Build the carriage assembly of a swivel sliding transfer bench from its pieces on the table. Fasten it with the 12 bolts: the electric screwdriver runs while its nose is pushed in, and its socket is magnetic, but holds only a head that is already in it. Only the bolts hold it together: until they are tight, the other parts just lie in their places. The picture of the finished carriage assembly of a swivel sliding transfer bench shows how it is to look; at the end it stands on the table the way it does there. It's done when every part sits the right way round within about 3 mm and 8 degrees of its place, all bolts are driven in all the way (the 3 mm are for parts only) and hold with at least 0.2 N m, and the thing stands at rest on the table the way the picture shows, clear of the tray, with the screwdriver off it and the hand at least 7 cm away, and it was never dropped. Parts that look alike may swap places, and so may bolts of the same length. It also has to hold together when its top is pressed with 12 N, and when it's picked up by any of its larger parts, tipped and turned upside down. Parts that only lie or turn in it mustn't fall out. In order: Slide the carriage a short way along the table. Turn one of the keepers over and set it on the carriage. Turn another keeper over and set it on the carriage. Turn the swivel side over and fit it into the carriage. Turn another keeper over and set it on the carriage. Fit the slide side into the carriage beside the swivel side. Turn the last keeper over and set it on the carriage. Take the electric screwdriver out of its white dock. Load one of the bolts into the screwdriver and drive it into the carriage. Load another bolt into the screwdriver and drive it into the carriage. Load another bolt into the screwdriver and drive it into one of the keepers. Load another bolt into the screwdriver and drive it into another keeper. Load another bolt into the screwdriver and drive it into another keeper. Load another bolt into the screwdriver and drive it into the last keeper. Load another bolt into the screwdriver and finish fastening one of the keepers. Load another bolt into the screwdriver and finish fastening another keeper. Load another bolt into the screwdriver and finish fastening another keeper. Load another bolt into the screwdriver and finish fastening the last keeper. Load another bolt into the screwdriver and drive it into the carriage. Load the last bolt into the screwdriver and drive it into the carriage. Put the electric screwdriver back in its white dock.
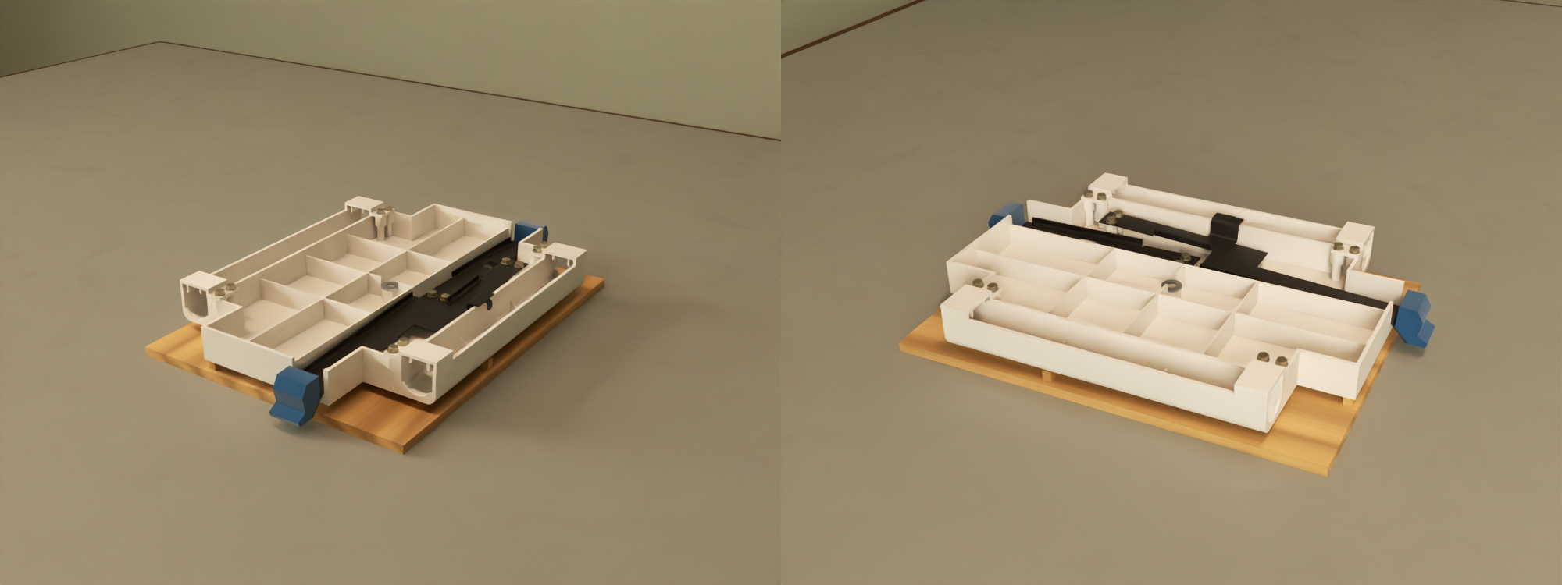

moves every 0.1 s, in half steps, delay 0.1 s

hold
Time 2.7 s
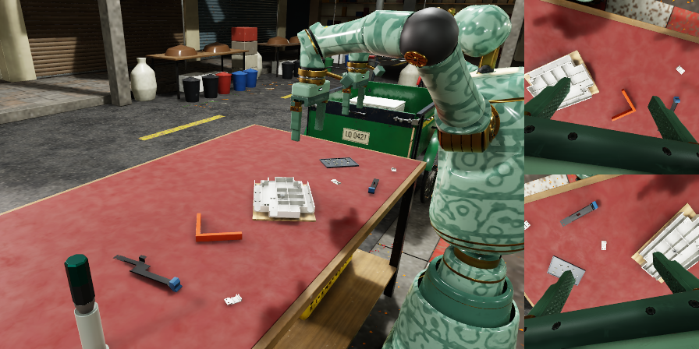C523 R580576566502600500442501419110e640521605 L531570478499600499442499418110e571507418

R502498499 L502498499
hold
hold
L500500500
R500500500
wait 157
R502500496497502499500
R502502489491504501500
R502504482486508500500e505506507
R502506474480512499500e506504508
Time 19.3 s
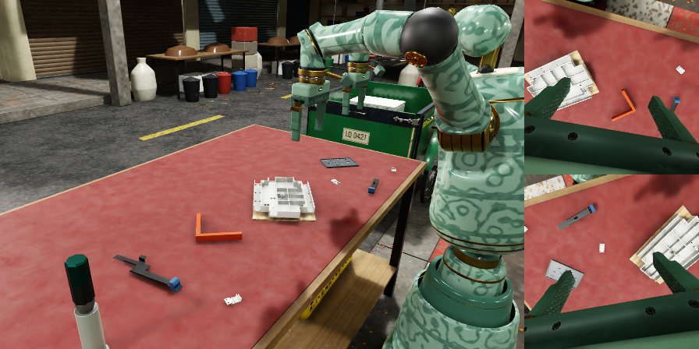C523 R580576564501600495440497420110e640522606 L531570478499600499442499418110e571507418

R502506467474518501500e506510513
R501502458468522500500e508514516
R500502454462526497500e508520519
R497494449456532496500e512520521
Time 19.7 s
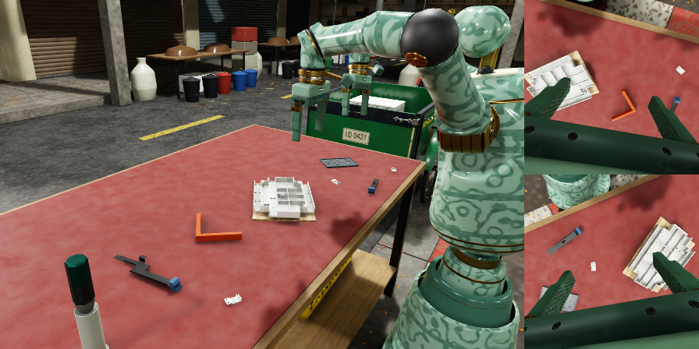C523 R580577556500597475429483431110e642524608 L531570478499600499442499418110e571508418

R498486443449538493500e514524524
R494476441443544488500e515528526
R488462443437550482500e516528528 Le499492498
R481454447433556476500e519532528
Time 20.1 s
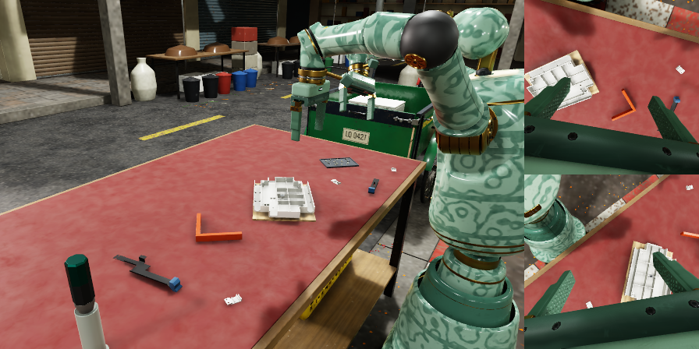C523 R578573544494581442412469465110e644528612 L531570478499600499442499418110e571508417

R475442459426560470500e522534529 Le498494501
R464436476422564464500e525538529
R452432497418568454500 Le502506499
R445426518414572448500e529538529
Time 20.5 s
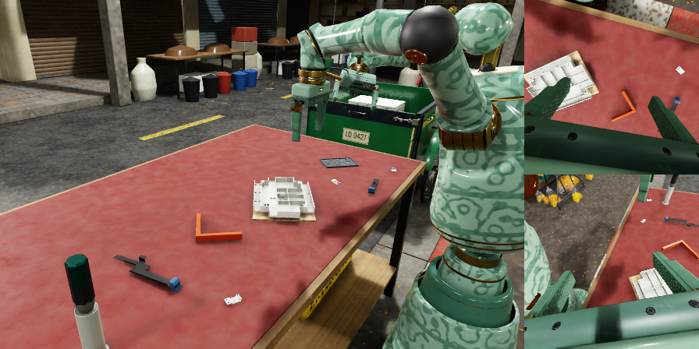C523 R571560537475546414403489522110e648535618 L531570478499600499442499418110e571507418

R440440543410572438500
R432448571406572433500e534534525
R433472594403572428500
R438500615403572426500
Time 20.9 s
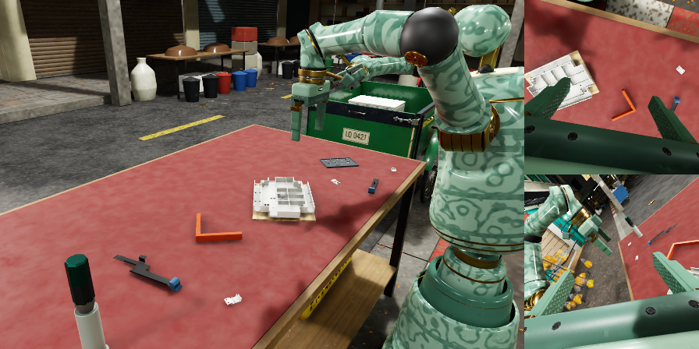C523 R558549548441508419436557552110e654542624 L531570478499600500442499418110e571507417

R448530630401572422500
R464560636400570421500
R483588635402570419500
R505614628404570420500e542536515
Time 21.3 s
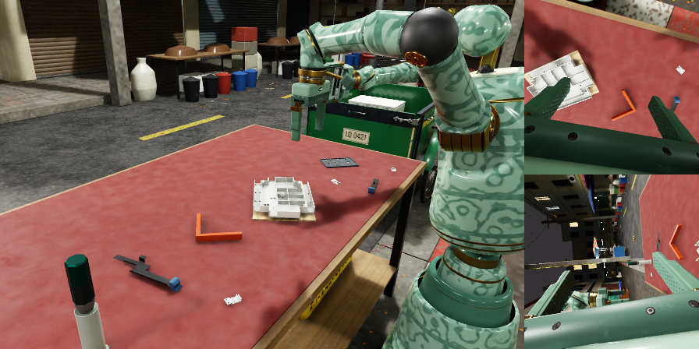C523 R548558575411507456504600507110e662550628 L531570478499600500442499418110e571507417

R528632619410572421500
R552640612420574421500
R572632606433574427500e540518509
R590622593447570432500
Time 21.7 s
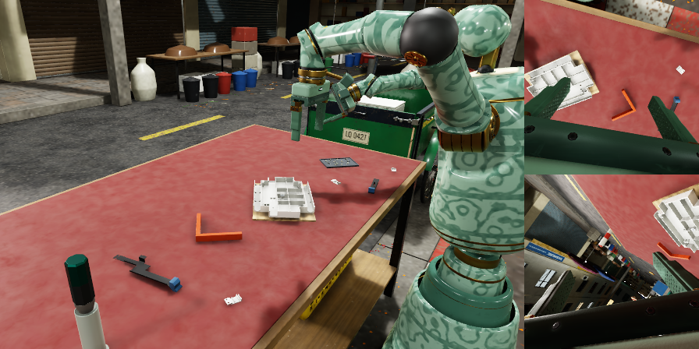C523 R555585600410543490539566436110e671555631 L531570478499600499442499418110e571507417

R605614579453566435500e538510506
R612600562460562438500
R617586544465558442500e528504502
R618572531472552444500
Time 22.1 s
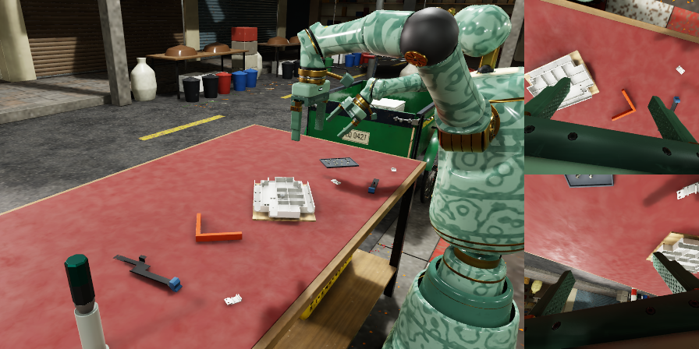C523 R577608615438579506521524405110e680558632 L531570478499600499442499418110e571507417

R616558521475546449500e526506502
R608544513480540453500
R599536507482534456500e519506499
R587524504487530463500
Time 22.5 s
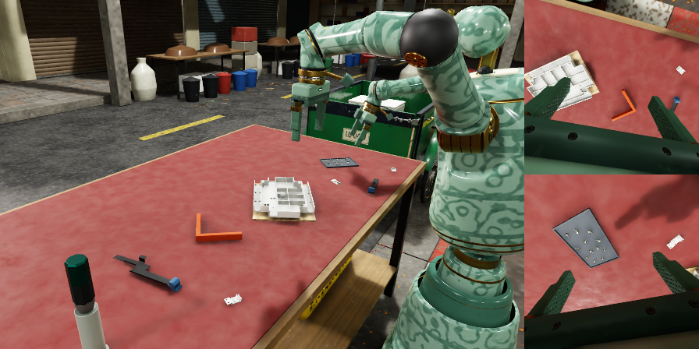C523 R601620619472596505494503400110e686559633 L531570478499600499442499418110e571508417

R576518501490524468500e514502500
R564512498493518471500
R549508498494514477500
R538504499496512483500e507504500
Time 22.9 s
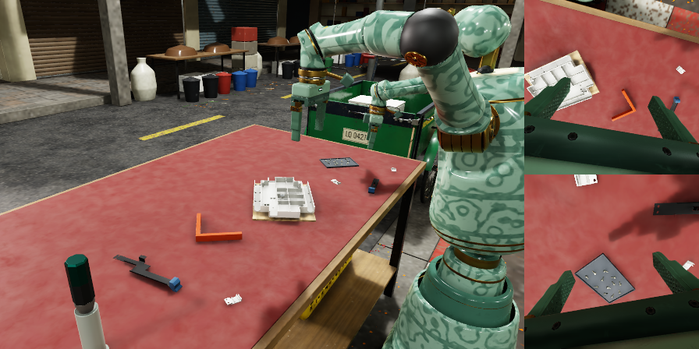C523 R616623619494600501478499403110e690559632 L531570478499600499442499418110e571507417

R526502499498508489500
hold
R504500499
hold
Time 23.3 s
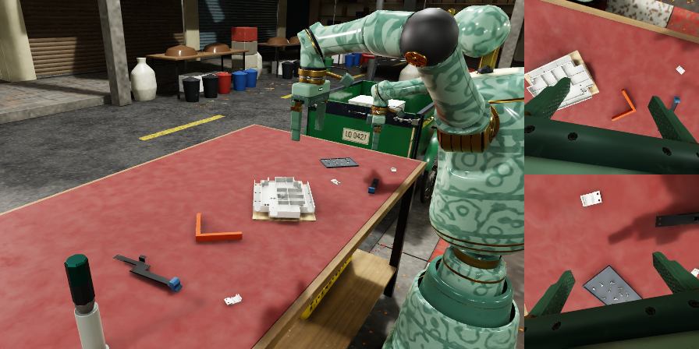C523 R620624619500600499473499404110e691560632 L531570478499600499442499418110e571507417

hold
hold
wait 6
L495500493503500501500
L487500485507500503500
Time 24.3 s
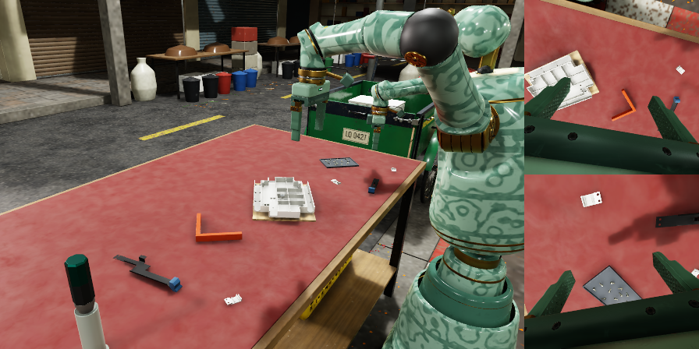C523 R620624619500600499473499404110e691560632 L531570478499600499442499418110e571507417

L479504473509500503500
L472510466512500504500e503532459
L466514460515502504500
L464522457518504505500e503558447
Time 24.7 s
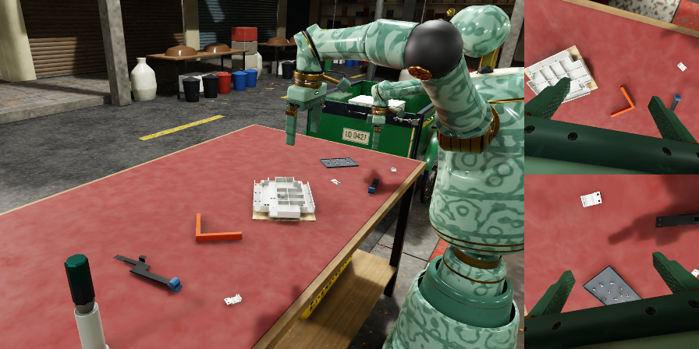C523 R620624619500600499473499404110e691560632 L527571473497600506442503418110e571513411

L462534458521504505500
L461546464523508506500e498588448
L463560474523512506500
L466572489522516507500
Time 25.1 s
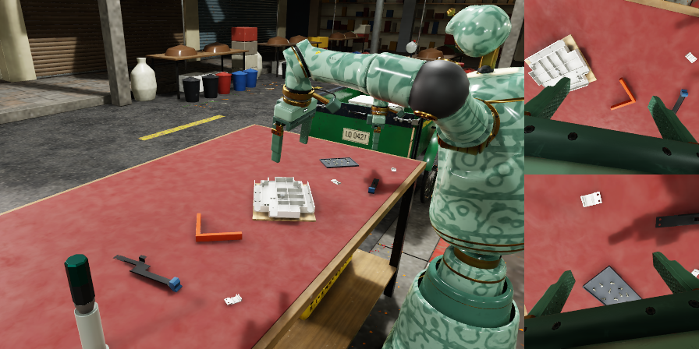C523 R620624619500600499473499404110e691560632 L519579464494597522439514422110e571529399

L469582511523522509500e482620484
L475590534523532509500
L483596557518542509500e465624524
Re499498498 L494600579514556510500e458624548
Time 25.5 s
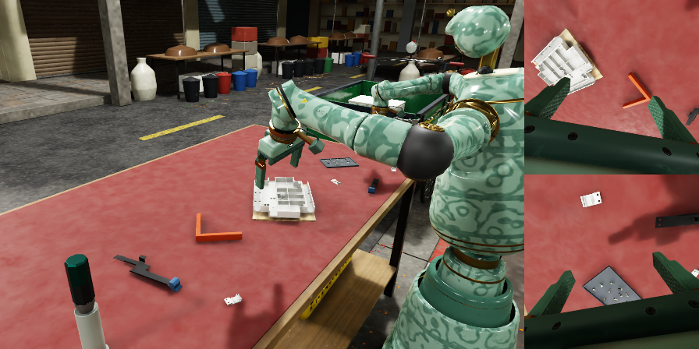C523 R620624619500600499473499404110e691560633 L512596466495592539426523437110e567553396

L504598606510570515500e450610573
L518590619506584520500e449586593
L530582630503596522500e443570609
L533564637499602527500e444546620
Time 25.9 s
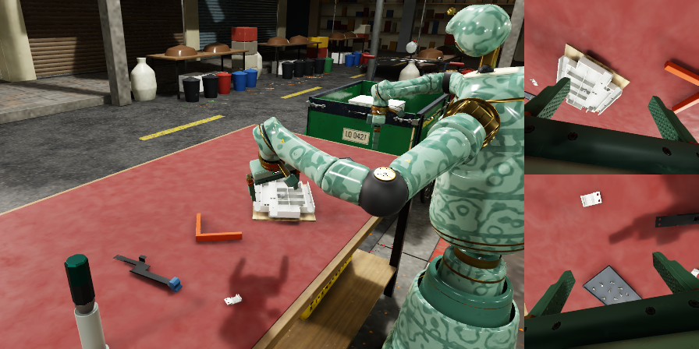C523 R620623619500600499473499404110e691559632 L513617487509588546403518484110e557577410

L536548635495604532500e449524627
L537526622494604533500e457502626
L534512607491600533500e465486623
L526500596489594534500e474474615
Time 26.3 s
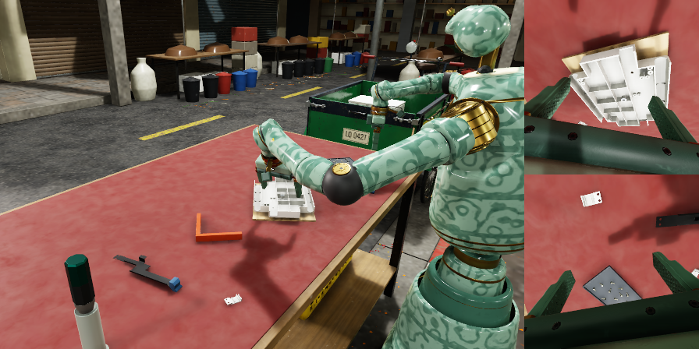C523 R620624619500600499473499404110e691559632 L520628515521593530418499558110e546583437

L518492580488582532500e484466601
L511486563487572531500e491462586
L508482550486562526500e495464574
L504482538487548523500
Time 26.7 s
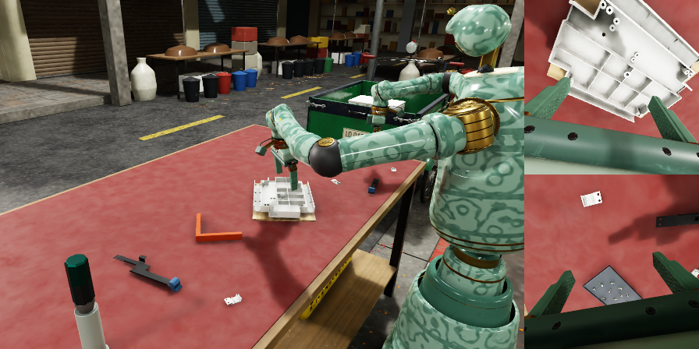C523 R620624619500600499473499404110e691559632 L524627533511599510470494595110e542577460

L499484527490534517500e499476542
L498488516495520511500
L502494506498508504500
L500498500498502501500
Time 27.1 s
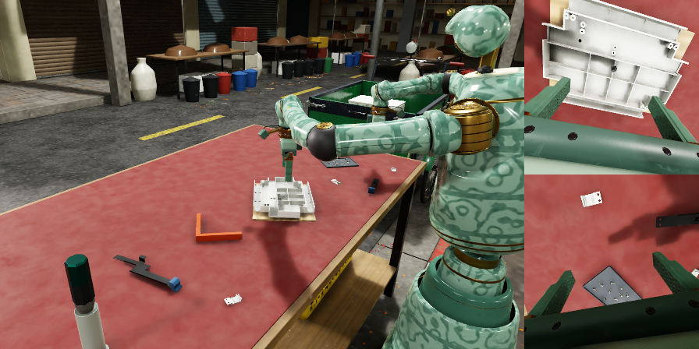C523 R620624619500600499473499404110e691560632 L524624540500600500498500600110e542571469

hold
hold
hold
L502500499
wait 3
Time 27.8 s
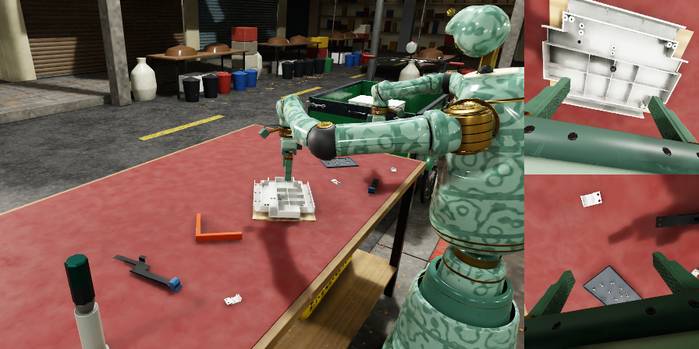C523 R620624619500600499473499404110e691559632 L524624540500600500499500600110e542571470

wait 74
L502504499
L502512499501500502460
L502524499501500502460
L503534498500500500460
L503532498500500500460
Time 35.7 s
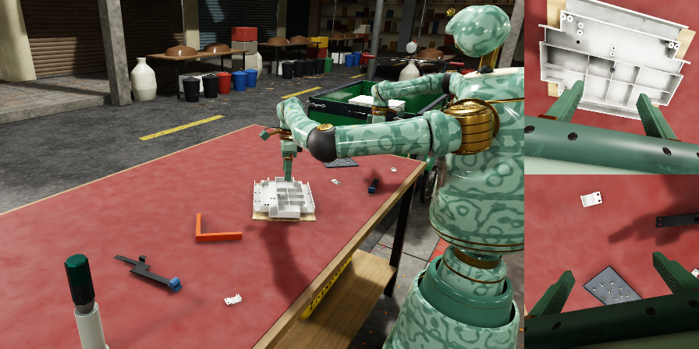C523 R620624619500600499473499404110e691559632 L524626540499600500499500600074e542573470

L502524496502500499479
L501514497
hold
hold
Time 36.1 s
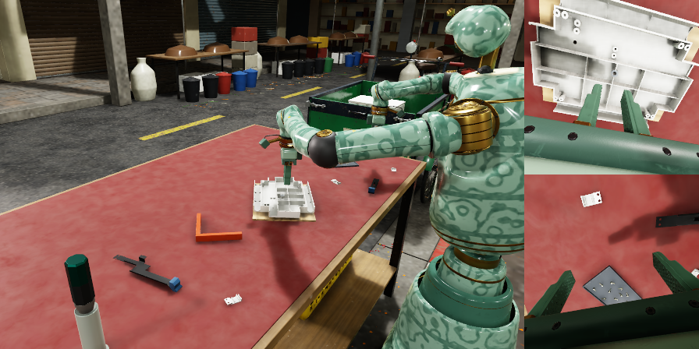C523 R620624619500600499473499404110e691559632 L524632539500600501499499600028e543576469

hold
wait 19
L500500500
L498504501
L497512502
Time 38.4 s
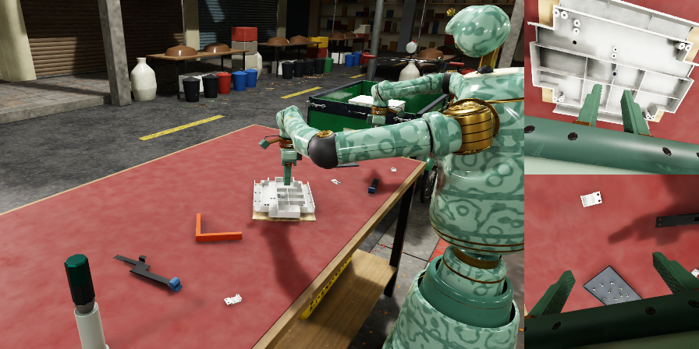C523 R620624619500600499473499404110e691559632 L524633539500600501499499600028e543577469

L492524503
L489534502
L491540501
L494540499
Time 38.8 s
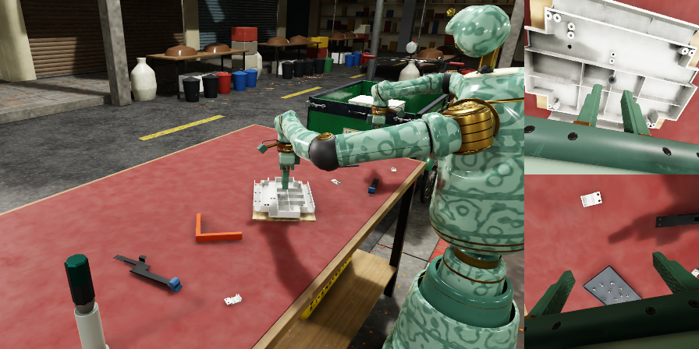C523 R620624619500600499473499404110e691559632 L523636540500600501499499600028e544579471

L496534498
L499526498
L500516500
L500510500
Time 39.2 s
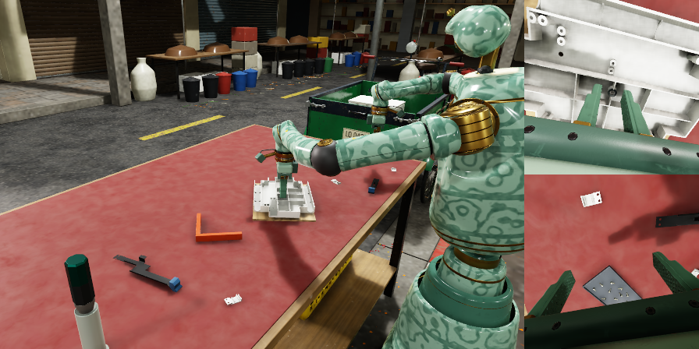C523 R620624619500600499473499404110e691559632 L522645540500600501499499600028e545583472

L500504500
hold
L502498499501500502472
hold
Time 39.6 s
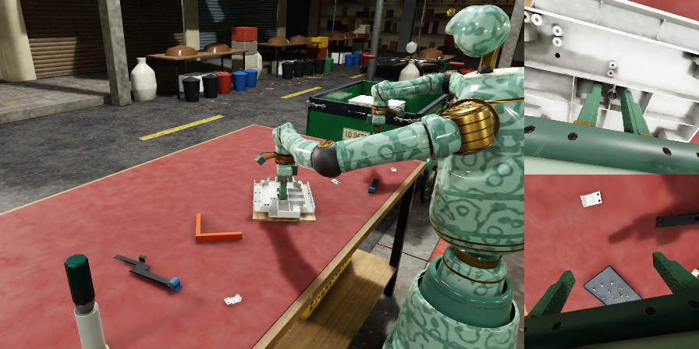C523 R620624619500600499473499404110e691559632 L522647540500600501499499600028e546584472

hold
hold
hold
L500500500
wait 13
L503500498
L508500494
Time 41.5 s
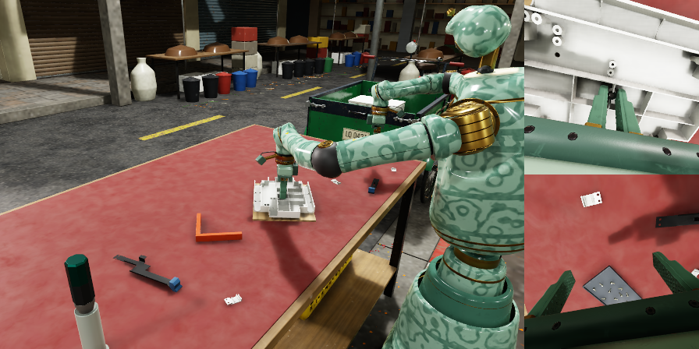C523 R620624619500600499473499404110e691559632 L522647540499600501499499600012e545584471

L520500486
L531498479
L541498472499500498500
L546498468
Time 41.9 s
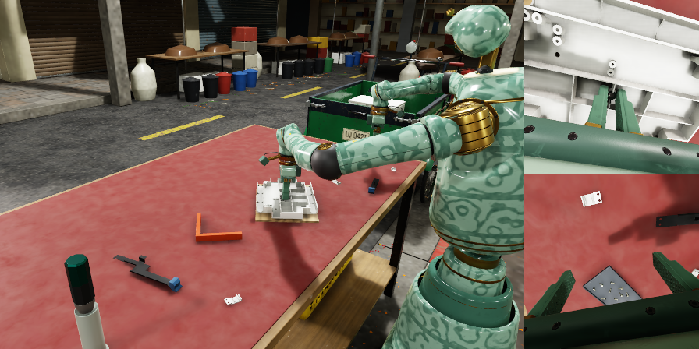C523 R620624619500600499473499404110e691560632 L525647538498600501499499600012e545584468

L545498467
L544498468
L540498470
L536498475e498492475
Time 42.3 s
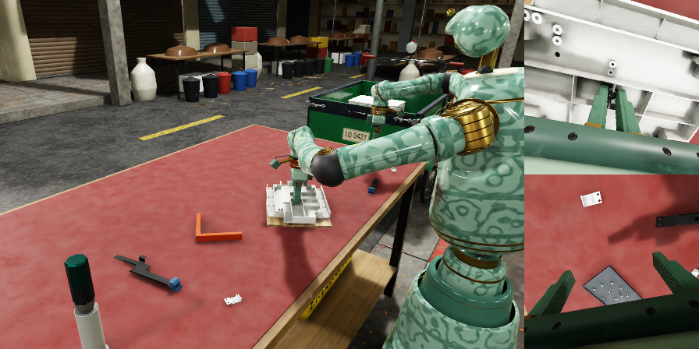C523 R620624619500600499473499404110e691559632 L534647531499600501499499600012e544585459

L526498482
L517498489
L508498494
hold
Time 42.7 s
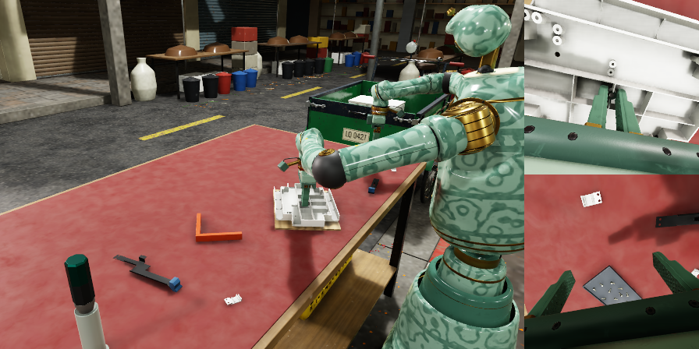C523 R620624619500600499473499404110e691559632 L539647527499600501499499600012e544584455

hold
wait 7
L502498499500500500516
hold
hold
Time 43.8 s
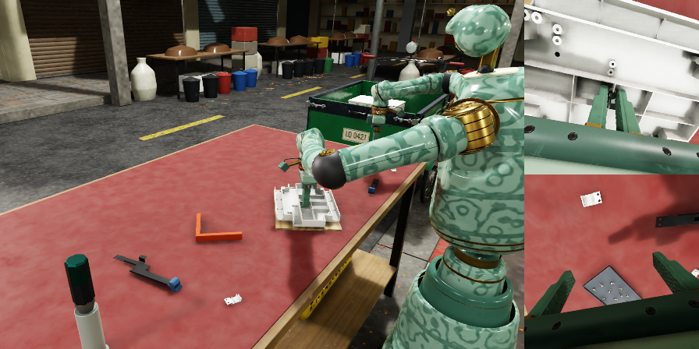C523 R620624619500600499473499404110e691559632 L540647527499600501499499600012e544584455

hold
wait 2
L501496497
L501492497
L500480500
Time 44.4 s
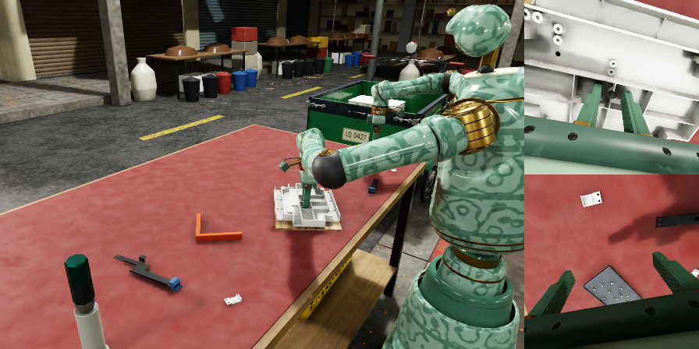C523 R620624619500600499473499404110e691559632 L540646527499600501499499600028e544584455

L498466501
L500456500
L502454499
L503458501
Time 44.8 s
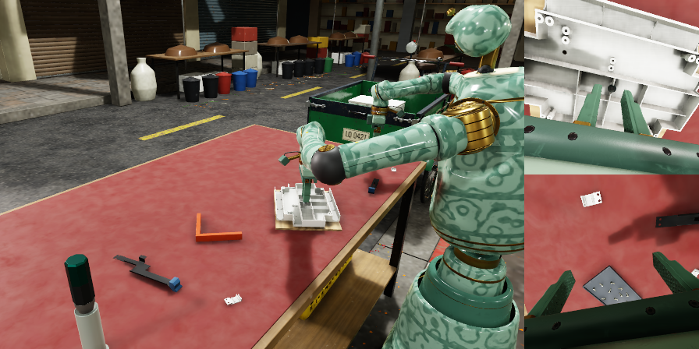C523 R620624619500600499473499404110e691559632 L540640527499600501499499600028e543580454

L501470502
L500484500
hold
hold
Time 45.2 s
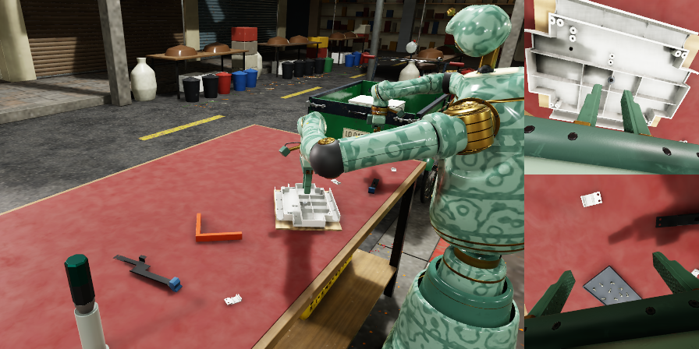C523 R620624619500600499473499404110e691559632 L540634527499600501499499600028e542576454

L500498500
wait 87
R504502499 L501498494500496500500
R509506499 L501498487500486500500
R522514497 L501494473500470500500
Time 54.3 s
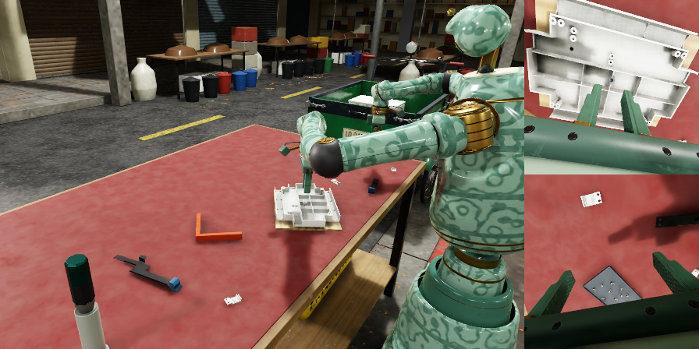C523 R620624619500600499473499404110e691559632 L540633527499600501498499600028e542576454

R535524495 L500488457500452500500
R549534493500502500460 L501482441500434500500
R559540494499502498460 L500476430500422500500
R560540493499502498460 L499474421499416498500
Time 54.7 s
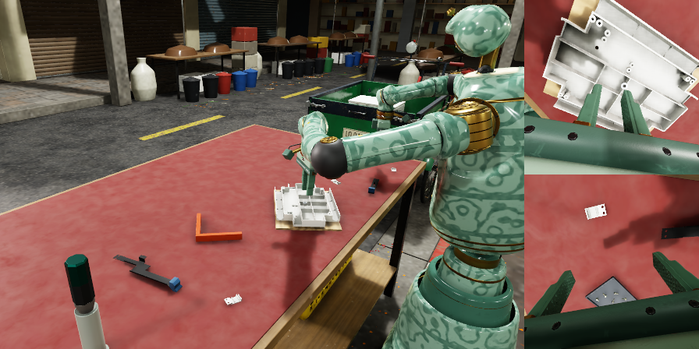C523 R627629618500600499472499404102e698561632 L540631518499600501465498594028e541573445

R555538492500502500476 L498476419499414498500
R546532493 L500478425499416498500
R530520494 L499480435499426498500
R515510497 L500484450497442499500
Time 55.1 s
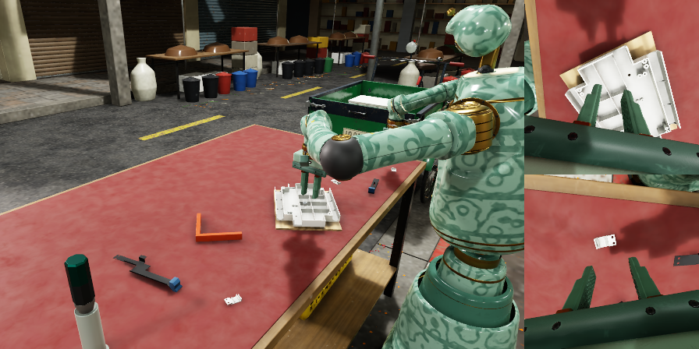C523 R638637617501600499471499404048e708563630 L540627504498600501421498561028e544567429

L498488465497462499500
L501494480499480498500
R500498500500502500500 L500498490500492500500
hold
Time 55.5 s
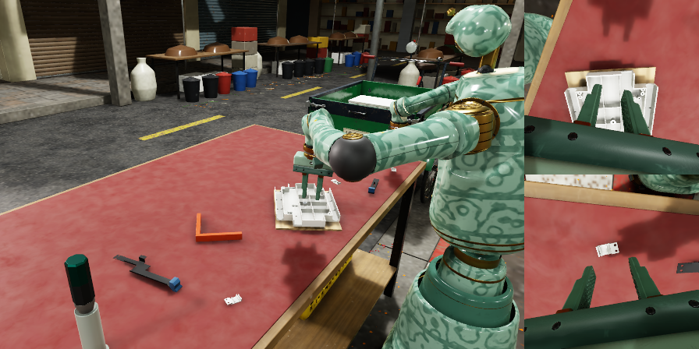C523 R641639616501600499471499404048e709564629 L540624494499600500404499527028e547564422

hold
hold
hold
R502500499 L500498500
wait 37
R503502501
R504508499
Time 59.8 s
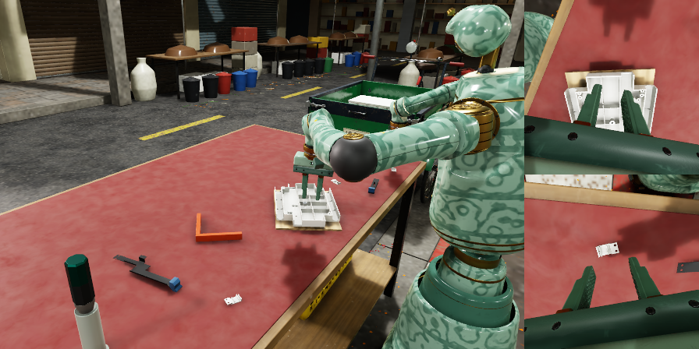C523 R641639616500600499470499404048e709564629 L539624494498600500403498526028e547564422

R509518499
R513528501
R514534500502498499500
R512536499
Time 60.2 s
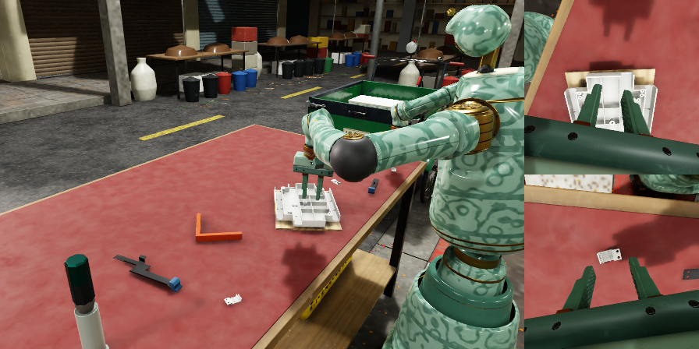C523 R642643616501600499470499405048e710565629 L539624494498600500403498526028e547564422

R507534500
R503526501
R500516500
R499508498
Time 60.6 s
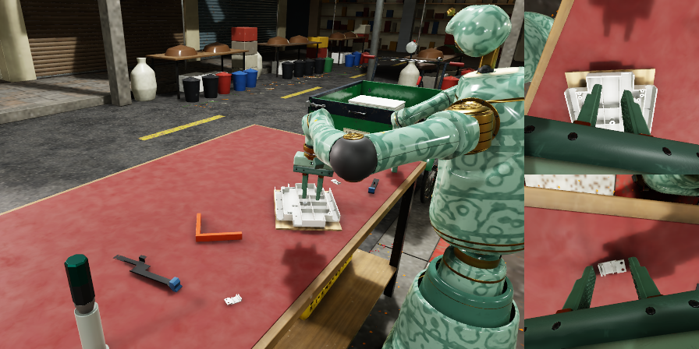C523 R644650616501600500471500404048e710567629 L539623494498600500403498526028e547564422

R502504499
hold
hold
R502500499500500500460
R502500499500500500460
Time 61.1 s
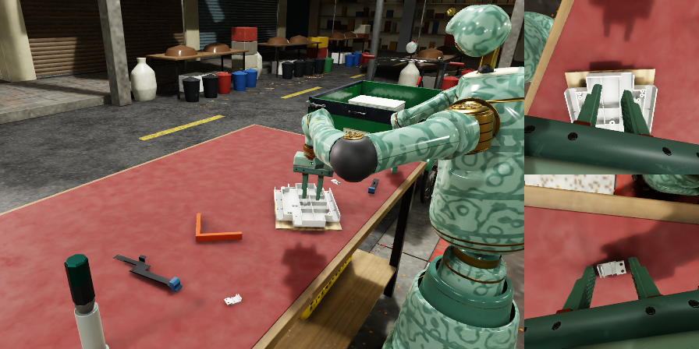C523 R644651616501600500471500404047e709567629 L539624494498600500403498526028e547564422

R500500500500500500464
hold
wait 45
R502496499
R500488500
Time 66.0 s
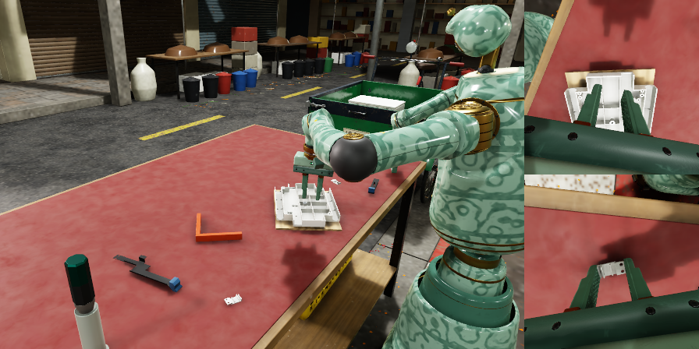C523 R644651616501600500471500404035e709567629 L539623494498600500403498526028e547564422

R499476498498502501500 L501498502502502499500
R498462497 L505496507506504498500
R490450490494508502500 L513494515517512496500
R478444479485522503500 L524490532530522494500
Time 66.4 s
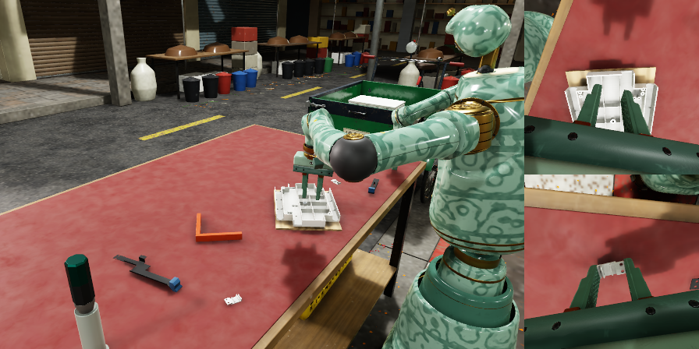C523 R643646616500600499471499404035e711566629 L540623494499600502404499527028e547564421

R461442464475536502500 L535484548542532491500
R443444449463550503500 L544478564555540492500
R430446439456560503500 L550474573563544493500
R425446433451562499500 L550470573567544498500
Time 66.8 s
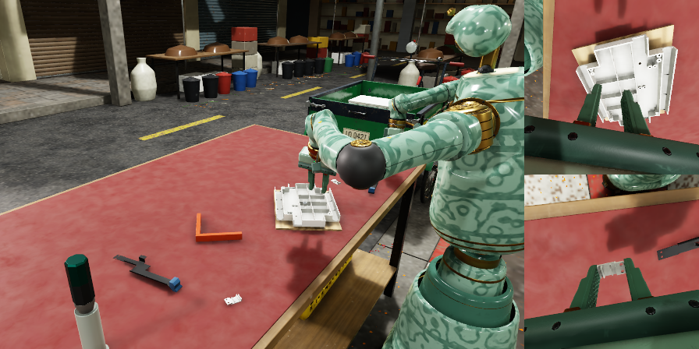C523 R635634609496598482448483417035e708563630 L547620504508595529412493547028e550566416

R424446431448562494500 L548468571570540503500
R422444432447562490500e455494509 L551466572572538506500
R422442432444560485500 L550462570573534511505
R421440430443556481500 L547462569574528513500
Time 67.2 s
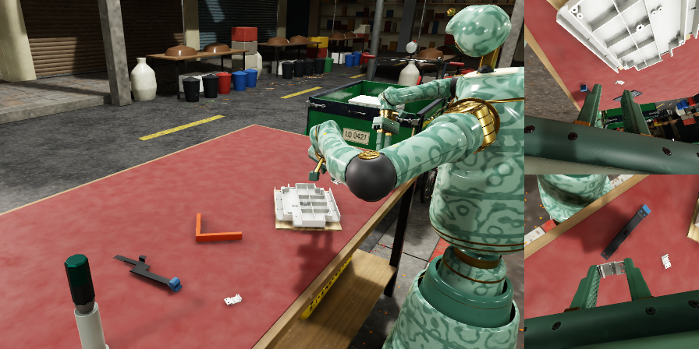C523 R619622595485587452417463459035e699563632 L558614520522571566430464562028e554570412

R422440432440552476500 L548464567576524516497
R422440435439550471500 L549464566577520520500
R421440438437546468500 L548464564577514520500
R421440438438540465500e442534493 L548464564577508520500
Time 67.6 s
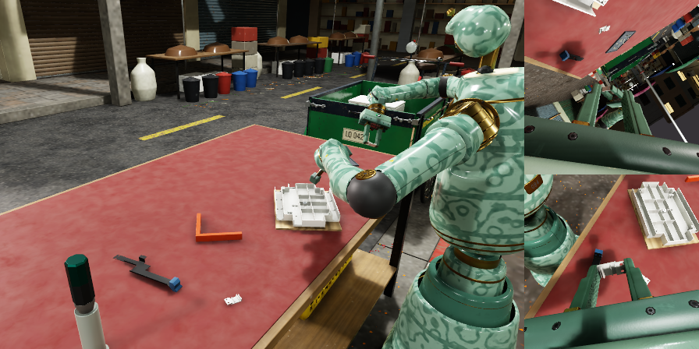C523 R602609581475564427404474510035e687564632 L568606534532532589448427544030e556581413

R423442441439534464500e445554487 L545466559574502520500
R432446447443528466500e450562483 L542466554566496518500e610660573
R447458458453520474500e462558483 L535472548552494516500e607630579
R466474472468514481500e475546485 L528478544534496511500
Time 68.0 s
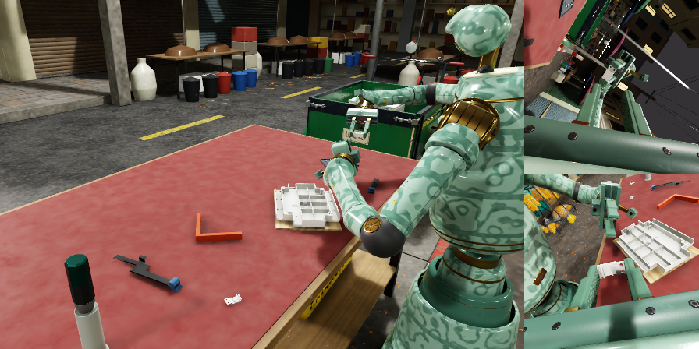C523 R587598570469539413407506536035e675573630 L576600546534493594461408507030e572613425

R480484485482508488500 L520482537519498504500e545546556
R493494493 L513488523
L505494511e514510520
L501498504500500500500
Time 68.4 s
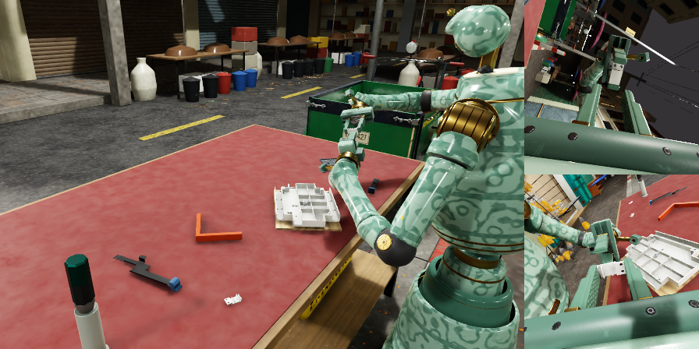C523 R581593565466525409412526540035e671578628 L582596555533474591467407485030e583625437

R500500500 L501500502
hold
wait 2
R502498499498500501500
hold
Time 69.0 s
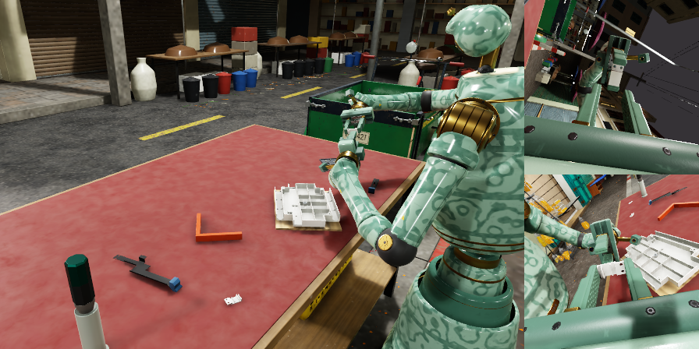C523 R581593565466525409412526540035e671578628 L582595556533474591467407485030e584626438

R500500500
hold
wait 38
L501498502
L500498507500498500500
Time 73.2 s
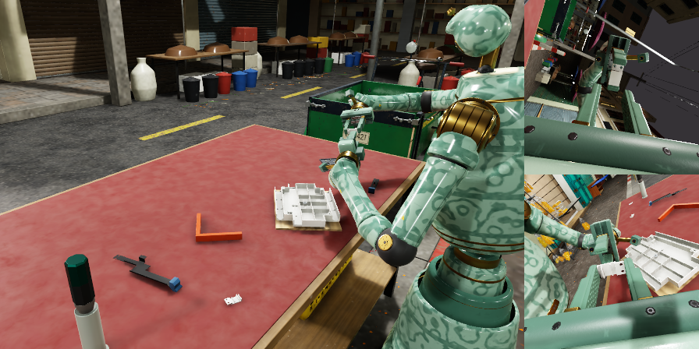C523 R581593565466524409412526540035e671579628 L582595556533474591467407485030e584626438

L500494514501496497500
L502492521501496497500
L502490528501496497500
L504490531501496497500
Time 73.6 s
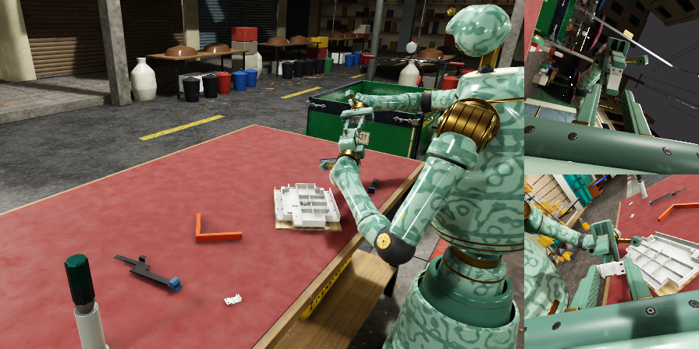C523 R581593565466524409412526540035e671579628 L582595559531473591466407484030e584626441

L505490528501496497500
L504492524
L506494515
L503496508
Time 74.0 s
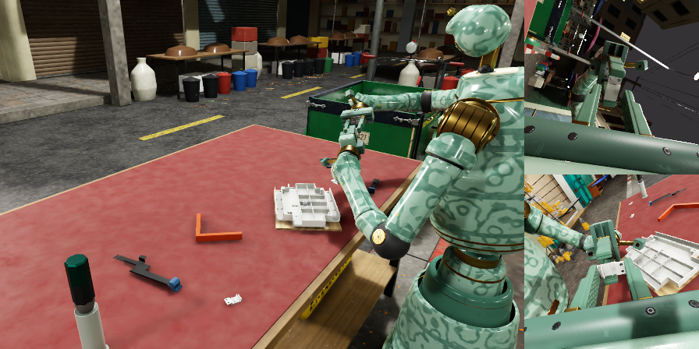C523 R581593565466524409412526540035e671579628 L583593565528472592465408483030e583627446

hold
hold
L502498499499500498470
hold
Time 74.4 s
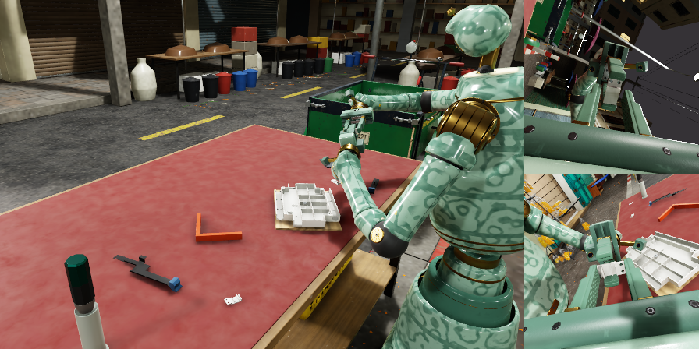C523 R581593565466524409412526540035e671579628 L583592566528472592465408483030e583627447

hold
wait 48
R502500499502500499504e502506499
hold
R502502499500500500514
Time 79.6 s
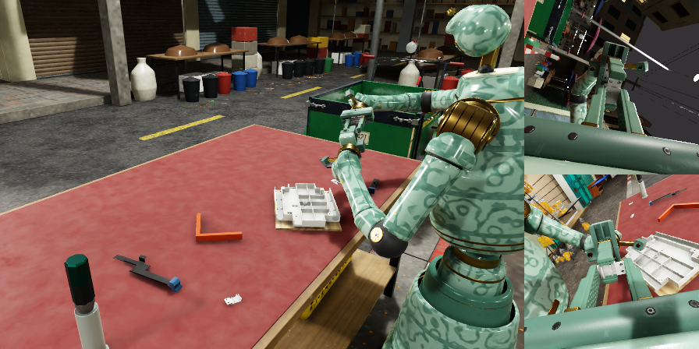C523 R581593565466524409412526540035e671579628 L583592566528472592464408483017e582627447

R502502499500500500513e502514496
R503500501
R504498502e503512498
R505496507
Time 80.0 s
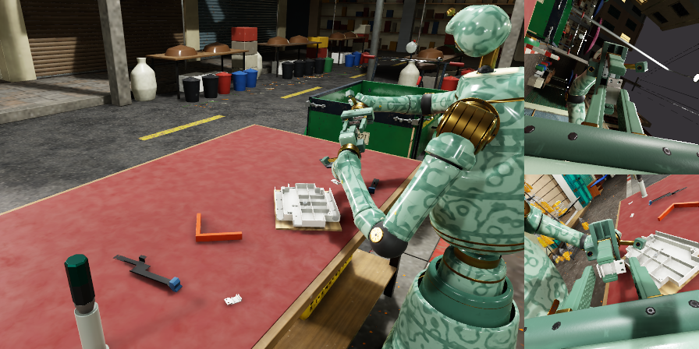C523 R581593565466524409412526540048e672581627 L583592566528473592464408483017e582627447

R507494517e511512498
R512490528501500502500 L499500496
R512494535506500505500e517504500 L498504489
R509500538513502513500 L495508479497500502500e492492474
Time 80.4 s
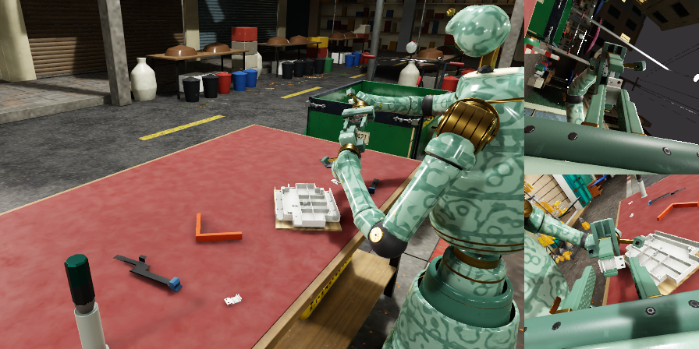C523 R583592568466525409412525540048e674583627 L583592566528473592464408483017e582627447

R502514528527502522500 L490518468486500505500
R494526519541502532500 L485528457472500509500
R488536511553498539500 L484538448457502515500
R486544507560494542500 L481548440445502518500
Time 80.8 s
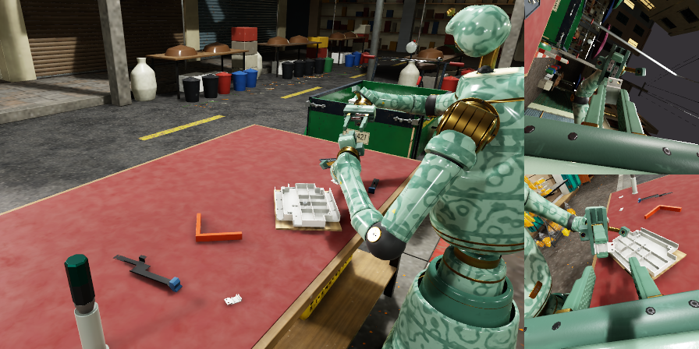C523 R583595575459536416410503544048e678583628 L581596560528483594467406493017e575621437

R486546507563488539500 L475552432437502518500
R487546506564482534500 L475554428433502519500
R489544505564474529500 L476556429431500520500
R489544505562466523500 L474556430431500520500
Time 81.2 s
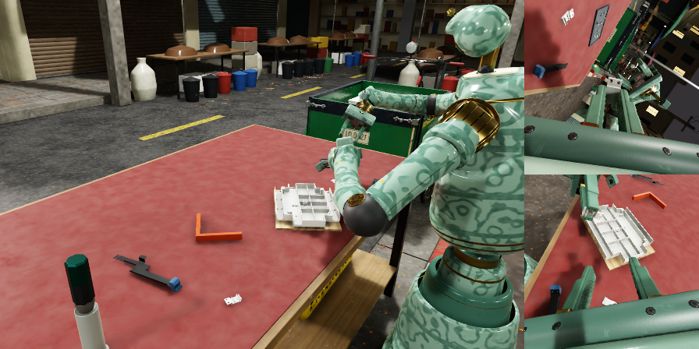C523 R580605576453558433413459527048e677582628 L576607545528529592480408535017e557594423

R492544506561458519500 L473556429430500521500
R492544506560450517500 L474554423430502521500
R492544506558442514500 L475550420433502522500
R492544506556434511500 L474548419430502521500
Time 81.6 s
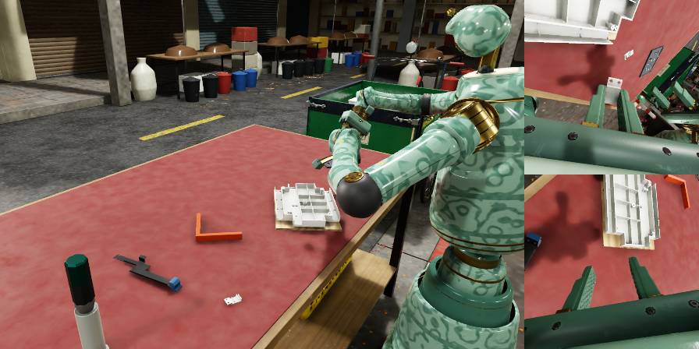C523 R578615577459577450420444478048e669582626 L570619530520572566491434575017e552583421

R495544503552426508500 L473546421430502521500
R496542505549420505500 L474544426434502521500
R496542505546414503500 L478542435444500517500
R493542505544408501500 L482542449454498514500
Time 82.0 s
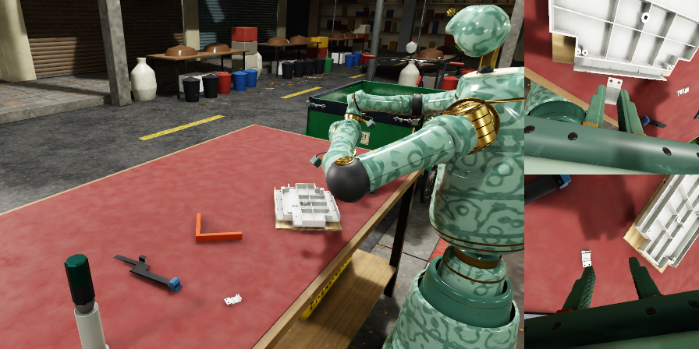C523 R577625578476591466453459422048e658582623 L564629513507597524498476597017e547578428

R493542505540404499500 L491538470470498509500
R493540507538402496500 L497532485483496504500
R495534506533408495500 L501522494
R493528505527420496500 L502512499500498500500
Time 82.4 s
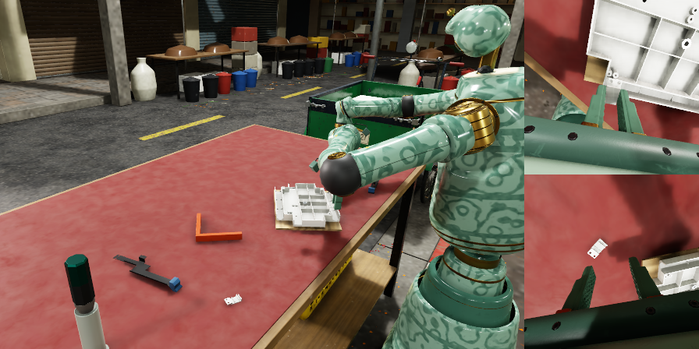C523 R575634579494599485519486403048e646582616 L561637505500600501496499600017e545578434

R495520503519442496500 L503506501
R498512501512464497500 L502502499500500500500
R500506500506482498500
hold
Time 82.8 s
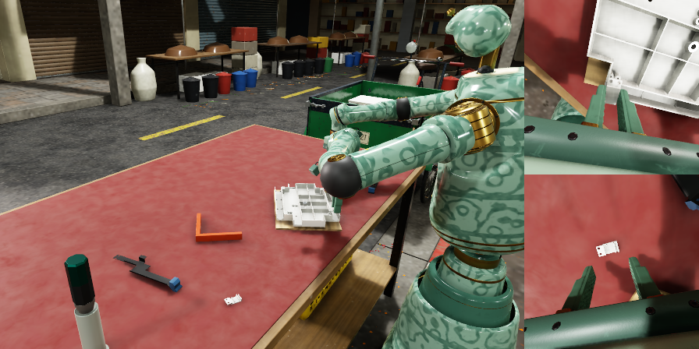C523 R574639580501600499560498420048e640583611 L561639505500600501495499600017e545579434

hold
R500498500
hold
hold
hold
hold
L500498500
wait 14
L502502499
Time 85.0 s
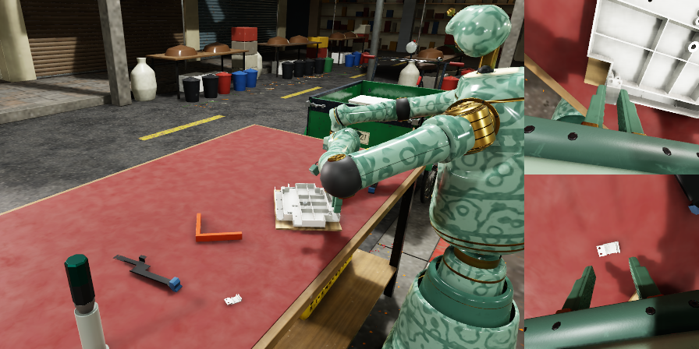C523 R574639580501600500562499421048e640583611 L561639505500600501495499600017e545579434

L500504500
L500508500
L500510500
L502510499
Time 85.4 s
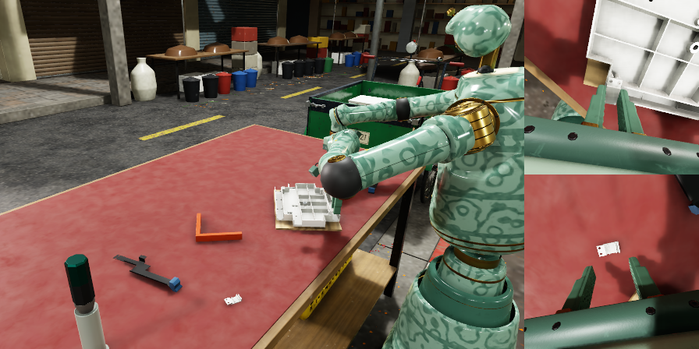C523 R574639580501600500562499421048e640583611 L561641505500600501495499600017e546580434

L502508499
L502504499
L502502499
hold
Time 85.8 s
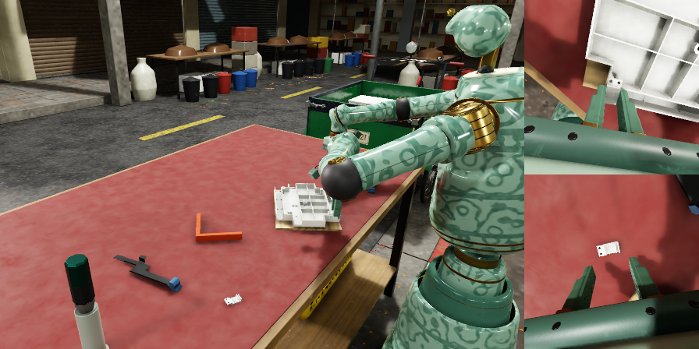C523 R574639580501600500562499421048e640583611 L561642505500600501495499600017e546581434

hold
hold
hold
hold
hold
hold
hold
hold
hold
hold
hold
hold
hold
hold
hold
hold
hold
hold
hold
hold
hold
L500498500
hold
L500500500
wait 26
L500500500500500500519
hold
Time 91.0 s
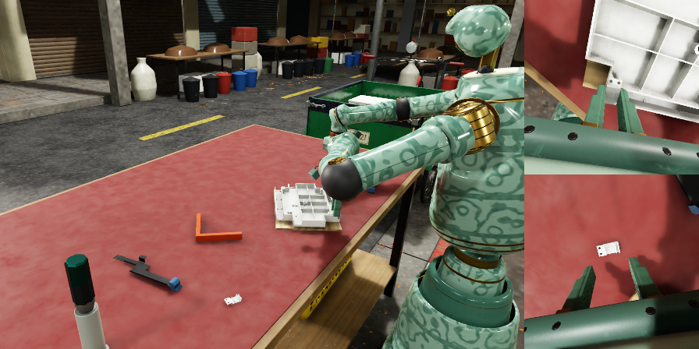C523 R574639580501600500562499421048e640583611 L561642505500600501495499600017e546581434

L502500499
hold
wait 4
L502496499
L502488499
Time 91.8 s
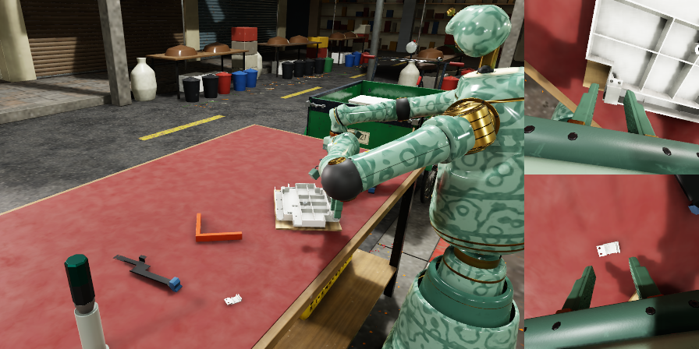C523 R574639580501600500562499421048e640583611 L561642505500600501495499600036e546581434

L500480500
L500474500
L500470500
L499472498
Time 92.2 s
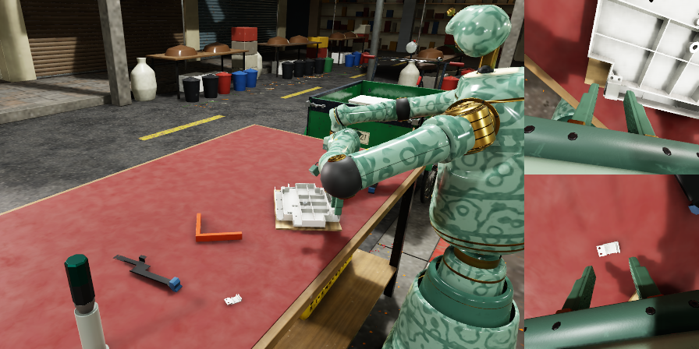C523 R574639580501600500562499421048e640583611 L561639505500600501495499600036e545579434

L500480500
L500488500
hold
hold
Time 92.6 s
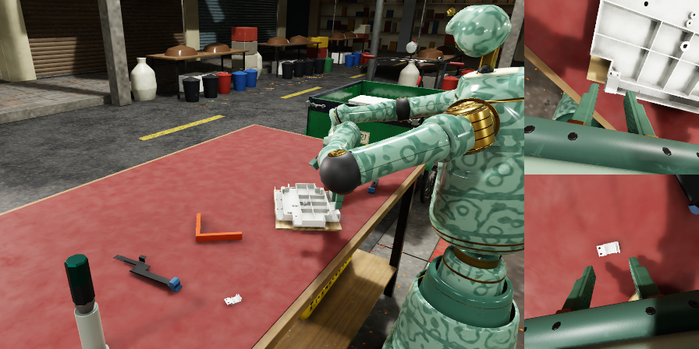C523 R574639580501600500562499421048e640583611 L561634505500600501495499600036e545576434

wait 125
R503500501
R505506504
R506514505
R508524509501502502500
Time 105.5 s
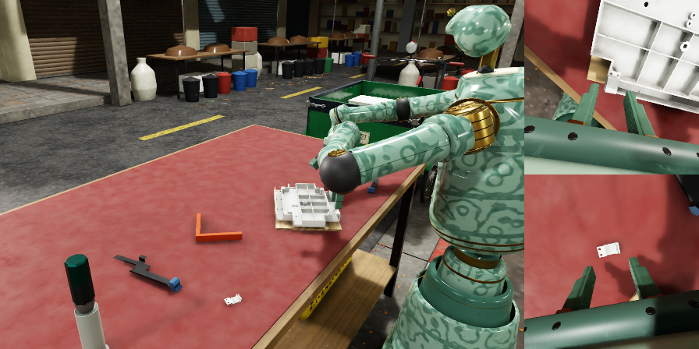C523 R575640581501600500562499421048e640584611 L561634505500600501495499600036e545576434

R510532510
R510536508500502500500
R506532505
R504526502
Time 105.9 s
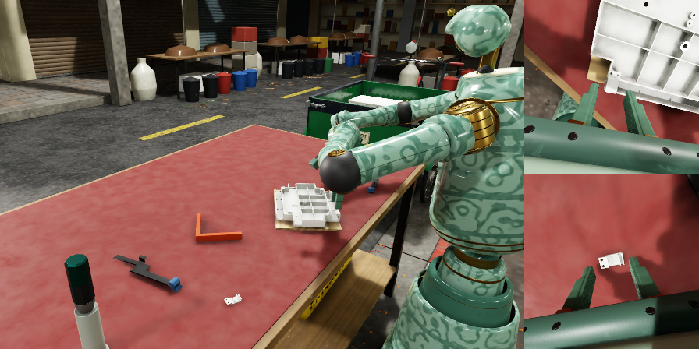C523 R576646583501600500561500421048e643587611 L561634505500600501495499600036e545576434

R501516502
R502510499
hold
R500500500
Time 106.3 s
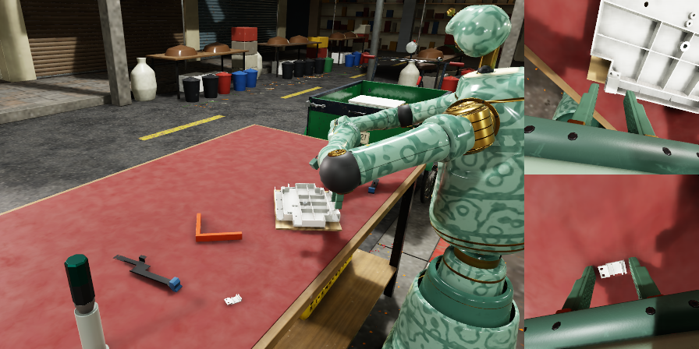C523 R577651583501600500561499421048e643590610 L561634505500600501495499600036e545576434

R500500500500500500460
R500498500500500500460
R502498499500500500460
hold
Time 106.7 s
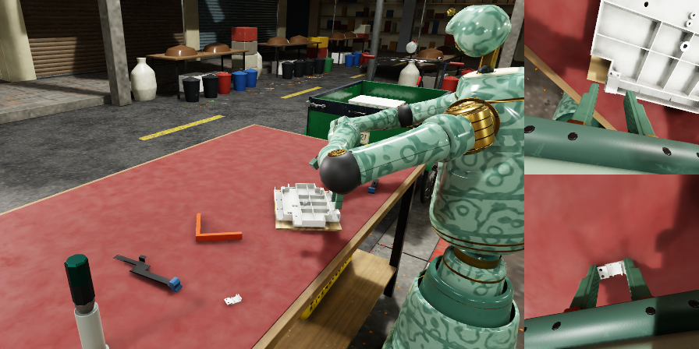C523 R577651583501600500561499421035e643590610 L561634505500600501495499600036e545576434

hold
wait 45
R500496500 L501496502502494499500
R497490499 L502494503502484496500
R499478498 L501488509503466493500
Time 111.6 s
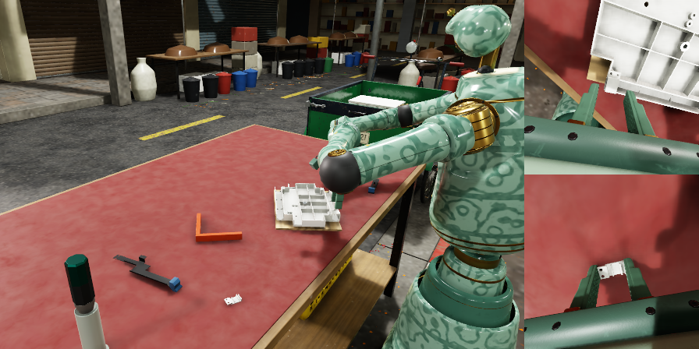C523 R577651583501600500561499421035e643589610 L561634505500600501494499600036e545576434

R499462498 L501478516505446487500
R501452494498496501500 L500470522506426481500
R501448487498488504500e501482509 L500466524506412477500
R499450481496480508500 L499462527502404472500
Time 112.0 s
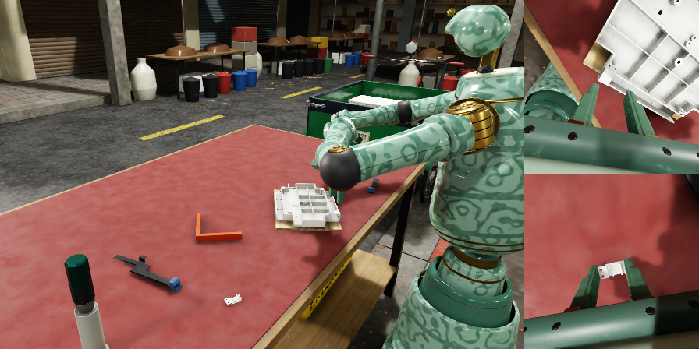C523 R576644582500600499562500421035e643586612 L561630508508599506456498590036e544574433

R496454473492472513500 L500460529500404468500
R493458468487466521500 L500460529496404466500
R492464464484464526500 L501462526494406463500
R490464461481464532500 L500462524489406459500
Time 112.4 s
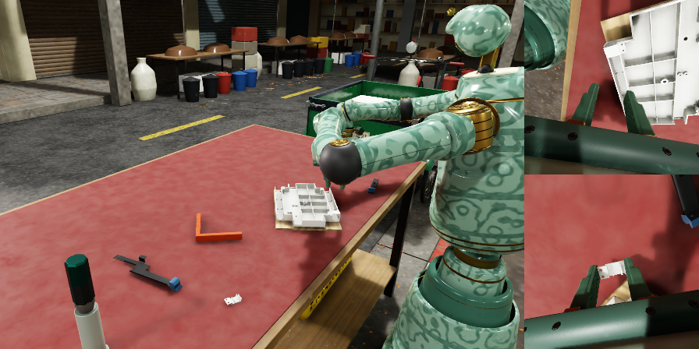C523 R575634577491599493576503435035e645585614 L561622514522596518409513539036e544570432

R491462458481464540500 L498460526485408457500
R492460460480464545500 L498460526484412455495
R492460460479466551500 L501460526482414452500
R489458459479468558500 L500460524477414448500
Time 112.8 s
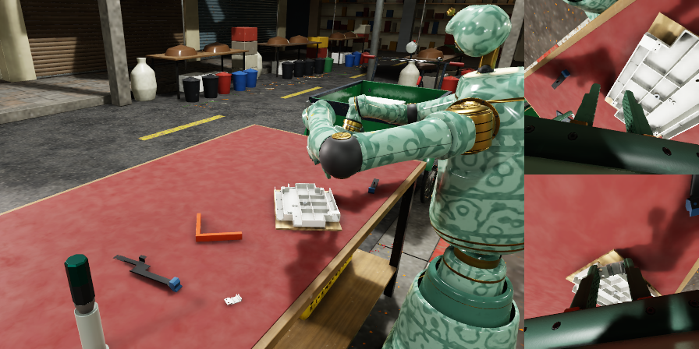C523 R573626569468591474588518456035e653591616 L561614520535589529414543472031e544566431

R489458459480470562500 L500458524473418446500
R489454459478472568500e570576472 L498458526471420443500
R490450461477476573500 L499460527468424442500
R490448461476482579500 L499460527465428442503
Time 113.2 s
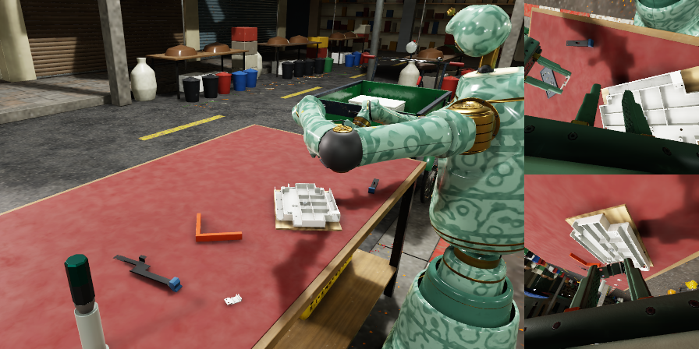C523 R571616560441564452580552471035e666604613 L560605525548578539470557423031e543563432

R492446460477486583500 L499458527463430438500
R495446460476492586500e550578417 L498458526461434435496
R496448466475498585500e531592368 L499460523462440437500
R498450472476502582500e508594320 L499462523461446439500
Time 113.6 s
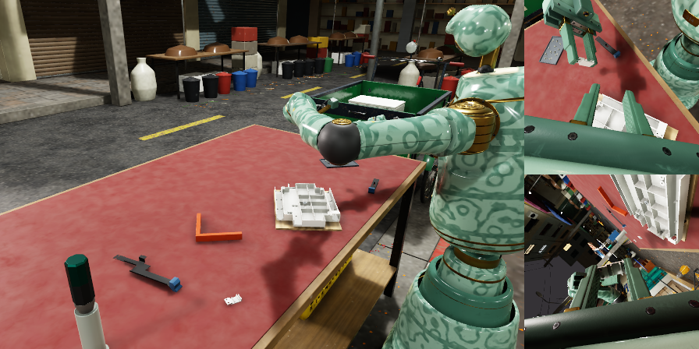C523 R569604552423513437542585467035e678620600 L560596531559565547536531412030e542559434

R500454476475506577500 L502468525465454444500e498510511
R502460482477508566500 L508478526471464454500
R502472489483508546500 L514492524479476469500
R503484493489504527500 L516502520488486482500
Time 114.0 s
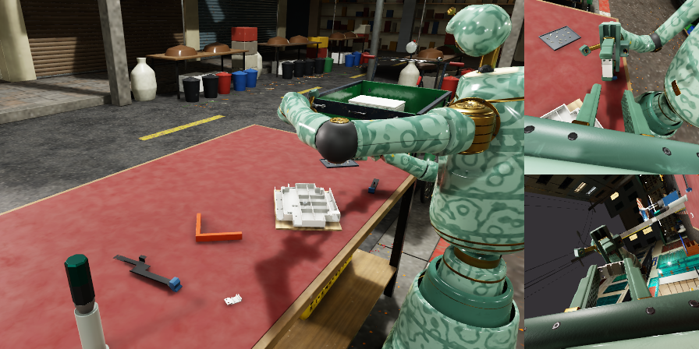C523 R568595547428461442491587452035e677634566 L560590537566553554569487429030e542560437

R502492496495502513500 L516506516
L510506508
L507502503
hold
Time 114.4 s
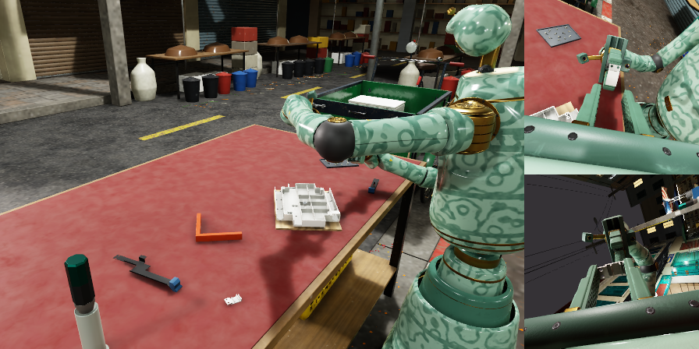C523 R569593547432449446479583448035e675634558 L563590540567550555572477434030e541560439

hold
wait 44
L503500501
L505502504
L510502508497500499500
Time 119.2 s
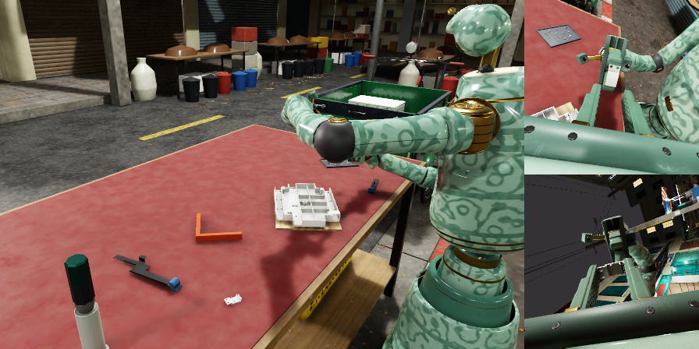C523 R569593546432450446479583448035e675634559 L563591540566550555572478434030e541560439

L516504513496500501500
L520506518497500502500
L522508521497500502500
L521508520496500501500
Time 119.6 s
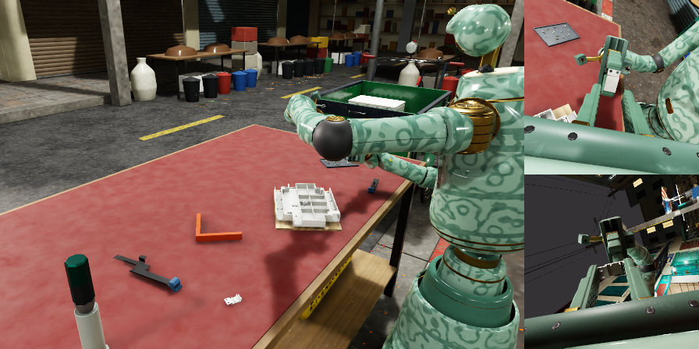C523 R569593547432450446479583448035e675634559 L566592543566552554572477434030e541560441

L517510515
L513508508
L508504504
L504500502
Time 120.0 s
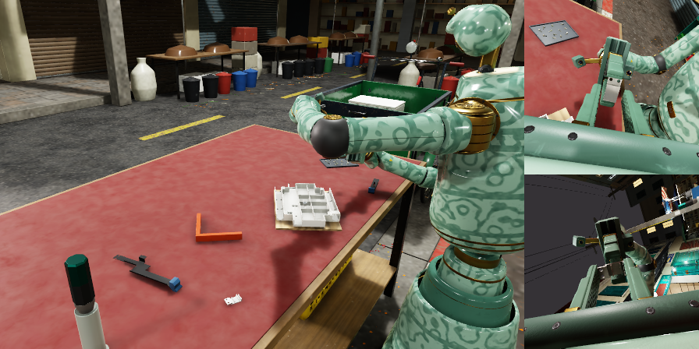C523 R569593547432450446479583448035e675634559 L570594547566553553572476435030e540561445

L503500501
hold
hold
L500498500500500500470
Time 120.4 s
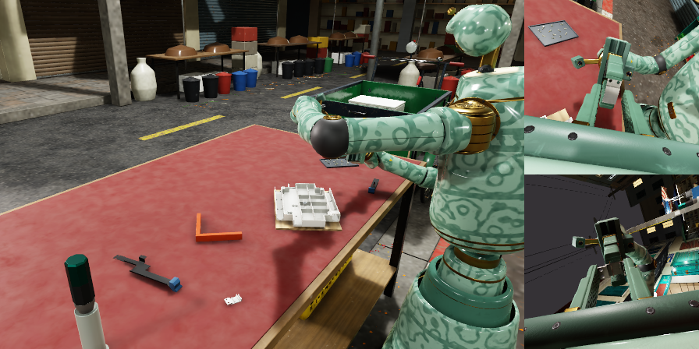C523 R569593546432450446479583448035e675634559 L570594547566553553572476435030e540561445

hold
hold
hold
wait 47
R500500500500500500506
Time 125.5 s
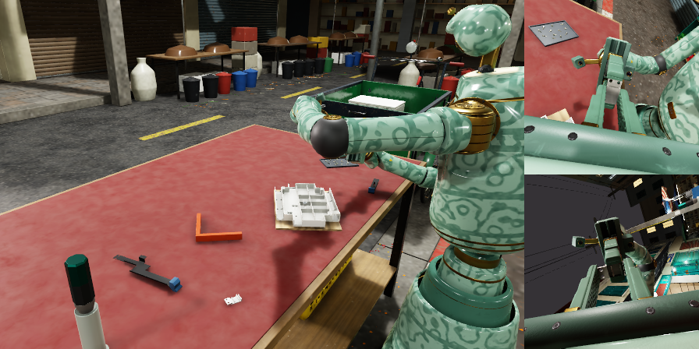C523 R569593546432449446479583448035e675634558 L570594547566553553572476435017e540561445

hold
R502498499502500499515
R502498499502500499513
R503498501
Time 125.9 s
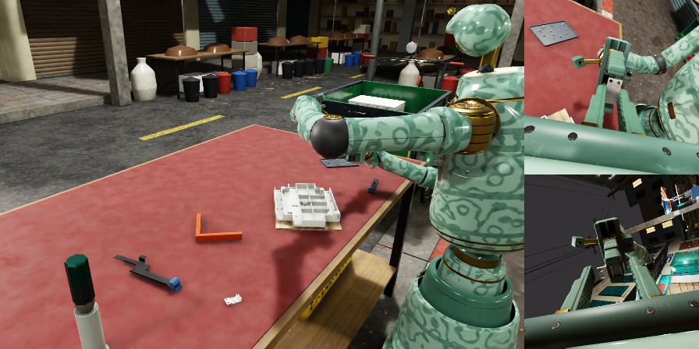C523 R569593546432450446480583449050e675634559 L570594547566553553572476435017e540561445

R505502504
R510506508 L501500497
R520514515
R529520521499498496500 L498498497
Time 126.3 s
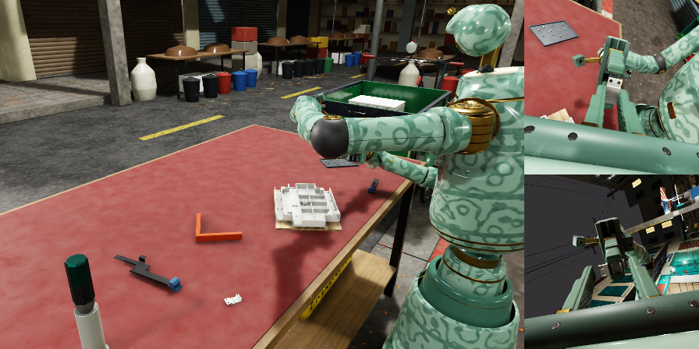C523 R570594548432450446480583449048e676634559 L570594547566553553572476435017e540561445

R533528524498496487500 L493494493499502503500
R531532525499492474500 L485494486499502506500
R526534521500488454500 L471504476499506513500
R522538519499488438500 L458516466499512523500
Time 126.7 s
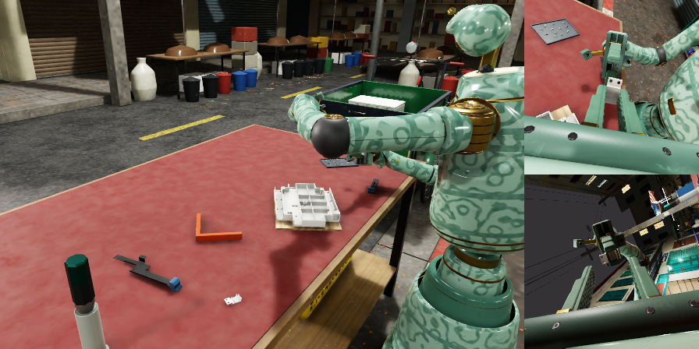C523 R576599552429457444490585448048e684635565 L568594545566555552572477434017e540560444

R521538517497490427500 L444536456499518537500
R524538518495492421500 L435554447497524546500
R527538518495498419500 L431564441495530549500
R527536518496504420500 L427566439493532551500
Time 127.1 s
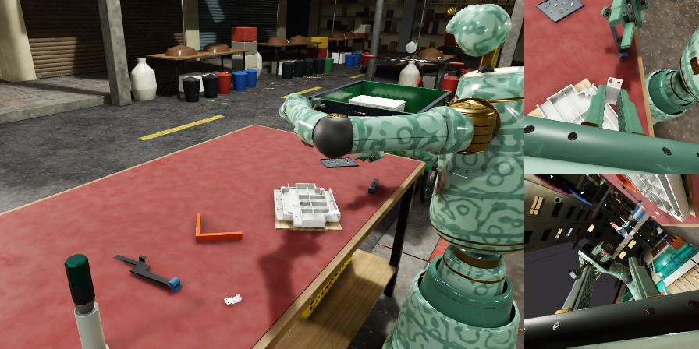C523 R581607556421495438537576447048e695626591 L557601536556570544566493425017e541559441

R526536521496510420500 L426566437490536553500
R527538522498516419486 L424564438488538549500
R529538524499522421500 L422564439487538548500
R529536524500528422500e458460541 L422564439483540546500
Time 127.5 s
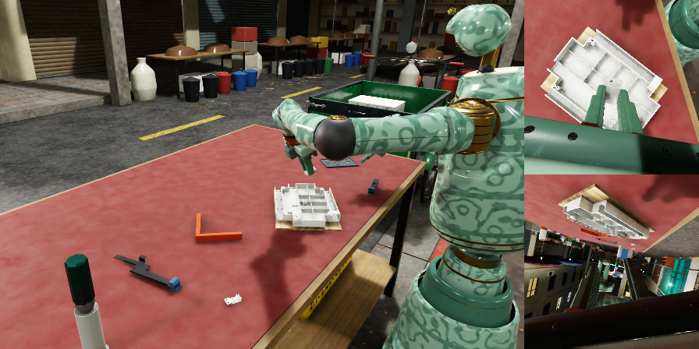C523 R588617561430544444571537440034e694610612 L538617521533591524540510409017e541559438

R530534523504534425500 L427562439480540542500
R531532525508538427500 L431560441481540540500
R534532525510542430500 L442556450484532533500
R533532524514546432500 L456550464485522525500
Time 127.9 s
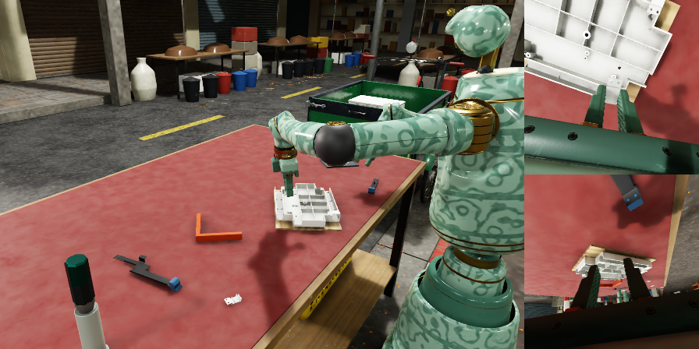C523 R594624566452579462564502423034e684601619 L523630508509599505510504401017e541562438

R535530522519548436500 L474542479490512514500
R536528524523548441500 L489534491496504508500
R533524521523546448500 L498522497
R528518517521540457500 L502514499
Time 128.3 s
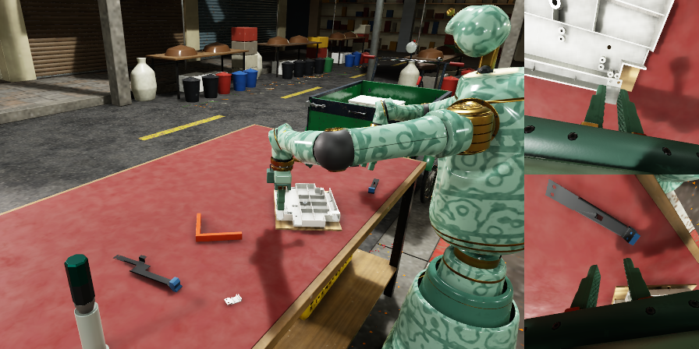C523 R601630571479596484535492407034e670591623 L518638505501600499503499400017e542565438

R520512511516528470500
R513508505509518482500
R508504502506508491500
hold
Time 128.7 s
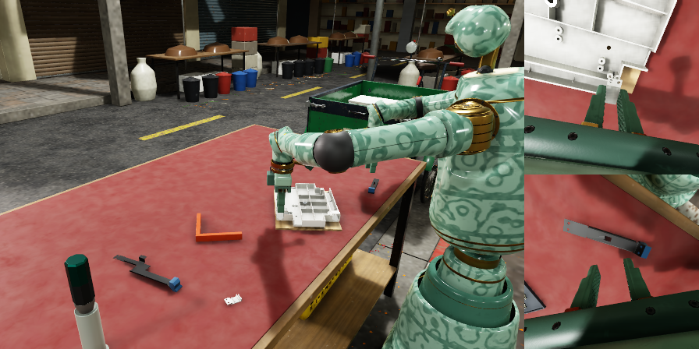C523 R605634574501600499510499401034e660584623 L518640504500600499503499400017e542566438

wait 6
R500498500
hold
hold
hold
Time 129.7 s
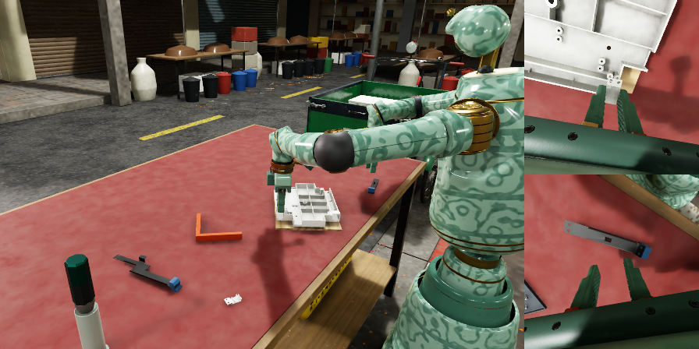C523 R605634574501600500511499401034e659583623 L518639504500600499503499400017e542566438

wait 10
L502500499
L503502501
L503504501
L501508502
L500510500
L502508499
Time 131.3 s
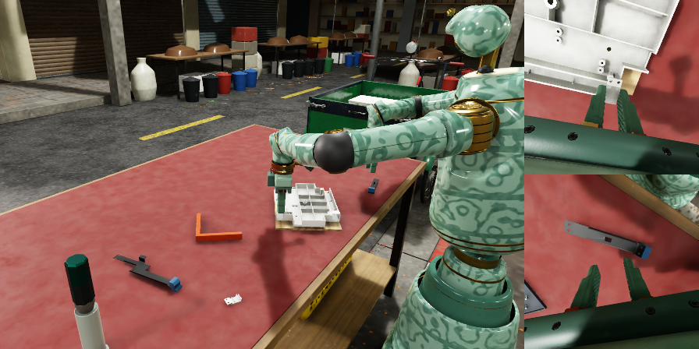C523 R605634574501600500511499401034e659583623 L518641505500600499503499400017e542567439

L502506499
hold
L501502502
hold
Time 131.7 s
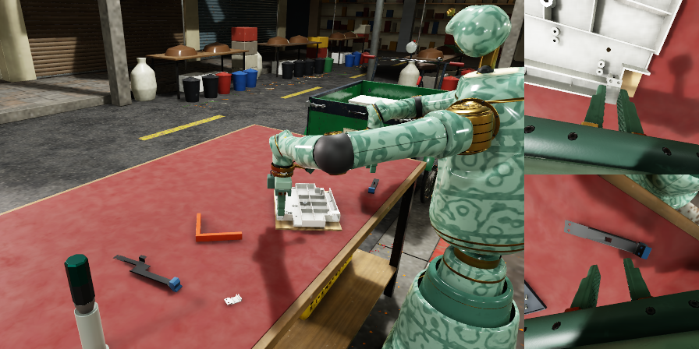C523 R605634574501600500511500401034e659583623 L518642505500600499503499400017e542568439

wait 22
L500500500500500500519
hold
L502500499
hold
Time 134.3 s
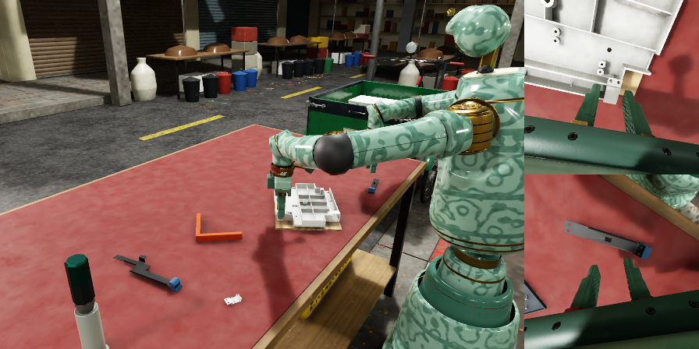C523 R605634574501600500511499401034e659583623 L518642505500600499503499400036e542568439

hold
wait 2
L500496500
L500490500
L503482501
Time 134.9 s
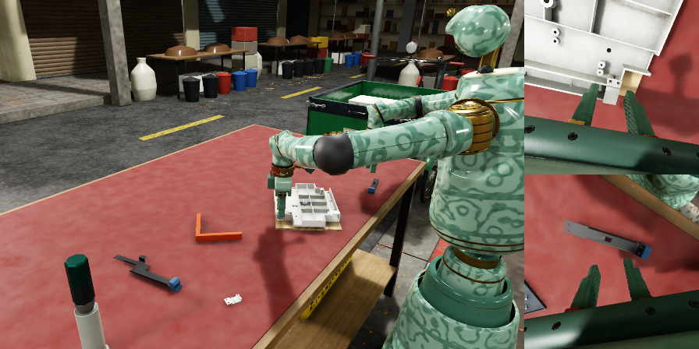C523 R605634574501600500511500401034e659583623 L518642505500600499503499400036e542568439

L503474501
L502470499
L499472498
L499478498
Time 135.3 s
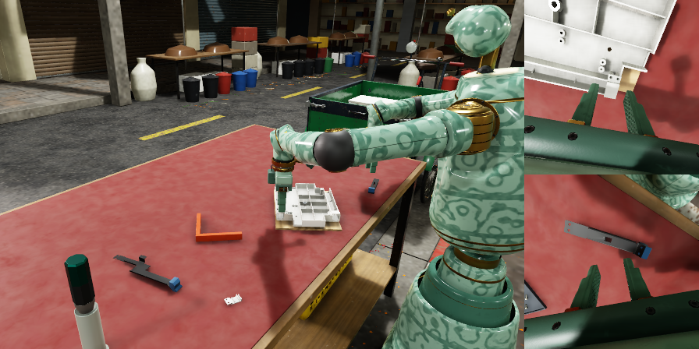C523 R605634574501600500511499401034e659583623 L519638505500600499503499400036e542566438

L502486499
hold
hold
hold
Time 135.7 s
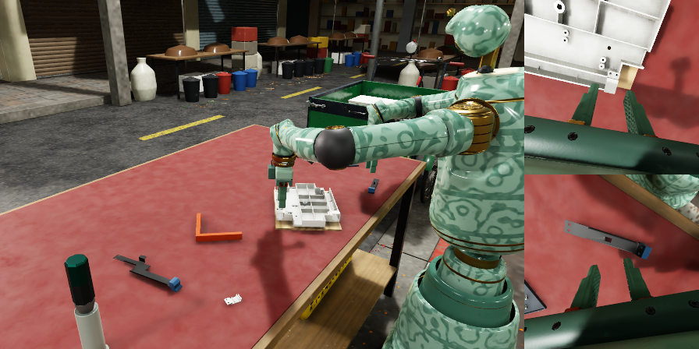C523 R605634574501600500511499401034e659583623 L519634505500600499503499400036e542564438

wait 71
B501500500
B505500500
B510500500
B514500500
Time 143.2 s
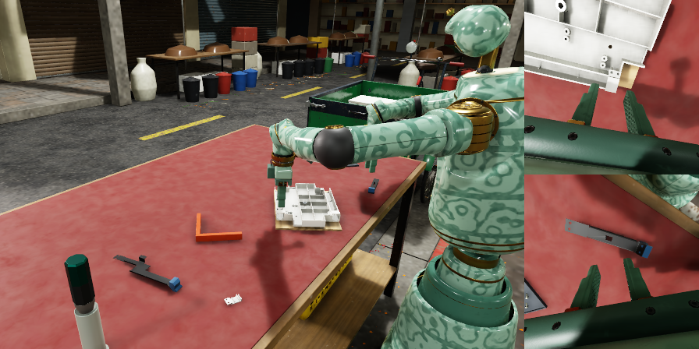C523 R604633575501600500511500401034e658583623 L518634505500600499503499400036e541564438

B515500500
B512500500
B506500500
hold
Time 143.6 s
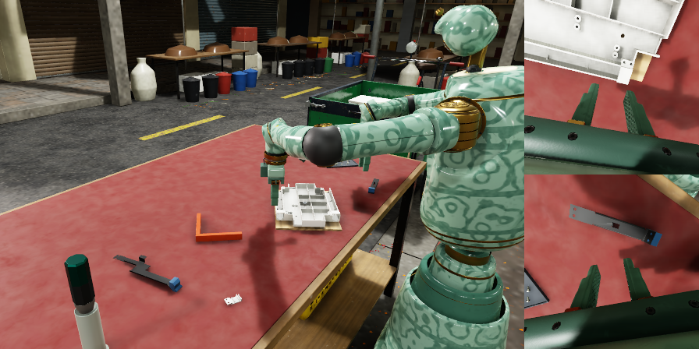C523 R600634578501600500511499401034e654583626 L513635509500600499503499400036e536564441

hold
hold
hold
hold
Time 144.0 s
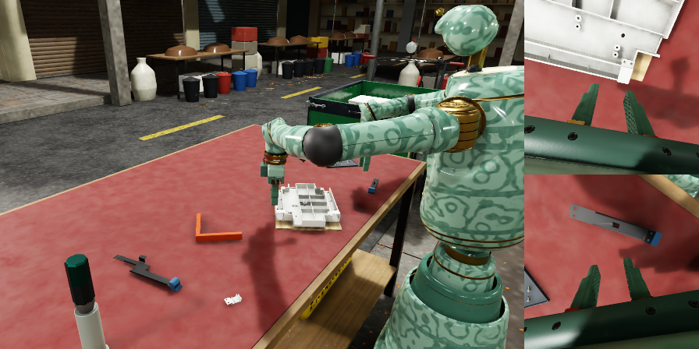C523 R600634578501600500511499401034e653583627 L513634509500600499503499400036e536564442

hold
hold
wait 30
R503498498 L503496498500504500500
R508498494 L511494495500514500500
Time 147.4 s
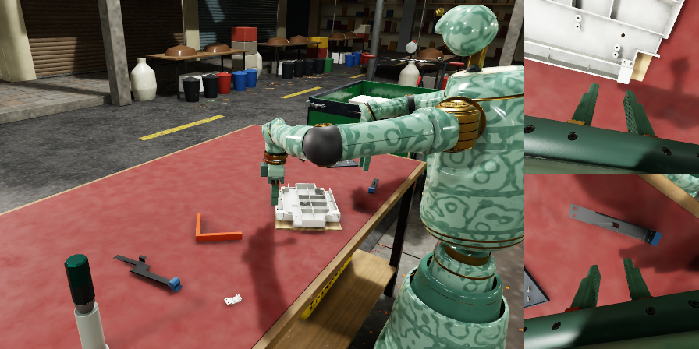C523 R600634578501600500511499401034e653583627 L513634509500600499503499400036e536564442

R517498489 L523486487500530500500
R523500484 L537480480500550500500
R523500484 L550472471501566502500
R520500486 L561470466500580500500
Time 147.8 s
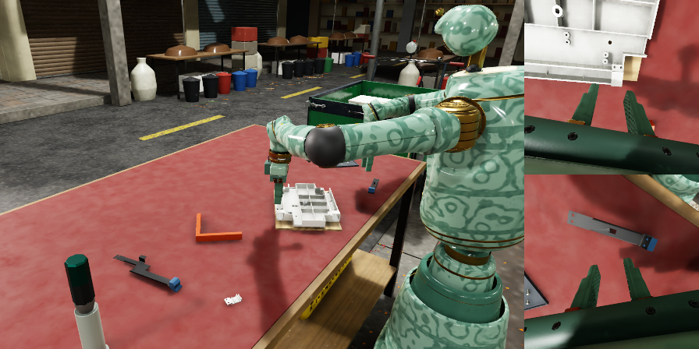C523 R603634576501600500511500401034e654583627 L517632506500600499481499402036e537563438

R513498491 L561468466500582500500
L556472469500574500500
L544478475499558498500
L530486484499540498500
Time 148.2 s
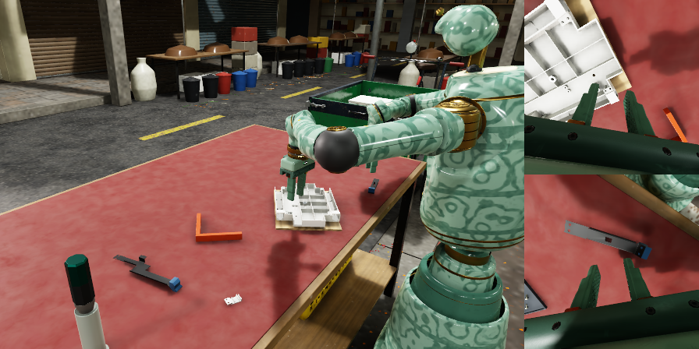C523 R606634574501600500511500401034e655583627 L530625499498600500431499428036e541562428

L516492492499522498500
hold
hold
hold
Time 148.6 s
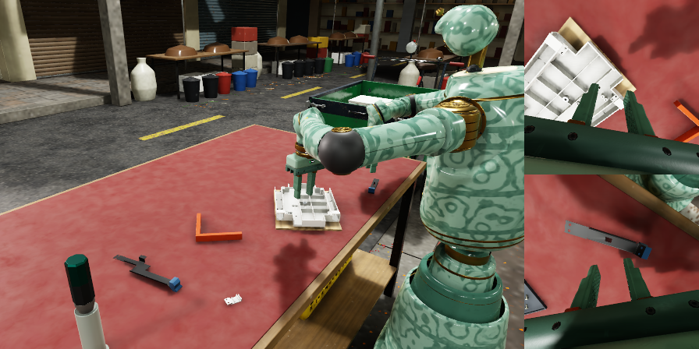C523 R605634574501600500511499401034e655583627 L534623497499600500418499443036e542561425

hold
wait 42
R502500499500496500500
R502500496500488500500
R504500492500472500500
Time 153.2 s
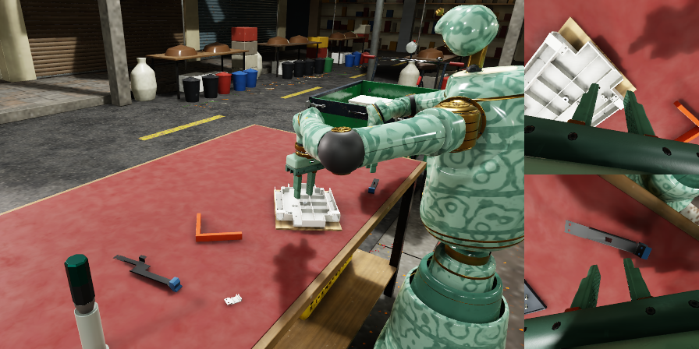C523 R606634574501600500512499401034e655583627 L534624497499600500418499443036e542561425

R505502489500452500500
R507504486500432500500e499524491
R508506480500418500500
R508508480500414500500
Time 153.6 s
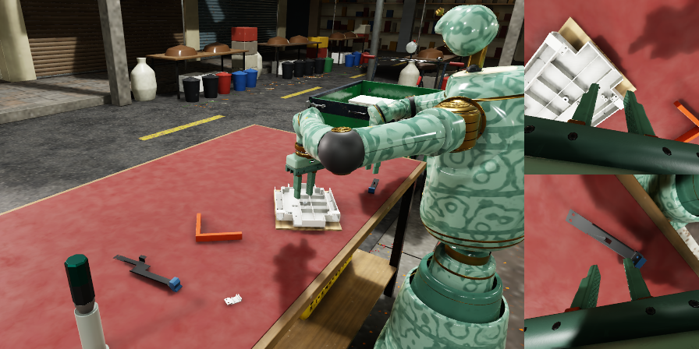C523 R607634572501600500544499410034e654585626 L534624497499600500418499443036e542562425

R508506483500420500500
R507504486500434500500e502522489
R503502491500454500500
R503502493500474500500
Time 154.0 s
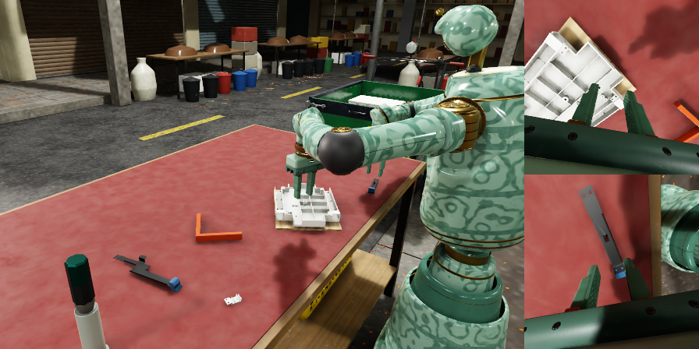C523 R608636569501600500586499449034e654590624 L534623497499600500418499443036e542561425

hold
R502500499500498500500
hold
hold
hold
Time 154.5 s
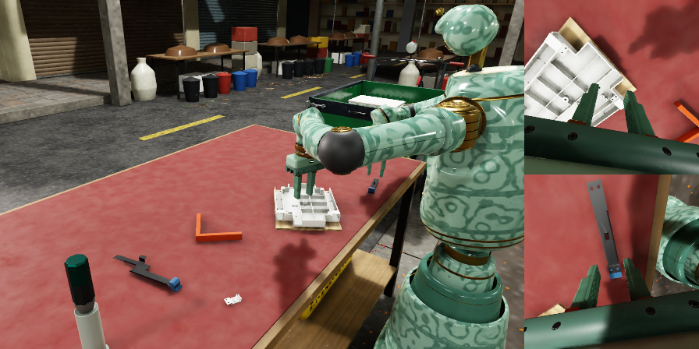C523 R608636568501600500592499460034e654591623 L534624497499600500418499443036e542561425

hold
hold
hold
R500500500
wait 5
R501502502
R502510503
R502522506
R504532509
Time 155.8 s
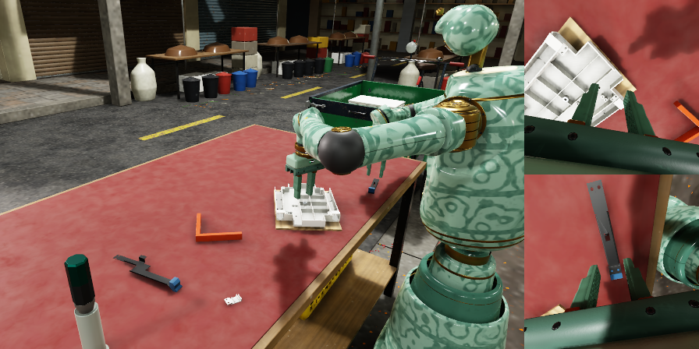C523 R608637568501600500592499460034e655592623 L534624497499600500418499443036e542561425

R505540511
R506542508
R505538507
R502530503
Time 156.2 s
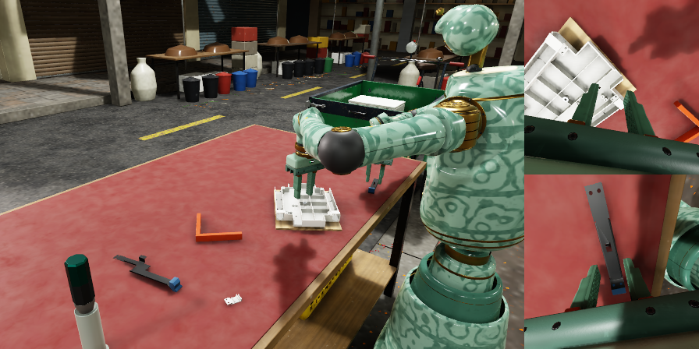C523 R609645570501600500592499460034e659598621 L534623497499600500418499443036e542561425

R503520501
R502512499
hold
hold
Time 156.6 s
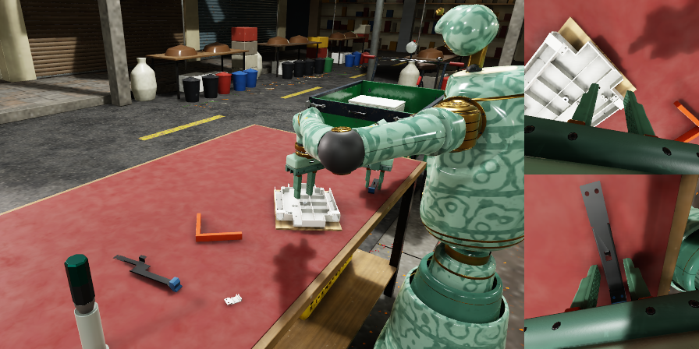C523 R609650571501600500592499460034e662601620 L534624497499600500418499443036e542561425

R500500500500500500466
hold
hold
hold
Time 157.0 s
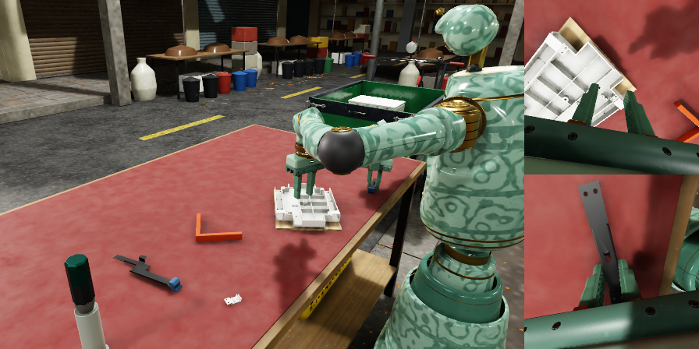C523 R609650571501600500592499460020e662601620 L534624497499600500418499443036e542561425

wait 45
R502498499
R502492499 L503498501
R502482499 L503498505504498499500
R500468500500502500500e491486508 L511494519513496494500
R500454500498504501500 L521490534524492489500
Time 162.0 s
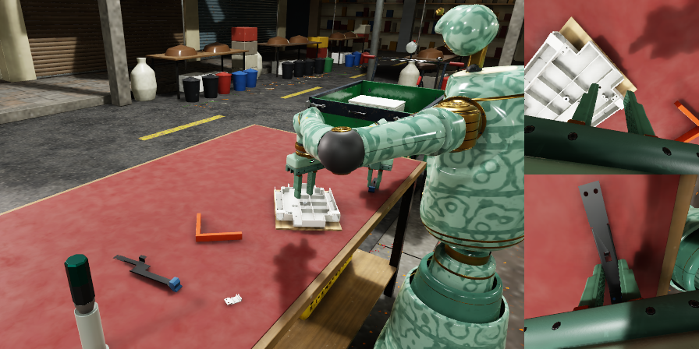C523 R609649571501600500592499460020e661600621 L534623498499600501418500442036e542561425

R492444498496514501500 L532484553538488481500
R485440496493526500500 L539480568550486473500
R475440495484540501500 L541474578555484467500
R469442497475552502500 L543468584558482465500
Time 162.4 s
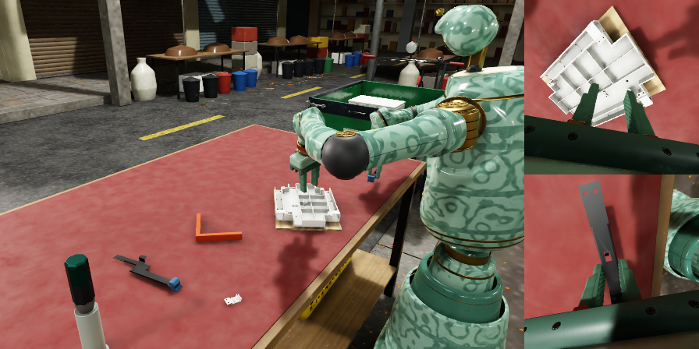C523 R608638570500600497587499450020e657593624 L540621508511596526425526439036e543563422

R466442496467558501500e513484513 L542466587559482462500
R465442495460560501500 L543464584558484461503
R464438493451560499500 L542462583558486458500
R461436493444558497500 L542462583558488458495
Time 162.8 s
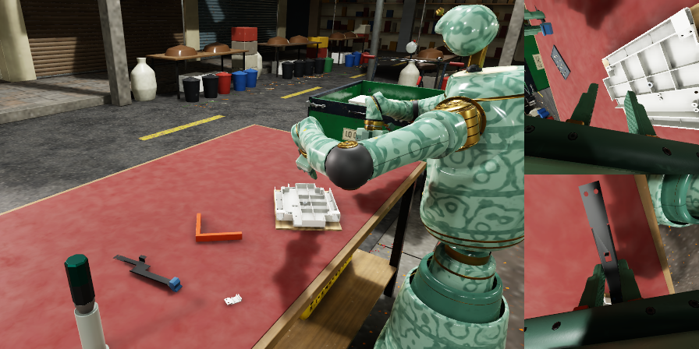C523 R601625569494597475560484421020e659588627 L550614527529571564444567451039e545568420

R462436490437556492500 L538460581557490459500
R462434490430552490500 L537458579556492457500
R464432490422548485500e532530493 L538460578556494455500
R466432492418542483500 L538464573553496454500e550648556
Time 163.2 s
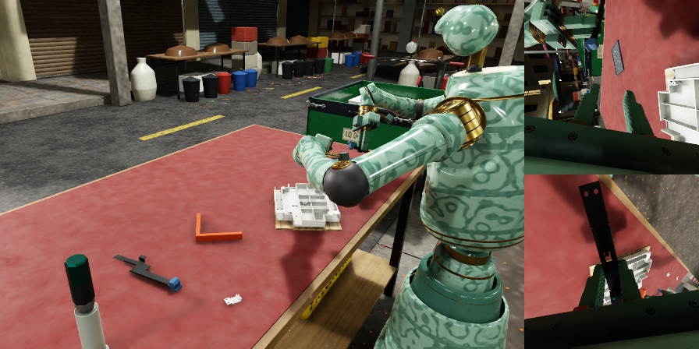C523 R592611567482578440522444420020e666589628 L558605544540529587472594482034e546581425

R467436494420534482500 L535466568550496459500e571654568
R472442495428526484500 L531468563541498465500e579634577
R481458496448518487500 L526474555529498475500
R487474499466510492500 L520482544519498485500e547560558
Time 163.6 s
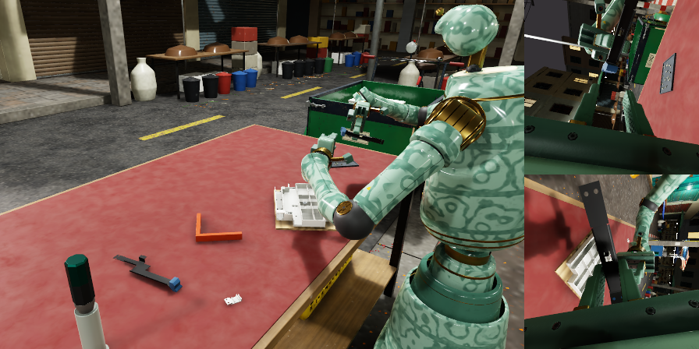C523 R584596566470538413495408461020e670596625 L566598559541485590502599515034e558610439

R494488499483504497500 L514488527
L508494516503500498500e515518521
L505496507
hold
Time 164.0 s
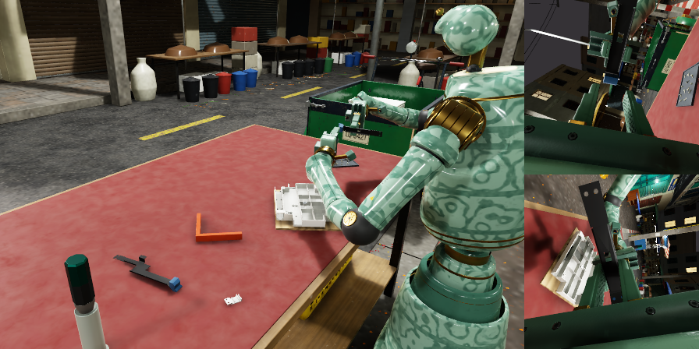C523 R583593567467526409490403476020e671598624 L568595566539475589508597524034e564618447

hold
hold
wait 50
L504498502e505504504
L507496507
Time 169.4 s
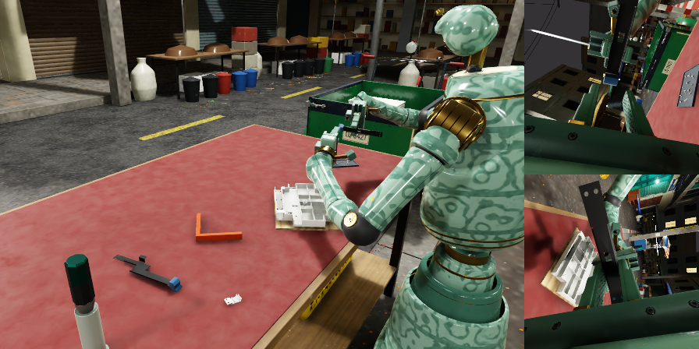C523 R583593566467526409490403476020e671599624 L569595566539475589508597524034e564619448

L511492517499500498500e504506517
L513490523
L515490526497500499500
L514490524
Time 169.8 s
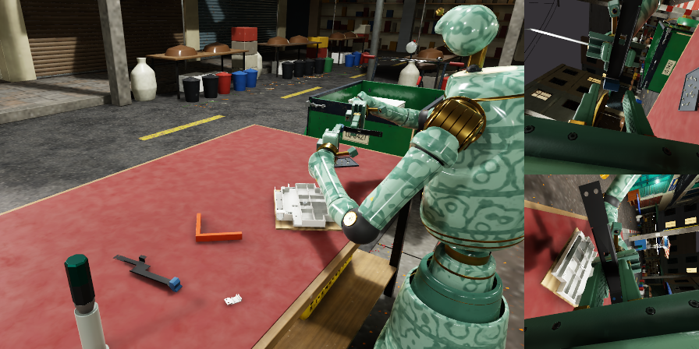C523 R583593566467526409490403476020e671599624 L571594570539475589509597523034e565620451

L511490519
L507494514
L504498509
L503498505
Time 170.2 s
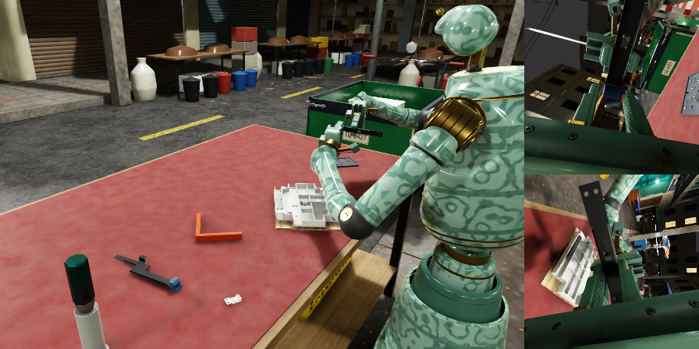C523 R583593566467526409490403476020e671599624 L573592575539476589509597522034e564619455

hold
hold
L500500500500500500466
hold
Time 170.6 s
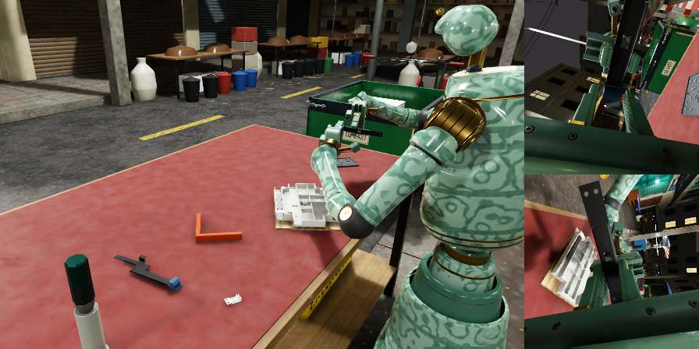C523 R583593566467526409490403476020e671599624 L573592575539476589509597522034e564619456

hold
hold
hold
hold
L502500499
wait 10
R501498497500500500515
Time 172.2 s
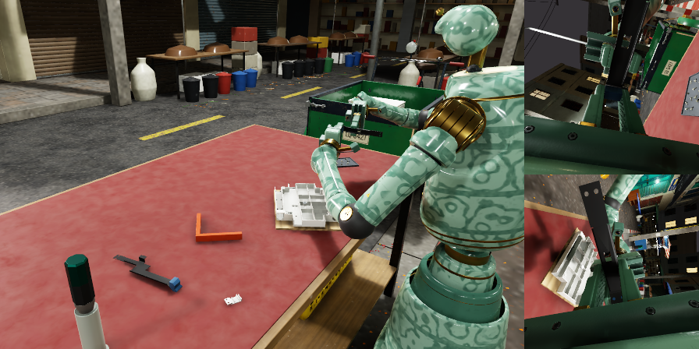C523 R583593566467526409490403476020e671598624 L573592575539476589509597523020e564619456

hold
R502498499
R502498499
hold
R504500502
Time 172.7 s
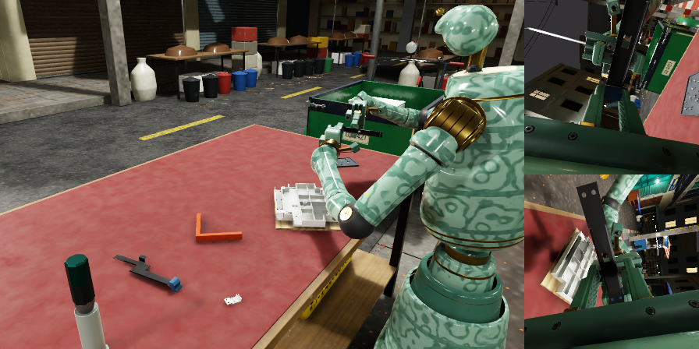C523 R583593566467526409490403476035e671598624 L573592575539476589509597522020e564619456

R505500507
R507496517500500500503
R510492529
R515490536500500500496 L499500496
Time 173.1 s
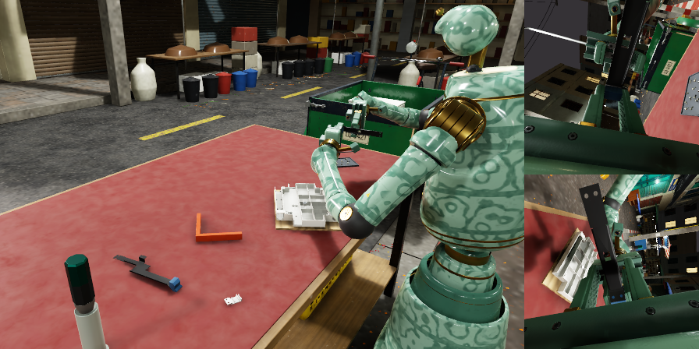C523 R584592568467526409490403476038e672598625 L573592575539476589509597522020e564619456

R515488536 L496500491
R512490528 L494502485
R507492517 L494504480
R505496507 L493504483
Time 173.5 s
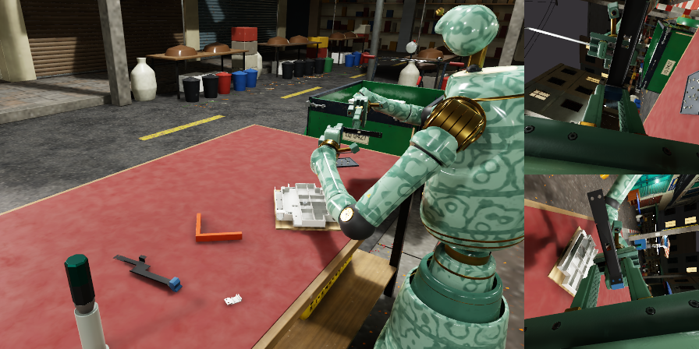C523 R586590575467526409490403476034e675595627 L572593573539476589509597522020e564619454

L497502488
L498500494
hold
hold
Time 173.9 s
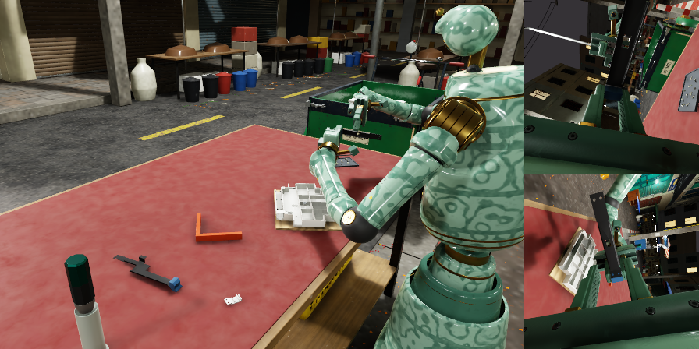C523 R587590576467526409490403476034e676595627 L571593571539476589509597522020e565619451

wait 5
B500502500
B500509500
B500519500
B500530500
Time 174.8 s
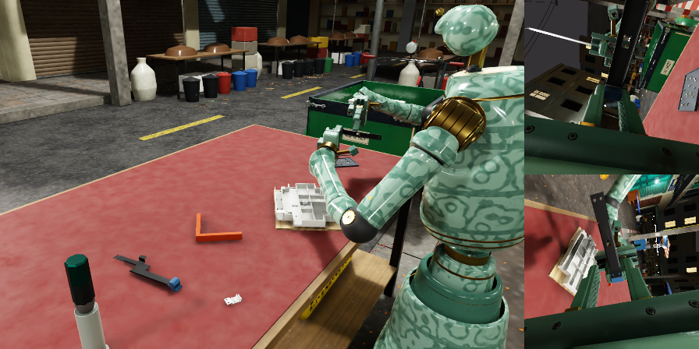C523 R587590576467526409490403476034e675595626 L571593570539476589509597522020e564619450

B501539500
B501547500
B501553500
B501558500
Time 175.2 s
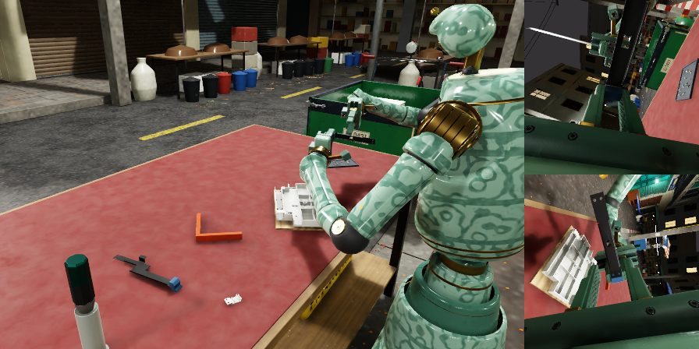C523 R576590562467526409490403476034e665595613 L561593557539476589509597522020e554619437

B500562500
B500564500
B501564500
B501561500
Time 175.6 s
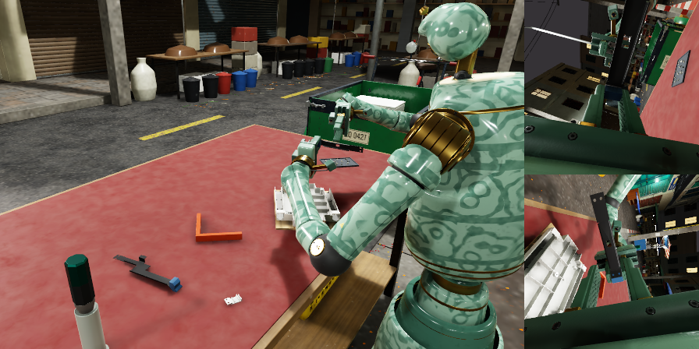C523 R561590541467526409490403476034e650595591 L546593535539476589509597522020e539619416

B501557500
B500552500
B500544500
B501537500
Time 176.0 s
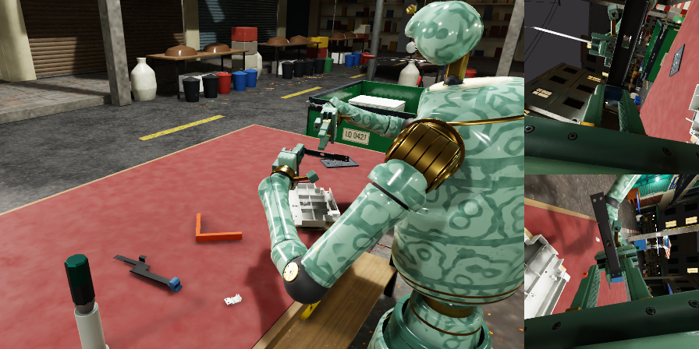C523 R548590523467526409490403476034e635595572 L532593517539476589509597522020e524619396

B501527501
L501500502 B500517500
hold
hold
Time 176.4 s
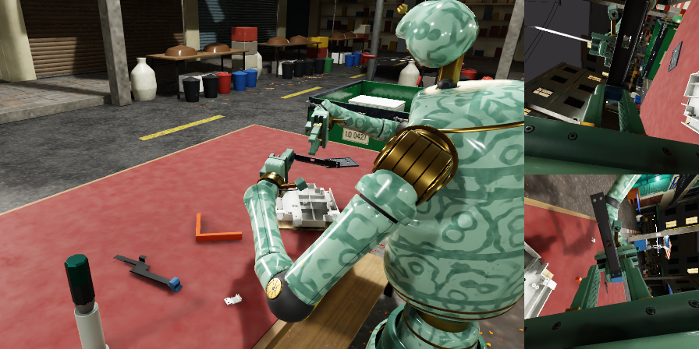C523 R539590511467526409490403476034e628595562 L524593505539476589509597522020e517619386

hold
hold
hold
hold
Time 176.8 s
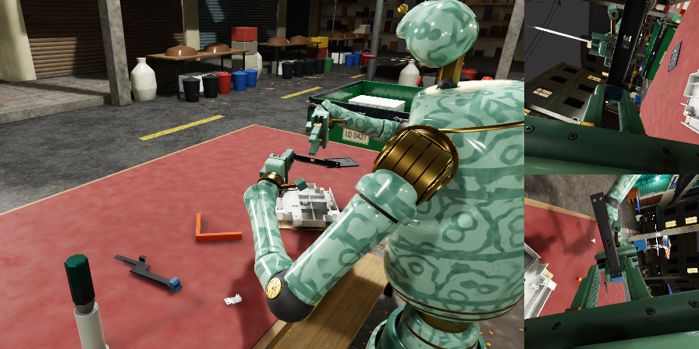C523 R539590511467526409490403476034e628595561 L524593505539476589509597522020e517619386

hold
hold
hold
hold
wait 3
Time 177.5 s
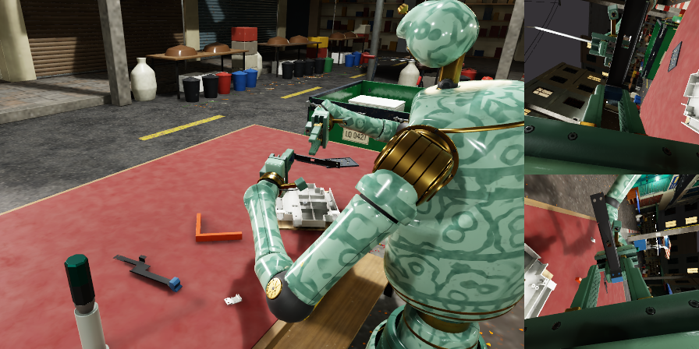C523 R539590511467526409490403476034e628595561 L524593505539476589509597522020e517619386

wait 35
R504502502504500499500 L502500499501500504500
R510510510511500498500 L503502498500498514500
R520520523520500494500 L509504496500494532500
R533534538535498488500 L514508493502492552500
R545548552550498485500 L519512489502494571500
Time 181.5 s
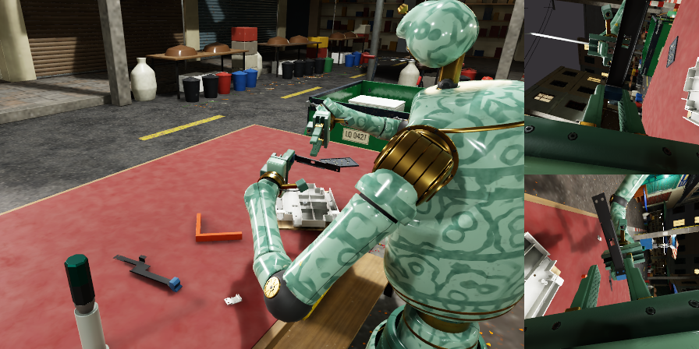C523 R541592513468534411488406469034e630592563 L525594505540481590497597522020e516618385

R554558562560498481500 L521516485501496587500
R560562570566496479500 L521518485502500595500
R563560578567496478500 L520518484503506597500
R562558581567496478500 L517522486503512597500
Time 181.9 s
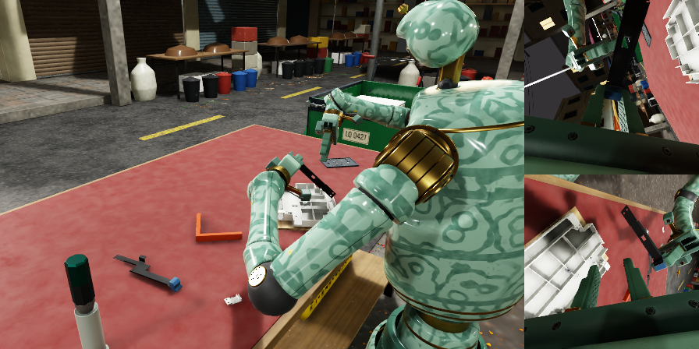C523 R552605526476570433478429433034e637582567 L529597502542504591441577524020e508610381

R563558583566496477500 L512526489503516597500
R560554580565494478500 L506530491502524595500
R554546572559494479500 L504532492500530592500
R544536557546496483500 L503534493499536590500
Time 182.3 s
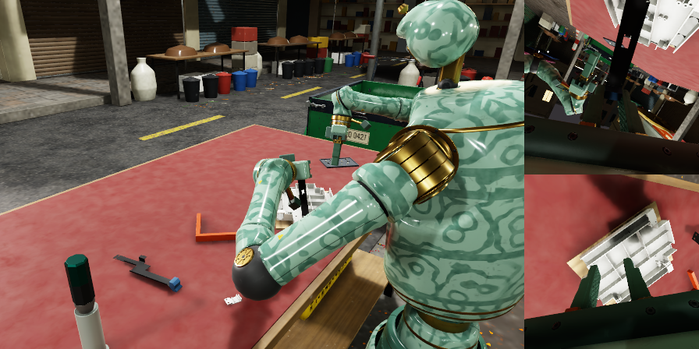C523 R566618543491596474472472408034e642575569 L532603500539532586408519535020e501602382

R531524539533498487500 L503534493498542589500
R517512522517500493500 L502534492497548584500
R506502508508500497500 L503534491496552580500
R503500501 L503532491494558577500
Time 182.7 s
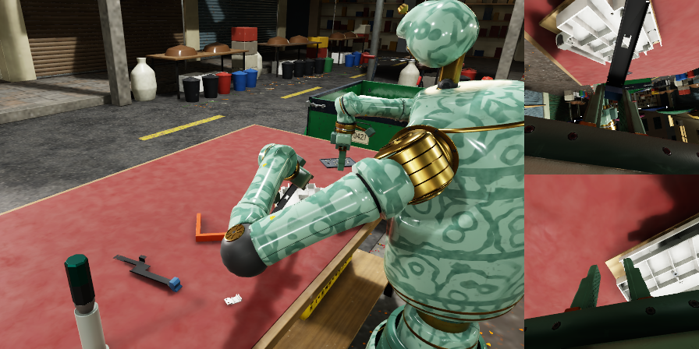C523 R572623552500600497473497404034e644574569 L532610499535555576425468558020e496595389

L502532489493564575500
L502530489492568571500
L502530489489570566500
L501530487486574561500
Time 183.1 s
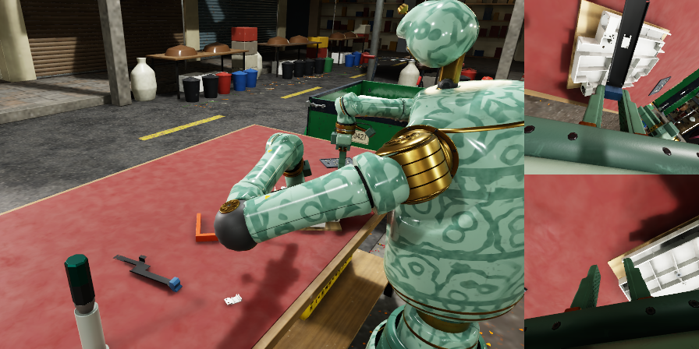C523 R573624553501600499473500404034e644574569 L532618496527578556493443582020e492588398

L499530488484580555500
L499530488482582548500
L499530488480584545500
L500528490478586539500
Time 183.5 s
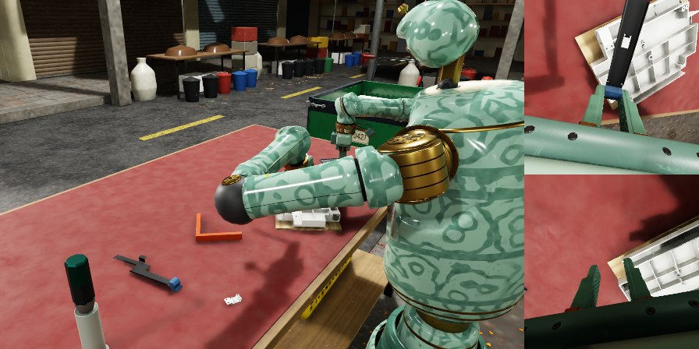C523 R573624553501600499473500404034e643574569 L532625494517593533561464571020e492581410

L502526489476586533500
L502528489476578526500
L500530490481564518500
L500532493486546512500
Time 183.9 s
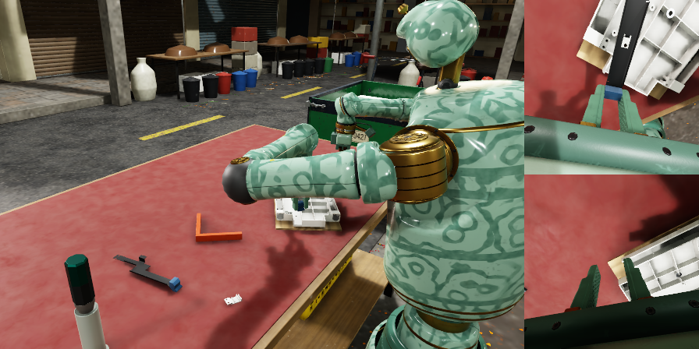C523 R573624553501600499473500404034e643574569 L532632491506599508597492523020e494577423

L501532494492526506500
L502526499495510503500
L502516499498502501500
L502508499
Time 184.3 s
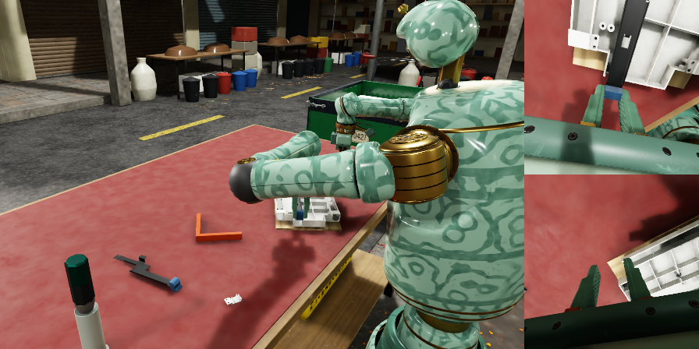C523 R573624553501600499473499404034e643574569 L531638491501600499600499501020e497580427

L500502500
hold
hold
hold
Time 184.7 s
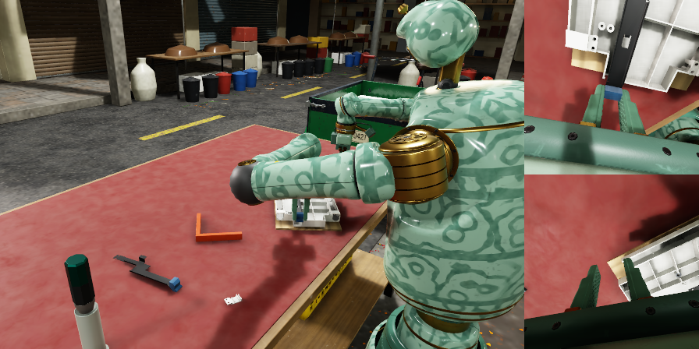C523 R573624553501600499473499404034e644574569 L531639491501600500600499501020e497581427

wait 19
L501502497
L499506498
L499510498
L499512498
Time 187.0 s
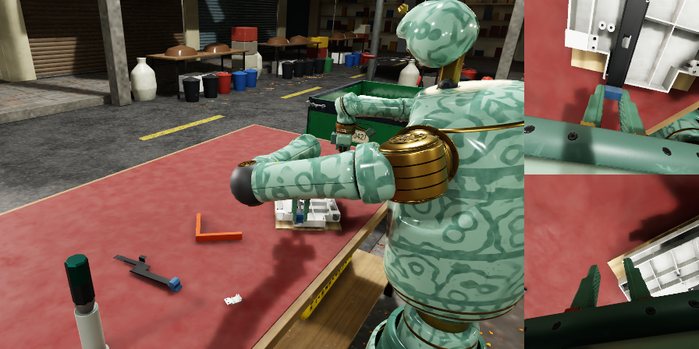C523 R573624553501600499473499404034e644574569 L531640490501600500600499501020e497581427

L499512498
L501512497
L499508498
L500504500
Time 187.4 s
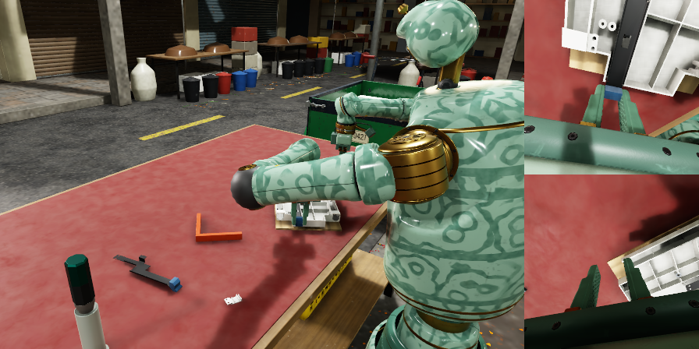C523 R573624553501600499473499404034e644574569 L531643490501600499600499501020e498583426

hold
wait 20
L500500500
L500502500
L502506499
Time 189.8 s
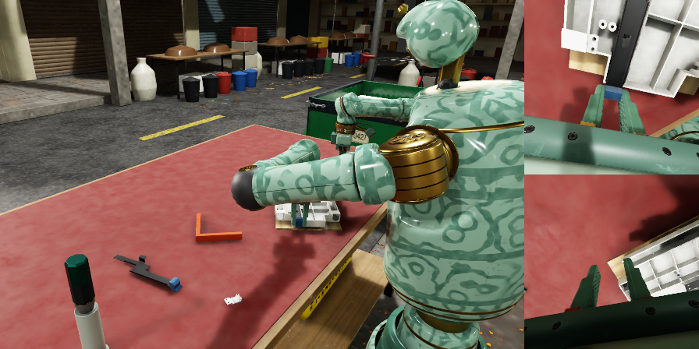C523 R573624553501600499473499404034e644574569 L531644490501600500600499501020e498584426

L502508499
L502510499
L500508500
L500506500
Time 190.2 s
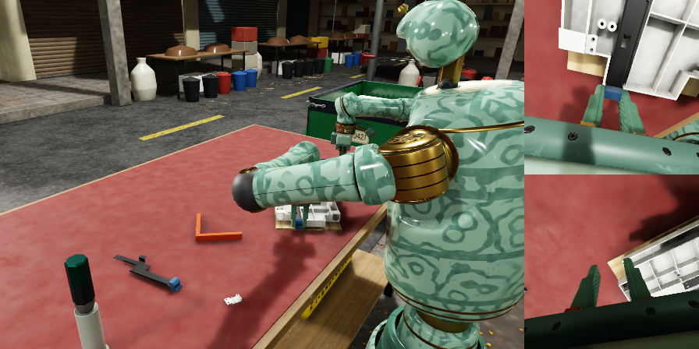C523 R573624553501600499473499404034e644574569 L531646490501600499600499501020e498585426

L500504500
hold
hold
hold
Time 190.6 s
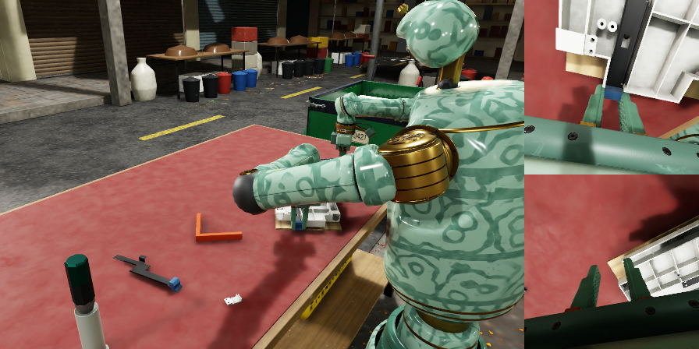C523 R573624553501600499473499404034e644574569 L531647490501600500600499501020e499586426

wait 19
L502498499500500500520
hold
hold
L500500500
hold
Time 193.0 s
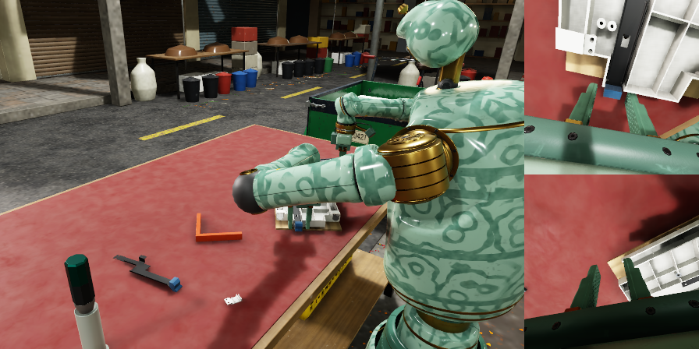C523 R573624553501600499473499404034e644574569 L531647490501600499600499501040e499585426

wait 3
L500494500
L500488500
L500480500
L499474498
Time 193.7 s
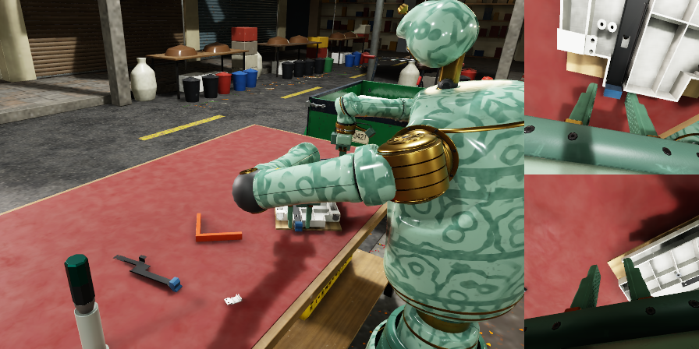C523 R573624553501600499473499404034e644574569 L531646490501600499600499501040e498585426

L499468498
L499470498
L499480498
L500490500
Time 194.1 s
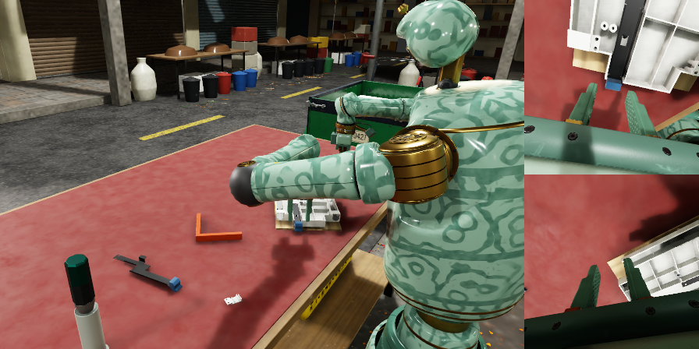C523 R573624553501600499473499404034e644574569 L531640490501600500600499501040e497581426

hold
L502498499
hold
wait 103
L498498497
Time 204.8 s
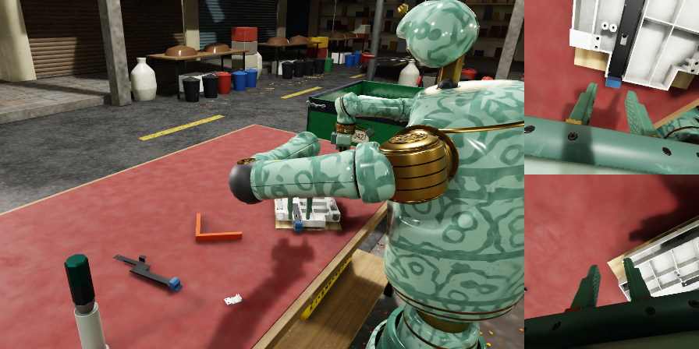C523 R573624553501600499473499404034e644574569 L531638490501600500600499501040e497580426

L495500489500498500500
L488500475500496500500
L477500453500490500500
L466498436500486500500
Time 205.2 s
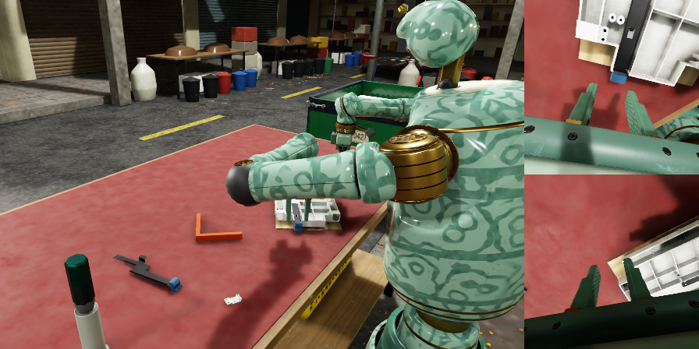C523 R573624553501600499473499404034e644574569 L529638488501600500600499502040e495580424

L457500423500484500500
L453502413500484500500
L455502409498482501500e485500399
L456500411498482501500
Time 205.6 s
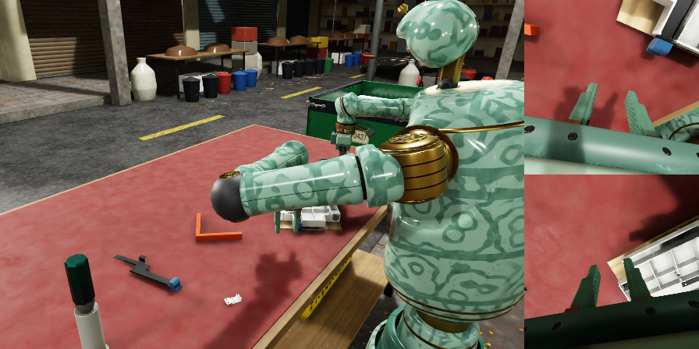C523 R573624553501600499473499404034e644574569 L519639470501600501599499515040e490579406

L456502411498482501500
L455502412500482500508
L455500412500482500500
L454500411497482499500
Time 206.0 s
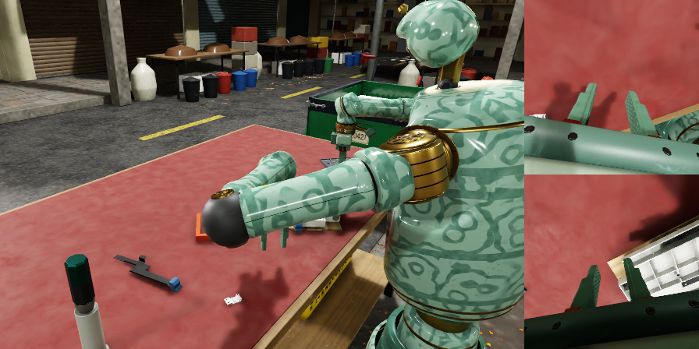C523 R573624553501600499473499404034e644574569 L510639451500600501596500528048e489577384

L452500412498484501500
L455500412498484501500
L456498411498482501500
L457498416500482500500
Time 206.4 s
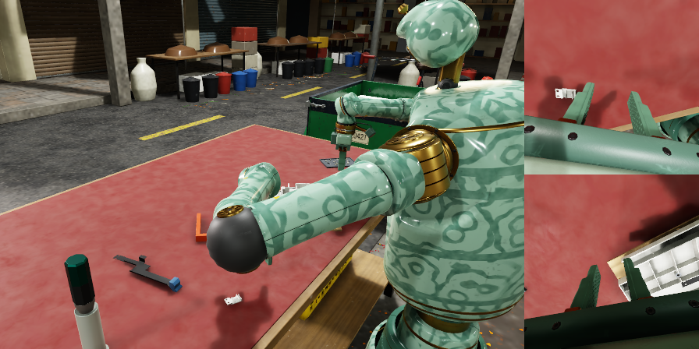C523 R573624553501600499473499404034e644574569 L500639431500600500592500540048e495573362

L461500425500484500500
L466500439500488500500
L476500458498492501500
L486500476498496501500
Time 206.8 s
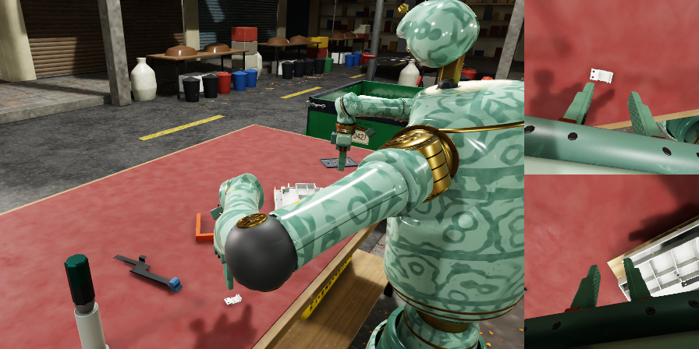C523 R573624553501600499473499404034e644574569 L492639416500600500587500550048e502568347

L493498490
hold
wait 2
L502500499
hold
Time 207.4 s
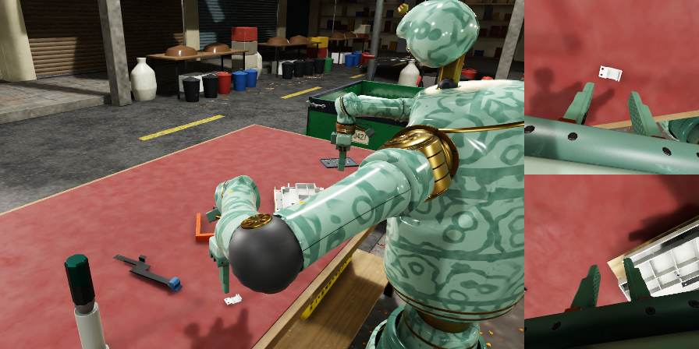C523 R573624553501600499473499404034e643574569 L491639414500600500586501551048e504567345

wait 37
L500502500
L496508501
L492518503
L491528508500502500500
L492534510500504500500
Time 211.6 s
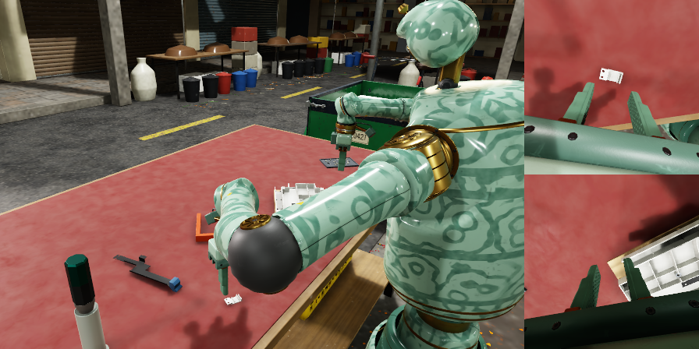C523 R573624553501600499473499404034e644574569 L490641415500600500586501551048e503568346

L493534507
L495530503
L498524501
L500516500
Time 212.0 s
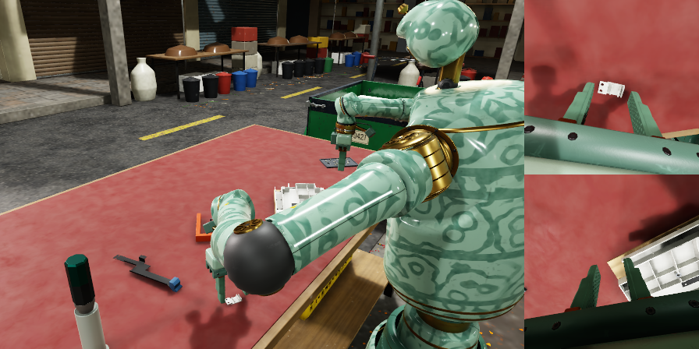C523 R573624553501600499473499404034e643574569 L488648416500600499587500549048e502571349

L500508500
hold
L502500499
L502500499500502500460
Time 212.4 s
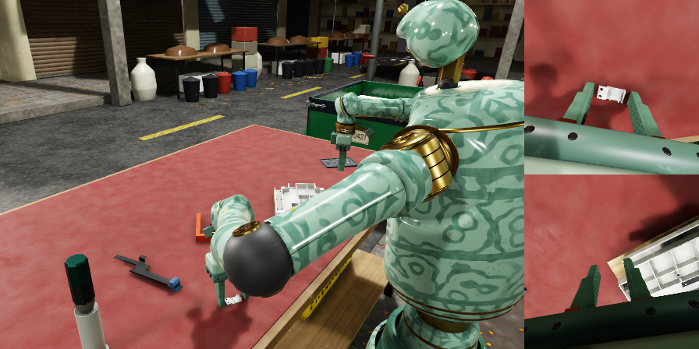C523 R573624553501600499473499404034e644574569 L488651416500600500587500549048e502572350

L499500498500502500460
L499498498500500500460
hold
hold
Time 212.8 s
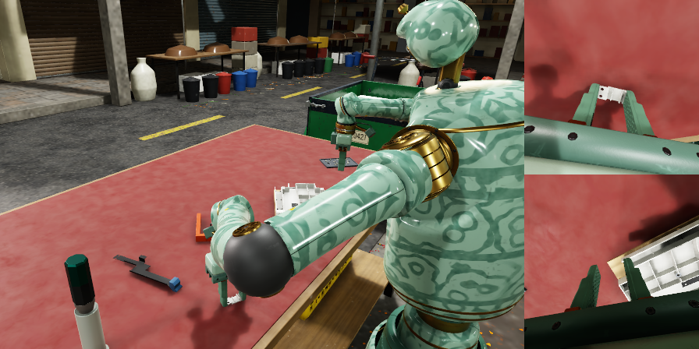C523 R573624553501600499473499404034e644574569 L488651416500600500587500548035e502572349

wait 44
L500496500
L502490499
L503478501
R499498498 L504464502
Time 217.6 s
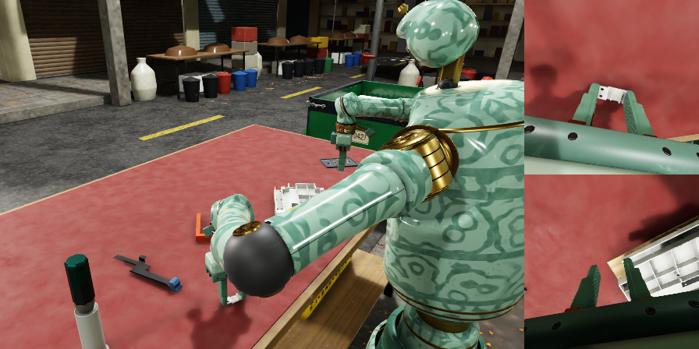C523 R573624553501600499473499404034e644574569 L488650416500600500587500549035e502572349

R493496493496502505500 L508452512505496497500
R482490481488504511500 L511446527512490489500
R471484464480508521500 L519446545521484481500
R455476448473510531500 L528448566530476473500
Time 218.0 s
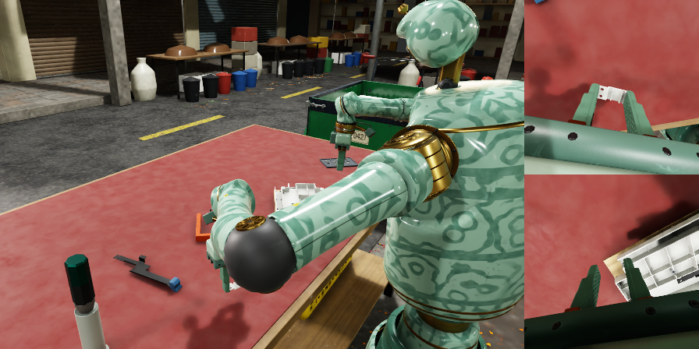C523 R571623551497600495471495404034e644575569 L489641419503600504586496552035e502569348

R444468439468510541500e517520493 L537448579537470465500
R437462439468508546500 L541448588540468459500e495496506
R436462437470502552500 L541446593539468454500
R434460436475498556500 L540444594538468452500
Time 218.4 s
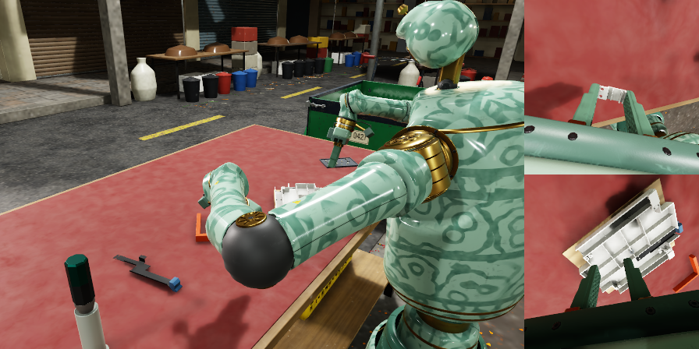C523 R559616539470592476470467411034e646578567 L497630435523592530569463562035e501568349

R437458432476492557496 L541444593536470449500
R437454429480484560500 L539442592534472448500
R440454430483478560500 L536440592533476446500
R440454430481472561500 L536438589531478443500
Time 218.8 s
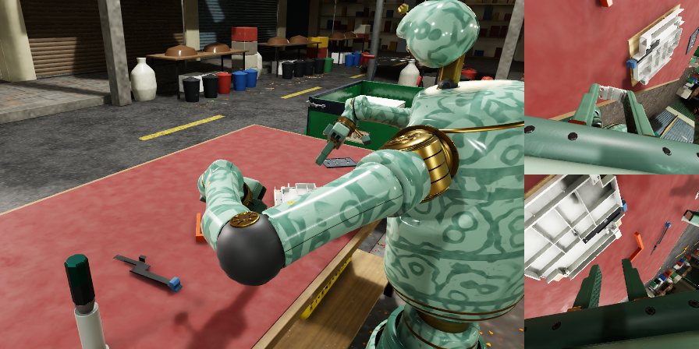C523 R546608525439568459494444417030e649585565 L505618455543569559535428560035e499571353

R442456433481466561500e466586460 L535438587530482441500
R447454432478462561500 L537440586530484441500
R451454432479462558500 L535442580528488442500e505576547
R454460432479466551500 L531446571524492447500e515590548
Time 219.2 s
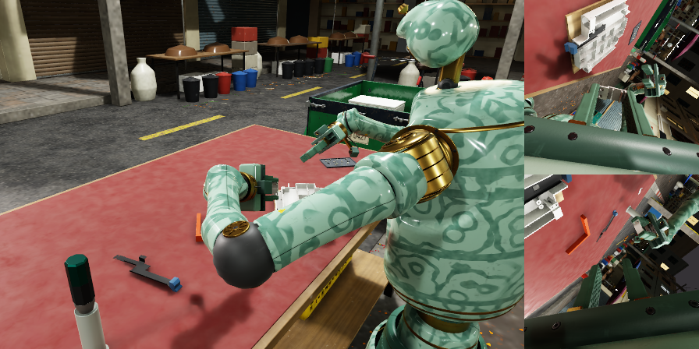C523 R535599512430536439533440427030e641602557 L512606472555537575498411546035e497580361

R460470438483472538500 L523456555518494456500
R469480451488482525500 L515472536513496469500e517556529
R478488464495490513500 L509484520508498483500
R487496477
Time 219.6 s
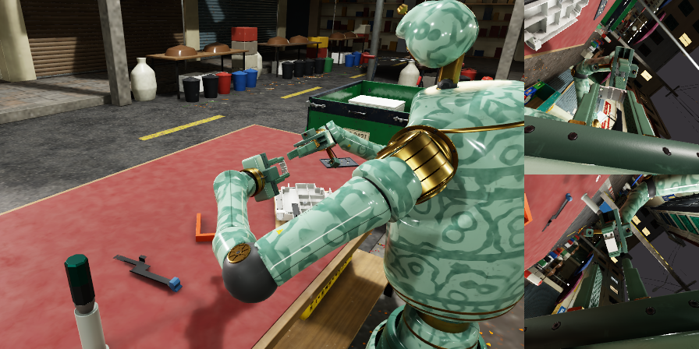C523 R525591498440503420568448448030e626615546 L518595486558503581462413530035e500595370

R492498488 L501498502502498499500
hold
hold
hold
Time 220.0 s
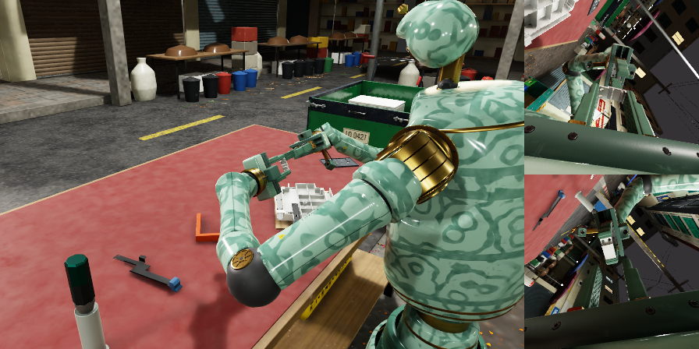C523 R523591495441501419570449449030e623615544 L519594487557500582459413528035e501597371

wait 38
R499500498
R497502495500498500500
R493504490502498499500
R490504482505496497500
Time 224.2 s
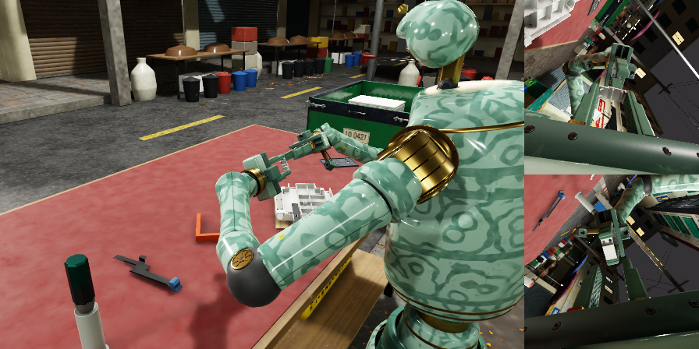C523 R522591495442501419570449450030e622616544 L519594487557500582459413529035e501597371

R489506476507494495500
R485506471508494494500
R485504471507496495500
R487504477
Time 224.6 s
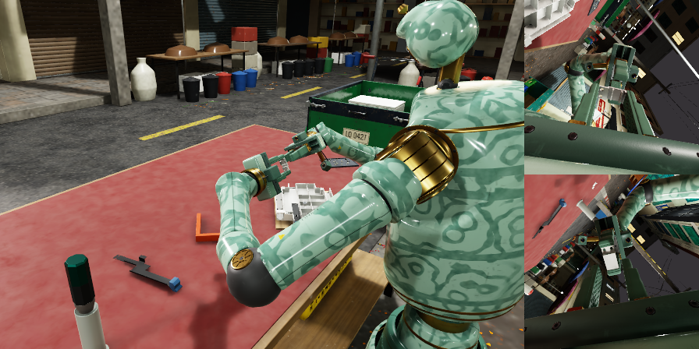C523 R519592489445507417570449450030e618614544 L519594487557500582459413528035e501597371

R490504482502498499500
R494502487
R497500492
hold
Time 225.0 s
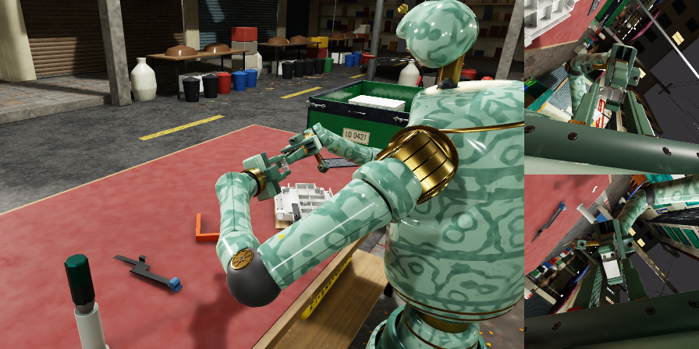C523 R517593486446508416570449450030e614614543 L519594487557500582459413529035e501597371

hold
R500498500500500500470
hold
R502500499
hold
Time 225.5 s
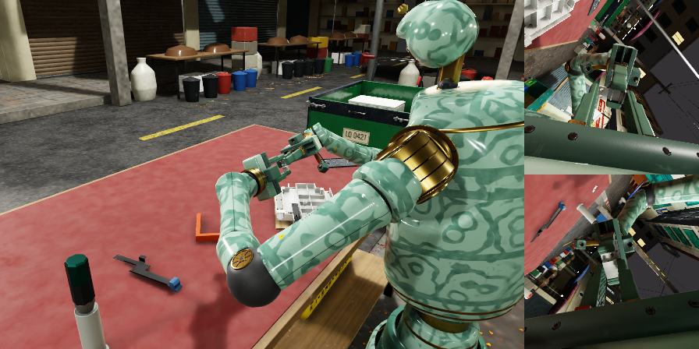C523 R517593485446508416570449450018e614614543 L519594487557500582459413528035e501597371

hold
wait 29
L502498499500500500505
L503498501e504508502
L503498501500500500514
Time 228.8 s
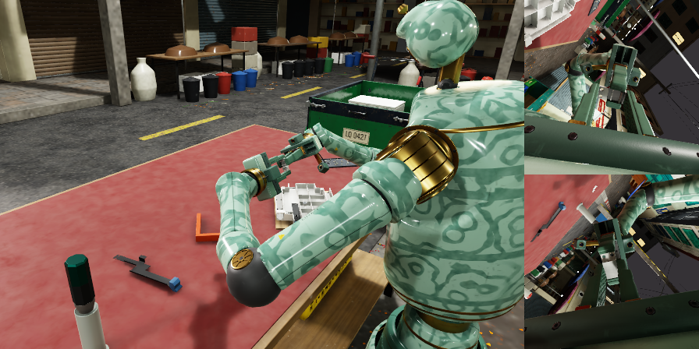C523 R517593485446508416570449450017e614614543 L519594487557500582459413529035e501596371

L503498501500500500513e508512504
hold
hold
L501500497
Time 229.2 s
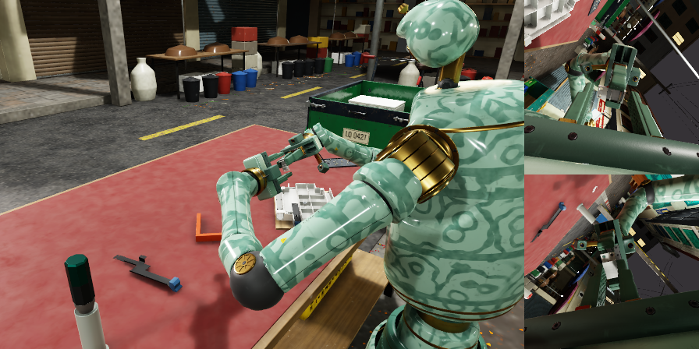C523 R517593485446509416570449450017e614614543 L519594487557500582459413529048e502598371

L497500495
L490500485e509510492
R503498501 L485498474
R503498505 L478502464497500502500e513506477
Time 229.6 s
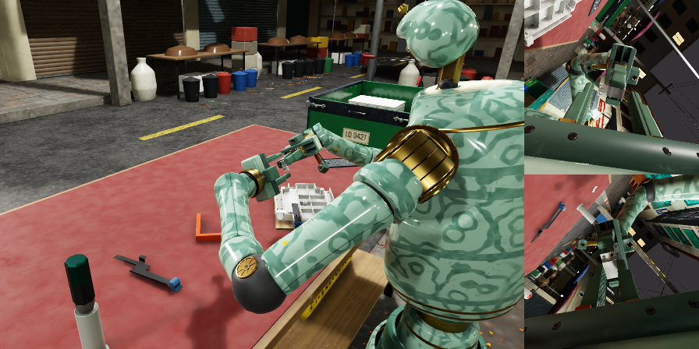C523 R517593485446508416570449450017e614614543 L518594485557500582459413529048e503599370

R508498512502500499500 L471508457489500505500e512500472
R510506525505500494500 L466520450475500510500e505484468
R510516539513502487500 L466530446460500515500
R507530553522502475500 L466540443448498523500
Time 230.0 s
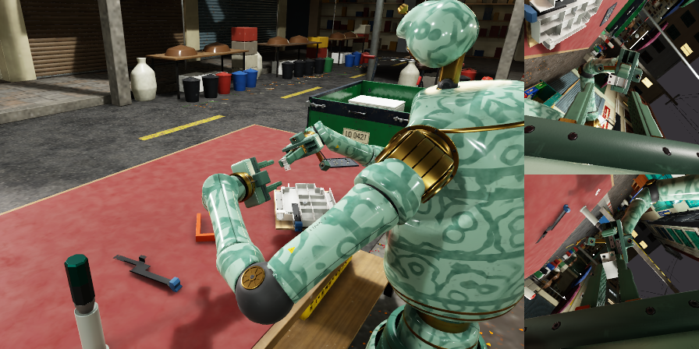C523 R519594489447513416568448448017e615613545 L511598475557514581464416540048e505598364

R502546567532504461500 L466546439440496526500
R497558577539506454500 L462546434437494528500
R495564588544508451500 L460544430437492528500
R495566593547512449500 L459544426437490531500
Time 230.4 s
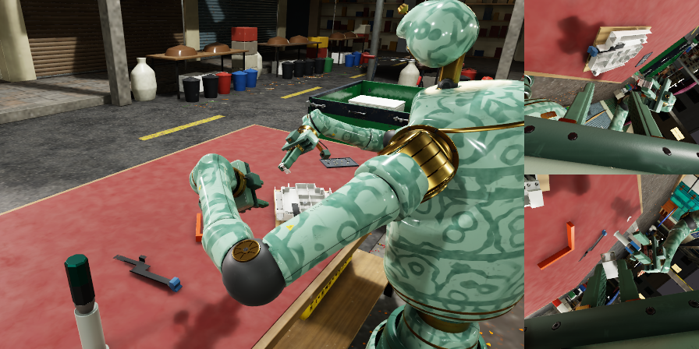C523 R518605504452546425551445434017e615600555 L503607462547557567476435572048e500583357

R496564594550514449500 L459546426438490533500
R498560593551516451500 L459546426438488533500
R498556593552518452500 L462544427439488534500
R499556595552518455500 L463538431443488534500
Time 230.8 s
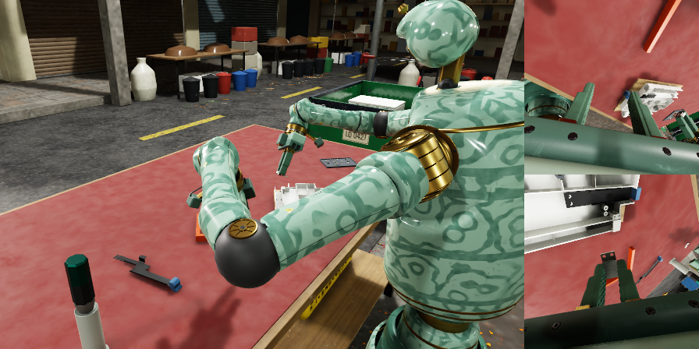C523 R518617522468579448528456415017e607585561 L495616448528587541480464591048e498574356

R500556592551518458500 L467532440450488529500
R501554584550516463500 L472524451459490525500
R500550568541512472500 L482514466472494519500
R501546548530506480500 L492506481483498511500
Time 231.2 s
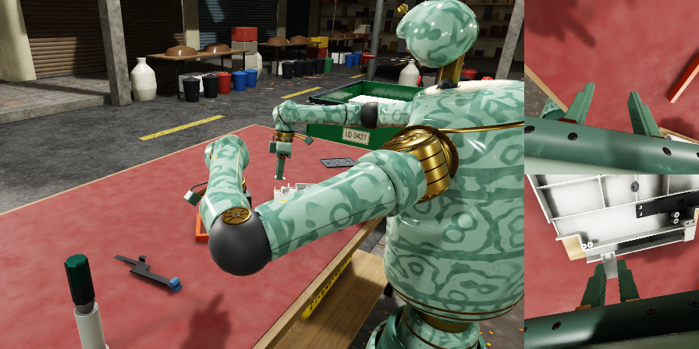C523 R518631544494599489504489401017e595577558 L486623433502600505475496597048e496572359

R501540526518500490500
R500530507508496497500 L502500499
R501518497 L502498499
R501510494500496500500
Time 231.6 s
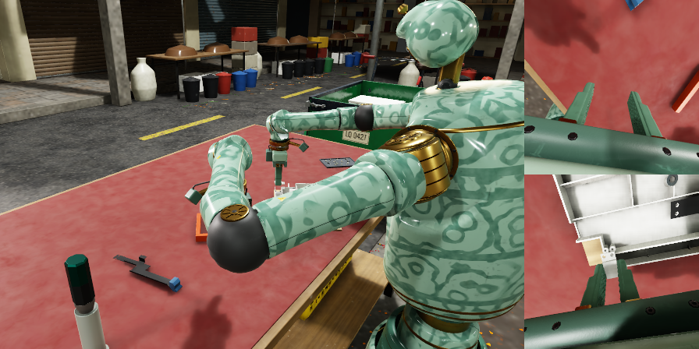C523 R518639549501600500503500400017e590578554 L486624432499600500474499597048e495572360

hold
hold
hold
hold
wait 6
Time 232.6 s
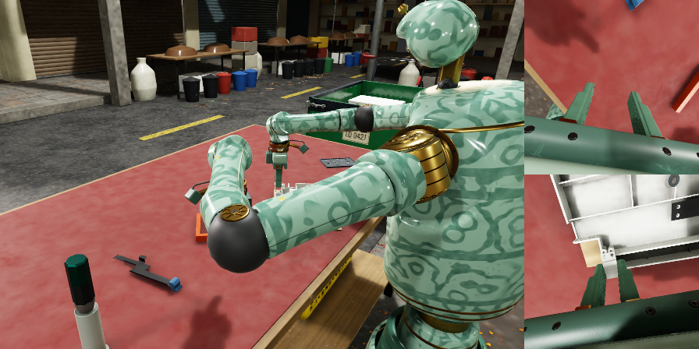C523 R518640549501600500505500400017e590578554 L486624432499600500474499597048e495572360

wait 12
R503500501
R503504501
R503508501
R503510501
R502510499
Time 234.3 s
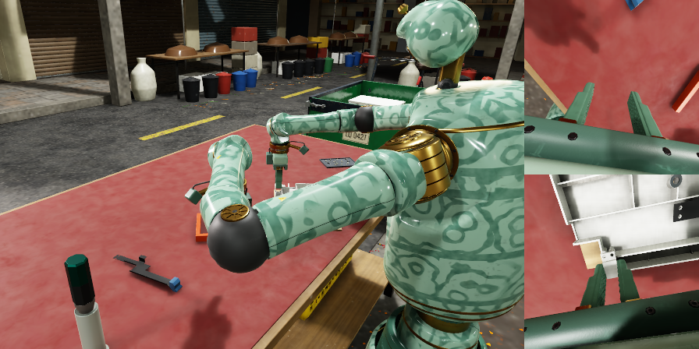C523 R518641549501600500505500400017e590579554 L486624432499600500474499597048e495572360

R502508499
hold
hold
R500500500
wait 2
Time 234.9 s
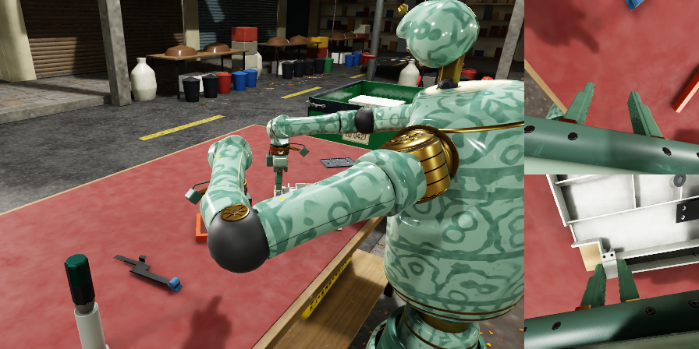C523 R518642549501600500505500400017e590580553 L486624432499600500474499597048e495572360

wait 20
R502500499500500500519
hold
hold
R501500502
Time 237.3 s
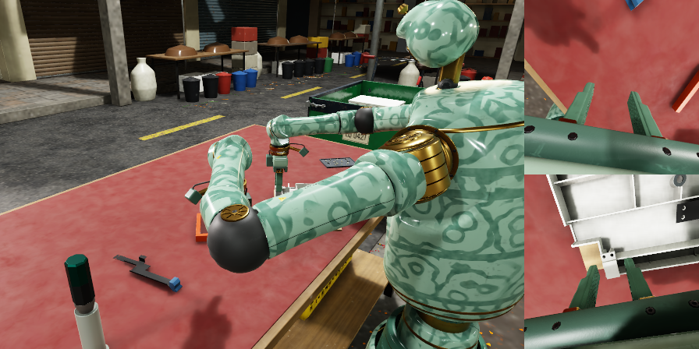C523 R518643549502600500505500400036e590580553 L486624432499600500474499597048e495572360

hold
hold
R502498499
R502496499
R502492499
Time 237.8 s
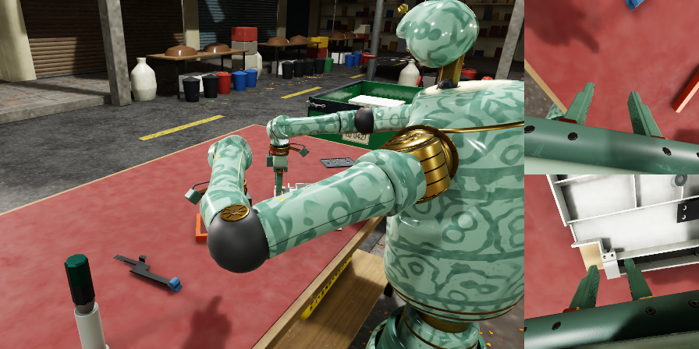C523 R518643549501600500505500400036e590580553 L486624432499600500474499597048e495572360

R502482499
R499474498
R499470498
R500470500
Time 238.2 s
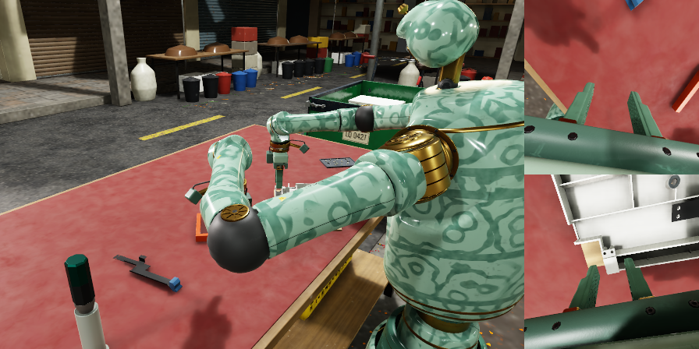C523 R518639549501600500505500400036e590578554 L486624432499600500474499597048e495572360

R501476502
R503484501
R502492499
hold
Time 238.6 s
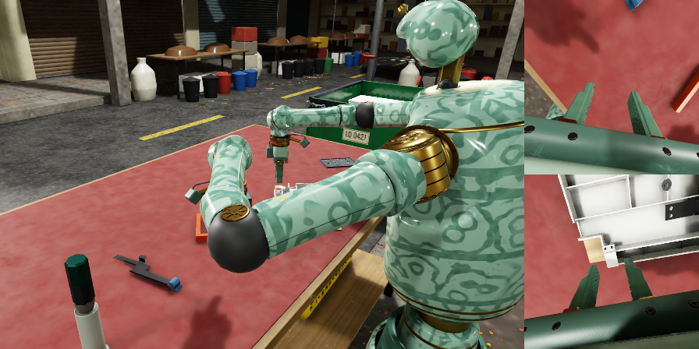C523 R518634549501600500505500400036e590576555 L486624432499600500474499597048e495572360

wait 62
R500496500 L502498499
Re502506506
R502496499 L500496500
Re501516516 Le491514501
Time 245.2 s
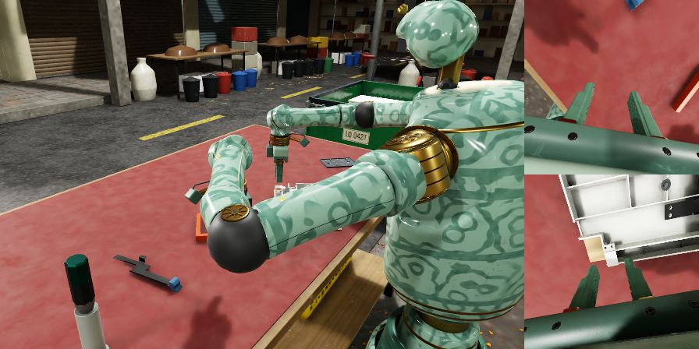C523 R518634549501600500505500400036e590576555 L486623432499600500474499597048e495572360

Re499518520 Le488518501
Re497520521 Le488522501
R498498501e497514517 L500498500e491518501
L502500499
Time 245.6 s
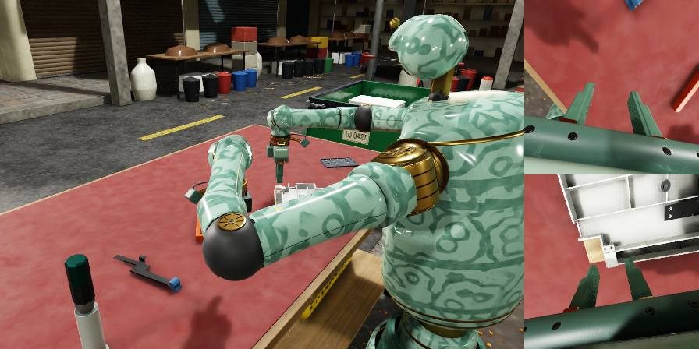C523 R518634549501600500505500400036e590580559 L486623432499600501474499597048e493575360

R502500499e497510509 Le494512502
L502500499
hold
hold
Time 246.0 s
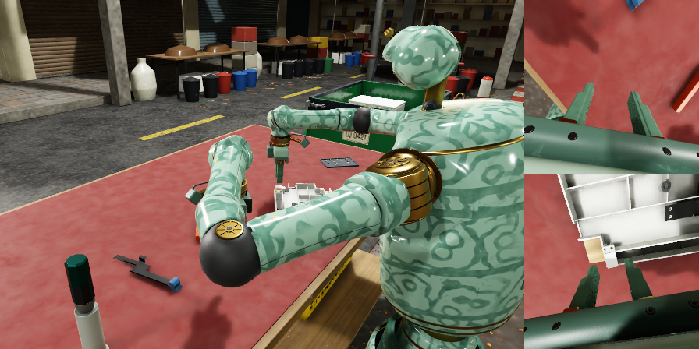C523 R519635549502600500505500400036e589582561 L486624432499600500475499597048e492578360

hold
hold
hold
hold
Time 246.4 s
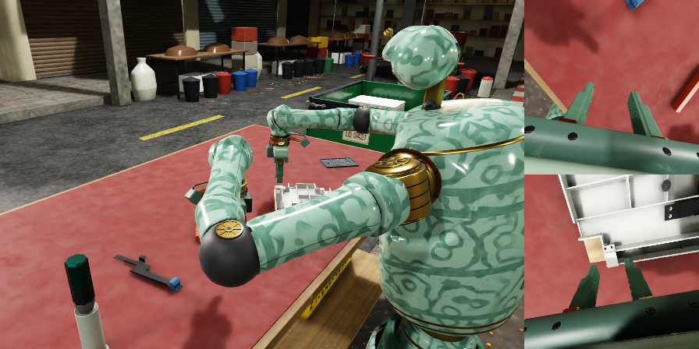C523 R518634549502600500505500400036e589582561 L486624432499600500474499597048e492578360

hold
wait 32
R509496499500502500500 L494500502500498500500
R522494500500504500500 L483502504500496500500
R541490503500506500500 L466506511500494500500
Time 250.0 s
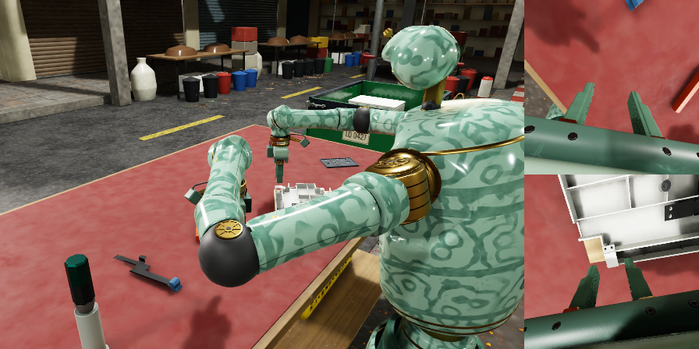C523 R518634549502600500505499400036e590582561 L486624432499600500474499597048e492578361

R561488504500510500500 L451508517500490500500
R581484505498514501500 L431512520500486500500
R595482508498516501500 L418516522500484500493
R602480508500516500500 L410518525501484502500
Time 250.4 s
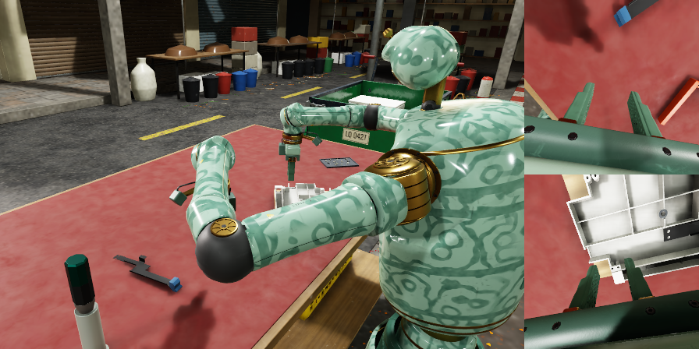C523 R531632550501600500497500400036e601580567 L475626435500600500467500594048e490580365

R604482507499516498500 L409518526499482503495
R605482508499518498500 L409516526499482503500
R603482510499518498500 L410516525499482503500
R597482507499516498500 L416514523501484502500
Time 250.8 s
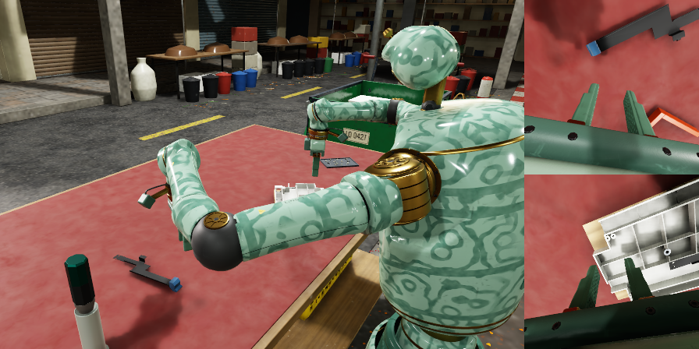C523 R553628552500600500485500401036e622576573 L456630440501600500455501589036e486583376

R585482505499514498500 L427514521501486502500
R564484502499510498500 L447510514501490504500
R542490501499506498500 L468506510501494504500
R522494500499504498500 L482504505499496503500
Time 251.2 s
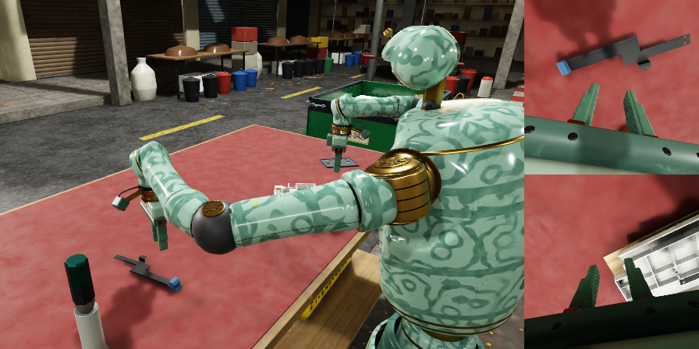C523 R570625553500600499475499403036e640573573 L440633445501600500446501584036e484584389

hold
R503500501
hold
hold
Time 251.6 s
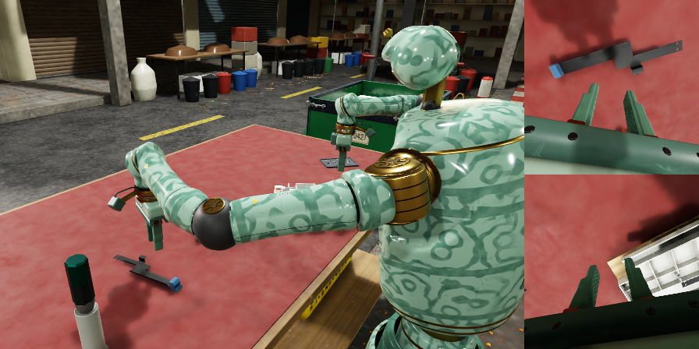C523 R573624553501600499473499404036e643572573 L438634445500600499445501583036e484584391

hold
hold
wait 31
Le498488497
L500498500e495474493
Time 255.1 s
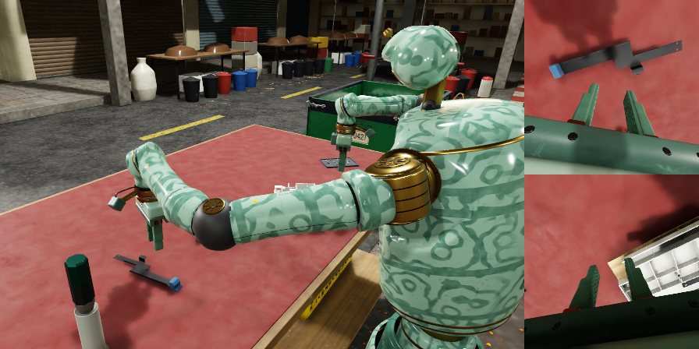C523 R573624553501600499473499404036e643572573 L438634445500600499445501584036e484584391

Le495468493
Le497466495
Le497466495
Le498470497
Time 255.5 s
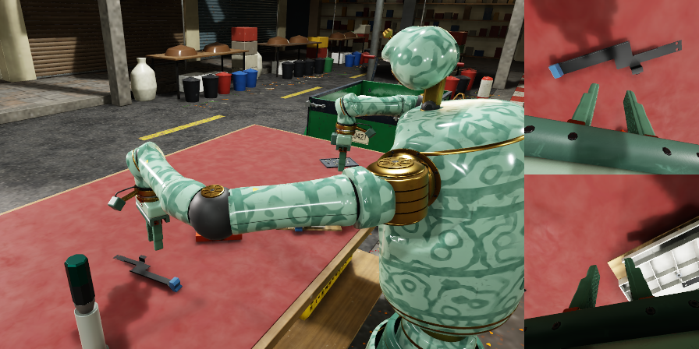C523 R573624553501600499473499404036e643572573 L438634446500600499445501584036e483578390

hold
hold
hold
hold
hold
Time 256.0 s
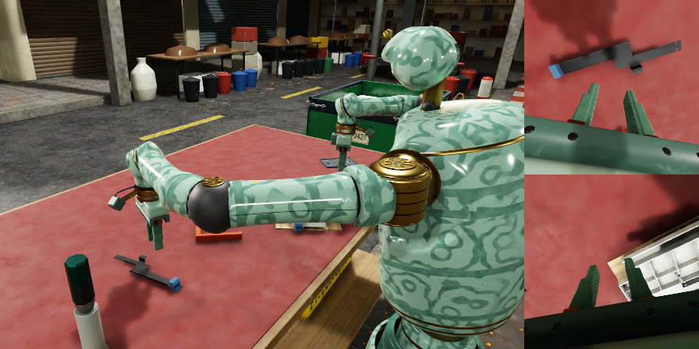C523 R573624553501600499473499404036e643572573 L438634446500600499445500584036e483574390

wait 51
R502498499
R502496499 L502496499
Re498506501
Re496514505 Le494508492
R500498500e496520508 Le490516490
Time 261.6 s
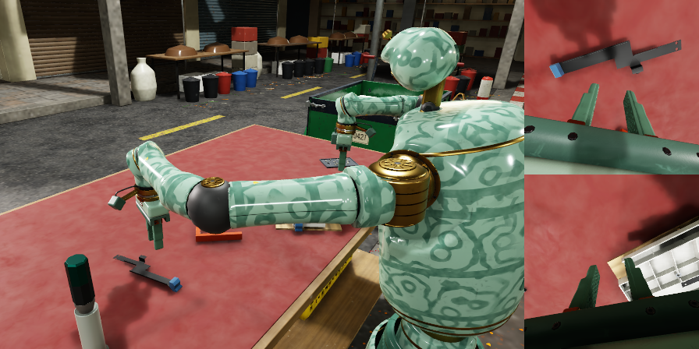C523 R573624553501600499473499404036e643573573 L438633445500600499445500584036e483575389

Re496522508 Le490520490
Re495522506 Le489520491
R502498499e493522507 Le490520492
R502502499e493522507
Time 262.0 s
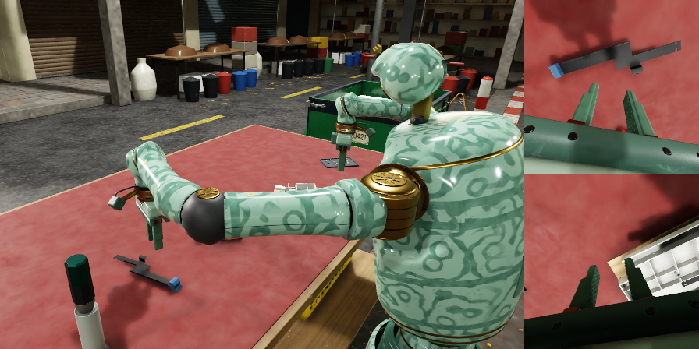C523 R573624553500600499473499404036e642577574 L438633445499600500445500584036e480579387

L500500500
Re495514503
hold
hold
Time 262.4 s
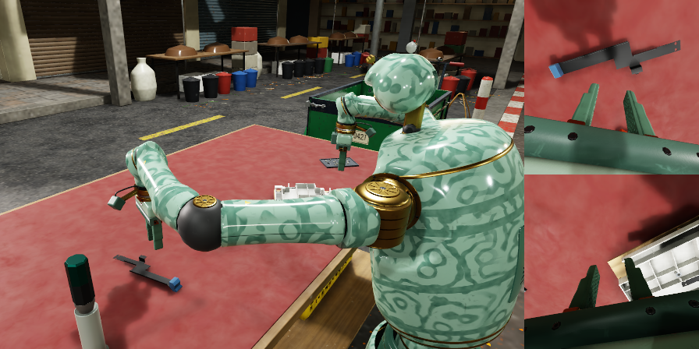C523 R573624553500600499473499404036e641581575 L438633446499600500445500583036e479582387

hold
hold
hold
hold
hold
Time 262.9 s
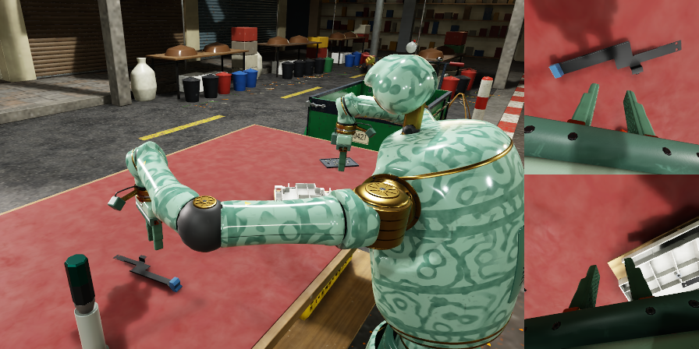C523 R573624553501600499473499404036e641581576 L438633445500600499445500583036e479582387

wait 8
L500500500
L496500501500492500500
L489500505500484500500
L478504510501468502500
L467506515501454502500
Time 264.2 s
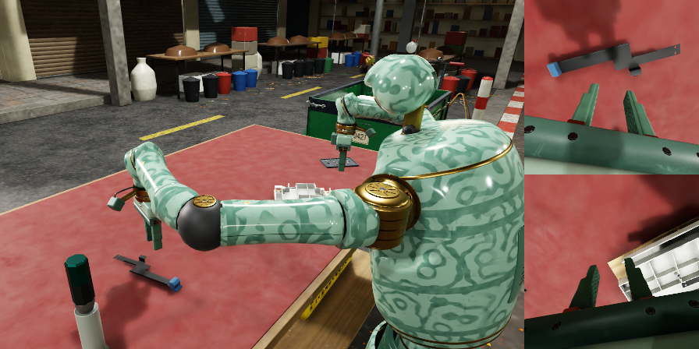C523 R573624553501600499473499404036e641581576 L437634446500600499440500580036e479582388

L462508519500448500500
L464508518500450500500
L472506512501462502500
L482502505501478502500
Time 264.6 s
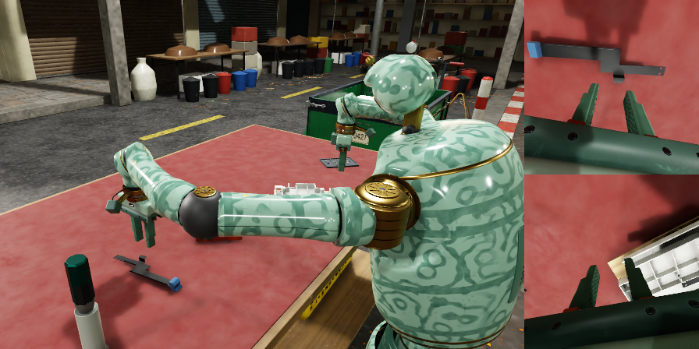C523 R573624553501600499473499404036e641581576 L429636450500600500416500554036e478582397

L491500501501490502500
hold
hold
hold
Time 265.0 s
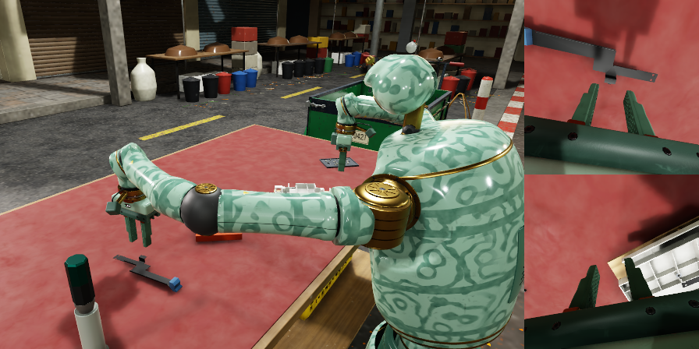C523 R573624553501600499473499404036e641581576 L427636451500600500411499545036e478582399

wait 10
L502500499499498498500
L501506497
L499514496498500497500
L496526491494500492500
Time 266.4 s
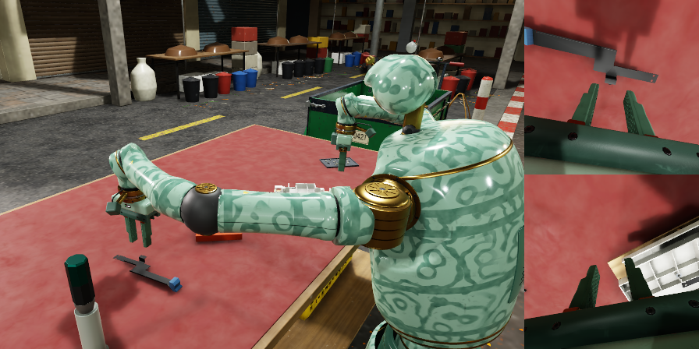C523 R573624553501600499473499404036e641581576 L427637451500600500410500545036e478583400

L497536488493500490500
L498540489494500492500
L499536491497500492500
L501530494
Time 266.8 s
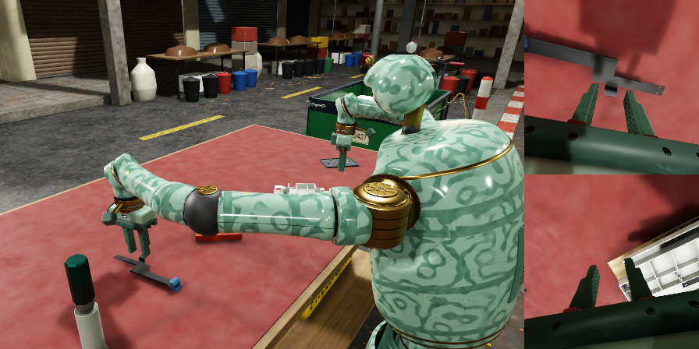C523 R573624553501600499473499404036e641581576 L426644448507600496411508544036e478586405

L502522499
L502514499
L502506499
hold
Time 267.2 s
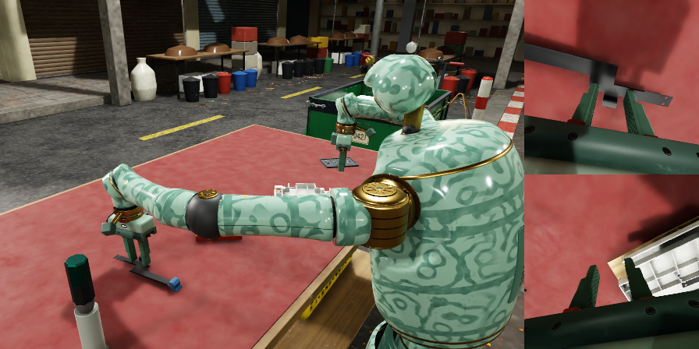C523 R573624553501600499473499404036e641581576 L426649448509599495411510544036e478589407

hold
hold
L500500500500500500464
hold
L502500499
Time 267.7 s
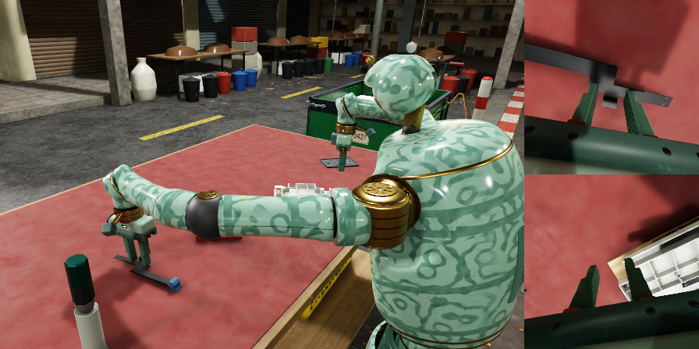C523 R573624553501600499473499404036e641581576 L426649448508600495411509544028e478589406

hold
hold
hold
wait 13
L502492499
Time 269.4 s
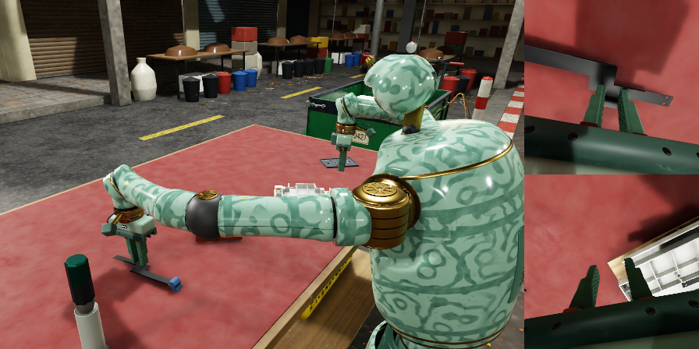C523 R573624553501600499473499404036e641581576 L426650448508600496411509545019e478589406

L502484499
L502470499
L504458499
L518452495
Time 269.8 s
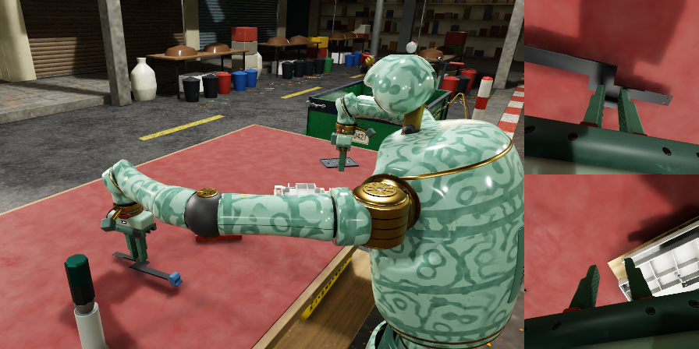C523 R573624553501600499473499404036e641581576 L426646448508600496411509544019e478588405

L533452487
L546460483499500498500e499472442
L551470482
L542482484
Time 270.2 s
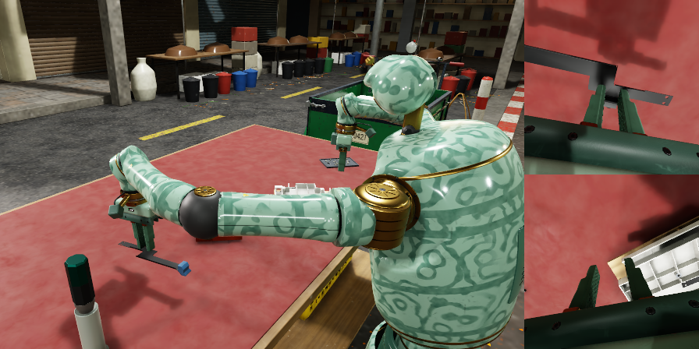C523 R573624553501600499473499404036e641582576 L432637446507600495411509544019e478582396

L528488488
L514496493
hold
hold
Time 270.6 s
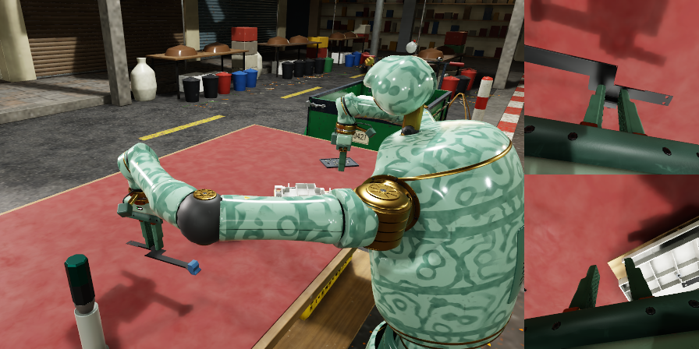C523 R573624553501600499473499404036e641582576 L438634443508600495411510544019e478580389

L503498501
hold
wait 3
R502494499 L501494497
R502482499e502482496 L499482496
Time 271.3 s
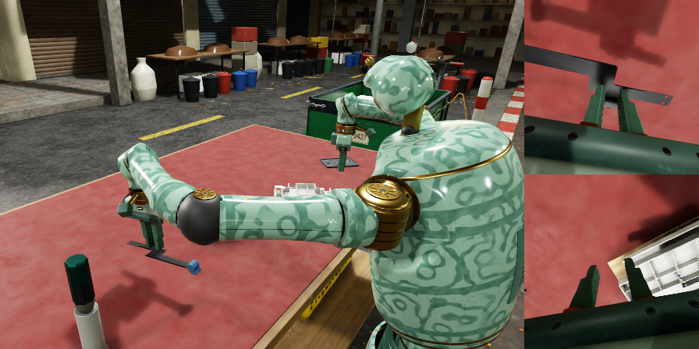C523 R573624553501600499473499404036e641582576 L438634443509600495411510544019e478580389

R502466499501500502500e504464492 L502464496501500502500e511482502
R503452498e506450491 L503448498e513474505
R503444498e505442489 L503444498e517462510
R500438500e504436488 L500440500e518448516
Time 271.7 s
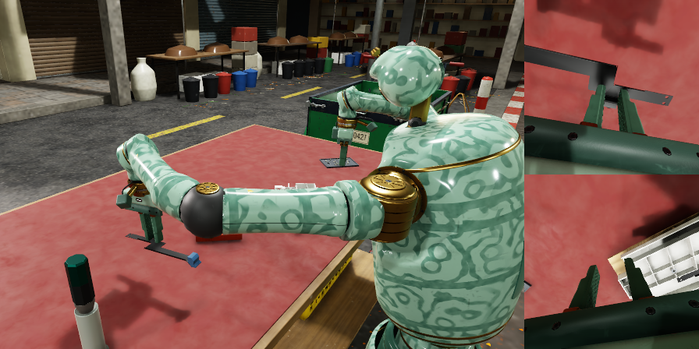C523 R573617553500600499473499404036e642575574 L439627443508600496411509544019e480576390

R500434500e504430485 L500434500e522444519
R502434499e504430485 L502434499e525444522
R502440499e504436485 L502440499e526448524
R500448500e503442486 L500450500e527456525
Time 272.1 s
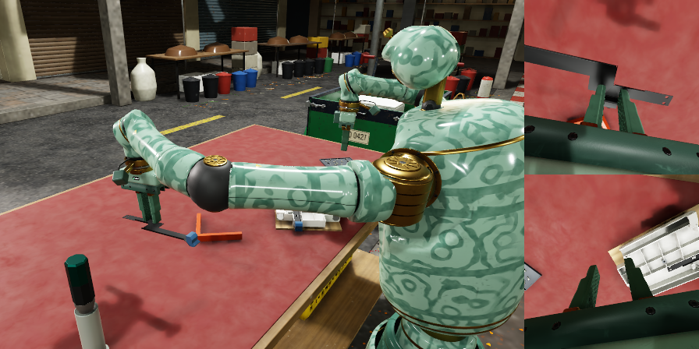C523 R573605553500600499473499404036e643560572 L438615443508600496411509544019e483564393

R500460500e501454487 L500460500e525468526
R500472500e500468490 L502474499e521480524
R500488500499500498500 L502490499e518496519
Re498494497 L500500500498500501500
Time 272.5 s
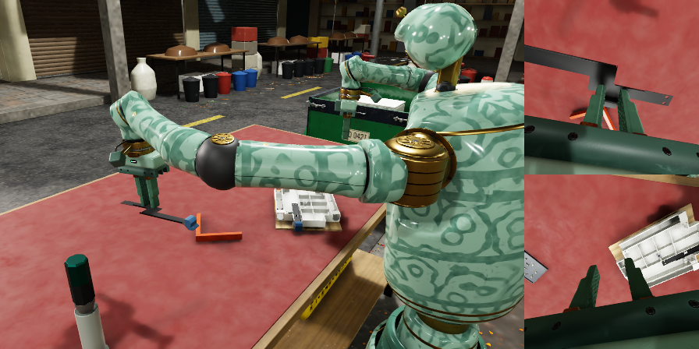C523 R573595553500600499473499404036e643550570 L438605443509600495411510544019e486557397

L500502500
hold
hold
hold
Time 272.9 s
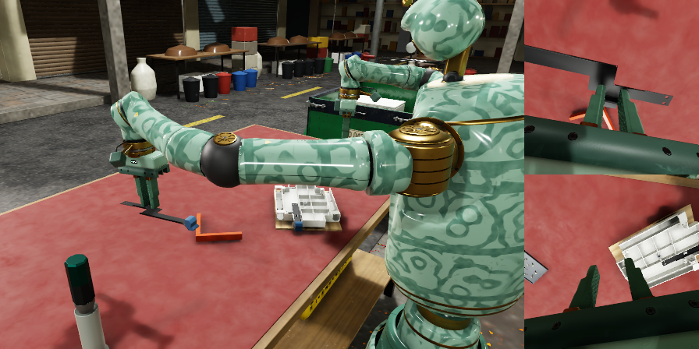C523 R573595553501600499473499404036e643549570 L438606443508600495411510544019e487558399

R502498499
hold
hold
hold
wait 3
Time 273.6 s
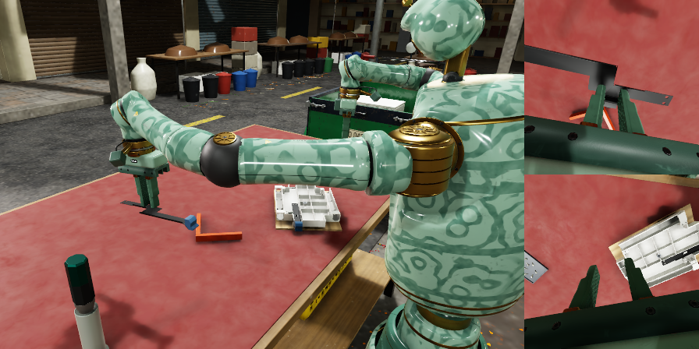C523 R573594553501600499473499404036e643549570 L438605443508600495411510544019e487557399

hold
hold
L502498499
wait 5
L505500504500498500500
L514500510500492500500
L527506522500482500500
L541510540498472501500
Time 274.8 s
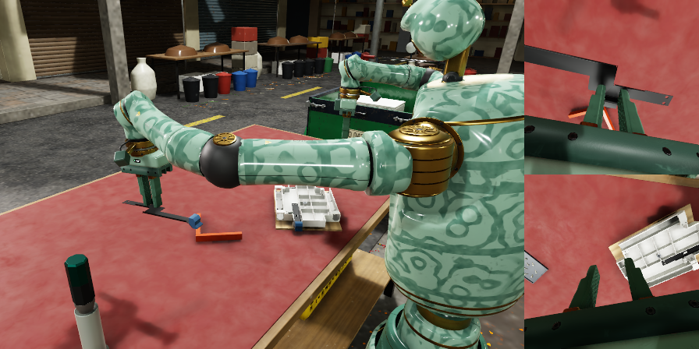C523 R573594553501600499473499404036e643549570 L440605445508600495409509540019e487558398

L554514555499464503500
L564514563499458503500
L569516566498454501500
L570516571498454501500
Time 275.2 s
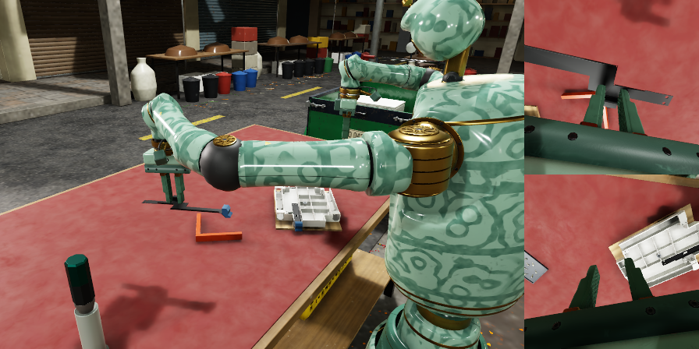C523 R573594553501600499473499404036e643549570 L452609457506600496401507513019e487559398

L570518571498454504500
L571518568498454504500
L571518568499454503500
L571520568501452502500
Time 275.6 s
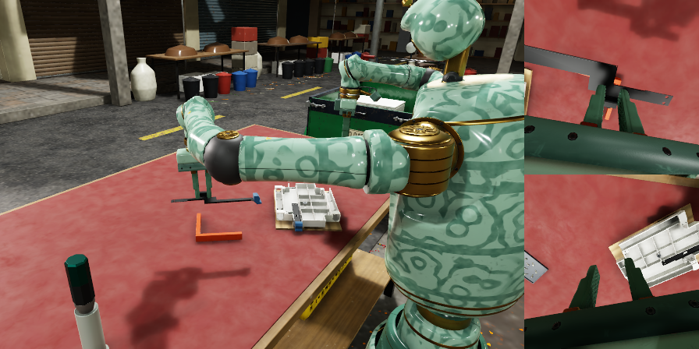C523 R573594553501600499473499404036e643549570 L467613472505600497402504478019e488559404

L569520566501452502500
L569518566499454503500
L569516566499454503500
L569516566501454502500
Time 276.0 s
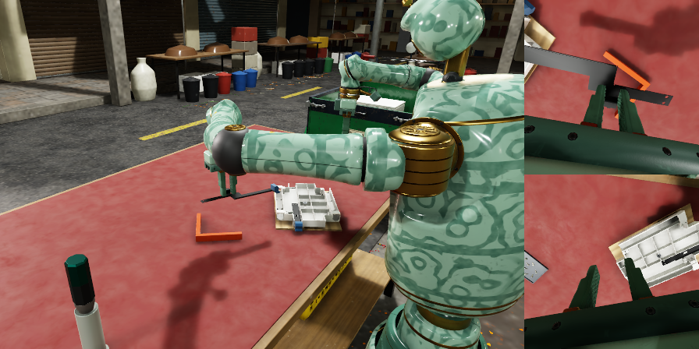C523 R573594553501600499473499404036e643549570 L482618487503600498416502446019e490559415

L569518566501452502500
L571518568501452502500
L573516569501454502500
L573516569501454502500
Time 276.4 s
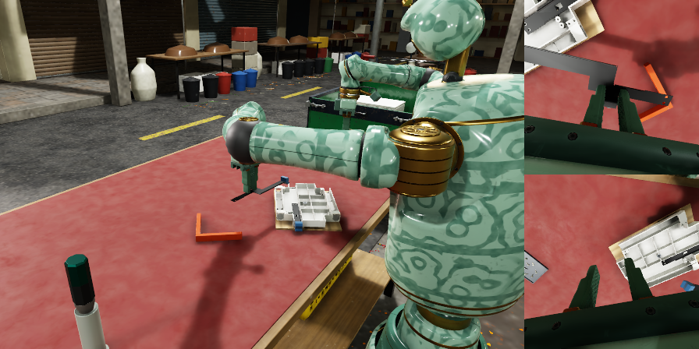C523 R573594553501600499473499404036e643549570 L497622502502600499440500420019e495558428

L572518567501454502500
L571520568501454502500
L568520568502454503500
L566520569502454503500
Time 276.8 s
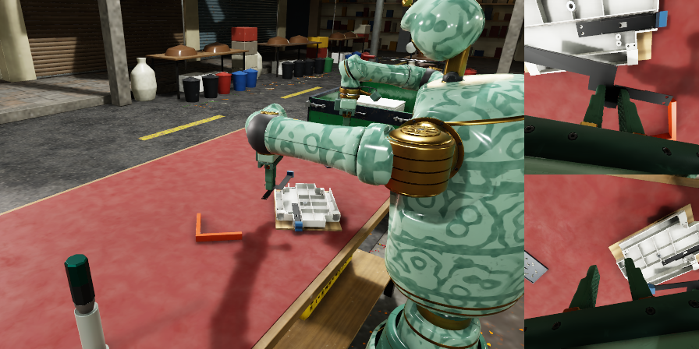C523 R573594553501600499473499404036e643549570 L512626517501600500471500404019e505559443

L558520560501460502500
L549524547503470501500
L532526529503480501500
L516528513
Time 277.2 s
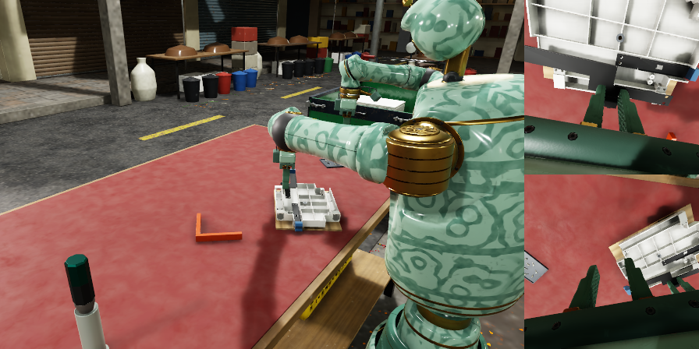C523 R573594553501600499473499404036e643549570 L524631528500600500498500400019e519562456

L506522505
L500516500501500502500
hold
L500502500
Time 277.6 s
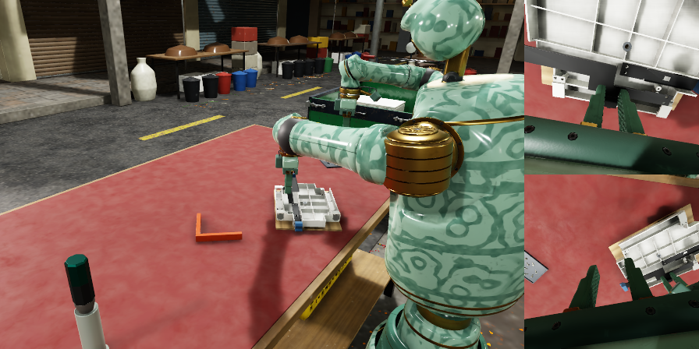C523 R573594553501600499473499404036e643549570 L525636530499600501500501400019e523565458

L500500500
hold
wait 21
L501500497
L501504497499500498500
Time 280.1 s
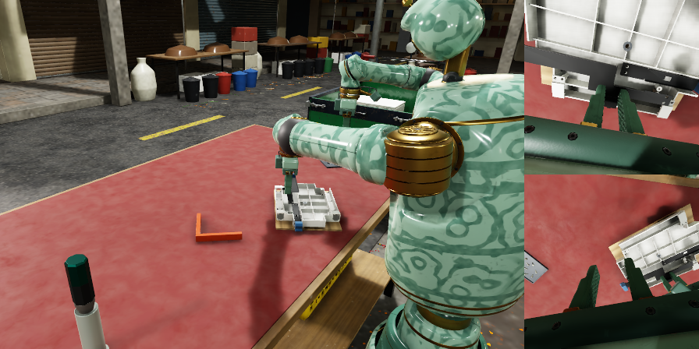C523 R573594553501600499473499404036e643549570 L525636530499600501500501400019e523565458

L498512497498500497500
L498516497498502497500
L501520497498502497500
L502520499
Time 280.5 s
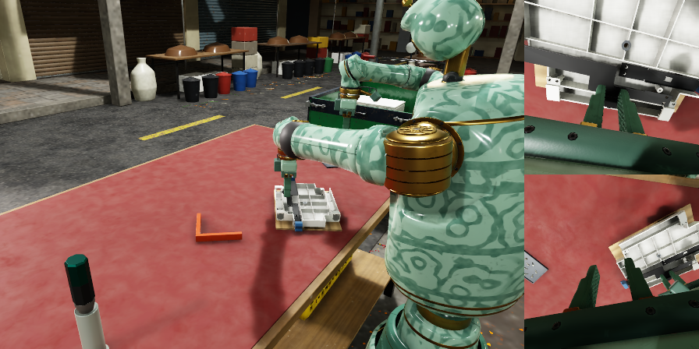C523 R573594553501600499473499404036e643549570 L524639529501600499499499400019e524567458

L502520499
L500516500
L501510502
L501506502
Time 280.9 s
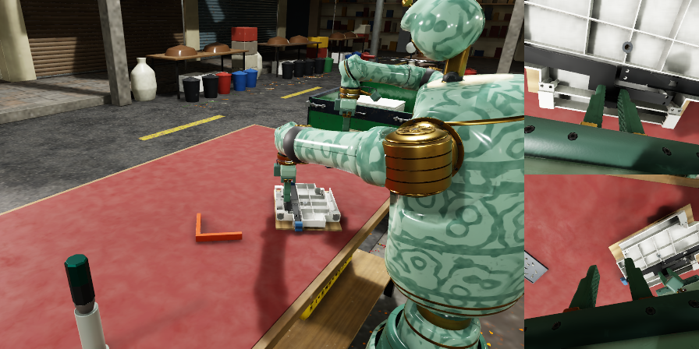C523 R573594553501600499473499404036e643549570 L524643529502600498499498400019e526570459

hold
hold
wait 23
L501500497
hold
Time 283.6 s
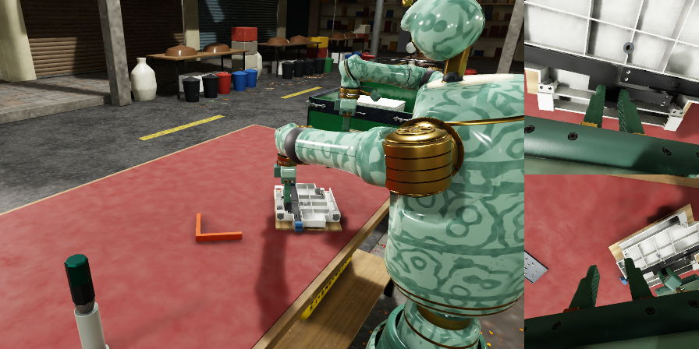C523 R573594553501600499473499404036e643549570 L524644529502600498499498400019e527571459

L499500498
hold
hold
L500498500500500500523
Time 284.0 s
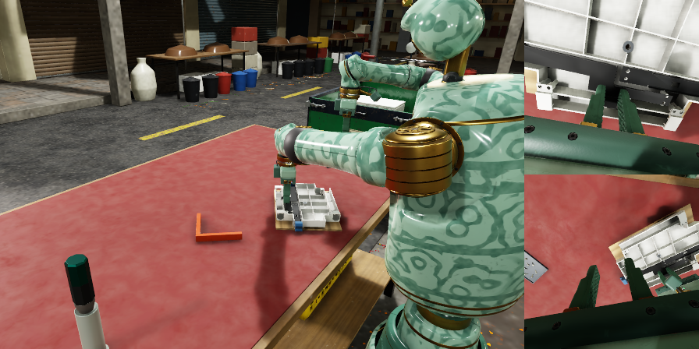C523 R573594553501600499473499404036e643549570 L524644529502600498499498400019e526571459

hold
L501498497
hold
hold
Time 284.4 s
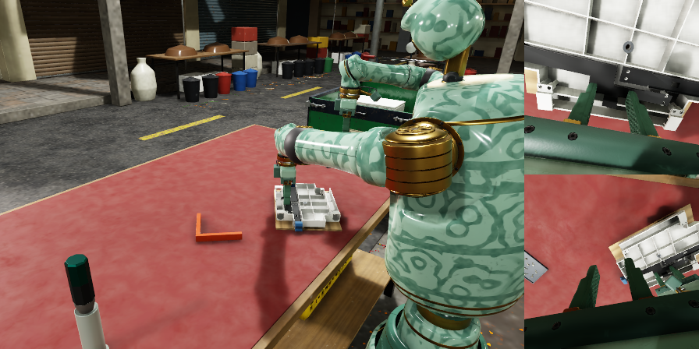C523 R573594553501600499473499404036e643549570 L524644529502600498499498400042e526571459

hold
L500496500
L500490500
L500480500
L500472500
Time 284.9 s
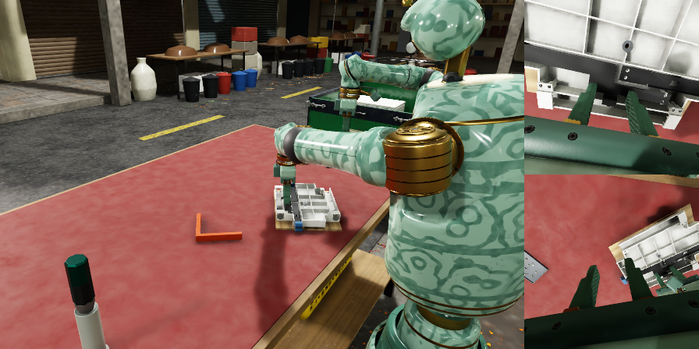C523 R573594553501600499473499404036e643549570 L524643529502600498499498400042e526570459

L500466500
L500470500
L502480499
L502488499
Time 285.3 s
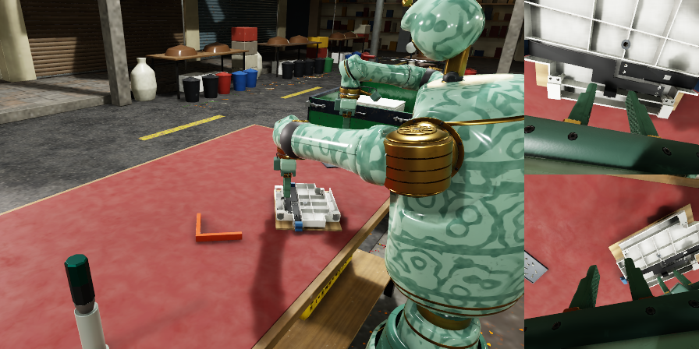C523 R573594553501600499473499404036e643549570 L524637529502600499499499400042e524567458

hold
hold
hold
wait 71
L498498494500502500500
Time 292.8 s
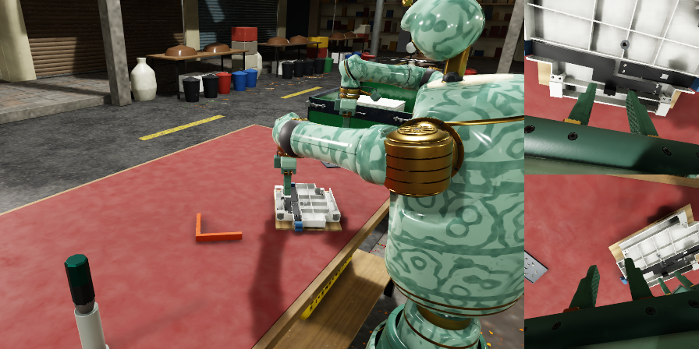C523 R573594553501600499473499404036e643549570 L524636529502600498499498400042e523566458

L494500485500506500500
L486500469500512500500
L474500448500518500500
L466500429500524500500e427486436
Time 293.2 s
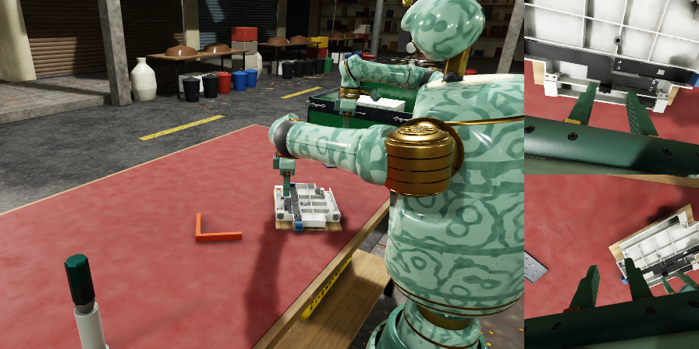C523 R573594553501600499473499404036e643549570 L523636526501600498495498400042e519566455

L462502412502530499500
L461502403502534499500
L460502399499534498500
L457502398499534498500
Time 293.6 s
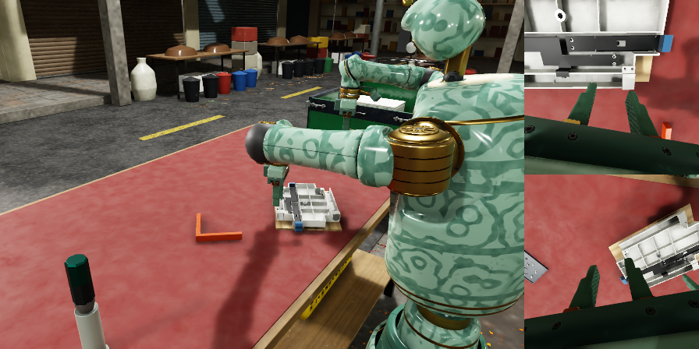C523 R573594553501600499473499404036e643549570 L515636509501600500474500403042e503564439

L457500401499534498500
L458500403500534500500
L457500401500534500500
L460502402499532498500
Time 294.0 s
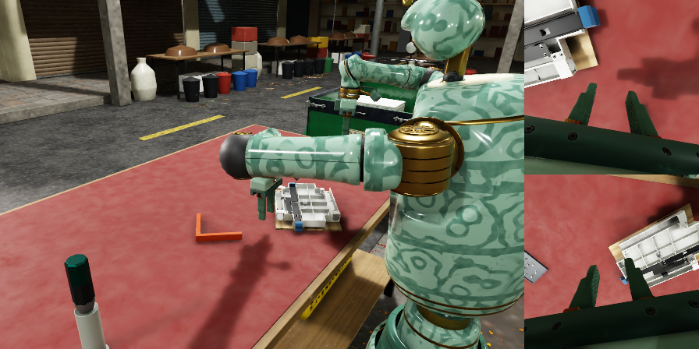C523 R573594553501600499473499404036e643549570 L506637487501600500450500413042e492564418

L461502403497532499500
L462500405498534501500
L460498406500534500500
L460500406500534500503
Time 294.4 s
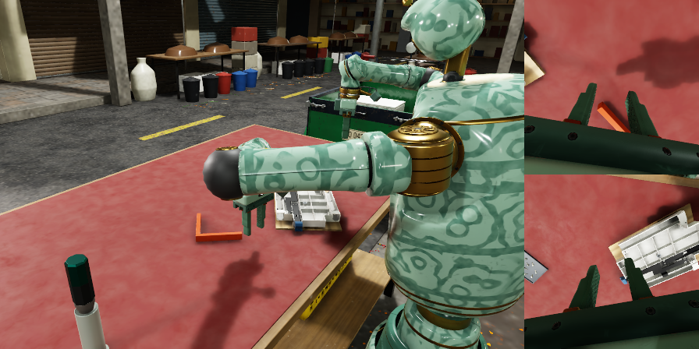C523 R573594553501600499473499404036e643549570 L497637467500600500431500428042e488564397

L461502403500534500500
L461502403500532500504
L459502404500532500500
L458502403498534501500
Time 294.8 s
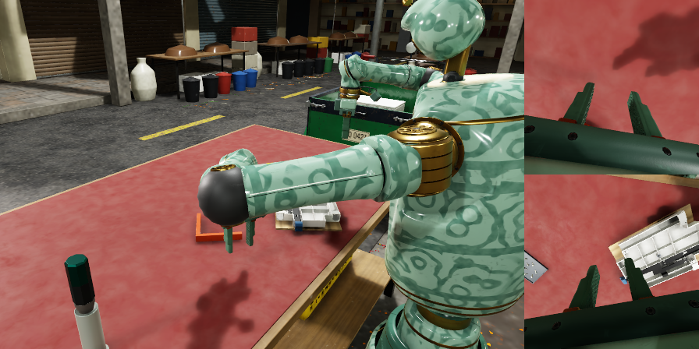C523 R573594553501600499473499404036e643549570 L490637449500600500417501445048e490564376

L458502403498534501500
L461502403500532500500
L462502405500532500500
L462502405500534500500
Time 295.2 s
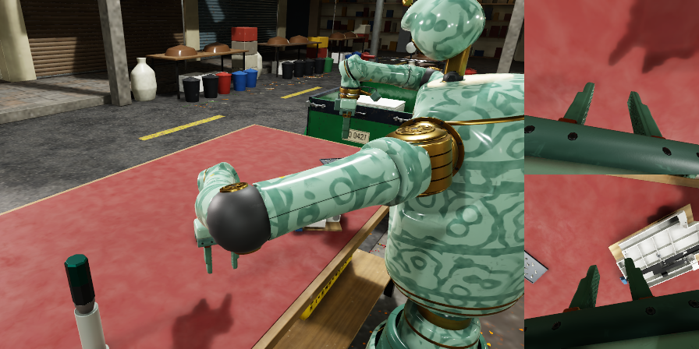C523 R573594553501600499473499404036e643549570 L480638425500600500405500470048e497563357

L462502402498534501500
L460500402498534501500
L459500404500534500500
L459500407501532502500
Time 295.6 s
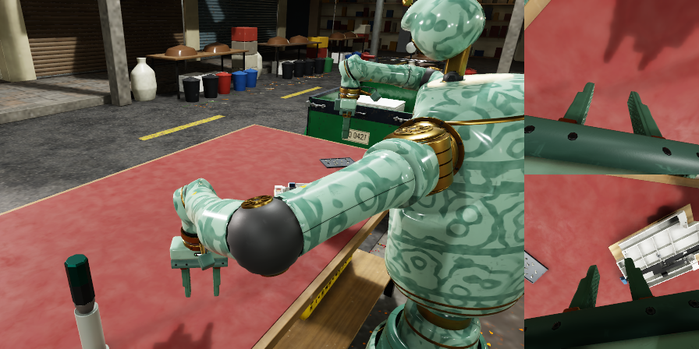C523 R573594553501600499473499404036e643549570 L472638405500600500400500495048e505560345

L463502407501532502500
L465502405500534500500
L461502403498534501500
L461502411499532503500
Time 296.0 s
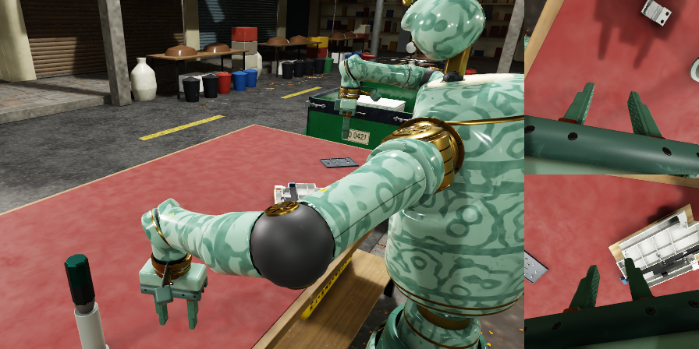C523 R573594553501600499473499404036e643549570 L463639384501600500402501519048e511558337

L466500419501528502500
L475500435500522500500
L482500456498514501500
L490500478498508501500
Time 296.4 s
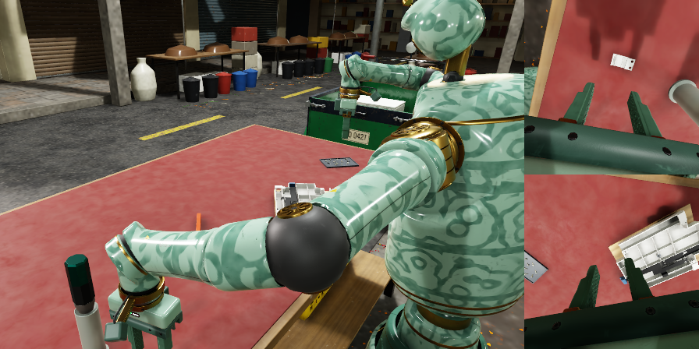C523 R573594553501600499473499404036e643549570 L456639367501600501408500539048e514557334

hold
hold
hold
hold
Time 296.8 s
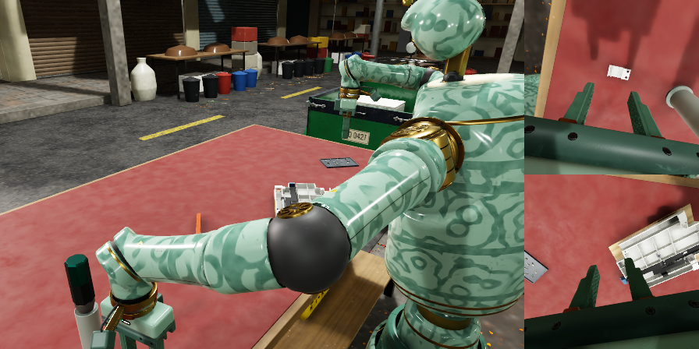C523 R573594553501600499473499404036e643549570 L455639364500600500409500542048e514557334

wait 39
L499502498
L495506496
L490516492500498500500
L488524486
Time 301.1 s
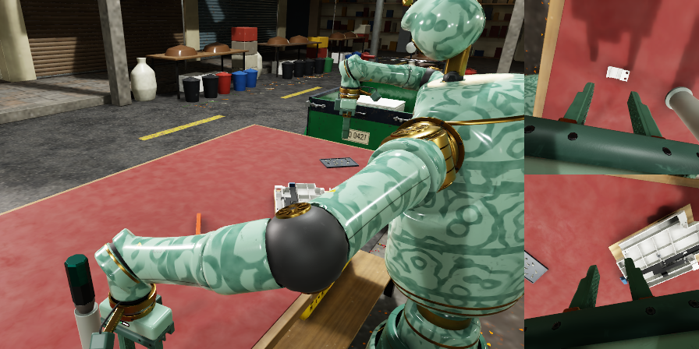C523 R573594553501600499473499404036e643549570 L454640364500600500409500542048e514557335

L488530486500498500500
L489532488
L493530493501498502500
L498524497
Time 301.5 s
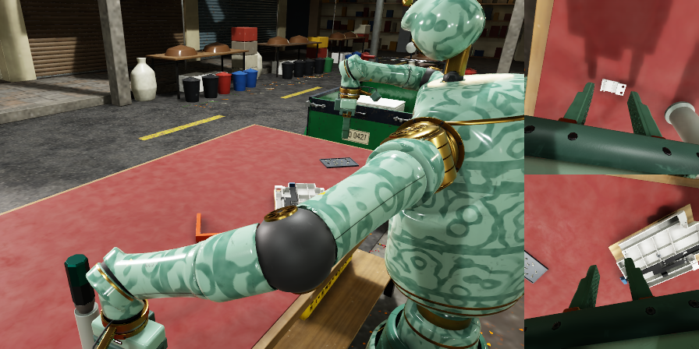C523 R573594553501600499473499404036e643549570 L452647361501600500409501541048e511559337

L500516500
L500510500
hold
hold
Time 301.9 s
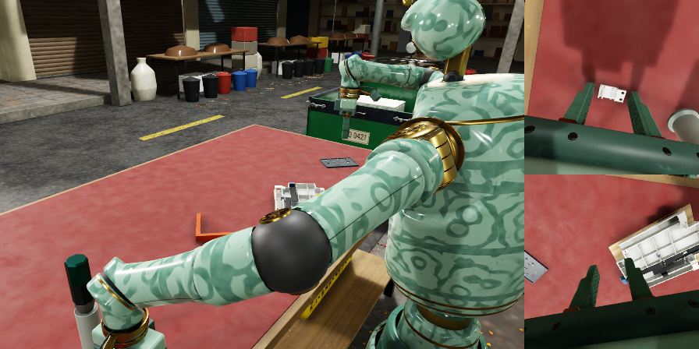C523 R573594553501600499473499404036e643549570 L451650361500600500409500540048e510561338

L500498500500500500460
L500500500500500500460
L500500500500500500465
hold
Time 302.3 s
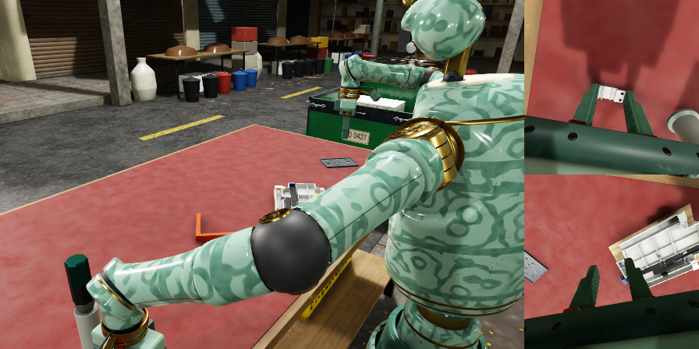C523 R573594553501600499473499404036e643549570 L451650361500600500409500540035e510561338

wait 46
L502498499
L502492499
L502484499
L503470501
L503460505500502500500
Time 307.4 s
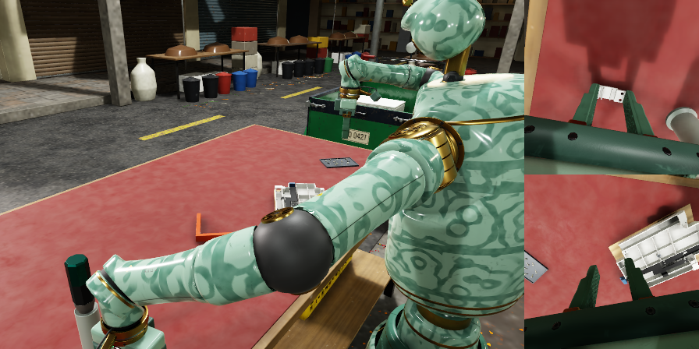C523 R573594553501600499473499404036e643549570 L451648360500600500408500540035e511560338

L511452517502506499500
L522452536503512498500
L532456558507522495500
L541464574510528493500
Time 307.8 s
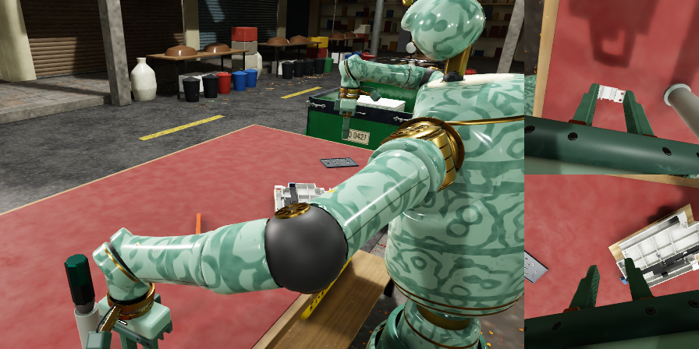C523 R573594553501600499473499404036e643549570 L454638366500600502411500546035e514557335

L545466583513530491500
L548468588518532490500
L549470590522532490500
L550472592525532488500
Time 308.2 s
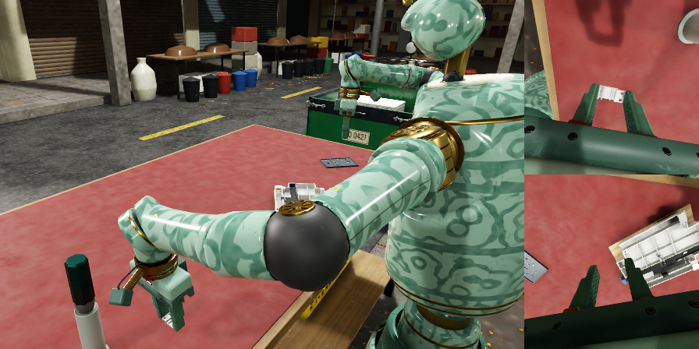C523 R573594553501600499473499404036e643549570 L463632381506599510422499563035e514556334

R497498495500504500500 L553472592528532488500
R493498490498512501500 L553472592531532489500
R483500475495526503500 L551470593537532490500e486498512
R471502461491542504500 L551468593538530489500
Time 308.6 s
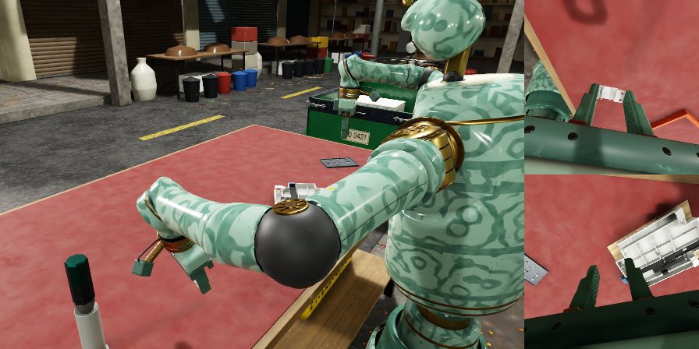C523 R572594552500600498467498406036e642549570 L475625403520594528441489580035e512557336

R457502447486558505500 L550468594541528489500
R448504434480570506500 L553472595544528490500
R442502428471574507500 L551470596548528492500
R442500428465574509500 L551464596550526492500e480510521
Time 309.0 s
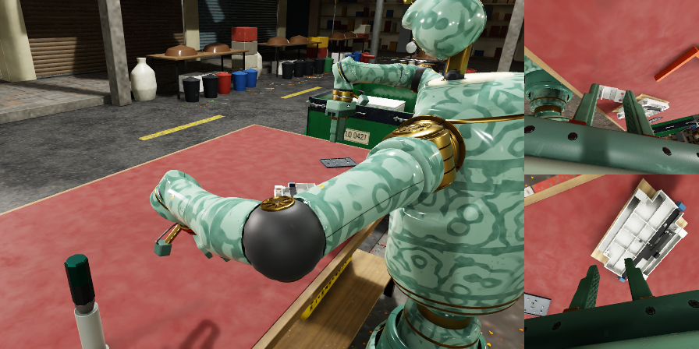C523 R562595539494599487429487430036e635547570 L485619423534580548457467584035e509558340

R443500427458574507500 L553462595554522490500
R444500429453570505494 L551462593555520492500
R450496437453562503500 L544468582549514493500
R459496443455552502500 L537472569544512494500
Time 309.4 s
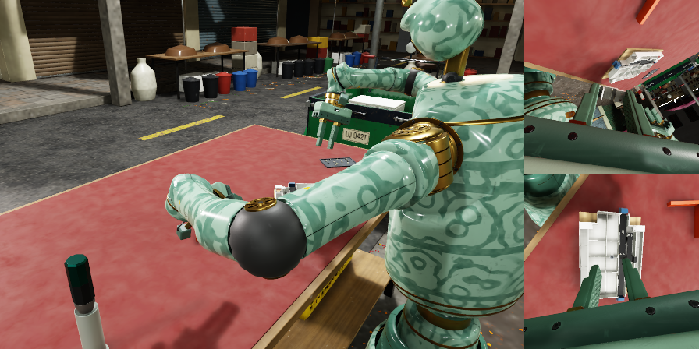C523 R549595525478591465406471483030e630550570 L496611444548556567468439573035e505561345

R460496448457546500500 L534472564543510495500e496554522
R456496446450544498500 L533470567545508496500e506588523
R452494441442546496500 L536468567549506493500e515606529
R449494436433546495500 L538464573556504493500e521616541
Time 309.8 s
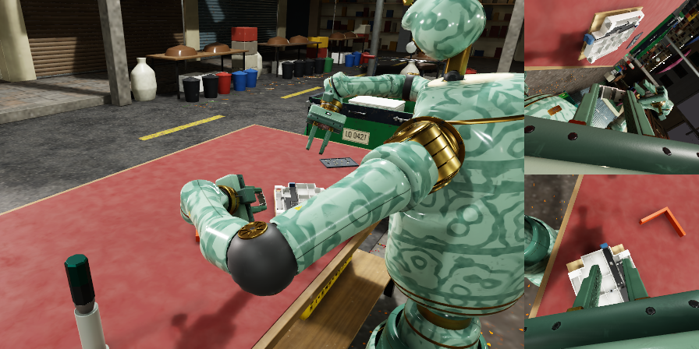C523 R540595513465576445407475526030e627554570 L504605458555531577471420553035e503572350

R444490432421546491500 L539458582563502493500e531626559
R445490433418540490500 L540458579562500492500e541626574
R447490437424532489500 L534464571558498492500
R455492444441524492500 L527472554546496493500e547590569
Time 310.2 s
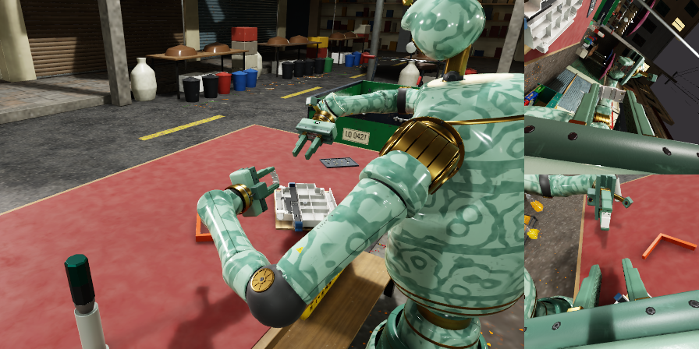C523 R528593499449543425419507559030e624566568 L512596475558493581467407515035e509598362

R464498454461516495500 L520482537531496496500
R477500467478508500500 L514490520517498496500
R487502477491502501500 L507494507
R492502488
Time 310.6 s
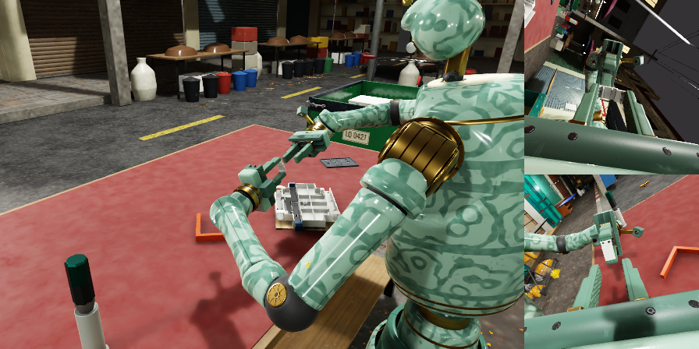C523 R522593491444526422426526562030e618576565 L516593482556475579465407495035e516611373

hold
hold
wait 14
L500500500501500502500
hold
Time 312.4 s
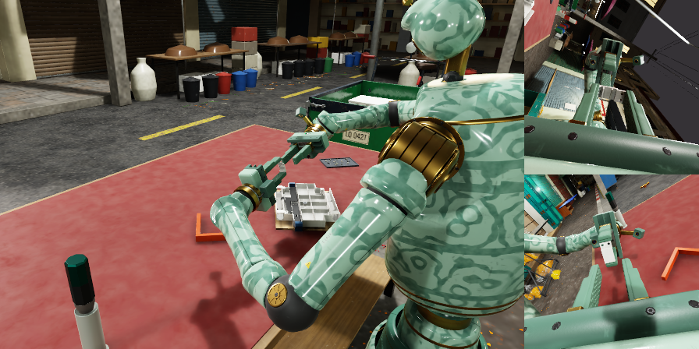C523 R521593489443525421426526562030e617576565 L516593482556474579464407495035e517611373

hold
L502498499
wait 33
R499498496
R497498492
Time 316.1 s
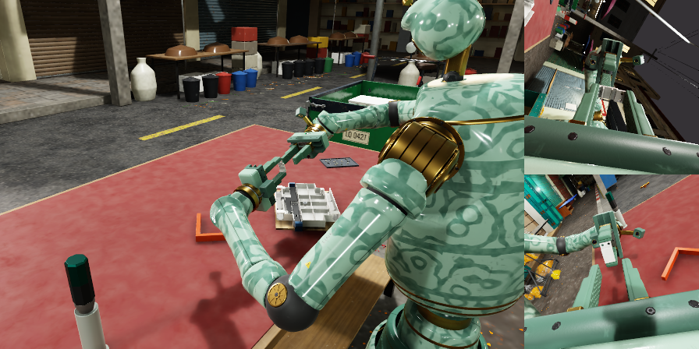C523 R521593489443525421426526562030e617576565 L516593482556474579465407495035e517611373

R493500486498500501500
R490502478497500502500
R486504473495500503500
R485506471
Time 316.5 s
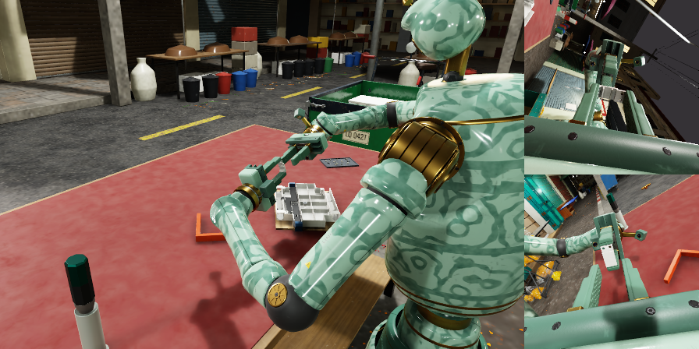C523 R519593486443524421425526561030e615577564 L516593482556475579465407495035e517611373

R486506476498502501500
R488504482
R493502490
R498500494
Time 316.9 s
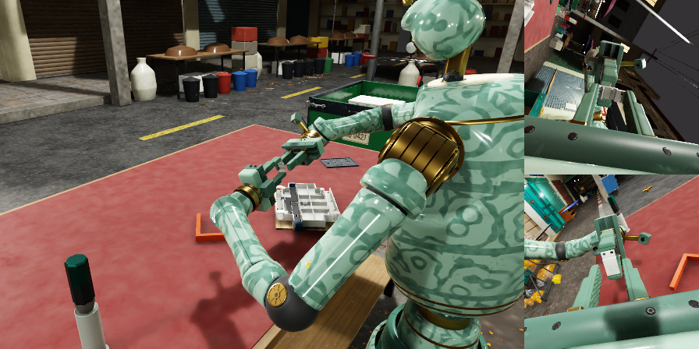C523 R516594482443522421426526561030e610579562 L516593482556474579465407495035e517611373

R499500496
hold
hold
R500498500498500501470
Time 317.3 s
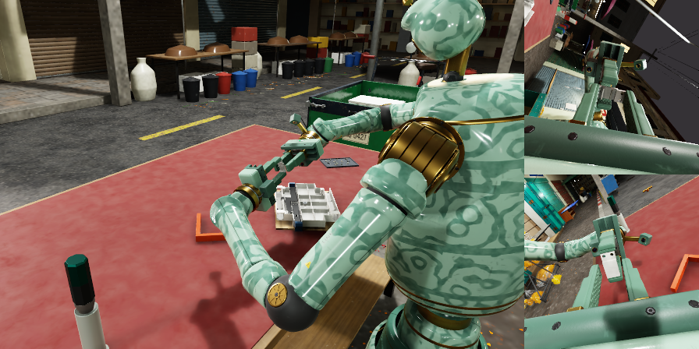C523 R515595480442522421426526562030e609579561 L516593482556474579465407495035e517611373

hold
R502500499
hold
hold
hold
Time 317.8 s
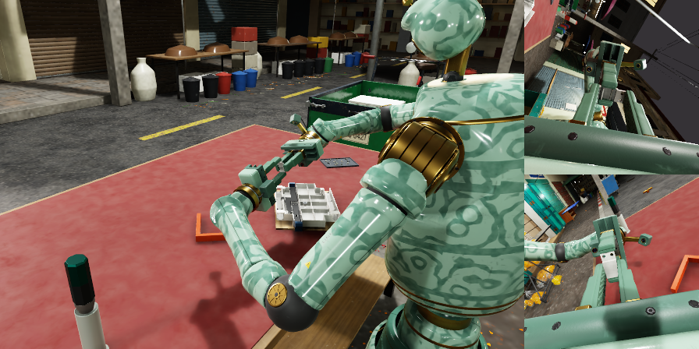C523 R515595480442521421426526561017e609580561 L516593482556475579465407495035e517611373

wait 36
L500498500500500500505
Le509508506
L501498502500500500515
L503500501502500499513e512512507
L502500499
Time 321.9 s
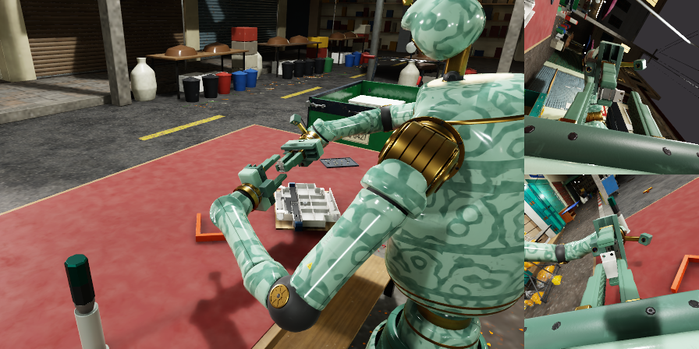C523 R515595480442521421426526561017e610580561 L516593482556475579465406495048e518612374

L497500495e511510502
L493502490
R503498501 L487506477e514508495
R504498502 L480510467497500499500e517508489
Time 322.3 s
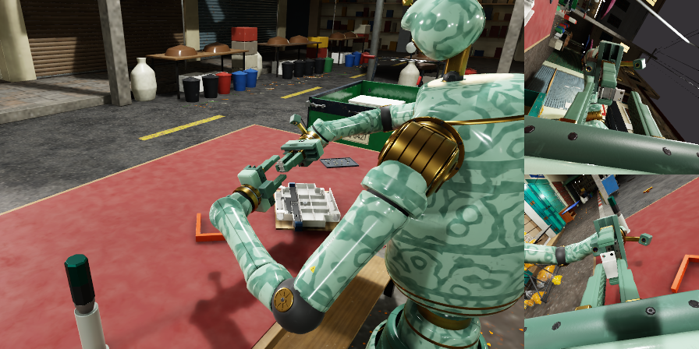C523 R515595480442521421426526561017e609580561 L515593481556474579464407495048e519614375

R507496507503500501500 L476516461487500499500e508500480
R509496513505498504500 L475520459474502498500e497488471
R515500521515494512500 L476524461458504495500e485474464
R522504529529490524500 L479528461442504493500
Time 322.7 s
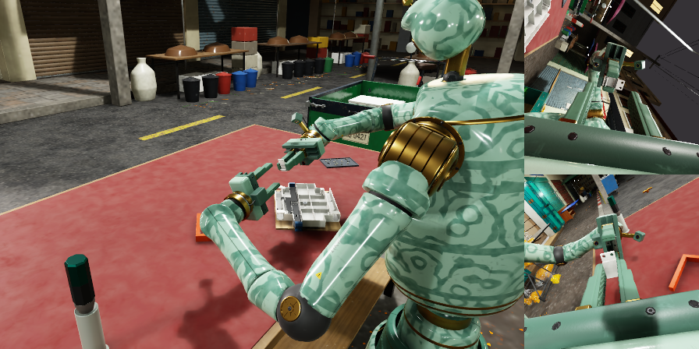C523 R516594482442522421425525562017e611579562 L511596474556479580464407501048e521614370

R526510535546482539500 L477530460429500492500
R526520538559474552500 L479534459421494491500
R524524539568468558500 L480536456421488491500
R524524539570464561500 L478536454422484492500
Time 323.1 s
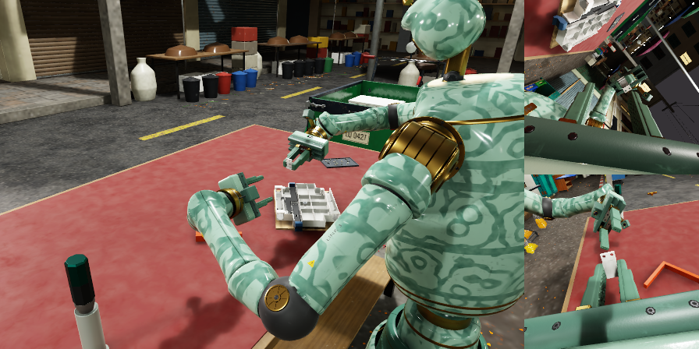C523 R521597489445531423417484553017e617579564 L505604464556519581457423547048e513599359

R526524538571458558500 L476534454423478494500
R528524537571454558500 L475534452425472496500
R529524539570450556500 L475532452427468499500
R529524539569446555500 L475530452429464502500
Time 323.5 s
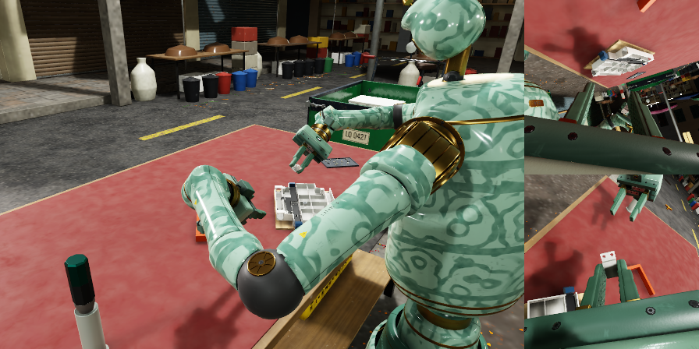C523 R527602497450548428428431505017e622579565 L500612454545559567444461573048e506583352

R526526538567442551500 L473528450431458506500
R526526538564440551500 L472526449434454509500
R525524541563436549500 L472526449437452514500
R527524540563432547500 L473524450442452518500
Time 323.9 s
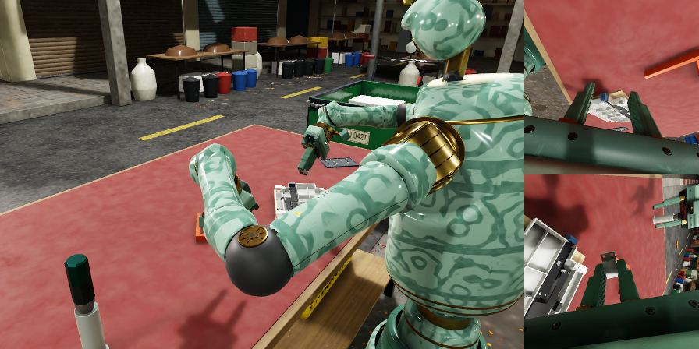C523 R532607504455561435464421450017e626579565 L495617445529585544426491566048e502574353

R527524540561428543500 L473520453449454520500
R528526537557426541500 L476516461457458519500
R527526540555424538500 L485512471469470514500
R527524540554420536500 L493508483480482509500
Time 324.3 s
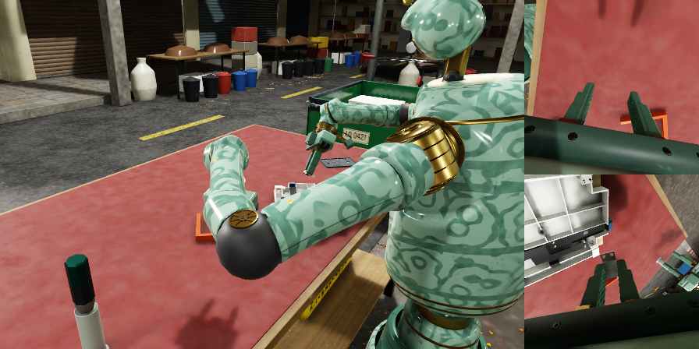C523 R539613514464576446531455416017e628579566 L488622433504599509406501534048e498571357

R528524541551416533500 L500504493491492504500
R528524541552414530500
R528524541548412528500
R527522540545412523500
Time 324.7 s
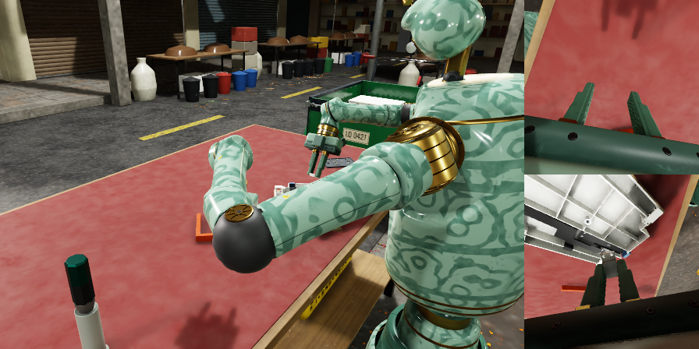C523 R545619523472586458583500444017e630579566 L487623431499600500403499526048e497571359

R528522541542410520500
R528522541540406516500
R528522541538404513500
R528522541536404510500
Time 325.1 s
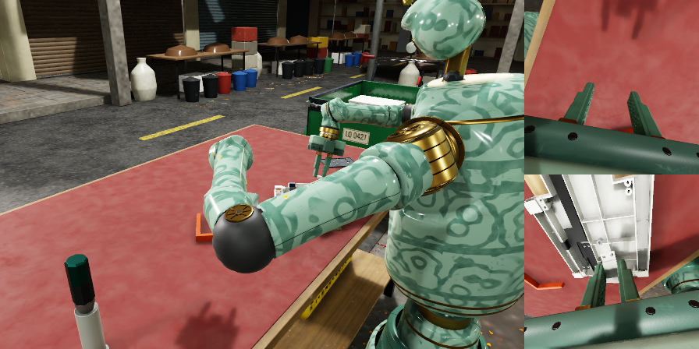C523 R551624532482594471597522512017e631580566 L487623431499600500403499526048e497571359

R528520541532404507500
R528520541529402504500
R528520541526402499500
R525520541524406496500
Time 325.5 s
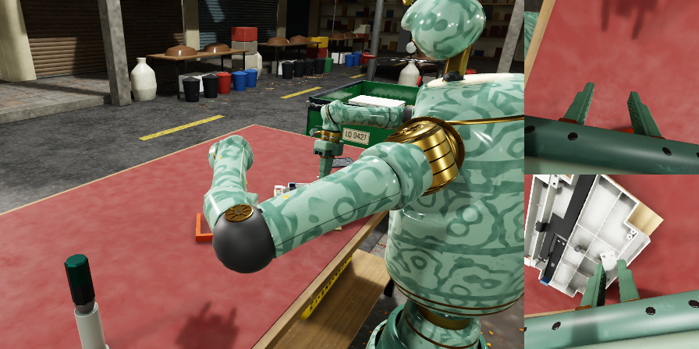C523 R557629542491599485562517577017e632581565 L487623431500600500403499526048e497571359

R520524533518422495500
R517526525514438495500
R512528514508460497500
R507528507503480498500
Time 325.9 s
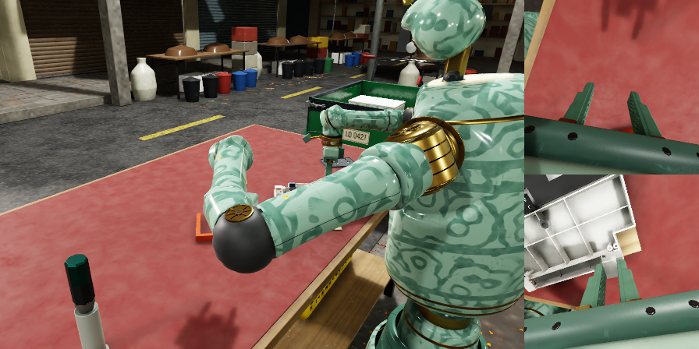C523 R561633548499600496513504599017e632583564 L487623431500600500403499526048e497571359

R503520501
R500512500
R500506500501500502500
hold
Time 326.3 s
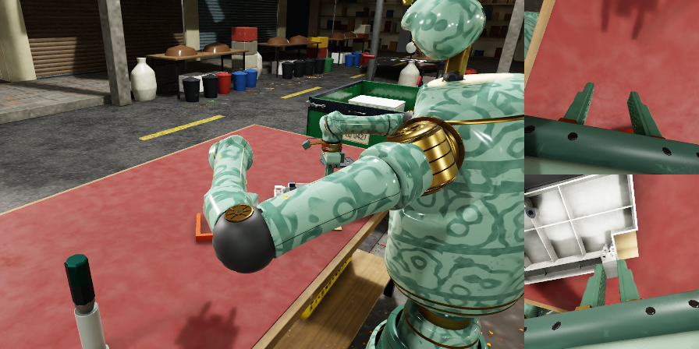C523 R562639550501600498498502600017e632585564 L487623431500600500403499526048e497571359

hold
R502498499
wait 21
R500500500
R500502500
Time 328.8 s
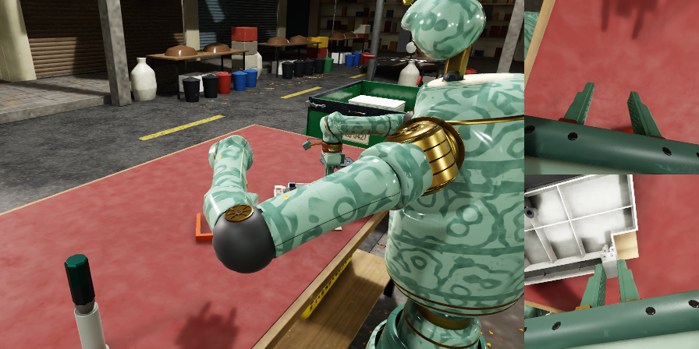C523 R562639550500600499498501600017e633585563 L487623431500600500403499526048e497571359

R500506500502500499500
R500510500
R500512500
R499510498
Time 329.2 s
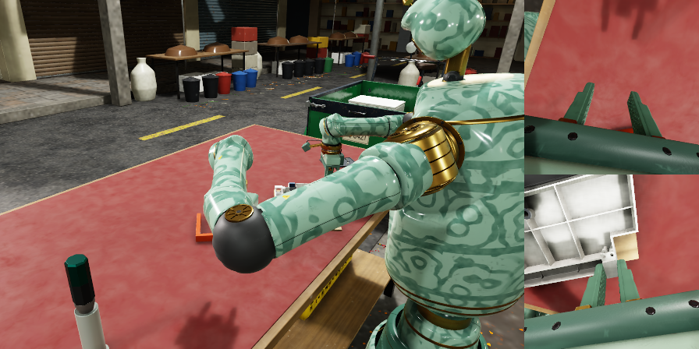C523 R562641550501600499498501600017e632586563 L487623431500600500403499526048e497571359

R500508500
R502504499
hold
hold
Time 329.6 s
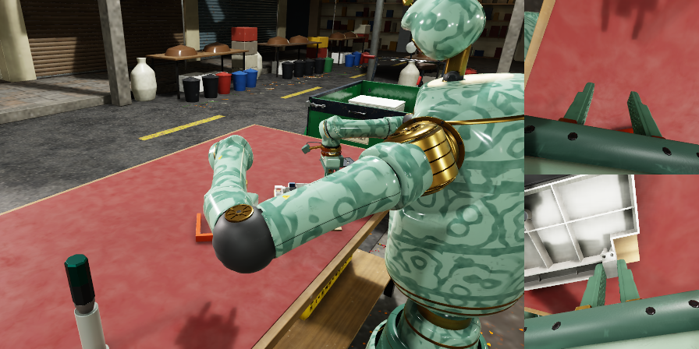C523 R562642550501600499498501600017e632587563 L487623431500600501403499526048e497571359

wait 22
R500500500
hold
R498500501
R498498501
hold
hold
R502498499502500499519
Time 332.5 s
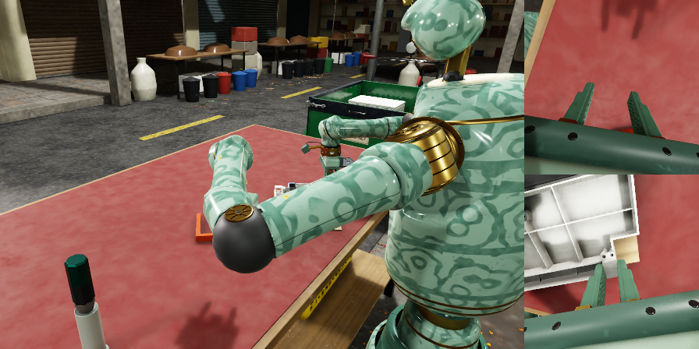C523 R561642550501600499498501600017e632587563 L487623431500600500403499526048e497571359

hold
hold
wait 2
R500498500
R502492499
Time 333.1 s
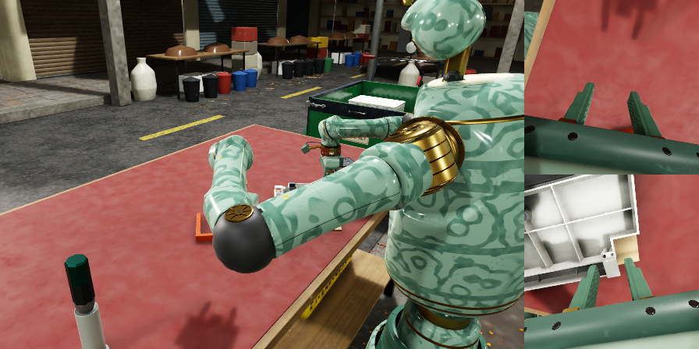C523 R561642550501600500498500600036e632587563 L487623431500600500403499526048e497571359

R502482499
R503474501
R501470502
R500470500
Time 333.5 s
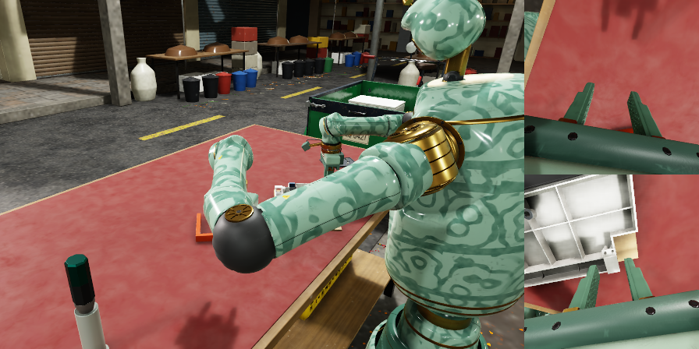C523 R562639550501600500498500600036e632585564 L487623431500600500403499526048e497571359

R499476498
R500486500
R502494499
hold
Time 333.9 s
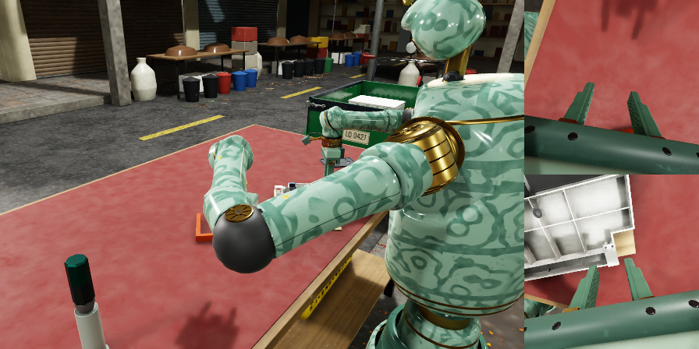C523 R561634550501600500498500600036e631583565 L487623431500600500403499526048e497571359

R500498500
hold
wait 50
R503498501500502500500 L498496497
R508494502498508501500 L490492492
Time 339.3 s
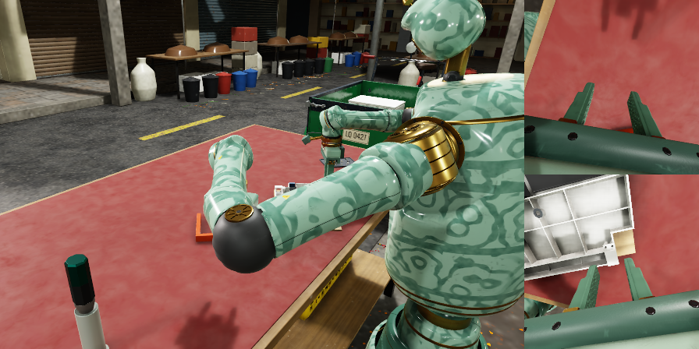C523 R561634550501600500498500600036e631582565 L487623431500600500403499526048e497571359

R518484505499518503500 L479486483
R530474509501532502500 L464478469500502500500
R538466510500542500500 L452470455500504500500
R542464512498546501500 L442464447500504500500
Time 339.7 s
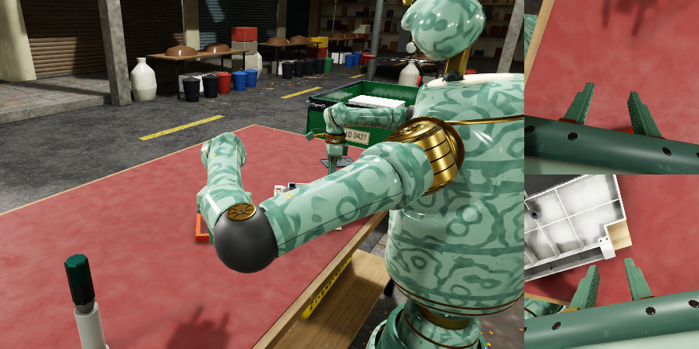C523 R565631551500600500512500599036e636580566 L482621428500600500404500527048e498569357

R540468512498542501500 L436462445500504500500
R529478507498530501500 L435460443498504501500
R517486503500516500500 L435460443498504501500
R507494500 L435460443501504502500
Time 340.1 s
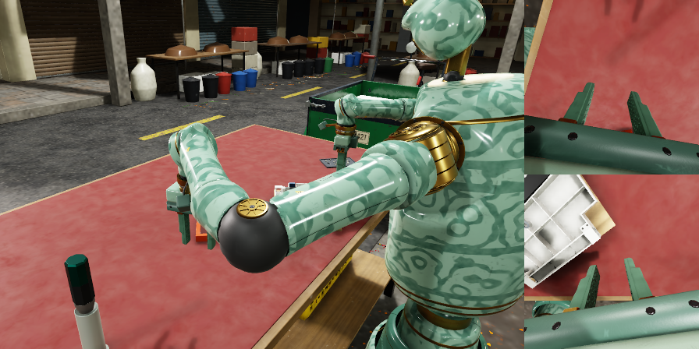C523 R573624554499600499541501591036e644573567 L469613416500600500404500530048e500564351

L435462443500504500500
L436462442498504501500
L435460443
R500498500500502500500 L435458443499504503500
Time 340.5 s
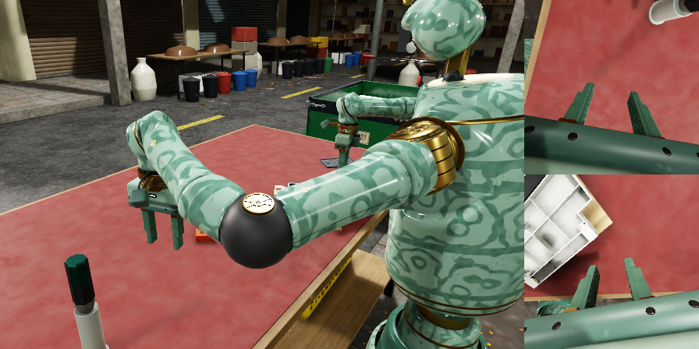C523 R574624554499600499543501590036e645573567 L455604403500600500405500533048e501561350

L433458444
R502500499500500500500 L432456442498504501500
L436458445498504501500
L443462452498504501500
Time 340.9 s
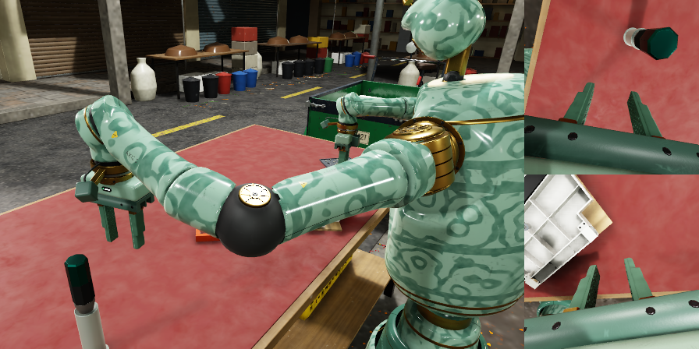C523 R574624553499600499543501590036e645572567 L440595391500600500406500535048e498559353

L451470461
L466480475
L481488486
L493494493499502503500
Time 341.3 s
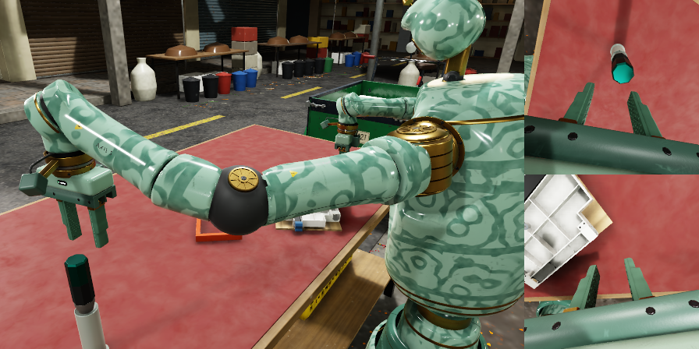C523 R574624553499600499543501590036e645573567 L430589382501600500407501537048e494556361

R500498500
hold
hold
hold
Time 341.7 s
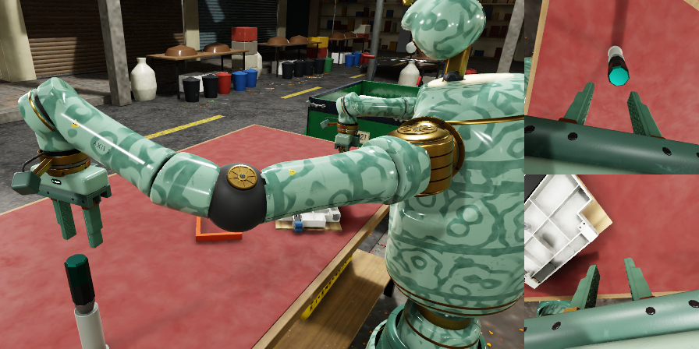C523 R574624554499600499543501590036e645572567 L429589381500600500407500538048e494556361

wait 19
L500502500500502500500
L496504498500510500500
L494508495500520500500
L489514491500532500500
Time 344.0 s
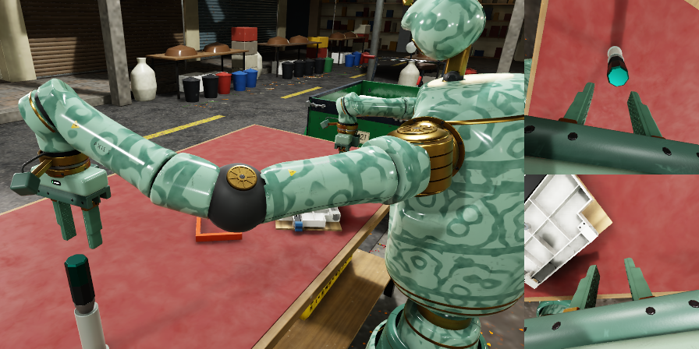C523 R574624554499600499543501590036e645572567 L429589381500600500409500541048e494556362

L488520489498540501500
L489530488498538501500
L493542490500528500500
L498552494500514500500
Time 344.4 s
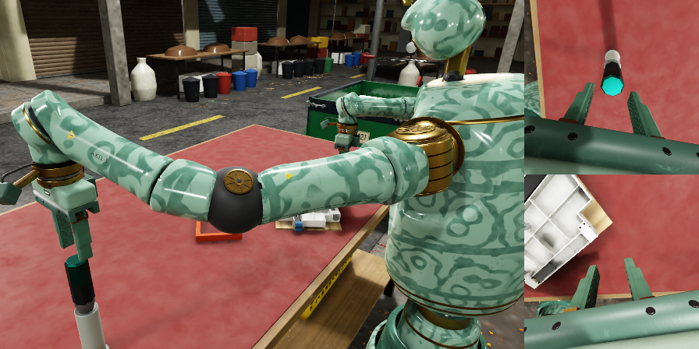C523 R574624554499600499543501590036e645572567 L426594379500600500422500563048e493559364

L499556498
L499554498
L502550499
L502542499
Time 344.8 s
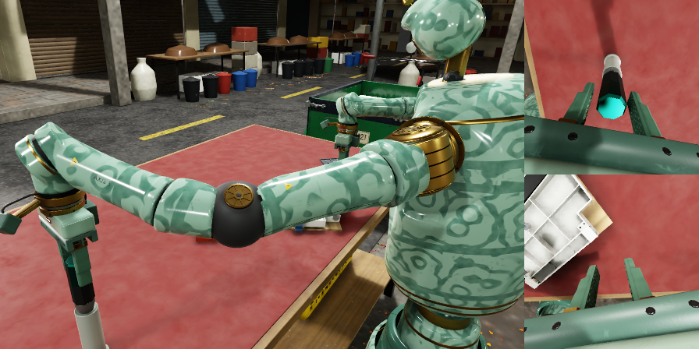C523 R574624554499600499543501590036e645572567 L426606378501600499426501568048e494564363

L502532499
L500522500
L501512502
hold
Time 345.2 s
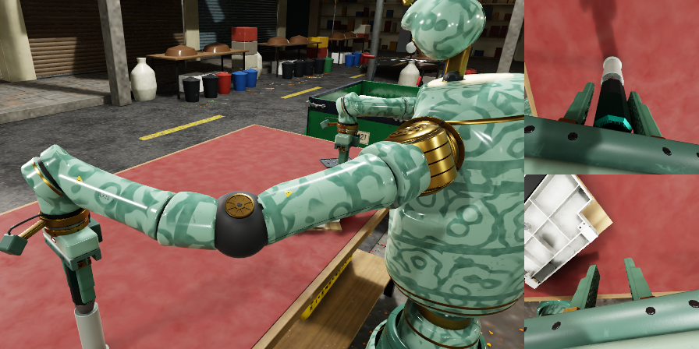C523 R574624554499600499543501590036e645572567 L426613378500600499426501568048e495567362

L502500499501500502460
L502500499500500500460
L502500499500500500460
L502500499500500500490
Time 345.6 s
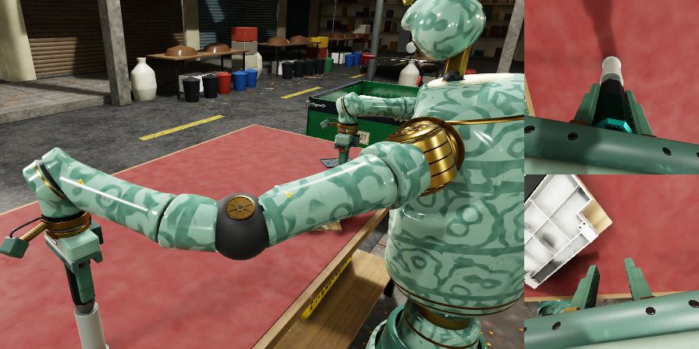C523 R574624554499600499543501590036e645572567 L426614378500600500426500568033e495567362

L502500499500500500490
L502500499499500498490
hold
hold
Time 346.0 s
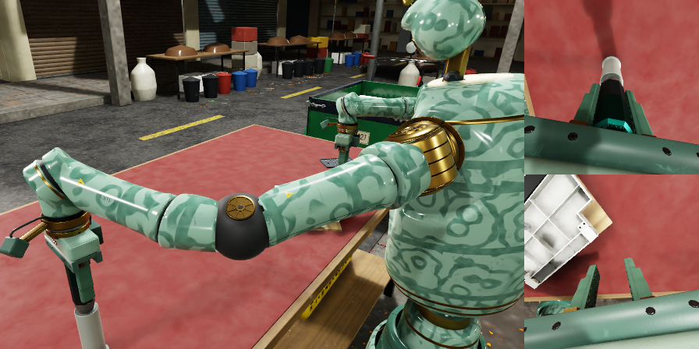C523 R574624554499600499543501590036e645573567 L426614378500600500426500568033e495567362

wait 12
L502496499
L502492499
L502476499
L502456499
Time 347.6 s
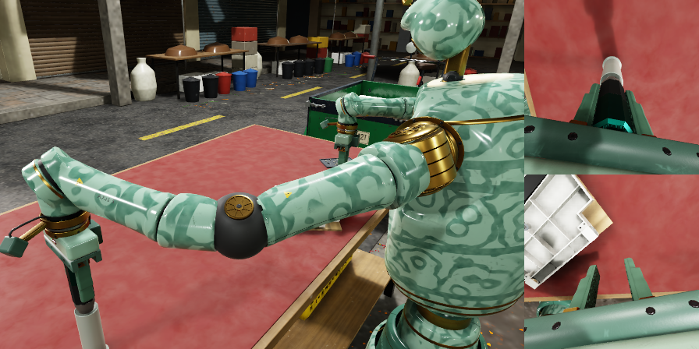C523 R574624554499600499543501590036e645573567 L426613378500600499426501568033e495567362

L501436502
L498422501
L498412501
L500406500
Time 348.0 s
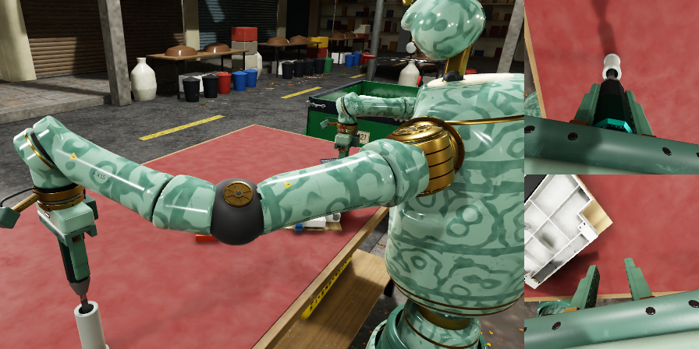C523 R574624554499600499543501590036e645572567 L425600378500600499426501567033e494563363

L502412499
L502420499
L503442501
L501462502e499472503
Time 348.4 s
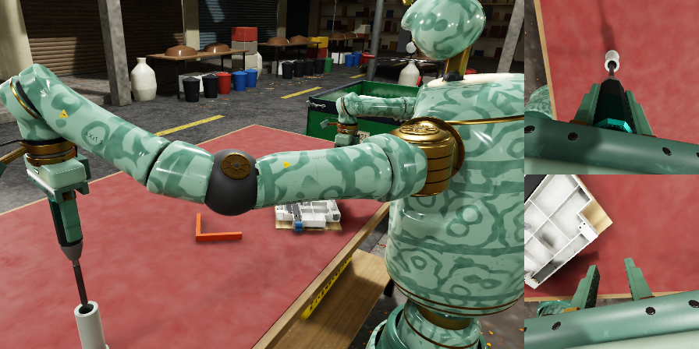C523 R574624554499600499543501590036e645572567 L426582378500600500426501567033e492553367

L500480500
hold
hold
hold
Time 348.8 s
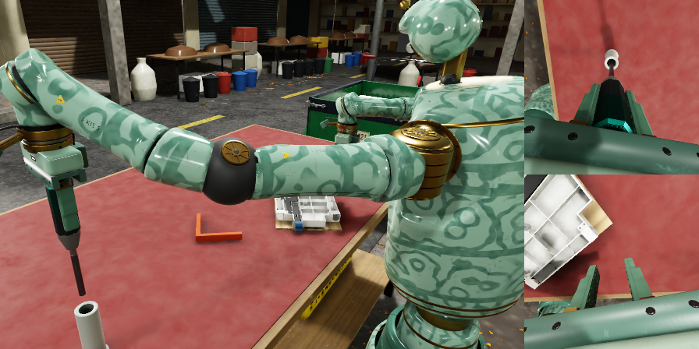C523 R574624554499600499543501590036e645573568 L425579378500600500426501568033e491549368

hold
hold
hold
hold
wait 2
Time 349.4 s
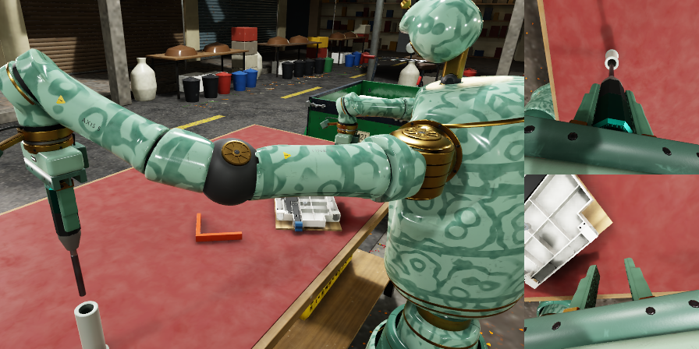C523 R574624554499600499543501590036e645573568 L425579378500600500426501568033e491550368

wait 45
L506498505
L514498517
L526498535501498502500
L539498553500496500500e513500469
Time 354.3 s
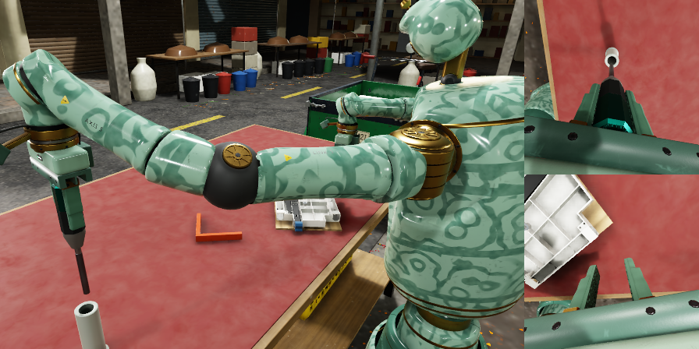C523 R574624554499600499543501590036e645573568 L427579380500600499426500567033e492550366

L547498569502494499500
L552498580502494499500
L555498588502494499500
L557500592501494497500
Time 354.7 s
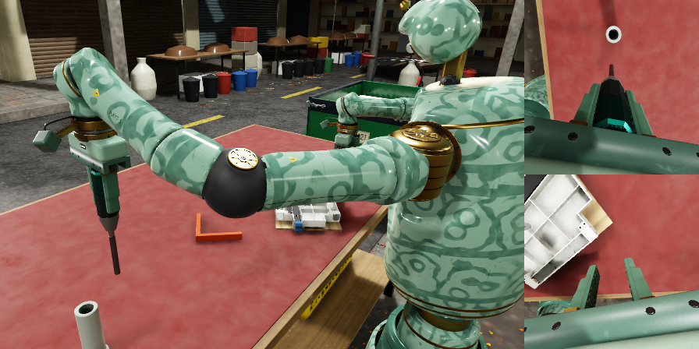C523 R574624554499600499543501590036e645574568 L437580396499600499423500564033e494551361

L556498590501494497500
L555496588502494499500
L557496587502494499500
L561500586500494500500
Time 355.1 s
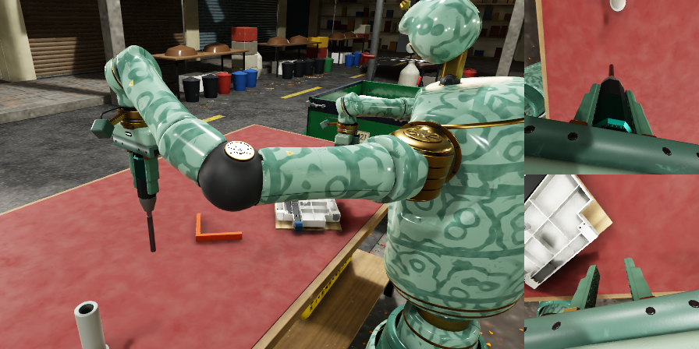C523 R574624554500600499543501590036e645573568 L448580415499600500421500561033e493549364

L561500589500492500500
L558498589502492499500
L556498590502494499500
L555498588500494500500
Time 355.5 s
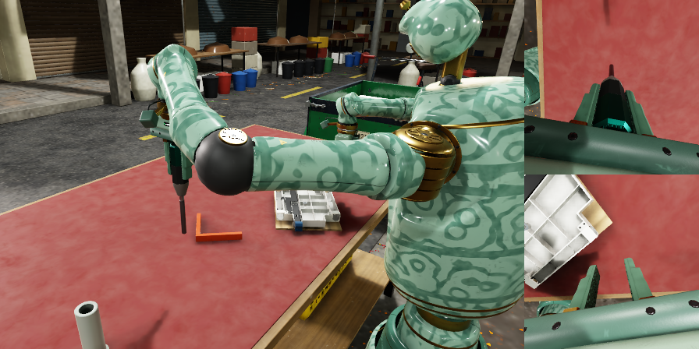C523 R574624554499600499543501590036e645573568 L461581434500600500417500556033e491547371

L555498588500494500500
L556500585500494500500
L557498584502494499500
L559496586503494501500
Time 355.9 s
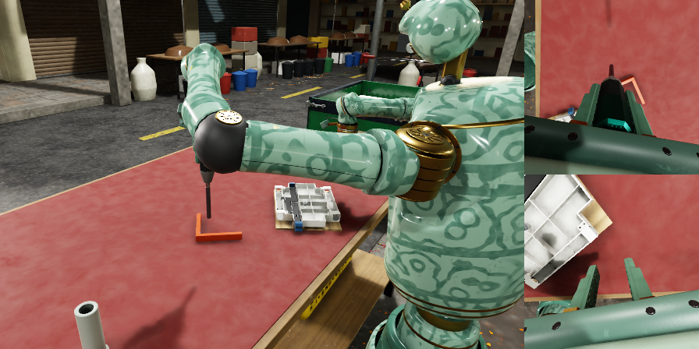C523 R574624554500600499543501590036e645573568 L472581453500600499415500553033e488544384

L559496586501494502500e500494575
L560498588500494500500
L557500587502494499500
L554500587502494499500
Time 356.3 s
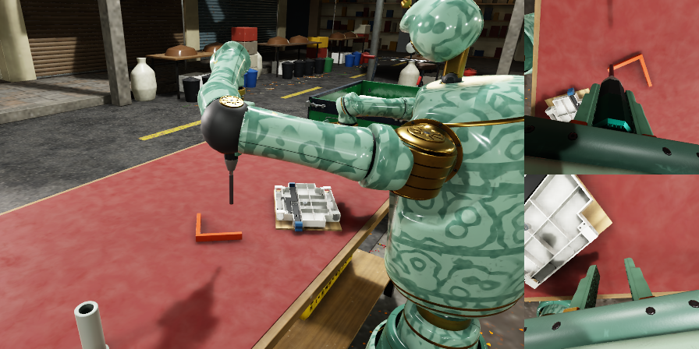C523 R574624554499600499543501590036e645573568 L485581472499600500413500549033e488542400

L552498590500494500500
L551498589501494502500e525500590
L552498588501494502500
L555498588503492501500
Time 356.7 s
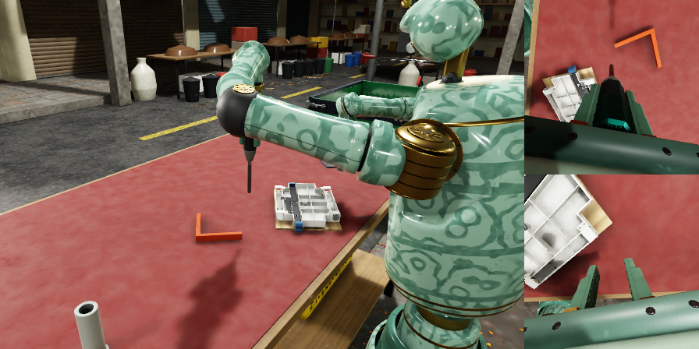C523 R574624554499600499543501590036e645573568 L496582491499600500410500544033e492541418

L555498588503492501500
L552498588503494501500
L550500580501494502500
L545500573
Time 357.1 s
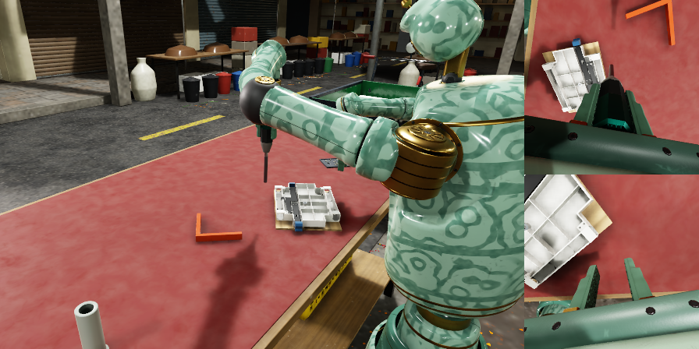C523 R574624554500600499543501590036e645573568 L506582508500600500408500540033e502540437

L534500554503496501500
L524498535
L511496517
L503496505500500500500
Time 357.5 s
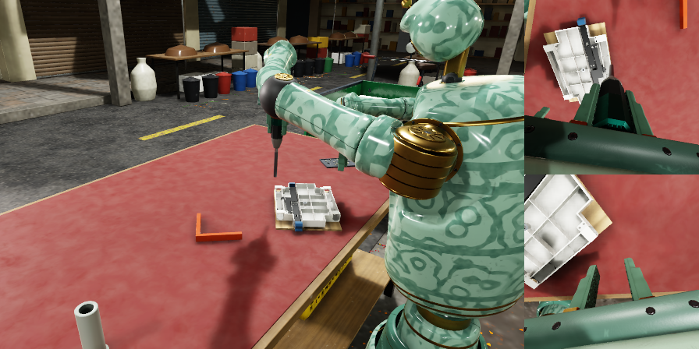C523 R574624554499600499543501590036e645573568 L514583521499600500407499538033e512540449

hold
hold
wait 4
B500498500
B500491500
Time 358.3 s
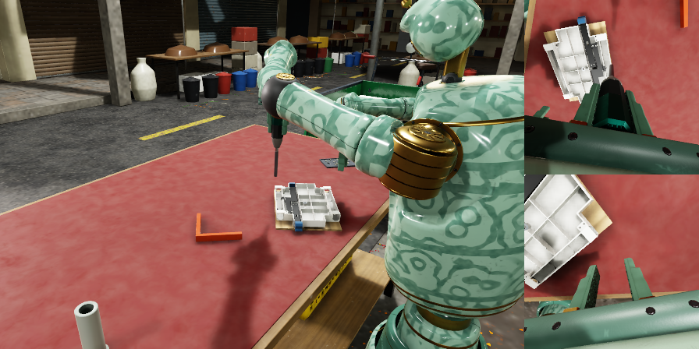C523 R574624554499600499543501590036e645573568 L514583521499600500407499538033e513540450

B500480500
B499470500
B499463500
B499456500
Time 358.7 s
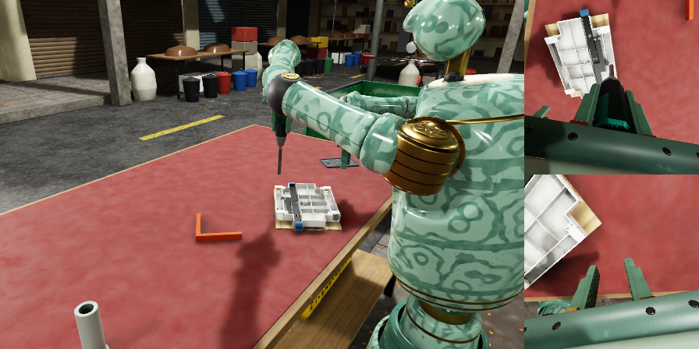C523 R577623558500600499543501590036e649573574 L517583526500600500407500538033e517540456

B499452500
B499449501
B499450500
B499452500
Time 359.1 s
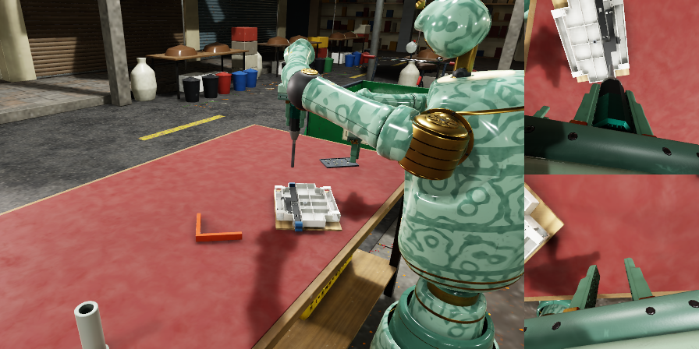C523 R590624576499600499543501590036e661573590 L531583544499600500407499538033e529540472

B499458500
B500465500
B500473500
B500484500
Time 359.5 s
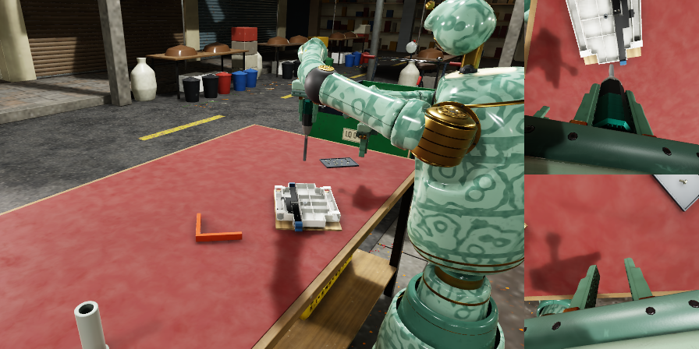C523 R600624590499600499543501590036e672573605 L541583557499600500407499538033e540540487

hold
hold
hold
hold
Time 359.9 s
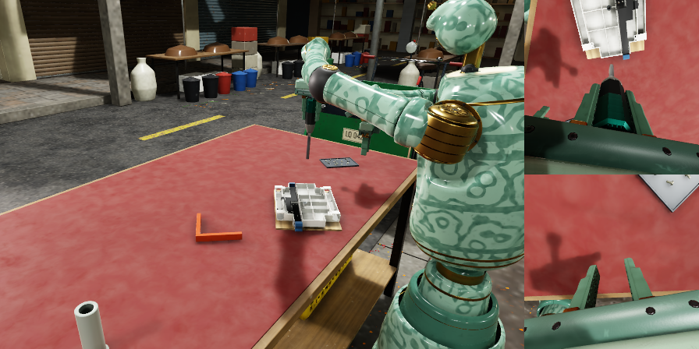C523 R603624594499600499543501590036e674573608 L544583561499600500407499537033e542540490

hold
hold
hold
hold
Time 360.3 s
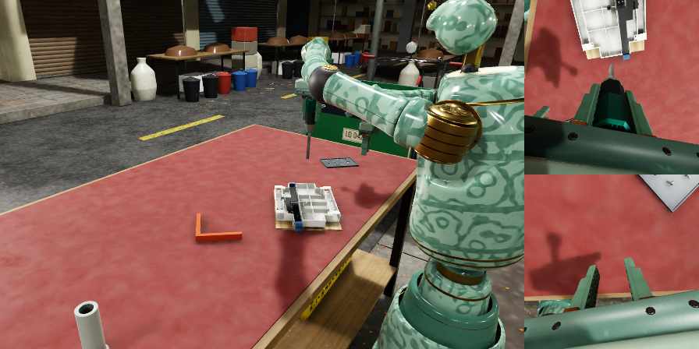C523 R603624594499600499543501590036e674573608 L544583561499600500407499538033e542540490

hold
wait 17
R500498500500502500500
R497498509500506500500 L498496501
R492498520500514500500 L498496504
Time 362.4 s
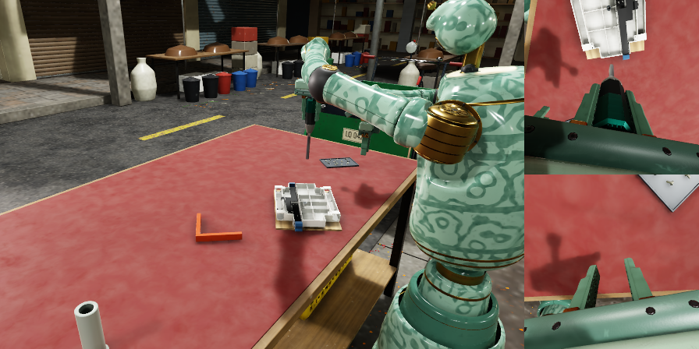C523 R603624594499600499544501590036e674573608 L544583561499600500407499537033e542540490

R485496539500528500500 L498498508
R479496558500540500485 L499498513
R475496573500550500500 L500496510
R472498580501556502486 L501496504
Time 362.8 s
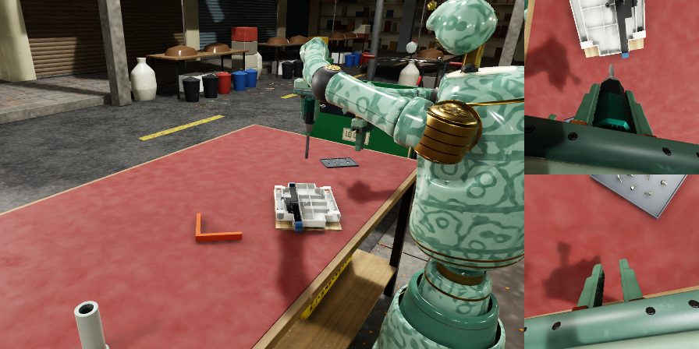C523 R599623604500600499564501577021e672573608 L543583564500600500407500538033e544540492

R470498583503558501500 L501496502
R469498582503558501500
R472498572503552501500
R478500561503544501500
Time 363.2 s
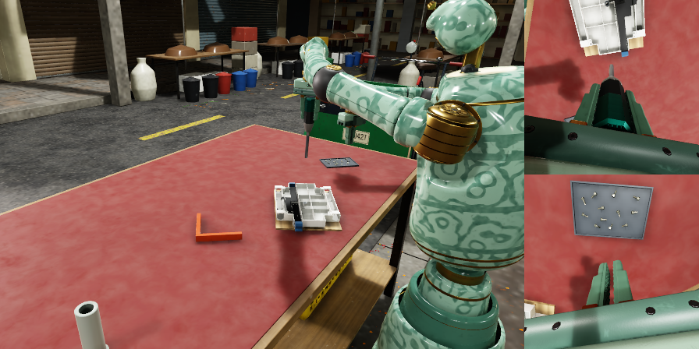C523 R593623622500600499590501544007e665572609 L543583564499600500407499538033e545540493

R485500542503530501500
R491500523501518502500
R497500509
hold
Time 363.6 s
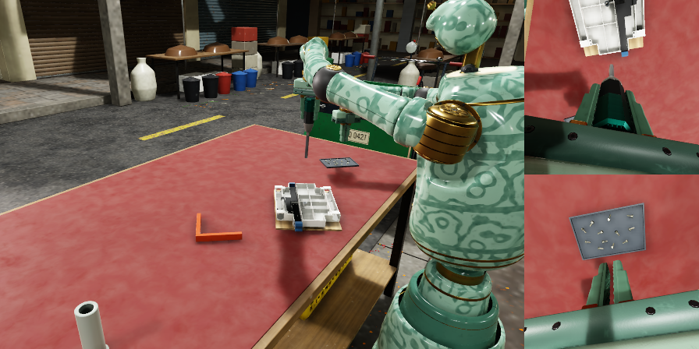C523 R590623630500600499597501526007e659572609 L543583564499600500407499538033e545540493

R502498499502500499500
hold
hold
hold
hold
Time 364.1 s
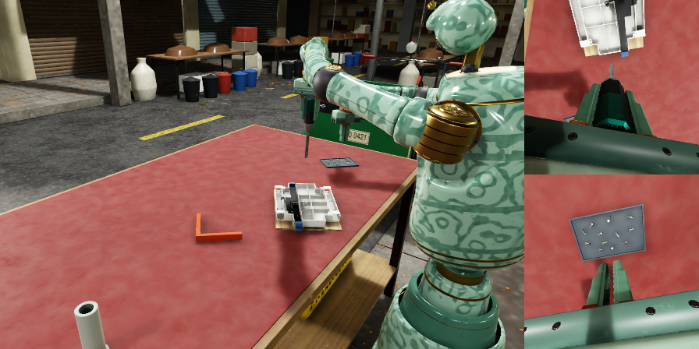C523 R590624630500600500597500525007e659572609 L543583564499600500407499538033e545540493

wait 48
R500500500500502500500
R502504499500510500500
R503510498500522500500
R508520497500544500500
R511530498501566502500
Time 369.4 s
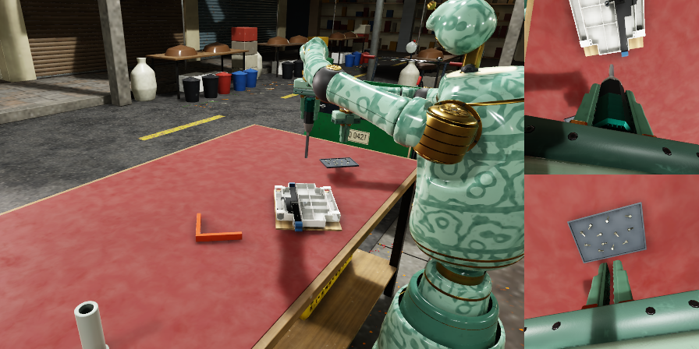C523 R590625630500600500599500517007e659572608 L543583564499600500407499538033e545540493

R513540498501582502500
R513548498500592500500
R513550498500592500500
R512548497500582500500
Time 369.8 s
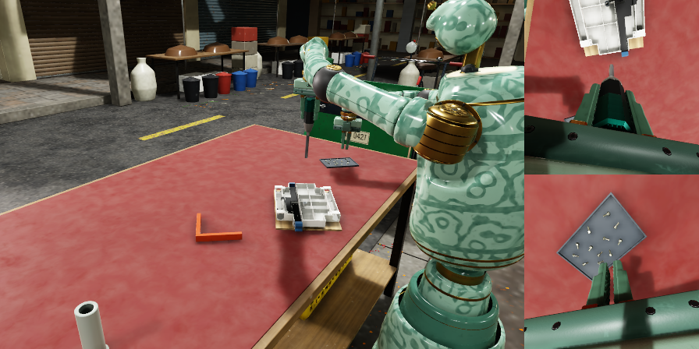C523 R592633630500600500592500460007e662574608 L543583564499600500407499538033e545540493

R511540498500564500500
R506532498500544500500
R503522498500522500500
R502514499
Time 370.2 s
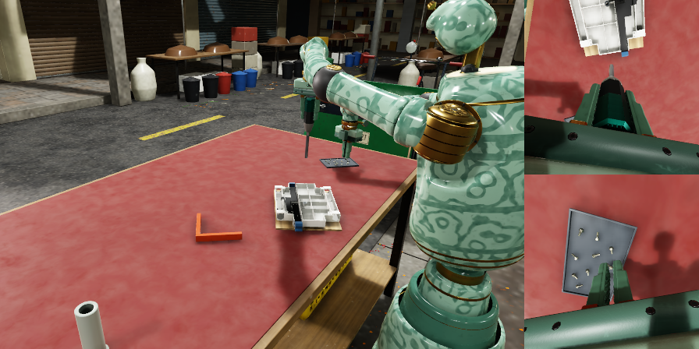C523 R594643629500600500562500421007e663577607 L543583564499600500407499538033e545540493

hold
R502500499501500502500
hold
hold
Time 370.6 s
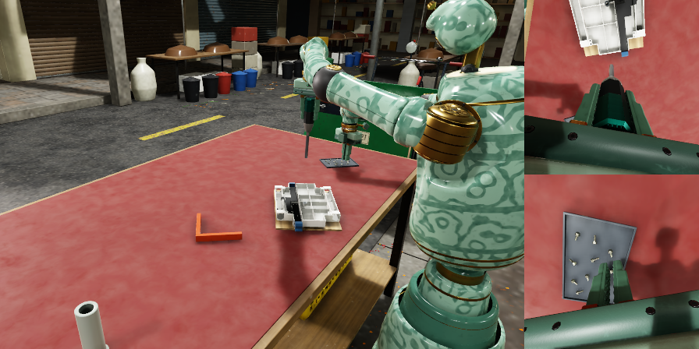C523 R594645629500600500559500419007e663578607 L543583564499600500407499538033e545540493

hold
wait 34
R502500499
R503504501500502500500
R504510499500504500500
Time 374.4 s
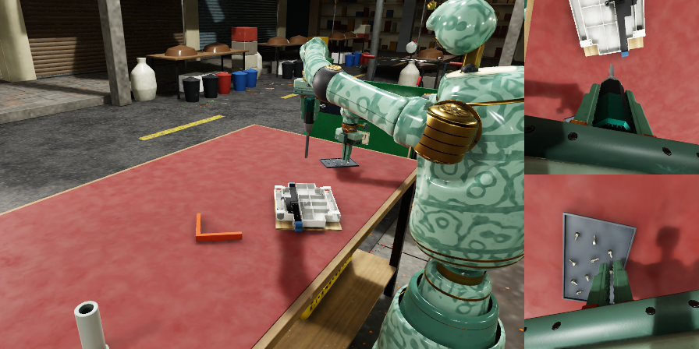C523 R595645629500600500559500419007e663578607 L543583564499600500407499538033e545540493

R504516499500506500500
R504518499
R504516499500504500500
R503514501
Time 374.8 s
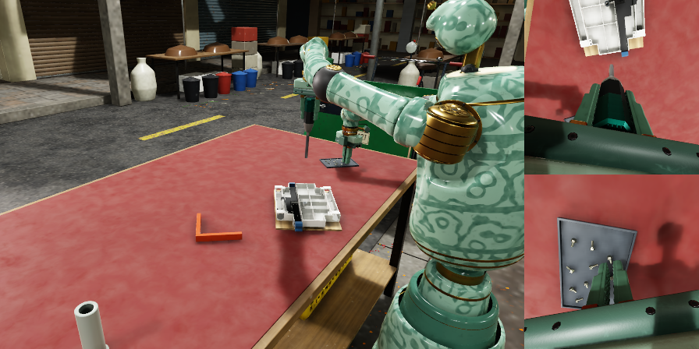C523 R595649629500600500556500417007e663579607 L543583564499600500407499538033e545540493

R502508499
R502504499
hold
R500500500
R500500500500500500493
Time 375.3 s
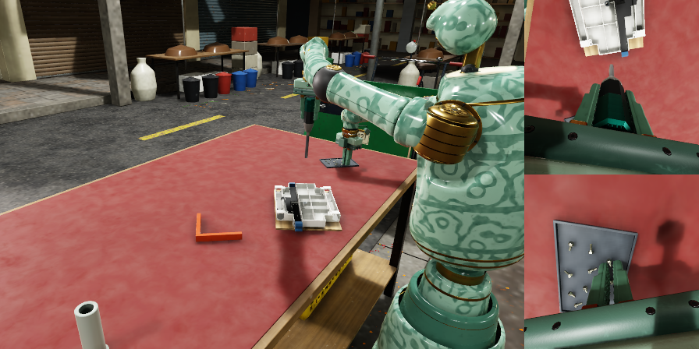C523 R595650629500600500556500417007e663580606 L543583564499600500407499537033e545540493

hold
hold
hold
hold
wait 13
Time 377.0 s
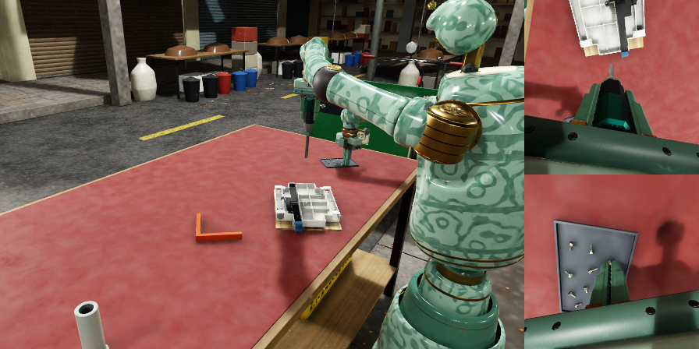C523 R595650630500600500556500417002e663580606 L543583564499600500407499538033e545540493

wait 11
R501494497 L502494499
R501488497 L501492502
R499476498501498502500 L501490502
R496468493501494504500 L500492500
R485466479502488513500 L500496500
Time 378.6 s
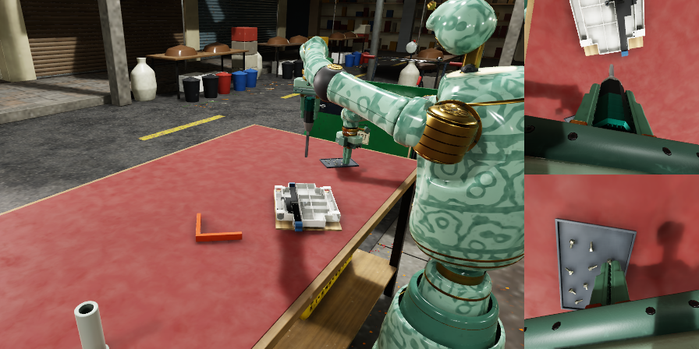C523 R595648629499600500556500417002e663579607 L543582565500600500407500537033e546540493

R472472466506480520500
R460480455511472527500 L502498499
R451486446515464533500
R448486441522460536500
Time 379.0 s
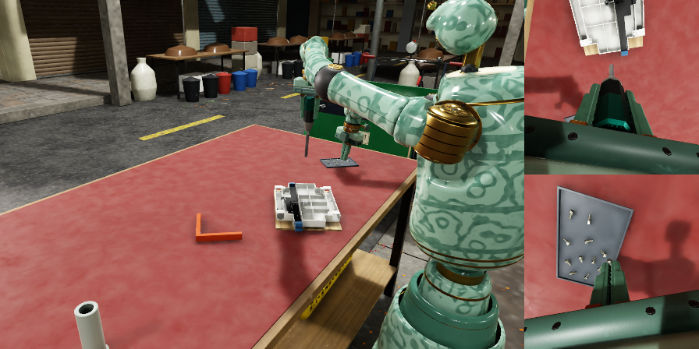C523 R589642623486599504566512426002e668578607 L543582565499600500407499538033e546540493

R447484439528458534500
R447482439536456531500
R448480441542454530500
R447480439547450526500
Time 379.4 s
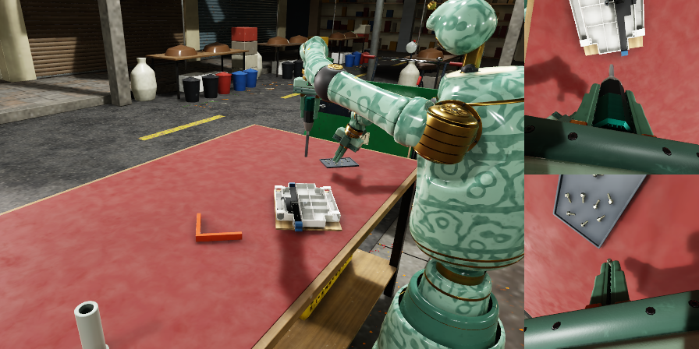C523 R578639611460590515579542455002e672581606 L543582565500600500407500537033e546540493

R447480439550450524500
R448480438556448522500e486526490
R450480437561446522500
R449480436563446522500
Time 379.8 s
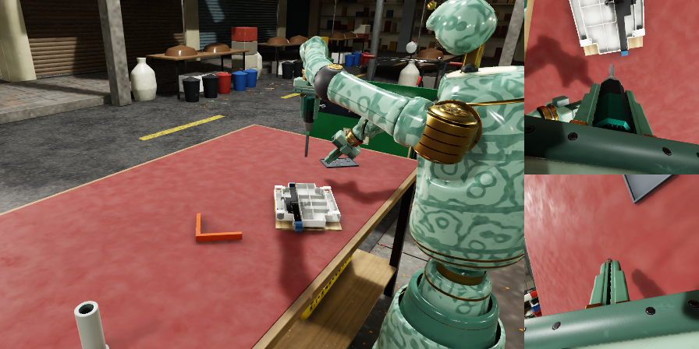C523 R568636599440576525578563499002e671587604 L543582565499600500407499537033e546540493

R448482434565446521500
R449480436570444520500
R451478434572444524500
R452476433573446525500
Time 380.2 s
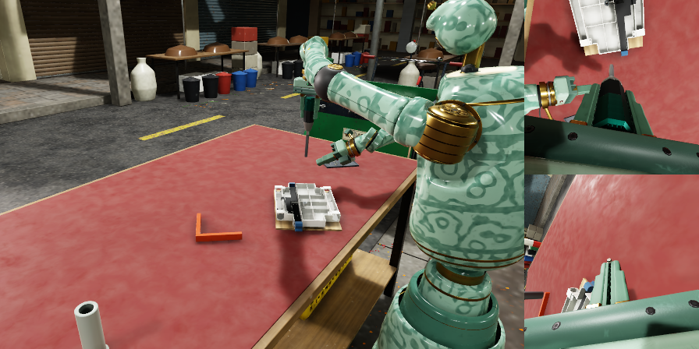C523 R555631584416549525552556564002e666593601 L543582565499600500407499538033e546540493

R454478432570450528500
R459480436564456527500
R465486444555464523500e473510492
R475488464537476519500
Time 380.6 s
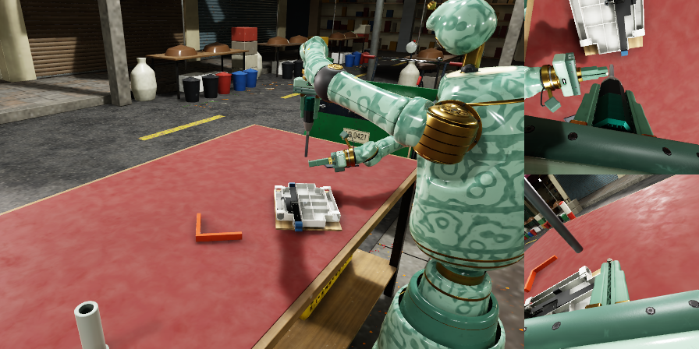C523 R545627569403522509514520597002e661597598 L543582565499600500407499537033e546540493

R487492480522486511500
R497498492511494505500
hold
hold
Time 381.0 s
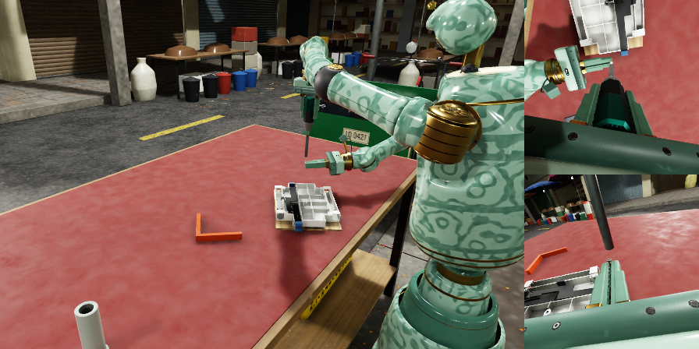C523 R542625564401512500500501600002e658598597 L543582565499600500407499538033e546540493

hold
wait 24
R501494502
R502486506
R500482507
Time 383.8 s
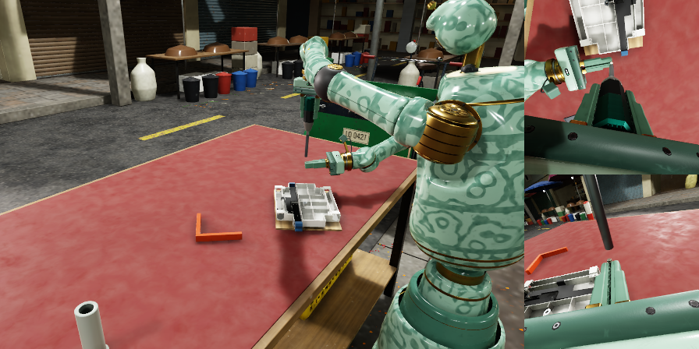C523 R542625564401512500500501600002e658598597 L543582565499600500407499538033e546540493

R501482504
R501484502
R502488499
R499494496
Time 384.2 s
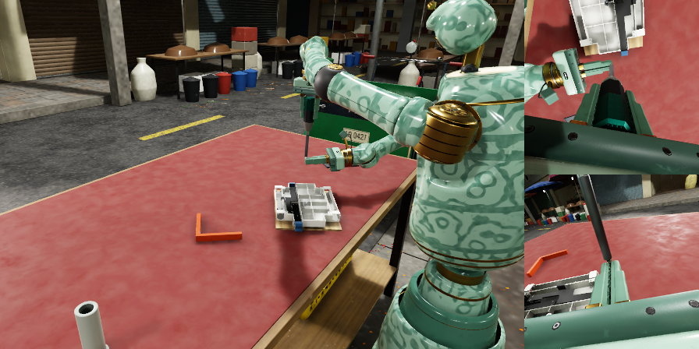C523 R542622566401512500500501600002e658596598 L543582565499600500407499538033e546540493

R498496494
R499496496
R505496497
R507496500
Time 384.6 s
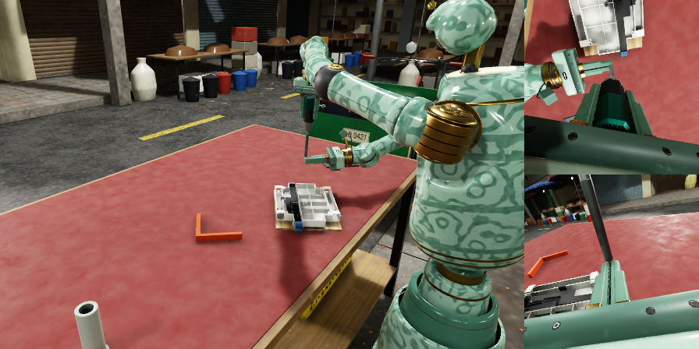C523 R541621565401512500500501600002e658596599 L543582565499600500407499537033e547540494

R505496504
R501496504
R496496505
R494496502
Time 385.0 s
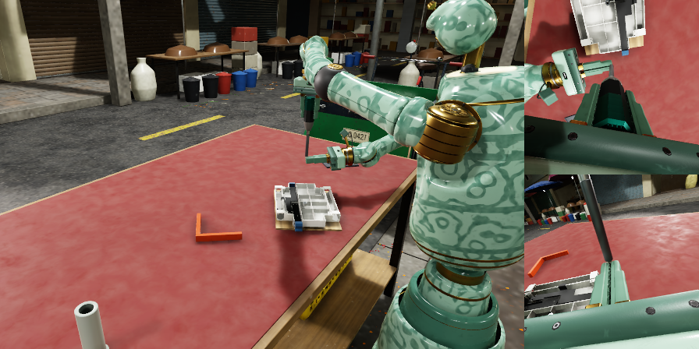C523 R542621566401512500500501600002e658596599 L543582565500600500407500538033e546540493

R495496496
hold
R502494496
R504492499
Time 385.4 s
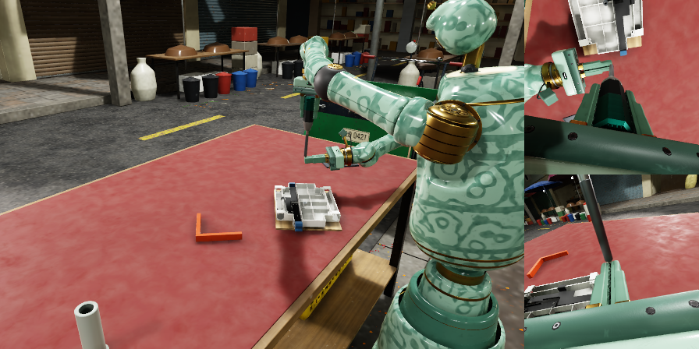C523 R541621565401512500500501600002e657596599 L542582565499600500407499538033e546540493

R504486499
R502484499
hold
hold
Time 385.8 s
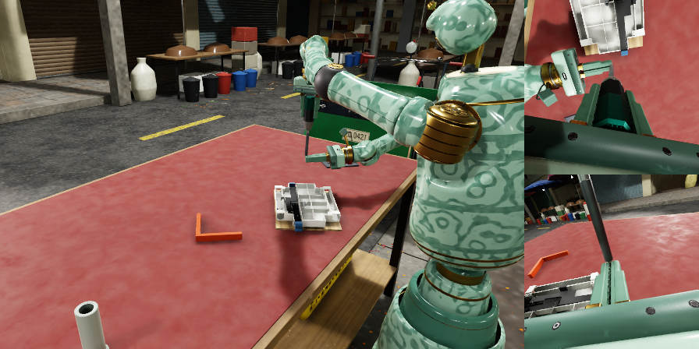C523 R542620565401513500500501600001e658595599 L543581565499600500407499537033e547540493

R502498499
R502502499
R502502499
R502502499
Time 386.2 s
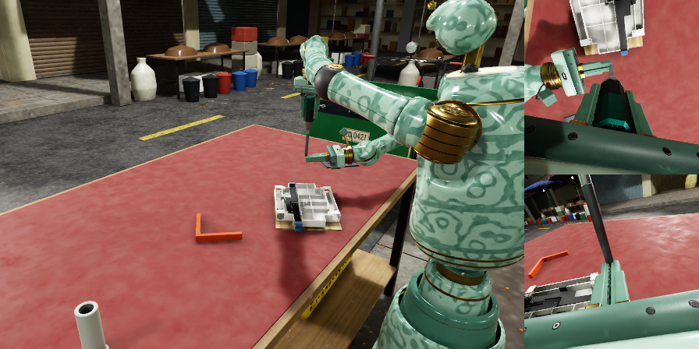C523 R542620565401512500500501600002e658595599 L543582565499600500407499538033e546540493

hold
hold
hold
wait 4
R499498498498500501509
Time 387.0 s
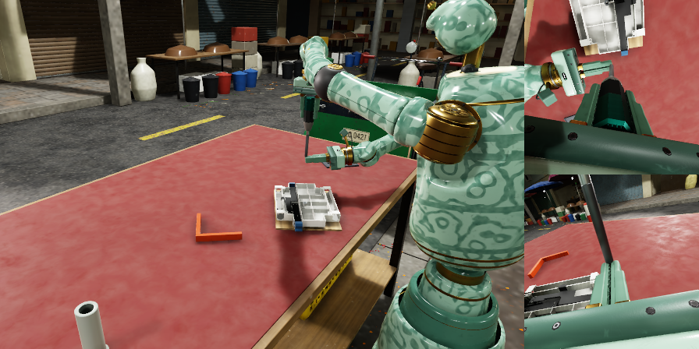C523 R542620565401512500500501600002e658596599 L543582565500600500407499538033e546540493

hold
R501500497500500500509
R502500499501500502509
hold
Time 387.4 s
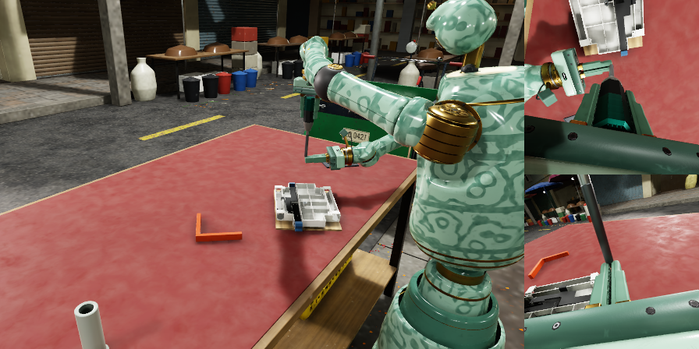C523 R542620565401511500500501600002e658596599 L543582565499600500407499537033e546540493

R502500499500500500509
hold
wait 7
R501502497
hold
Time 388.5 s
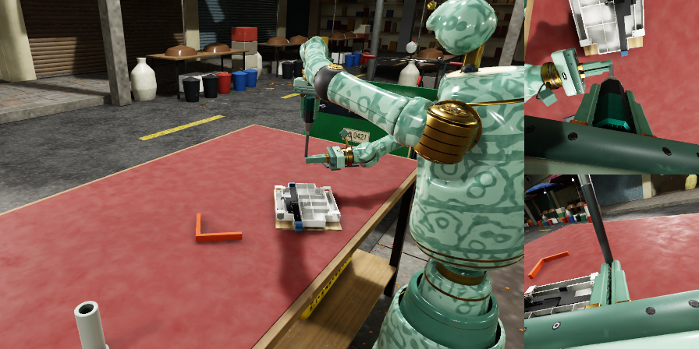C523 R542621565401511500500501600003e658596598 L543582565499600500407499538033e546540493

R502500499500500500509
R500500500
hold
hold
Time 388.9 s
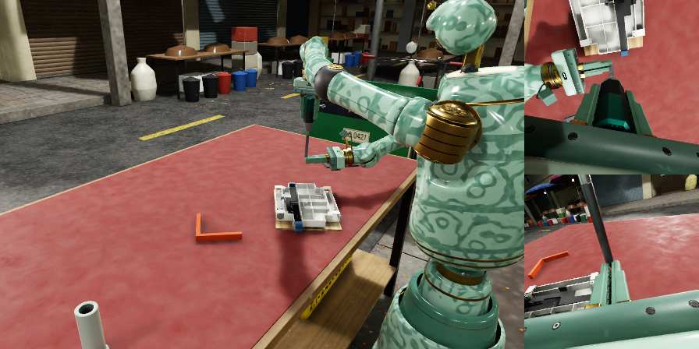C523 R542621565401511500500501600003e658596598 L543583565499600500407499537033e546540493

hold
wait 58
R502500499501500497515
R502500499501500497506
hold
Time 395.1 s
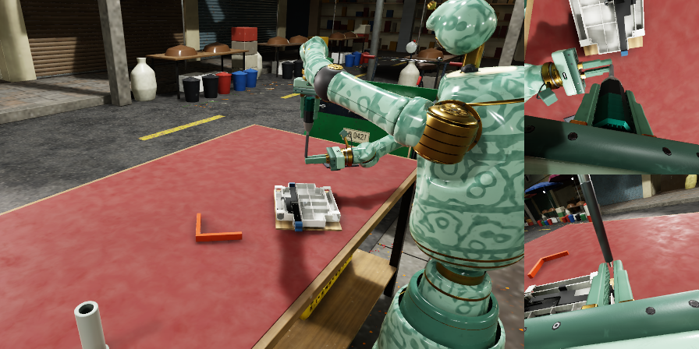C523 R542621565401512500500501600017e658596598 L543582565499600500407499538033e546540493

hold
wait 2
R502498499
R504498499
R509500499
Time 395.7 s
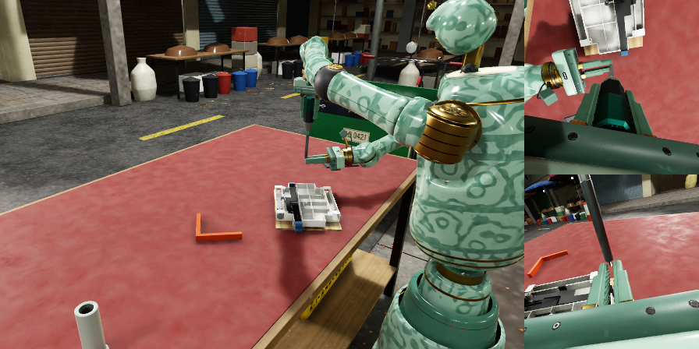C523 R542621565401512500500501600007e658596599 L543582565499600500407499538033e546540493

R516502499
R522506500 L501494497
R530508511497504495500 L498494489
R534510525491512487500 L494496480
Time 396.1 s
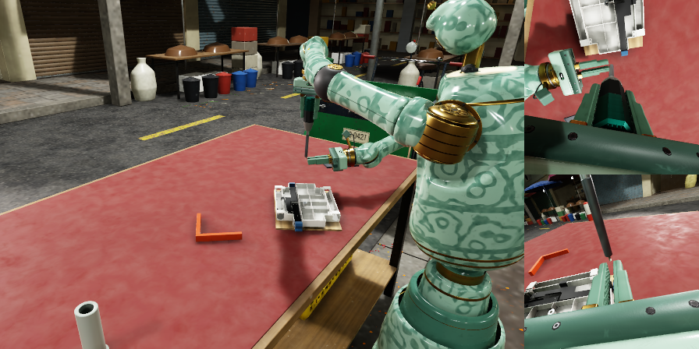C523 R545622565401512500500501600007e661596599 L543582565499600500407500538033e546540493

R540516548481524476500 L487502460
R547520565473534468500 L484510441
R551522579467540459500 L479516423
R553526585464544454500 L472520413
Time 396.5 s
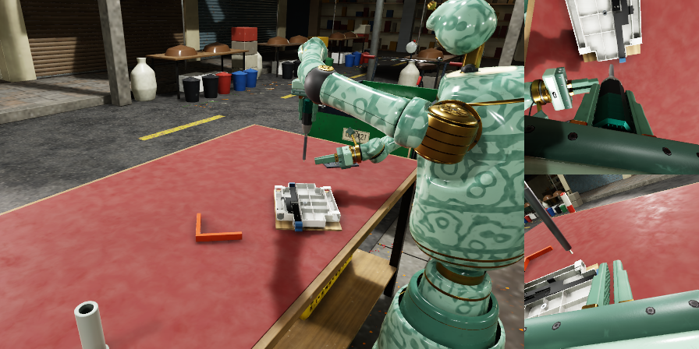C523 R552625573404525511514511598007e667591602 L541583559499600501407499537033e538540485

R555526588462542455500e511442524 L470524409
R558524589461538457500 L471526408
R561522589460534455500 L473526407
R562520584462528455500 L472526405
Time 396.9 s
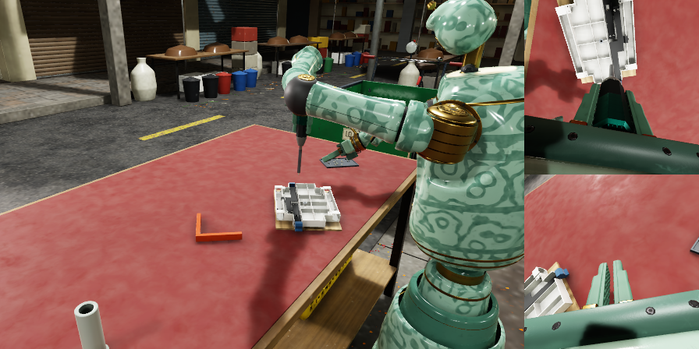C523 R563631591423558526547526584007e671579606 L535588541499600501407499538033e525544467

R562520581465520456500 L470524407
R561520579467514455500 L471524411
R562520581470508453500 L475524425
R561518579475502452500 L483524439
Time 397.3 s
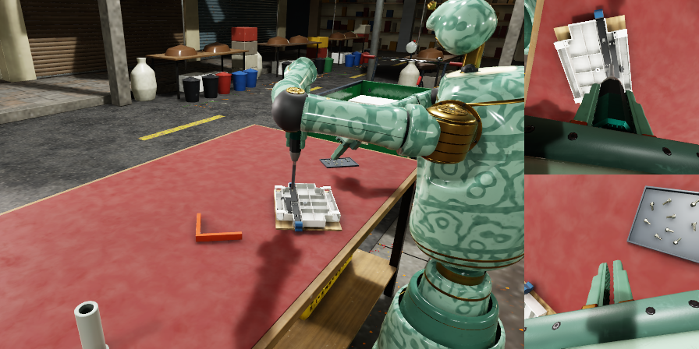C523 R578636611454588516572526564007e673570609 L528595519499600501407499537033e518548447

R559518576480498453500 L490524461
R553516571487496456500 L495522479
R541518557492494464500 L499522491
R530520540496494473500 L501520497
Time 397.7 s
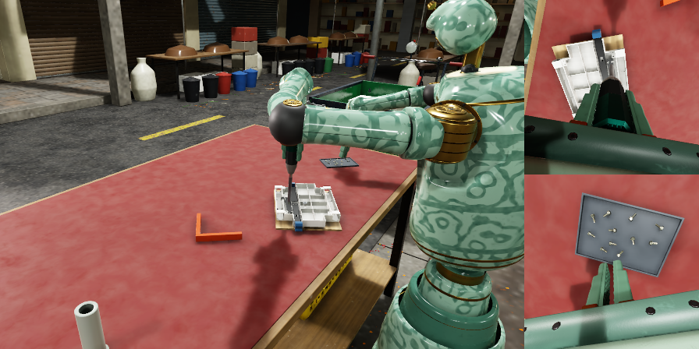C523 R591640628486599502578510562007e667568610 L525600510499600500407499538033e517552438

R517518522499498484500 L502514499
R508514509 L502506499
L502500499
R500502500
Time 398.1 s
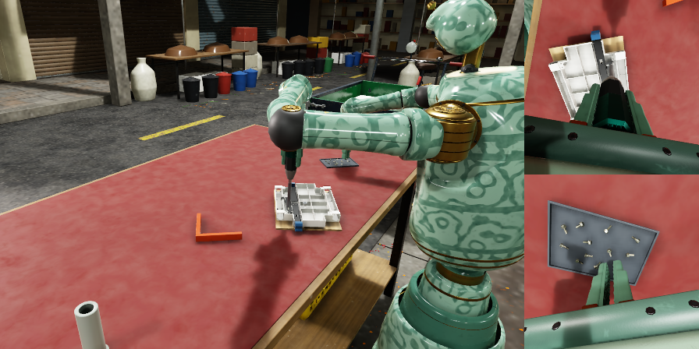C523 R595645633499600499577501564007e661569609 L525604509499600500407499538033e517554437

hold
hold
hold
hold
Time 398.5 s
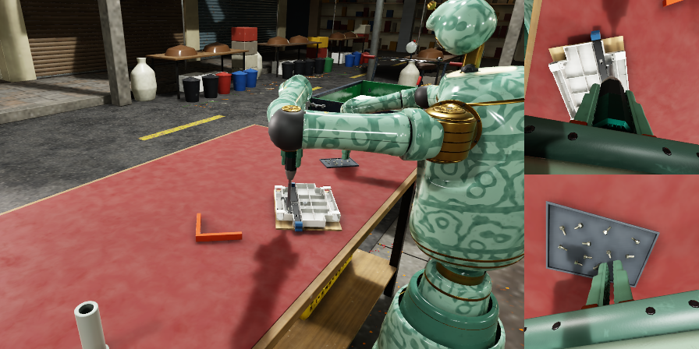C523 R595645633499600500577501564007e661569609 L525604509499600500407499538033e517554437

hold
hold
hold
hold
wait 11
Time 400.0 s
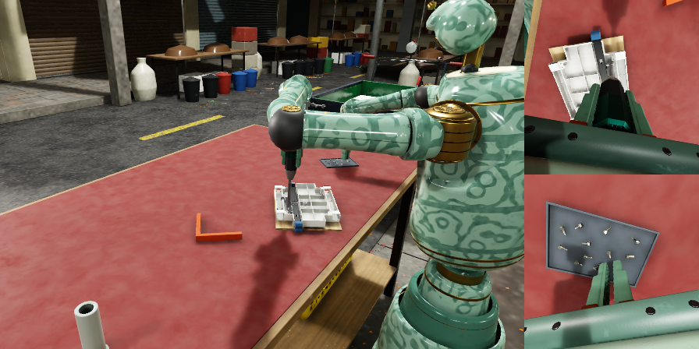C523 R595645633499600500577501564007e661569609 L525604509499600500407499538033e517554437

hold
hold
hold
hold
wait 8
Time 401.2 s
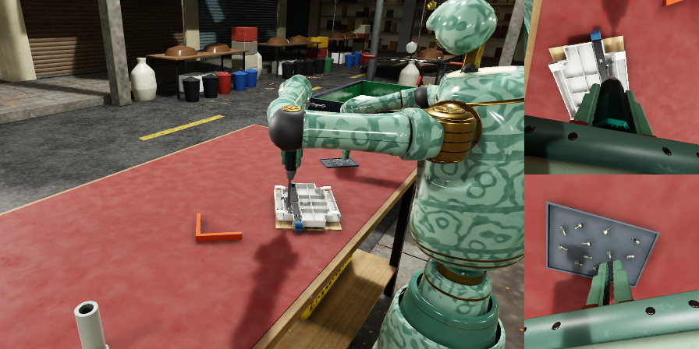C523 R595645633499600500577501564007e661569609 L525604509499600500407499538033e517554437

hold
hold
hold
hold
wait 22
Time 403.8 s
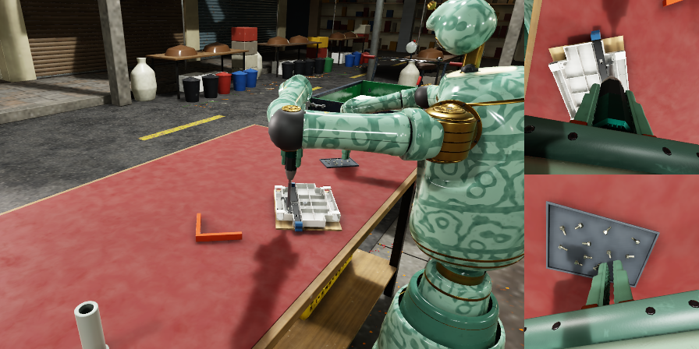C523 R595645633499600500577501564007e661569609 L525604509499600500407499538033e517554437

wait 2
L502498499
R500502500 L500500500
R501506502 L500502500
R499514503
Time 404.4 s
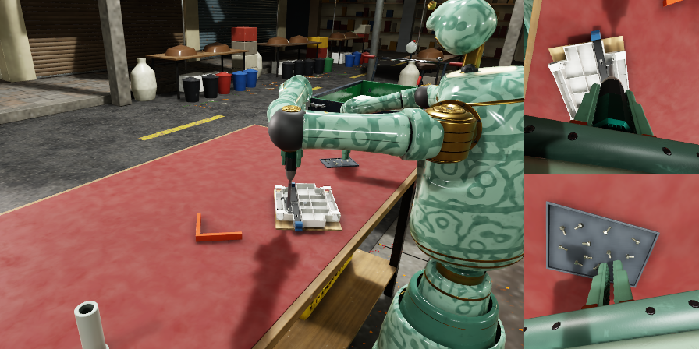C523 R595645633499600500577501564007e660570609 L525605509499600500407499538033e517554438

R498518501 L502500499
R498518501 L502504499
R500514500 L499508498
R500510500
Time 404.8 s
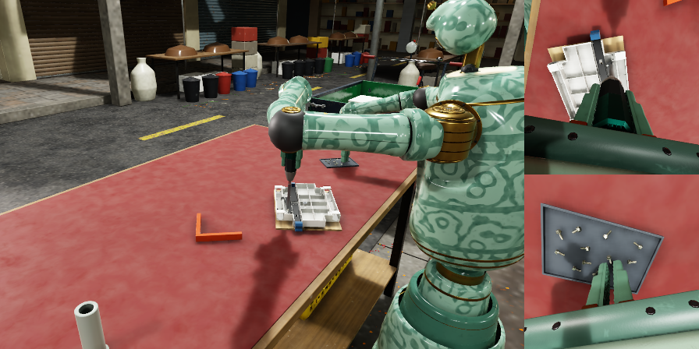C523 R594648634499600500577501564007e659571609 L525605510499600500407499538033e517555438

hold
R502500499
R502500499500498500493
hold
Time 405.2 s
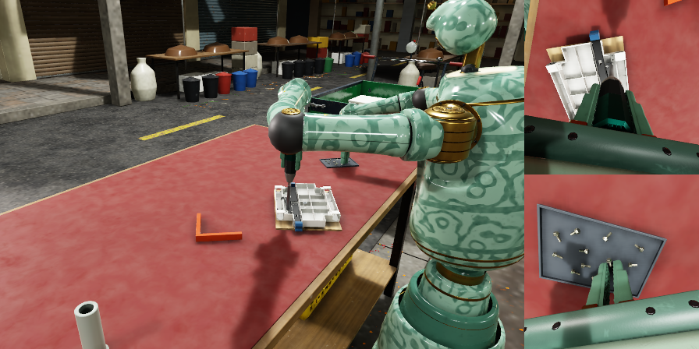C523 R594650634499600500577501564007e659572609 L525607509499600500407499538033e517556437

R500500500
hold
hold
hold
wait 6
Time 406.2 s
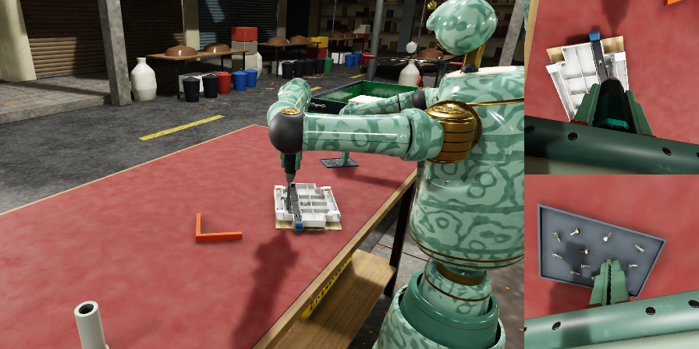C523 R594650634499600500577501564002e658572609 L525606509499600500407499538033e517556437

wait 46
R502496499 L503498501
R501490497
R498478497 L502500499
R497470492501498502500 L501500497
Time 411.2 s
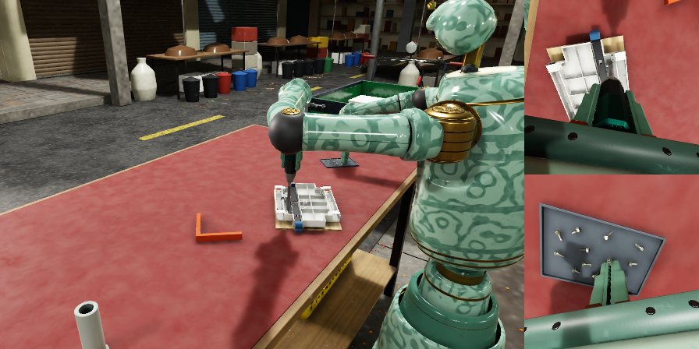C523 R594649634499600500577501564002e659572609 L525607510499600500407499538033e517556438

R489468476502494506500
R478472457500490510500 L502500499
R468478435500486514500e514488503
R459484419502482521500
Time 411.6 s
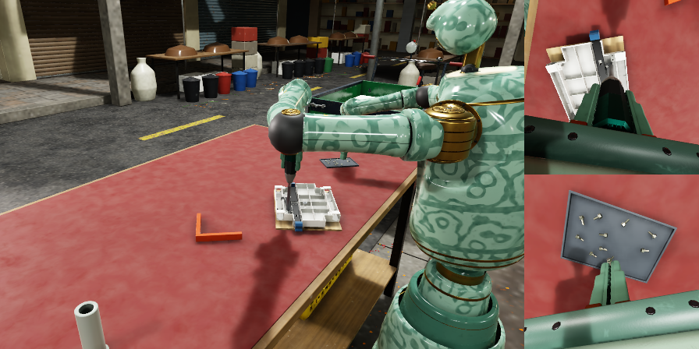C523 R590643627493600500573505568002e661569609 L525607509499600500407499537033e517556437

R454488408503480522500
R454488403501478523500
R454490403504478524500
R455490405504478524500
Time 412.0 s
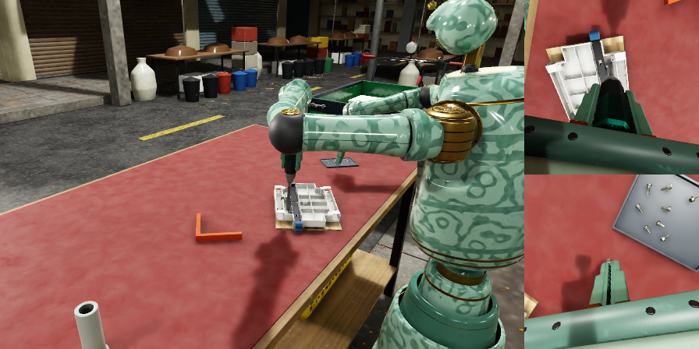C523 R581640608477597500560514579002e663569609 L525607509499600500407499538033e517556437

R455490405504478524500
R453492406507480524500
R452492404509480523500
R453490406509480523500
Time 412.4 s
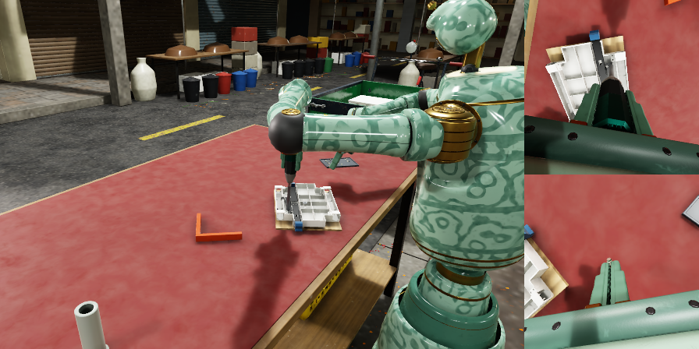C523 R570639587461592500544518588002e661573608 L525607509499600500407499538033e517556437

R454490408509480523500e459522489
R454490408510480525500
R452486404511482524500
R454484403513482523500
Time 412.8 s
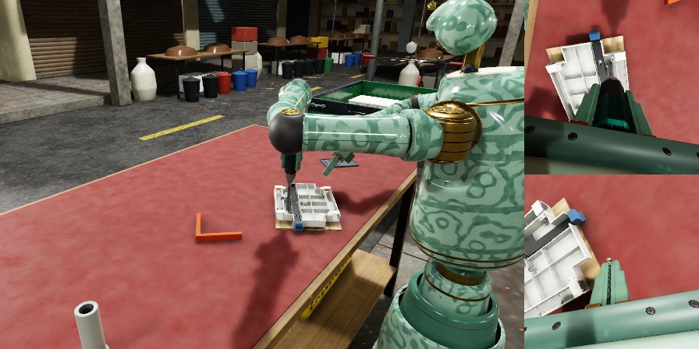C523 R560637567446584500527518594002e652579606 L525607510499600500407499538033e517556437

R455484405513482523500
R455486405514482524500
R456488407514484524500
R456488407514484524500
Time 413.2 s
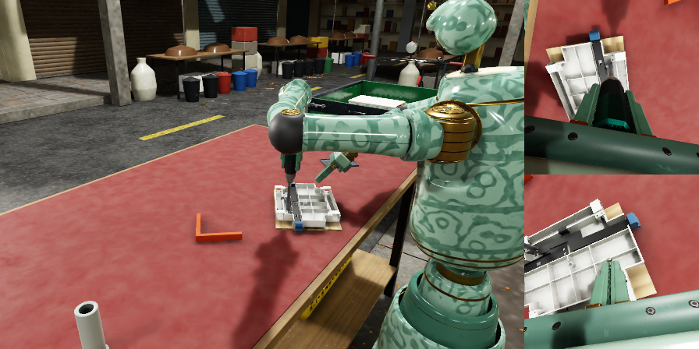C523 R550634547433574500512511599002e639586599 L525607509499600500407499538033e517556437

R458492417515486521500
R459498429512490518500
R462510448509492513500
R465520470506494508500
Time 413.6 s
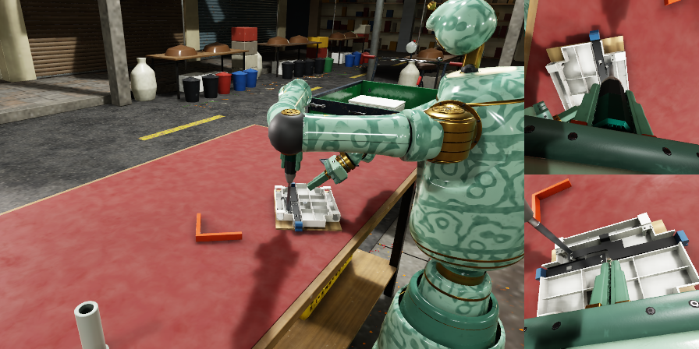C523 R541633530423563500502503600002e627594589 L525607509499600500407499538033e517556437

R472526488
R476528497
R484522501
R491514501
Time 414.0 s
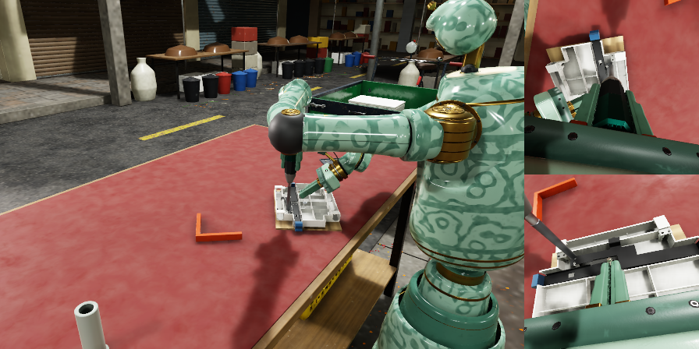C523 R534638527421561499500501600002e623597584 L525607509499600500407499538033e517556437

R497506499
hold
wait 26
L502496499
L502494499
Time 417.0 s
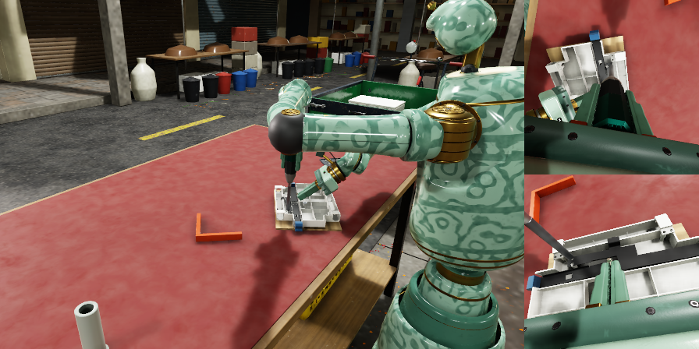C523 R534640527421562499500501600002e622597583 L525607509499600500407499538033e517556437

L500496500
L500498500
L500502500
L499502498
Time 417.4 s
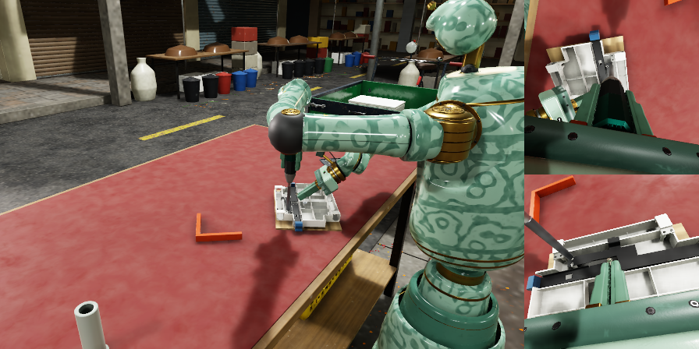C523 R534640527421561499500501600002e622597583 L525607509499600500407499538033e517556437

L501502497
L502502496
L503502498
L504502502
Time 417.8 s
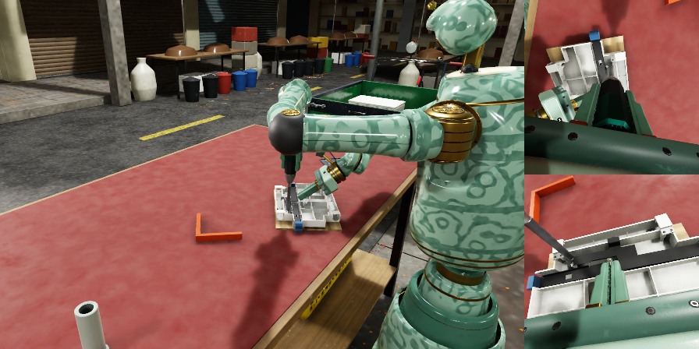C523 R534640527421561499500501600002e622597583 L525607509499600501407499538033e517556437

L502502503
L499500503
L498500501
L497502499
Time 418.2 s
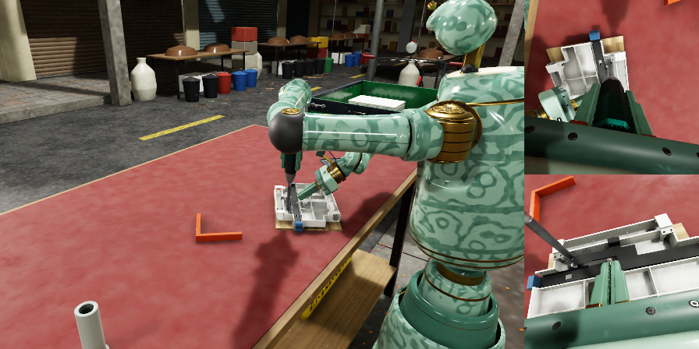C523 R534640527421561499500501600002e622597583 L525607510499600500407500538033e517556438

L498502497
L498502494
L501502494
L505502497
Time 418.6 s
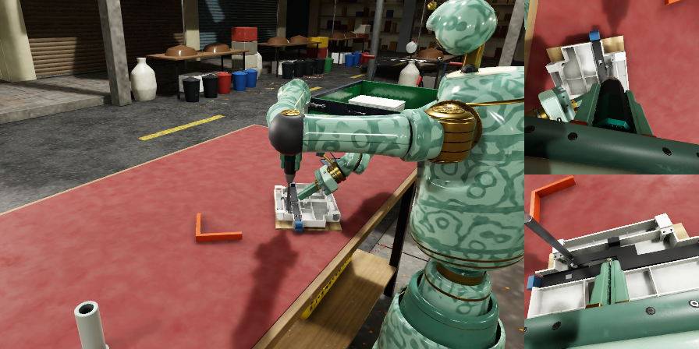C523 R534640527421561499500501600002e622597583 L524607509500600501407500538033e517556437

L506502501
L504502502
L501502504
L498502504
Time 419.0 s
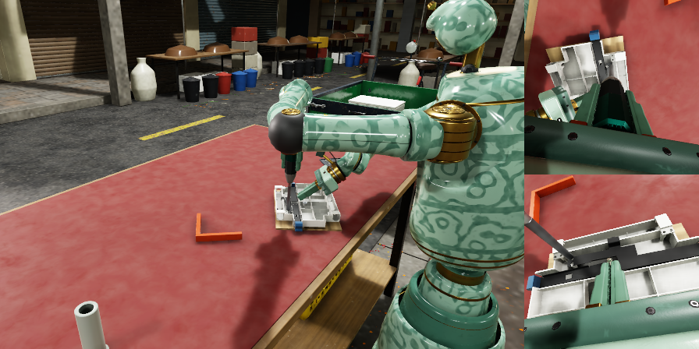C523 R534640527421561499500501600002e622597583 L525607510499600500407499538033e517556438

L497502502
L494502499
hold
hold
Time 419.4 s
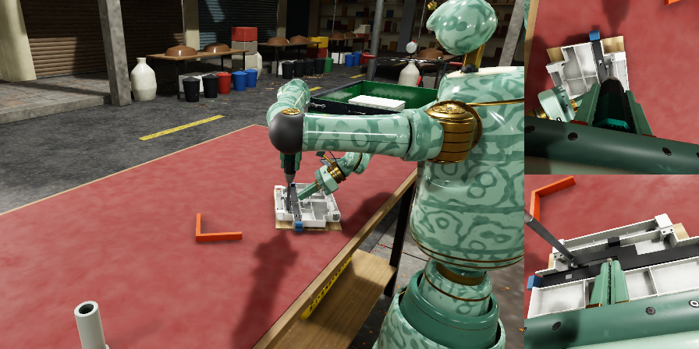C523 R534640527421561499500501600002e622597583 L524607510500600500407500538033e517556438

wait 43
R497502499 L499502498
R497504499 L502504499
R500504500 L502506499
R499506503 L502508499
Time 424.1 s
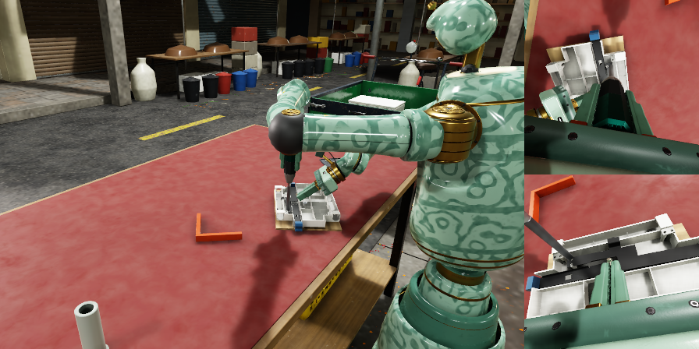C523 R533640527421561499500501600002e622597583 L524607510500600500407500538033e517556438

R498508504 L502510499
L502510499e502516499
R500504500
R500502500
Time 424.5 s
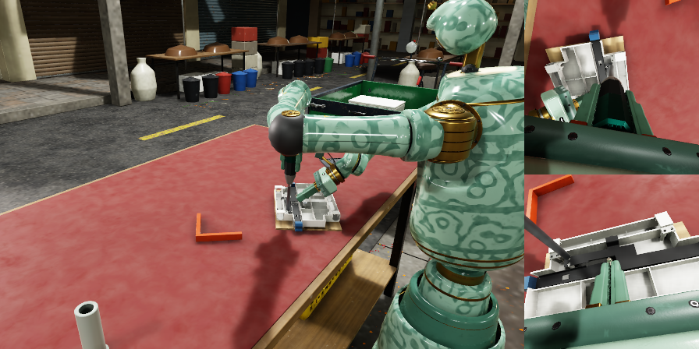C523 R533641527421561499500501600002e622597582 L525608510499600500407499537033e517557438

L500508500
hold
L502508499
hold
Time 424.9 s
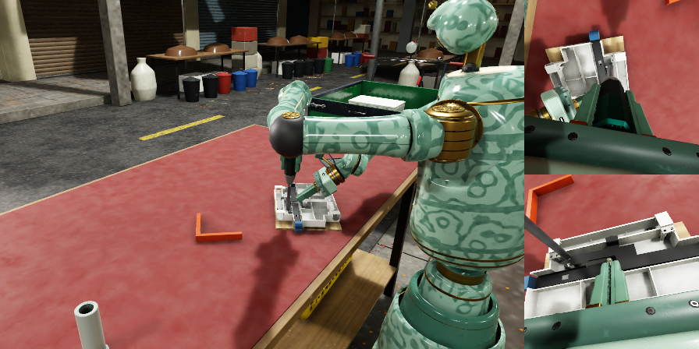C523 R533641527421561499500501600002e622597582 L525608510499600500407499538033e517558438

L500508500
hold
hold
L502508499
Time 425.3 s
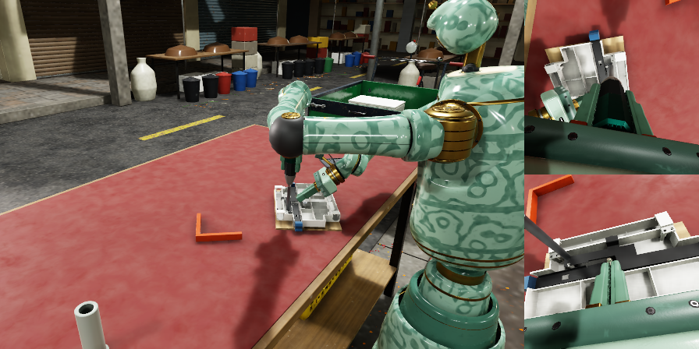C523 R533641527421561499500501600002e622597582 L525608510499600500407499538033e517558438

hold
hold
L500508500
hold
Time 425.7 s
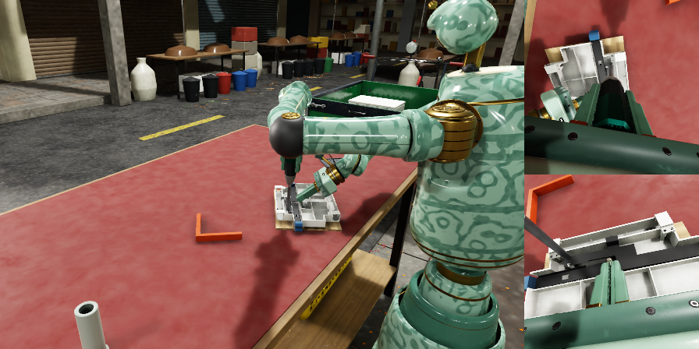C523 R533641527421561499500501600002e622597582 L525608510499600500407499538033e517558438

L502510499
hold
hold
hold
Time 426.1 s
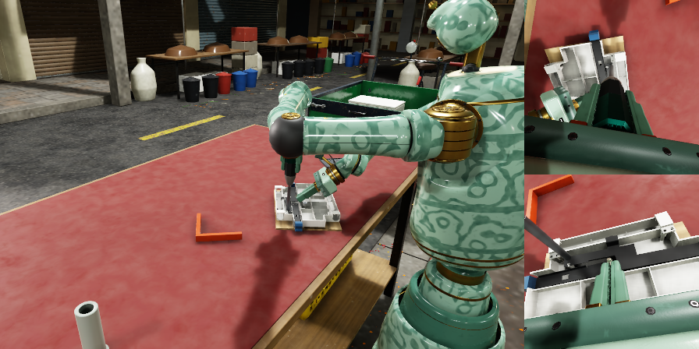C523 R533641527421561499500501600002e622597582 L525609509499600500407499538033e517558438

hold
hold
hold
L502510499
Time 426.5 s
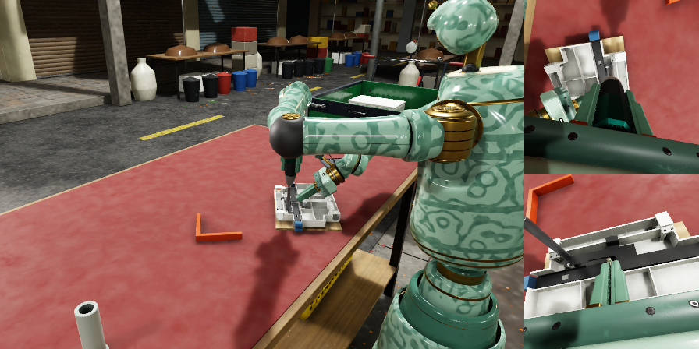C523 R533641527421561499500501600002e622597582 L525609510499600500407499538033e517558438

hold
hold
hold
hold
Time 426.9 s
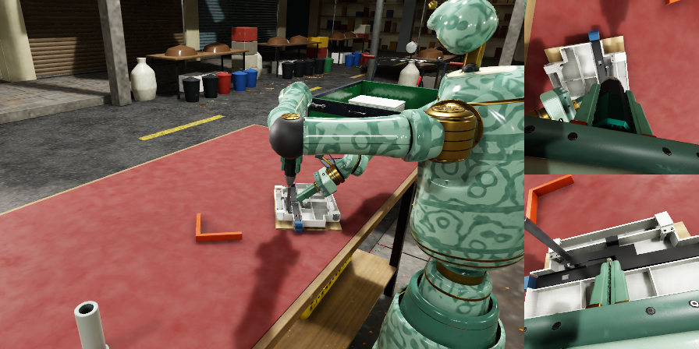C523 R533641527421561499500501600002e622597582 L525609509499600500407499538033e517558438

hold
hold
hold
hold
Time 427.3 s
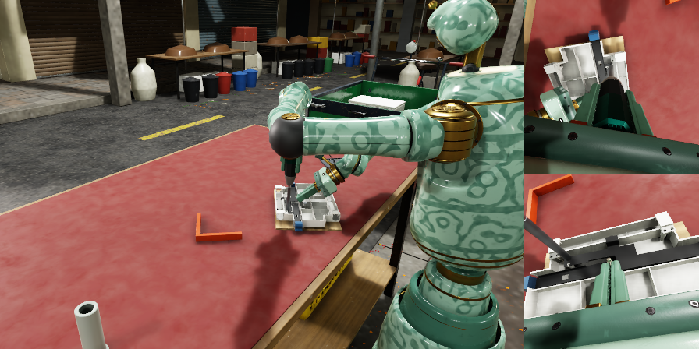C523 R533641527421561499500501600002e622597582 L525609509499600500407499537033e517558437

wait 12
L502508499
R501502502 L500506500
L500502500
L502496499
L502490499
L500482500
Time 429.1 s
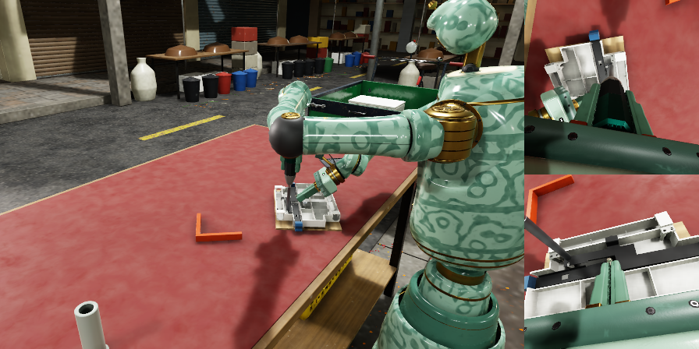C523 R533641528421561499500501600002e623597582 L525608510499600500407499538033e517558438

R500498500 L501468502
R506488501 L505456511
R512476499 L511452527
R520464501 L519450545
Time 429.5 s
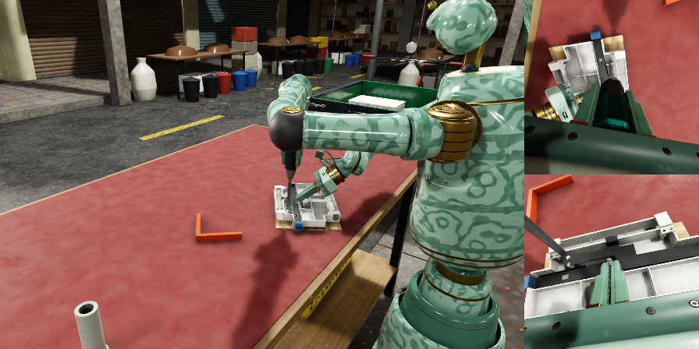C523 R533641528421561499500501600002e623597583 L525603510499600500407499538033e517554439

R526456506501500504500 L524450564
R527456522500500510500 L528450577
R524462542500500517500 L534450586
R518474565500500529500 L532452587
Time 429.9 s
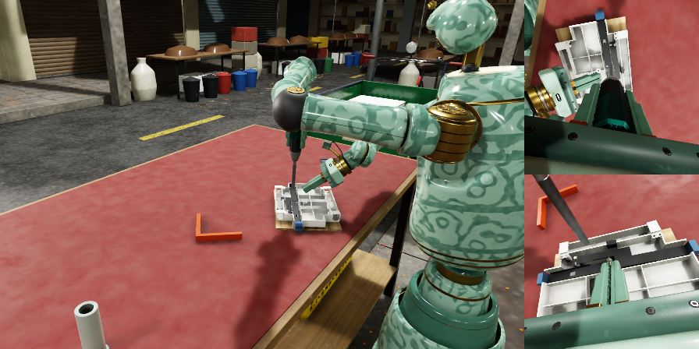C523 R538632530419559499500501600002e626595587 L529592523500600500407500538033e519546452

R510482583500502539500 L529458585
R506484595500500543500 L529466582
R507484599500500543500 L530476579
R507488589500500539500 L527488579
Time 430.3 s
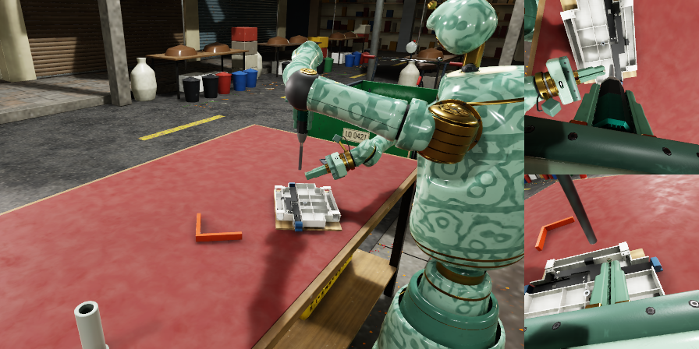C523 R541627546407537500501501600002e643595596 L536584542500600500407500538033e528539471

R506492573501500533500 L523496574
R504496553501500523500 L521502566
R503498532500500514500 L518502555
R502500513500500507500 L514502539
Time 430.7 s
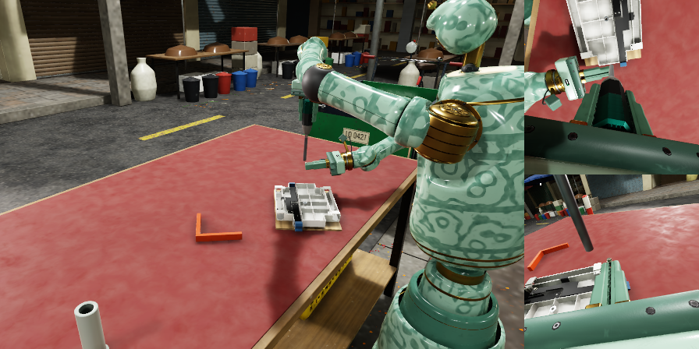C523 R542625563401515500500501600002e657597597 L541583557500600500407500537033e539539486

R502500503 L509500523
hold
L501498502
hold
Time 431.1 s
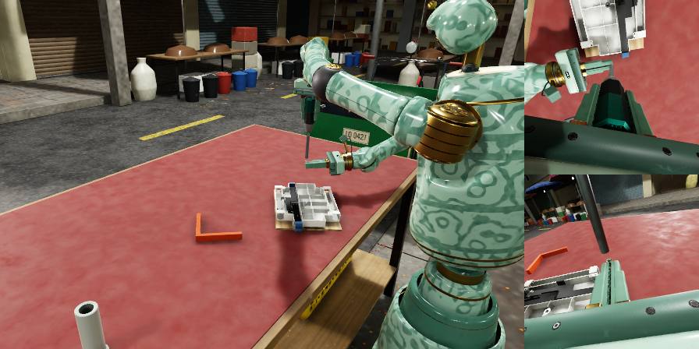C523 R542625564401511500500501600002e658598597 L543583564499600500407499538033e545540492

hold
hold
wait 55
R502494499
R503490498
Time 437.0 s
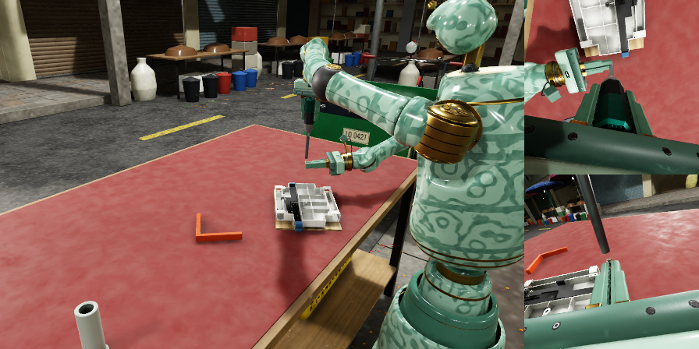C523 R542625564401512500500501600002e658598597 L543583564499600500407499538033e545540492

R503486498
R503486498
R502488499
R499490498
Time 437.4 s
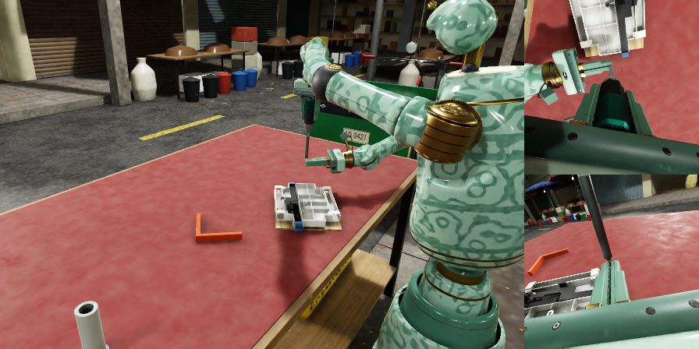C523 R542623564401512500500501600002e658597597 L543583564499600500407499538033e545540492

R498494497
R498494494
R501496494
R505496497
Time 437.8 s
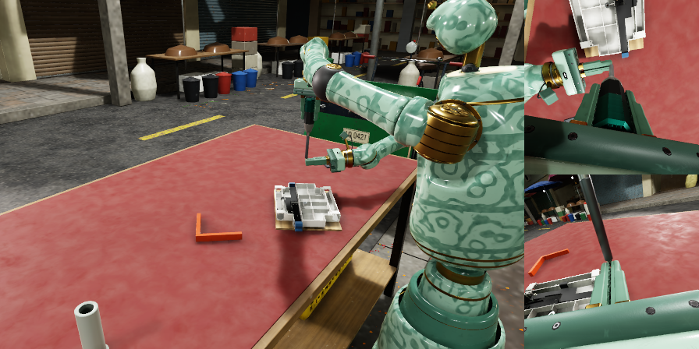C523 R542622564401512500500501600002e658597598 L543583563499600500407500537033e545540492

R507496503
R503496505 L500498500
R499496506
R495496503
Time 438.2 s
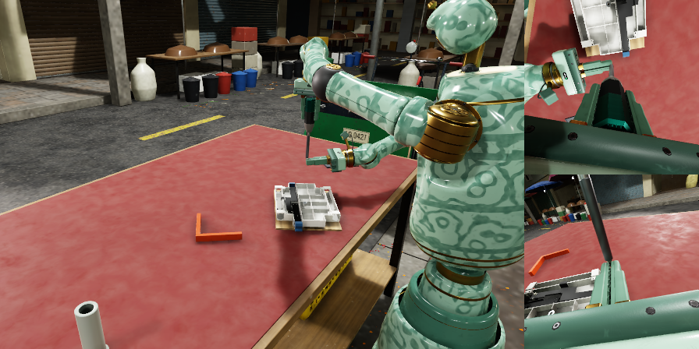C523 R542622564401512500500501600002e659597598 L543583564500600501407500538033e545540492

R494496499
R497496495
R502494496
R505492497
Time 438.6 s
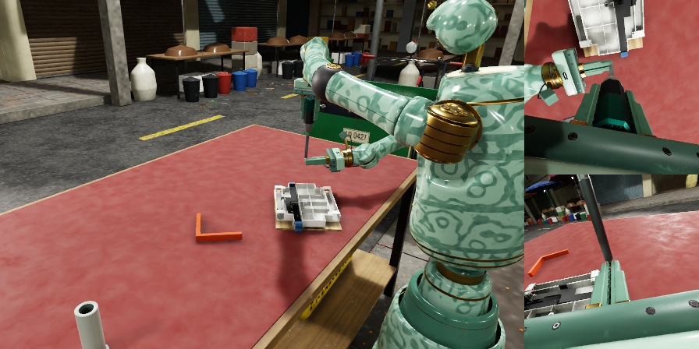C523 R542622564401512500500501600002e658597598 L543583564499600500407499538033e545540492

R503486498
R501482497
R501484497
R502490499
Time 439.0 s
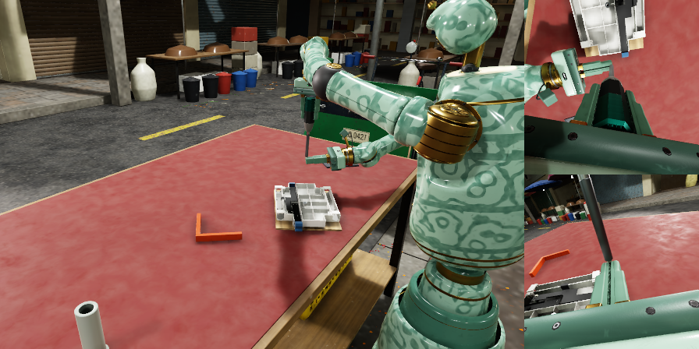C523 R542621564401513500500501600001e658596598 L543582564500600500407500537033e545539492

R502496499
R501500497
R501502497
R502504499
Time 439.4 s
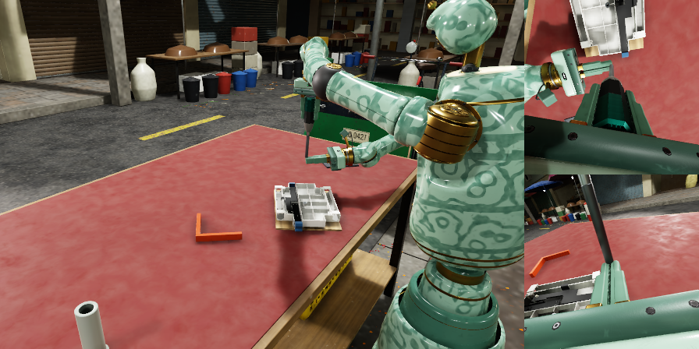C523 R542621564401512500500501600001e658596598 L543583564500600500407500537033e545539492

hold
hold
hold
hold
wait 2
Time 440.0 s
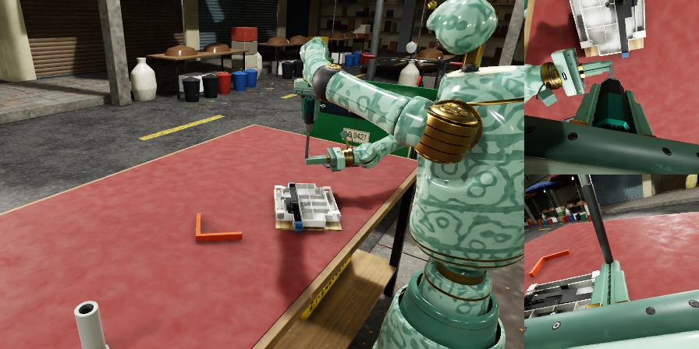C523 R542621564401512500500501600001e658597598 L543583564500600500407500538033e545540492

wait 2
R502498499501500502509
R500500500
R500502500500500500509
R502502499500500500509
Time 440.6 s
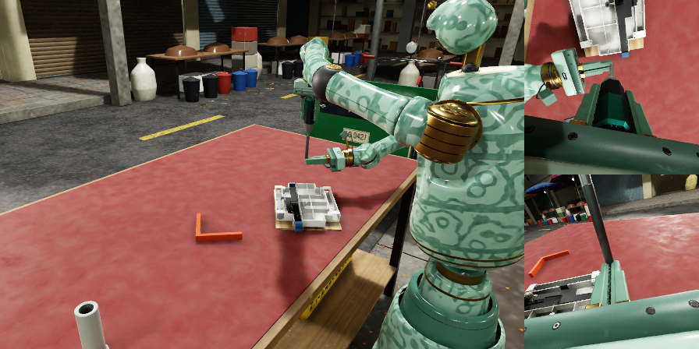C523 R542621564401511500500501600002e658597598 L543583564499600500407499538033e545540492

R502502499
R502502499500500500509
hold
R502500499499500498509
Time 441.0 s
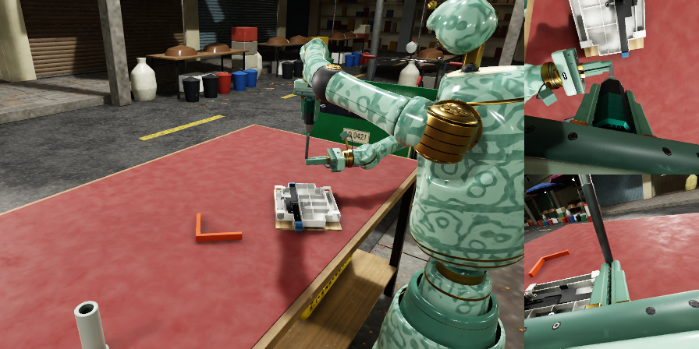C523 R542622564401511500500501600002e658597598 L543584564500600500407500538033e545540492

hold
hold
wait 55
R500500500500500500514
R500500500500500500506
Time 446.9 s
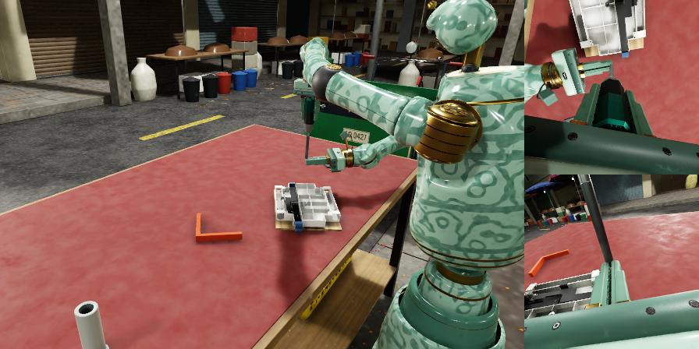C523 R542622564401511500500501600002e658597598 L543583564500600500407500538033e545540492

R502498499500500500497
hold
R502498499500500500497
hold
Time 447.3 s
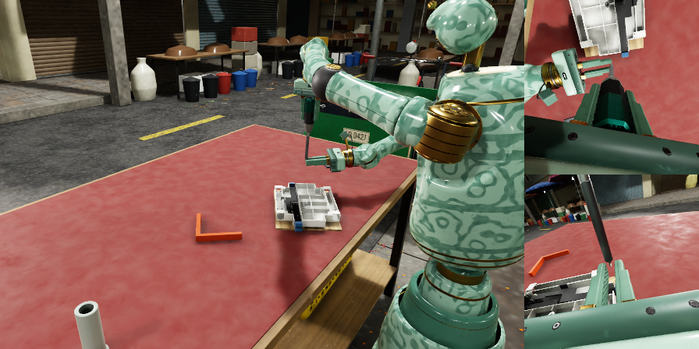C523 R542622564401511500500501600011e658597598 L543583564499600500407499538033e545540492

hold
R504500499
R512502499
R519504499 L502494499
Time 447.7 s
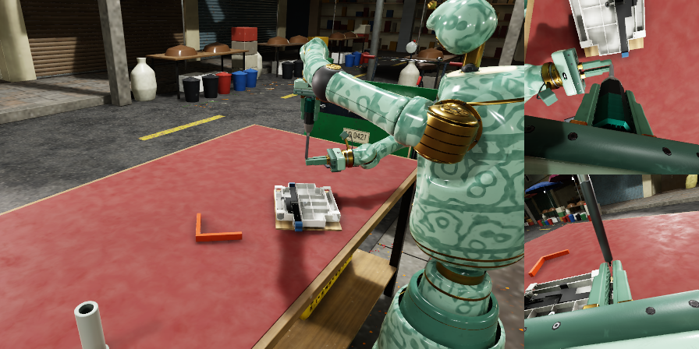C523 R542622564401512500500501600006e659597598 L543583564499600500407499538033e545540492

R522506504501502497500 L501494494
R527510518499508491500 L496498481
R530514537495518479500e513472520 L489504462
R534520561492528464500 L483510439
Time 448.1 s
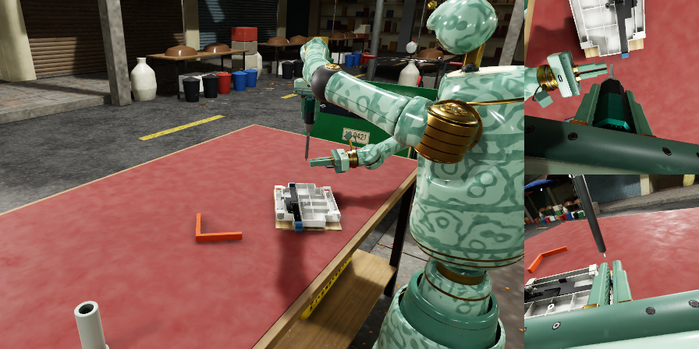C523 R547624566401514502503502600006e662596599 L543583562499600500407499537033e543540490

R538524581490534453500 L478516421
R541528593485536445500 L474520409
R544530596481532443500 L474522404
R547530594479526441500 L474522401
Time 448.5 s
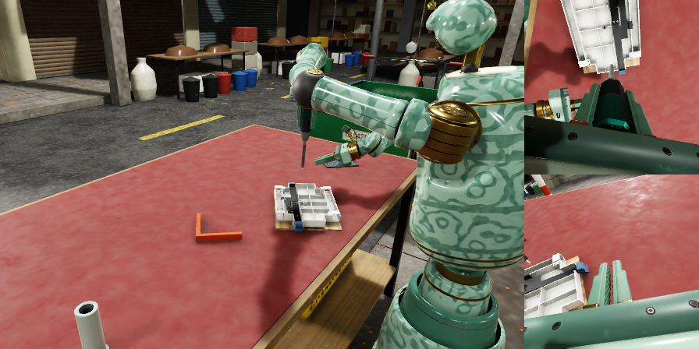C523 R555629582413545521527505596006e664586604 L538587547499600501407499537033e530542475

R549526593477518441500 L476522400e456524407
R551522589477506441500 L474524401
R551520589478496443500 L473524407
R549518590479488441500 L477522416
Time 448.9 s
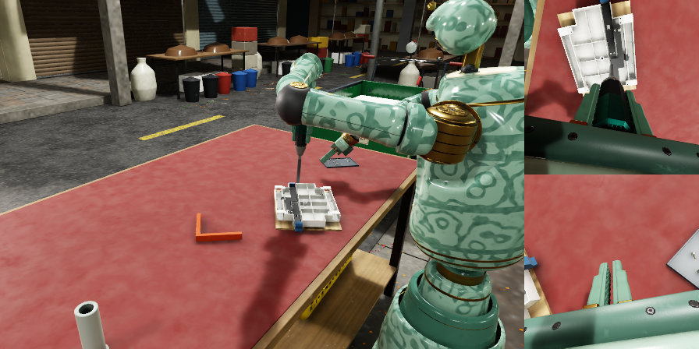C523 R565635602443579521541505591006e664572609 L532592526499600501407499538033e520546455

R547516587482480442500 L483524432
R543514584486472444500 L487528453
R539516575490470449500 L493530471
R531520556493476461500 L495526486
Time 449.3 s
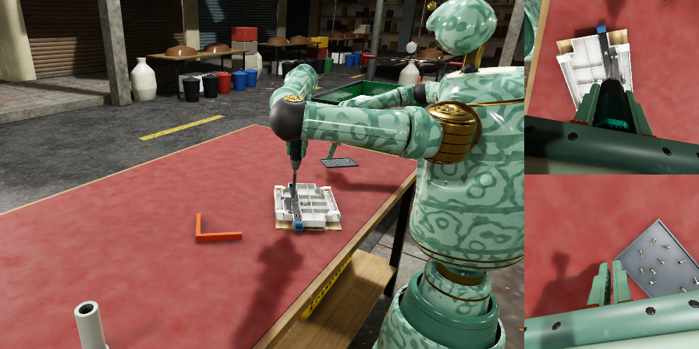C523 R575640621478597505529502596006e656566610 L528598512499600501407499538033e517550440

R523520538496482473500 L498520494
R514516520500490486500 L501510497
R504510507 L502504499
R501506502 L503500498
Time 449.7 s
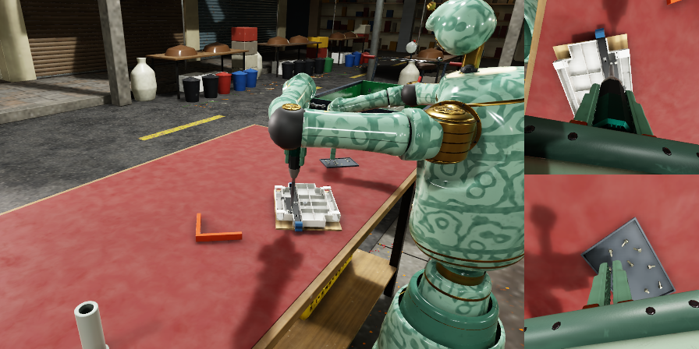C523 R580644630498600499516501599006e646567608 L528603510499600500407499538033e517554438

hold
hold
hold
R502498499
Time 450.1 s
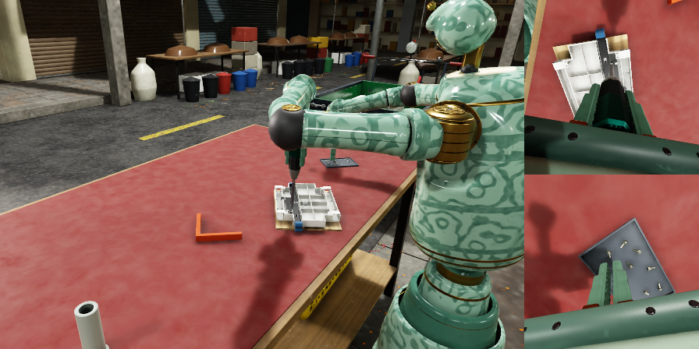C523 R580645630499600500516500599006e646568607 L528604510499600500407499538033e517554438

hold
hold
L500498500
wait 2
L502496499
hold
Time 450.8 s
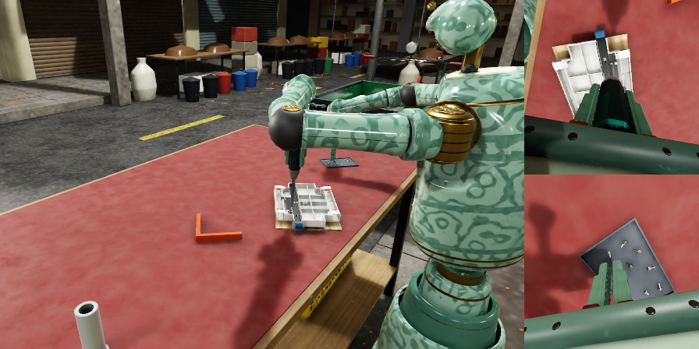C523 R580645630499600500516500599006e646568607 L528604510499600500407499538033e517554438

hold
hold
hold
hold
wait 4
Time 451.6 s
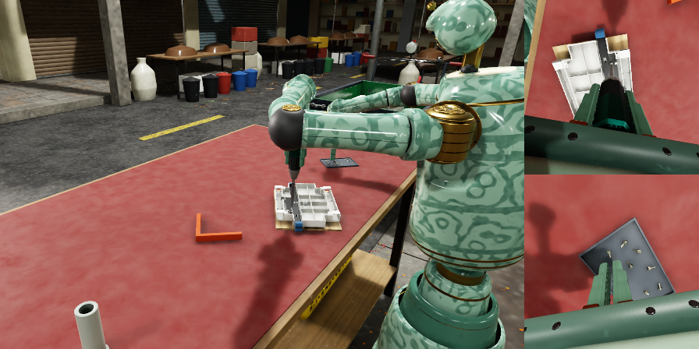C523 R580645630499600500516500599006e646568607 L528604510499600500407499538033e517554438

hold
hold
hold
hold
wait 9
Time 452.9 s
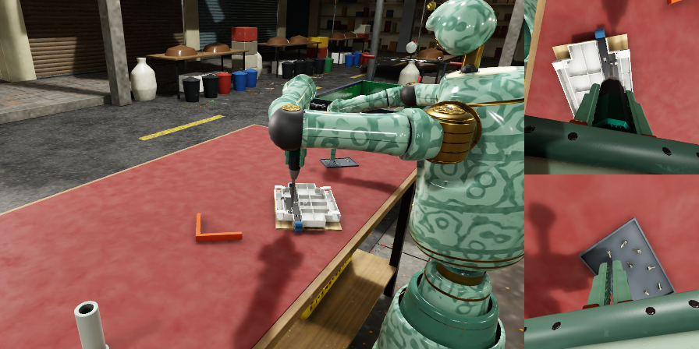C523 R580645630499600500516500599006e646568607 L528604510499600500407499538033e517554438

hold
hold
hold
hold
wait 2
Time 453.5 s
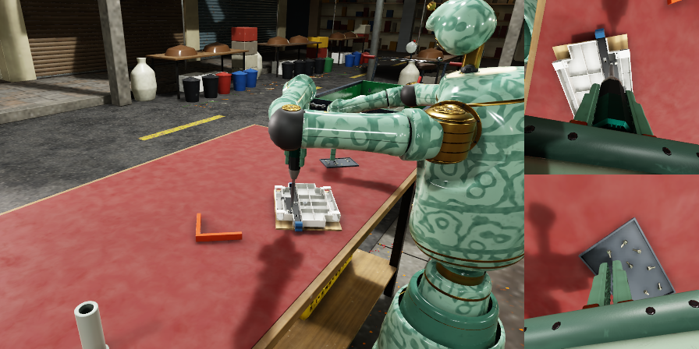C523 R580645630499600500516500599006e646568607 L528604510499600500407499538033e517554438

hold
hold
hold
hold
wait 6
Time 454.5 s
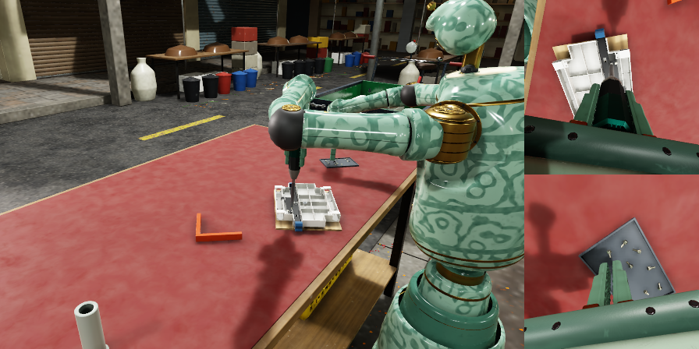C523 R580645630499600500516500599006e646568607 L528604510499600500407499538033e517554438

hold
hold
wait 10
R500500500500502500500 L501500497
R500504500500504500500 L499504496
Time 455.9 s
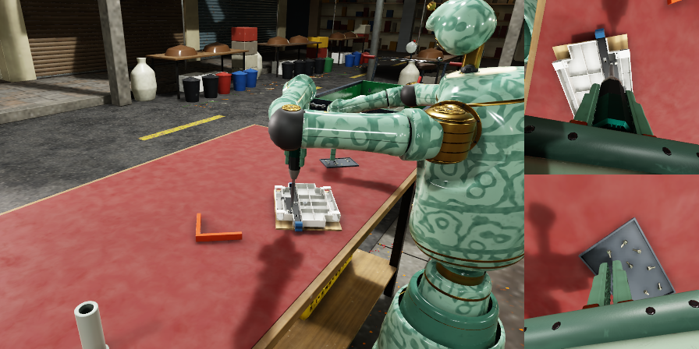C523 R580645630499600500516500599006e646568607 L528604510499600500407499538033e517554438

R499510498500508500500 L498504497
R496518498500510500500
R496520498500510500500 L502500499
R497518499500506500500 L502506499
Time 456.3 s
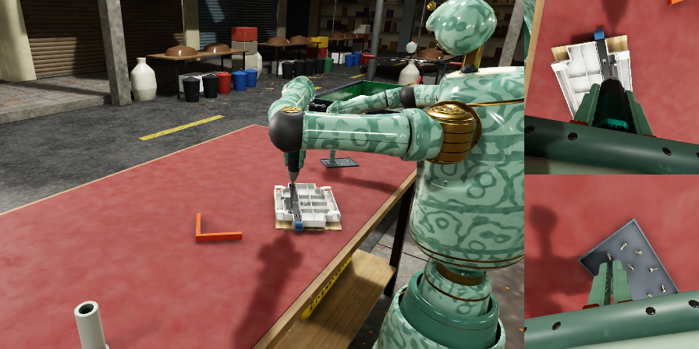C523 R579647630499600500521501598006e645569607 L527605509499600500407499538033e517555438

R500512500500504500500 L502506499
R500506500
R500502500
hold
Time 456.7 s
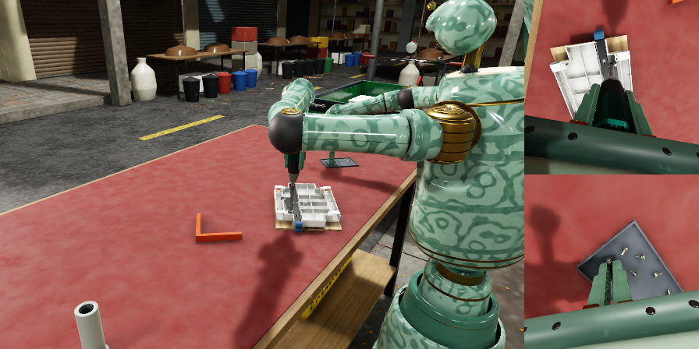C523 R579650630499600500525501597006e643571606 L527607509499600500407499537033e517556438

hold
R502500499500500500494
hold
hold
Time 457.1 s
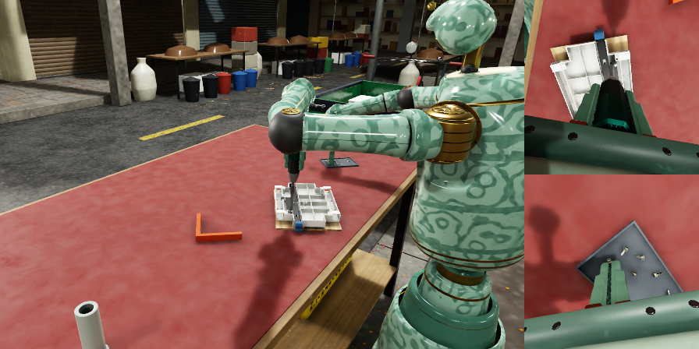C523 R579650630499600500525501597002e643571606 L527606509499600500407499538033e517556438

hold
hold
hold
hold
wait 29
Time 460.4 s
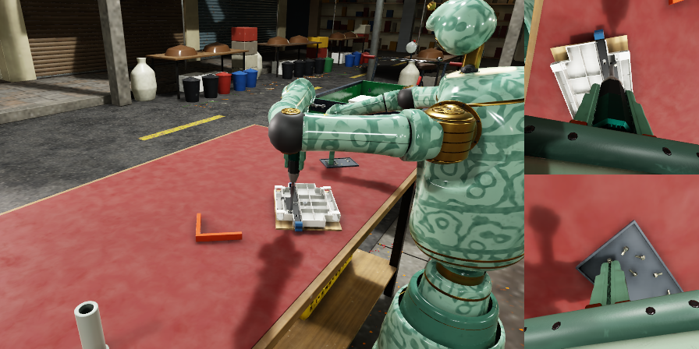C523 R579650630499600500525501597002e643571606 L527606509499600500407499538033e517556438

hold
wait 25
R502496499
R501490497
R499478496501500502500e505482504 L502500499
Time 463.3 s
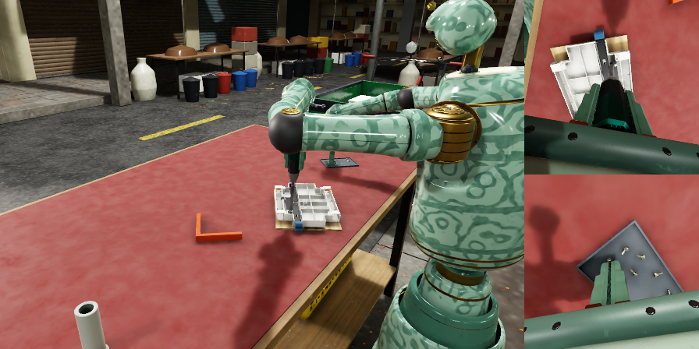C523 R579650630499600500525501597002e644571606 L527607509499600500407499538033e517556438

R498470489 L502502499
R493468471500498507500
R485474450500496510500 L501500497
R478478428498496516500
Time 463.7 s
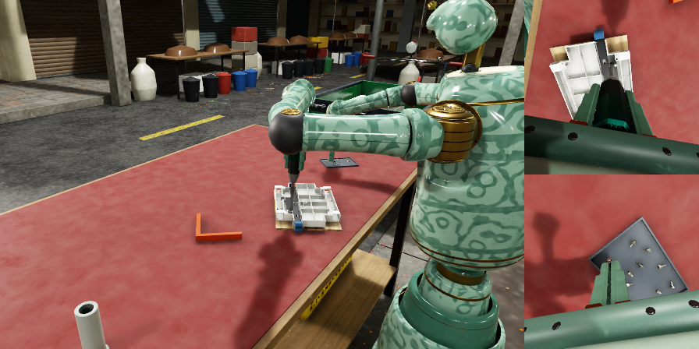C523 R577644626496600500524501597002e646567607 L527607509499600500407499538033e517556438

R473482410499496520500 L503500498
R469486400500494522500 L504500499
R466488400501494523500e508498502 L506500501
R465488398500494524500 L502500503
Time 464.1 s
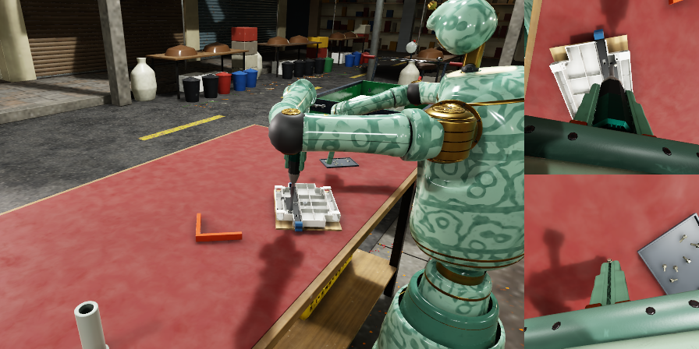C523 R571641606481598500520503598002e651566609 L528607509498600501407498538033e517556438

R466488397500494524500 L499500503
R466490397501494523500 L498500501
R465490398501494523500 L497500499
R466490400501494523500 L498500497
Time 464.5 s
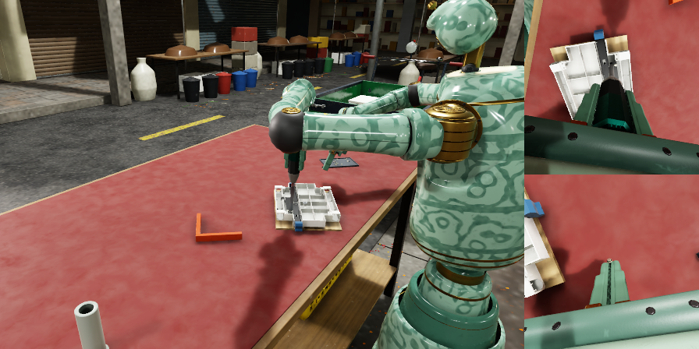C523 R564639584465594500515505599002e649568608 L527607510499600500407499538033e517556439

R466490400501494523500 L499500496
R469490400503494522500 L504500495
R467488399503494522500
R464488401504494524500 L504500499
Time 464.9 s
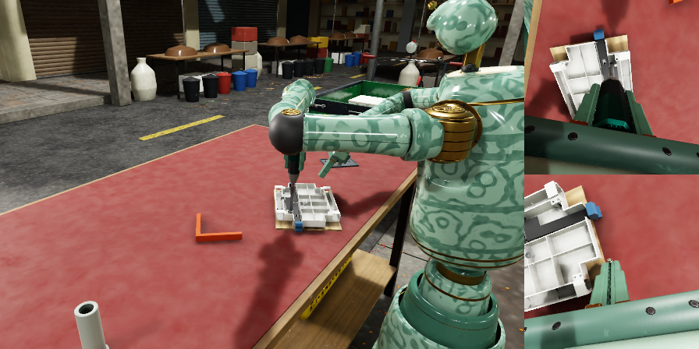C523 R557637565452588500510506599002e642573605 L527607509499600501407499537033e517556437

R461488401502494525500 L504500502
R464488401502496525500 L502500503
R469490400504496524500 L499500503
R470490399504496524500 L498500501
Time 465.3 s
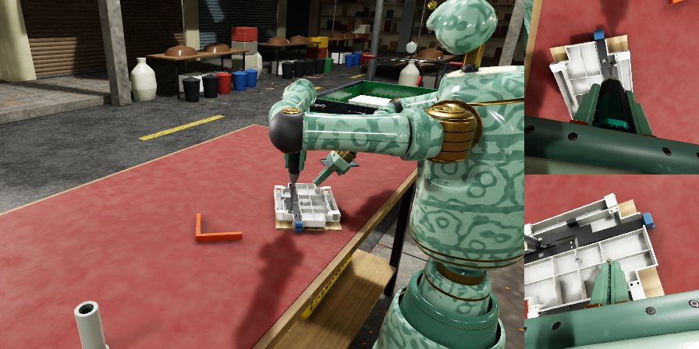C523 R548634541436577500505505600002e631581598 L527607510499600500407499538033e517556438

R469488400504496524500 L496500498
R468490410505496521500
R470496424504496517500
R470508445502496513500
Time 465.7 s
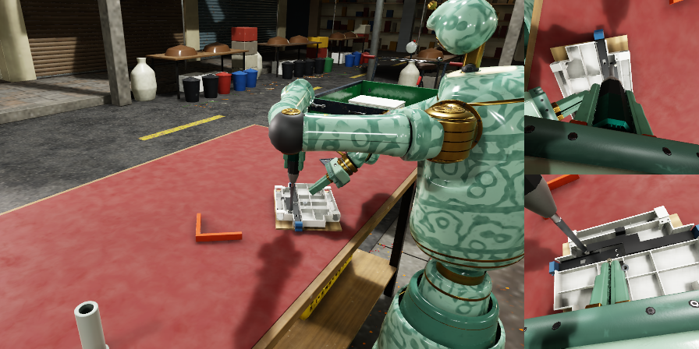C523 R542632521425566500501502600002e619590585 L527607510500600500407500538033e517556438

R469520465501498509500
R473526485
R479528495
R486522500
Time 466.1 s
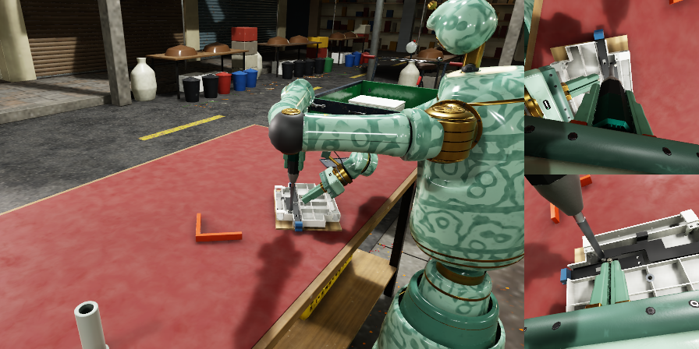C523 R535637514421562500501501600002e614594577 L527607510500600500407500538033e517556438

R492514503
R497506502
hold
hold
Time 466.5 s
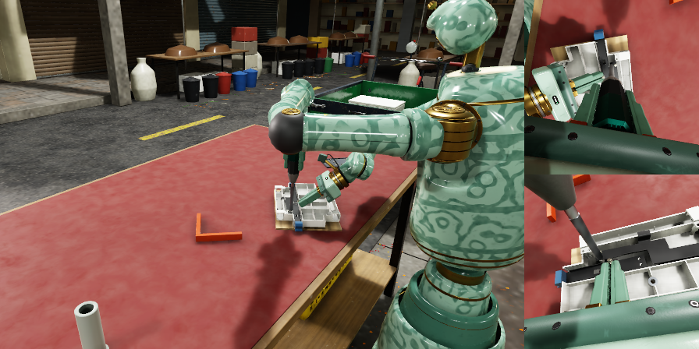C523 R533639515421562500500501600002e614595576 L527607510500600500407500538033e517556438

hold
R500498500
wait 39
R500500500
R500502500
L500502500
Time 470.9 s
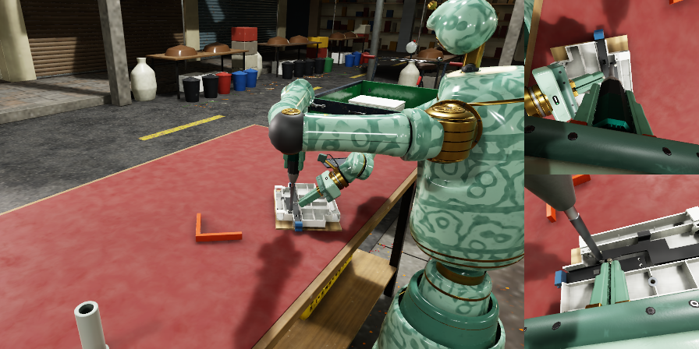C523 R533639515421562500500501600002e614595576 L527607510500600500407500538033e517556438

R500504500 L502506499
R500504500 L502508499
R500506500 L502510499
R499506503 L502510499
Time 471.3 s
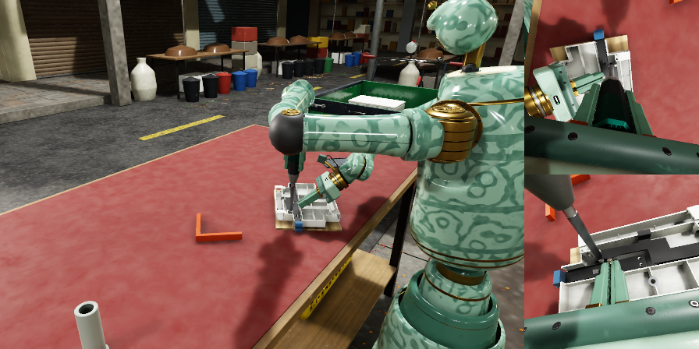C523 R533640515421562500500501600002e614595576 L527608509500600500407499537033e517556438

R499506503 L502510499
R498506501
hold
R498502501
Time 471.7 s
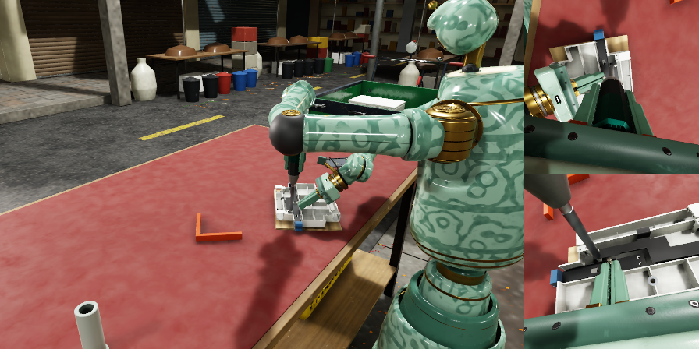C523 R533641515421562500500501600002e614596575 L527608509499600500407499537033e517557438

L500508500
hold
hold
hold
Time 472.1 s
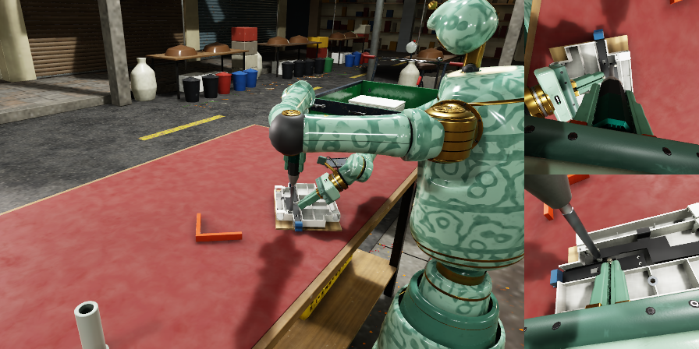C523 R533641515421562500500501600002e614596576 L527608510499600500407499537033e517557438

L502508499
hold
L500508500
L500508500
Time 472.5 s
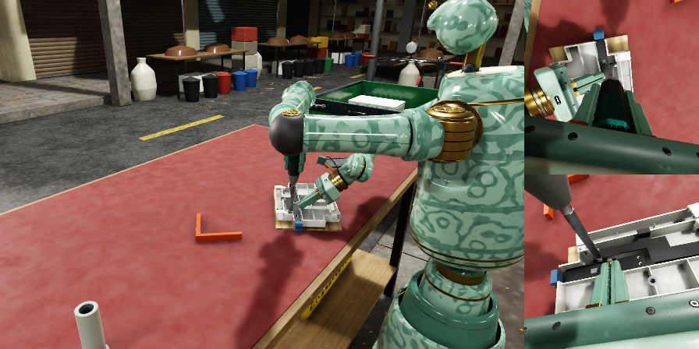C523 R533641515421562500500501600002e614596576 L527608509499600500407499537033e517557438

hold
L502508499
hold
hold
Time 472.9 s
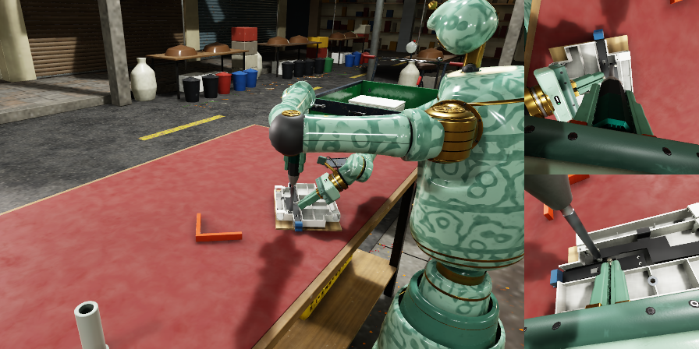C523 R533641515421562500500501600002e614596576 L527608510499600500407499537033e517557438

L500508500
hold
hold
L502508499
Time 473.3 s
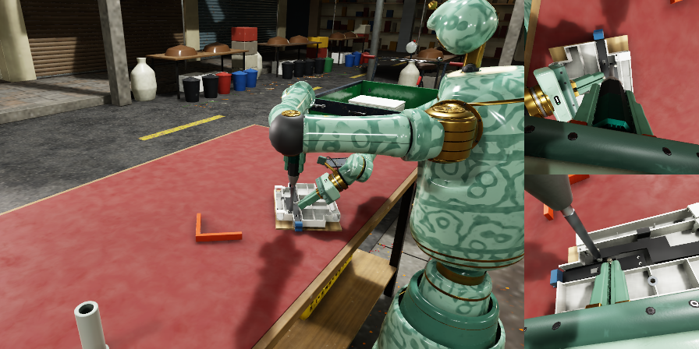C523 R533641515421562500500501600002e614596576 L527609510499600500407499537033e517557438

hold
hold
L500508500
hold
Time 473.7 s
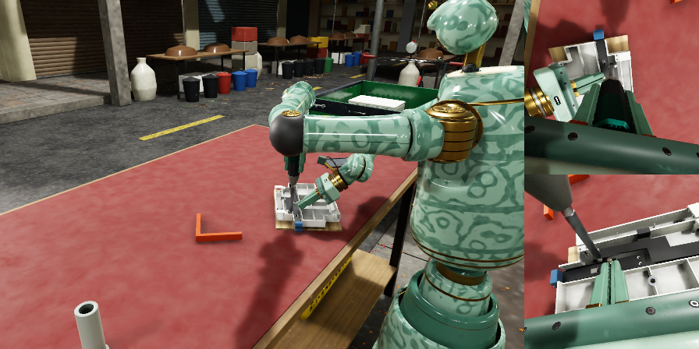C523 R533641515421562500500501600002e614596576 L527609509499600500407499537033e517557438

hold
L502508499
hold
hold
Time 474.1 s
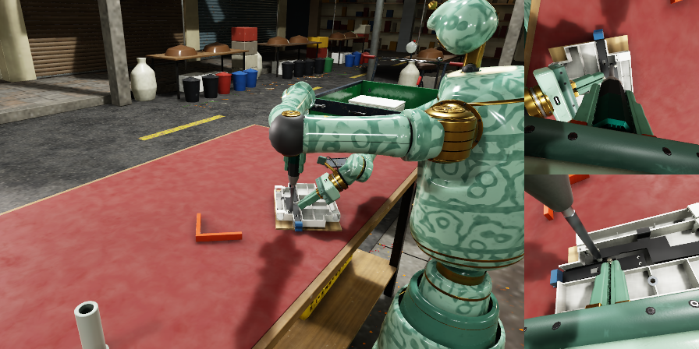C523 R533641515421562500500501600002e614596576 L527609509499600500407499538033e517557438

hold
hold
hold
hold
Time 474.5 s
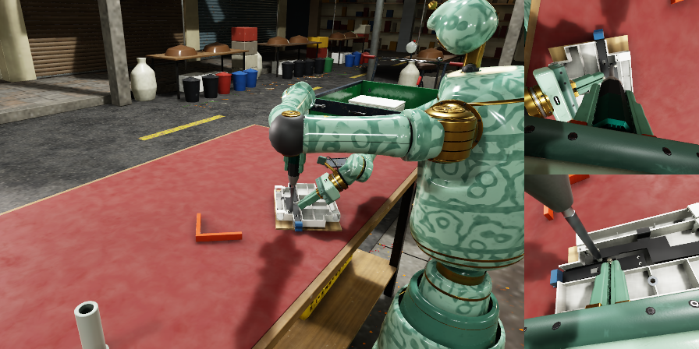C523 R533641515421562500500501600002e614596576 L527609509499600500407499537033e517557438

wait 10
L500506500
L500504500
L500502500
L500498500
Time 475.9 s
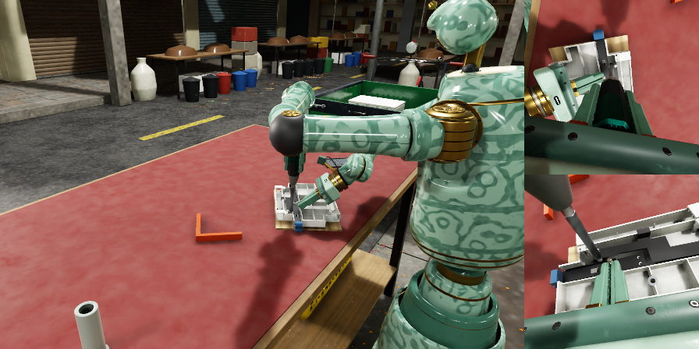C523 R533641515421562500500501600002e614596576 L527609510499600500407499537033e517557438

L502490499
L503482501
L503470505
R498500501 L506458513
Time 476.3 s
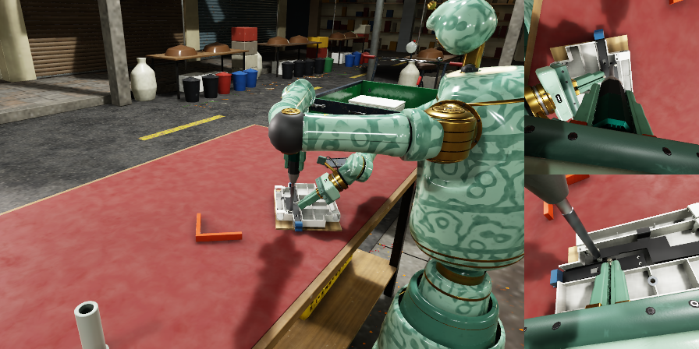C523 R533641515421562499500501600002e614596576 L527606510499600500407499538033e517556438

R498494501 L508454526
R503484501 L514450546
R513472501 L521448566
R524460503501500502500 L523446581e519470581
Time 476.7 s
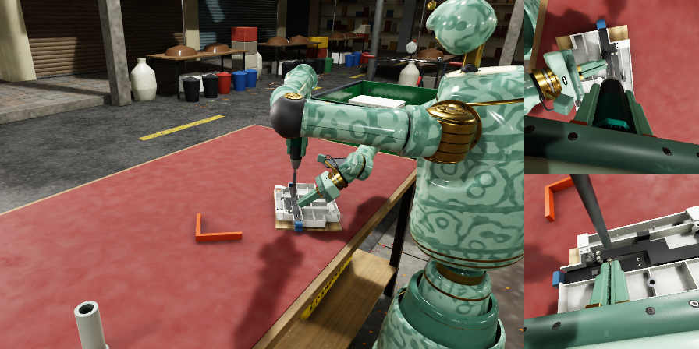C523 R533639515421562500500501600002e614595576 L529596517500600500407500538033e518549444

R528456513501500504500e512486528 L526448589
R527462530500500510500 L527452590
R521470556500500517500 L528456587
R514480578500500524500 L530466583
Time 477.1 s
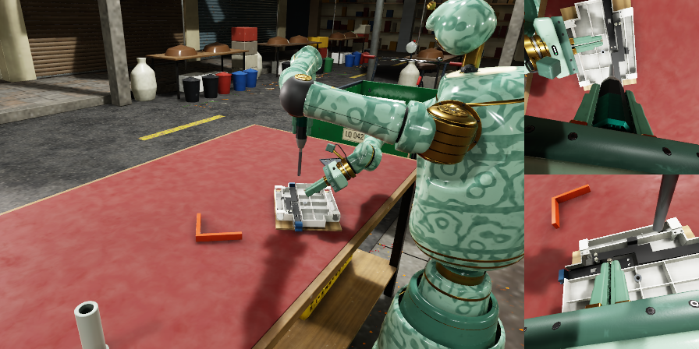C523 R538632519419559500500501600002e617593582 L534587534500600500407500538033e523542463

R507484592500500532500 L528478580
R506488598501500533500 L524490578
R503490600501500533500 L522498575
R501490601499500534500 L519500567
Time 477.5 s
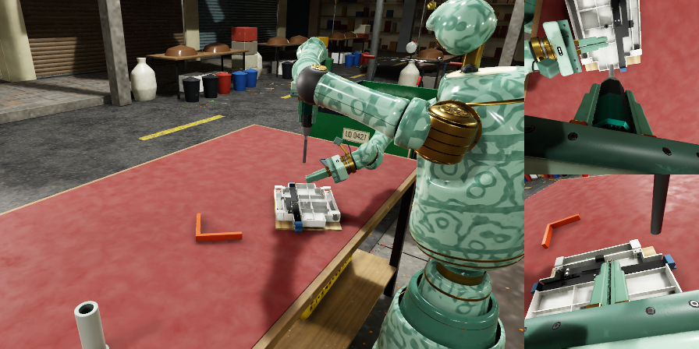C523 R540628537409541500500501600002e632591594 L540583551500600499407500538033e534539480

R503490597500500532500e571496527 L514502553
R508492586500500529500 L511500534
R509494566501500523500 L507500517
R506494544501500516500
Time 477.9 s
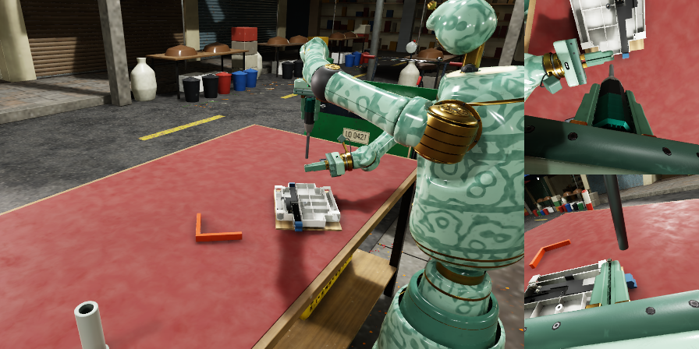C523 R541626560402517500500501600002e648590600 L543583563500600500407500537033e544540491

R502494525501500509500
L499496498
R501498502
hold
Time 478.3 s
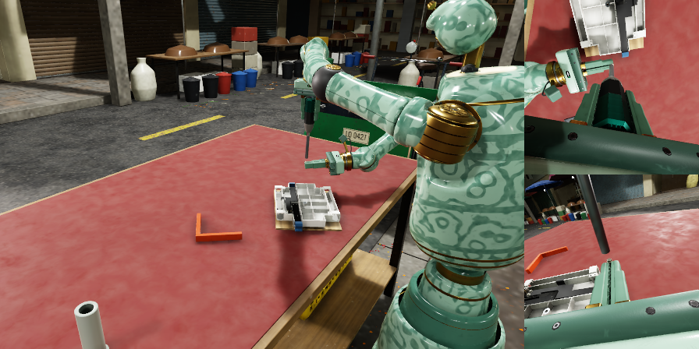C523 R542625564401512500500501600002e653591601 L543583564499600500407499537033e545540492

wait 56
R502496499
R503492498
R505486497
R503484498
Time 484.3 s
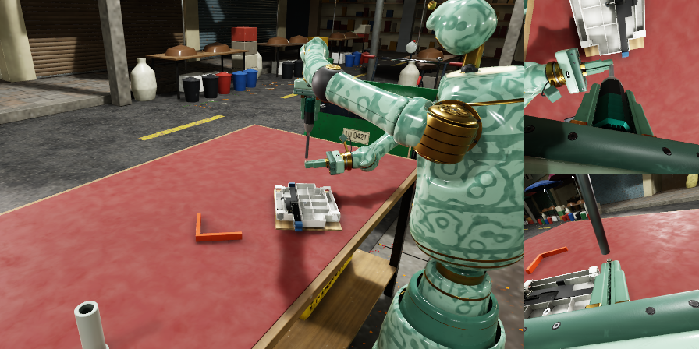C523 R542625565401512500500501600002e653591601 L543583564499600500407499538033e545540492

R502486499
R499488498
hold
R498494494
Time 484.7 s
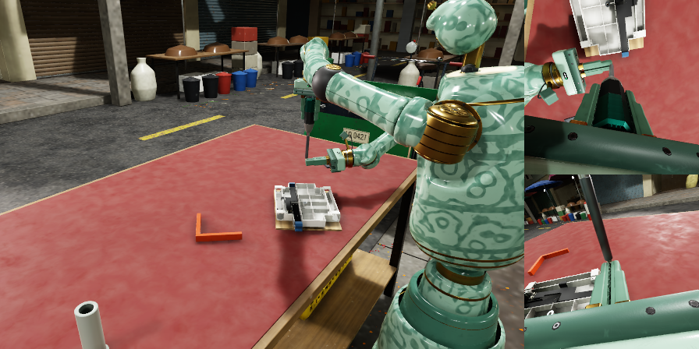C523 R542622564401512500500501600002e653589602 L543583564499600500407499538033e545540492

R500496493
R504496495
R507498500
R507496503
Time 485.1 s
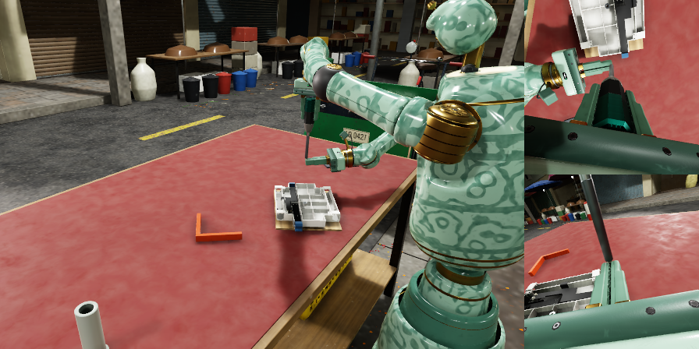C523 R542622564401512500500501600002e653589602 L543583563499600499407500538033e545540493

R502498503
R496498505
R495498503
R496496498
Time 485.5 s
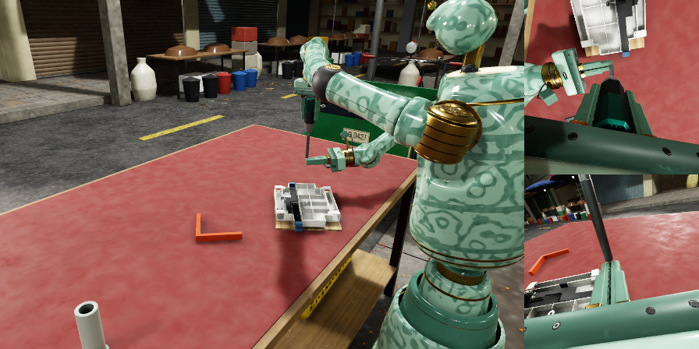C523 R542622565401512499500501600002e653589602 L543583564500600501407499538033e545540492

R498496494
R502494496
R506490498
R504484499
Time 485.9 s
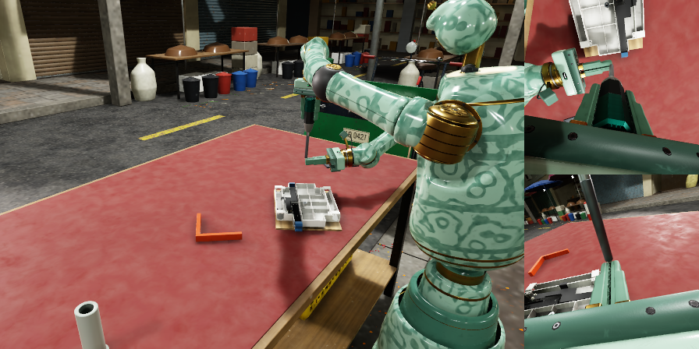C523 R542622564401512500500501600002e653589602 L543583564499600500407499537033e545540492

R501484497
R499488498
hold
R502496499
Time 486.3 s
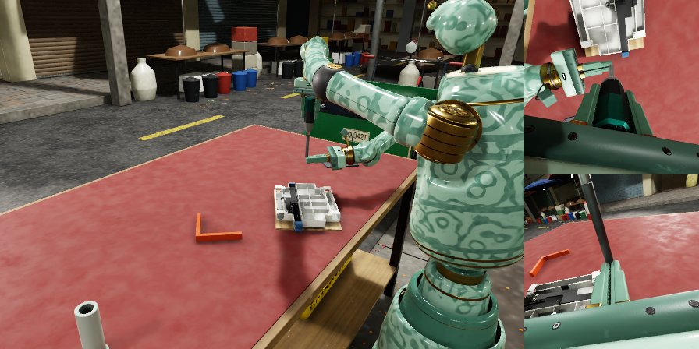C523 R542620564401513500500501600002e653588602 L543582564499600500407499537033e545540492

R502500499
R502502499499500503500
R502502499
hold
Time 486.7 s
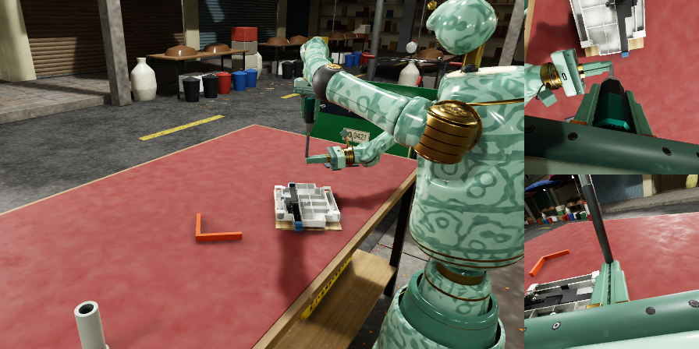C523 R542621564401512500500501600001e653589602 L543583564500600500407500537033e545540492

hold
hold
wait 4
R502498499501500502509
R502500499
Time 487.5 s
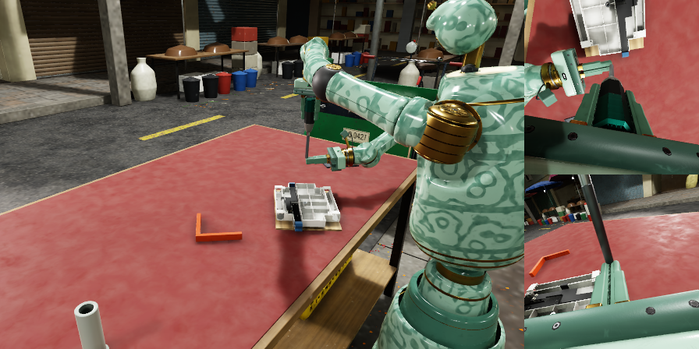C523 R542621564401512500500501600001e654589602 L543583564500600500407500537033e545540492

R500502500500500500509
R500502500500500500509
R502502499
R502502496500500500509
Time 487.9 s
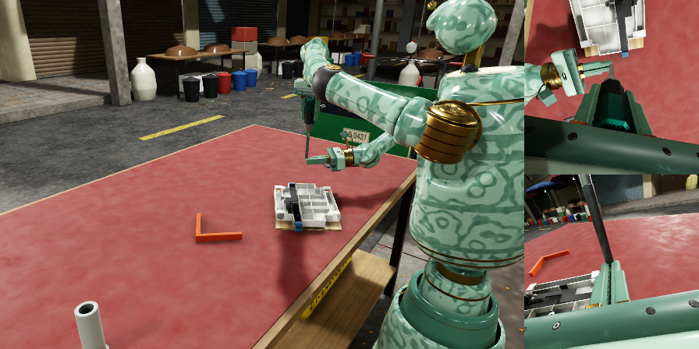C523 R542621564401511500500501600002e654589602 L543583564499600500407499538033e545540492

hold
hold
hold
hold
hold
R502500499500500500509
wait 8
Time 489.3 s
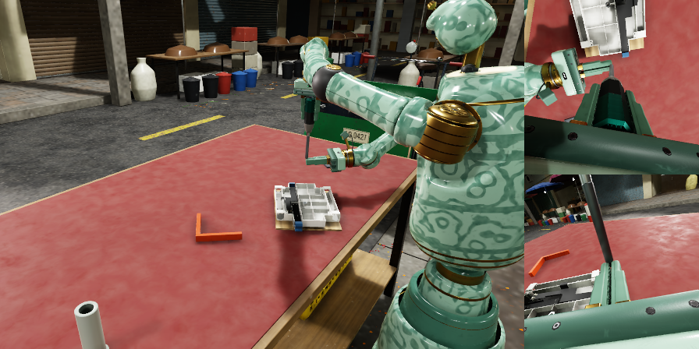C523 R542622564401511500500501600002e654590601 L543583564500600500407500537033e545540492

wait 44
R500500500499500498515
R500500500499500498506
R500498500500500500497
hold
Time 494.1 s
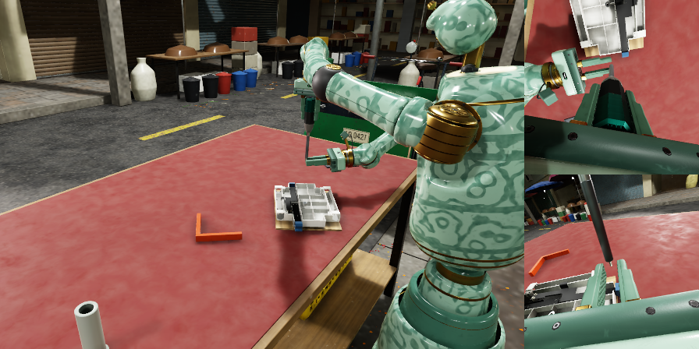C523 R542622564401512500500501600017e653590601 L543583564499600500407499538033e545540492

R502498499500500500497
hold
R503500501500500500497
R507500500
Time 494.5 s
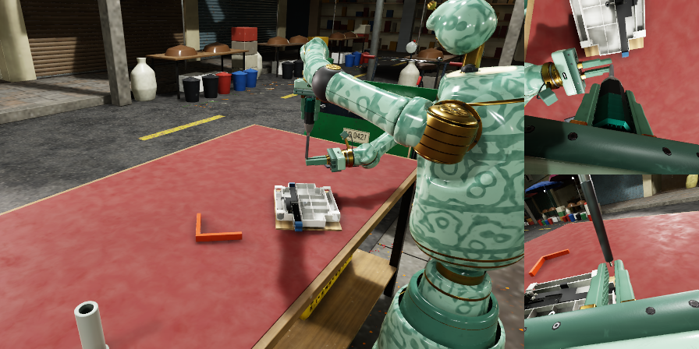C523 R542622564401512500500501600010e654590601 L543583564499600500407499538033e545540492

R512502499500500500504
R519504499
R525506505493504497500e516496506 L498496497
R530508519483512492500 L490502490
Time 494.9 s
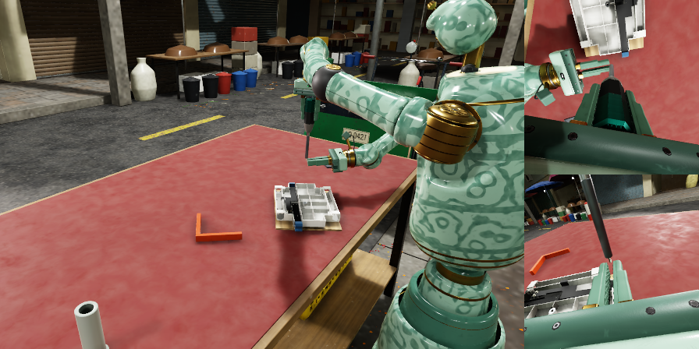C523 R544623564401512500500501600006e656590602 L543583564500600500407499538033e545540492

R528510534468522485500 L475510478
R528514551449532479500 L459524465
R528518563434542475500 L448534456
R530520569427550475500 L441542448
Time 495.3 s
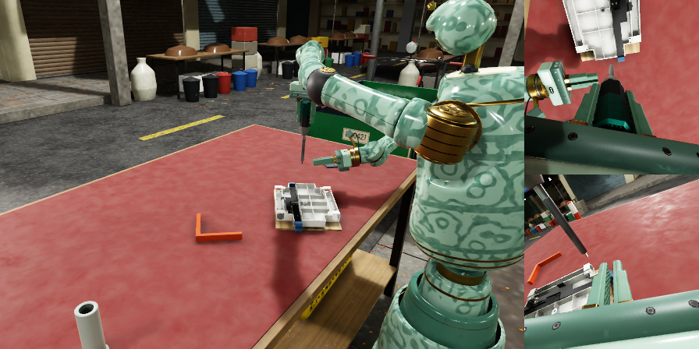C523 R551625572403523511516524596006e661588603 L538586560499600500407499538033e540542488

R531520571425554476500e514476510 L442544450
R531520571427556477500 L453542462
R531520571428558479500 L467536476
R533520570429560481500 L484528487
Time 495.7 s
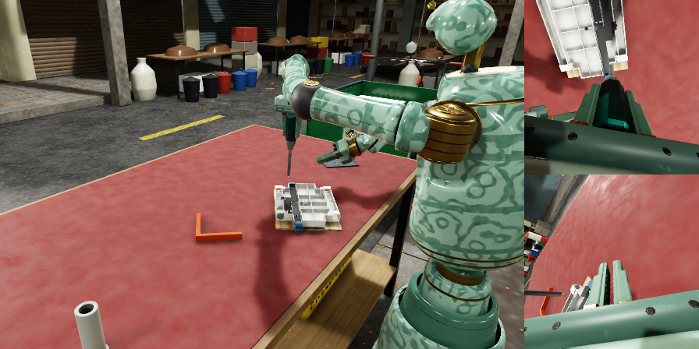C523 R556629585415547524550558564006e665584605 L527595551499600500407499538033e531549478

R532516565433558480500 L496520493
R530516562436556481500 L501512497
R530516562440556480500 L502504499
R532516561444556478500 L502500499
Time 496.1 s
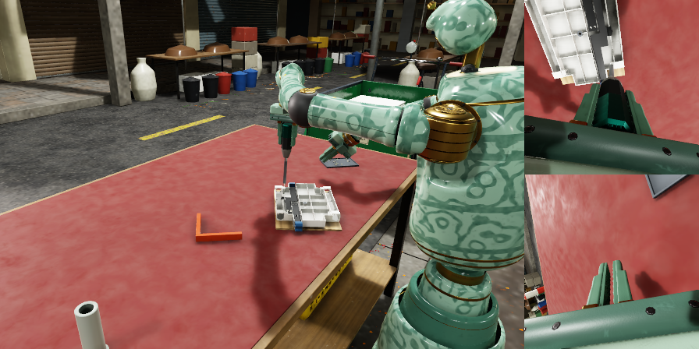C523 R564634601438574525575565494006e666579607 L524602548499600500407499538033e529553476

R533514560450552476500
R534512561455550473500
R534510561461548471500
R536510560467546469500
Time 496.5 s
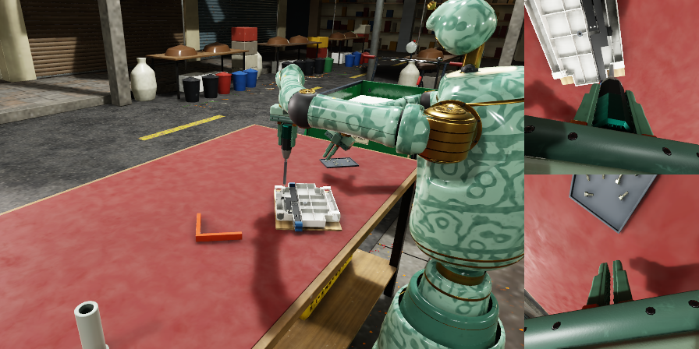C523 R570637615461591514572540443006e664575608 L524602548499600500407499538033e529553476

R535512558472544466500
R530514559479542466500
R526516552486536469500
R520516540493526476500
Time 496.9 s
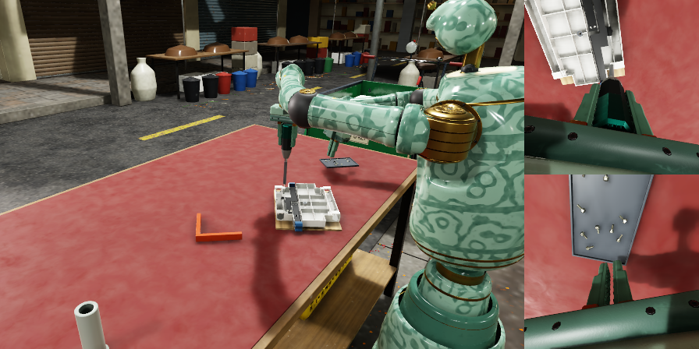C523 R577640628486599502553509416006e654573608 L524602548499600500407499538033e529553476

R514516524499518484500
R508514512502508492500
R505510504502502496500
R503506501
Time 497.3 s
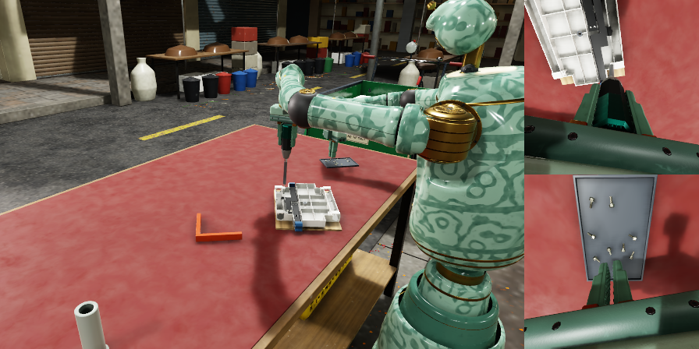C523 R580644634499600499541500409006e646574606 L524602548499600500407499538033e529553476

hold
hold
hold
hold
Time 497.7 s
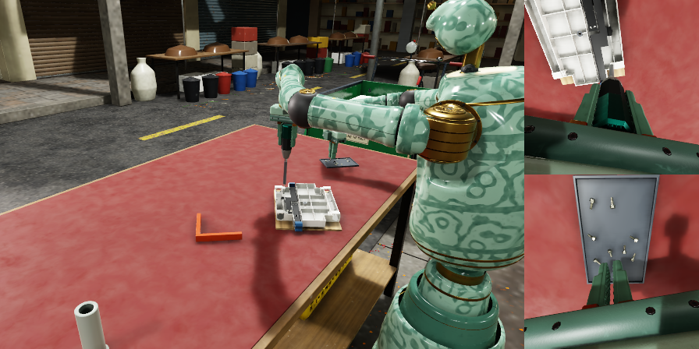C523 R580645634500600500541500409006e646574606 L524602548499600500407499538033e529553476

hold
hold
hold
hold
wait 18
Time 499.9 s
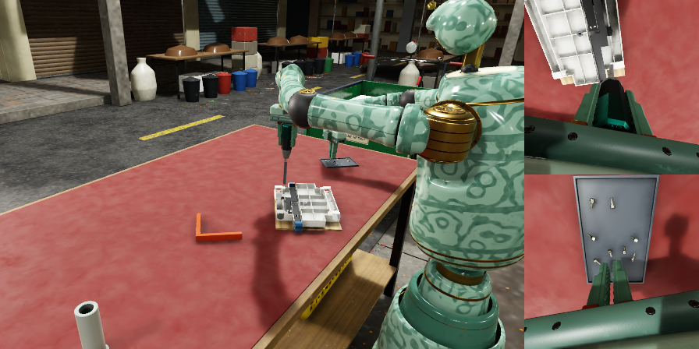C523 R580645634500600500541500409006e646574606 L524602548499600500407499538033e529553476

hold
hold
hold
hold
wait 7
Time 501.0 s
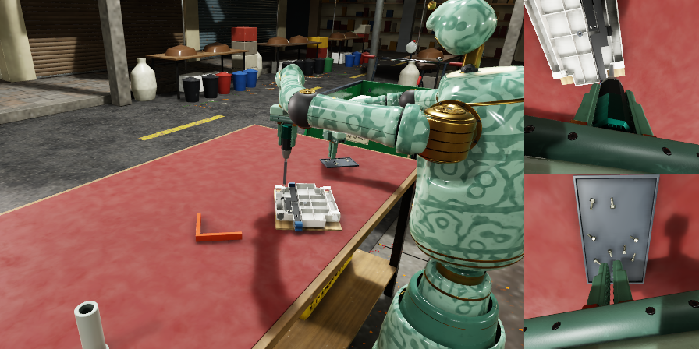C523 R580645634500600500541500409006e646574606 L524602548499600500407499538033e529553476

hold
hold
hold
hold
hold
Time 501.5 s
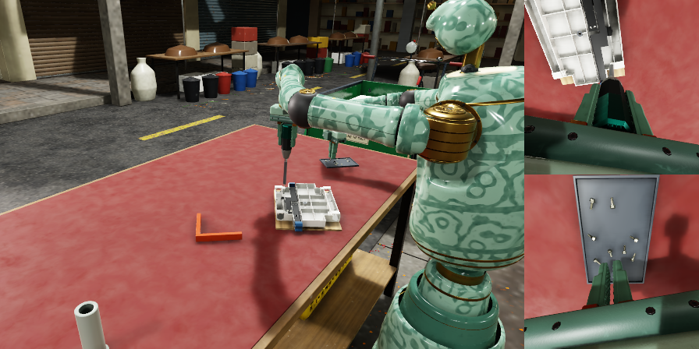C523 R580645634500600500541500409006e646574606 L524602548499600500407499538033e529553476

hold
hold
hold
hold
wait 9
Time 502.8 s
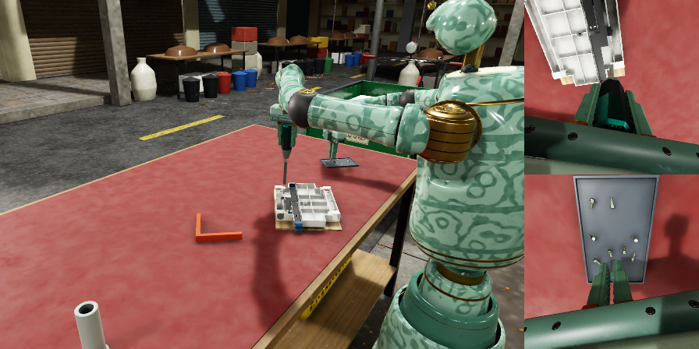C523 R580645634500600500541500409006e646574606 L524602548499600500407499538033e529553476

hold
R503502498 L502500499
R503506498 L501504497
R504512499 L501504497
R504516499
R504518499 L500502500
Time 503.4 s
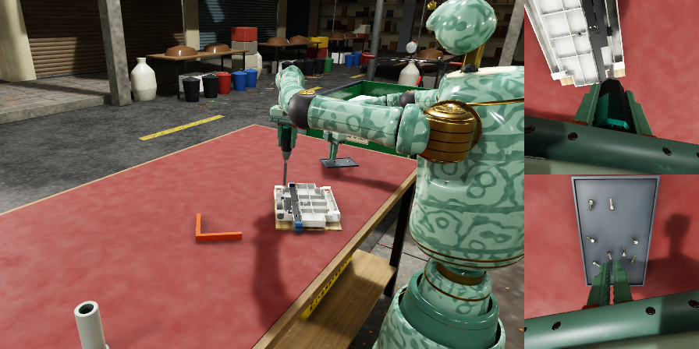C523 R581646634500600500541500409006e646575606 L524603548499600500407499538033e529553476

R504518499 L502504499
R503512501 L502502499
R502504499 L501498497
R502500499
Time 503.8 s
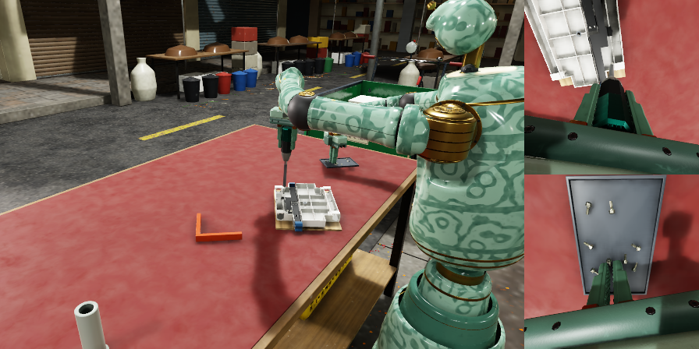C523 R582650634500600500541500409006e646577605 L524604548499600500407499538033e529554476

hold
hold
R500500500500500500493
hold
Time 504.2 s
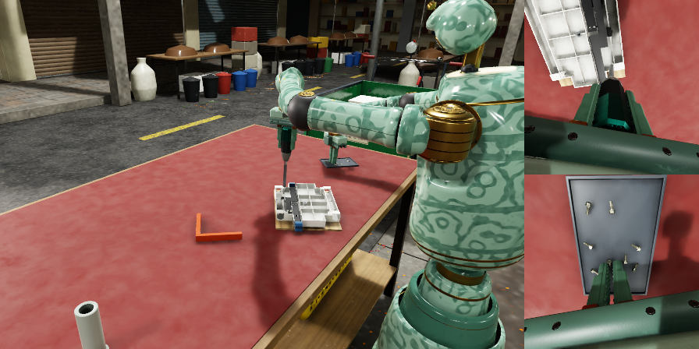C523 R582650634500600500541500409006e646577605 L523604548499600500407499538033e529554476

hold
hold
hold
hold
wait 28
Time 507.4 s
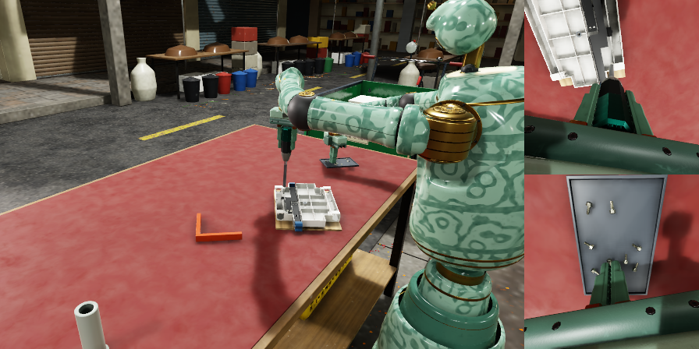C523 R582650634500600500541500409002e645577605 L523604548499600500407499538033e529554476

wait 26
R502496499 L498498501
R502492499 L496498501
R501482497499498503500e509484506 L497498499
R500470493501496504500 L502498499
R494466480502484513500 L503500498
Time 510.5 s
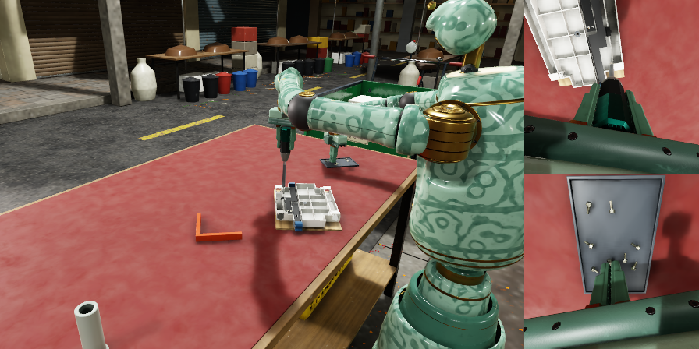C523 R581649634499600500542500409002e646575606 L523605548500600500407500537033e529554476

R483470461504470524500
R471476440507454532500 L502500499
R462482419511438538500 L501502497
R460486406516430538500 L502502499
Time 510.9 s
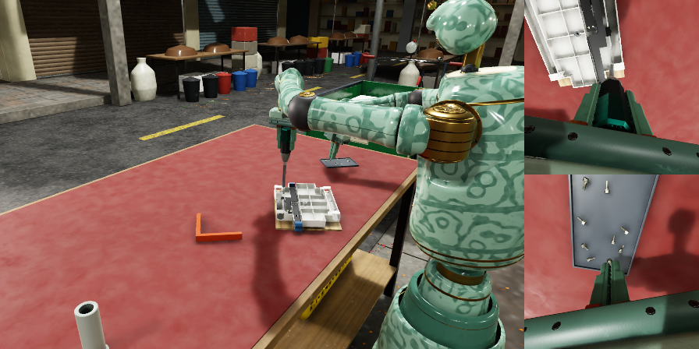C523 R578642626484599502559511420002e656573608 L523605548499600500407499538033e529555476

R460486402521428534500 L502502503
R459486404526428528500 L503500501
R458488410531430525500 L504500495
R457488408534430525500 L502502496
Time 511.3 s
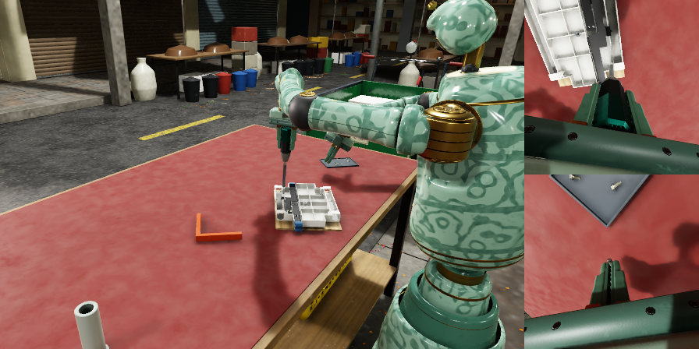C523 R569640606459591502585539464002e663577608 L523605548499600500407499537033e529555476

R459488407537432523500 L502502503
R461488408541434521500 L501500502
R461488408542438520500 L502500496
R462490405544440518500 L502500496
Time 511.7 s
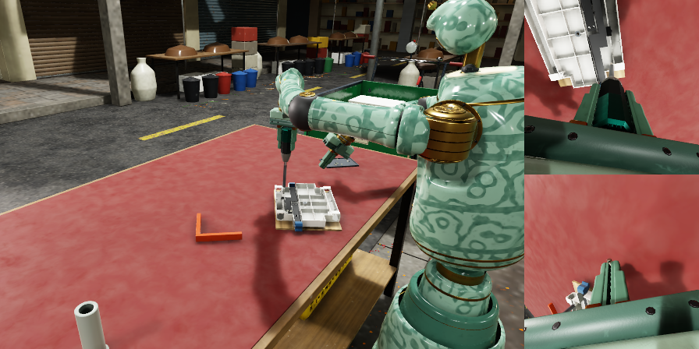C523 R561638589445584501583554514002e660581606 L523605548499600500407499537033e529555476

R462490402547440519500e455518487 L502500503
R462488405548442518500 L502500503
R462486405551444518500 L502500496
R462486405553446517500
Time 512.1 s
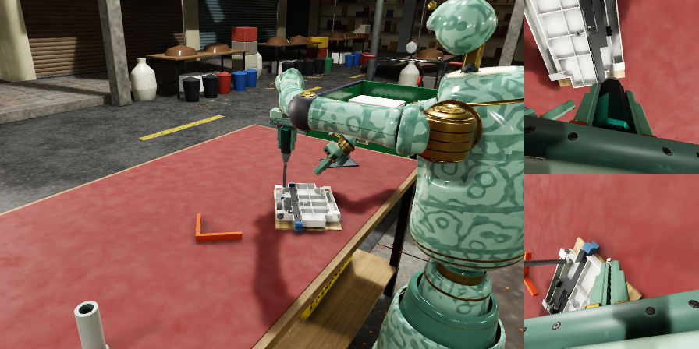C523 R552635566433574500553548571002e650585603 L523605548499600499407499537033e529555477

R464486404555448516500 L499502496
R466490414551454514500
R466498429544462511500
R468510449533472509500
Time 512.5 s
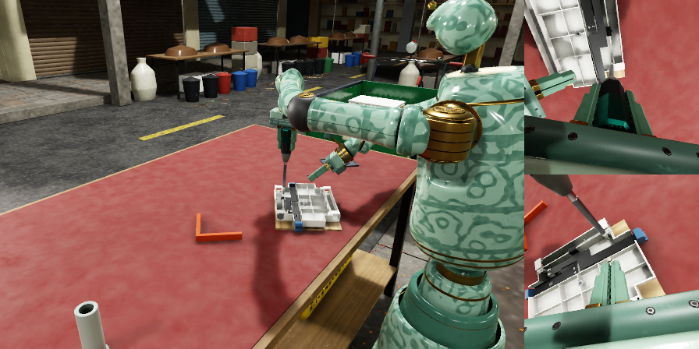C523 R544633547424565500515518597002e636589597 L523605548499600501407499538033e529555475

R470520470518484505500
R474526486507492503500
R475528495
R481522501
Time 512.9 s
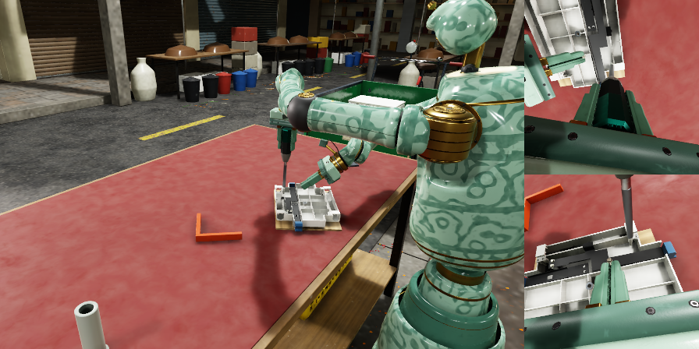C523 R537636539421562499500501600002e628591592 L523605548499600501407499538033e529555475

R488512501500500500500
R496504501
hold
hold
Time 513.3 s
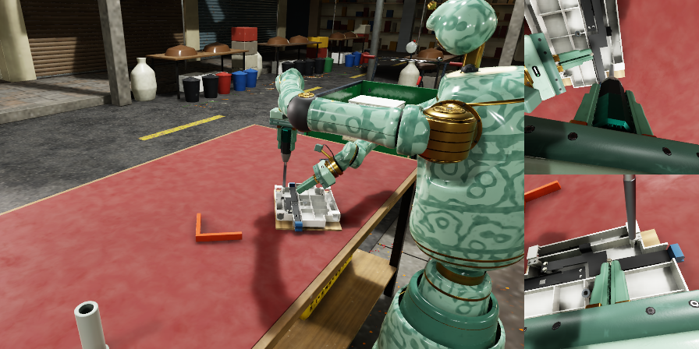C523 R534640539421561499500501600002e627592590 L523605548499600501407499538033e529555475

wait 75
R500500500
R498500501 L500502500
R498502501 L500506500
R500504500 L500508500
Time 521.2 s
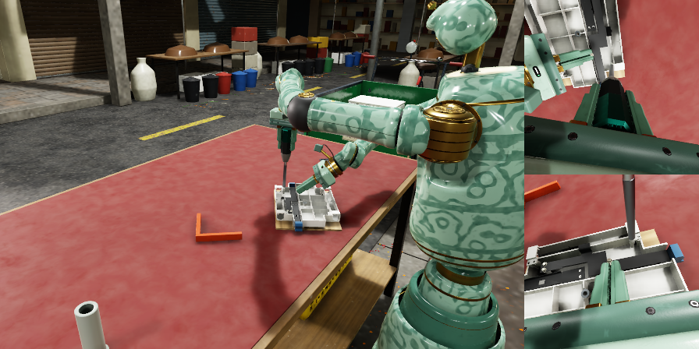C523 R534640539421561499500501600002e627592590 L523605548499600501407499538033e529555476

R500506500 L500508500
R498506501 L500510500
R498506501
R501506502 L502510499
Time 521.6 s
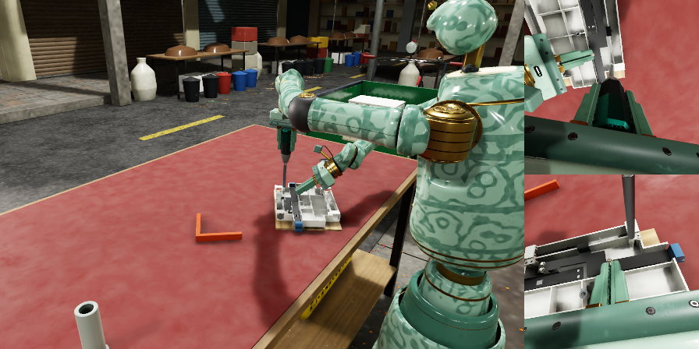C523 R533641540421561499500501600002e627592590 L523606548499600500407499538033e529555476

hold
R501504502 L500508500
R498504501
hold
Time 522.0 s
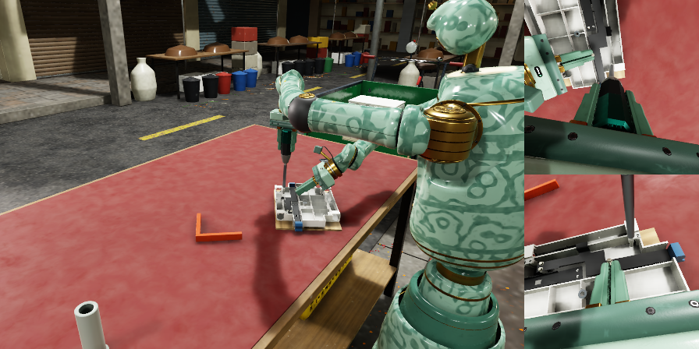C523 R533641540421561499500501600002e627592590 L523606548499600500407499538033e529556476

hold
L500508500
hold
L500508500
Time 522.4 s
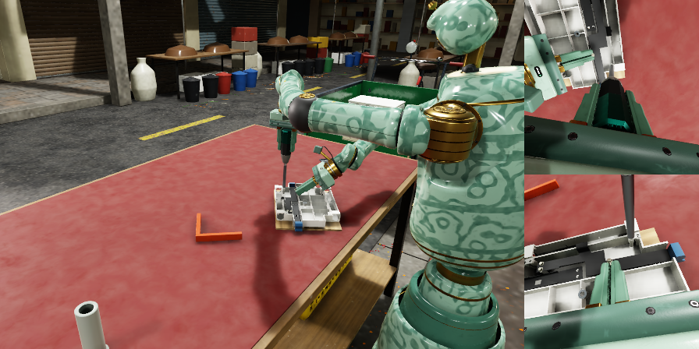C523 R533641540421561499500501600002e627592590 L523606548499600500407499537033e529556476

hold
L500508500
L500510500
hold
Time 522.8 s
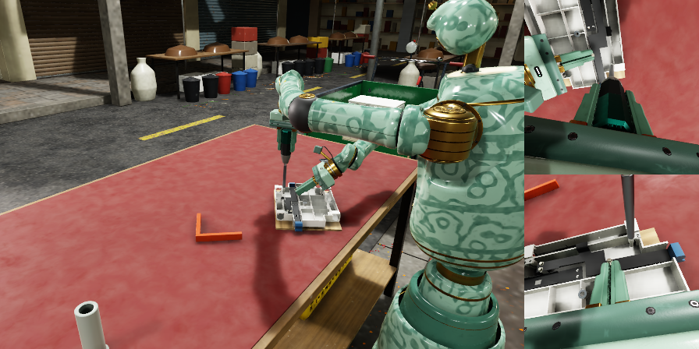C523 R533641540421561499500501600002e627592590 L523606548499600500407499537033e529556476

hold
hold
hold
hold
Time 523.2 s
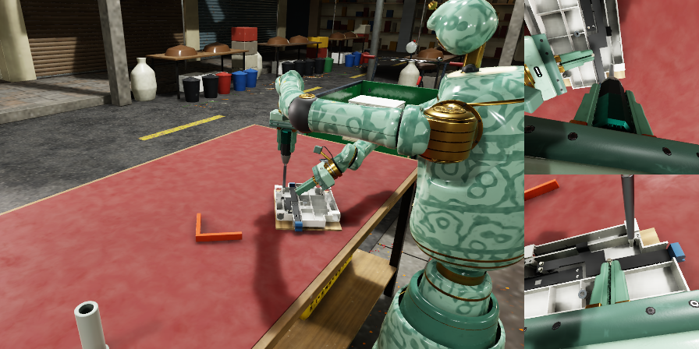C523 R533641540421561499500501600002e627592590 L523607548499600500407499537033e529556476

hold
L500510500
hold
hold
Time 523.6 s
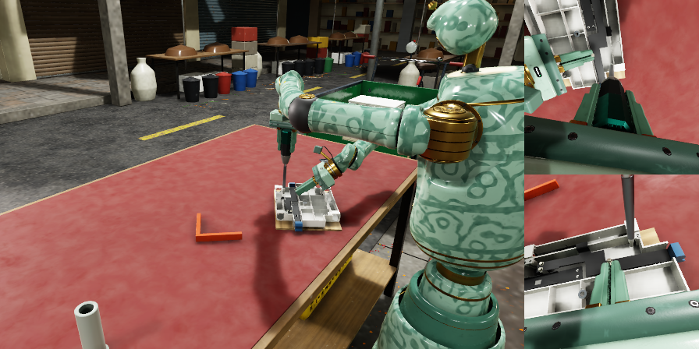C523 R533641540421561499500501600002e627592590 L523607548499600500407499537033e529556476

hold
hold
hold
hold
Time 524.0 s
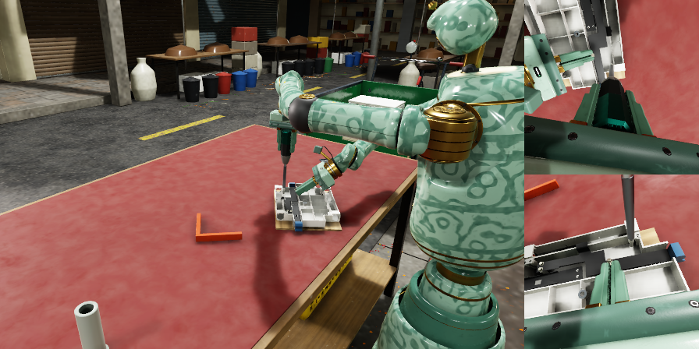C523 R533641540421561499500501600002e627592590 L523607548499600500407499537033e529556476

hold
hold
hold
hold
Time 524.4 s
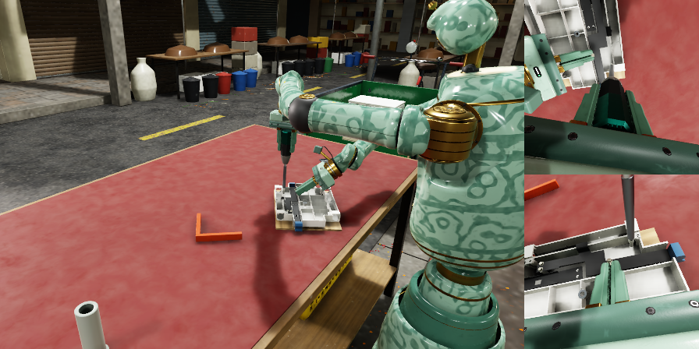C523 R533641540421561499500501600002e627592590 L523607548499600500407499537033e529556476

hold
hold
hold
hold
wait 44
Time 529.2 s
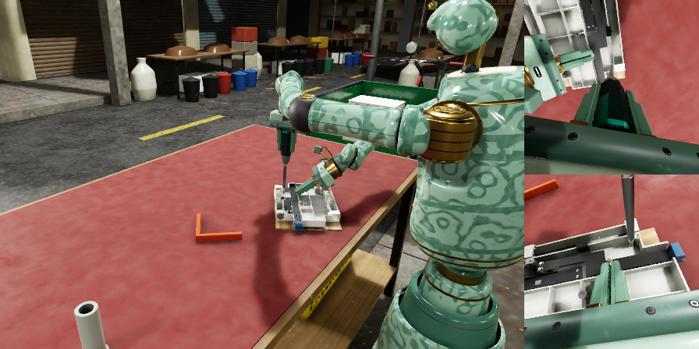C523 R533641540421561499500501600002e627592590 L523607548499600500407499537033e529556476

hold
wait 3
L500506500
L500502500
L500496500
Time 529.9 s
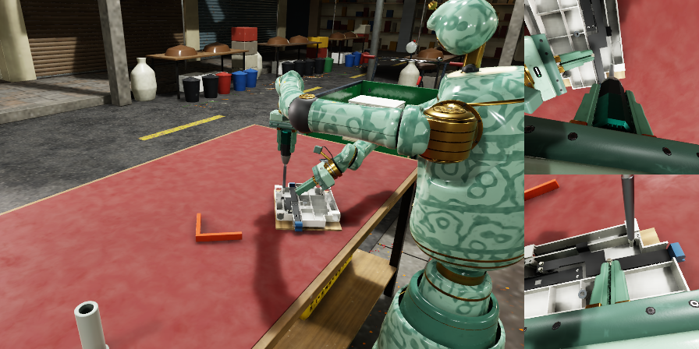C523 R533641540421561499500501600002e627592590 L523607548499600500407499537033e529556476

L500492500
L500484500
L504470502
R498502501 L510454508
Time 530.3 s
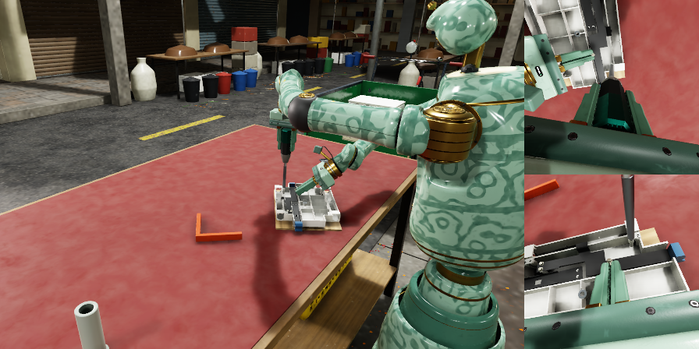C523 R533641540421561499500501600002e627592590 L523605548499600500407499538033e529555476

R499498503 L520444515
R504490502 L535432527
R510476500 L545426535
R520462501 L555432542
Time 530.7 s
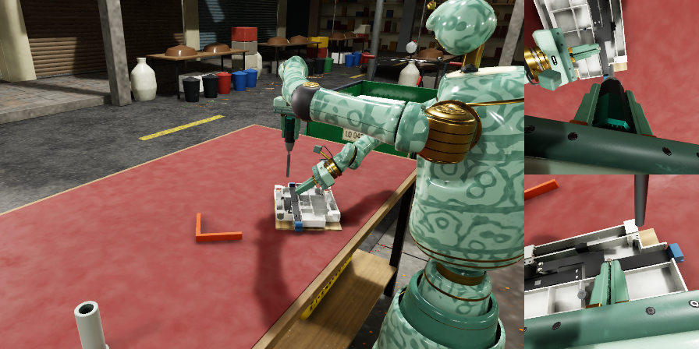C523 R533641540421561499500501600002e627592590 L527594552500600500407500537033e532548480

R527456508501500504500 L556450544
R527458522500500514500 L553472539
R521462541500500529500 L543486531
R515468565500500543500 L531496520
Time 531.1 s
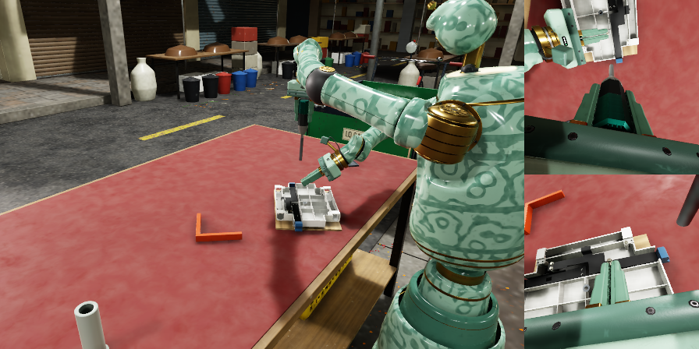C523 R538632543418558500500501600002e632589595 L539583561499600500407500537033e541541489

R510472578500500553500 L520498511
R510476578500500553500 L508498504
R511482565502500545500
R509490545503500532500
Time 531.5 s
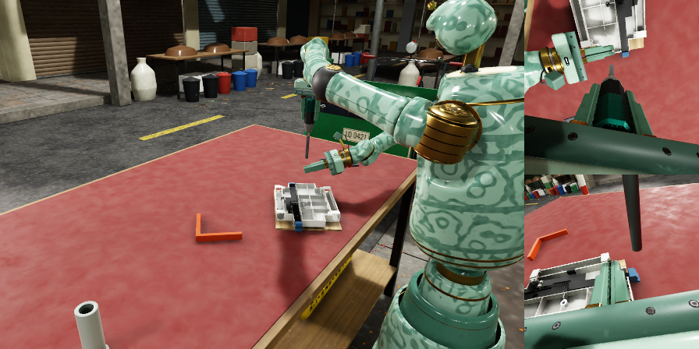C523 R540626558404527500500502600002e651595598 L543583564499600500407499537033e545540492

R506498527501500519500
R505500511500500510500
hold
hold
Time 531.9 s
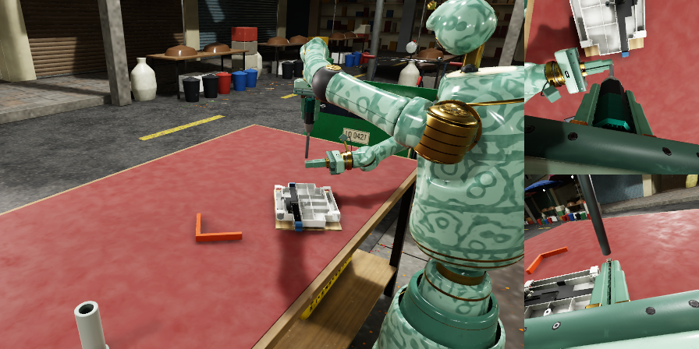C523 R542625564401512500500501600002e659599596 L543583564499600500407499537033e545540492

hold
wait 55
R499496498
R499494498
R501490497
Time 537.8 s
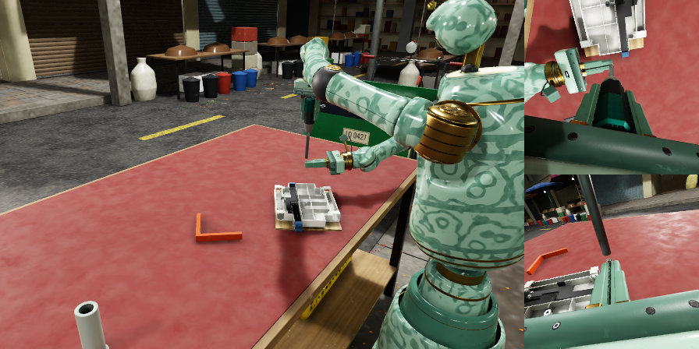C523 R542625564401511500500501600002e659599596 L543583564499600500407499538033e545540492

R502488496
R502488499
R500490500
R500492500
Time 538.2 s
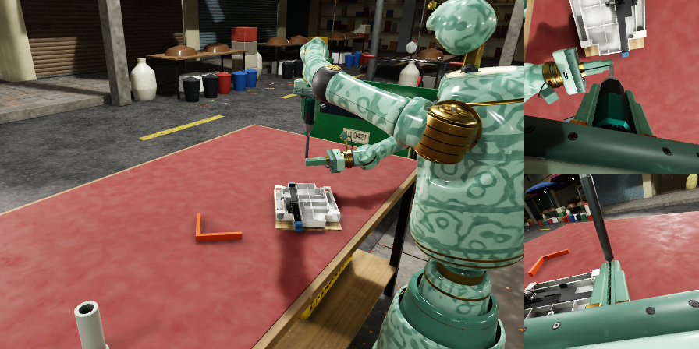C523 R542623564401511500500501600002e659599597 L543583564499600500407499538033e545540492

R499494496
hold
R505496497
R507496500
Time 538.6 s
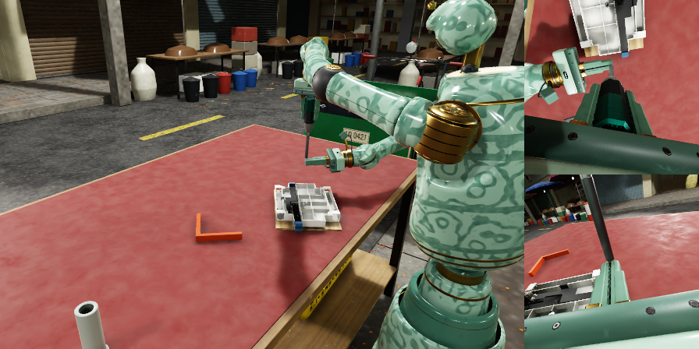C523 R542622564401512500500501600002e658598597 L543583564499600500407499537033e545540492

R506496505
R500496507
R495496503
R494496499
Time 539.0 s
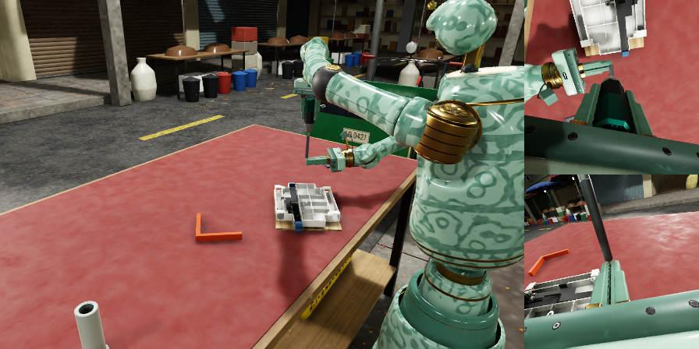C523 R542622565401511500500501600002e659598597 L543583564499600501407499538033e545540492

R497496495
R499494496
R502492496
R503490498
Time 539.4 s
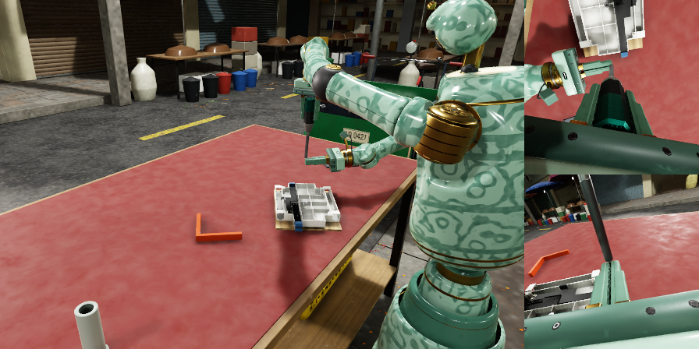C523 R542622564401512500500501600002e658598597 L543583564499600500407499537033e545540492

R503486498
R502484499
hold
hold
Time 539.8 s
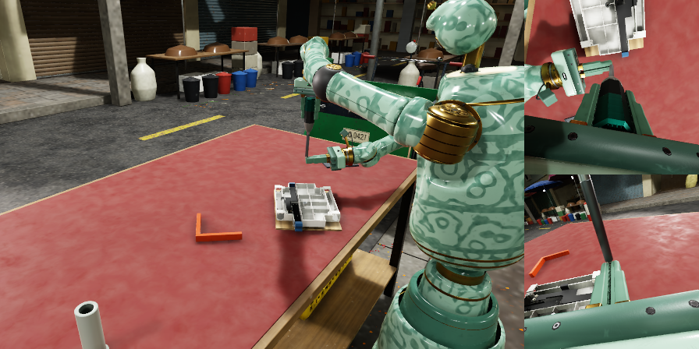C523 R542621564401512500500501600001e659597598 L543583564499600500407500537033e545540492

R501498497
R502500499
R502504499
hold
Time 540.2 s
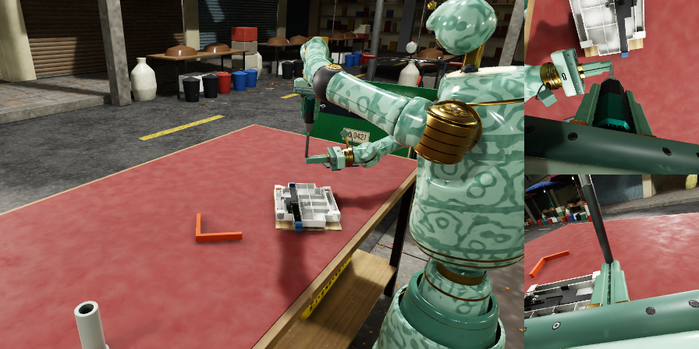C523 R542621564401512500500501600001e659597598 L543583564499600500407499537033e545540492

R501502497
hold
hold
hold
hold
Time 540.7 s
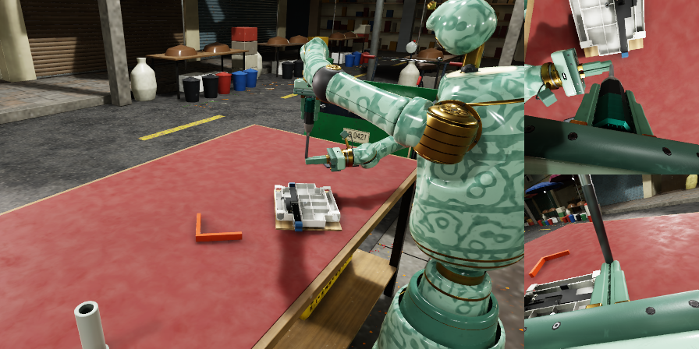C523 R542621564401511500500501600001e659598597 L543583564499600500407499537033e545540492

hold
hold
R500498500500500500509
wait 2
R502500499500500500509
R502502499
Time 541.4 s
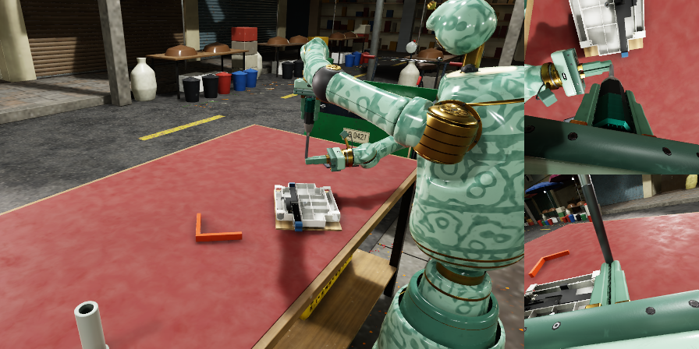C523 R542621564401511500500501600002e659598597 L543583564499600500407499538033e545540492

R502502499500500500509
hold
hold
hold
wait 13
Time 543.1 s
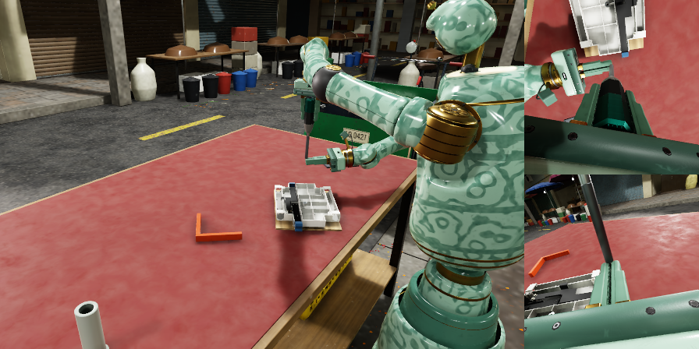C523 R542622564401511500500501600002e659598597 L543583564499600500407499538033e545540492

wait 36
R500498500500500500509
hold
hold
hold
hold
hold
R502500499500500500514
R501500497500500500506
hold
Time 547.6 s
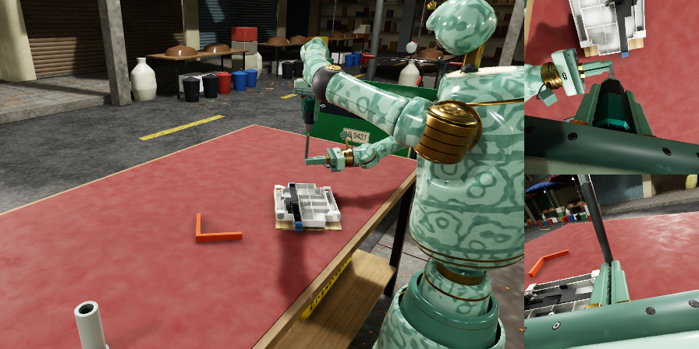C523 R542622564401511500500501600002e659598597 L543583564499600500407499538033e545540492

R499498498500500500497
R500498500
R502500499500500500497
R504500499500500500497
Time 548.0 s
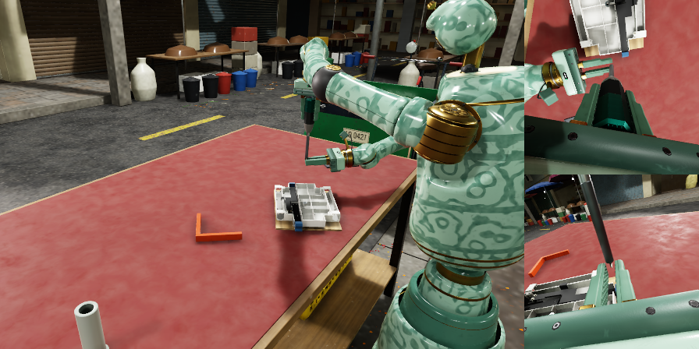C523 R542622564401511500500501600012e659598597 L543583564500600500407499538033e545540492

R507500500
R513502501
R520504501
R526508509497504495500 L500496493
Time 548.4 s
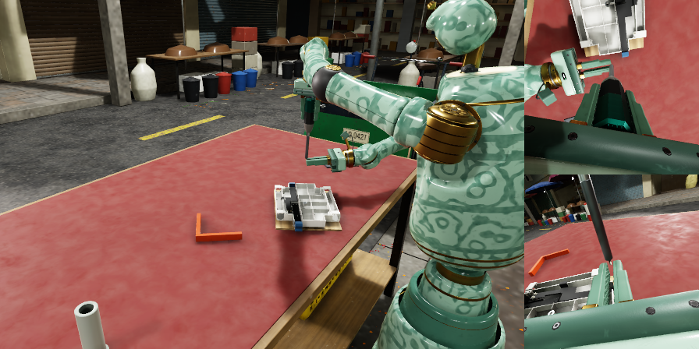C523 R543622565401512500500501600007e660598597 L543583564500600500407499537033e545540492

R529512529490514485500 L495496479
R531516549480526475500 L487500460
R532522572471538464500e509460523 L480508439
R536526589462544455500 L473514421
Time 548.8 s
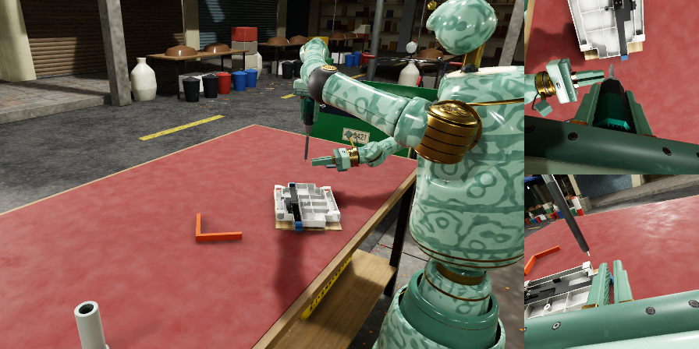C523 R549625571403522509511509599007e664595599 L542584560499600500407499538033e540540488

R539528597457546452500 L469518408
R541528600456544450497 L467520402
R543528599456540450500 L467522402
R545526595457534452500 L466522404
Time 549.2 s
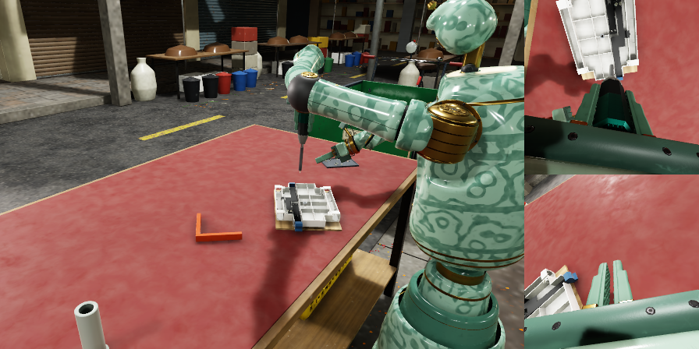C523 R556631588419553525543525587007e665584605 L536587544499600501407499538033e526543470

R544522593459528450507 L469522405
R542516590462520451500 L470520407
R544514589468512449500 L470518409
R542516587472506449500 L473520417
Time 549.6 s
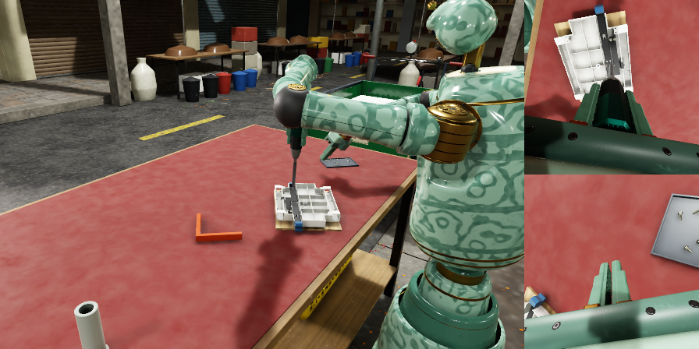C523 R566637611453587517573527563004e663574608 L528593521499600501407499537033e519546449

R541516581477500448500 L478522433
R537518572485496452500 L485524452
R528520556491496462500 L492522474
R519522535496498476500 L499518488
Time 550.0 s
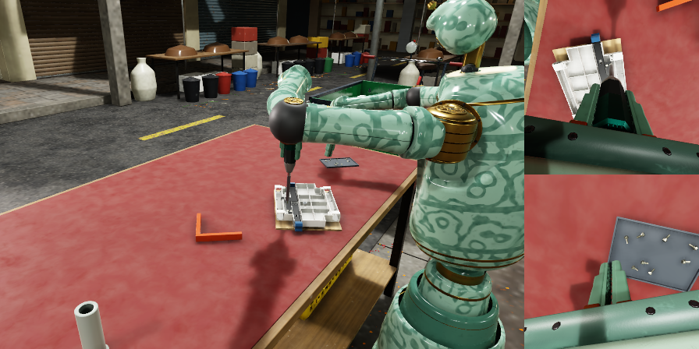C523 R575640629487599502580509559004e650571608 L523598507499600500407499538033e517550435

R511518517499498488500 L502512496
R506512505 L502506499e500514500
hold
R500500500502500499500
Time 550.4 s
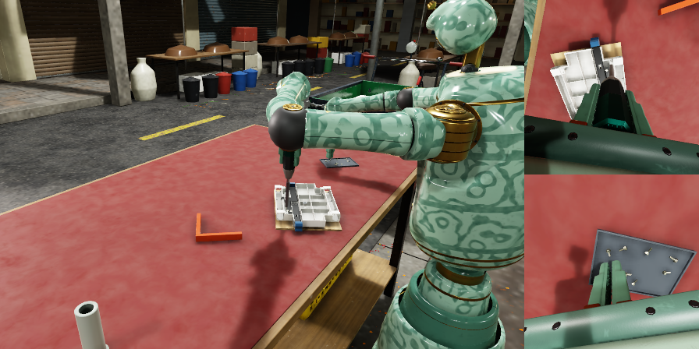C523 R578644634499600499579502561004e643572605 L523602506499600500407499538033e517553434

hold
hold
hold
hold
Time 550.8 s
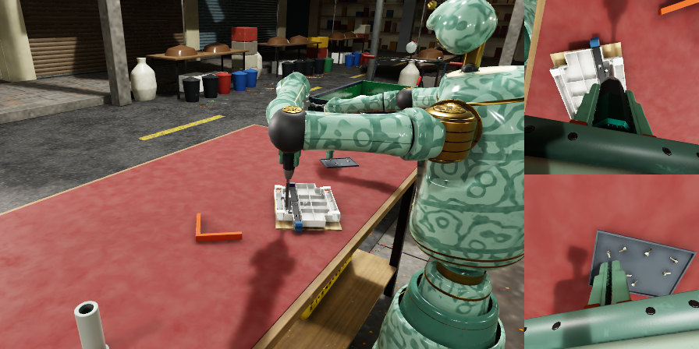C523 R577644634499600500579501561004e642572605 L523602506499600500407499538033e517554434

hold
hold
hold
hold
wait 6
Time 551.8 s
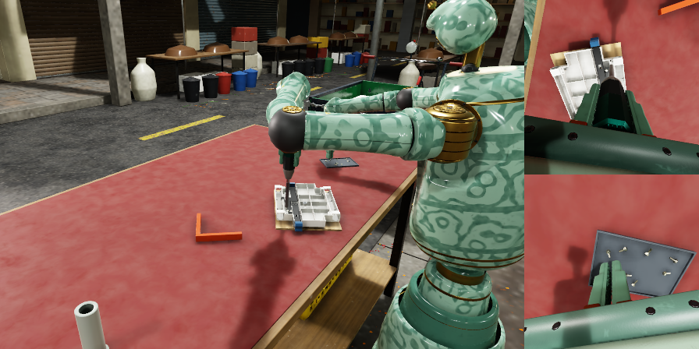C523 R577645634499600500579501561004e642572605 L523602506499600500407499538033e517554434

hold
hold
hold
hold
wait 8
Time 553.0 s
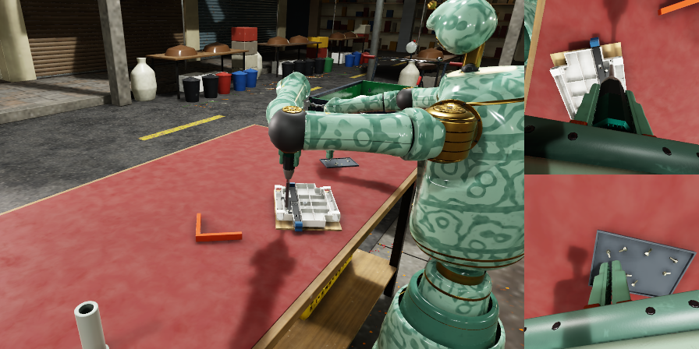C523 R577645634499600500579501561004e642572605 L523602506499600500407499538033e517554434

hold
hold
hold
hold
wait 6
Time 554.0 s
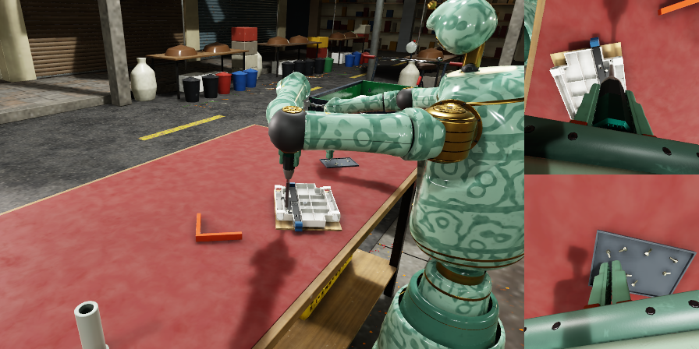C523 R577645634499600500579501561004e642572605 L523602506499600500407499538033e517554434

hold
hold
hold
hold
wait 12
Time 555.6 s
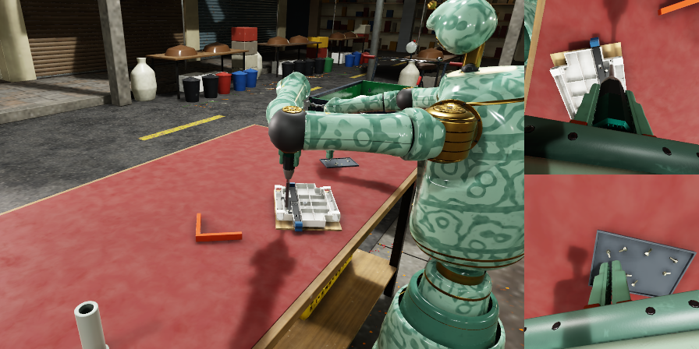C523 R577645634499600500579501561004e642572605 L523602506499600500407499538033e517554434

hold
hold
hold
hold
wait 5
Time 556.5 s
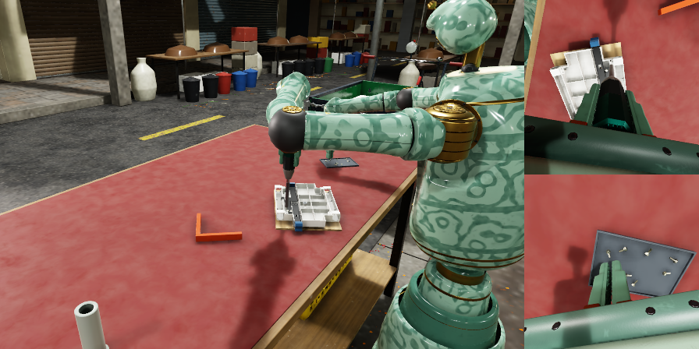C523 R577645634499600500579501561004e642572605 L523602506499600500407499538033e517554434

hold
R502502499500502500500 L502500499
R499506498 L503504498
R497510499500502500500 L503504498
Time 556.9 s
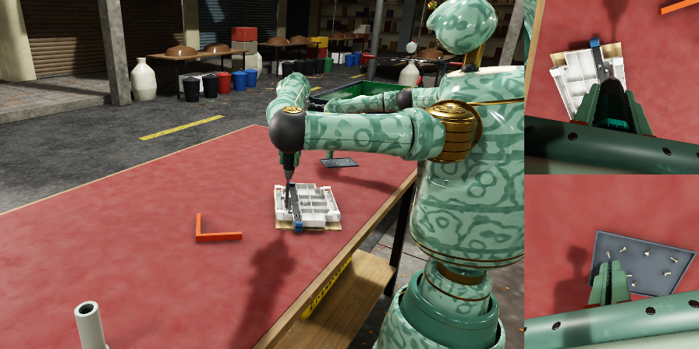C523 R577645634499600500580501560004e642572605 L523603506499600500407499538033e517554434

R497516499500504500500 L502500499
R498518501 L502500499
R499518503500502500500 L502504499
R498514501501502502500 L502506499
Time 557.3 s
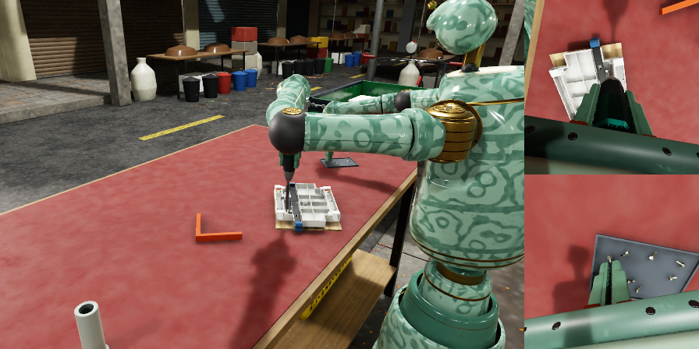C523 R577648634499600500581501558004e640574604 L523603505499600500407499538033e517555433

R500508500
hold
hold
R500500500500500500495
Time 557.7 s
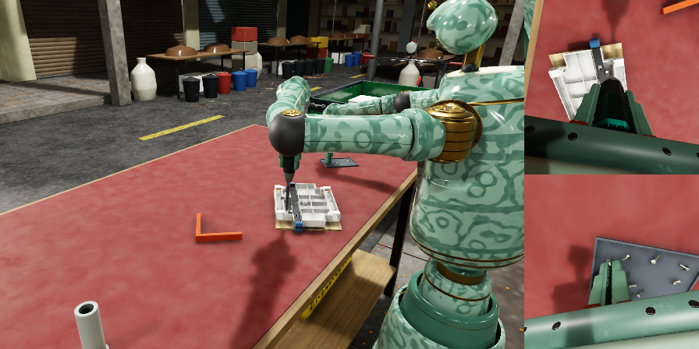C523 R577650635499600500582501558004e640575604 L523605505499600500407499538033e517555433

hold
hold
hold
hold
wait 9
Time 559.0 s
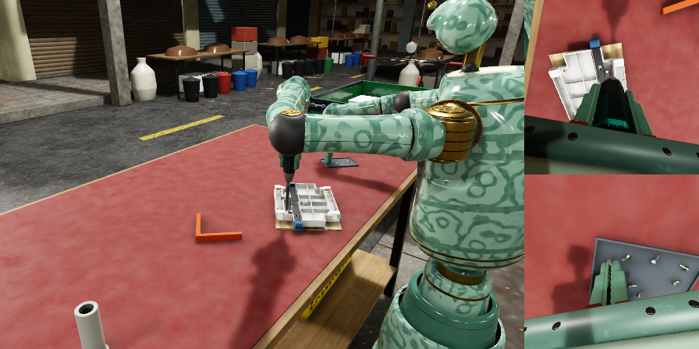C523 R576650635499600500582501558002e640575604 L523605505499600500407499538033e517555433

hold
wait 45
R502496499 L503498501
R502492499 L504498502
R501482497 L504498502
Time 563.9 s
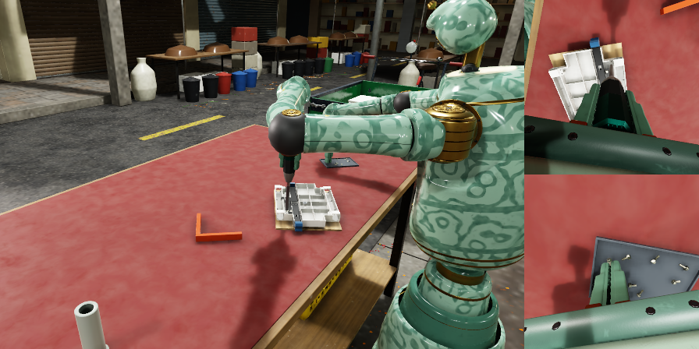C523 R577650635499600500582501558002e640575604 L523605506499600500407499538033e517555433

R498470494500498500500
R493466478501496504500 L500498500
R489470459501492509500 L500500500
R483478436499486513500 L502500499
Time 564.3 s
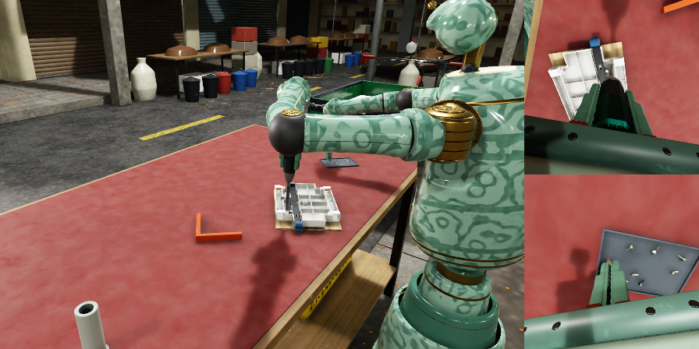C523 R575644631497600501580502559002e642573605 L524605506500600500407499538033e517555434

R478486418500482517500e534494511 L502502499
R476492408501478519500 L501502497
R475492403502478521500 L500502493
R471490401503478522500 L499502496
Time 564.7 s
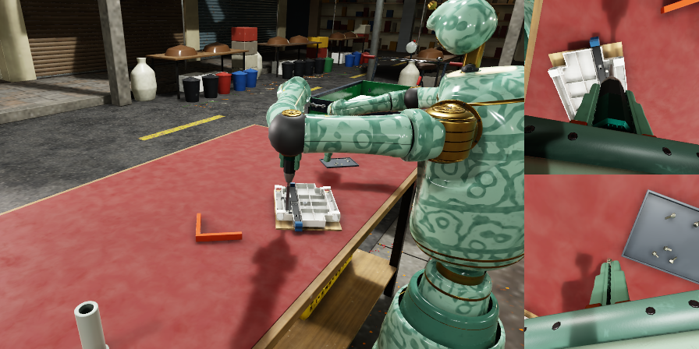C523 R571641614484599501570511570002e649572607 L524605506499600501407499538033e517556434

R471490401503478522500 L499502503
R470490402505478521500 L499502503
R469490400505478521500 L499502496
R466486400506480523500 L499500496
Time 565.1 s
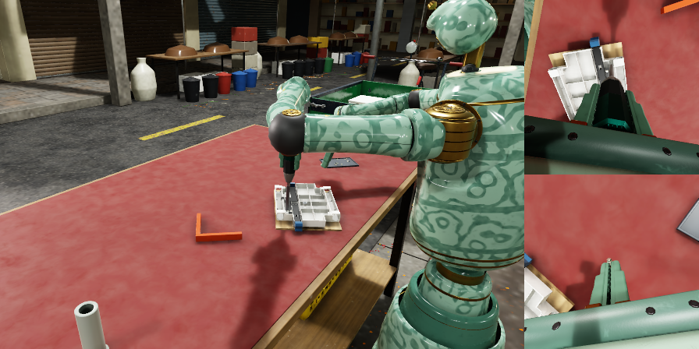C523 R565640596471596501558517580002e651574607 L523605506500600500407500538033e517556434

R469486400507480522500 L498500501
R469488400509480520500e470514489
R471490404509480520500 L499502496
R469488405510480522500
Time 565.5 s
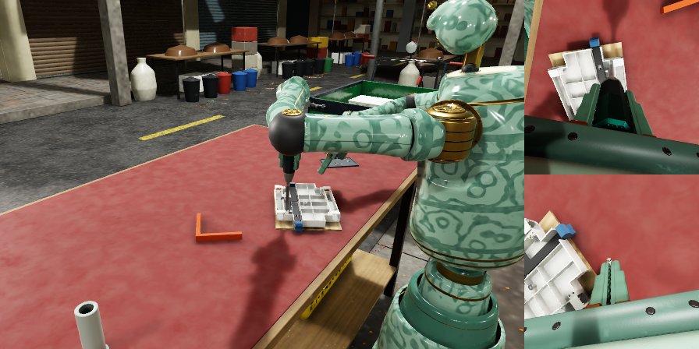C523 R557637572454589500540520589002e647578605 L523605506500600500407500538033e517555434

R470490402510480522500 L500500500
R468490403512482521500 L501500504
R471490404513482523500
R472488405513482523500
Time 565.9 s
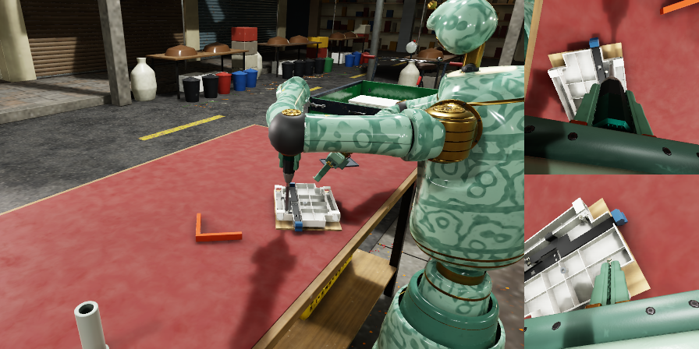C523 R550635551441581500524517596002e638583600 L523605506499600499407500538033e517555434

R472488403515484521500
R472486403515484521500
R472488403515484522500
R472492413513486520500
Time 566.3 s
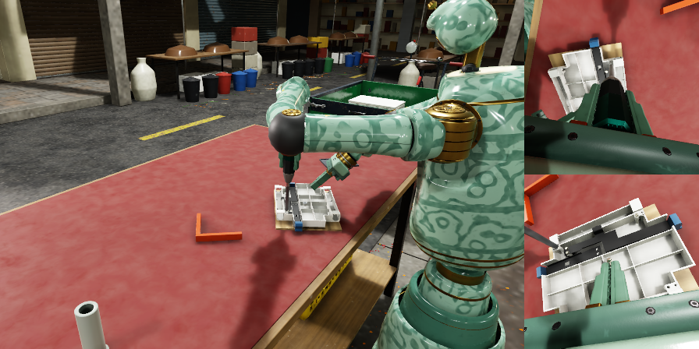C523 R544632530429570500509509599002e626591590 L523605506499600500407500538033e517555434

R473500424511488517500
R473510446509492513500
R474520469506496508500
R477528487502498503500
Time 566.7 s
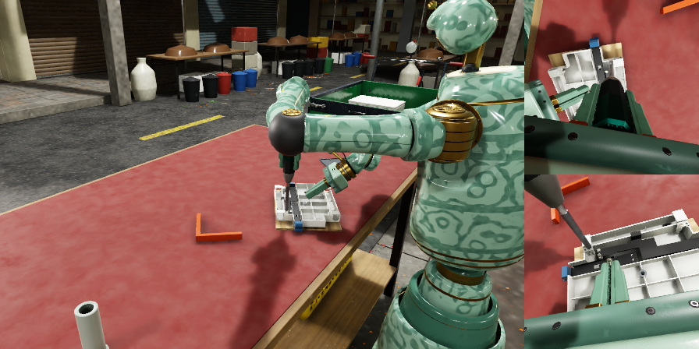C523 R538633516422562500501502600002e617596579 L523605506499600500407500538033e517555434

R479528495
R484522498
R491514501
R497508502
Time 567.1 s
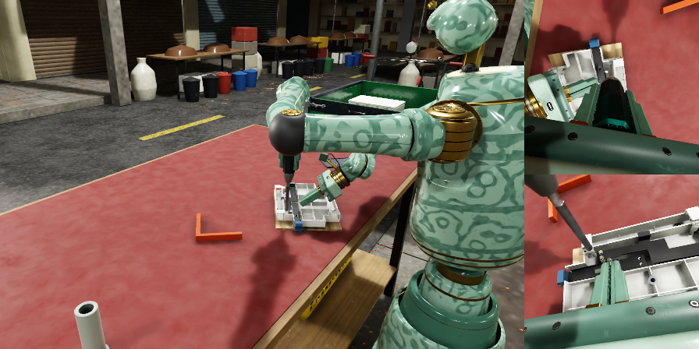C523 R534639514421561500501501600002e615597575 L523605506499600500407500538033e517555434

R498502501
hold
hold
hold
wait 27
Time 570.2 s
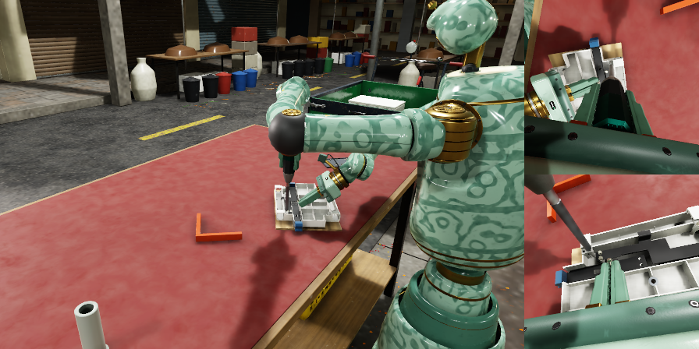C523 R533639514421561500501501600002e615598575 L523605506499600500407500538033e517555434

hold
hold
hold
hold
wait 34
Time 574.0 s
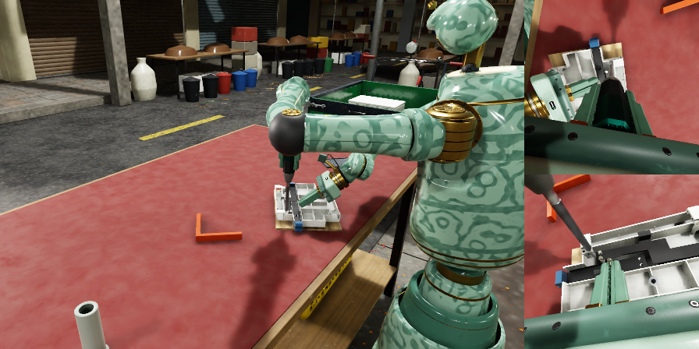C523 R533639514421561500501501600002e615598575 L523605506499600500407500538033e517555434

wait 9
R501500502 L500502500
R501502502
R501504502 L500504500
R499506503 L501506497
R498506501 L501508497
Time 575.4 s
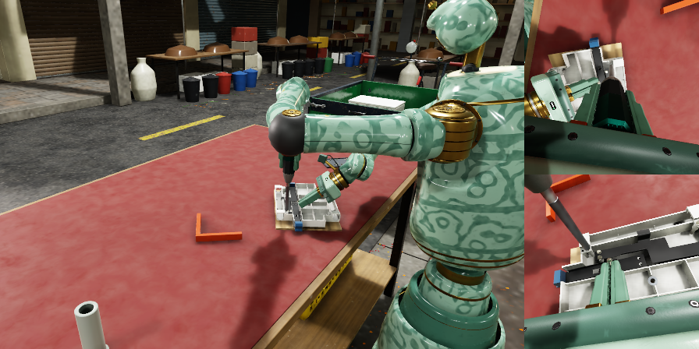C523 R534640515421561500501501600002e616598575 L523605506499600500407500538033e517556434

R498506501 L501510497
R500504500
R498506501 L500508500
hold
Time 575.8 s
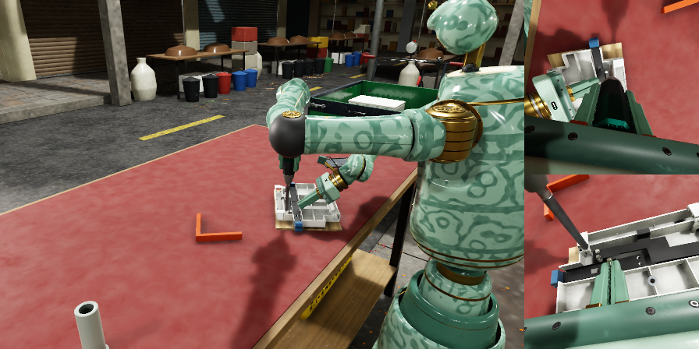C523 R533641515421561500501501600002e616598575 L523606506499600501407499538033e517556433

R499504498 L502508499
hold
hold
R500504500
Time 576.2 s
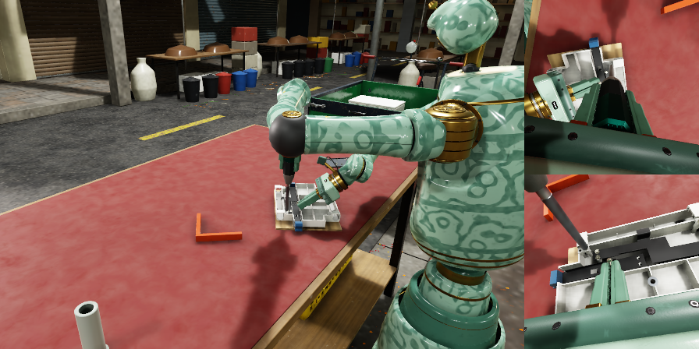C523 R533641515421561500501501600002e616598575 L523606506499600500407499538033e517556434

hold
L500508500
hold
hold
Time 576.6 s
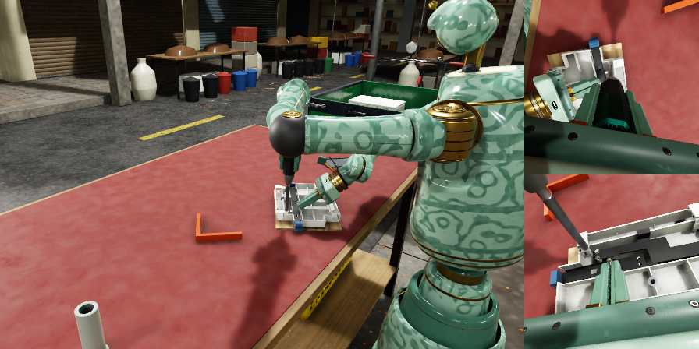C523 R533641515421561500501501600002e616598575 L523606506499600500407499537033e517556434

hold
L502508499
hold
L500510500
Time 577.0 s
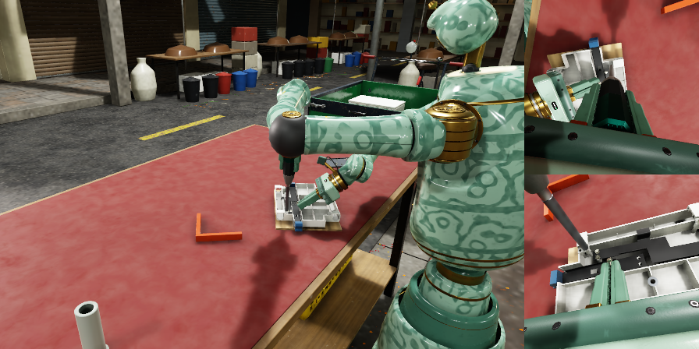C523 R533641515421561500501501600002e616598575 L523606506499600500407499537033e517556434

hold
hold
hold
hold
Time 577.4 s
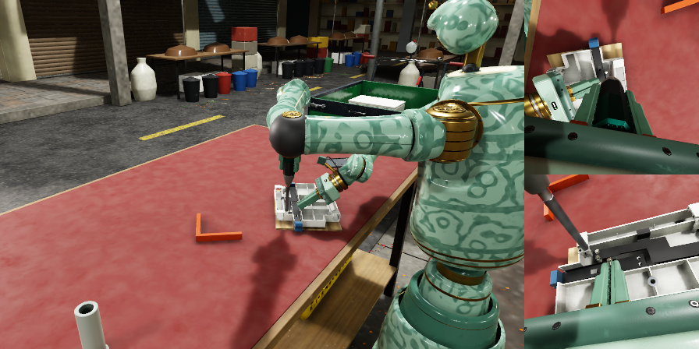C523 R533641515421561500501501600002e616598575 L523607506499600500407499538033e517557434

hold
hold
hold
hold
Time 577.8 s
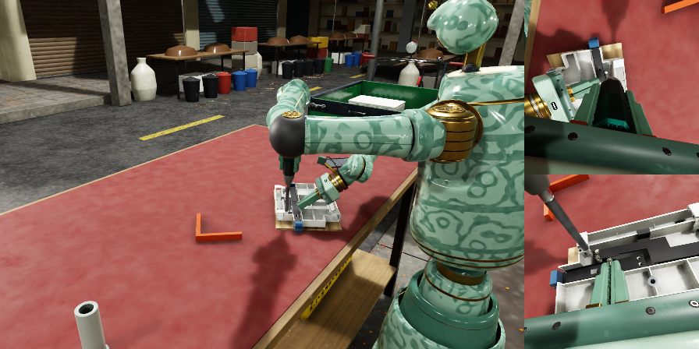C523 R533641515421561500501501600002e616598575 L523607506499600500407499538033e517557434

hold
hold
hold
hold
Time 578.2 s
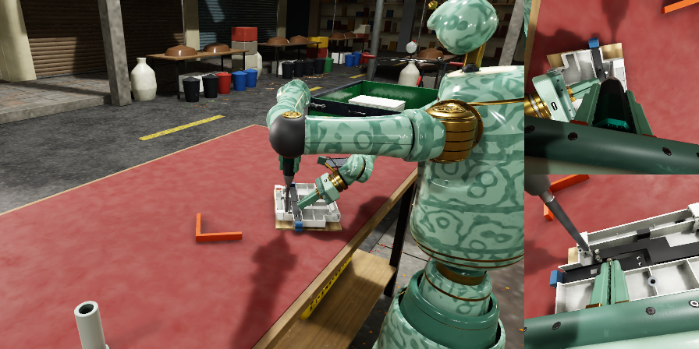C523 R533641515421561500501501600002e616598575 L523607506499600500407499538033e517557434

hold
hold
hold
hold
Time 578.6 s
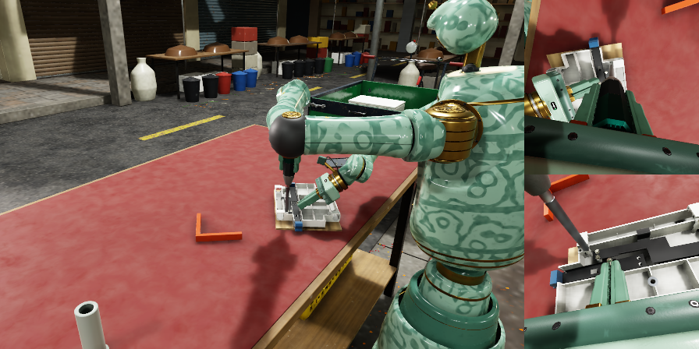C523 R533641515421561500501501600002e616598575 L523607506499600500407499537033e517557434

hold
hold
hold
hold
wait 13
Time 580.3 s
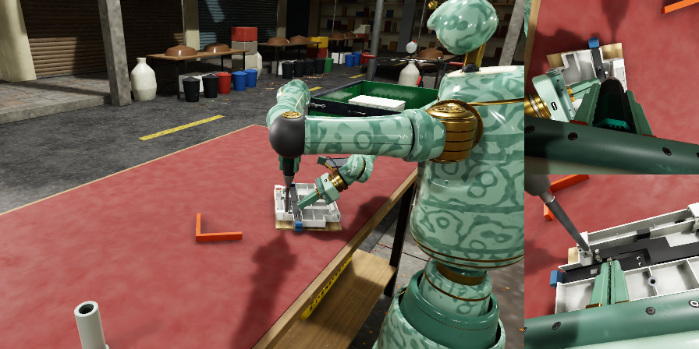C523 R533641515421561500501501600002e616598575 L523607506499600500407499538033e517557434

hold
hold
hold
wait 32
L502504499
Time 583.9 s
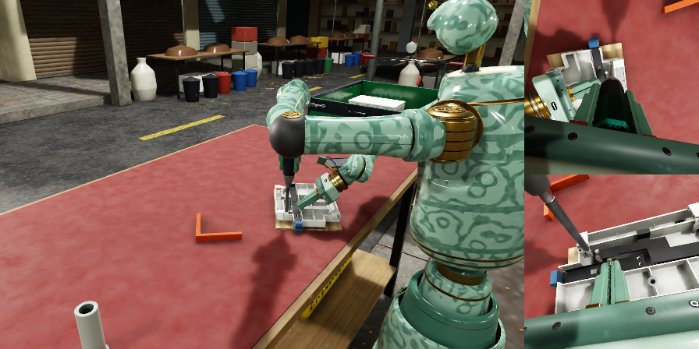C523 R533641515421561500501501600002e616598575 L523607506499600500407499538033e517557434

L502498499
L499494498
L500486500
L501476502
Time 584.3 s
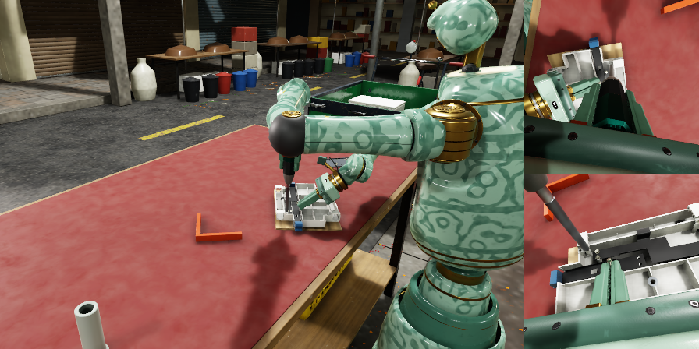C523 R533641515421561500501501600002e616598575 L523606506499600500407499538033e517556434

R500502500 L507462514
R500500500 L513456530
R503490501 L519454553
R508478502 L524452571
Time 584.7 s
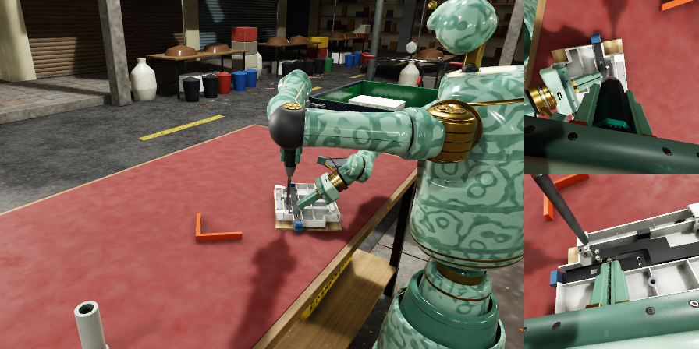C523 R533641515421561500501501600002e616598575 L524600509500600500407500537033e517552437

R519464504 L529452582
R526456506501500502500 L532452587
R526458521500500507500 L532454587
R524466542500500514500 L532456587
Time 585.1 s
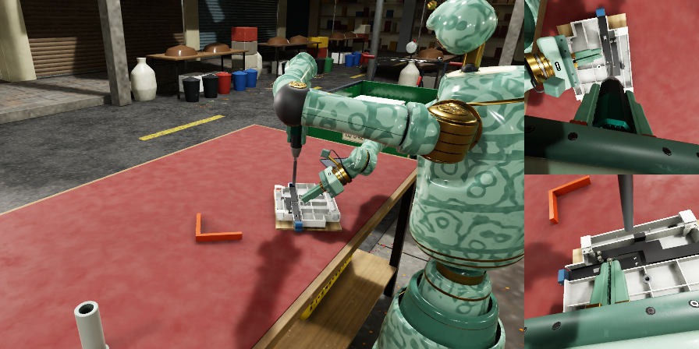C523 R536635516421561500500501600002e617596578 L530590526500600500407500538033e520544454

R518476565500500522500 L534466586
R511484584499500527500 L535478583
R506488595500500532500 L532490582
R507488599501500533500 L528498580
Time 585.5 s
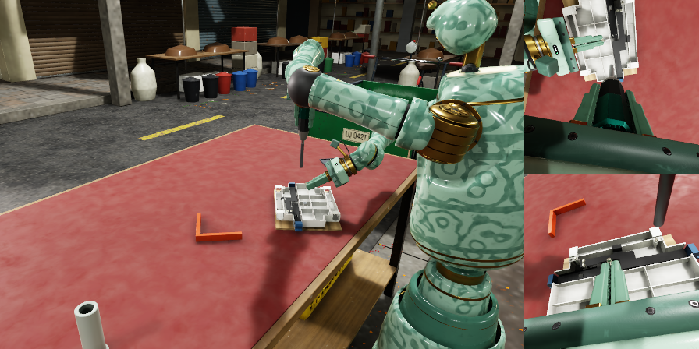C523 R540629529413549500501501600002e628594589 L537583544500600500407500537033e529538473

R505486600501500533500 L522502572
R506486598501500533500 L520502561
R506490590501500530500e566498523 L515502543
R506492583501500526500 L511500527
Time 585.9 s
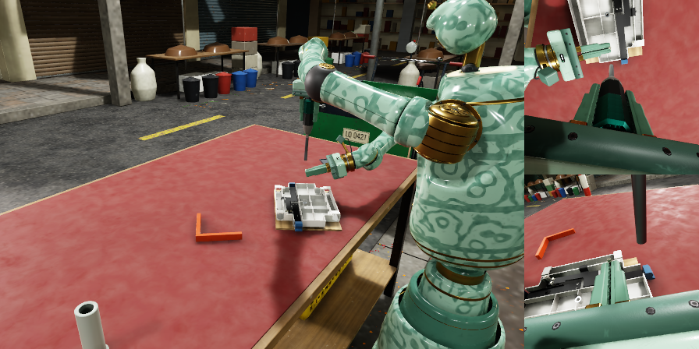C523 R541626551404527500500501600002e645593598 L542583560500600500407500538033e541539488

R503496558501500519500 L503498512
R501496533502500513500
R502498513500500507500
hold
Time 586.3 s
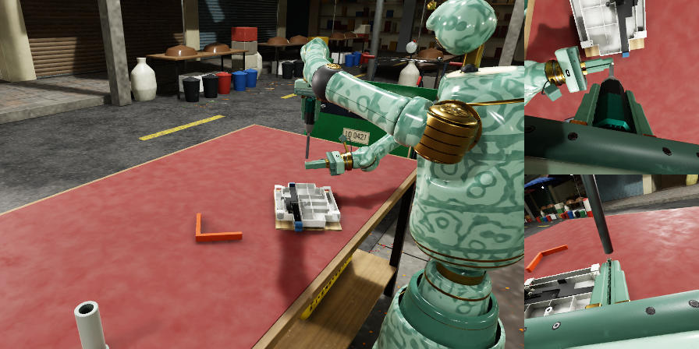C523 R542626564401513500500501600002e654593600 L543583564499600500407499538033e545540492

hold
hold
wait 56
R502496499
R505490497
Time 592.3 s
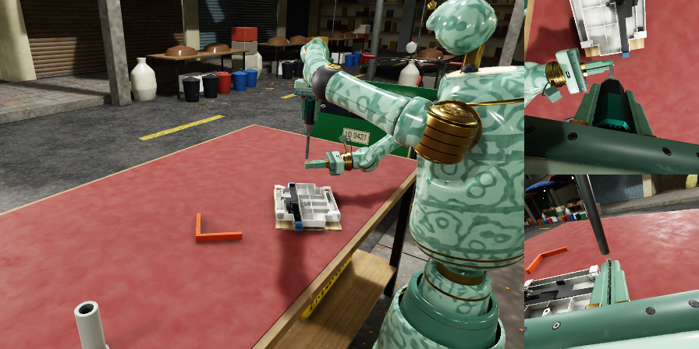C523 R542625564401512500500501600002e654593600 L543584563499600500407499538033e544540492

R505488497
R502486496
R501486497
R500490500
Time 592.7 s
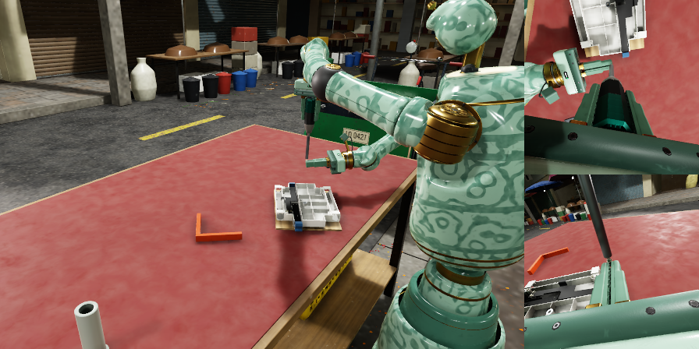C523 R542624564401512500500501600002e655592600 L543584563499600500407499538033e544540492

R499494498
R497494495
R499496496
R506496498
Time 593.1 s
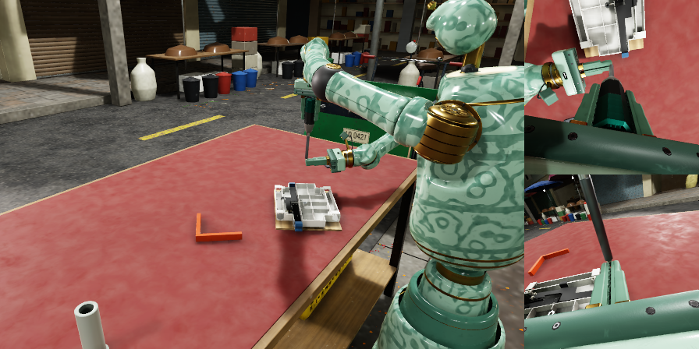C523 R542622564401512500500501600002e654592600 L543583563499600500407499538033e545540492

R508498502
R505498504
R498498504
R495496503
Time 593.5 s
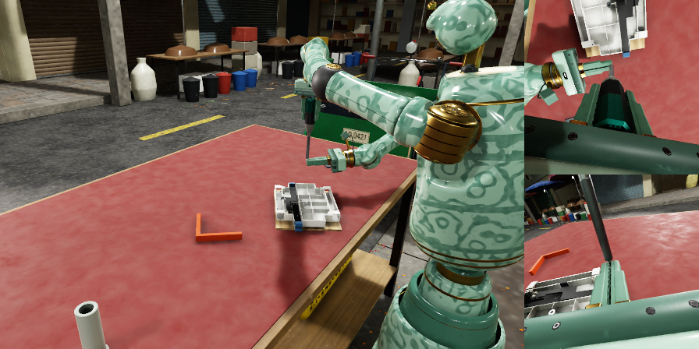C523 R543622564401512500500501600002e655592601 L544583563500600500407500538033e544540492

R494496499
R497496495
R499496496
R503494498
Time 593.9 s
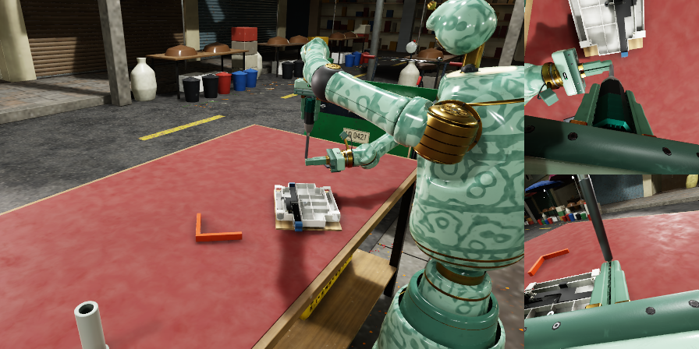C523 R542622564401512500500501600002e654592601 L543583563499600500407498537033e544540492

R503490498
R502484499
R502484499
hold
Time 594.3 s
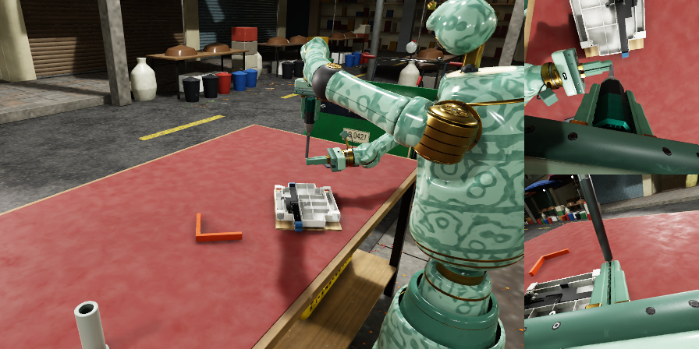C523 R542621564401513500500501600001e655591601 L543583563499600500407499538033e545539492

R501494497
R501498497
R502502499
R502502499
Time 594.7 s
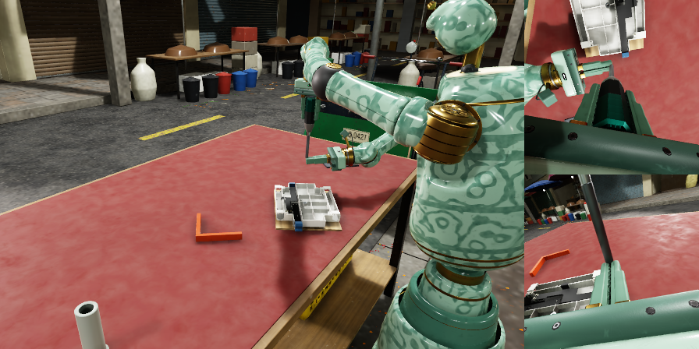C523 R542621564401512500500501600002e655591601 L543583563499600500407499538033e545539492

hold
hold
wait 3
R500498500
hold
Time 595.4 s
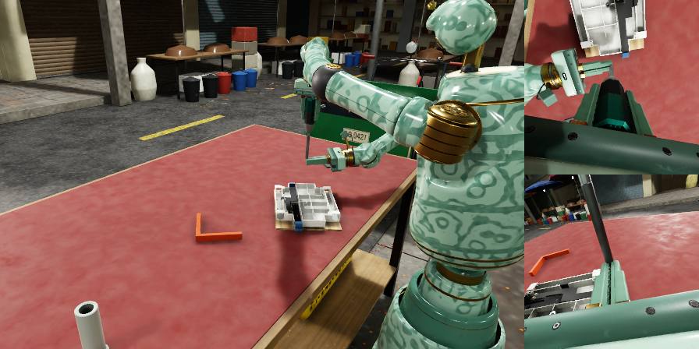C523 R542622564401512500500501600002e655592601 L543583563499600500407499538033e545540492

hold
R501498497501500502509
R501500497
R500502500
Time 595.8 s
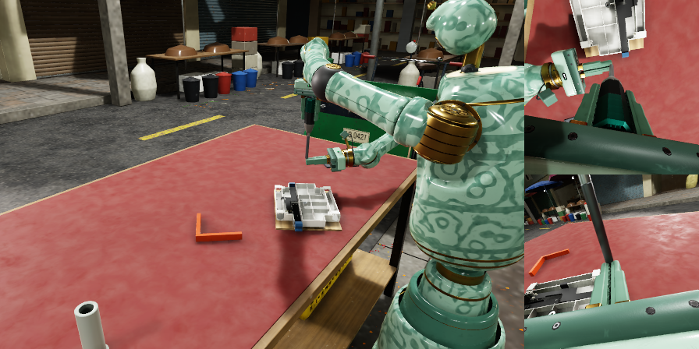C523 R542622564401512500500501600002e655592601 L543583563499600500407499538033e545540492

R500502500500500500509
R502502499
R502502499500500500509
hold
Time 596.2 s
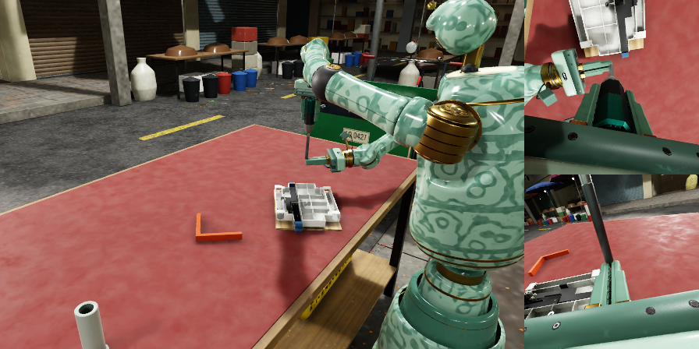C523 R542622564401511500500500600002e655592600 L543584563499600500407499537033e544540492

hold
R502500499499500498509
hold
hold
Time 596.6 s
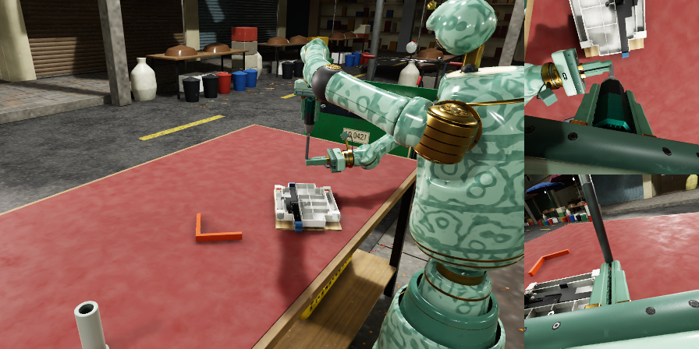C523 R542622564401511500500501600003e655592600 L543584563499600500407499538033e544540492

hold
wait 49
R500502500500500500515
R501502497500500500506
R501498497500500500497
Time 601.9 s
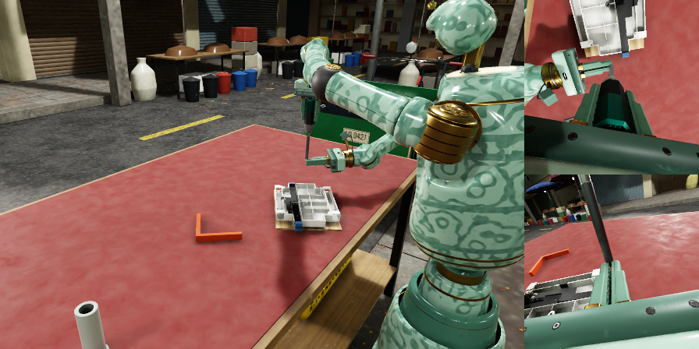C523 R542622564401511500500501600003e655592600 L543584563499600500407499538033e544540492

hold
R502498499500500500497
R502498499
hold
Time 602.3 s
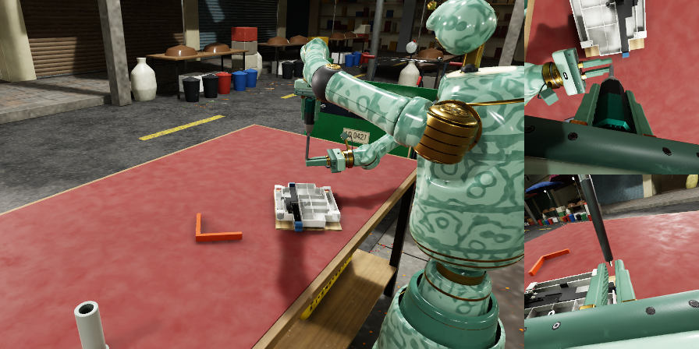C523 R542623564401512500500501600009e655592600 L543584563499600500407499538033e544540492

R504498499
R512502499 L502496499
R520504501 L502492499
R526506506496504498500 L502492496
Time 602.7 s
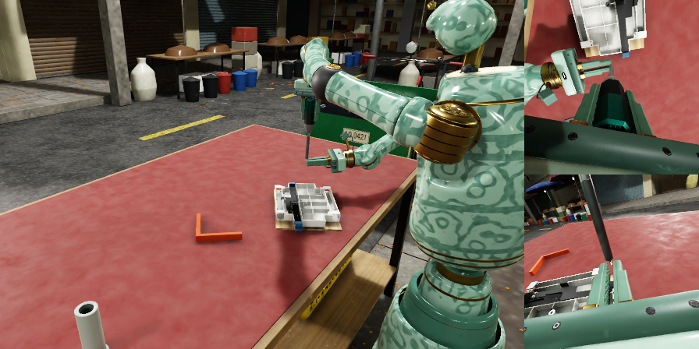C523 R543623564401512500500501600007e656592600 L543584563500600500407499538033e544540492

R528508520484512491500 L504494485
R526512535470522484500e518486509 L509500467
R525516555454534475500 L514504442
R524518571441544470500 L518510423
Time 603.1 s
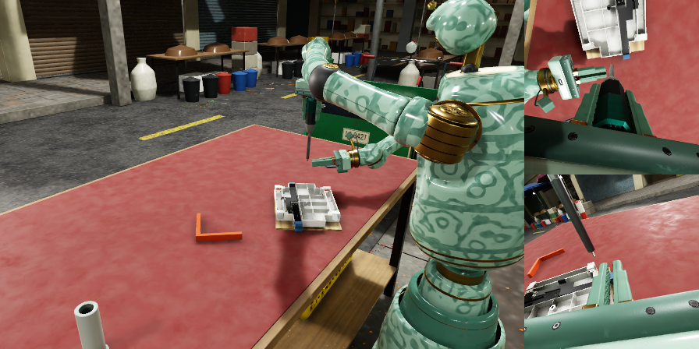C523 R548625567401516505506509599007e661591602 L544583562499600500407499537033e541539488

R528520580433550468500 L521516410
R529522582431554470500 L522520405e447512425
R531522581432556471500 L521522403
R531522578433556473500 L520524402
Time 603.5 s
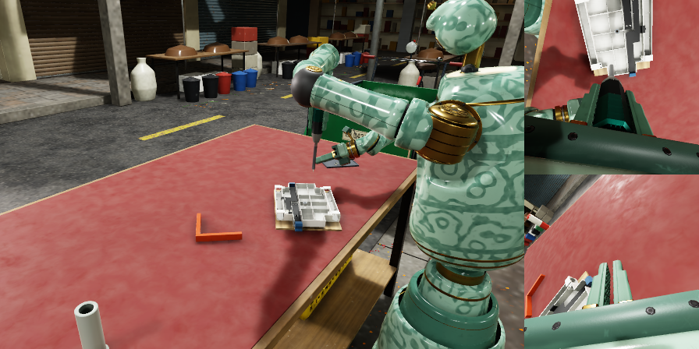C523 R555630585415547524547549573007e664586604 L548587543499600501407498537033e529540473

R533518577435556476500 L522524401
R534518578439554474500e499460513 L523526402
R535518576443550473500 L522524408
R533516574446548471500 L522522415
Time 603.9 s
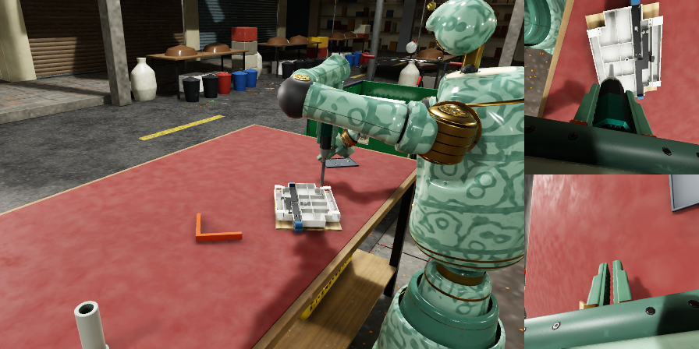C523 R562634602437573525578560519007e665579607 L553593522499600501407498538033e521542456

R532516572453546469500 L518524430
R531514571458542466500 L514526449
R531512571464540464500 L508524473
R532510572470538463500 L505520489
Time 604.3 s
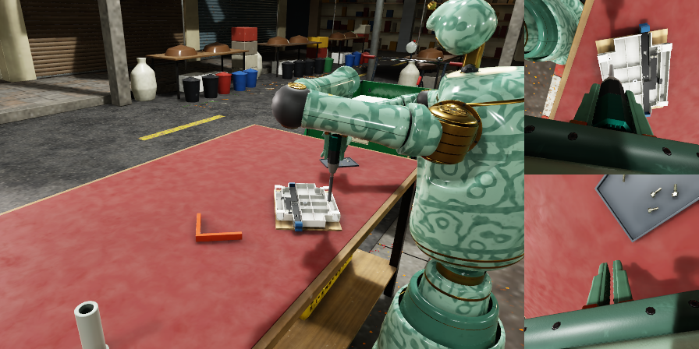C523 R568638618463592513587540472007e660574608 L556598507499600501407499538033e518545445

R533512570477534462500 L503512498
R530516559485528464500 L500506500
R524518546493520471500
R517518532496514481500
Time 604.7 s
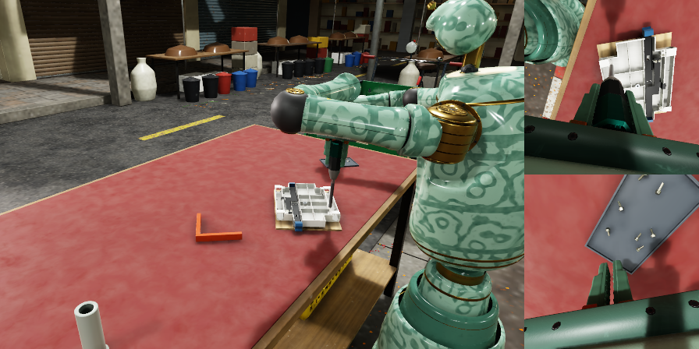C523 R575641633490600501583509446007e647572607 L557602506499600501407499538033e518547445

R510516515
R505512504502502496500
R503506501
hold
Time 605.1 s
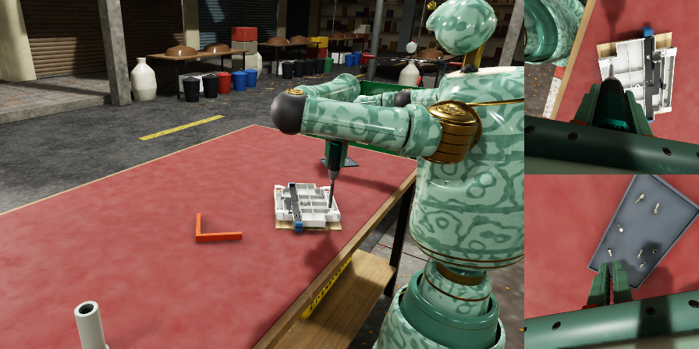C523 R577644637499600500580500440007e640574605 L557602506499600501407499538033e518547445

hold
hold
hold
hold
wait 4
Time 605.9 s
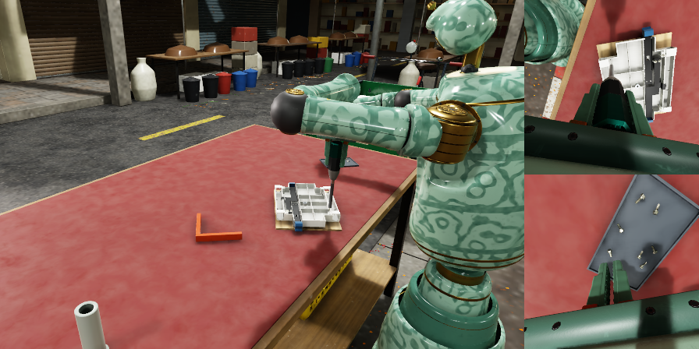C523 R577645637500600500580500440007e640574604 L557602506500600501407499538033e518547445

hold
hold
hold
hold
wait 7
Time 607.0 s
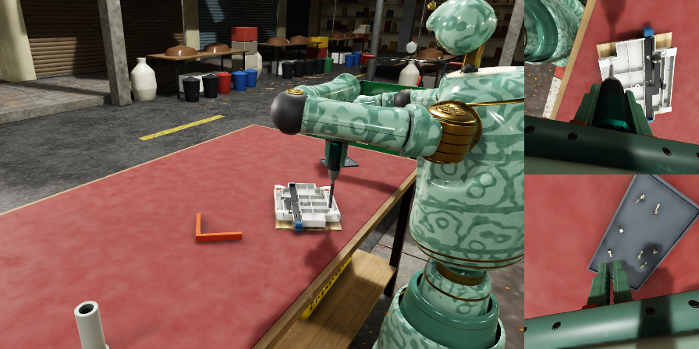C523 R577645637500600500580500440007e640574604 L557602506500600501407499538033e518547445

hold
hold
hold
hold
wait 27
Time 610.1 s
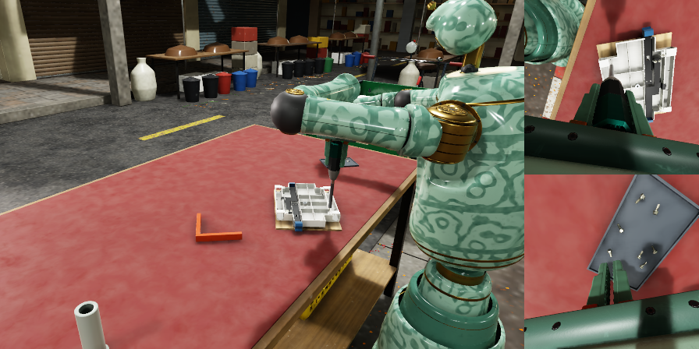C523 R577645637500600500580500440007e640574604 L557602506500600501407499538033e518547445

hold
hold
hold
hold
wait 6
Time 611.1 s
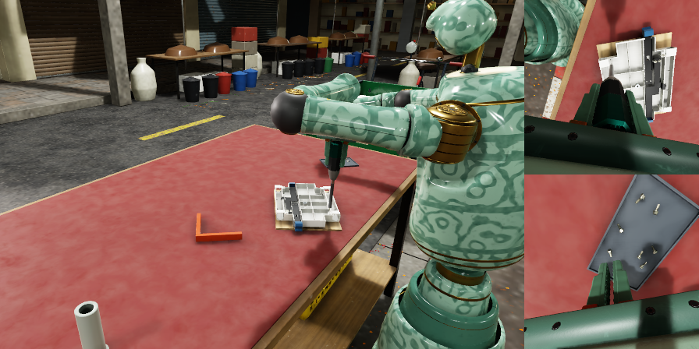C523 R577645637500600500580500440007e640574604 L557602506500600501407499538033e518547445

hold
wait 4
R502500499 L501500497
R503506501 L501502494
R506512501 L501504494
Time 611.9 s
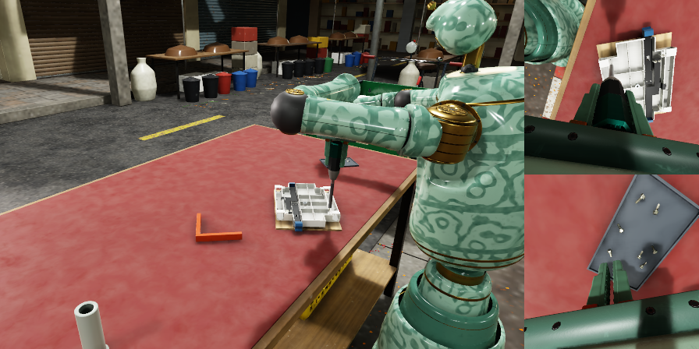C523 R577645637500600500580500440007e640574604 L557602506499600501407499538033e518547445

R507516503
R505518504 L500500500
R504520502 L500504500
R502516499 L502506499
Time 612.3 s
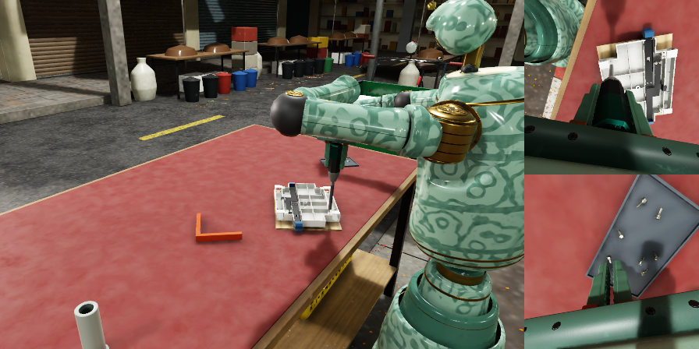C523 R578648638500600500580500440007e640575604 L557603506500600501407499538033e518548444

R500508500
R499502498
hold
R499502498500500500493
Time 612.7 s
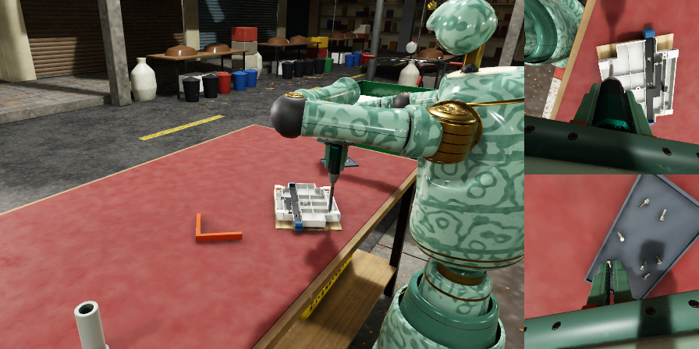C523 R578650638500600500580500440007e639576603 L557604505499600501407499538033e518549444

hold
L500496500
hold
hold
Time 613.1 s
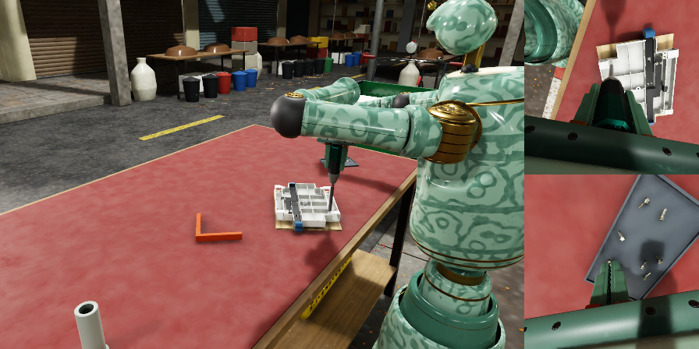C523 R578650638500600501580500440002e639576603 L557604506499600501407499538033e518549444

hold
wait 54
R502500499
R502494499 L504498502
R501486497
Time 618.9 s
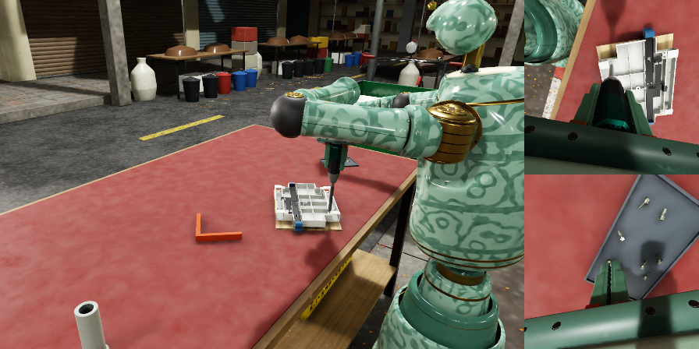C523 R578650638500600501580500440002e639576603 L557604506499600501407499538033e518549444

R499472496498498501500 L503498501
R498468482498494504500 L502500499
R492470464498490508500 L502502499
R488476443501482512500e542486515
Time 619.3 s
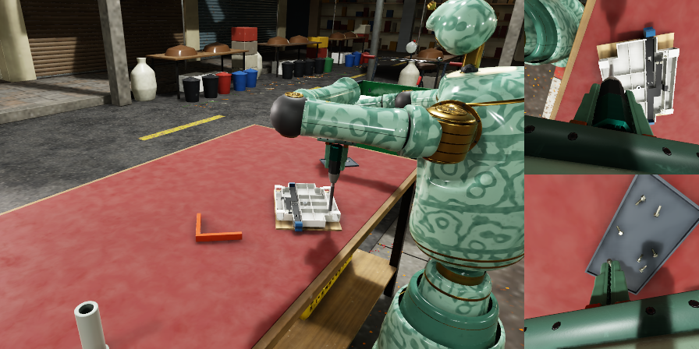C523 R578646636498600500581501442002e642574605 L557605506500600501407499538033e518549445

R480484421501476516500 L500500500
R476488408502472521500
R474490404505468521500 L499500496
R474490401506464520500
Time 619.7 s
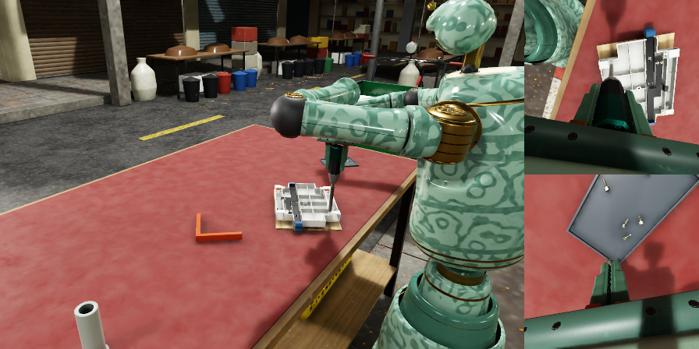C523 R574642623489599500588510453002e651573607 L557605506500600500407499538033e518549445

R476490400509464520500 L501500502
R479490401513462520500 L499500503
R480490400516458520500 L501500497
R479490401519456521500
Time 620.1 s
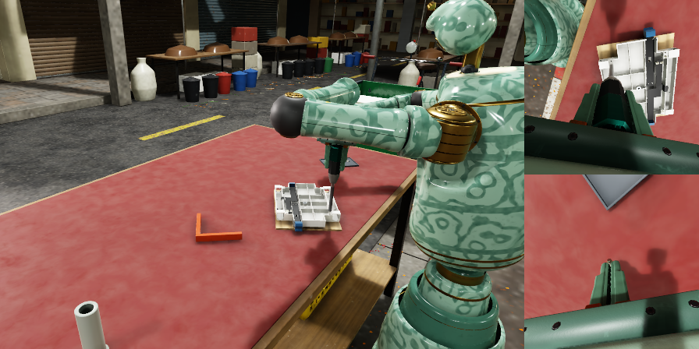C523 R569640600472596503594528483002e655575607 L557605506500600500407500538033e518549445

R477490402521454520500 L500502500
R475488403524450518500e477512491
R478490404527448518500 L499502496
R477490402530446519500
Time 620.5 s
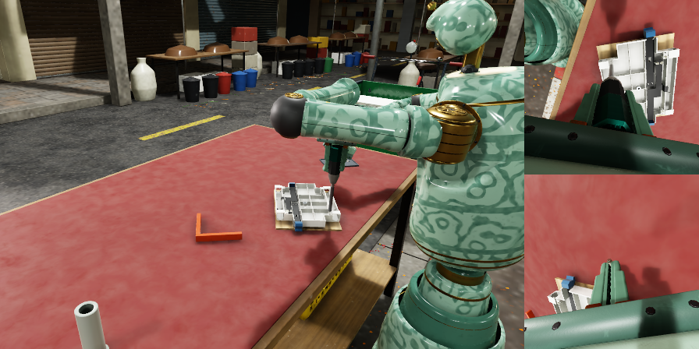C523 R564638579457590505589541521002e652578606 L557605506500600500407500538033e518549445

R479492401530444519500 L498500501
R478490404532442519500 L499500506
R480490403533438521500
R479488398535436520500
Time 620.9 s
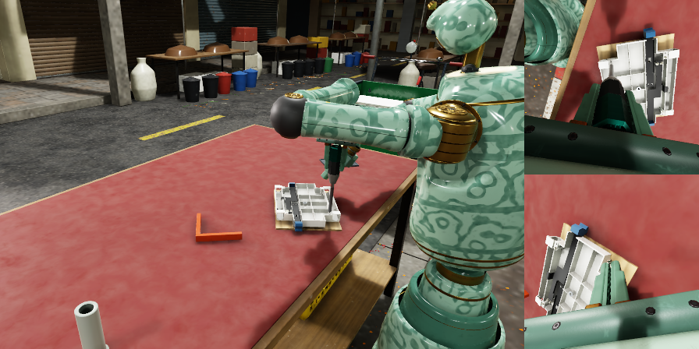C523 R559636558443582504565542563002e645583602 L557605506500600500407500538033e518549445

R479486398536436521500
R479486398536436524500
R479488398536436524500
R478492404536438524500
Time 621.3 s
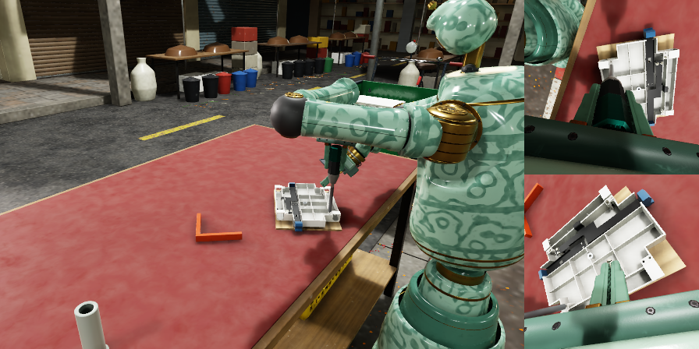C523 R554633536431572495520527594002e634586597 L557605506500600500407500538033e518549445

R476498415530446523500
R475508435521460517500
R476520458512476511500
R477526477506490505500
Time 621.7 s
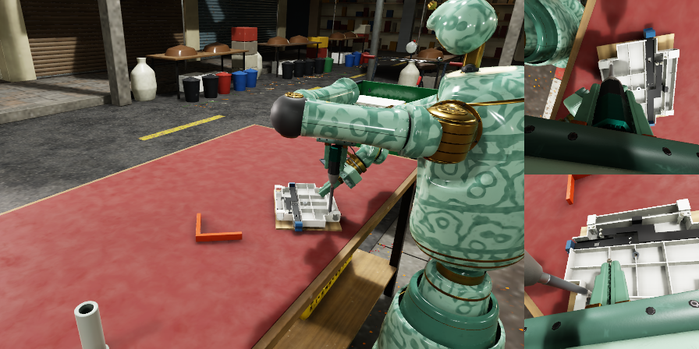C523 R549633518424563481479504598002e624587591 L557605506500600500407500538033e518549445

R479530490
R482524495500500500500
R488514496
R494506499
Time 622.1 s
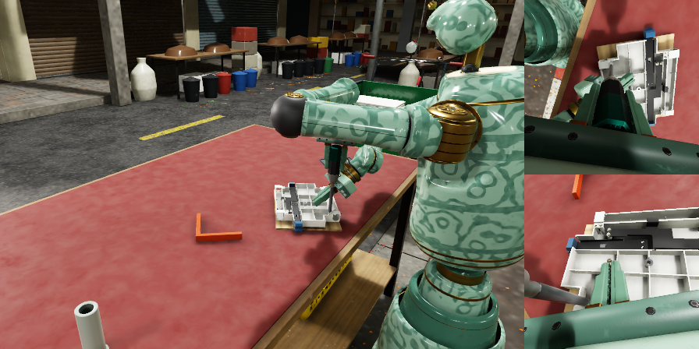C523 R544639514424561479474501597002e621590587 L557605506500600500407500538033e518549445

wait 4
R500500500
hold
hold
R502500499
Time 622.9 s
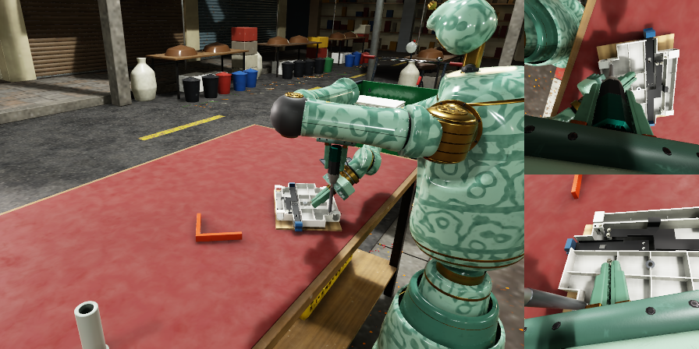C523 R543640514424561479474501597002e620590586 L557605506500600500407500538033e518549445

hold
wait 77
R500500500 L502502499
R499502498
R497506499 L502504499e499514498
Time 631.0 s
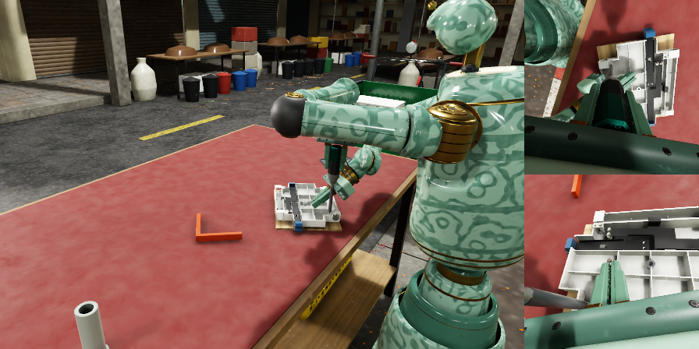C523 R543640514424561479474501597002e620590586 L557605506500600500407500538033e518549445

R497506502 L502506499
R498506504 L502510499
R499506503 L502510499
hold
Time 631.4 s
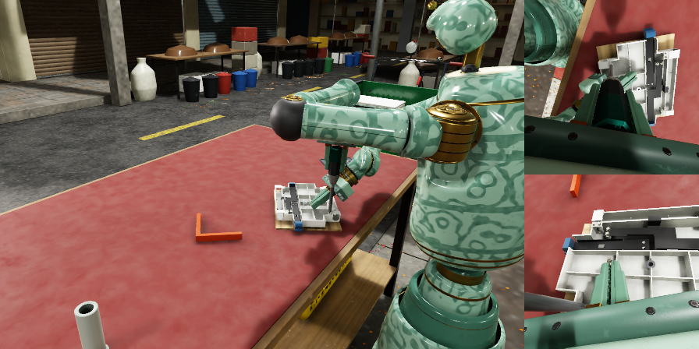C523 R543641514424561479474501597002e620590586 L557606506499600500407499538033e517551445

R501502502 L502508499
hold
hold
hold
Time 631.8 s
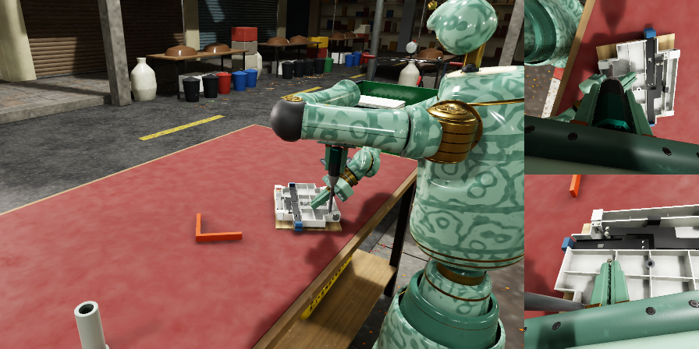C523 R543641515424561479474501597002e621591586 L557606506499600501407499538033e517551445

hold
L502508499
hold
hold
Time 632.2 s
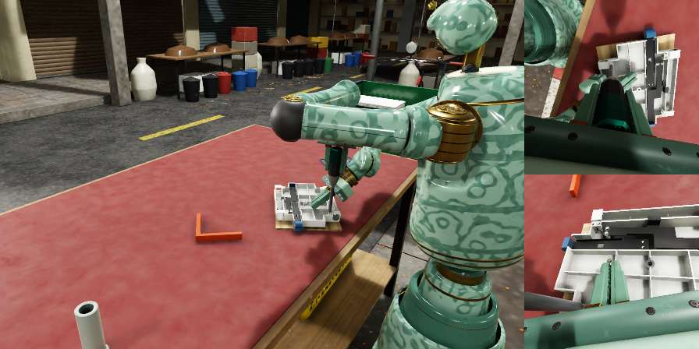C523 R543641515424561479474501597002e621591586 L557606506499600501407499538033e517551445

hold
hold
L500508500
hold
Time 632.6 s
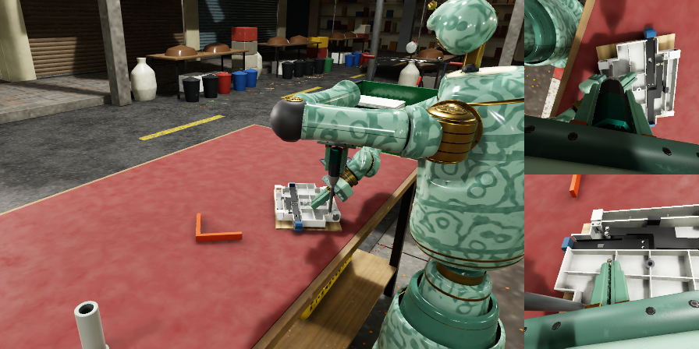C523 R543641515424561479474501597002e621591586 L557606506499600501407499538033e517551445

L502508499
hold
hold
hold
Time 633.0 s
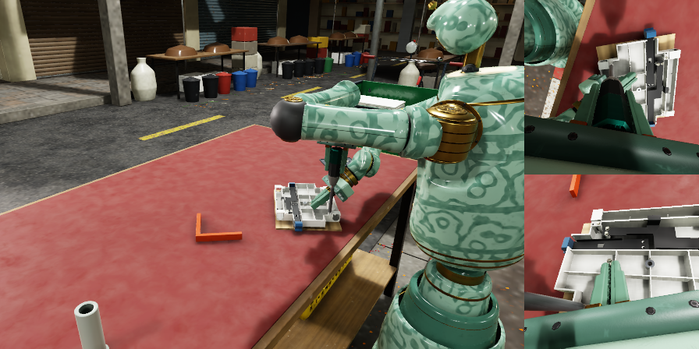C523 R543641515424561479474501597002e621591586 L557607506499600501407499538033e517551445

L500508500
hold
hold
hold
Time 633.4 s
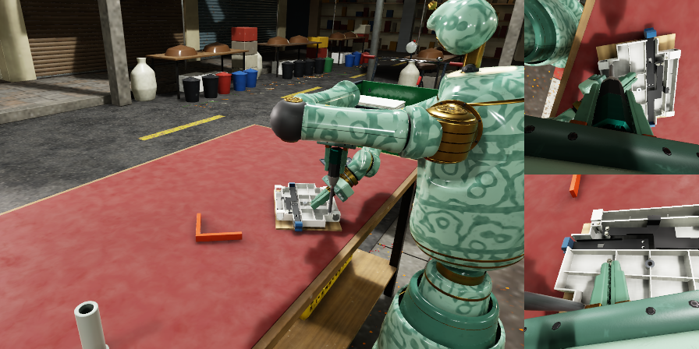C523 R543641515424561479474501597002e621591586 L557607506499600500407499538033e517551445

hold
hold
hold
L502506499
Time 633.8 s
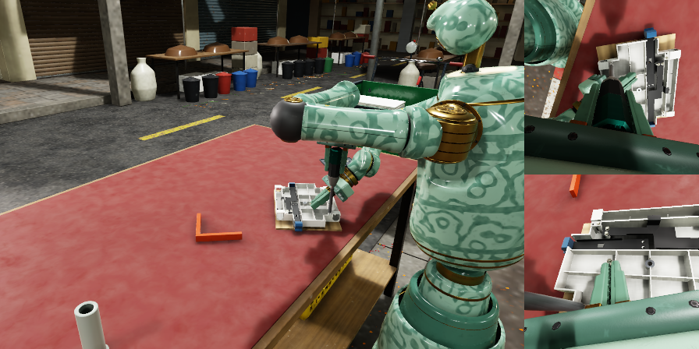C523 R543641515424561479474501597002e621591586 L557607506499600500407499538033e517552445

hold
hold
hold
hold
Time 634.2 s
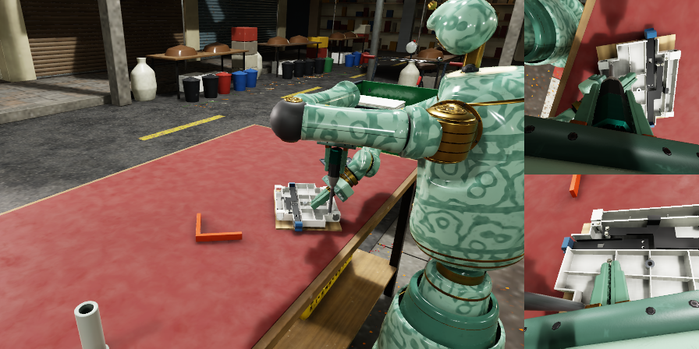C523 R543641515424561479474501597002e621591586 L557607506499600500407499537033e517551445

hold
hold
hold
hold
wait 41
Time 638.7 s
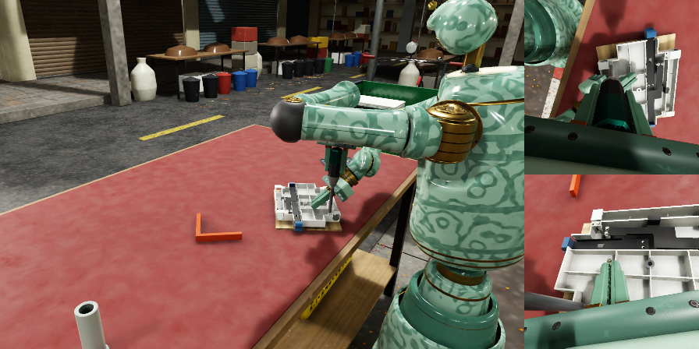C523 R543641515424561479474501597002e621591586 L557607506499600501407499538033e517552445

hold
hold
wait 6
L501504497
L501502497
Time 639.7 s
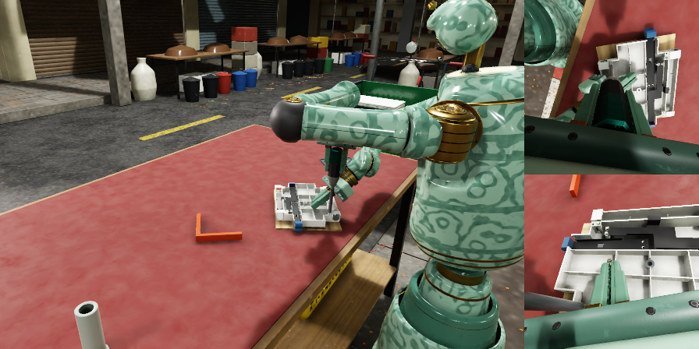C523 R543641515424561479474501597002e621591586 L557607506499600501407499538033e517552445

L501498497
L501492497
L502484499
R500502500 L501470502
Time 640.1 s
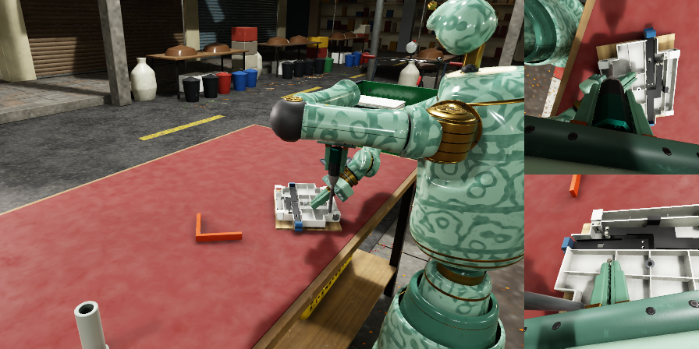C523 R543641515424561479474501597002e621591586 L557606505499600501407499537033e517551444

R500500500 L500454507
R503494501 L497440514
R507486503 L494424523
R513472505 L495420535
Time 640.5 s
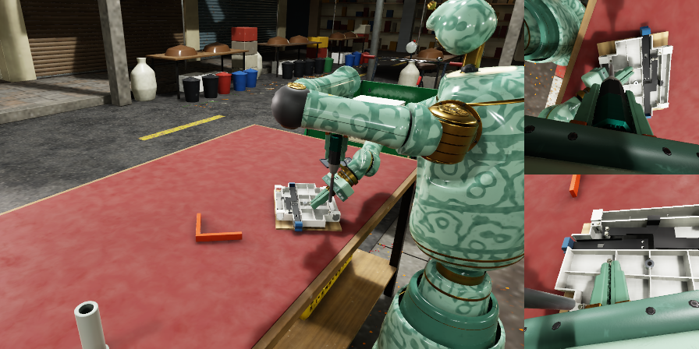C523 R543641515424561479474501597002e621590586 L556595508500600500407500538033e518544445

R522462507 L494428545
R523460516499502503500 L491446554
R518462534498504508500 L487466562
R507468553497508517500 L484482569
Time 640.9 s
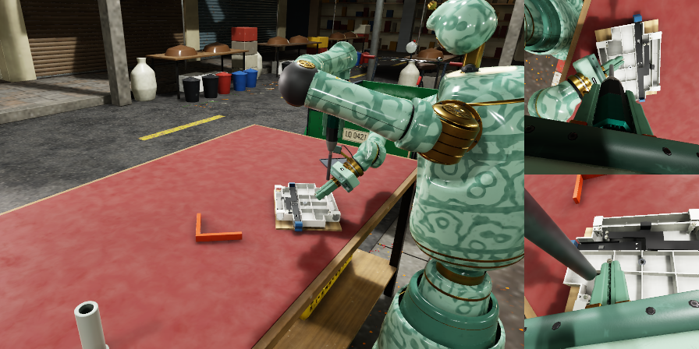C523 R547633518423560480475501597002e623587590 L554582518500600500407500538033e522534452

R497476574498512526500 L483494572e515512558
R489482587497514531500e569510530 L485502573
R486484597496516534500 L482504577
R488484600496516534500 L486500575
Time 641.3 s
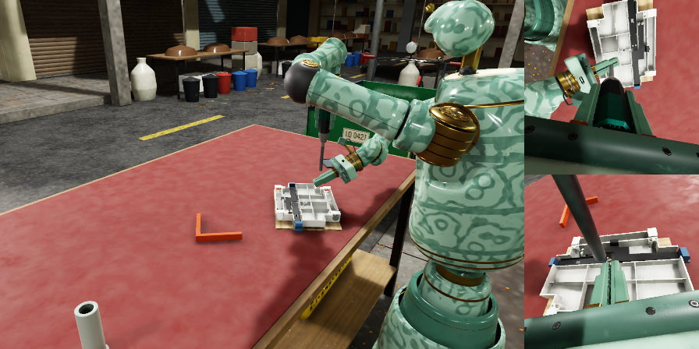C523 R546629532413547485483500599002e635589598 L551581531500600500407500538033e525535464

R491492600496516534500 L483506572
R487490598495514532500 L478504575
R489492587496512529500 L478504578
R493494568497510524500 L483504572
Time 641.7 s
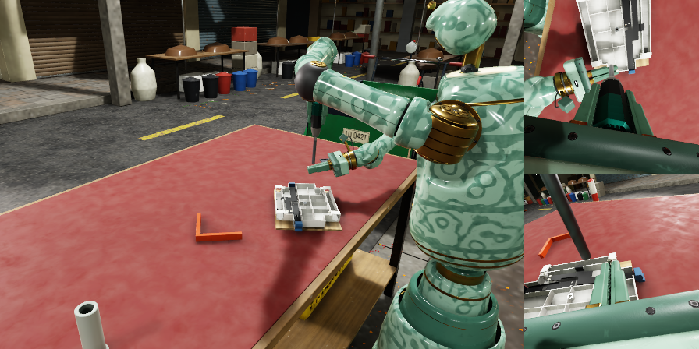C523 R543626556403522495495500600002e651592600 L546582550500600499407500538033e532536477

R496496544500508517500 L487502562
R497498524500504510500 L488502547
L490502531
L495500518
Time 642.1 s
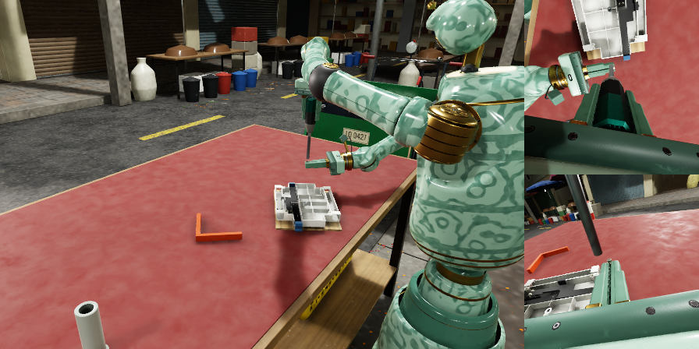C523 R542625564401511499499501600002e656596599 L544583562500600500407500538033e542539490

R502498499
L500498500
hold
hold
hold
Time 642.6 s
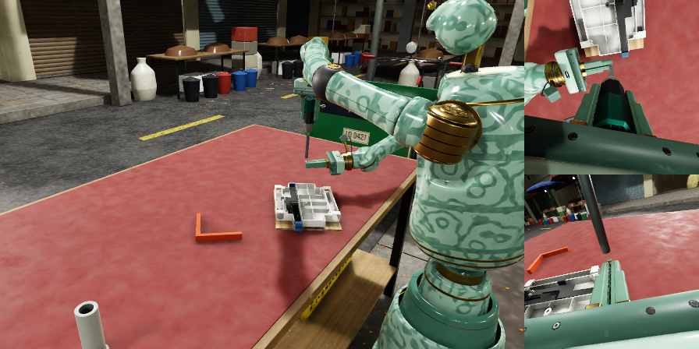C523 R542625564401511499499501600002e656596599 L543583564499600500407499538033e545540492

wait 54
R502498499
R502492499
R502488499
R502484499
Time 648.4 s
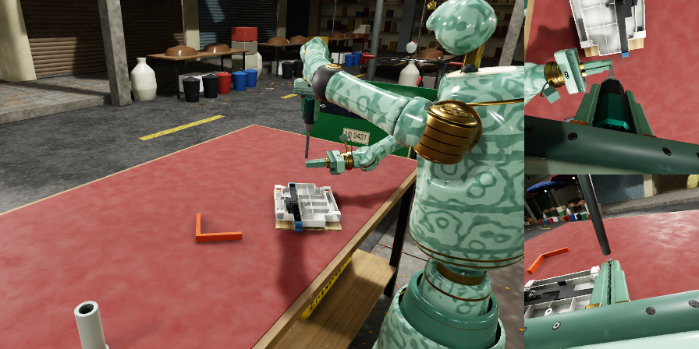C523 R542625564401511499499501600002e656595599 L543583564499600500407499538033e545540492

R500486500
R500490500
R499494498
R499496496
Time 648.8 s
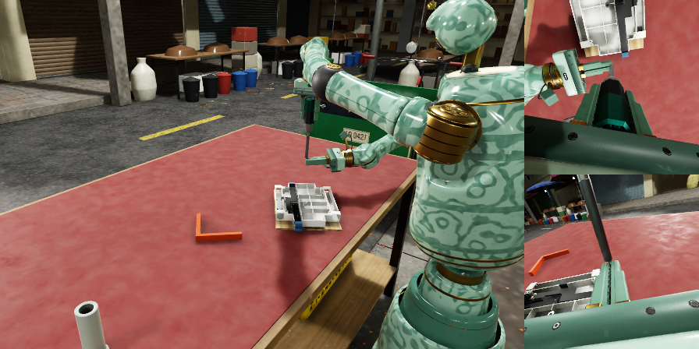C523 R542622564401512499499501600002e656594600 L543583564499600500407499538033e545540492

R500496493
R504498495
R507498500
R505498504
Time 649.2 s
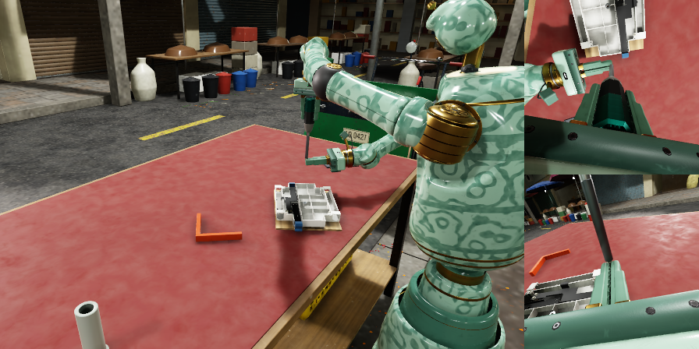C523 R542622564401512499499501600002e656594599 L543583563500600500407500538033e545539492

R501498504
R496496505
R494496502
R495496496
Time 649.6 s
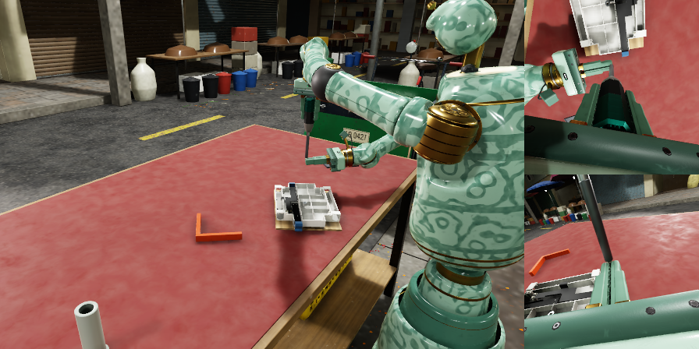C523 R542622565401512499499501600002e657594600 L543583564499600501407499537033e544540492

hold
R503494498
R504492499
R503486498
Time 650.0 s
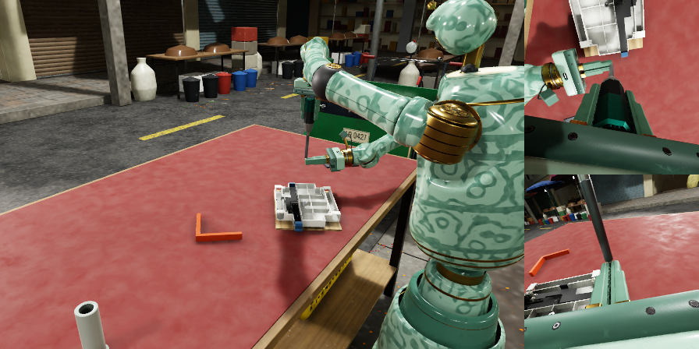C523 R542622564401512499499501600002e656594600 L543583564499600500407499538033e545539492

R501484497
hold
hold
R500496500
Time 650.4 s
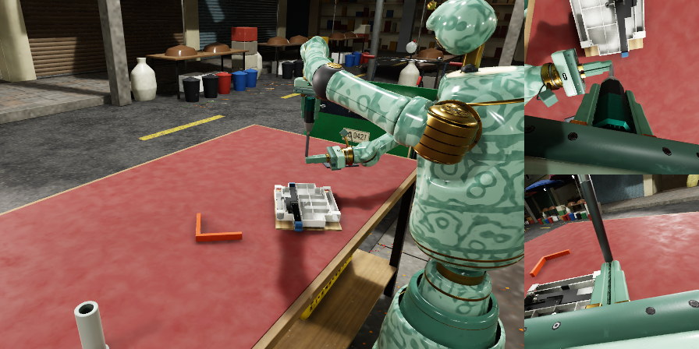C523 R542620564401512499499501600001e656593600 L543582564499600500407499537033e545539492

R500500500
R500502500
hold
hold
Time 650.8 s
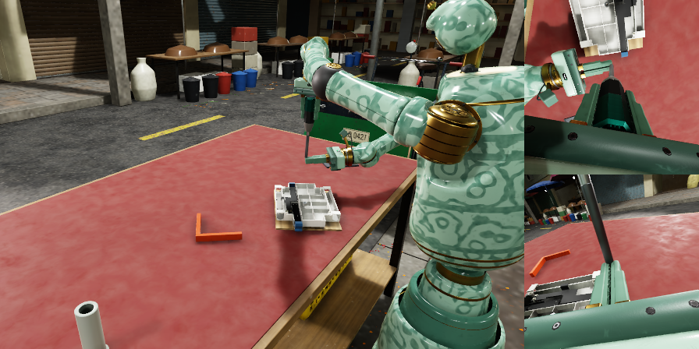C523 R542621564401512499499501600002e656593600 L543583564499600500407499538033e545539492

R502498499
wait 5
R502498499500502500509
R502500499
R501502497501500502509
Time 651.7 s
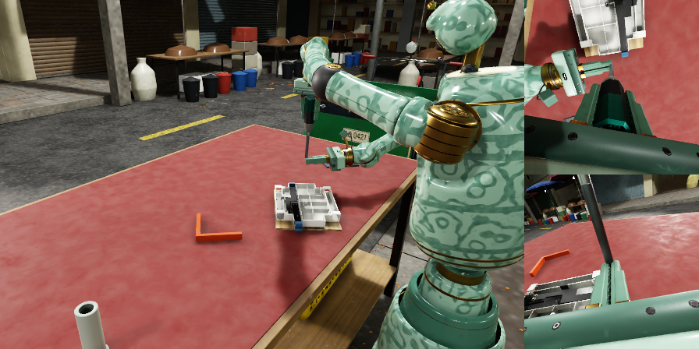C523 R542621564401512500500501600002e656594600 L543583564499600500407499538033e545539492

R502502499501500502509
R502502499
R502502499499500498509
hold
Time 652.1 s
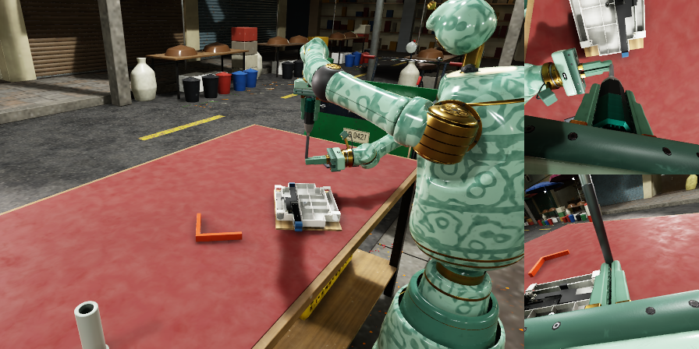C523 R542621564401511500500500600003e656594599 L543583564499600500407499538033e545540492

R502500499500500500500
hold
hold
hold
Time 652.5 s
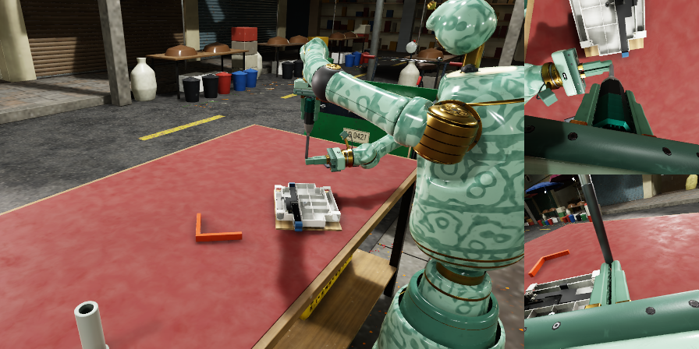C523 R542622564401511500500501600003e656594599 L543583564499600500407499538033e545540492

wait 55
R500502500499500498514
R500502500499500498506
hold
R501498497
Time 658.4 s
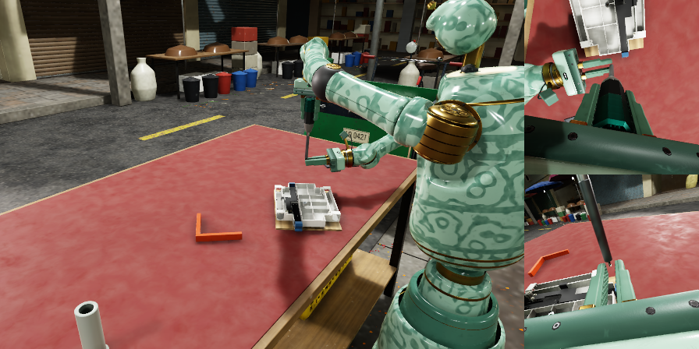C523 R542622564401512500500501600007e656594599 L543583564499600500407499538033e545540492

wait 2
R502498499
R507500500
R512502499
R517504500 L502496499
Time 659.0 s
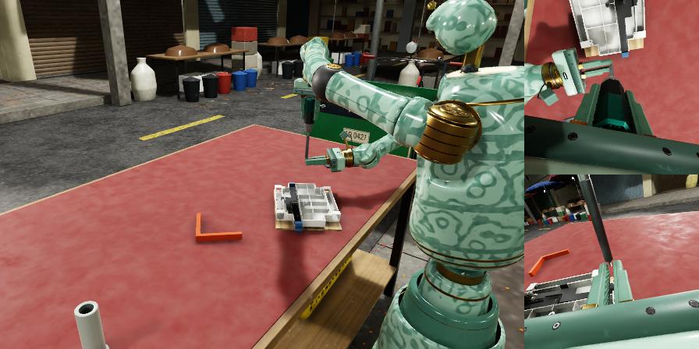C523 R542622564401512500500501600007e657594599 L543583564499600500407499538033e545540492

R523506501495500496500 L503496498
R529510507484504487500 L509500492
R532512515469510475500e517468518 L516506484
R531514527446516464500 L526520470
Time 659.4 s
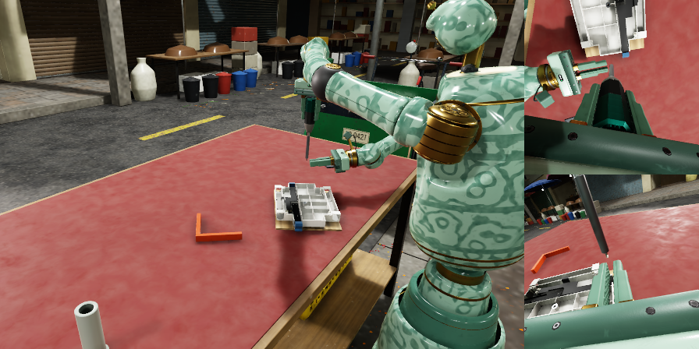C523 R546623565401514500500504600007e661593600 L543583563499600500407499538033e544540491

R531516535426524456500 L537532455
R534516540416534458500 L546544447
R535514541414542462500 L548548446
R534512542413550465500 L540544456e473530475
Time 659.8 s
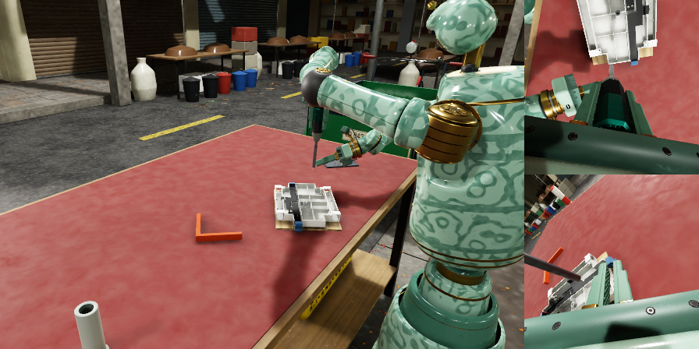C523 R554627572410544502526550583007e664583605 L551590555499600501407499538033e536542484

R534510542415556468500e513466513 L529538468
R534512542420562472500 L515532483
R534512542424566474500 L507524493
R534512542429568473500 L502514496
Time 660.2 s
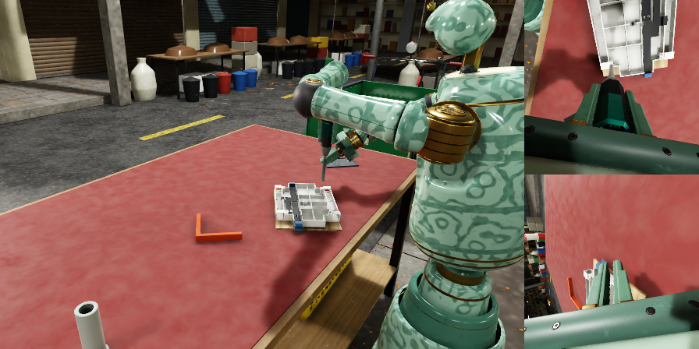C523 R561630582424565501563574522007e668577608 L557599548499600501407499538033e532548480

R530510545433572476500 L500506500
R532510544434576477500
R535508544437578478500 L502498499
R536506546442580479500
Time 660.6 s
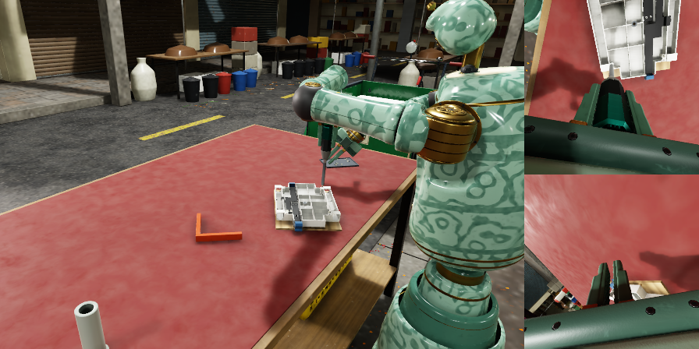C523 R568633591437578501567554449007e671574608 L557602548500600500407499538033e532549480

R533506545445584479497e504484502
R533508545448586480500
R533510545453586481508
R536510546456588482500
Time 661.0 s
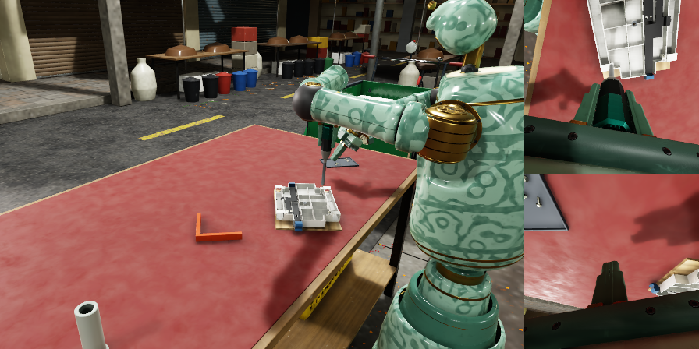C523 R575634601451587500524514404000e673571608 L557602548499600500407499538033e532549480

R535508544459592482500
R533508545462594483500
R532508544464594483500
R534508542467594484500e495488503
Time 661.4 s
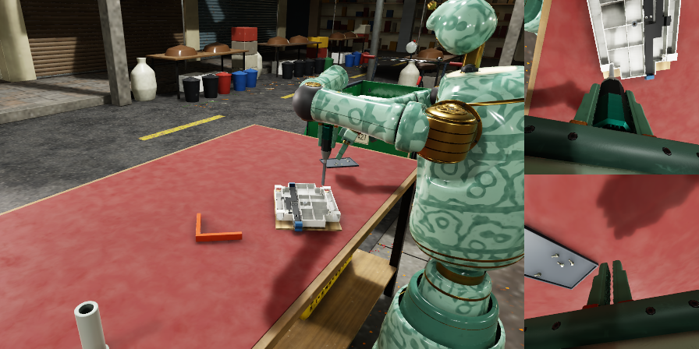C523 R582636611464593500458484411006e673570609 L557602548499600500407499538033e532549480

R534506542470594484500
R535506544474598484500
R535508544477598484500
R532506544480598485500
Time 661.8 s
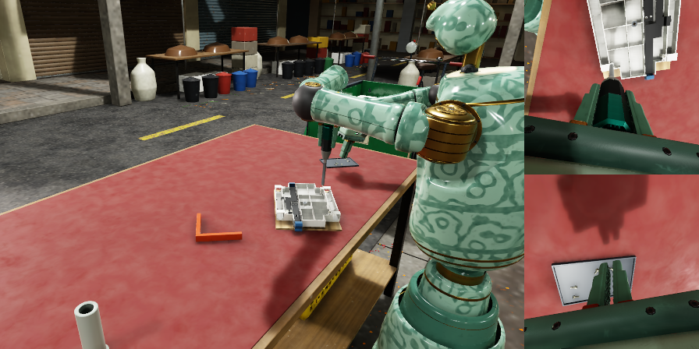C523 R589638620476597500409477465006e673568609 L557602548499600500407499538033e532549480

R530506545483598482500
R532506544486600483500
R533504545490598485500
R531506542494594487500e485490503
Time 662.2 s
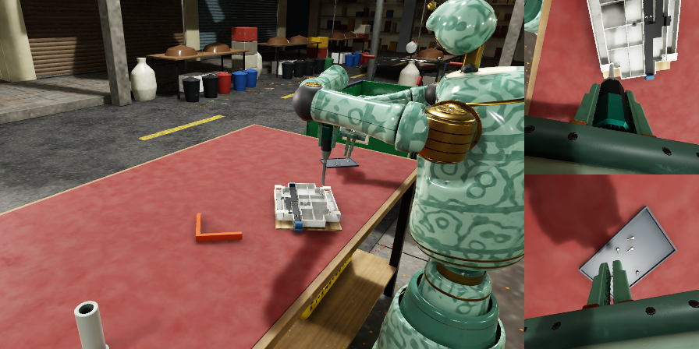C523 R596640630488599499409490539006e670567610 L557602548499600500407499538033e532549480

R529510536497586488500
R524512528498566489500
R515514519500546493500
R508514509501524497500
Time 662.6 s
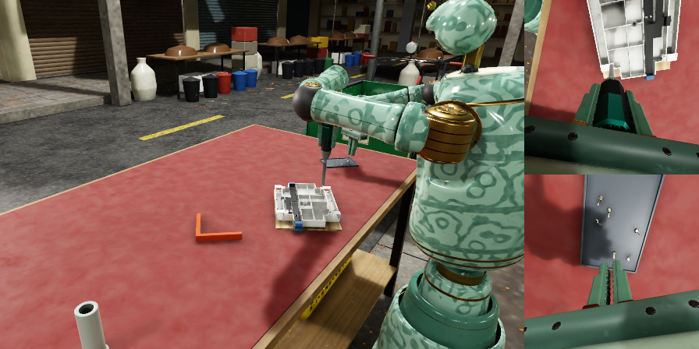C523 R602642639497600499448499585006e667566610 L557602548499600500407499538033e532549480

R504510502500508500500
R502504499
hold
hold
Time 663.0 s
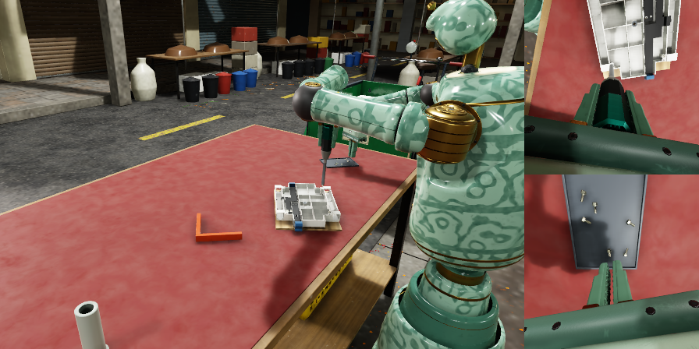C523 R603645640498600499457500590006e666567610 L557602548499600500407499538033e532549480

hold
hold
hold
hold
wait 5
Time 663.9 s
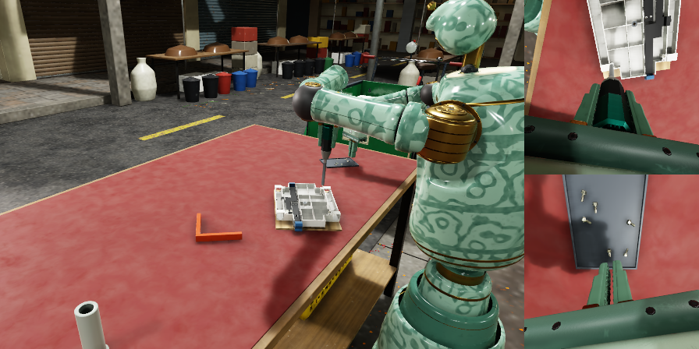C523 R603645640498600499457500590006e666567610 L557602548499600500407499538033e532549480

hold
hold
hold
hold
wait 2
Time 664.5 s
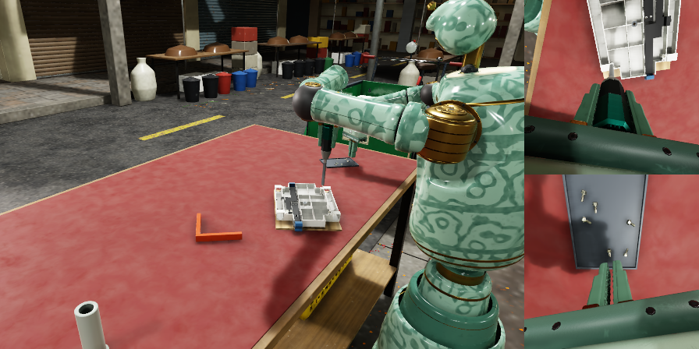C523 R603645640498600499457500590006e666567610 L557602548499600500407499538033e532549480

hold
hold
hold
hold
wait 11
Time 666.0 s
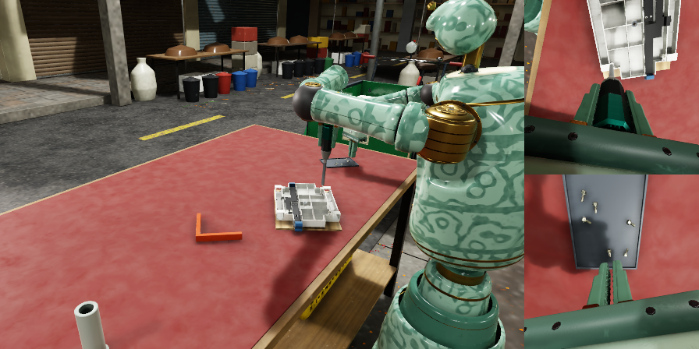C523 R603645640498600499457500590006e666567610 L557602548499600500407499538033e532549480

hold
hold
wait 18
R500500500500502500500
R499504498500506500500 L499502498
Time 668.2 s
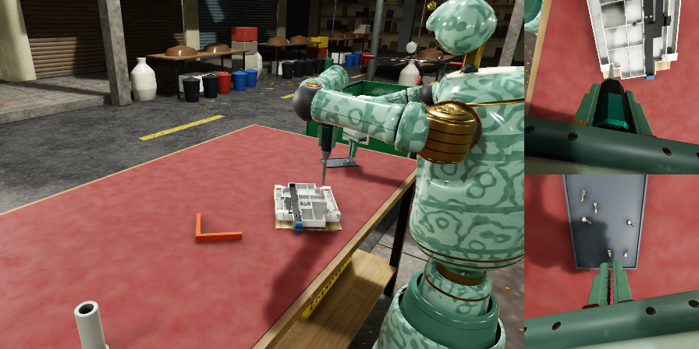C523 R603645640498600499457500590006e666567610 L557602548499600500407499538033e532549480

R499510496500510500500 L499504498
R498514494502516499500
R497518495500518500500 L500498500
R495518496500514500500 L500502500
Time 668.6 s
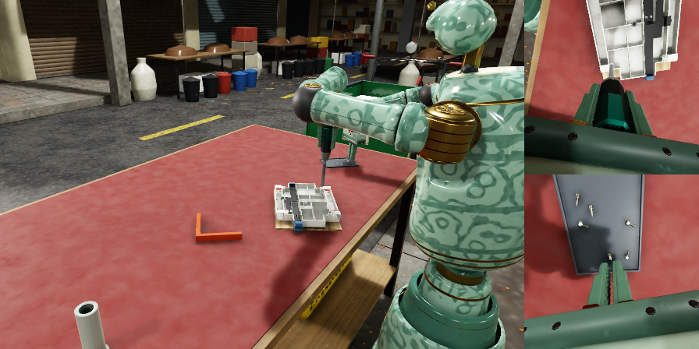C523 R602647639499600500466500594006e665568610 L557603548499600500407499538033e532550480

R498516497500508500500 L502506499
R499510498 L501504497
hold
hold
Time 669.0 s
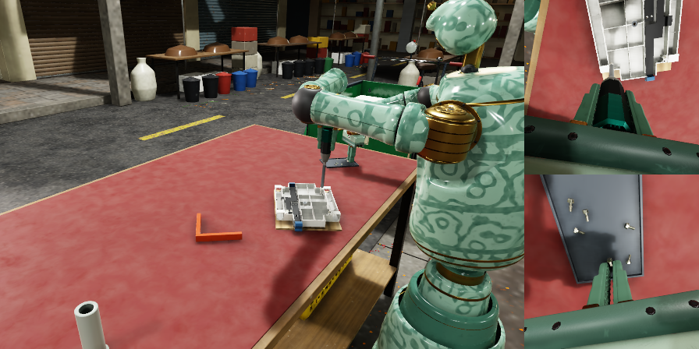C523 R602650639499600499471500596006e664569609 L557604548499600500407499538033e532551480

R500502500500500500494
hold
hold
hold
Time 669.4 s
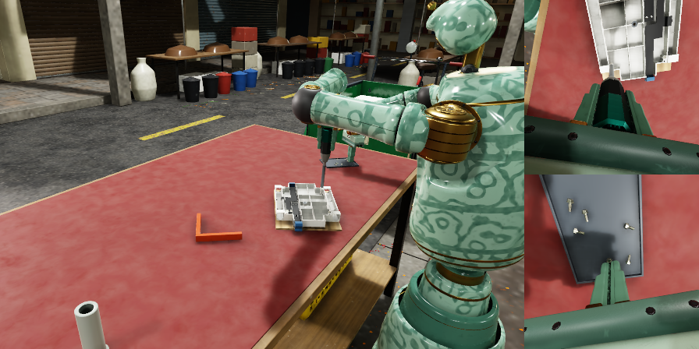C523 R602650639499600499471500596001e663570609 L557604548499600500407499538033e532551480

hold
hold
hold
hold
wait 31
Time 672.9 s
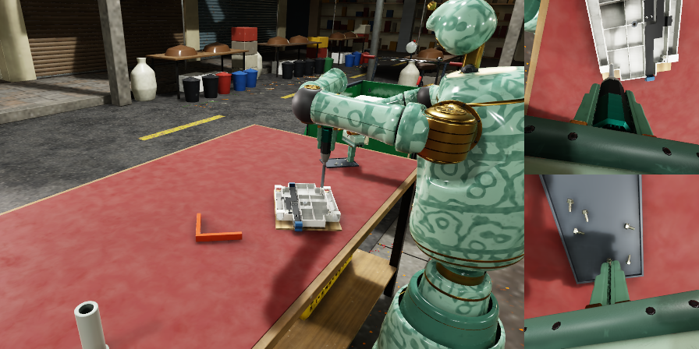C523 R602650639499600499471500596002e663570609 L557604548499600500407499538033e532551480

hold
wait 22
R501498497 L500498500
R501494497 L497498499
R499484498500498500500
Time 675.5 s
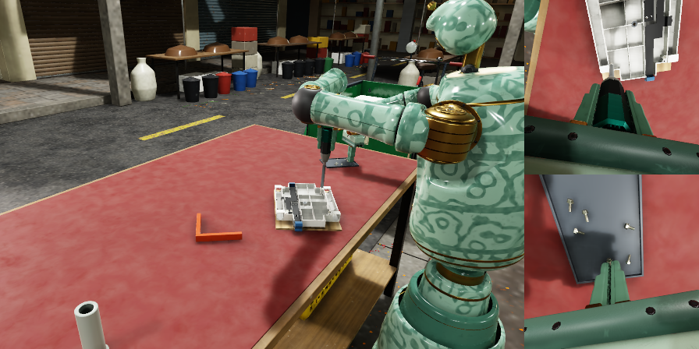C523 R602650639499600500471500596002e664569609 L557604548499600500407499538033e532551480

R498472497501494502500 L502498499
R496468491501480504500 L503500498
R490468482502460506500 L503502498
R484478470503436508500
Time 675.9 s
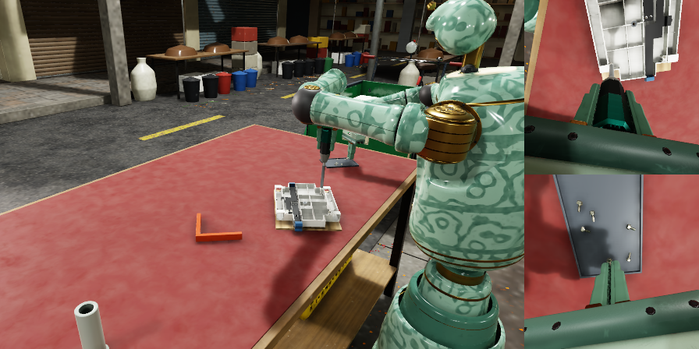C523 R601646638498600500464499593002e666568610 L557605548499600500407499538033e532551480

R482488459505416511500 L501502497
R480496453507404514500 L502502499
R481496450508400516500 L502502503
R481498450512398514500e521500498
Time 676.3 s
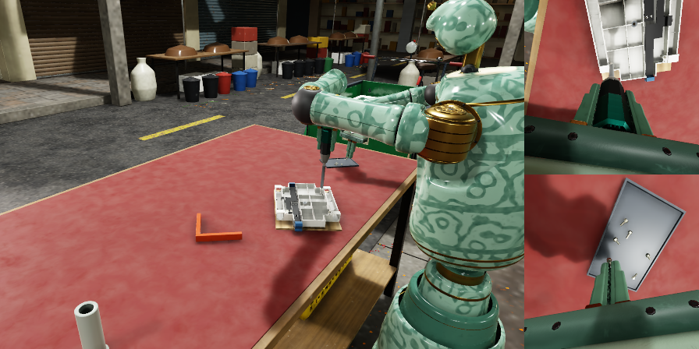C523 R597642630489599501419491558002e670568610 L557605548499600501407499538033e531551480

R481498450516398513500 L502500496
R479496451519398514500 L502500496
R478496450522400514500 L501502502
R481496450525400515500 L501500502
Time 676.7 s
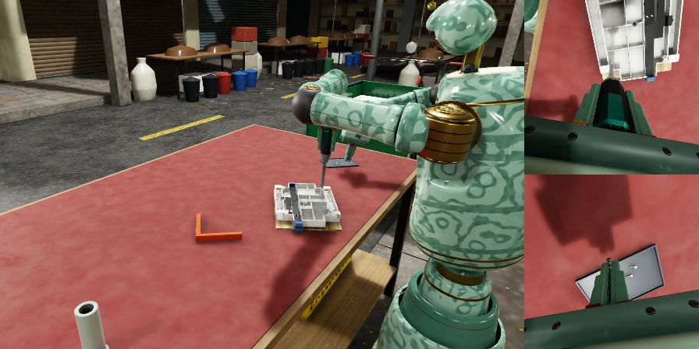C523 R593642619478598500403479485002e674568609 L557605548499600501407499538033e531551480

R482498452527402515500 L502500496
R482496452530402516500
R481494450535402515500 L502498503
R480494453536402514500e504500499 L502498503
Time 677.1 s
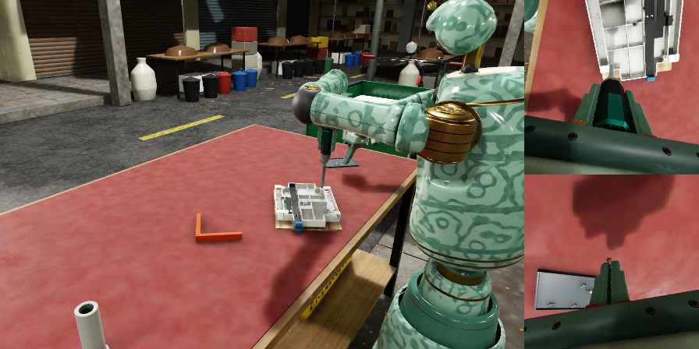C523 R589641608467594500442480421002e677570608 L557605548499600501407499538033e531551480

R480496453539406515500 L502498496
R481496450542406515500 L503498493
R481498447546408515500 L502500496
R481498450549410515500
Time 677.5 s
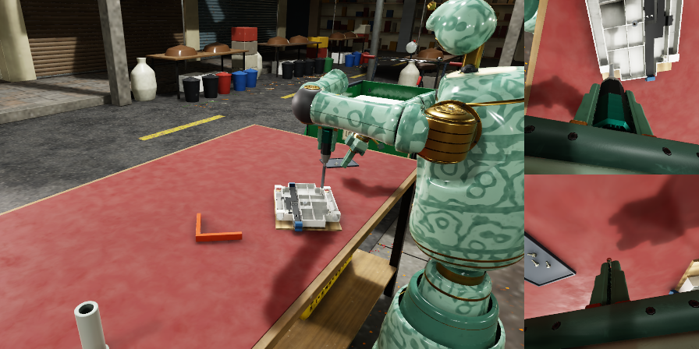C523 R584641598457590500511505401002e678571608 L557605548499600501407498538033e531551480

R479496451549410515500 L502500499
R479494451553412514500e488504501
R479494451556414515500
R481494450558416514500
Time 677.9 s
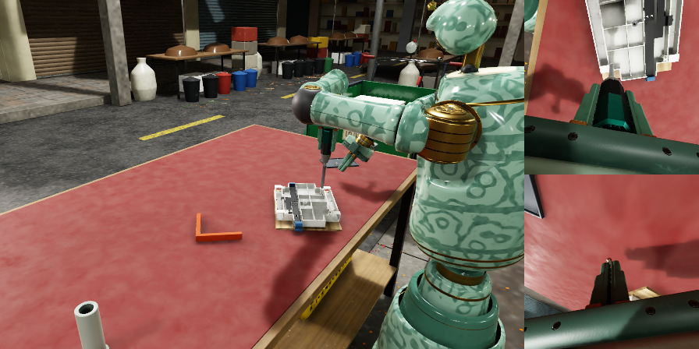C523 R580640588446584501565542437002e676573608 L557605548499600501407498538033e532551480

R481494450561416514500
R481494450563418515500
R479494451565420514500
R477494453568424514500
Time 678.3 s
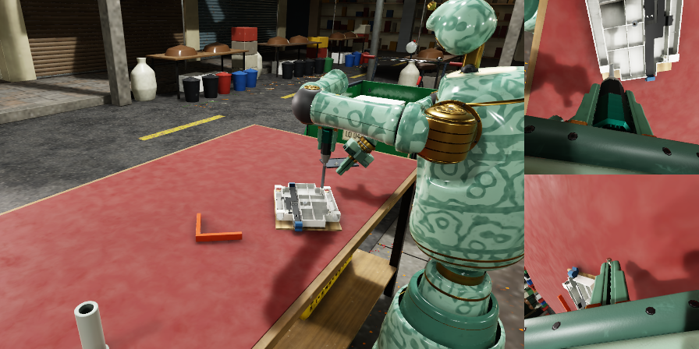C523 R576639579438578501578562500002e672575608 L557605548499600501407499538033e531551480

R480494453569424516500
R481494450571426515500e466504499
R481494450573428515500
R480500456569438513500
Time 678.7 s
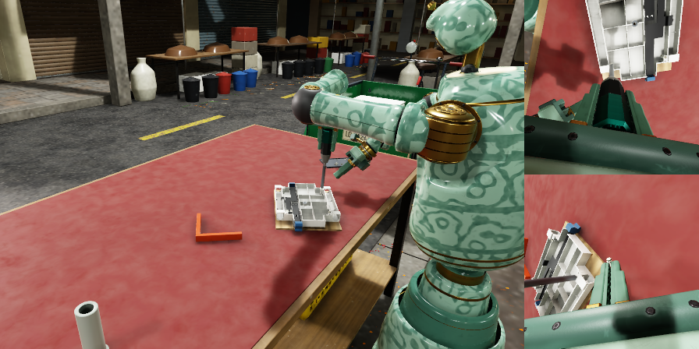C523 R571638567428570500545547576002e666577608 L557605548499600501407498538033e532551480

R479504461561446512500
R477512470547460509500
R475520481529476507500
R476524490514488503500
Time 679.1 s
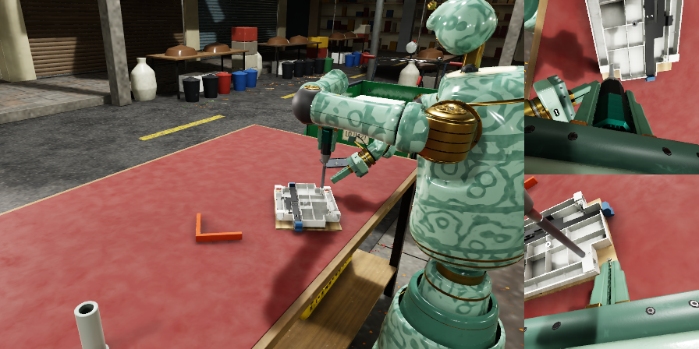C523 R566639559422563500506507600002e657579606 L557605548499600501407499538033e532551480

R479526497
R484524501
R490516500
R496508498
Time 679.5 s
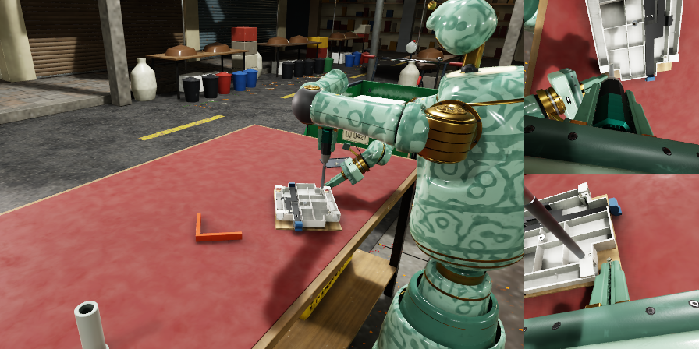C523 R561645558421562499500501600002e652582605 L557605548499600501407499538033e532551480

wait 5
R500498500
hold
hold
hold
hold
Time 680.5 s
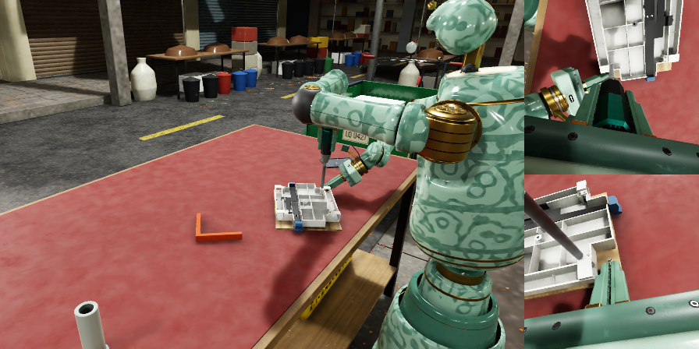C523 R560646558421562499500501600002e651583604 L557605548499600501407499538033e532551480

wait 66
R500498500 L499502498
R498500501 L500504500
R498502501 L500508500
R498506501 L501508502
R499508503 L500508500
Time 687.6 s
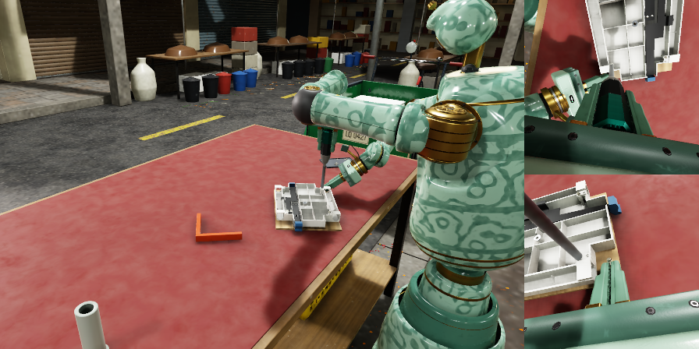C523 R560646558421562499500501600002e651583604 L557606548499600501407499538033e532552480

R499506503 L500508500
R498504501 L500510500
hold
R500504500 L502508499
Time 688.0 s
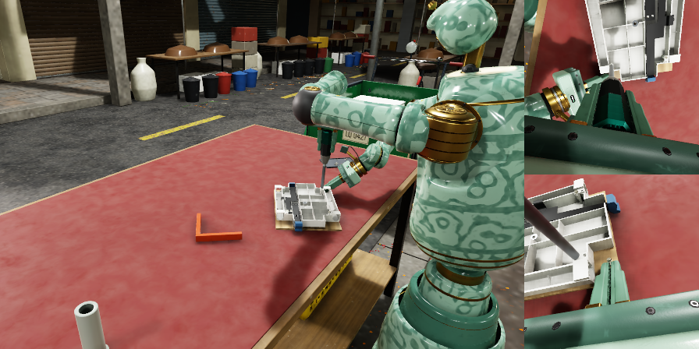C523 R560647558421562499500501600002e651583604 L557606548499600500407499538033e532552480

R500504500500500500500
hold
L500508500
hold
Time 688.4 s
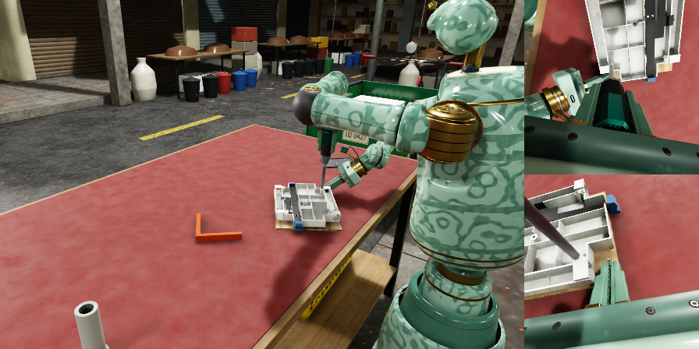C523 R560647558421561500500501600002e651584604 L557606548499600501407499538033e532552480

hold
hold
L500508500
hold
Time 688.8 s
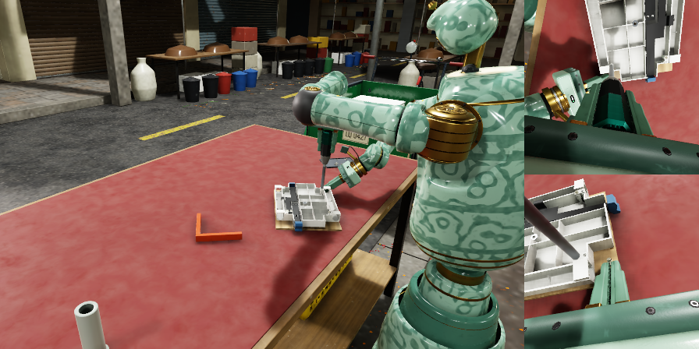C523 R560647558421561500500501600002e651584604 L557606548499600501407499538033e532552480

L500508500
hold
L500508500
hold
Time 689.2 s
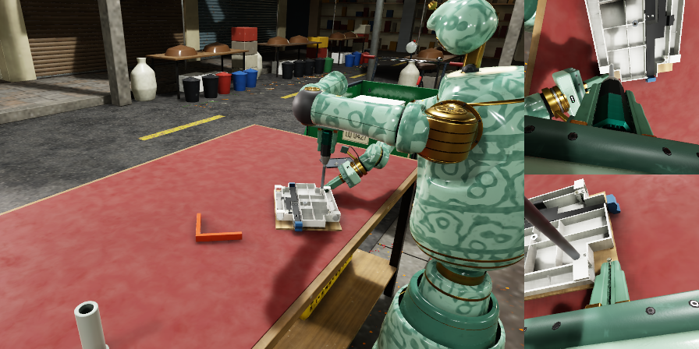C523 R560647558421561500500501600002e651584604 L557607548499600501407499538033e532552480

hold
hold
hold
L500508500
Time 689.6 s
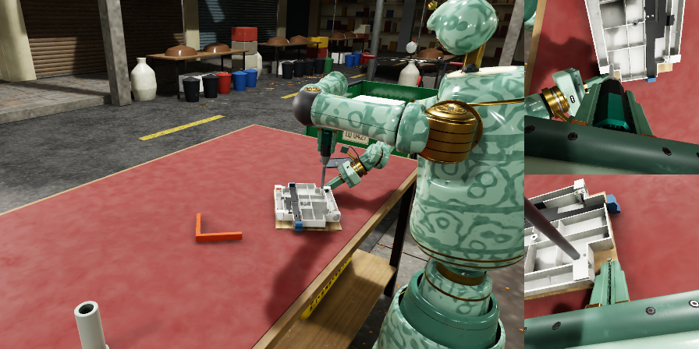C523 R560647558421561500500501600002e651584604 L557607548499600500407499538033e532552480

hold
L500508500
hold
L500508500
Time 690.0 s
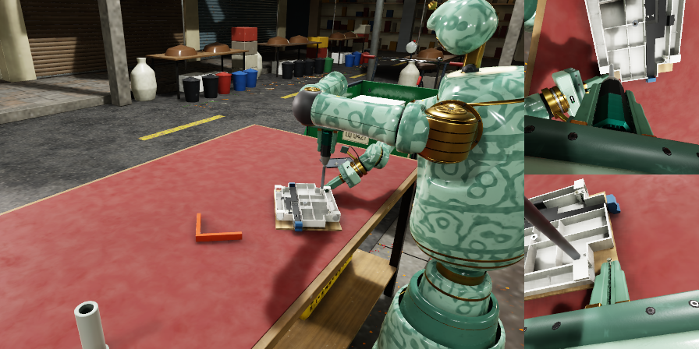C523 R560647558421561500500501600002e651584604 L557607548499600500407499538033e532552480

hold
hold
hold
hold
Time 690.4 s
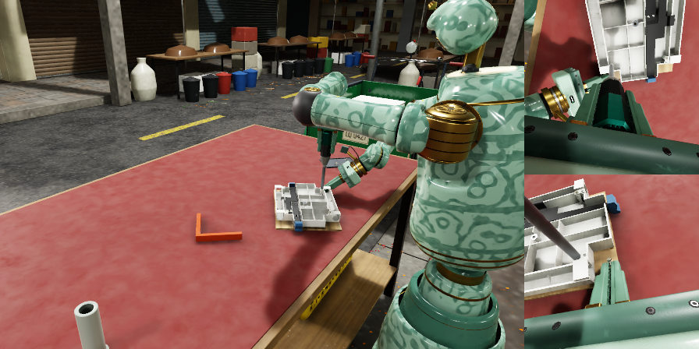C523 R560647558421561500500501600002e651584604 L557607548499600500407499537033e532552480

hold
hold
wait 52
L500504500
L499500498
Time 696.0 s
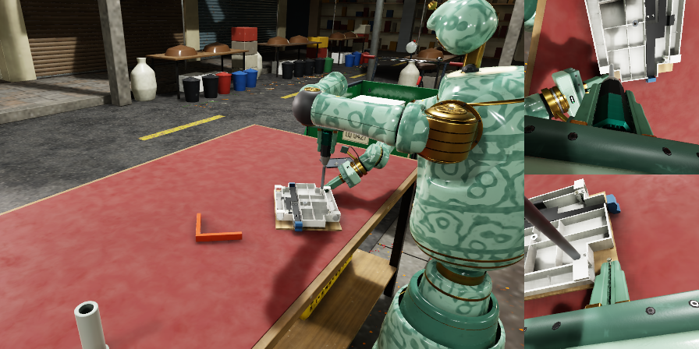C523 R560647558421561500500501600002e651584604 L557607548499600500407499538033e532553480

L499496498
L500490500
L500482500
L499468503
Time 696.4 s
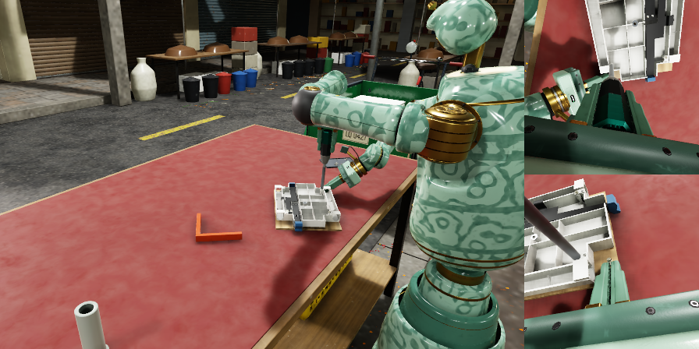C523 R560647558421561499500501600002e651584604 L557606548499600500407499538033e532552480

R501502502 L495454506
R503496501 L485442517
R507488500 L475430527
R514472500 L470428535
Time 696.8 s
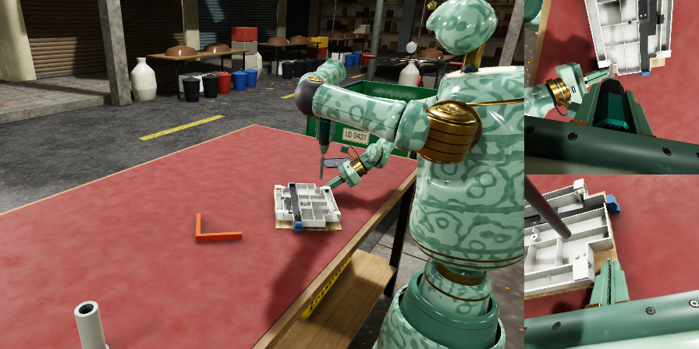C523 R560647559421562499500501600002e651583604 L555597550500600500407500538033e533546481

R522460500501500502500 L467434540
R514454503501500509500 L464452544
R497454507500500517500 L464472544
R466454511500500532500 L472488534
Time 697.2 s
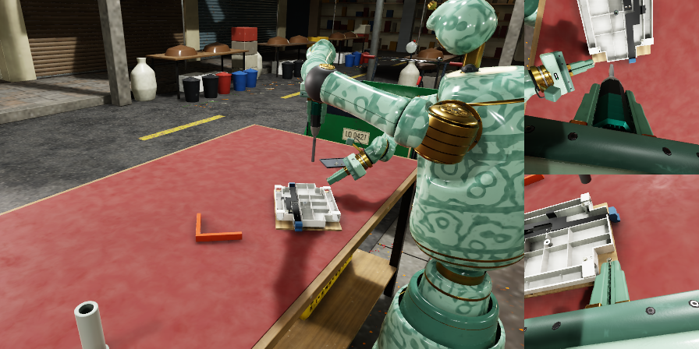C523 R563638559419558500500501600002e655580606 L547584559500600500407500538033e540539487

R435454515500500546500e502532489 L483498521
R422458517500500550500 L491502511
R425462517500500550500
R441470513501500540500
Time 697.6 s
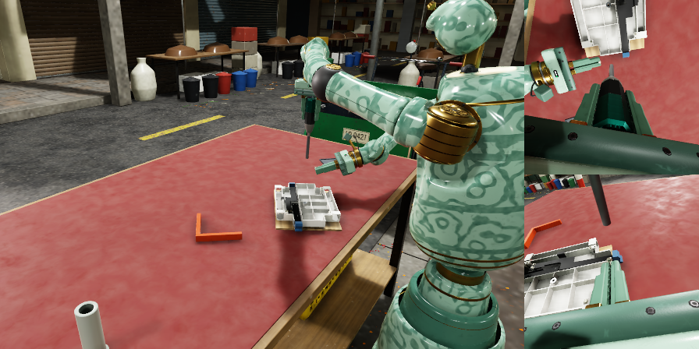C523 R549629563405531500500501600002e656585604 L543583564500600500407500538033e545540492

R462480509500500529500
R481490504500500514500 L501498497
R493496500
hold
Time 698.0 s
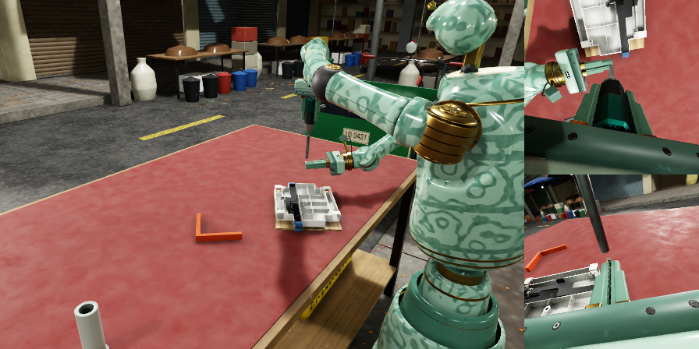C523 R542626565401514500500501600002e655593600 L543583564499600500407499538033e545540492

hold
hold
hold
hold
hold
hold
hold
hold
hold
hold
hold
hold
hold
hold
hold
hold
hold
hold
hold
hold
hold
hold
hold
hold
L502496499
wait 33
R503496498
R502490496
R502488496
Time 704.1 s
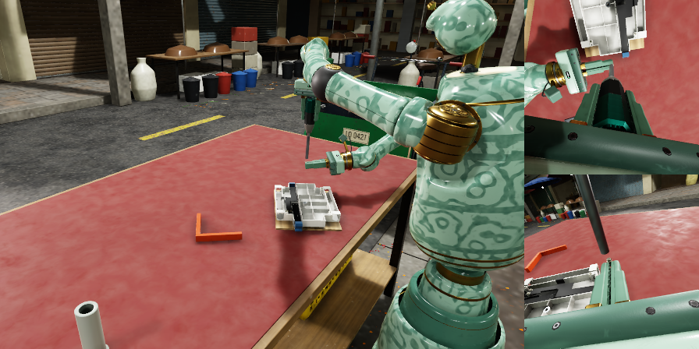C523 R542626564401514500500501600002e654593600 L543584564499600500407499538033e544540492

R502486499
R502486499
R499490498
R498496497
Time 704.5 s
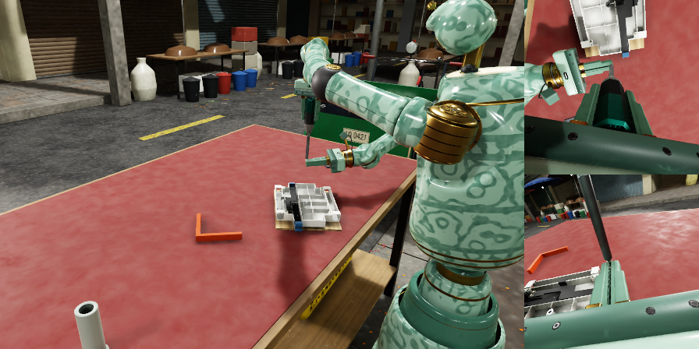C523 R542623564401514500500501600002e655592601 L543584564499600500407499538033e544540492

R498496494499500503500
R502496496
R506496498
R507496503
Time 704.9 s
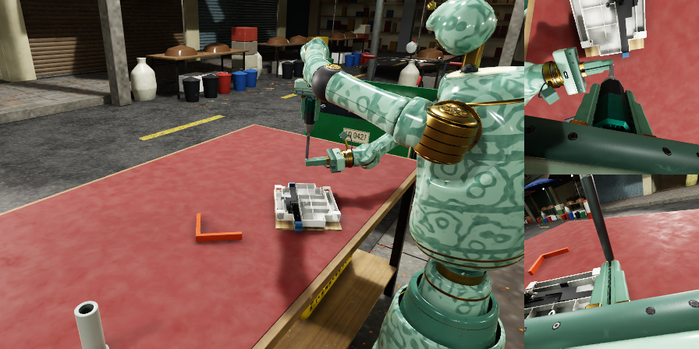C523 R542623564401513500500501600002e654592601 L543583563500600500407500538033e545540492

R503496505
R496496505
R493498504
R494498499
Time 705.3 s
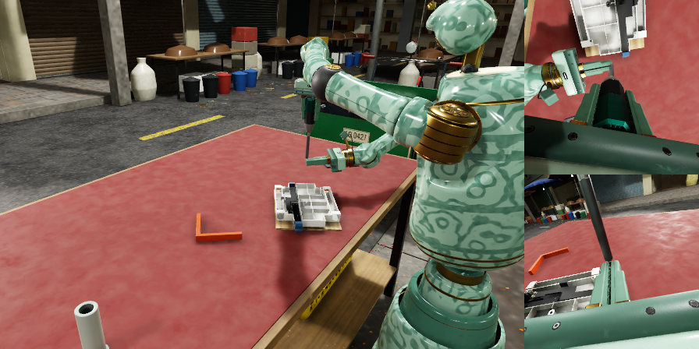C523 R542622564401513500500501600002e655591601 L543583564499600501407499537033e544540492

R497498495
R501496497
R504492499
R504488499
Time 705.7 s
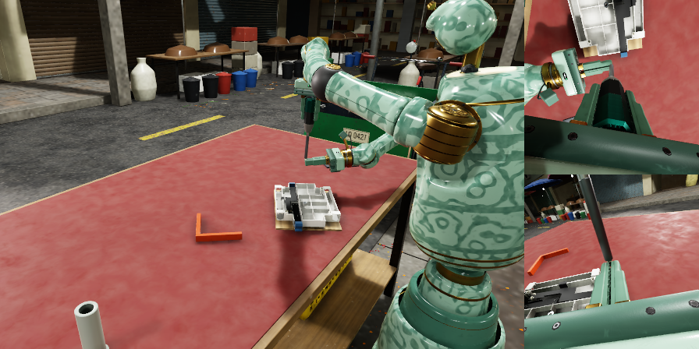C523 R542622564401513500500501600002e654592601 L543583564498600500407498537033e544540492

R502484499
R500486500
hold
R502496499
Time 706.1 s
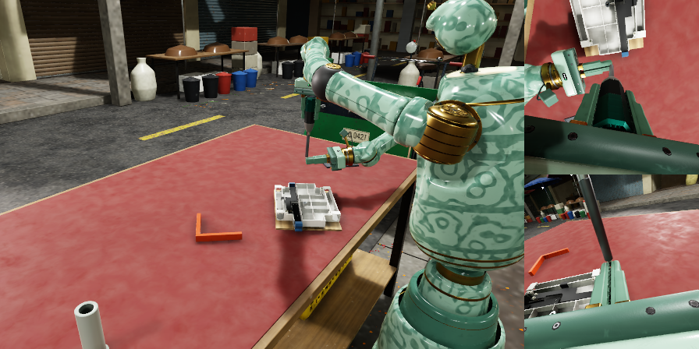C523 R542621564401514500500501600002e655591601 L543583564499600501407499537033e545539492

R502500499
R501502497
R501500497
R502500499
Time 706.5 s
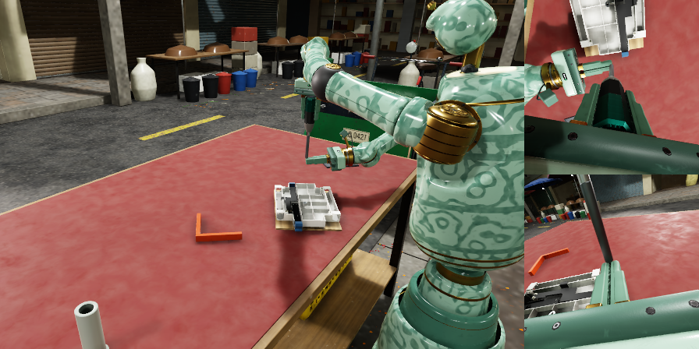C523 R542621564401513500500501600001e655591601 L543583564499600500407499537033e544540492

hold
R502498499
hold
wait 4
R502498499500500500509
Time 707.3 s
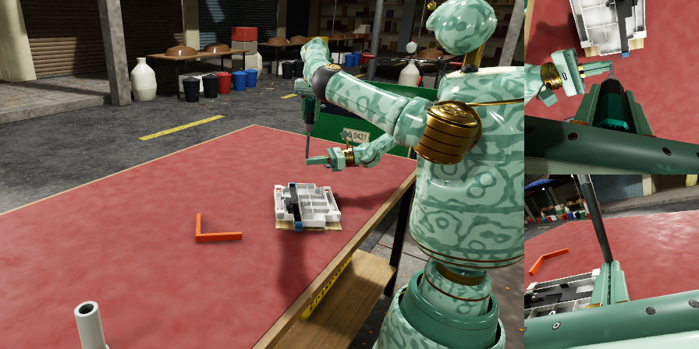C523 R542622564401513500500501600001e655591601 L543583564499600500407499537033e545540492

R502500499
R501502497500500500509
R501504497500500500509
hold
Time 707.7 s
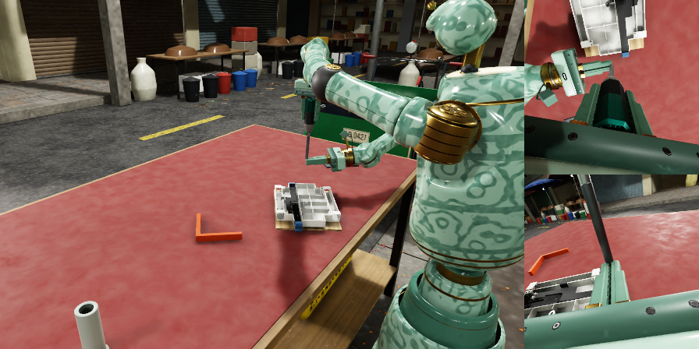C523 R542622564401513500500501600002e655592601 L543583564499600500407499538033e544540492

R502502499500500500509
hold
R500500500500500500509
R500500500
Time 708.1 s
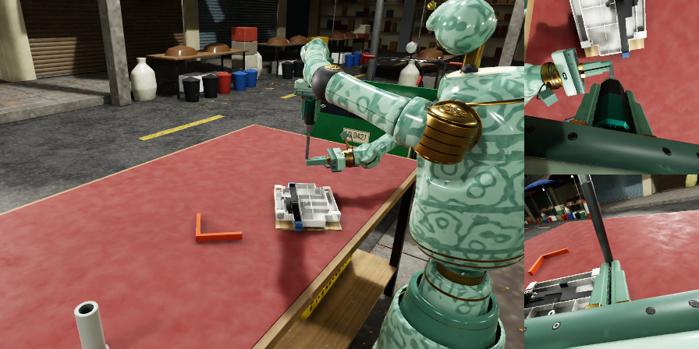C523 R542622564401513500500501600002e655592601 L543584564499600500407499538033e544540492

hold
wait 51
R502500499500500500514
R501500497500500500506
hold
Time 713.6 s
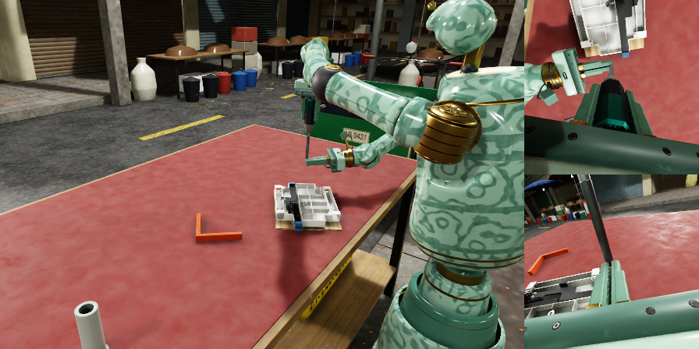C523 R542622564401513500500501600007e655592601 L543584564499600500407499538033e544540492

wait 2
R502498499
R503498501
R506498501
R509500499
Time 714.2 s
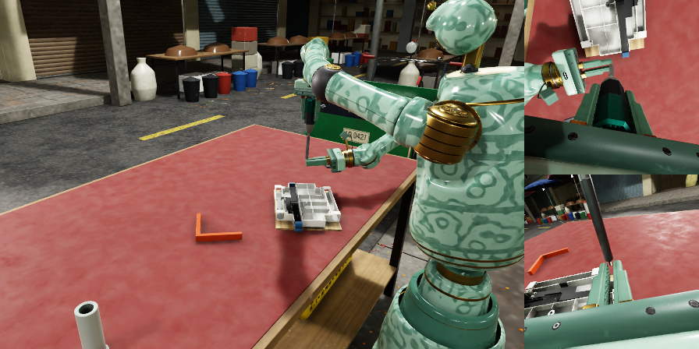C523 R542623564401513500500501600007e655592601 L543584563499600500407499538033e544540492

R516502499 L500494500
R523504499496500498500e515492504
R529506507484502494500 L492498496
R530508516467506491500 L482506488
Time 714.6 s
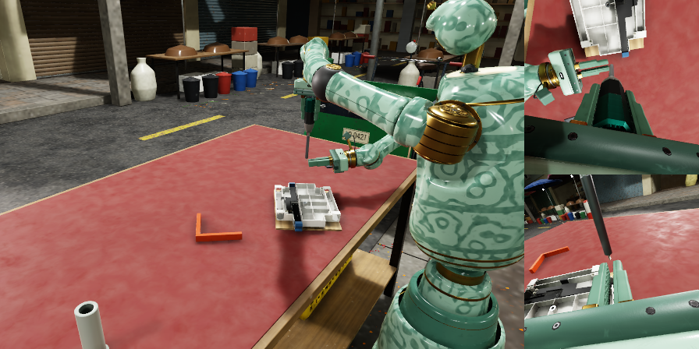C523 R545623564401513500500502600007e657591601 L543583564500600500407500538033e545540492

R528512527444512485500 L464520476
R528512534425518479500 L449532464
R526512542414524476500 L440542458
R528512544410528474500 L439546460
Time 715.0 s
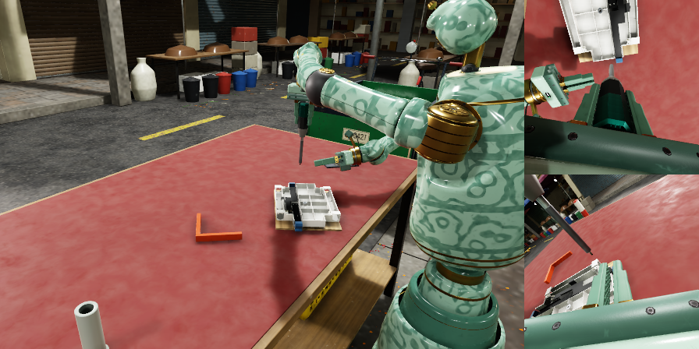C523 R551625569403522501508532594007e665589603 L538587560499600500407499538033e539543487

R528512544410534474500 L449544464
R528510544410540474500 L461542471
R528510544414544474500 L479532483
R528510544416548472500e512460514 L492522491
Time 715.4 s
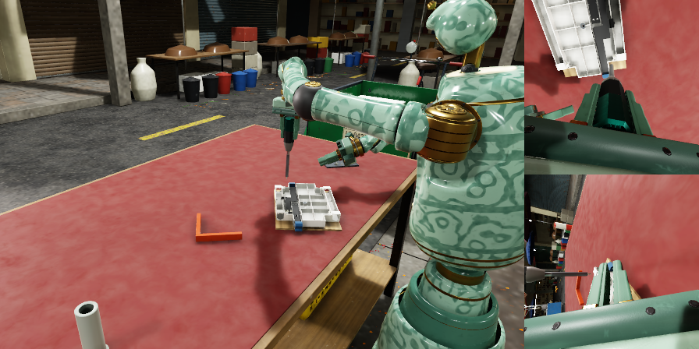C523 R557629579410544501540582541007e671583605 L525598552499600500407499538033e532550480

R530512545419552473500 L499512496
R532512544422556474500 L501506497
R530514545423562472500 L502502499
R528514544426564473497
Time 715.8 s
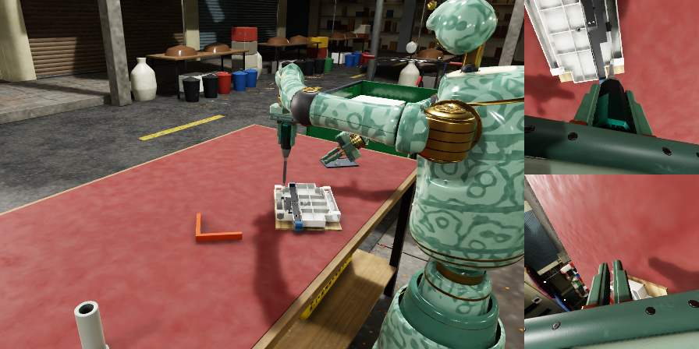C523 R564631589421562502558575469007e674576607 L523602551499600500407499538033e531552479

R529512546430568472500
R530510545436572473507
R532510544439576474500
R532510544442578474500
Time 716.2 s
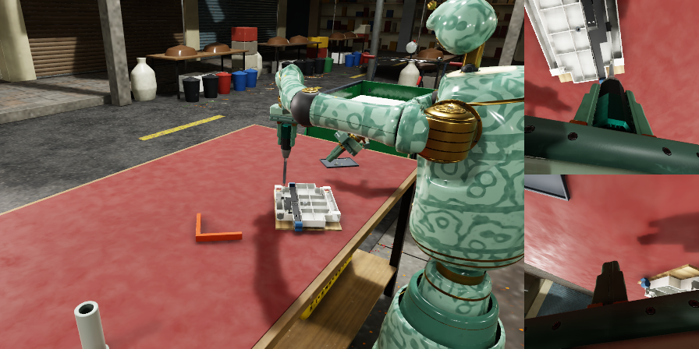C523 R570634599436577501538533414004e675573608 L523603551499600500407499538033e531553479

R530510545446582474500e487484506
R530510545449584472500
R530510545456586472500
R533508545462590473500
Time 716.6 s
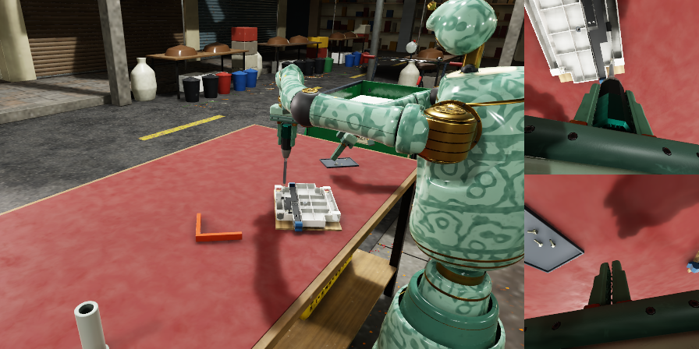C523 R575636607451587501489495401004e673570609 L524603551499600500407499538033e531553479

R533508545465592473500
R530508545469594473500
R530508545475594474500
R531506546479596473500
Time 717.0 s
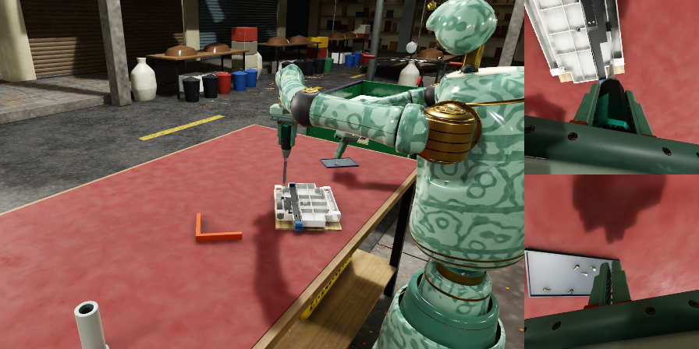C523 R583639618473596500422478441004e668569609 L523602551499600500407499538033e531553479

R532506544486592473500e467486501
R529510539490586475500
R524512532495570482500
R517518522498548487500
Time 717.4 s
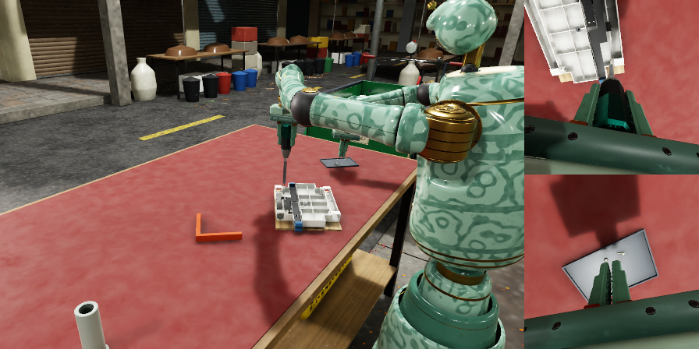C523 R589641628493600499400493507004e661567610 L523602551499600500407499538033e531552479

R508516512499526491500
R503512505501510497500
R502506499
R502500499
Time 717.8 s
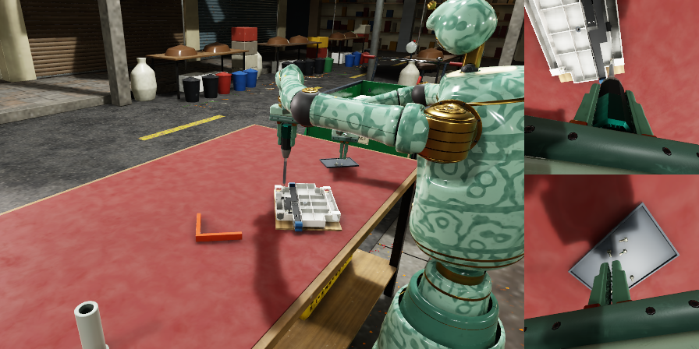C523 R591644632499600499405500530004e658568609 L523603551499600500407499538033e531553479

R500498500500500500500
hold
hold
R502498499
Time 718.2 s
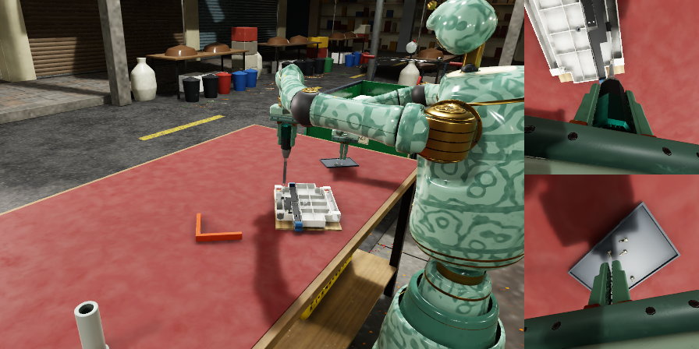C523 R591645632499600499405500530004e658568609 L523602551499600500407499538033e531553479

hold
hold
hold
hold
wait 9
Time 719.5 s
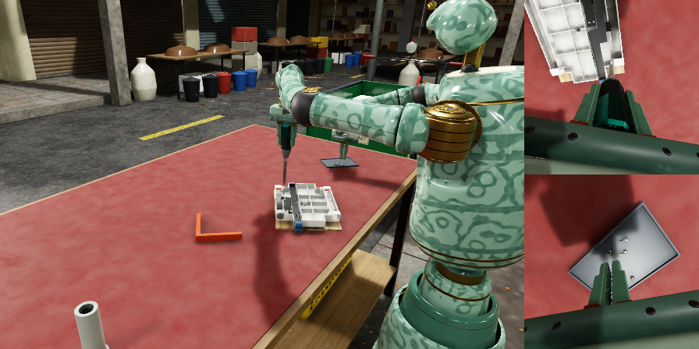C523 R591645632499600499405500530004e658568609 L523602551499600500407499538033e531553479

hold
hold
hold
hold
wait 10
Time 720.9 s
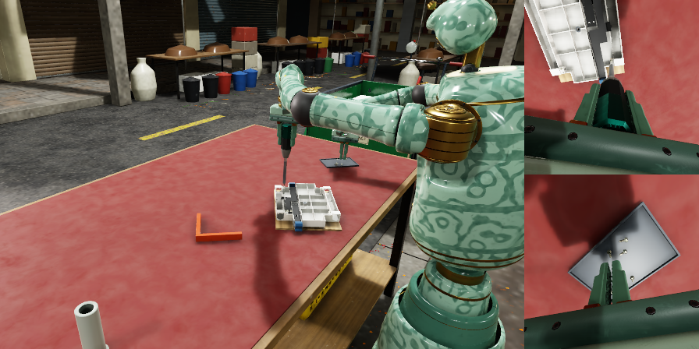C523 R591645632499600499405500530004e658568609 L523602551499600500407499538033e531553479

hold
hold
hold
hold
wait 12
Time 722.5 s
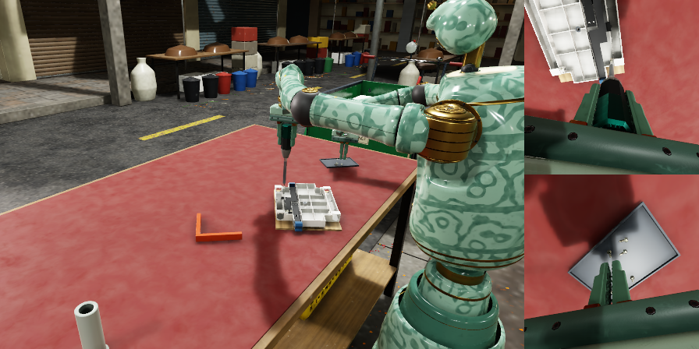C523 R591645632499600499405500530004e658568609 L523602551499600500407499538033e531553479

hold
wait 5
R501504497500502500500 L500498500
R501510494500504500500 L500500500
R501516494500504500500 L500500500
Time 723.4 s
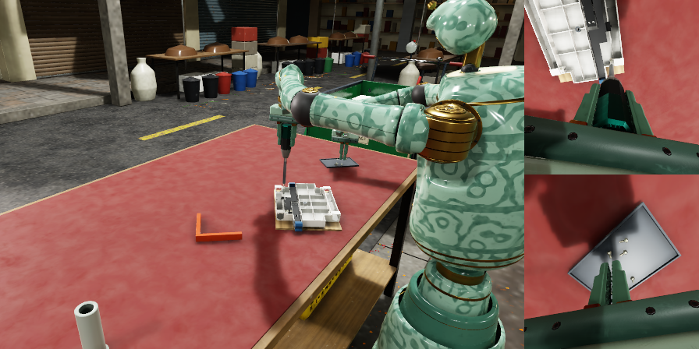C523 R591645631499600499405500531004e658568609 L523603551499600500407499538033e531553479

R499518496500504500500 L500500500
R499518496500504500500 L502502499
R502516496 L502504499
R501510497 L502502499
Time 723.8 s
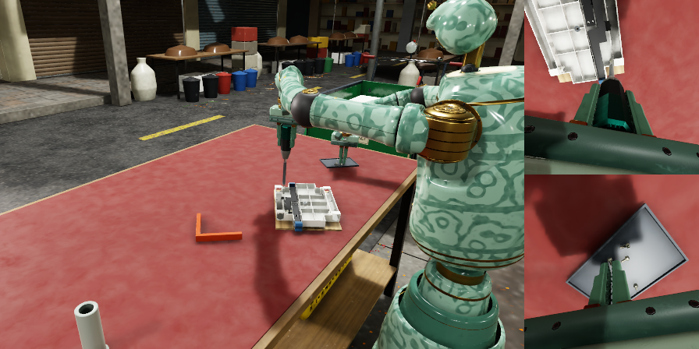C523 R591649631499600499406500534004e657570609 L523604551499600500407499538033e531553479

R502504499
hold
hold
R502502499500500500495
hold
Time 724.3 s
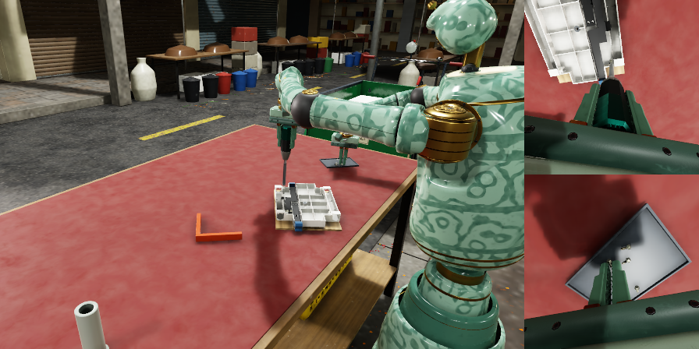C523 R591650631499600499406500534004e657571609 L523604551499600500407499538033e531554479

R500502500
hold
hold
hold
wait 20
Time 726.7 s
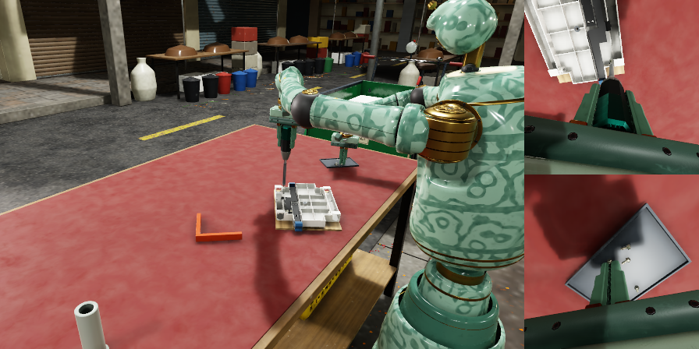C523 R591650631499600499406500534002e656571609 L523604551499600500407499538033e531554479

hold
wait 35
R502500499
R500496500 L500498500
R500488500 L500500500
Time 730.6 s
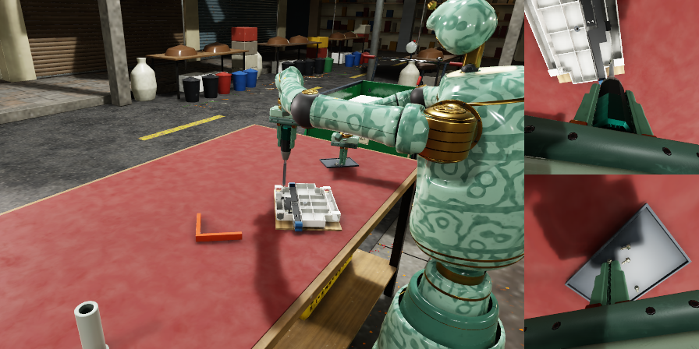C523 R591650631499600499406500534002e656571609 L523604551499600500407499538033e531554479

R498474497501496502500 L502502499
R495468489501486502500 L501502497
R491468480502468506500
R482474466501448509500 L499502496
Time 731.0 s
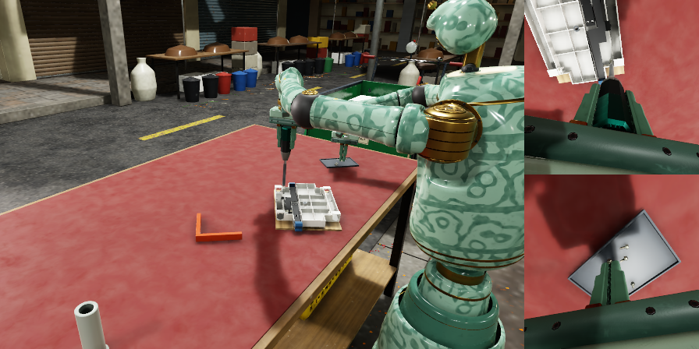C523 R590645629498600499404498527002e658569609 L523605551499600500407499538033e531554479

R473482453503426512500 L503502498
R468488442507410514500 L504502499
R464492437511402517500e510504500 L504500502
R464494437514402517500 L502500503
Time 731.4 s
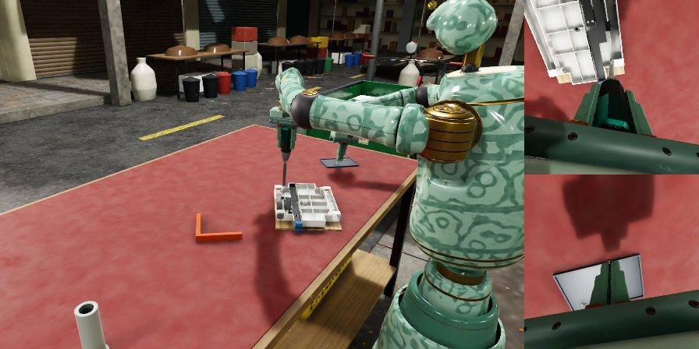C523 R584642618488599500406489469002e661569609 L523605551499600500407499538033e531554479

R466494436517402518500 L499500503
R466492436520402518500 L498502501
R466492436524402518500 L496502498
R466494436526404516500 L497500495
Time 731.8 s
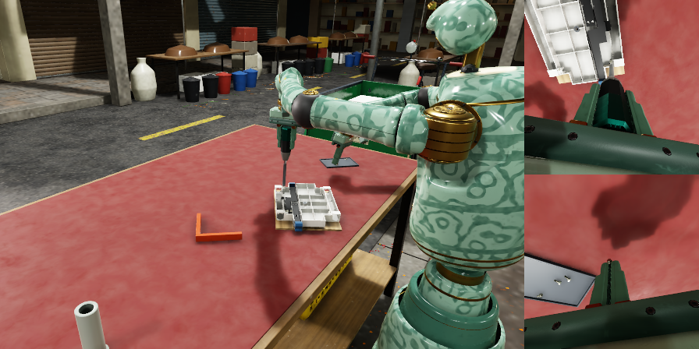C523 R577640605475597500453488412002e662571609 L523605551499600499407500538033e532554480

R464492437530406516500e489506498 L498500494
R464492437533406516500 L502502496
R464492437536406517500 L506502498
R466494436538408517500 L506500501
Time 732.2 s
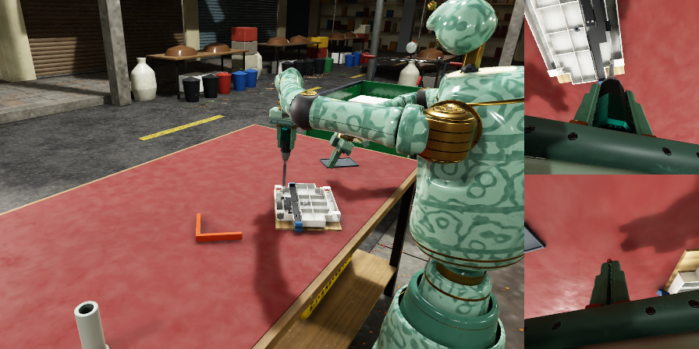C523 R569639591463593500522509403002e659573608 L523605551499600501407499538033e531554478

R466490436544410518500 L502500503
R465488434546412517500 L501500504
R465488434550412517500 L498500504
R466490436553414517500e467502494 L497500502
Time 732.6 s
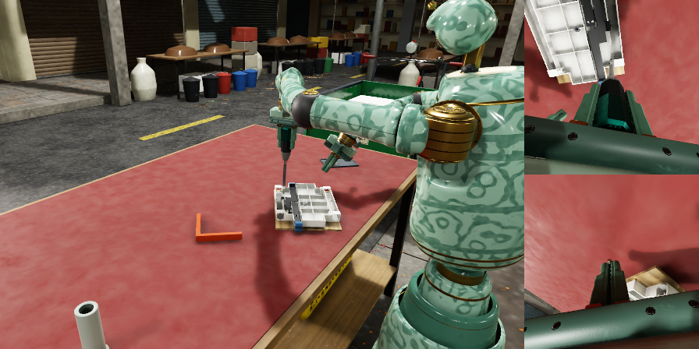C523 R562637577451587501573542446002e655576607 L523605551499600499407499538033e531554480

R467490438555416516500 L496500498
R466490439557418517500 L498500497
R466490436560420517500 L498500497
R466488436561424519500
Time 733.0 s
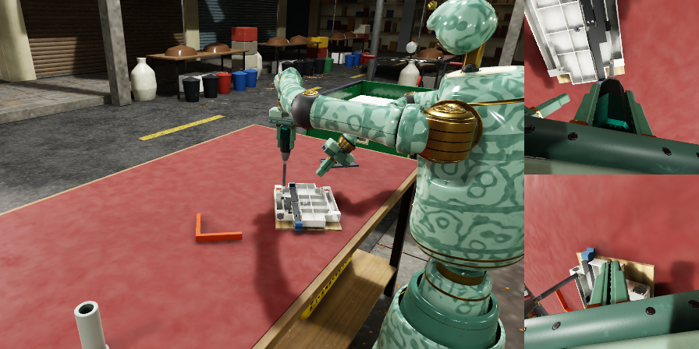C523 R555636566441580501580559509002e646576605 L523605551500600500407500538033e531554479

R463488435565424517500
R464490437567428517500
R466488439570430518500
R468490442569434516500
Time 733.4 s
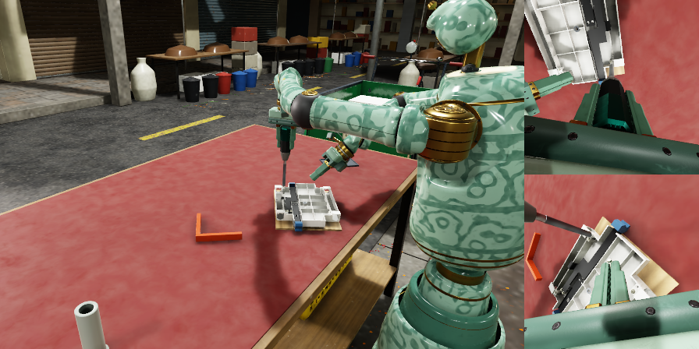C523 R547633551429570501542542580002e635576602 L523605551500600500407500538033e531554479

R470496448562444513500e440480473
R471506457548456511500
R471516471532472507500
R471524486518486505500
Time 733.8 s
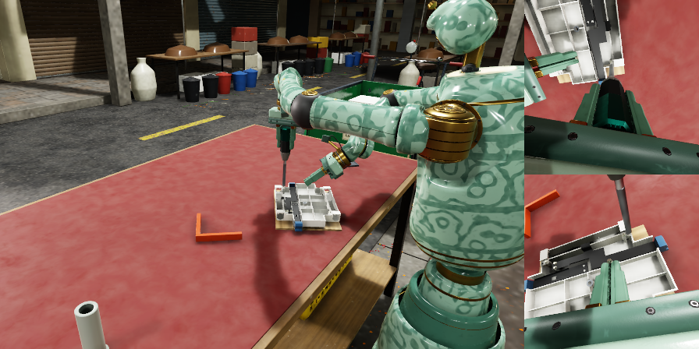C523 R540633540422563500504506600002e623573596 L523605551500600500407500538033e531554479

R472528495
R478524500
R488516501
R494510499
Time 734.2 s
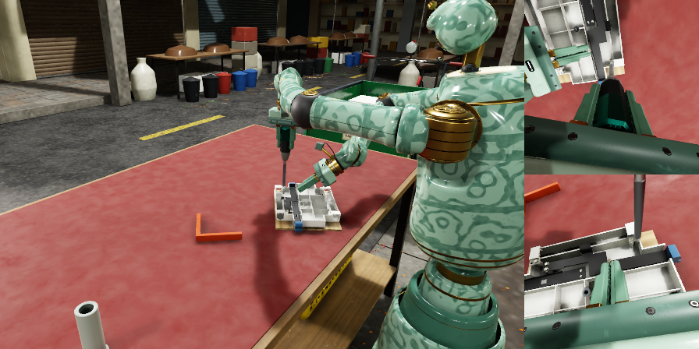C523 R534639540421562500501501600002e618576592 L523605551500600500407500538033e531554479

R497504499500500500500
hold
hold
hold
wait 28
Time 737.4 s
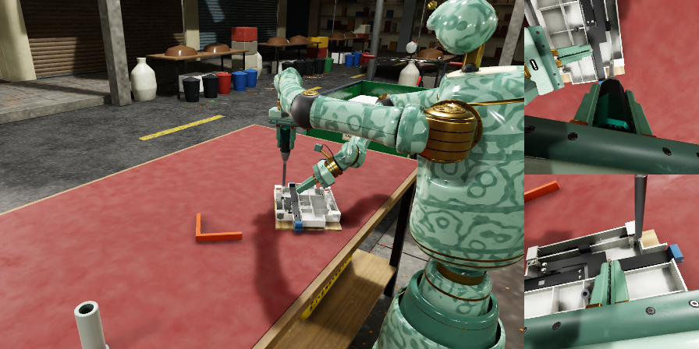C523 R533640540421562500501501600002e618576591 L523605551500600500407500538033e531554479

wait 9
L499502498
hold
R500502500 L502506499
R500504500 L503508501
R500506500 L503510501
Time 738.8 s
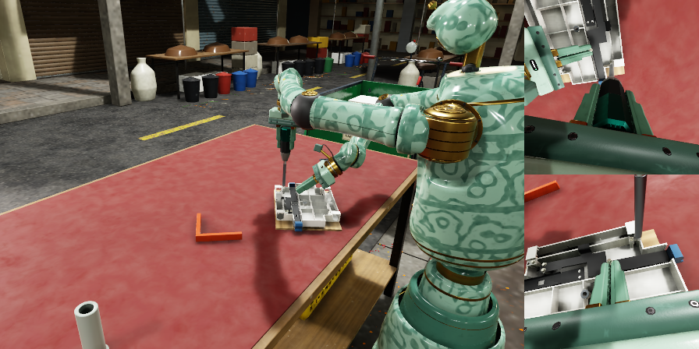C523 R533640540421562500501501600002e618577591 L523605551500600500407500538033e531555479

R498506501 L503510501
R498506501 L502510499
R498506501 L500510500
R498506501
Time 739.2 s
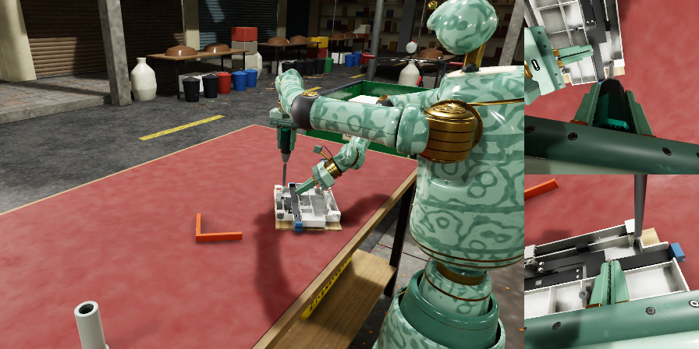C523 R533641540421562500501501600002e618577591 L523606551499600500407499537033e531555479

hold
hold
hold
L503510501
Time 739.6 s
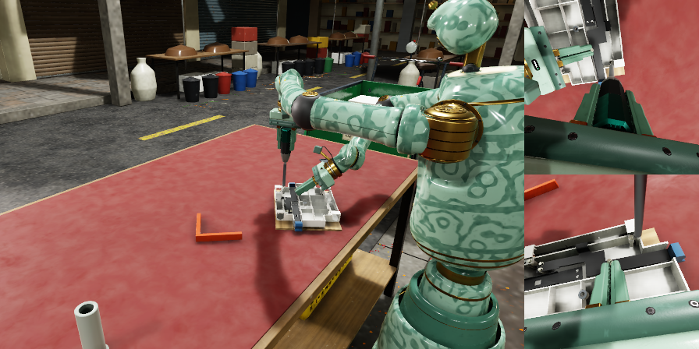C523 R533641540421561500500501600002e618578591 L523606551499600500407499537033e531555479

hold
hold
L500508500
hold
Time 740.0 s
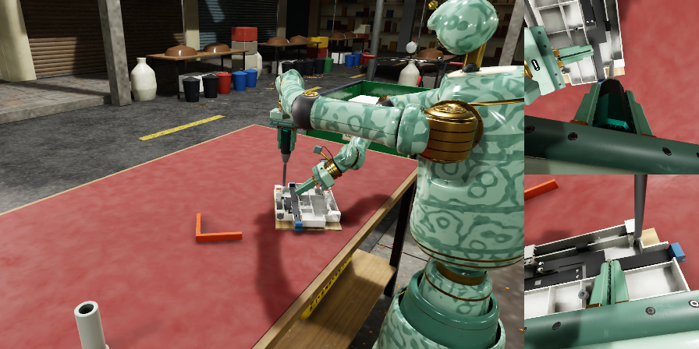C523 R533641540421561500500501600002e618578591 L523606551499600500407499537033e531555479

L500508500
hold
L500508500
hold
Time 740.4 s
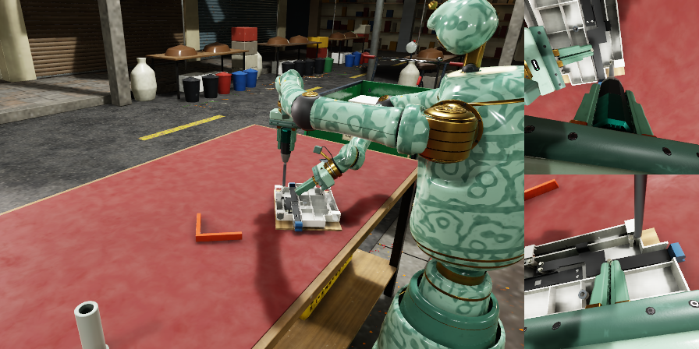C523 R533641540421561500500501600002e618578591 L523606551499600500407499537033e531555479

hold
hold
L501510502
hold
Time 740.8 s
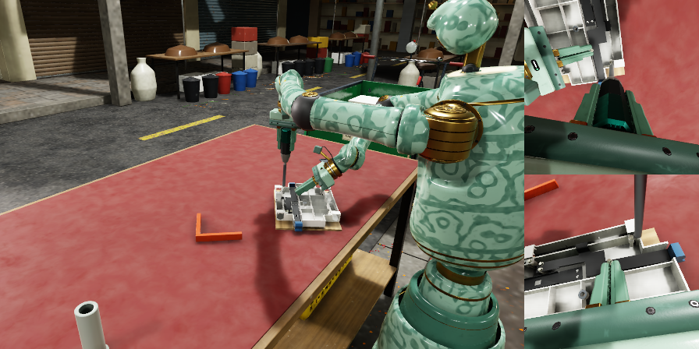C523 R533641540421561500500501600002e618578591 L523607551499600500407499537033e531555479

hold
hold
hold
L502510499
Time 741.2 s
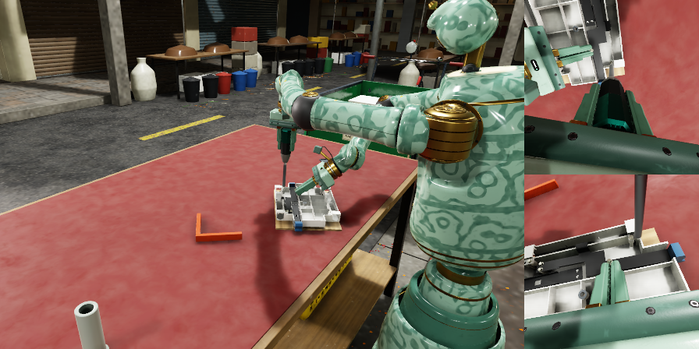C523 R533641540421561500500501600002e618578591 L523607551499600500407499537033e531555479

hold
hold
hold
hold
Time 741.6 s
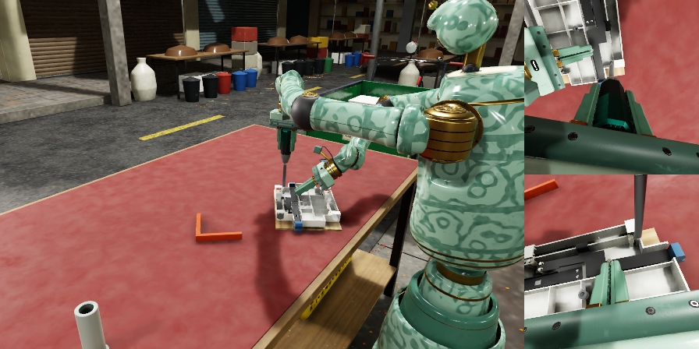C523 R533641540421561500500501600002e618578591 L523607551499600500407499537033e531555479

hold
hold
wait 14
L500506500
L500502500
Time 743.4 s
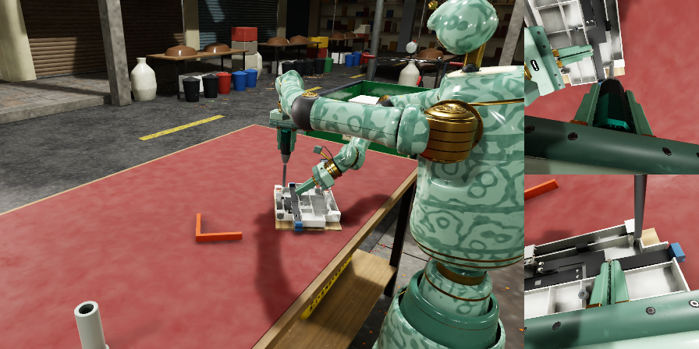C523 R533641540421561500500501600002e618578591 L523607551499600500407499537033e531555479

L500496500
L501490502
L500482500
L504468502
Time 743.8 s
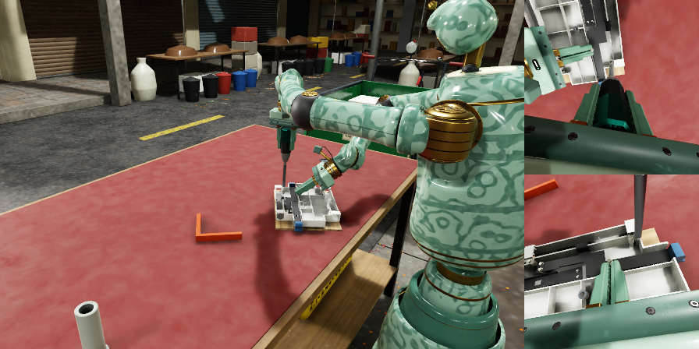C523 R533641540421561500500501600002e618578591 L523606551499600500407499537033e531555479

R498504501 L513452505
R501498502 L523442513
R507488500 L535432522
R514472500 L546430529
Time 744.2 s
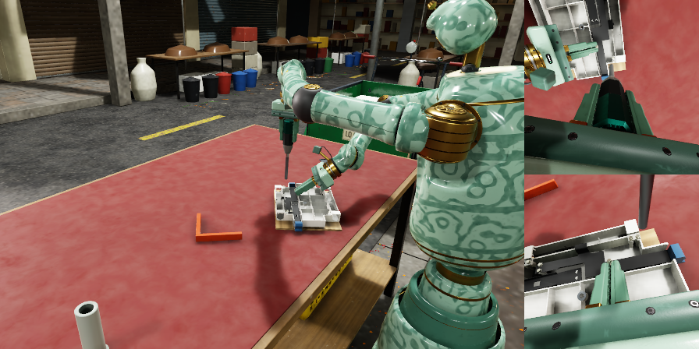C523 R533642540421561500501501600002e618578591 L525597552499600500407499538033e532549481

R523462501 L557436534
R527460511501500504500 L557452534
R528462527500500510500 L553470532
R523466547500500522500 L544486526
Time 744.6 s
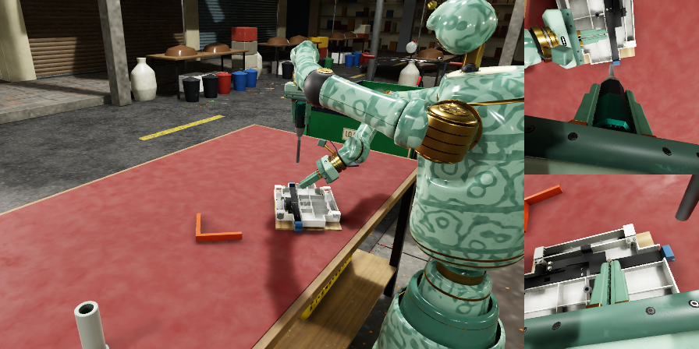C523 R537635541421561500501501600002e621574594 L536585559499600500407500538033e540541488

R517470568500500539500 L530496519
R512476579500500550500 L517500510
R511478580501500558500e597556519
R509484564500500550500
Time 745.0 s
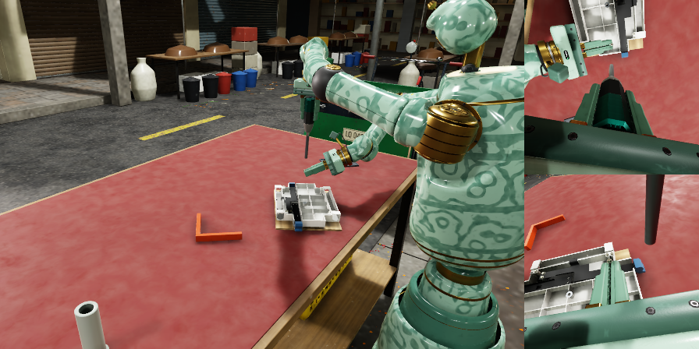C523 R541628554408540500501501600002e638578602 L543583564499600500407499537033e545540492

R508490540501498538500
R505494521501498523500 L502496499
R503498508
hold
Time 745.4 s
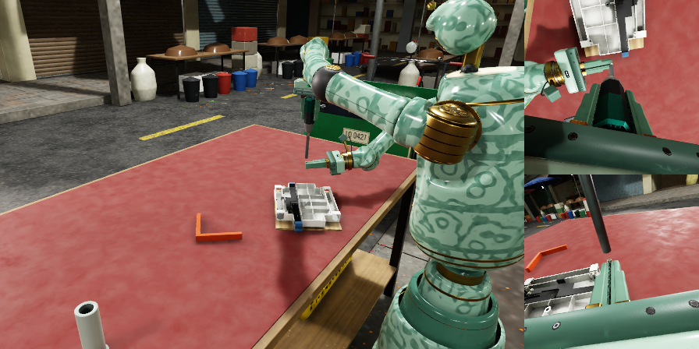C523 R542625564401513500500501600002e649586602 L543583564499600500407499537033e545540492

hold
hold
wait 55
R502494499
R501488497
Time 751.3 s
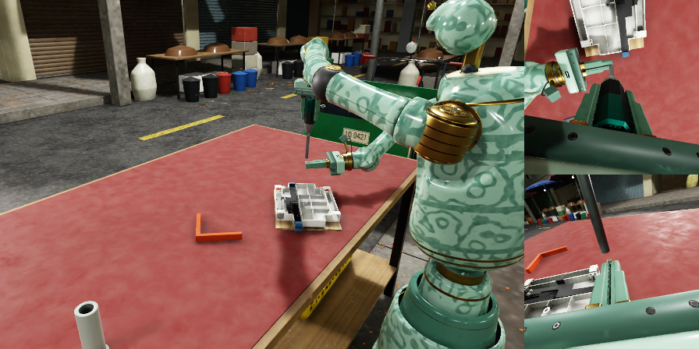C523 R542626565401512500500501600002e650587602 L543583564499600500407499538033e545540492

R501486497
R500486500
R500486500
R502490499
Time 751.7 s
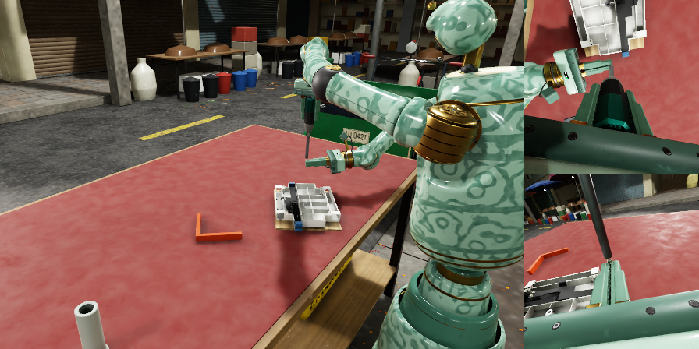C523 R542623565401512500500501600002e650585603 L543583564499600500407499538033e545540492

R501494497
R499496496
R502496496
R508496497
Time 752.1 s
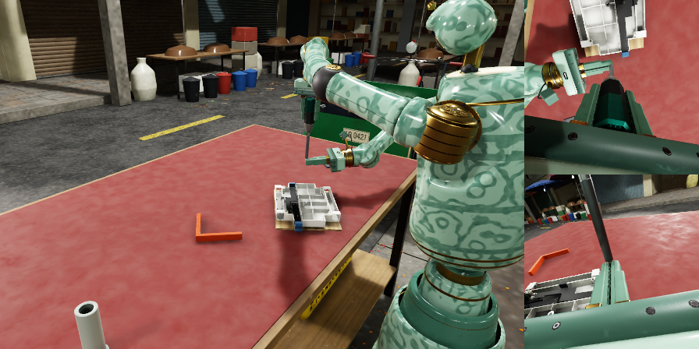C523 R542622564401512500500501600002e650585603 L543583564499600500407499537033e545540492

R507498503
R503498505
R498498504
R494496502
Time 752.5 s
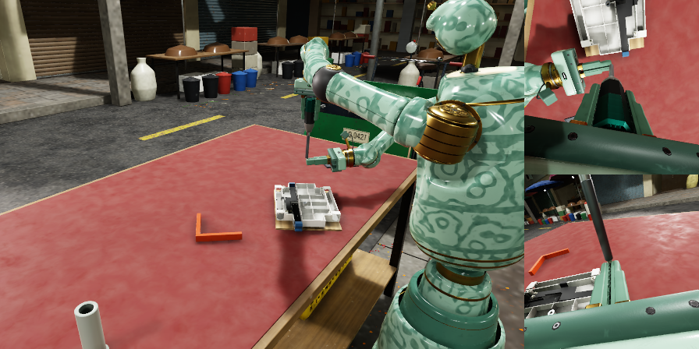C523 R543622565401512499500501600002e651585603 L543583564500600500407499538033e545540492

R494496499
R497496495
R499496496
R503494498
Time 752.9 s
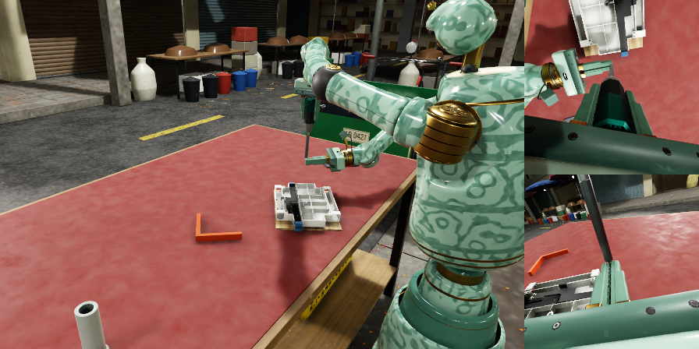C523 R542622565401512500500501600002e650585603 L543583564499600500407499537033e545540492

R504488499
R503484501
R500486500
hold
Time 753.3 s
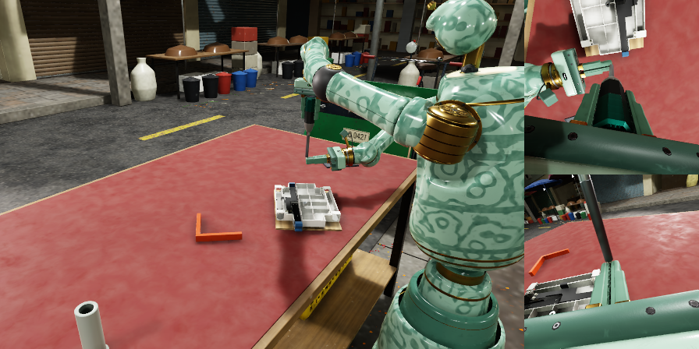C523 R542621565401513500500501600002e650584604 L543583564499600500407499537033e545540492

R499494498
R499500498
R502502499
R502504499
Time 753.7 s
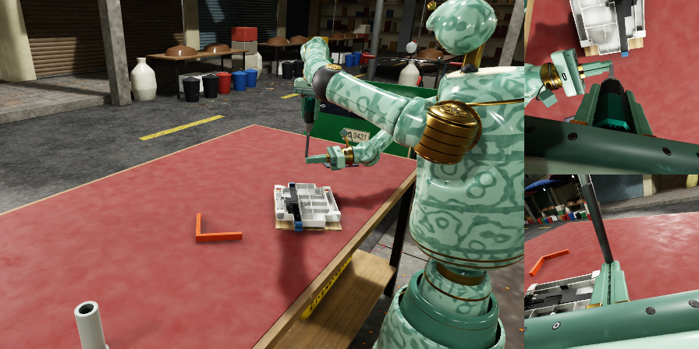C523 R542621565401512500500501600001e650584604 L543583564499600500407499537033e545540492

hold
hold
hold
hold
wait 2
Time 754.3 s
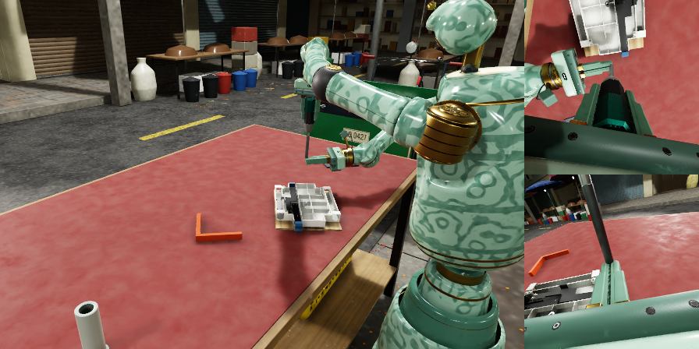C523 R542621565401512500500501600001e650585603 L543583564499600500407499538033e545540492

hold
R502498499501500502509
hold
R502500499500500500509
R502500499500500500509
R502502499
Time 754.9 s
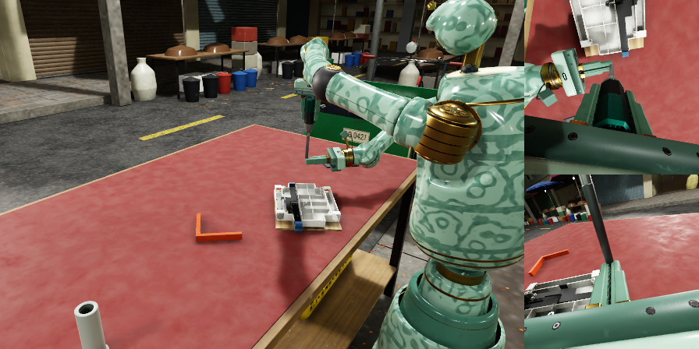C523 R542622565401511499500500600002e650585603 L543583564499600500407499538033e545540492

R502500499500500500509
R501500497
hold
hold
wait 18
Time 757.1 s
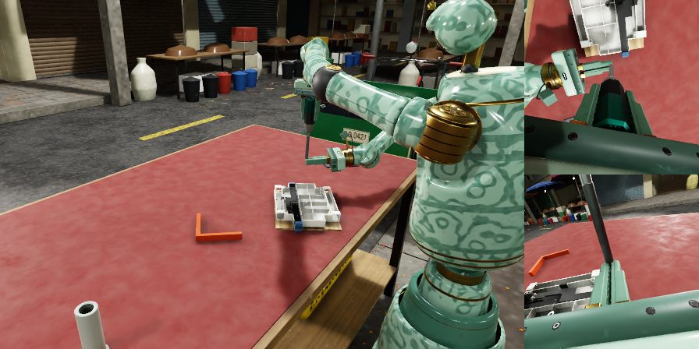C523 R542622564401511500500500600002e650585603 L543583564499600500407499538033e545540492

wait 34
R500500500500500500514
R500500500500500500506
hold
R502498499
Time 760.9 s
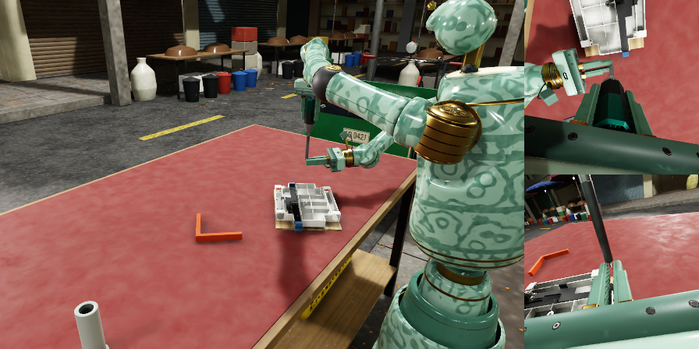C523 R542622565401511499500501600006e650585603 L543583564499600500407499538033e545540492

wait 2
R504498499
R507500500
R513502498500502500500 L501496497
R521504498 L501494497
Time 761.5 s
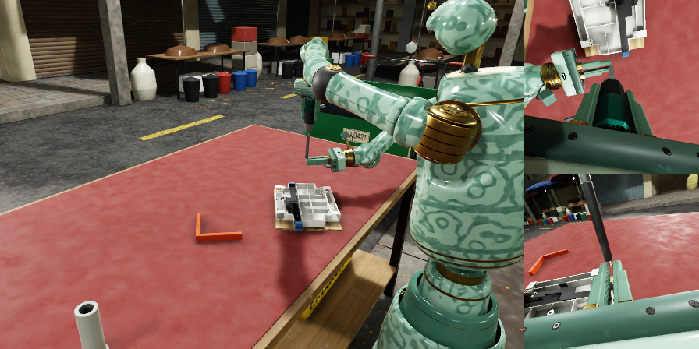C523 R543622565401511500500501600006e651585603 L543583564499600500407499538033e545540492

R527506508499508496500 L498494489
R533510524497520488500 L493496476
R538514545494536477500e512494504 L485502457
R541518564489552466500 L478510435
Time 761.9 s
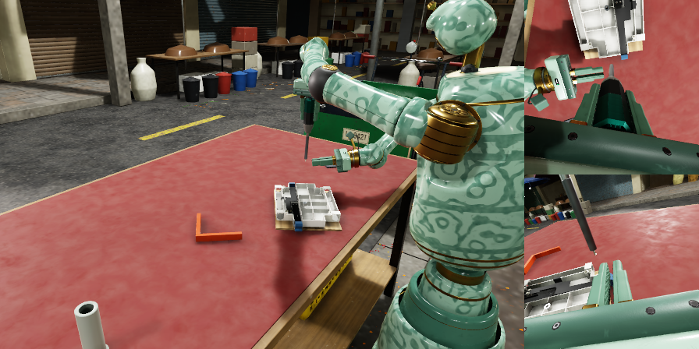C523 R549624568402518510511502599006e655586604 L542583561499600500407499538033e542540490

R548522581485562457500 L473514417
R554524587480564453500 L471516404
R554522587476556454500 L470518399
R552524583472546456500e503468512 L470520399
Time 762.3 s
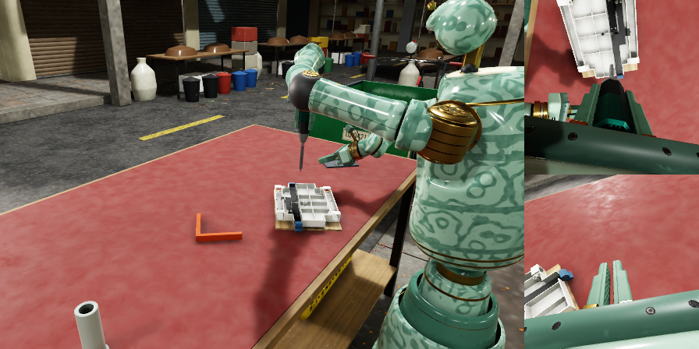C523 R560629585424549544552504585006e656585604 L536587543499600501407499538033e529542474

R553524582469532458500 L470522399
R553522578467518459500 L470526402
R552520573467502459500 L472526405
R551520572467484459500 L471524408
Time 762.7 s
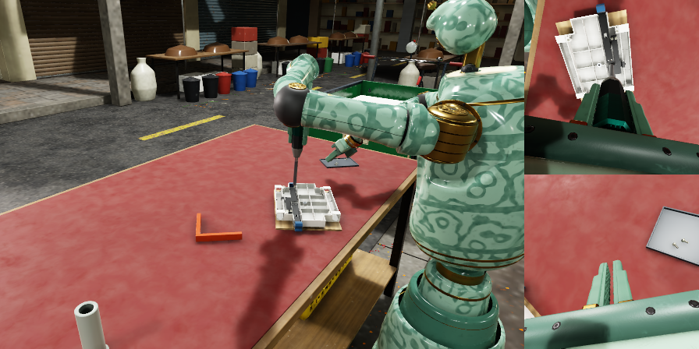C523 R571634603452577542568502573006e660576608 L529593522499600501407499538033e520545453

R551518572469468458500 L476524415
R551514572472454456500 L480522431
R549514573477444455500 L487522453
R550516570481438455500 L493522476
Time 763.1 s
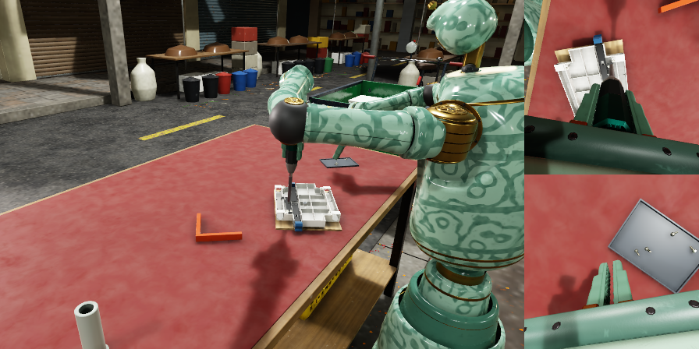C523 R581638619473595514547500588006e666568610 L524598505499600501407499537033e517550435

R544518557487442460500 L496516491
R533520541491454470500 L498510497
R520520525496470481500 L501504497
R511516512500484490500 L502500499
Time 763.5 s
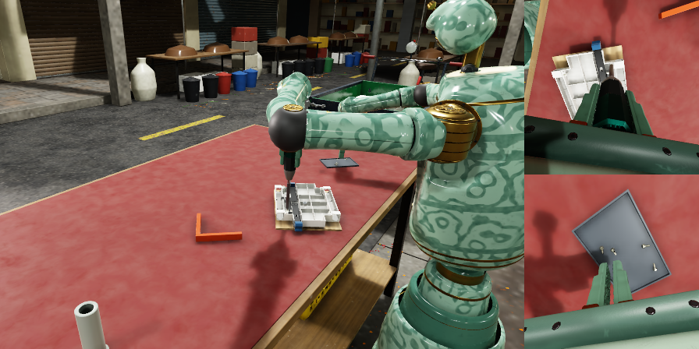C523 R589642629494600500514501599006e659568609 L524602504499600500407499538033e517552431

R504512502
hold
hold
R500498500500500500500
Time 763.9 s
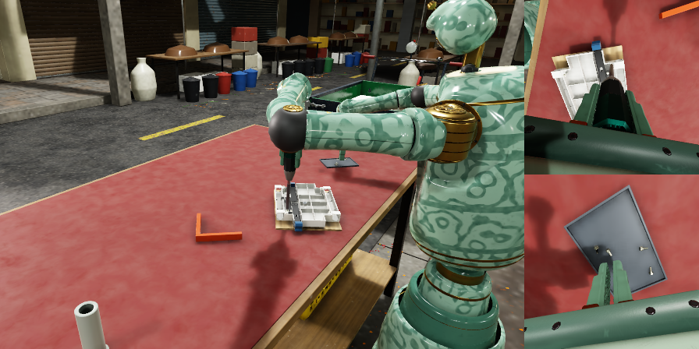C523 R590645631499600500507500600006e657569609 L524602503499600500407499538033e517553431

hold
hold
hold
hold
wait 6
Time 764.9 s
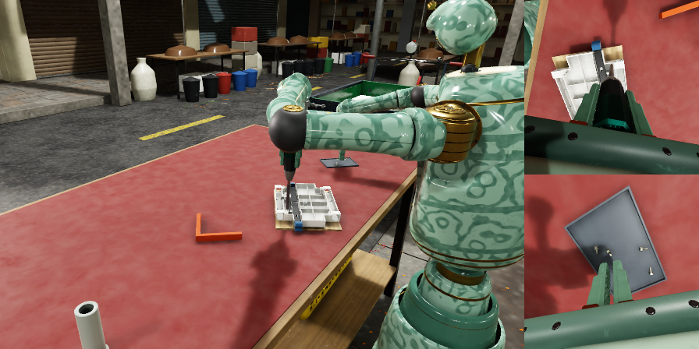C523 R590645631499600500507501600006e657569609 L524602503499600500407499538033e517553431

hold
hold
hold
hold
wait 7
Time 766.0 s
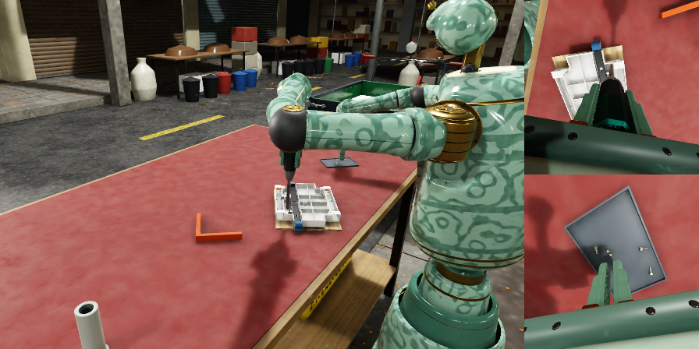C523 R590645631499600500507501600006e657569609 L524602503499600500407499538033e517553431

hold
hold
hold
hold
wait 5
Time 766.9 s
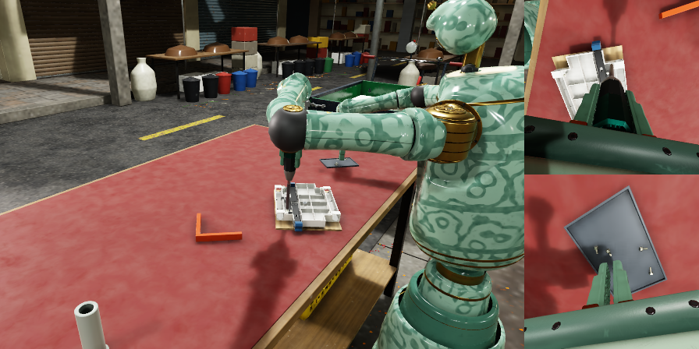C523 R590645631499600500507501600006e657569609 L524602503499600500407499538033e517553431

hold
hold
hold
hold
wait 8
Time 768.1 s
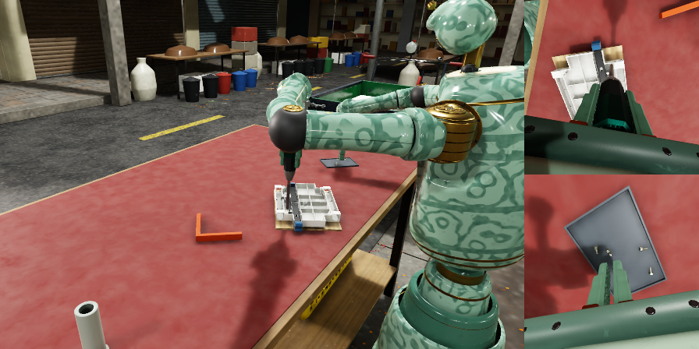C523 R590645631499600500507501600006e657569609 L524602503499600500407499538033e517553431

hold
hold
hold
hold
hold
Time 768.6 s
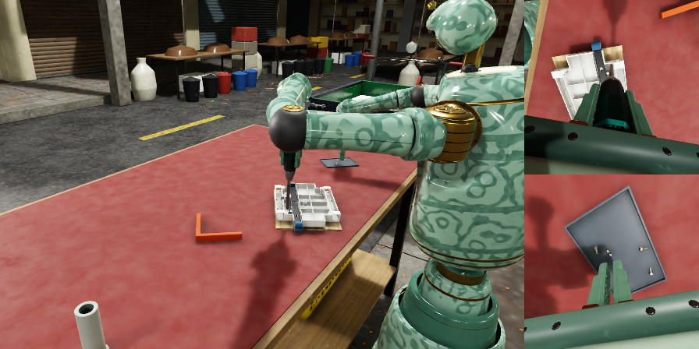C523 R590645631499600500507501600006e657569609 L524602503499600500407499538033e517553431

hold
R502500499 L502498499
R498504501500498500500 L499502498
R496510501500496500500 L499502498
R496514501500494500500
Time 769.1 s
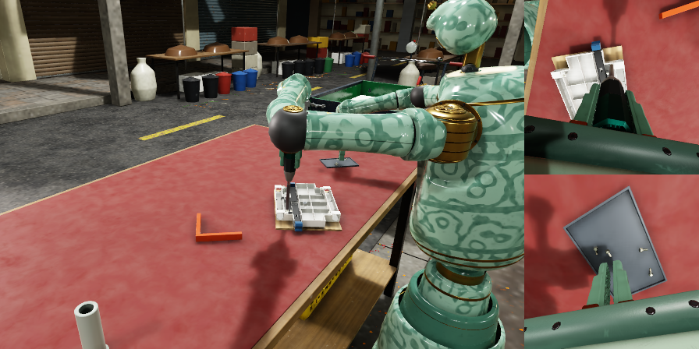C523 R589646631499600499506501600006e656569609 L523603503499600500407499538033e517553431

R496518501500492500500 L502500499
R498518501500494500500 L502504499
R498516501500496500500 L502506499
R498508501
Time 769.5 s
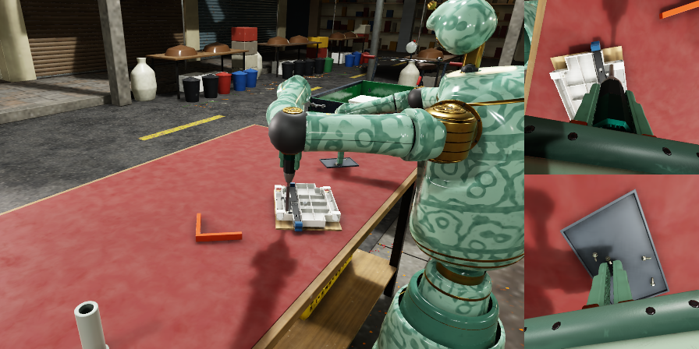C523 R588649631499600499502501600006e654572608 L523604503499600500407499538033e517554431

R500504500
hold
hold
R501502497500500500494
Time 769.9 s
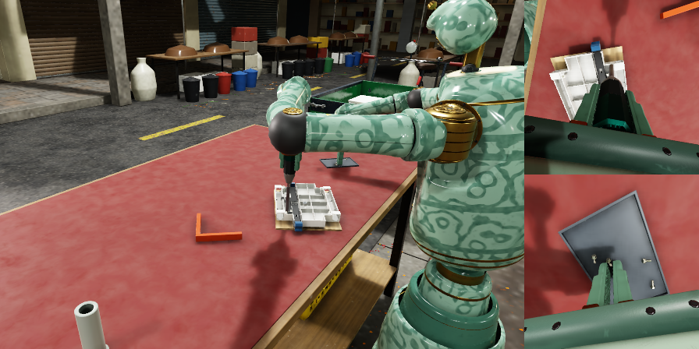C523 R588650632499600499501501600006e654572608 L523604503499600500407499538033e517554431

hold
hold
hold
hold
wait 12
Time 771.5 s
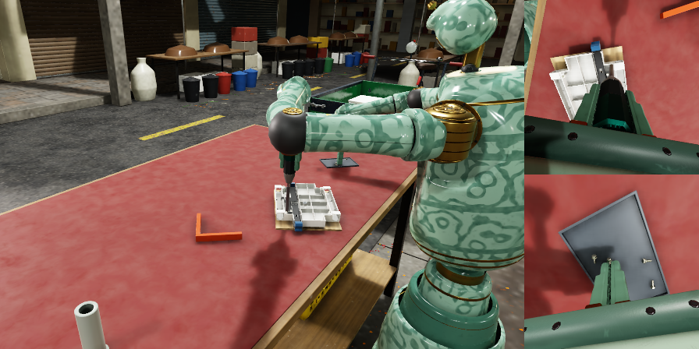C523 R588650632499600500501500600002e654572608 L523604503499600500407499538033e517554431

hold
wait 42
R501500497
R502496496 L500498500
R502490496
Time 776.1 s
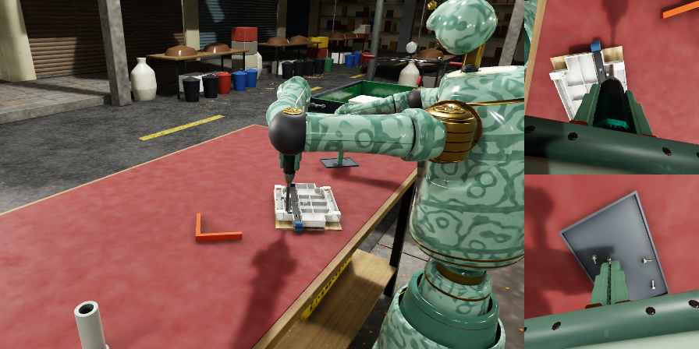C523 R588650632499600500501500600002e654572608 L523604503499600500407499538033e517554431

R499478496 L499500498
R496470491501500502500 L501502497
R490468475502500506500 L500502500
R485472457500500510500 L498502501
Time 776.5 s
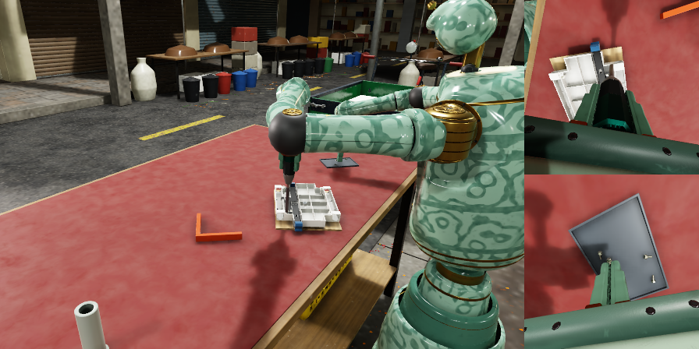C523 R587646630498600500501500600002e655571608 L523605503500600500407500538033e517554431

R475480435498500516500
R467488419498500518500 L499502498
R461492408499500520500e508498502 L501500494
R460492406499500520500 L504500495
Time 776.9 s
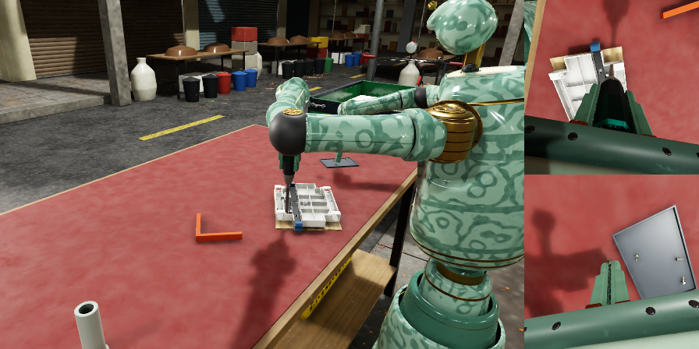C523 R581642615486599500501500600002e659570609 L523605503500600500407500538033e517555431

R460492406500500522500
R461492403499500523500 L506500501
R461490401499500523500 L502500503
R460488399500498522500 L501500504
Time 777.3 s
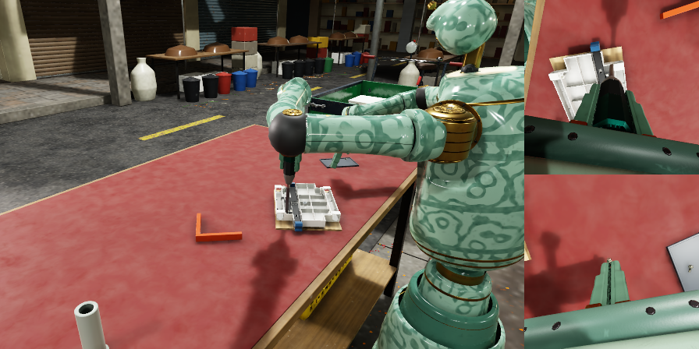C523 R573640594471596500502501600002e659571609 L524605503499600500407499537033e517555431

R458488403500498522500 L497500502
R458490406499500520500 L496500501
R460488406499500520500 L496498498
R465488405500500522500 L498498497
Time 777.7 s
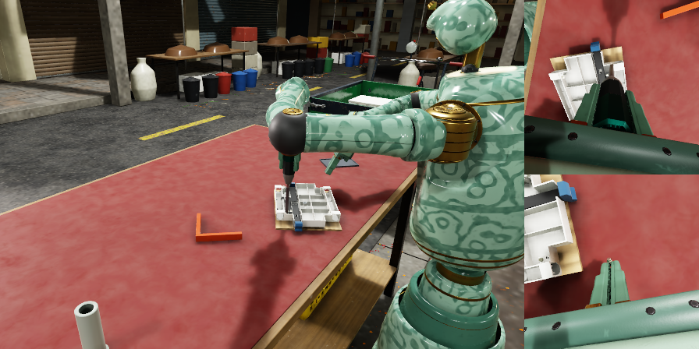C523 R564638573457590500501501600002e652575607 L523605503500600500407500538033e517554432

R466488407499500523500 L501498494
R465490405499500523500 L504500495
R463490407500500522500 L506500498
R462490405500500522500 L506500501
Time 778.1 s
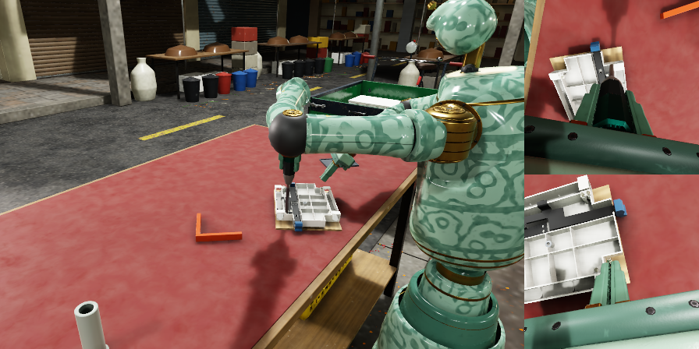C523 R557636556445583499501501600002e643582602 L523605503500600501407499537033e517555430

R461488403500500522500 L502500503
R461484403500500522500 L501500504
R464486404500500522500 L501500504
R466492407500500522500
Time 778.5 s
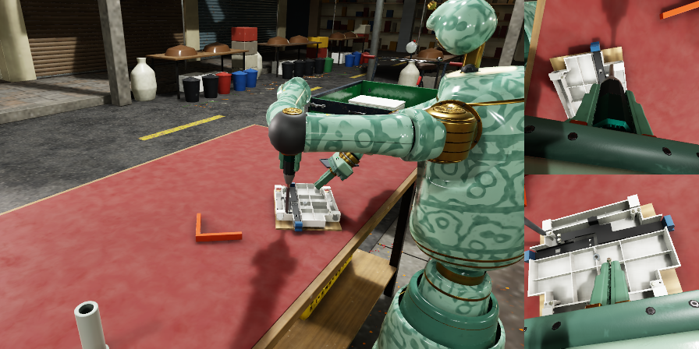C523 R549634535433574500501501600002e630591592 L523605503499600500407499538033e517554432

R465496420502500521500
R465502434501498516500
R467512455500498510500
R469522475500500507500
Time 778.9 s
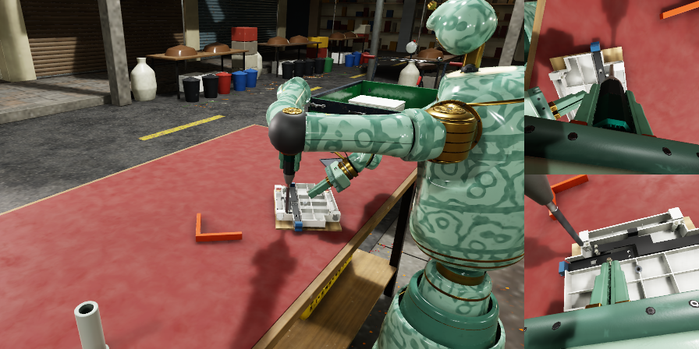C523 R541633518423564500500501600002e620599579 L523605504499600499407499538033e517554432

R473528492
R478528500
R485522503
R492514503
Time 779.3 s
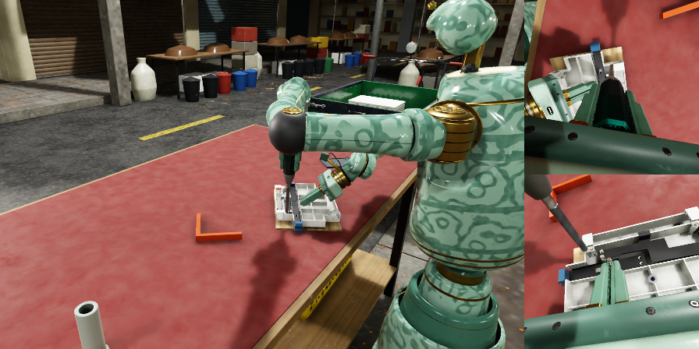C523 R534638514421561500501501600002e618601574 L523605504499600499407499538033e517554432

hold
hold
hold
hold
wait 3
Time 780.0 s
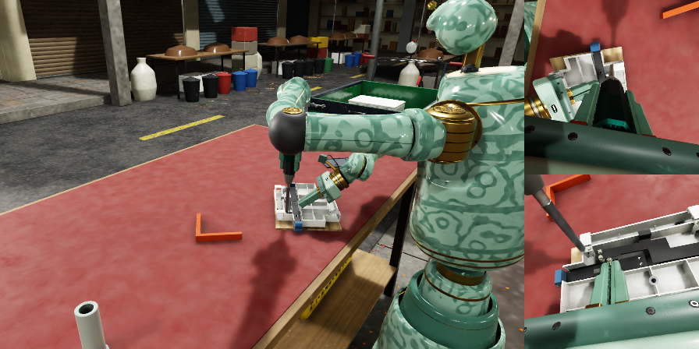C523 R534640514421561500500501600002e617601574 L523605504499600499407499538033e517554432

hold
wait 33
R500500500
R499500503 L502502499
R499502503 L502504499
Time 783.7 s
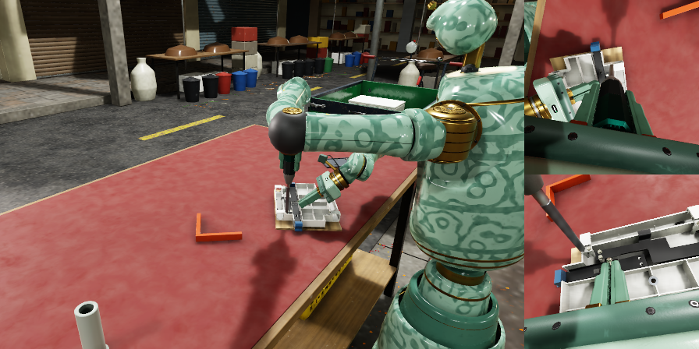C523 R533640515421561500500501600002e617601574 L523605504499600499407499538033e517554432

R498504501 L501506497
R498506501 L499508498
R499506503 L499510498
R499506503 L500510500
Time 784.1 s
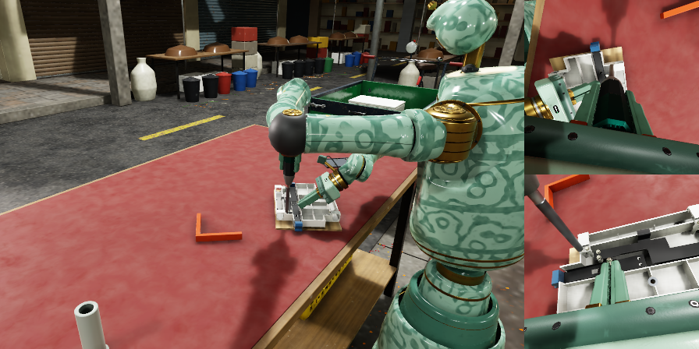C523 R533641515421561500500501600002e617601574 L523606503499600500407499538033e517555431

R498504501
R498502501
L500508500
hold
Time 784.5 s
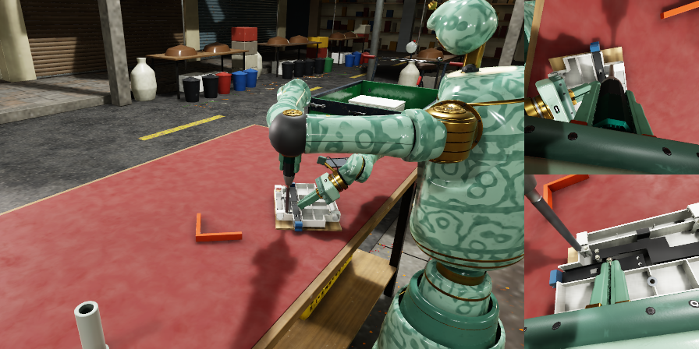C523 R533641515421561500500501600002e618601574 L523606503499600500407499538033e517555432

hold
hold
hold
hold
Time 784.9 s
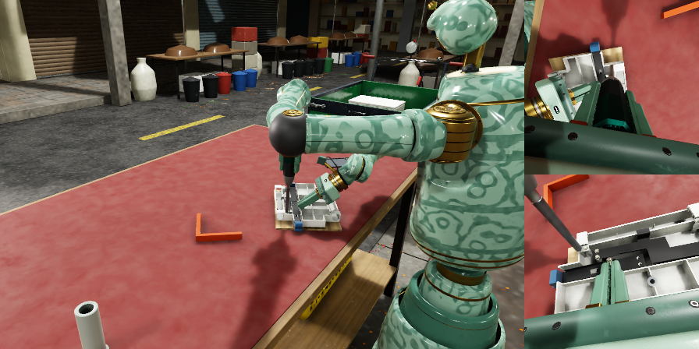C523 R533641515421561500500501600002e618601574 L523606503499600500407499538033e517555432

L499508498
hold
hold
L500508500
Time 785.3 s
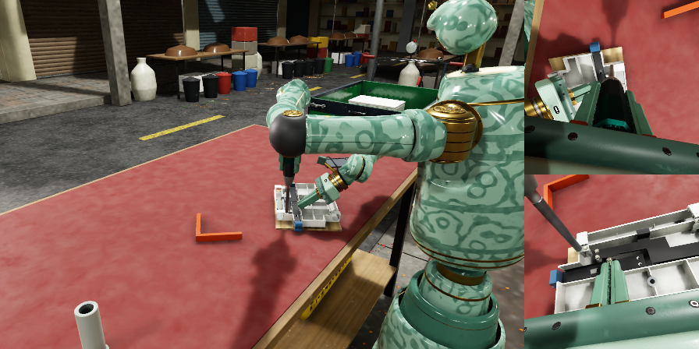C523 R533641515421561500500501600002e618601574 L523606503499600500407499538033e517555431

hold
hold
hold
L501508497
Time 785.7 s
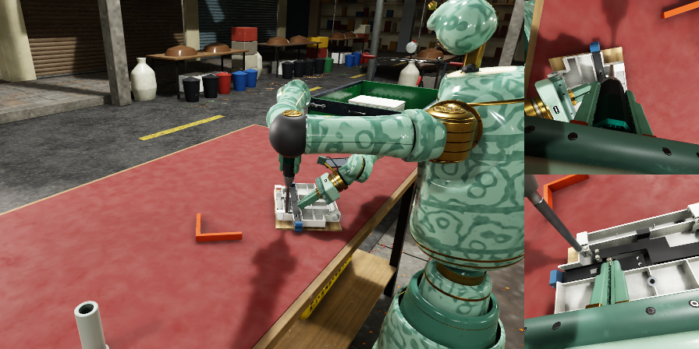C523 R533641515421561500500501600002e618601574 L523607503499600500407499538033e517555431

hold
hold
L500508500
hold
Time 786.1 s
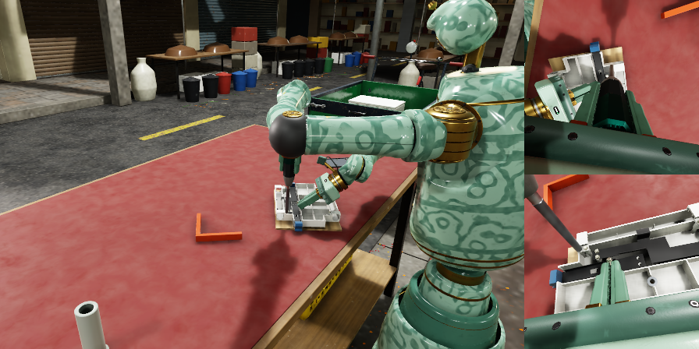C523 R533641515421561500500501600002e618601574 L523607503499600500407499538033e517556431

hold
hold
L500508500
hold
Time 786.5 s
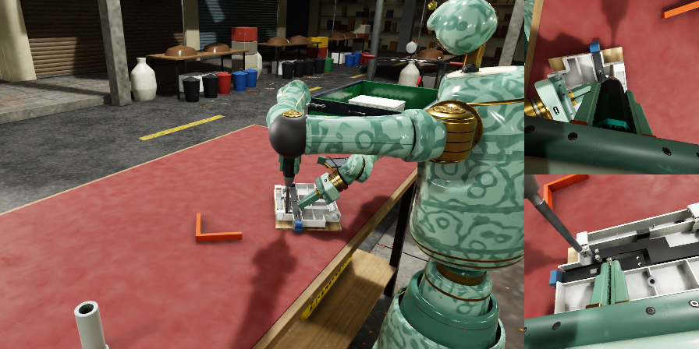C523 R533641515421561500500501600002e618601574 L523607503499600500407499538033e517556431

hold
hold
hold
hold
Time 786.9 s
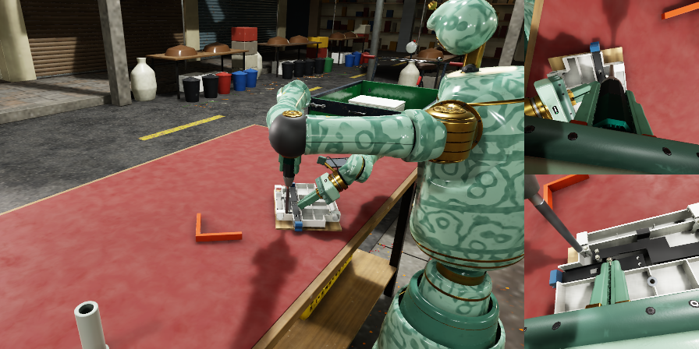C523 R533641515421561500500501600002e618601574 L523607503499600500407499537033e517556431

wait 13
R498504501
L499508498
L499506498
L500504500
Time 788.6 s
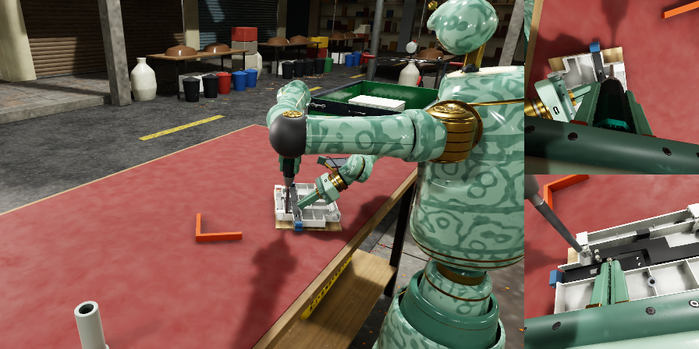C523 R533641515421561500500501600002e618601574 L523607503499600500407499538033e517556431

L502498499
L502492499
R500504500 L500484500
R500502500 L501474502
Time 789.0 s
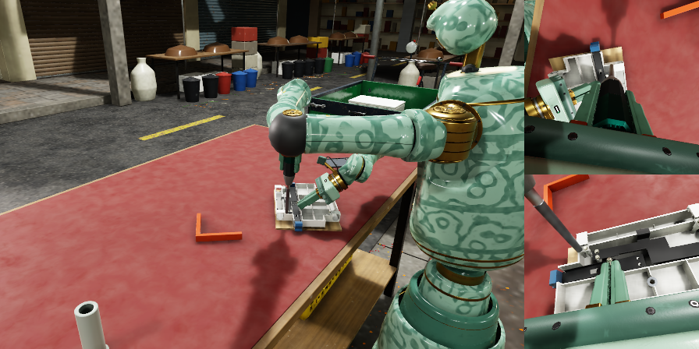C523 R533641515421561500500501600002e618601574 L523606503499600500407499538033e517555431

R503496501 L507460517
R507486500 L512454535
R516470502 L519450557
R526458502498500501500 L528450573e508472576
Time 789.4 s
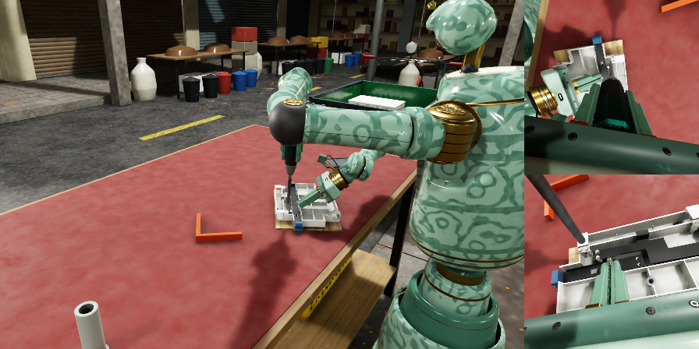C523 R534639515421562500500501600002e618601574 L525598508500600500407500538033e517550435

R528456517499500506500 L533454584
R526462535501500512500 L533456591
R518472558501500519500 L531458592
R510480578501500526500 L532460590
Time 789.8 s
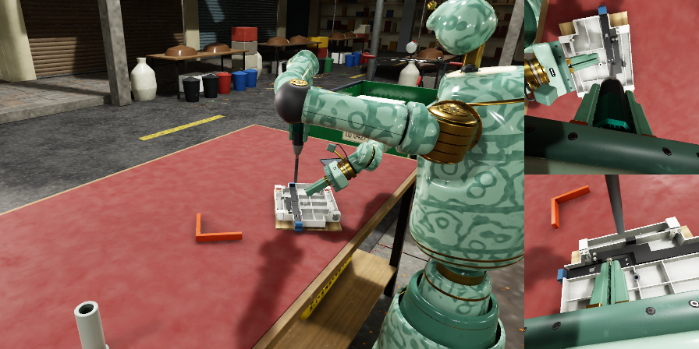C523 R539631521418557500500501600002e622599580 L531588527500600500407500537033e520544454

R504486591500500532500 L528466587
R505488596500500532500 L527478586
R505490600501500533500 L525490582
R505490603499500534500 L525498580
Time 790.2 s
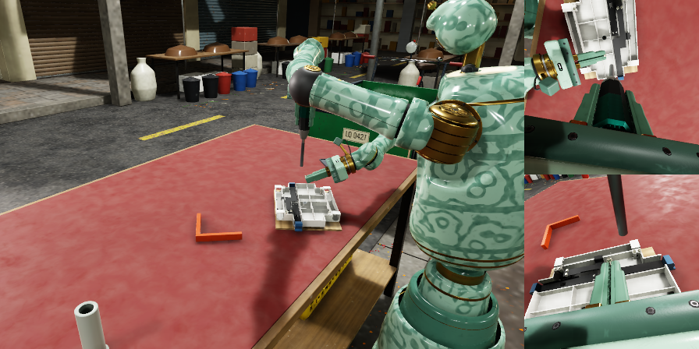C523 R540628541407538500500501600002e637596592 L537583546500600500407500537033e529539472

R506488598500500532500 L523500574
R507490585500500529500 L521500566
R505492564500500522500 L515500548
R504496541500500514500 L511500531
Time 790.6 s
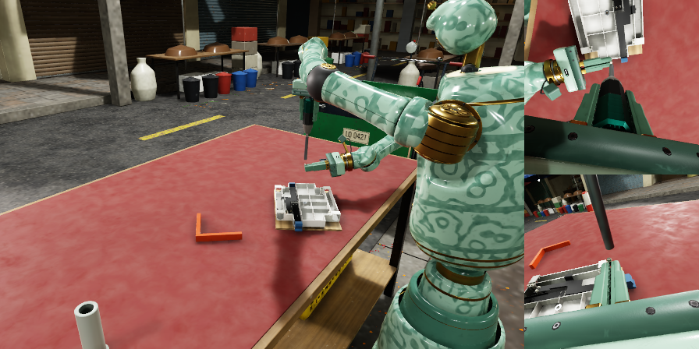C523 R541626560401517500500501600002e653596598 L542583561500600499407500538033e541539488

R504496519501500509500 L505498514
L501498504
R501498502
hold
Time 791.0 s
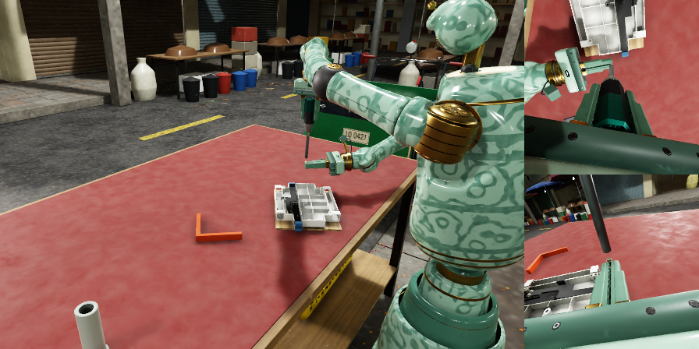C523 R542625564401511500500501600002e657597598 L543583564499600500407499537033e545540492

hold
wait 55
R502496499
R502492499
R503488501
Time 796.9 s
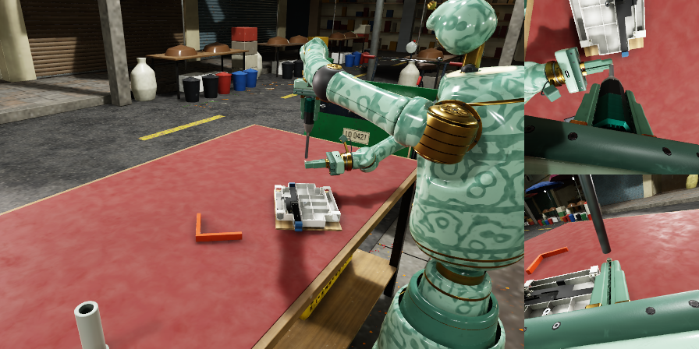C523 R542625565401511500500501600002e657597598 L543583564499600500407499538033e545540492

R502486499
R500486500
R500488500
R499494498
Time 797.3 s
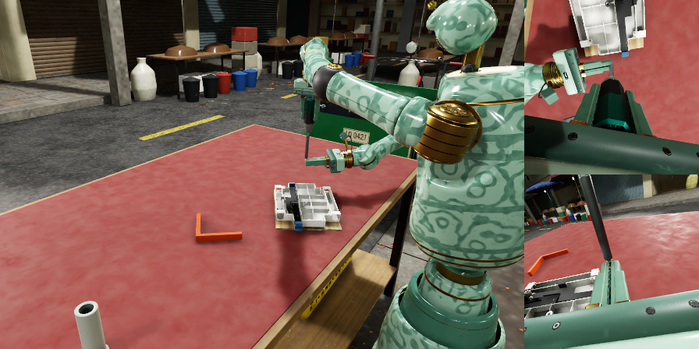C523 R542623565401511500500501600002e657595599 L543583564499600500407499538033e545540492

R498494494e492494503
R501496494
R505496497
R506496501
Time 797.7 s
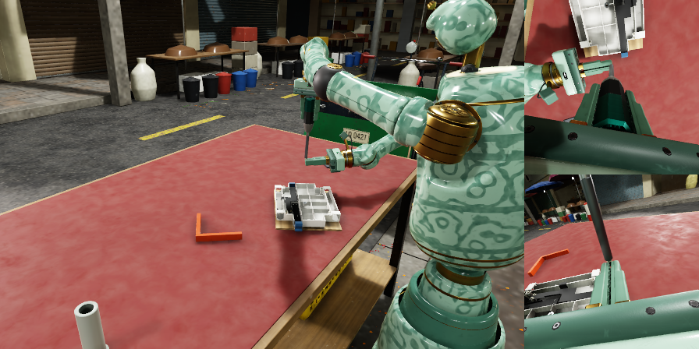C523 R542622564401512500500501600002e656594599 L543583564499600500407499538033e546540493

R503496505
R499498506
R495498503
R496498501
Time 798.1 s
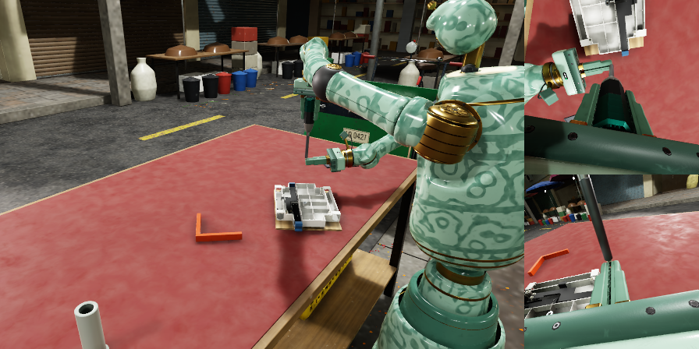C523 R542622565401511499499501600002e657594600 L543583564500600501407499537033e545540492

R496498498
R499496496
R503494498
R504490499
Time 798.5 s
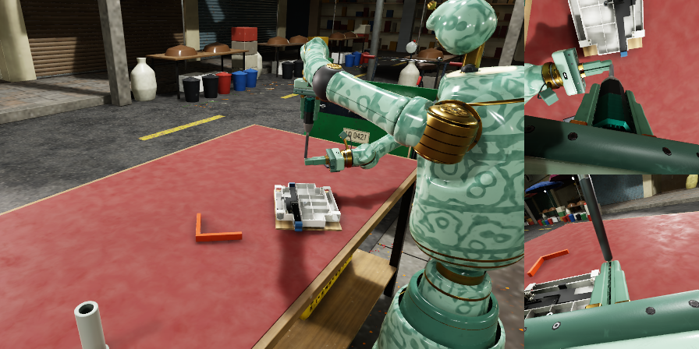C523 R541622565401512500500501600002e656594599 L543583564499600500407499538033e545540492

R504484499
R502484499
hold
R499494498
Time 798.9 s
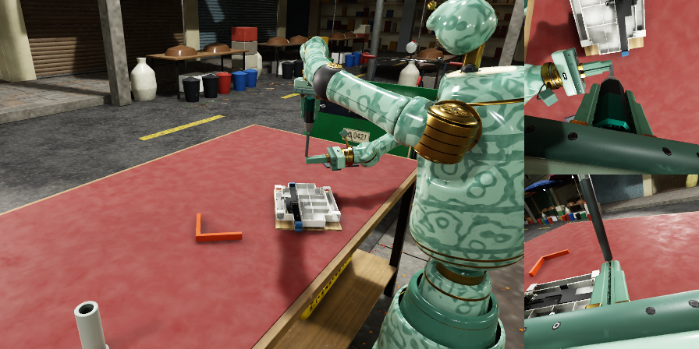C523 R542621565401512500500501600002e657593600 L543582564500600501407499537033e545539492

R500498500
R501500497
R502502499
R502500499
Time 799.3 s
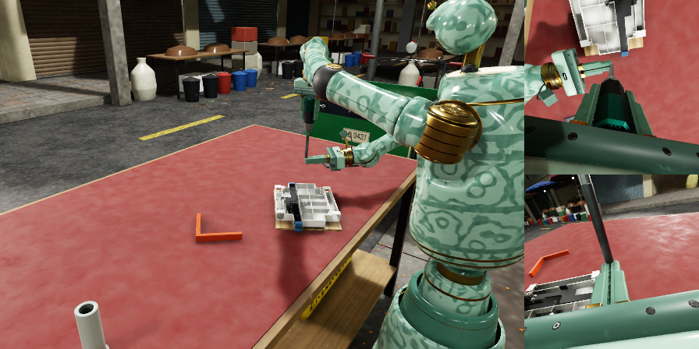C523 R542621565401512500500501600001e656594600 L543583564499600500407499537033e545540492

hold
hold
hold
hold
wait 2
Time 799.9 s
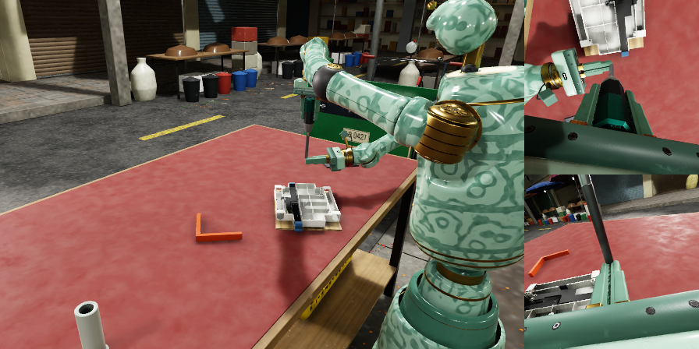C523 R542621565401511500500501600001e657594600 L543583564499600500407499538033e545540492

hold
R502498499500500500509
R502500499
R500502500500500500509
R500502500500500500509
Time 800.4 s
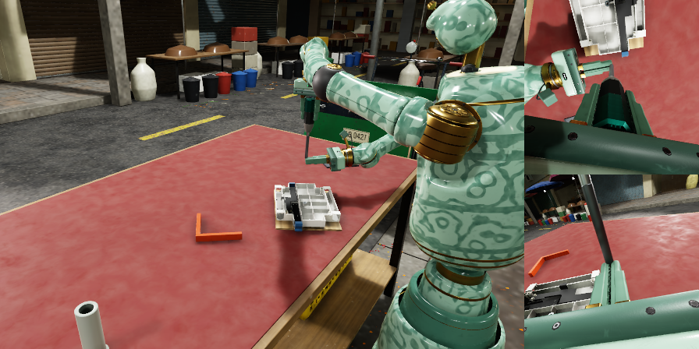C523 R542621565401511500500501600002e657594600 L543583564499600500407499538033e545540492

R502502499
R502502499500500500509
hold
R500500500500500500509
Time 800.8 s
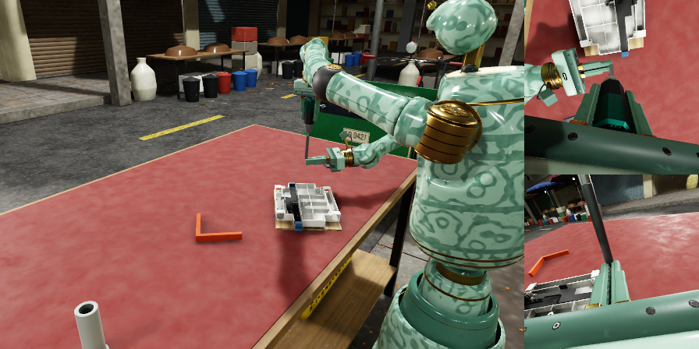C523 R542622565401511499500501600002e657594599 L543584564499600500407499537033e545540492

hold
R502500499
hold
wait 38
R500500500500500500514
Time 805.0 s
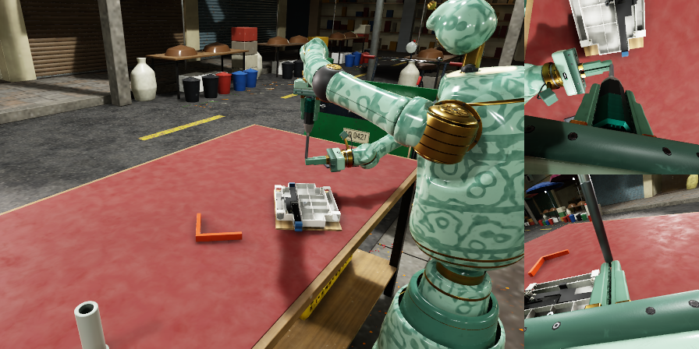C523 R542622565401511499500501600002e657594599 L543583564499600500407499538033e545540492

R500498500500500500506
R501498497500500500497
R501498497500500500497
R501498497500500500497
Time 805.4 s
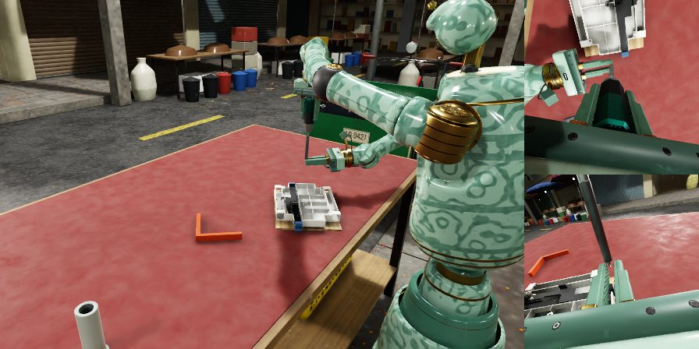C523 R542622565401511500500501600013e657594599 L543583564499600500407499538033e545540492

R502498499
R504498499500500500497
R507500500
R513502498
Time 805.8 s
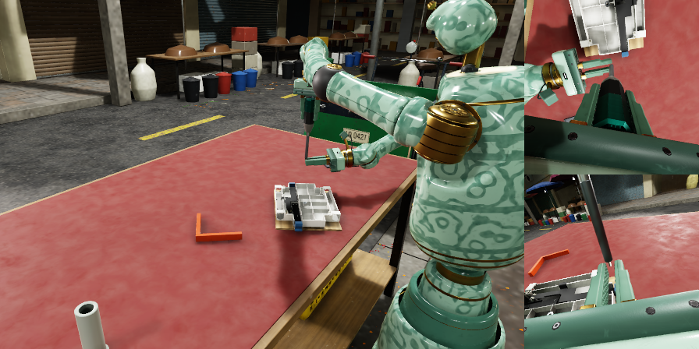C523 R542622565401511500500501600009e657594599 L543583564499600500407499537033e545540492

R519502499500500500504 L503494498
R526506506501504494500 L505494489
R532512522500512486500 L506496474
R539516543498520475500 L509502453
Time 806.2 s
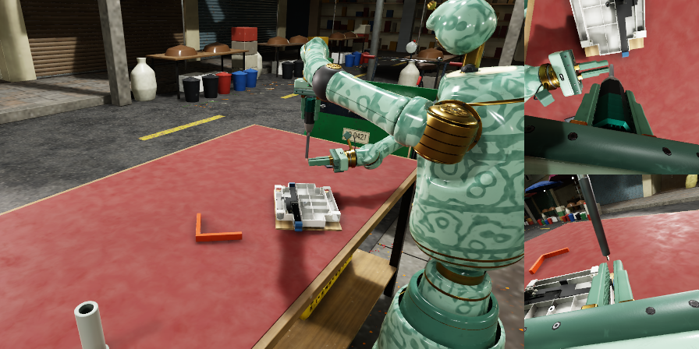C523 R546623565401513501501501600008e660594600 L543583563499600500407499538033e544539492

R545522566494528463500 L516508431
R551526582492532450500 L518514413
R554528589488534443500 L519520403
R555528591487528441500 L519522400
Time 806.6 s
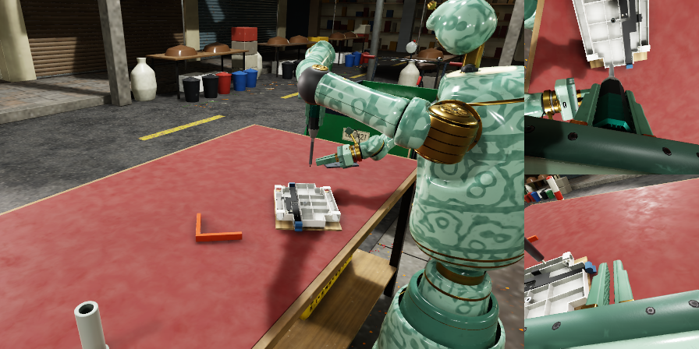C523 R555628579409538518520502598008e664586604 L546585550499600501407498538033e533539479

R557528592484520441500 L522522401
R559526590483510439497 L523520402
R558524586480500439500 L525522401e469512427
R557520584481488440505 L525522401
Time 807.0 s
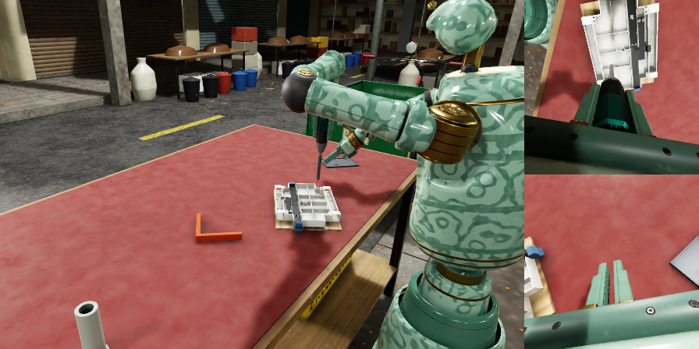C523 R567634598437574523535500594003e667571609 L551590530499600501407499538033e523540462

R557520584484478441500 L524524404
R557520580485470442500 L522524415
R555518577489466445500 L517524433
R547518565492466452500 L513522455
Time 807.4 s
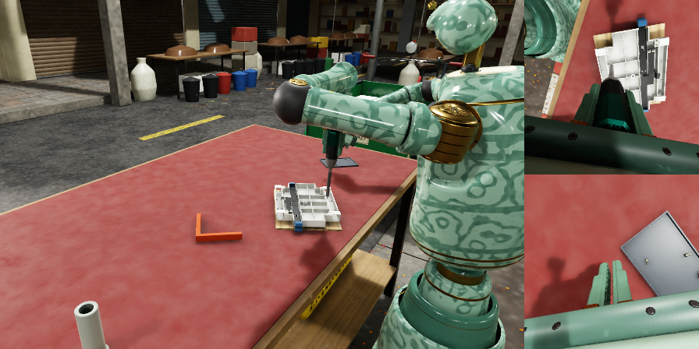C523 R579639616472596507521499598006e664563610 L556596510499600501407499538033e519543447

R534518547495474465500 L506520477
R522518529499484477500 L503518491
R509514513499492488500 L502512496
R502510503
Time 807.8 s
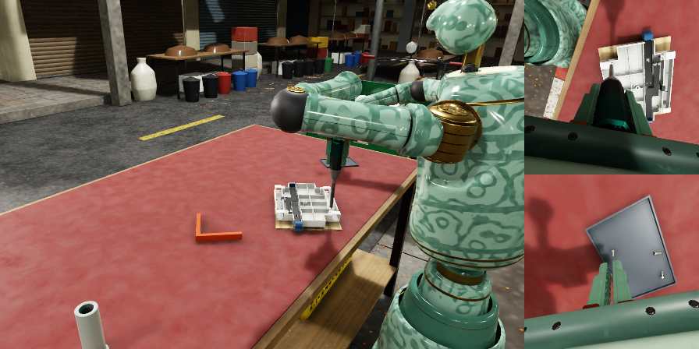C523 R587644626497600499502501600006e655564610 L557601504500600501407499538033e518546442

L502500499
L502498499
hold
hold
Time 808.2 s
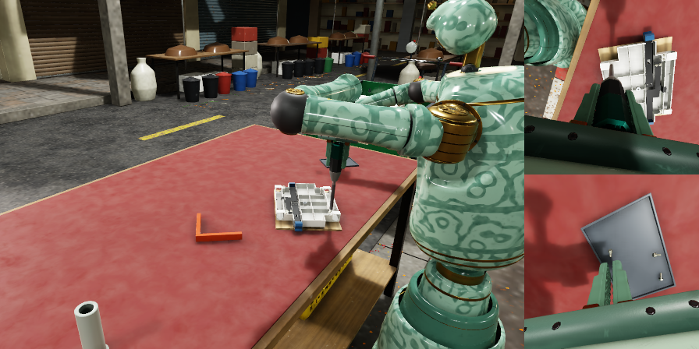C523 R587645627499600499500501600006e653564609 L557602504500600501407499538033e518547443

hold
hold
hold
hold
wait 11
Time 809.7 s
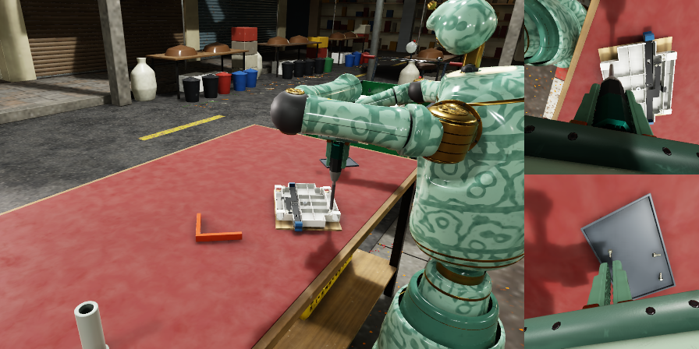C523 R587645627499600499500501600006e653564609 L557602504500600501407499538033e518547442

hold
hold
hold
hold
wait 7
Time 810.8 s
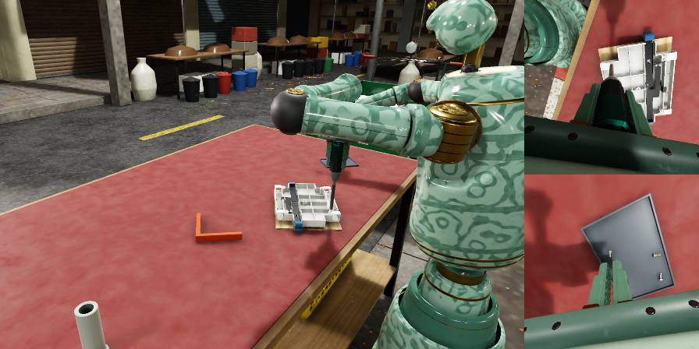C523 R587645627499600499500501600006e653564609 L557602504500600501407499538033e518547442

hold
hold
hold
hold
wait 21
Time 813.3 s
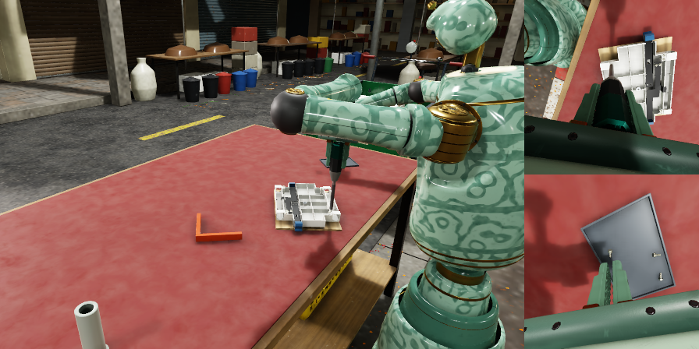C523 R587645627499600499500501600006e653564609 L557602504500600501407499538033e518547442

hold
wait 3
R500500500 L499500498
R500504500 L498504497
R498508501e493498500 L498504497
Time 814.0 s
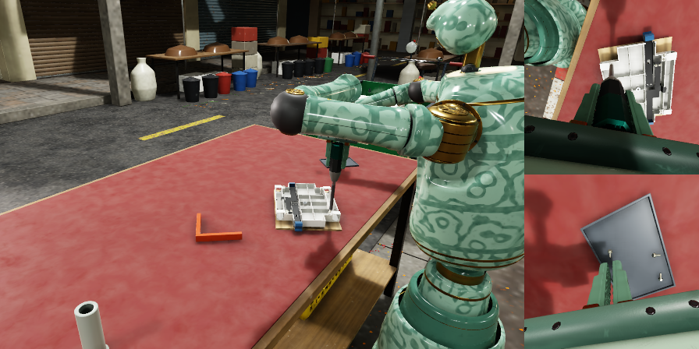C523 R587645627499600499500501600006e653564609 L557602503499600501407499538033e518547442

R497514499 L501502497
R496518498 L502502499
R498518497 L500504500
R500512500 L500504500
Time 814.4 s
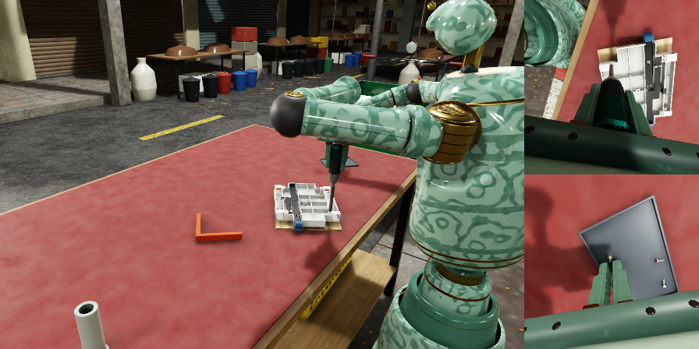C523 R586649627499600499500501600006e652565609 L557604503499600501407499538033e517548442

R500506500
R500506500 L502498499
hold
R502500499
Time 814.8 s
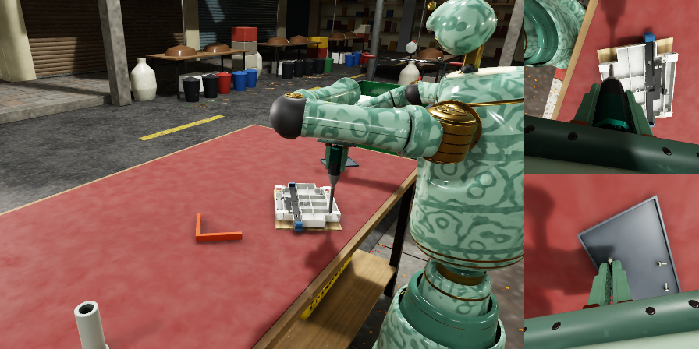C523 R586650627499600499501501600005e651566609 L557604503500600500407499538033e517549442

hold
R502500499500500500494
hold
hold
hold
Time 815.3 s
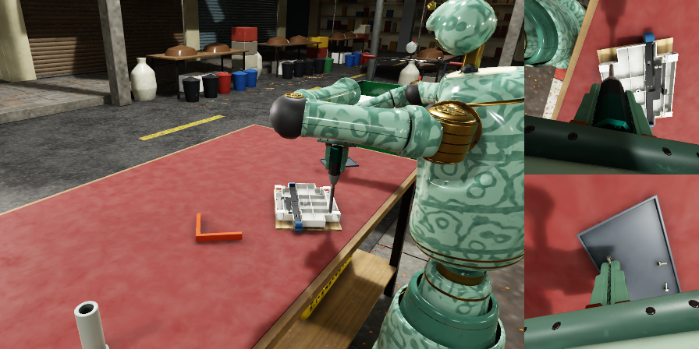C523 R586650627499600499501501600002e651566609 L557604503500600501407499538033e517549442

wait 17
R500500500500500500515
R500500500500500500506
hold
hold
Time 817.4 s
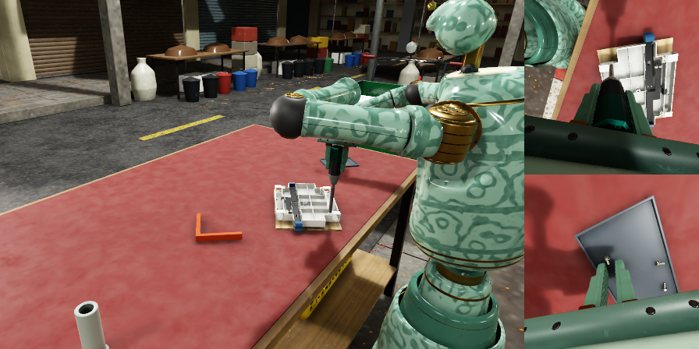C523 R586650627499600499501501600005e651566609 L557604503499600501407499538033e517549442

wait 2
R499500498
R497498499
hold
R497500499
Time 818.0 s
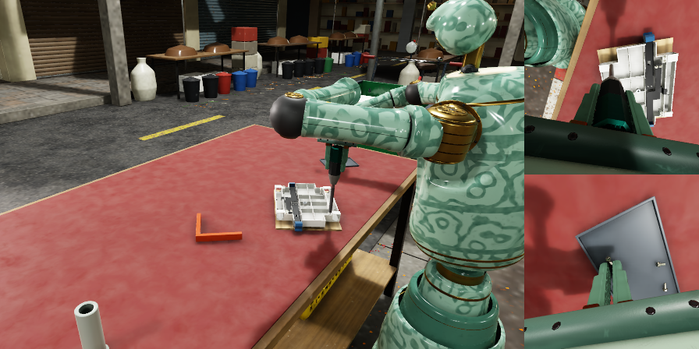C523 R586650627499600499501501600005e651566609 L557604503499600501407499538033e517549442

hold
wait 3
R500500500501500502494
hold
hold
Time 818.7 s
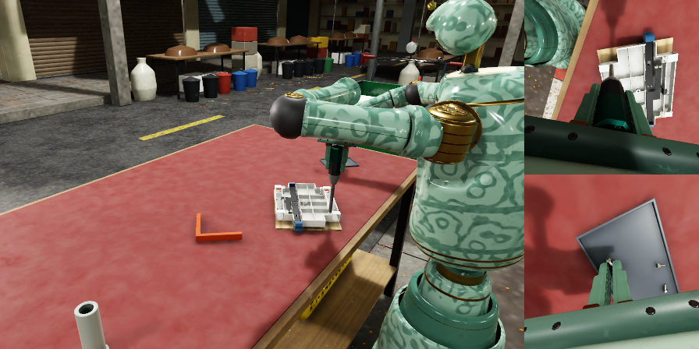C523 R585650627499600500501500600001e650566609 L557604503499600501407499538033e517549442

hold
hold
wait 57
R502494499 L502498499
R502486499
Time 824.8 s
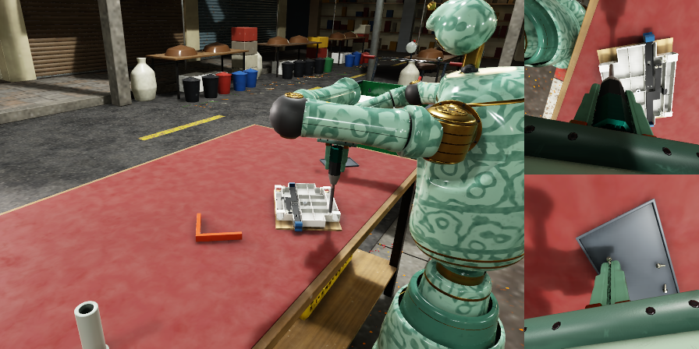C523 R585650627499600500500500600002e651566609 L557604503500600501407499538033e517549442

R501476494 L503500501
R498468487499500503500 L503502501
R494468470497498507500 L500502500
R488472450497496509500
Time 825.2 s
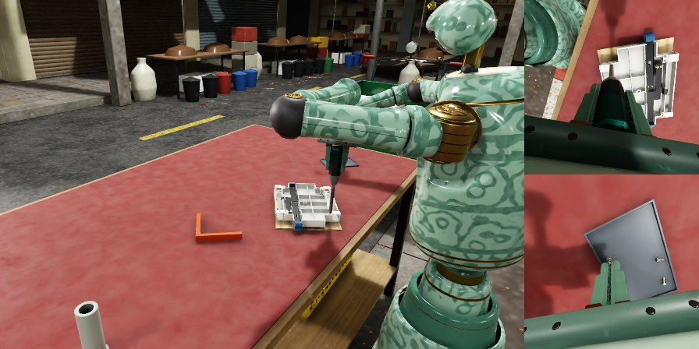C523 R585645625497600500500500600002e652564609 L557605503499600500407499538033e517549442

R482480427496494515500 L499502498
R478486411495494521500e524494503 L499502496
R477490402494494523500 L502502496
R476490398494494523500 L503502498
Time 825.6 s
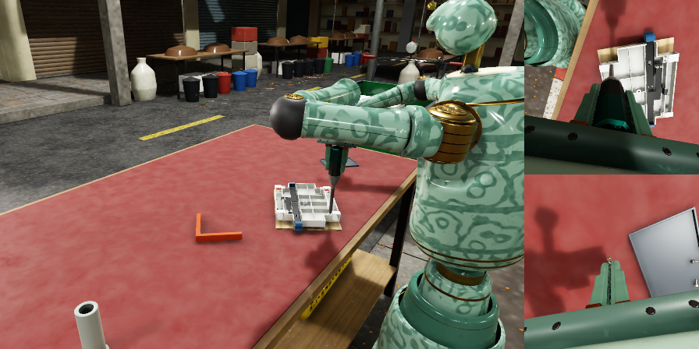C523 R581641609485599497496503600002e657562610 L557605503500600501407499538033e517549442

R478492396494494523500 L504502499
R477492399494494523500 L504502502
R477492399494492523500 L502502503
R479490401494492523500 L498502504
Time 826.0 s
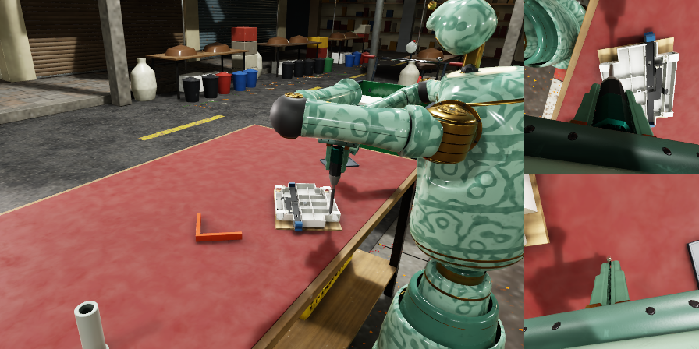C523 R576639587469595492491505599002e660564610 L557605503499600500407499538033e517549442

R478490404494494523500e486514497 L496500501
R478490404497494524500 L496500498
R476490400497494524500 L498502494
R475488399497494524500 L501502494
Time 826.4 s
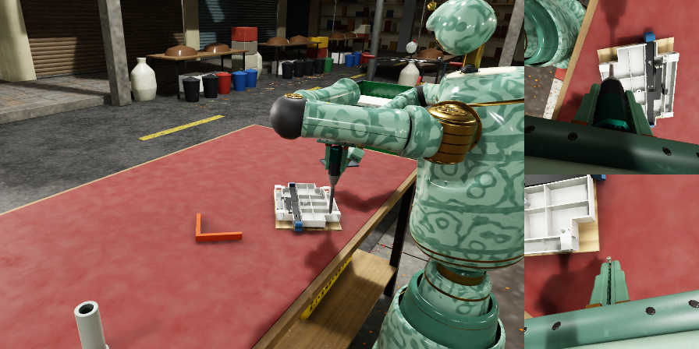C523 R571637566454588487485506599002e657568609 L557605503500600501407500538033e517549442

R476488400497494524500 L504502495
R476488400497496524500 L505502497
R477488402497496524500 L506502501
R477488402498494526500 L505500504
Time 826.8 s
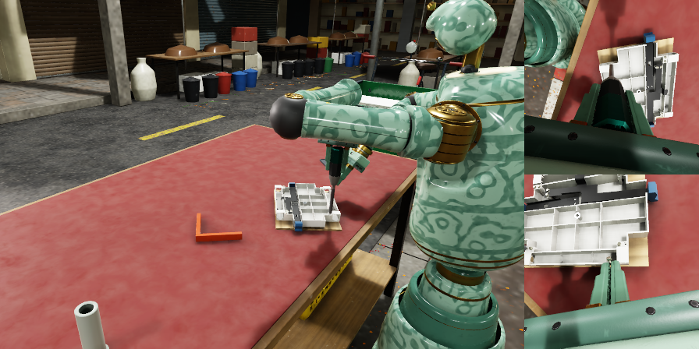C523 R567635547442580484481505598002e648577606 L557605503499600501407499538033e517549442

R474488401498494526500 L501500504
R474488404499496523500 L499500503
R477494416499496520500 L499500503
R477502431500498517500
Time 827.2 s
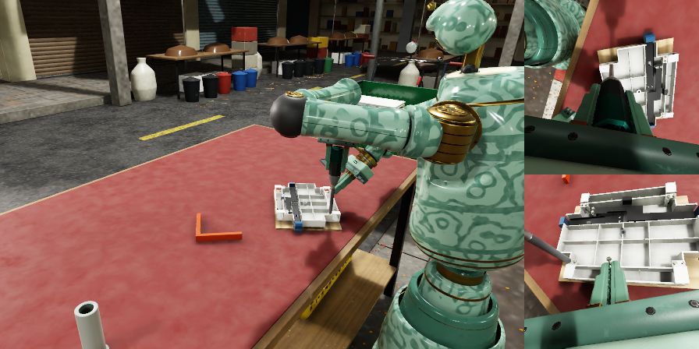C523 R560633523428567480476503597002e638590597 L557605503499600500407499538033e517548443

R476514454499498513500
R475524471
R477528484
R481524494
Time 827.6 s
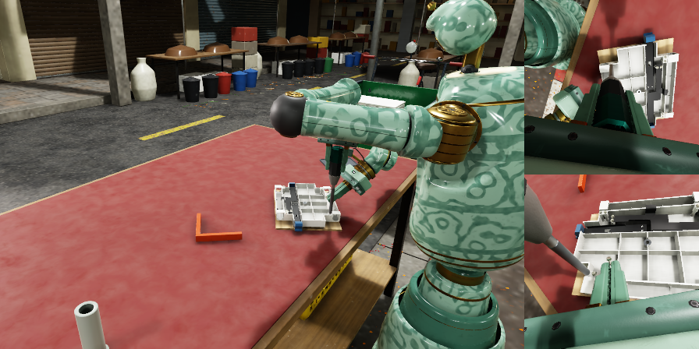C523 R555636514424561479474501597002e632598589 L557605504499600499407500538033e517548443

R486518497
R492512498
hold
hold
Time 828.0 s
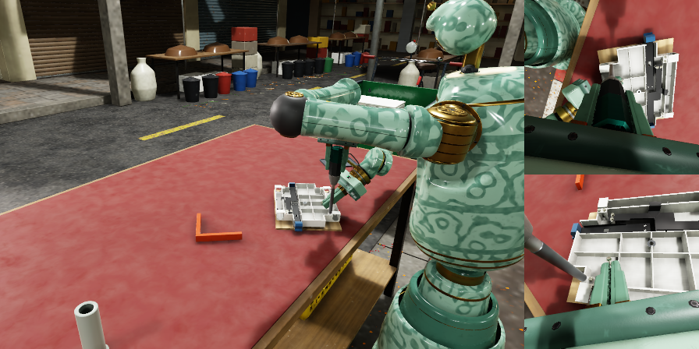C523 R552640514424562479474501597002e630599587 L557605504499600499407500538033e517548443

hold
hold
hold
hold
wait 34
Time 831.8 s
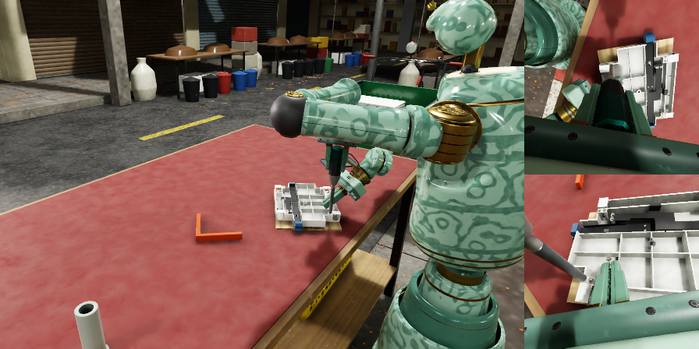C523 R552640514424562479474501597002e630599587 L557605504499600499407499538033e517548443

hold
hold
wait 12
R501498502 L500502500
R499500503 L500504500
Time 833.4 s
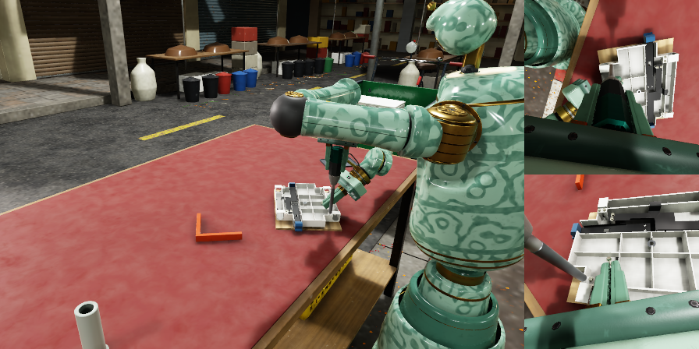C523 R552640514424562479474501597002e630599587 L557605504499600499407499538033e517548443

R498502504 L501506497
R499506503 L501508497
R499506503 L501510497
R497506502 L500510500
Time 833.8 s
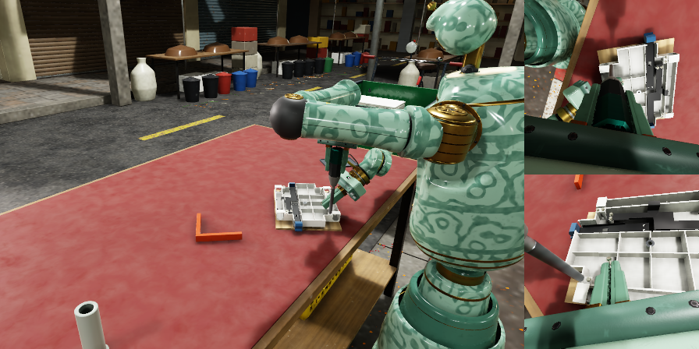C523 R552641514424562479474501597002e630599587 L557606503499600500407499537033e517549442

R497506502
R498506501 L500508500
hold
L500510500
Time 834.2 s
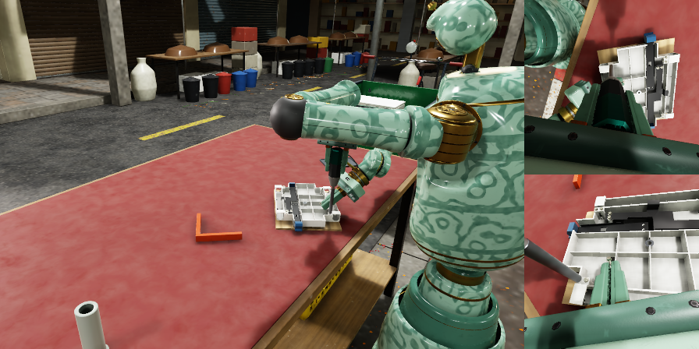C523 R551641515424561479474501597002e631599587 L557606503499600500407499537033e517550442

hold
R500500500500500500500 L500498500
hold
hold
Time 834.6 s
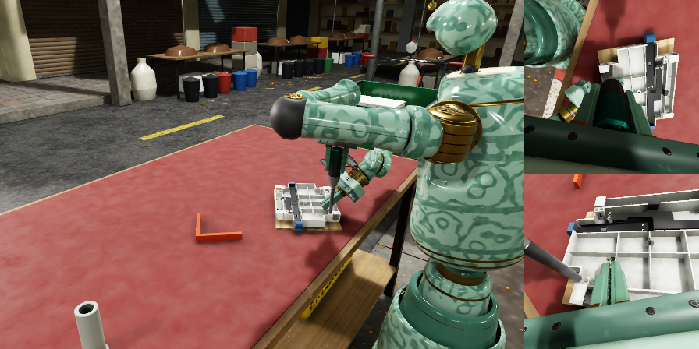C523 R551641515424561479474501597002e631599587 L557605503500600500407500537033e517549442

hold
hold
hold
hold
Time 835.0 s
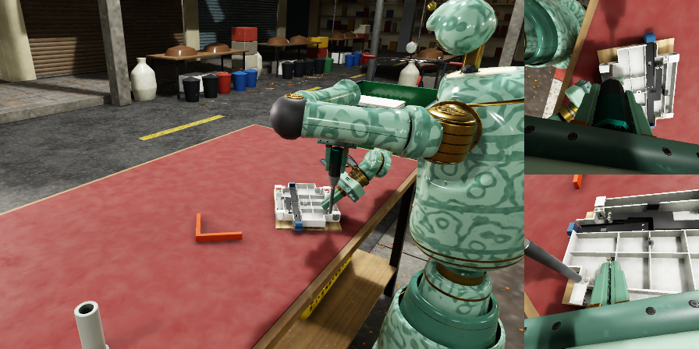C523 R551641515424561479474501597002e631599587 L557605503500600500407499537033e517549442

hold
hold
hold
hold
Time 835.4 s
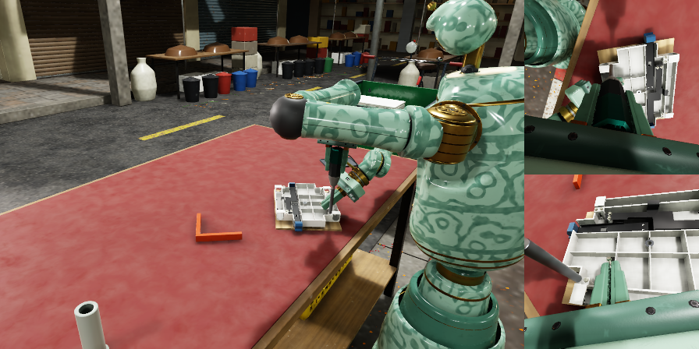C523 R551641515424561479474501597002e631599587 L557605503500600500407499537033e517549442

L500504500
L500506500
L500508500
L500508500
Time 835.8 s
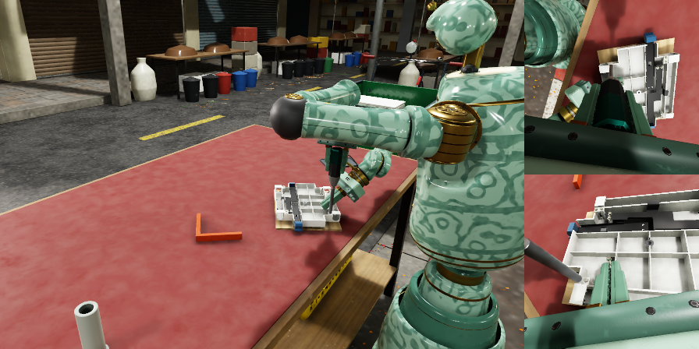C523 R551641515424561479474501597002e631599587 L557606503500600500407500537033e517549442

L500508500
L500508500
hold
hold
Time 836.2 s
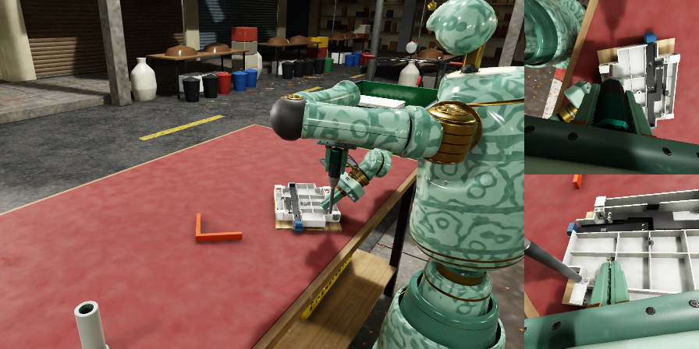C523 R551641515424561479474501597002e631599587 L557606503500600500407500537033e517550442

hold
hold
hold
hold
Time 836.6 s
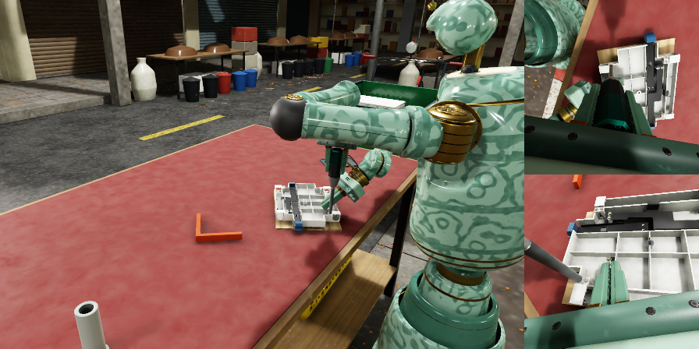C523 R551641515424561479474501597002e631599587 L557606503500600500407500537033e517550442

hold
hold
hold
hold
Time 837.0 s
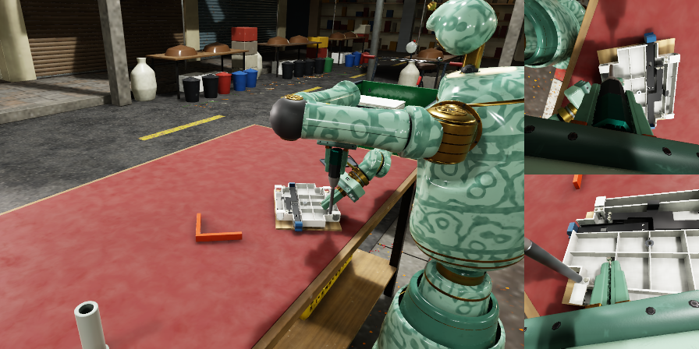C523 R551641515424561479474501597002e631599587 L557606503500600500407500537033e517550442

hold
hold
hold
hold
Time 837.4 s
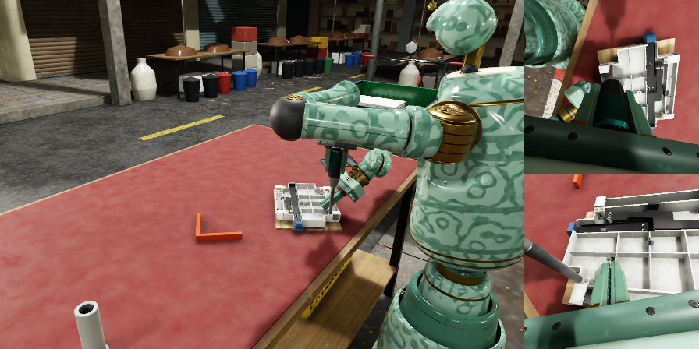C523 R551641515424561479474501597002e631599587 L557606503500600500407500537033e517550442

hold
hold
hold
hold
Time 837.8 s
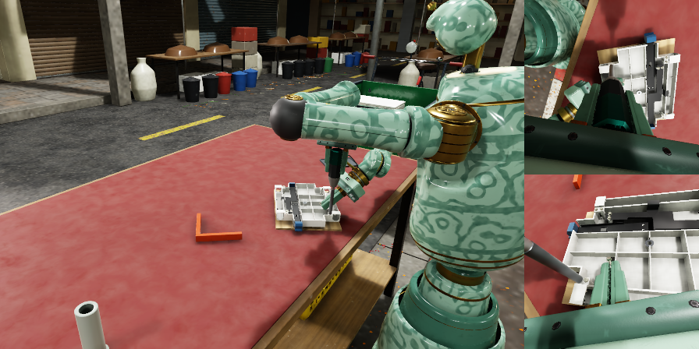C523 R551641515424561479474501597002e631599587 L557606503500600500407500537033e517550442

L502506499
hold
L502506499
hold
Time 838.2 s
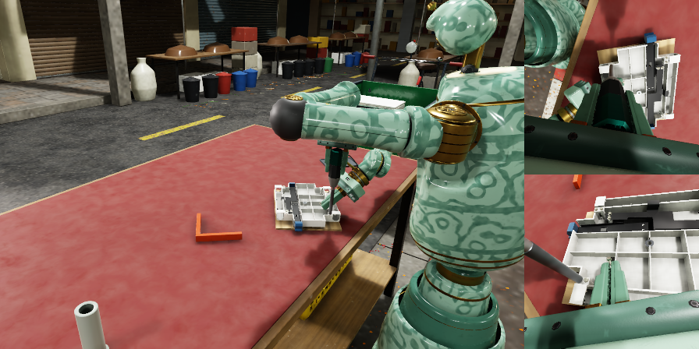C523 R551641515424561479474501597002e631599587 L557607503499600500407499537033e517550442

L502508499
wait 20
L500506500
hold
L500504500
L500500500
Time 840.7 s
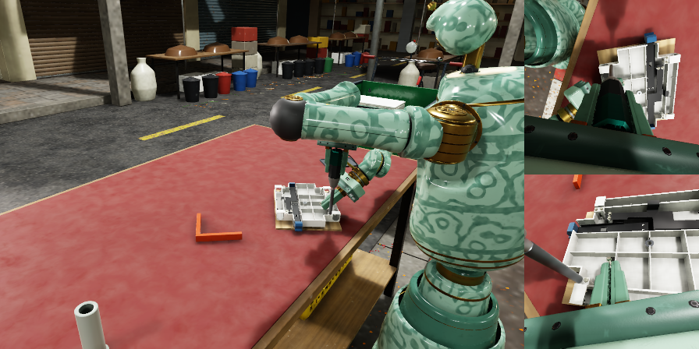C523 R551641515424561479474501597002e631599587 L557607503500600500407499537033e517550442

L502496499
L502494499
L502486499
R501498502 L500474500
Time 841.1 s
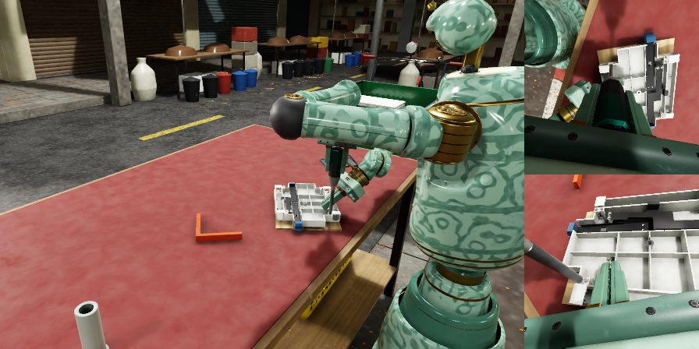C523 R551641515424561479474501597002e631599587 L557606503499600500407499537033e517549442

R504490502 L500456507
R508480502 L498444516
R516468506 L496430527501500502500
R523460509 L495420535
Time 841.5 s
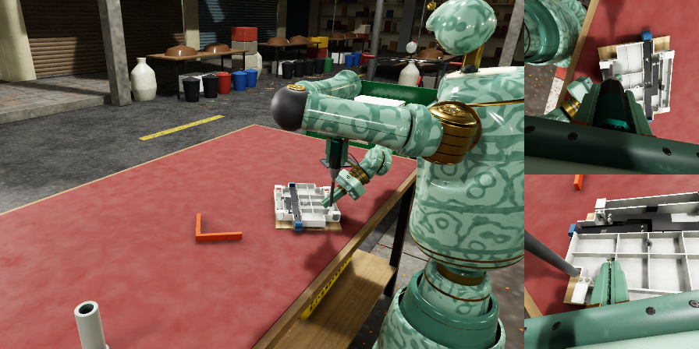C523 R552639515424561479474501597002e631599588 L557598505500600501407499538033e518543443

R520458523499502506500 L492424544
R511462541500506510500 L490440553
R495474564500510517500 L486464561
R480484581497514524500 L485482566
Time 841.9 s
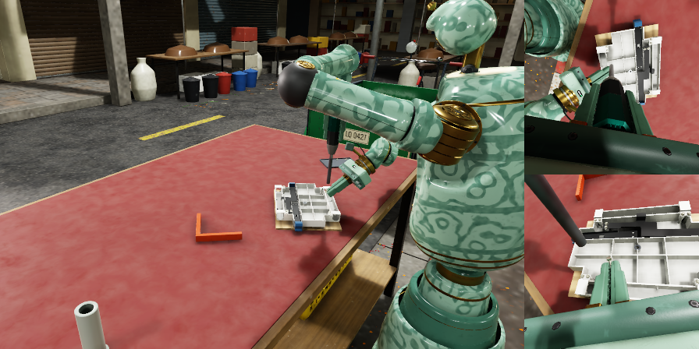C523 R556631520421558480476501597002e636595593 L555583514499600501407499538033e521533449

R470490595496516527500 L483494572e514512560
R468490599497516528500e560500517 L486500575
R467492600497514528500 L483502574
R470490598496514529500 L483498572
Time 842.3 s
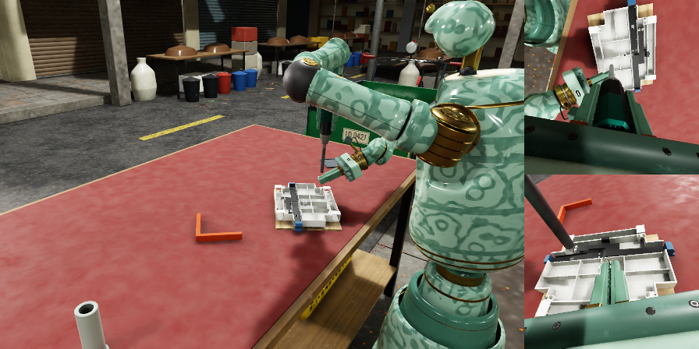C523 R550629540410543489487499599002e648595598 L551581529499600500407499538033e525533462

R474494590496514527500 L482506570
R475492580497514524500 L480506574
R480494560498510518500 L481506576
R490496538499506513500 L484502576
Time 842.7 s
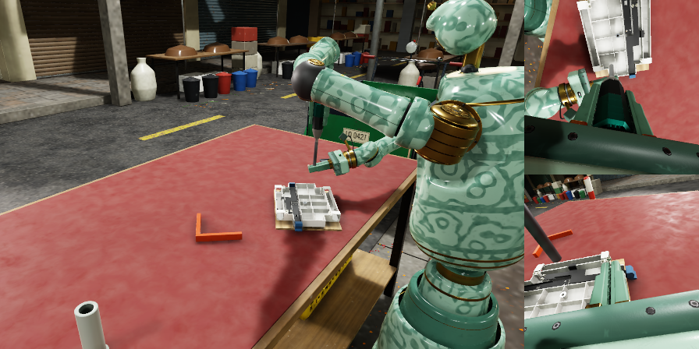C523 R543626559403525497497501600002e657597598 L547582545500600500407500538033e531535475

R497498517 L487502569501500502500
R501500504 L487504559
L492502544
L495500528
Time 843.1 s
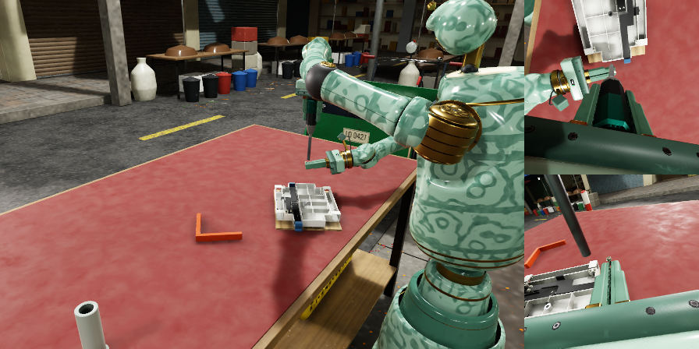C523 R542626564402519499500501600002e659598597 L544583560500600500407500538033e541538488

L496500512
hold
L500498500
hold
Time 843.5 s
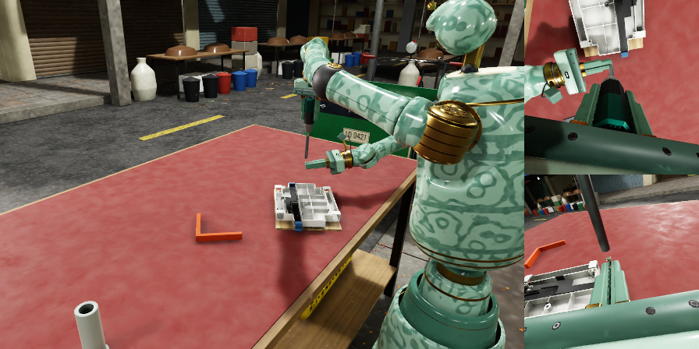C523 R542626564402519499500501600002e659598597 L543583564499600500407499538033e545539492

hold
hold
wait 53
R500496500
R500490500
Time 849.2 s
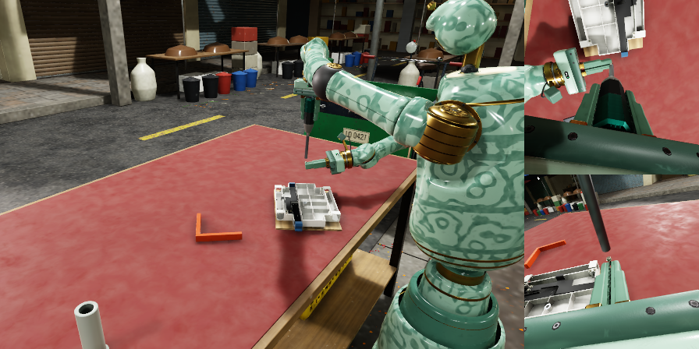C523 R542626564402519499500501600002e659598597 L543583564499600500407499538033e545539492

R500486500
R502486499
R502488499
R500488500
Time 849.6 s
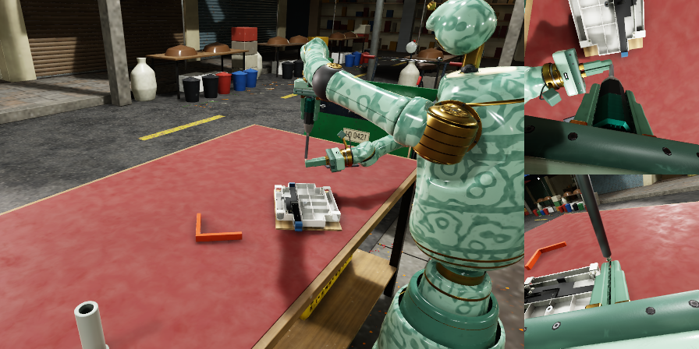C523 R542624565402519499500501600002e658597598 L543583564499600500407499538033e545539492

R499490498
R498494497
R498496494
R502496496
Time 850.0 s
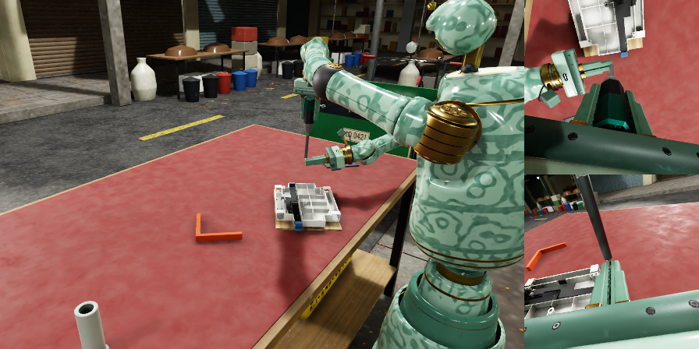C523 R542623565402520499500501600002e658596599 L543583564499600500407499538033e545539492

R506496498
R505496504
R501496504
R496496505
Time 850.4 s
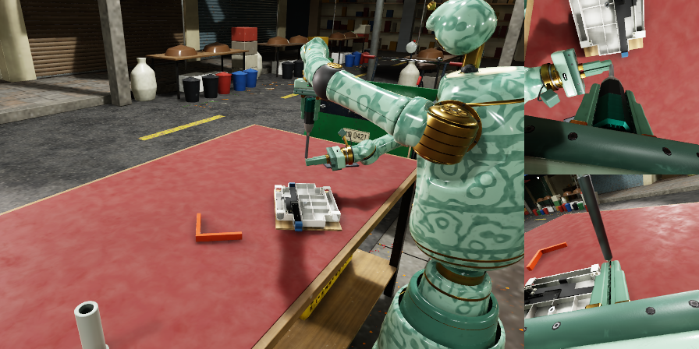C523 R542623564402520499499501600002e658596599 L543583564499600500407499538033e545539492

R495496503
R496498498
R498496494
R502494496
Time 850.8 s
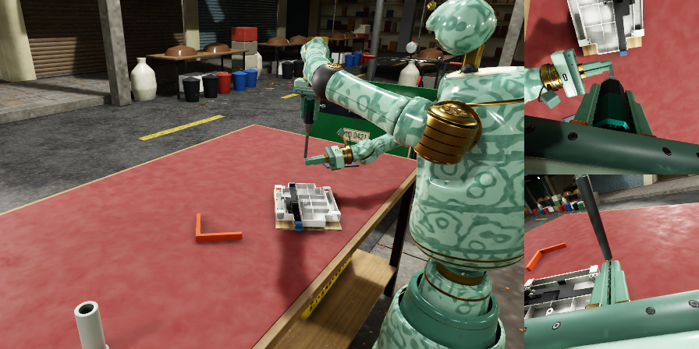C523 R541623565402519499499501600002e658596599 L543583564498600501407498538033e545539492

R503492498
R502486499
R502484499
R500486500
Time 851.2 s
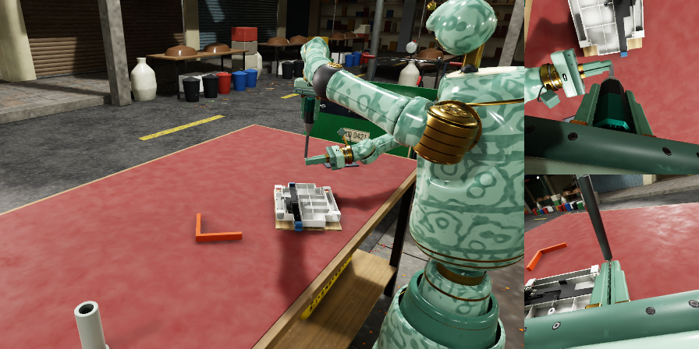C523 R542622565402520499500501600002e658596599 L543583564498600500407498538033e545539492

R500490500
R500496500
R500502500
hold
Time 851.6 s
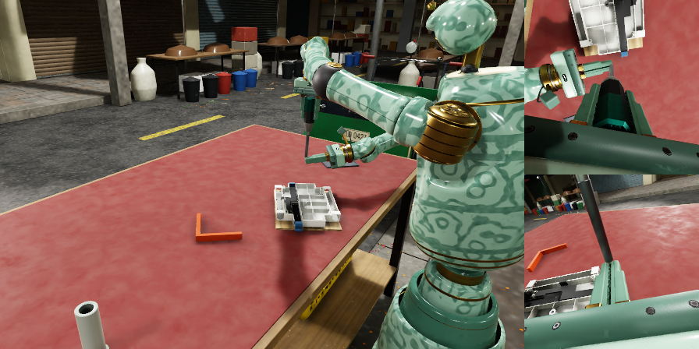C523 R542621565402520499500501600002e658595599 L543583564498600500407498537033e545539492

R502502499
hold
hold
hold
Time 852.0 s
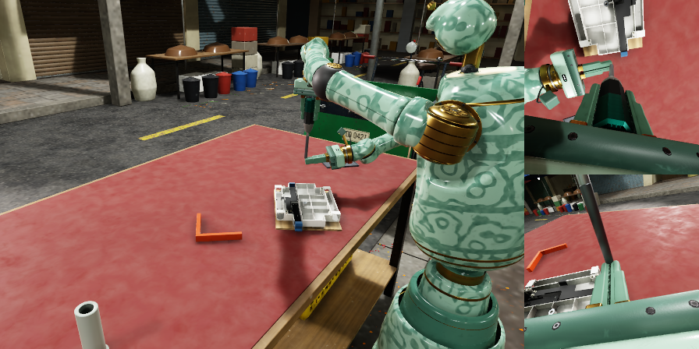C523 R542622565402519499499501600001e658596599 L543583564498600501407498538033e545539492

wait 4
R500500500500500500509
R502500499
hold
R503500498
R502502499
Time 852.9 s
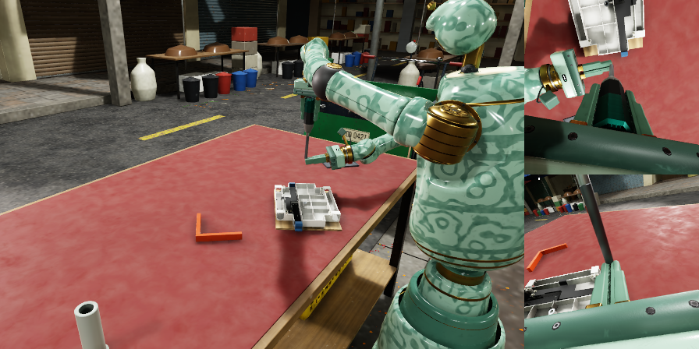C523 R542622565402519499499501600002e658596599 L543583564499600501407499538033e545539492

R502502499500500500509
hold
R502500499500500500509
hold
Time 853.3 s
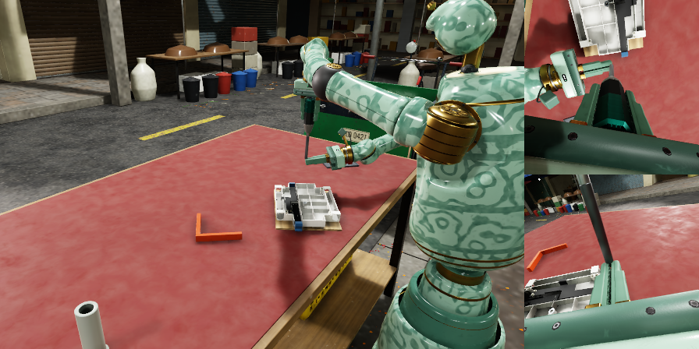C523 R542622565402519499499501600002e658596599 L543584564499600500407499538033e545539492

hold
hold
hold
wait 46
R500500500500500500515
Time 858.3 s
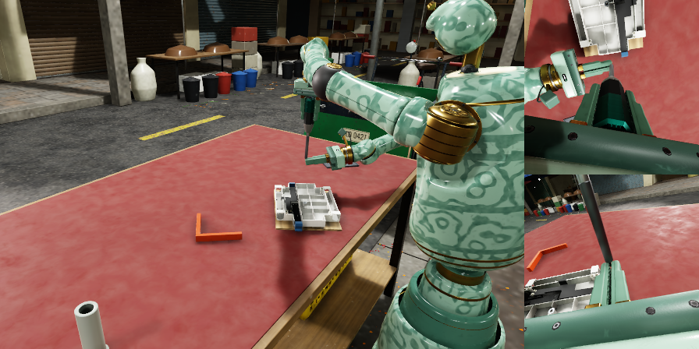C523 R542622565402519499499501600002e658596599 L543583564499600500407499538033e545539492

R500500500500500500506
R502498499500500500497
R501498497500500500497
R502498499500500500497
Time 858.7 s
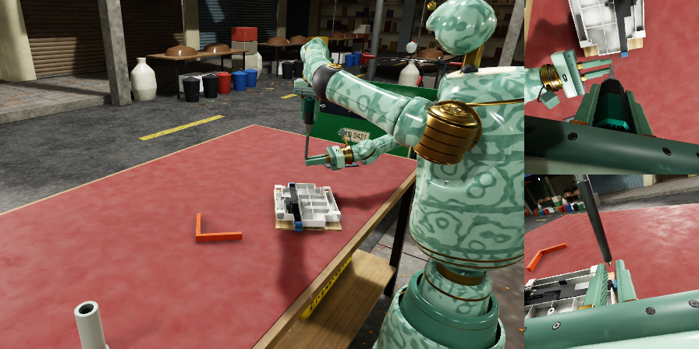C523 R542622565402519499499501600013e658596599 L543583564499600500407499538033e545539492

R502498499
R503498498
R508498497500500500497
R514500500
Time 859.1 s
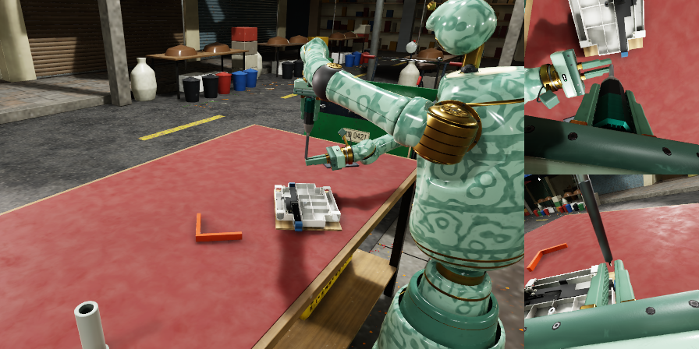C523 R542622565402519499499501600008e659596599 L543583564499600500407499538033e545539492

R521502503499502498504 L503494498
R527506508491504497500 L505496497
R531510517477506491500 L509500492
R536514536459512482500 L518510483
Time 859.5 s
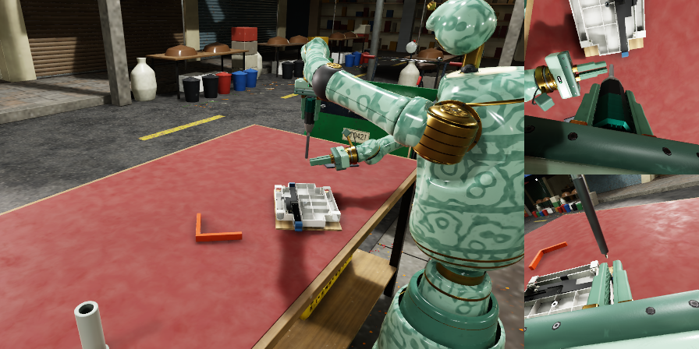C523 R547624566402521500501507600006e662596599 L544583564499600500407499538033e545539492

R539516553440518476500 L529522471
R539518568427526470500 L541534460
R541518574420534465500 L545544452
R542518576421540462500 L543548454
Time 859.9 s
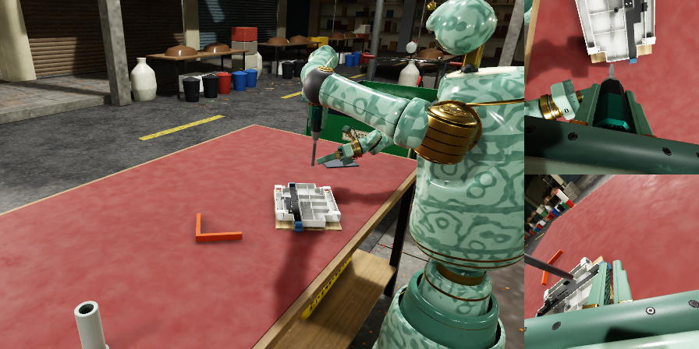C523 R555627578408540501522549585006e670588603 L550590557498600501407498538033e539541487

R542518573424546462500 L536546464
R542516573426552463500 L525536476
R543516574429558463500 L513528487
R543516574434562463500 L504520495
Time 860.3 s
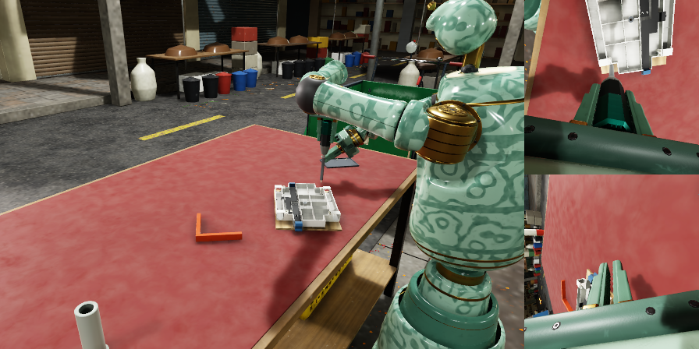C523 R564631595423564502561572533006e674576607 L557599550499600501407499538033e534545482

R545518573438566462500 L502512499
R545518573444570463500 L502504499
R546518575448574463500
R546516575453578462500e476482507
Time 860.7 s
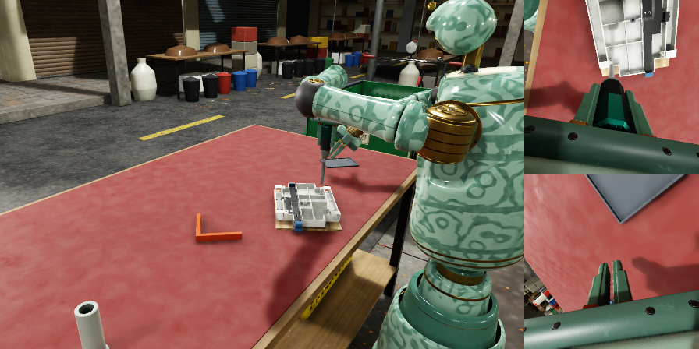C523 R574635611444583502578553466006e675570609 L557602550499600500407499538033e533547481

R547516577460582462500
R547514577467584462500
R549514576471586461500
R548514574477586462500
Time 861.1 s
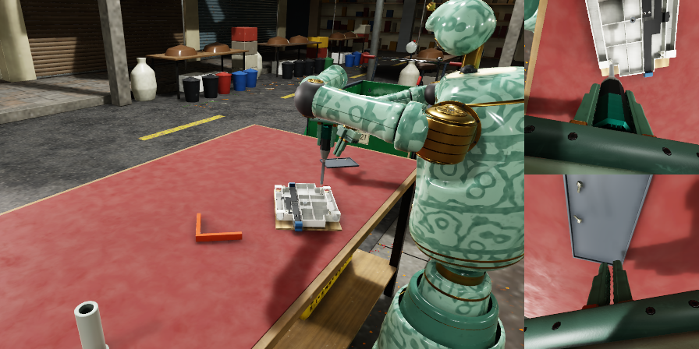C523 R584639628470595501548516414006e669567610 L557602550499600500407499538033e533547481

R546514571485582464500
R539516561491572470500
R529518546496556476500e452498497
R519518528499536484500
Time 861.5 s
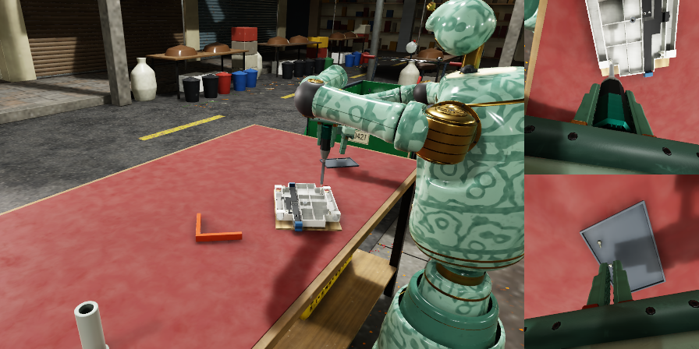C523 R593642642494600499496499400006e659566610 L557602550499600500407499538033e533547481

R511514512500516490500
R504510502
R500504500502500499500
hold
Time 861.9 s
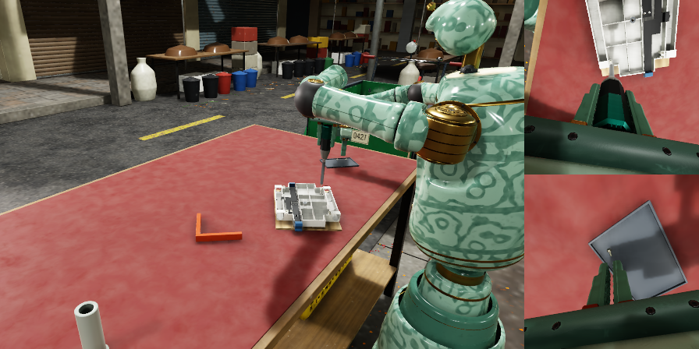C523 R594645644500600499484499401006e654567609 L557602550499600500407499538033e533547481

hold
hold
hold
hold
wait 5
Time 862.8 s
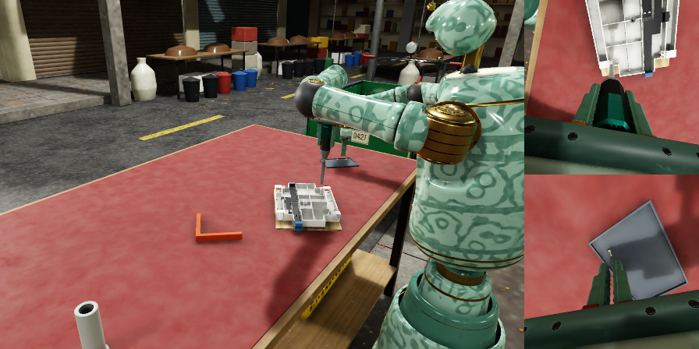C523 R594645644500600500484500401006e654567609 L557602550499600500407499538033e533547481

hold
hold
hold
hold
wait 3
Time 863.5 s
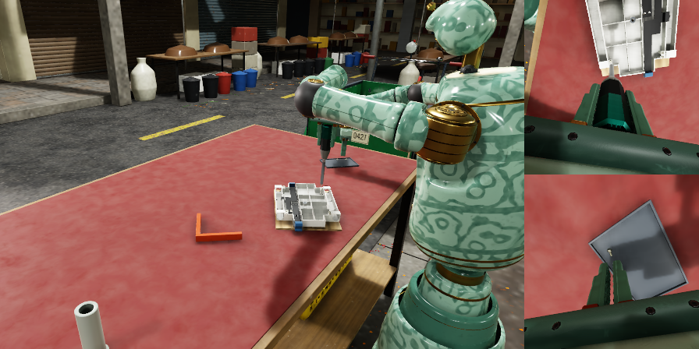C523 R594645644500600500484500401006e654567609 L557602550499600500407499538033e533547481

hold
hold
hold
hold
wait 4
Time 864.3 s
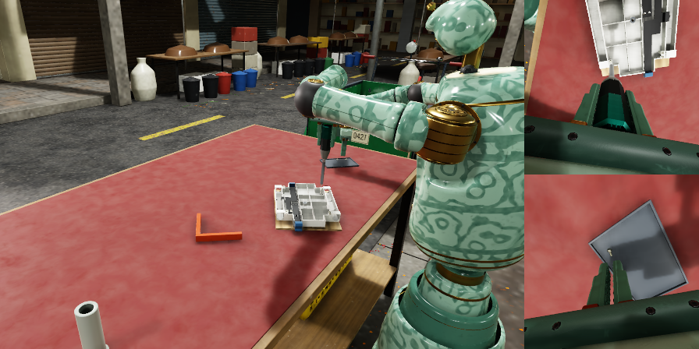C523 R594645644500600500484500401006e654567609 L557602550499600500407499538033e533547481

hold
hold
hold
hold
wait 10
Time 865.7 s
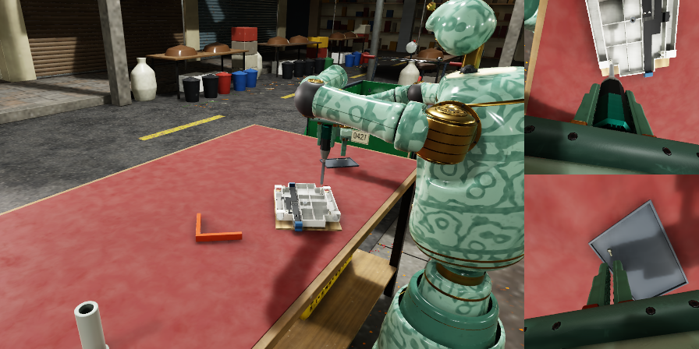C523 R594645644500600500484500401006e654567609 L557602550499600500407499538033e533547481

hold
hold
hold
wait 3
R503498498
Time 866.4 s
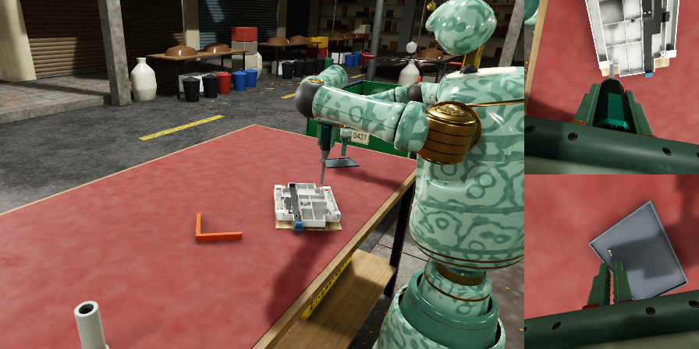C523 R594645644500600500484500401006e654567609 L557602550499600500407499538033e533547481

R506500498
R511502498
R515508494
R522510493
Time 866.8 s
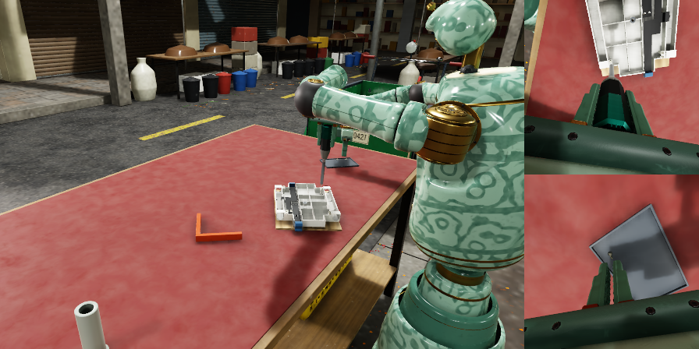C523 R596646644500600500484500401006e655567609 L557602550499600500407499538033e533547481

R524514493
R521514495
R512514497
R506512498
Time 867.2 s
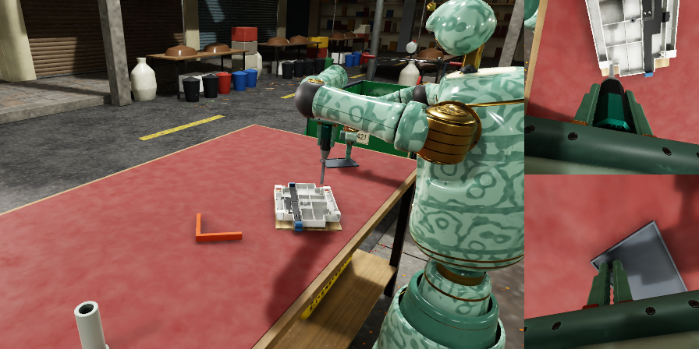C523 R600649643500600500484500401006e659568610 L557602550499600500407499538033e533548481

hold
R502504499
hold
hold
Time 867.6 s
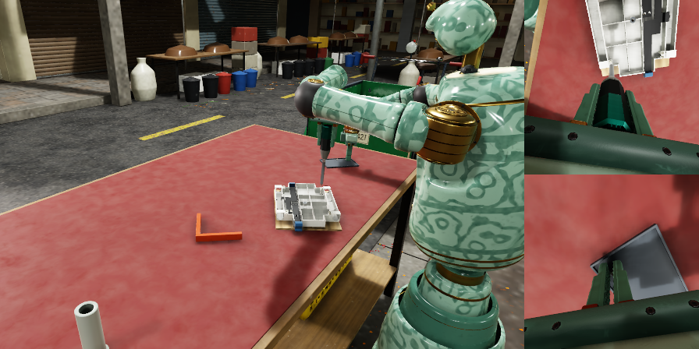C523 R600650643500600500484500401007e660569610 L557602550499600501407499538033e533547481

R499500498500500500495
hold
hold
hold
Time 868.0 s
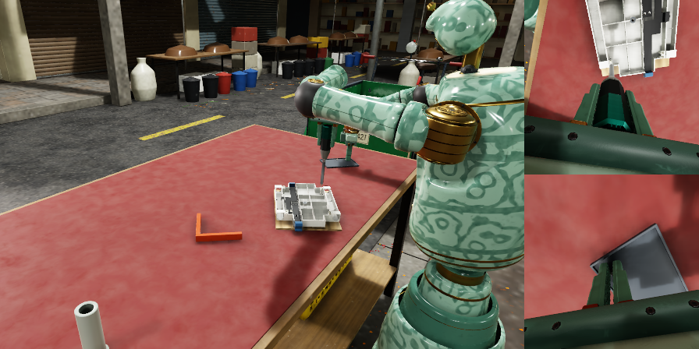C523 R600650643500600500484500401006e659569610 L557602550499600500407499538033e533548481

hold
hold
hold
hold
hold
R502500499
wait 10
R502496499
R502492499
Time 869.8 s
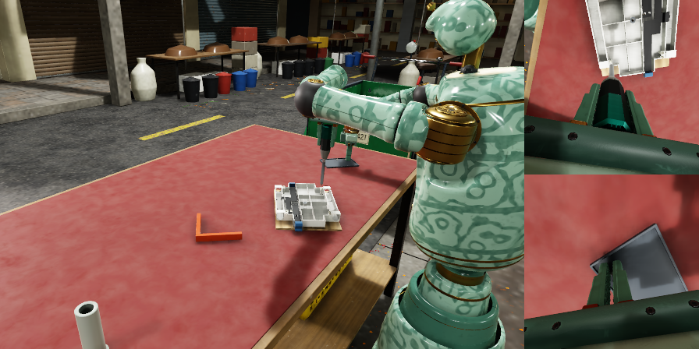C523 R600650643500600500484500401006e659569610 L557602550499600501407499538033e533547481

R499486498
R498484494
R499484491
R499490491
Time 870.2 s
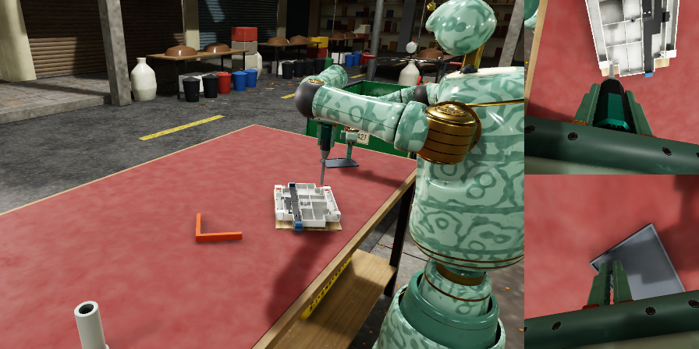C523 R600648642500600500484500401006e660568610 L557602550499600500407499538033e533547481

R499500491
R500508493
R499512496
R500512500
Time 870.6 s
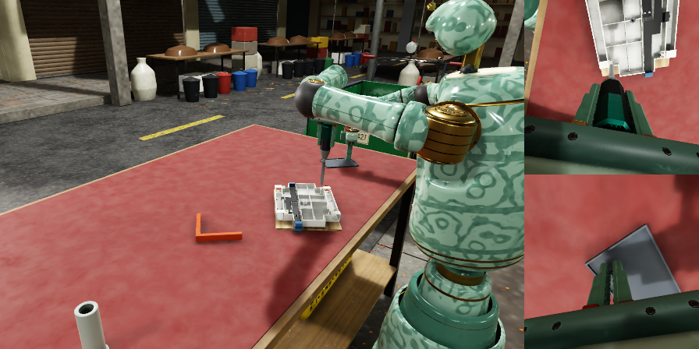C523 R600648641500600500484500401006e661567610 L557602550499600500407499538033e533547481

R500508500
R501504497500500500514
R501500497500500500503
hold
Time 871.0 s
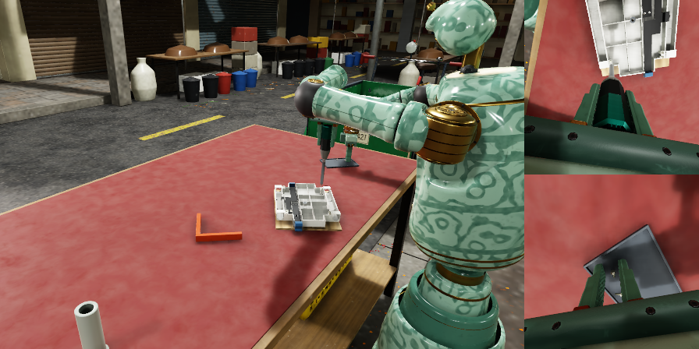C523 R600650641500600500484500401020e660568610 L557602550499600500407499538033e533547481

hold
R500494500
R498486501
R491480501
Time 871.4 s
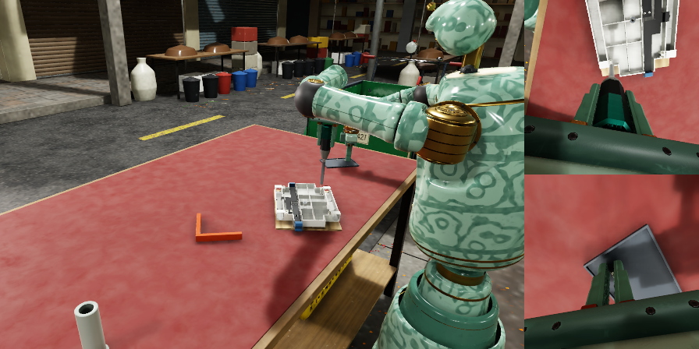C523 R600649641500600500484500401008e660568610 L557602550499600500407499538033e533547481

R483476500
R477478501
R479484502
R487490502
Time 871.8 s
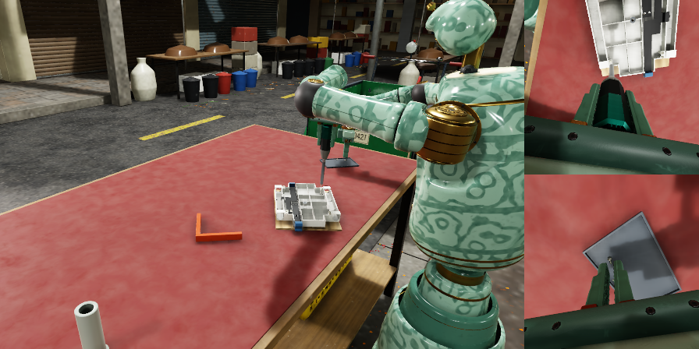C523 R596645641500600500484500401008e658567610 L557602550499600500407499538033e533547481

hold
R500498500
hold
hold
hold
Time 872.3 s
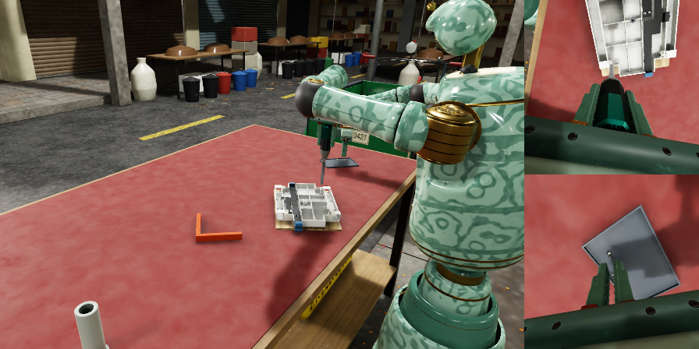C523 R594645642500600500484500401008e656567609 L557602550499600500407499538033e533547481

hold
hold
hold
hold
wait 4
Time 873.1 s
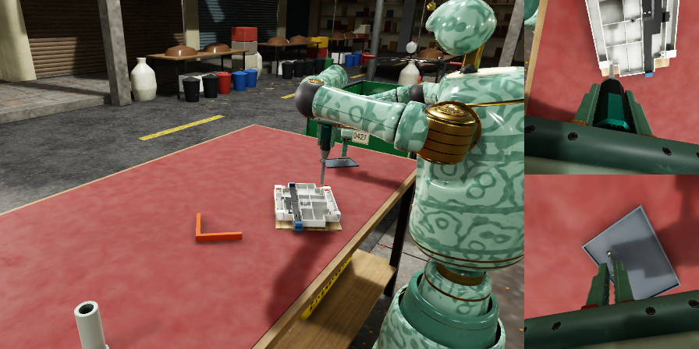C523 R594645642500600500484500401008e656567609 L557602550499600500407499538033e533547481

hold
hold
hold
hold
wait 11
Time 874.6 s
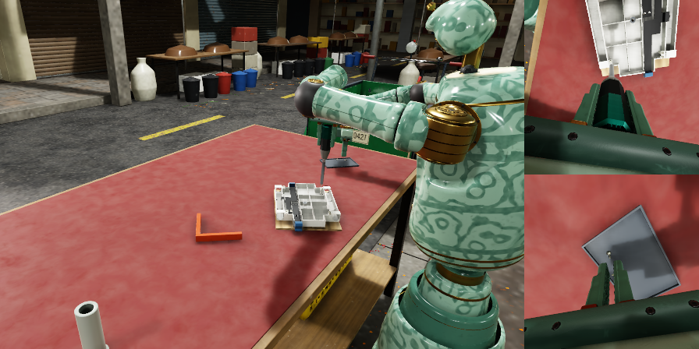C523 R594645642500600500484500401008e656567609 L557602550499600500407499538033e533547481

hold
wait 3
L502498499
R502502499500496500500 L501502502
R502508499500492500500 L502504503
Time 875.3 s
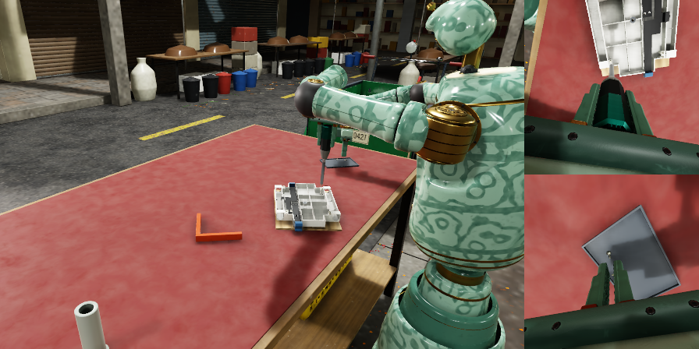C523 R595645642500600500485500401008e656567609 L557602550499600501407499538033e533548481

R503516498501488502500
R503520498501486502500 L502498499
R503518498500488500500 L501500497
R503514498500492500500 L501504497
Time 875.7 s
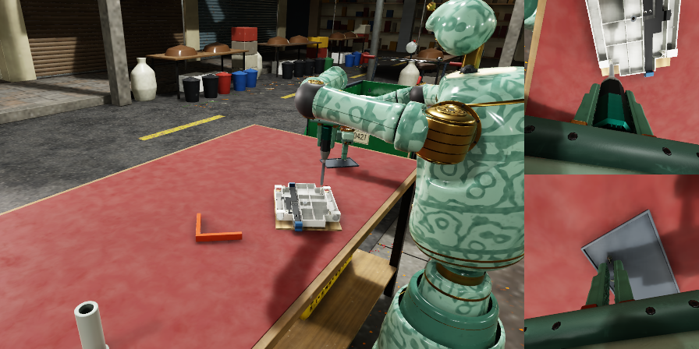C523 R595648641500600500493500400008e656569609 L557603551499600501407499538033e533548482

R502510499
R500504500
hold
L500498500
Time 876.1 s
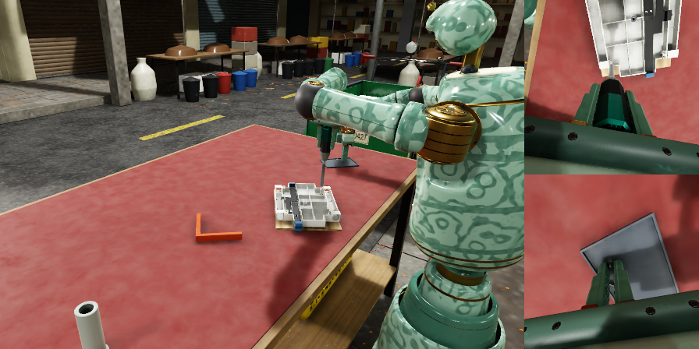C523 R595650641500600500496500400008e656570609 L557604551499600501407499538033e533549482

R500502500500500500492
hold
hold
hold
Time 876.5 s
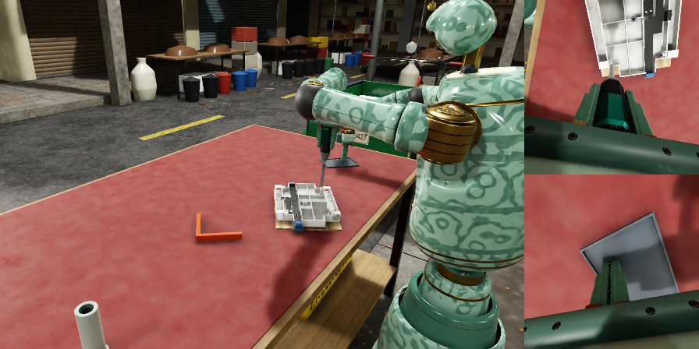C523 R595650641500600500496500400002e655570609 L557604551499600501407499538033e533549482

hold
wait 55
R502500499
R502496499 L502498499
R502490499 L504498499
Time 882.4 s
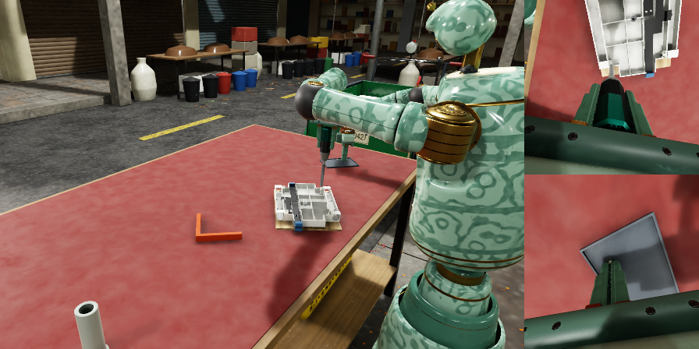C523 R595650641500600500496500400002e655570609 L557604551499600500407499538033e533549482

R499478496499496503500 L504500499
R496470491500490507500 L502502499
R490470475504474517500 L502502499
R482474456507456529500e560486503 L502500496
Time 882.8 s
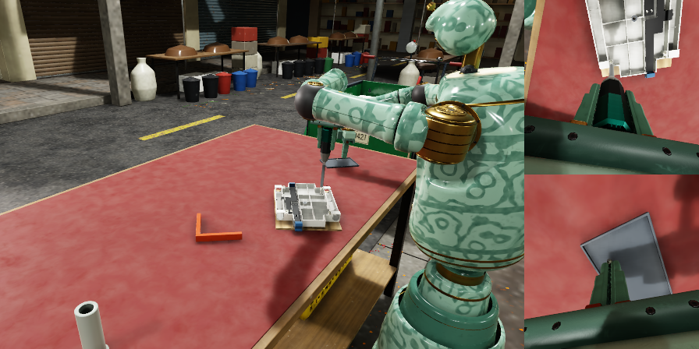C523 R594646640496600500502500400002e658568609 L557605551499600500407499538033e533549482

R473482436511434538500
R468486420518416541500 L504500499
R465490410525408536500 L504500502
R466490407531408532500 L502500503
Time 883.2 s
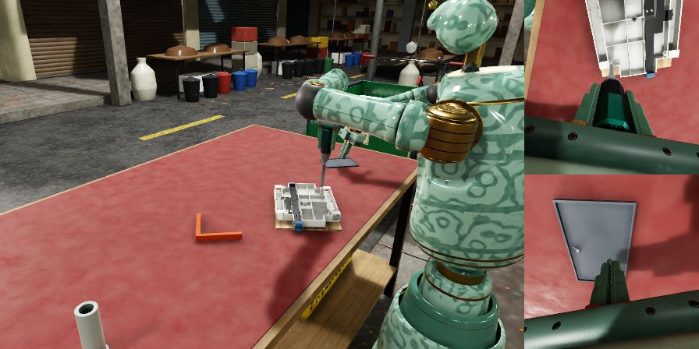C523 R589642626469595502549518415002e672567609 L557605551498600501407498538033e534549482

R468492406539408529500 L499500503
R470494407544410526500 L498500501
R473494407547412523500e509506499 L497500499
R474490409552414523500 L498500497
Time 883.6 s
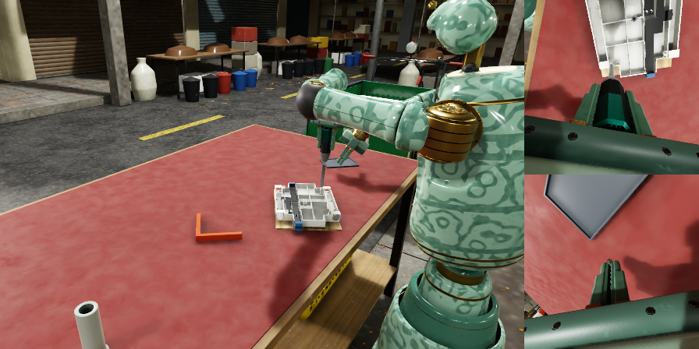C523 R582641606449586502583550473002e678569608 L557605551499600500407499538033e534549483

R473490410556418522500 L499500496
R470490407558420521500 L502500496
R472492405561424519500 L505500497
R473492407566426518500 L504500499
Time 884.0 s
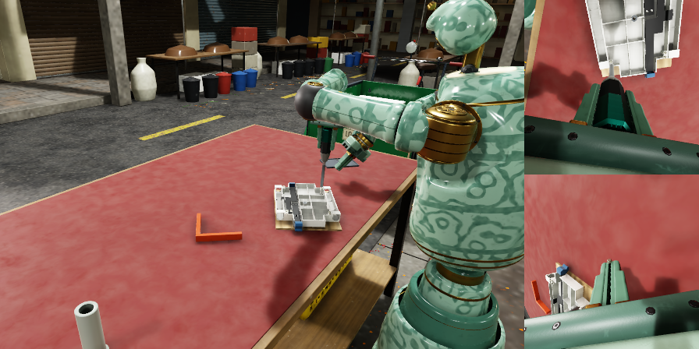C523 R576639587435576501568557546002e677572608 L557605551499600501407498538033e533549482

R473490410568430519500 L504500502
R471492408568432519500 L502500503
R471498418565440517500 L499500503
R471506433555450513500 L497500502
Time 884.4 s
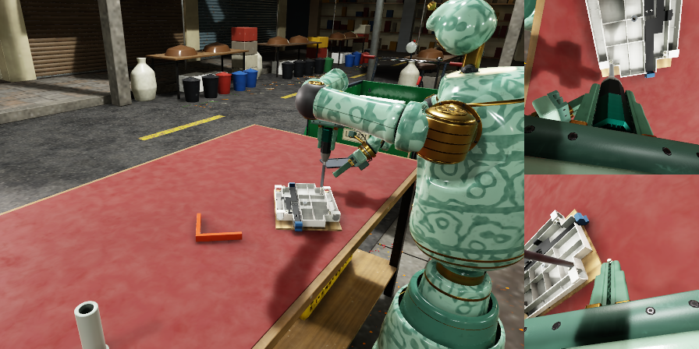C523 R570637567425566500524527593002e669579607 L557605551498600500407498538033e534549483

R472516451538466510500 L497500499
R474524472523480506500 L498502497
R475526488511490502500 L498502497
R476528497e474510494
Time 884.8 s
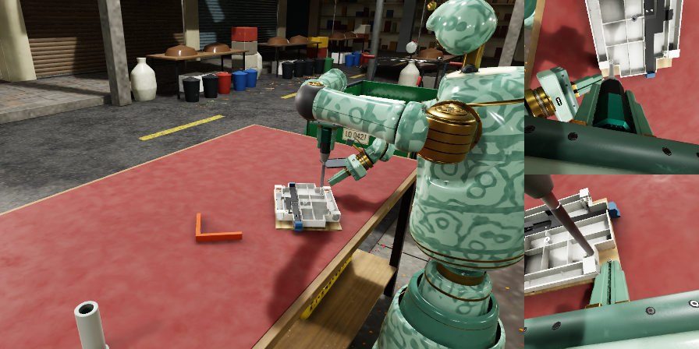C523 R563641558421561499500501600002e659585605 L557605551499600501407499538033e533549482

R483522500
R491512501
hold
R499500498
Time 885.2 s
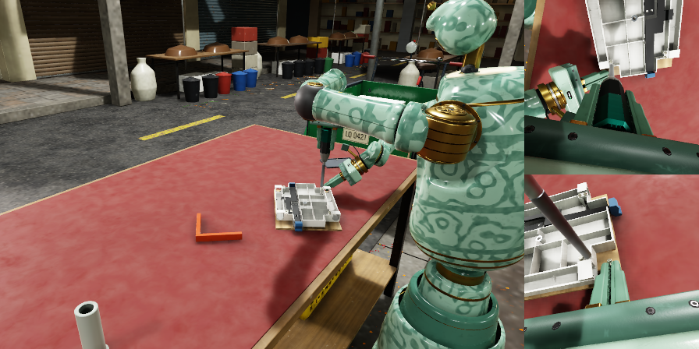C523 R560645558421562499500501600002e655587603 L557605551499600501407499538033e533550482

hold
hold
hold
hold
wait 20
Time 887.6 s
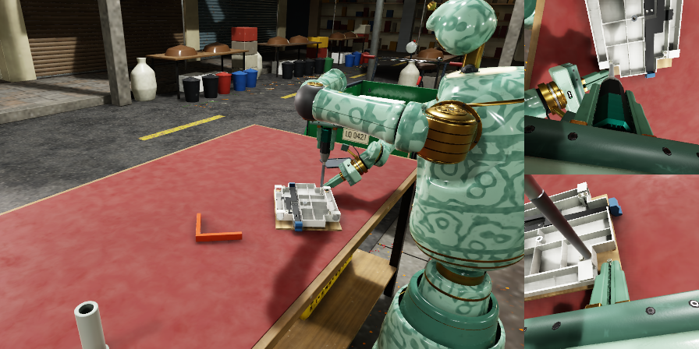C523 R560645558421562499500501600002e655587603 L557605551499600501407499538033e533550482

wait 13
R500500500
R500502500 L499502498
R500504500 L501506497
R501504502 L502508499
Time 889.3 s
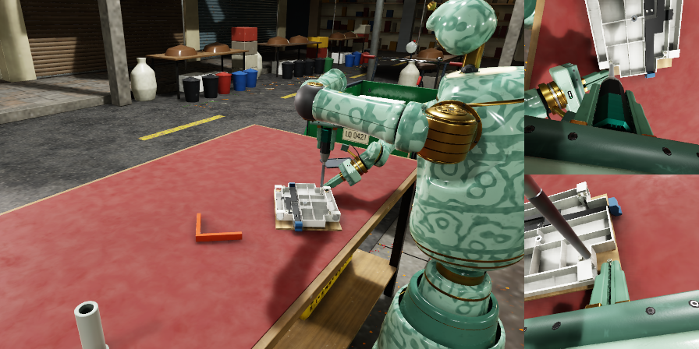C523 R560646558421562499500501600002e655587603 L557605551499600501407499538033e533550482

R501506502 L502510499
R499508503 L502510499
R499506503
R499506503 L502508499
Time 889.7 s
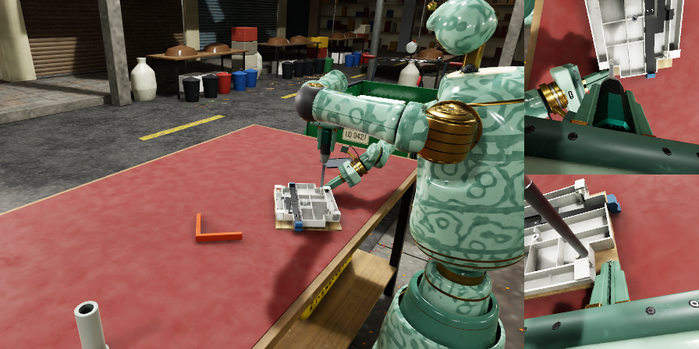C523 R560647558421562499500502600002e655588603 L557606551499600501407499538033e533550482

L502508499
hold
hold
hold
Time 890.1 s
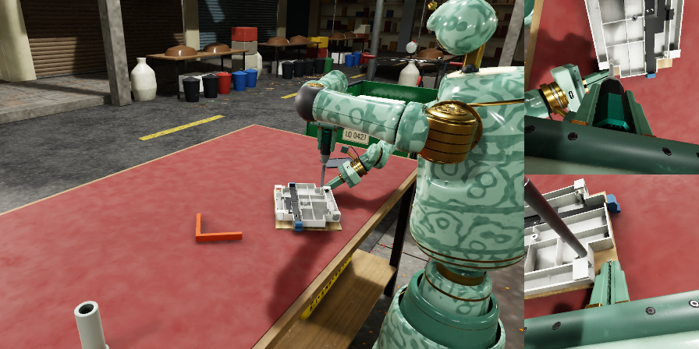C523 R560647559421561499500501600002e655588603 L557606551498600501407498538033e533550482

hold
hold
L500508500
hold
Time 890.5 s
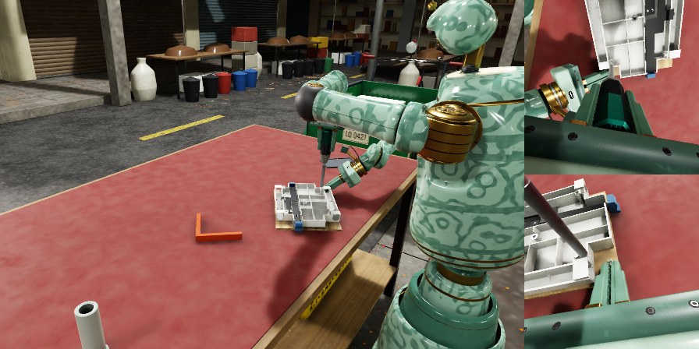C523 R560647559421561499500501600002e655588603 L557606551498600501407498538033e533550482

hold
L500508500
L500510500
R500500500500500500500 L500498500
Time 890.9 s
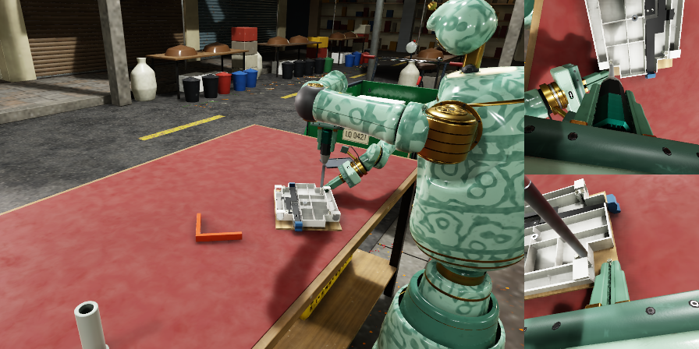C523 R560647559421561499500501600002e655588603 L557606551498600501407498538033e533550482

hold
hold
hold
hold
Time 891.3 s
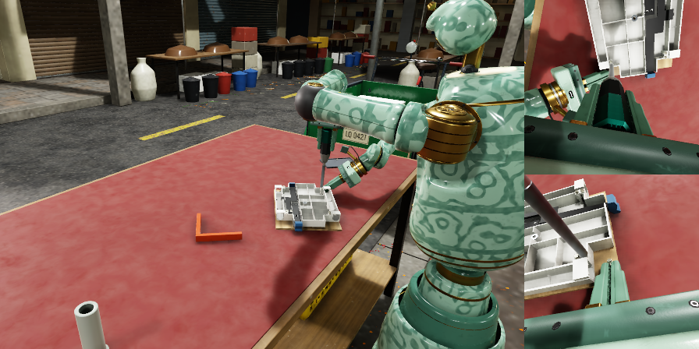C523 R560647559421561499500501600002e655588603 L557606551499600501407499538033e533550482

hold
hold
hold
hold
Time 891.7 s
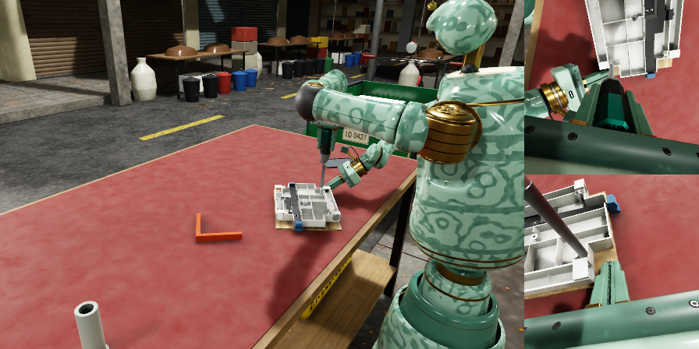C523 R560647559421561499500501600002e655588603 L557606551499600501407498538033e533550482

hold
hold
L502504499
L502506499
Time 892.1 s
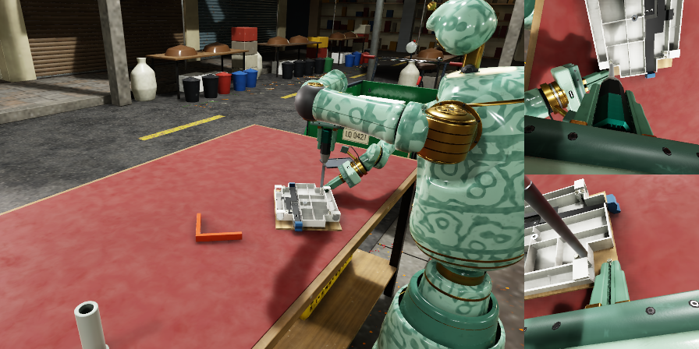C523 R560647559421561499500501600002e655588603 L557606551499600501407498538033e533550482

L500508500
L500510500
L502510499
hold
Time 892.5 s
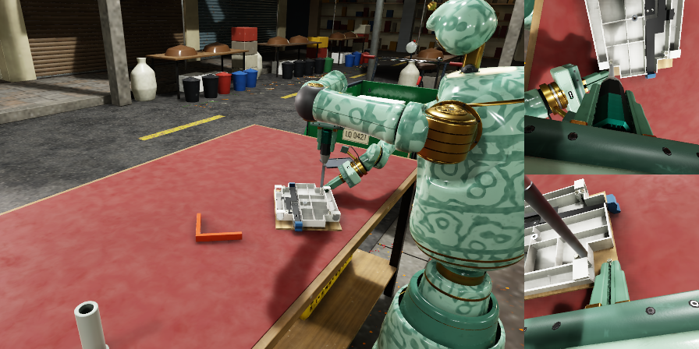C523 R560647559421561499500501600002e655588603 L557606551499600501407498538033e533550482

hold
hold
hold
hold
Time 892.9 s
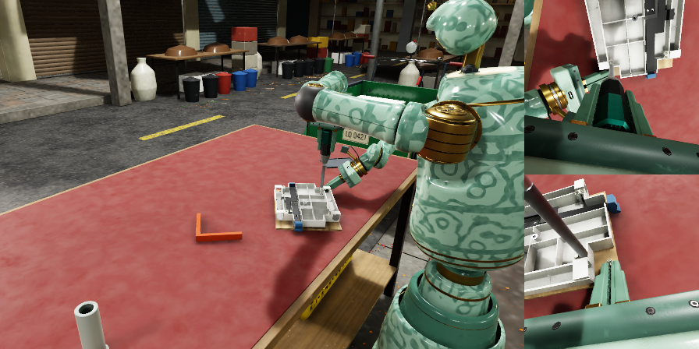C523 R560647559421561499500501600002e655588603 L557607551498600501407498538033e533550482

hold
hold
hold
hold
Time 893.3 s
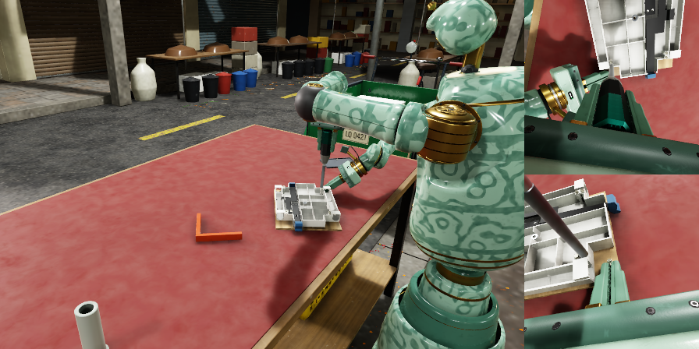C523 R560647559421561499500501600002e655588603 L557607551498600501407498538033e533550482

hold
hold
hold
hold
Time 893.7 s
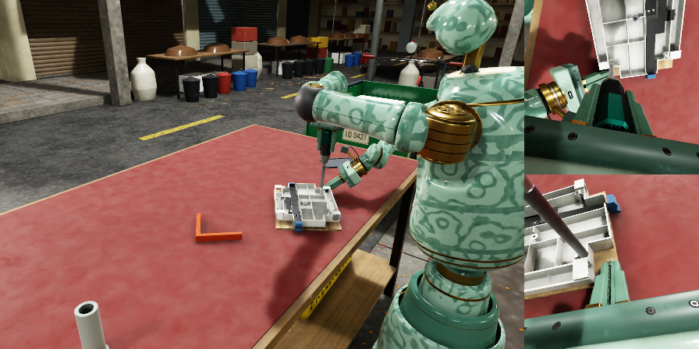C523 R560647559421561499500501600002e655588603 L557607551499600501407498537033e533550482

hold
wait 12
L499504498
L500502500
R500502500 L502496499
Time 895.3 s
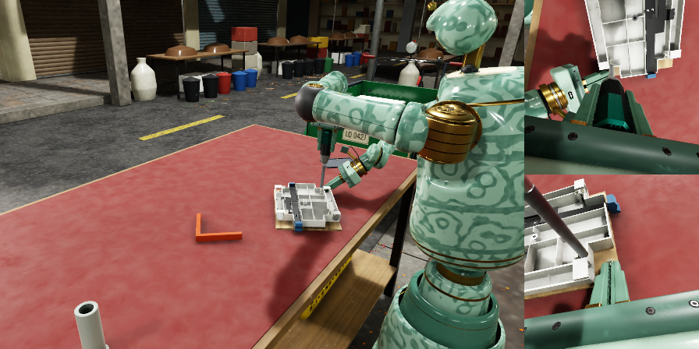C523 R560647559421561499500501600002e655588603 L557607551499600501407498538033e533550482

L501490497
R500500500 L499480498499500498500
L496464501
R503494501 L490446510
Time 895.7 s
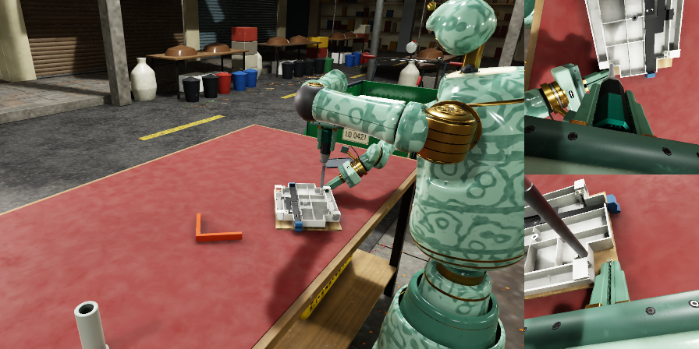C523 R560647559421561499500501600002e655588603 L557605551499600501407499538033e533549482

R507484500 L481432518
R514470500 L470426527
R521460498 L463426535
R512456499500500507500 L461440539
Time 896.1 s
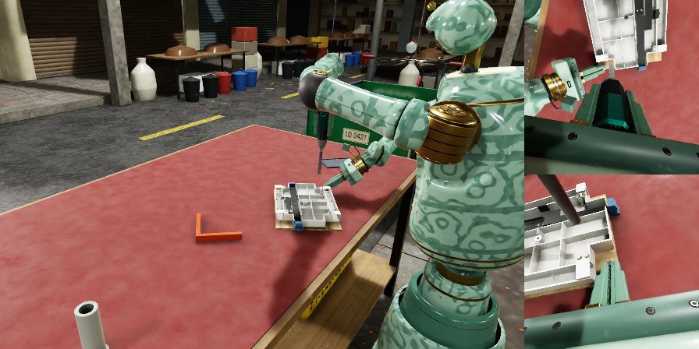C523 R561645559421561499500501600002e656586604 L554594553500600500407500538033e536541484

R495454506501500519500 L461460539
R463454513501500533500 L467480530
R433456519500500546500 L477494520
R420460518500500553500 L488500511
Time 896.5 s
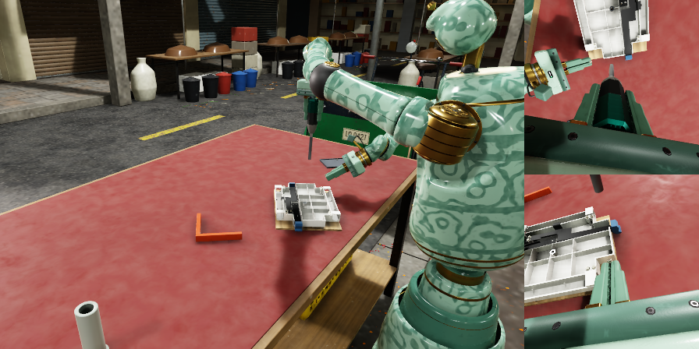C523 R560634560414551499500501600002e660585604 L545583562500600500407500538033e543538490

R425464517500500553500
R443472512501500540500
R464482508501500526500 L502496499
R481490504501500516500
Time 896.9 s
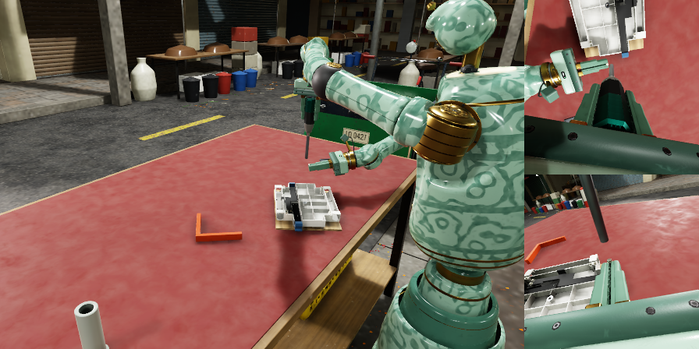C523 R545628564402521499500501600002e659596599 L543583563499600500407499538033e545539492

hold
R500500500
hold
hold
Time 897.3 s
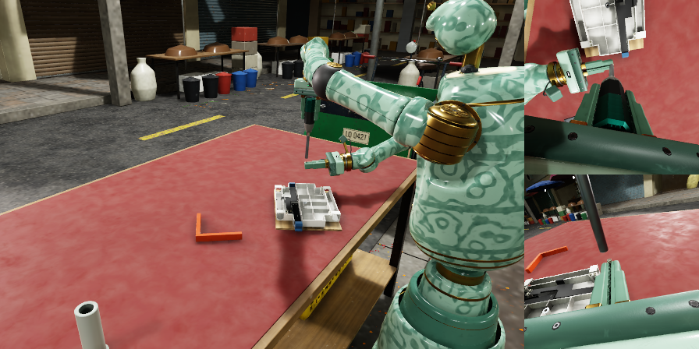C523 R541626565401512499499501600002e658599596 L543583564499600500407499538033e545539492

hold
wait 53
R501494497
R504484495
R504480495
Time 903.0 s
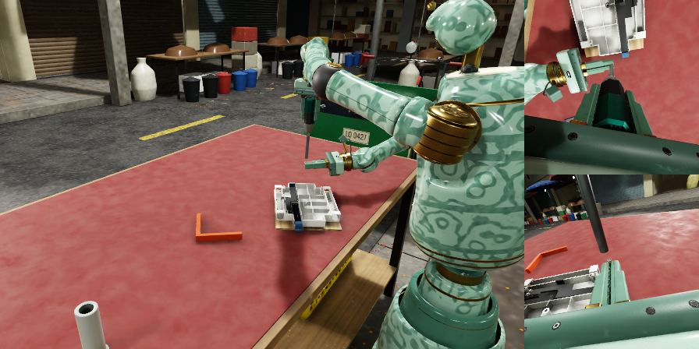C523 R541626564401512499499501600002e658599597 L543583564499600500407499538033e545539492

R501482497
R500486500
R500488500
hold
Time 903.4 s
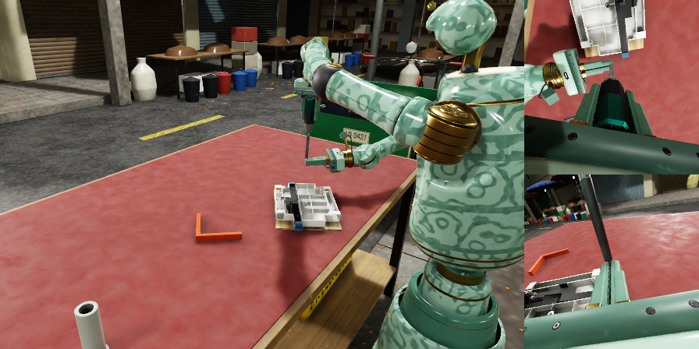C523 R542622564401512499499501600002e658598598 L543583564499600500407499538033e545539492

R499494496
R501496494
R504496495
R506496501
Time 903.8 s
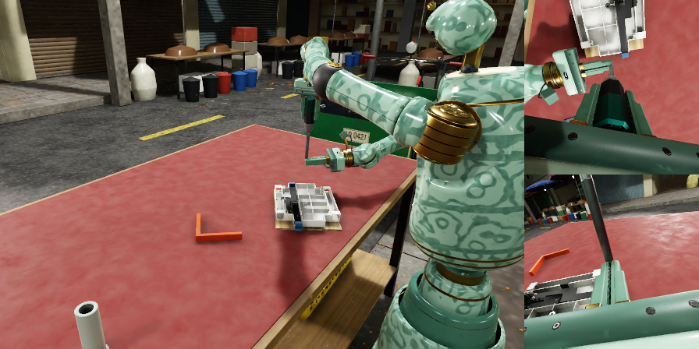C523 R542622564401512499499501600002e658597598 L543583563499600500407499538033e545539492

R503496505
R501498504
R497498502
R494498499
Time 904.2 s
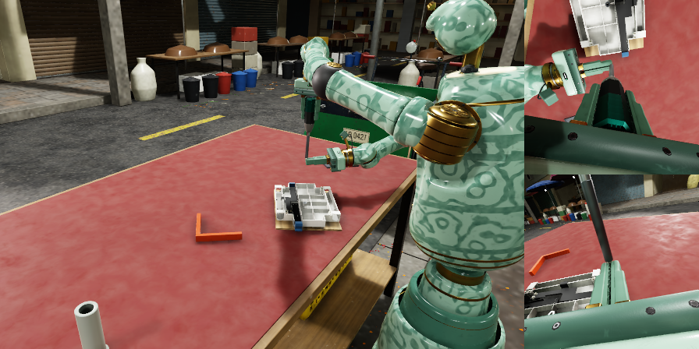C523 R542622564401512499499501600002e659597598 L543583564499600500407499538033e545539492

R495498496
R499496496
R503494498
R504490499
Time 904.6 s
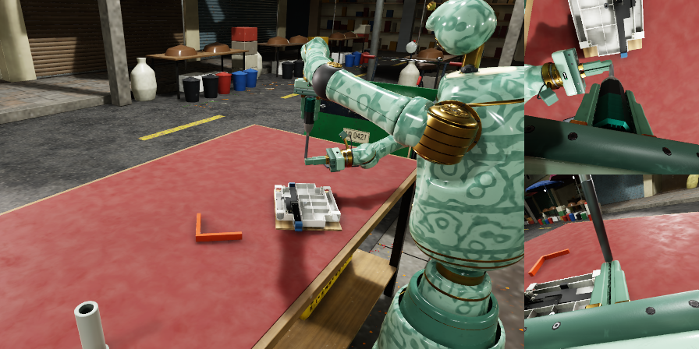C523 R541622564401512499500501600002e658598598 L543583563498600500407499538033e545539492

R503486498
R501484497499500503500
hold
R500494500
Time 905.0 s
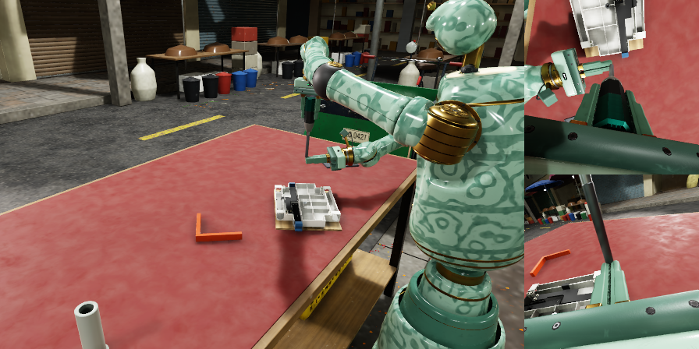C523 R542620564401512500500501600001e658597598 L543582563499600500407499538033e545538492

R502498499
R502502499
R502504499
hold
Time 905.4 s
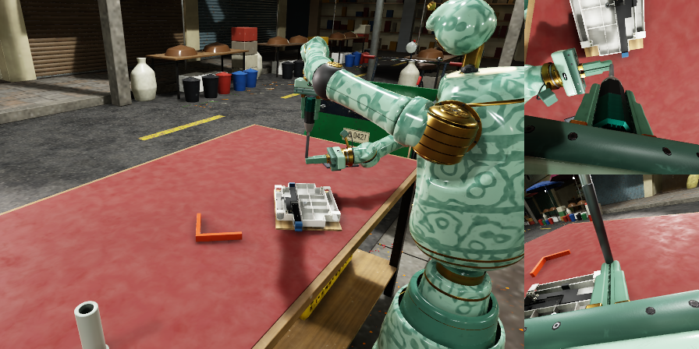C523 R542621564401512499499501600001e658597598 L543583564499600500407499538033e545538492

hold
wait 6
R499498498500500500509
R499500498
hold
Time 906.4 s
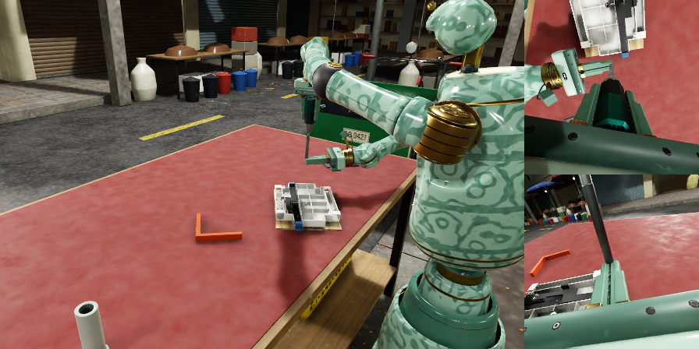C523 R542621564401511499499501600001e658597598 L543583563499600500407499538033e545539492

R502500499500500500509
R502500499
R502502499500500500509
hold
hold
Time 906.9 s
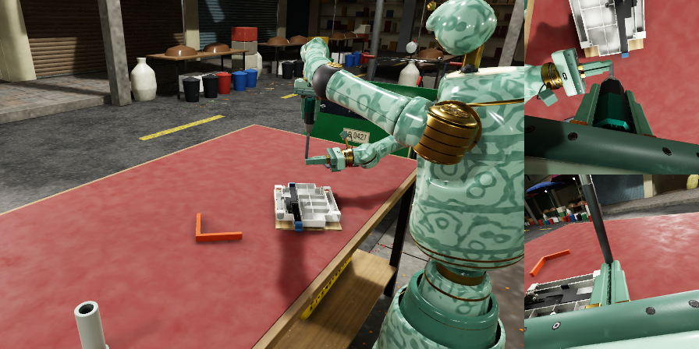C523 R542622564401511499499501600002e658598598 L543583563499600500407499538033e545539492

hold
hold
hold
R500498500500500500509
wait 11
R501500497
hold
hold
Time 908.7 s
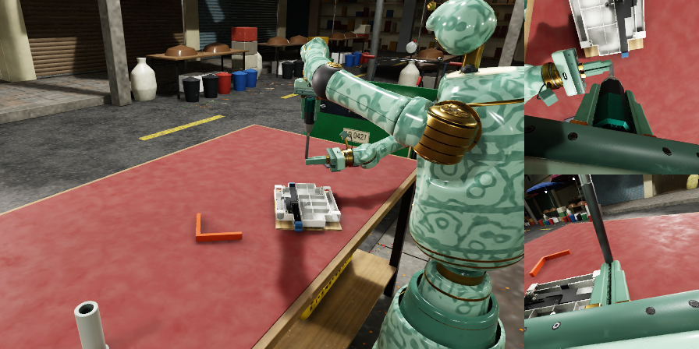C523 R542622564401511499499501600002e658598598 L543583563499600500407499538033e545539492

hold
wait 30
R502500499500500500514
R502500499500500500506 L502496499502500499500
hold
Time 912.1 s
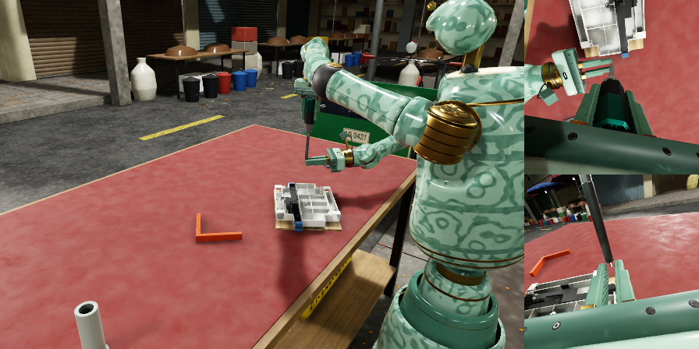C523 R542622564401511499499501600016e658598598 L543583564499600500407499538033e545539492

R502498499500500500497
hold
R503498501500500500497
R503498501502500499497
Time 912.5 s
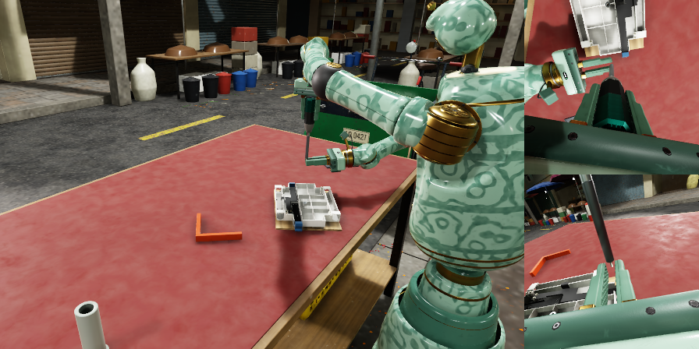C523 R542622564401511499499501600011e659598598 L543583564500600500407499538033e545539492

R506500498
R512502499500500500500
R520504501e514496503
R525506505492502498500 L501496497
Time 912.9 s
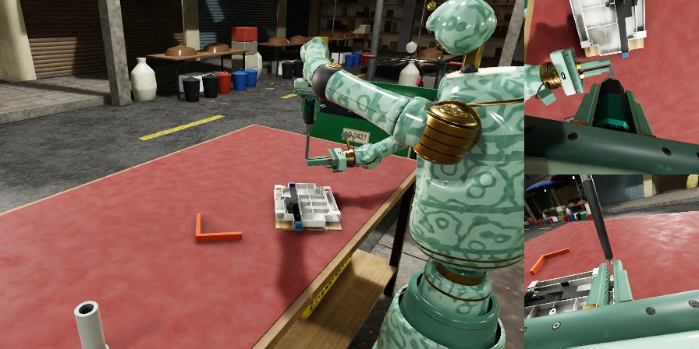C523 R544622564401512499500501600007e660598598 L543583563500600500407499538033e545539492

R526508514477504494500 L498498489
R526510524456508489500 L493502476
R526512535434514482500 L487508456
R526512545419518477500 L480516439
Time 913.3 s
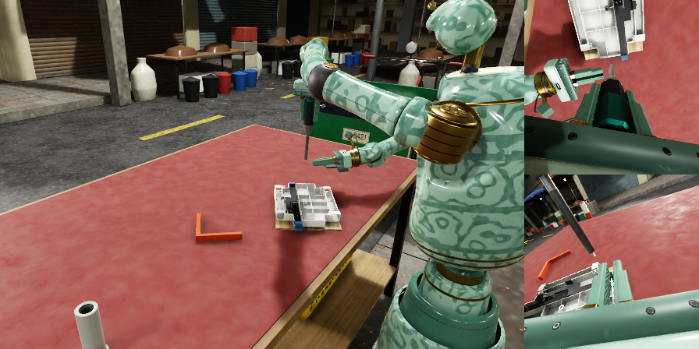C523 R549625568402518500505525597007e665596599 L542584560499600501407499538033e542539489

R525512551410524474500 L476524422
R526512552407530474500 L476530415
R526512552409536473500 L474530411
R526514552412540473500 L476530415
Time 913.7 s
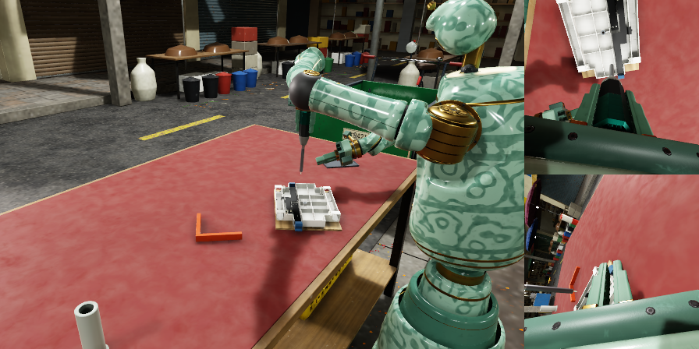C523 R555628579407537501531576557007e672590602 L537590544499600501407499538033e529541474

R527514554413544472500 L475528420497500499500
R528512556416550472500 L477528431
R529512557419554473500 L483530446
R528512556420558472500 L491532465
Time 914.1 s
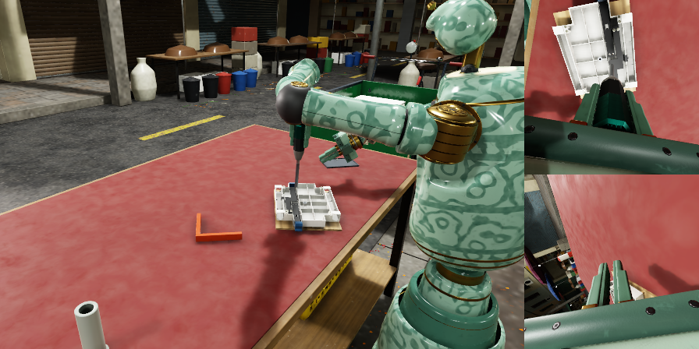C523 R561631591417556501555582488007e675582605 L532597528499600501407499538033e521545458

R528512556423564472500 L497530485
R529510553426566473500e498474508 L499524496
R529510553432570474500 L501520497
R530510555436574473500 L501518497
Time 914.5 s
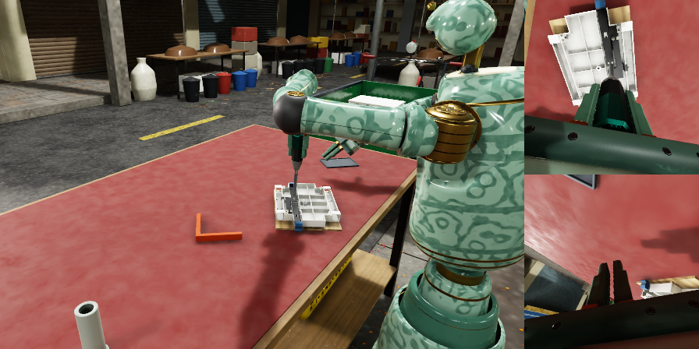C523 R566633603431572501546545424007e675576607 L531603525499600500407499538033e519550454

R529512553439576471500 L501512497
R530512555443578473500 L501506497
R530510555448582473500
R532508554452586472500
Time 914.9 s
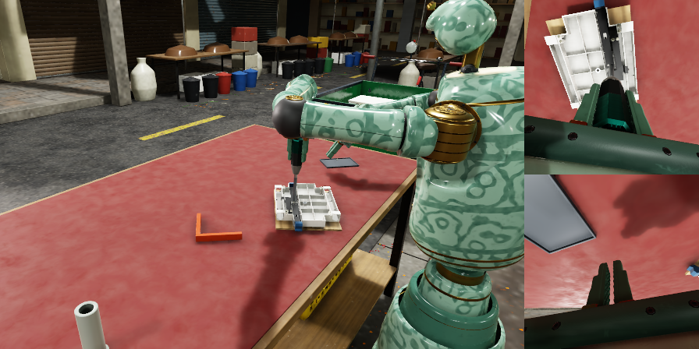C523 R572636613446584501504504400007e673574608 L530606525499600500407499538033e519552453

R532508554456590472500e472484505
R532508554462592473500
R530508555468592474500
R532510554472594473500
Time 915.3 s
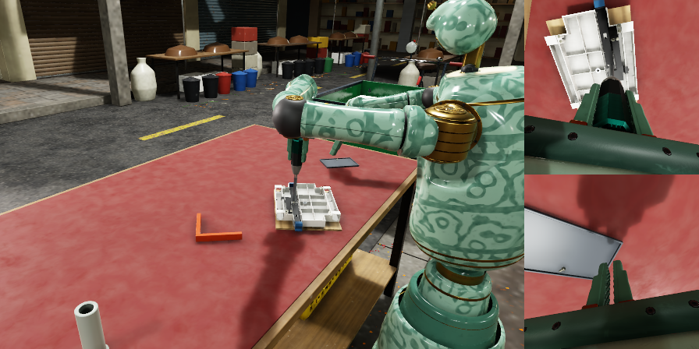C523 R579638627467594500434477428007e667571609 L531606525499600500407499538033e519552453

R532510554476596472500
R530510552482596474500
R529508550488592475500
R526510545491580477500
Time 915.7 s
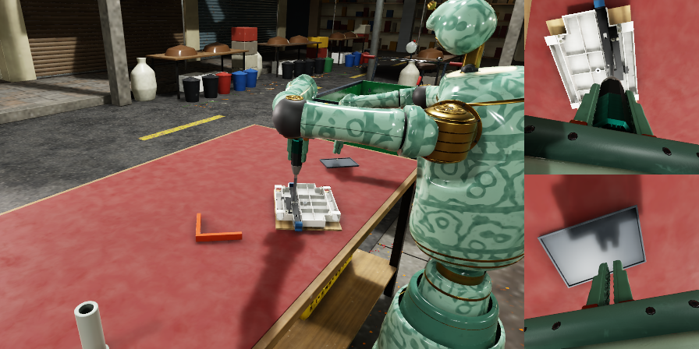C523 R585640639487599500401487493007e659570609 L531606525499600500407499538033e519552453

R521516534496562481500
R513516523499540488500
R508514512501520494500
R505510504
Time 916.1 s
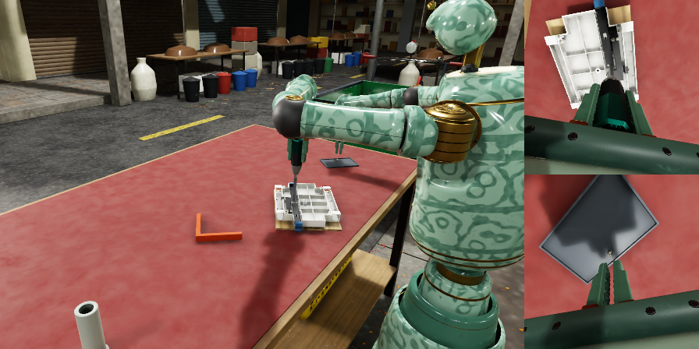C523 R589644646499600499406499533007e650570608 L530606525499600500407499538033e519552453

hold
hold
hold
hold
hold
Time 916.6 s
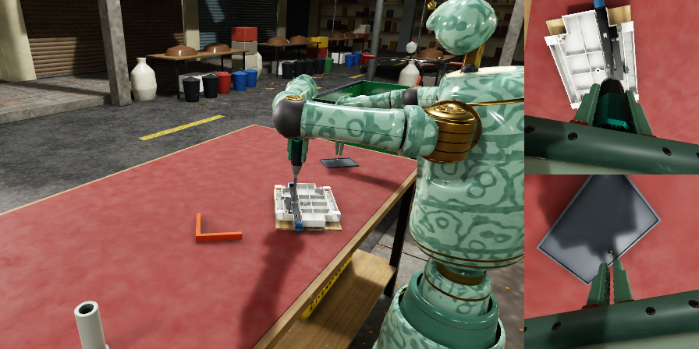C523 R589645646499600499406500534007e649571607 L531606525499600500407499538033e519552453

hold
hold
hold
hold
hold
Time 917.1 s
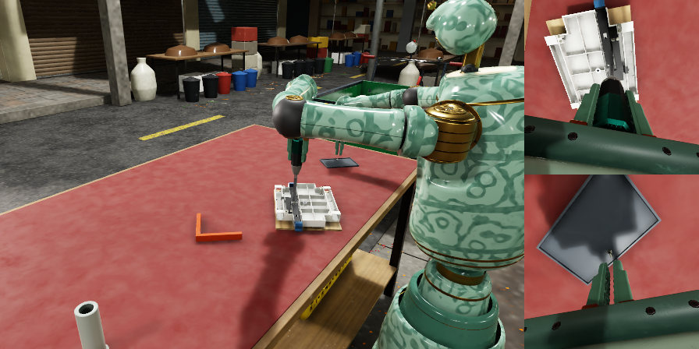C523 R589645646499600499406500534007e649571607 L531606525499600500407499538033e519552453

hold
hold
hold
hold
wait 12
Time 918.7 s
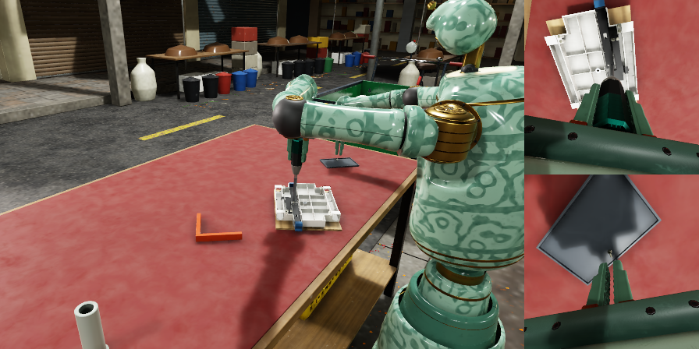C523 R589645646499600499406500534007e649571607 L531606525499600500407499538033e519552453

hold
hold
hold
hold
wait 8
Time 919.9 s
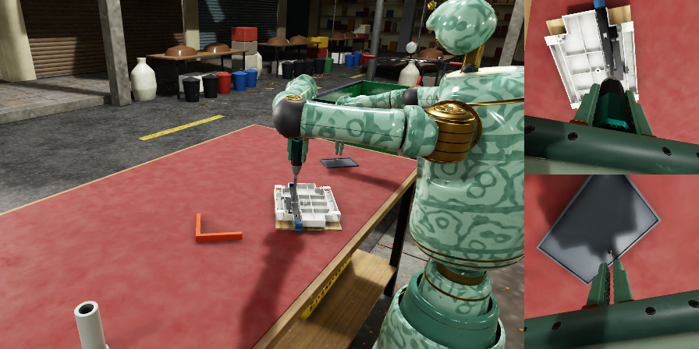C523 R589645646499600499406500534007e649571607 L531606525499600500407499538033e519552453

hold
hold
hold
hold
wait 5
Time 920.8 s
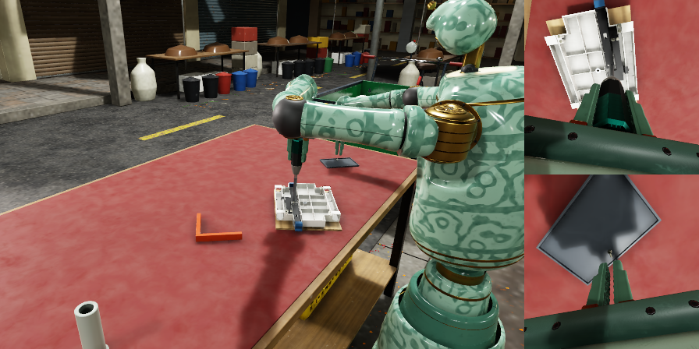C523 R589645646499600499406500534007e649571607 L531606525499600500407499538033e519552453

hold
R499500496
R498502494
R497506488
R495508482500502500500
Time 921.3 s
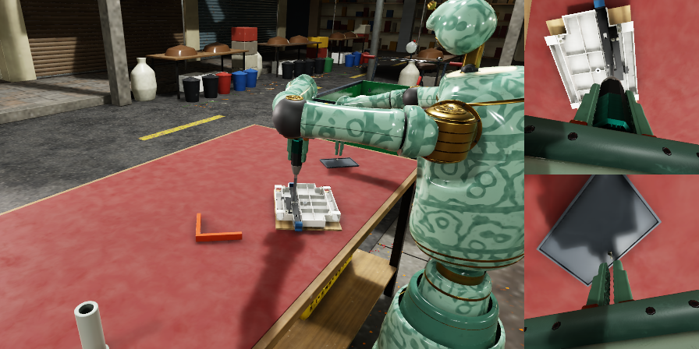C523 R589645645499600499406500534007e649571607 L531606525499600500407499538033e519552453

R495512479
R496516481e498500501
R497516488
R497512495
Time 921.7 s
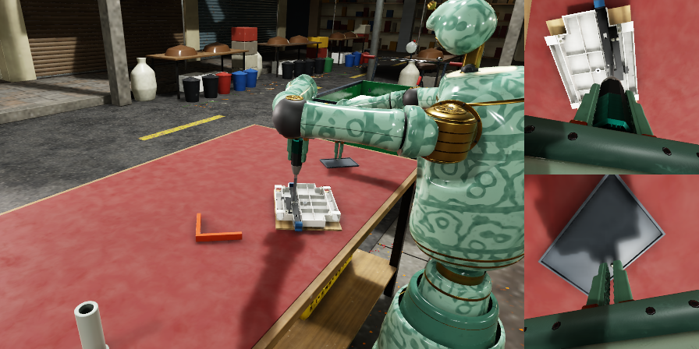C523 R588648641499600499406500535007e649572607 L531606525499600500407499538033e519552453

R498508497
R501504497
hold
hold
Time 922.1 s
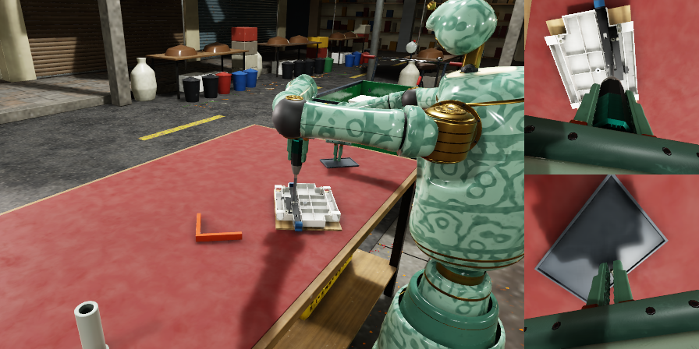C523 R587650641499600499406500535007e648572607 L531606525499600500407499538033e519552453

R502500499500500500495
hold
hold
hold
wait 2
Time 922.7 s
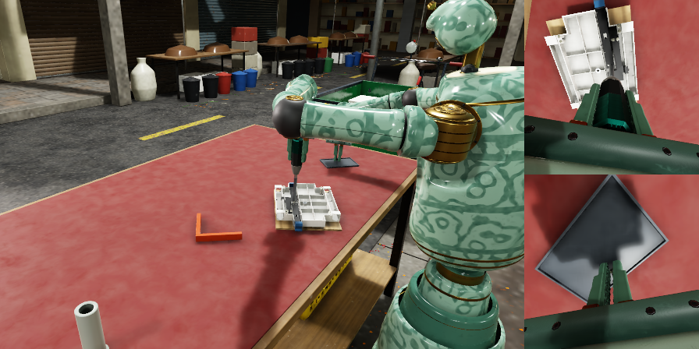C523 R587650641499600499406500535006e648572607 L531606525499600500407499538033e519552453

hold
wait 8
R500498500
R500494500
R501490497
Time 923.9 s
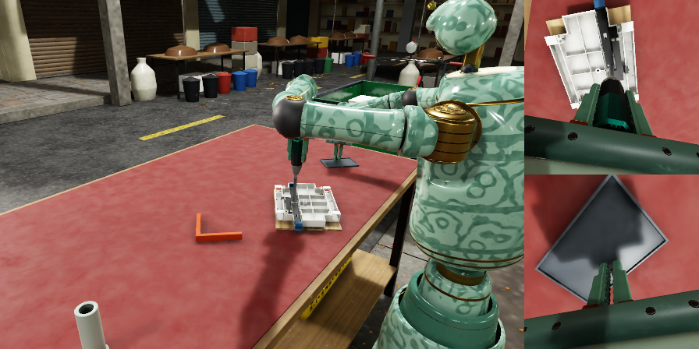C523 R587650641499600499406500535006e648572607 L531606525499600500407499538033e519552453

R501484494
R502484489
R503486483
R506492481
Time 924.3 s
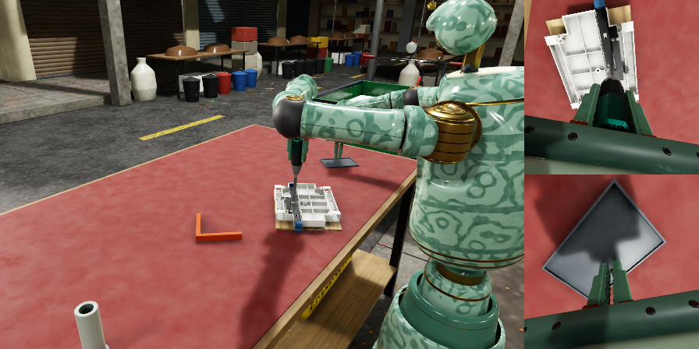C523 R587648639499600499406500535006e650571608 L531606525499600500407499538033e519552453

R505500482
R504508488
R502512496
R502512499
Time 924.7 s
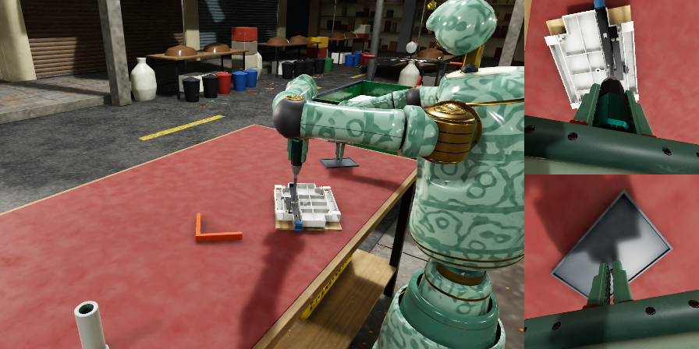C523 R588648636499600499406500535006e652571608 L531606525499600500407499538033e519552453

R502510499
hold
R501500497500500500514
R499498498500500500503
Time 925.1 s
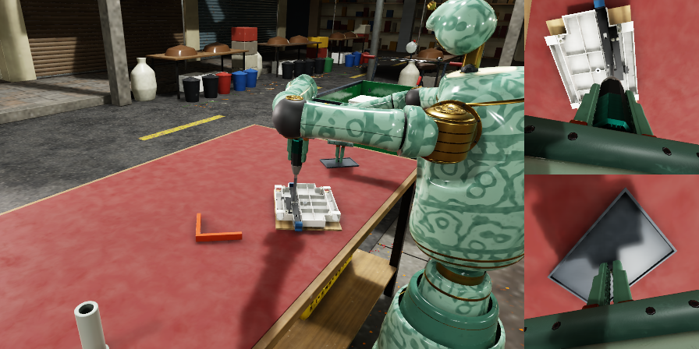C523 R588650636499600499406500535006e652572608 L531606525499600500407499538033e519552453

hold
R501492502
R504486502
R507480510
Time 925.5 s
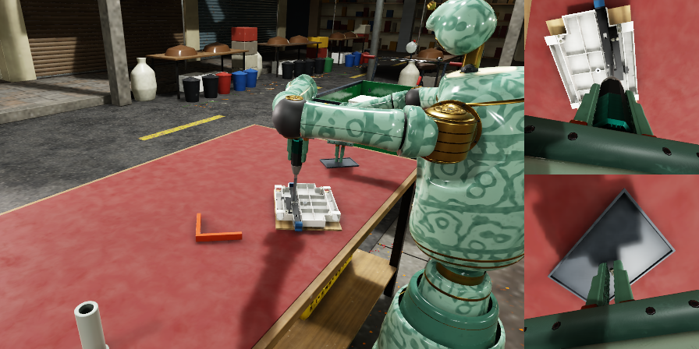C523 R588649636499600499406500535008e652572608 L531606525499600500407499538033e519552453

R510476518
R509478520
R508486519
R506494513
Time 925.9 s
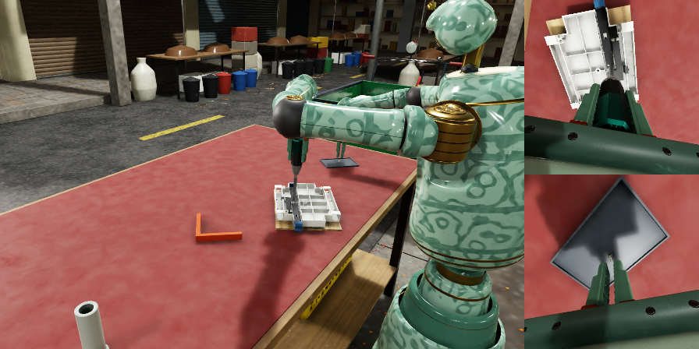C523 R590645640499600499406500535008e653570608 L531606525499600500407499538033e519552453

hold
hold
hold
R500498500
hold
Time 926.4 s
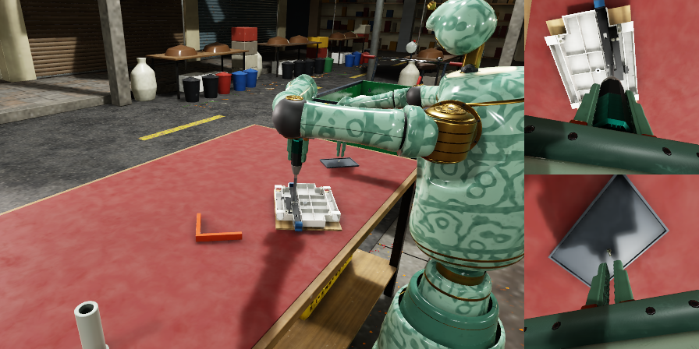C523 R590645641499600499406500535008e653570608 L531606525499600500407499538033e519552453

hold
hold
hold
hold
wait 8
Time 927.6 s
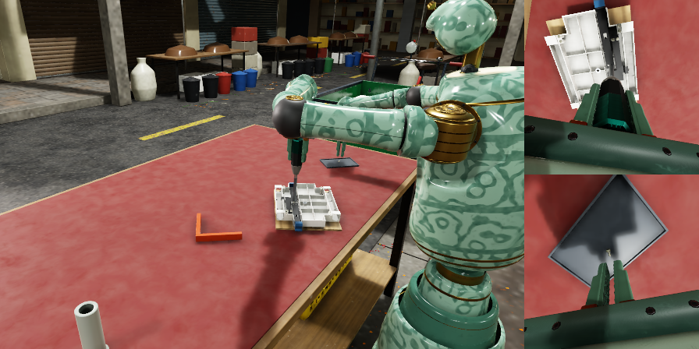C523 R590645641499600499406500535008e653570608 L531606525499600500407499538033e519552453

hold
hold
hold
hold
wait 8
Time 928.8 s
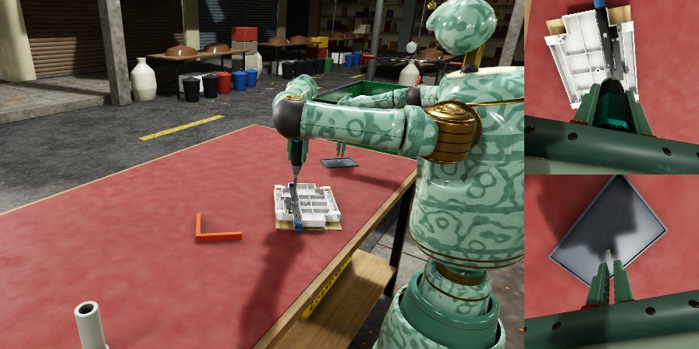C523 R590645641499600499406500535008e653570608 L531606525499600500407499538033e519552453

hold
hold
hold
hold
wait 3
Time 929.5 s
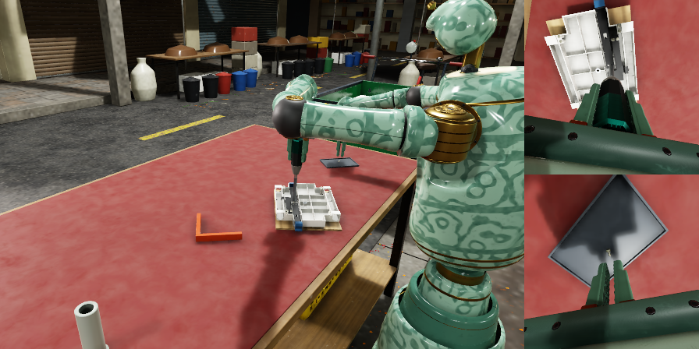C523 R590645641499600499406500535008e653570608 L531606525499600500407499538033e519552453

hold
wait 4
R501502497 L498500501
R499506496 L498502501
R498512494
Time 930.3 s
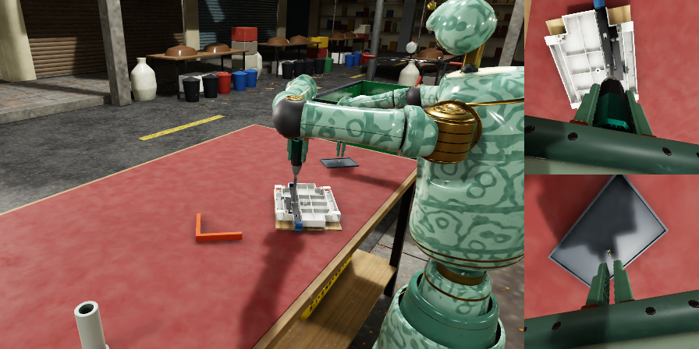C523 R590645641499600499406500535008e653570608 L530606525499600500407499538033e519552453

R500518493 L500498500
R500520493 L500502500
R499516496 L502506499
R499510498
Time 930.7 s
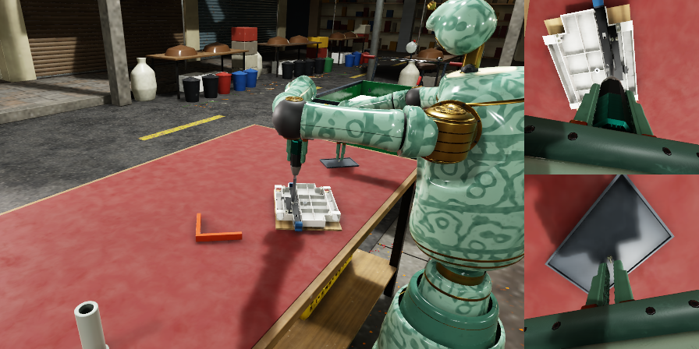C523 R590649640499600499406500535008e652572608 L530607525499600500407499538033e519553453

R499504498
hold
R501500497500500500492
hold
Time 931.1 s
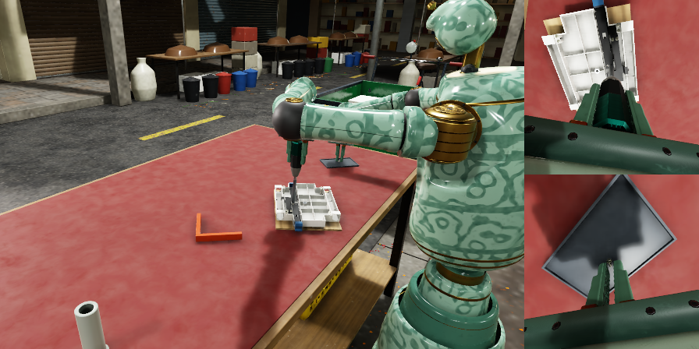C523 R589650640499600499406500535008e651572608 L530608525499600500407499538033e519554453

hold
hold
hold
hold
R500500500
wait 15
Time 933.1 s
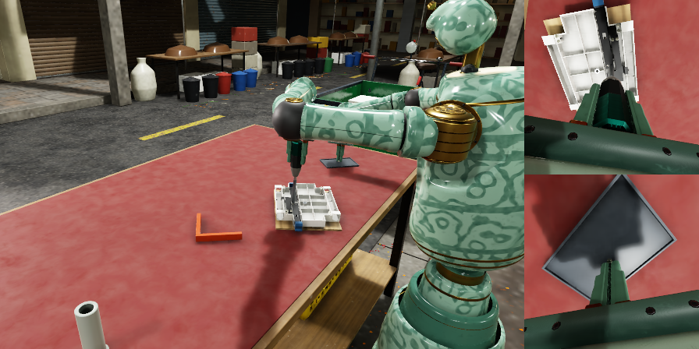C523 R589650640500600499406500535002e651572608 L530608525499600500407499538033e519554453

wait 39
R502496499 L501498502
R502490499 L501500502
R501480497501496502500
R498470494501492502500 L502500499
R493466483501478504500 L503502498
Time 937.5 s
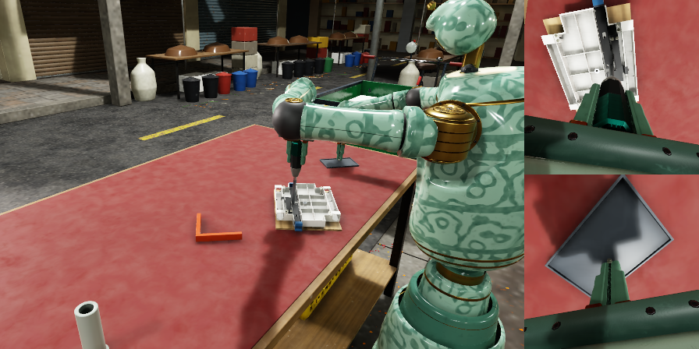C523 R589648639499600499406499534002e652571608 L530609525499600500407499538033e519554454

R485468471500458507500 L503504498
R477478455502436511500 L503504498
R470488441505416514500 L503504501
R467494433508406516500e521502503
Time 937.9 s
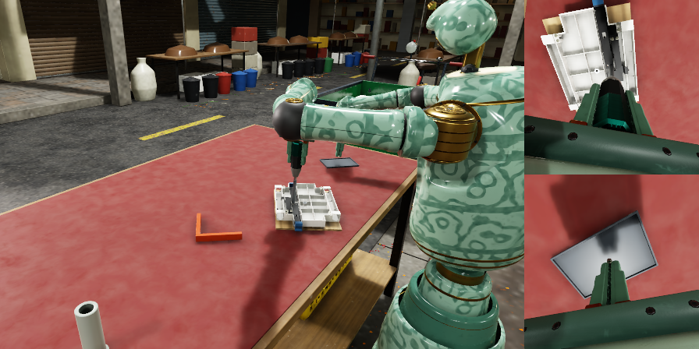C523 R585642631493600500400493496002e656570609 L531609525499600500407499538033e519554454

R467494430512402518500 L498502501
R467492430514400517500 L497502499
R467490430518402516500 L496502498
R467490430521402517500 L498502497
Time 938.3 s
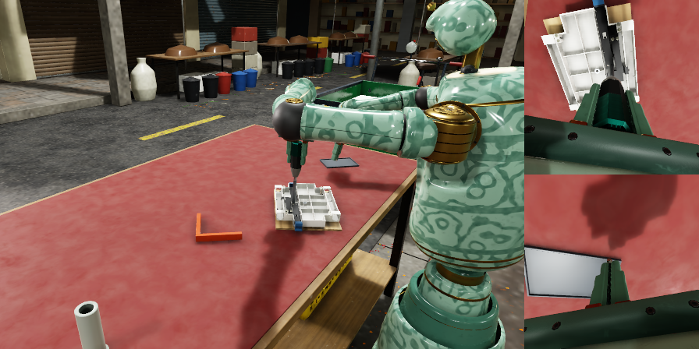C523 R579641618481598500424486436002e660571609 L530609525500600500407500538033e519554454

R466494429526402516500 L499502496
R464492430528404517500 L502502496
R464492430531406517500 L503502498
R464490430534406518500e491506497 L504502499
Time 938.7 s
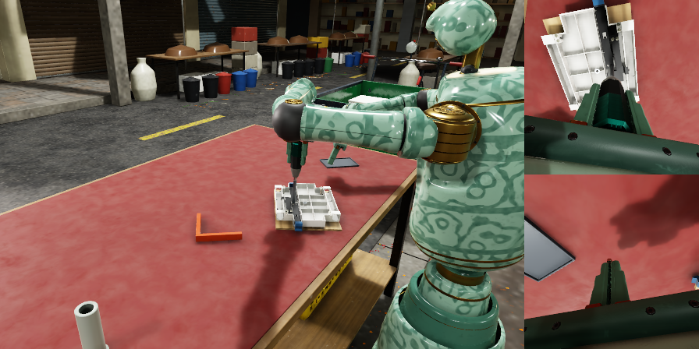C523 R571639601467595500496499400002e661574609 L530609525499600501407499538033e519554453

R465492427538406517500 L504502502
R468492428541410518500 L501502504
R468492428546410517500 L498502504
R467488433547412516500 L496502501
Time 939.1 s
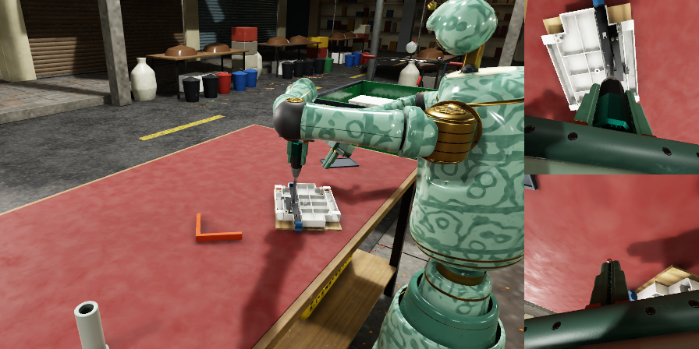C523 R565638588456590501552526419002e658576608 L530609525499600499407499538033e519554454

R467490433550414517500 L496502498
R468490432553416517500 L498502494
R468490432556418518500 L501502494
R468490432559420516500e458500492 L501502494
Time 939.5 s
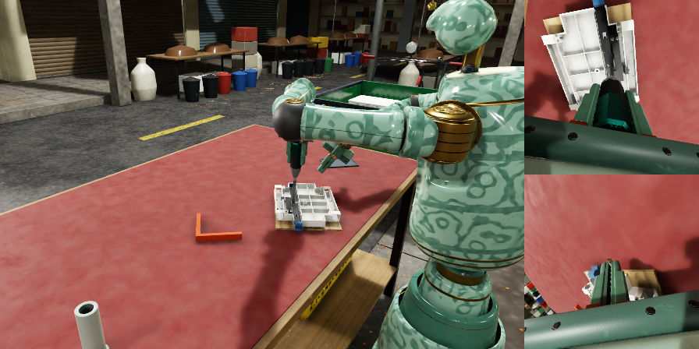C523 R558636574444583501581555480002e652579606 L530609525500600500407500538033e519554453

R469490429562422516500
R466490429563422518500
R464490430565426517500
R466490432569428516500
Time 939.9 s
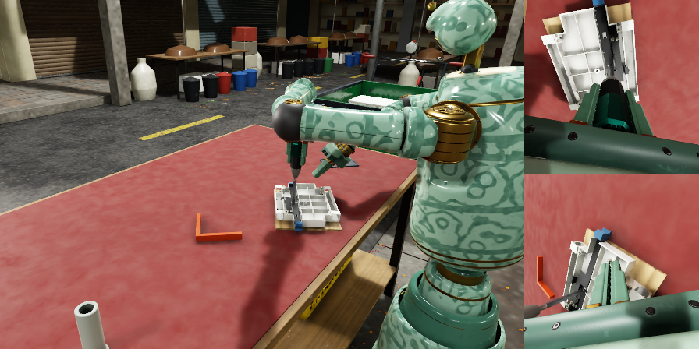C523 R550634557432574500559554560002e642579603 L530609525500600501407499538033e519554453

R467492430572430517500
R467496438565440517500
R467500448556450515500
R468512464540464509500
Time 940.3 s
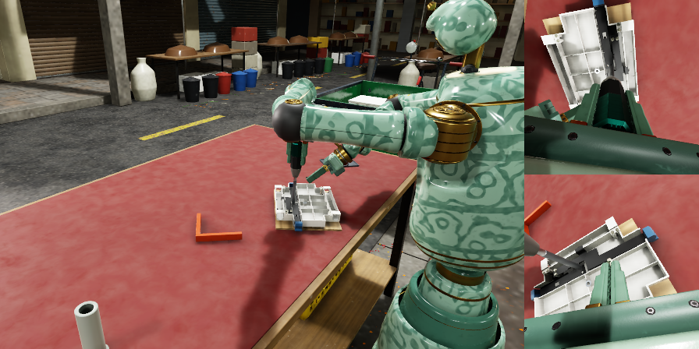C523 R542633543424565500515517597002e629578598 L530609525500600501407499538033e519554453

R471522479523480506500
R473528489511490502500
R478526496
R484520498
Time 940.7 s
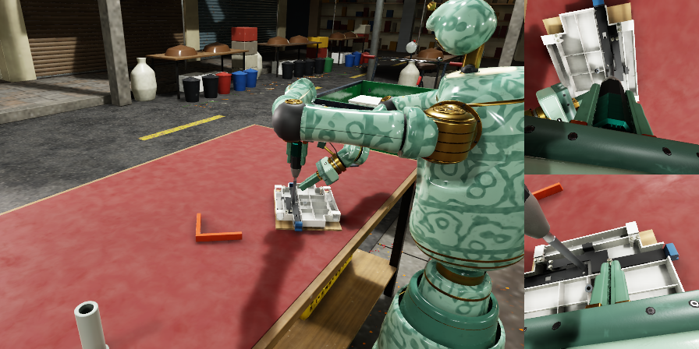C523 R535637539421562499500501600002e621579593 L530609525500600501407499538033e519554453

R491512501
R496504501
hold
hold
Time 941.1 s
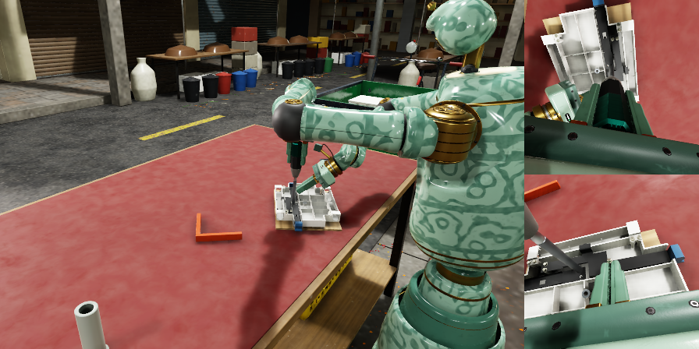C523 R533640539421562499500501600002e620580592 L530609525500600501407499538033e519554453

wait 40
R500500500
R501502502 L499504498
R501504502 L500506500
R500504500 L501508502
R500506500 L500510500
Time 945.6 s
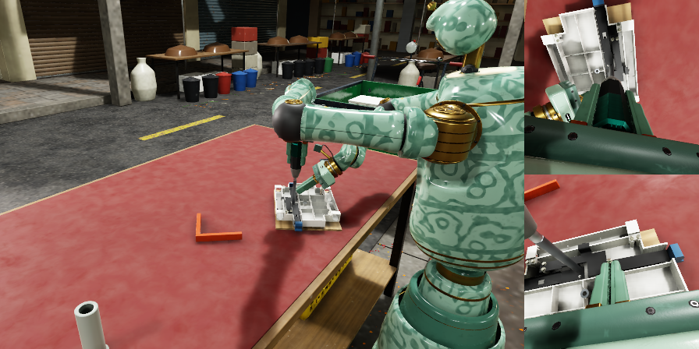C523 R533640540421562499500501600002e620580592 L530609525500600500407499538033e519554453

R498506501 L500510500
R498506501 L500510500
R498504501
hold
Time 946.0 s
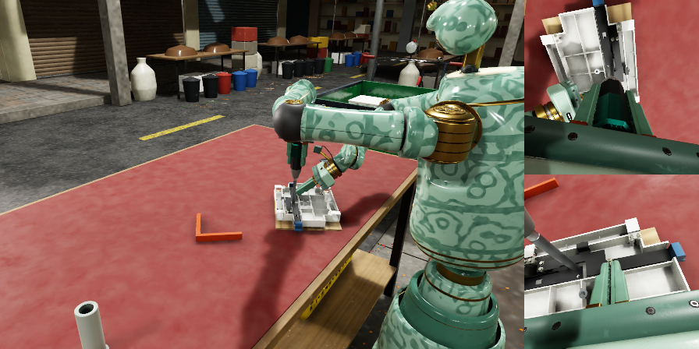C523 R533641540421562499500501600002e620581591 L530610525499600500407500538033e519555454

R499504503
hold
L500508500
hold
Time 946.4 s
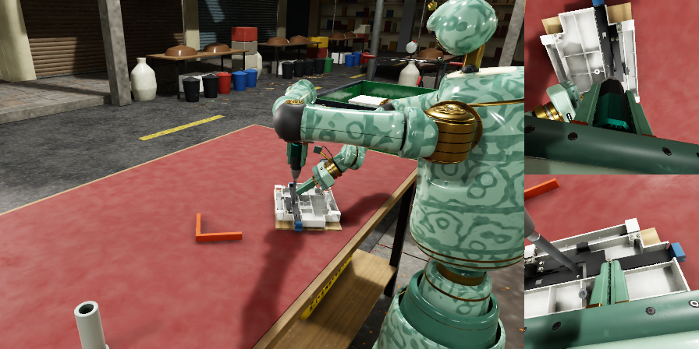C523 R533641540421561499500501600002e620581591 L530610525499600500407499538033e519555454

L499510498
hold
L500510500
R498504501
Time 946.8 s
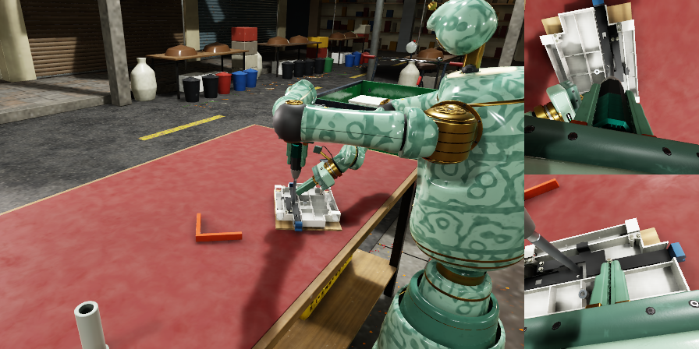C523 R533641540421561499500501600002e620581591 L530610525499600500407499538033e519555453

hold
hold
L499510498
hold
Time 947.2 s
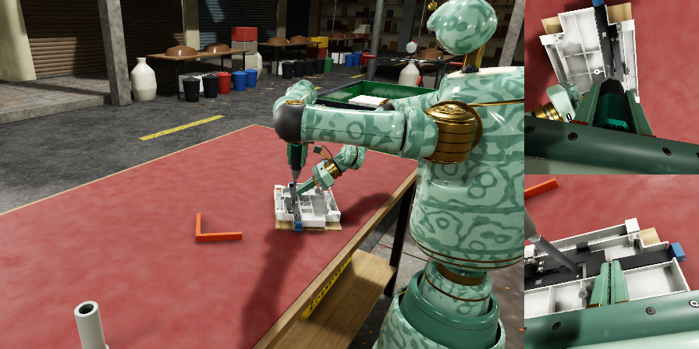C523 R533641540421562499500501600002e620581591 L530610525499600500407499538033e519555454

L500510500
hold
hold
L500510500
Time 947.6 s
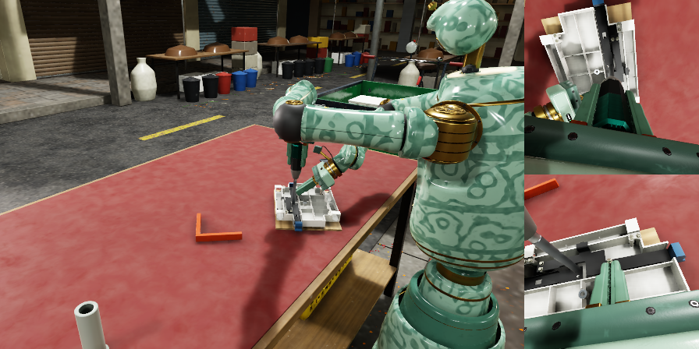C523 R533641540421562499500501600002e620581591 L530610525499600500407499538033e519555454

hold
hold
L500510500
hold
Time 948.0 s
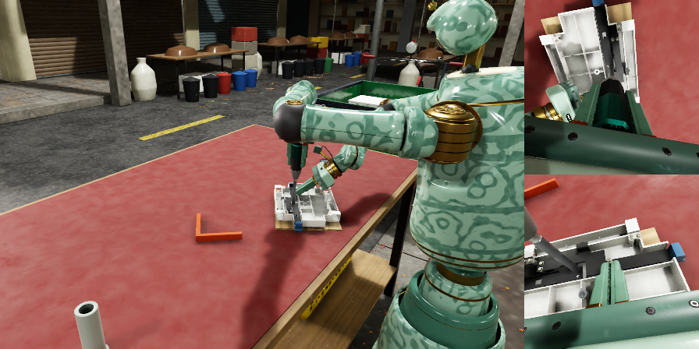C523 R533641540421562499500501600002e620581591 L530610525499600500407499538033e519555454

hold
hold
hold
hold
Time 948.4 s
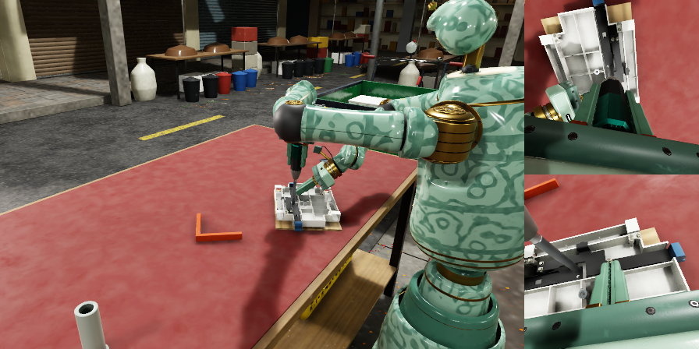C523 R533641540421562499500501600002e620581591 L530611525499600500407499538033e519555454

hold
hold
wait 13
L502506499
L502504499
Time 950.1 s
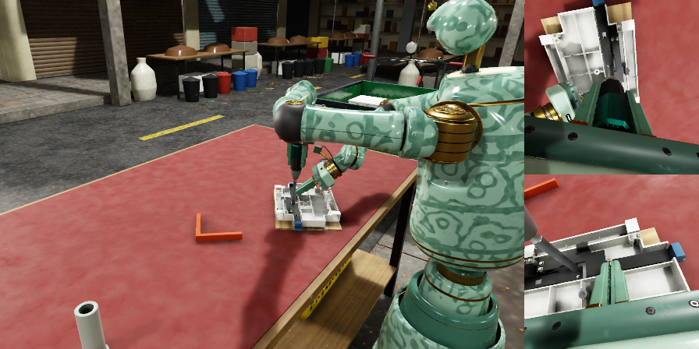C523 R533641540421562499500501600002e620581591 L530611525499600500407499538033e519555454

L502498499
L500492500
L500486500
L501474502
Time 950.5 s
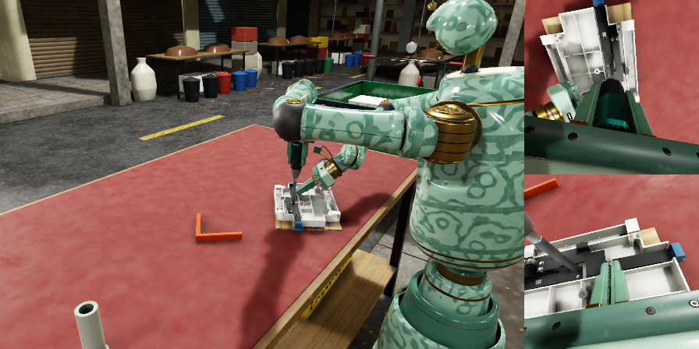C523 R533641540421562499500501600002e620581591 L530610525499600500407499538033e519554454

R497502502 L502458503
R498498504 L503450512
R502490503 L509442528
R511478502e504484509 L516438545
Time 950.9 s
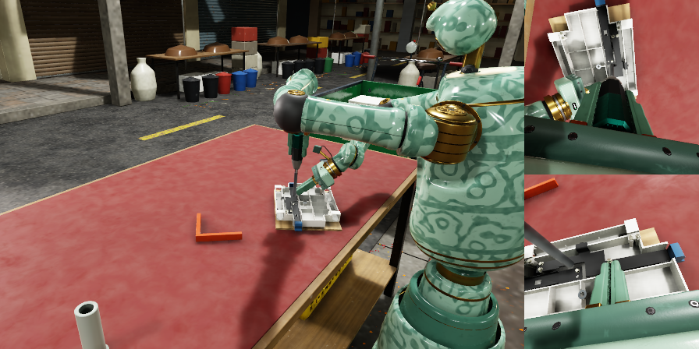C523 R533641540422562499500501600002e620581591 L531601527499600500407500538033e520550455

R523464501501500502500 L523436562
R526458506502500506500 L527438571
R525458522500500514500 L526444574
R521462541499500527500 L525452575
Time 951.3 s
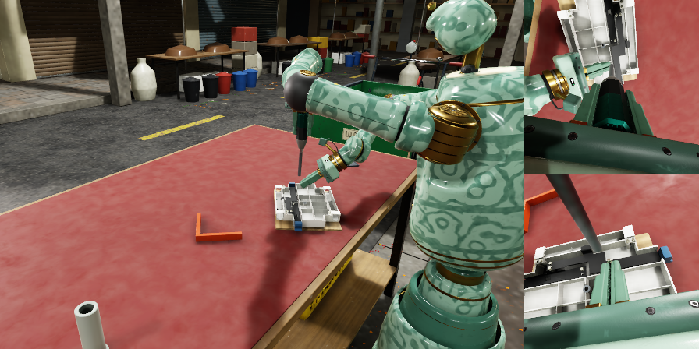C523 R537633541419559500500500600002e622577595 L536588541500600499407500538033e526541467

R516468562499500544500 L526468577
R513474576500500553500 L527484576
R512478579500500553500e593544516 L526496570
R510482568500500546500 L520502554
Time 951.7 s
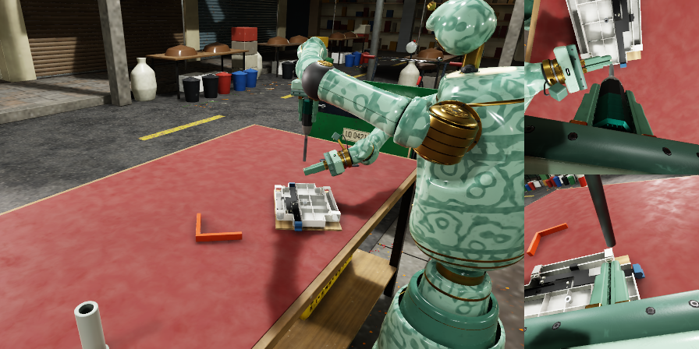C523 R540627555405532500500501600002e639583601 L541582557500600499407500538033e537537484

R507490546500500532500 L514502534
R506496527501500519500 L507500517
R505498511501500509500 L502500506
hold
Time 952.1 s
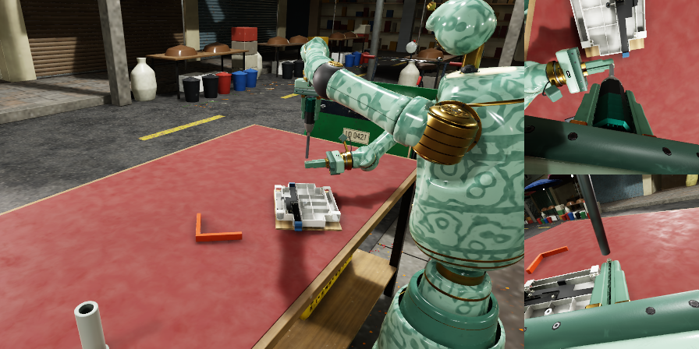C523 R542625564401512500500501600002e651589602 L543583564499600500407500538033e545538492

hold
hold
hold
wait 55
R501494497
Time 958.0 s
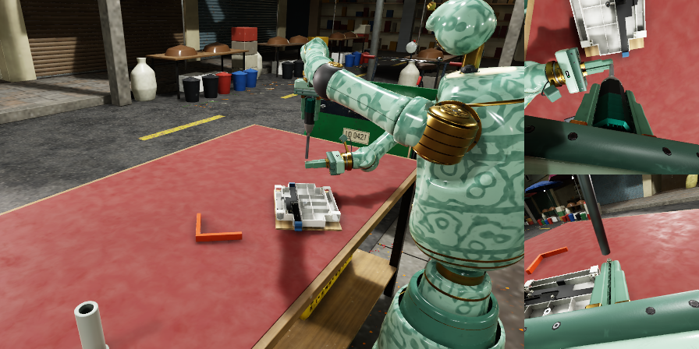C523 R542625564401512500500501600002e651589602 L543583564499600500407499538033e545538492

R502490496
R502484499
R502486499
R502490499
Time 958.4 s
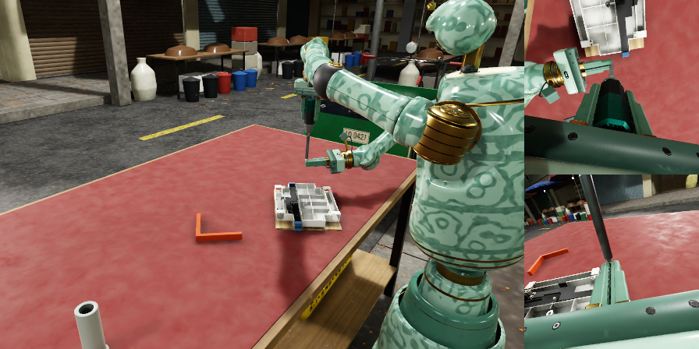C523 R542623564401512500500501600002e651588602 L543583564499600500407499538033e545538492

R501492497
R498494497
R499496496
R505496497
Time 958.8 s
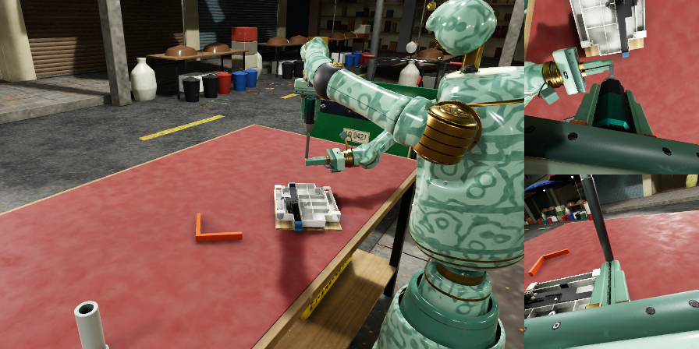C523 R542622564401512500500501600002e651588602 L543583564499600500407499538033e546538492

R507494500
R505494504
R502496506
R496496505
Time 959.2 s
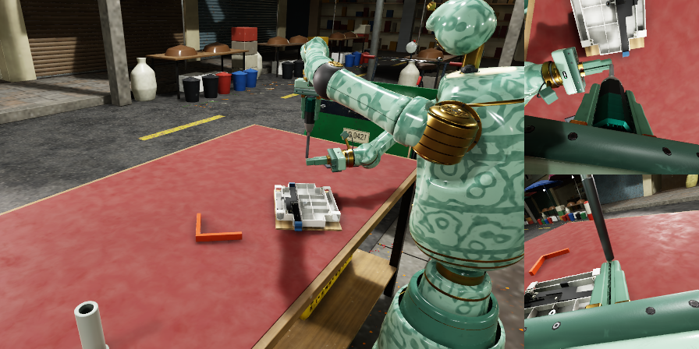C523 R543622564401512500500501600002e652587603 L543583564500600500407500538033e545538492

R494496502
R495496496
R498498494
R502496496
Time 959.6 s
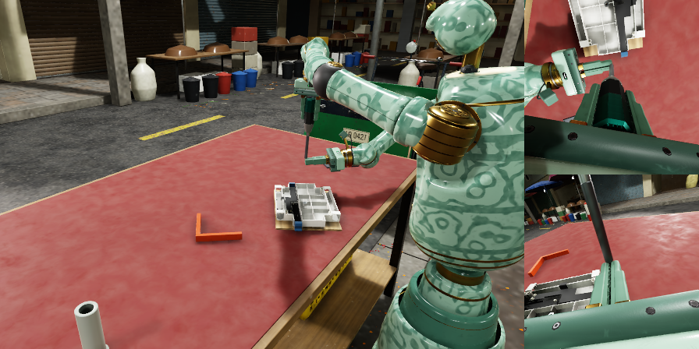C523 R541622564401512500500501600002e651587603 L543583564498600500407498538033e545538492

R504492499
R503486501
R500484500
hold
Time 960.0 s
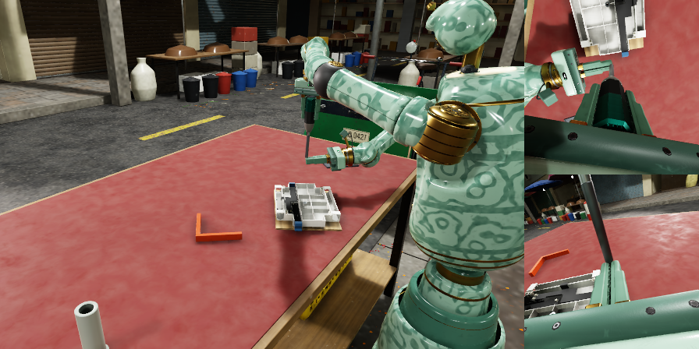C523 R542621564401513500500501600002e652587603 L543583564499600500407499538033e546538492

hold
R501496497
R501500497
R501504497 L502502499
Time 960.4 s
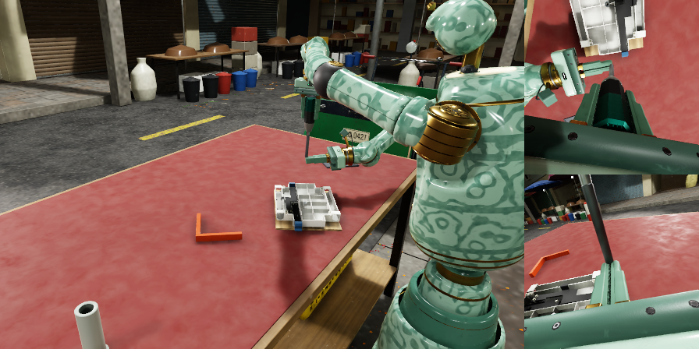C523 R542621564401512500500501600001e652587603 L543583564499600500407499537033e546538492

hold
R502502499
hold
hold
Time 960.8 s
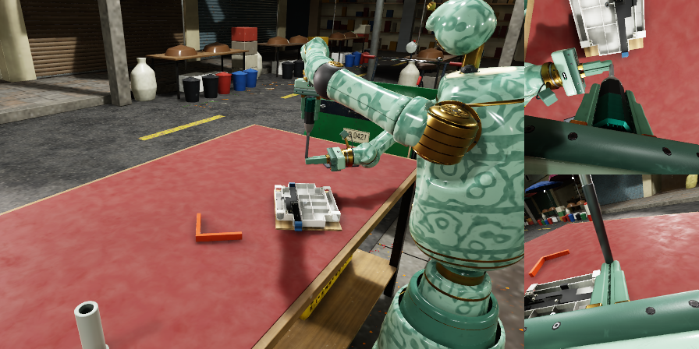C523 R542621564401512500500501600001e652587603 L543583564499600500407499538033e546538492

hold
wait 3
R502498499500500500509
R501500497
R499500498501500502509
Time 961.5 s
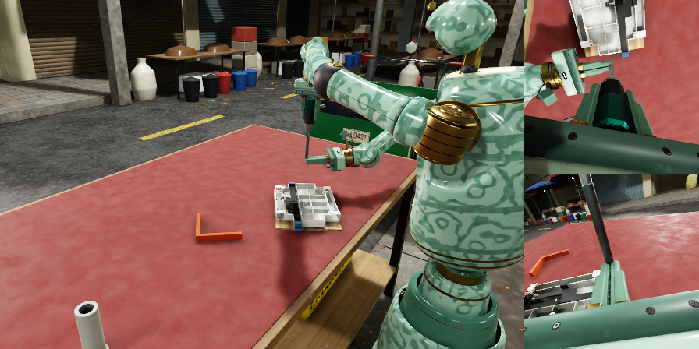C523 R542621564401512500500501600002e652587603 L543583564499600500407499538033e546538492

R499500498500500500509
R500502500
R502500499500500500509
hold
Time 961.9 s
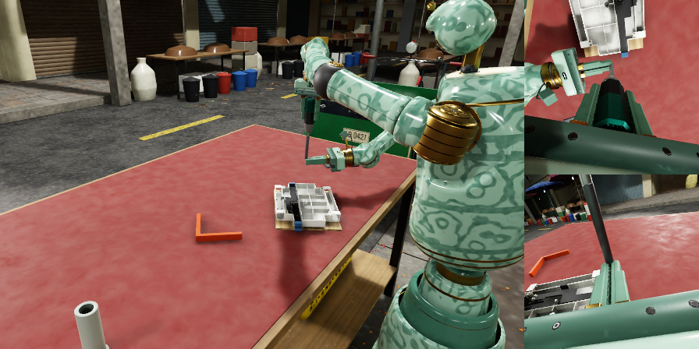C523 R542622564401512500500501600002e651588602 L543583564499600500407499538033e546538492

hold
R500500500
hold
hold
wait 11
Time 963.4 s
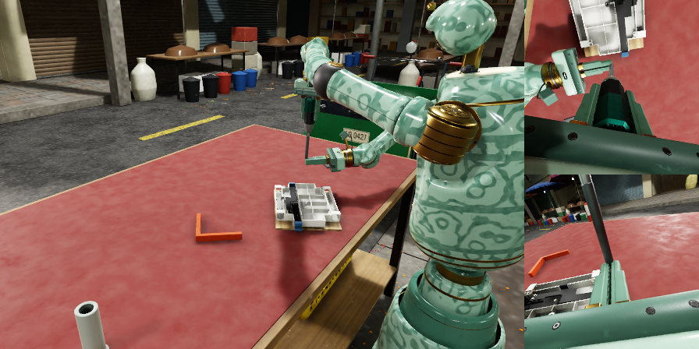C523 R542622564401511500500501600002e652588602 L543583564499600500407499538033e545538492

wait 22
R502500499500500500515
R502500499500500500506
hold
hold
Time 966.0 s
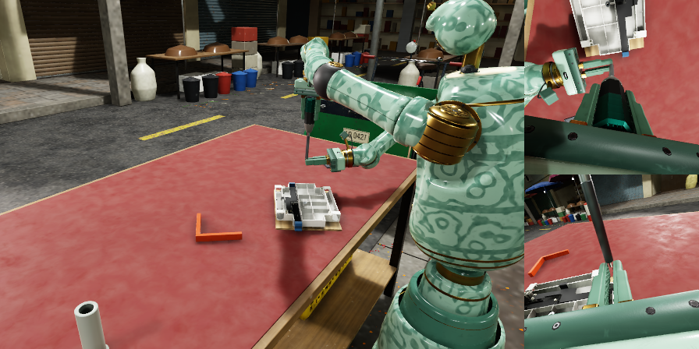C523 R542622564401511500500501600006e652588602 L543583564499600500407499538033e545538492

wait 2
R503498498
R506500498
R512502499
R519504499 L501496497
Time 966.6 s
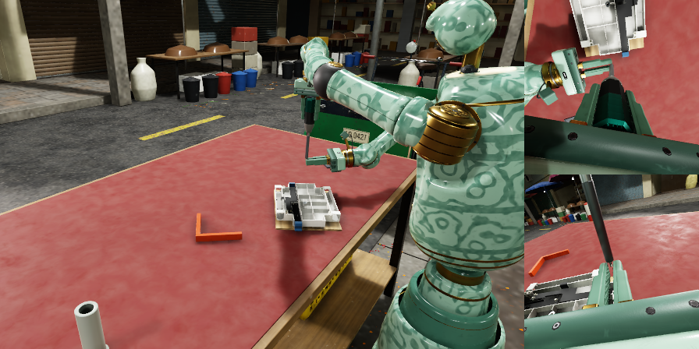C523 R542622564401511500500501600006e652588602 L543583564499600500407500538033e545538492

R526504499 L500496493
R532504497 L495498479
R533502499 L491504462
R528500498 L484516438
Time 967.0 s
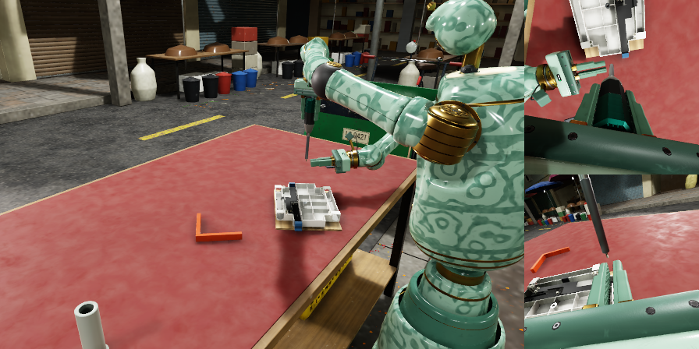C523 R548623564401512500500501600006e656588603 L543583562499600500407499538033e543538490

R519496499 L481526419
R511498498 L478532406
R503498498 L478536404
L479536405
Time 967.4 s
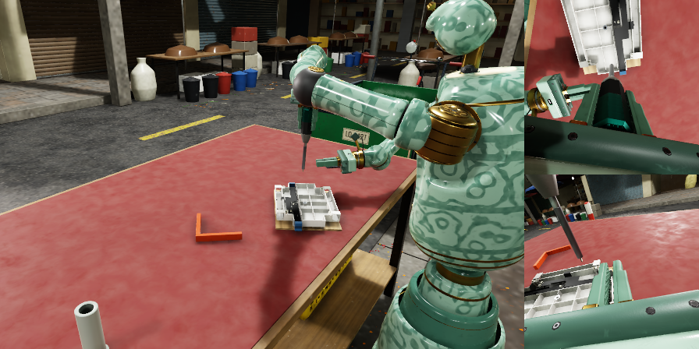C523 R552623564401512500500501600006e660588603 L540588549499600501407498538033e530540475

R500498500 L479534413e459530419
Re497494502 L480534429
L485532450
L494528473
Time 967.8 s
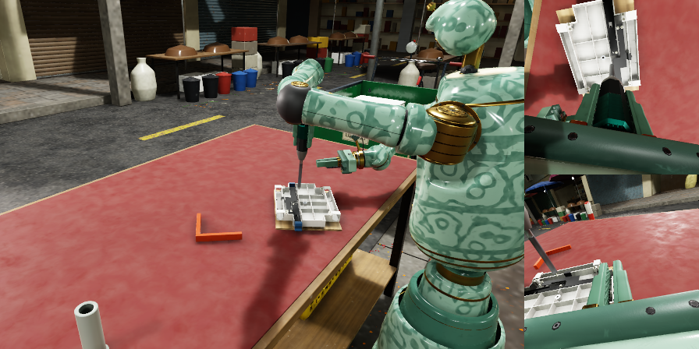C523 R552623564401512500500501600006e660588604 L535596530499600501407499538033e521546457

L499526488
L501524497
L500520500
L502512499
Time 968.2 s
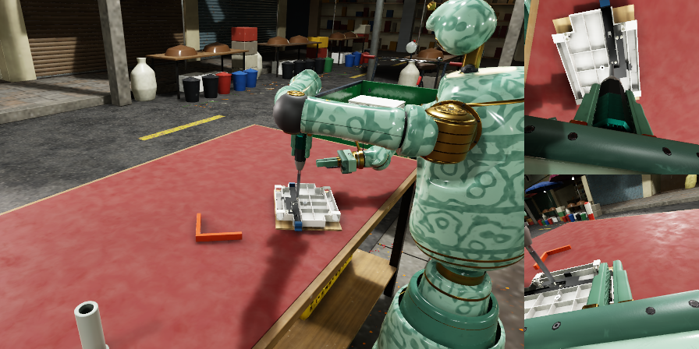C523 R552623564401511500500501600006e660587604 L533603525499600500407499538033e519550454

L502506499
hold
hold
hold
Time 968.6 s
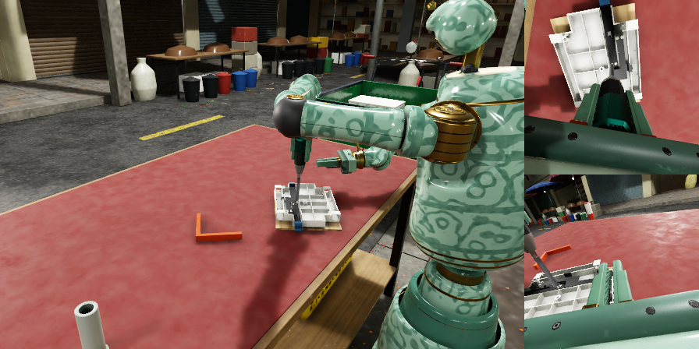C523 R552623564401511500500501600006e660587604 L533606525499600500407499538033e519552454

hold
hold
hold
hold
hold
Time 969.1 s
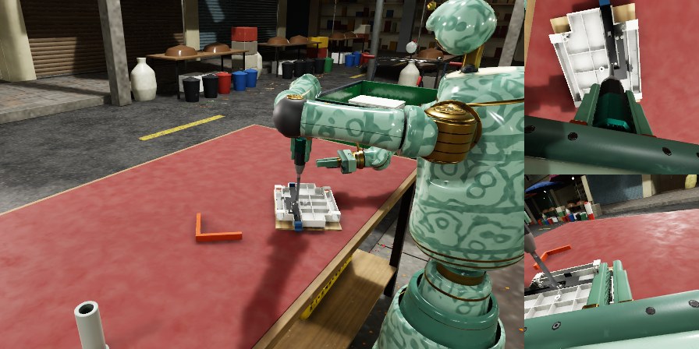C523 R552623564401512500500501600006e660587604 L533606525499600500407499538033e519552454

hold
hold
hold
hold
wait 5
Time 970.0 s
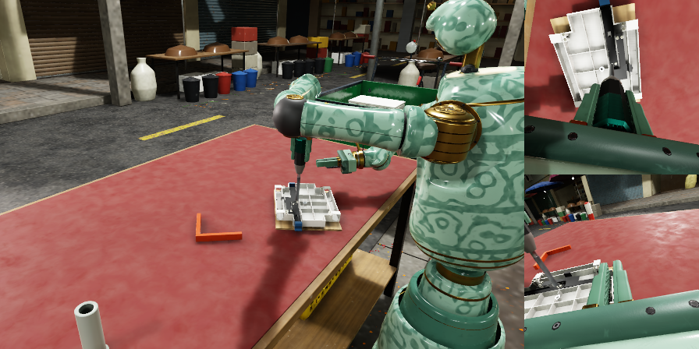C523 R552623564401512500500501600006e660587604 L533606525499600500407499538033e519552454

hold
hold
hold
hold
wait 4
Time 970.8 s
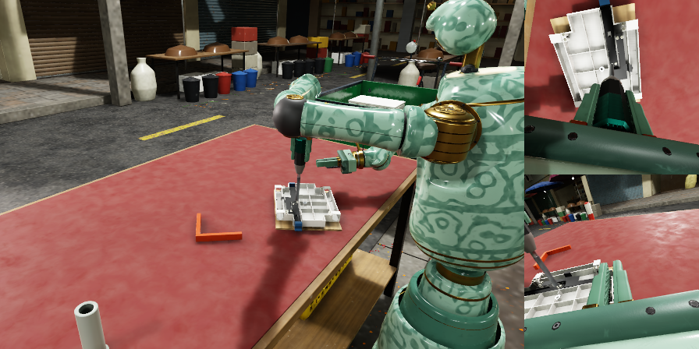C523 R552623564401511500500501600006e660587604 L533606525499600500407499538033e519552454

hold
hold
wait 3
L501498497
L499502498
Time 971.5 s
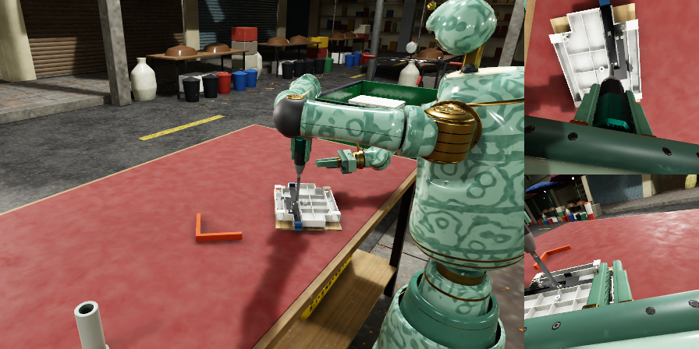C523 R552623564401512500500501600006e660587604 L533606525499600500407499538033e519552454

L500504500
hold
L502500499
L502502499
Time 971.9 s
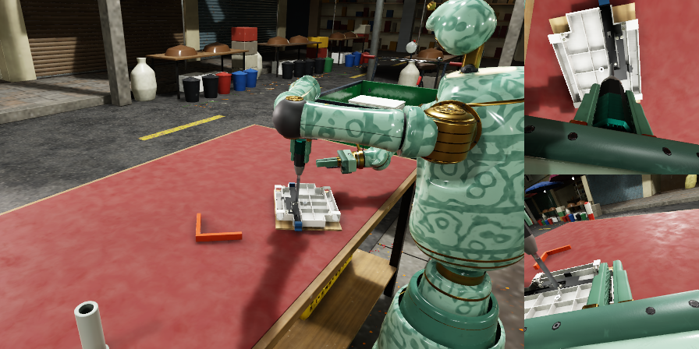C523 R552623564401512500500501600006e660587604 L533607525499600500407499538033e519553454

L500504500
L500502500
hold
hold
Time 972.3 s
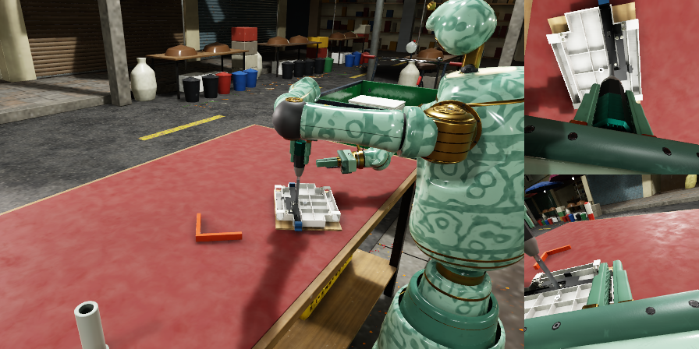C523 R552623564401512500500501600006e660587604 L533608525499600500407499538033e519553454

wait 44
R497500492501500494500
R492504481499500488493 L502498499
R481510462499500477500 L502500499
R472516444501500466500 L502502499
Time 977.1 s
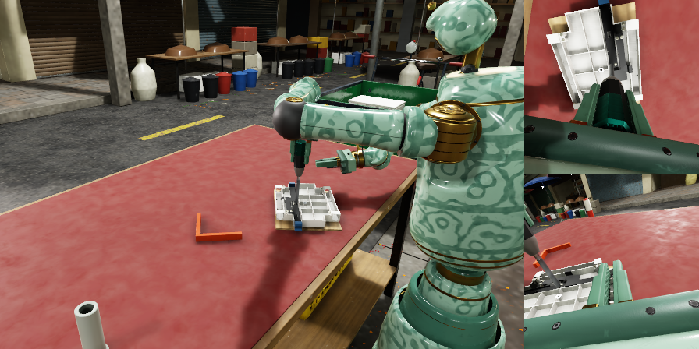C523 R551624562401516500500501600005e658587604 L533608525499600500407499538033e519554454

R466522429501500456500 L502502499
R466526422500500450500e386468478
R468528428499500452500
R470528441500500461500 L503500501
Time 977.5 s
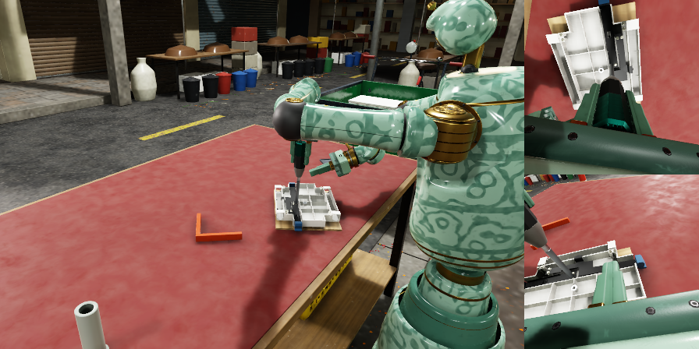C523 R544628548410544500500501600000e639583601 L533609525499600500407499538033e519554454

R471530461499500474500 L502500503
R474530479500500486500
R476528492 L499500503
R479524497499500498500 L497500499
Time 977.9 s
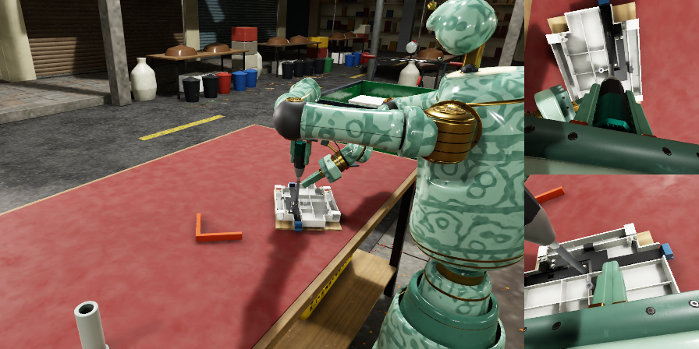C523 R537635539421561500500501600000e623580594 L533609526499600499407499538033e520554455

R486518500 L498502497
R491512501 L499502496
R496506501 L502500496
L505500497
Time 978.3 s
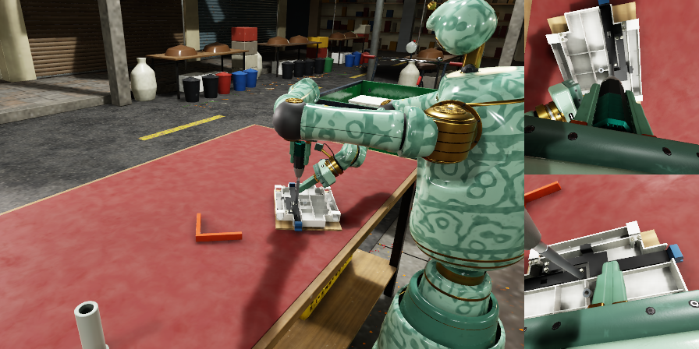C523 R534639539421561500500501600000e621582592 L533609525500600500407500538033e519554454

L504502499
L504502502
L503502505
L501502504
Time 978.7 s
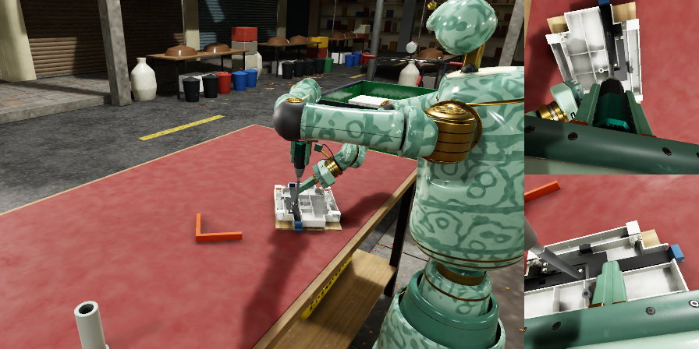C523 R533640539421561500500501600000e621582591 L533609525499600500407499538033e519554454

L498502504
L496500501
L498500497
L498502494
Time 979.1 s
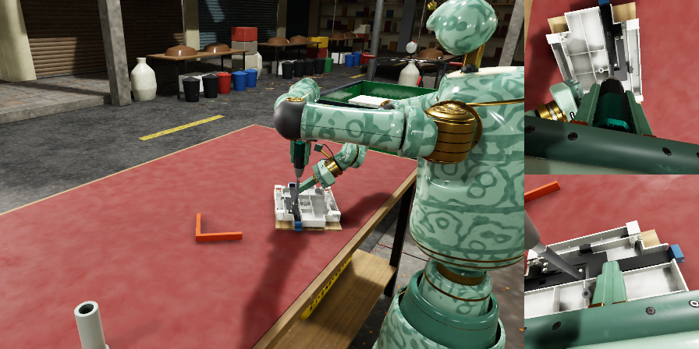C523 R533640539421561500500501600000e621582591 L533609526500600499407500538033e520554455

L499502496
hold
hold
hold
hold
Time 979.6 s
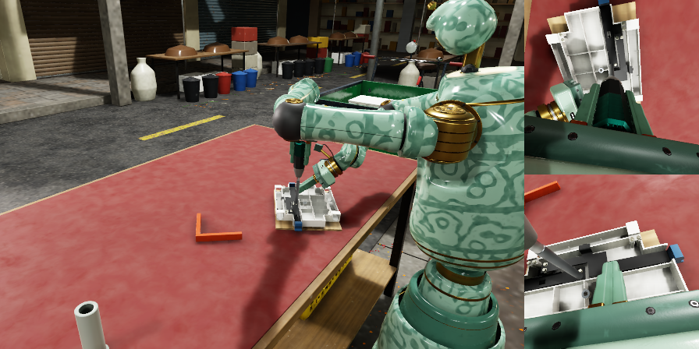C523 R533640539421561500500501600000e621582591 L533609525500600500407500538033e519554454

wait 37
R500500500 L499502498
R501502502 L499504498
R498504501 L500508500
R498506501 L503510501
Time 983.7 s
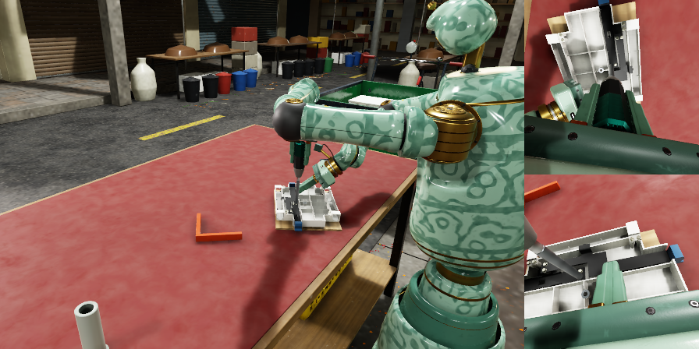C523 R533640539421561500500501600000e621582591 L533609525500600500407500538033e519554454

R498506501 L503510501
R498506501 L502510499
R498506501 L500510500
hold
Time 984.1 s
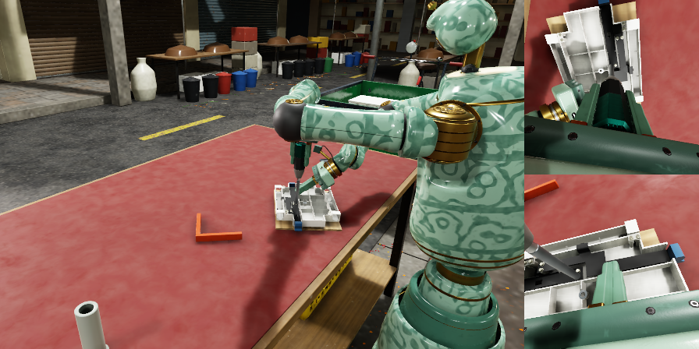C523 R533641540421561500500501600000e621583591 L533610525499600500407499538033e519554454

R500504500
hold
R500504500
hold
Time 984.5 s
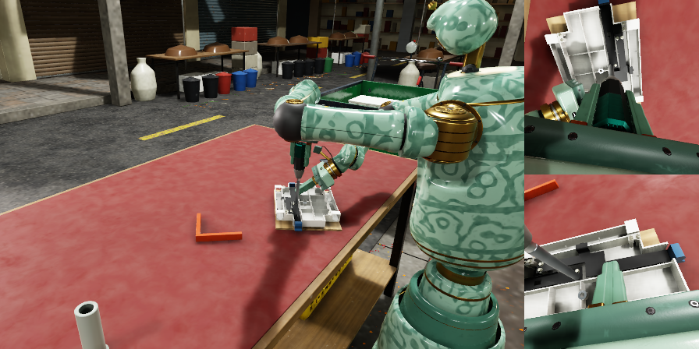C523 R533641540421561500500501600000e621583591 L533610525499600500407499538033e519555454

hold
L500510500
hold
hold
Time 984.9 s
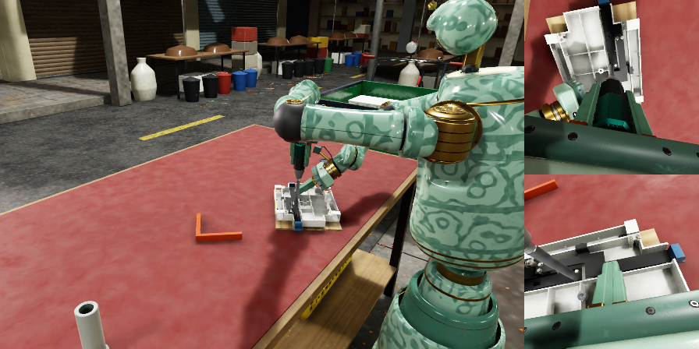C523 R533642540421561500500501600000e621583591 L533610525499600500407499538033e519555454

hold
hold
hold
hold
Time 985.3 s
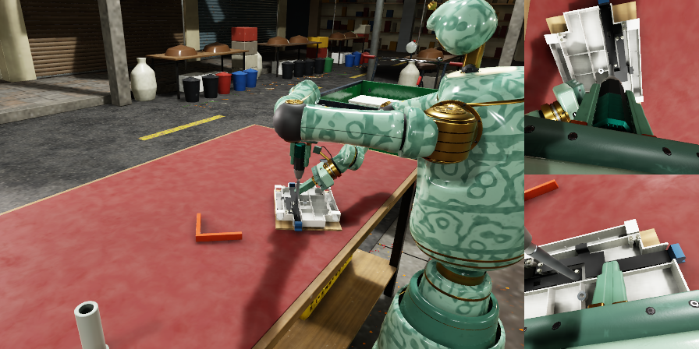C523 R533642540421561500500501600000e621583591 L533610525499600500407499538033e519555454

hold
L500510500
hold
hold
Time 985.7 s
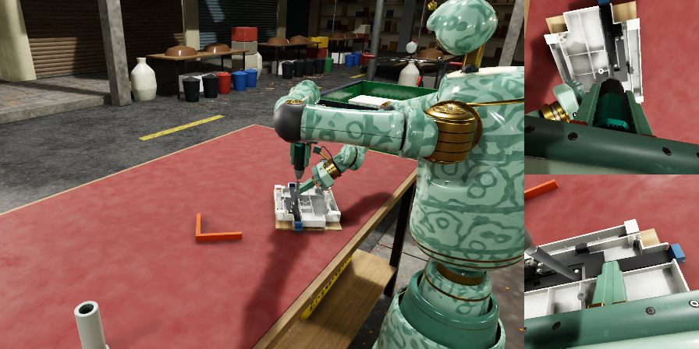C523 R533642540421561500500501600000e621583591 L533610525499600500407499538033e519555454

hold
hold
hold
hold
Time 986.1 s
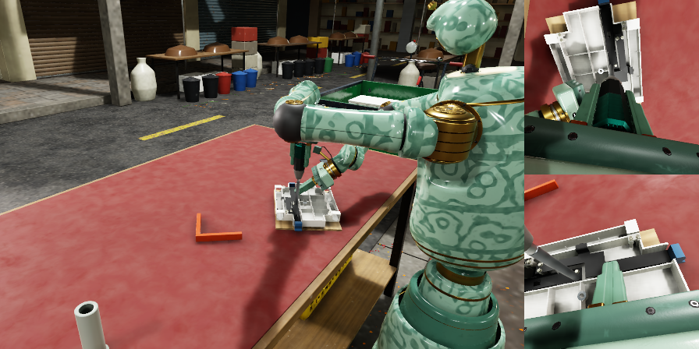C523 R533642540421561500500501600000e621583591 L533610525499600500407499538033e519555454

hold
hold
hold
hold
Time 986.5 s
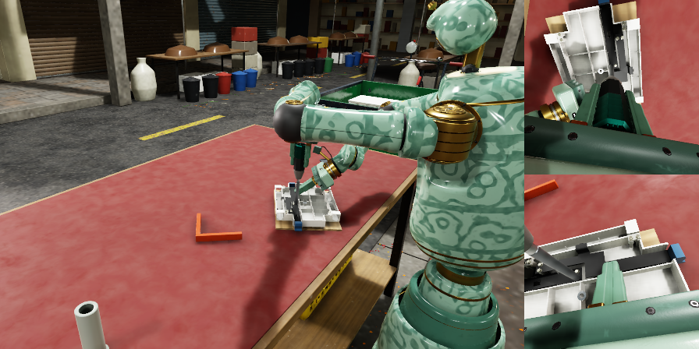C523 R533642540421561500500501600000e621583591 L533611525499600500407499537033e519555454

hold
hold
hold
hold
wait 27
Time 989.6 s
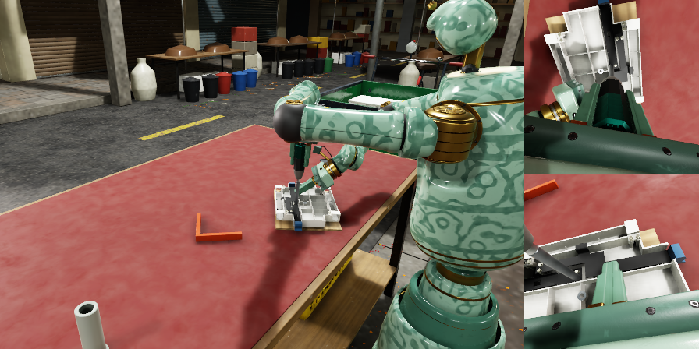C523 R533642540421561500500501600000e621583591 L533611525499600500407499538033e519555454

hold
hold
hold
hold
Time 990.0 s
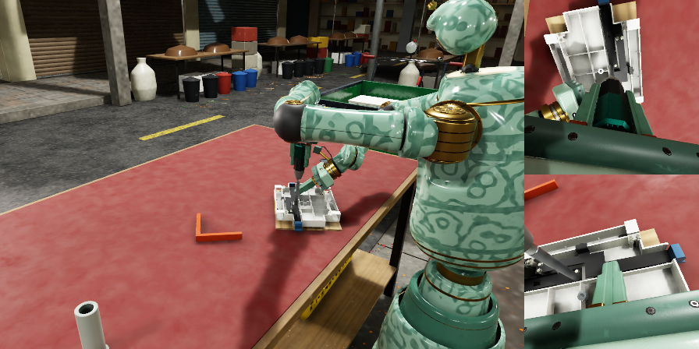C523 R533642540421561500500501600000e621583591 L533611525499600500407499538033e519555454

hold
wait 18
L500506500
L500502500
L500496500
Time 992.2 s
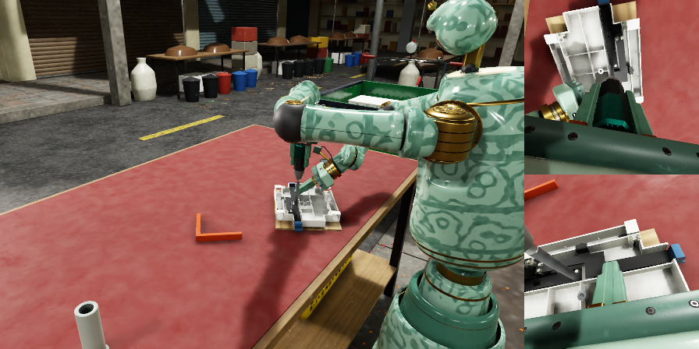C523 R533642540421561500500501600000e621583591 L533611525499600500407499538033e519555454

L500492500
L500488500
L500480500
R504498499 L500466500
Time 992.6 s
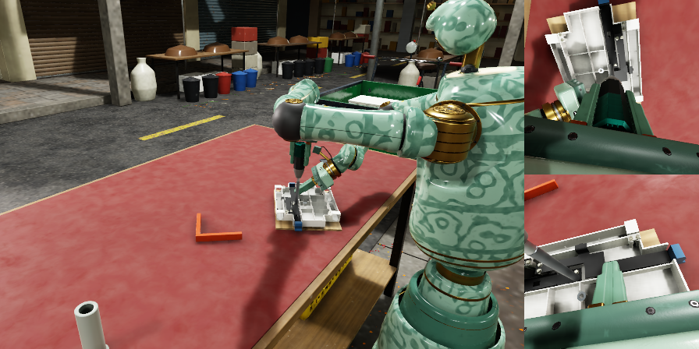C523 R532642540421561500500501600000e621583591 L533609525500600500407500538033e519554454

R509490499 L502456499
R512480499 L501444497
R519466499499502498500 L499438498
R529454500496502498500 L500438500
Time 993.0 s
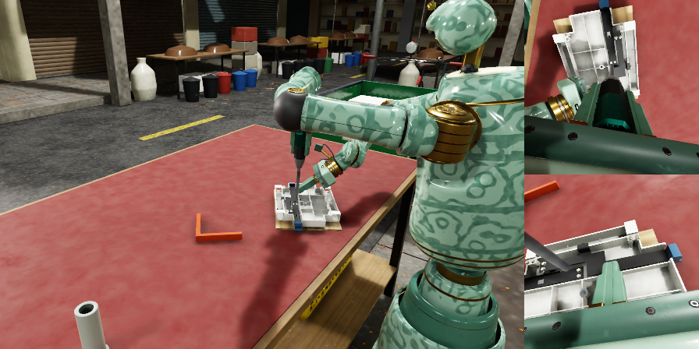C523 R534639540421562500501501600000e622582592 L533599525499600500407499538033e519548454

R540452509487510495500 L503450501
R550454524475524488500 L503464501
R560462542460538481500 L502482499
R569466555449552474500 L502492499
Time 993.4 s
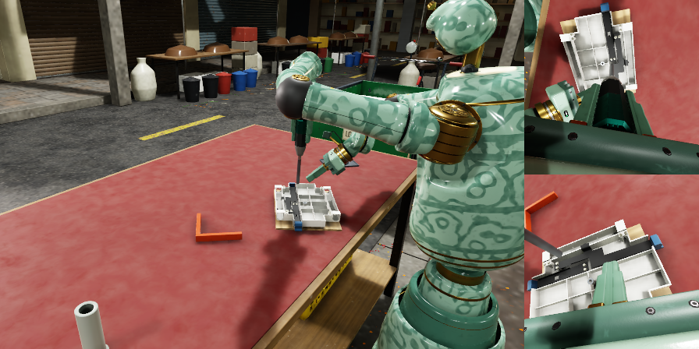C523 R542630542424565500509511599000e627577597 L533590525499600500407499538033e520541454

R573470564444562471500e563460539 L502496499
R576470569443568469500
R578472568445574469500
R581472566450578469500
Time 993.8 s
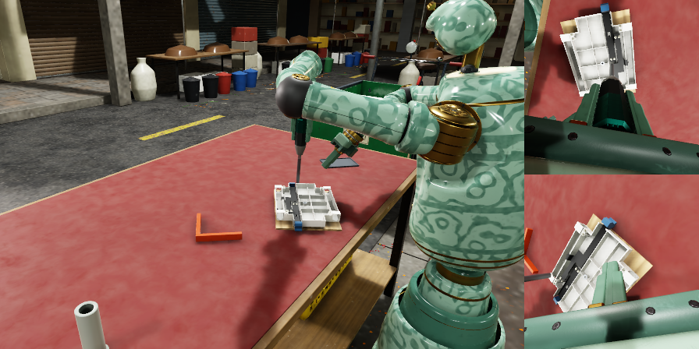C523 R560623557441581501559542568000e641570606 L533590525499600500407499538033e520541454

R582470567456580467500
R582468570460582467500
R579470570463584467500
R581470569469586468500
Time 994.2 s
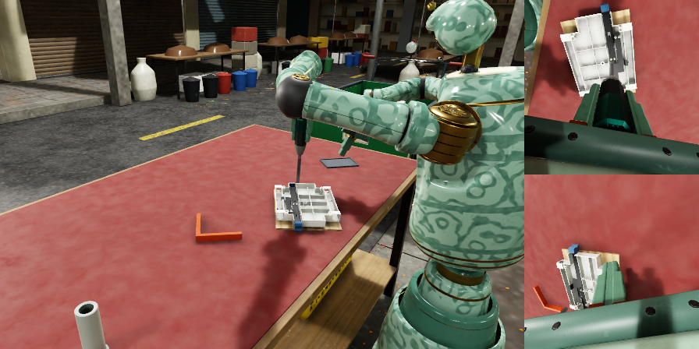C523 R577616572463593501592537508000e656561610 L533590525499600500407499538033e520541454

R581470569475588466500
R579470570480588467540
R571470565486584469500
R563472554491576472500
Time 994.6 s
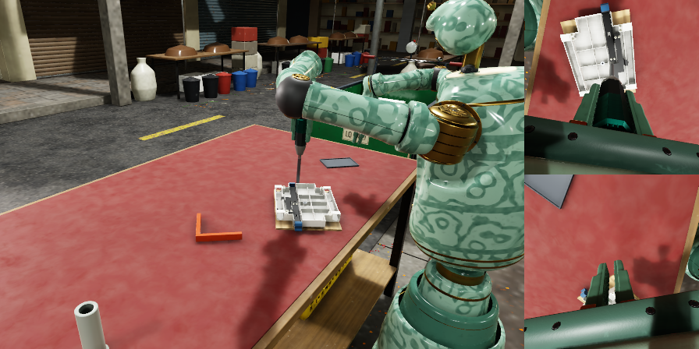C523 R594610586486599501582512445025e668553611 L533590525499600500407499538033e520541454

R547478538494558477500e518472498
R532486526497538485500
R516494516499520491500
R507498507
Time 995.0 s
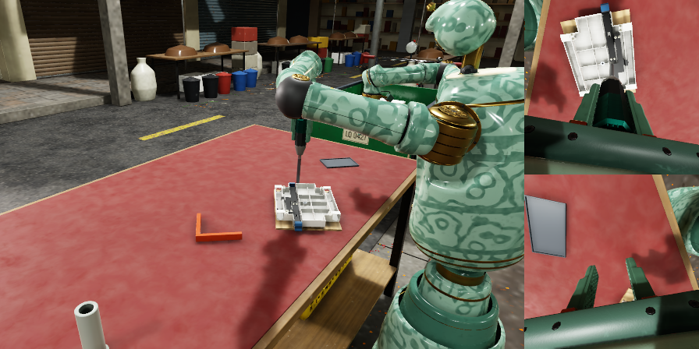C523 R602606594499600499557500418040e673548610 L533590525499600500407499538033e520541454

hold
hold
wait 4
B500503500
B500512500
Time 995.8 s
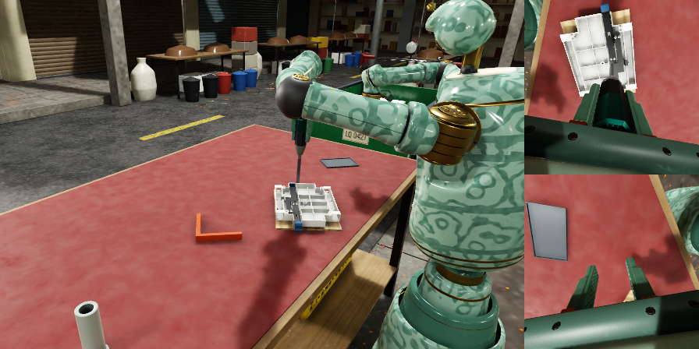C523 R603606594500600499556499417040e673548610 L533590525499600500407499538033e520541454

B500525500
B500537500
B500547500
B500554500
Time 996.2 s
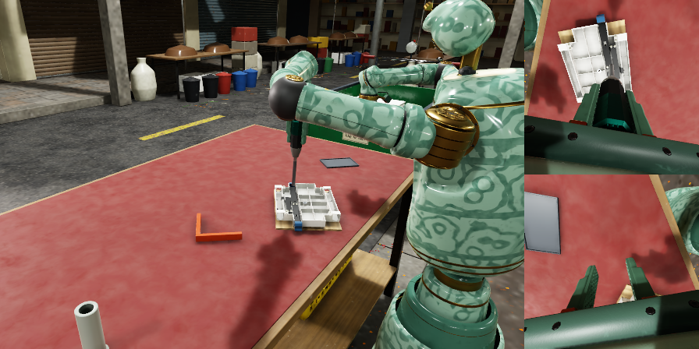C523 R597606586500600499556499417040e668548602 L527590517499600500407499538033e515541446

B500558499
B501559499
B501557500
B500552500
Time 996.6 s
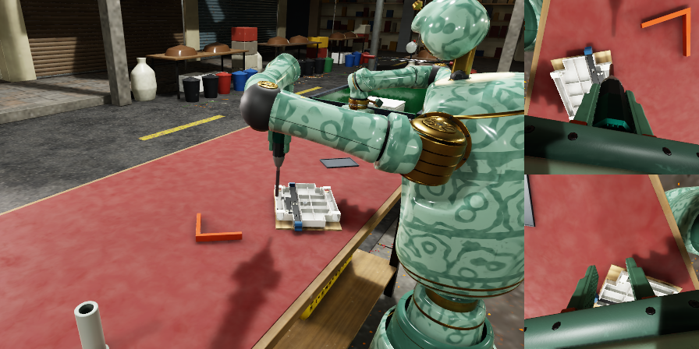C523 R583606566500600499556499417040e654548582 L513590498499600500407499538033e501541427

B500543500
B500532500
B500519500
hold
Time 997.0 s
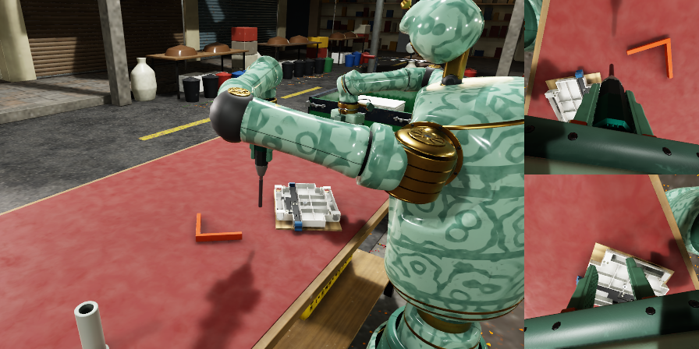C523 R572606551501600499556499417040e643548567 L502590482500600500407499538033e490541411

hold
hold
hold
hold
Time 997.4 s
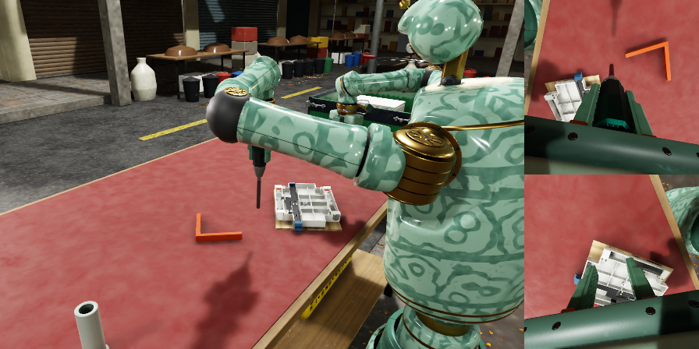C523 R571606550500600499556499417040e642548566 L501590481499600500407499538033e489541410

hold
hold
hold
hold
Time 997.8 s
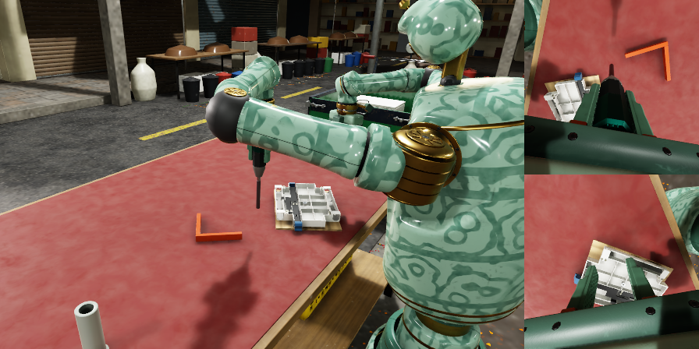C523 R571606550500600499556499417040e642548566 L501590481499600500407499538033e489541410

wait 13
L498496494
L494496487
L481494472
L468492454
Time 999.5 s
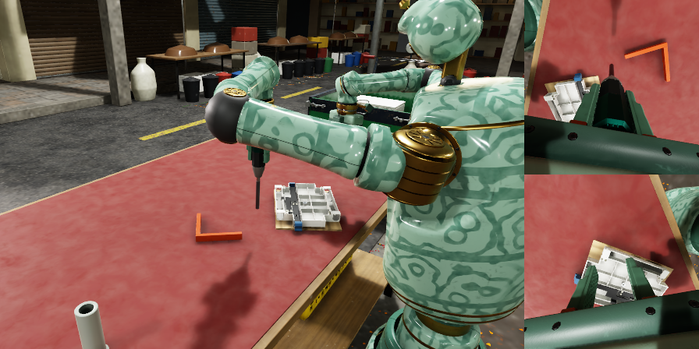C523 R571606550500600499556499417040e642548566 L500590480499600500407499538033e488541409

L457492437
L448490427
L444488422
L443486420
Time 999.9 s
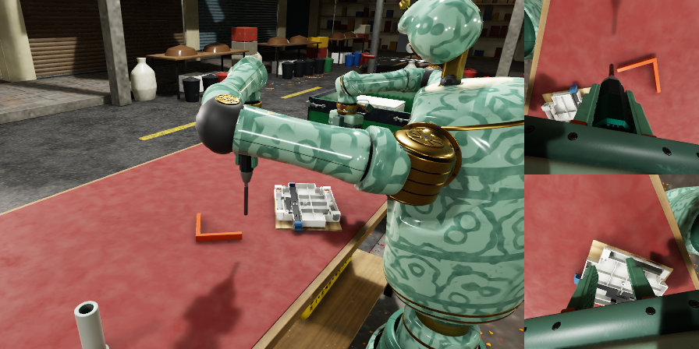C523 R571606550500600499556499417040e642548566 L491589468499600500407499538033e486542396

L441486421
L440488420
L442488419
L444488417
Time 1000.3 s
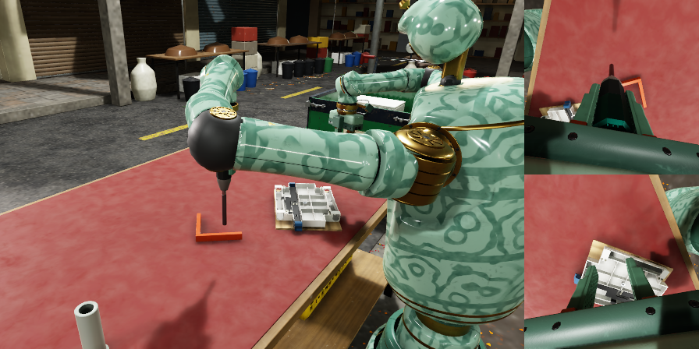C523 R571606550500600499556499417040e642548566 L479587451500600500407499538033e486543379

L444486417
L441486417
L439488418
L440490420
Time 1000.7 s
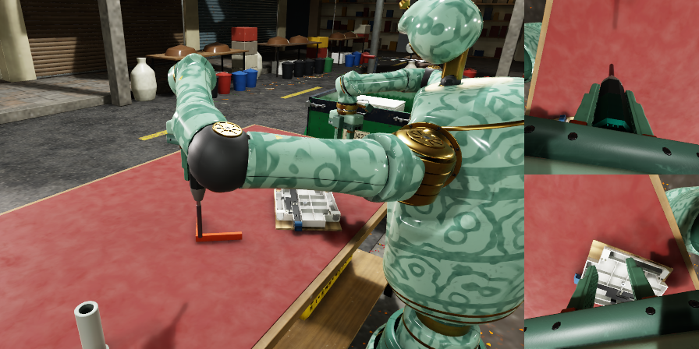C523 R571606550500600499556499417040e642548566 L468585435500600500407500538033e489545366

L441490421
L440488420
L439488418
L441488421
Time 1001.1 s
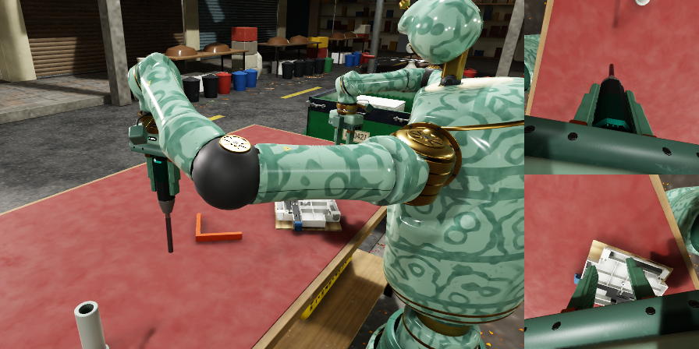C523 R571606550500600499556499417040e642548566 L453583416500600500407500538033e492546358

L443488423
L444490422
L443490420
L441488421
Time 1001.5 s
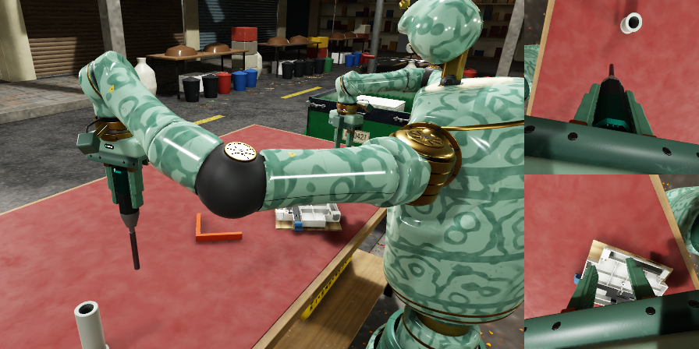C523 R571606550500600499556499417040e642548566 L442581401500600500407500538033e494547355

L444488429
L454488439
L466490453
L477492470
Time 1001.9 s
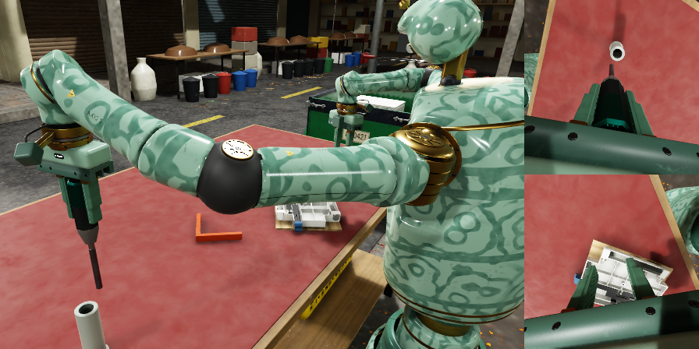C523 R571606550500600499556499417040e642548566 L429579383501600500407501538033e492547357

L489494483500500500500
L497496495
L500496500
hold
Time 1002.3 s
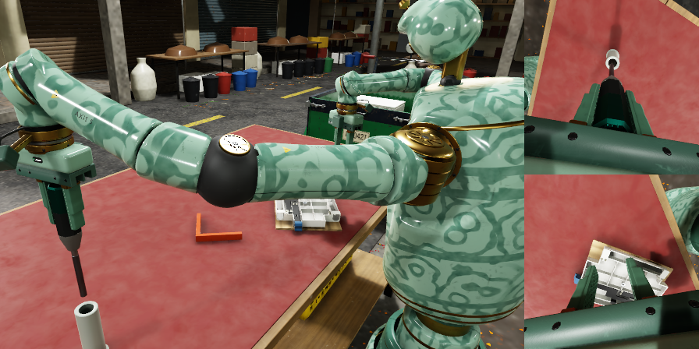C523 R571606550500600499556499417040e642548566 L426579378501600500407501538033e491546360

hold
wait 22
L500502500
L500508500
L502518499
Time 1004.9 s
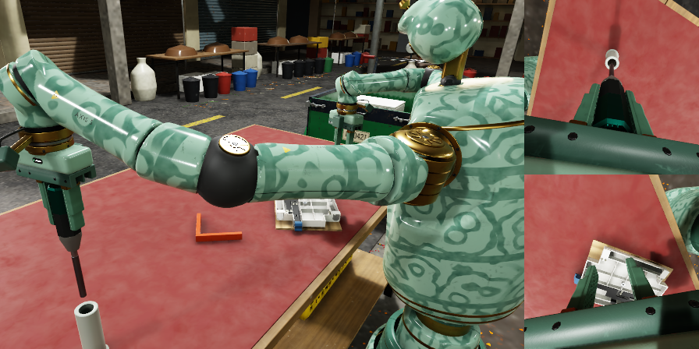C523 R571606550500600499556499417040e642548566 L426580378501600500407501538033e491546360

L502528499
L503542501
L503554501
L502560499
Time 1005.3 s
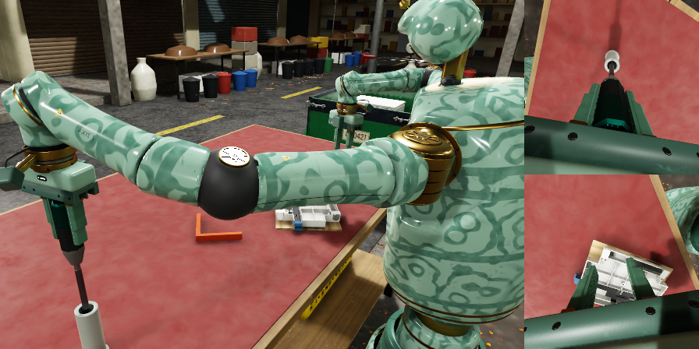C523 R571606550500600499556499417040e642548566 L426588379501600500407501538033e492549358

L502564499
L502564499
L500560500
L500550500
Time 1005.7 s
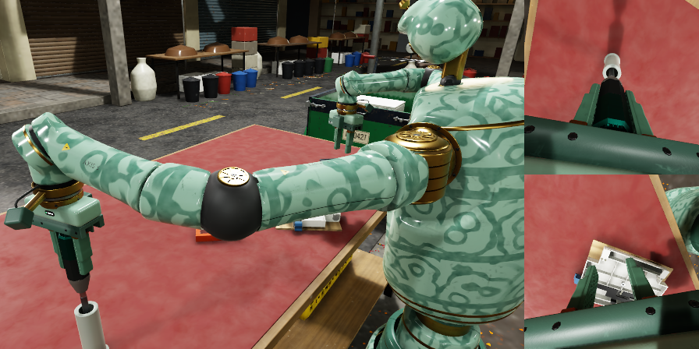C523 R571606550500600499556499417040e642548566 L426602378501600500407501538033e493556356

L503540501
L502528499
L502518499
L502512499
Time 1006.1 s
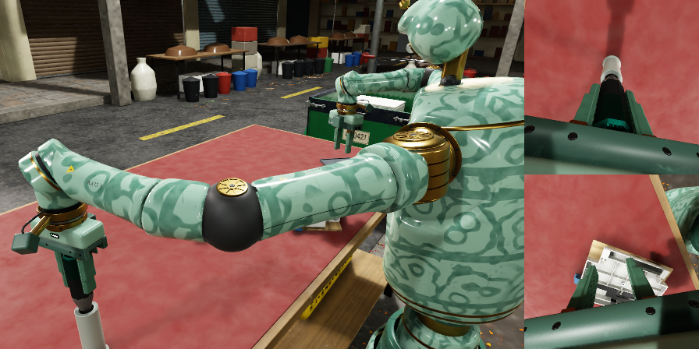C523 R571606550500600499556499417040e642548566 L426610378500600500407501538033e493559355

L503510501
L503506501
L500502500
L500498500
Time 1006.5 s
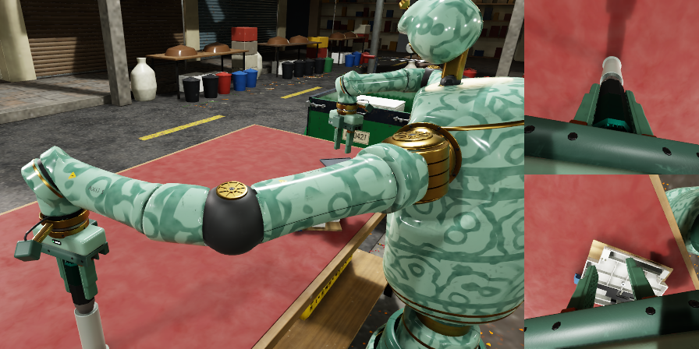C523 R571606550500600499556499417040e642548566 L426614378500600500407501538033e493560355

hold
hold
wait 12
L503498501501500502514
L503500501
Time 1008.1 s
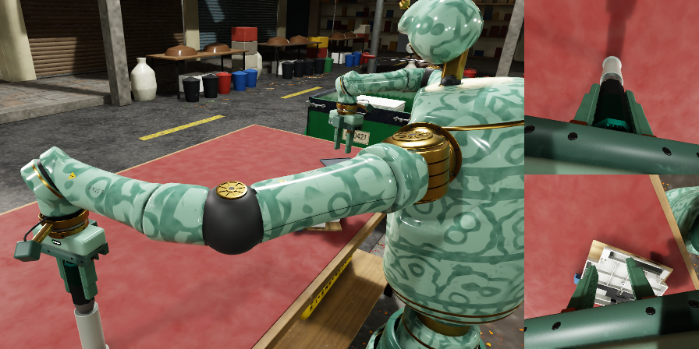C523 R571606550500600499556499417040e642548566 L426614379501600500407501538034e493560355

L502500499500500500503
hold
hold
L500490500
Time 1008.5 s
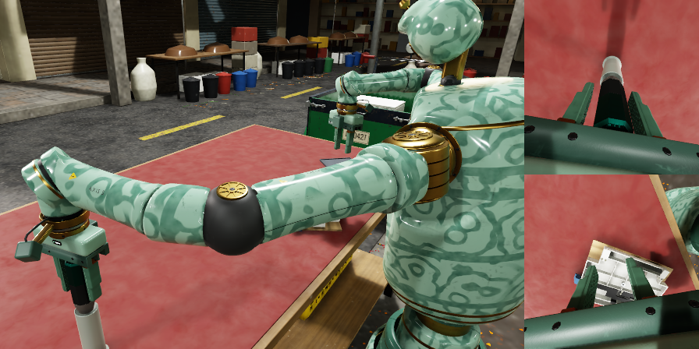C523 R571606550500600499556499417040e642548566 L426614379500600500407500538049e493560355

L500478500
L500462500
L502446496
L502432496
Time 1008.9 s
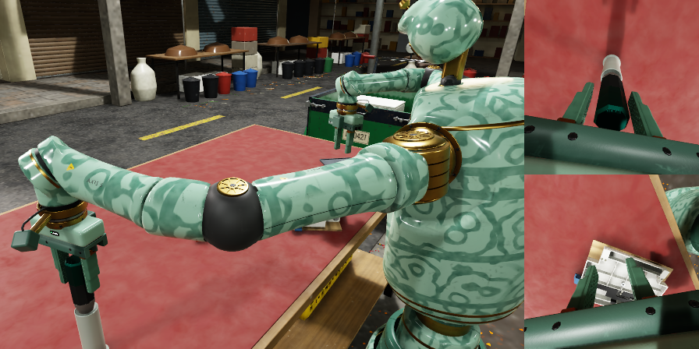C523 R571606550500600499556499417040e642548566 L426608379500600500407500538049e493559355

L502428499
L499430503
L498438501
L499452498
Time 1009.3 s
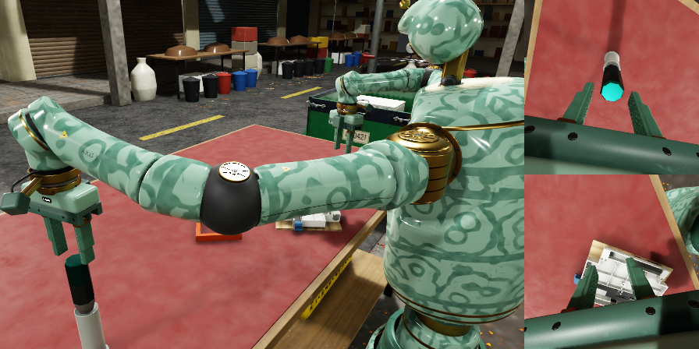C523 R571606550500600499556499417040e642548566 L426593379500600500407500538049e492554356

L500470500
L501484502
hold
hold
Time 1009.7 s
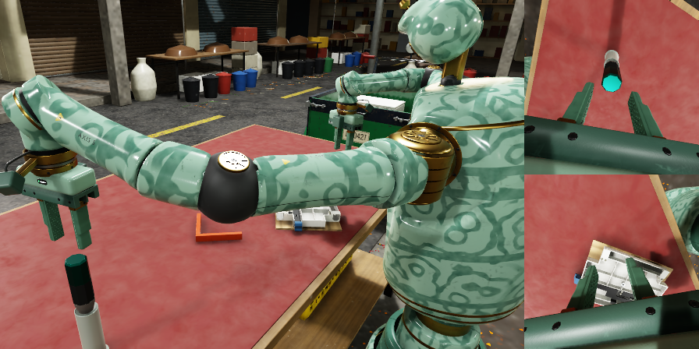C523 R571606550500600499556499417040e642548566 L426587379500600500407500538049e492551358

hold
hold
hold
hold
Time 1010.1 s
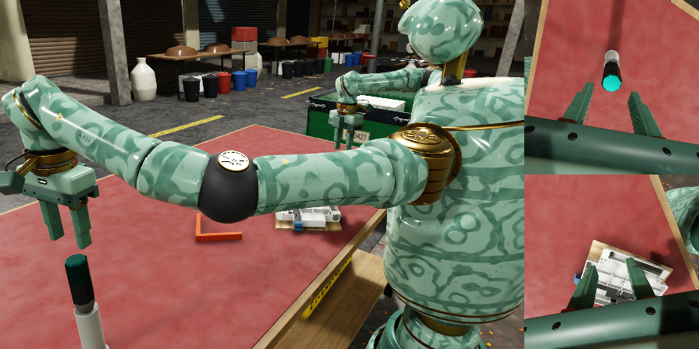C523 R571606550500600499556499417040e642548566 L426587379500600500407500538049e492551358

hold
hold
hold
hold
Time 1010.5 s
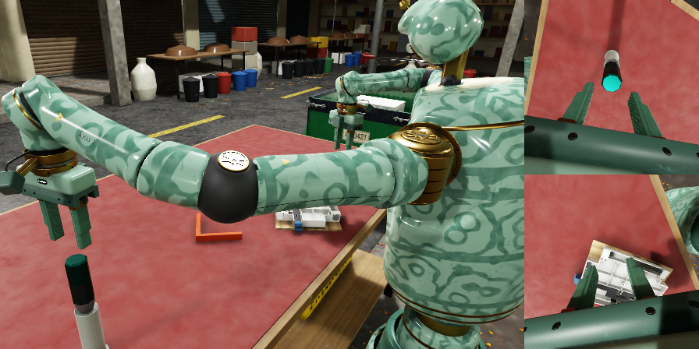C523 R571606550500600499556499417040e642548566 L426587379500600500407500538049e492551358

done
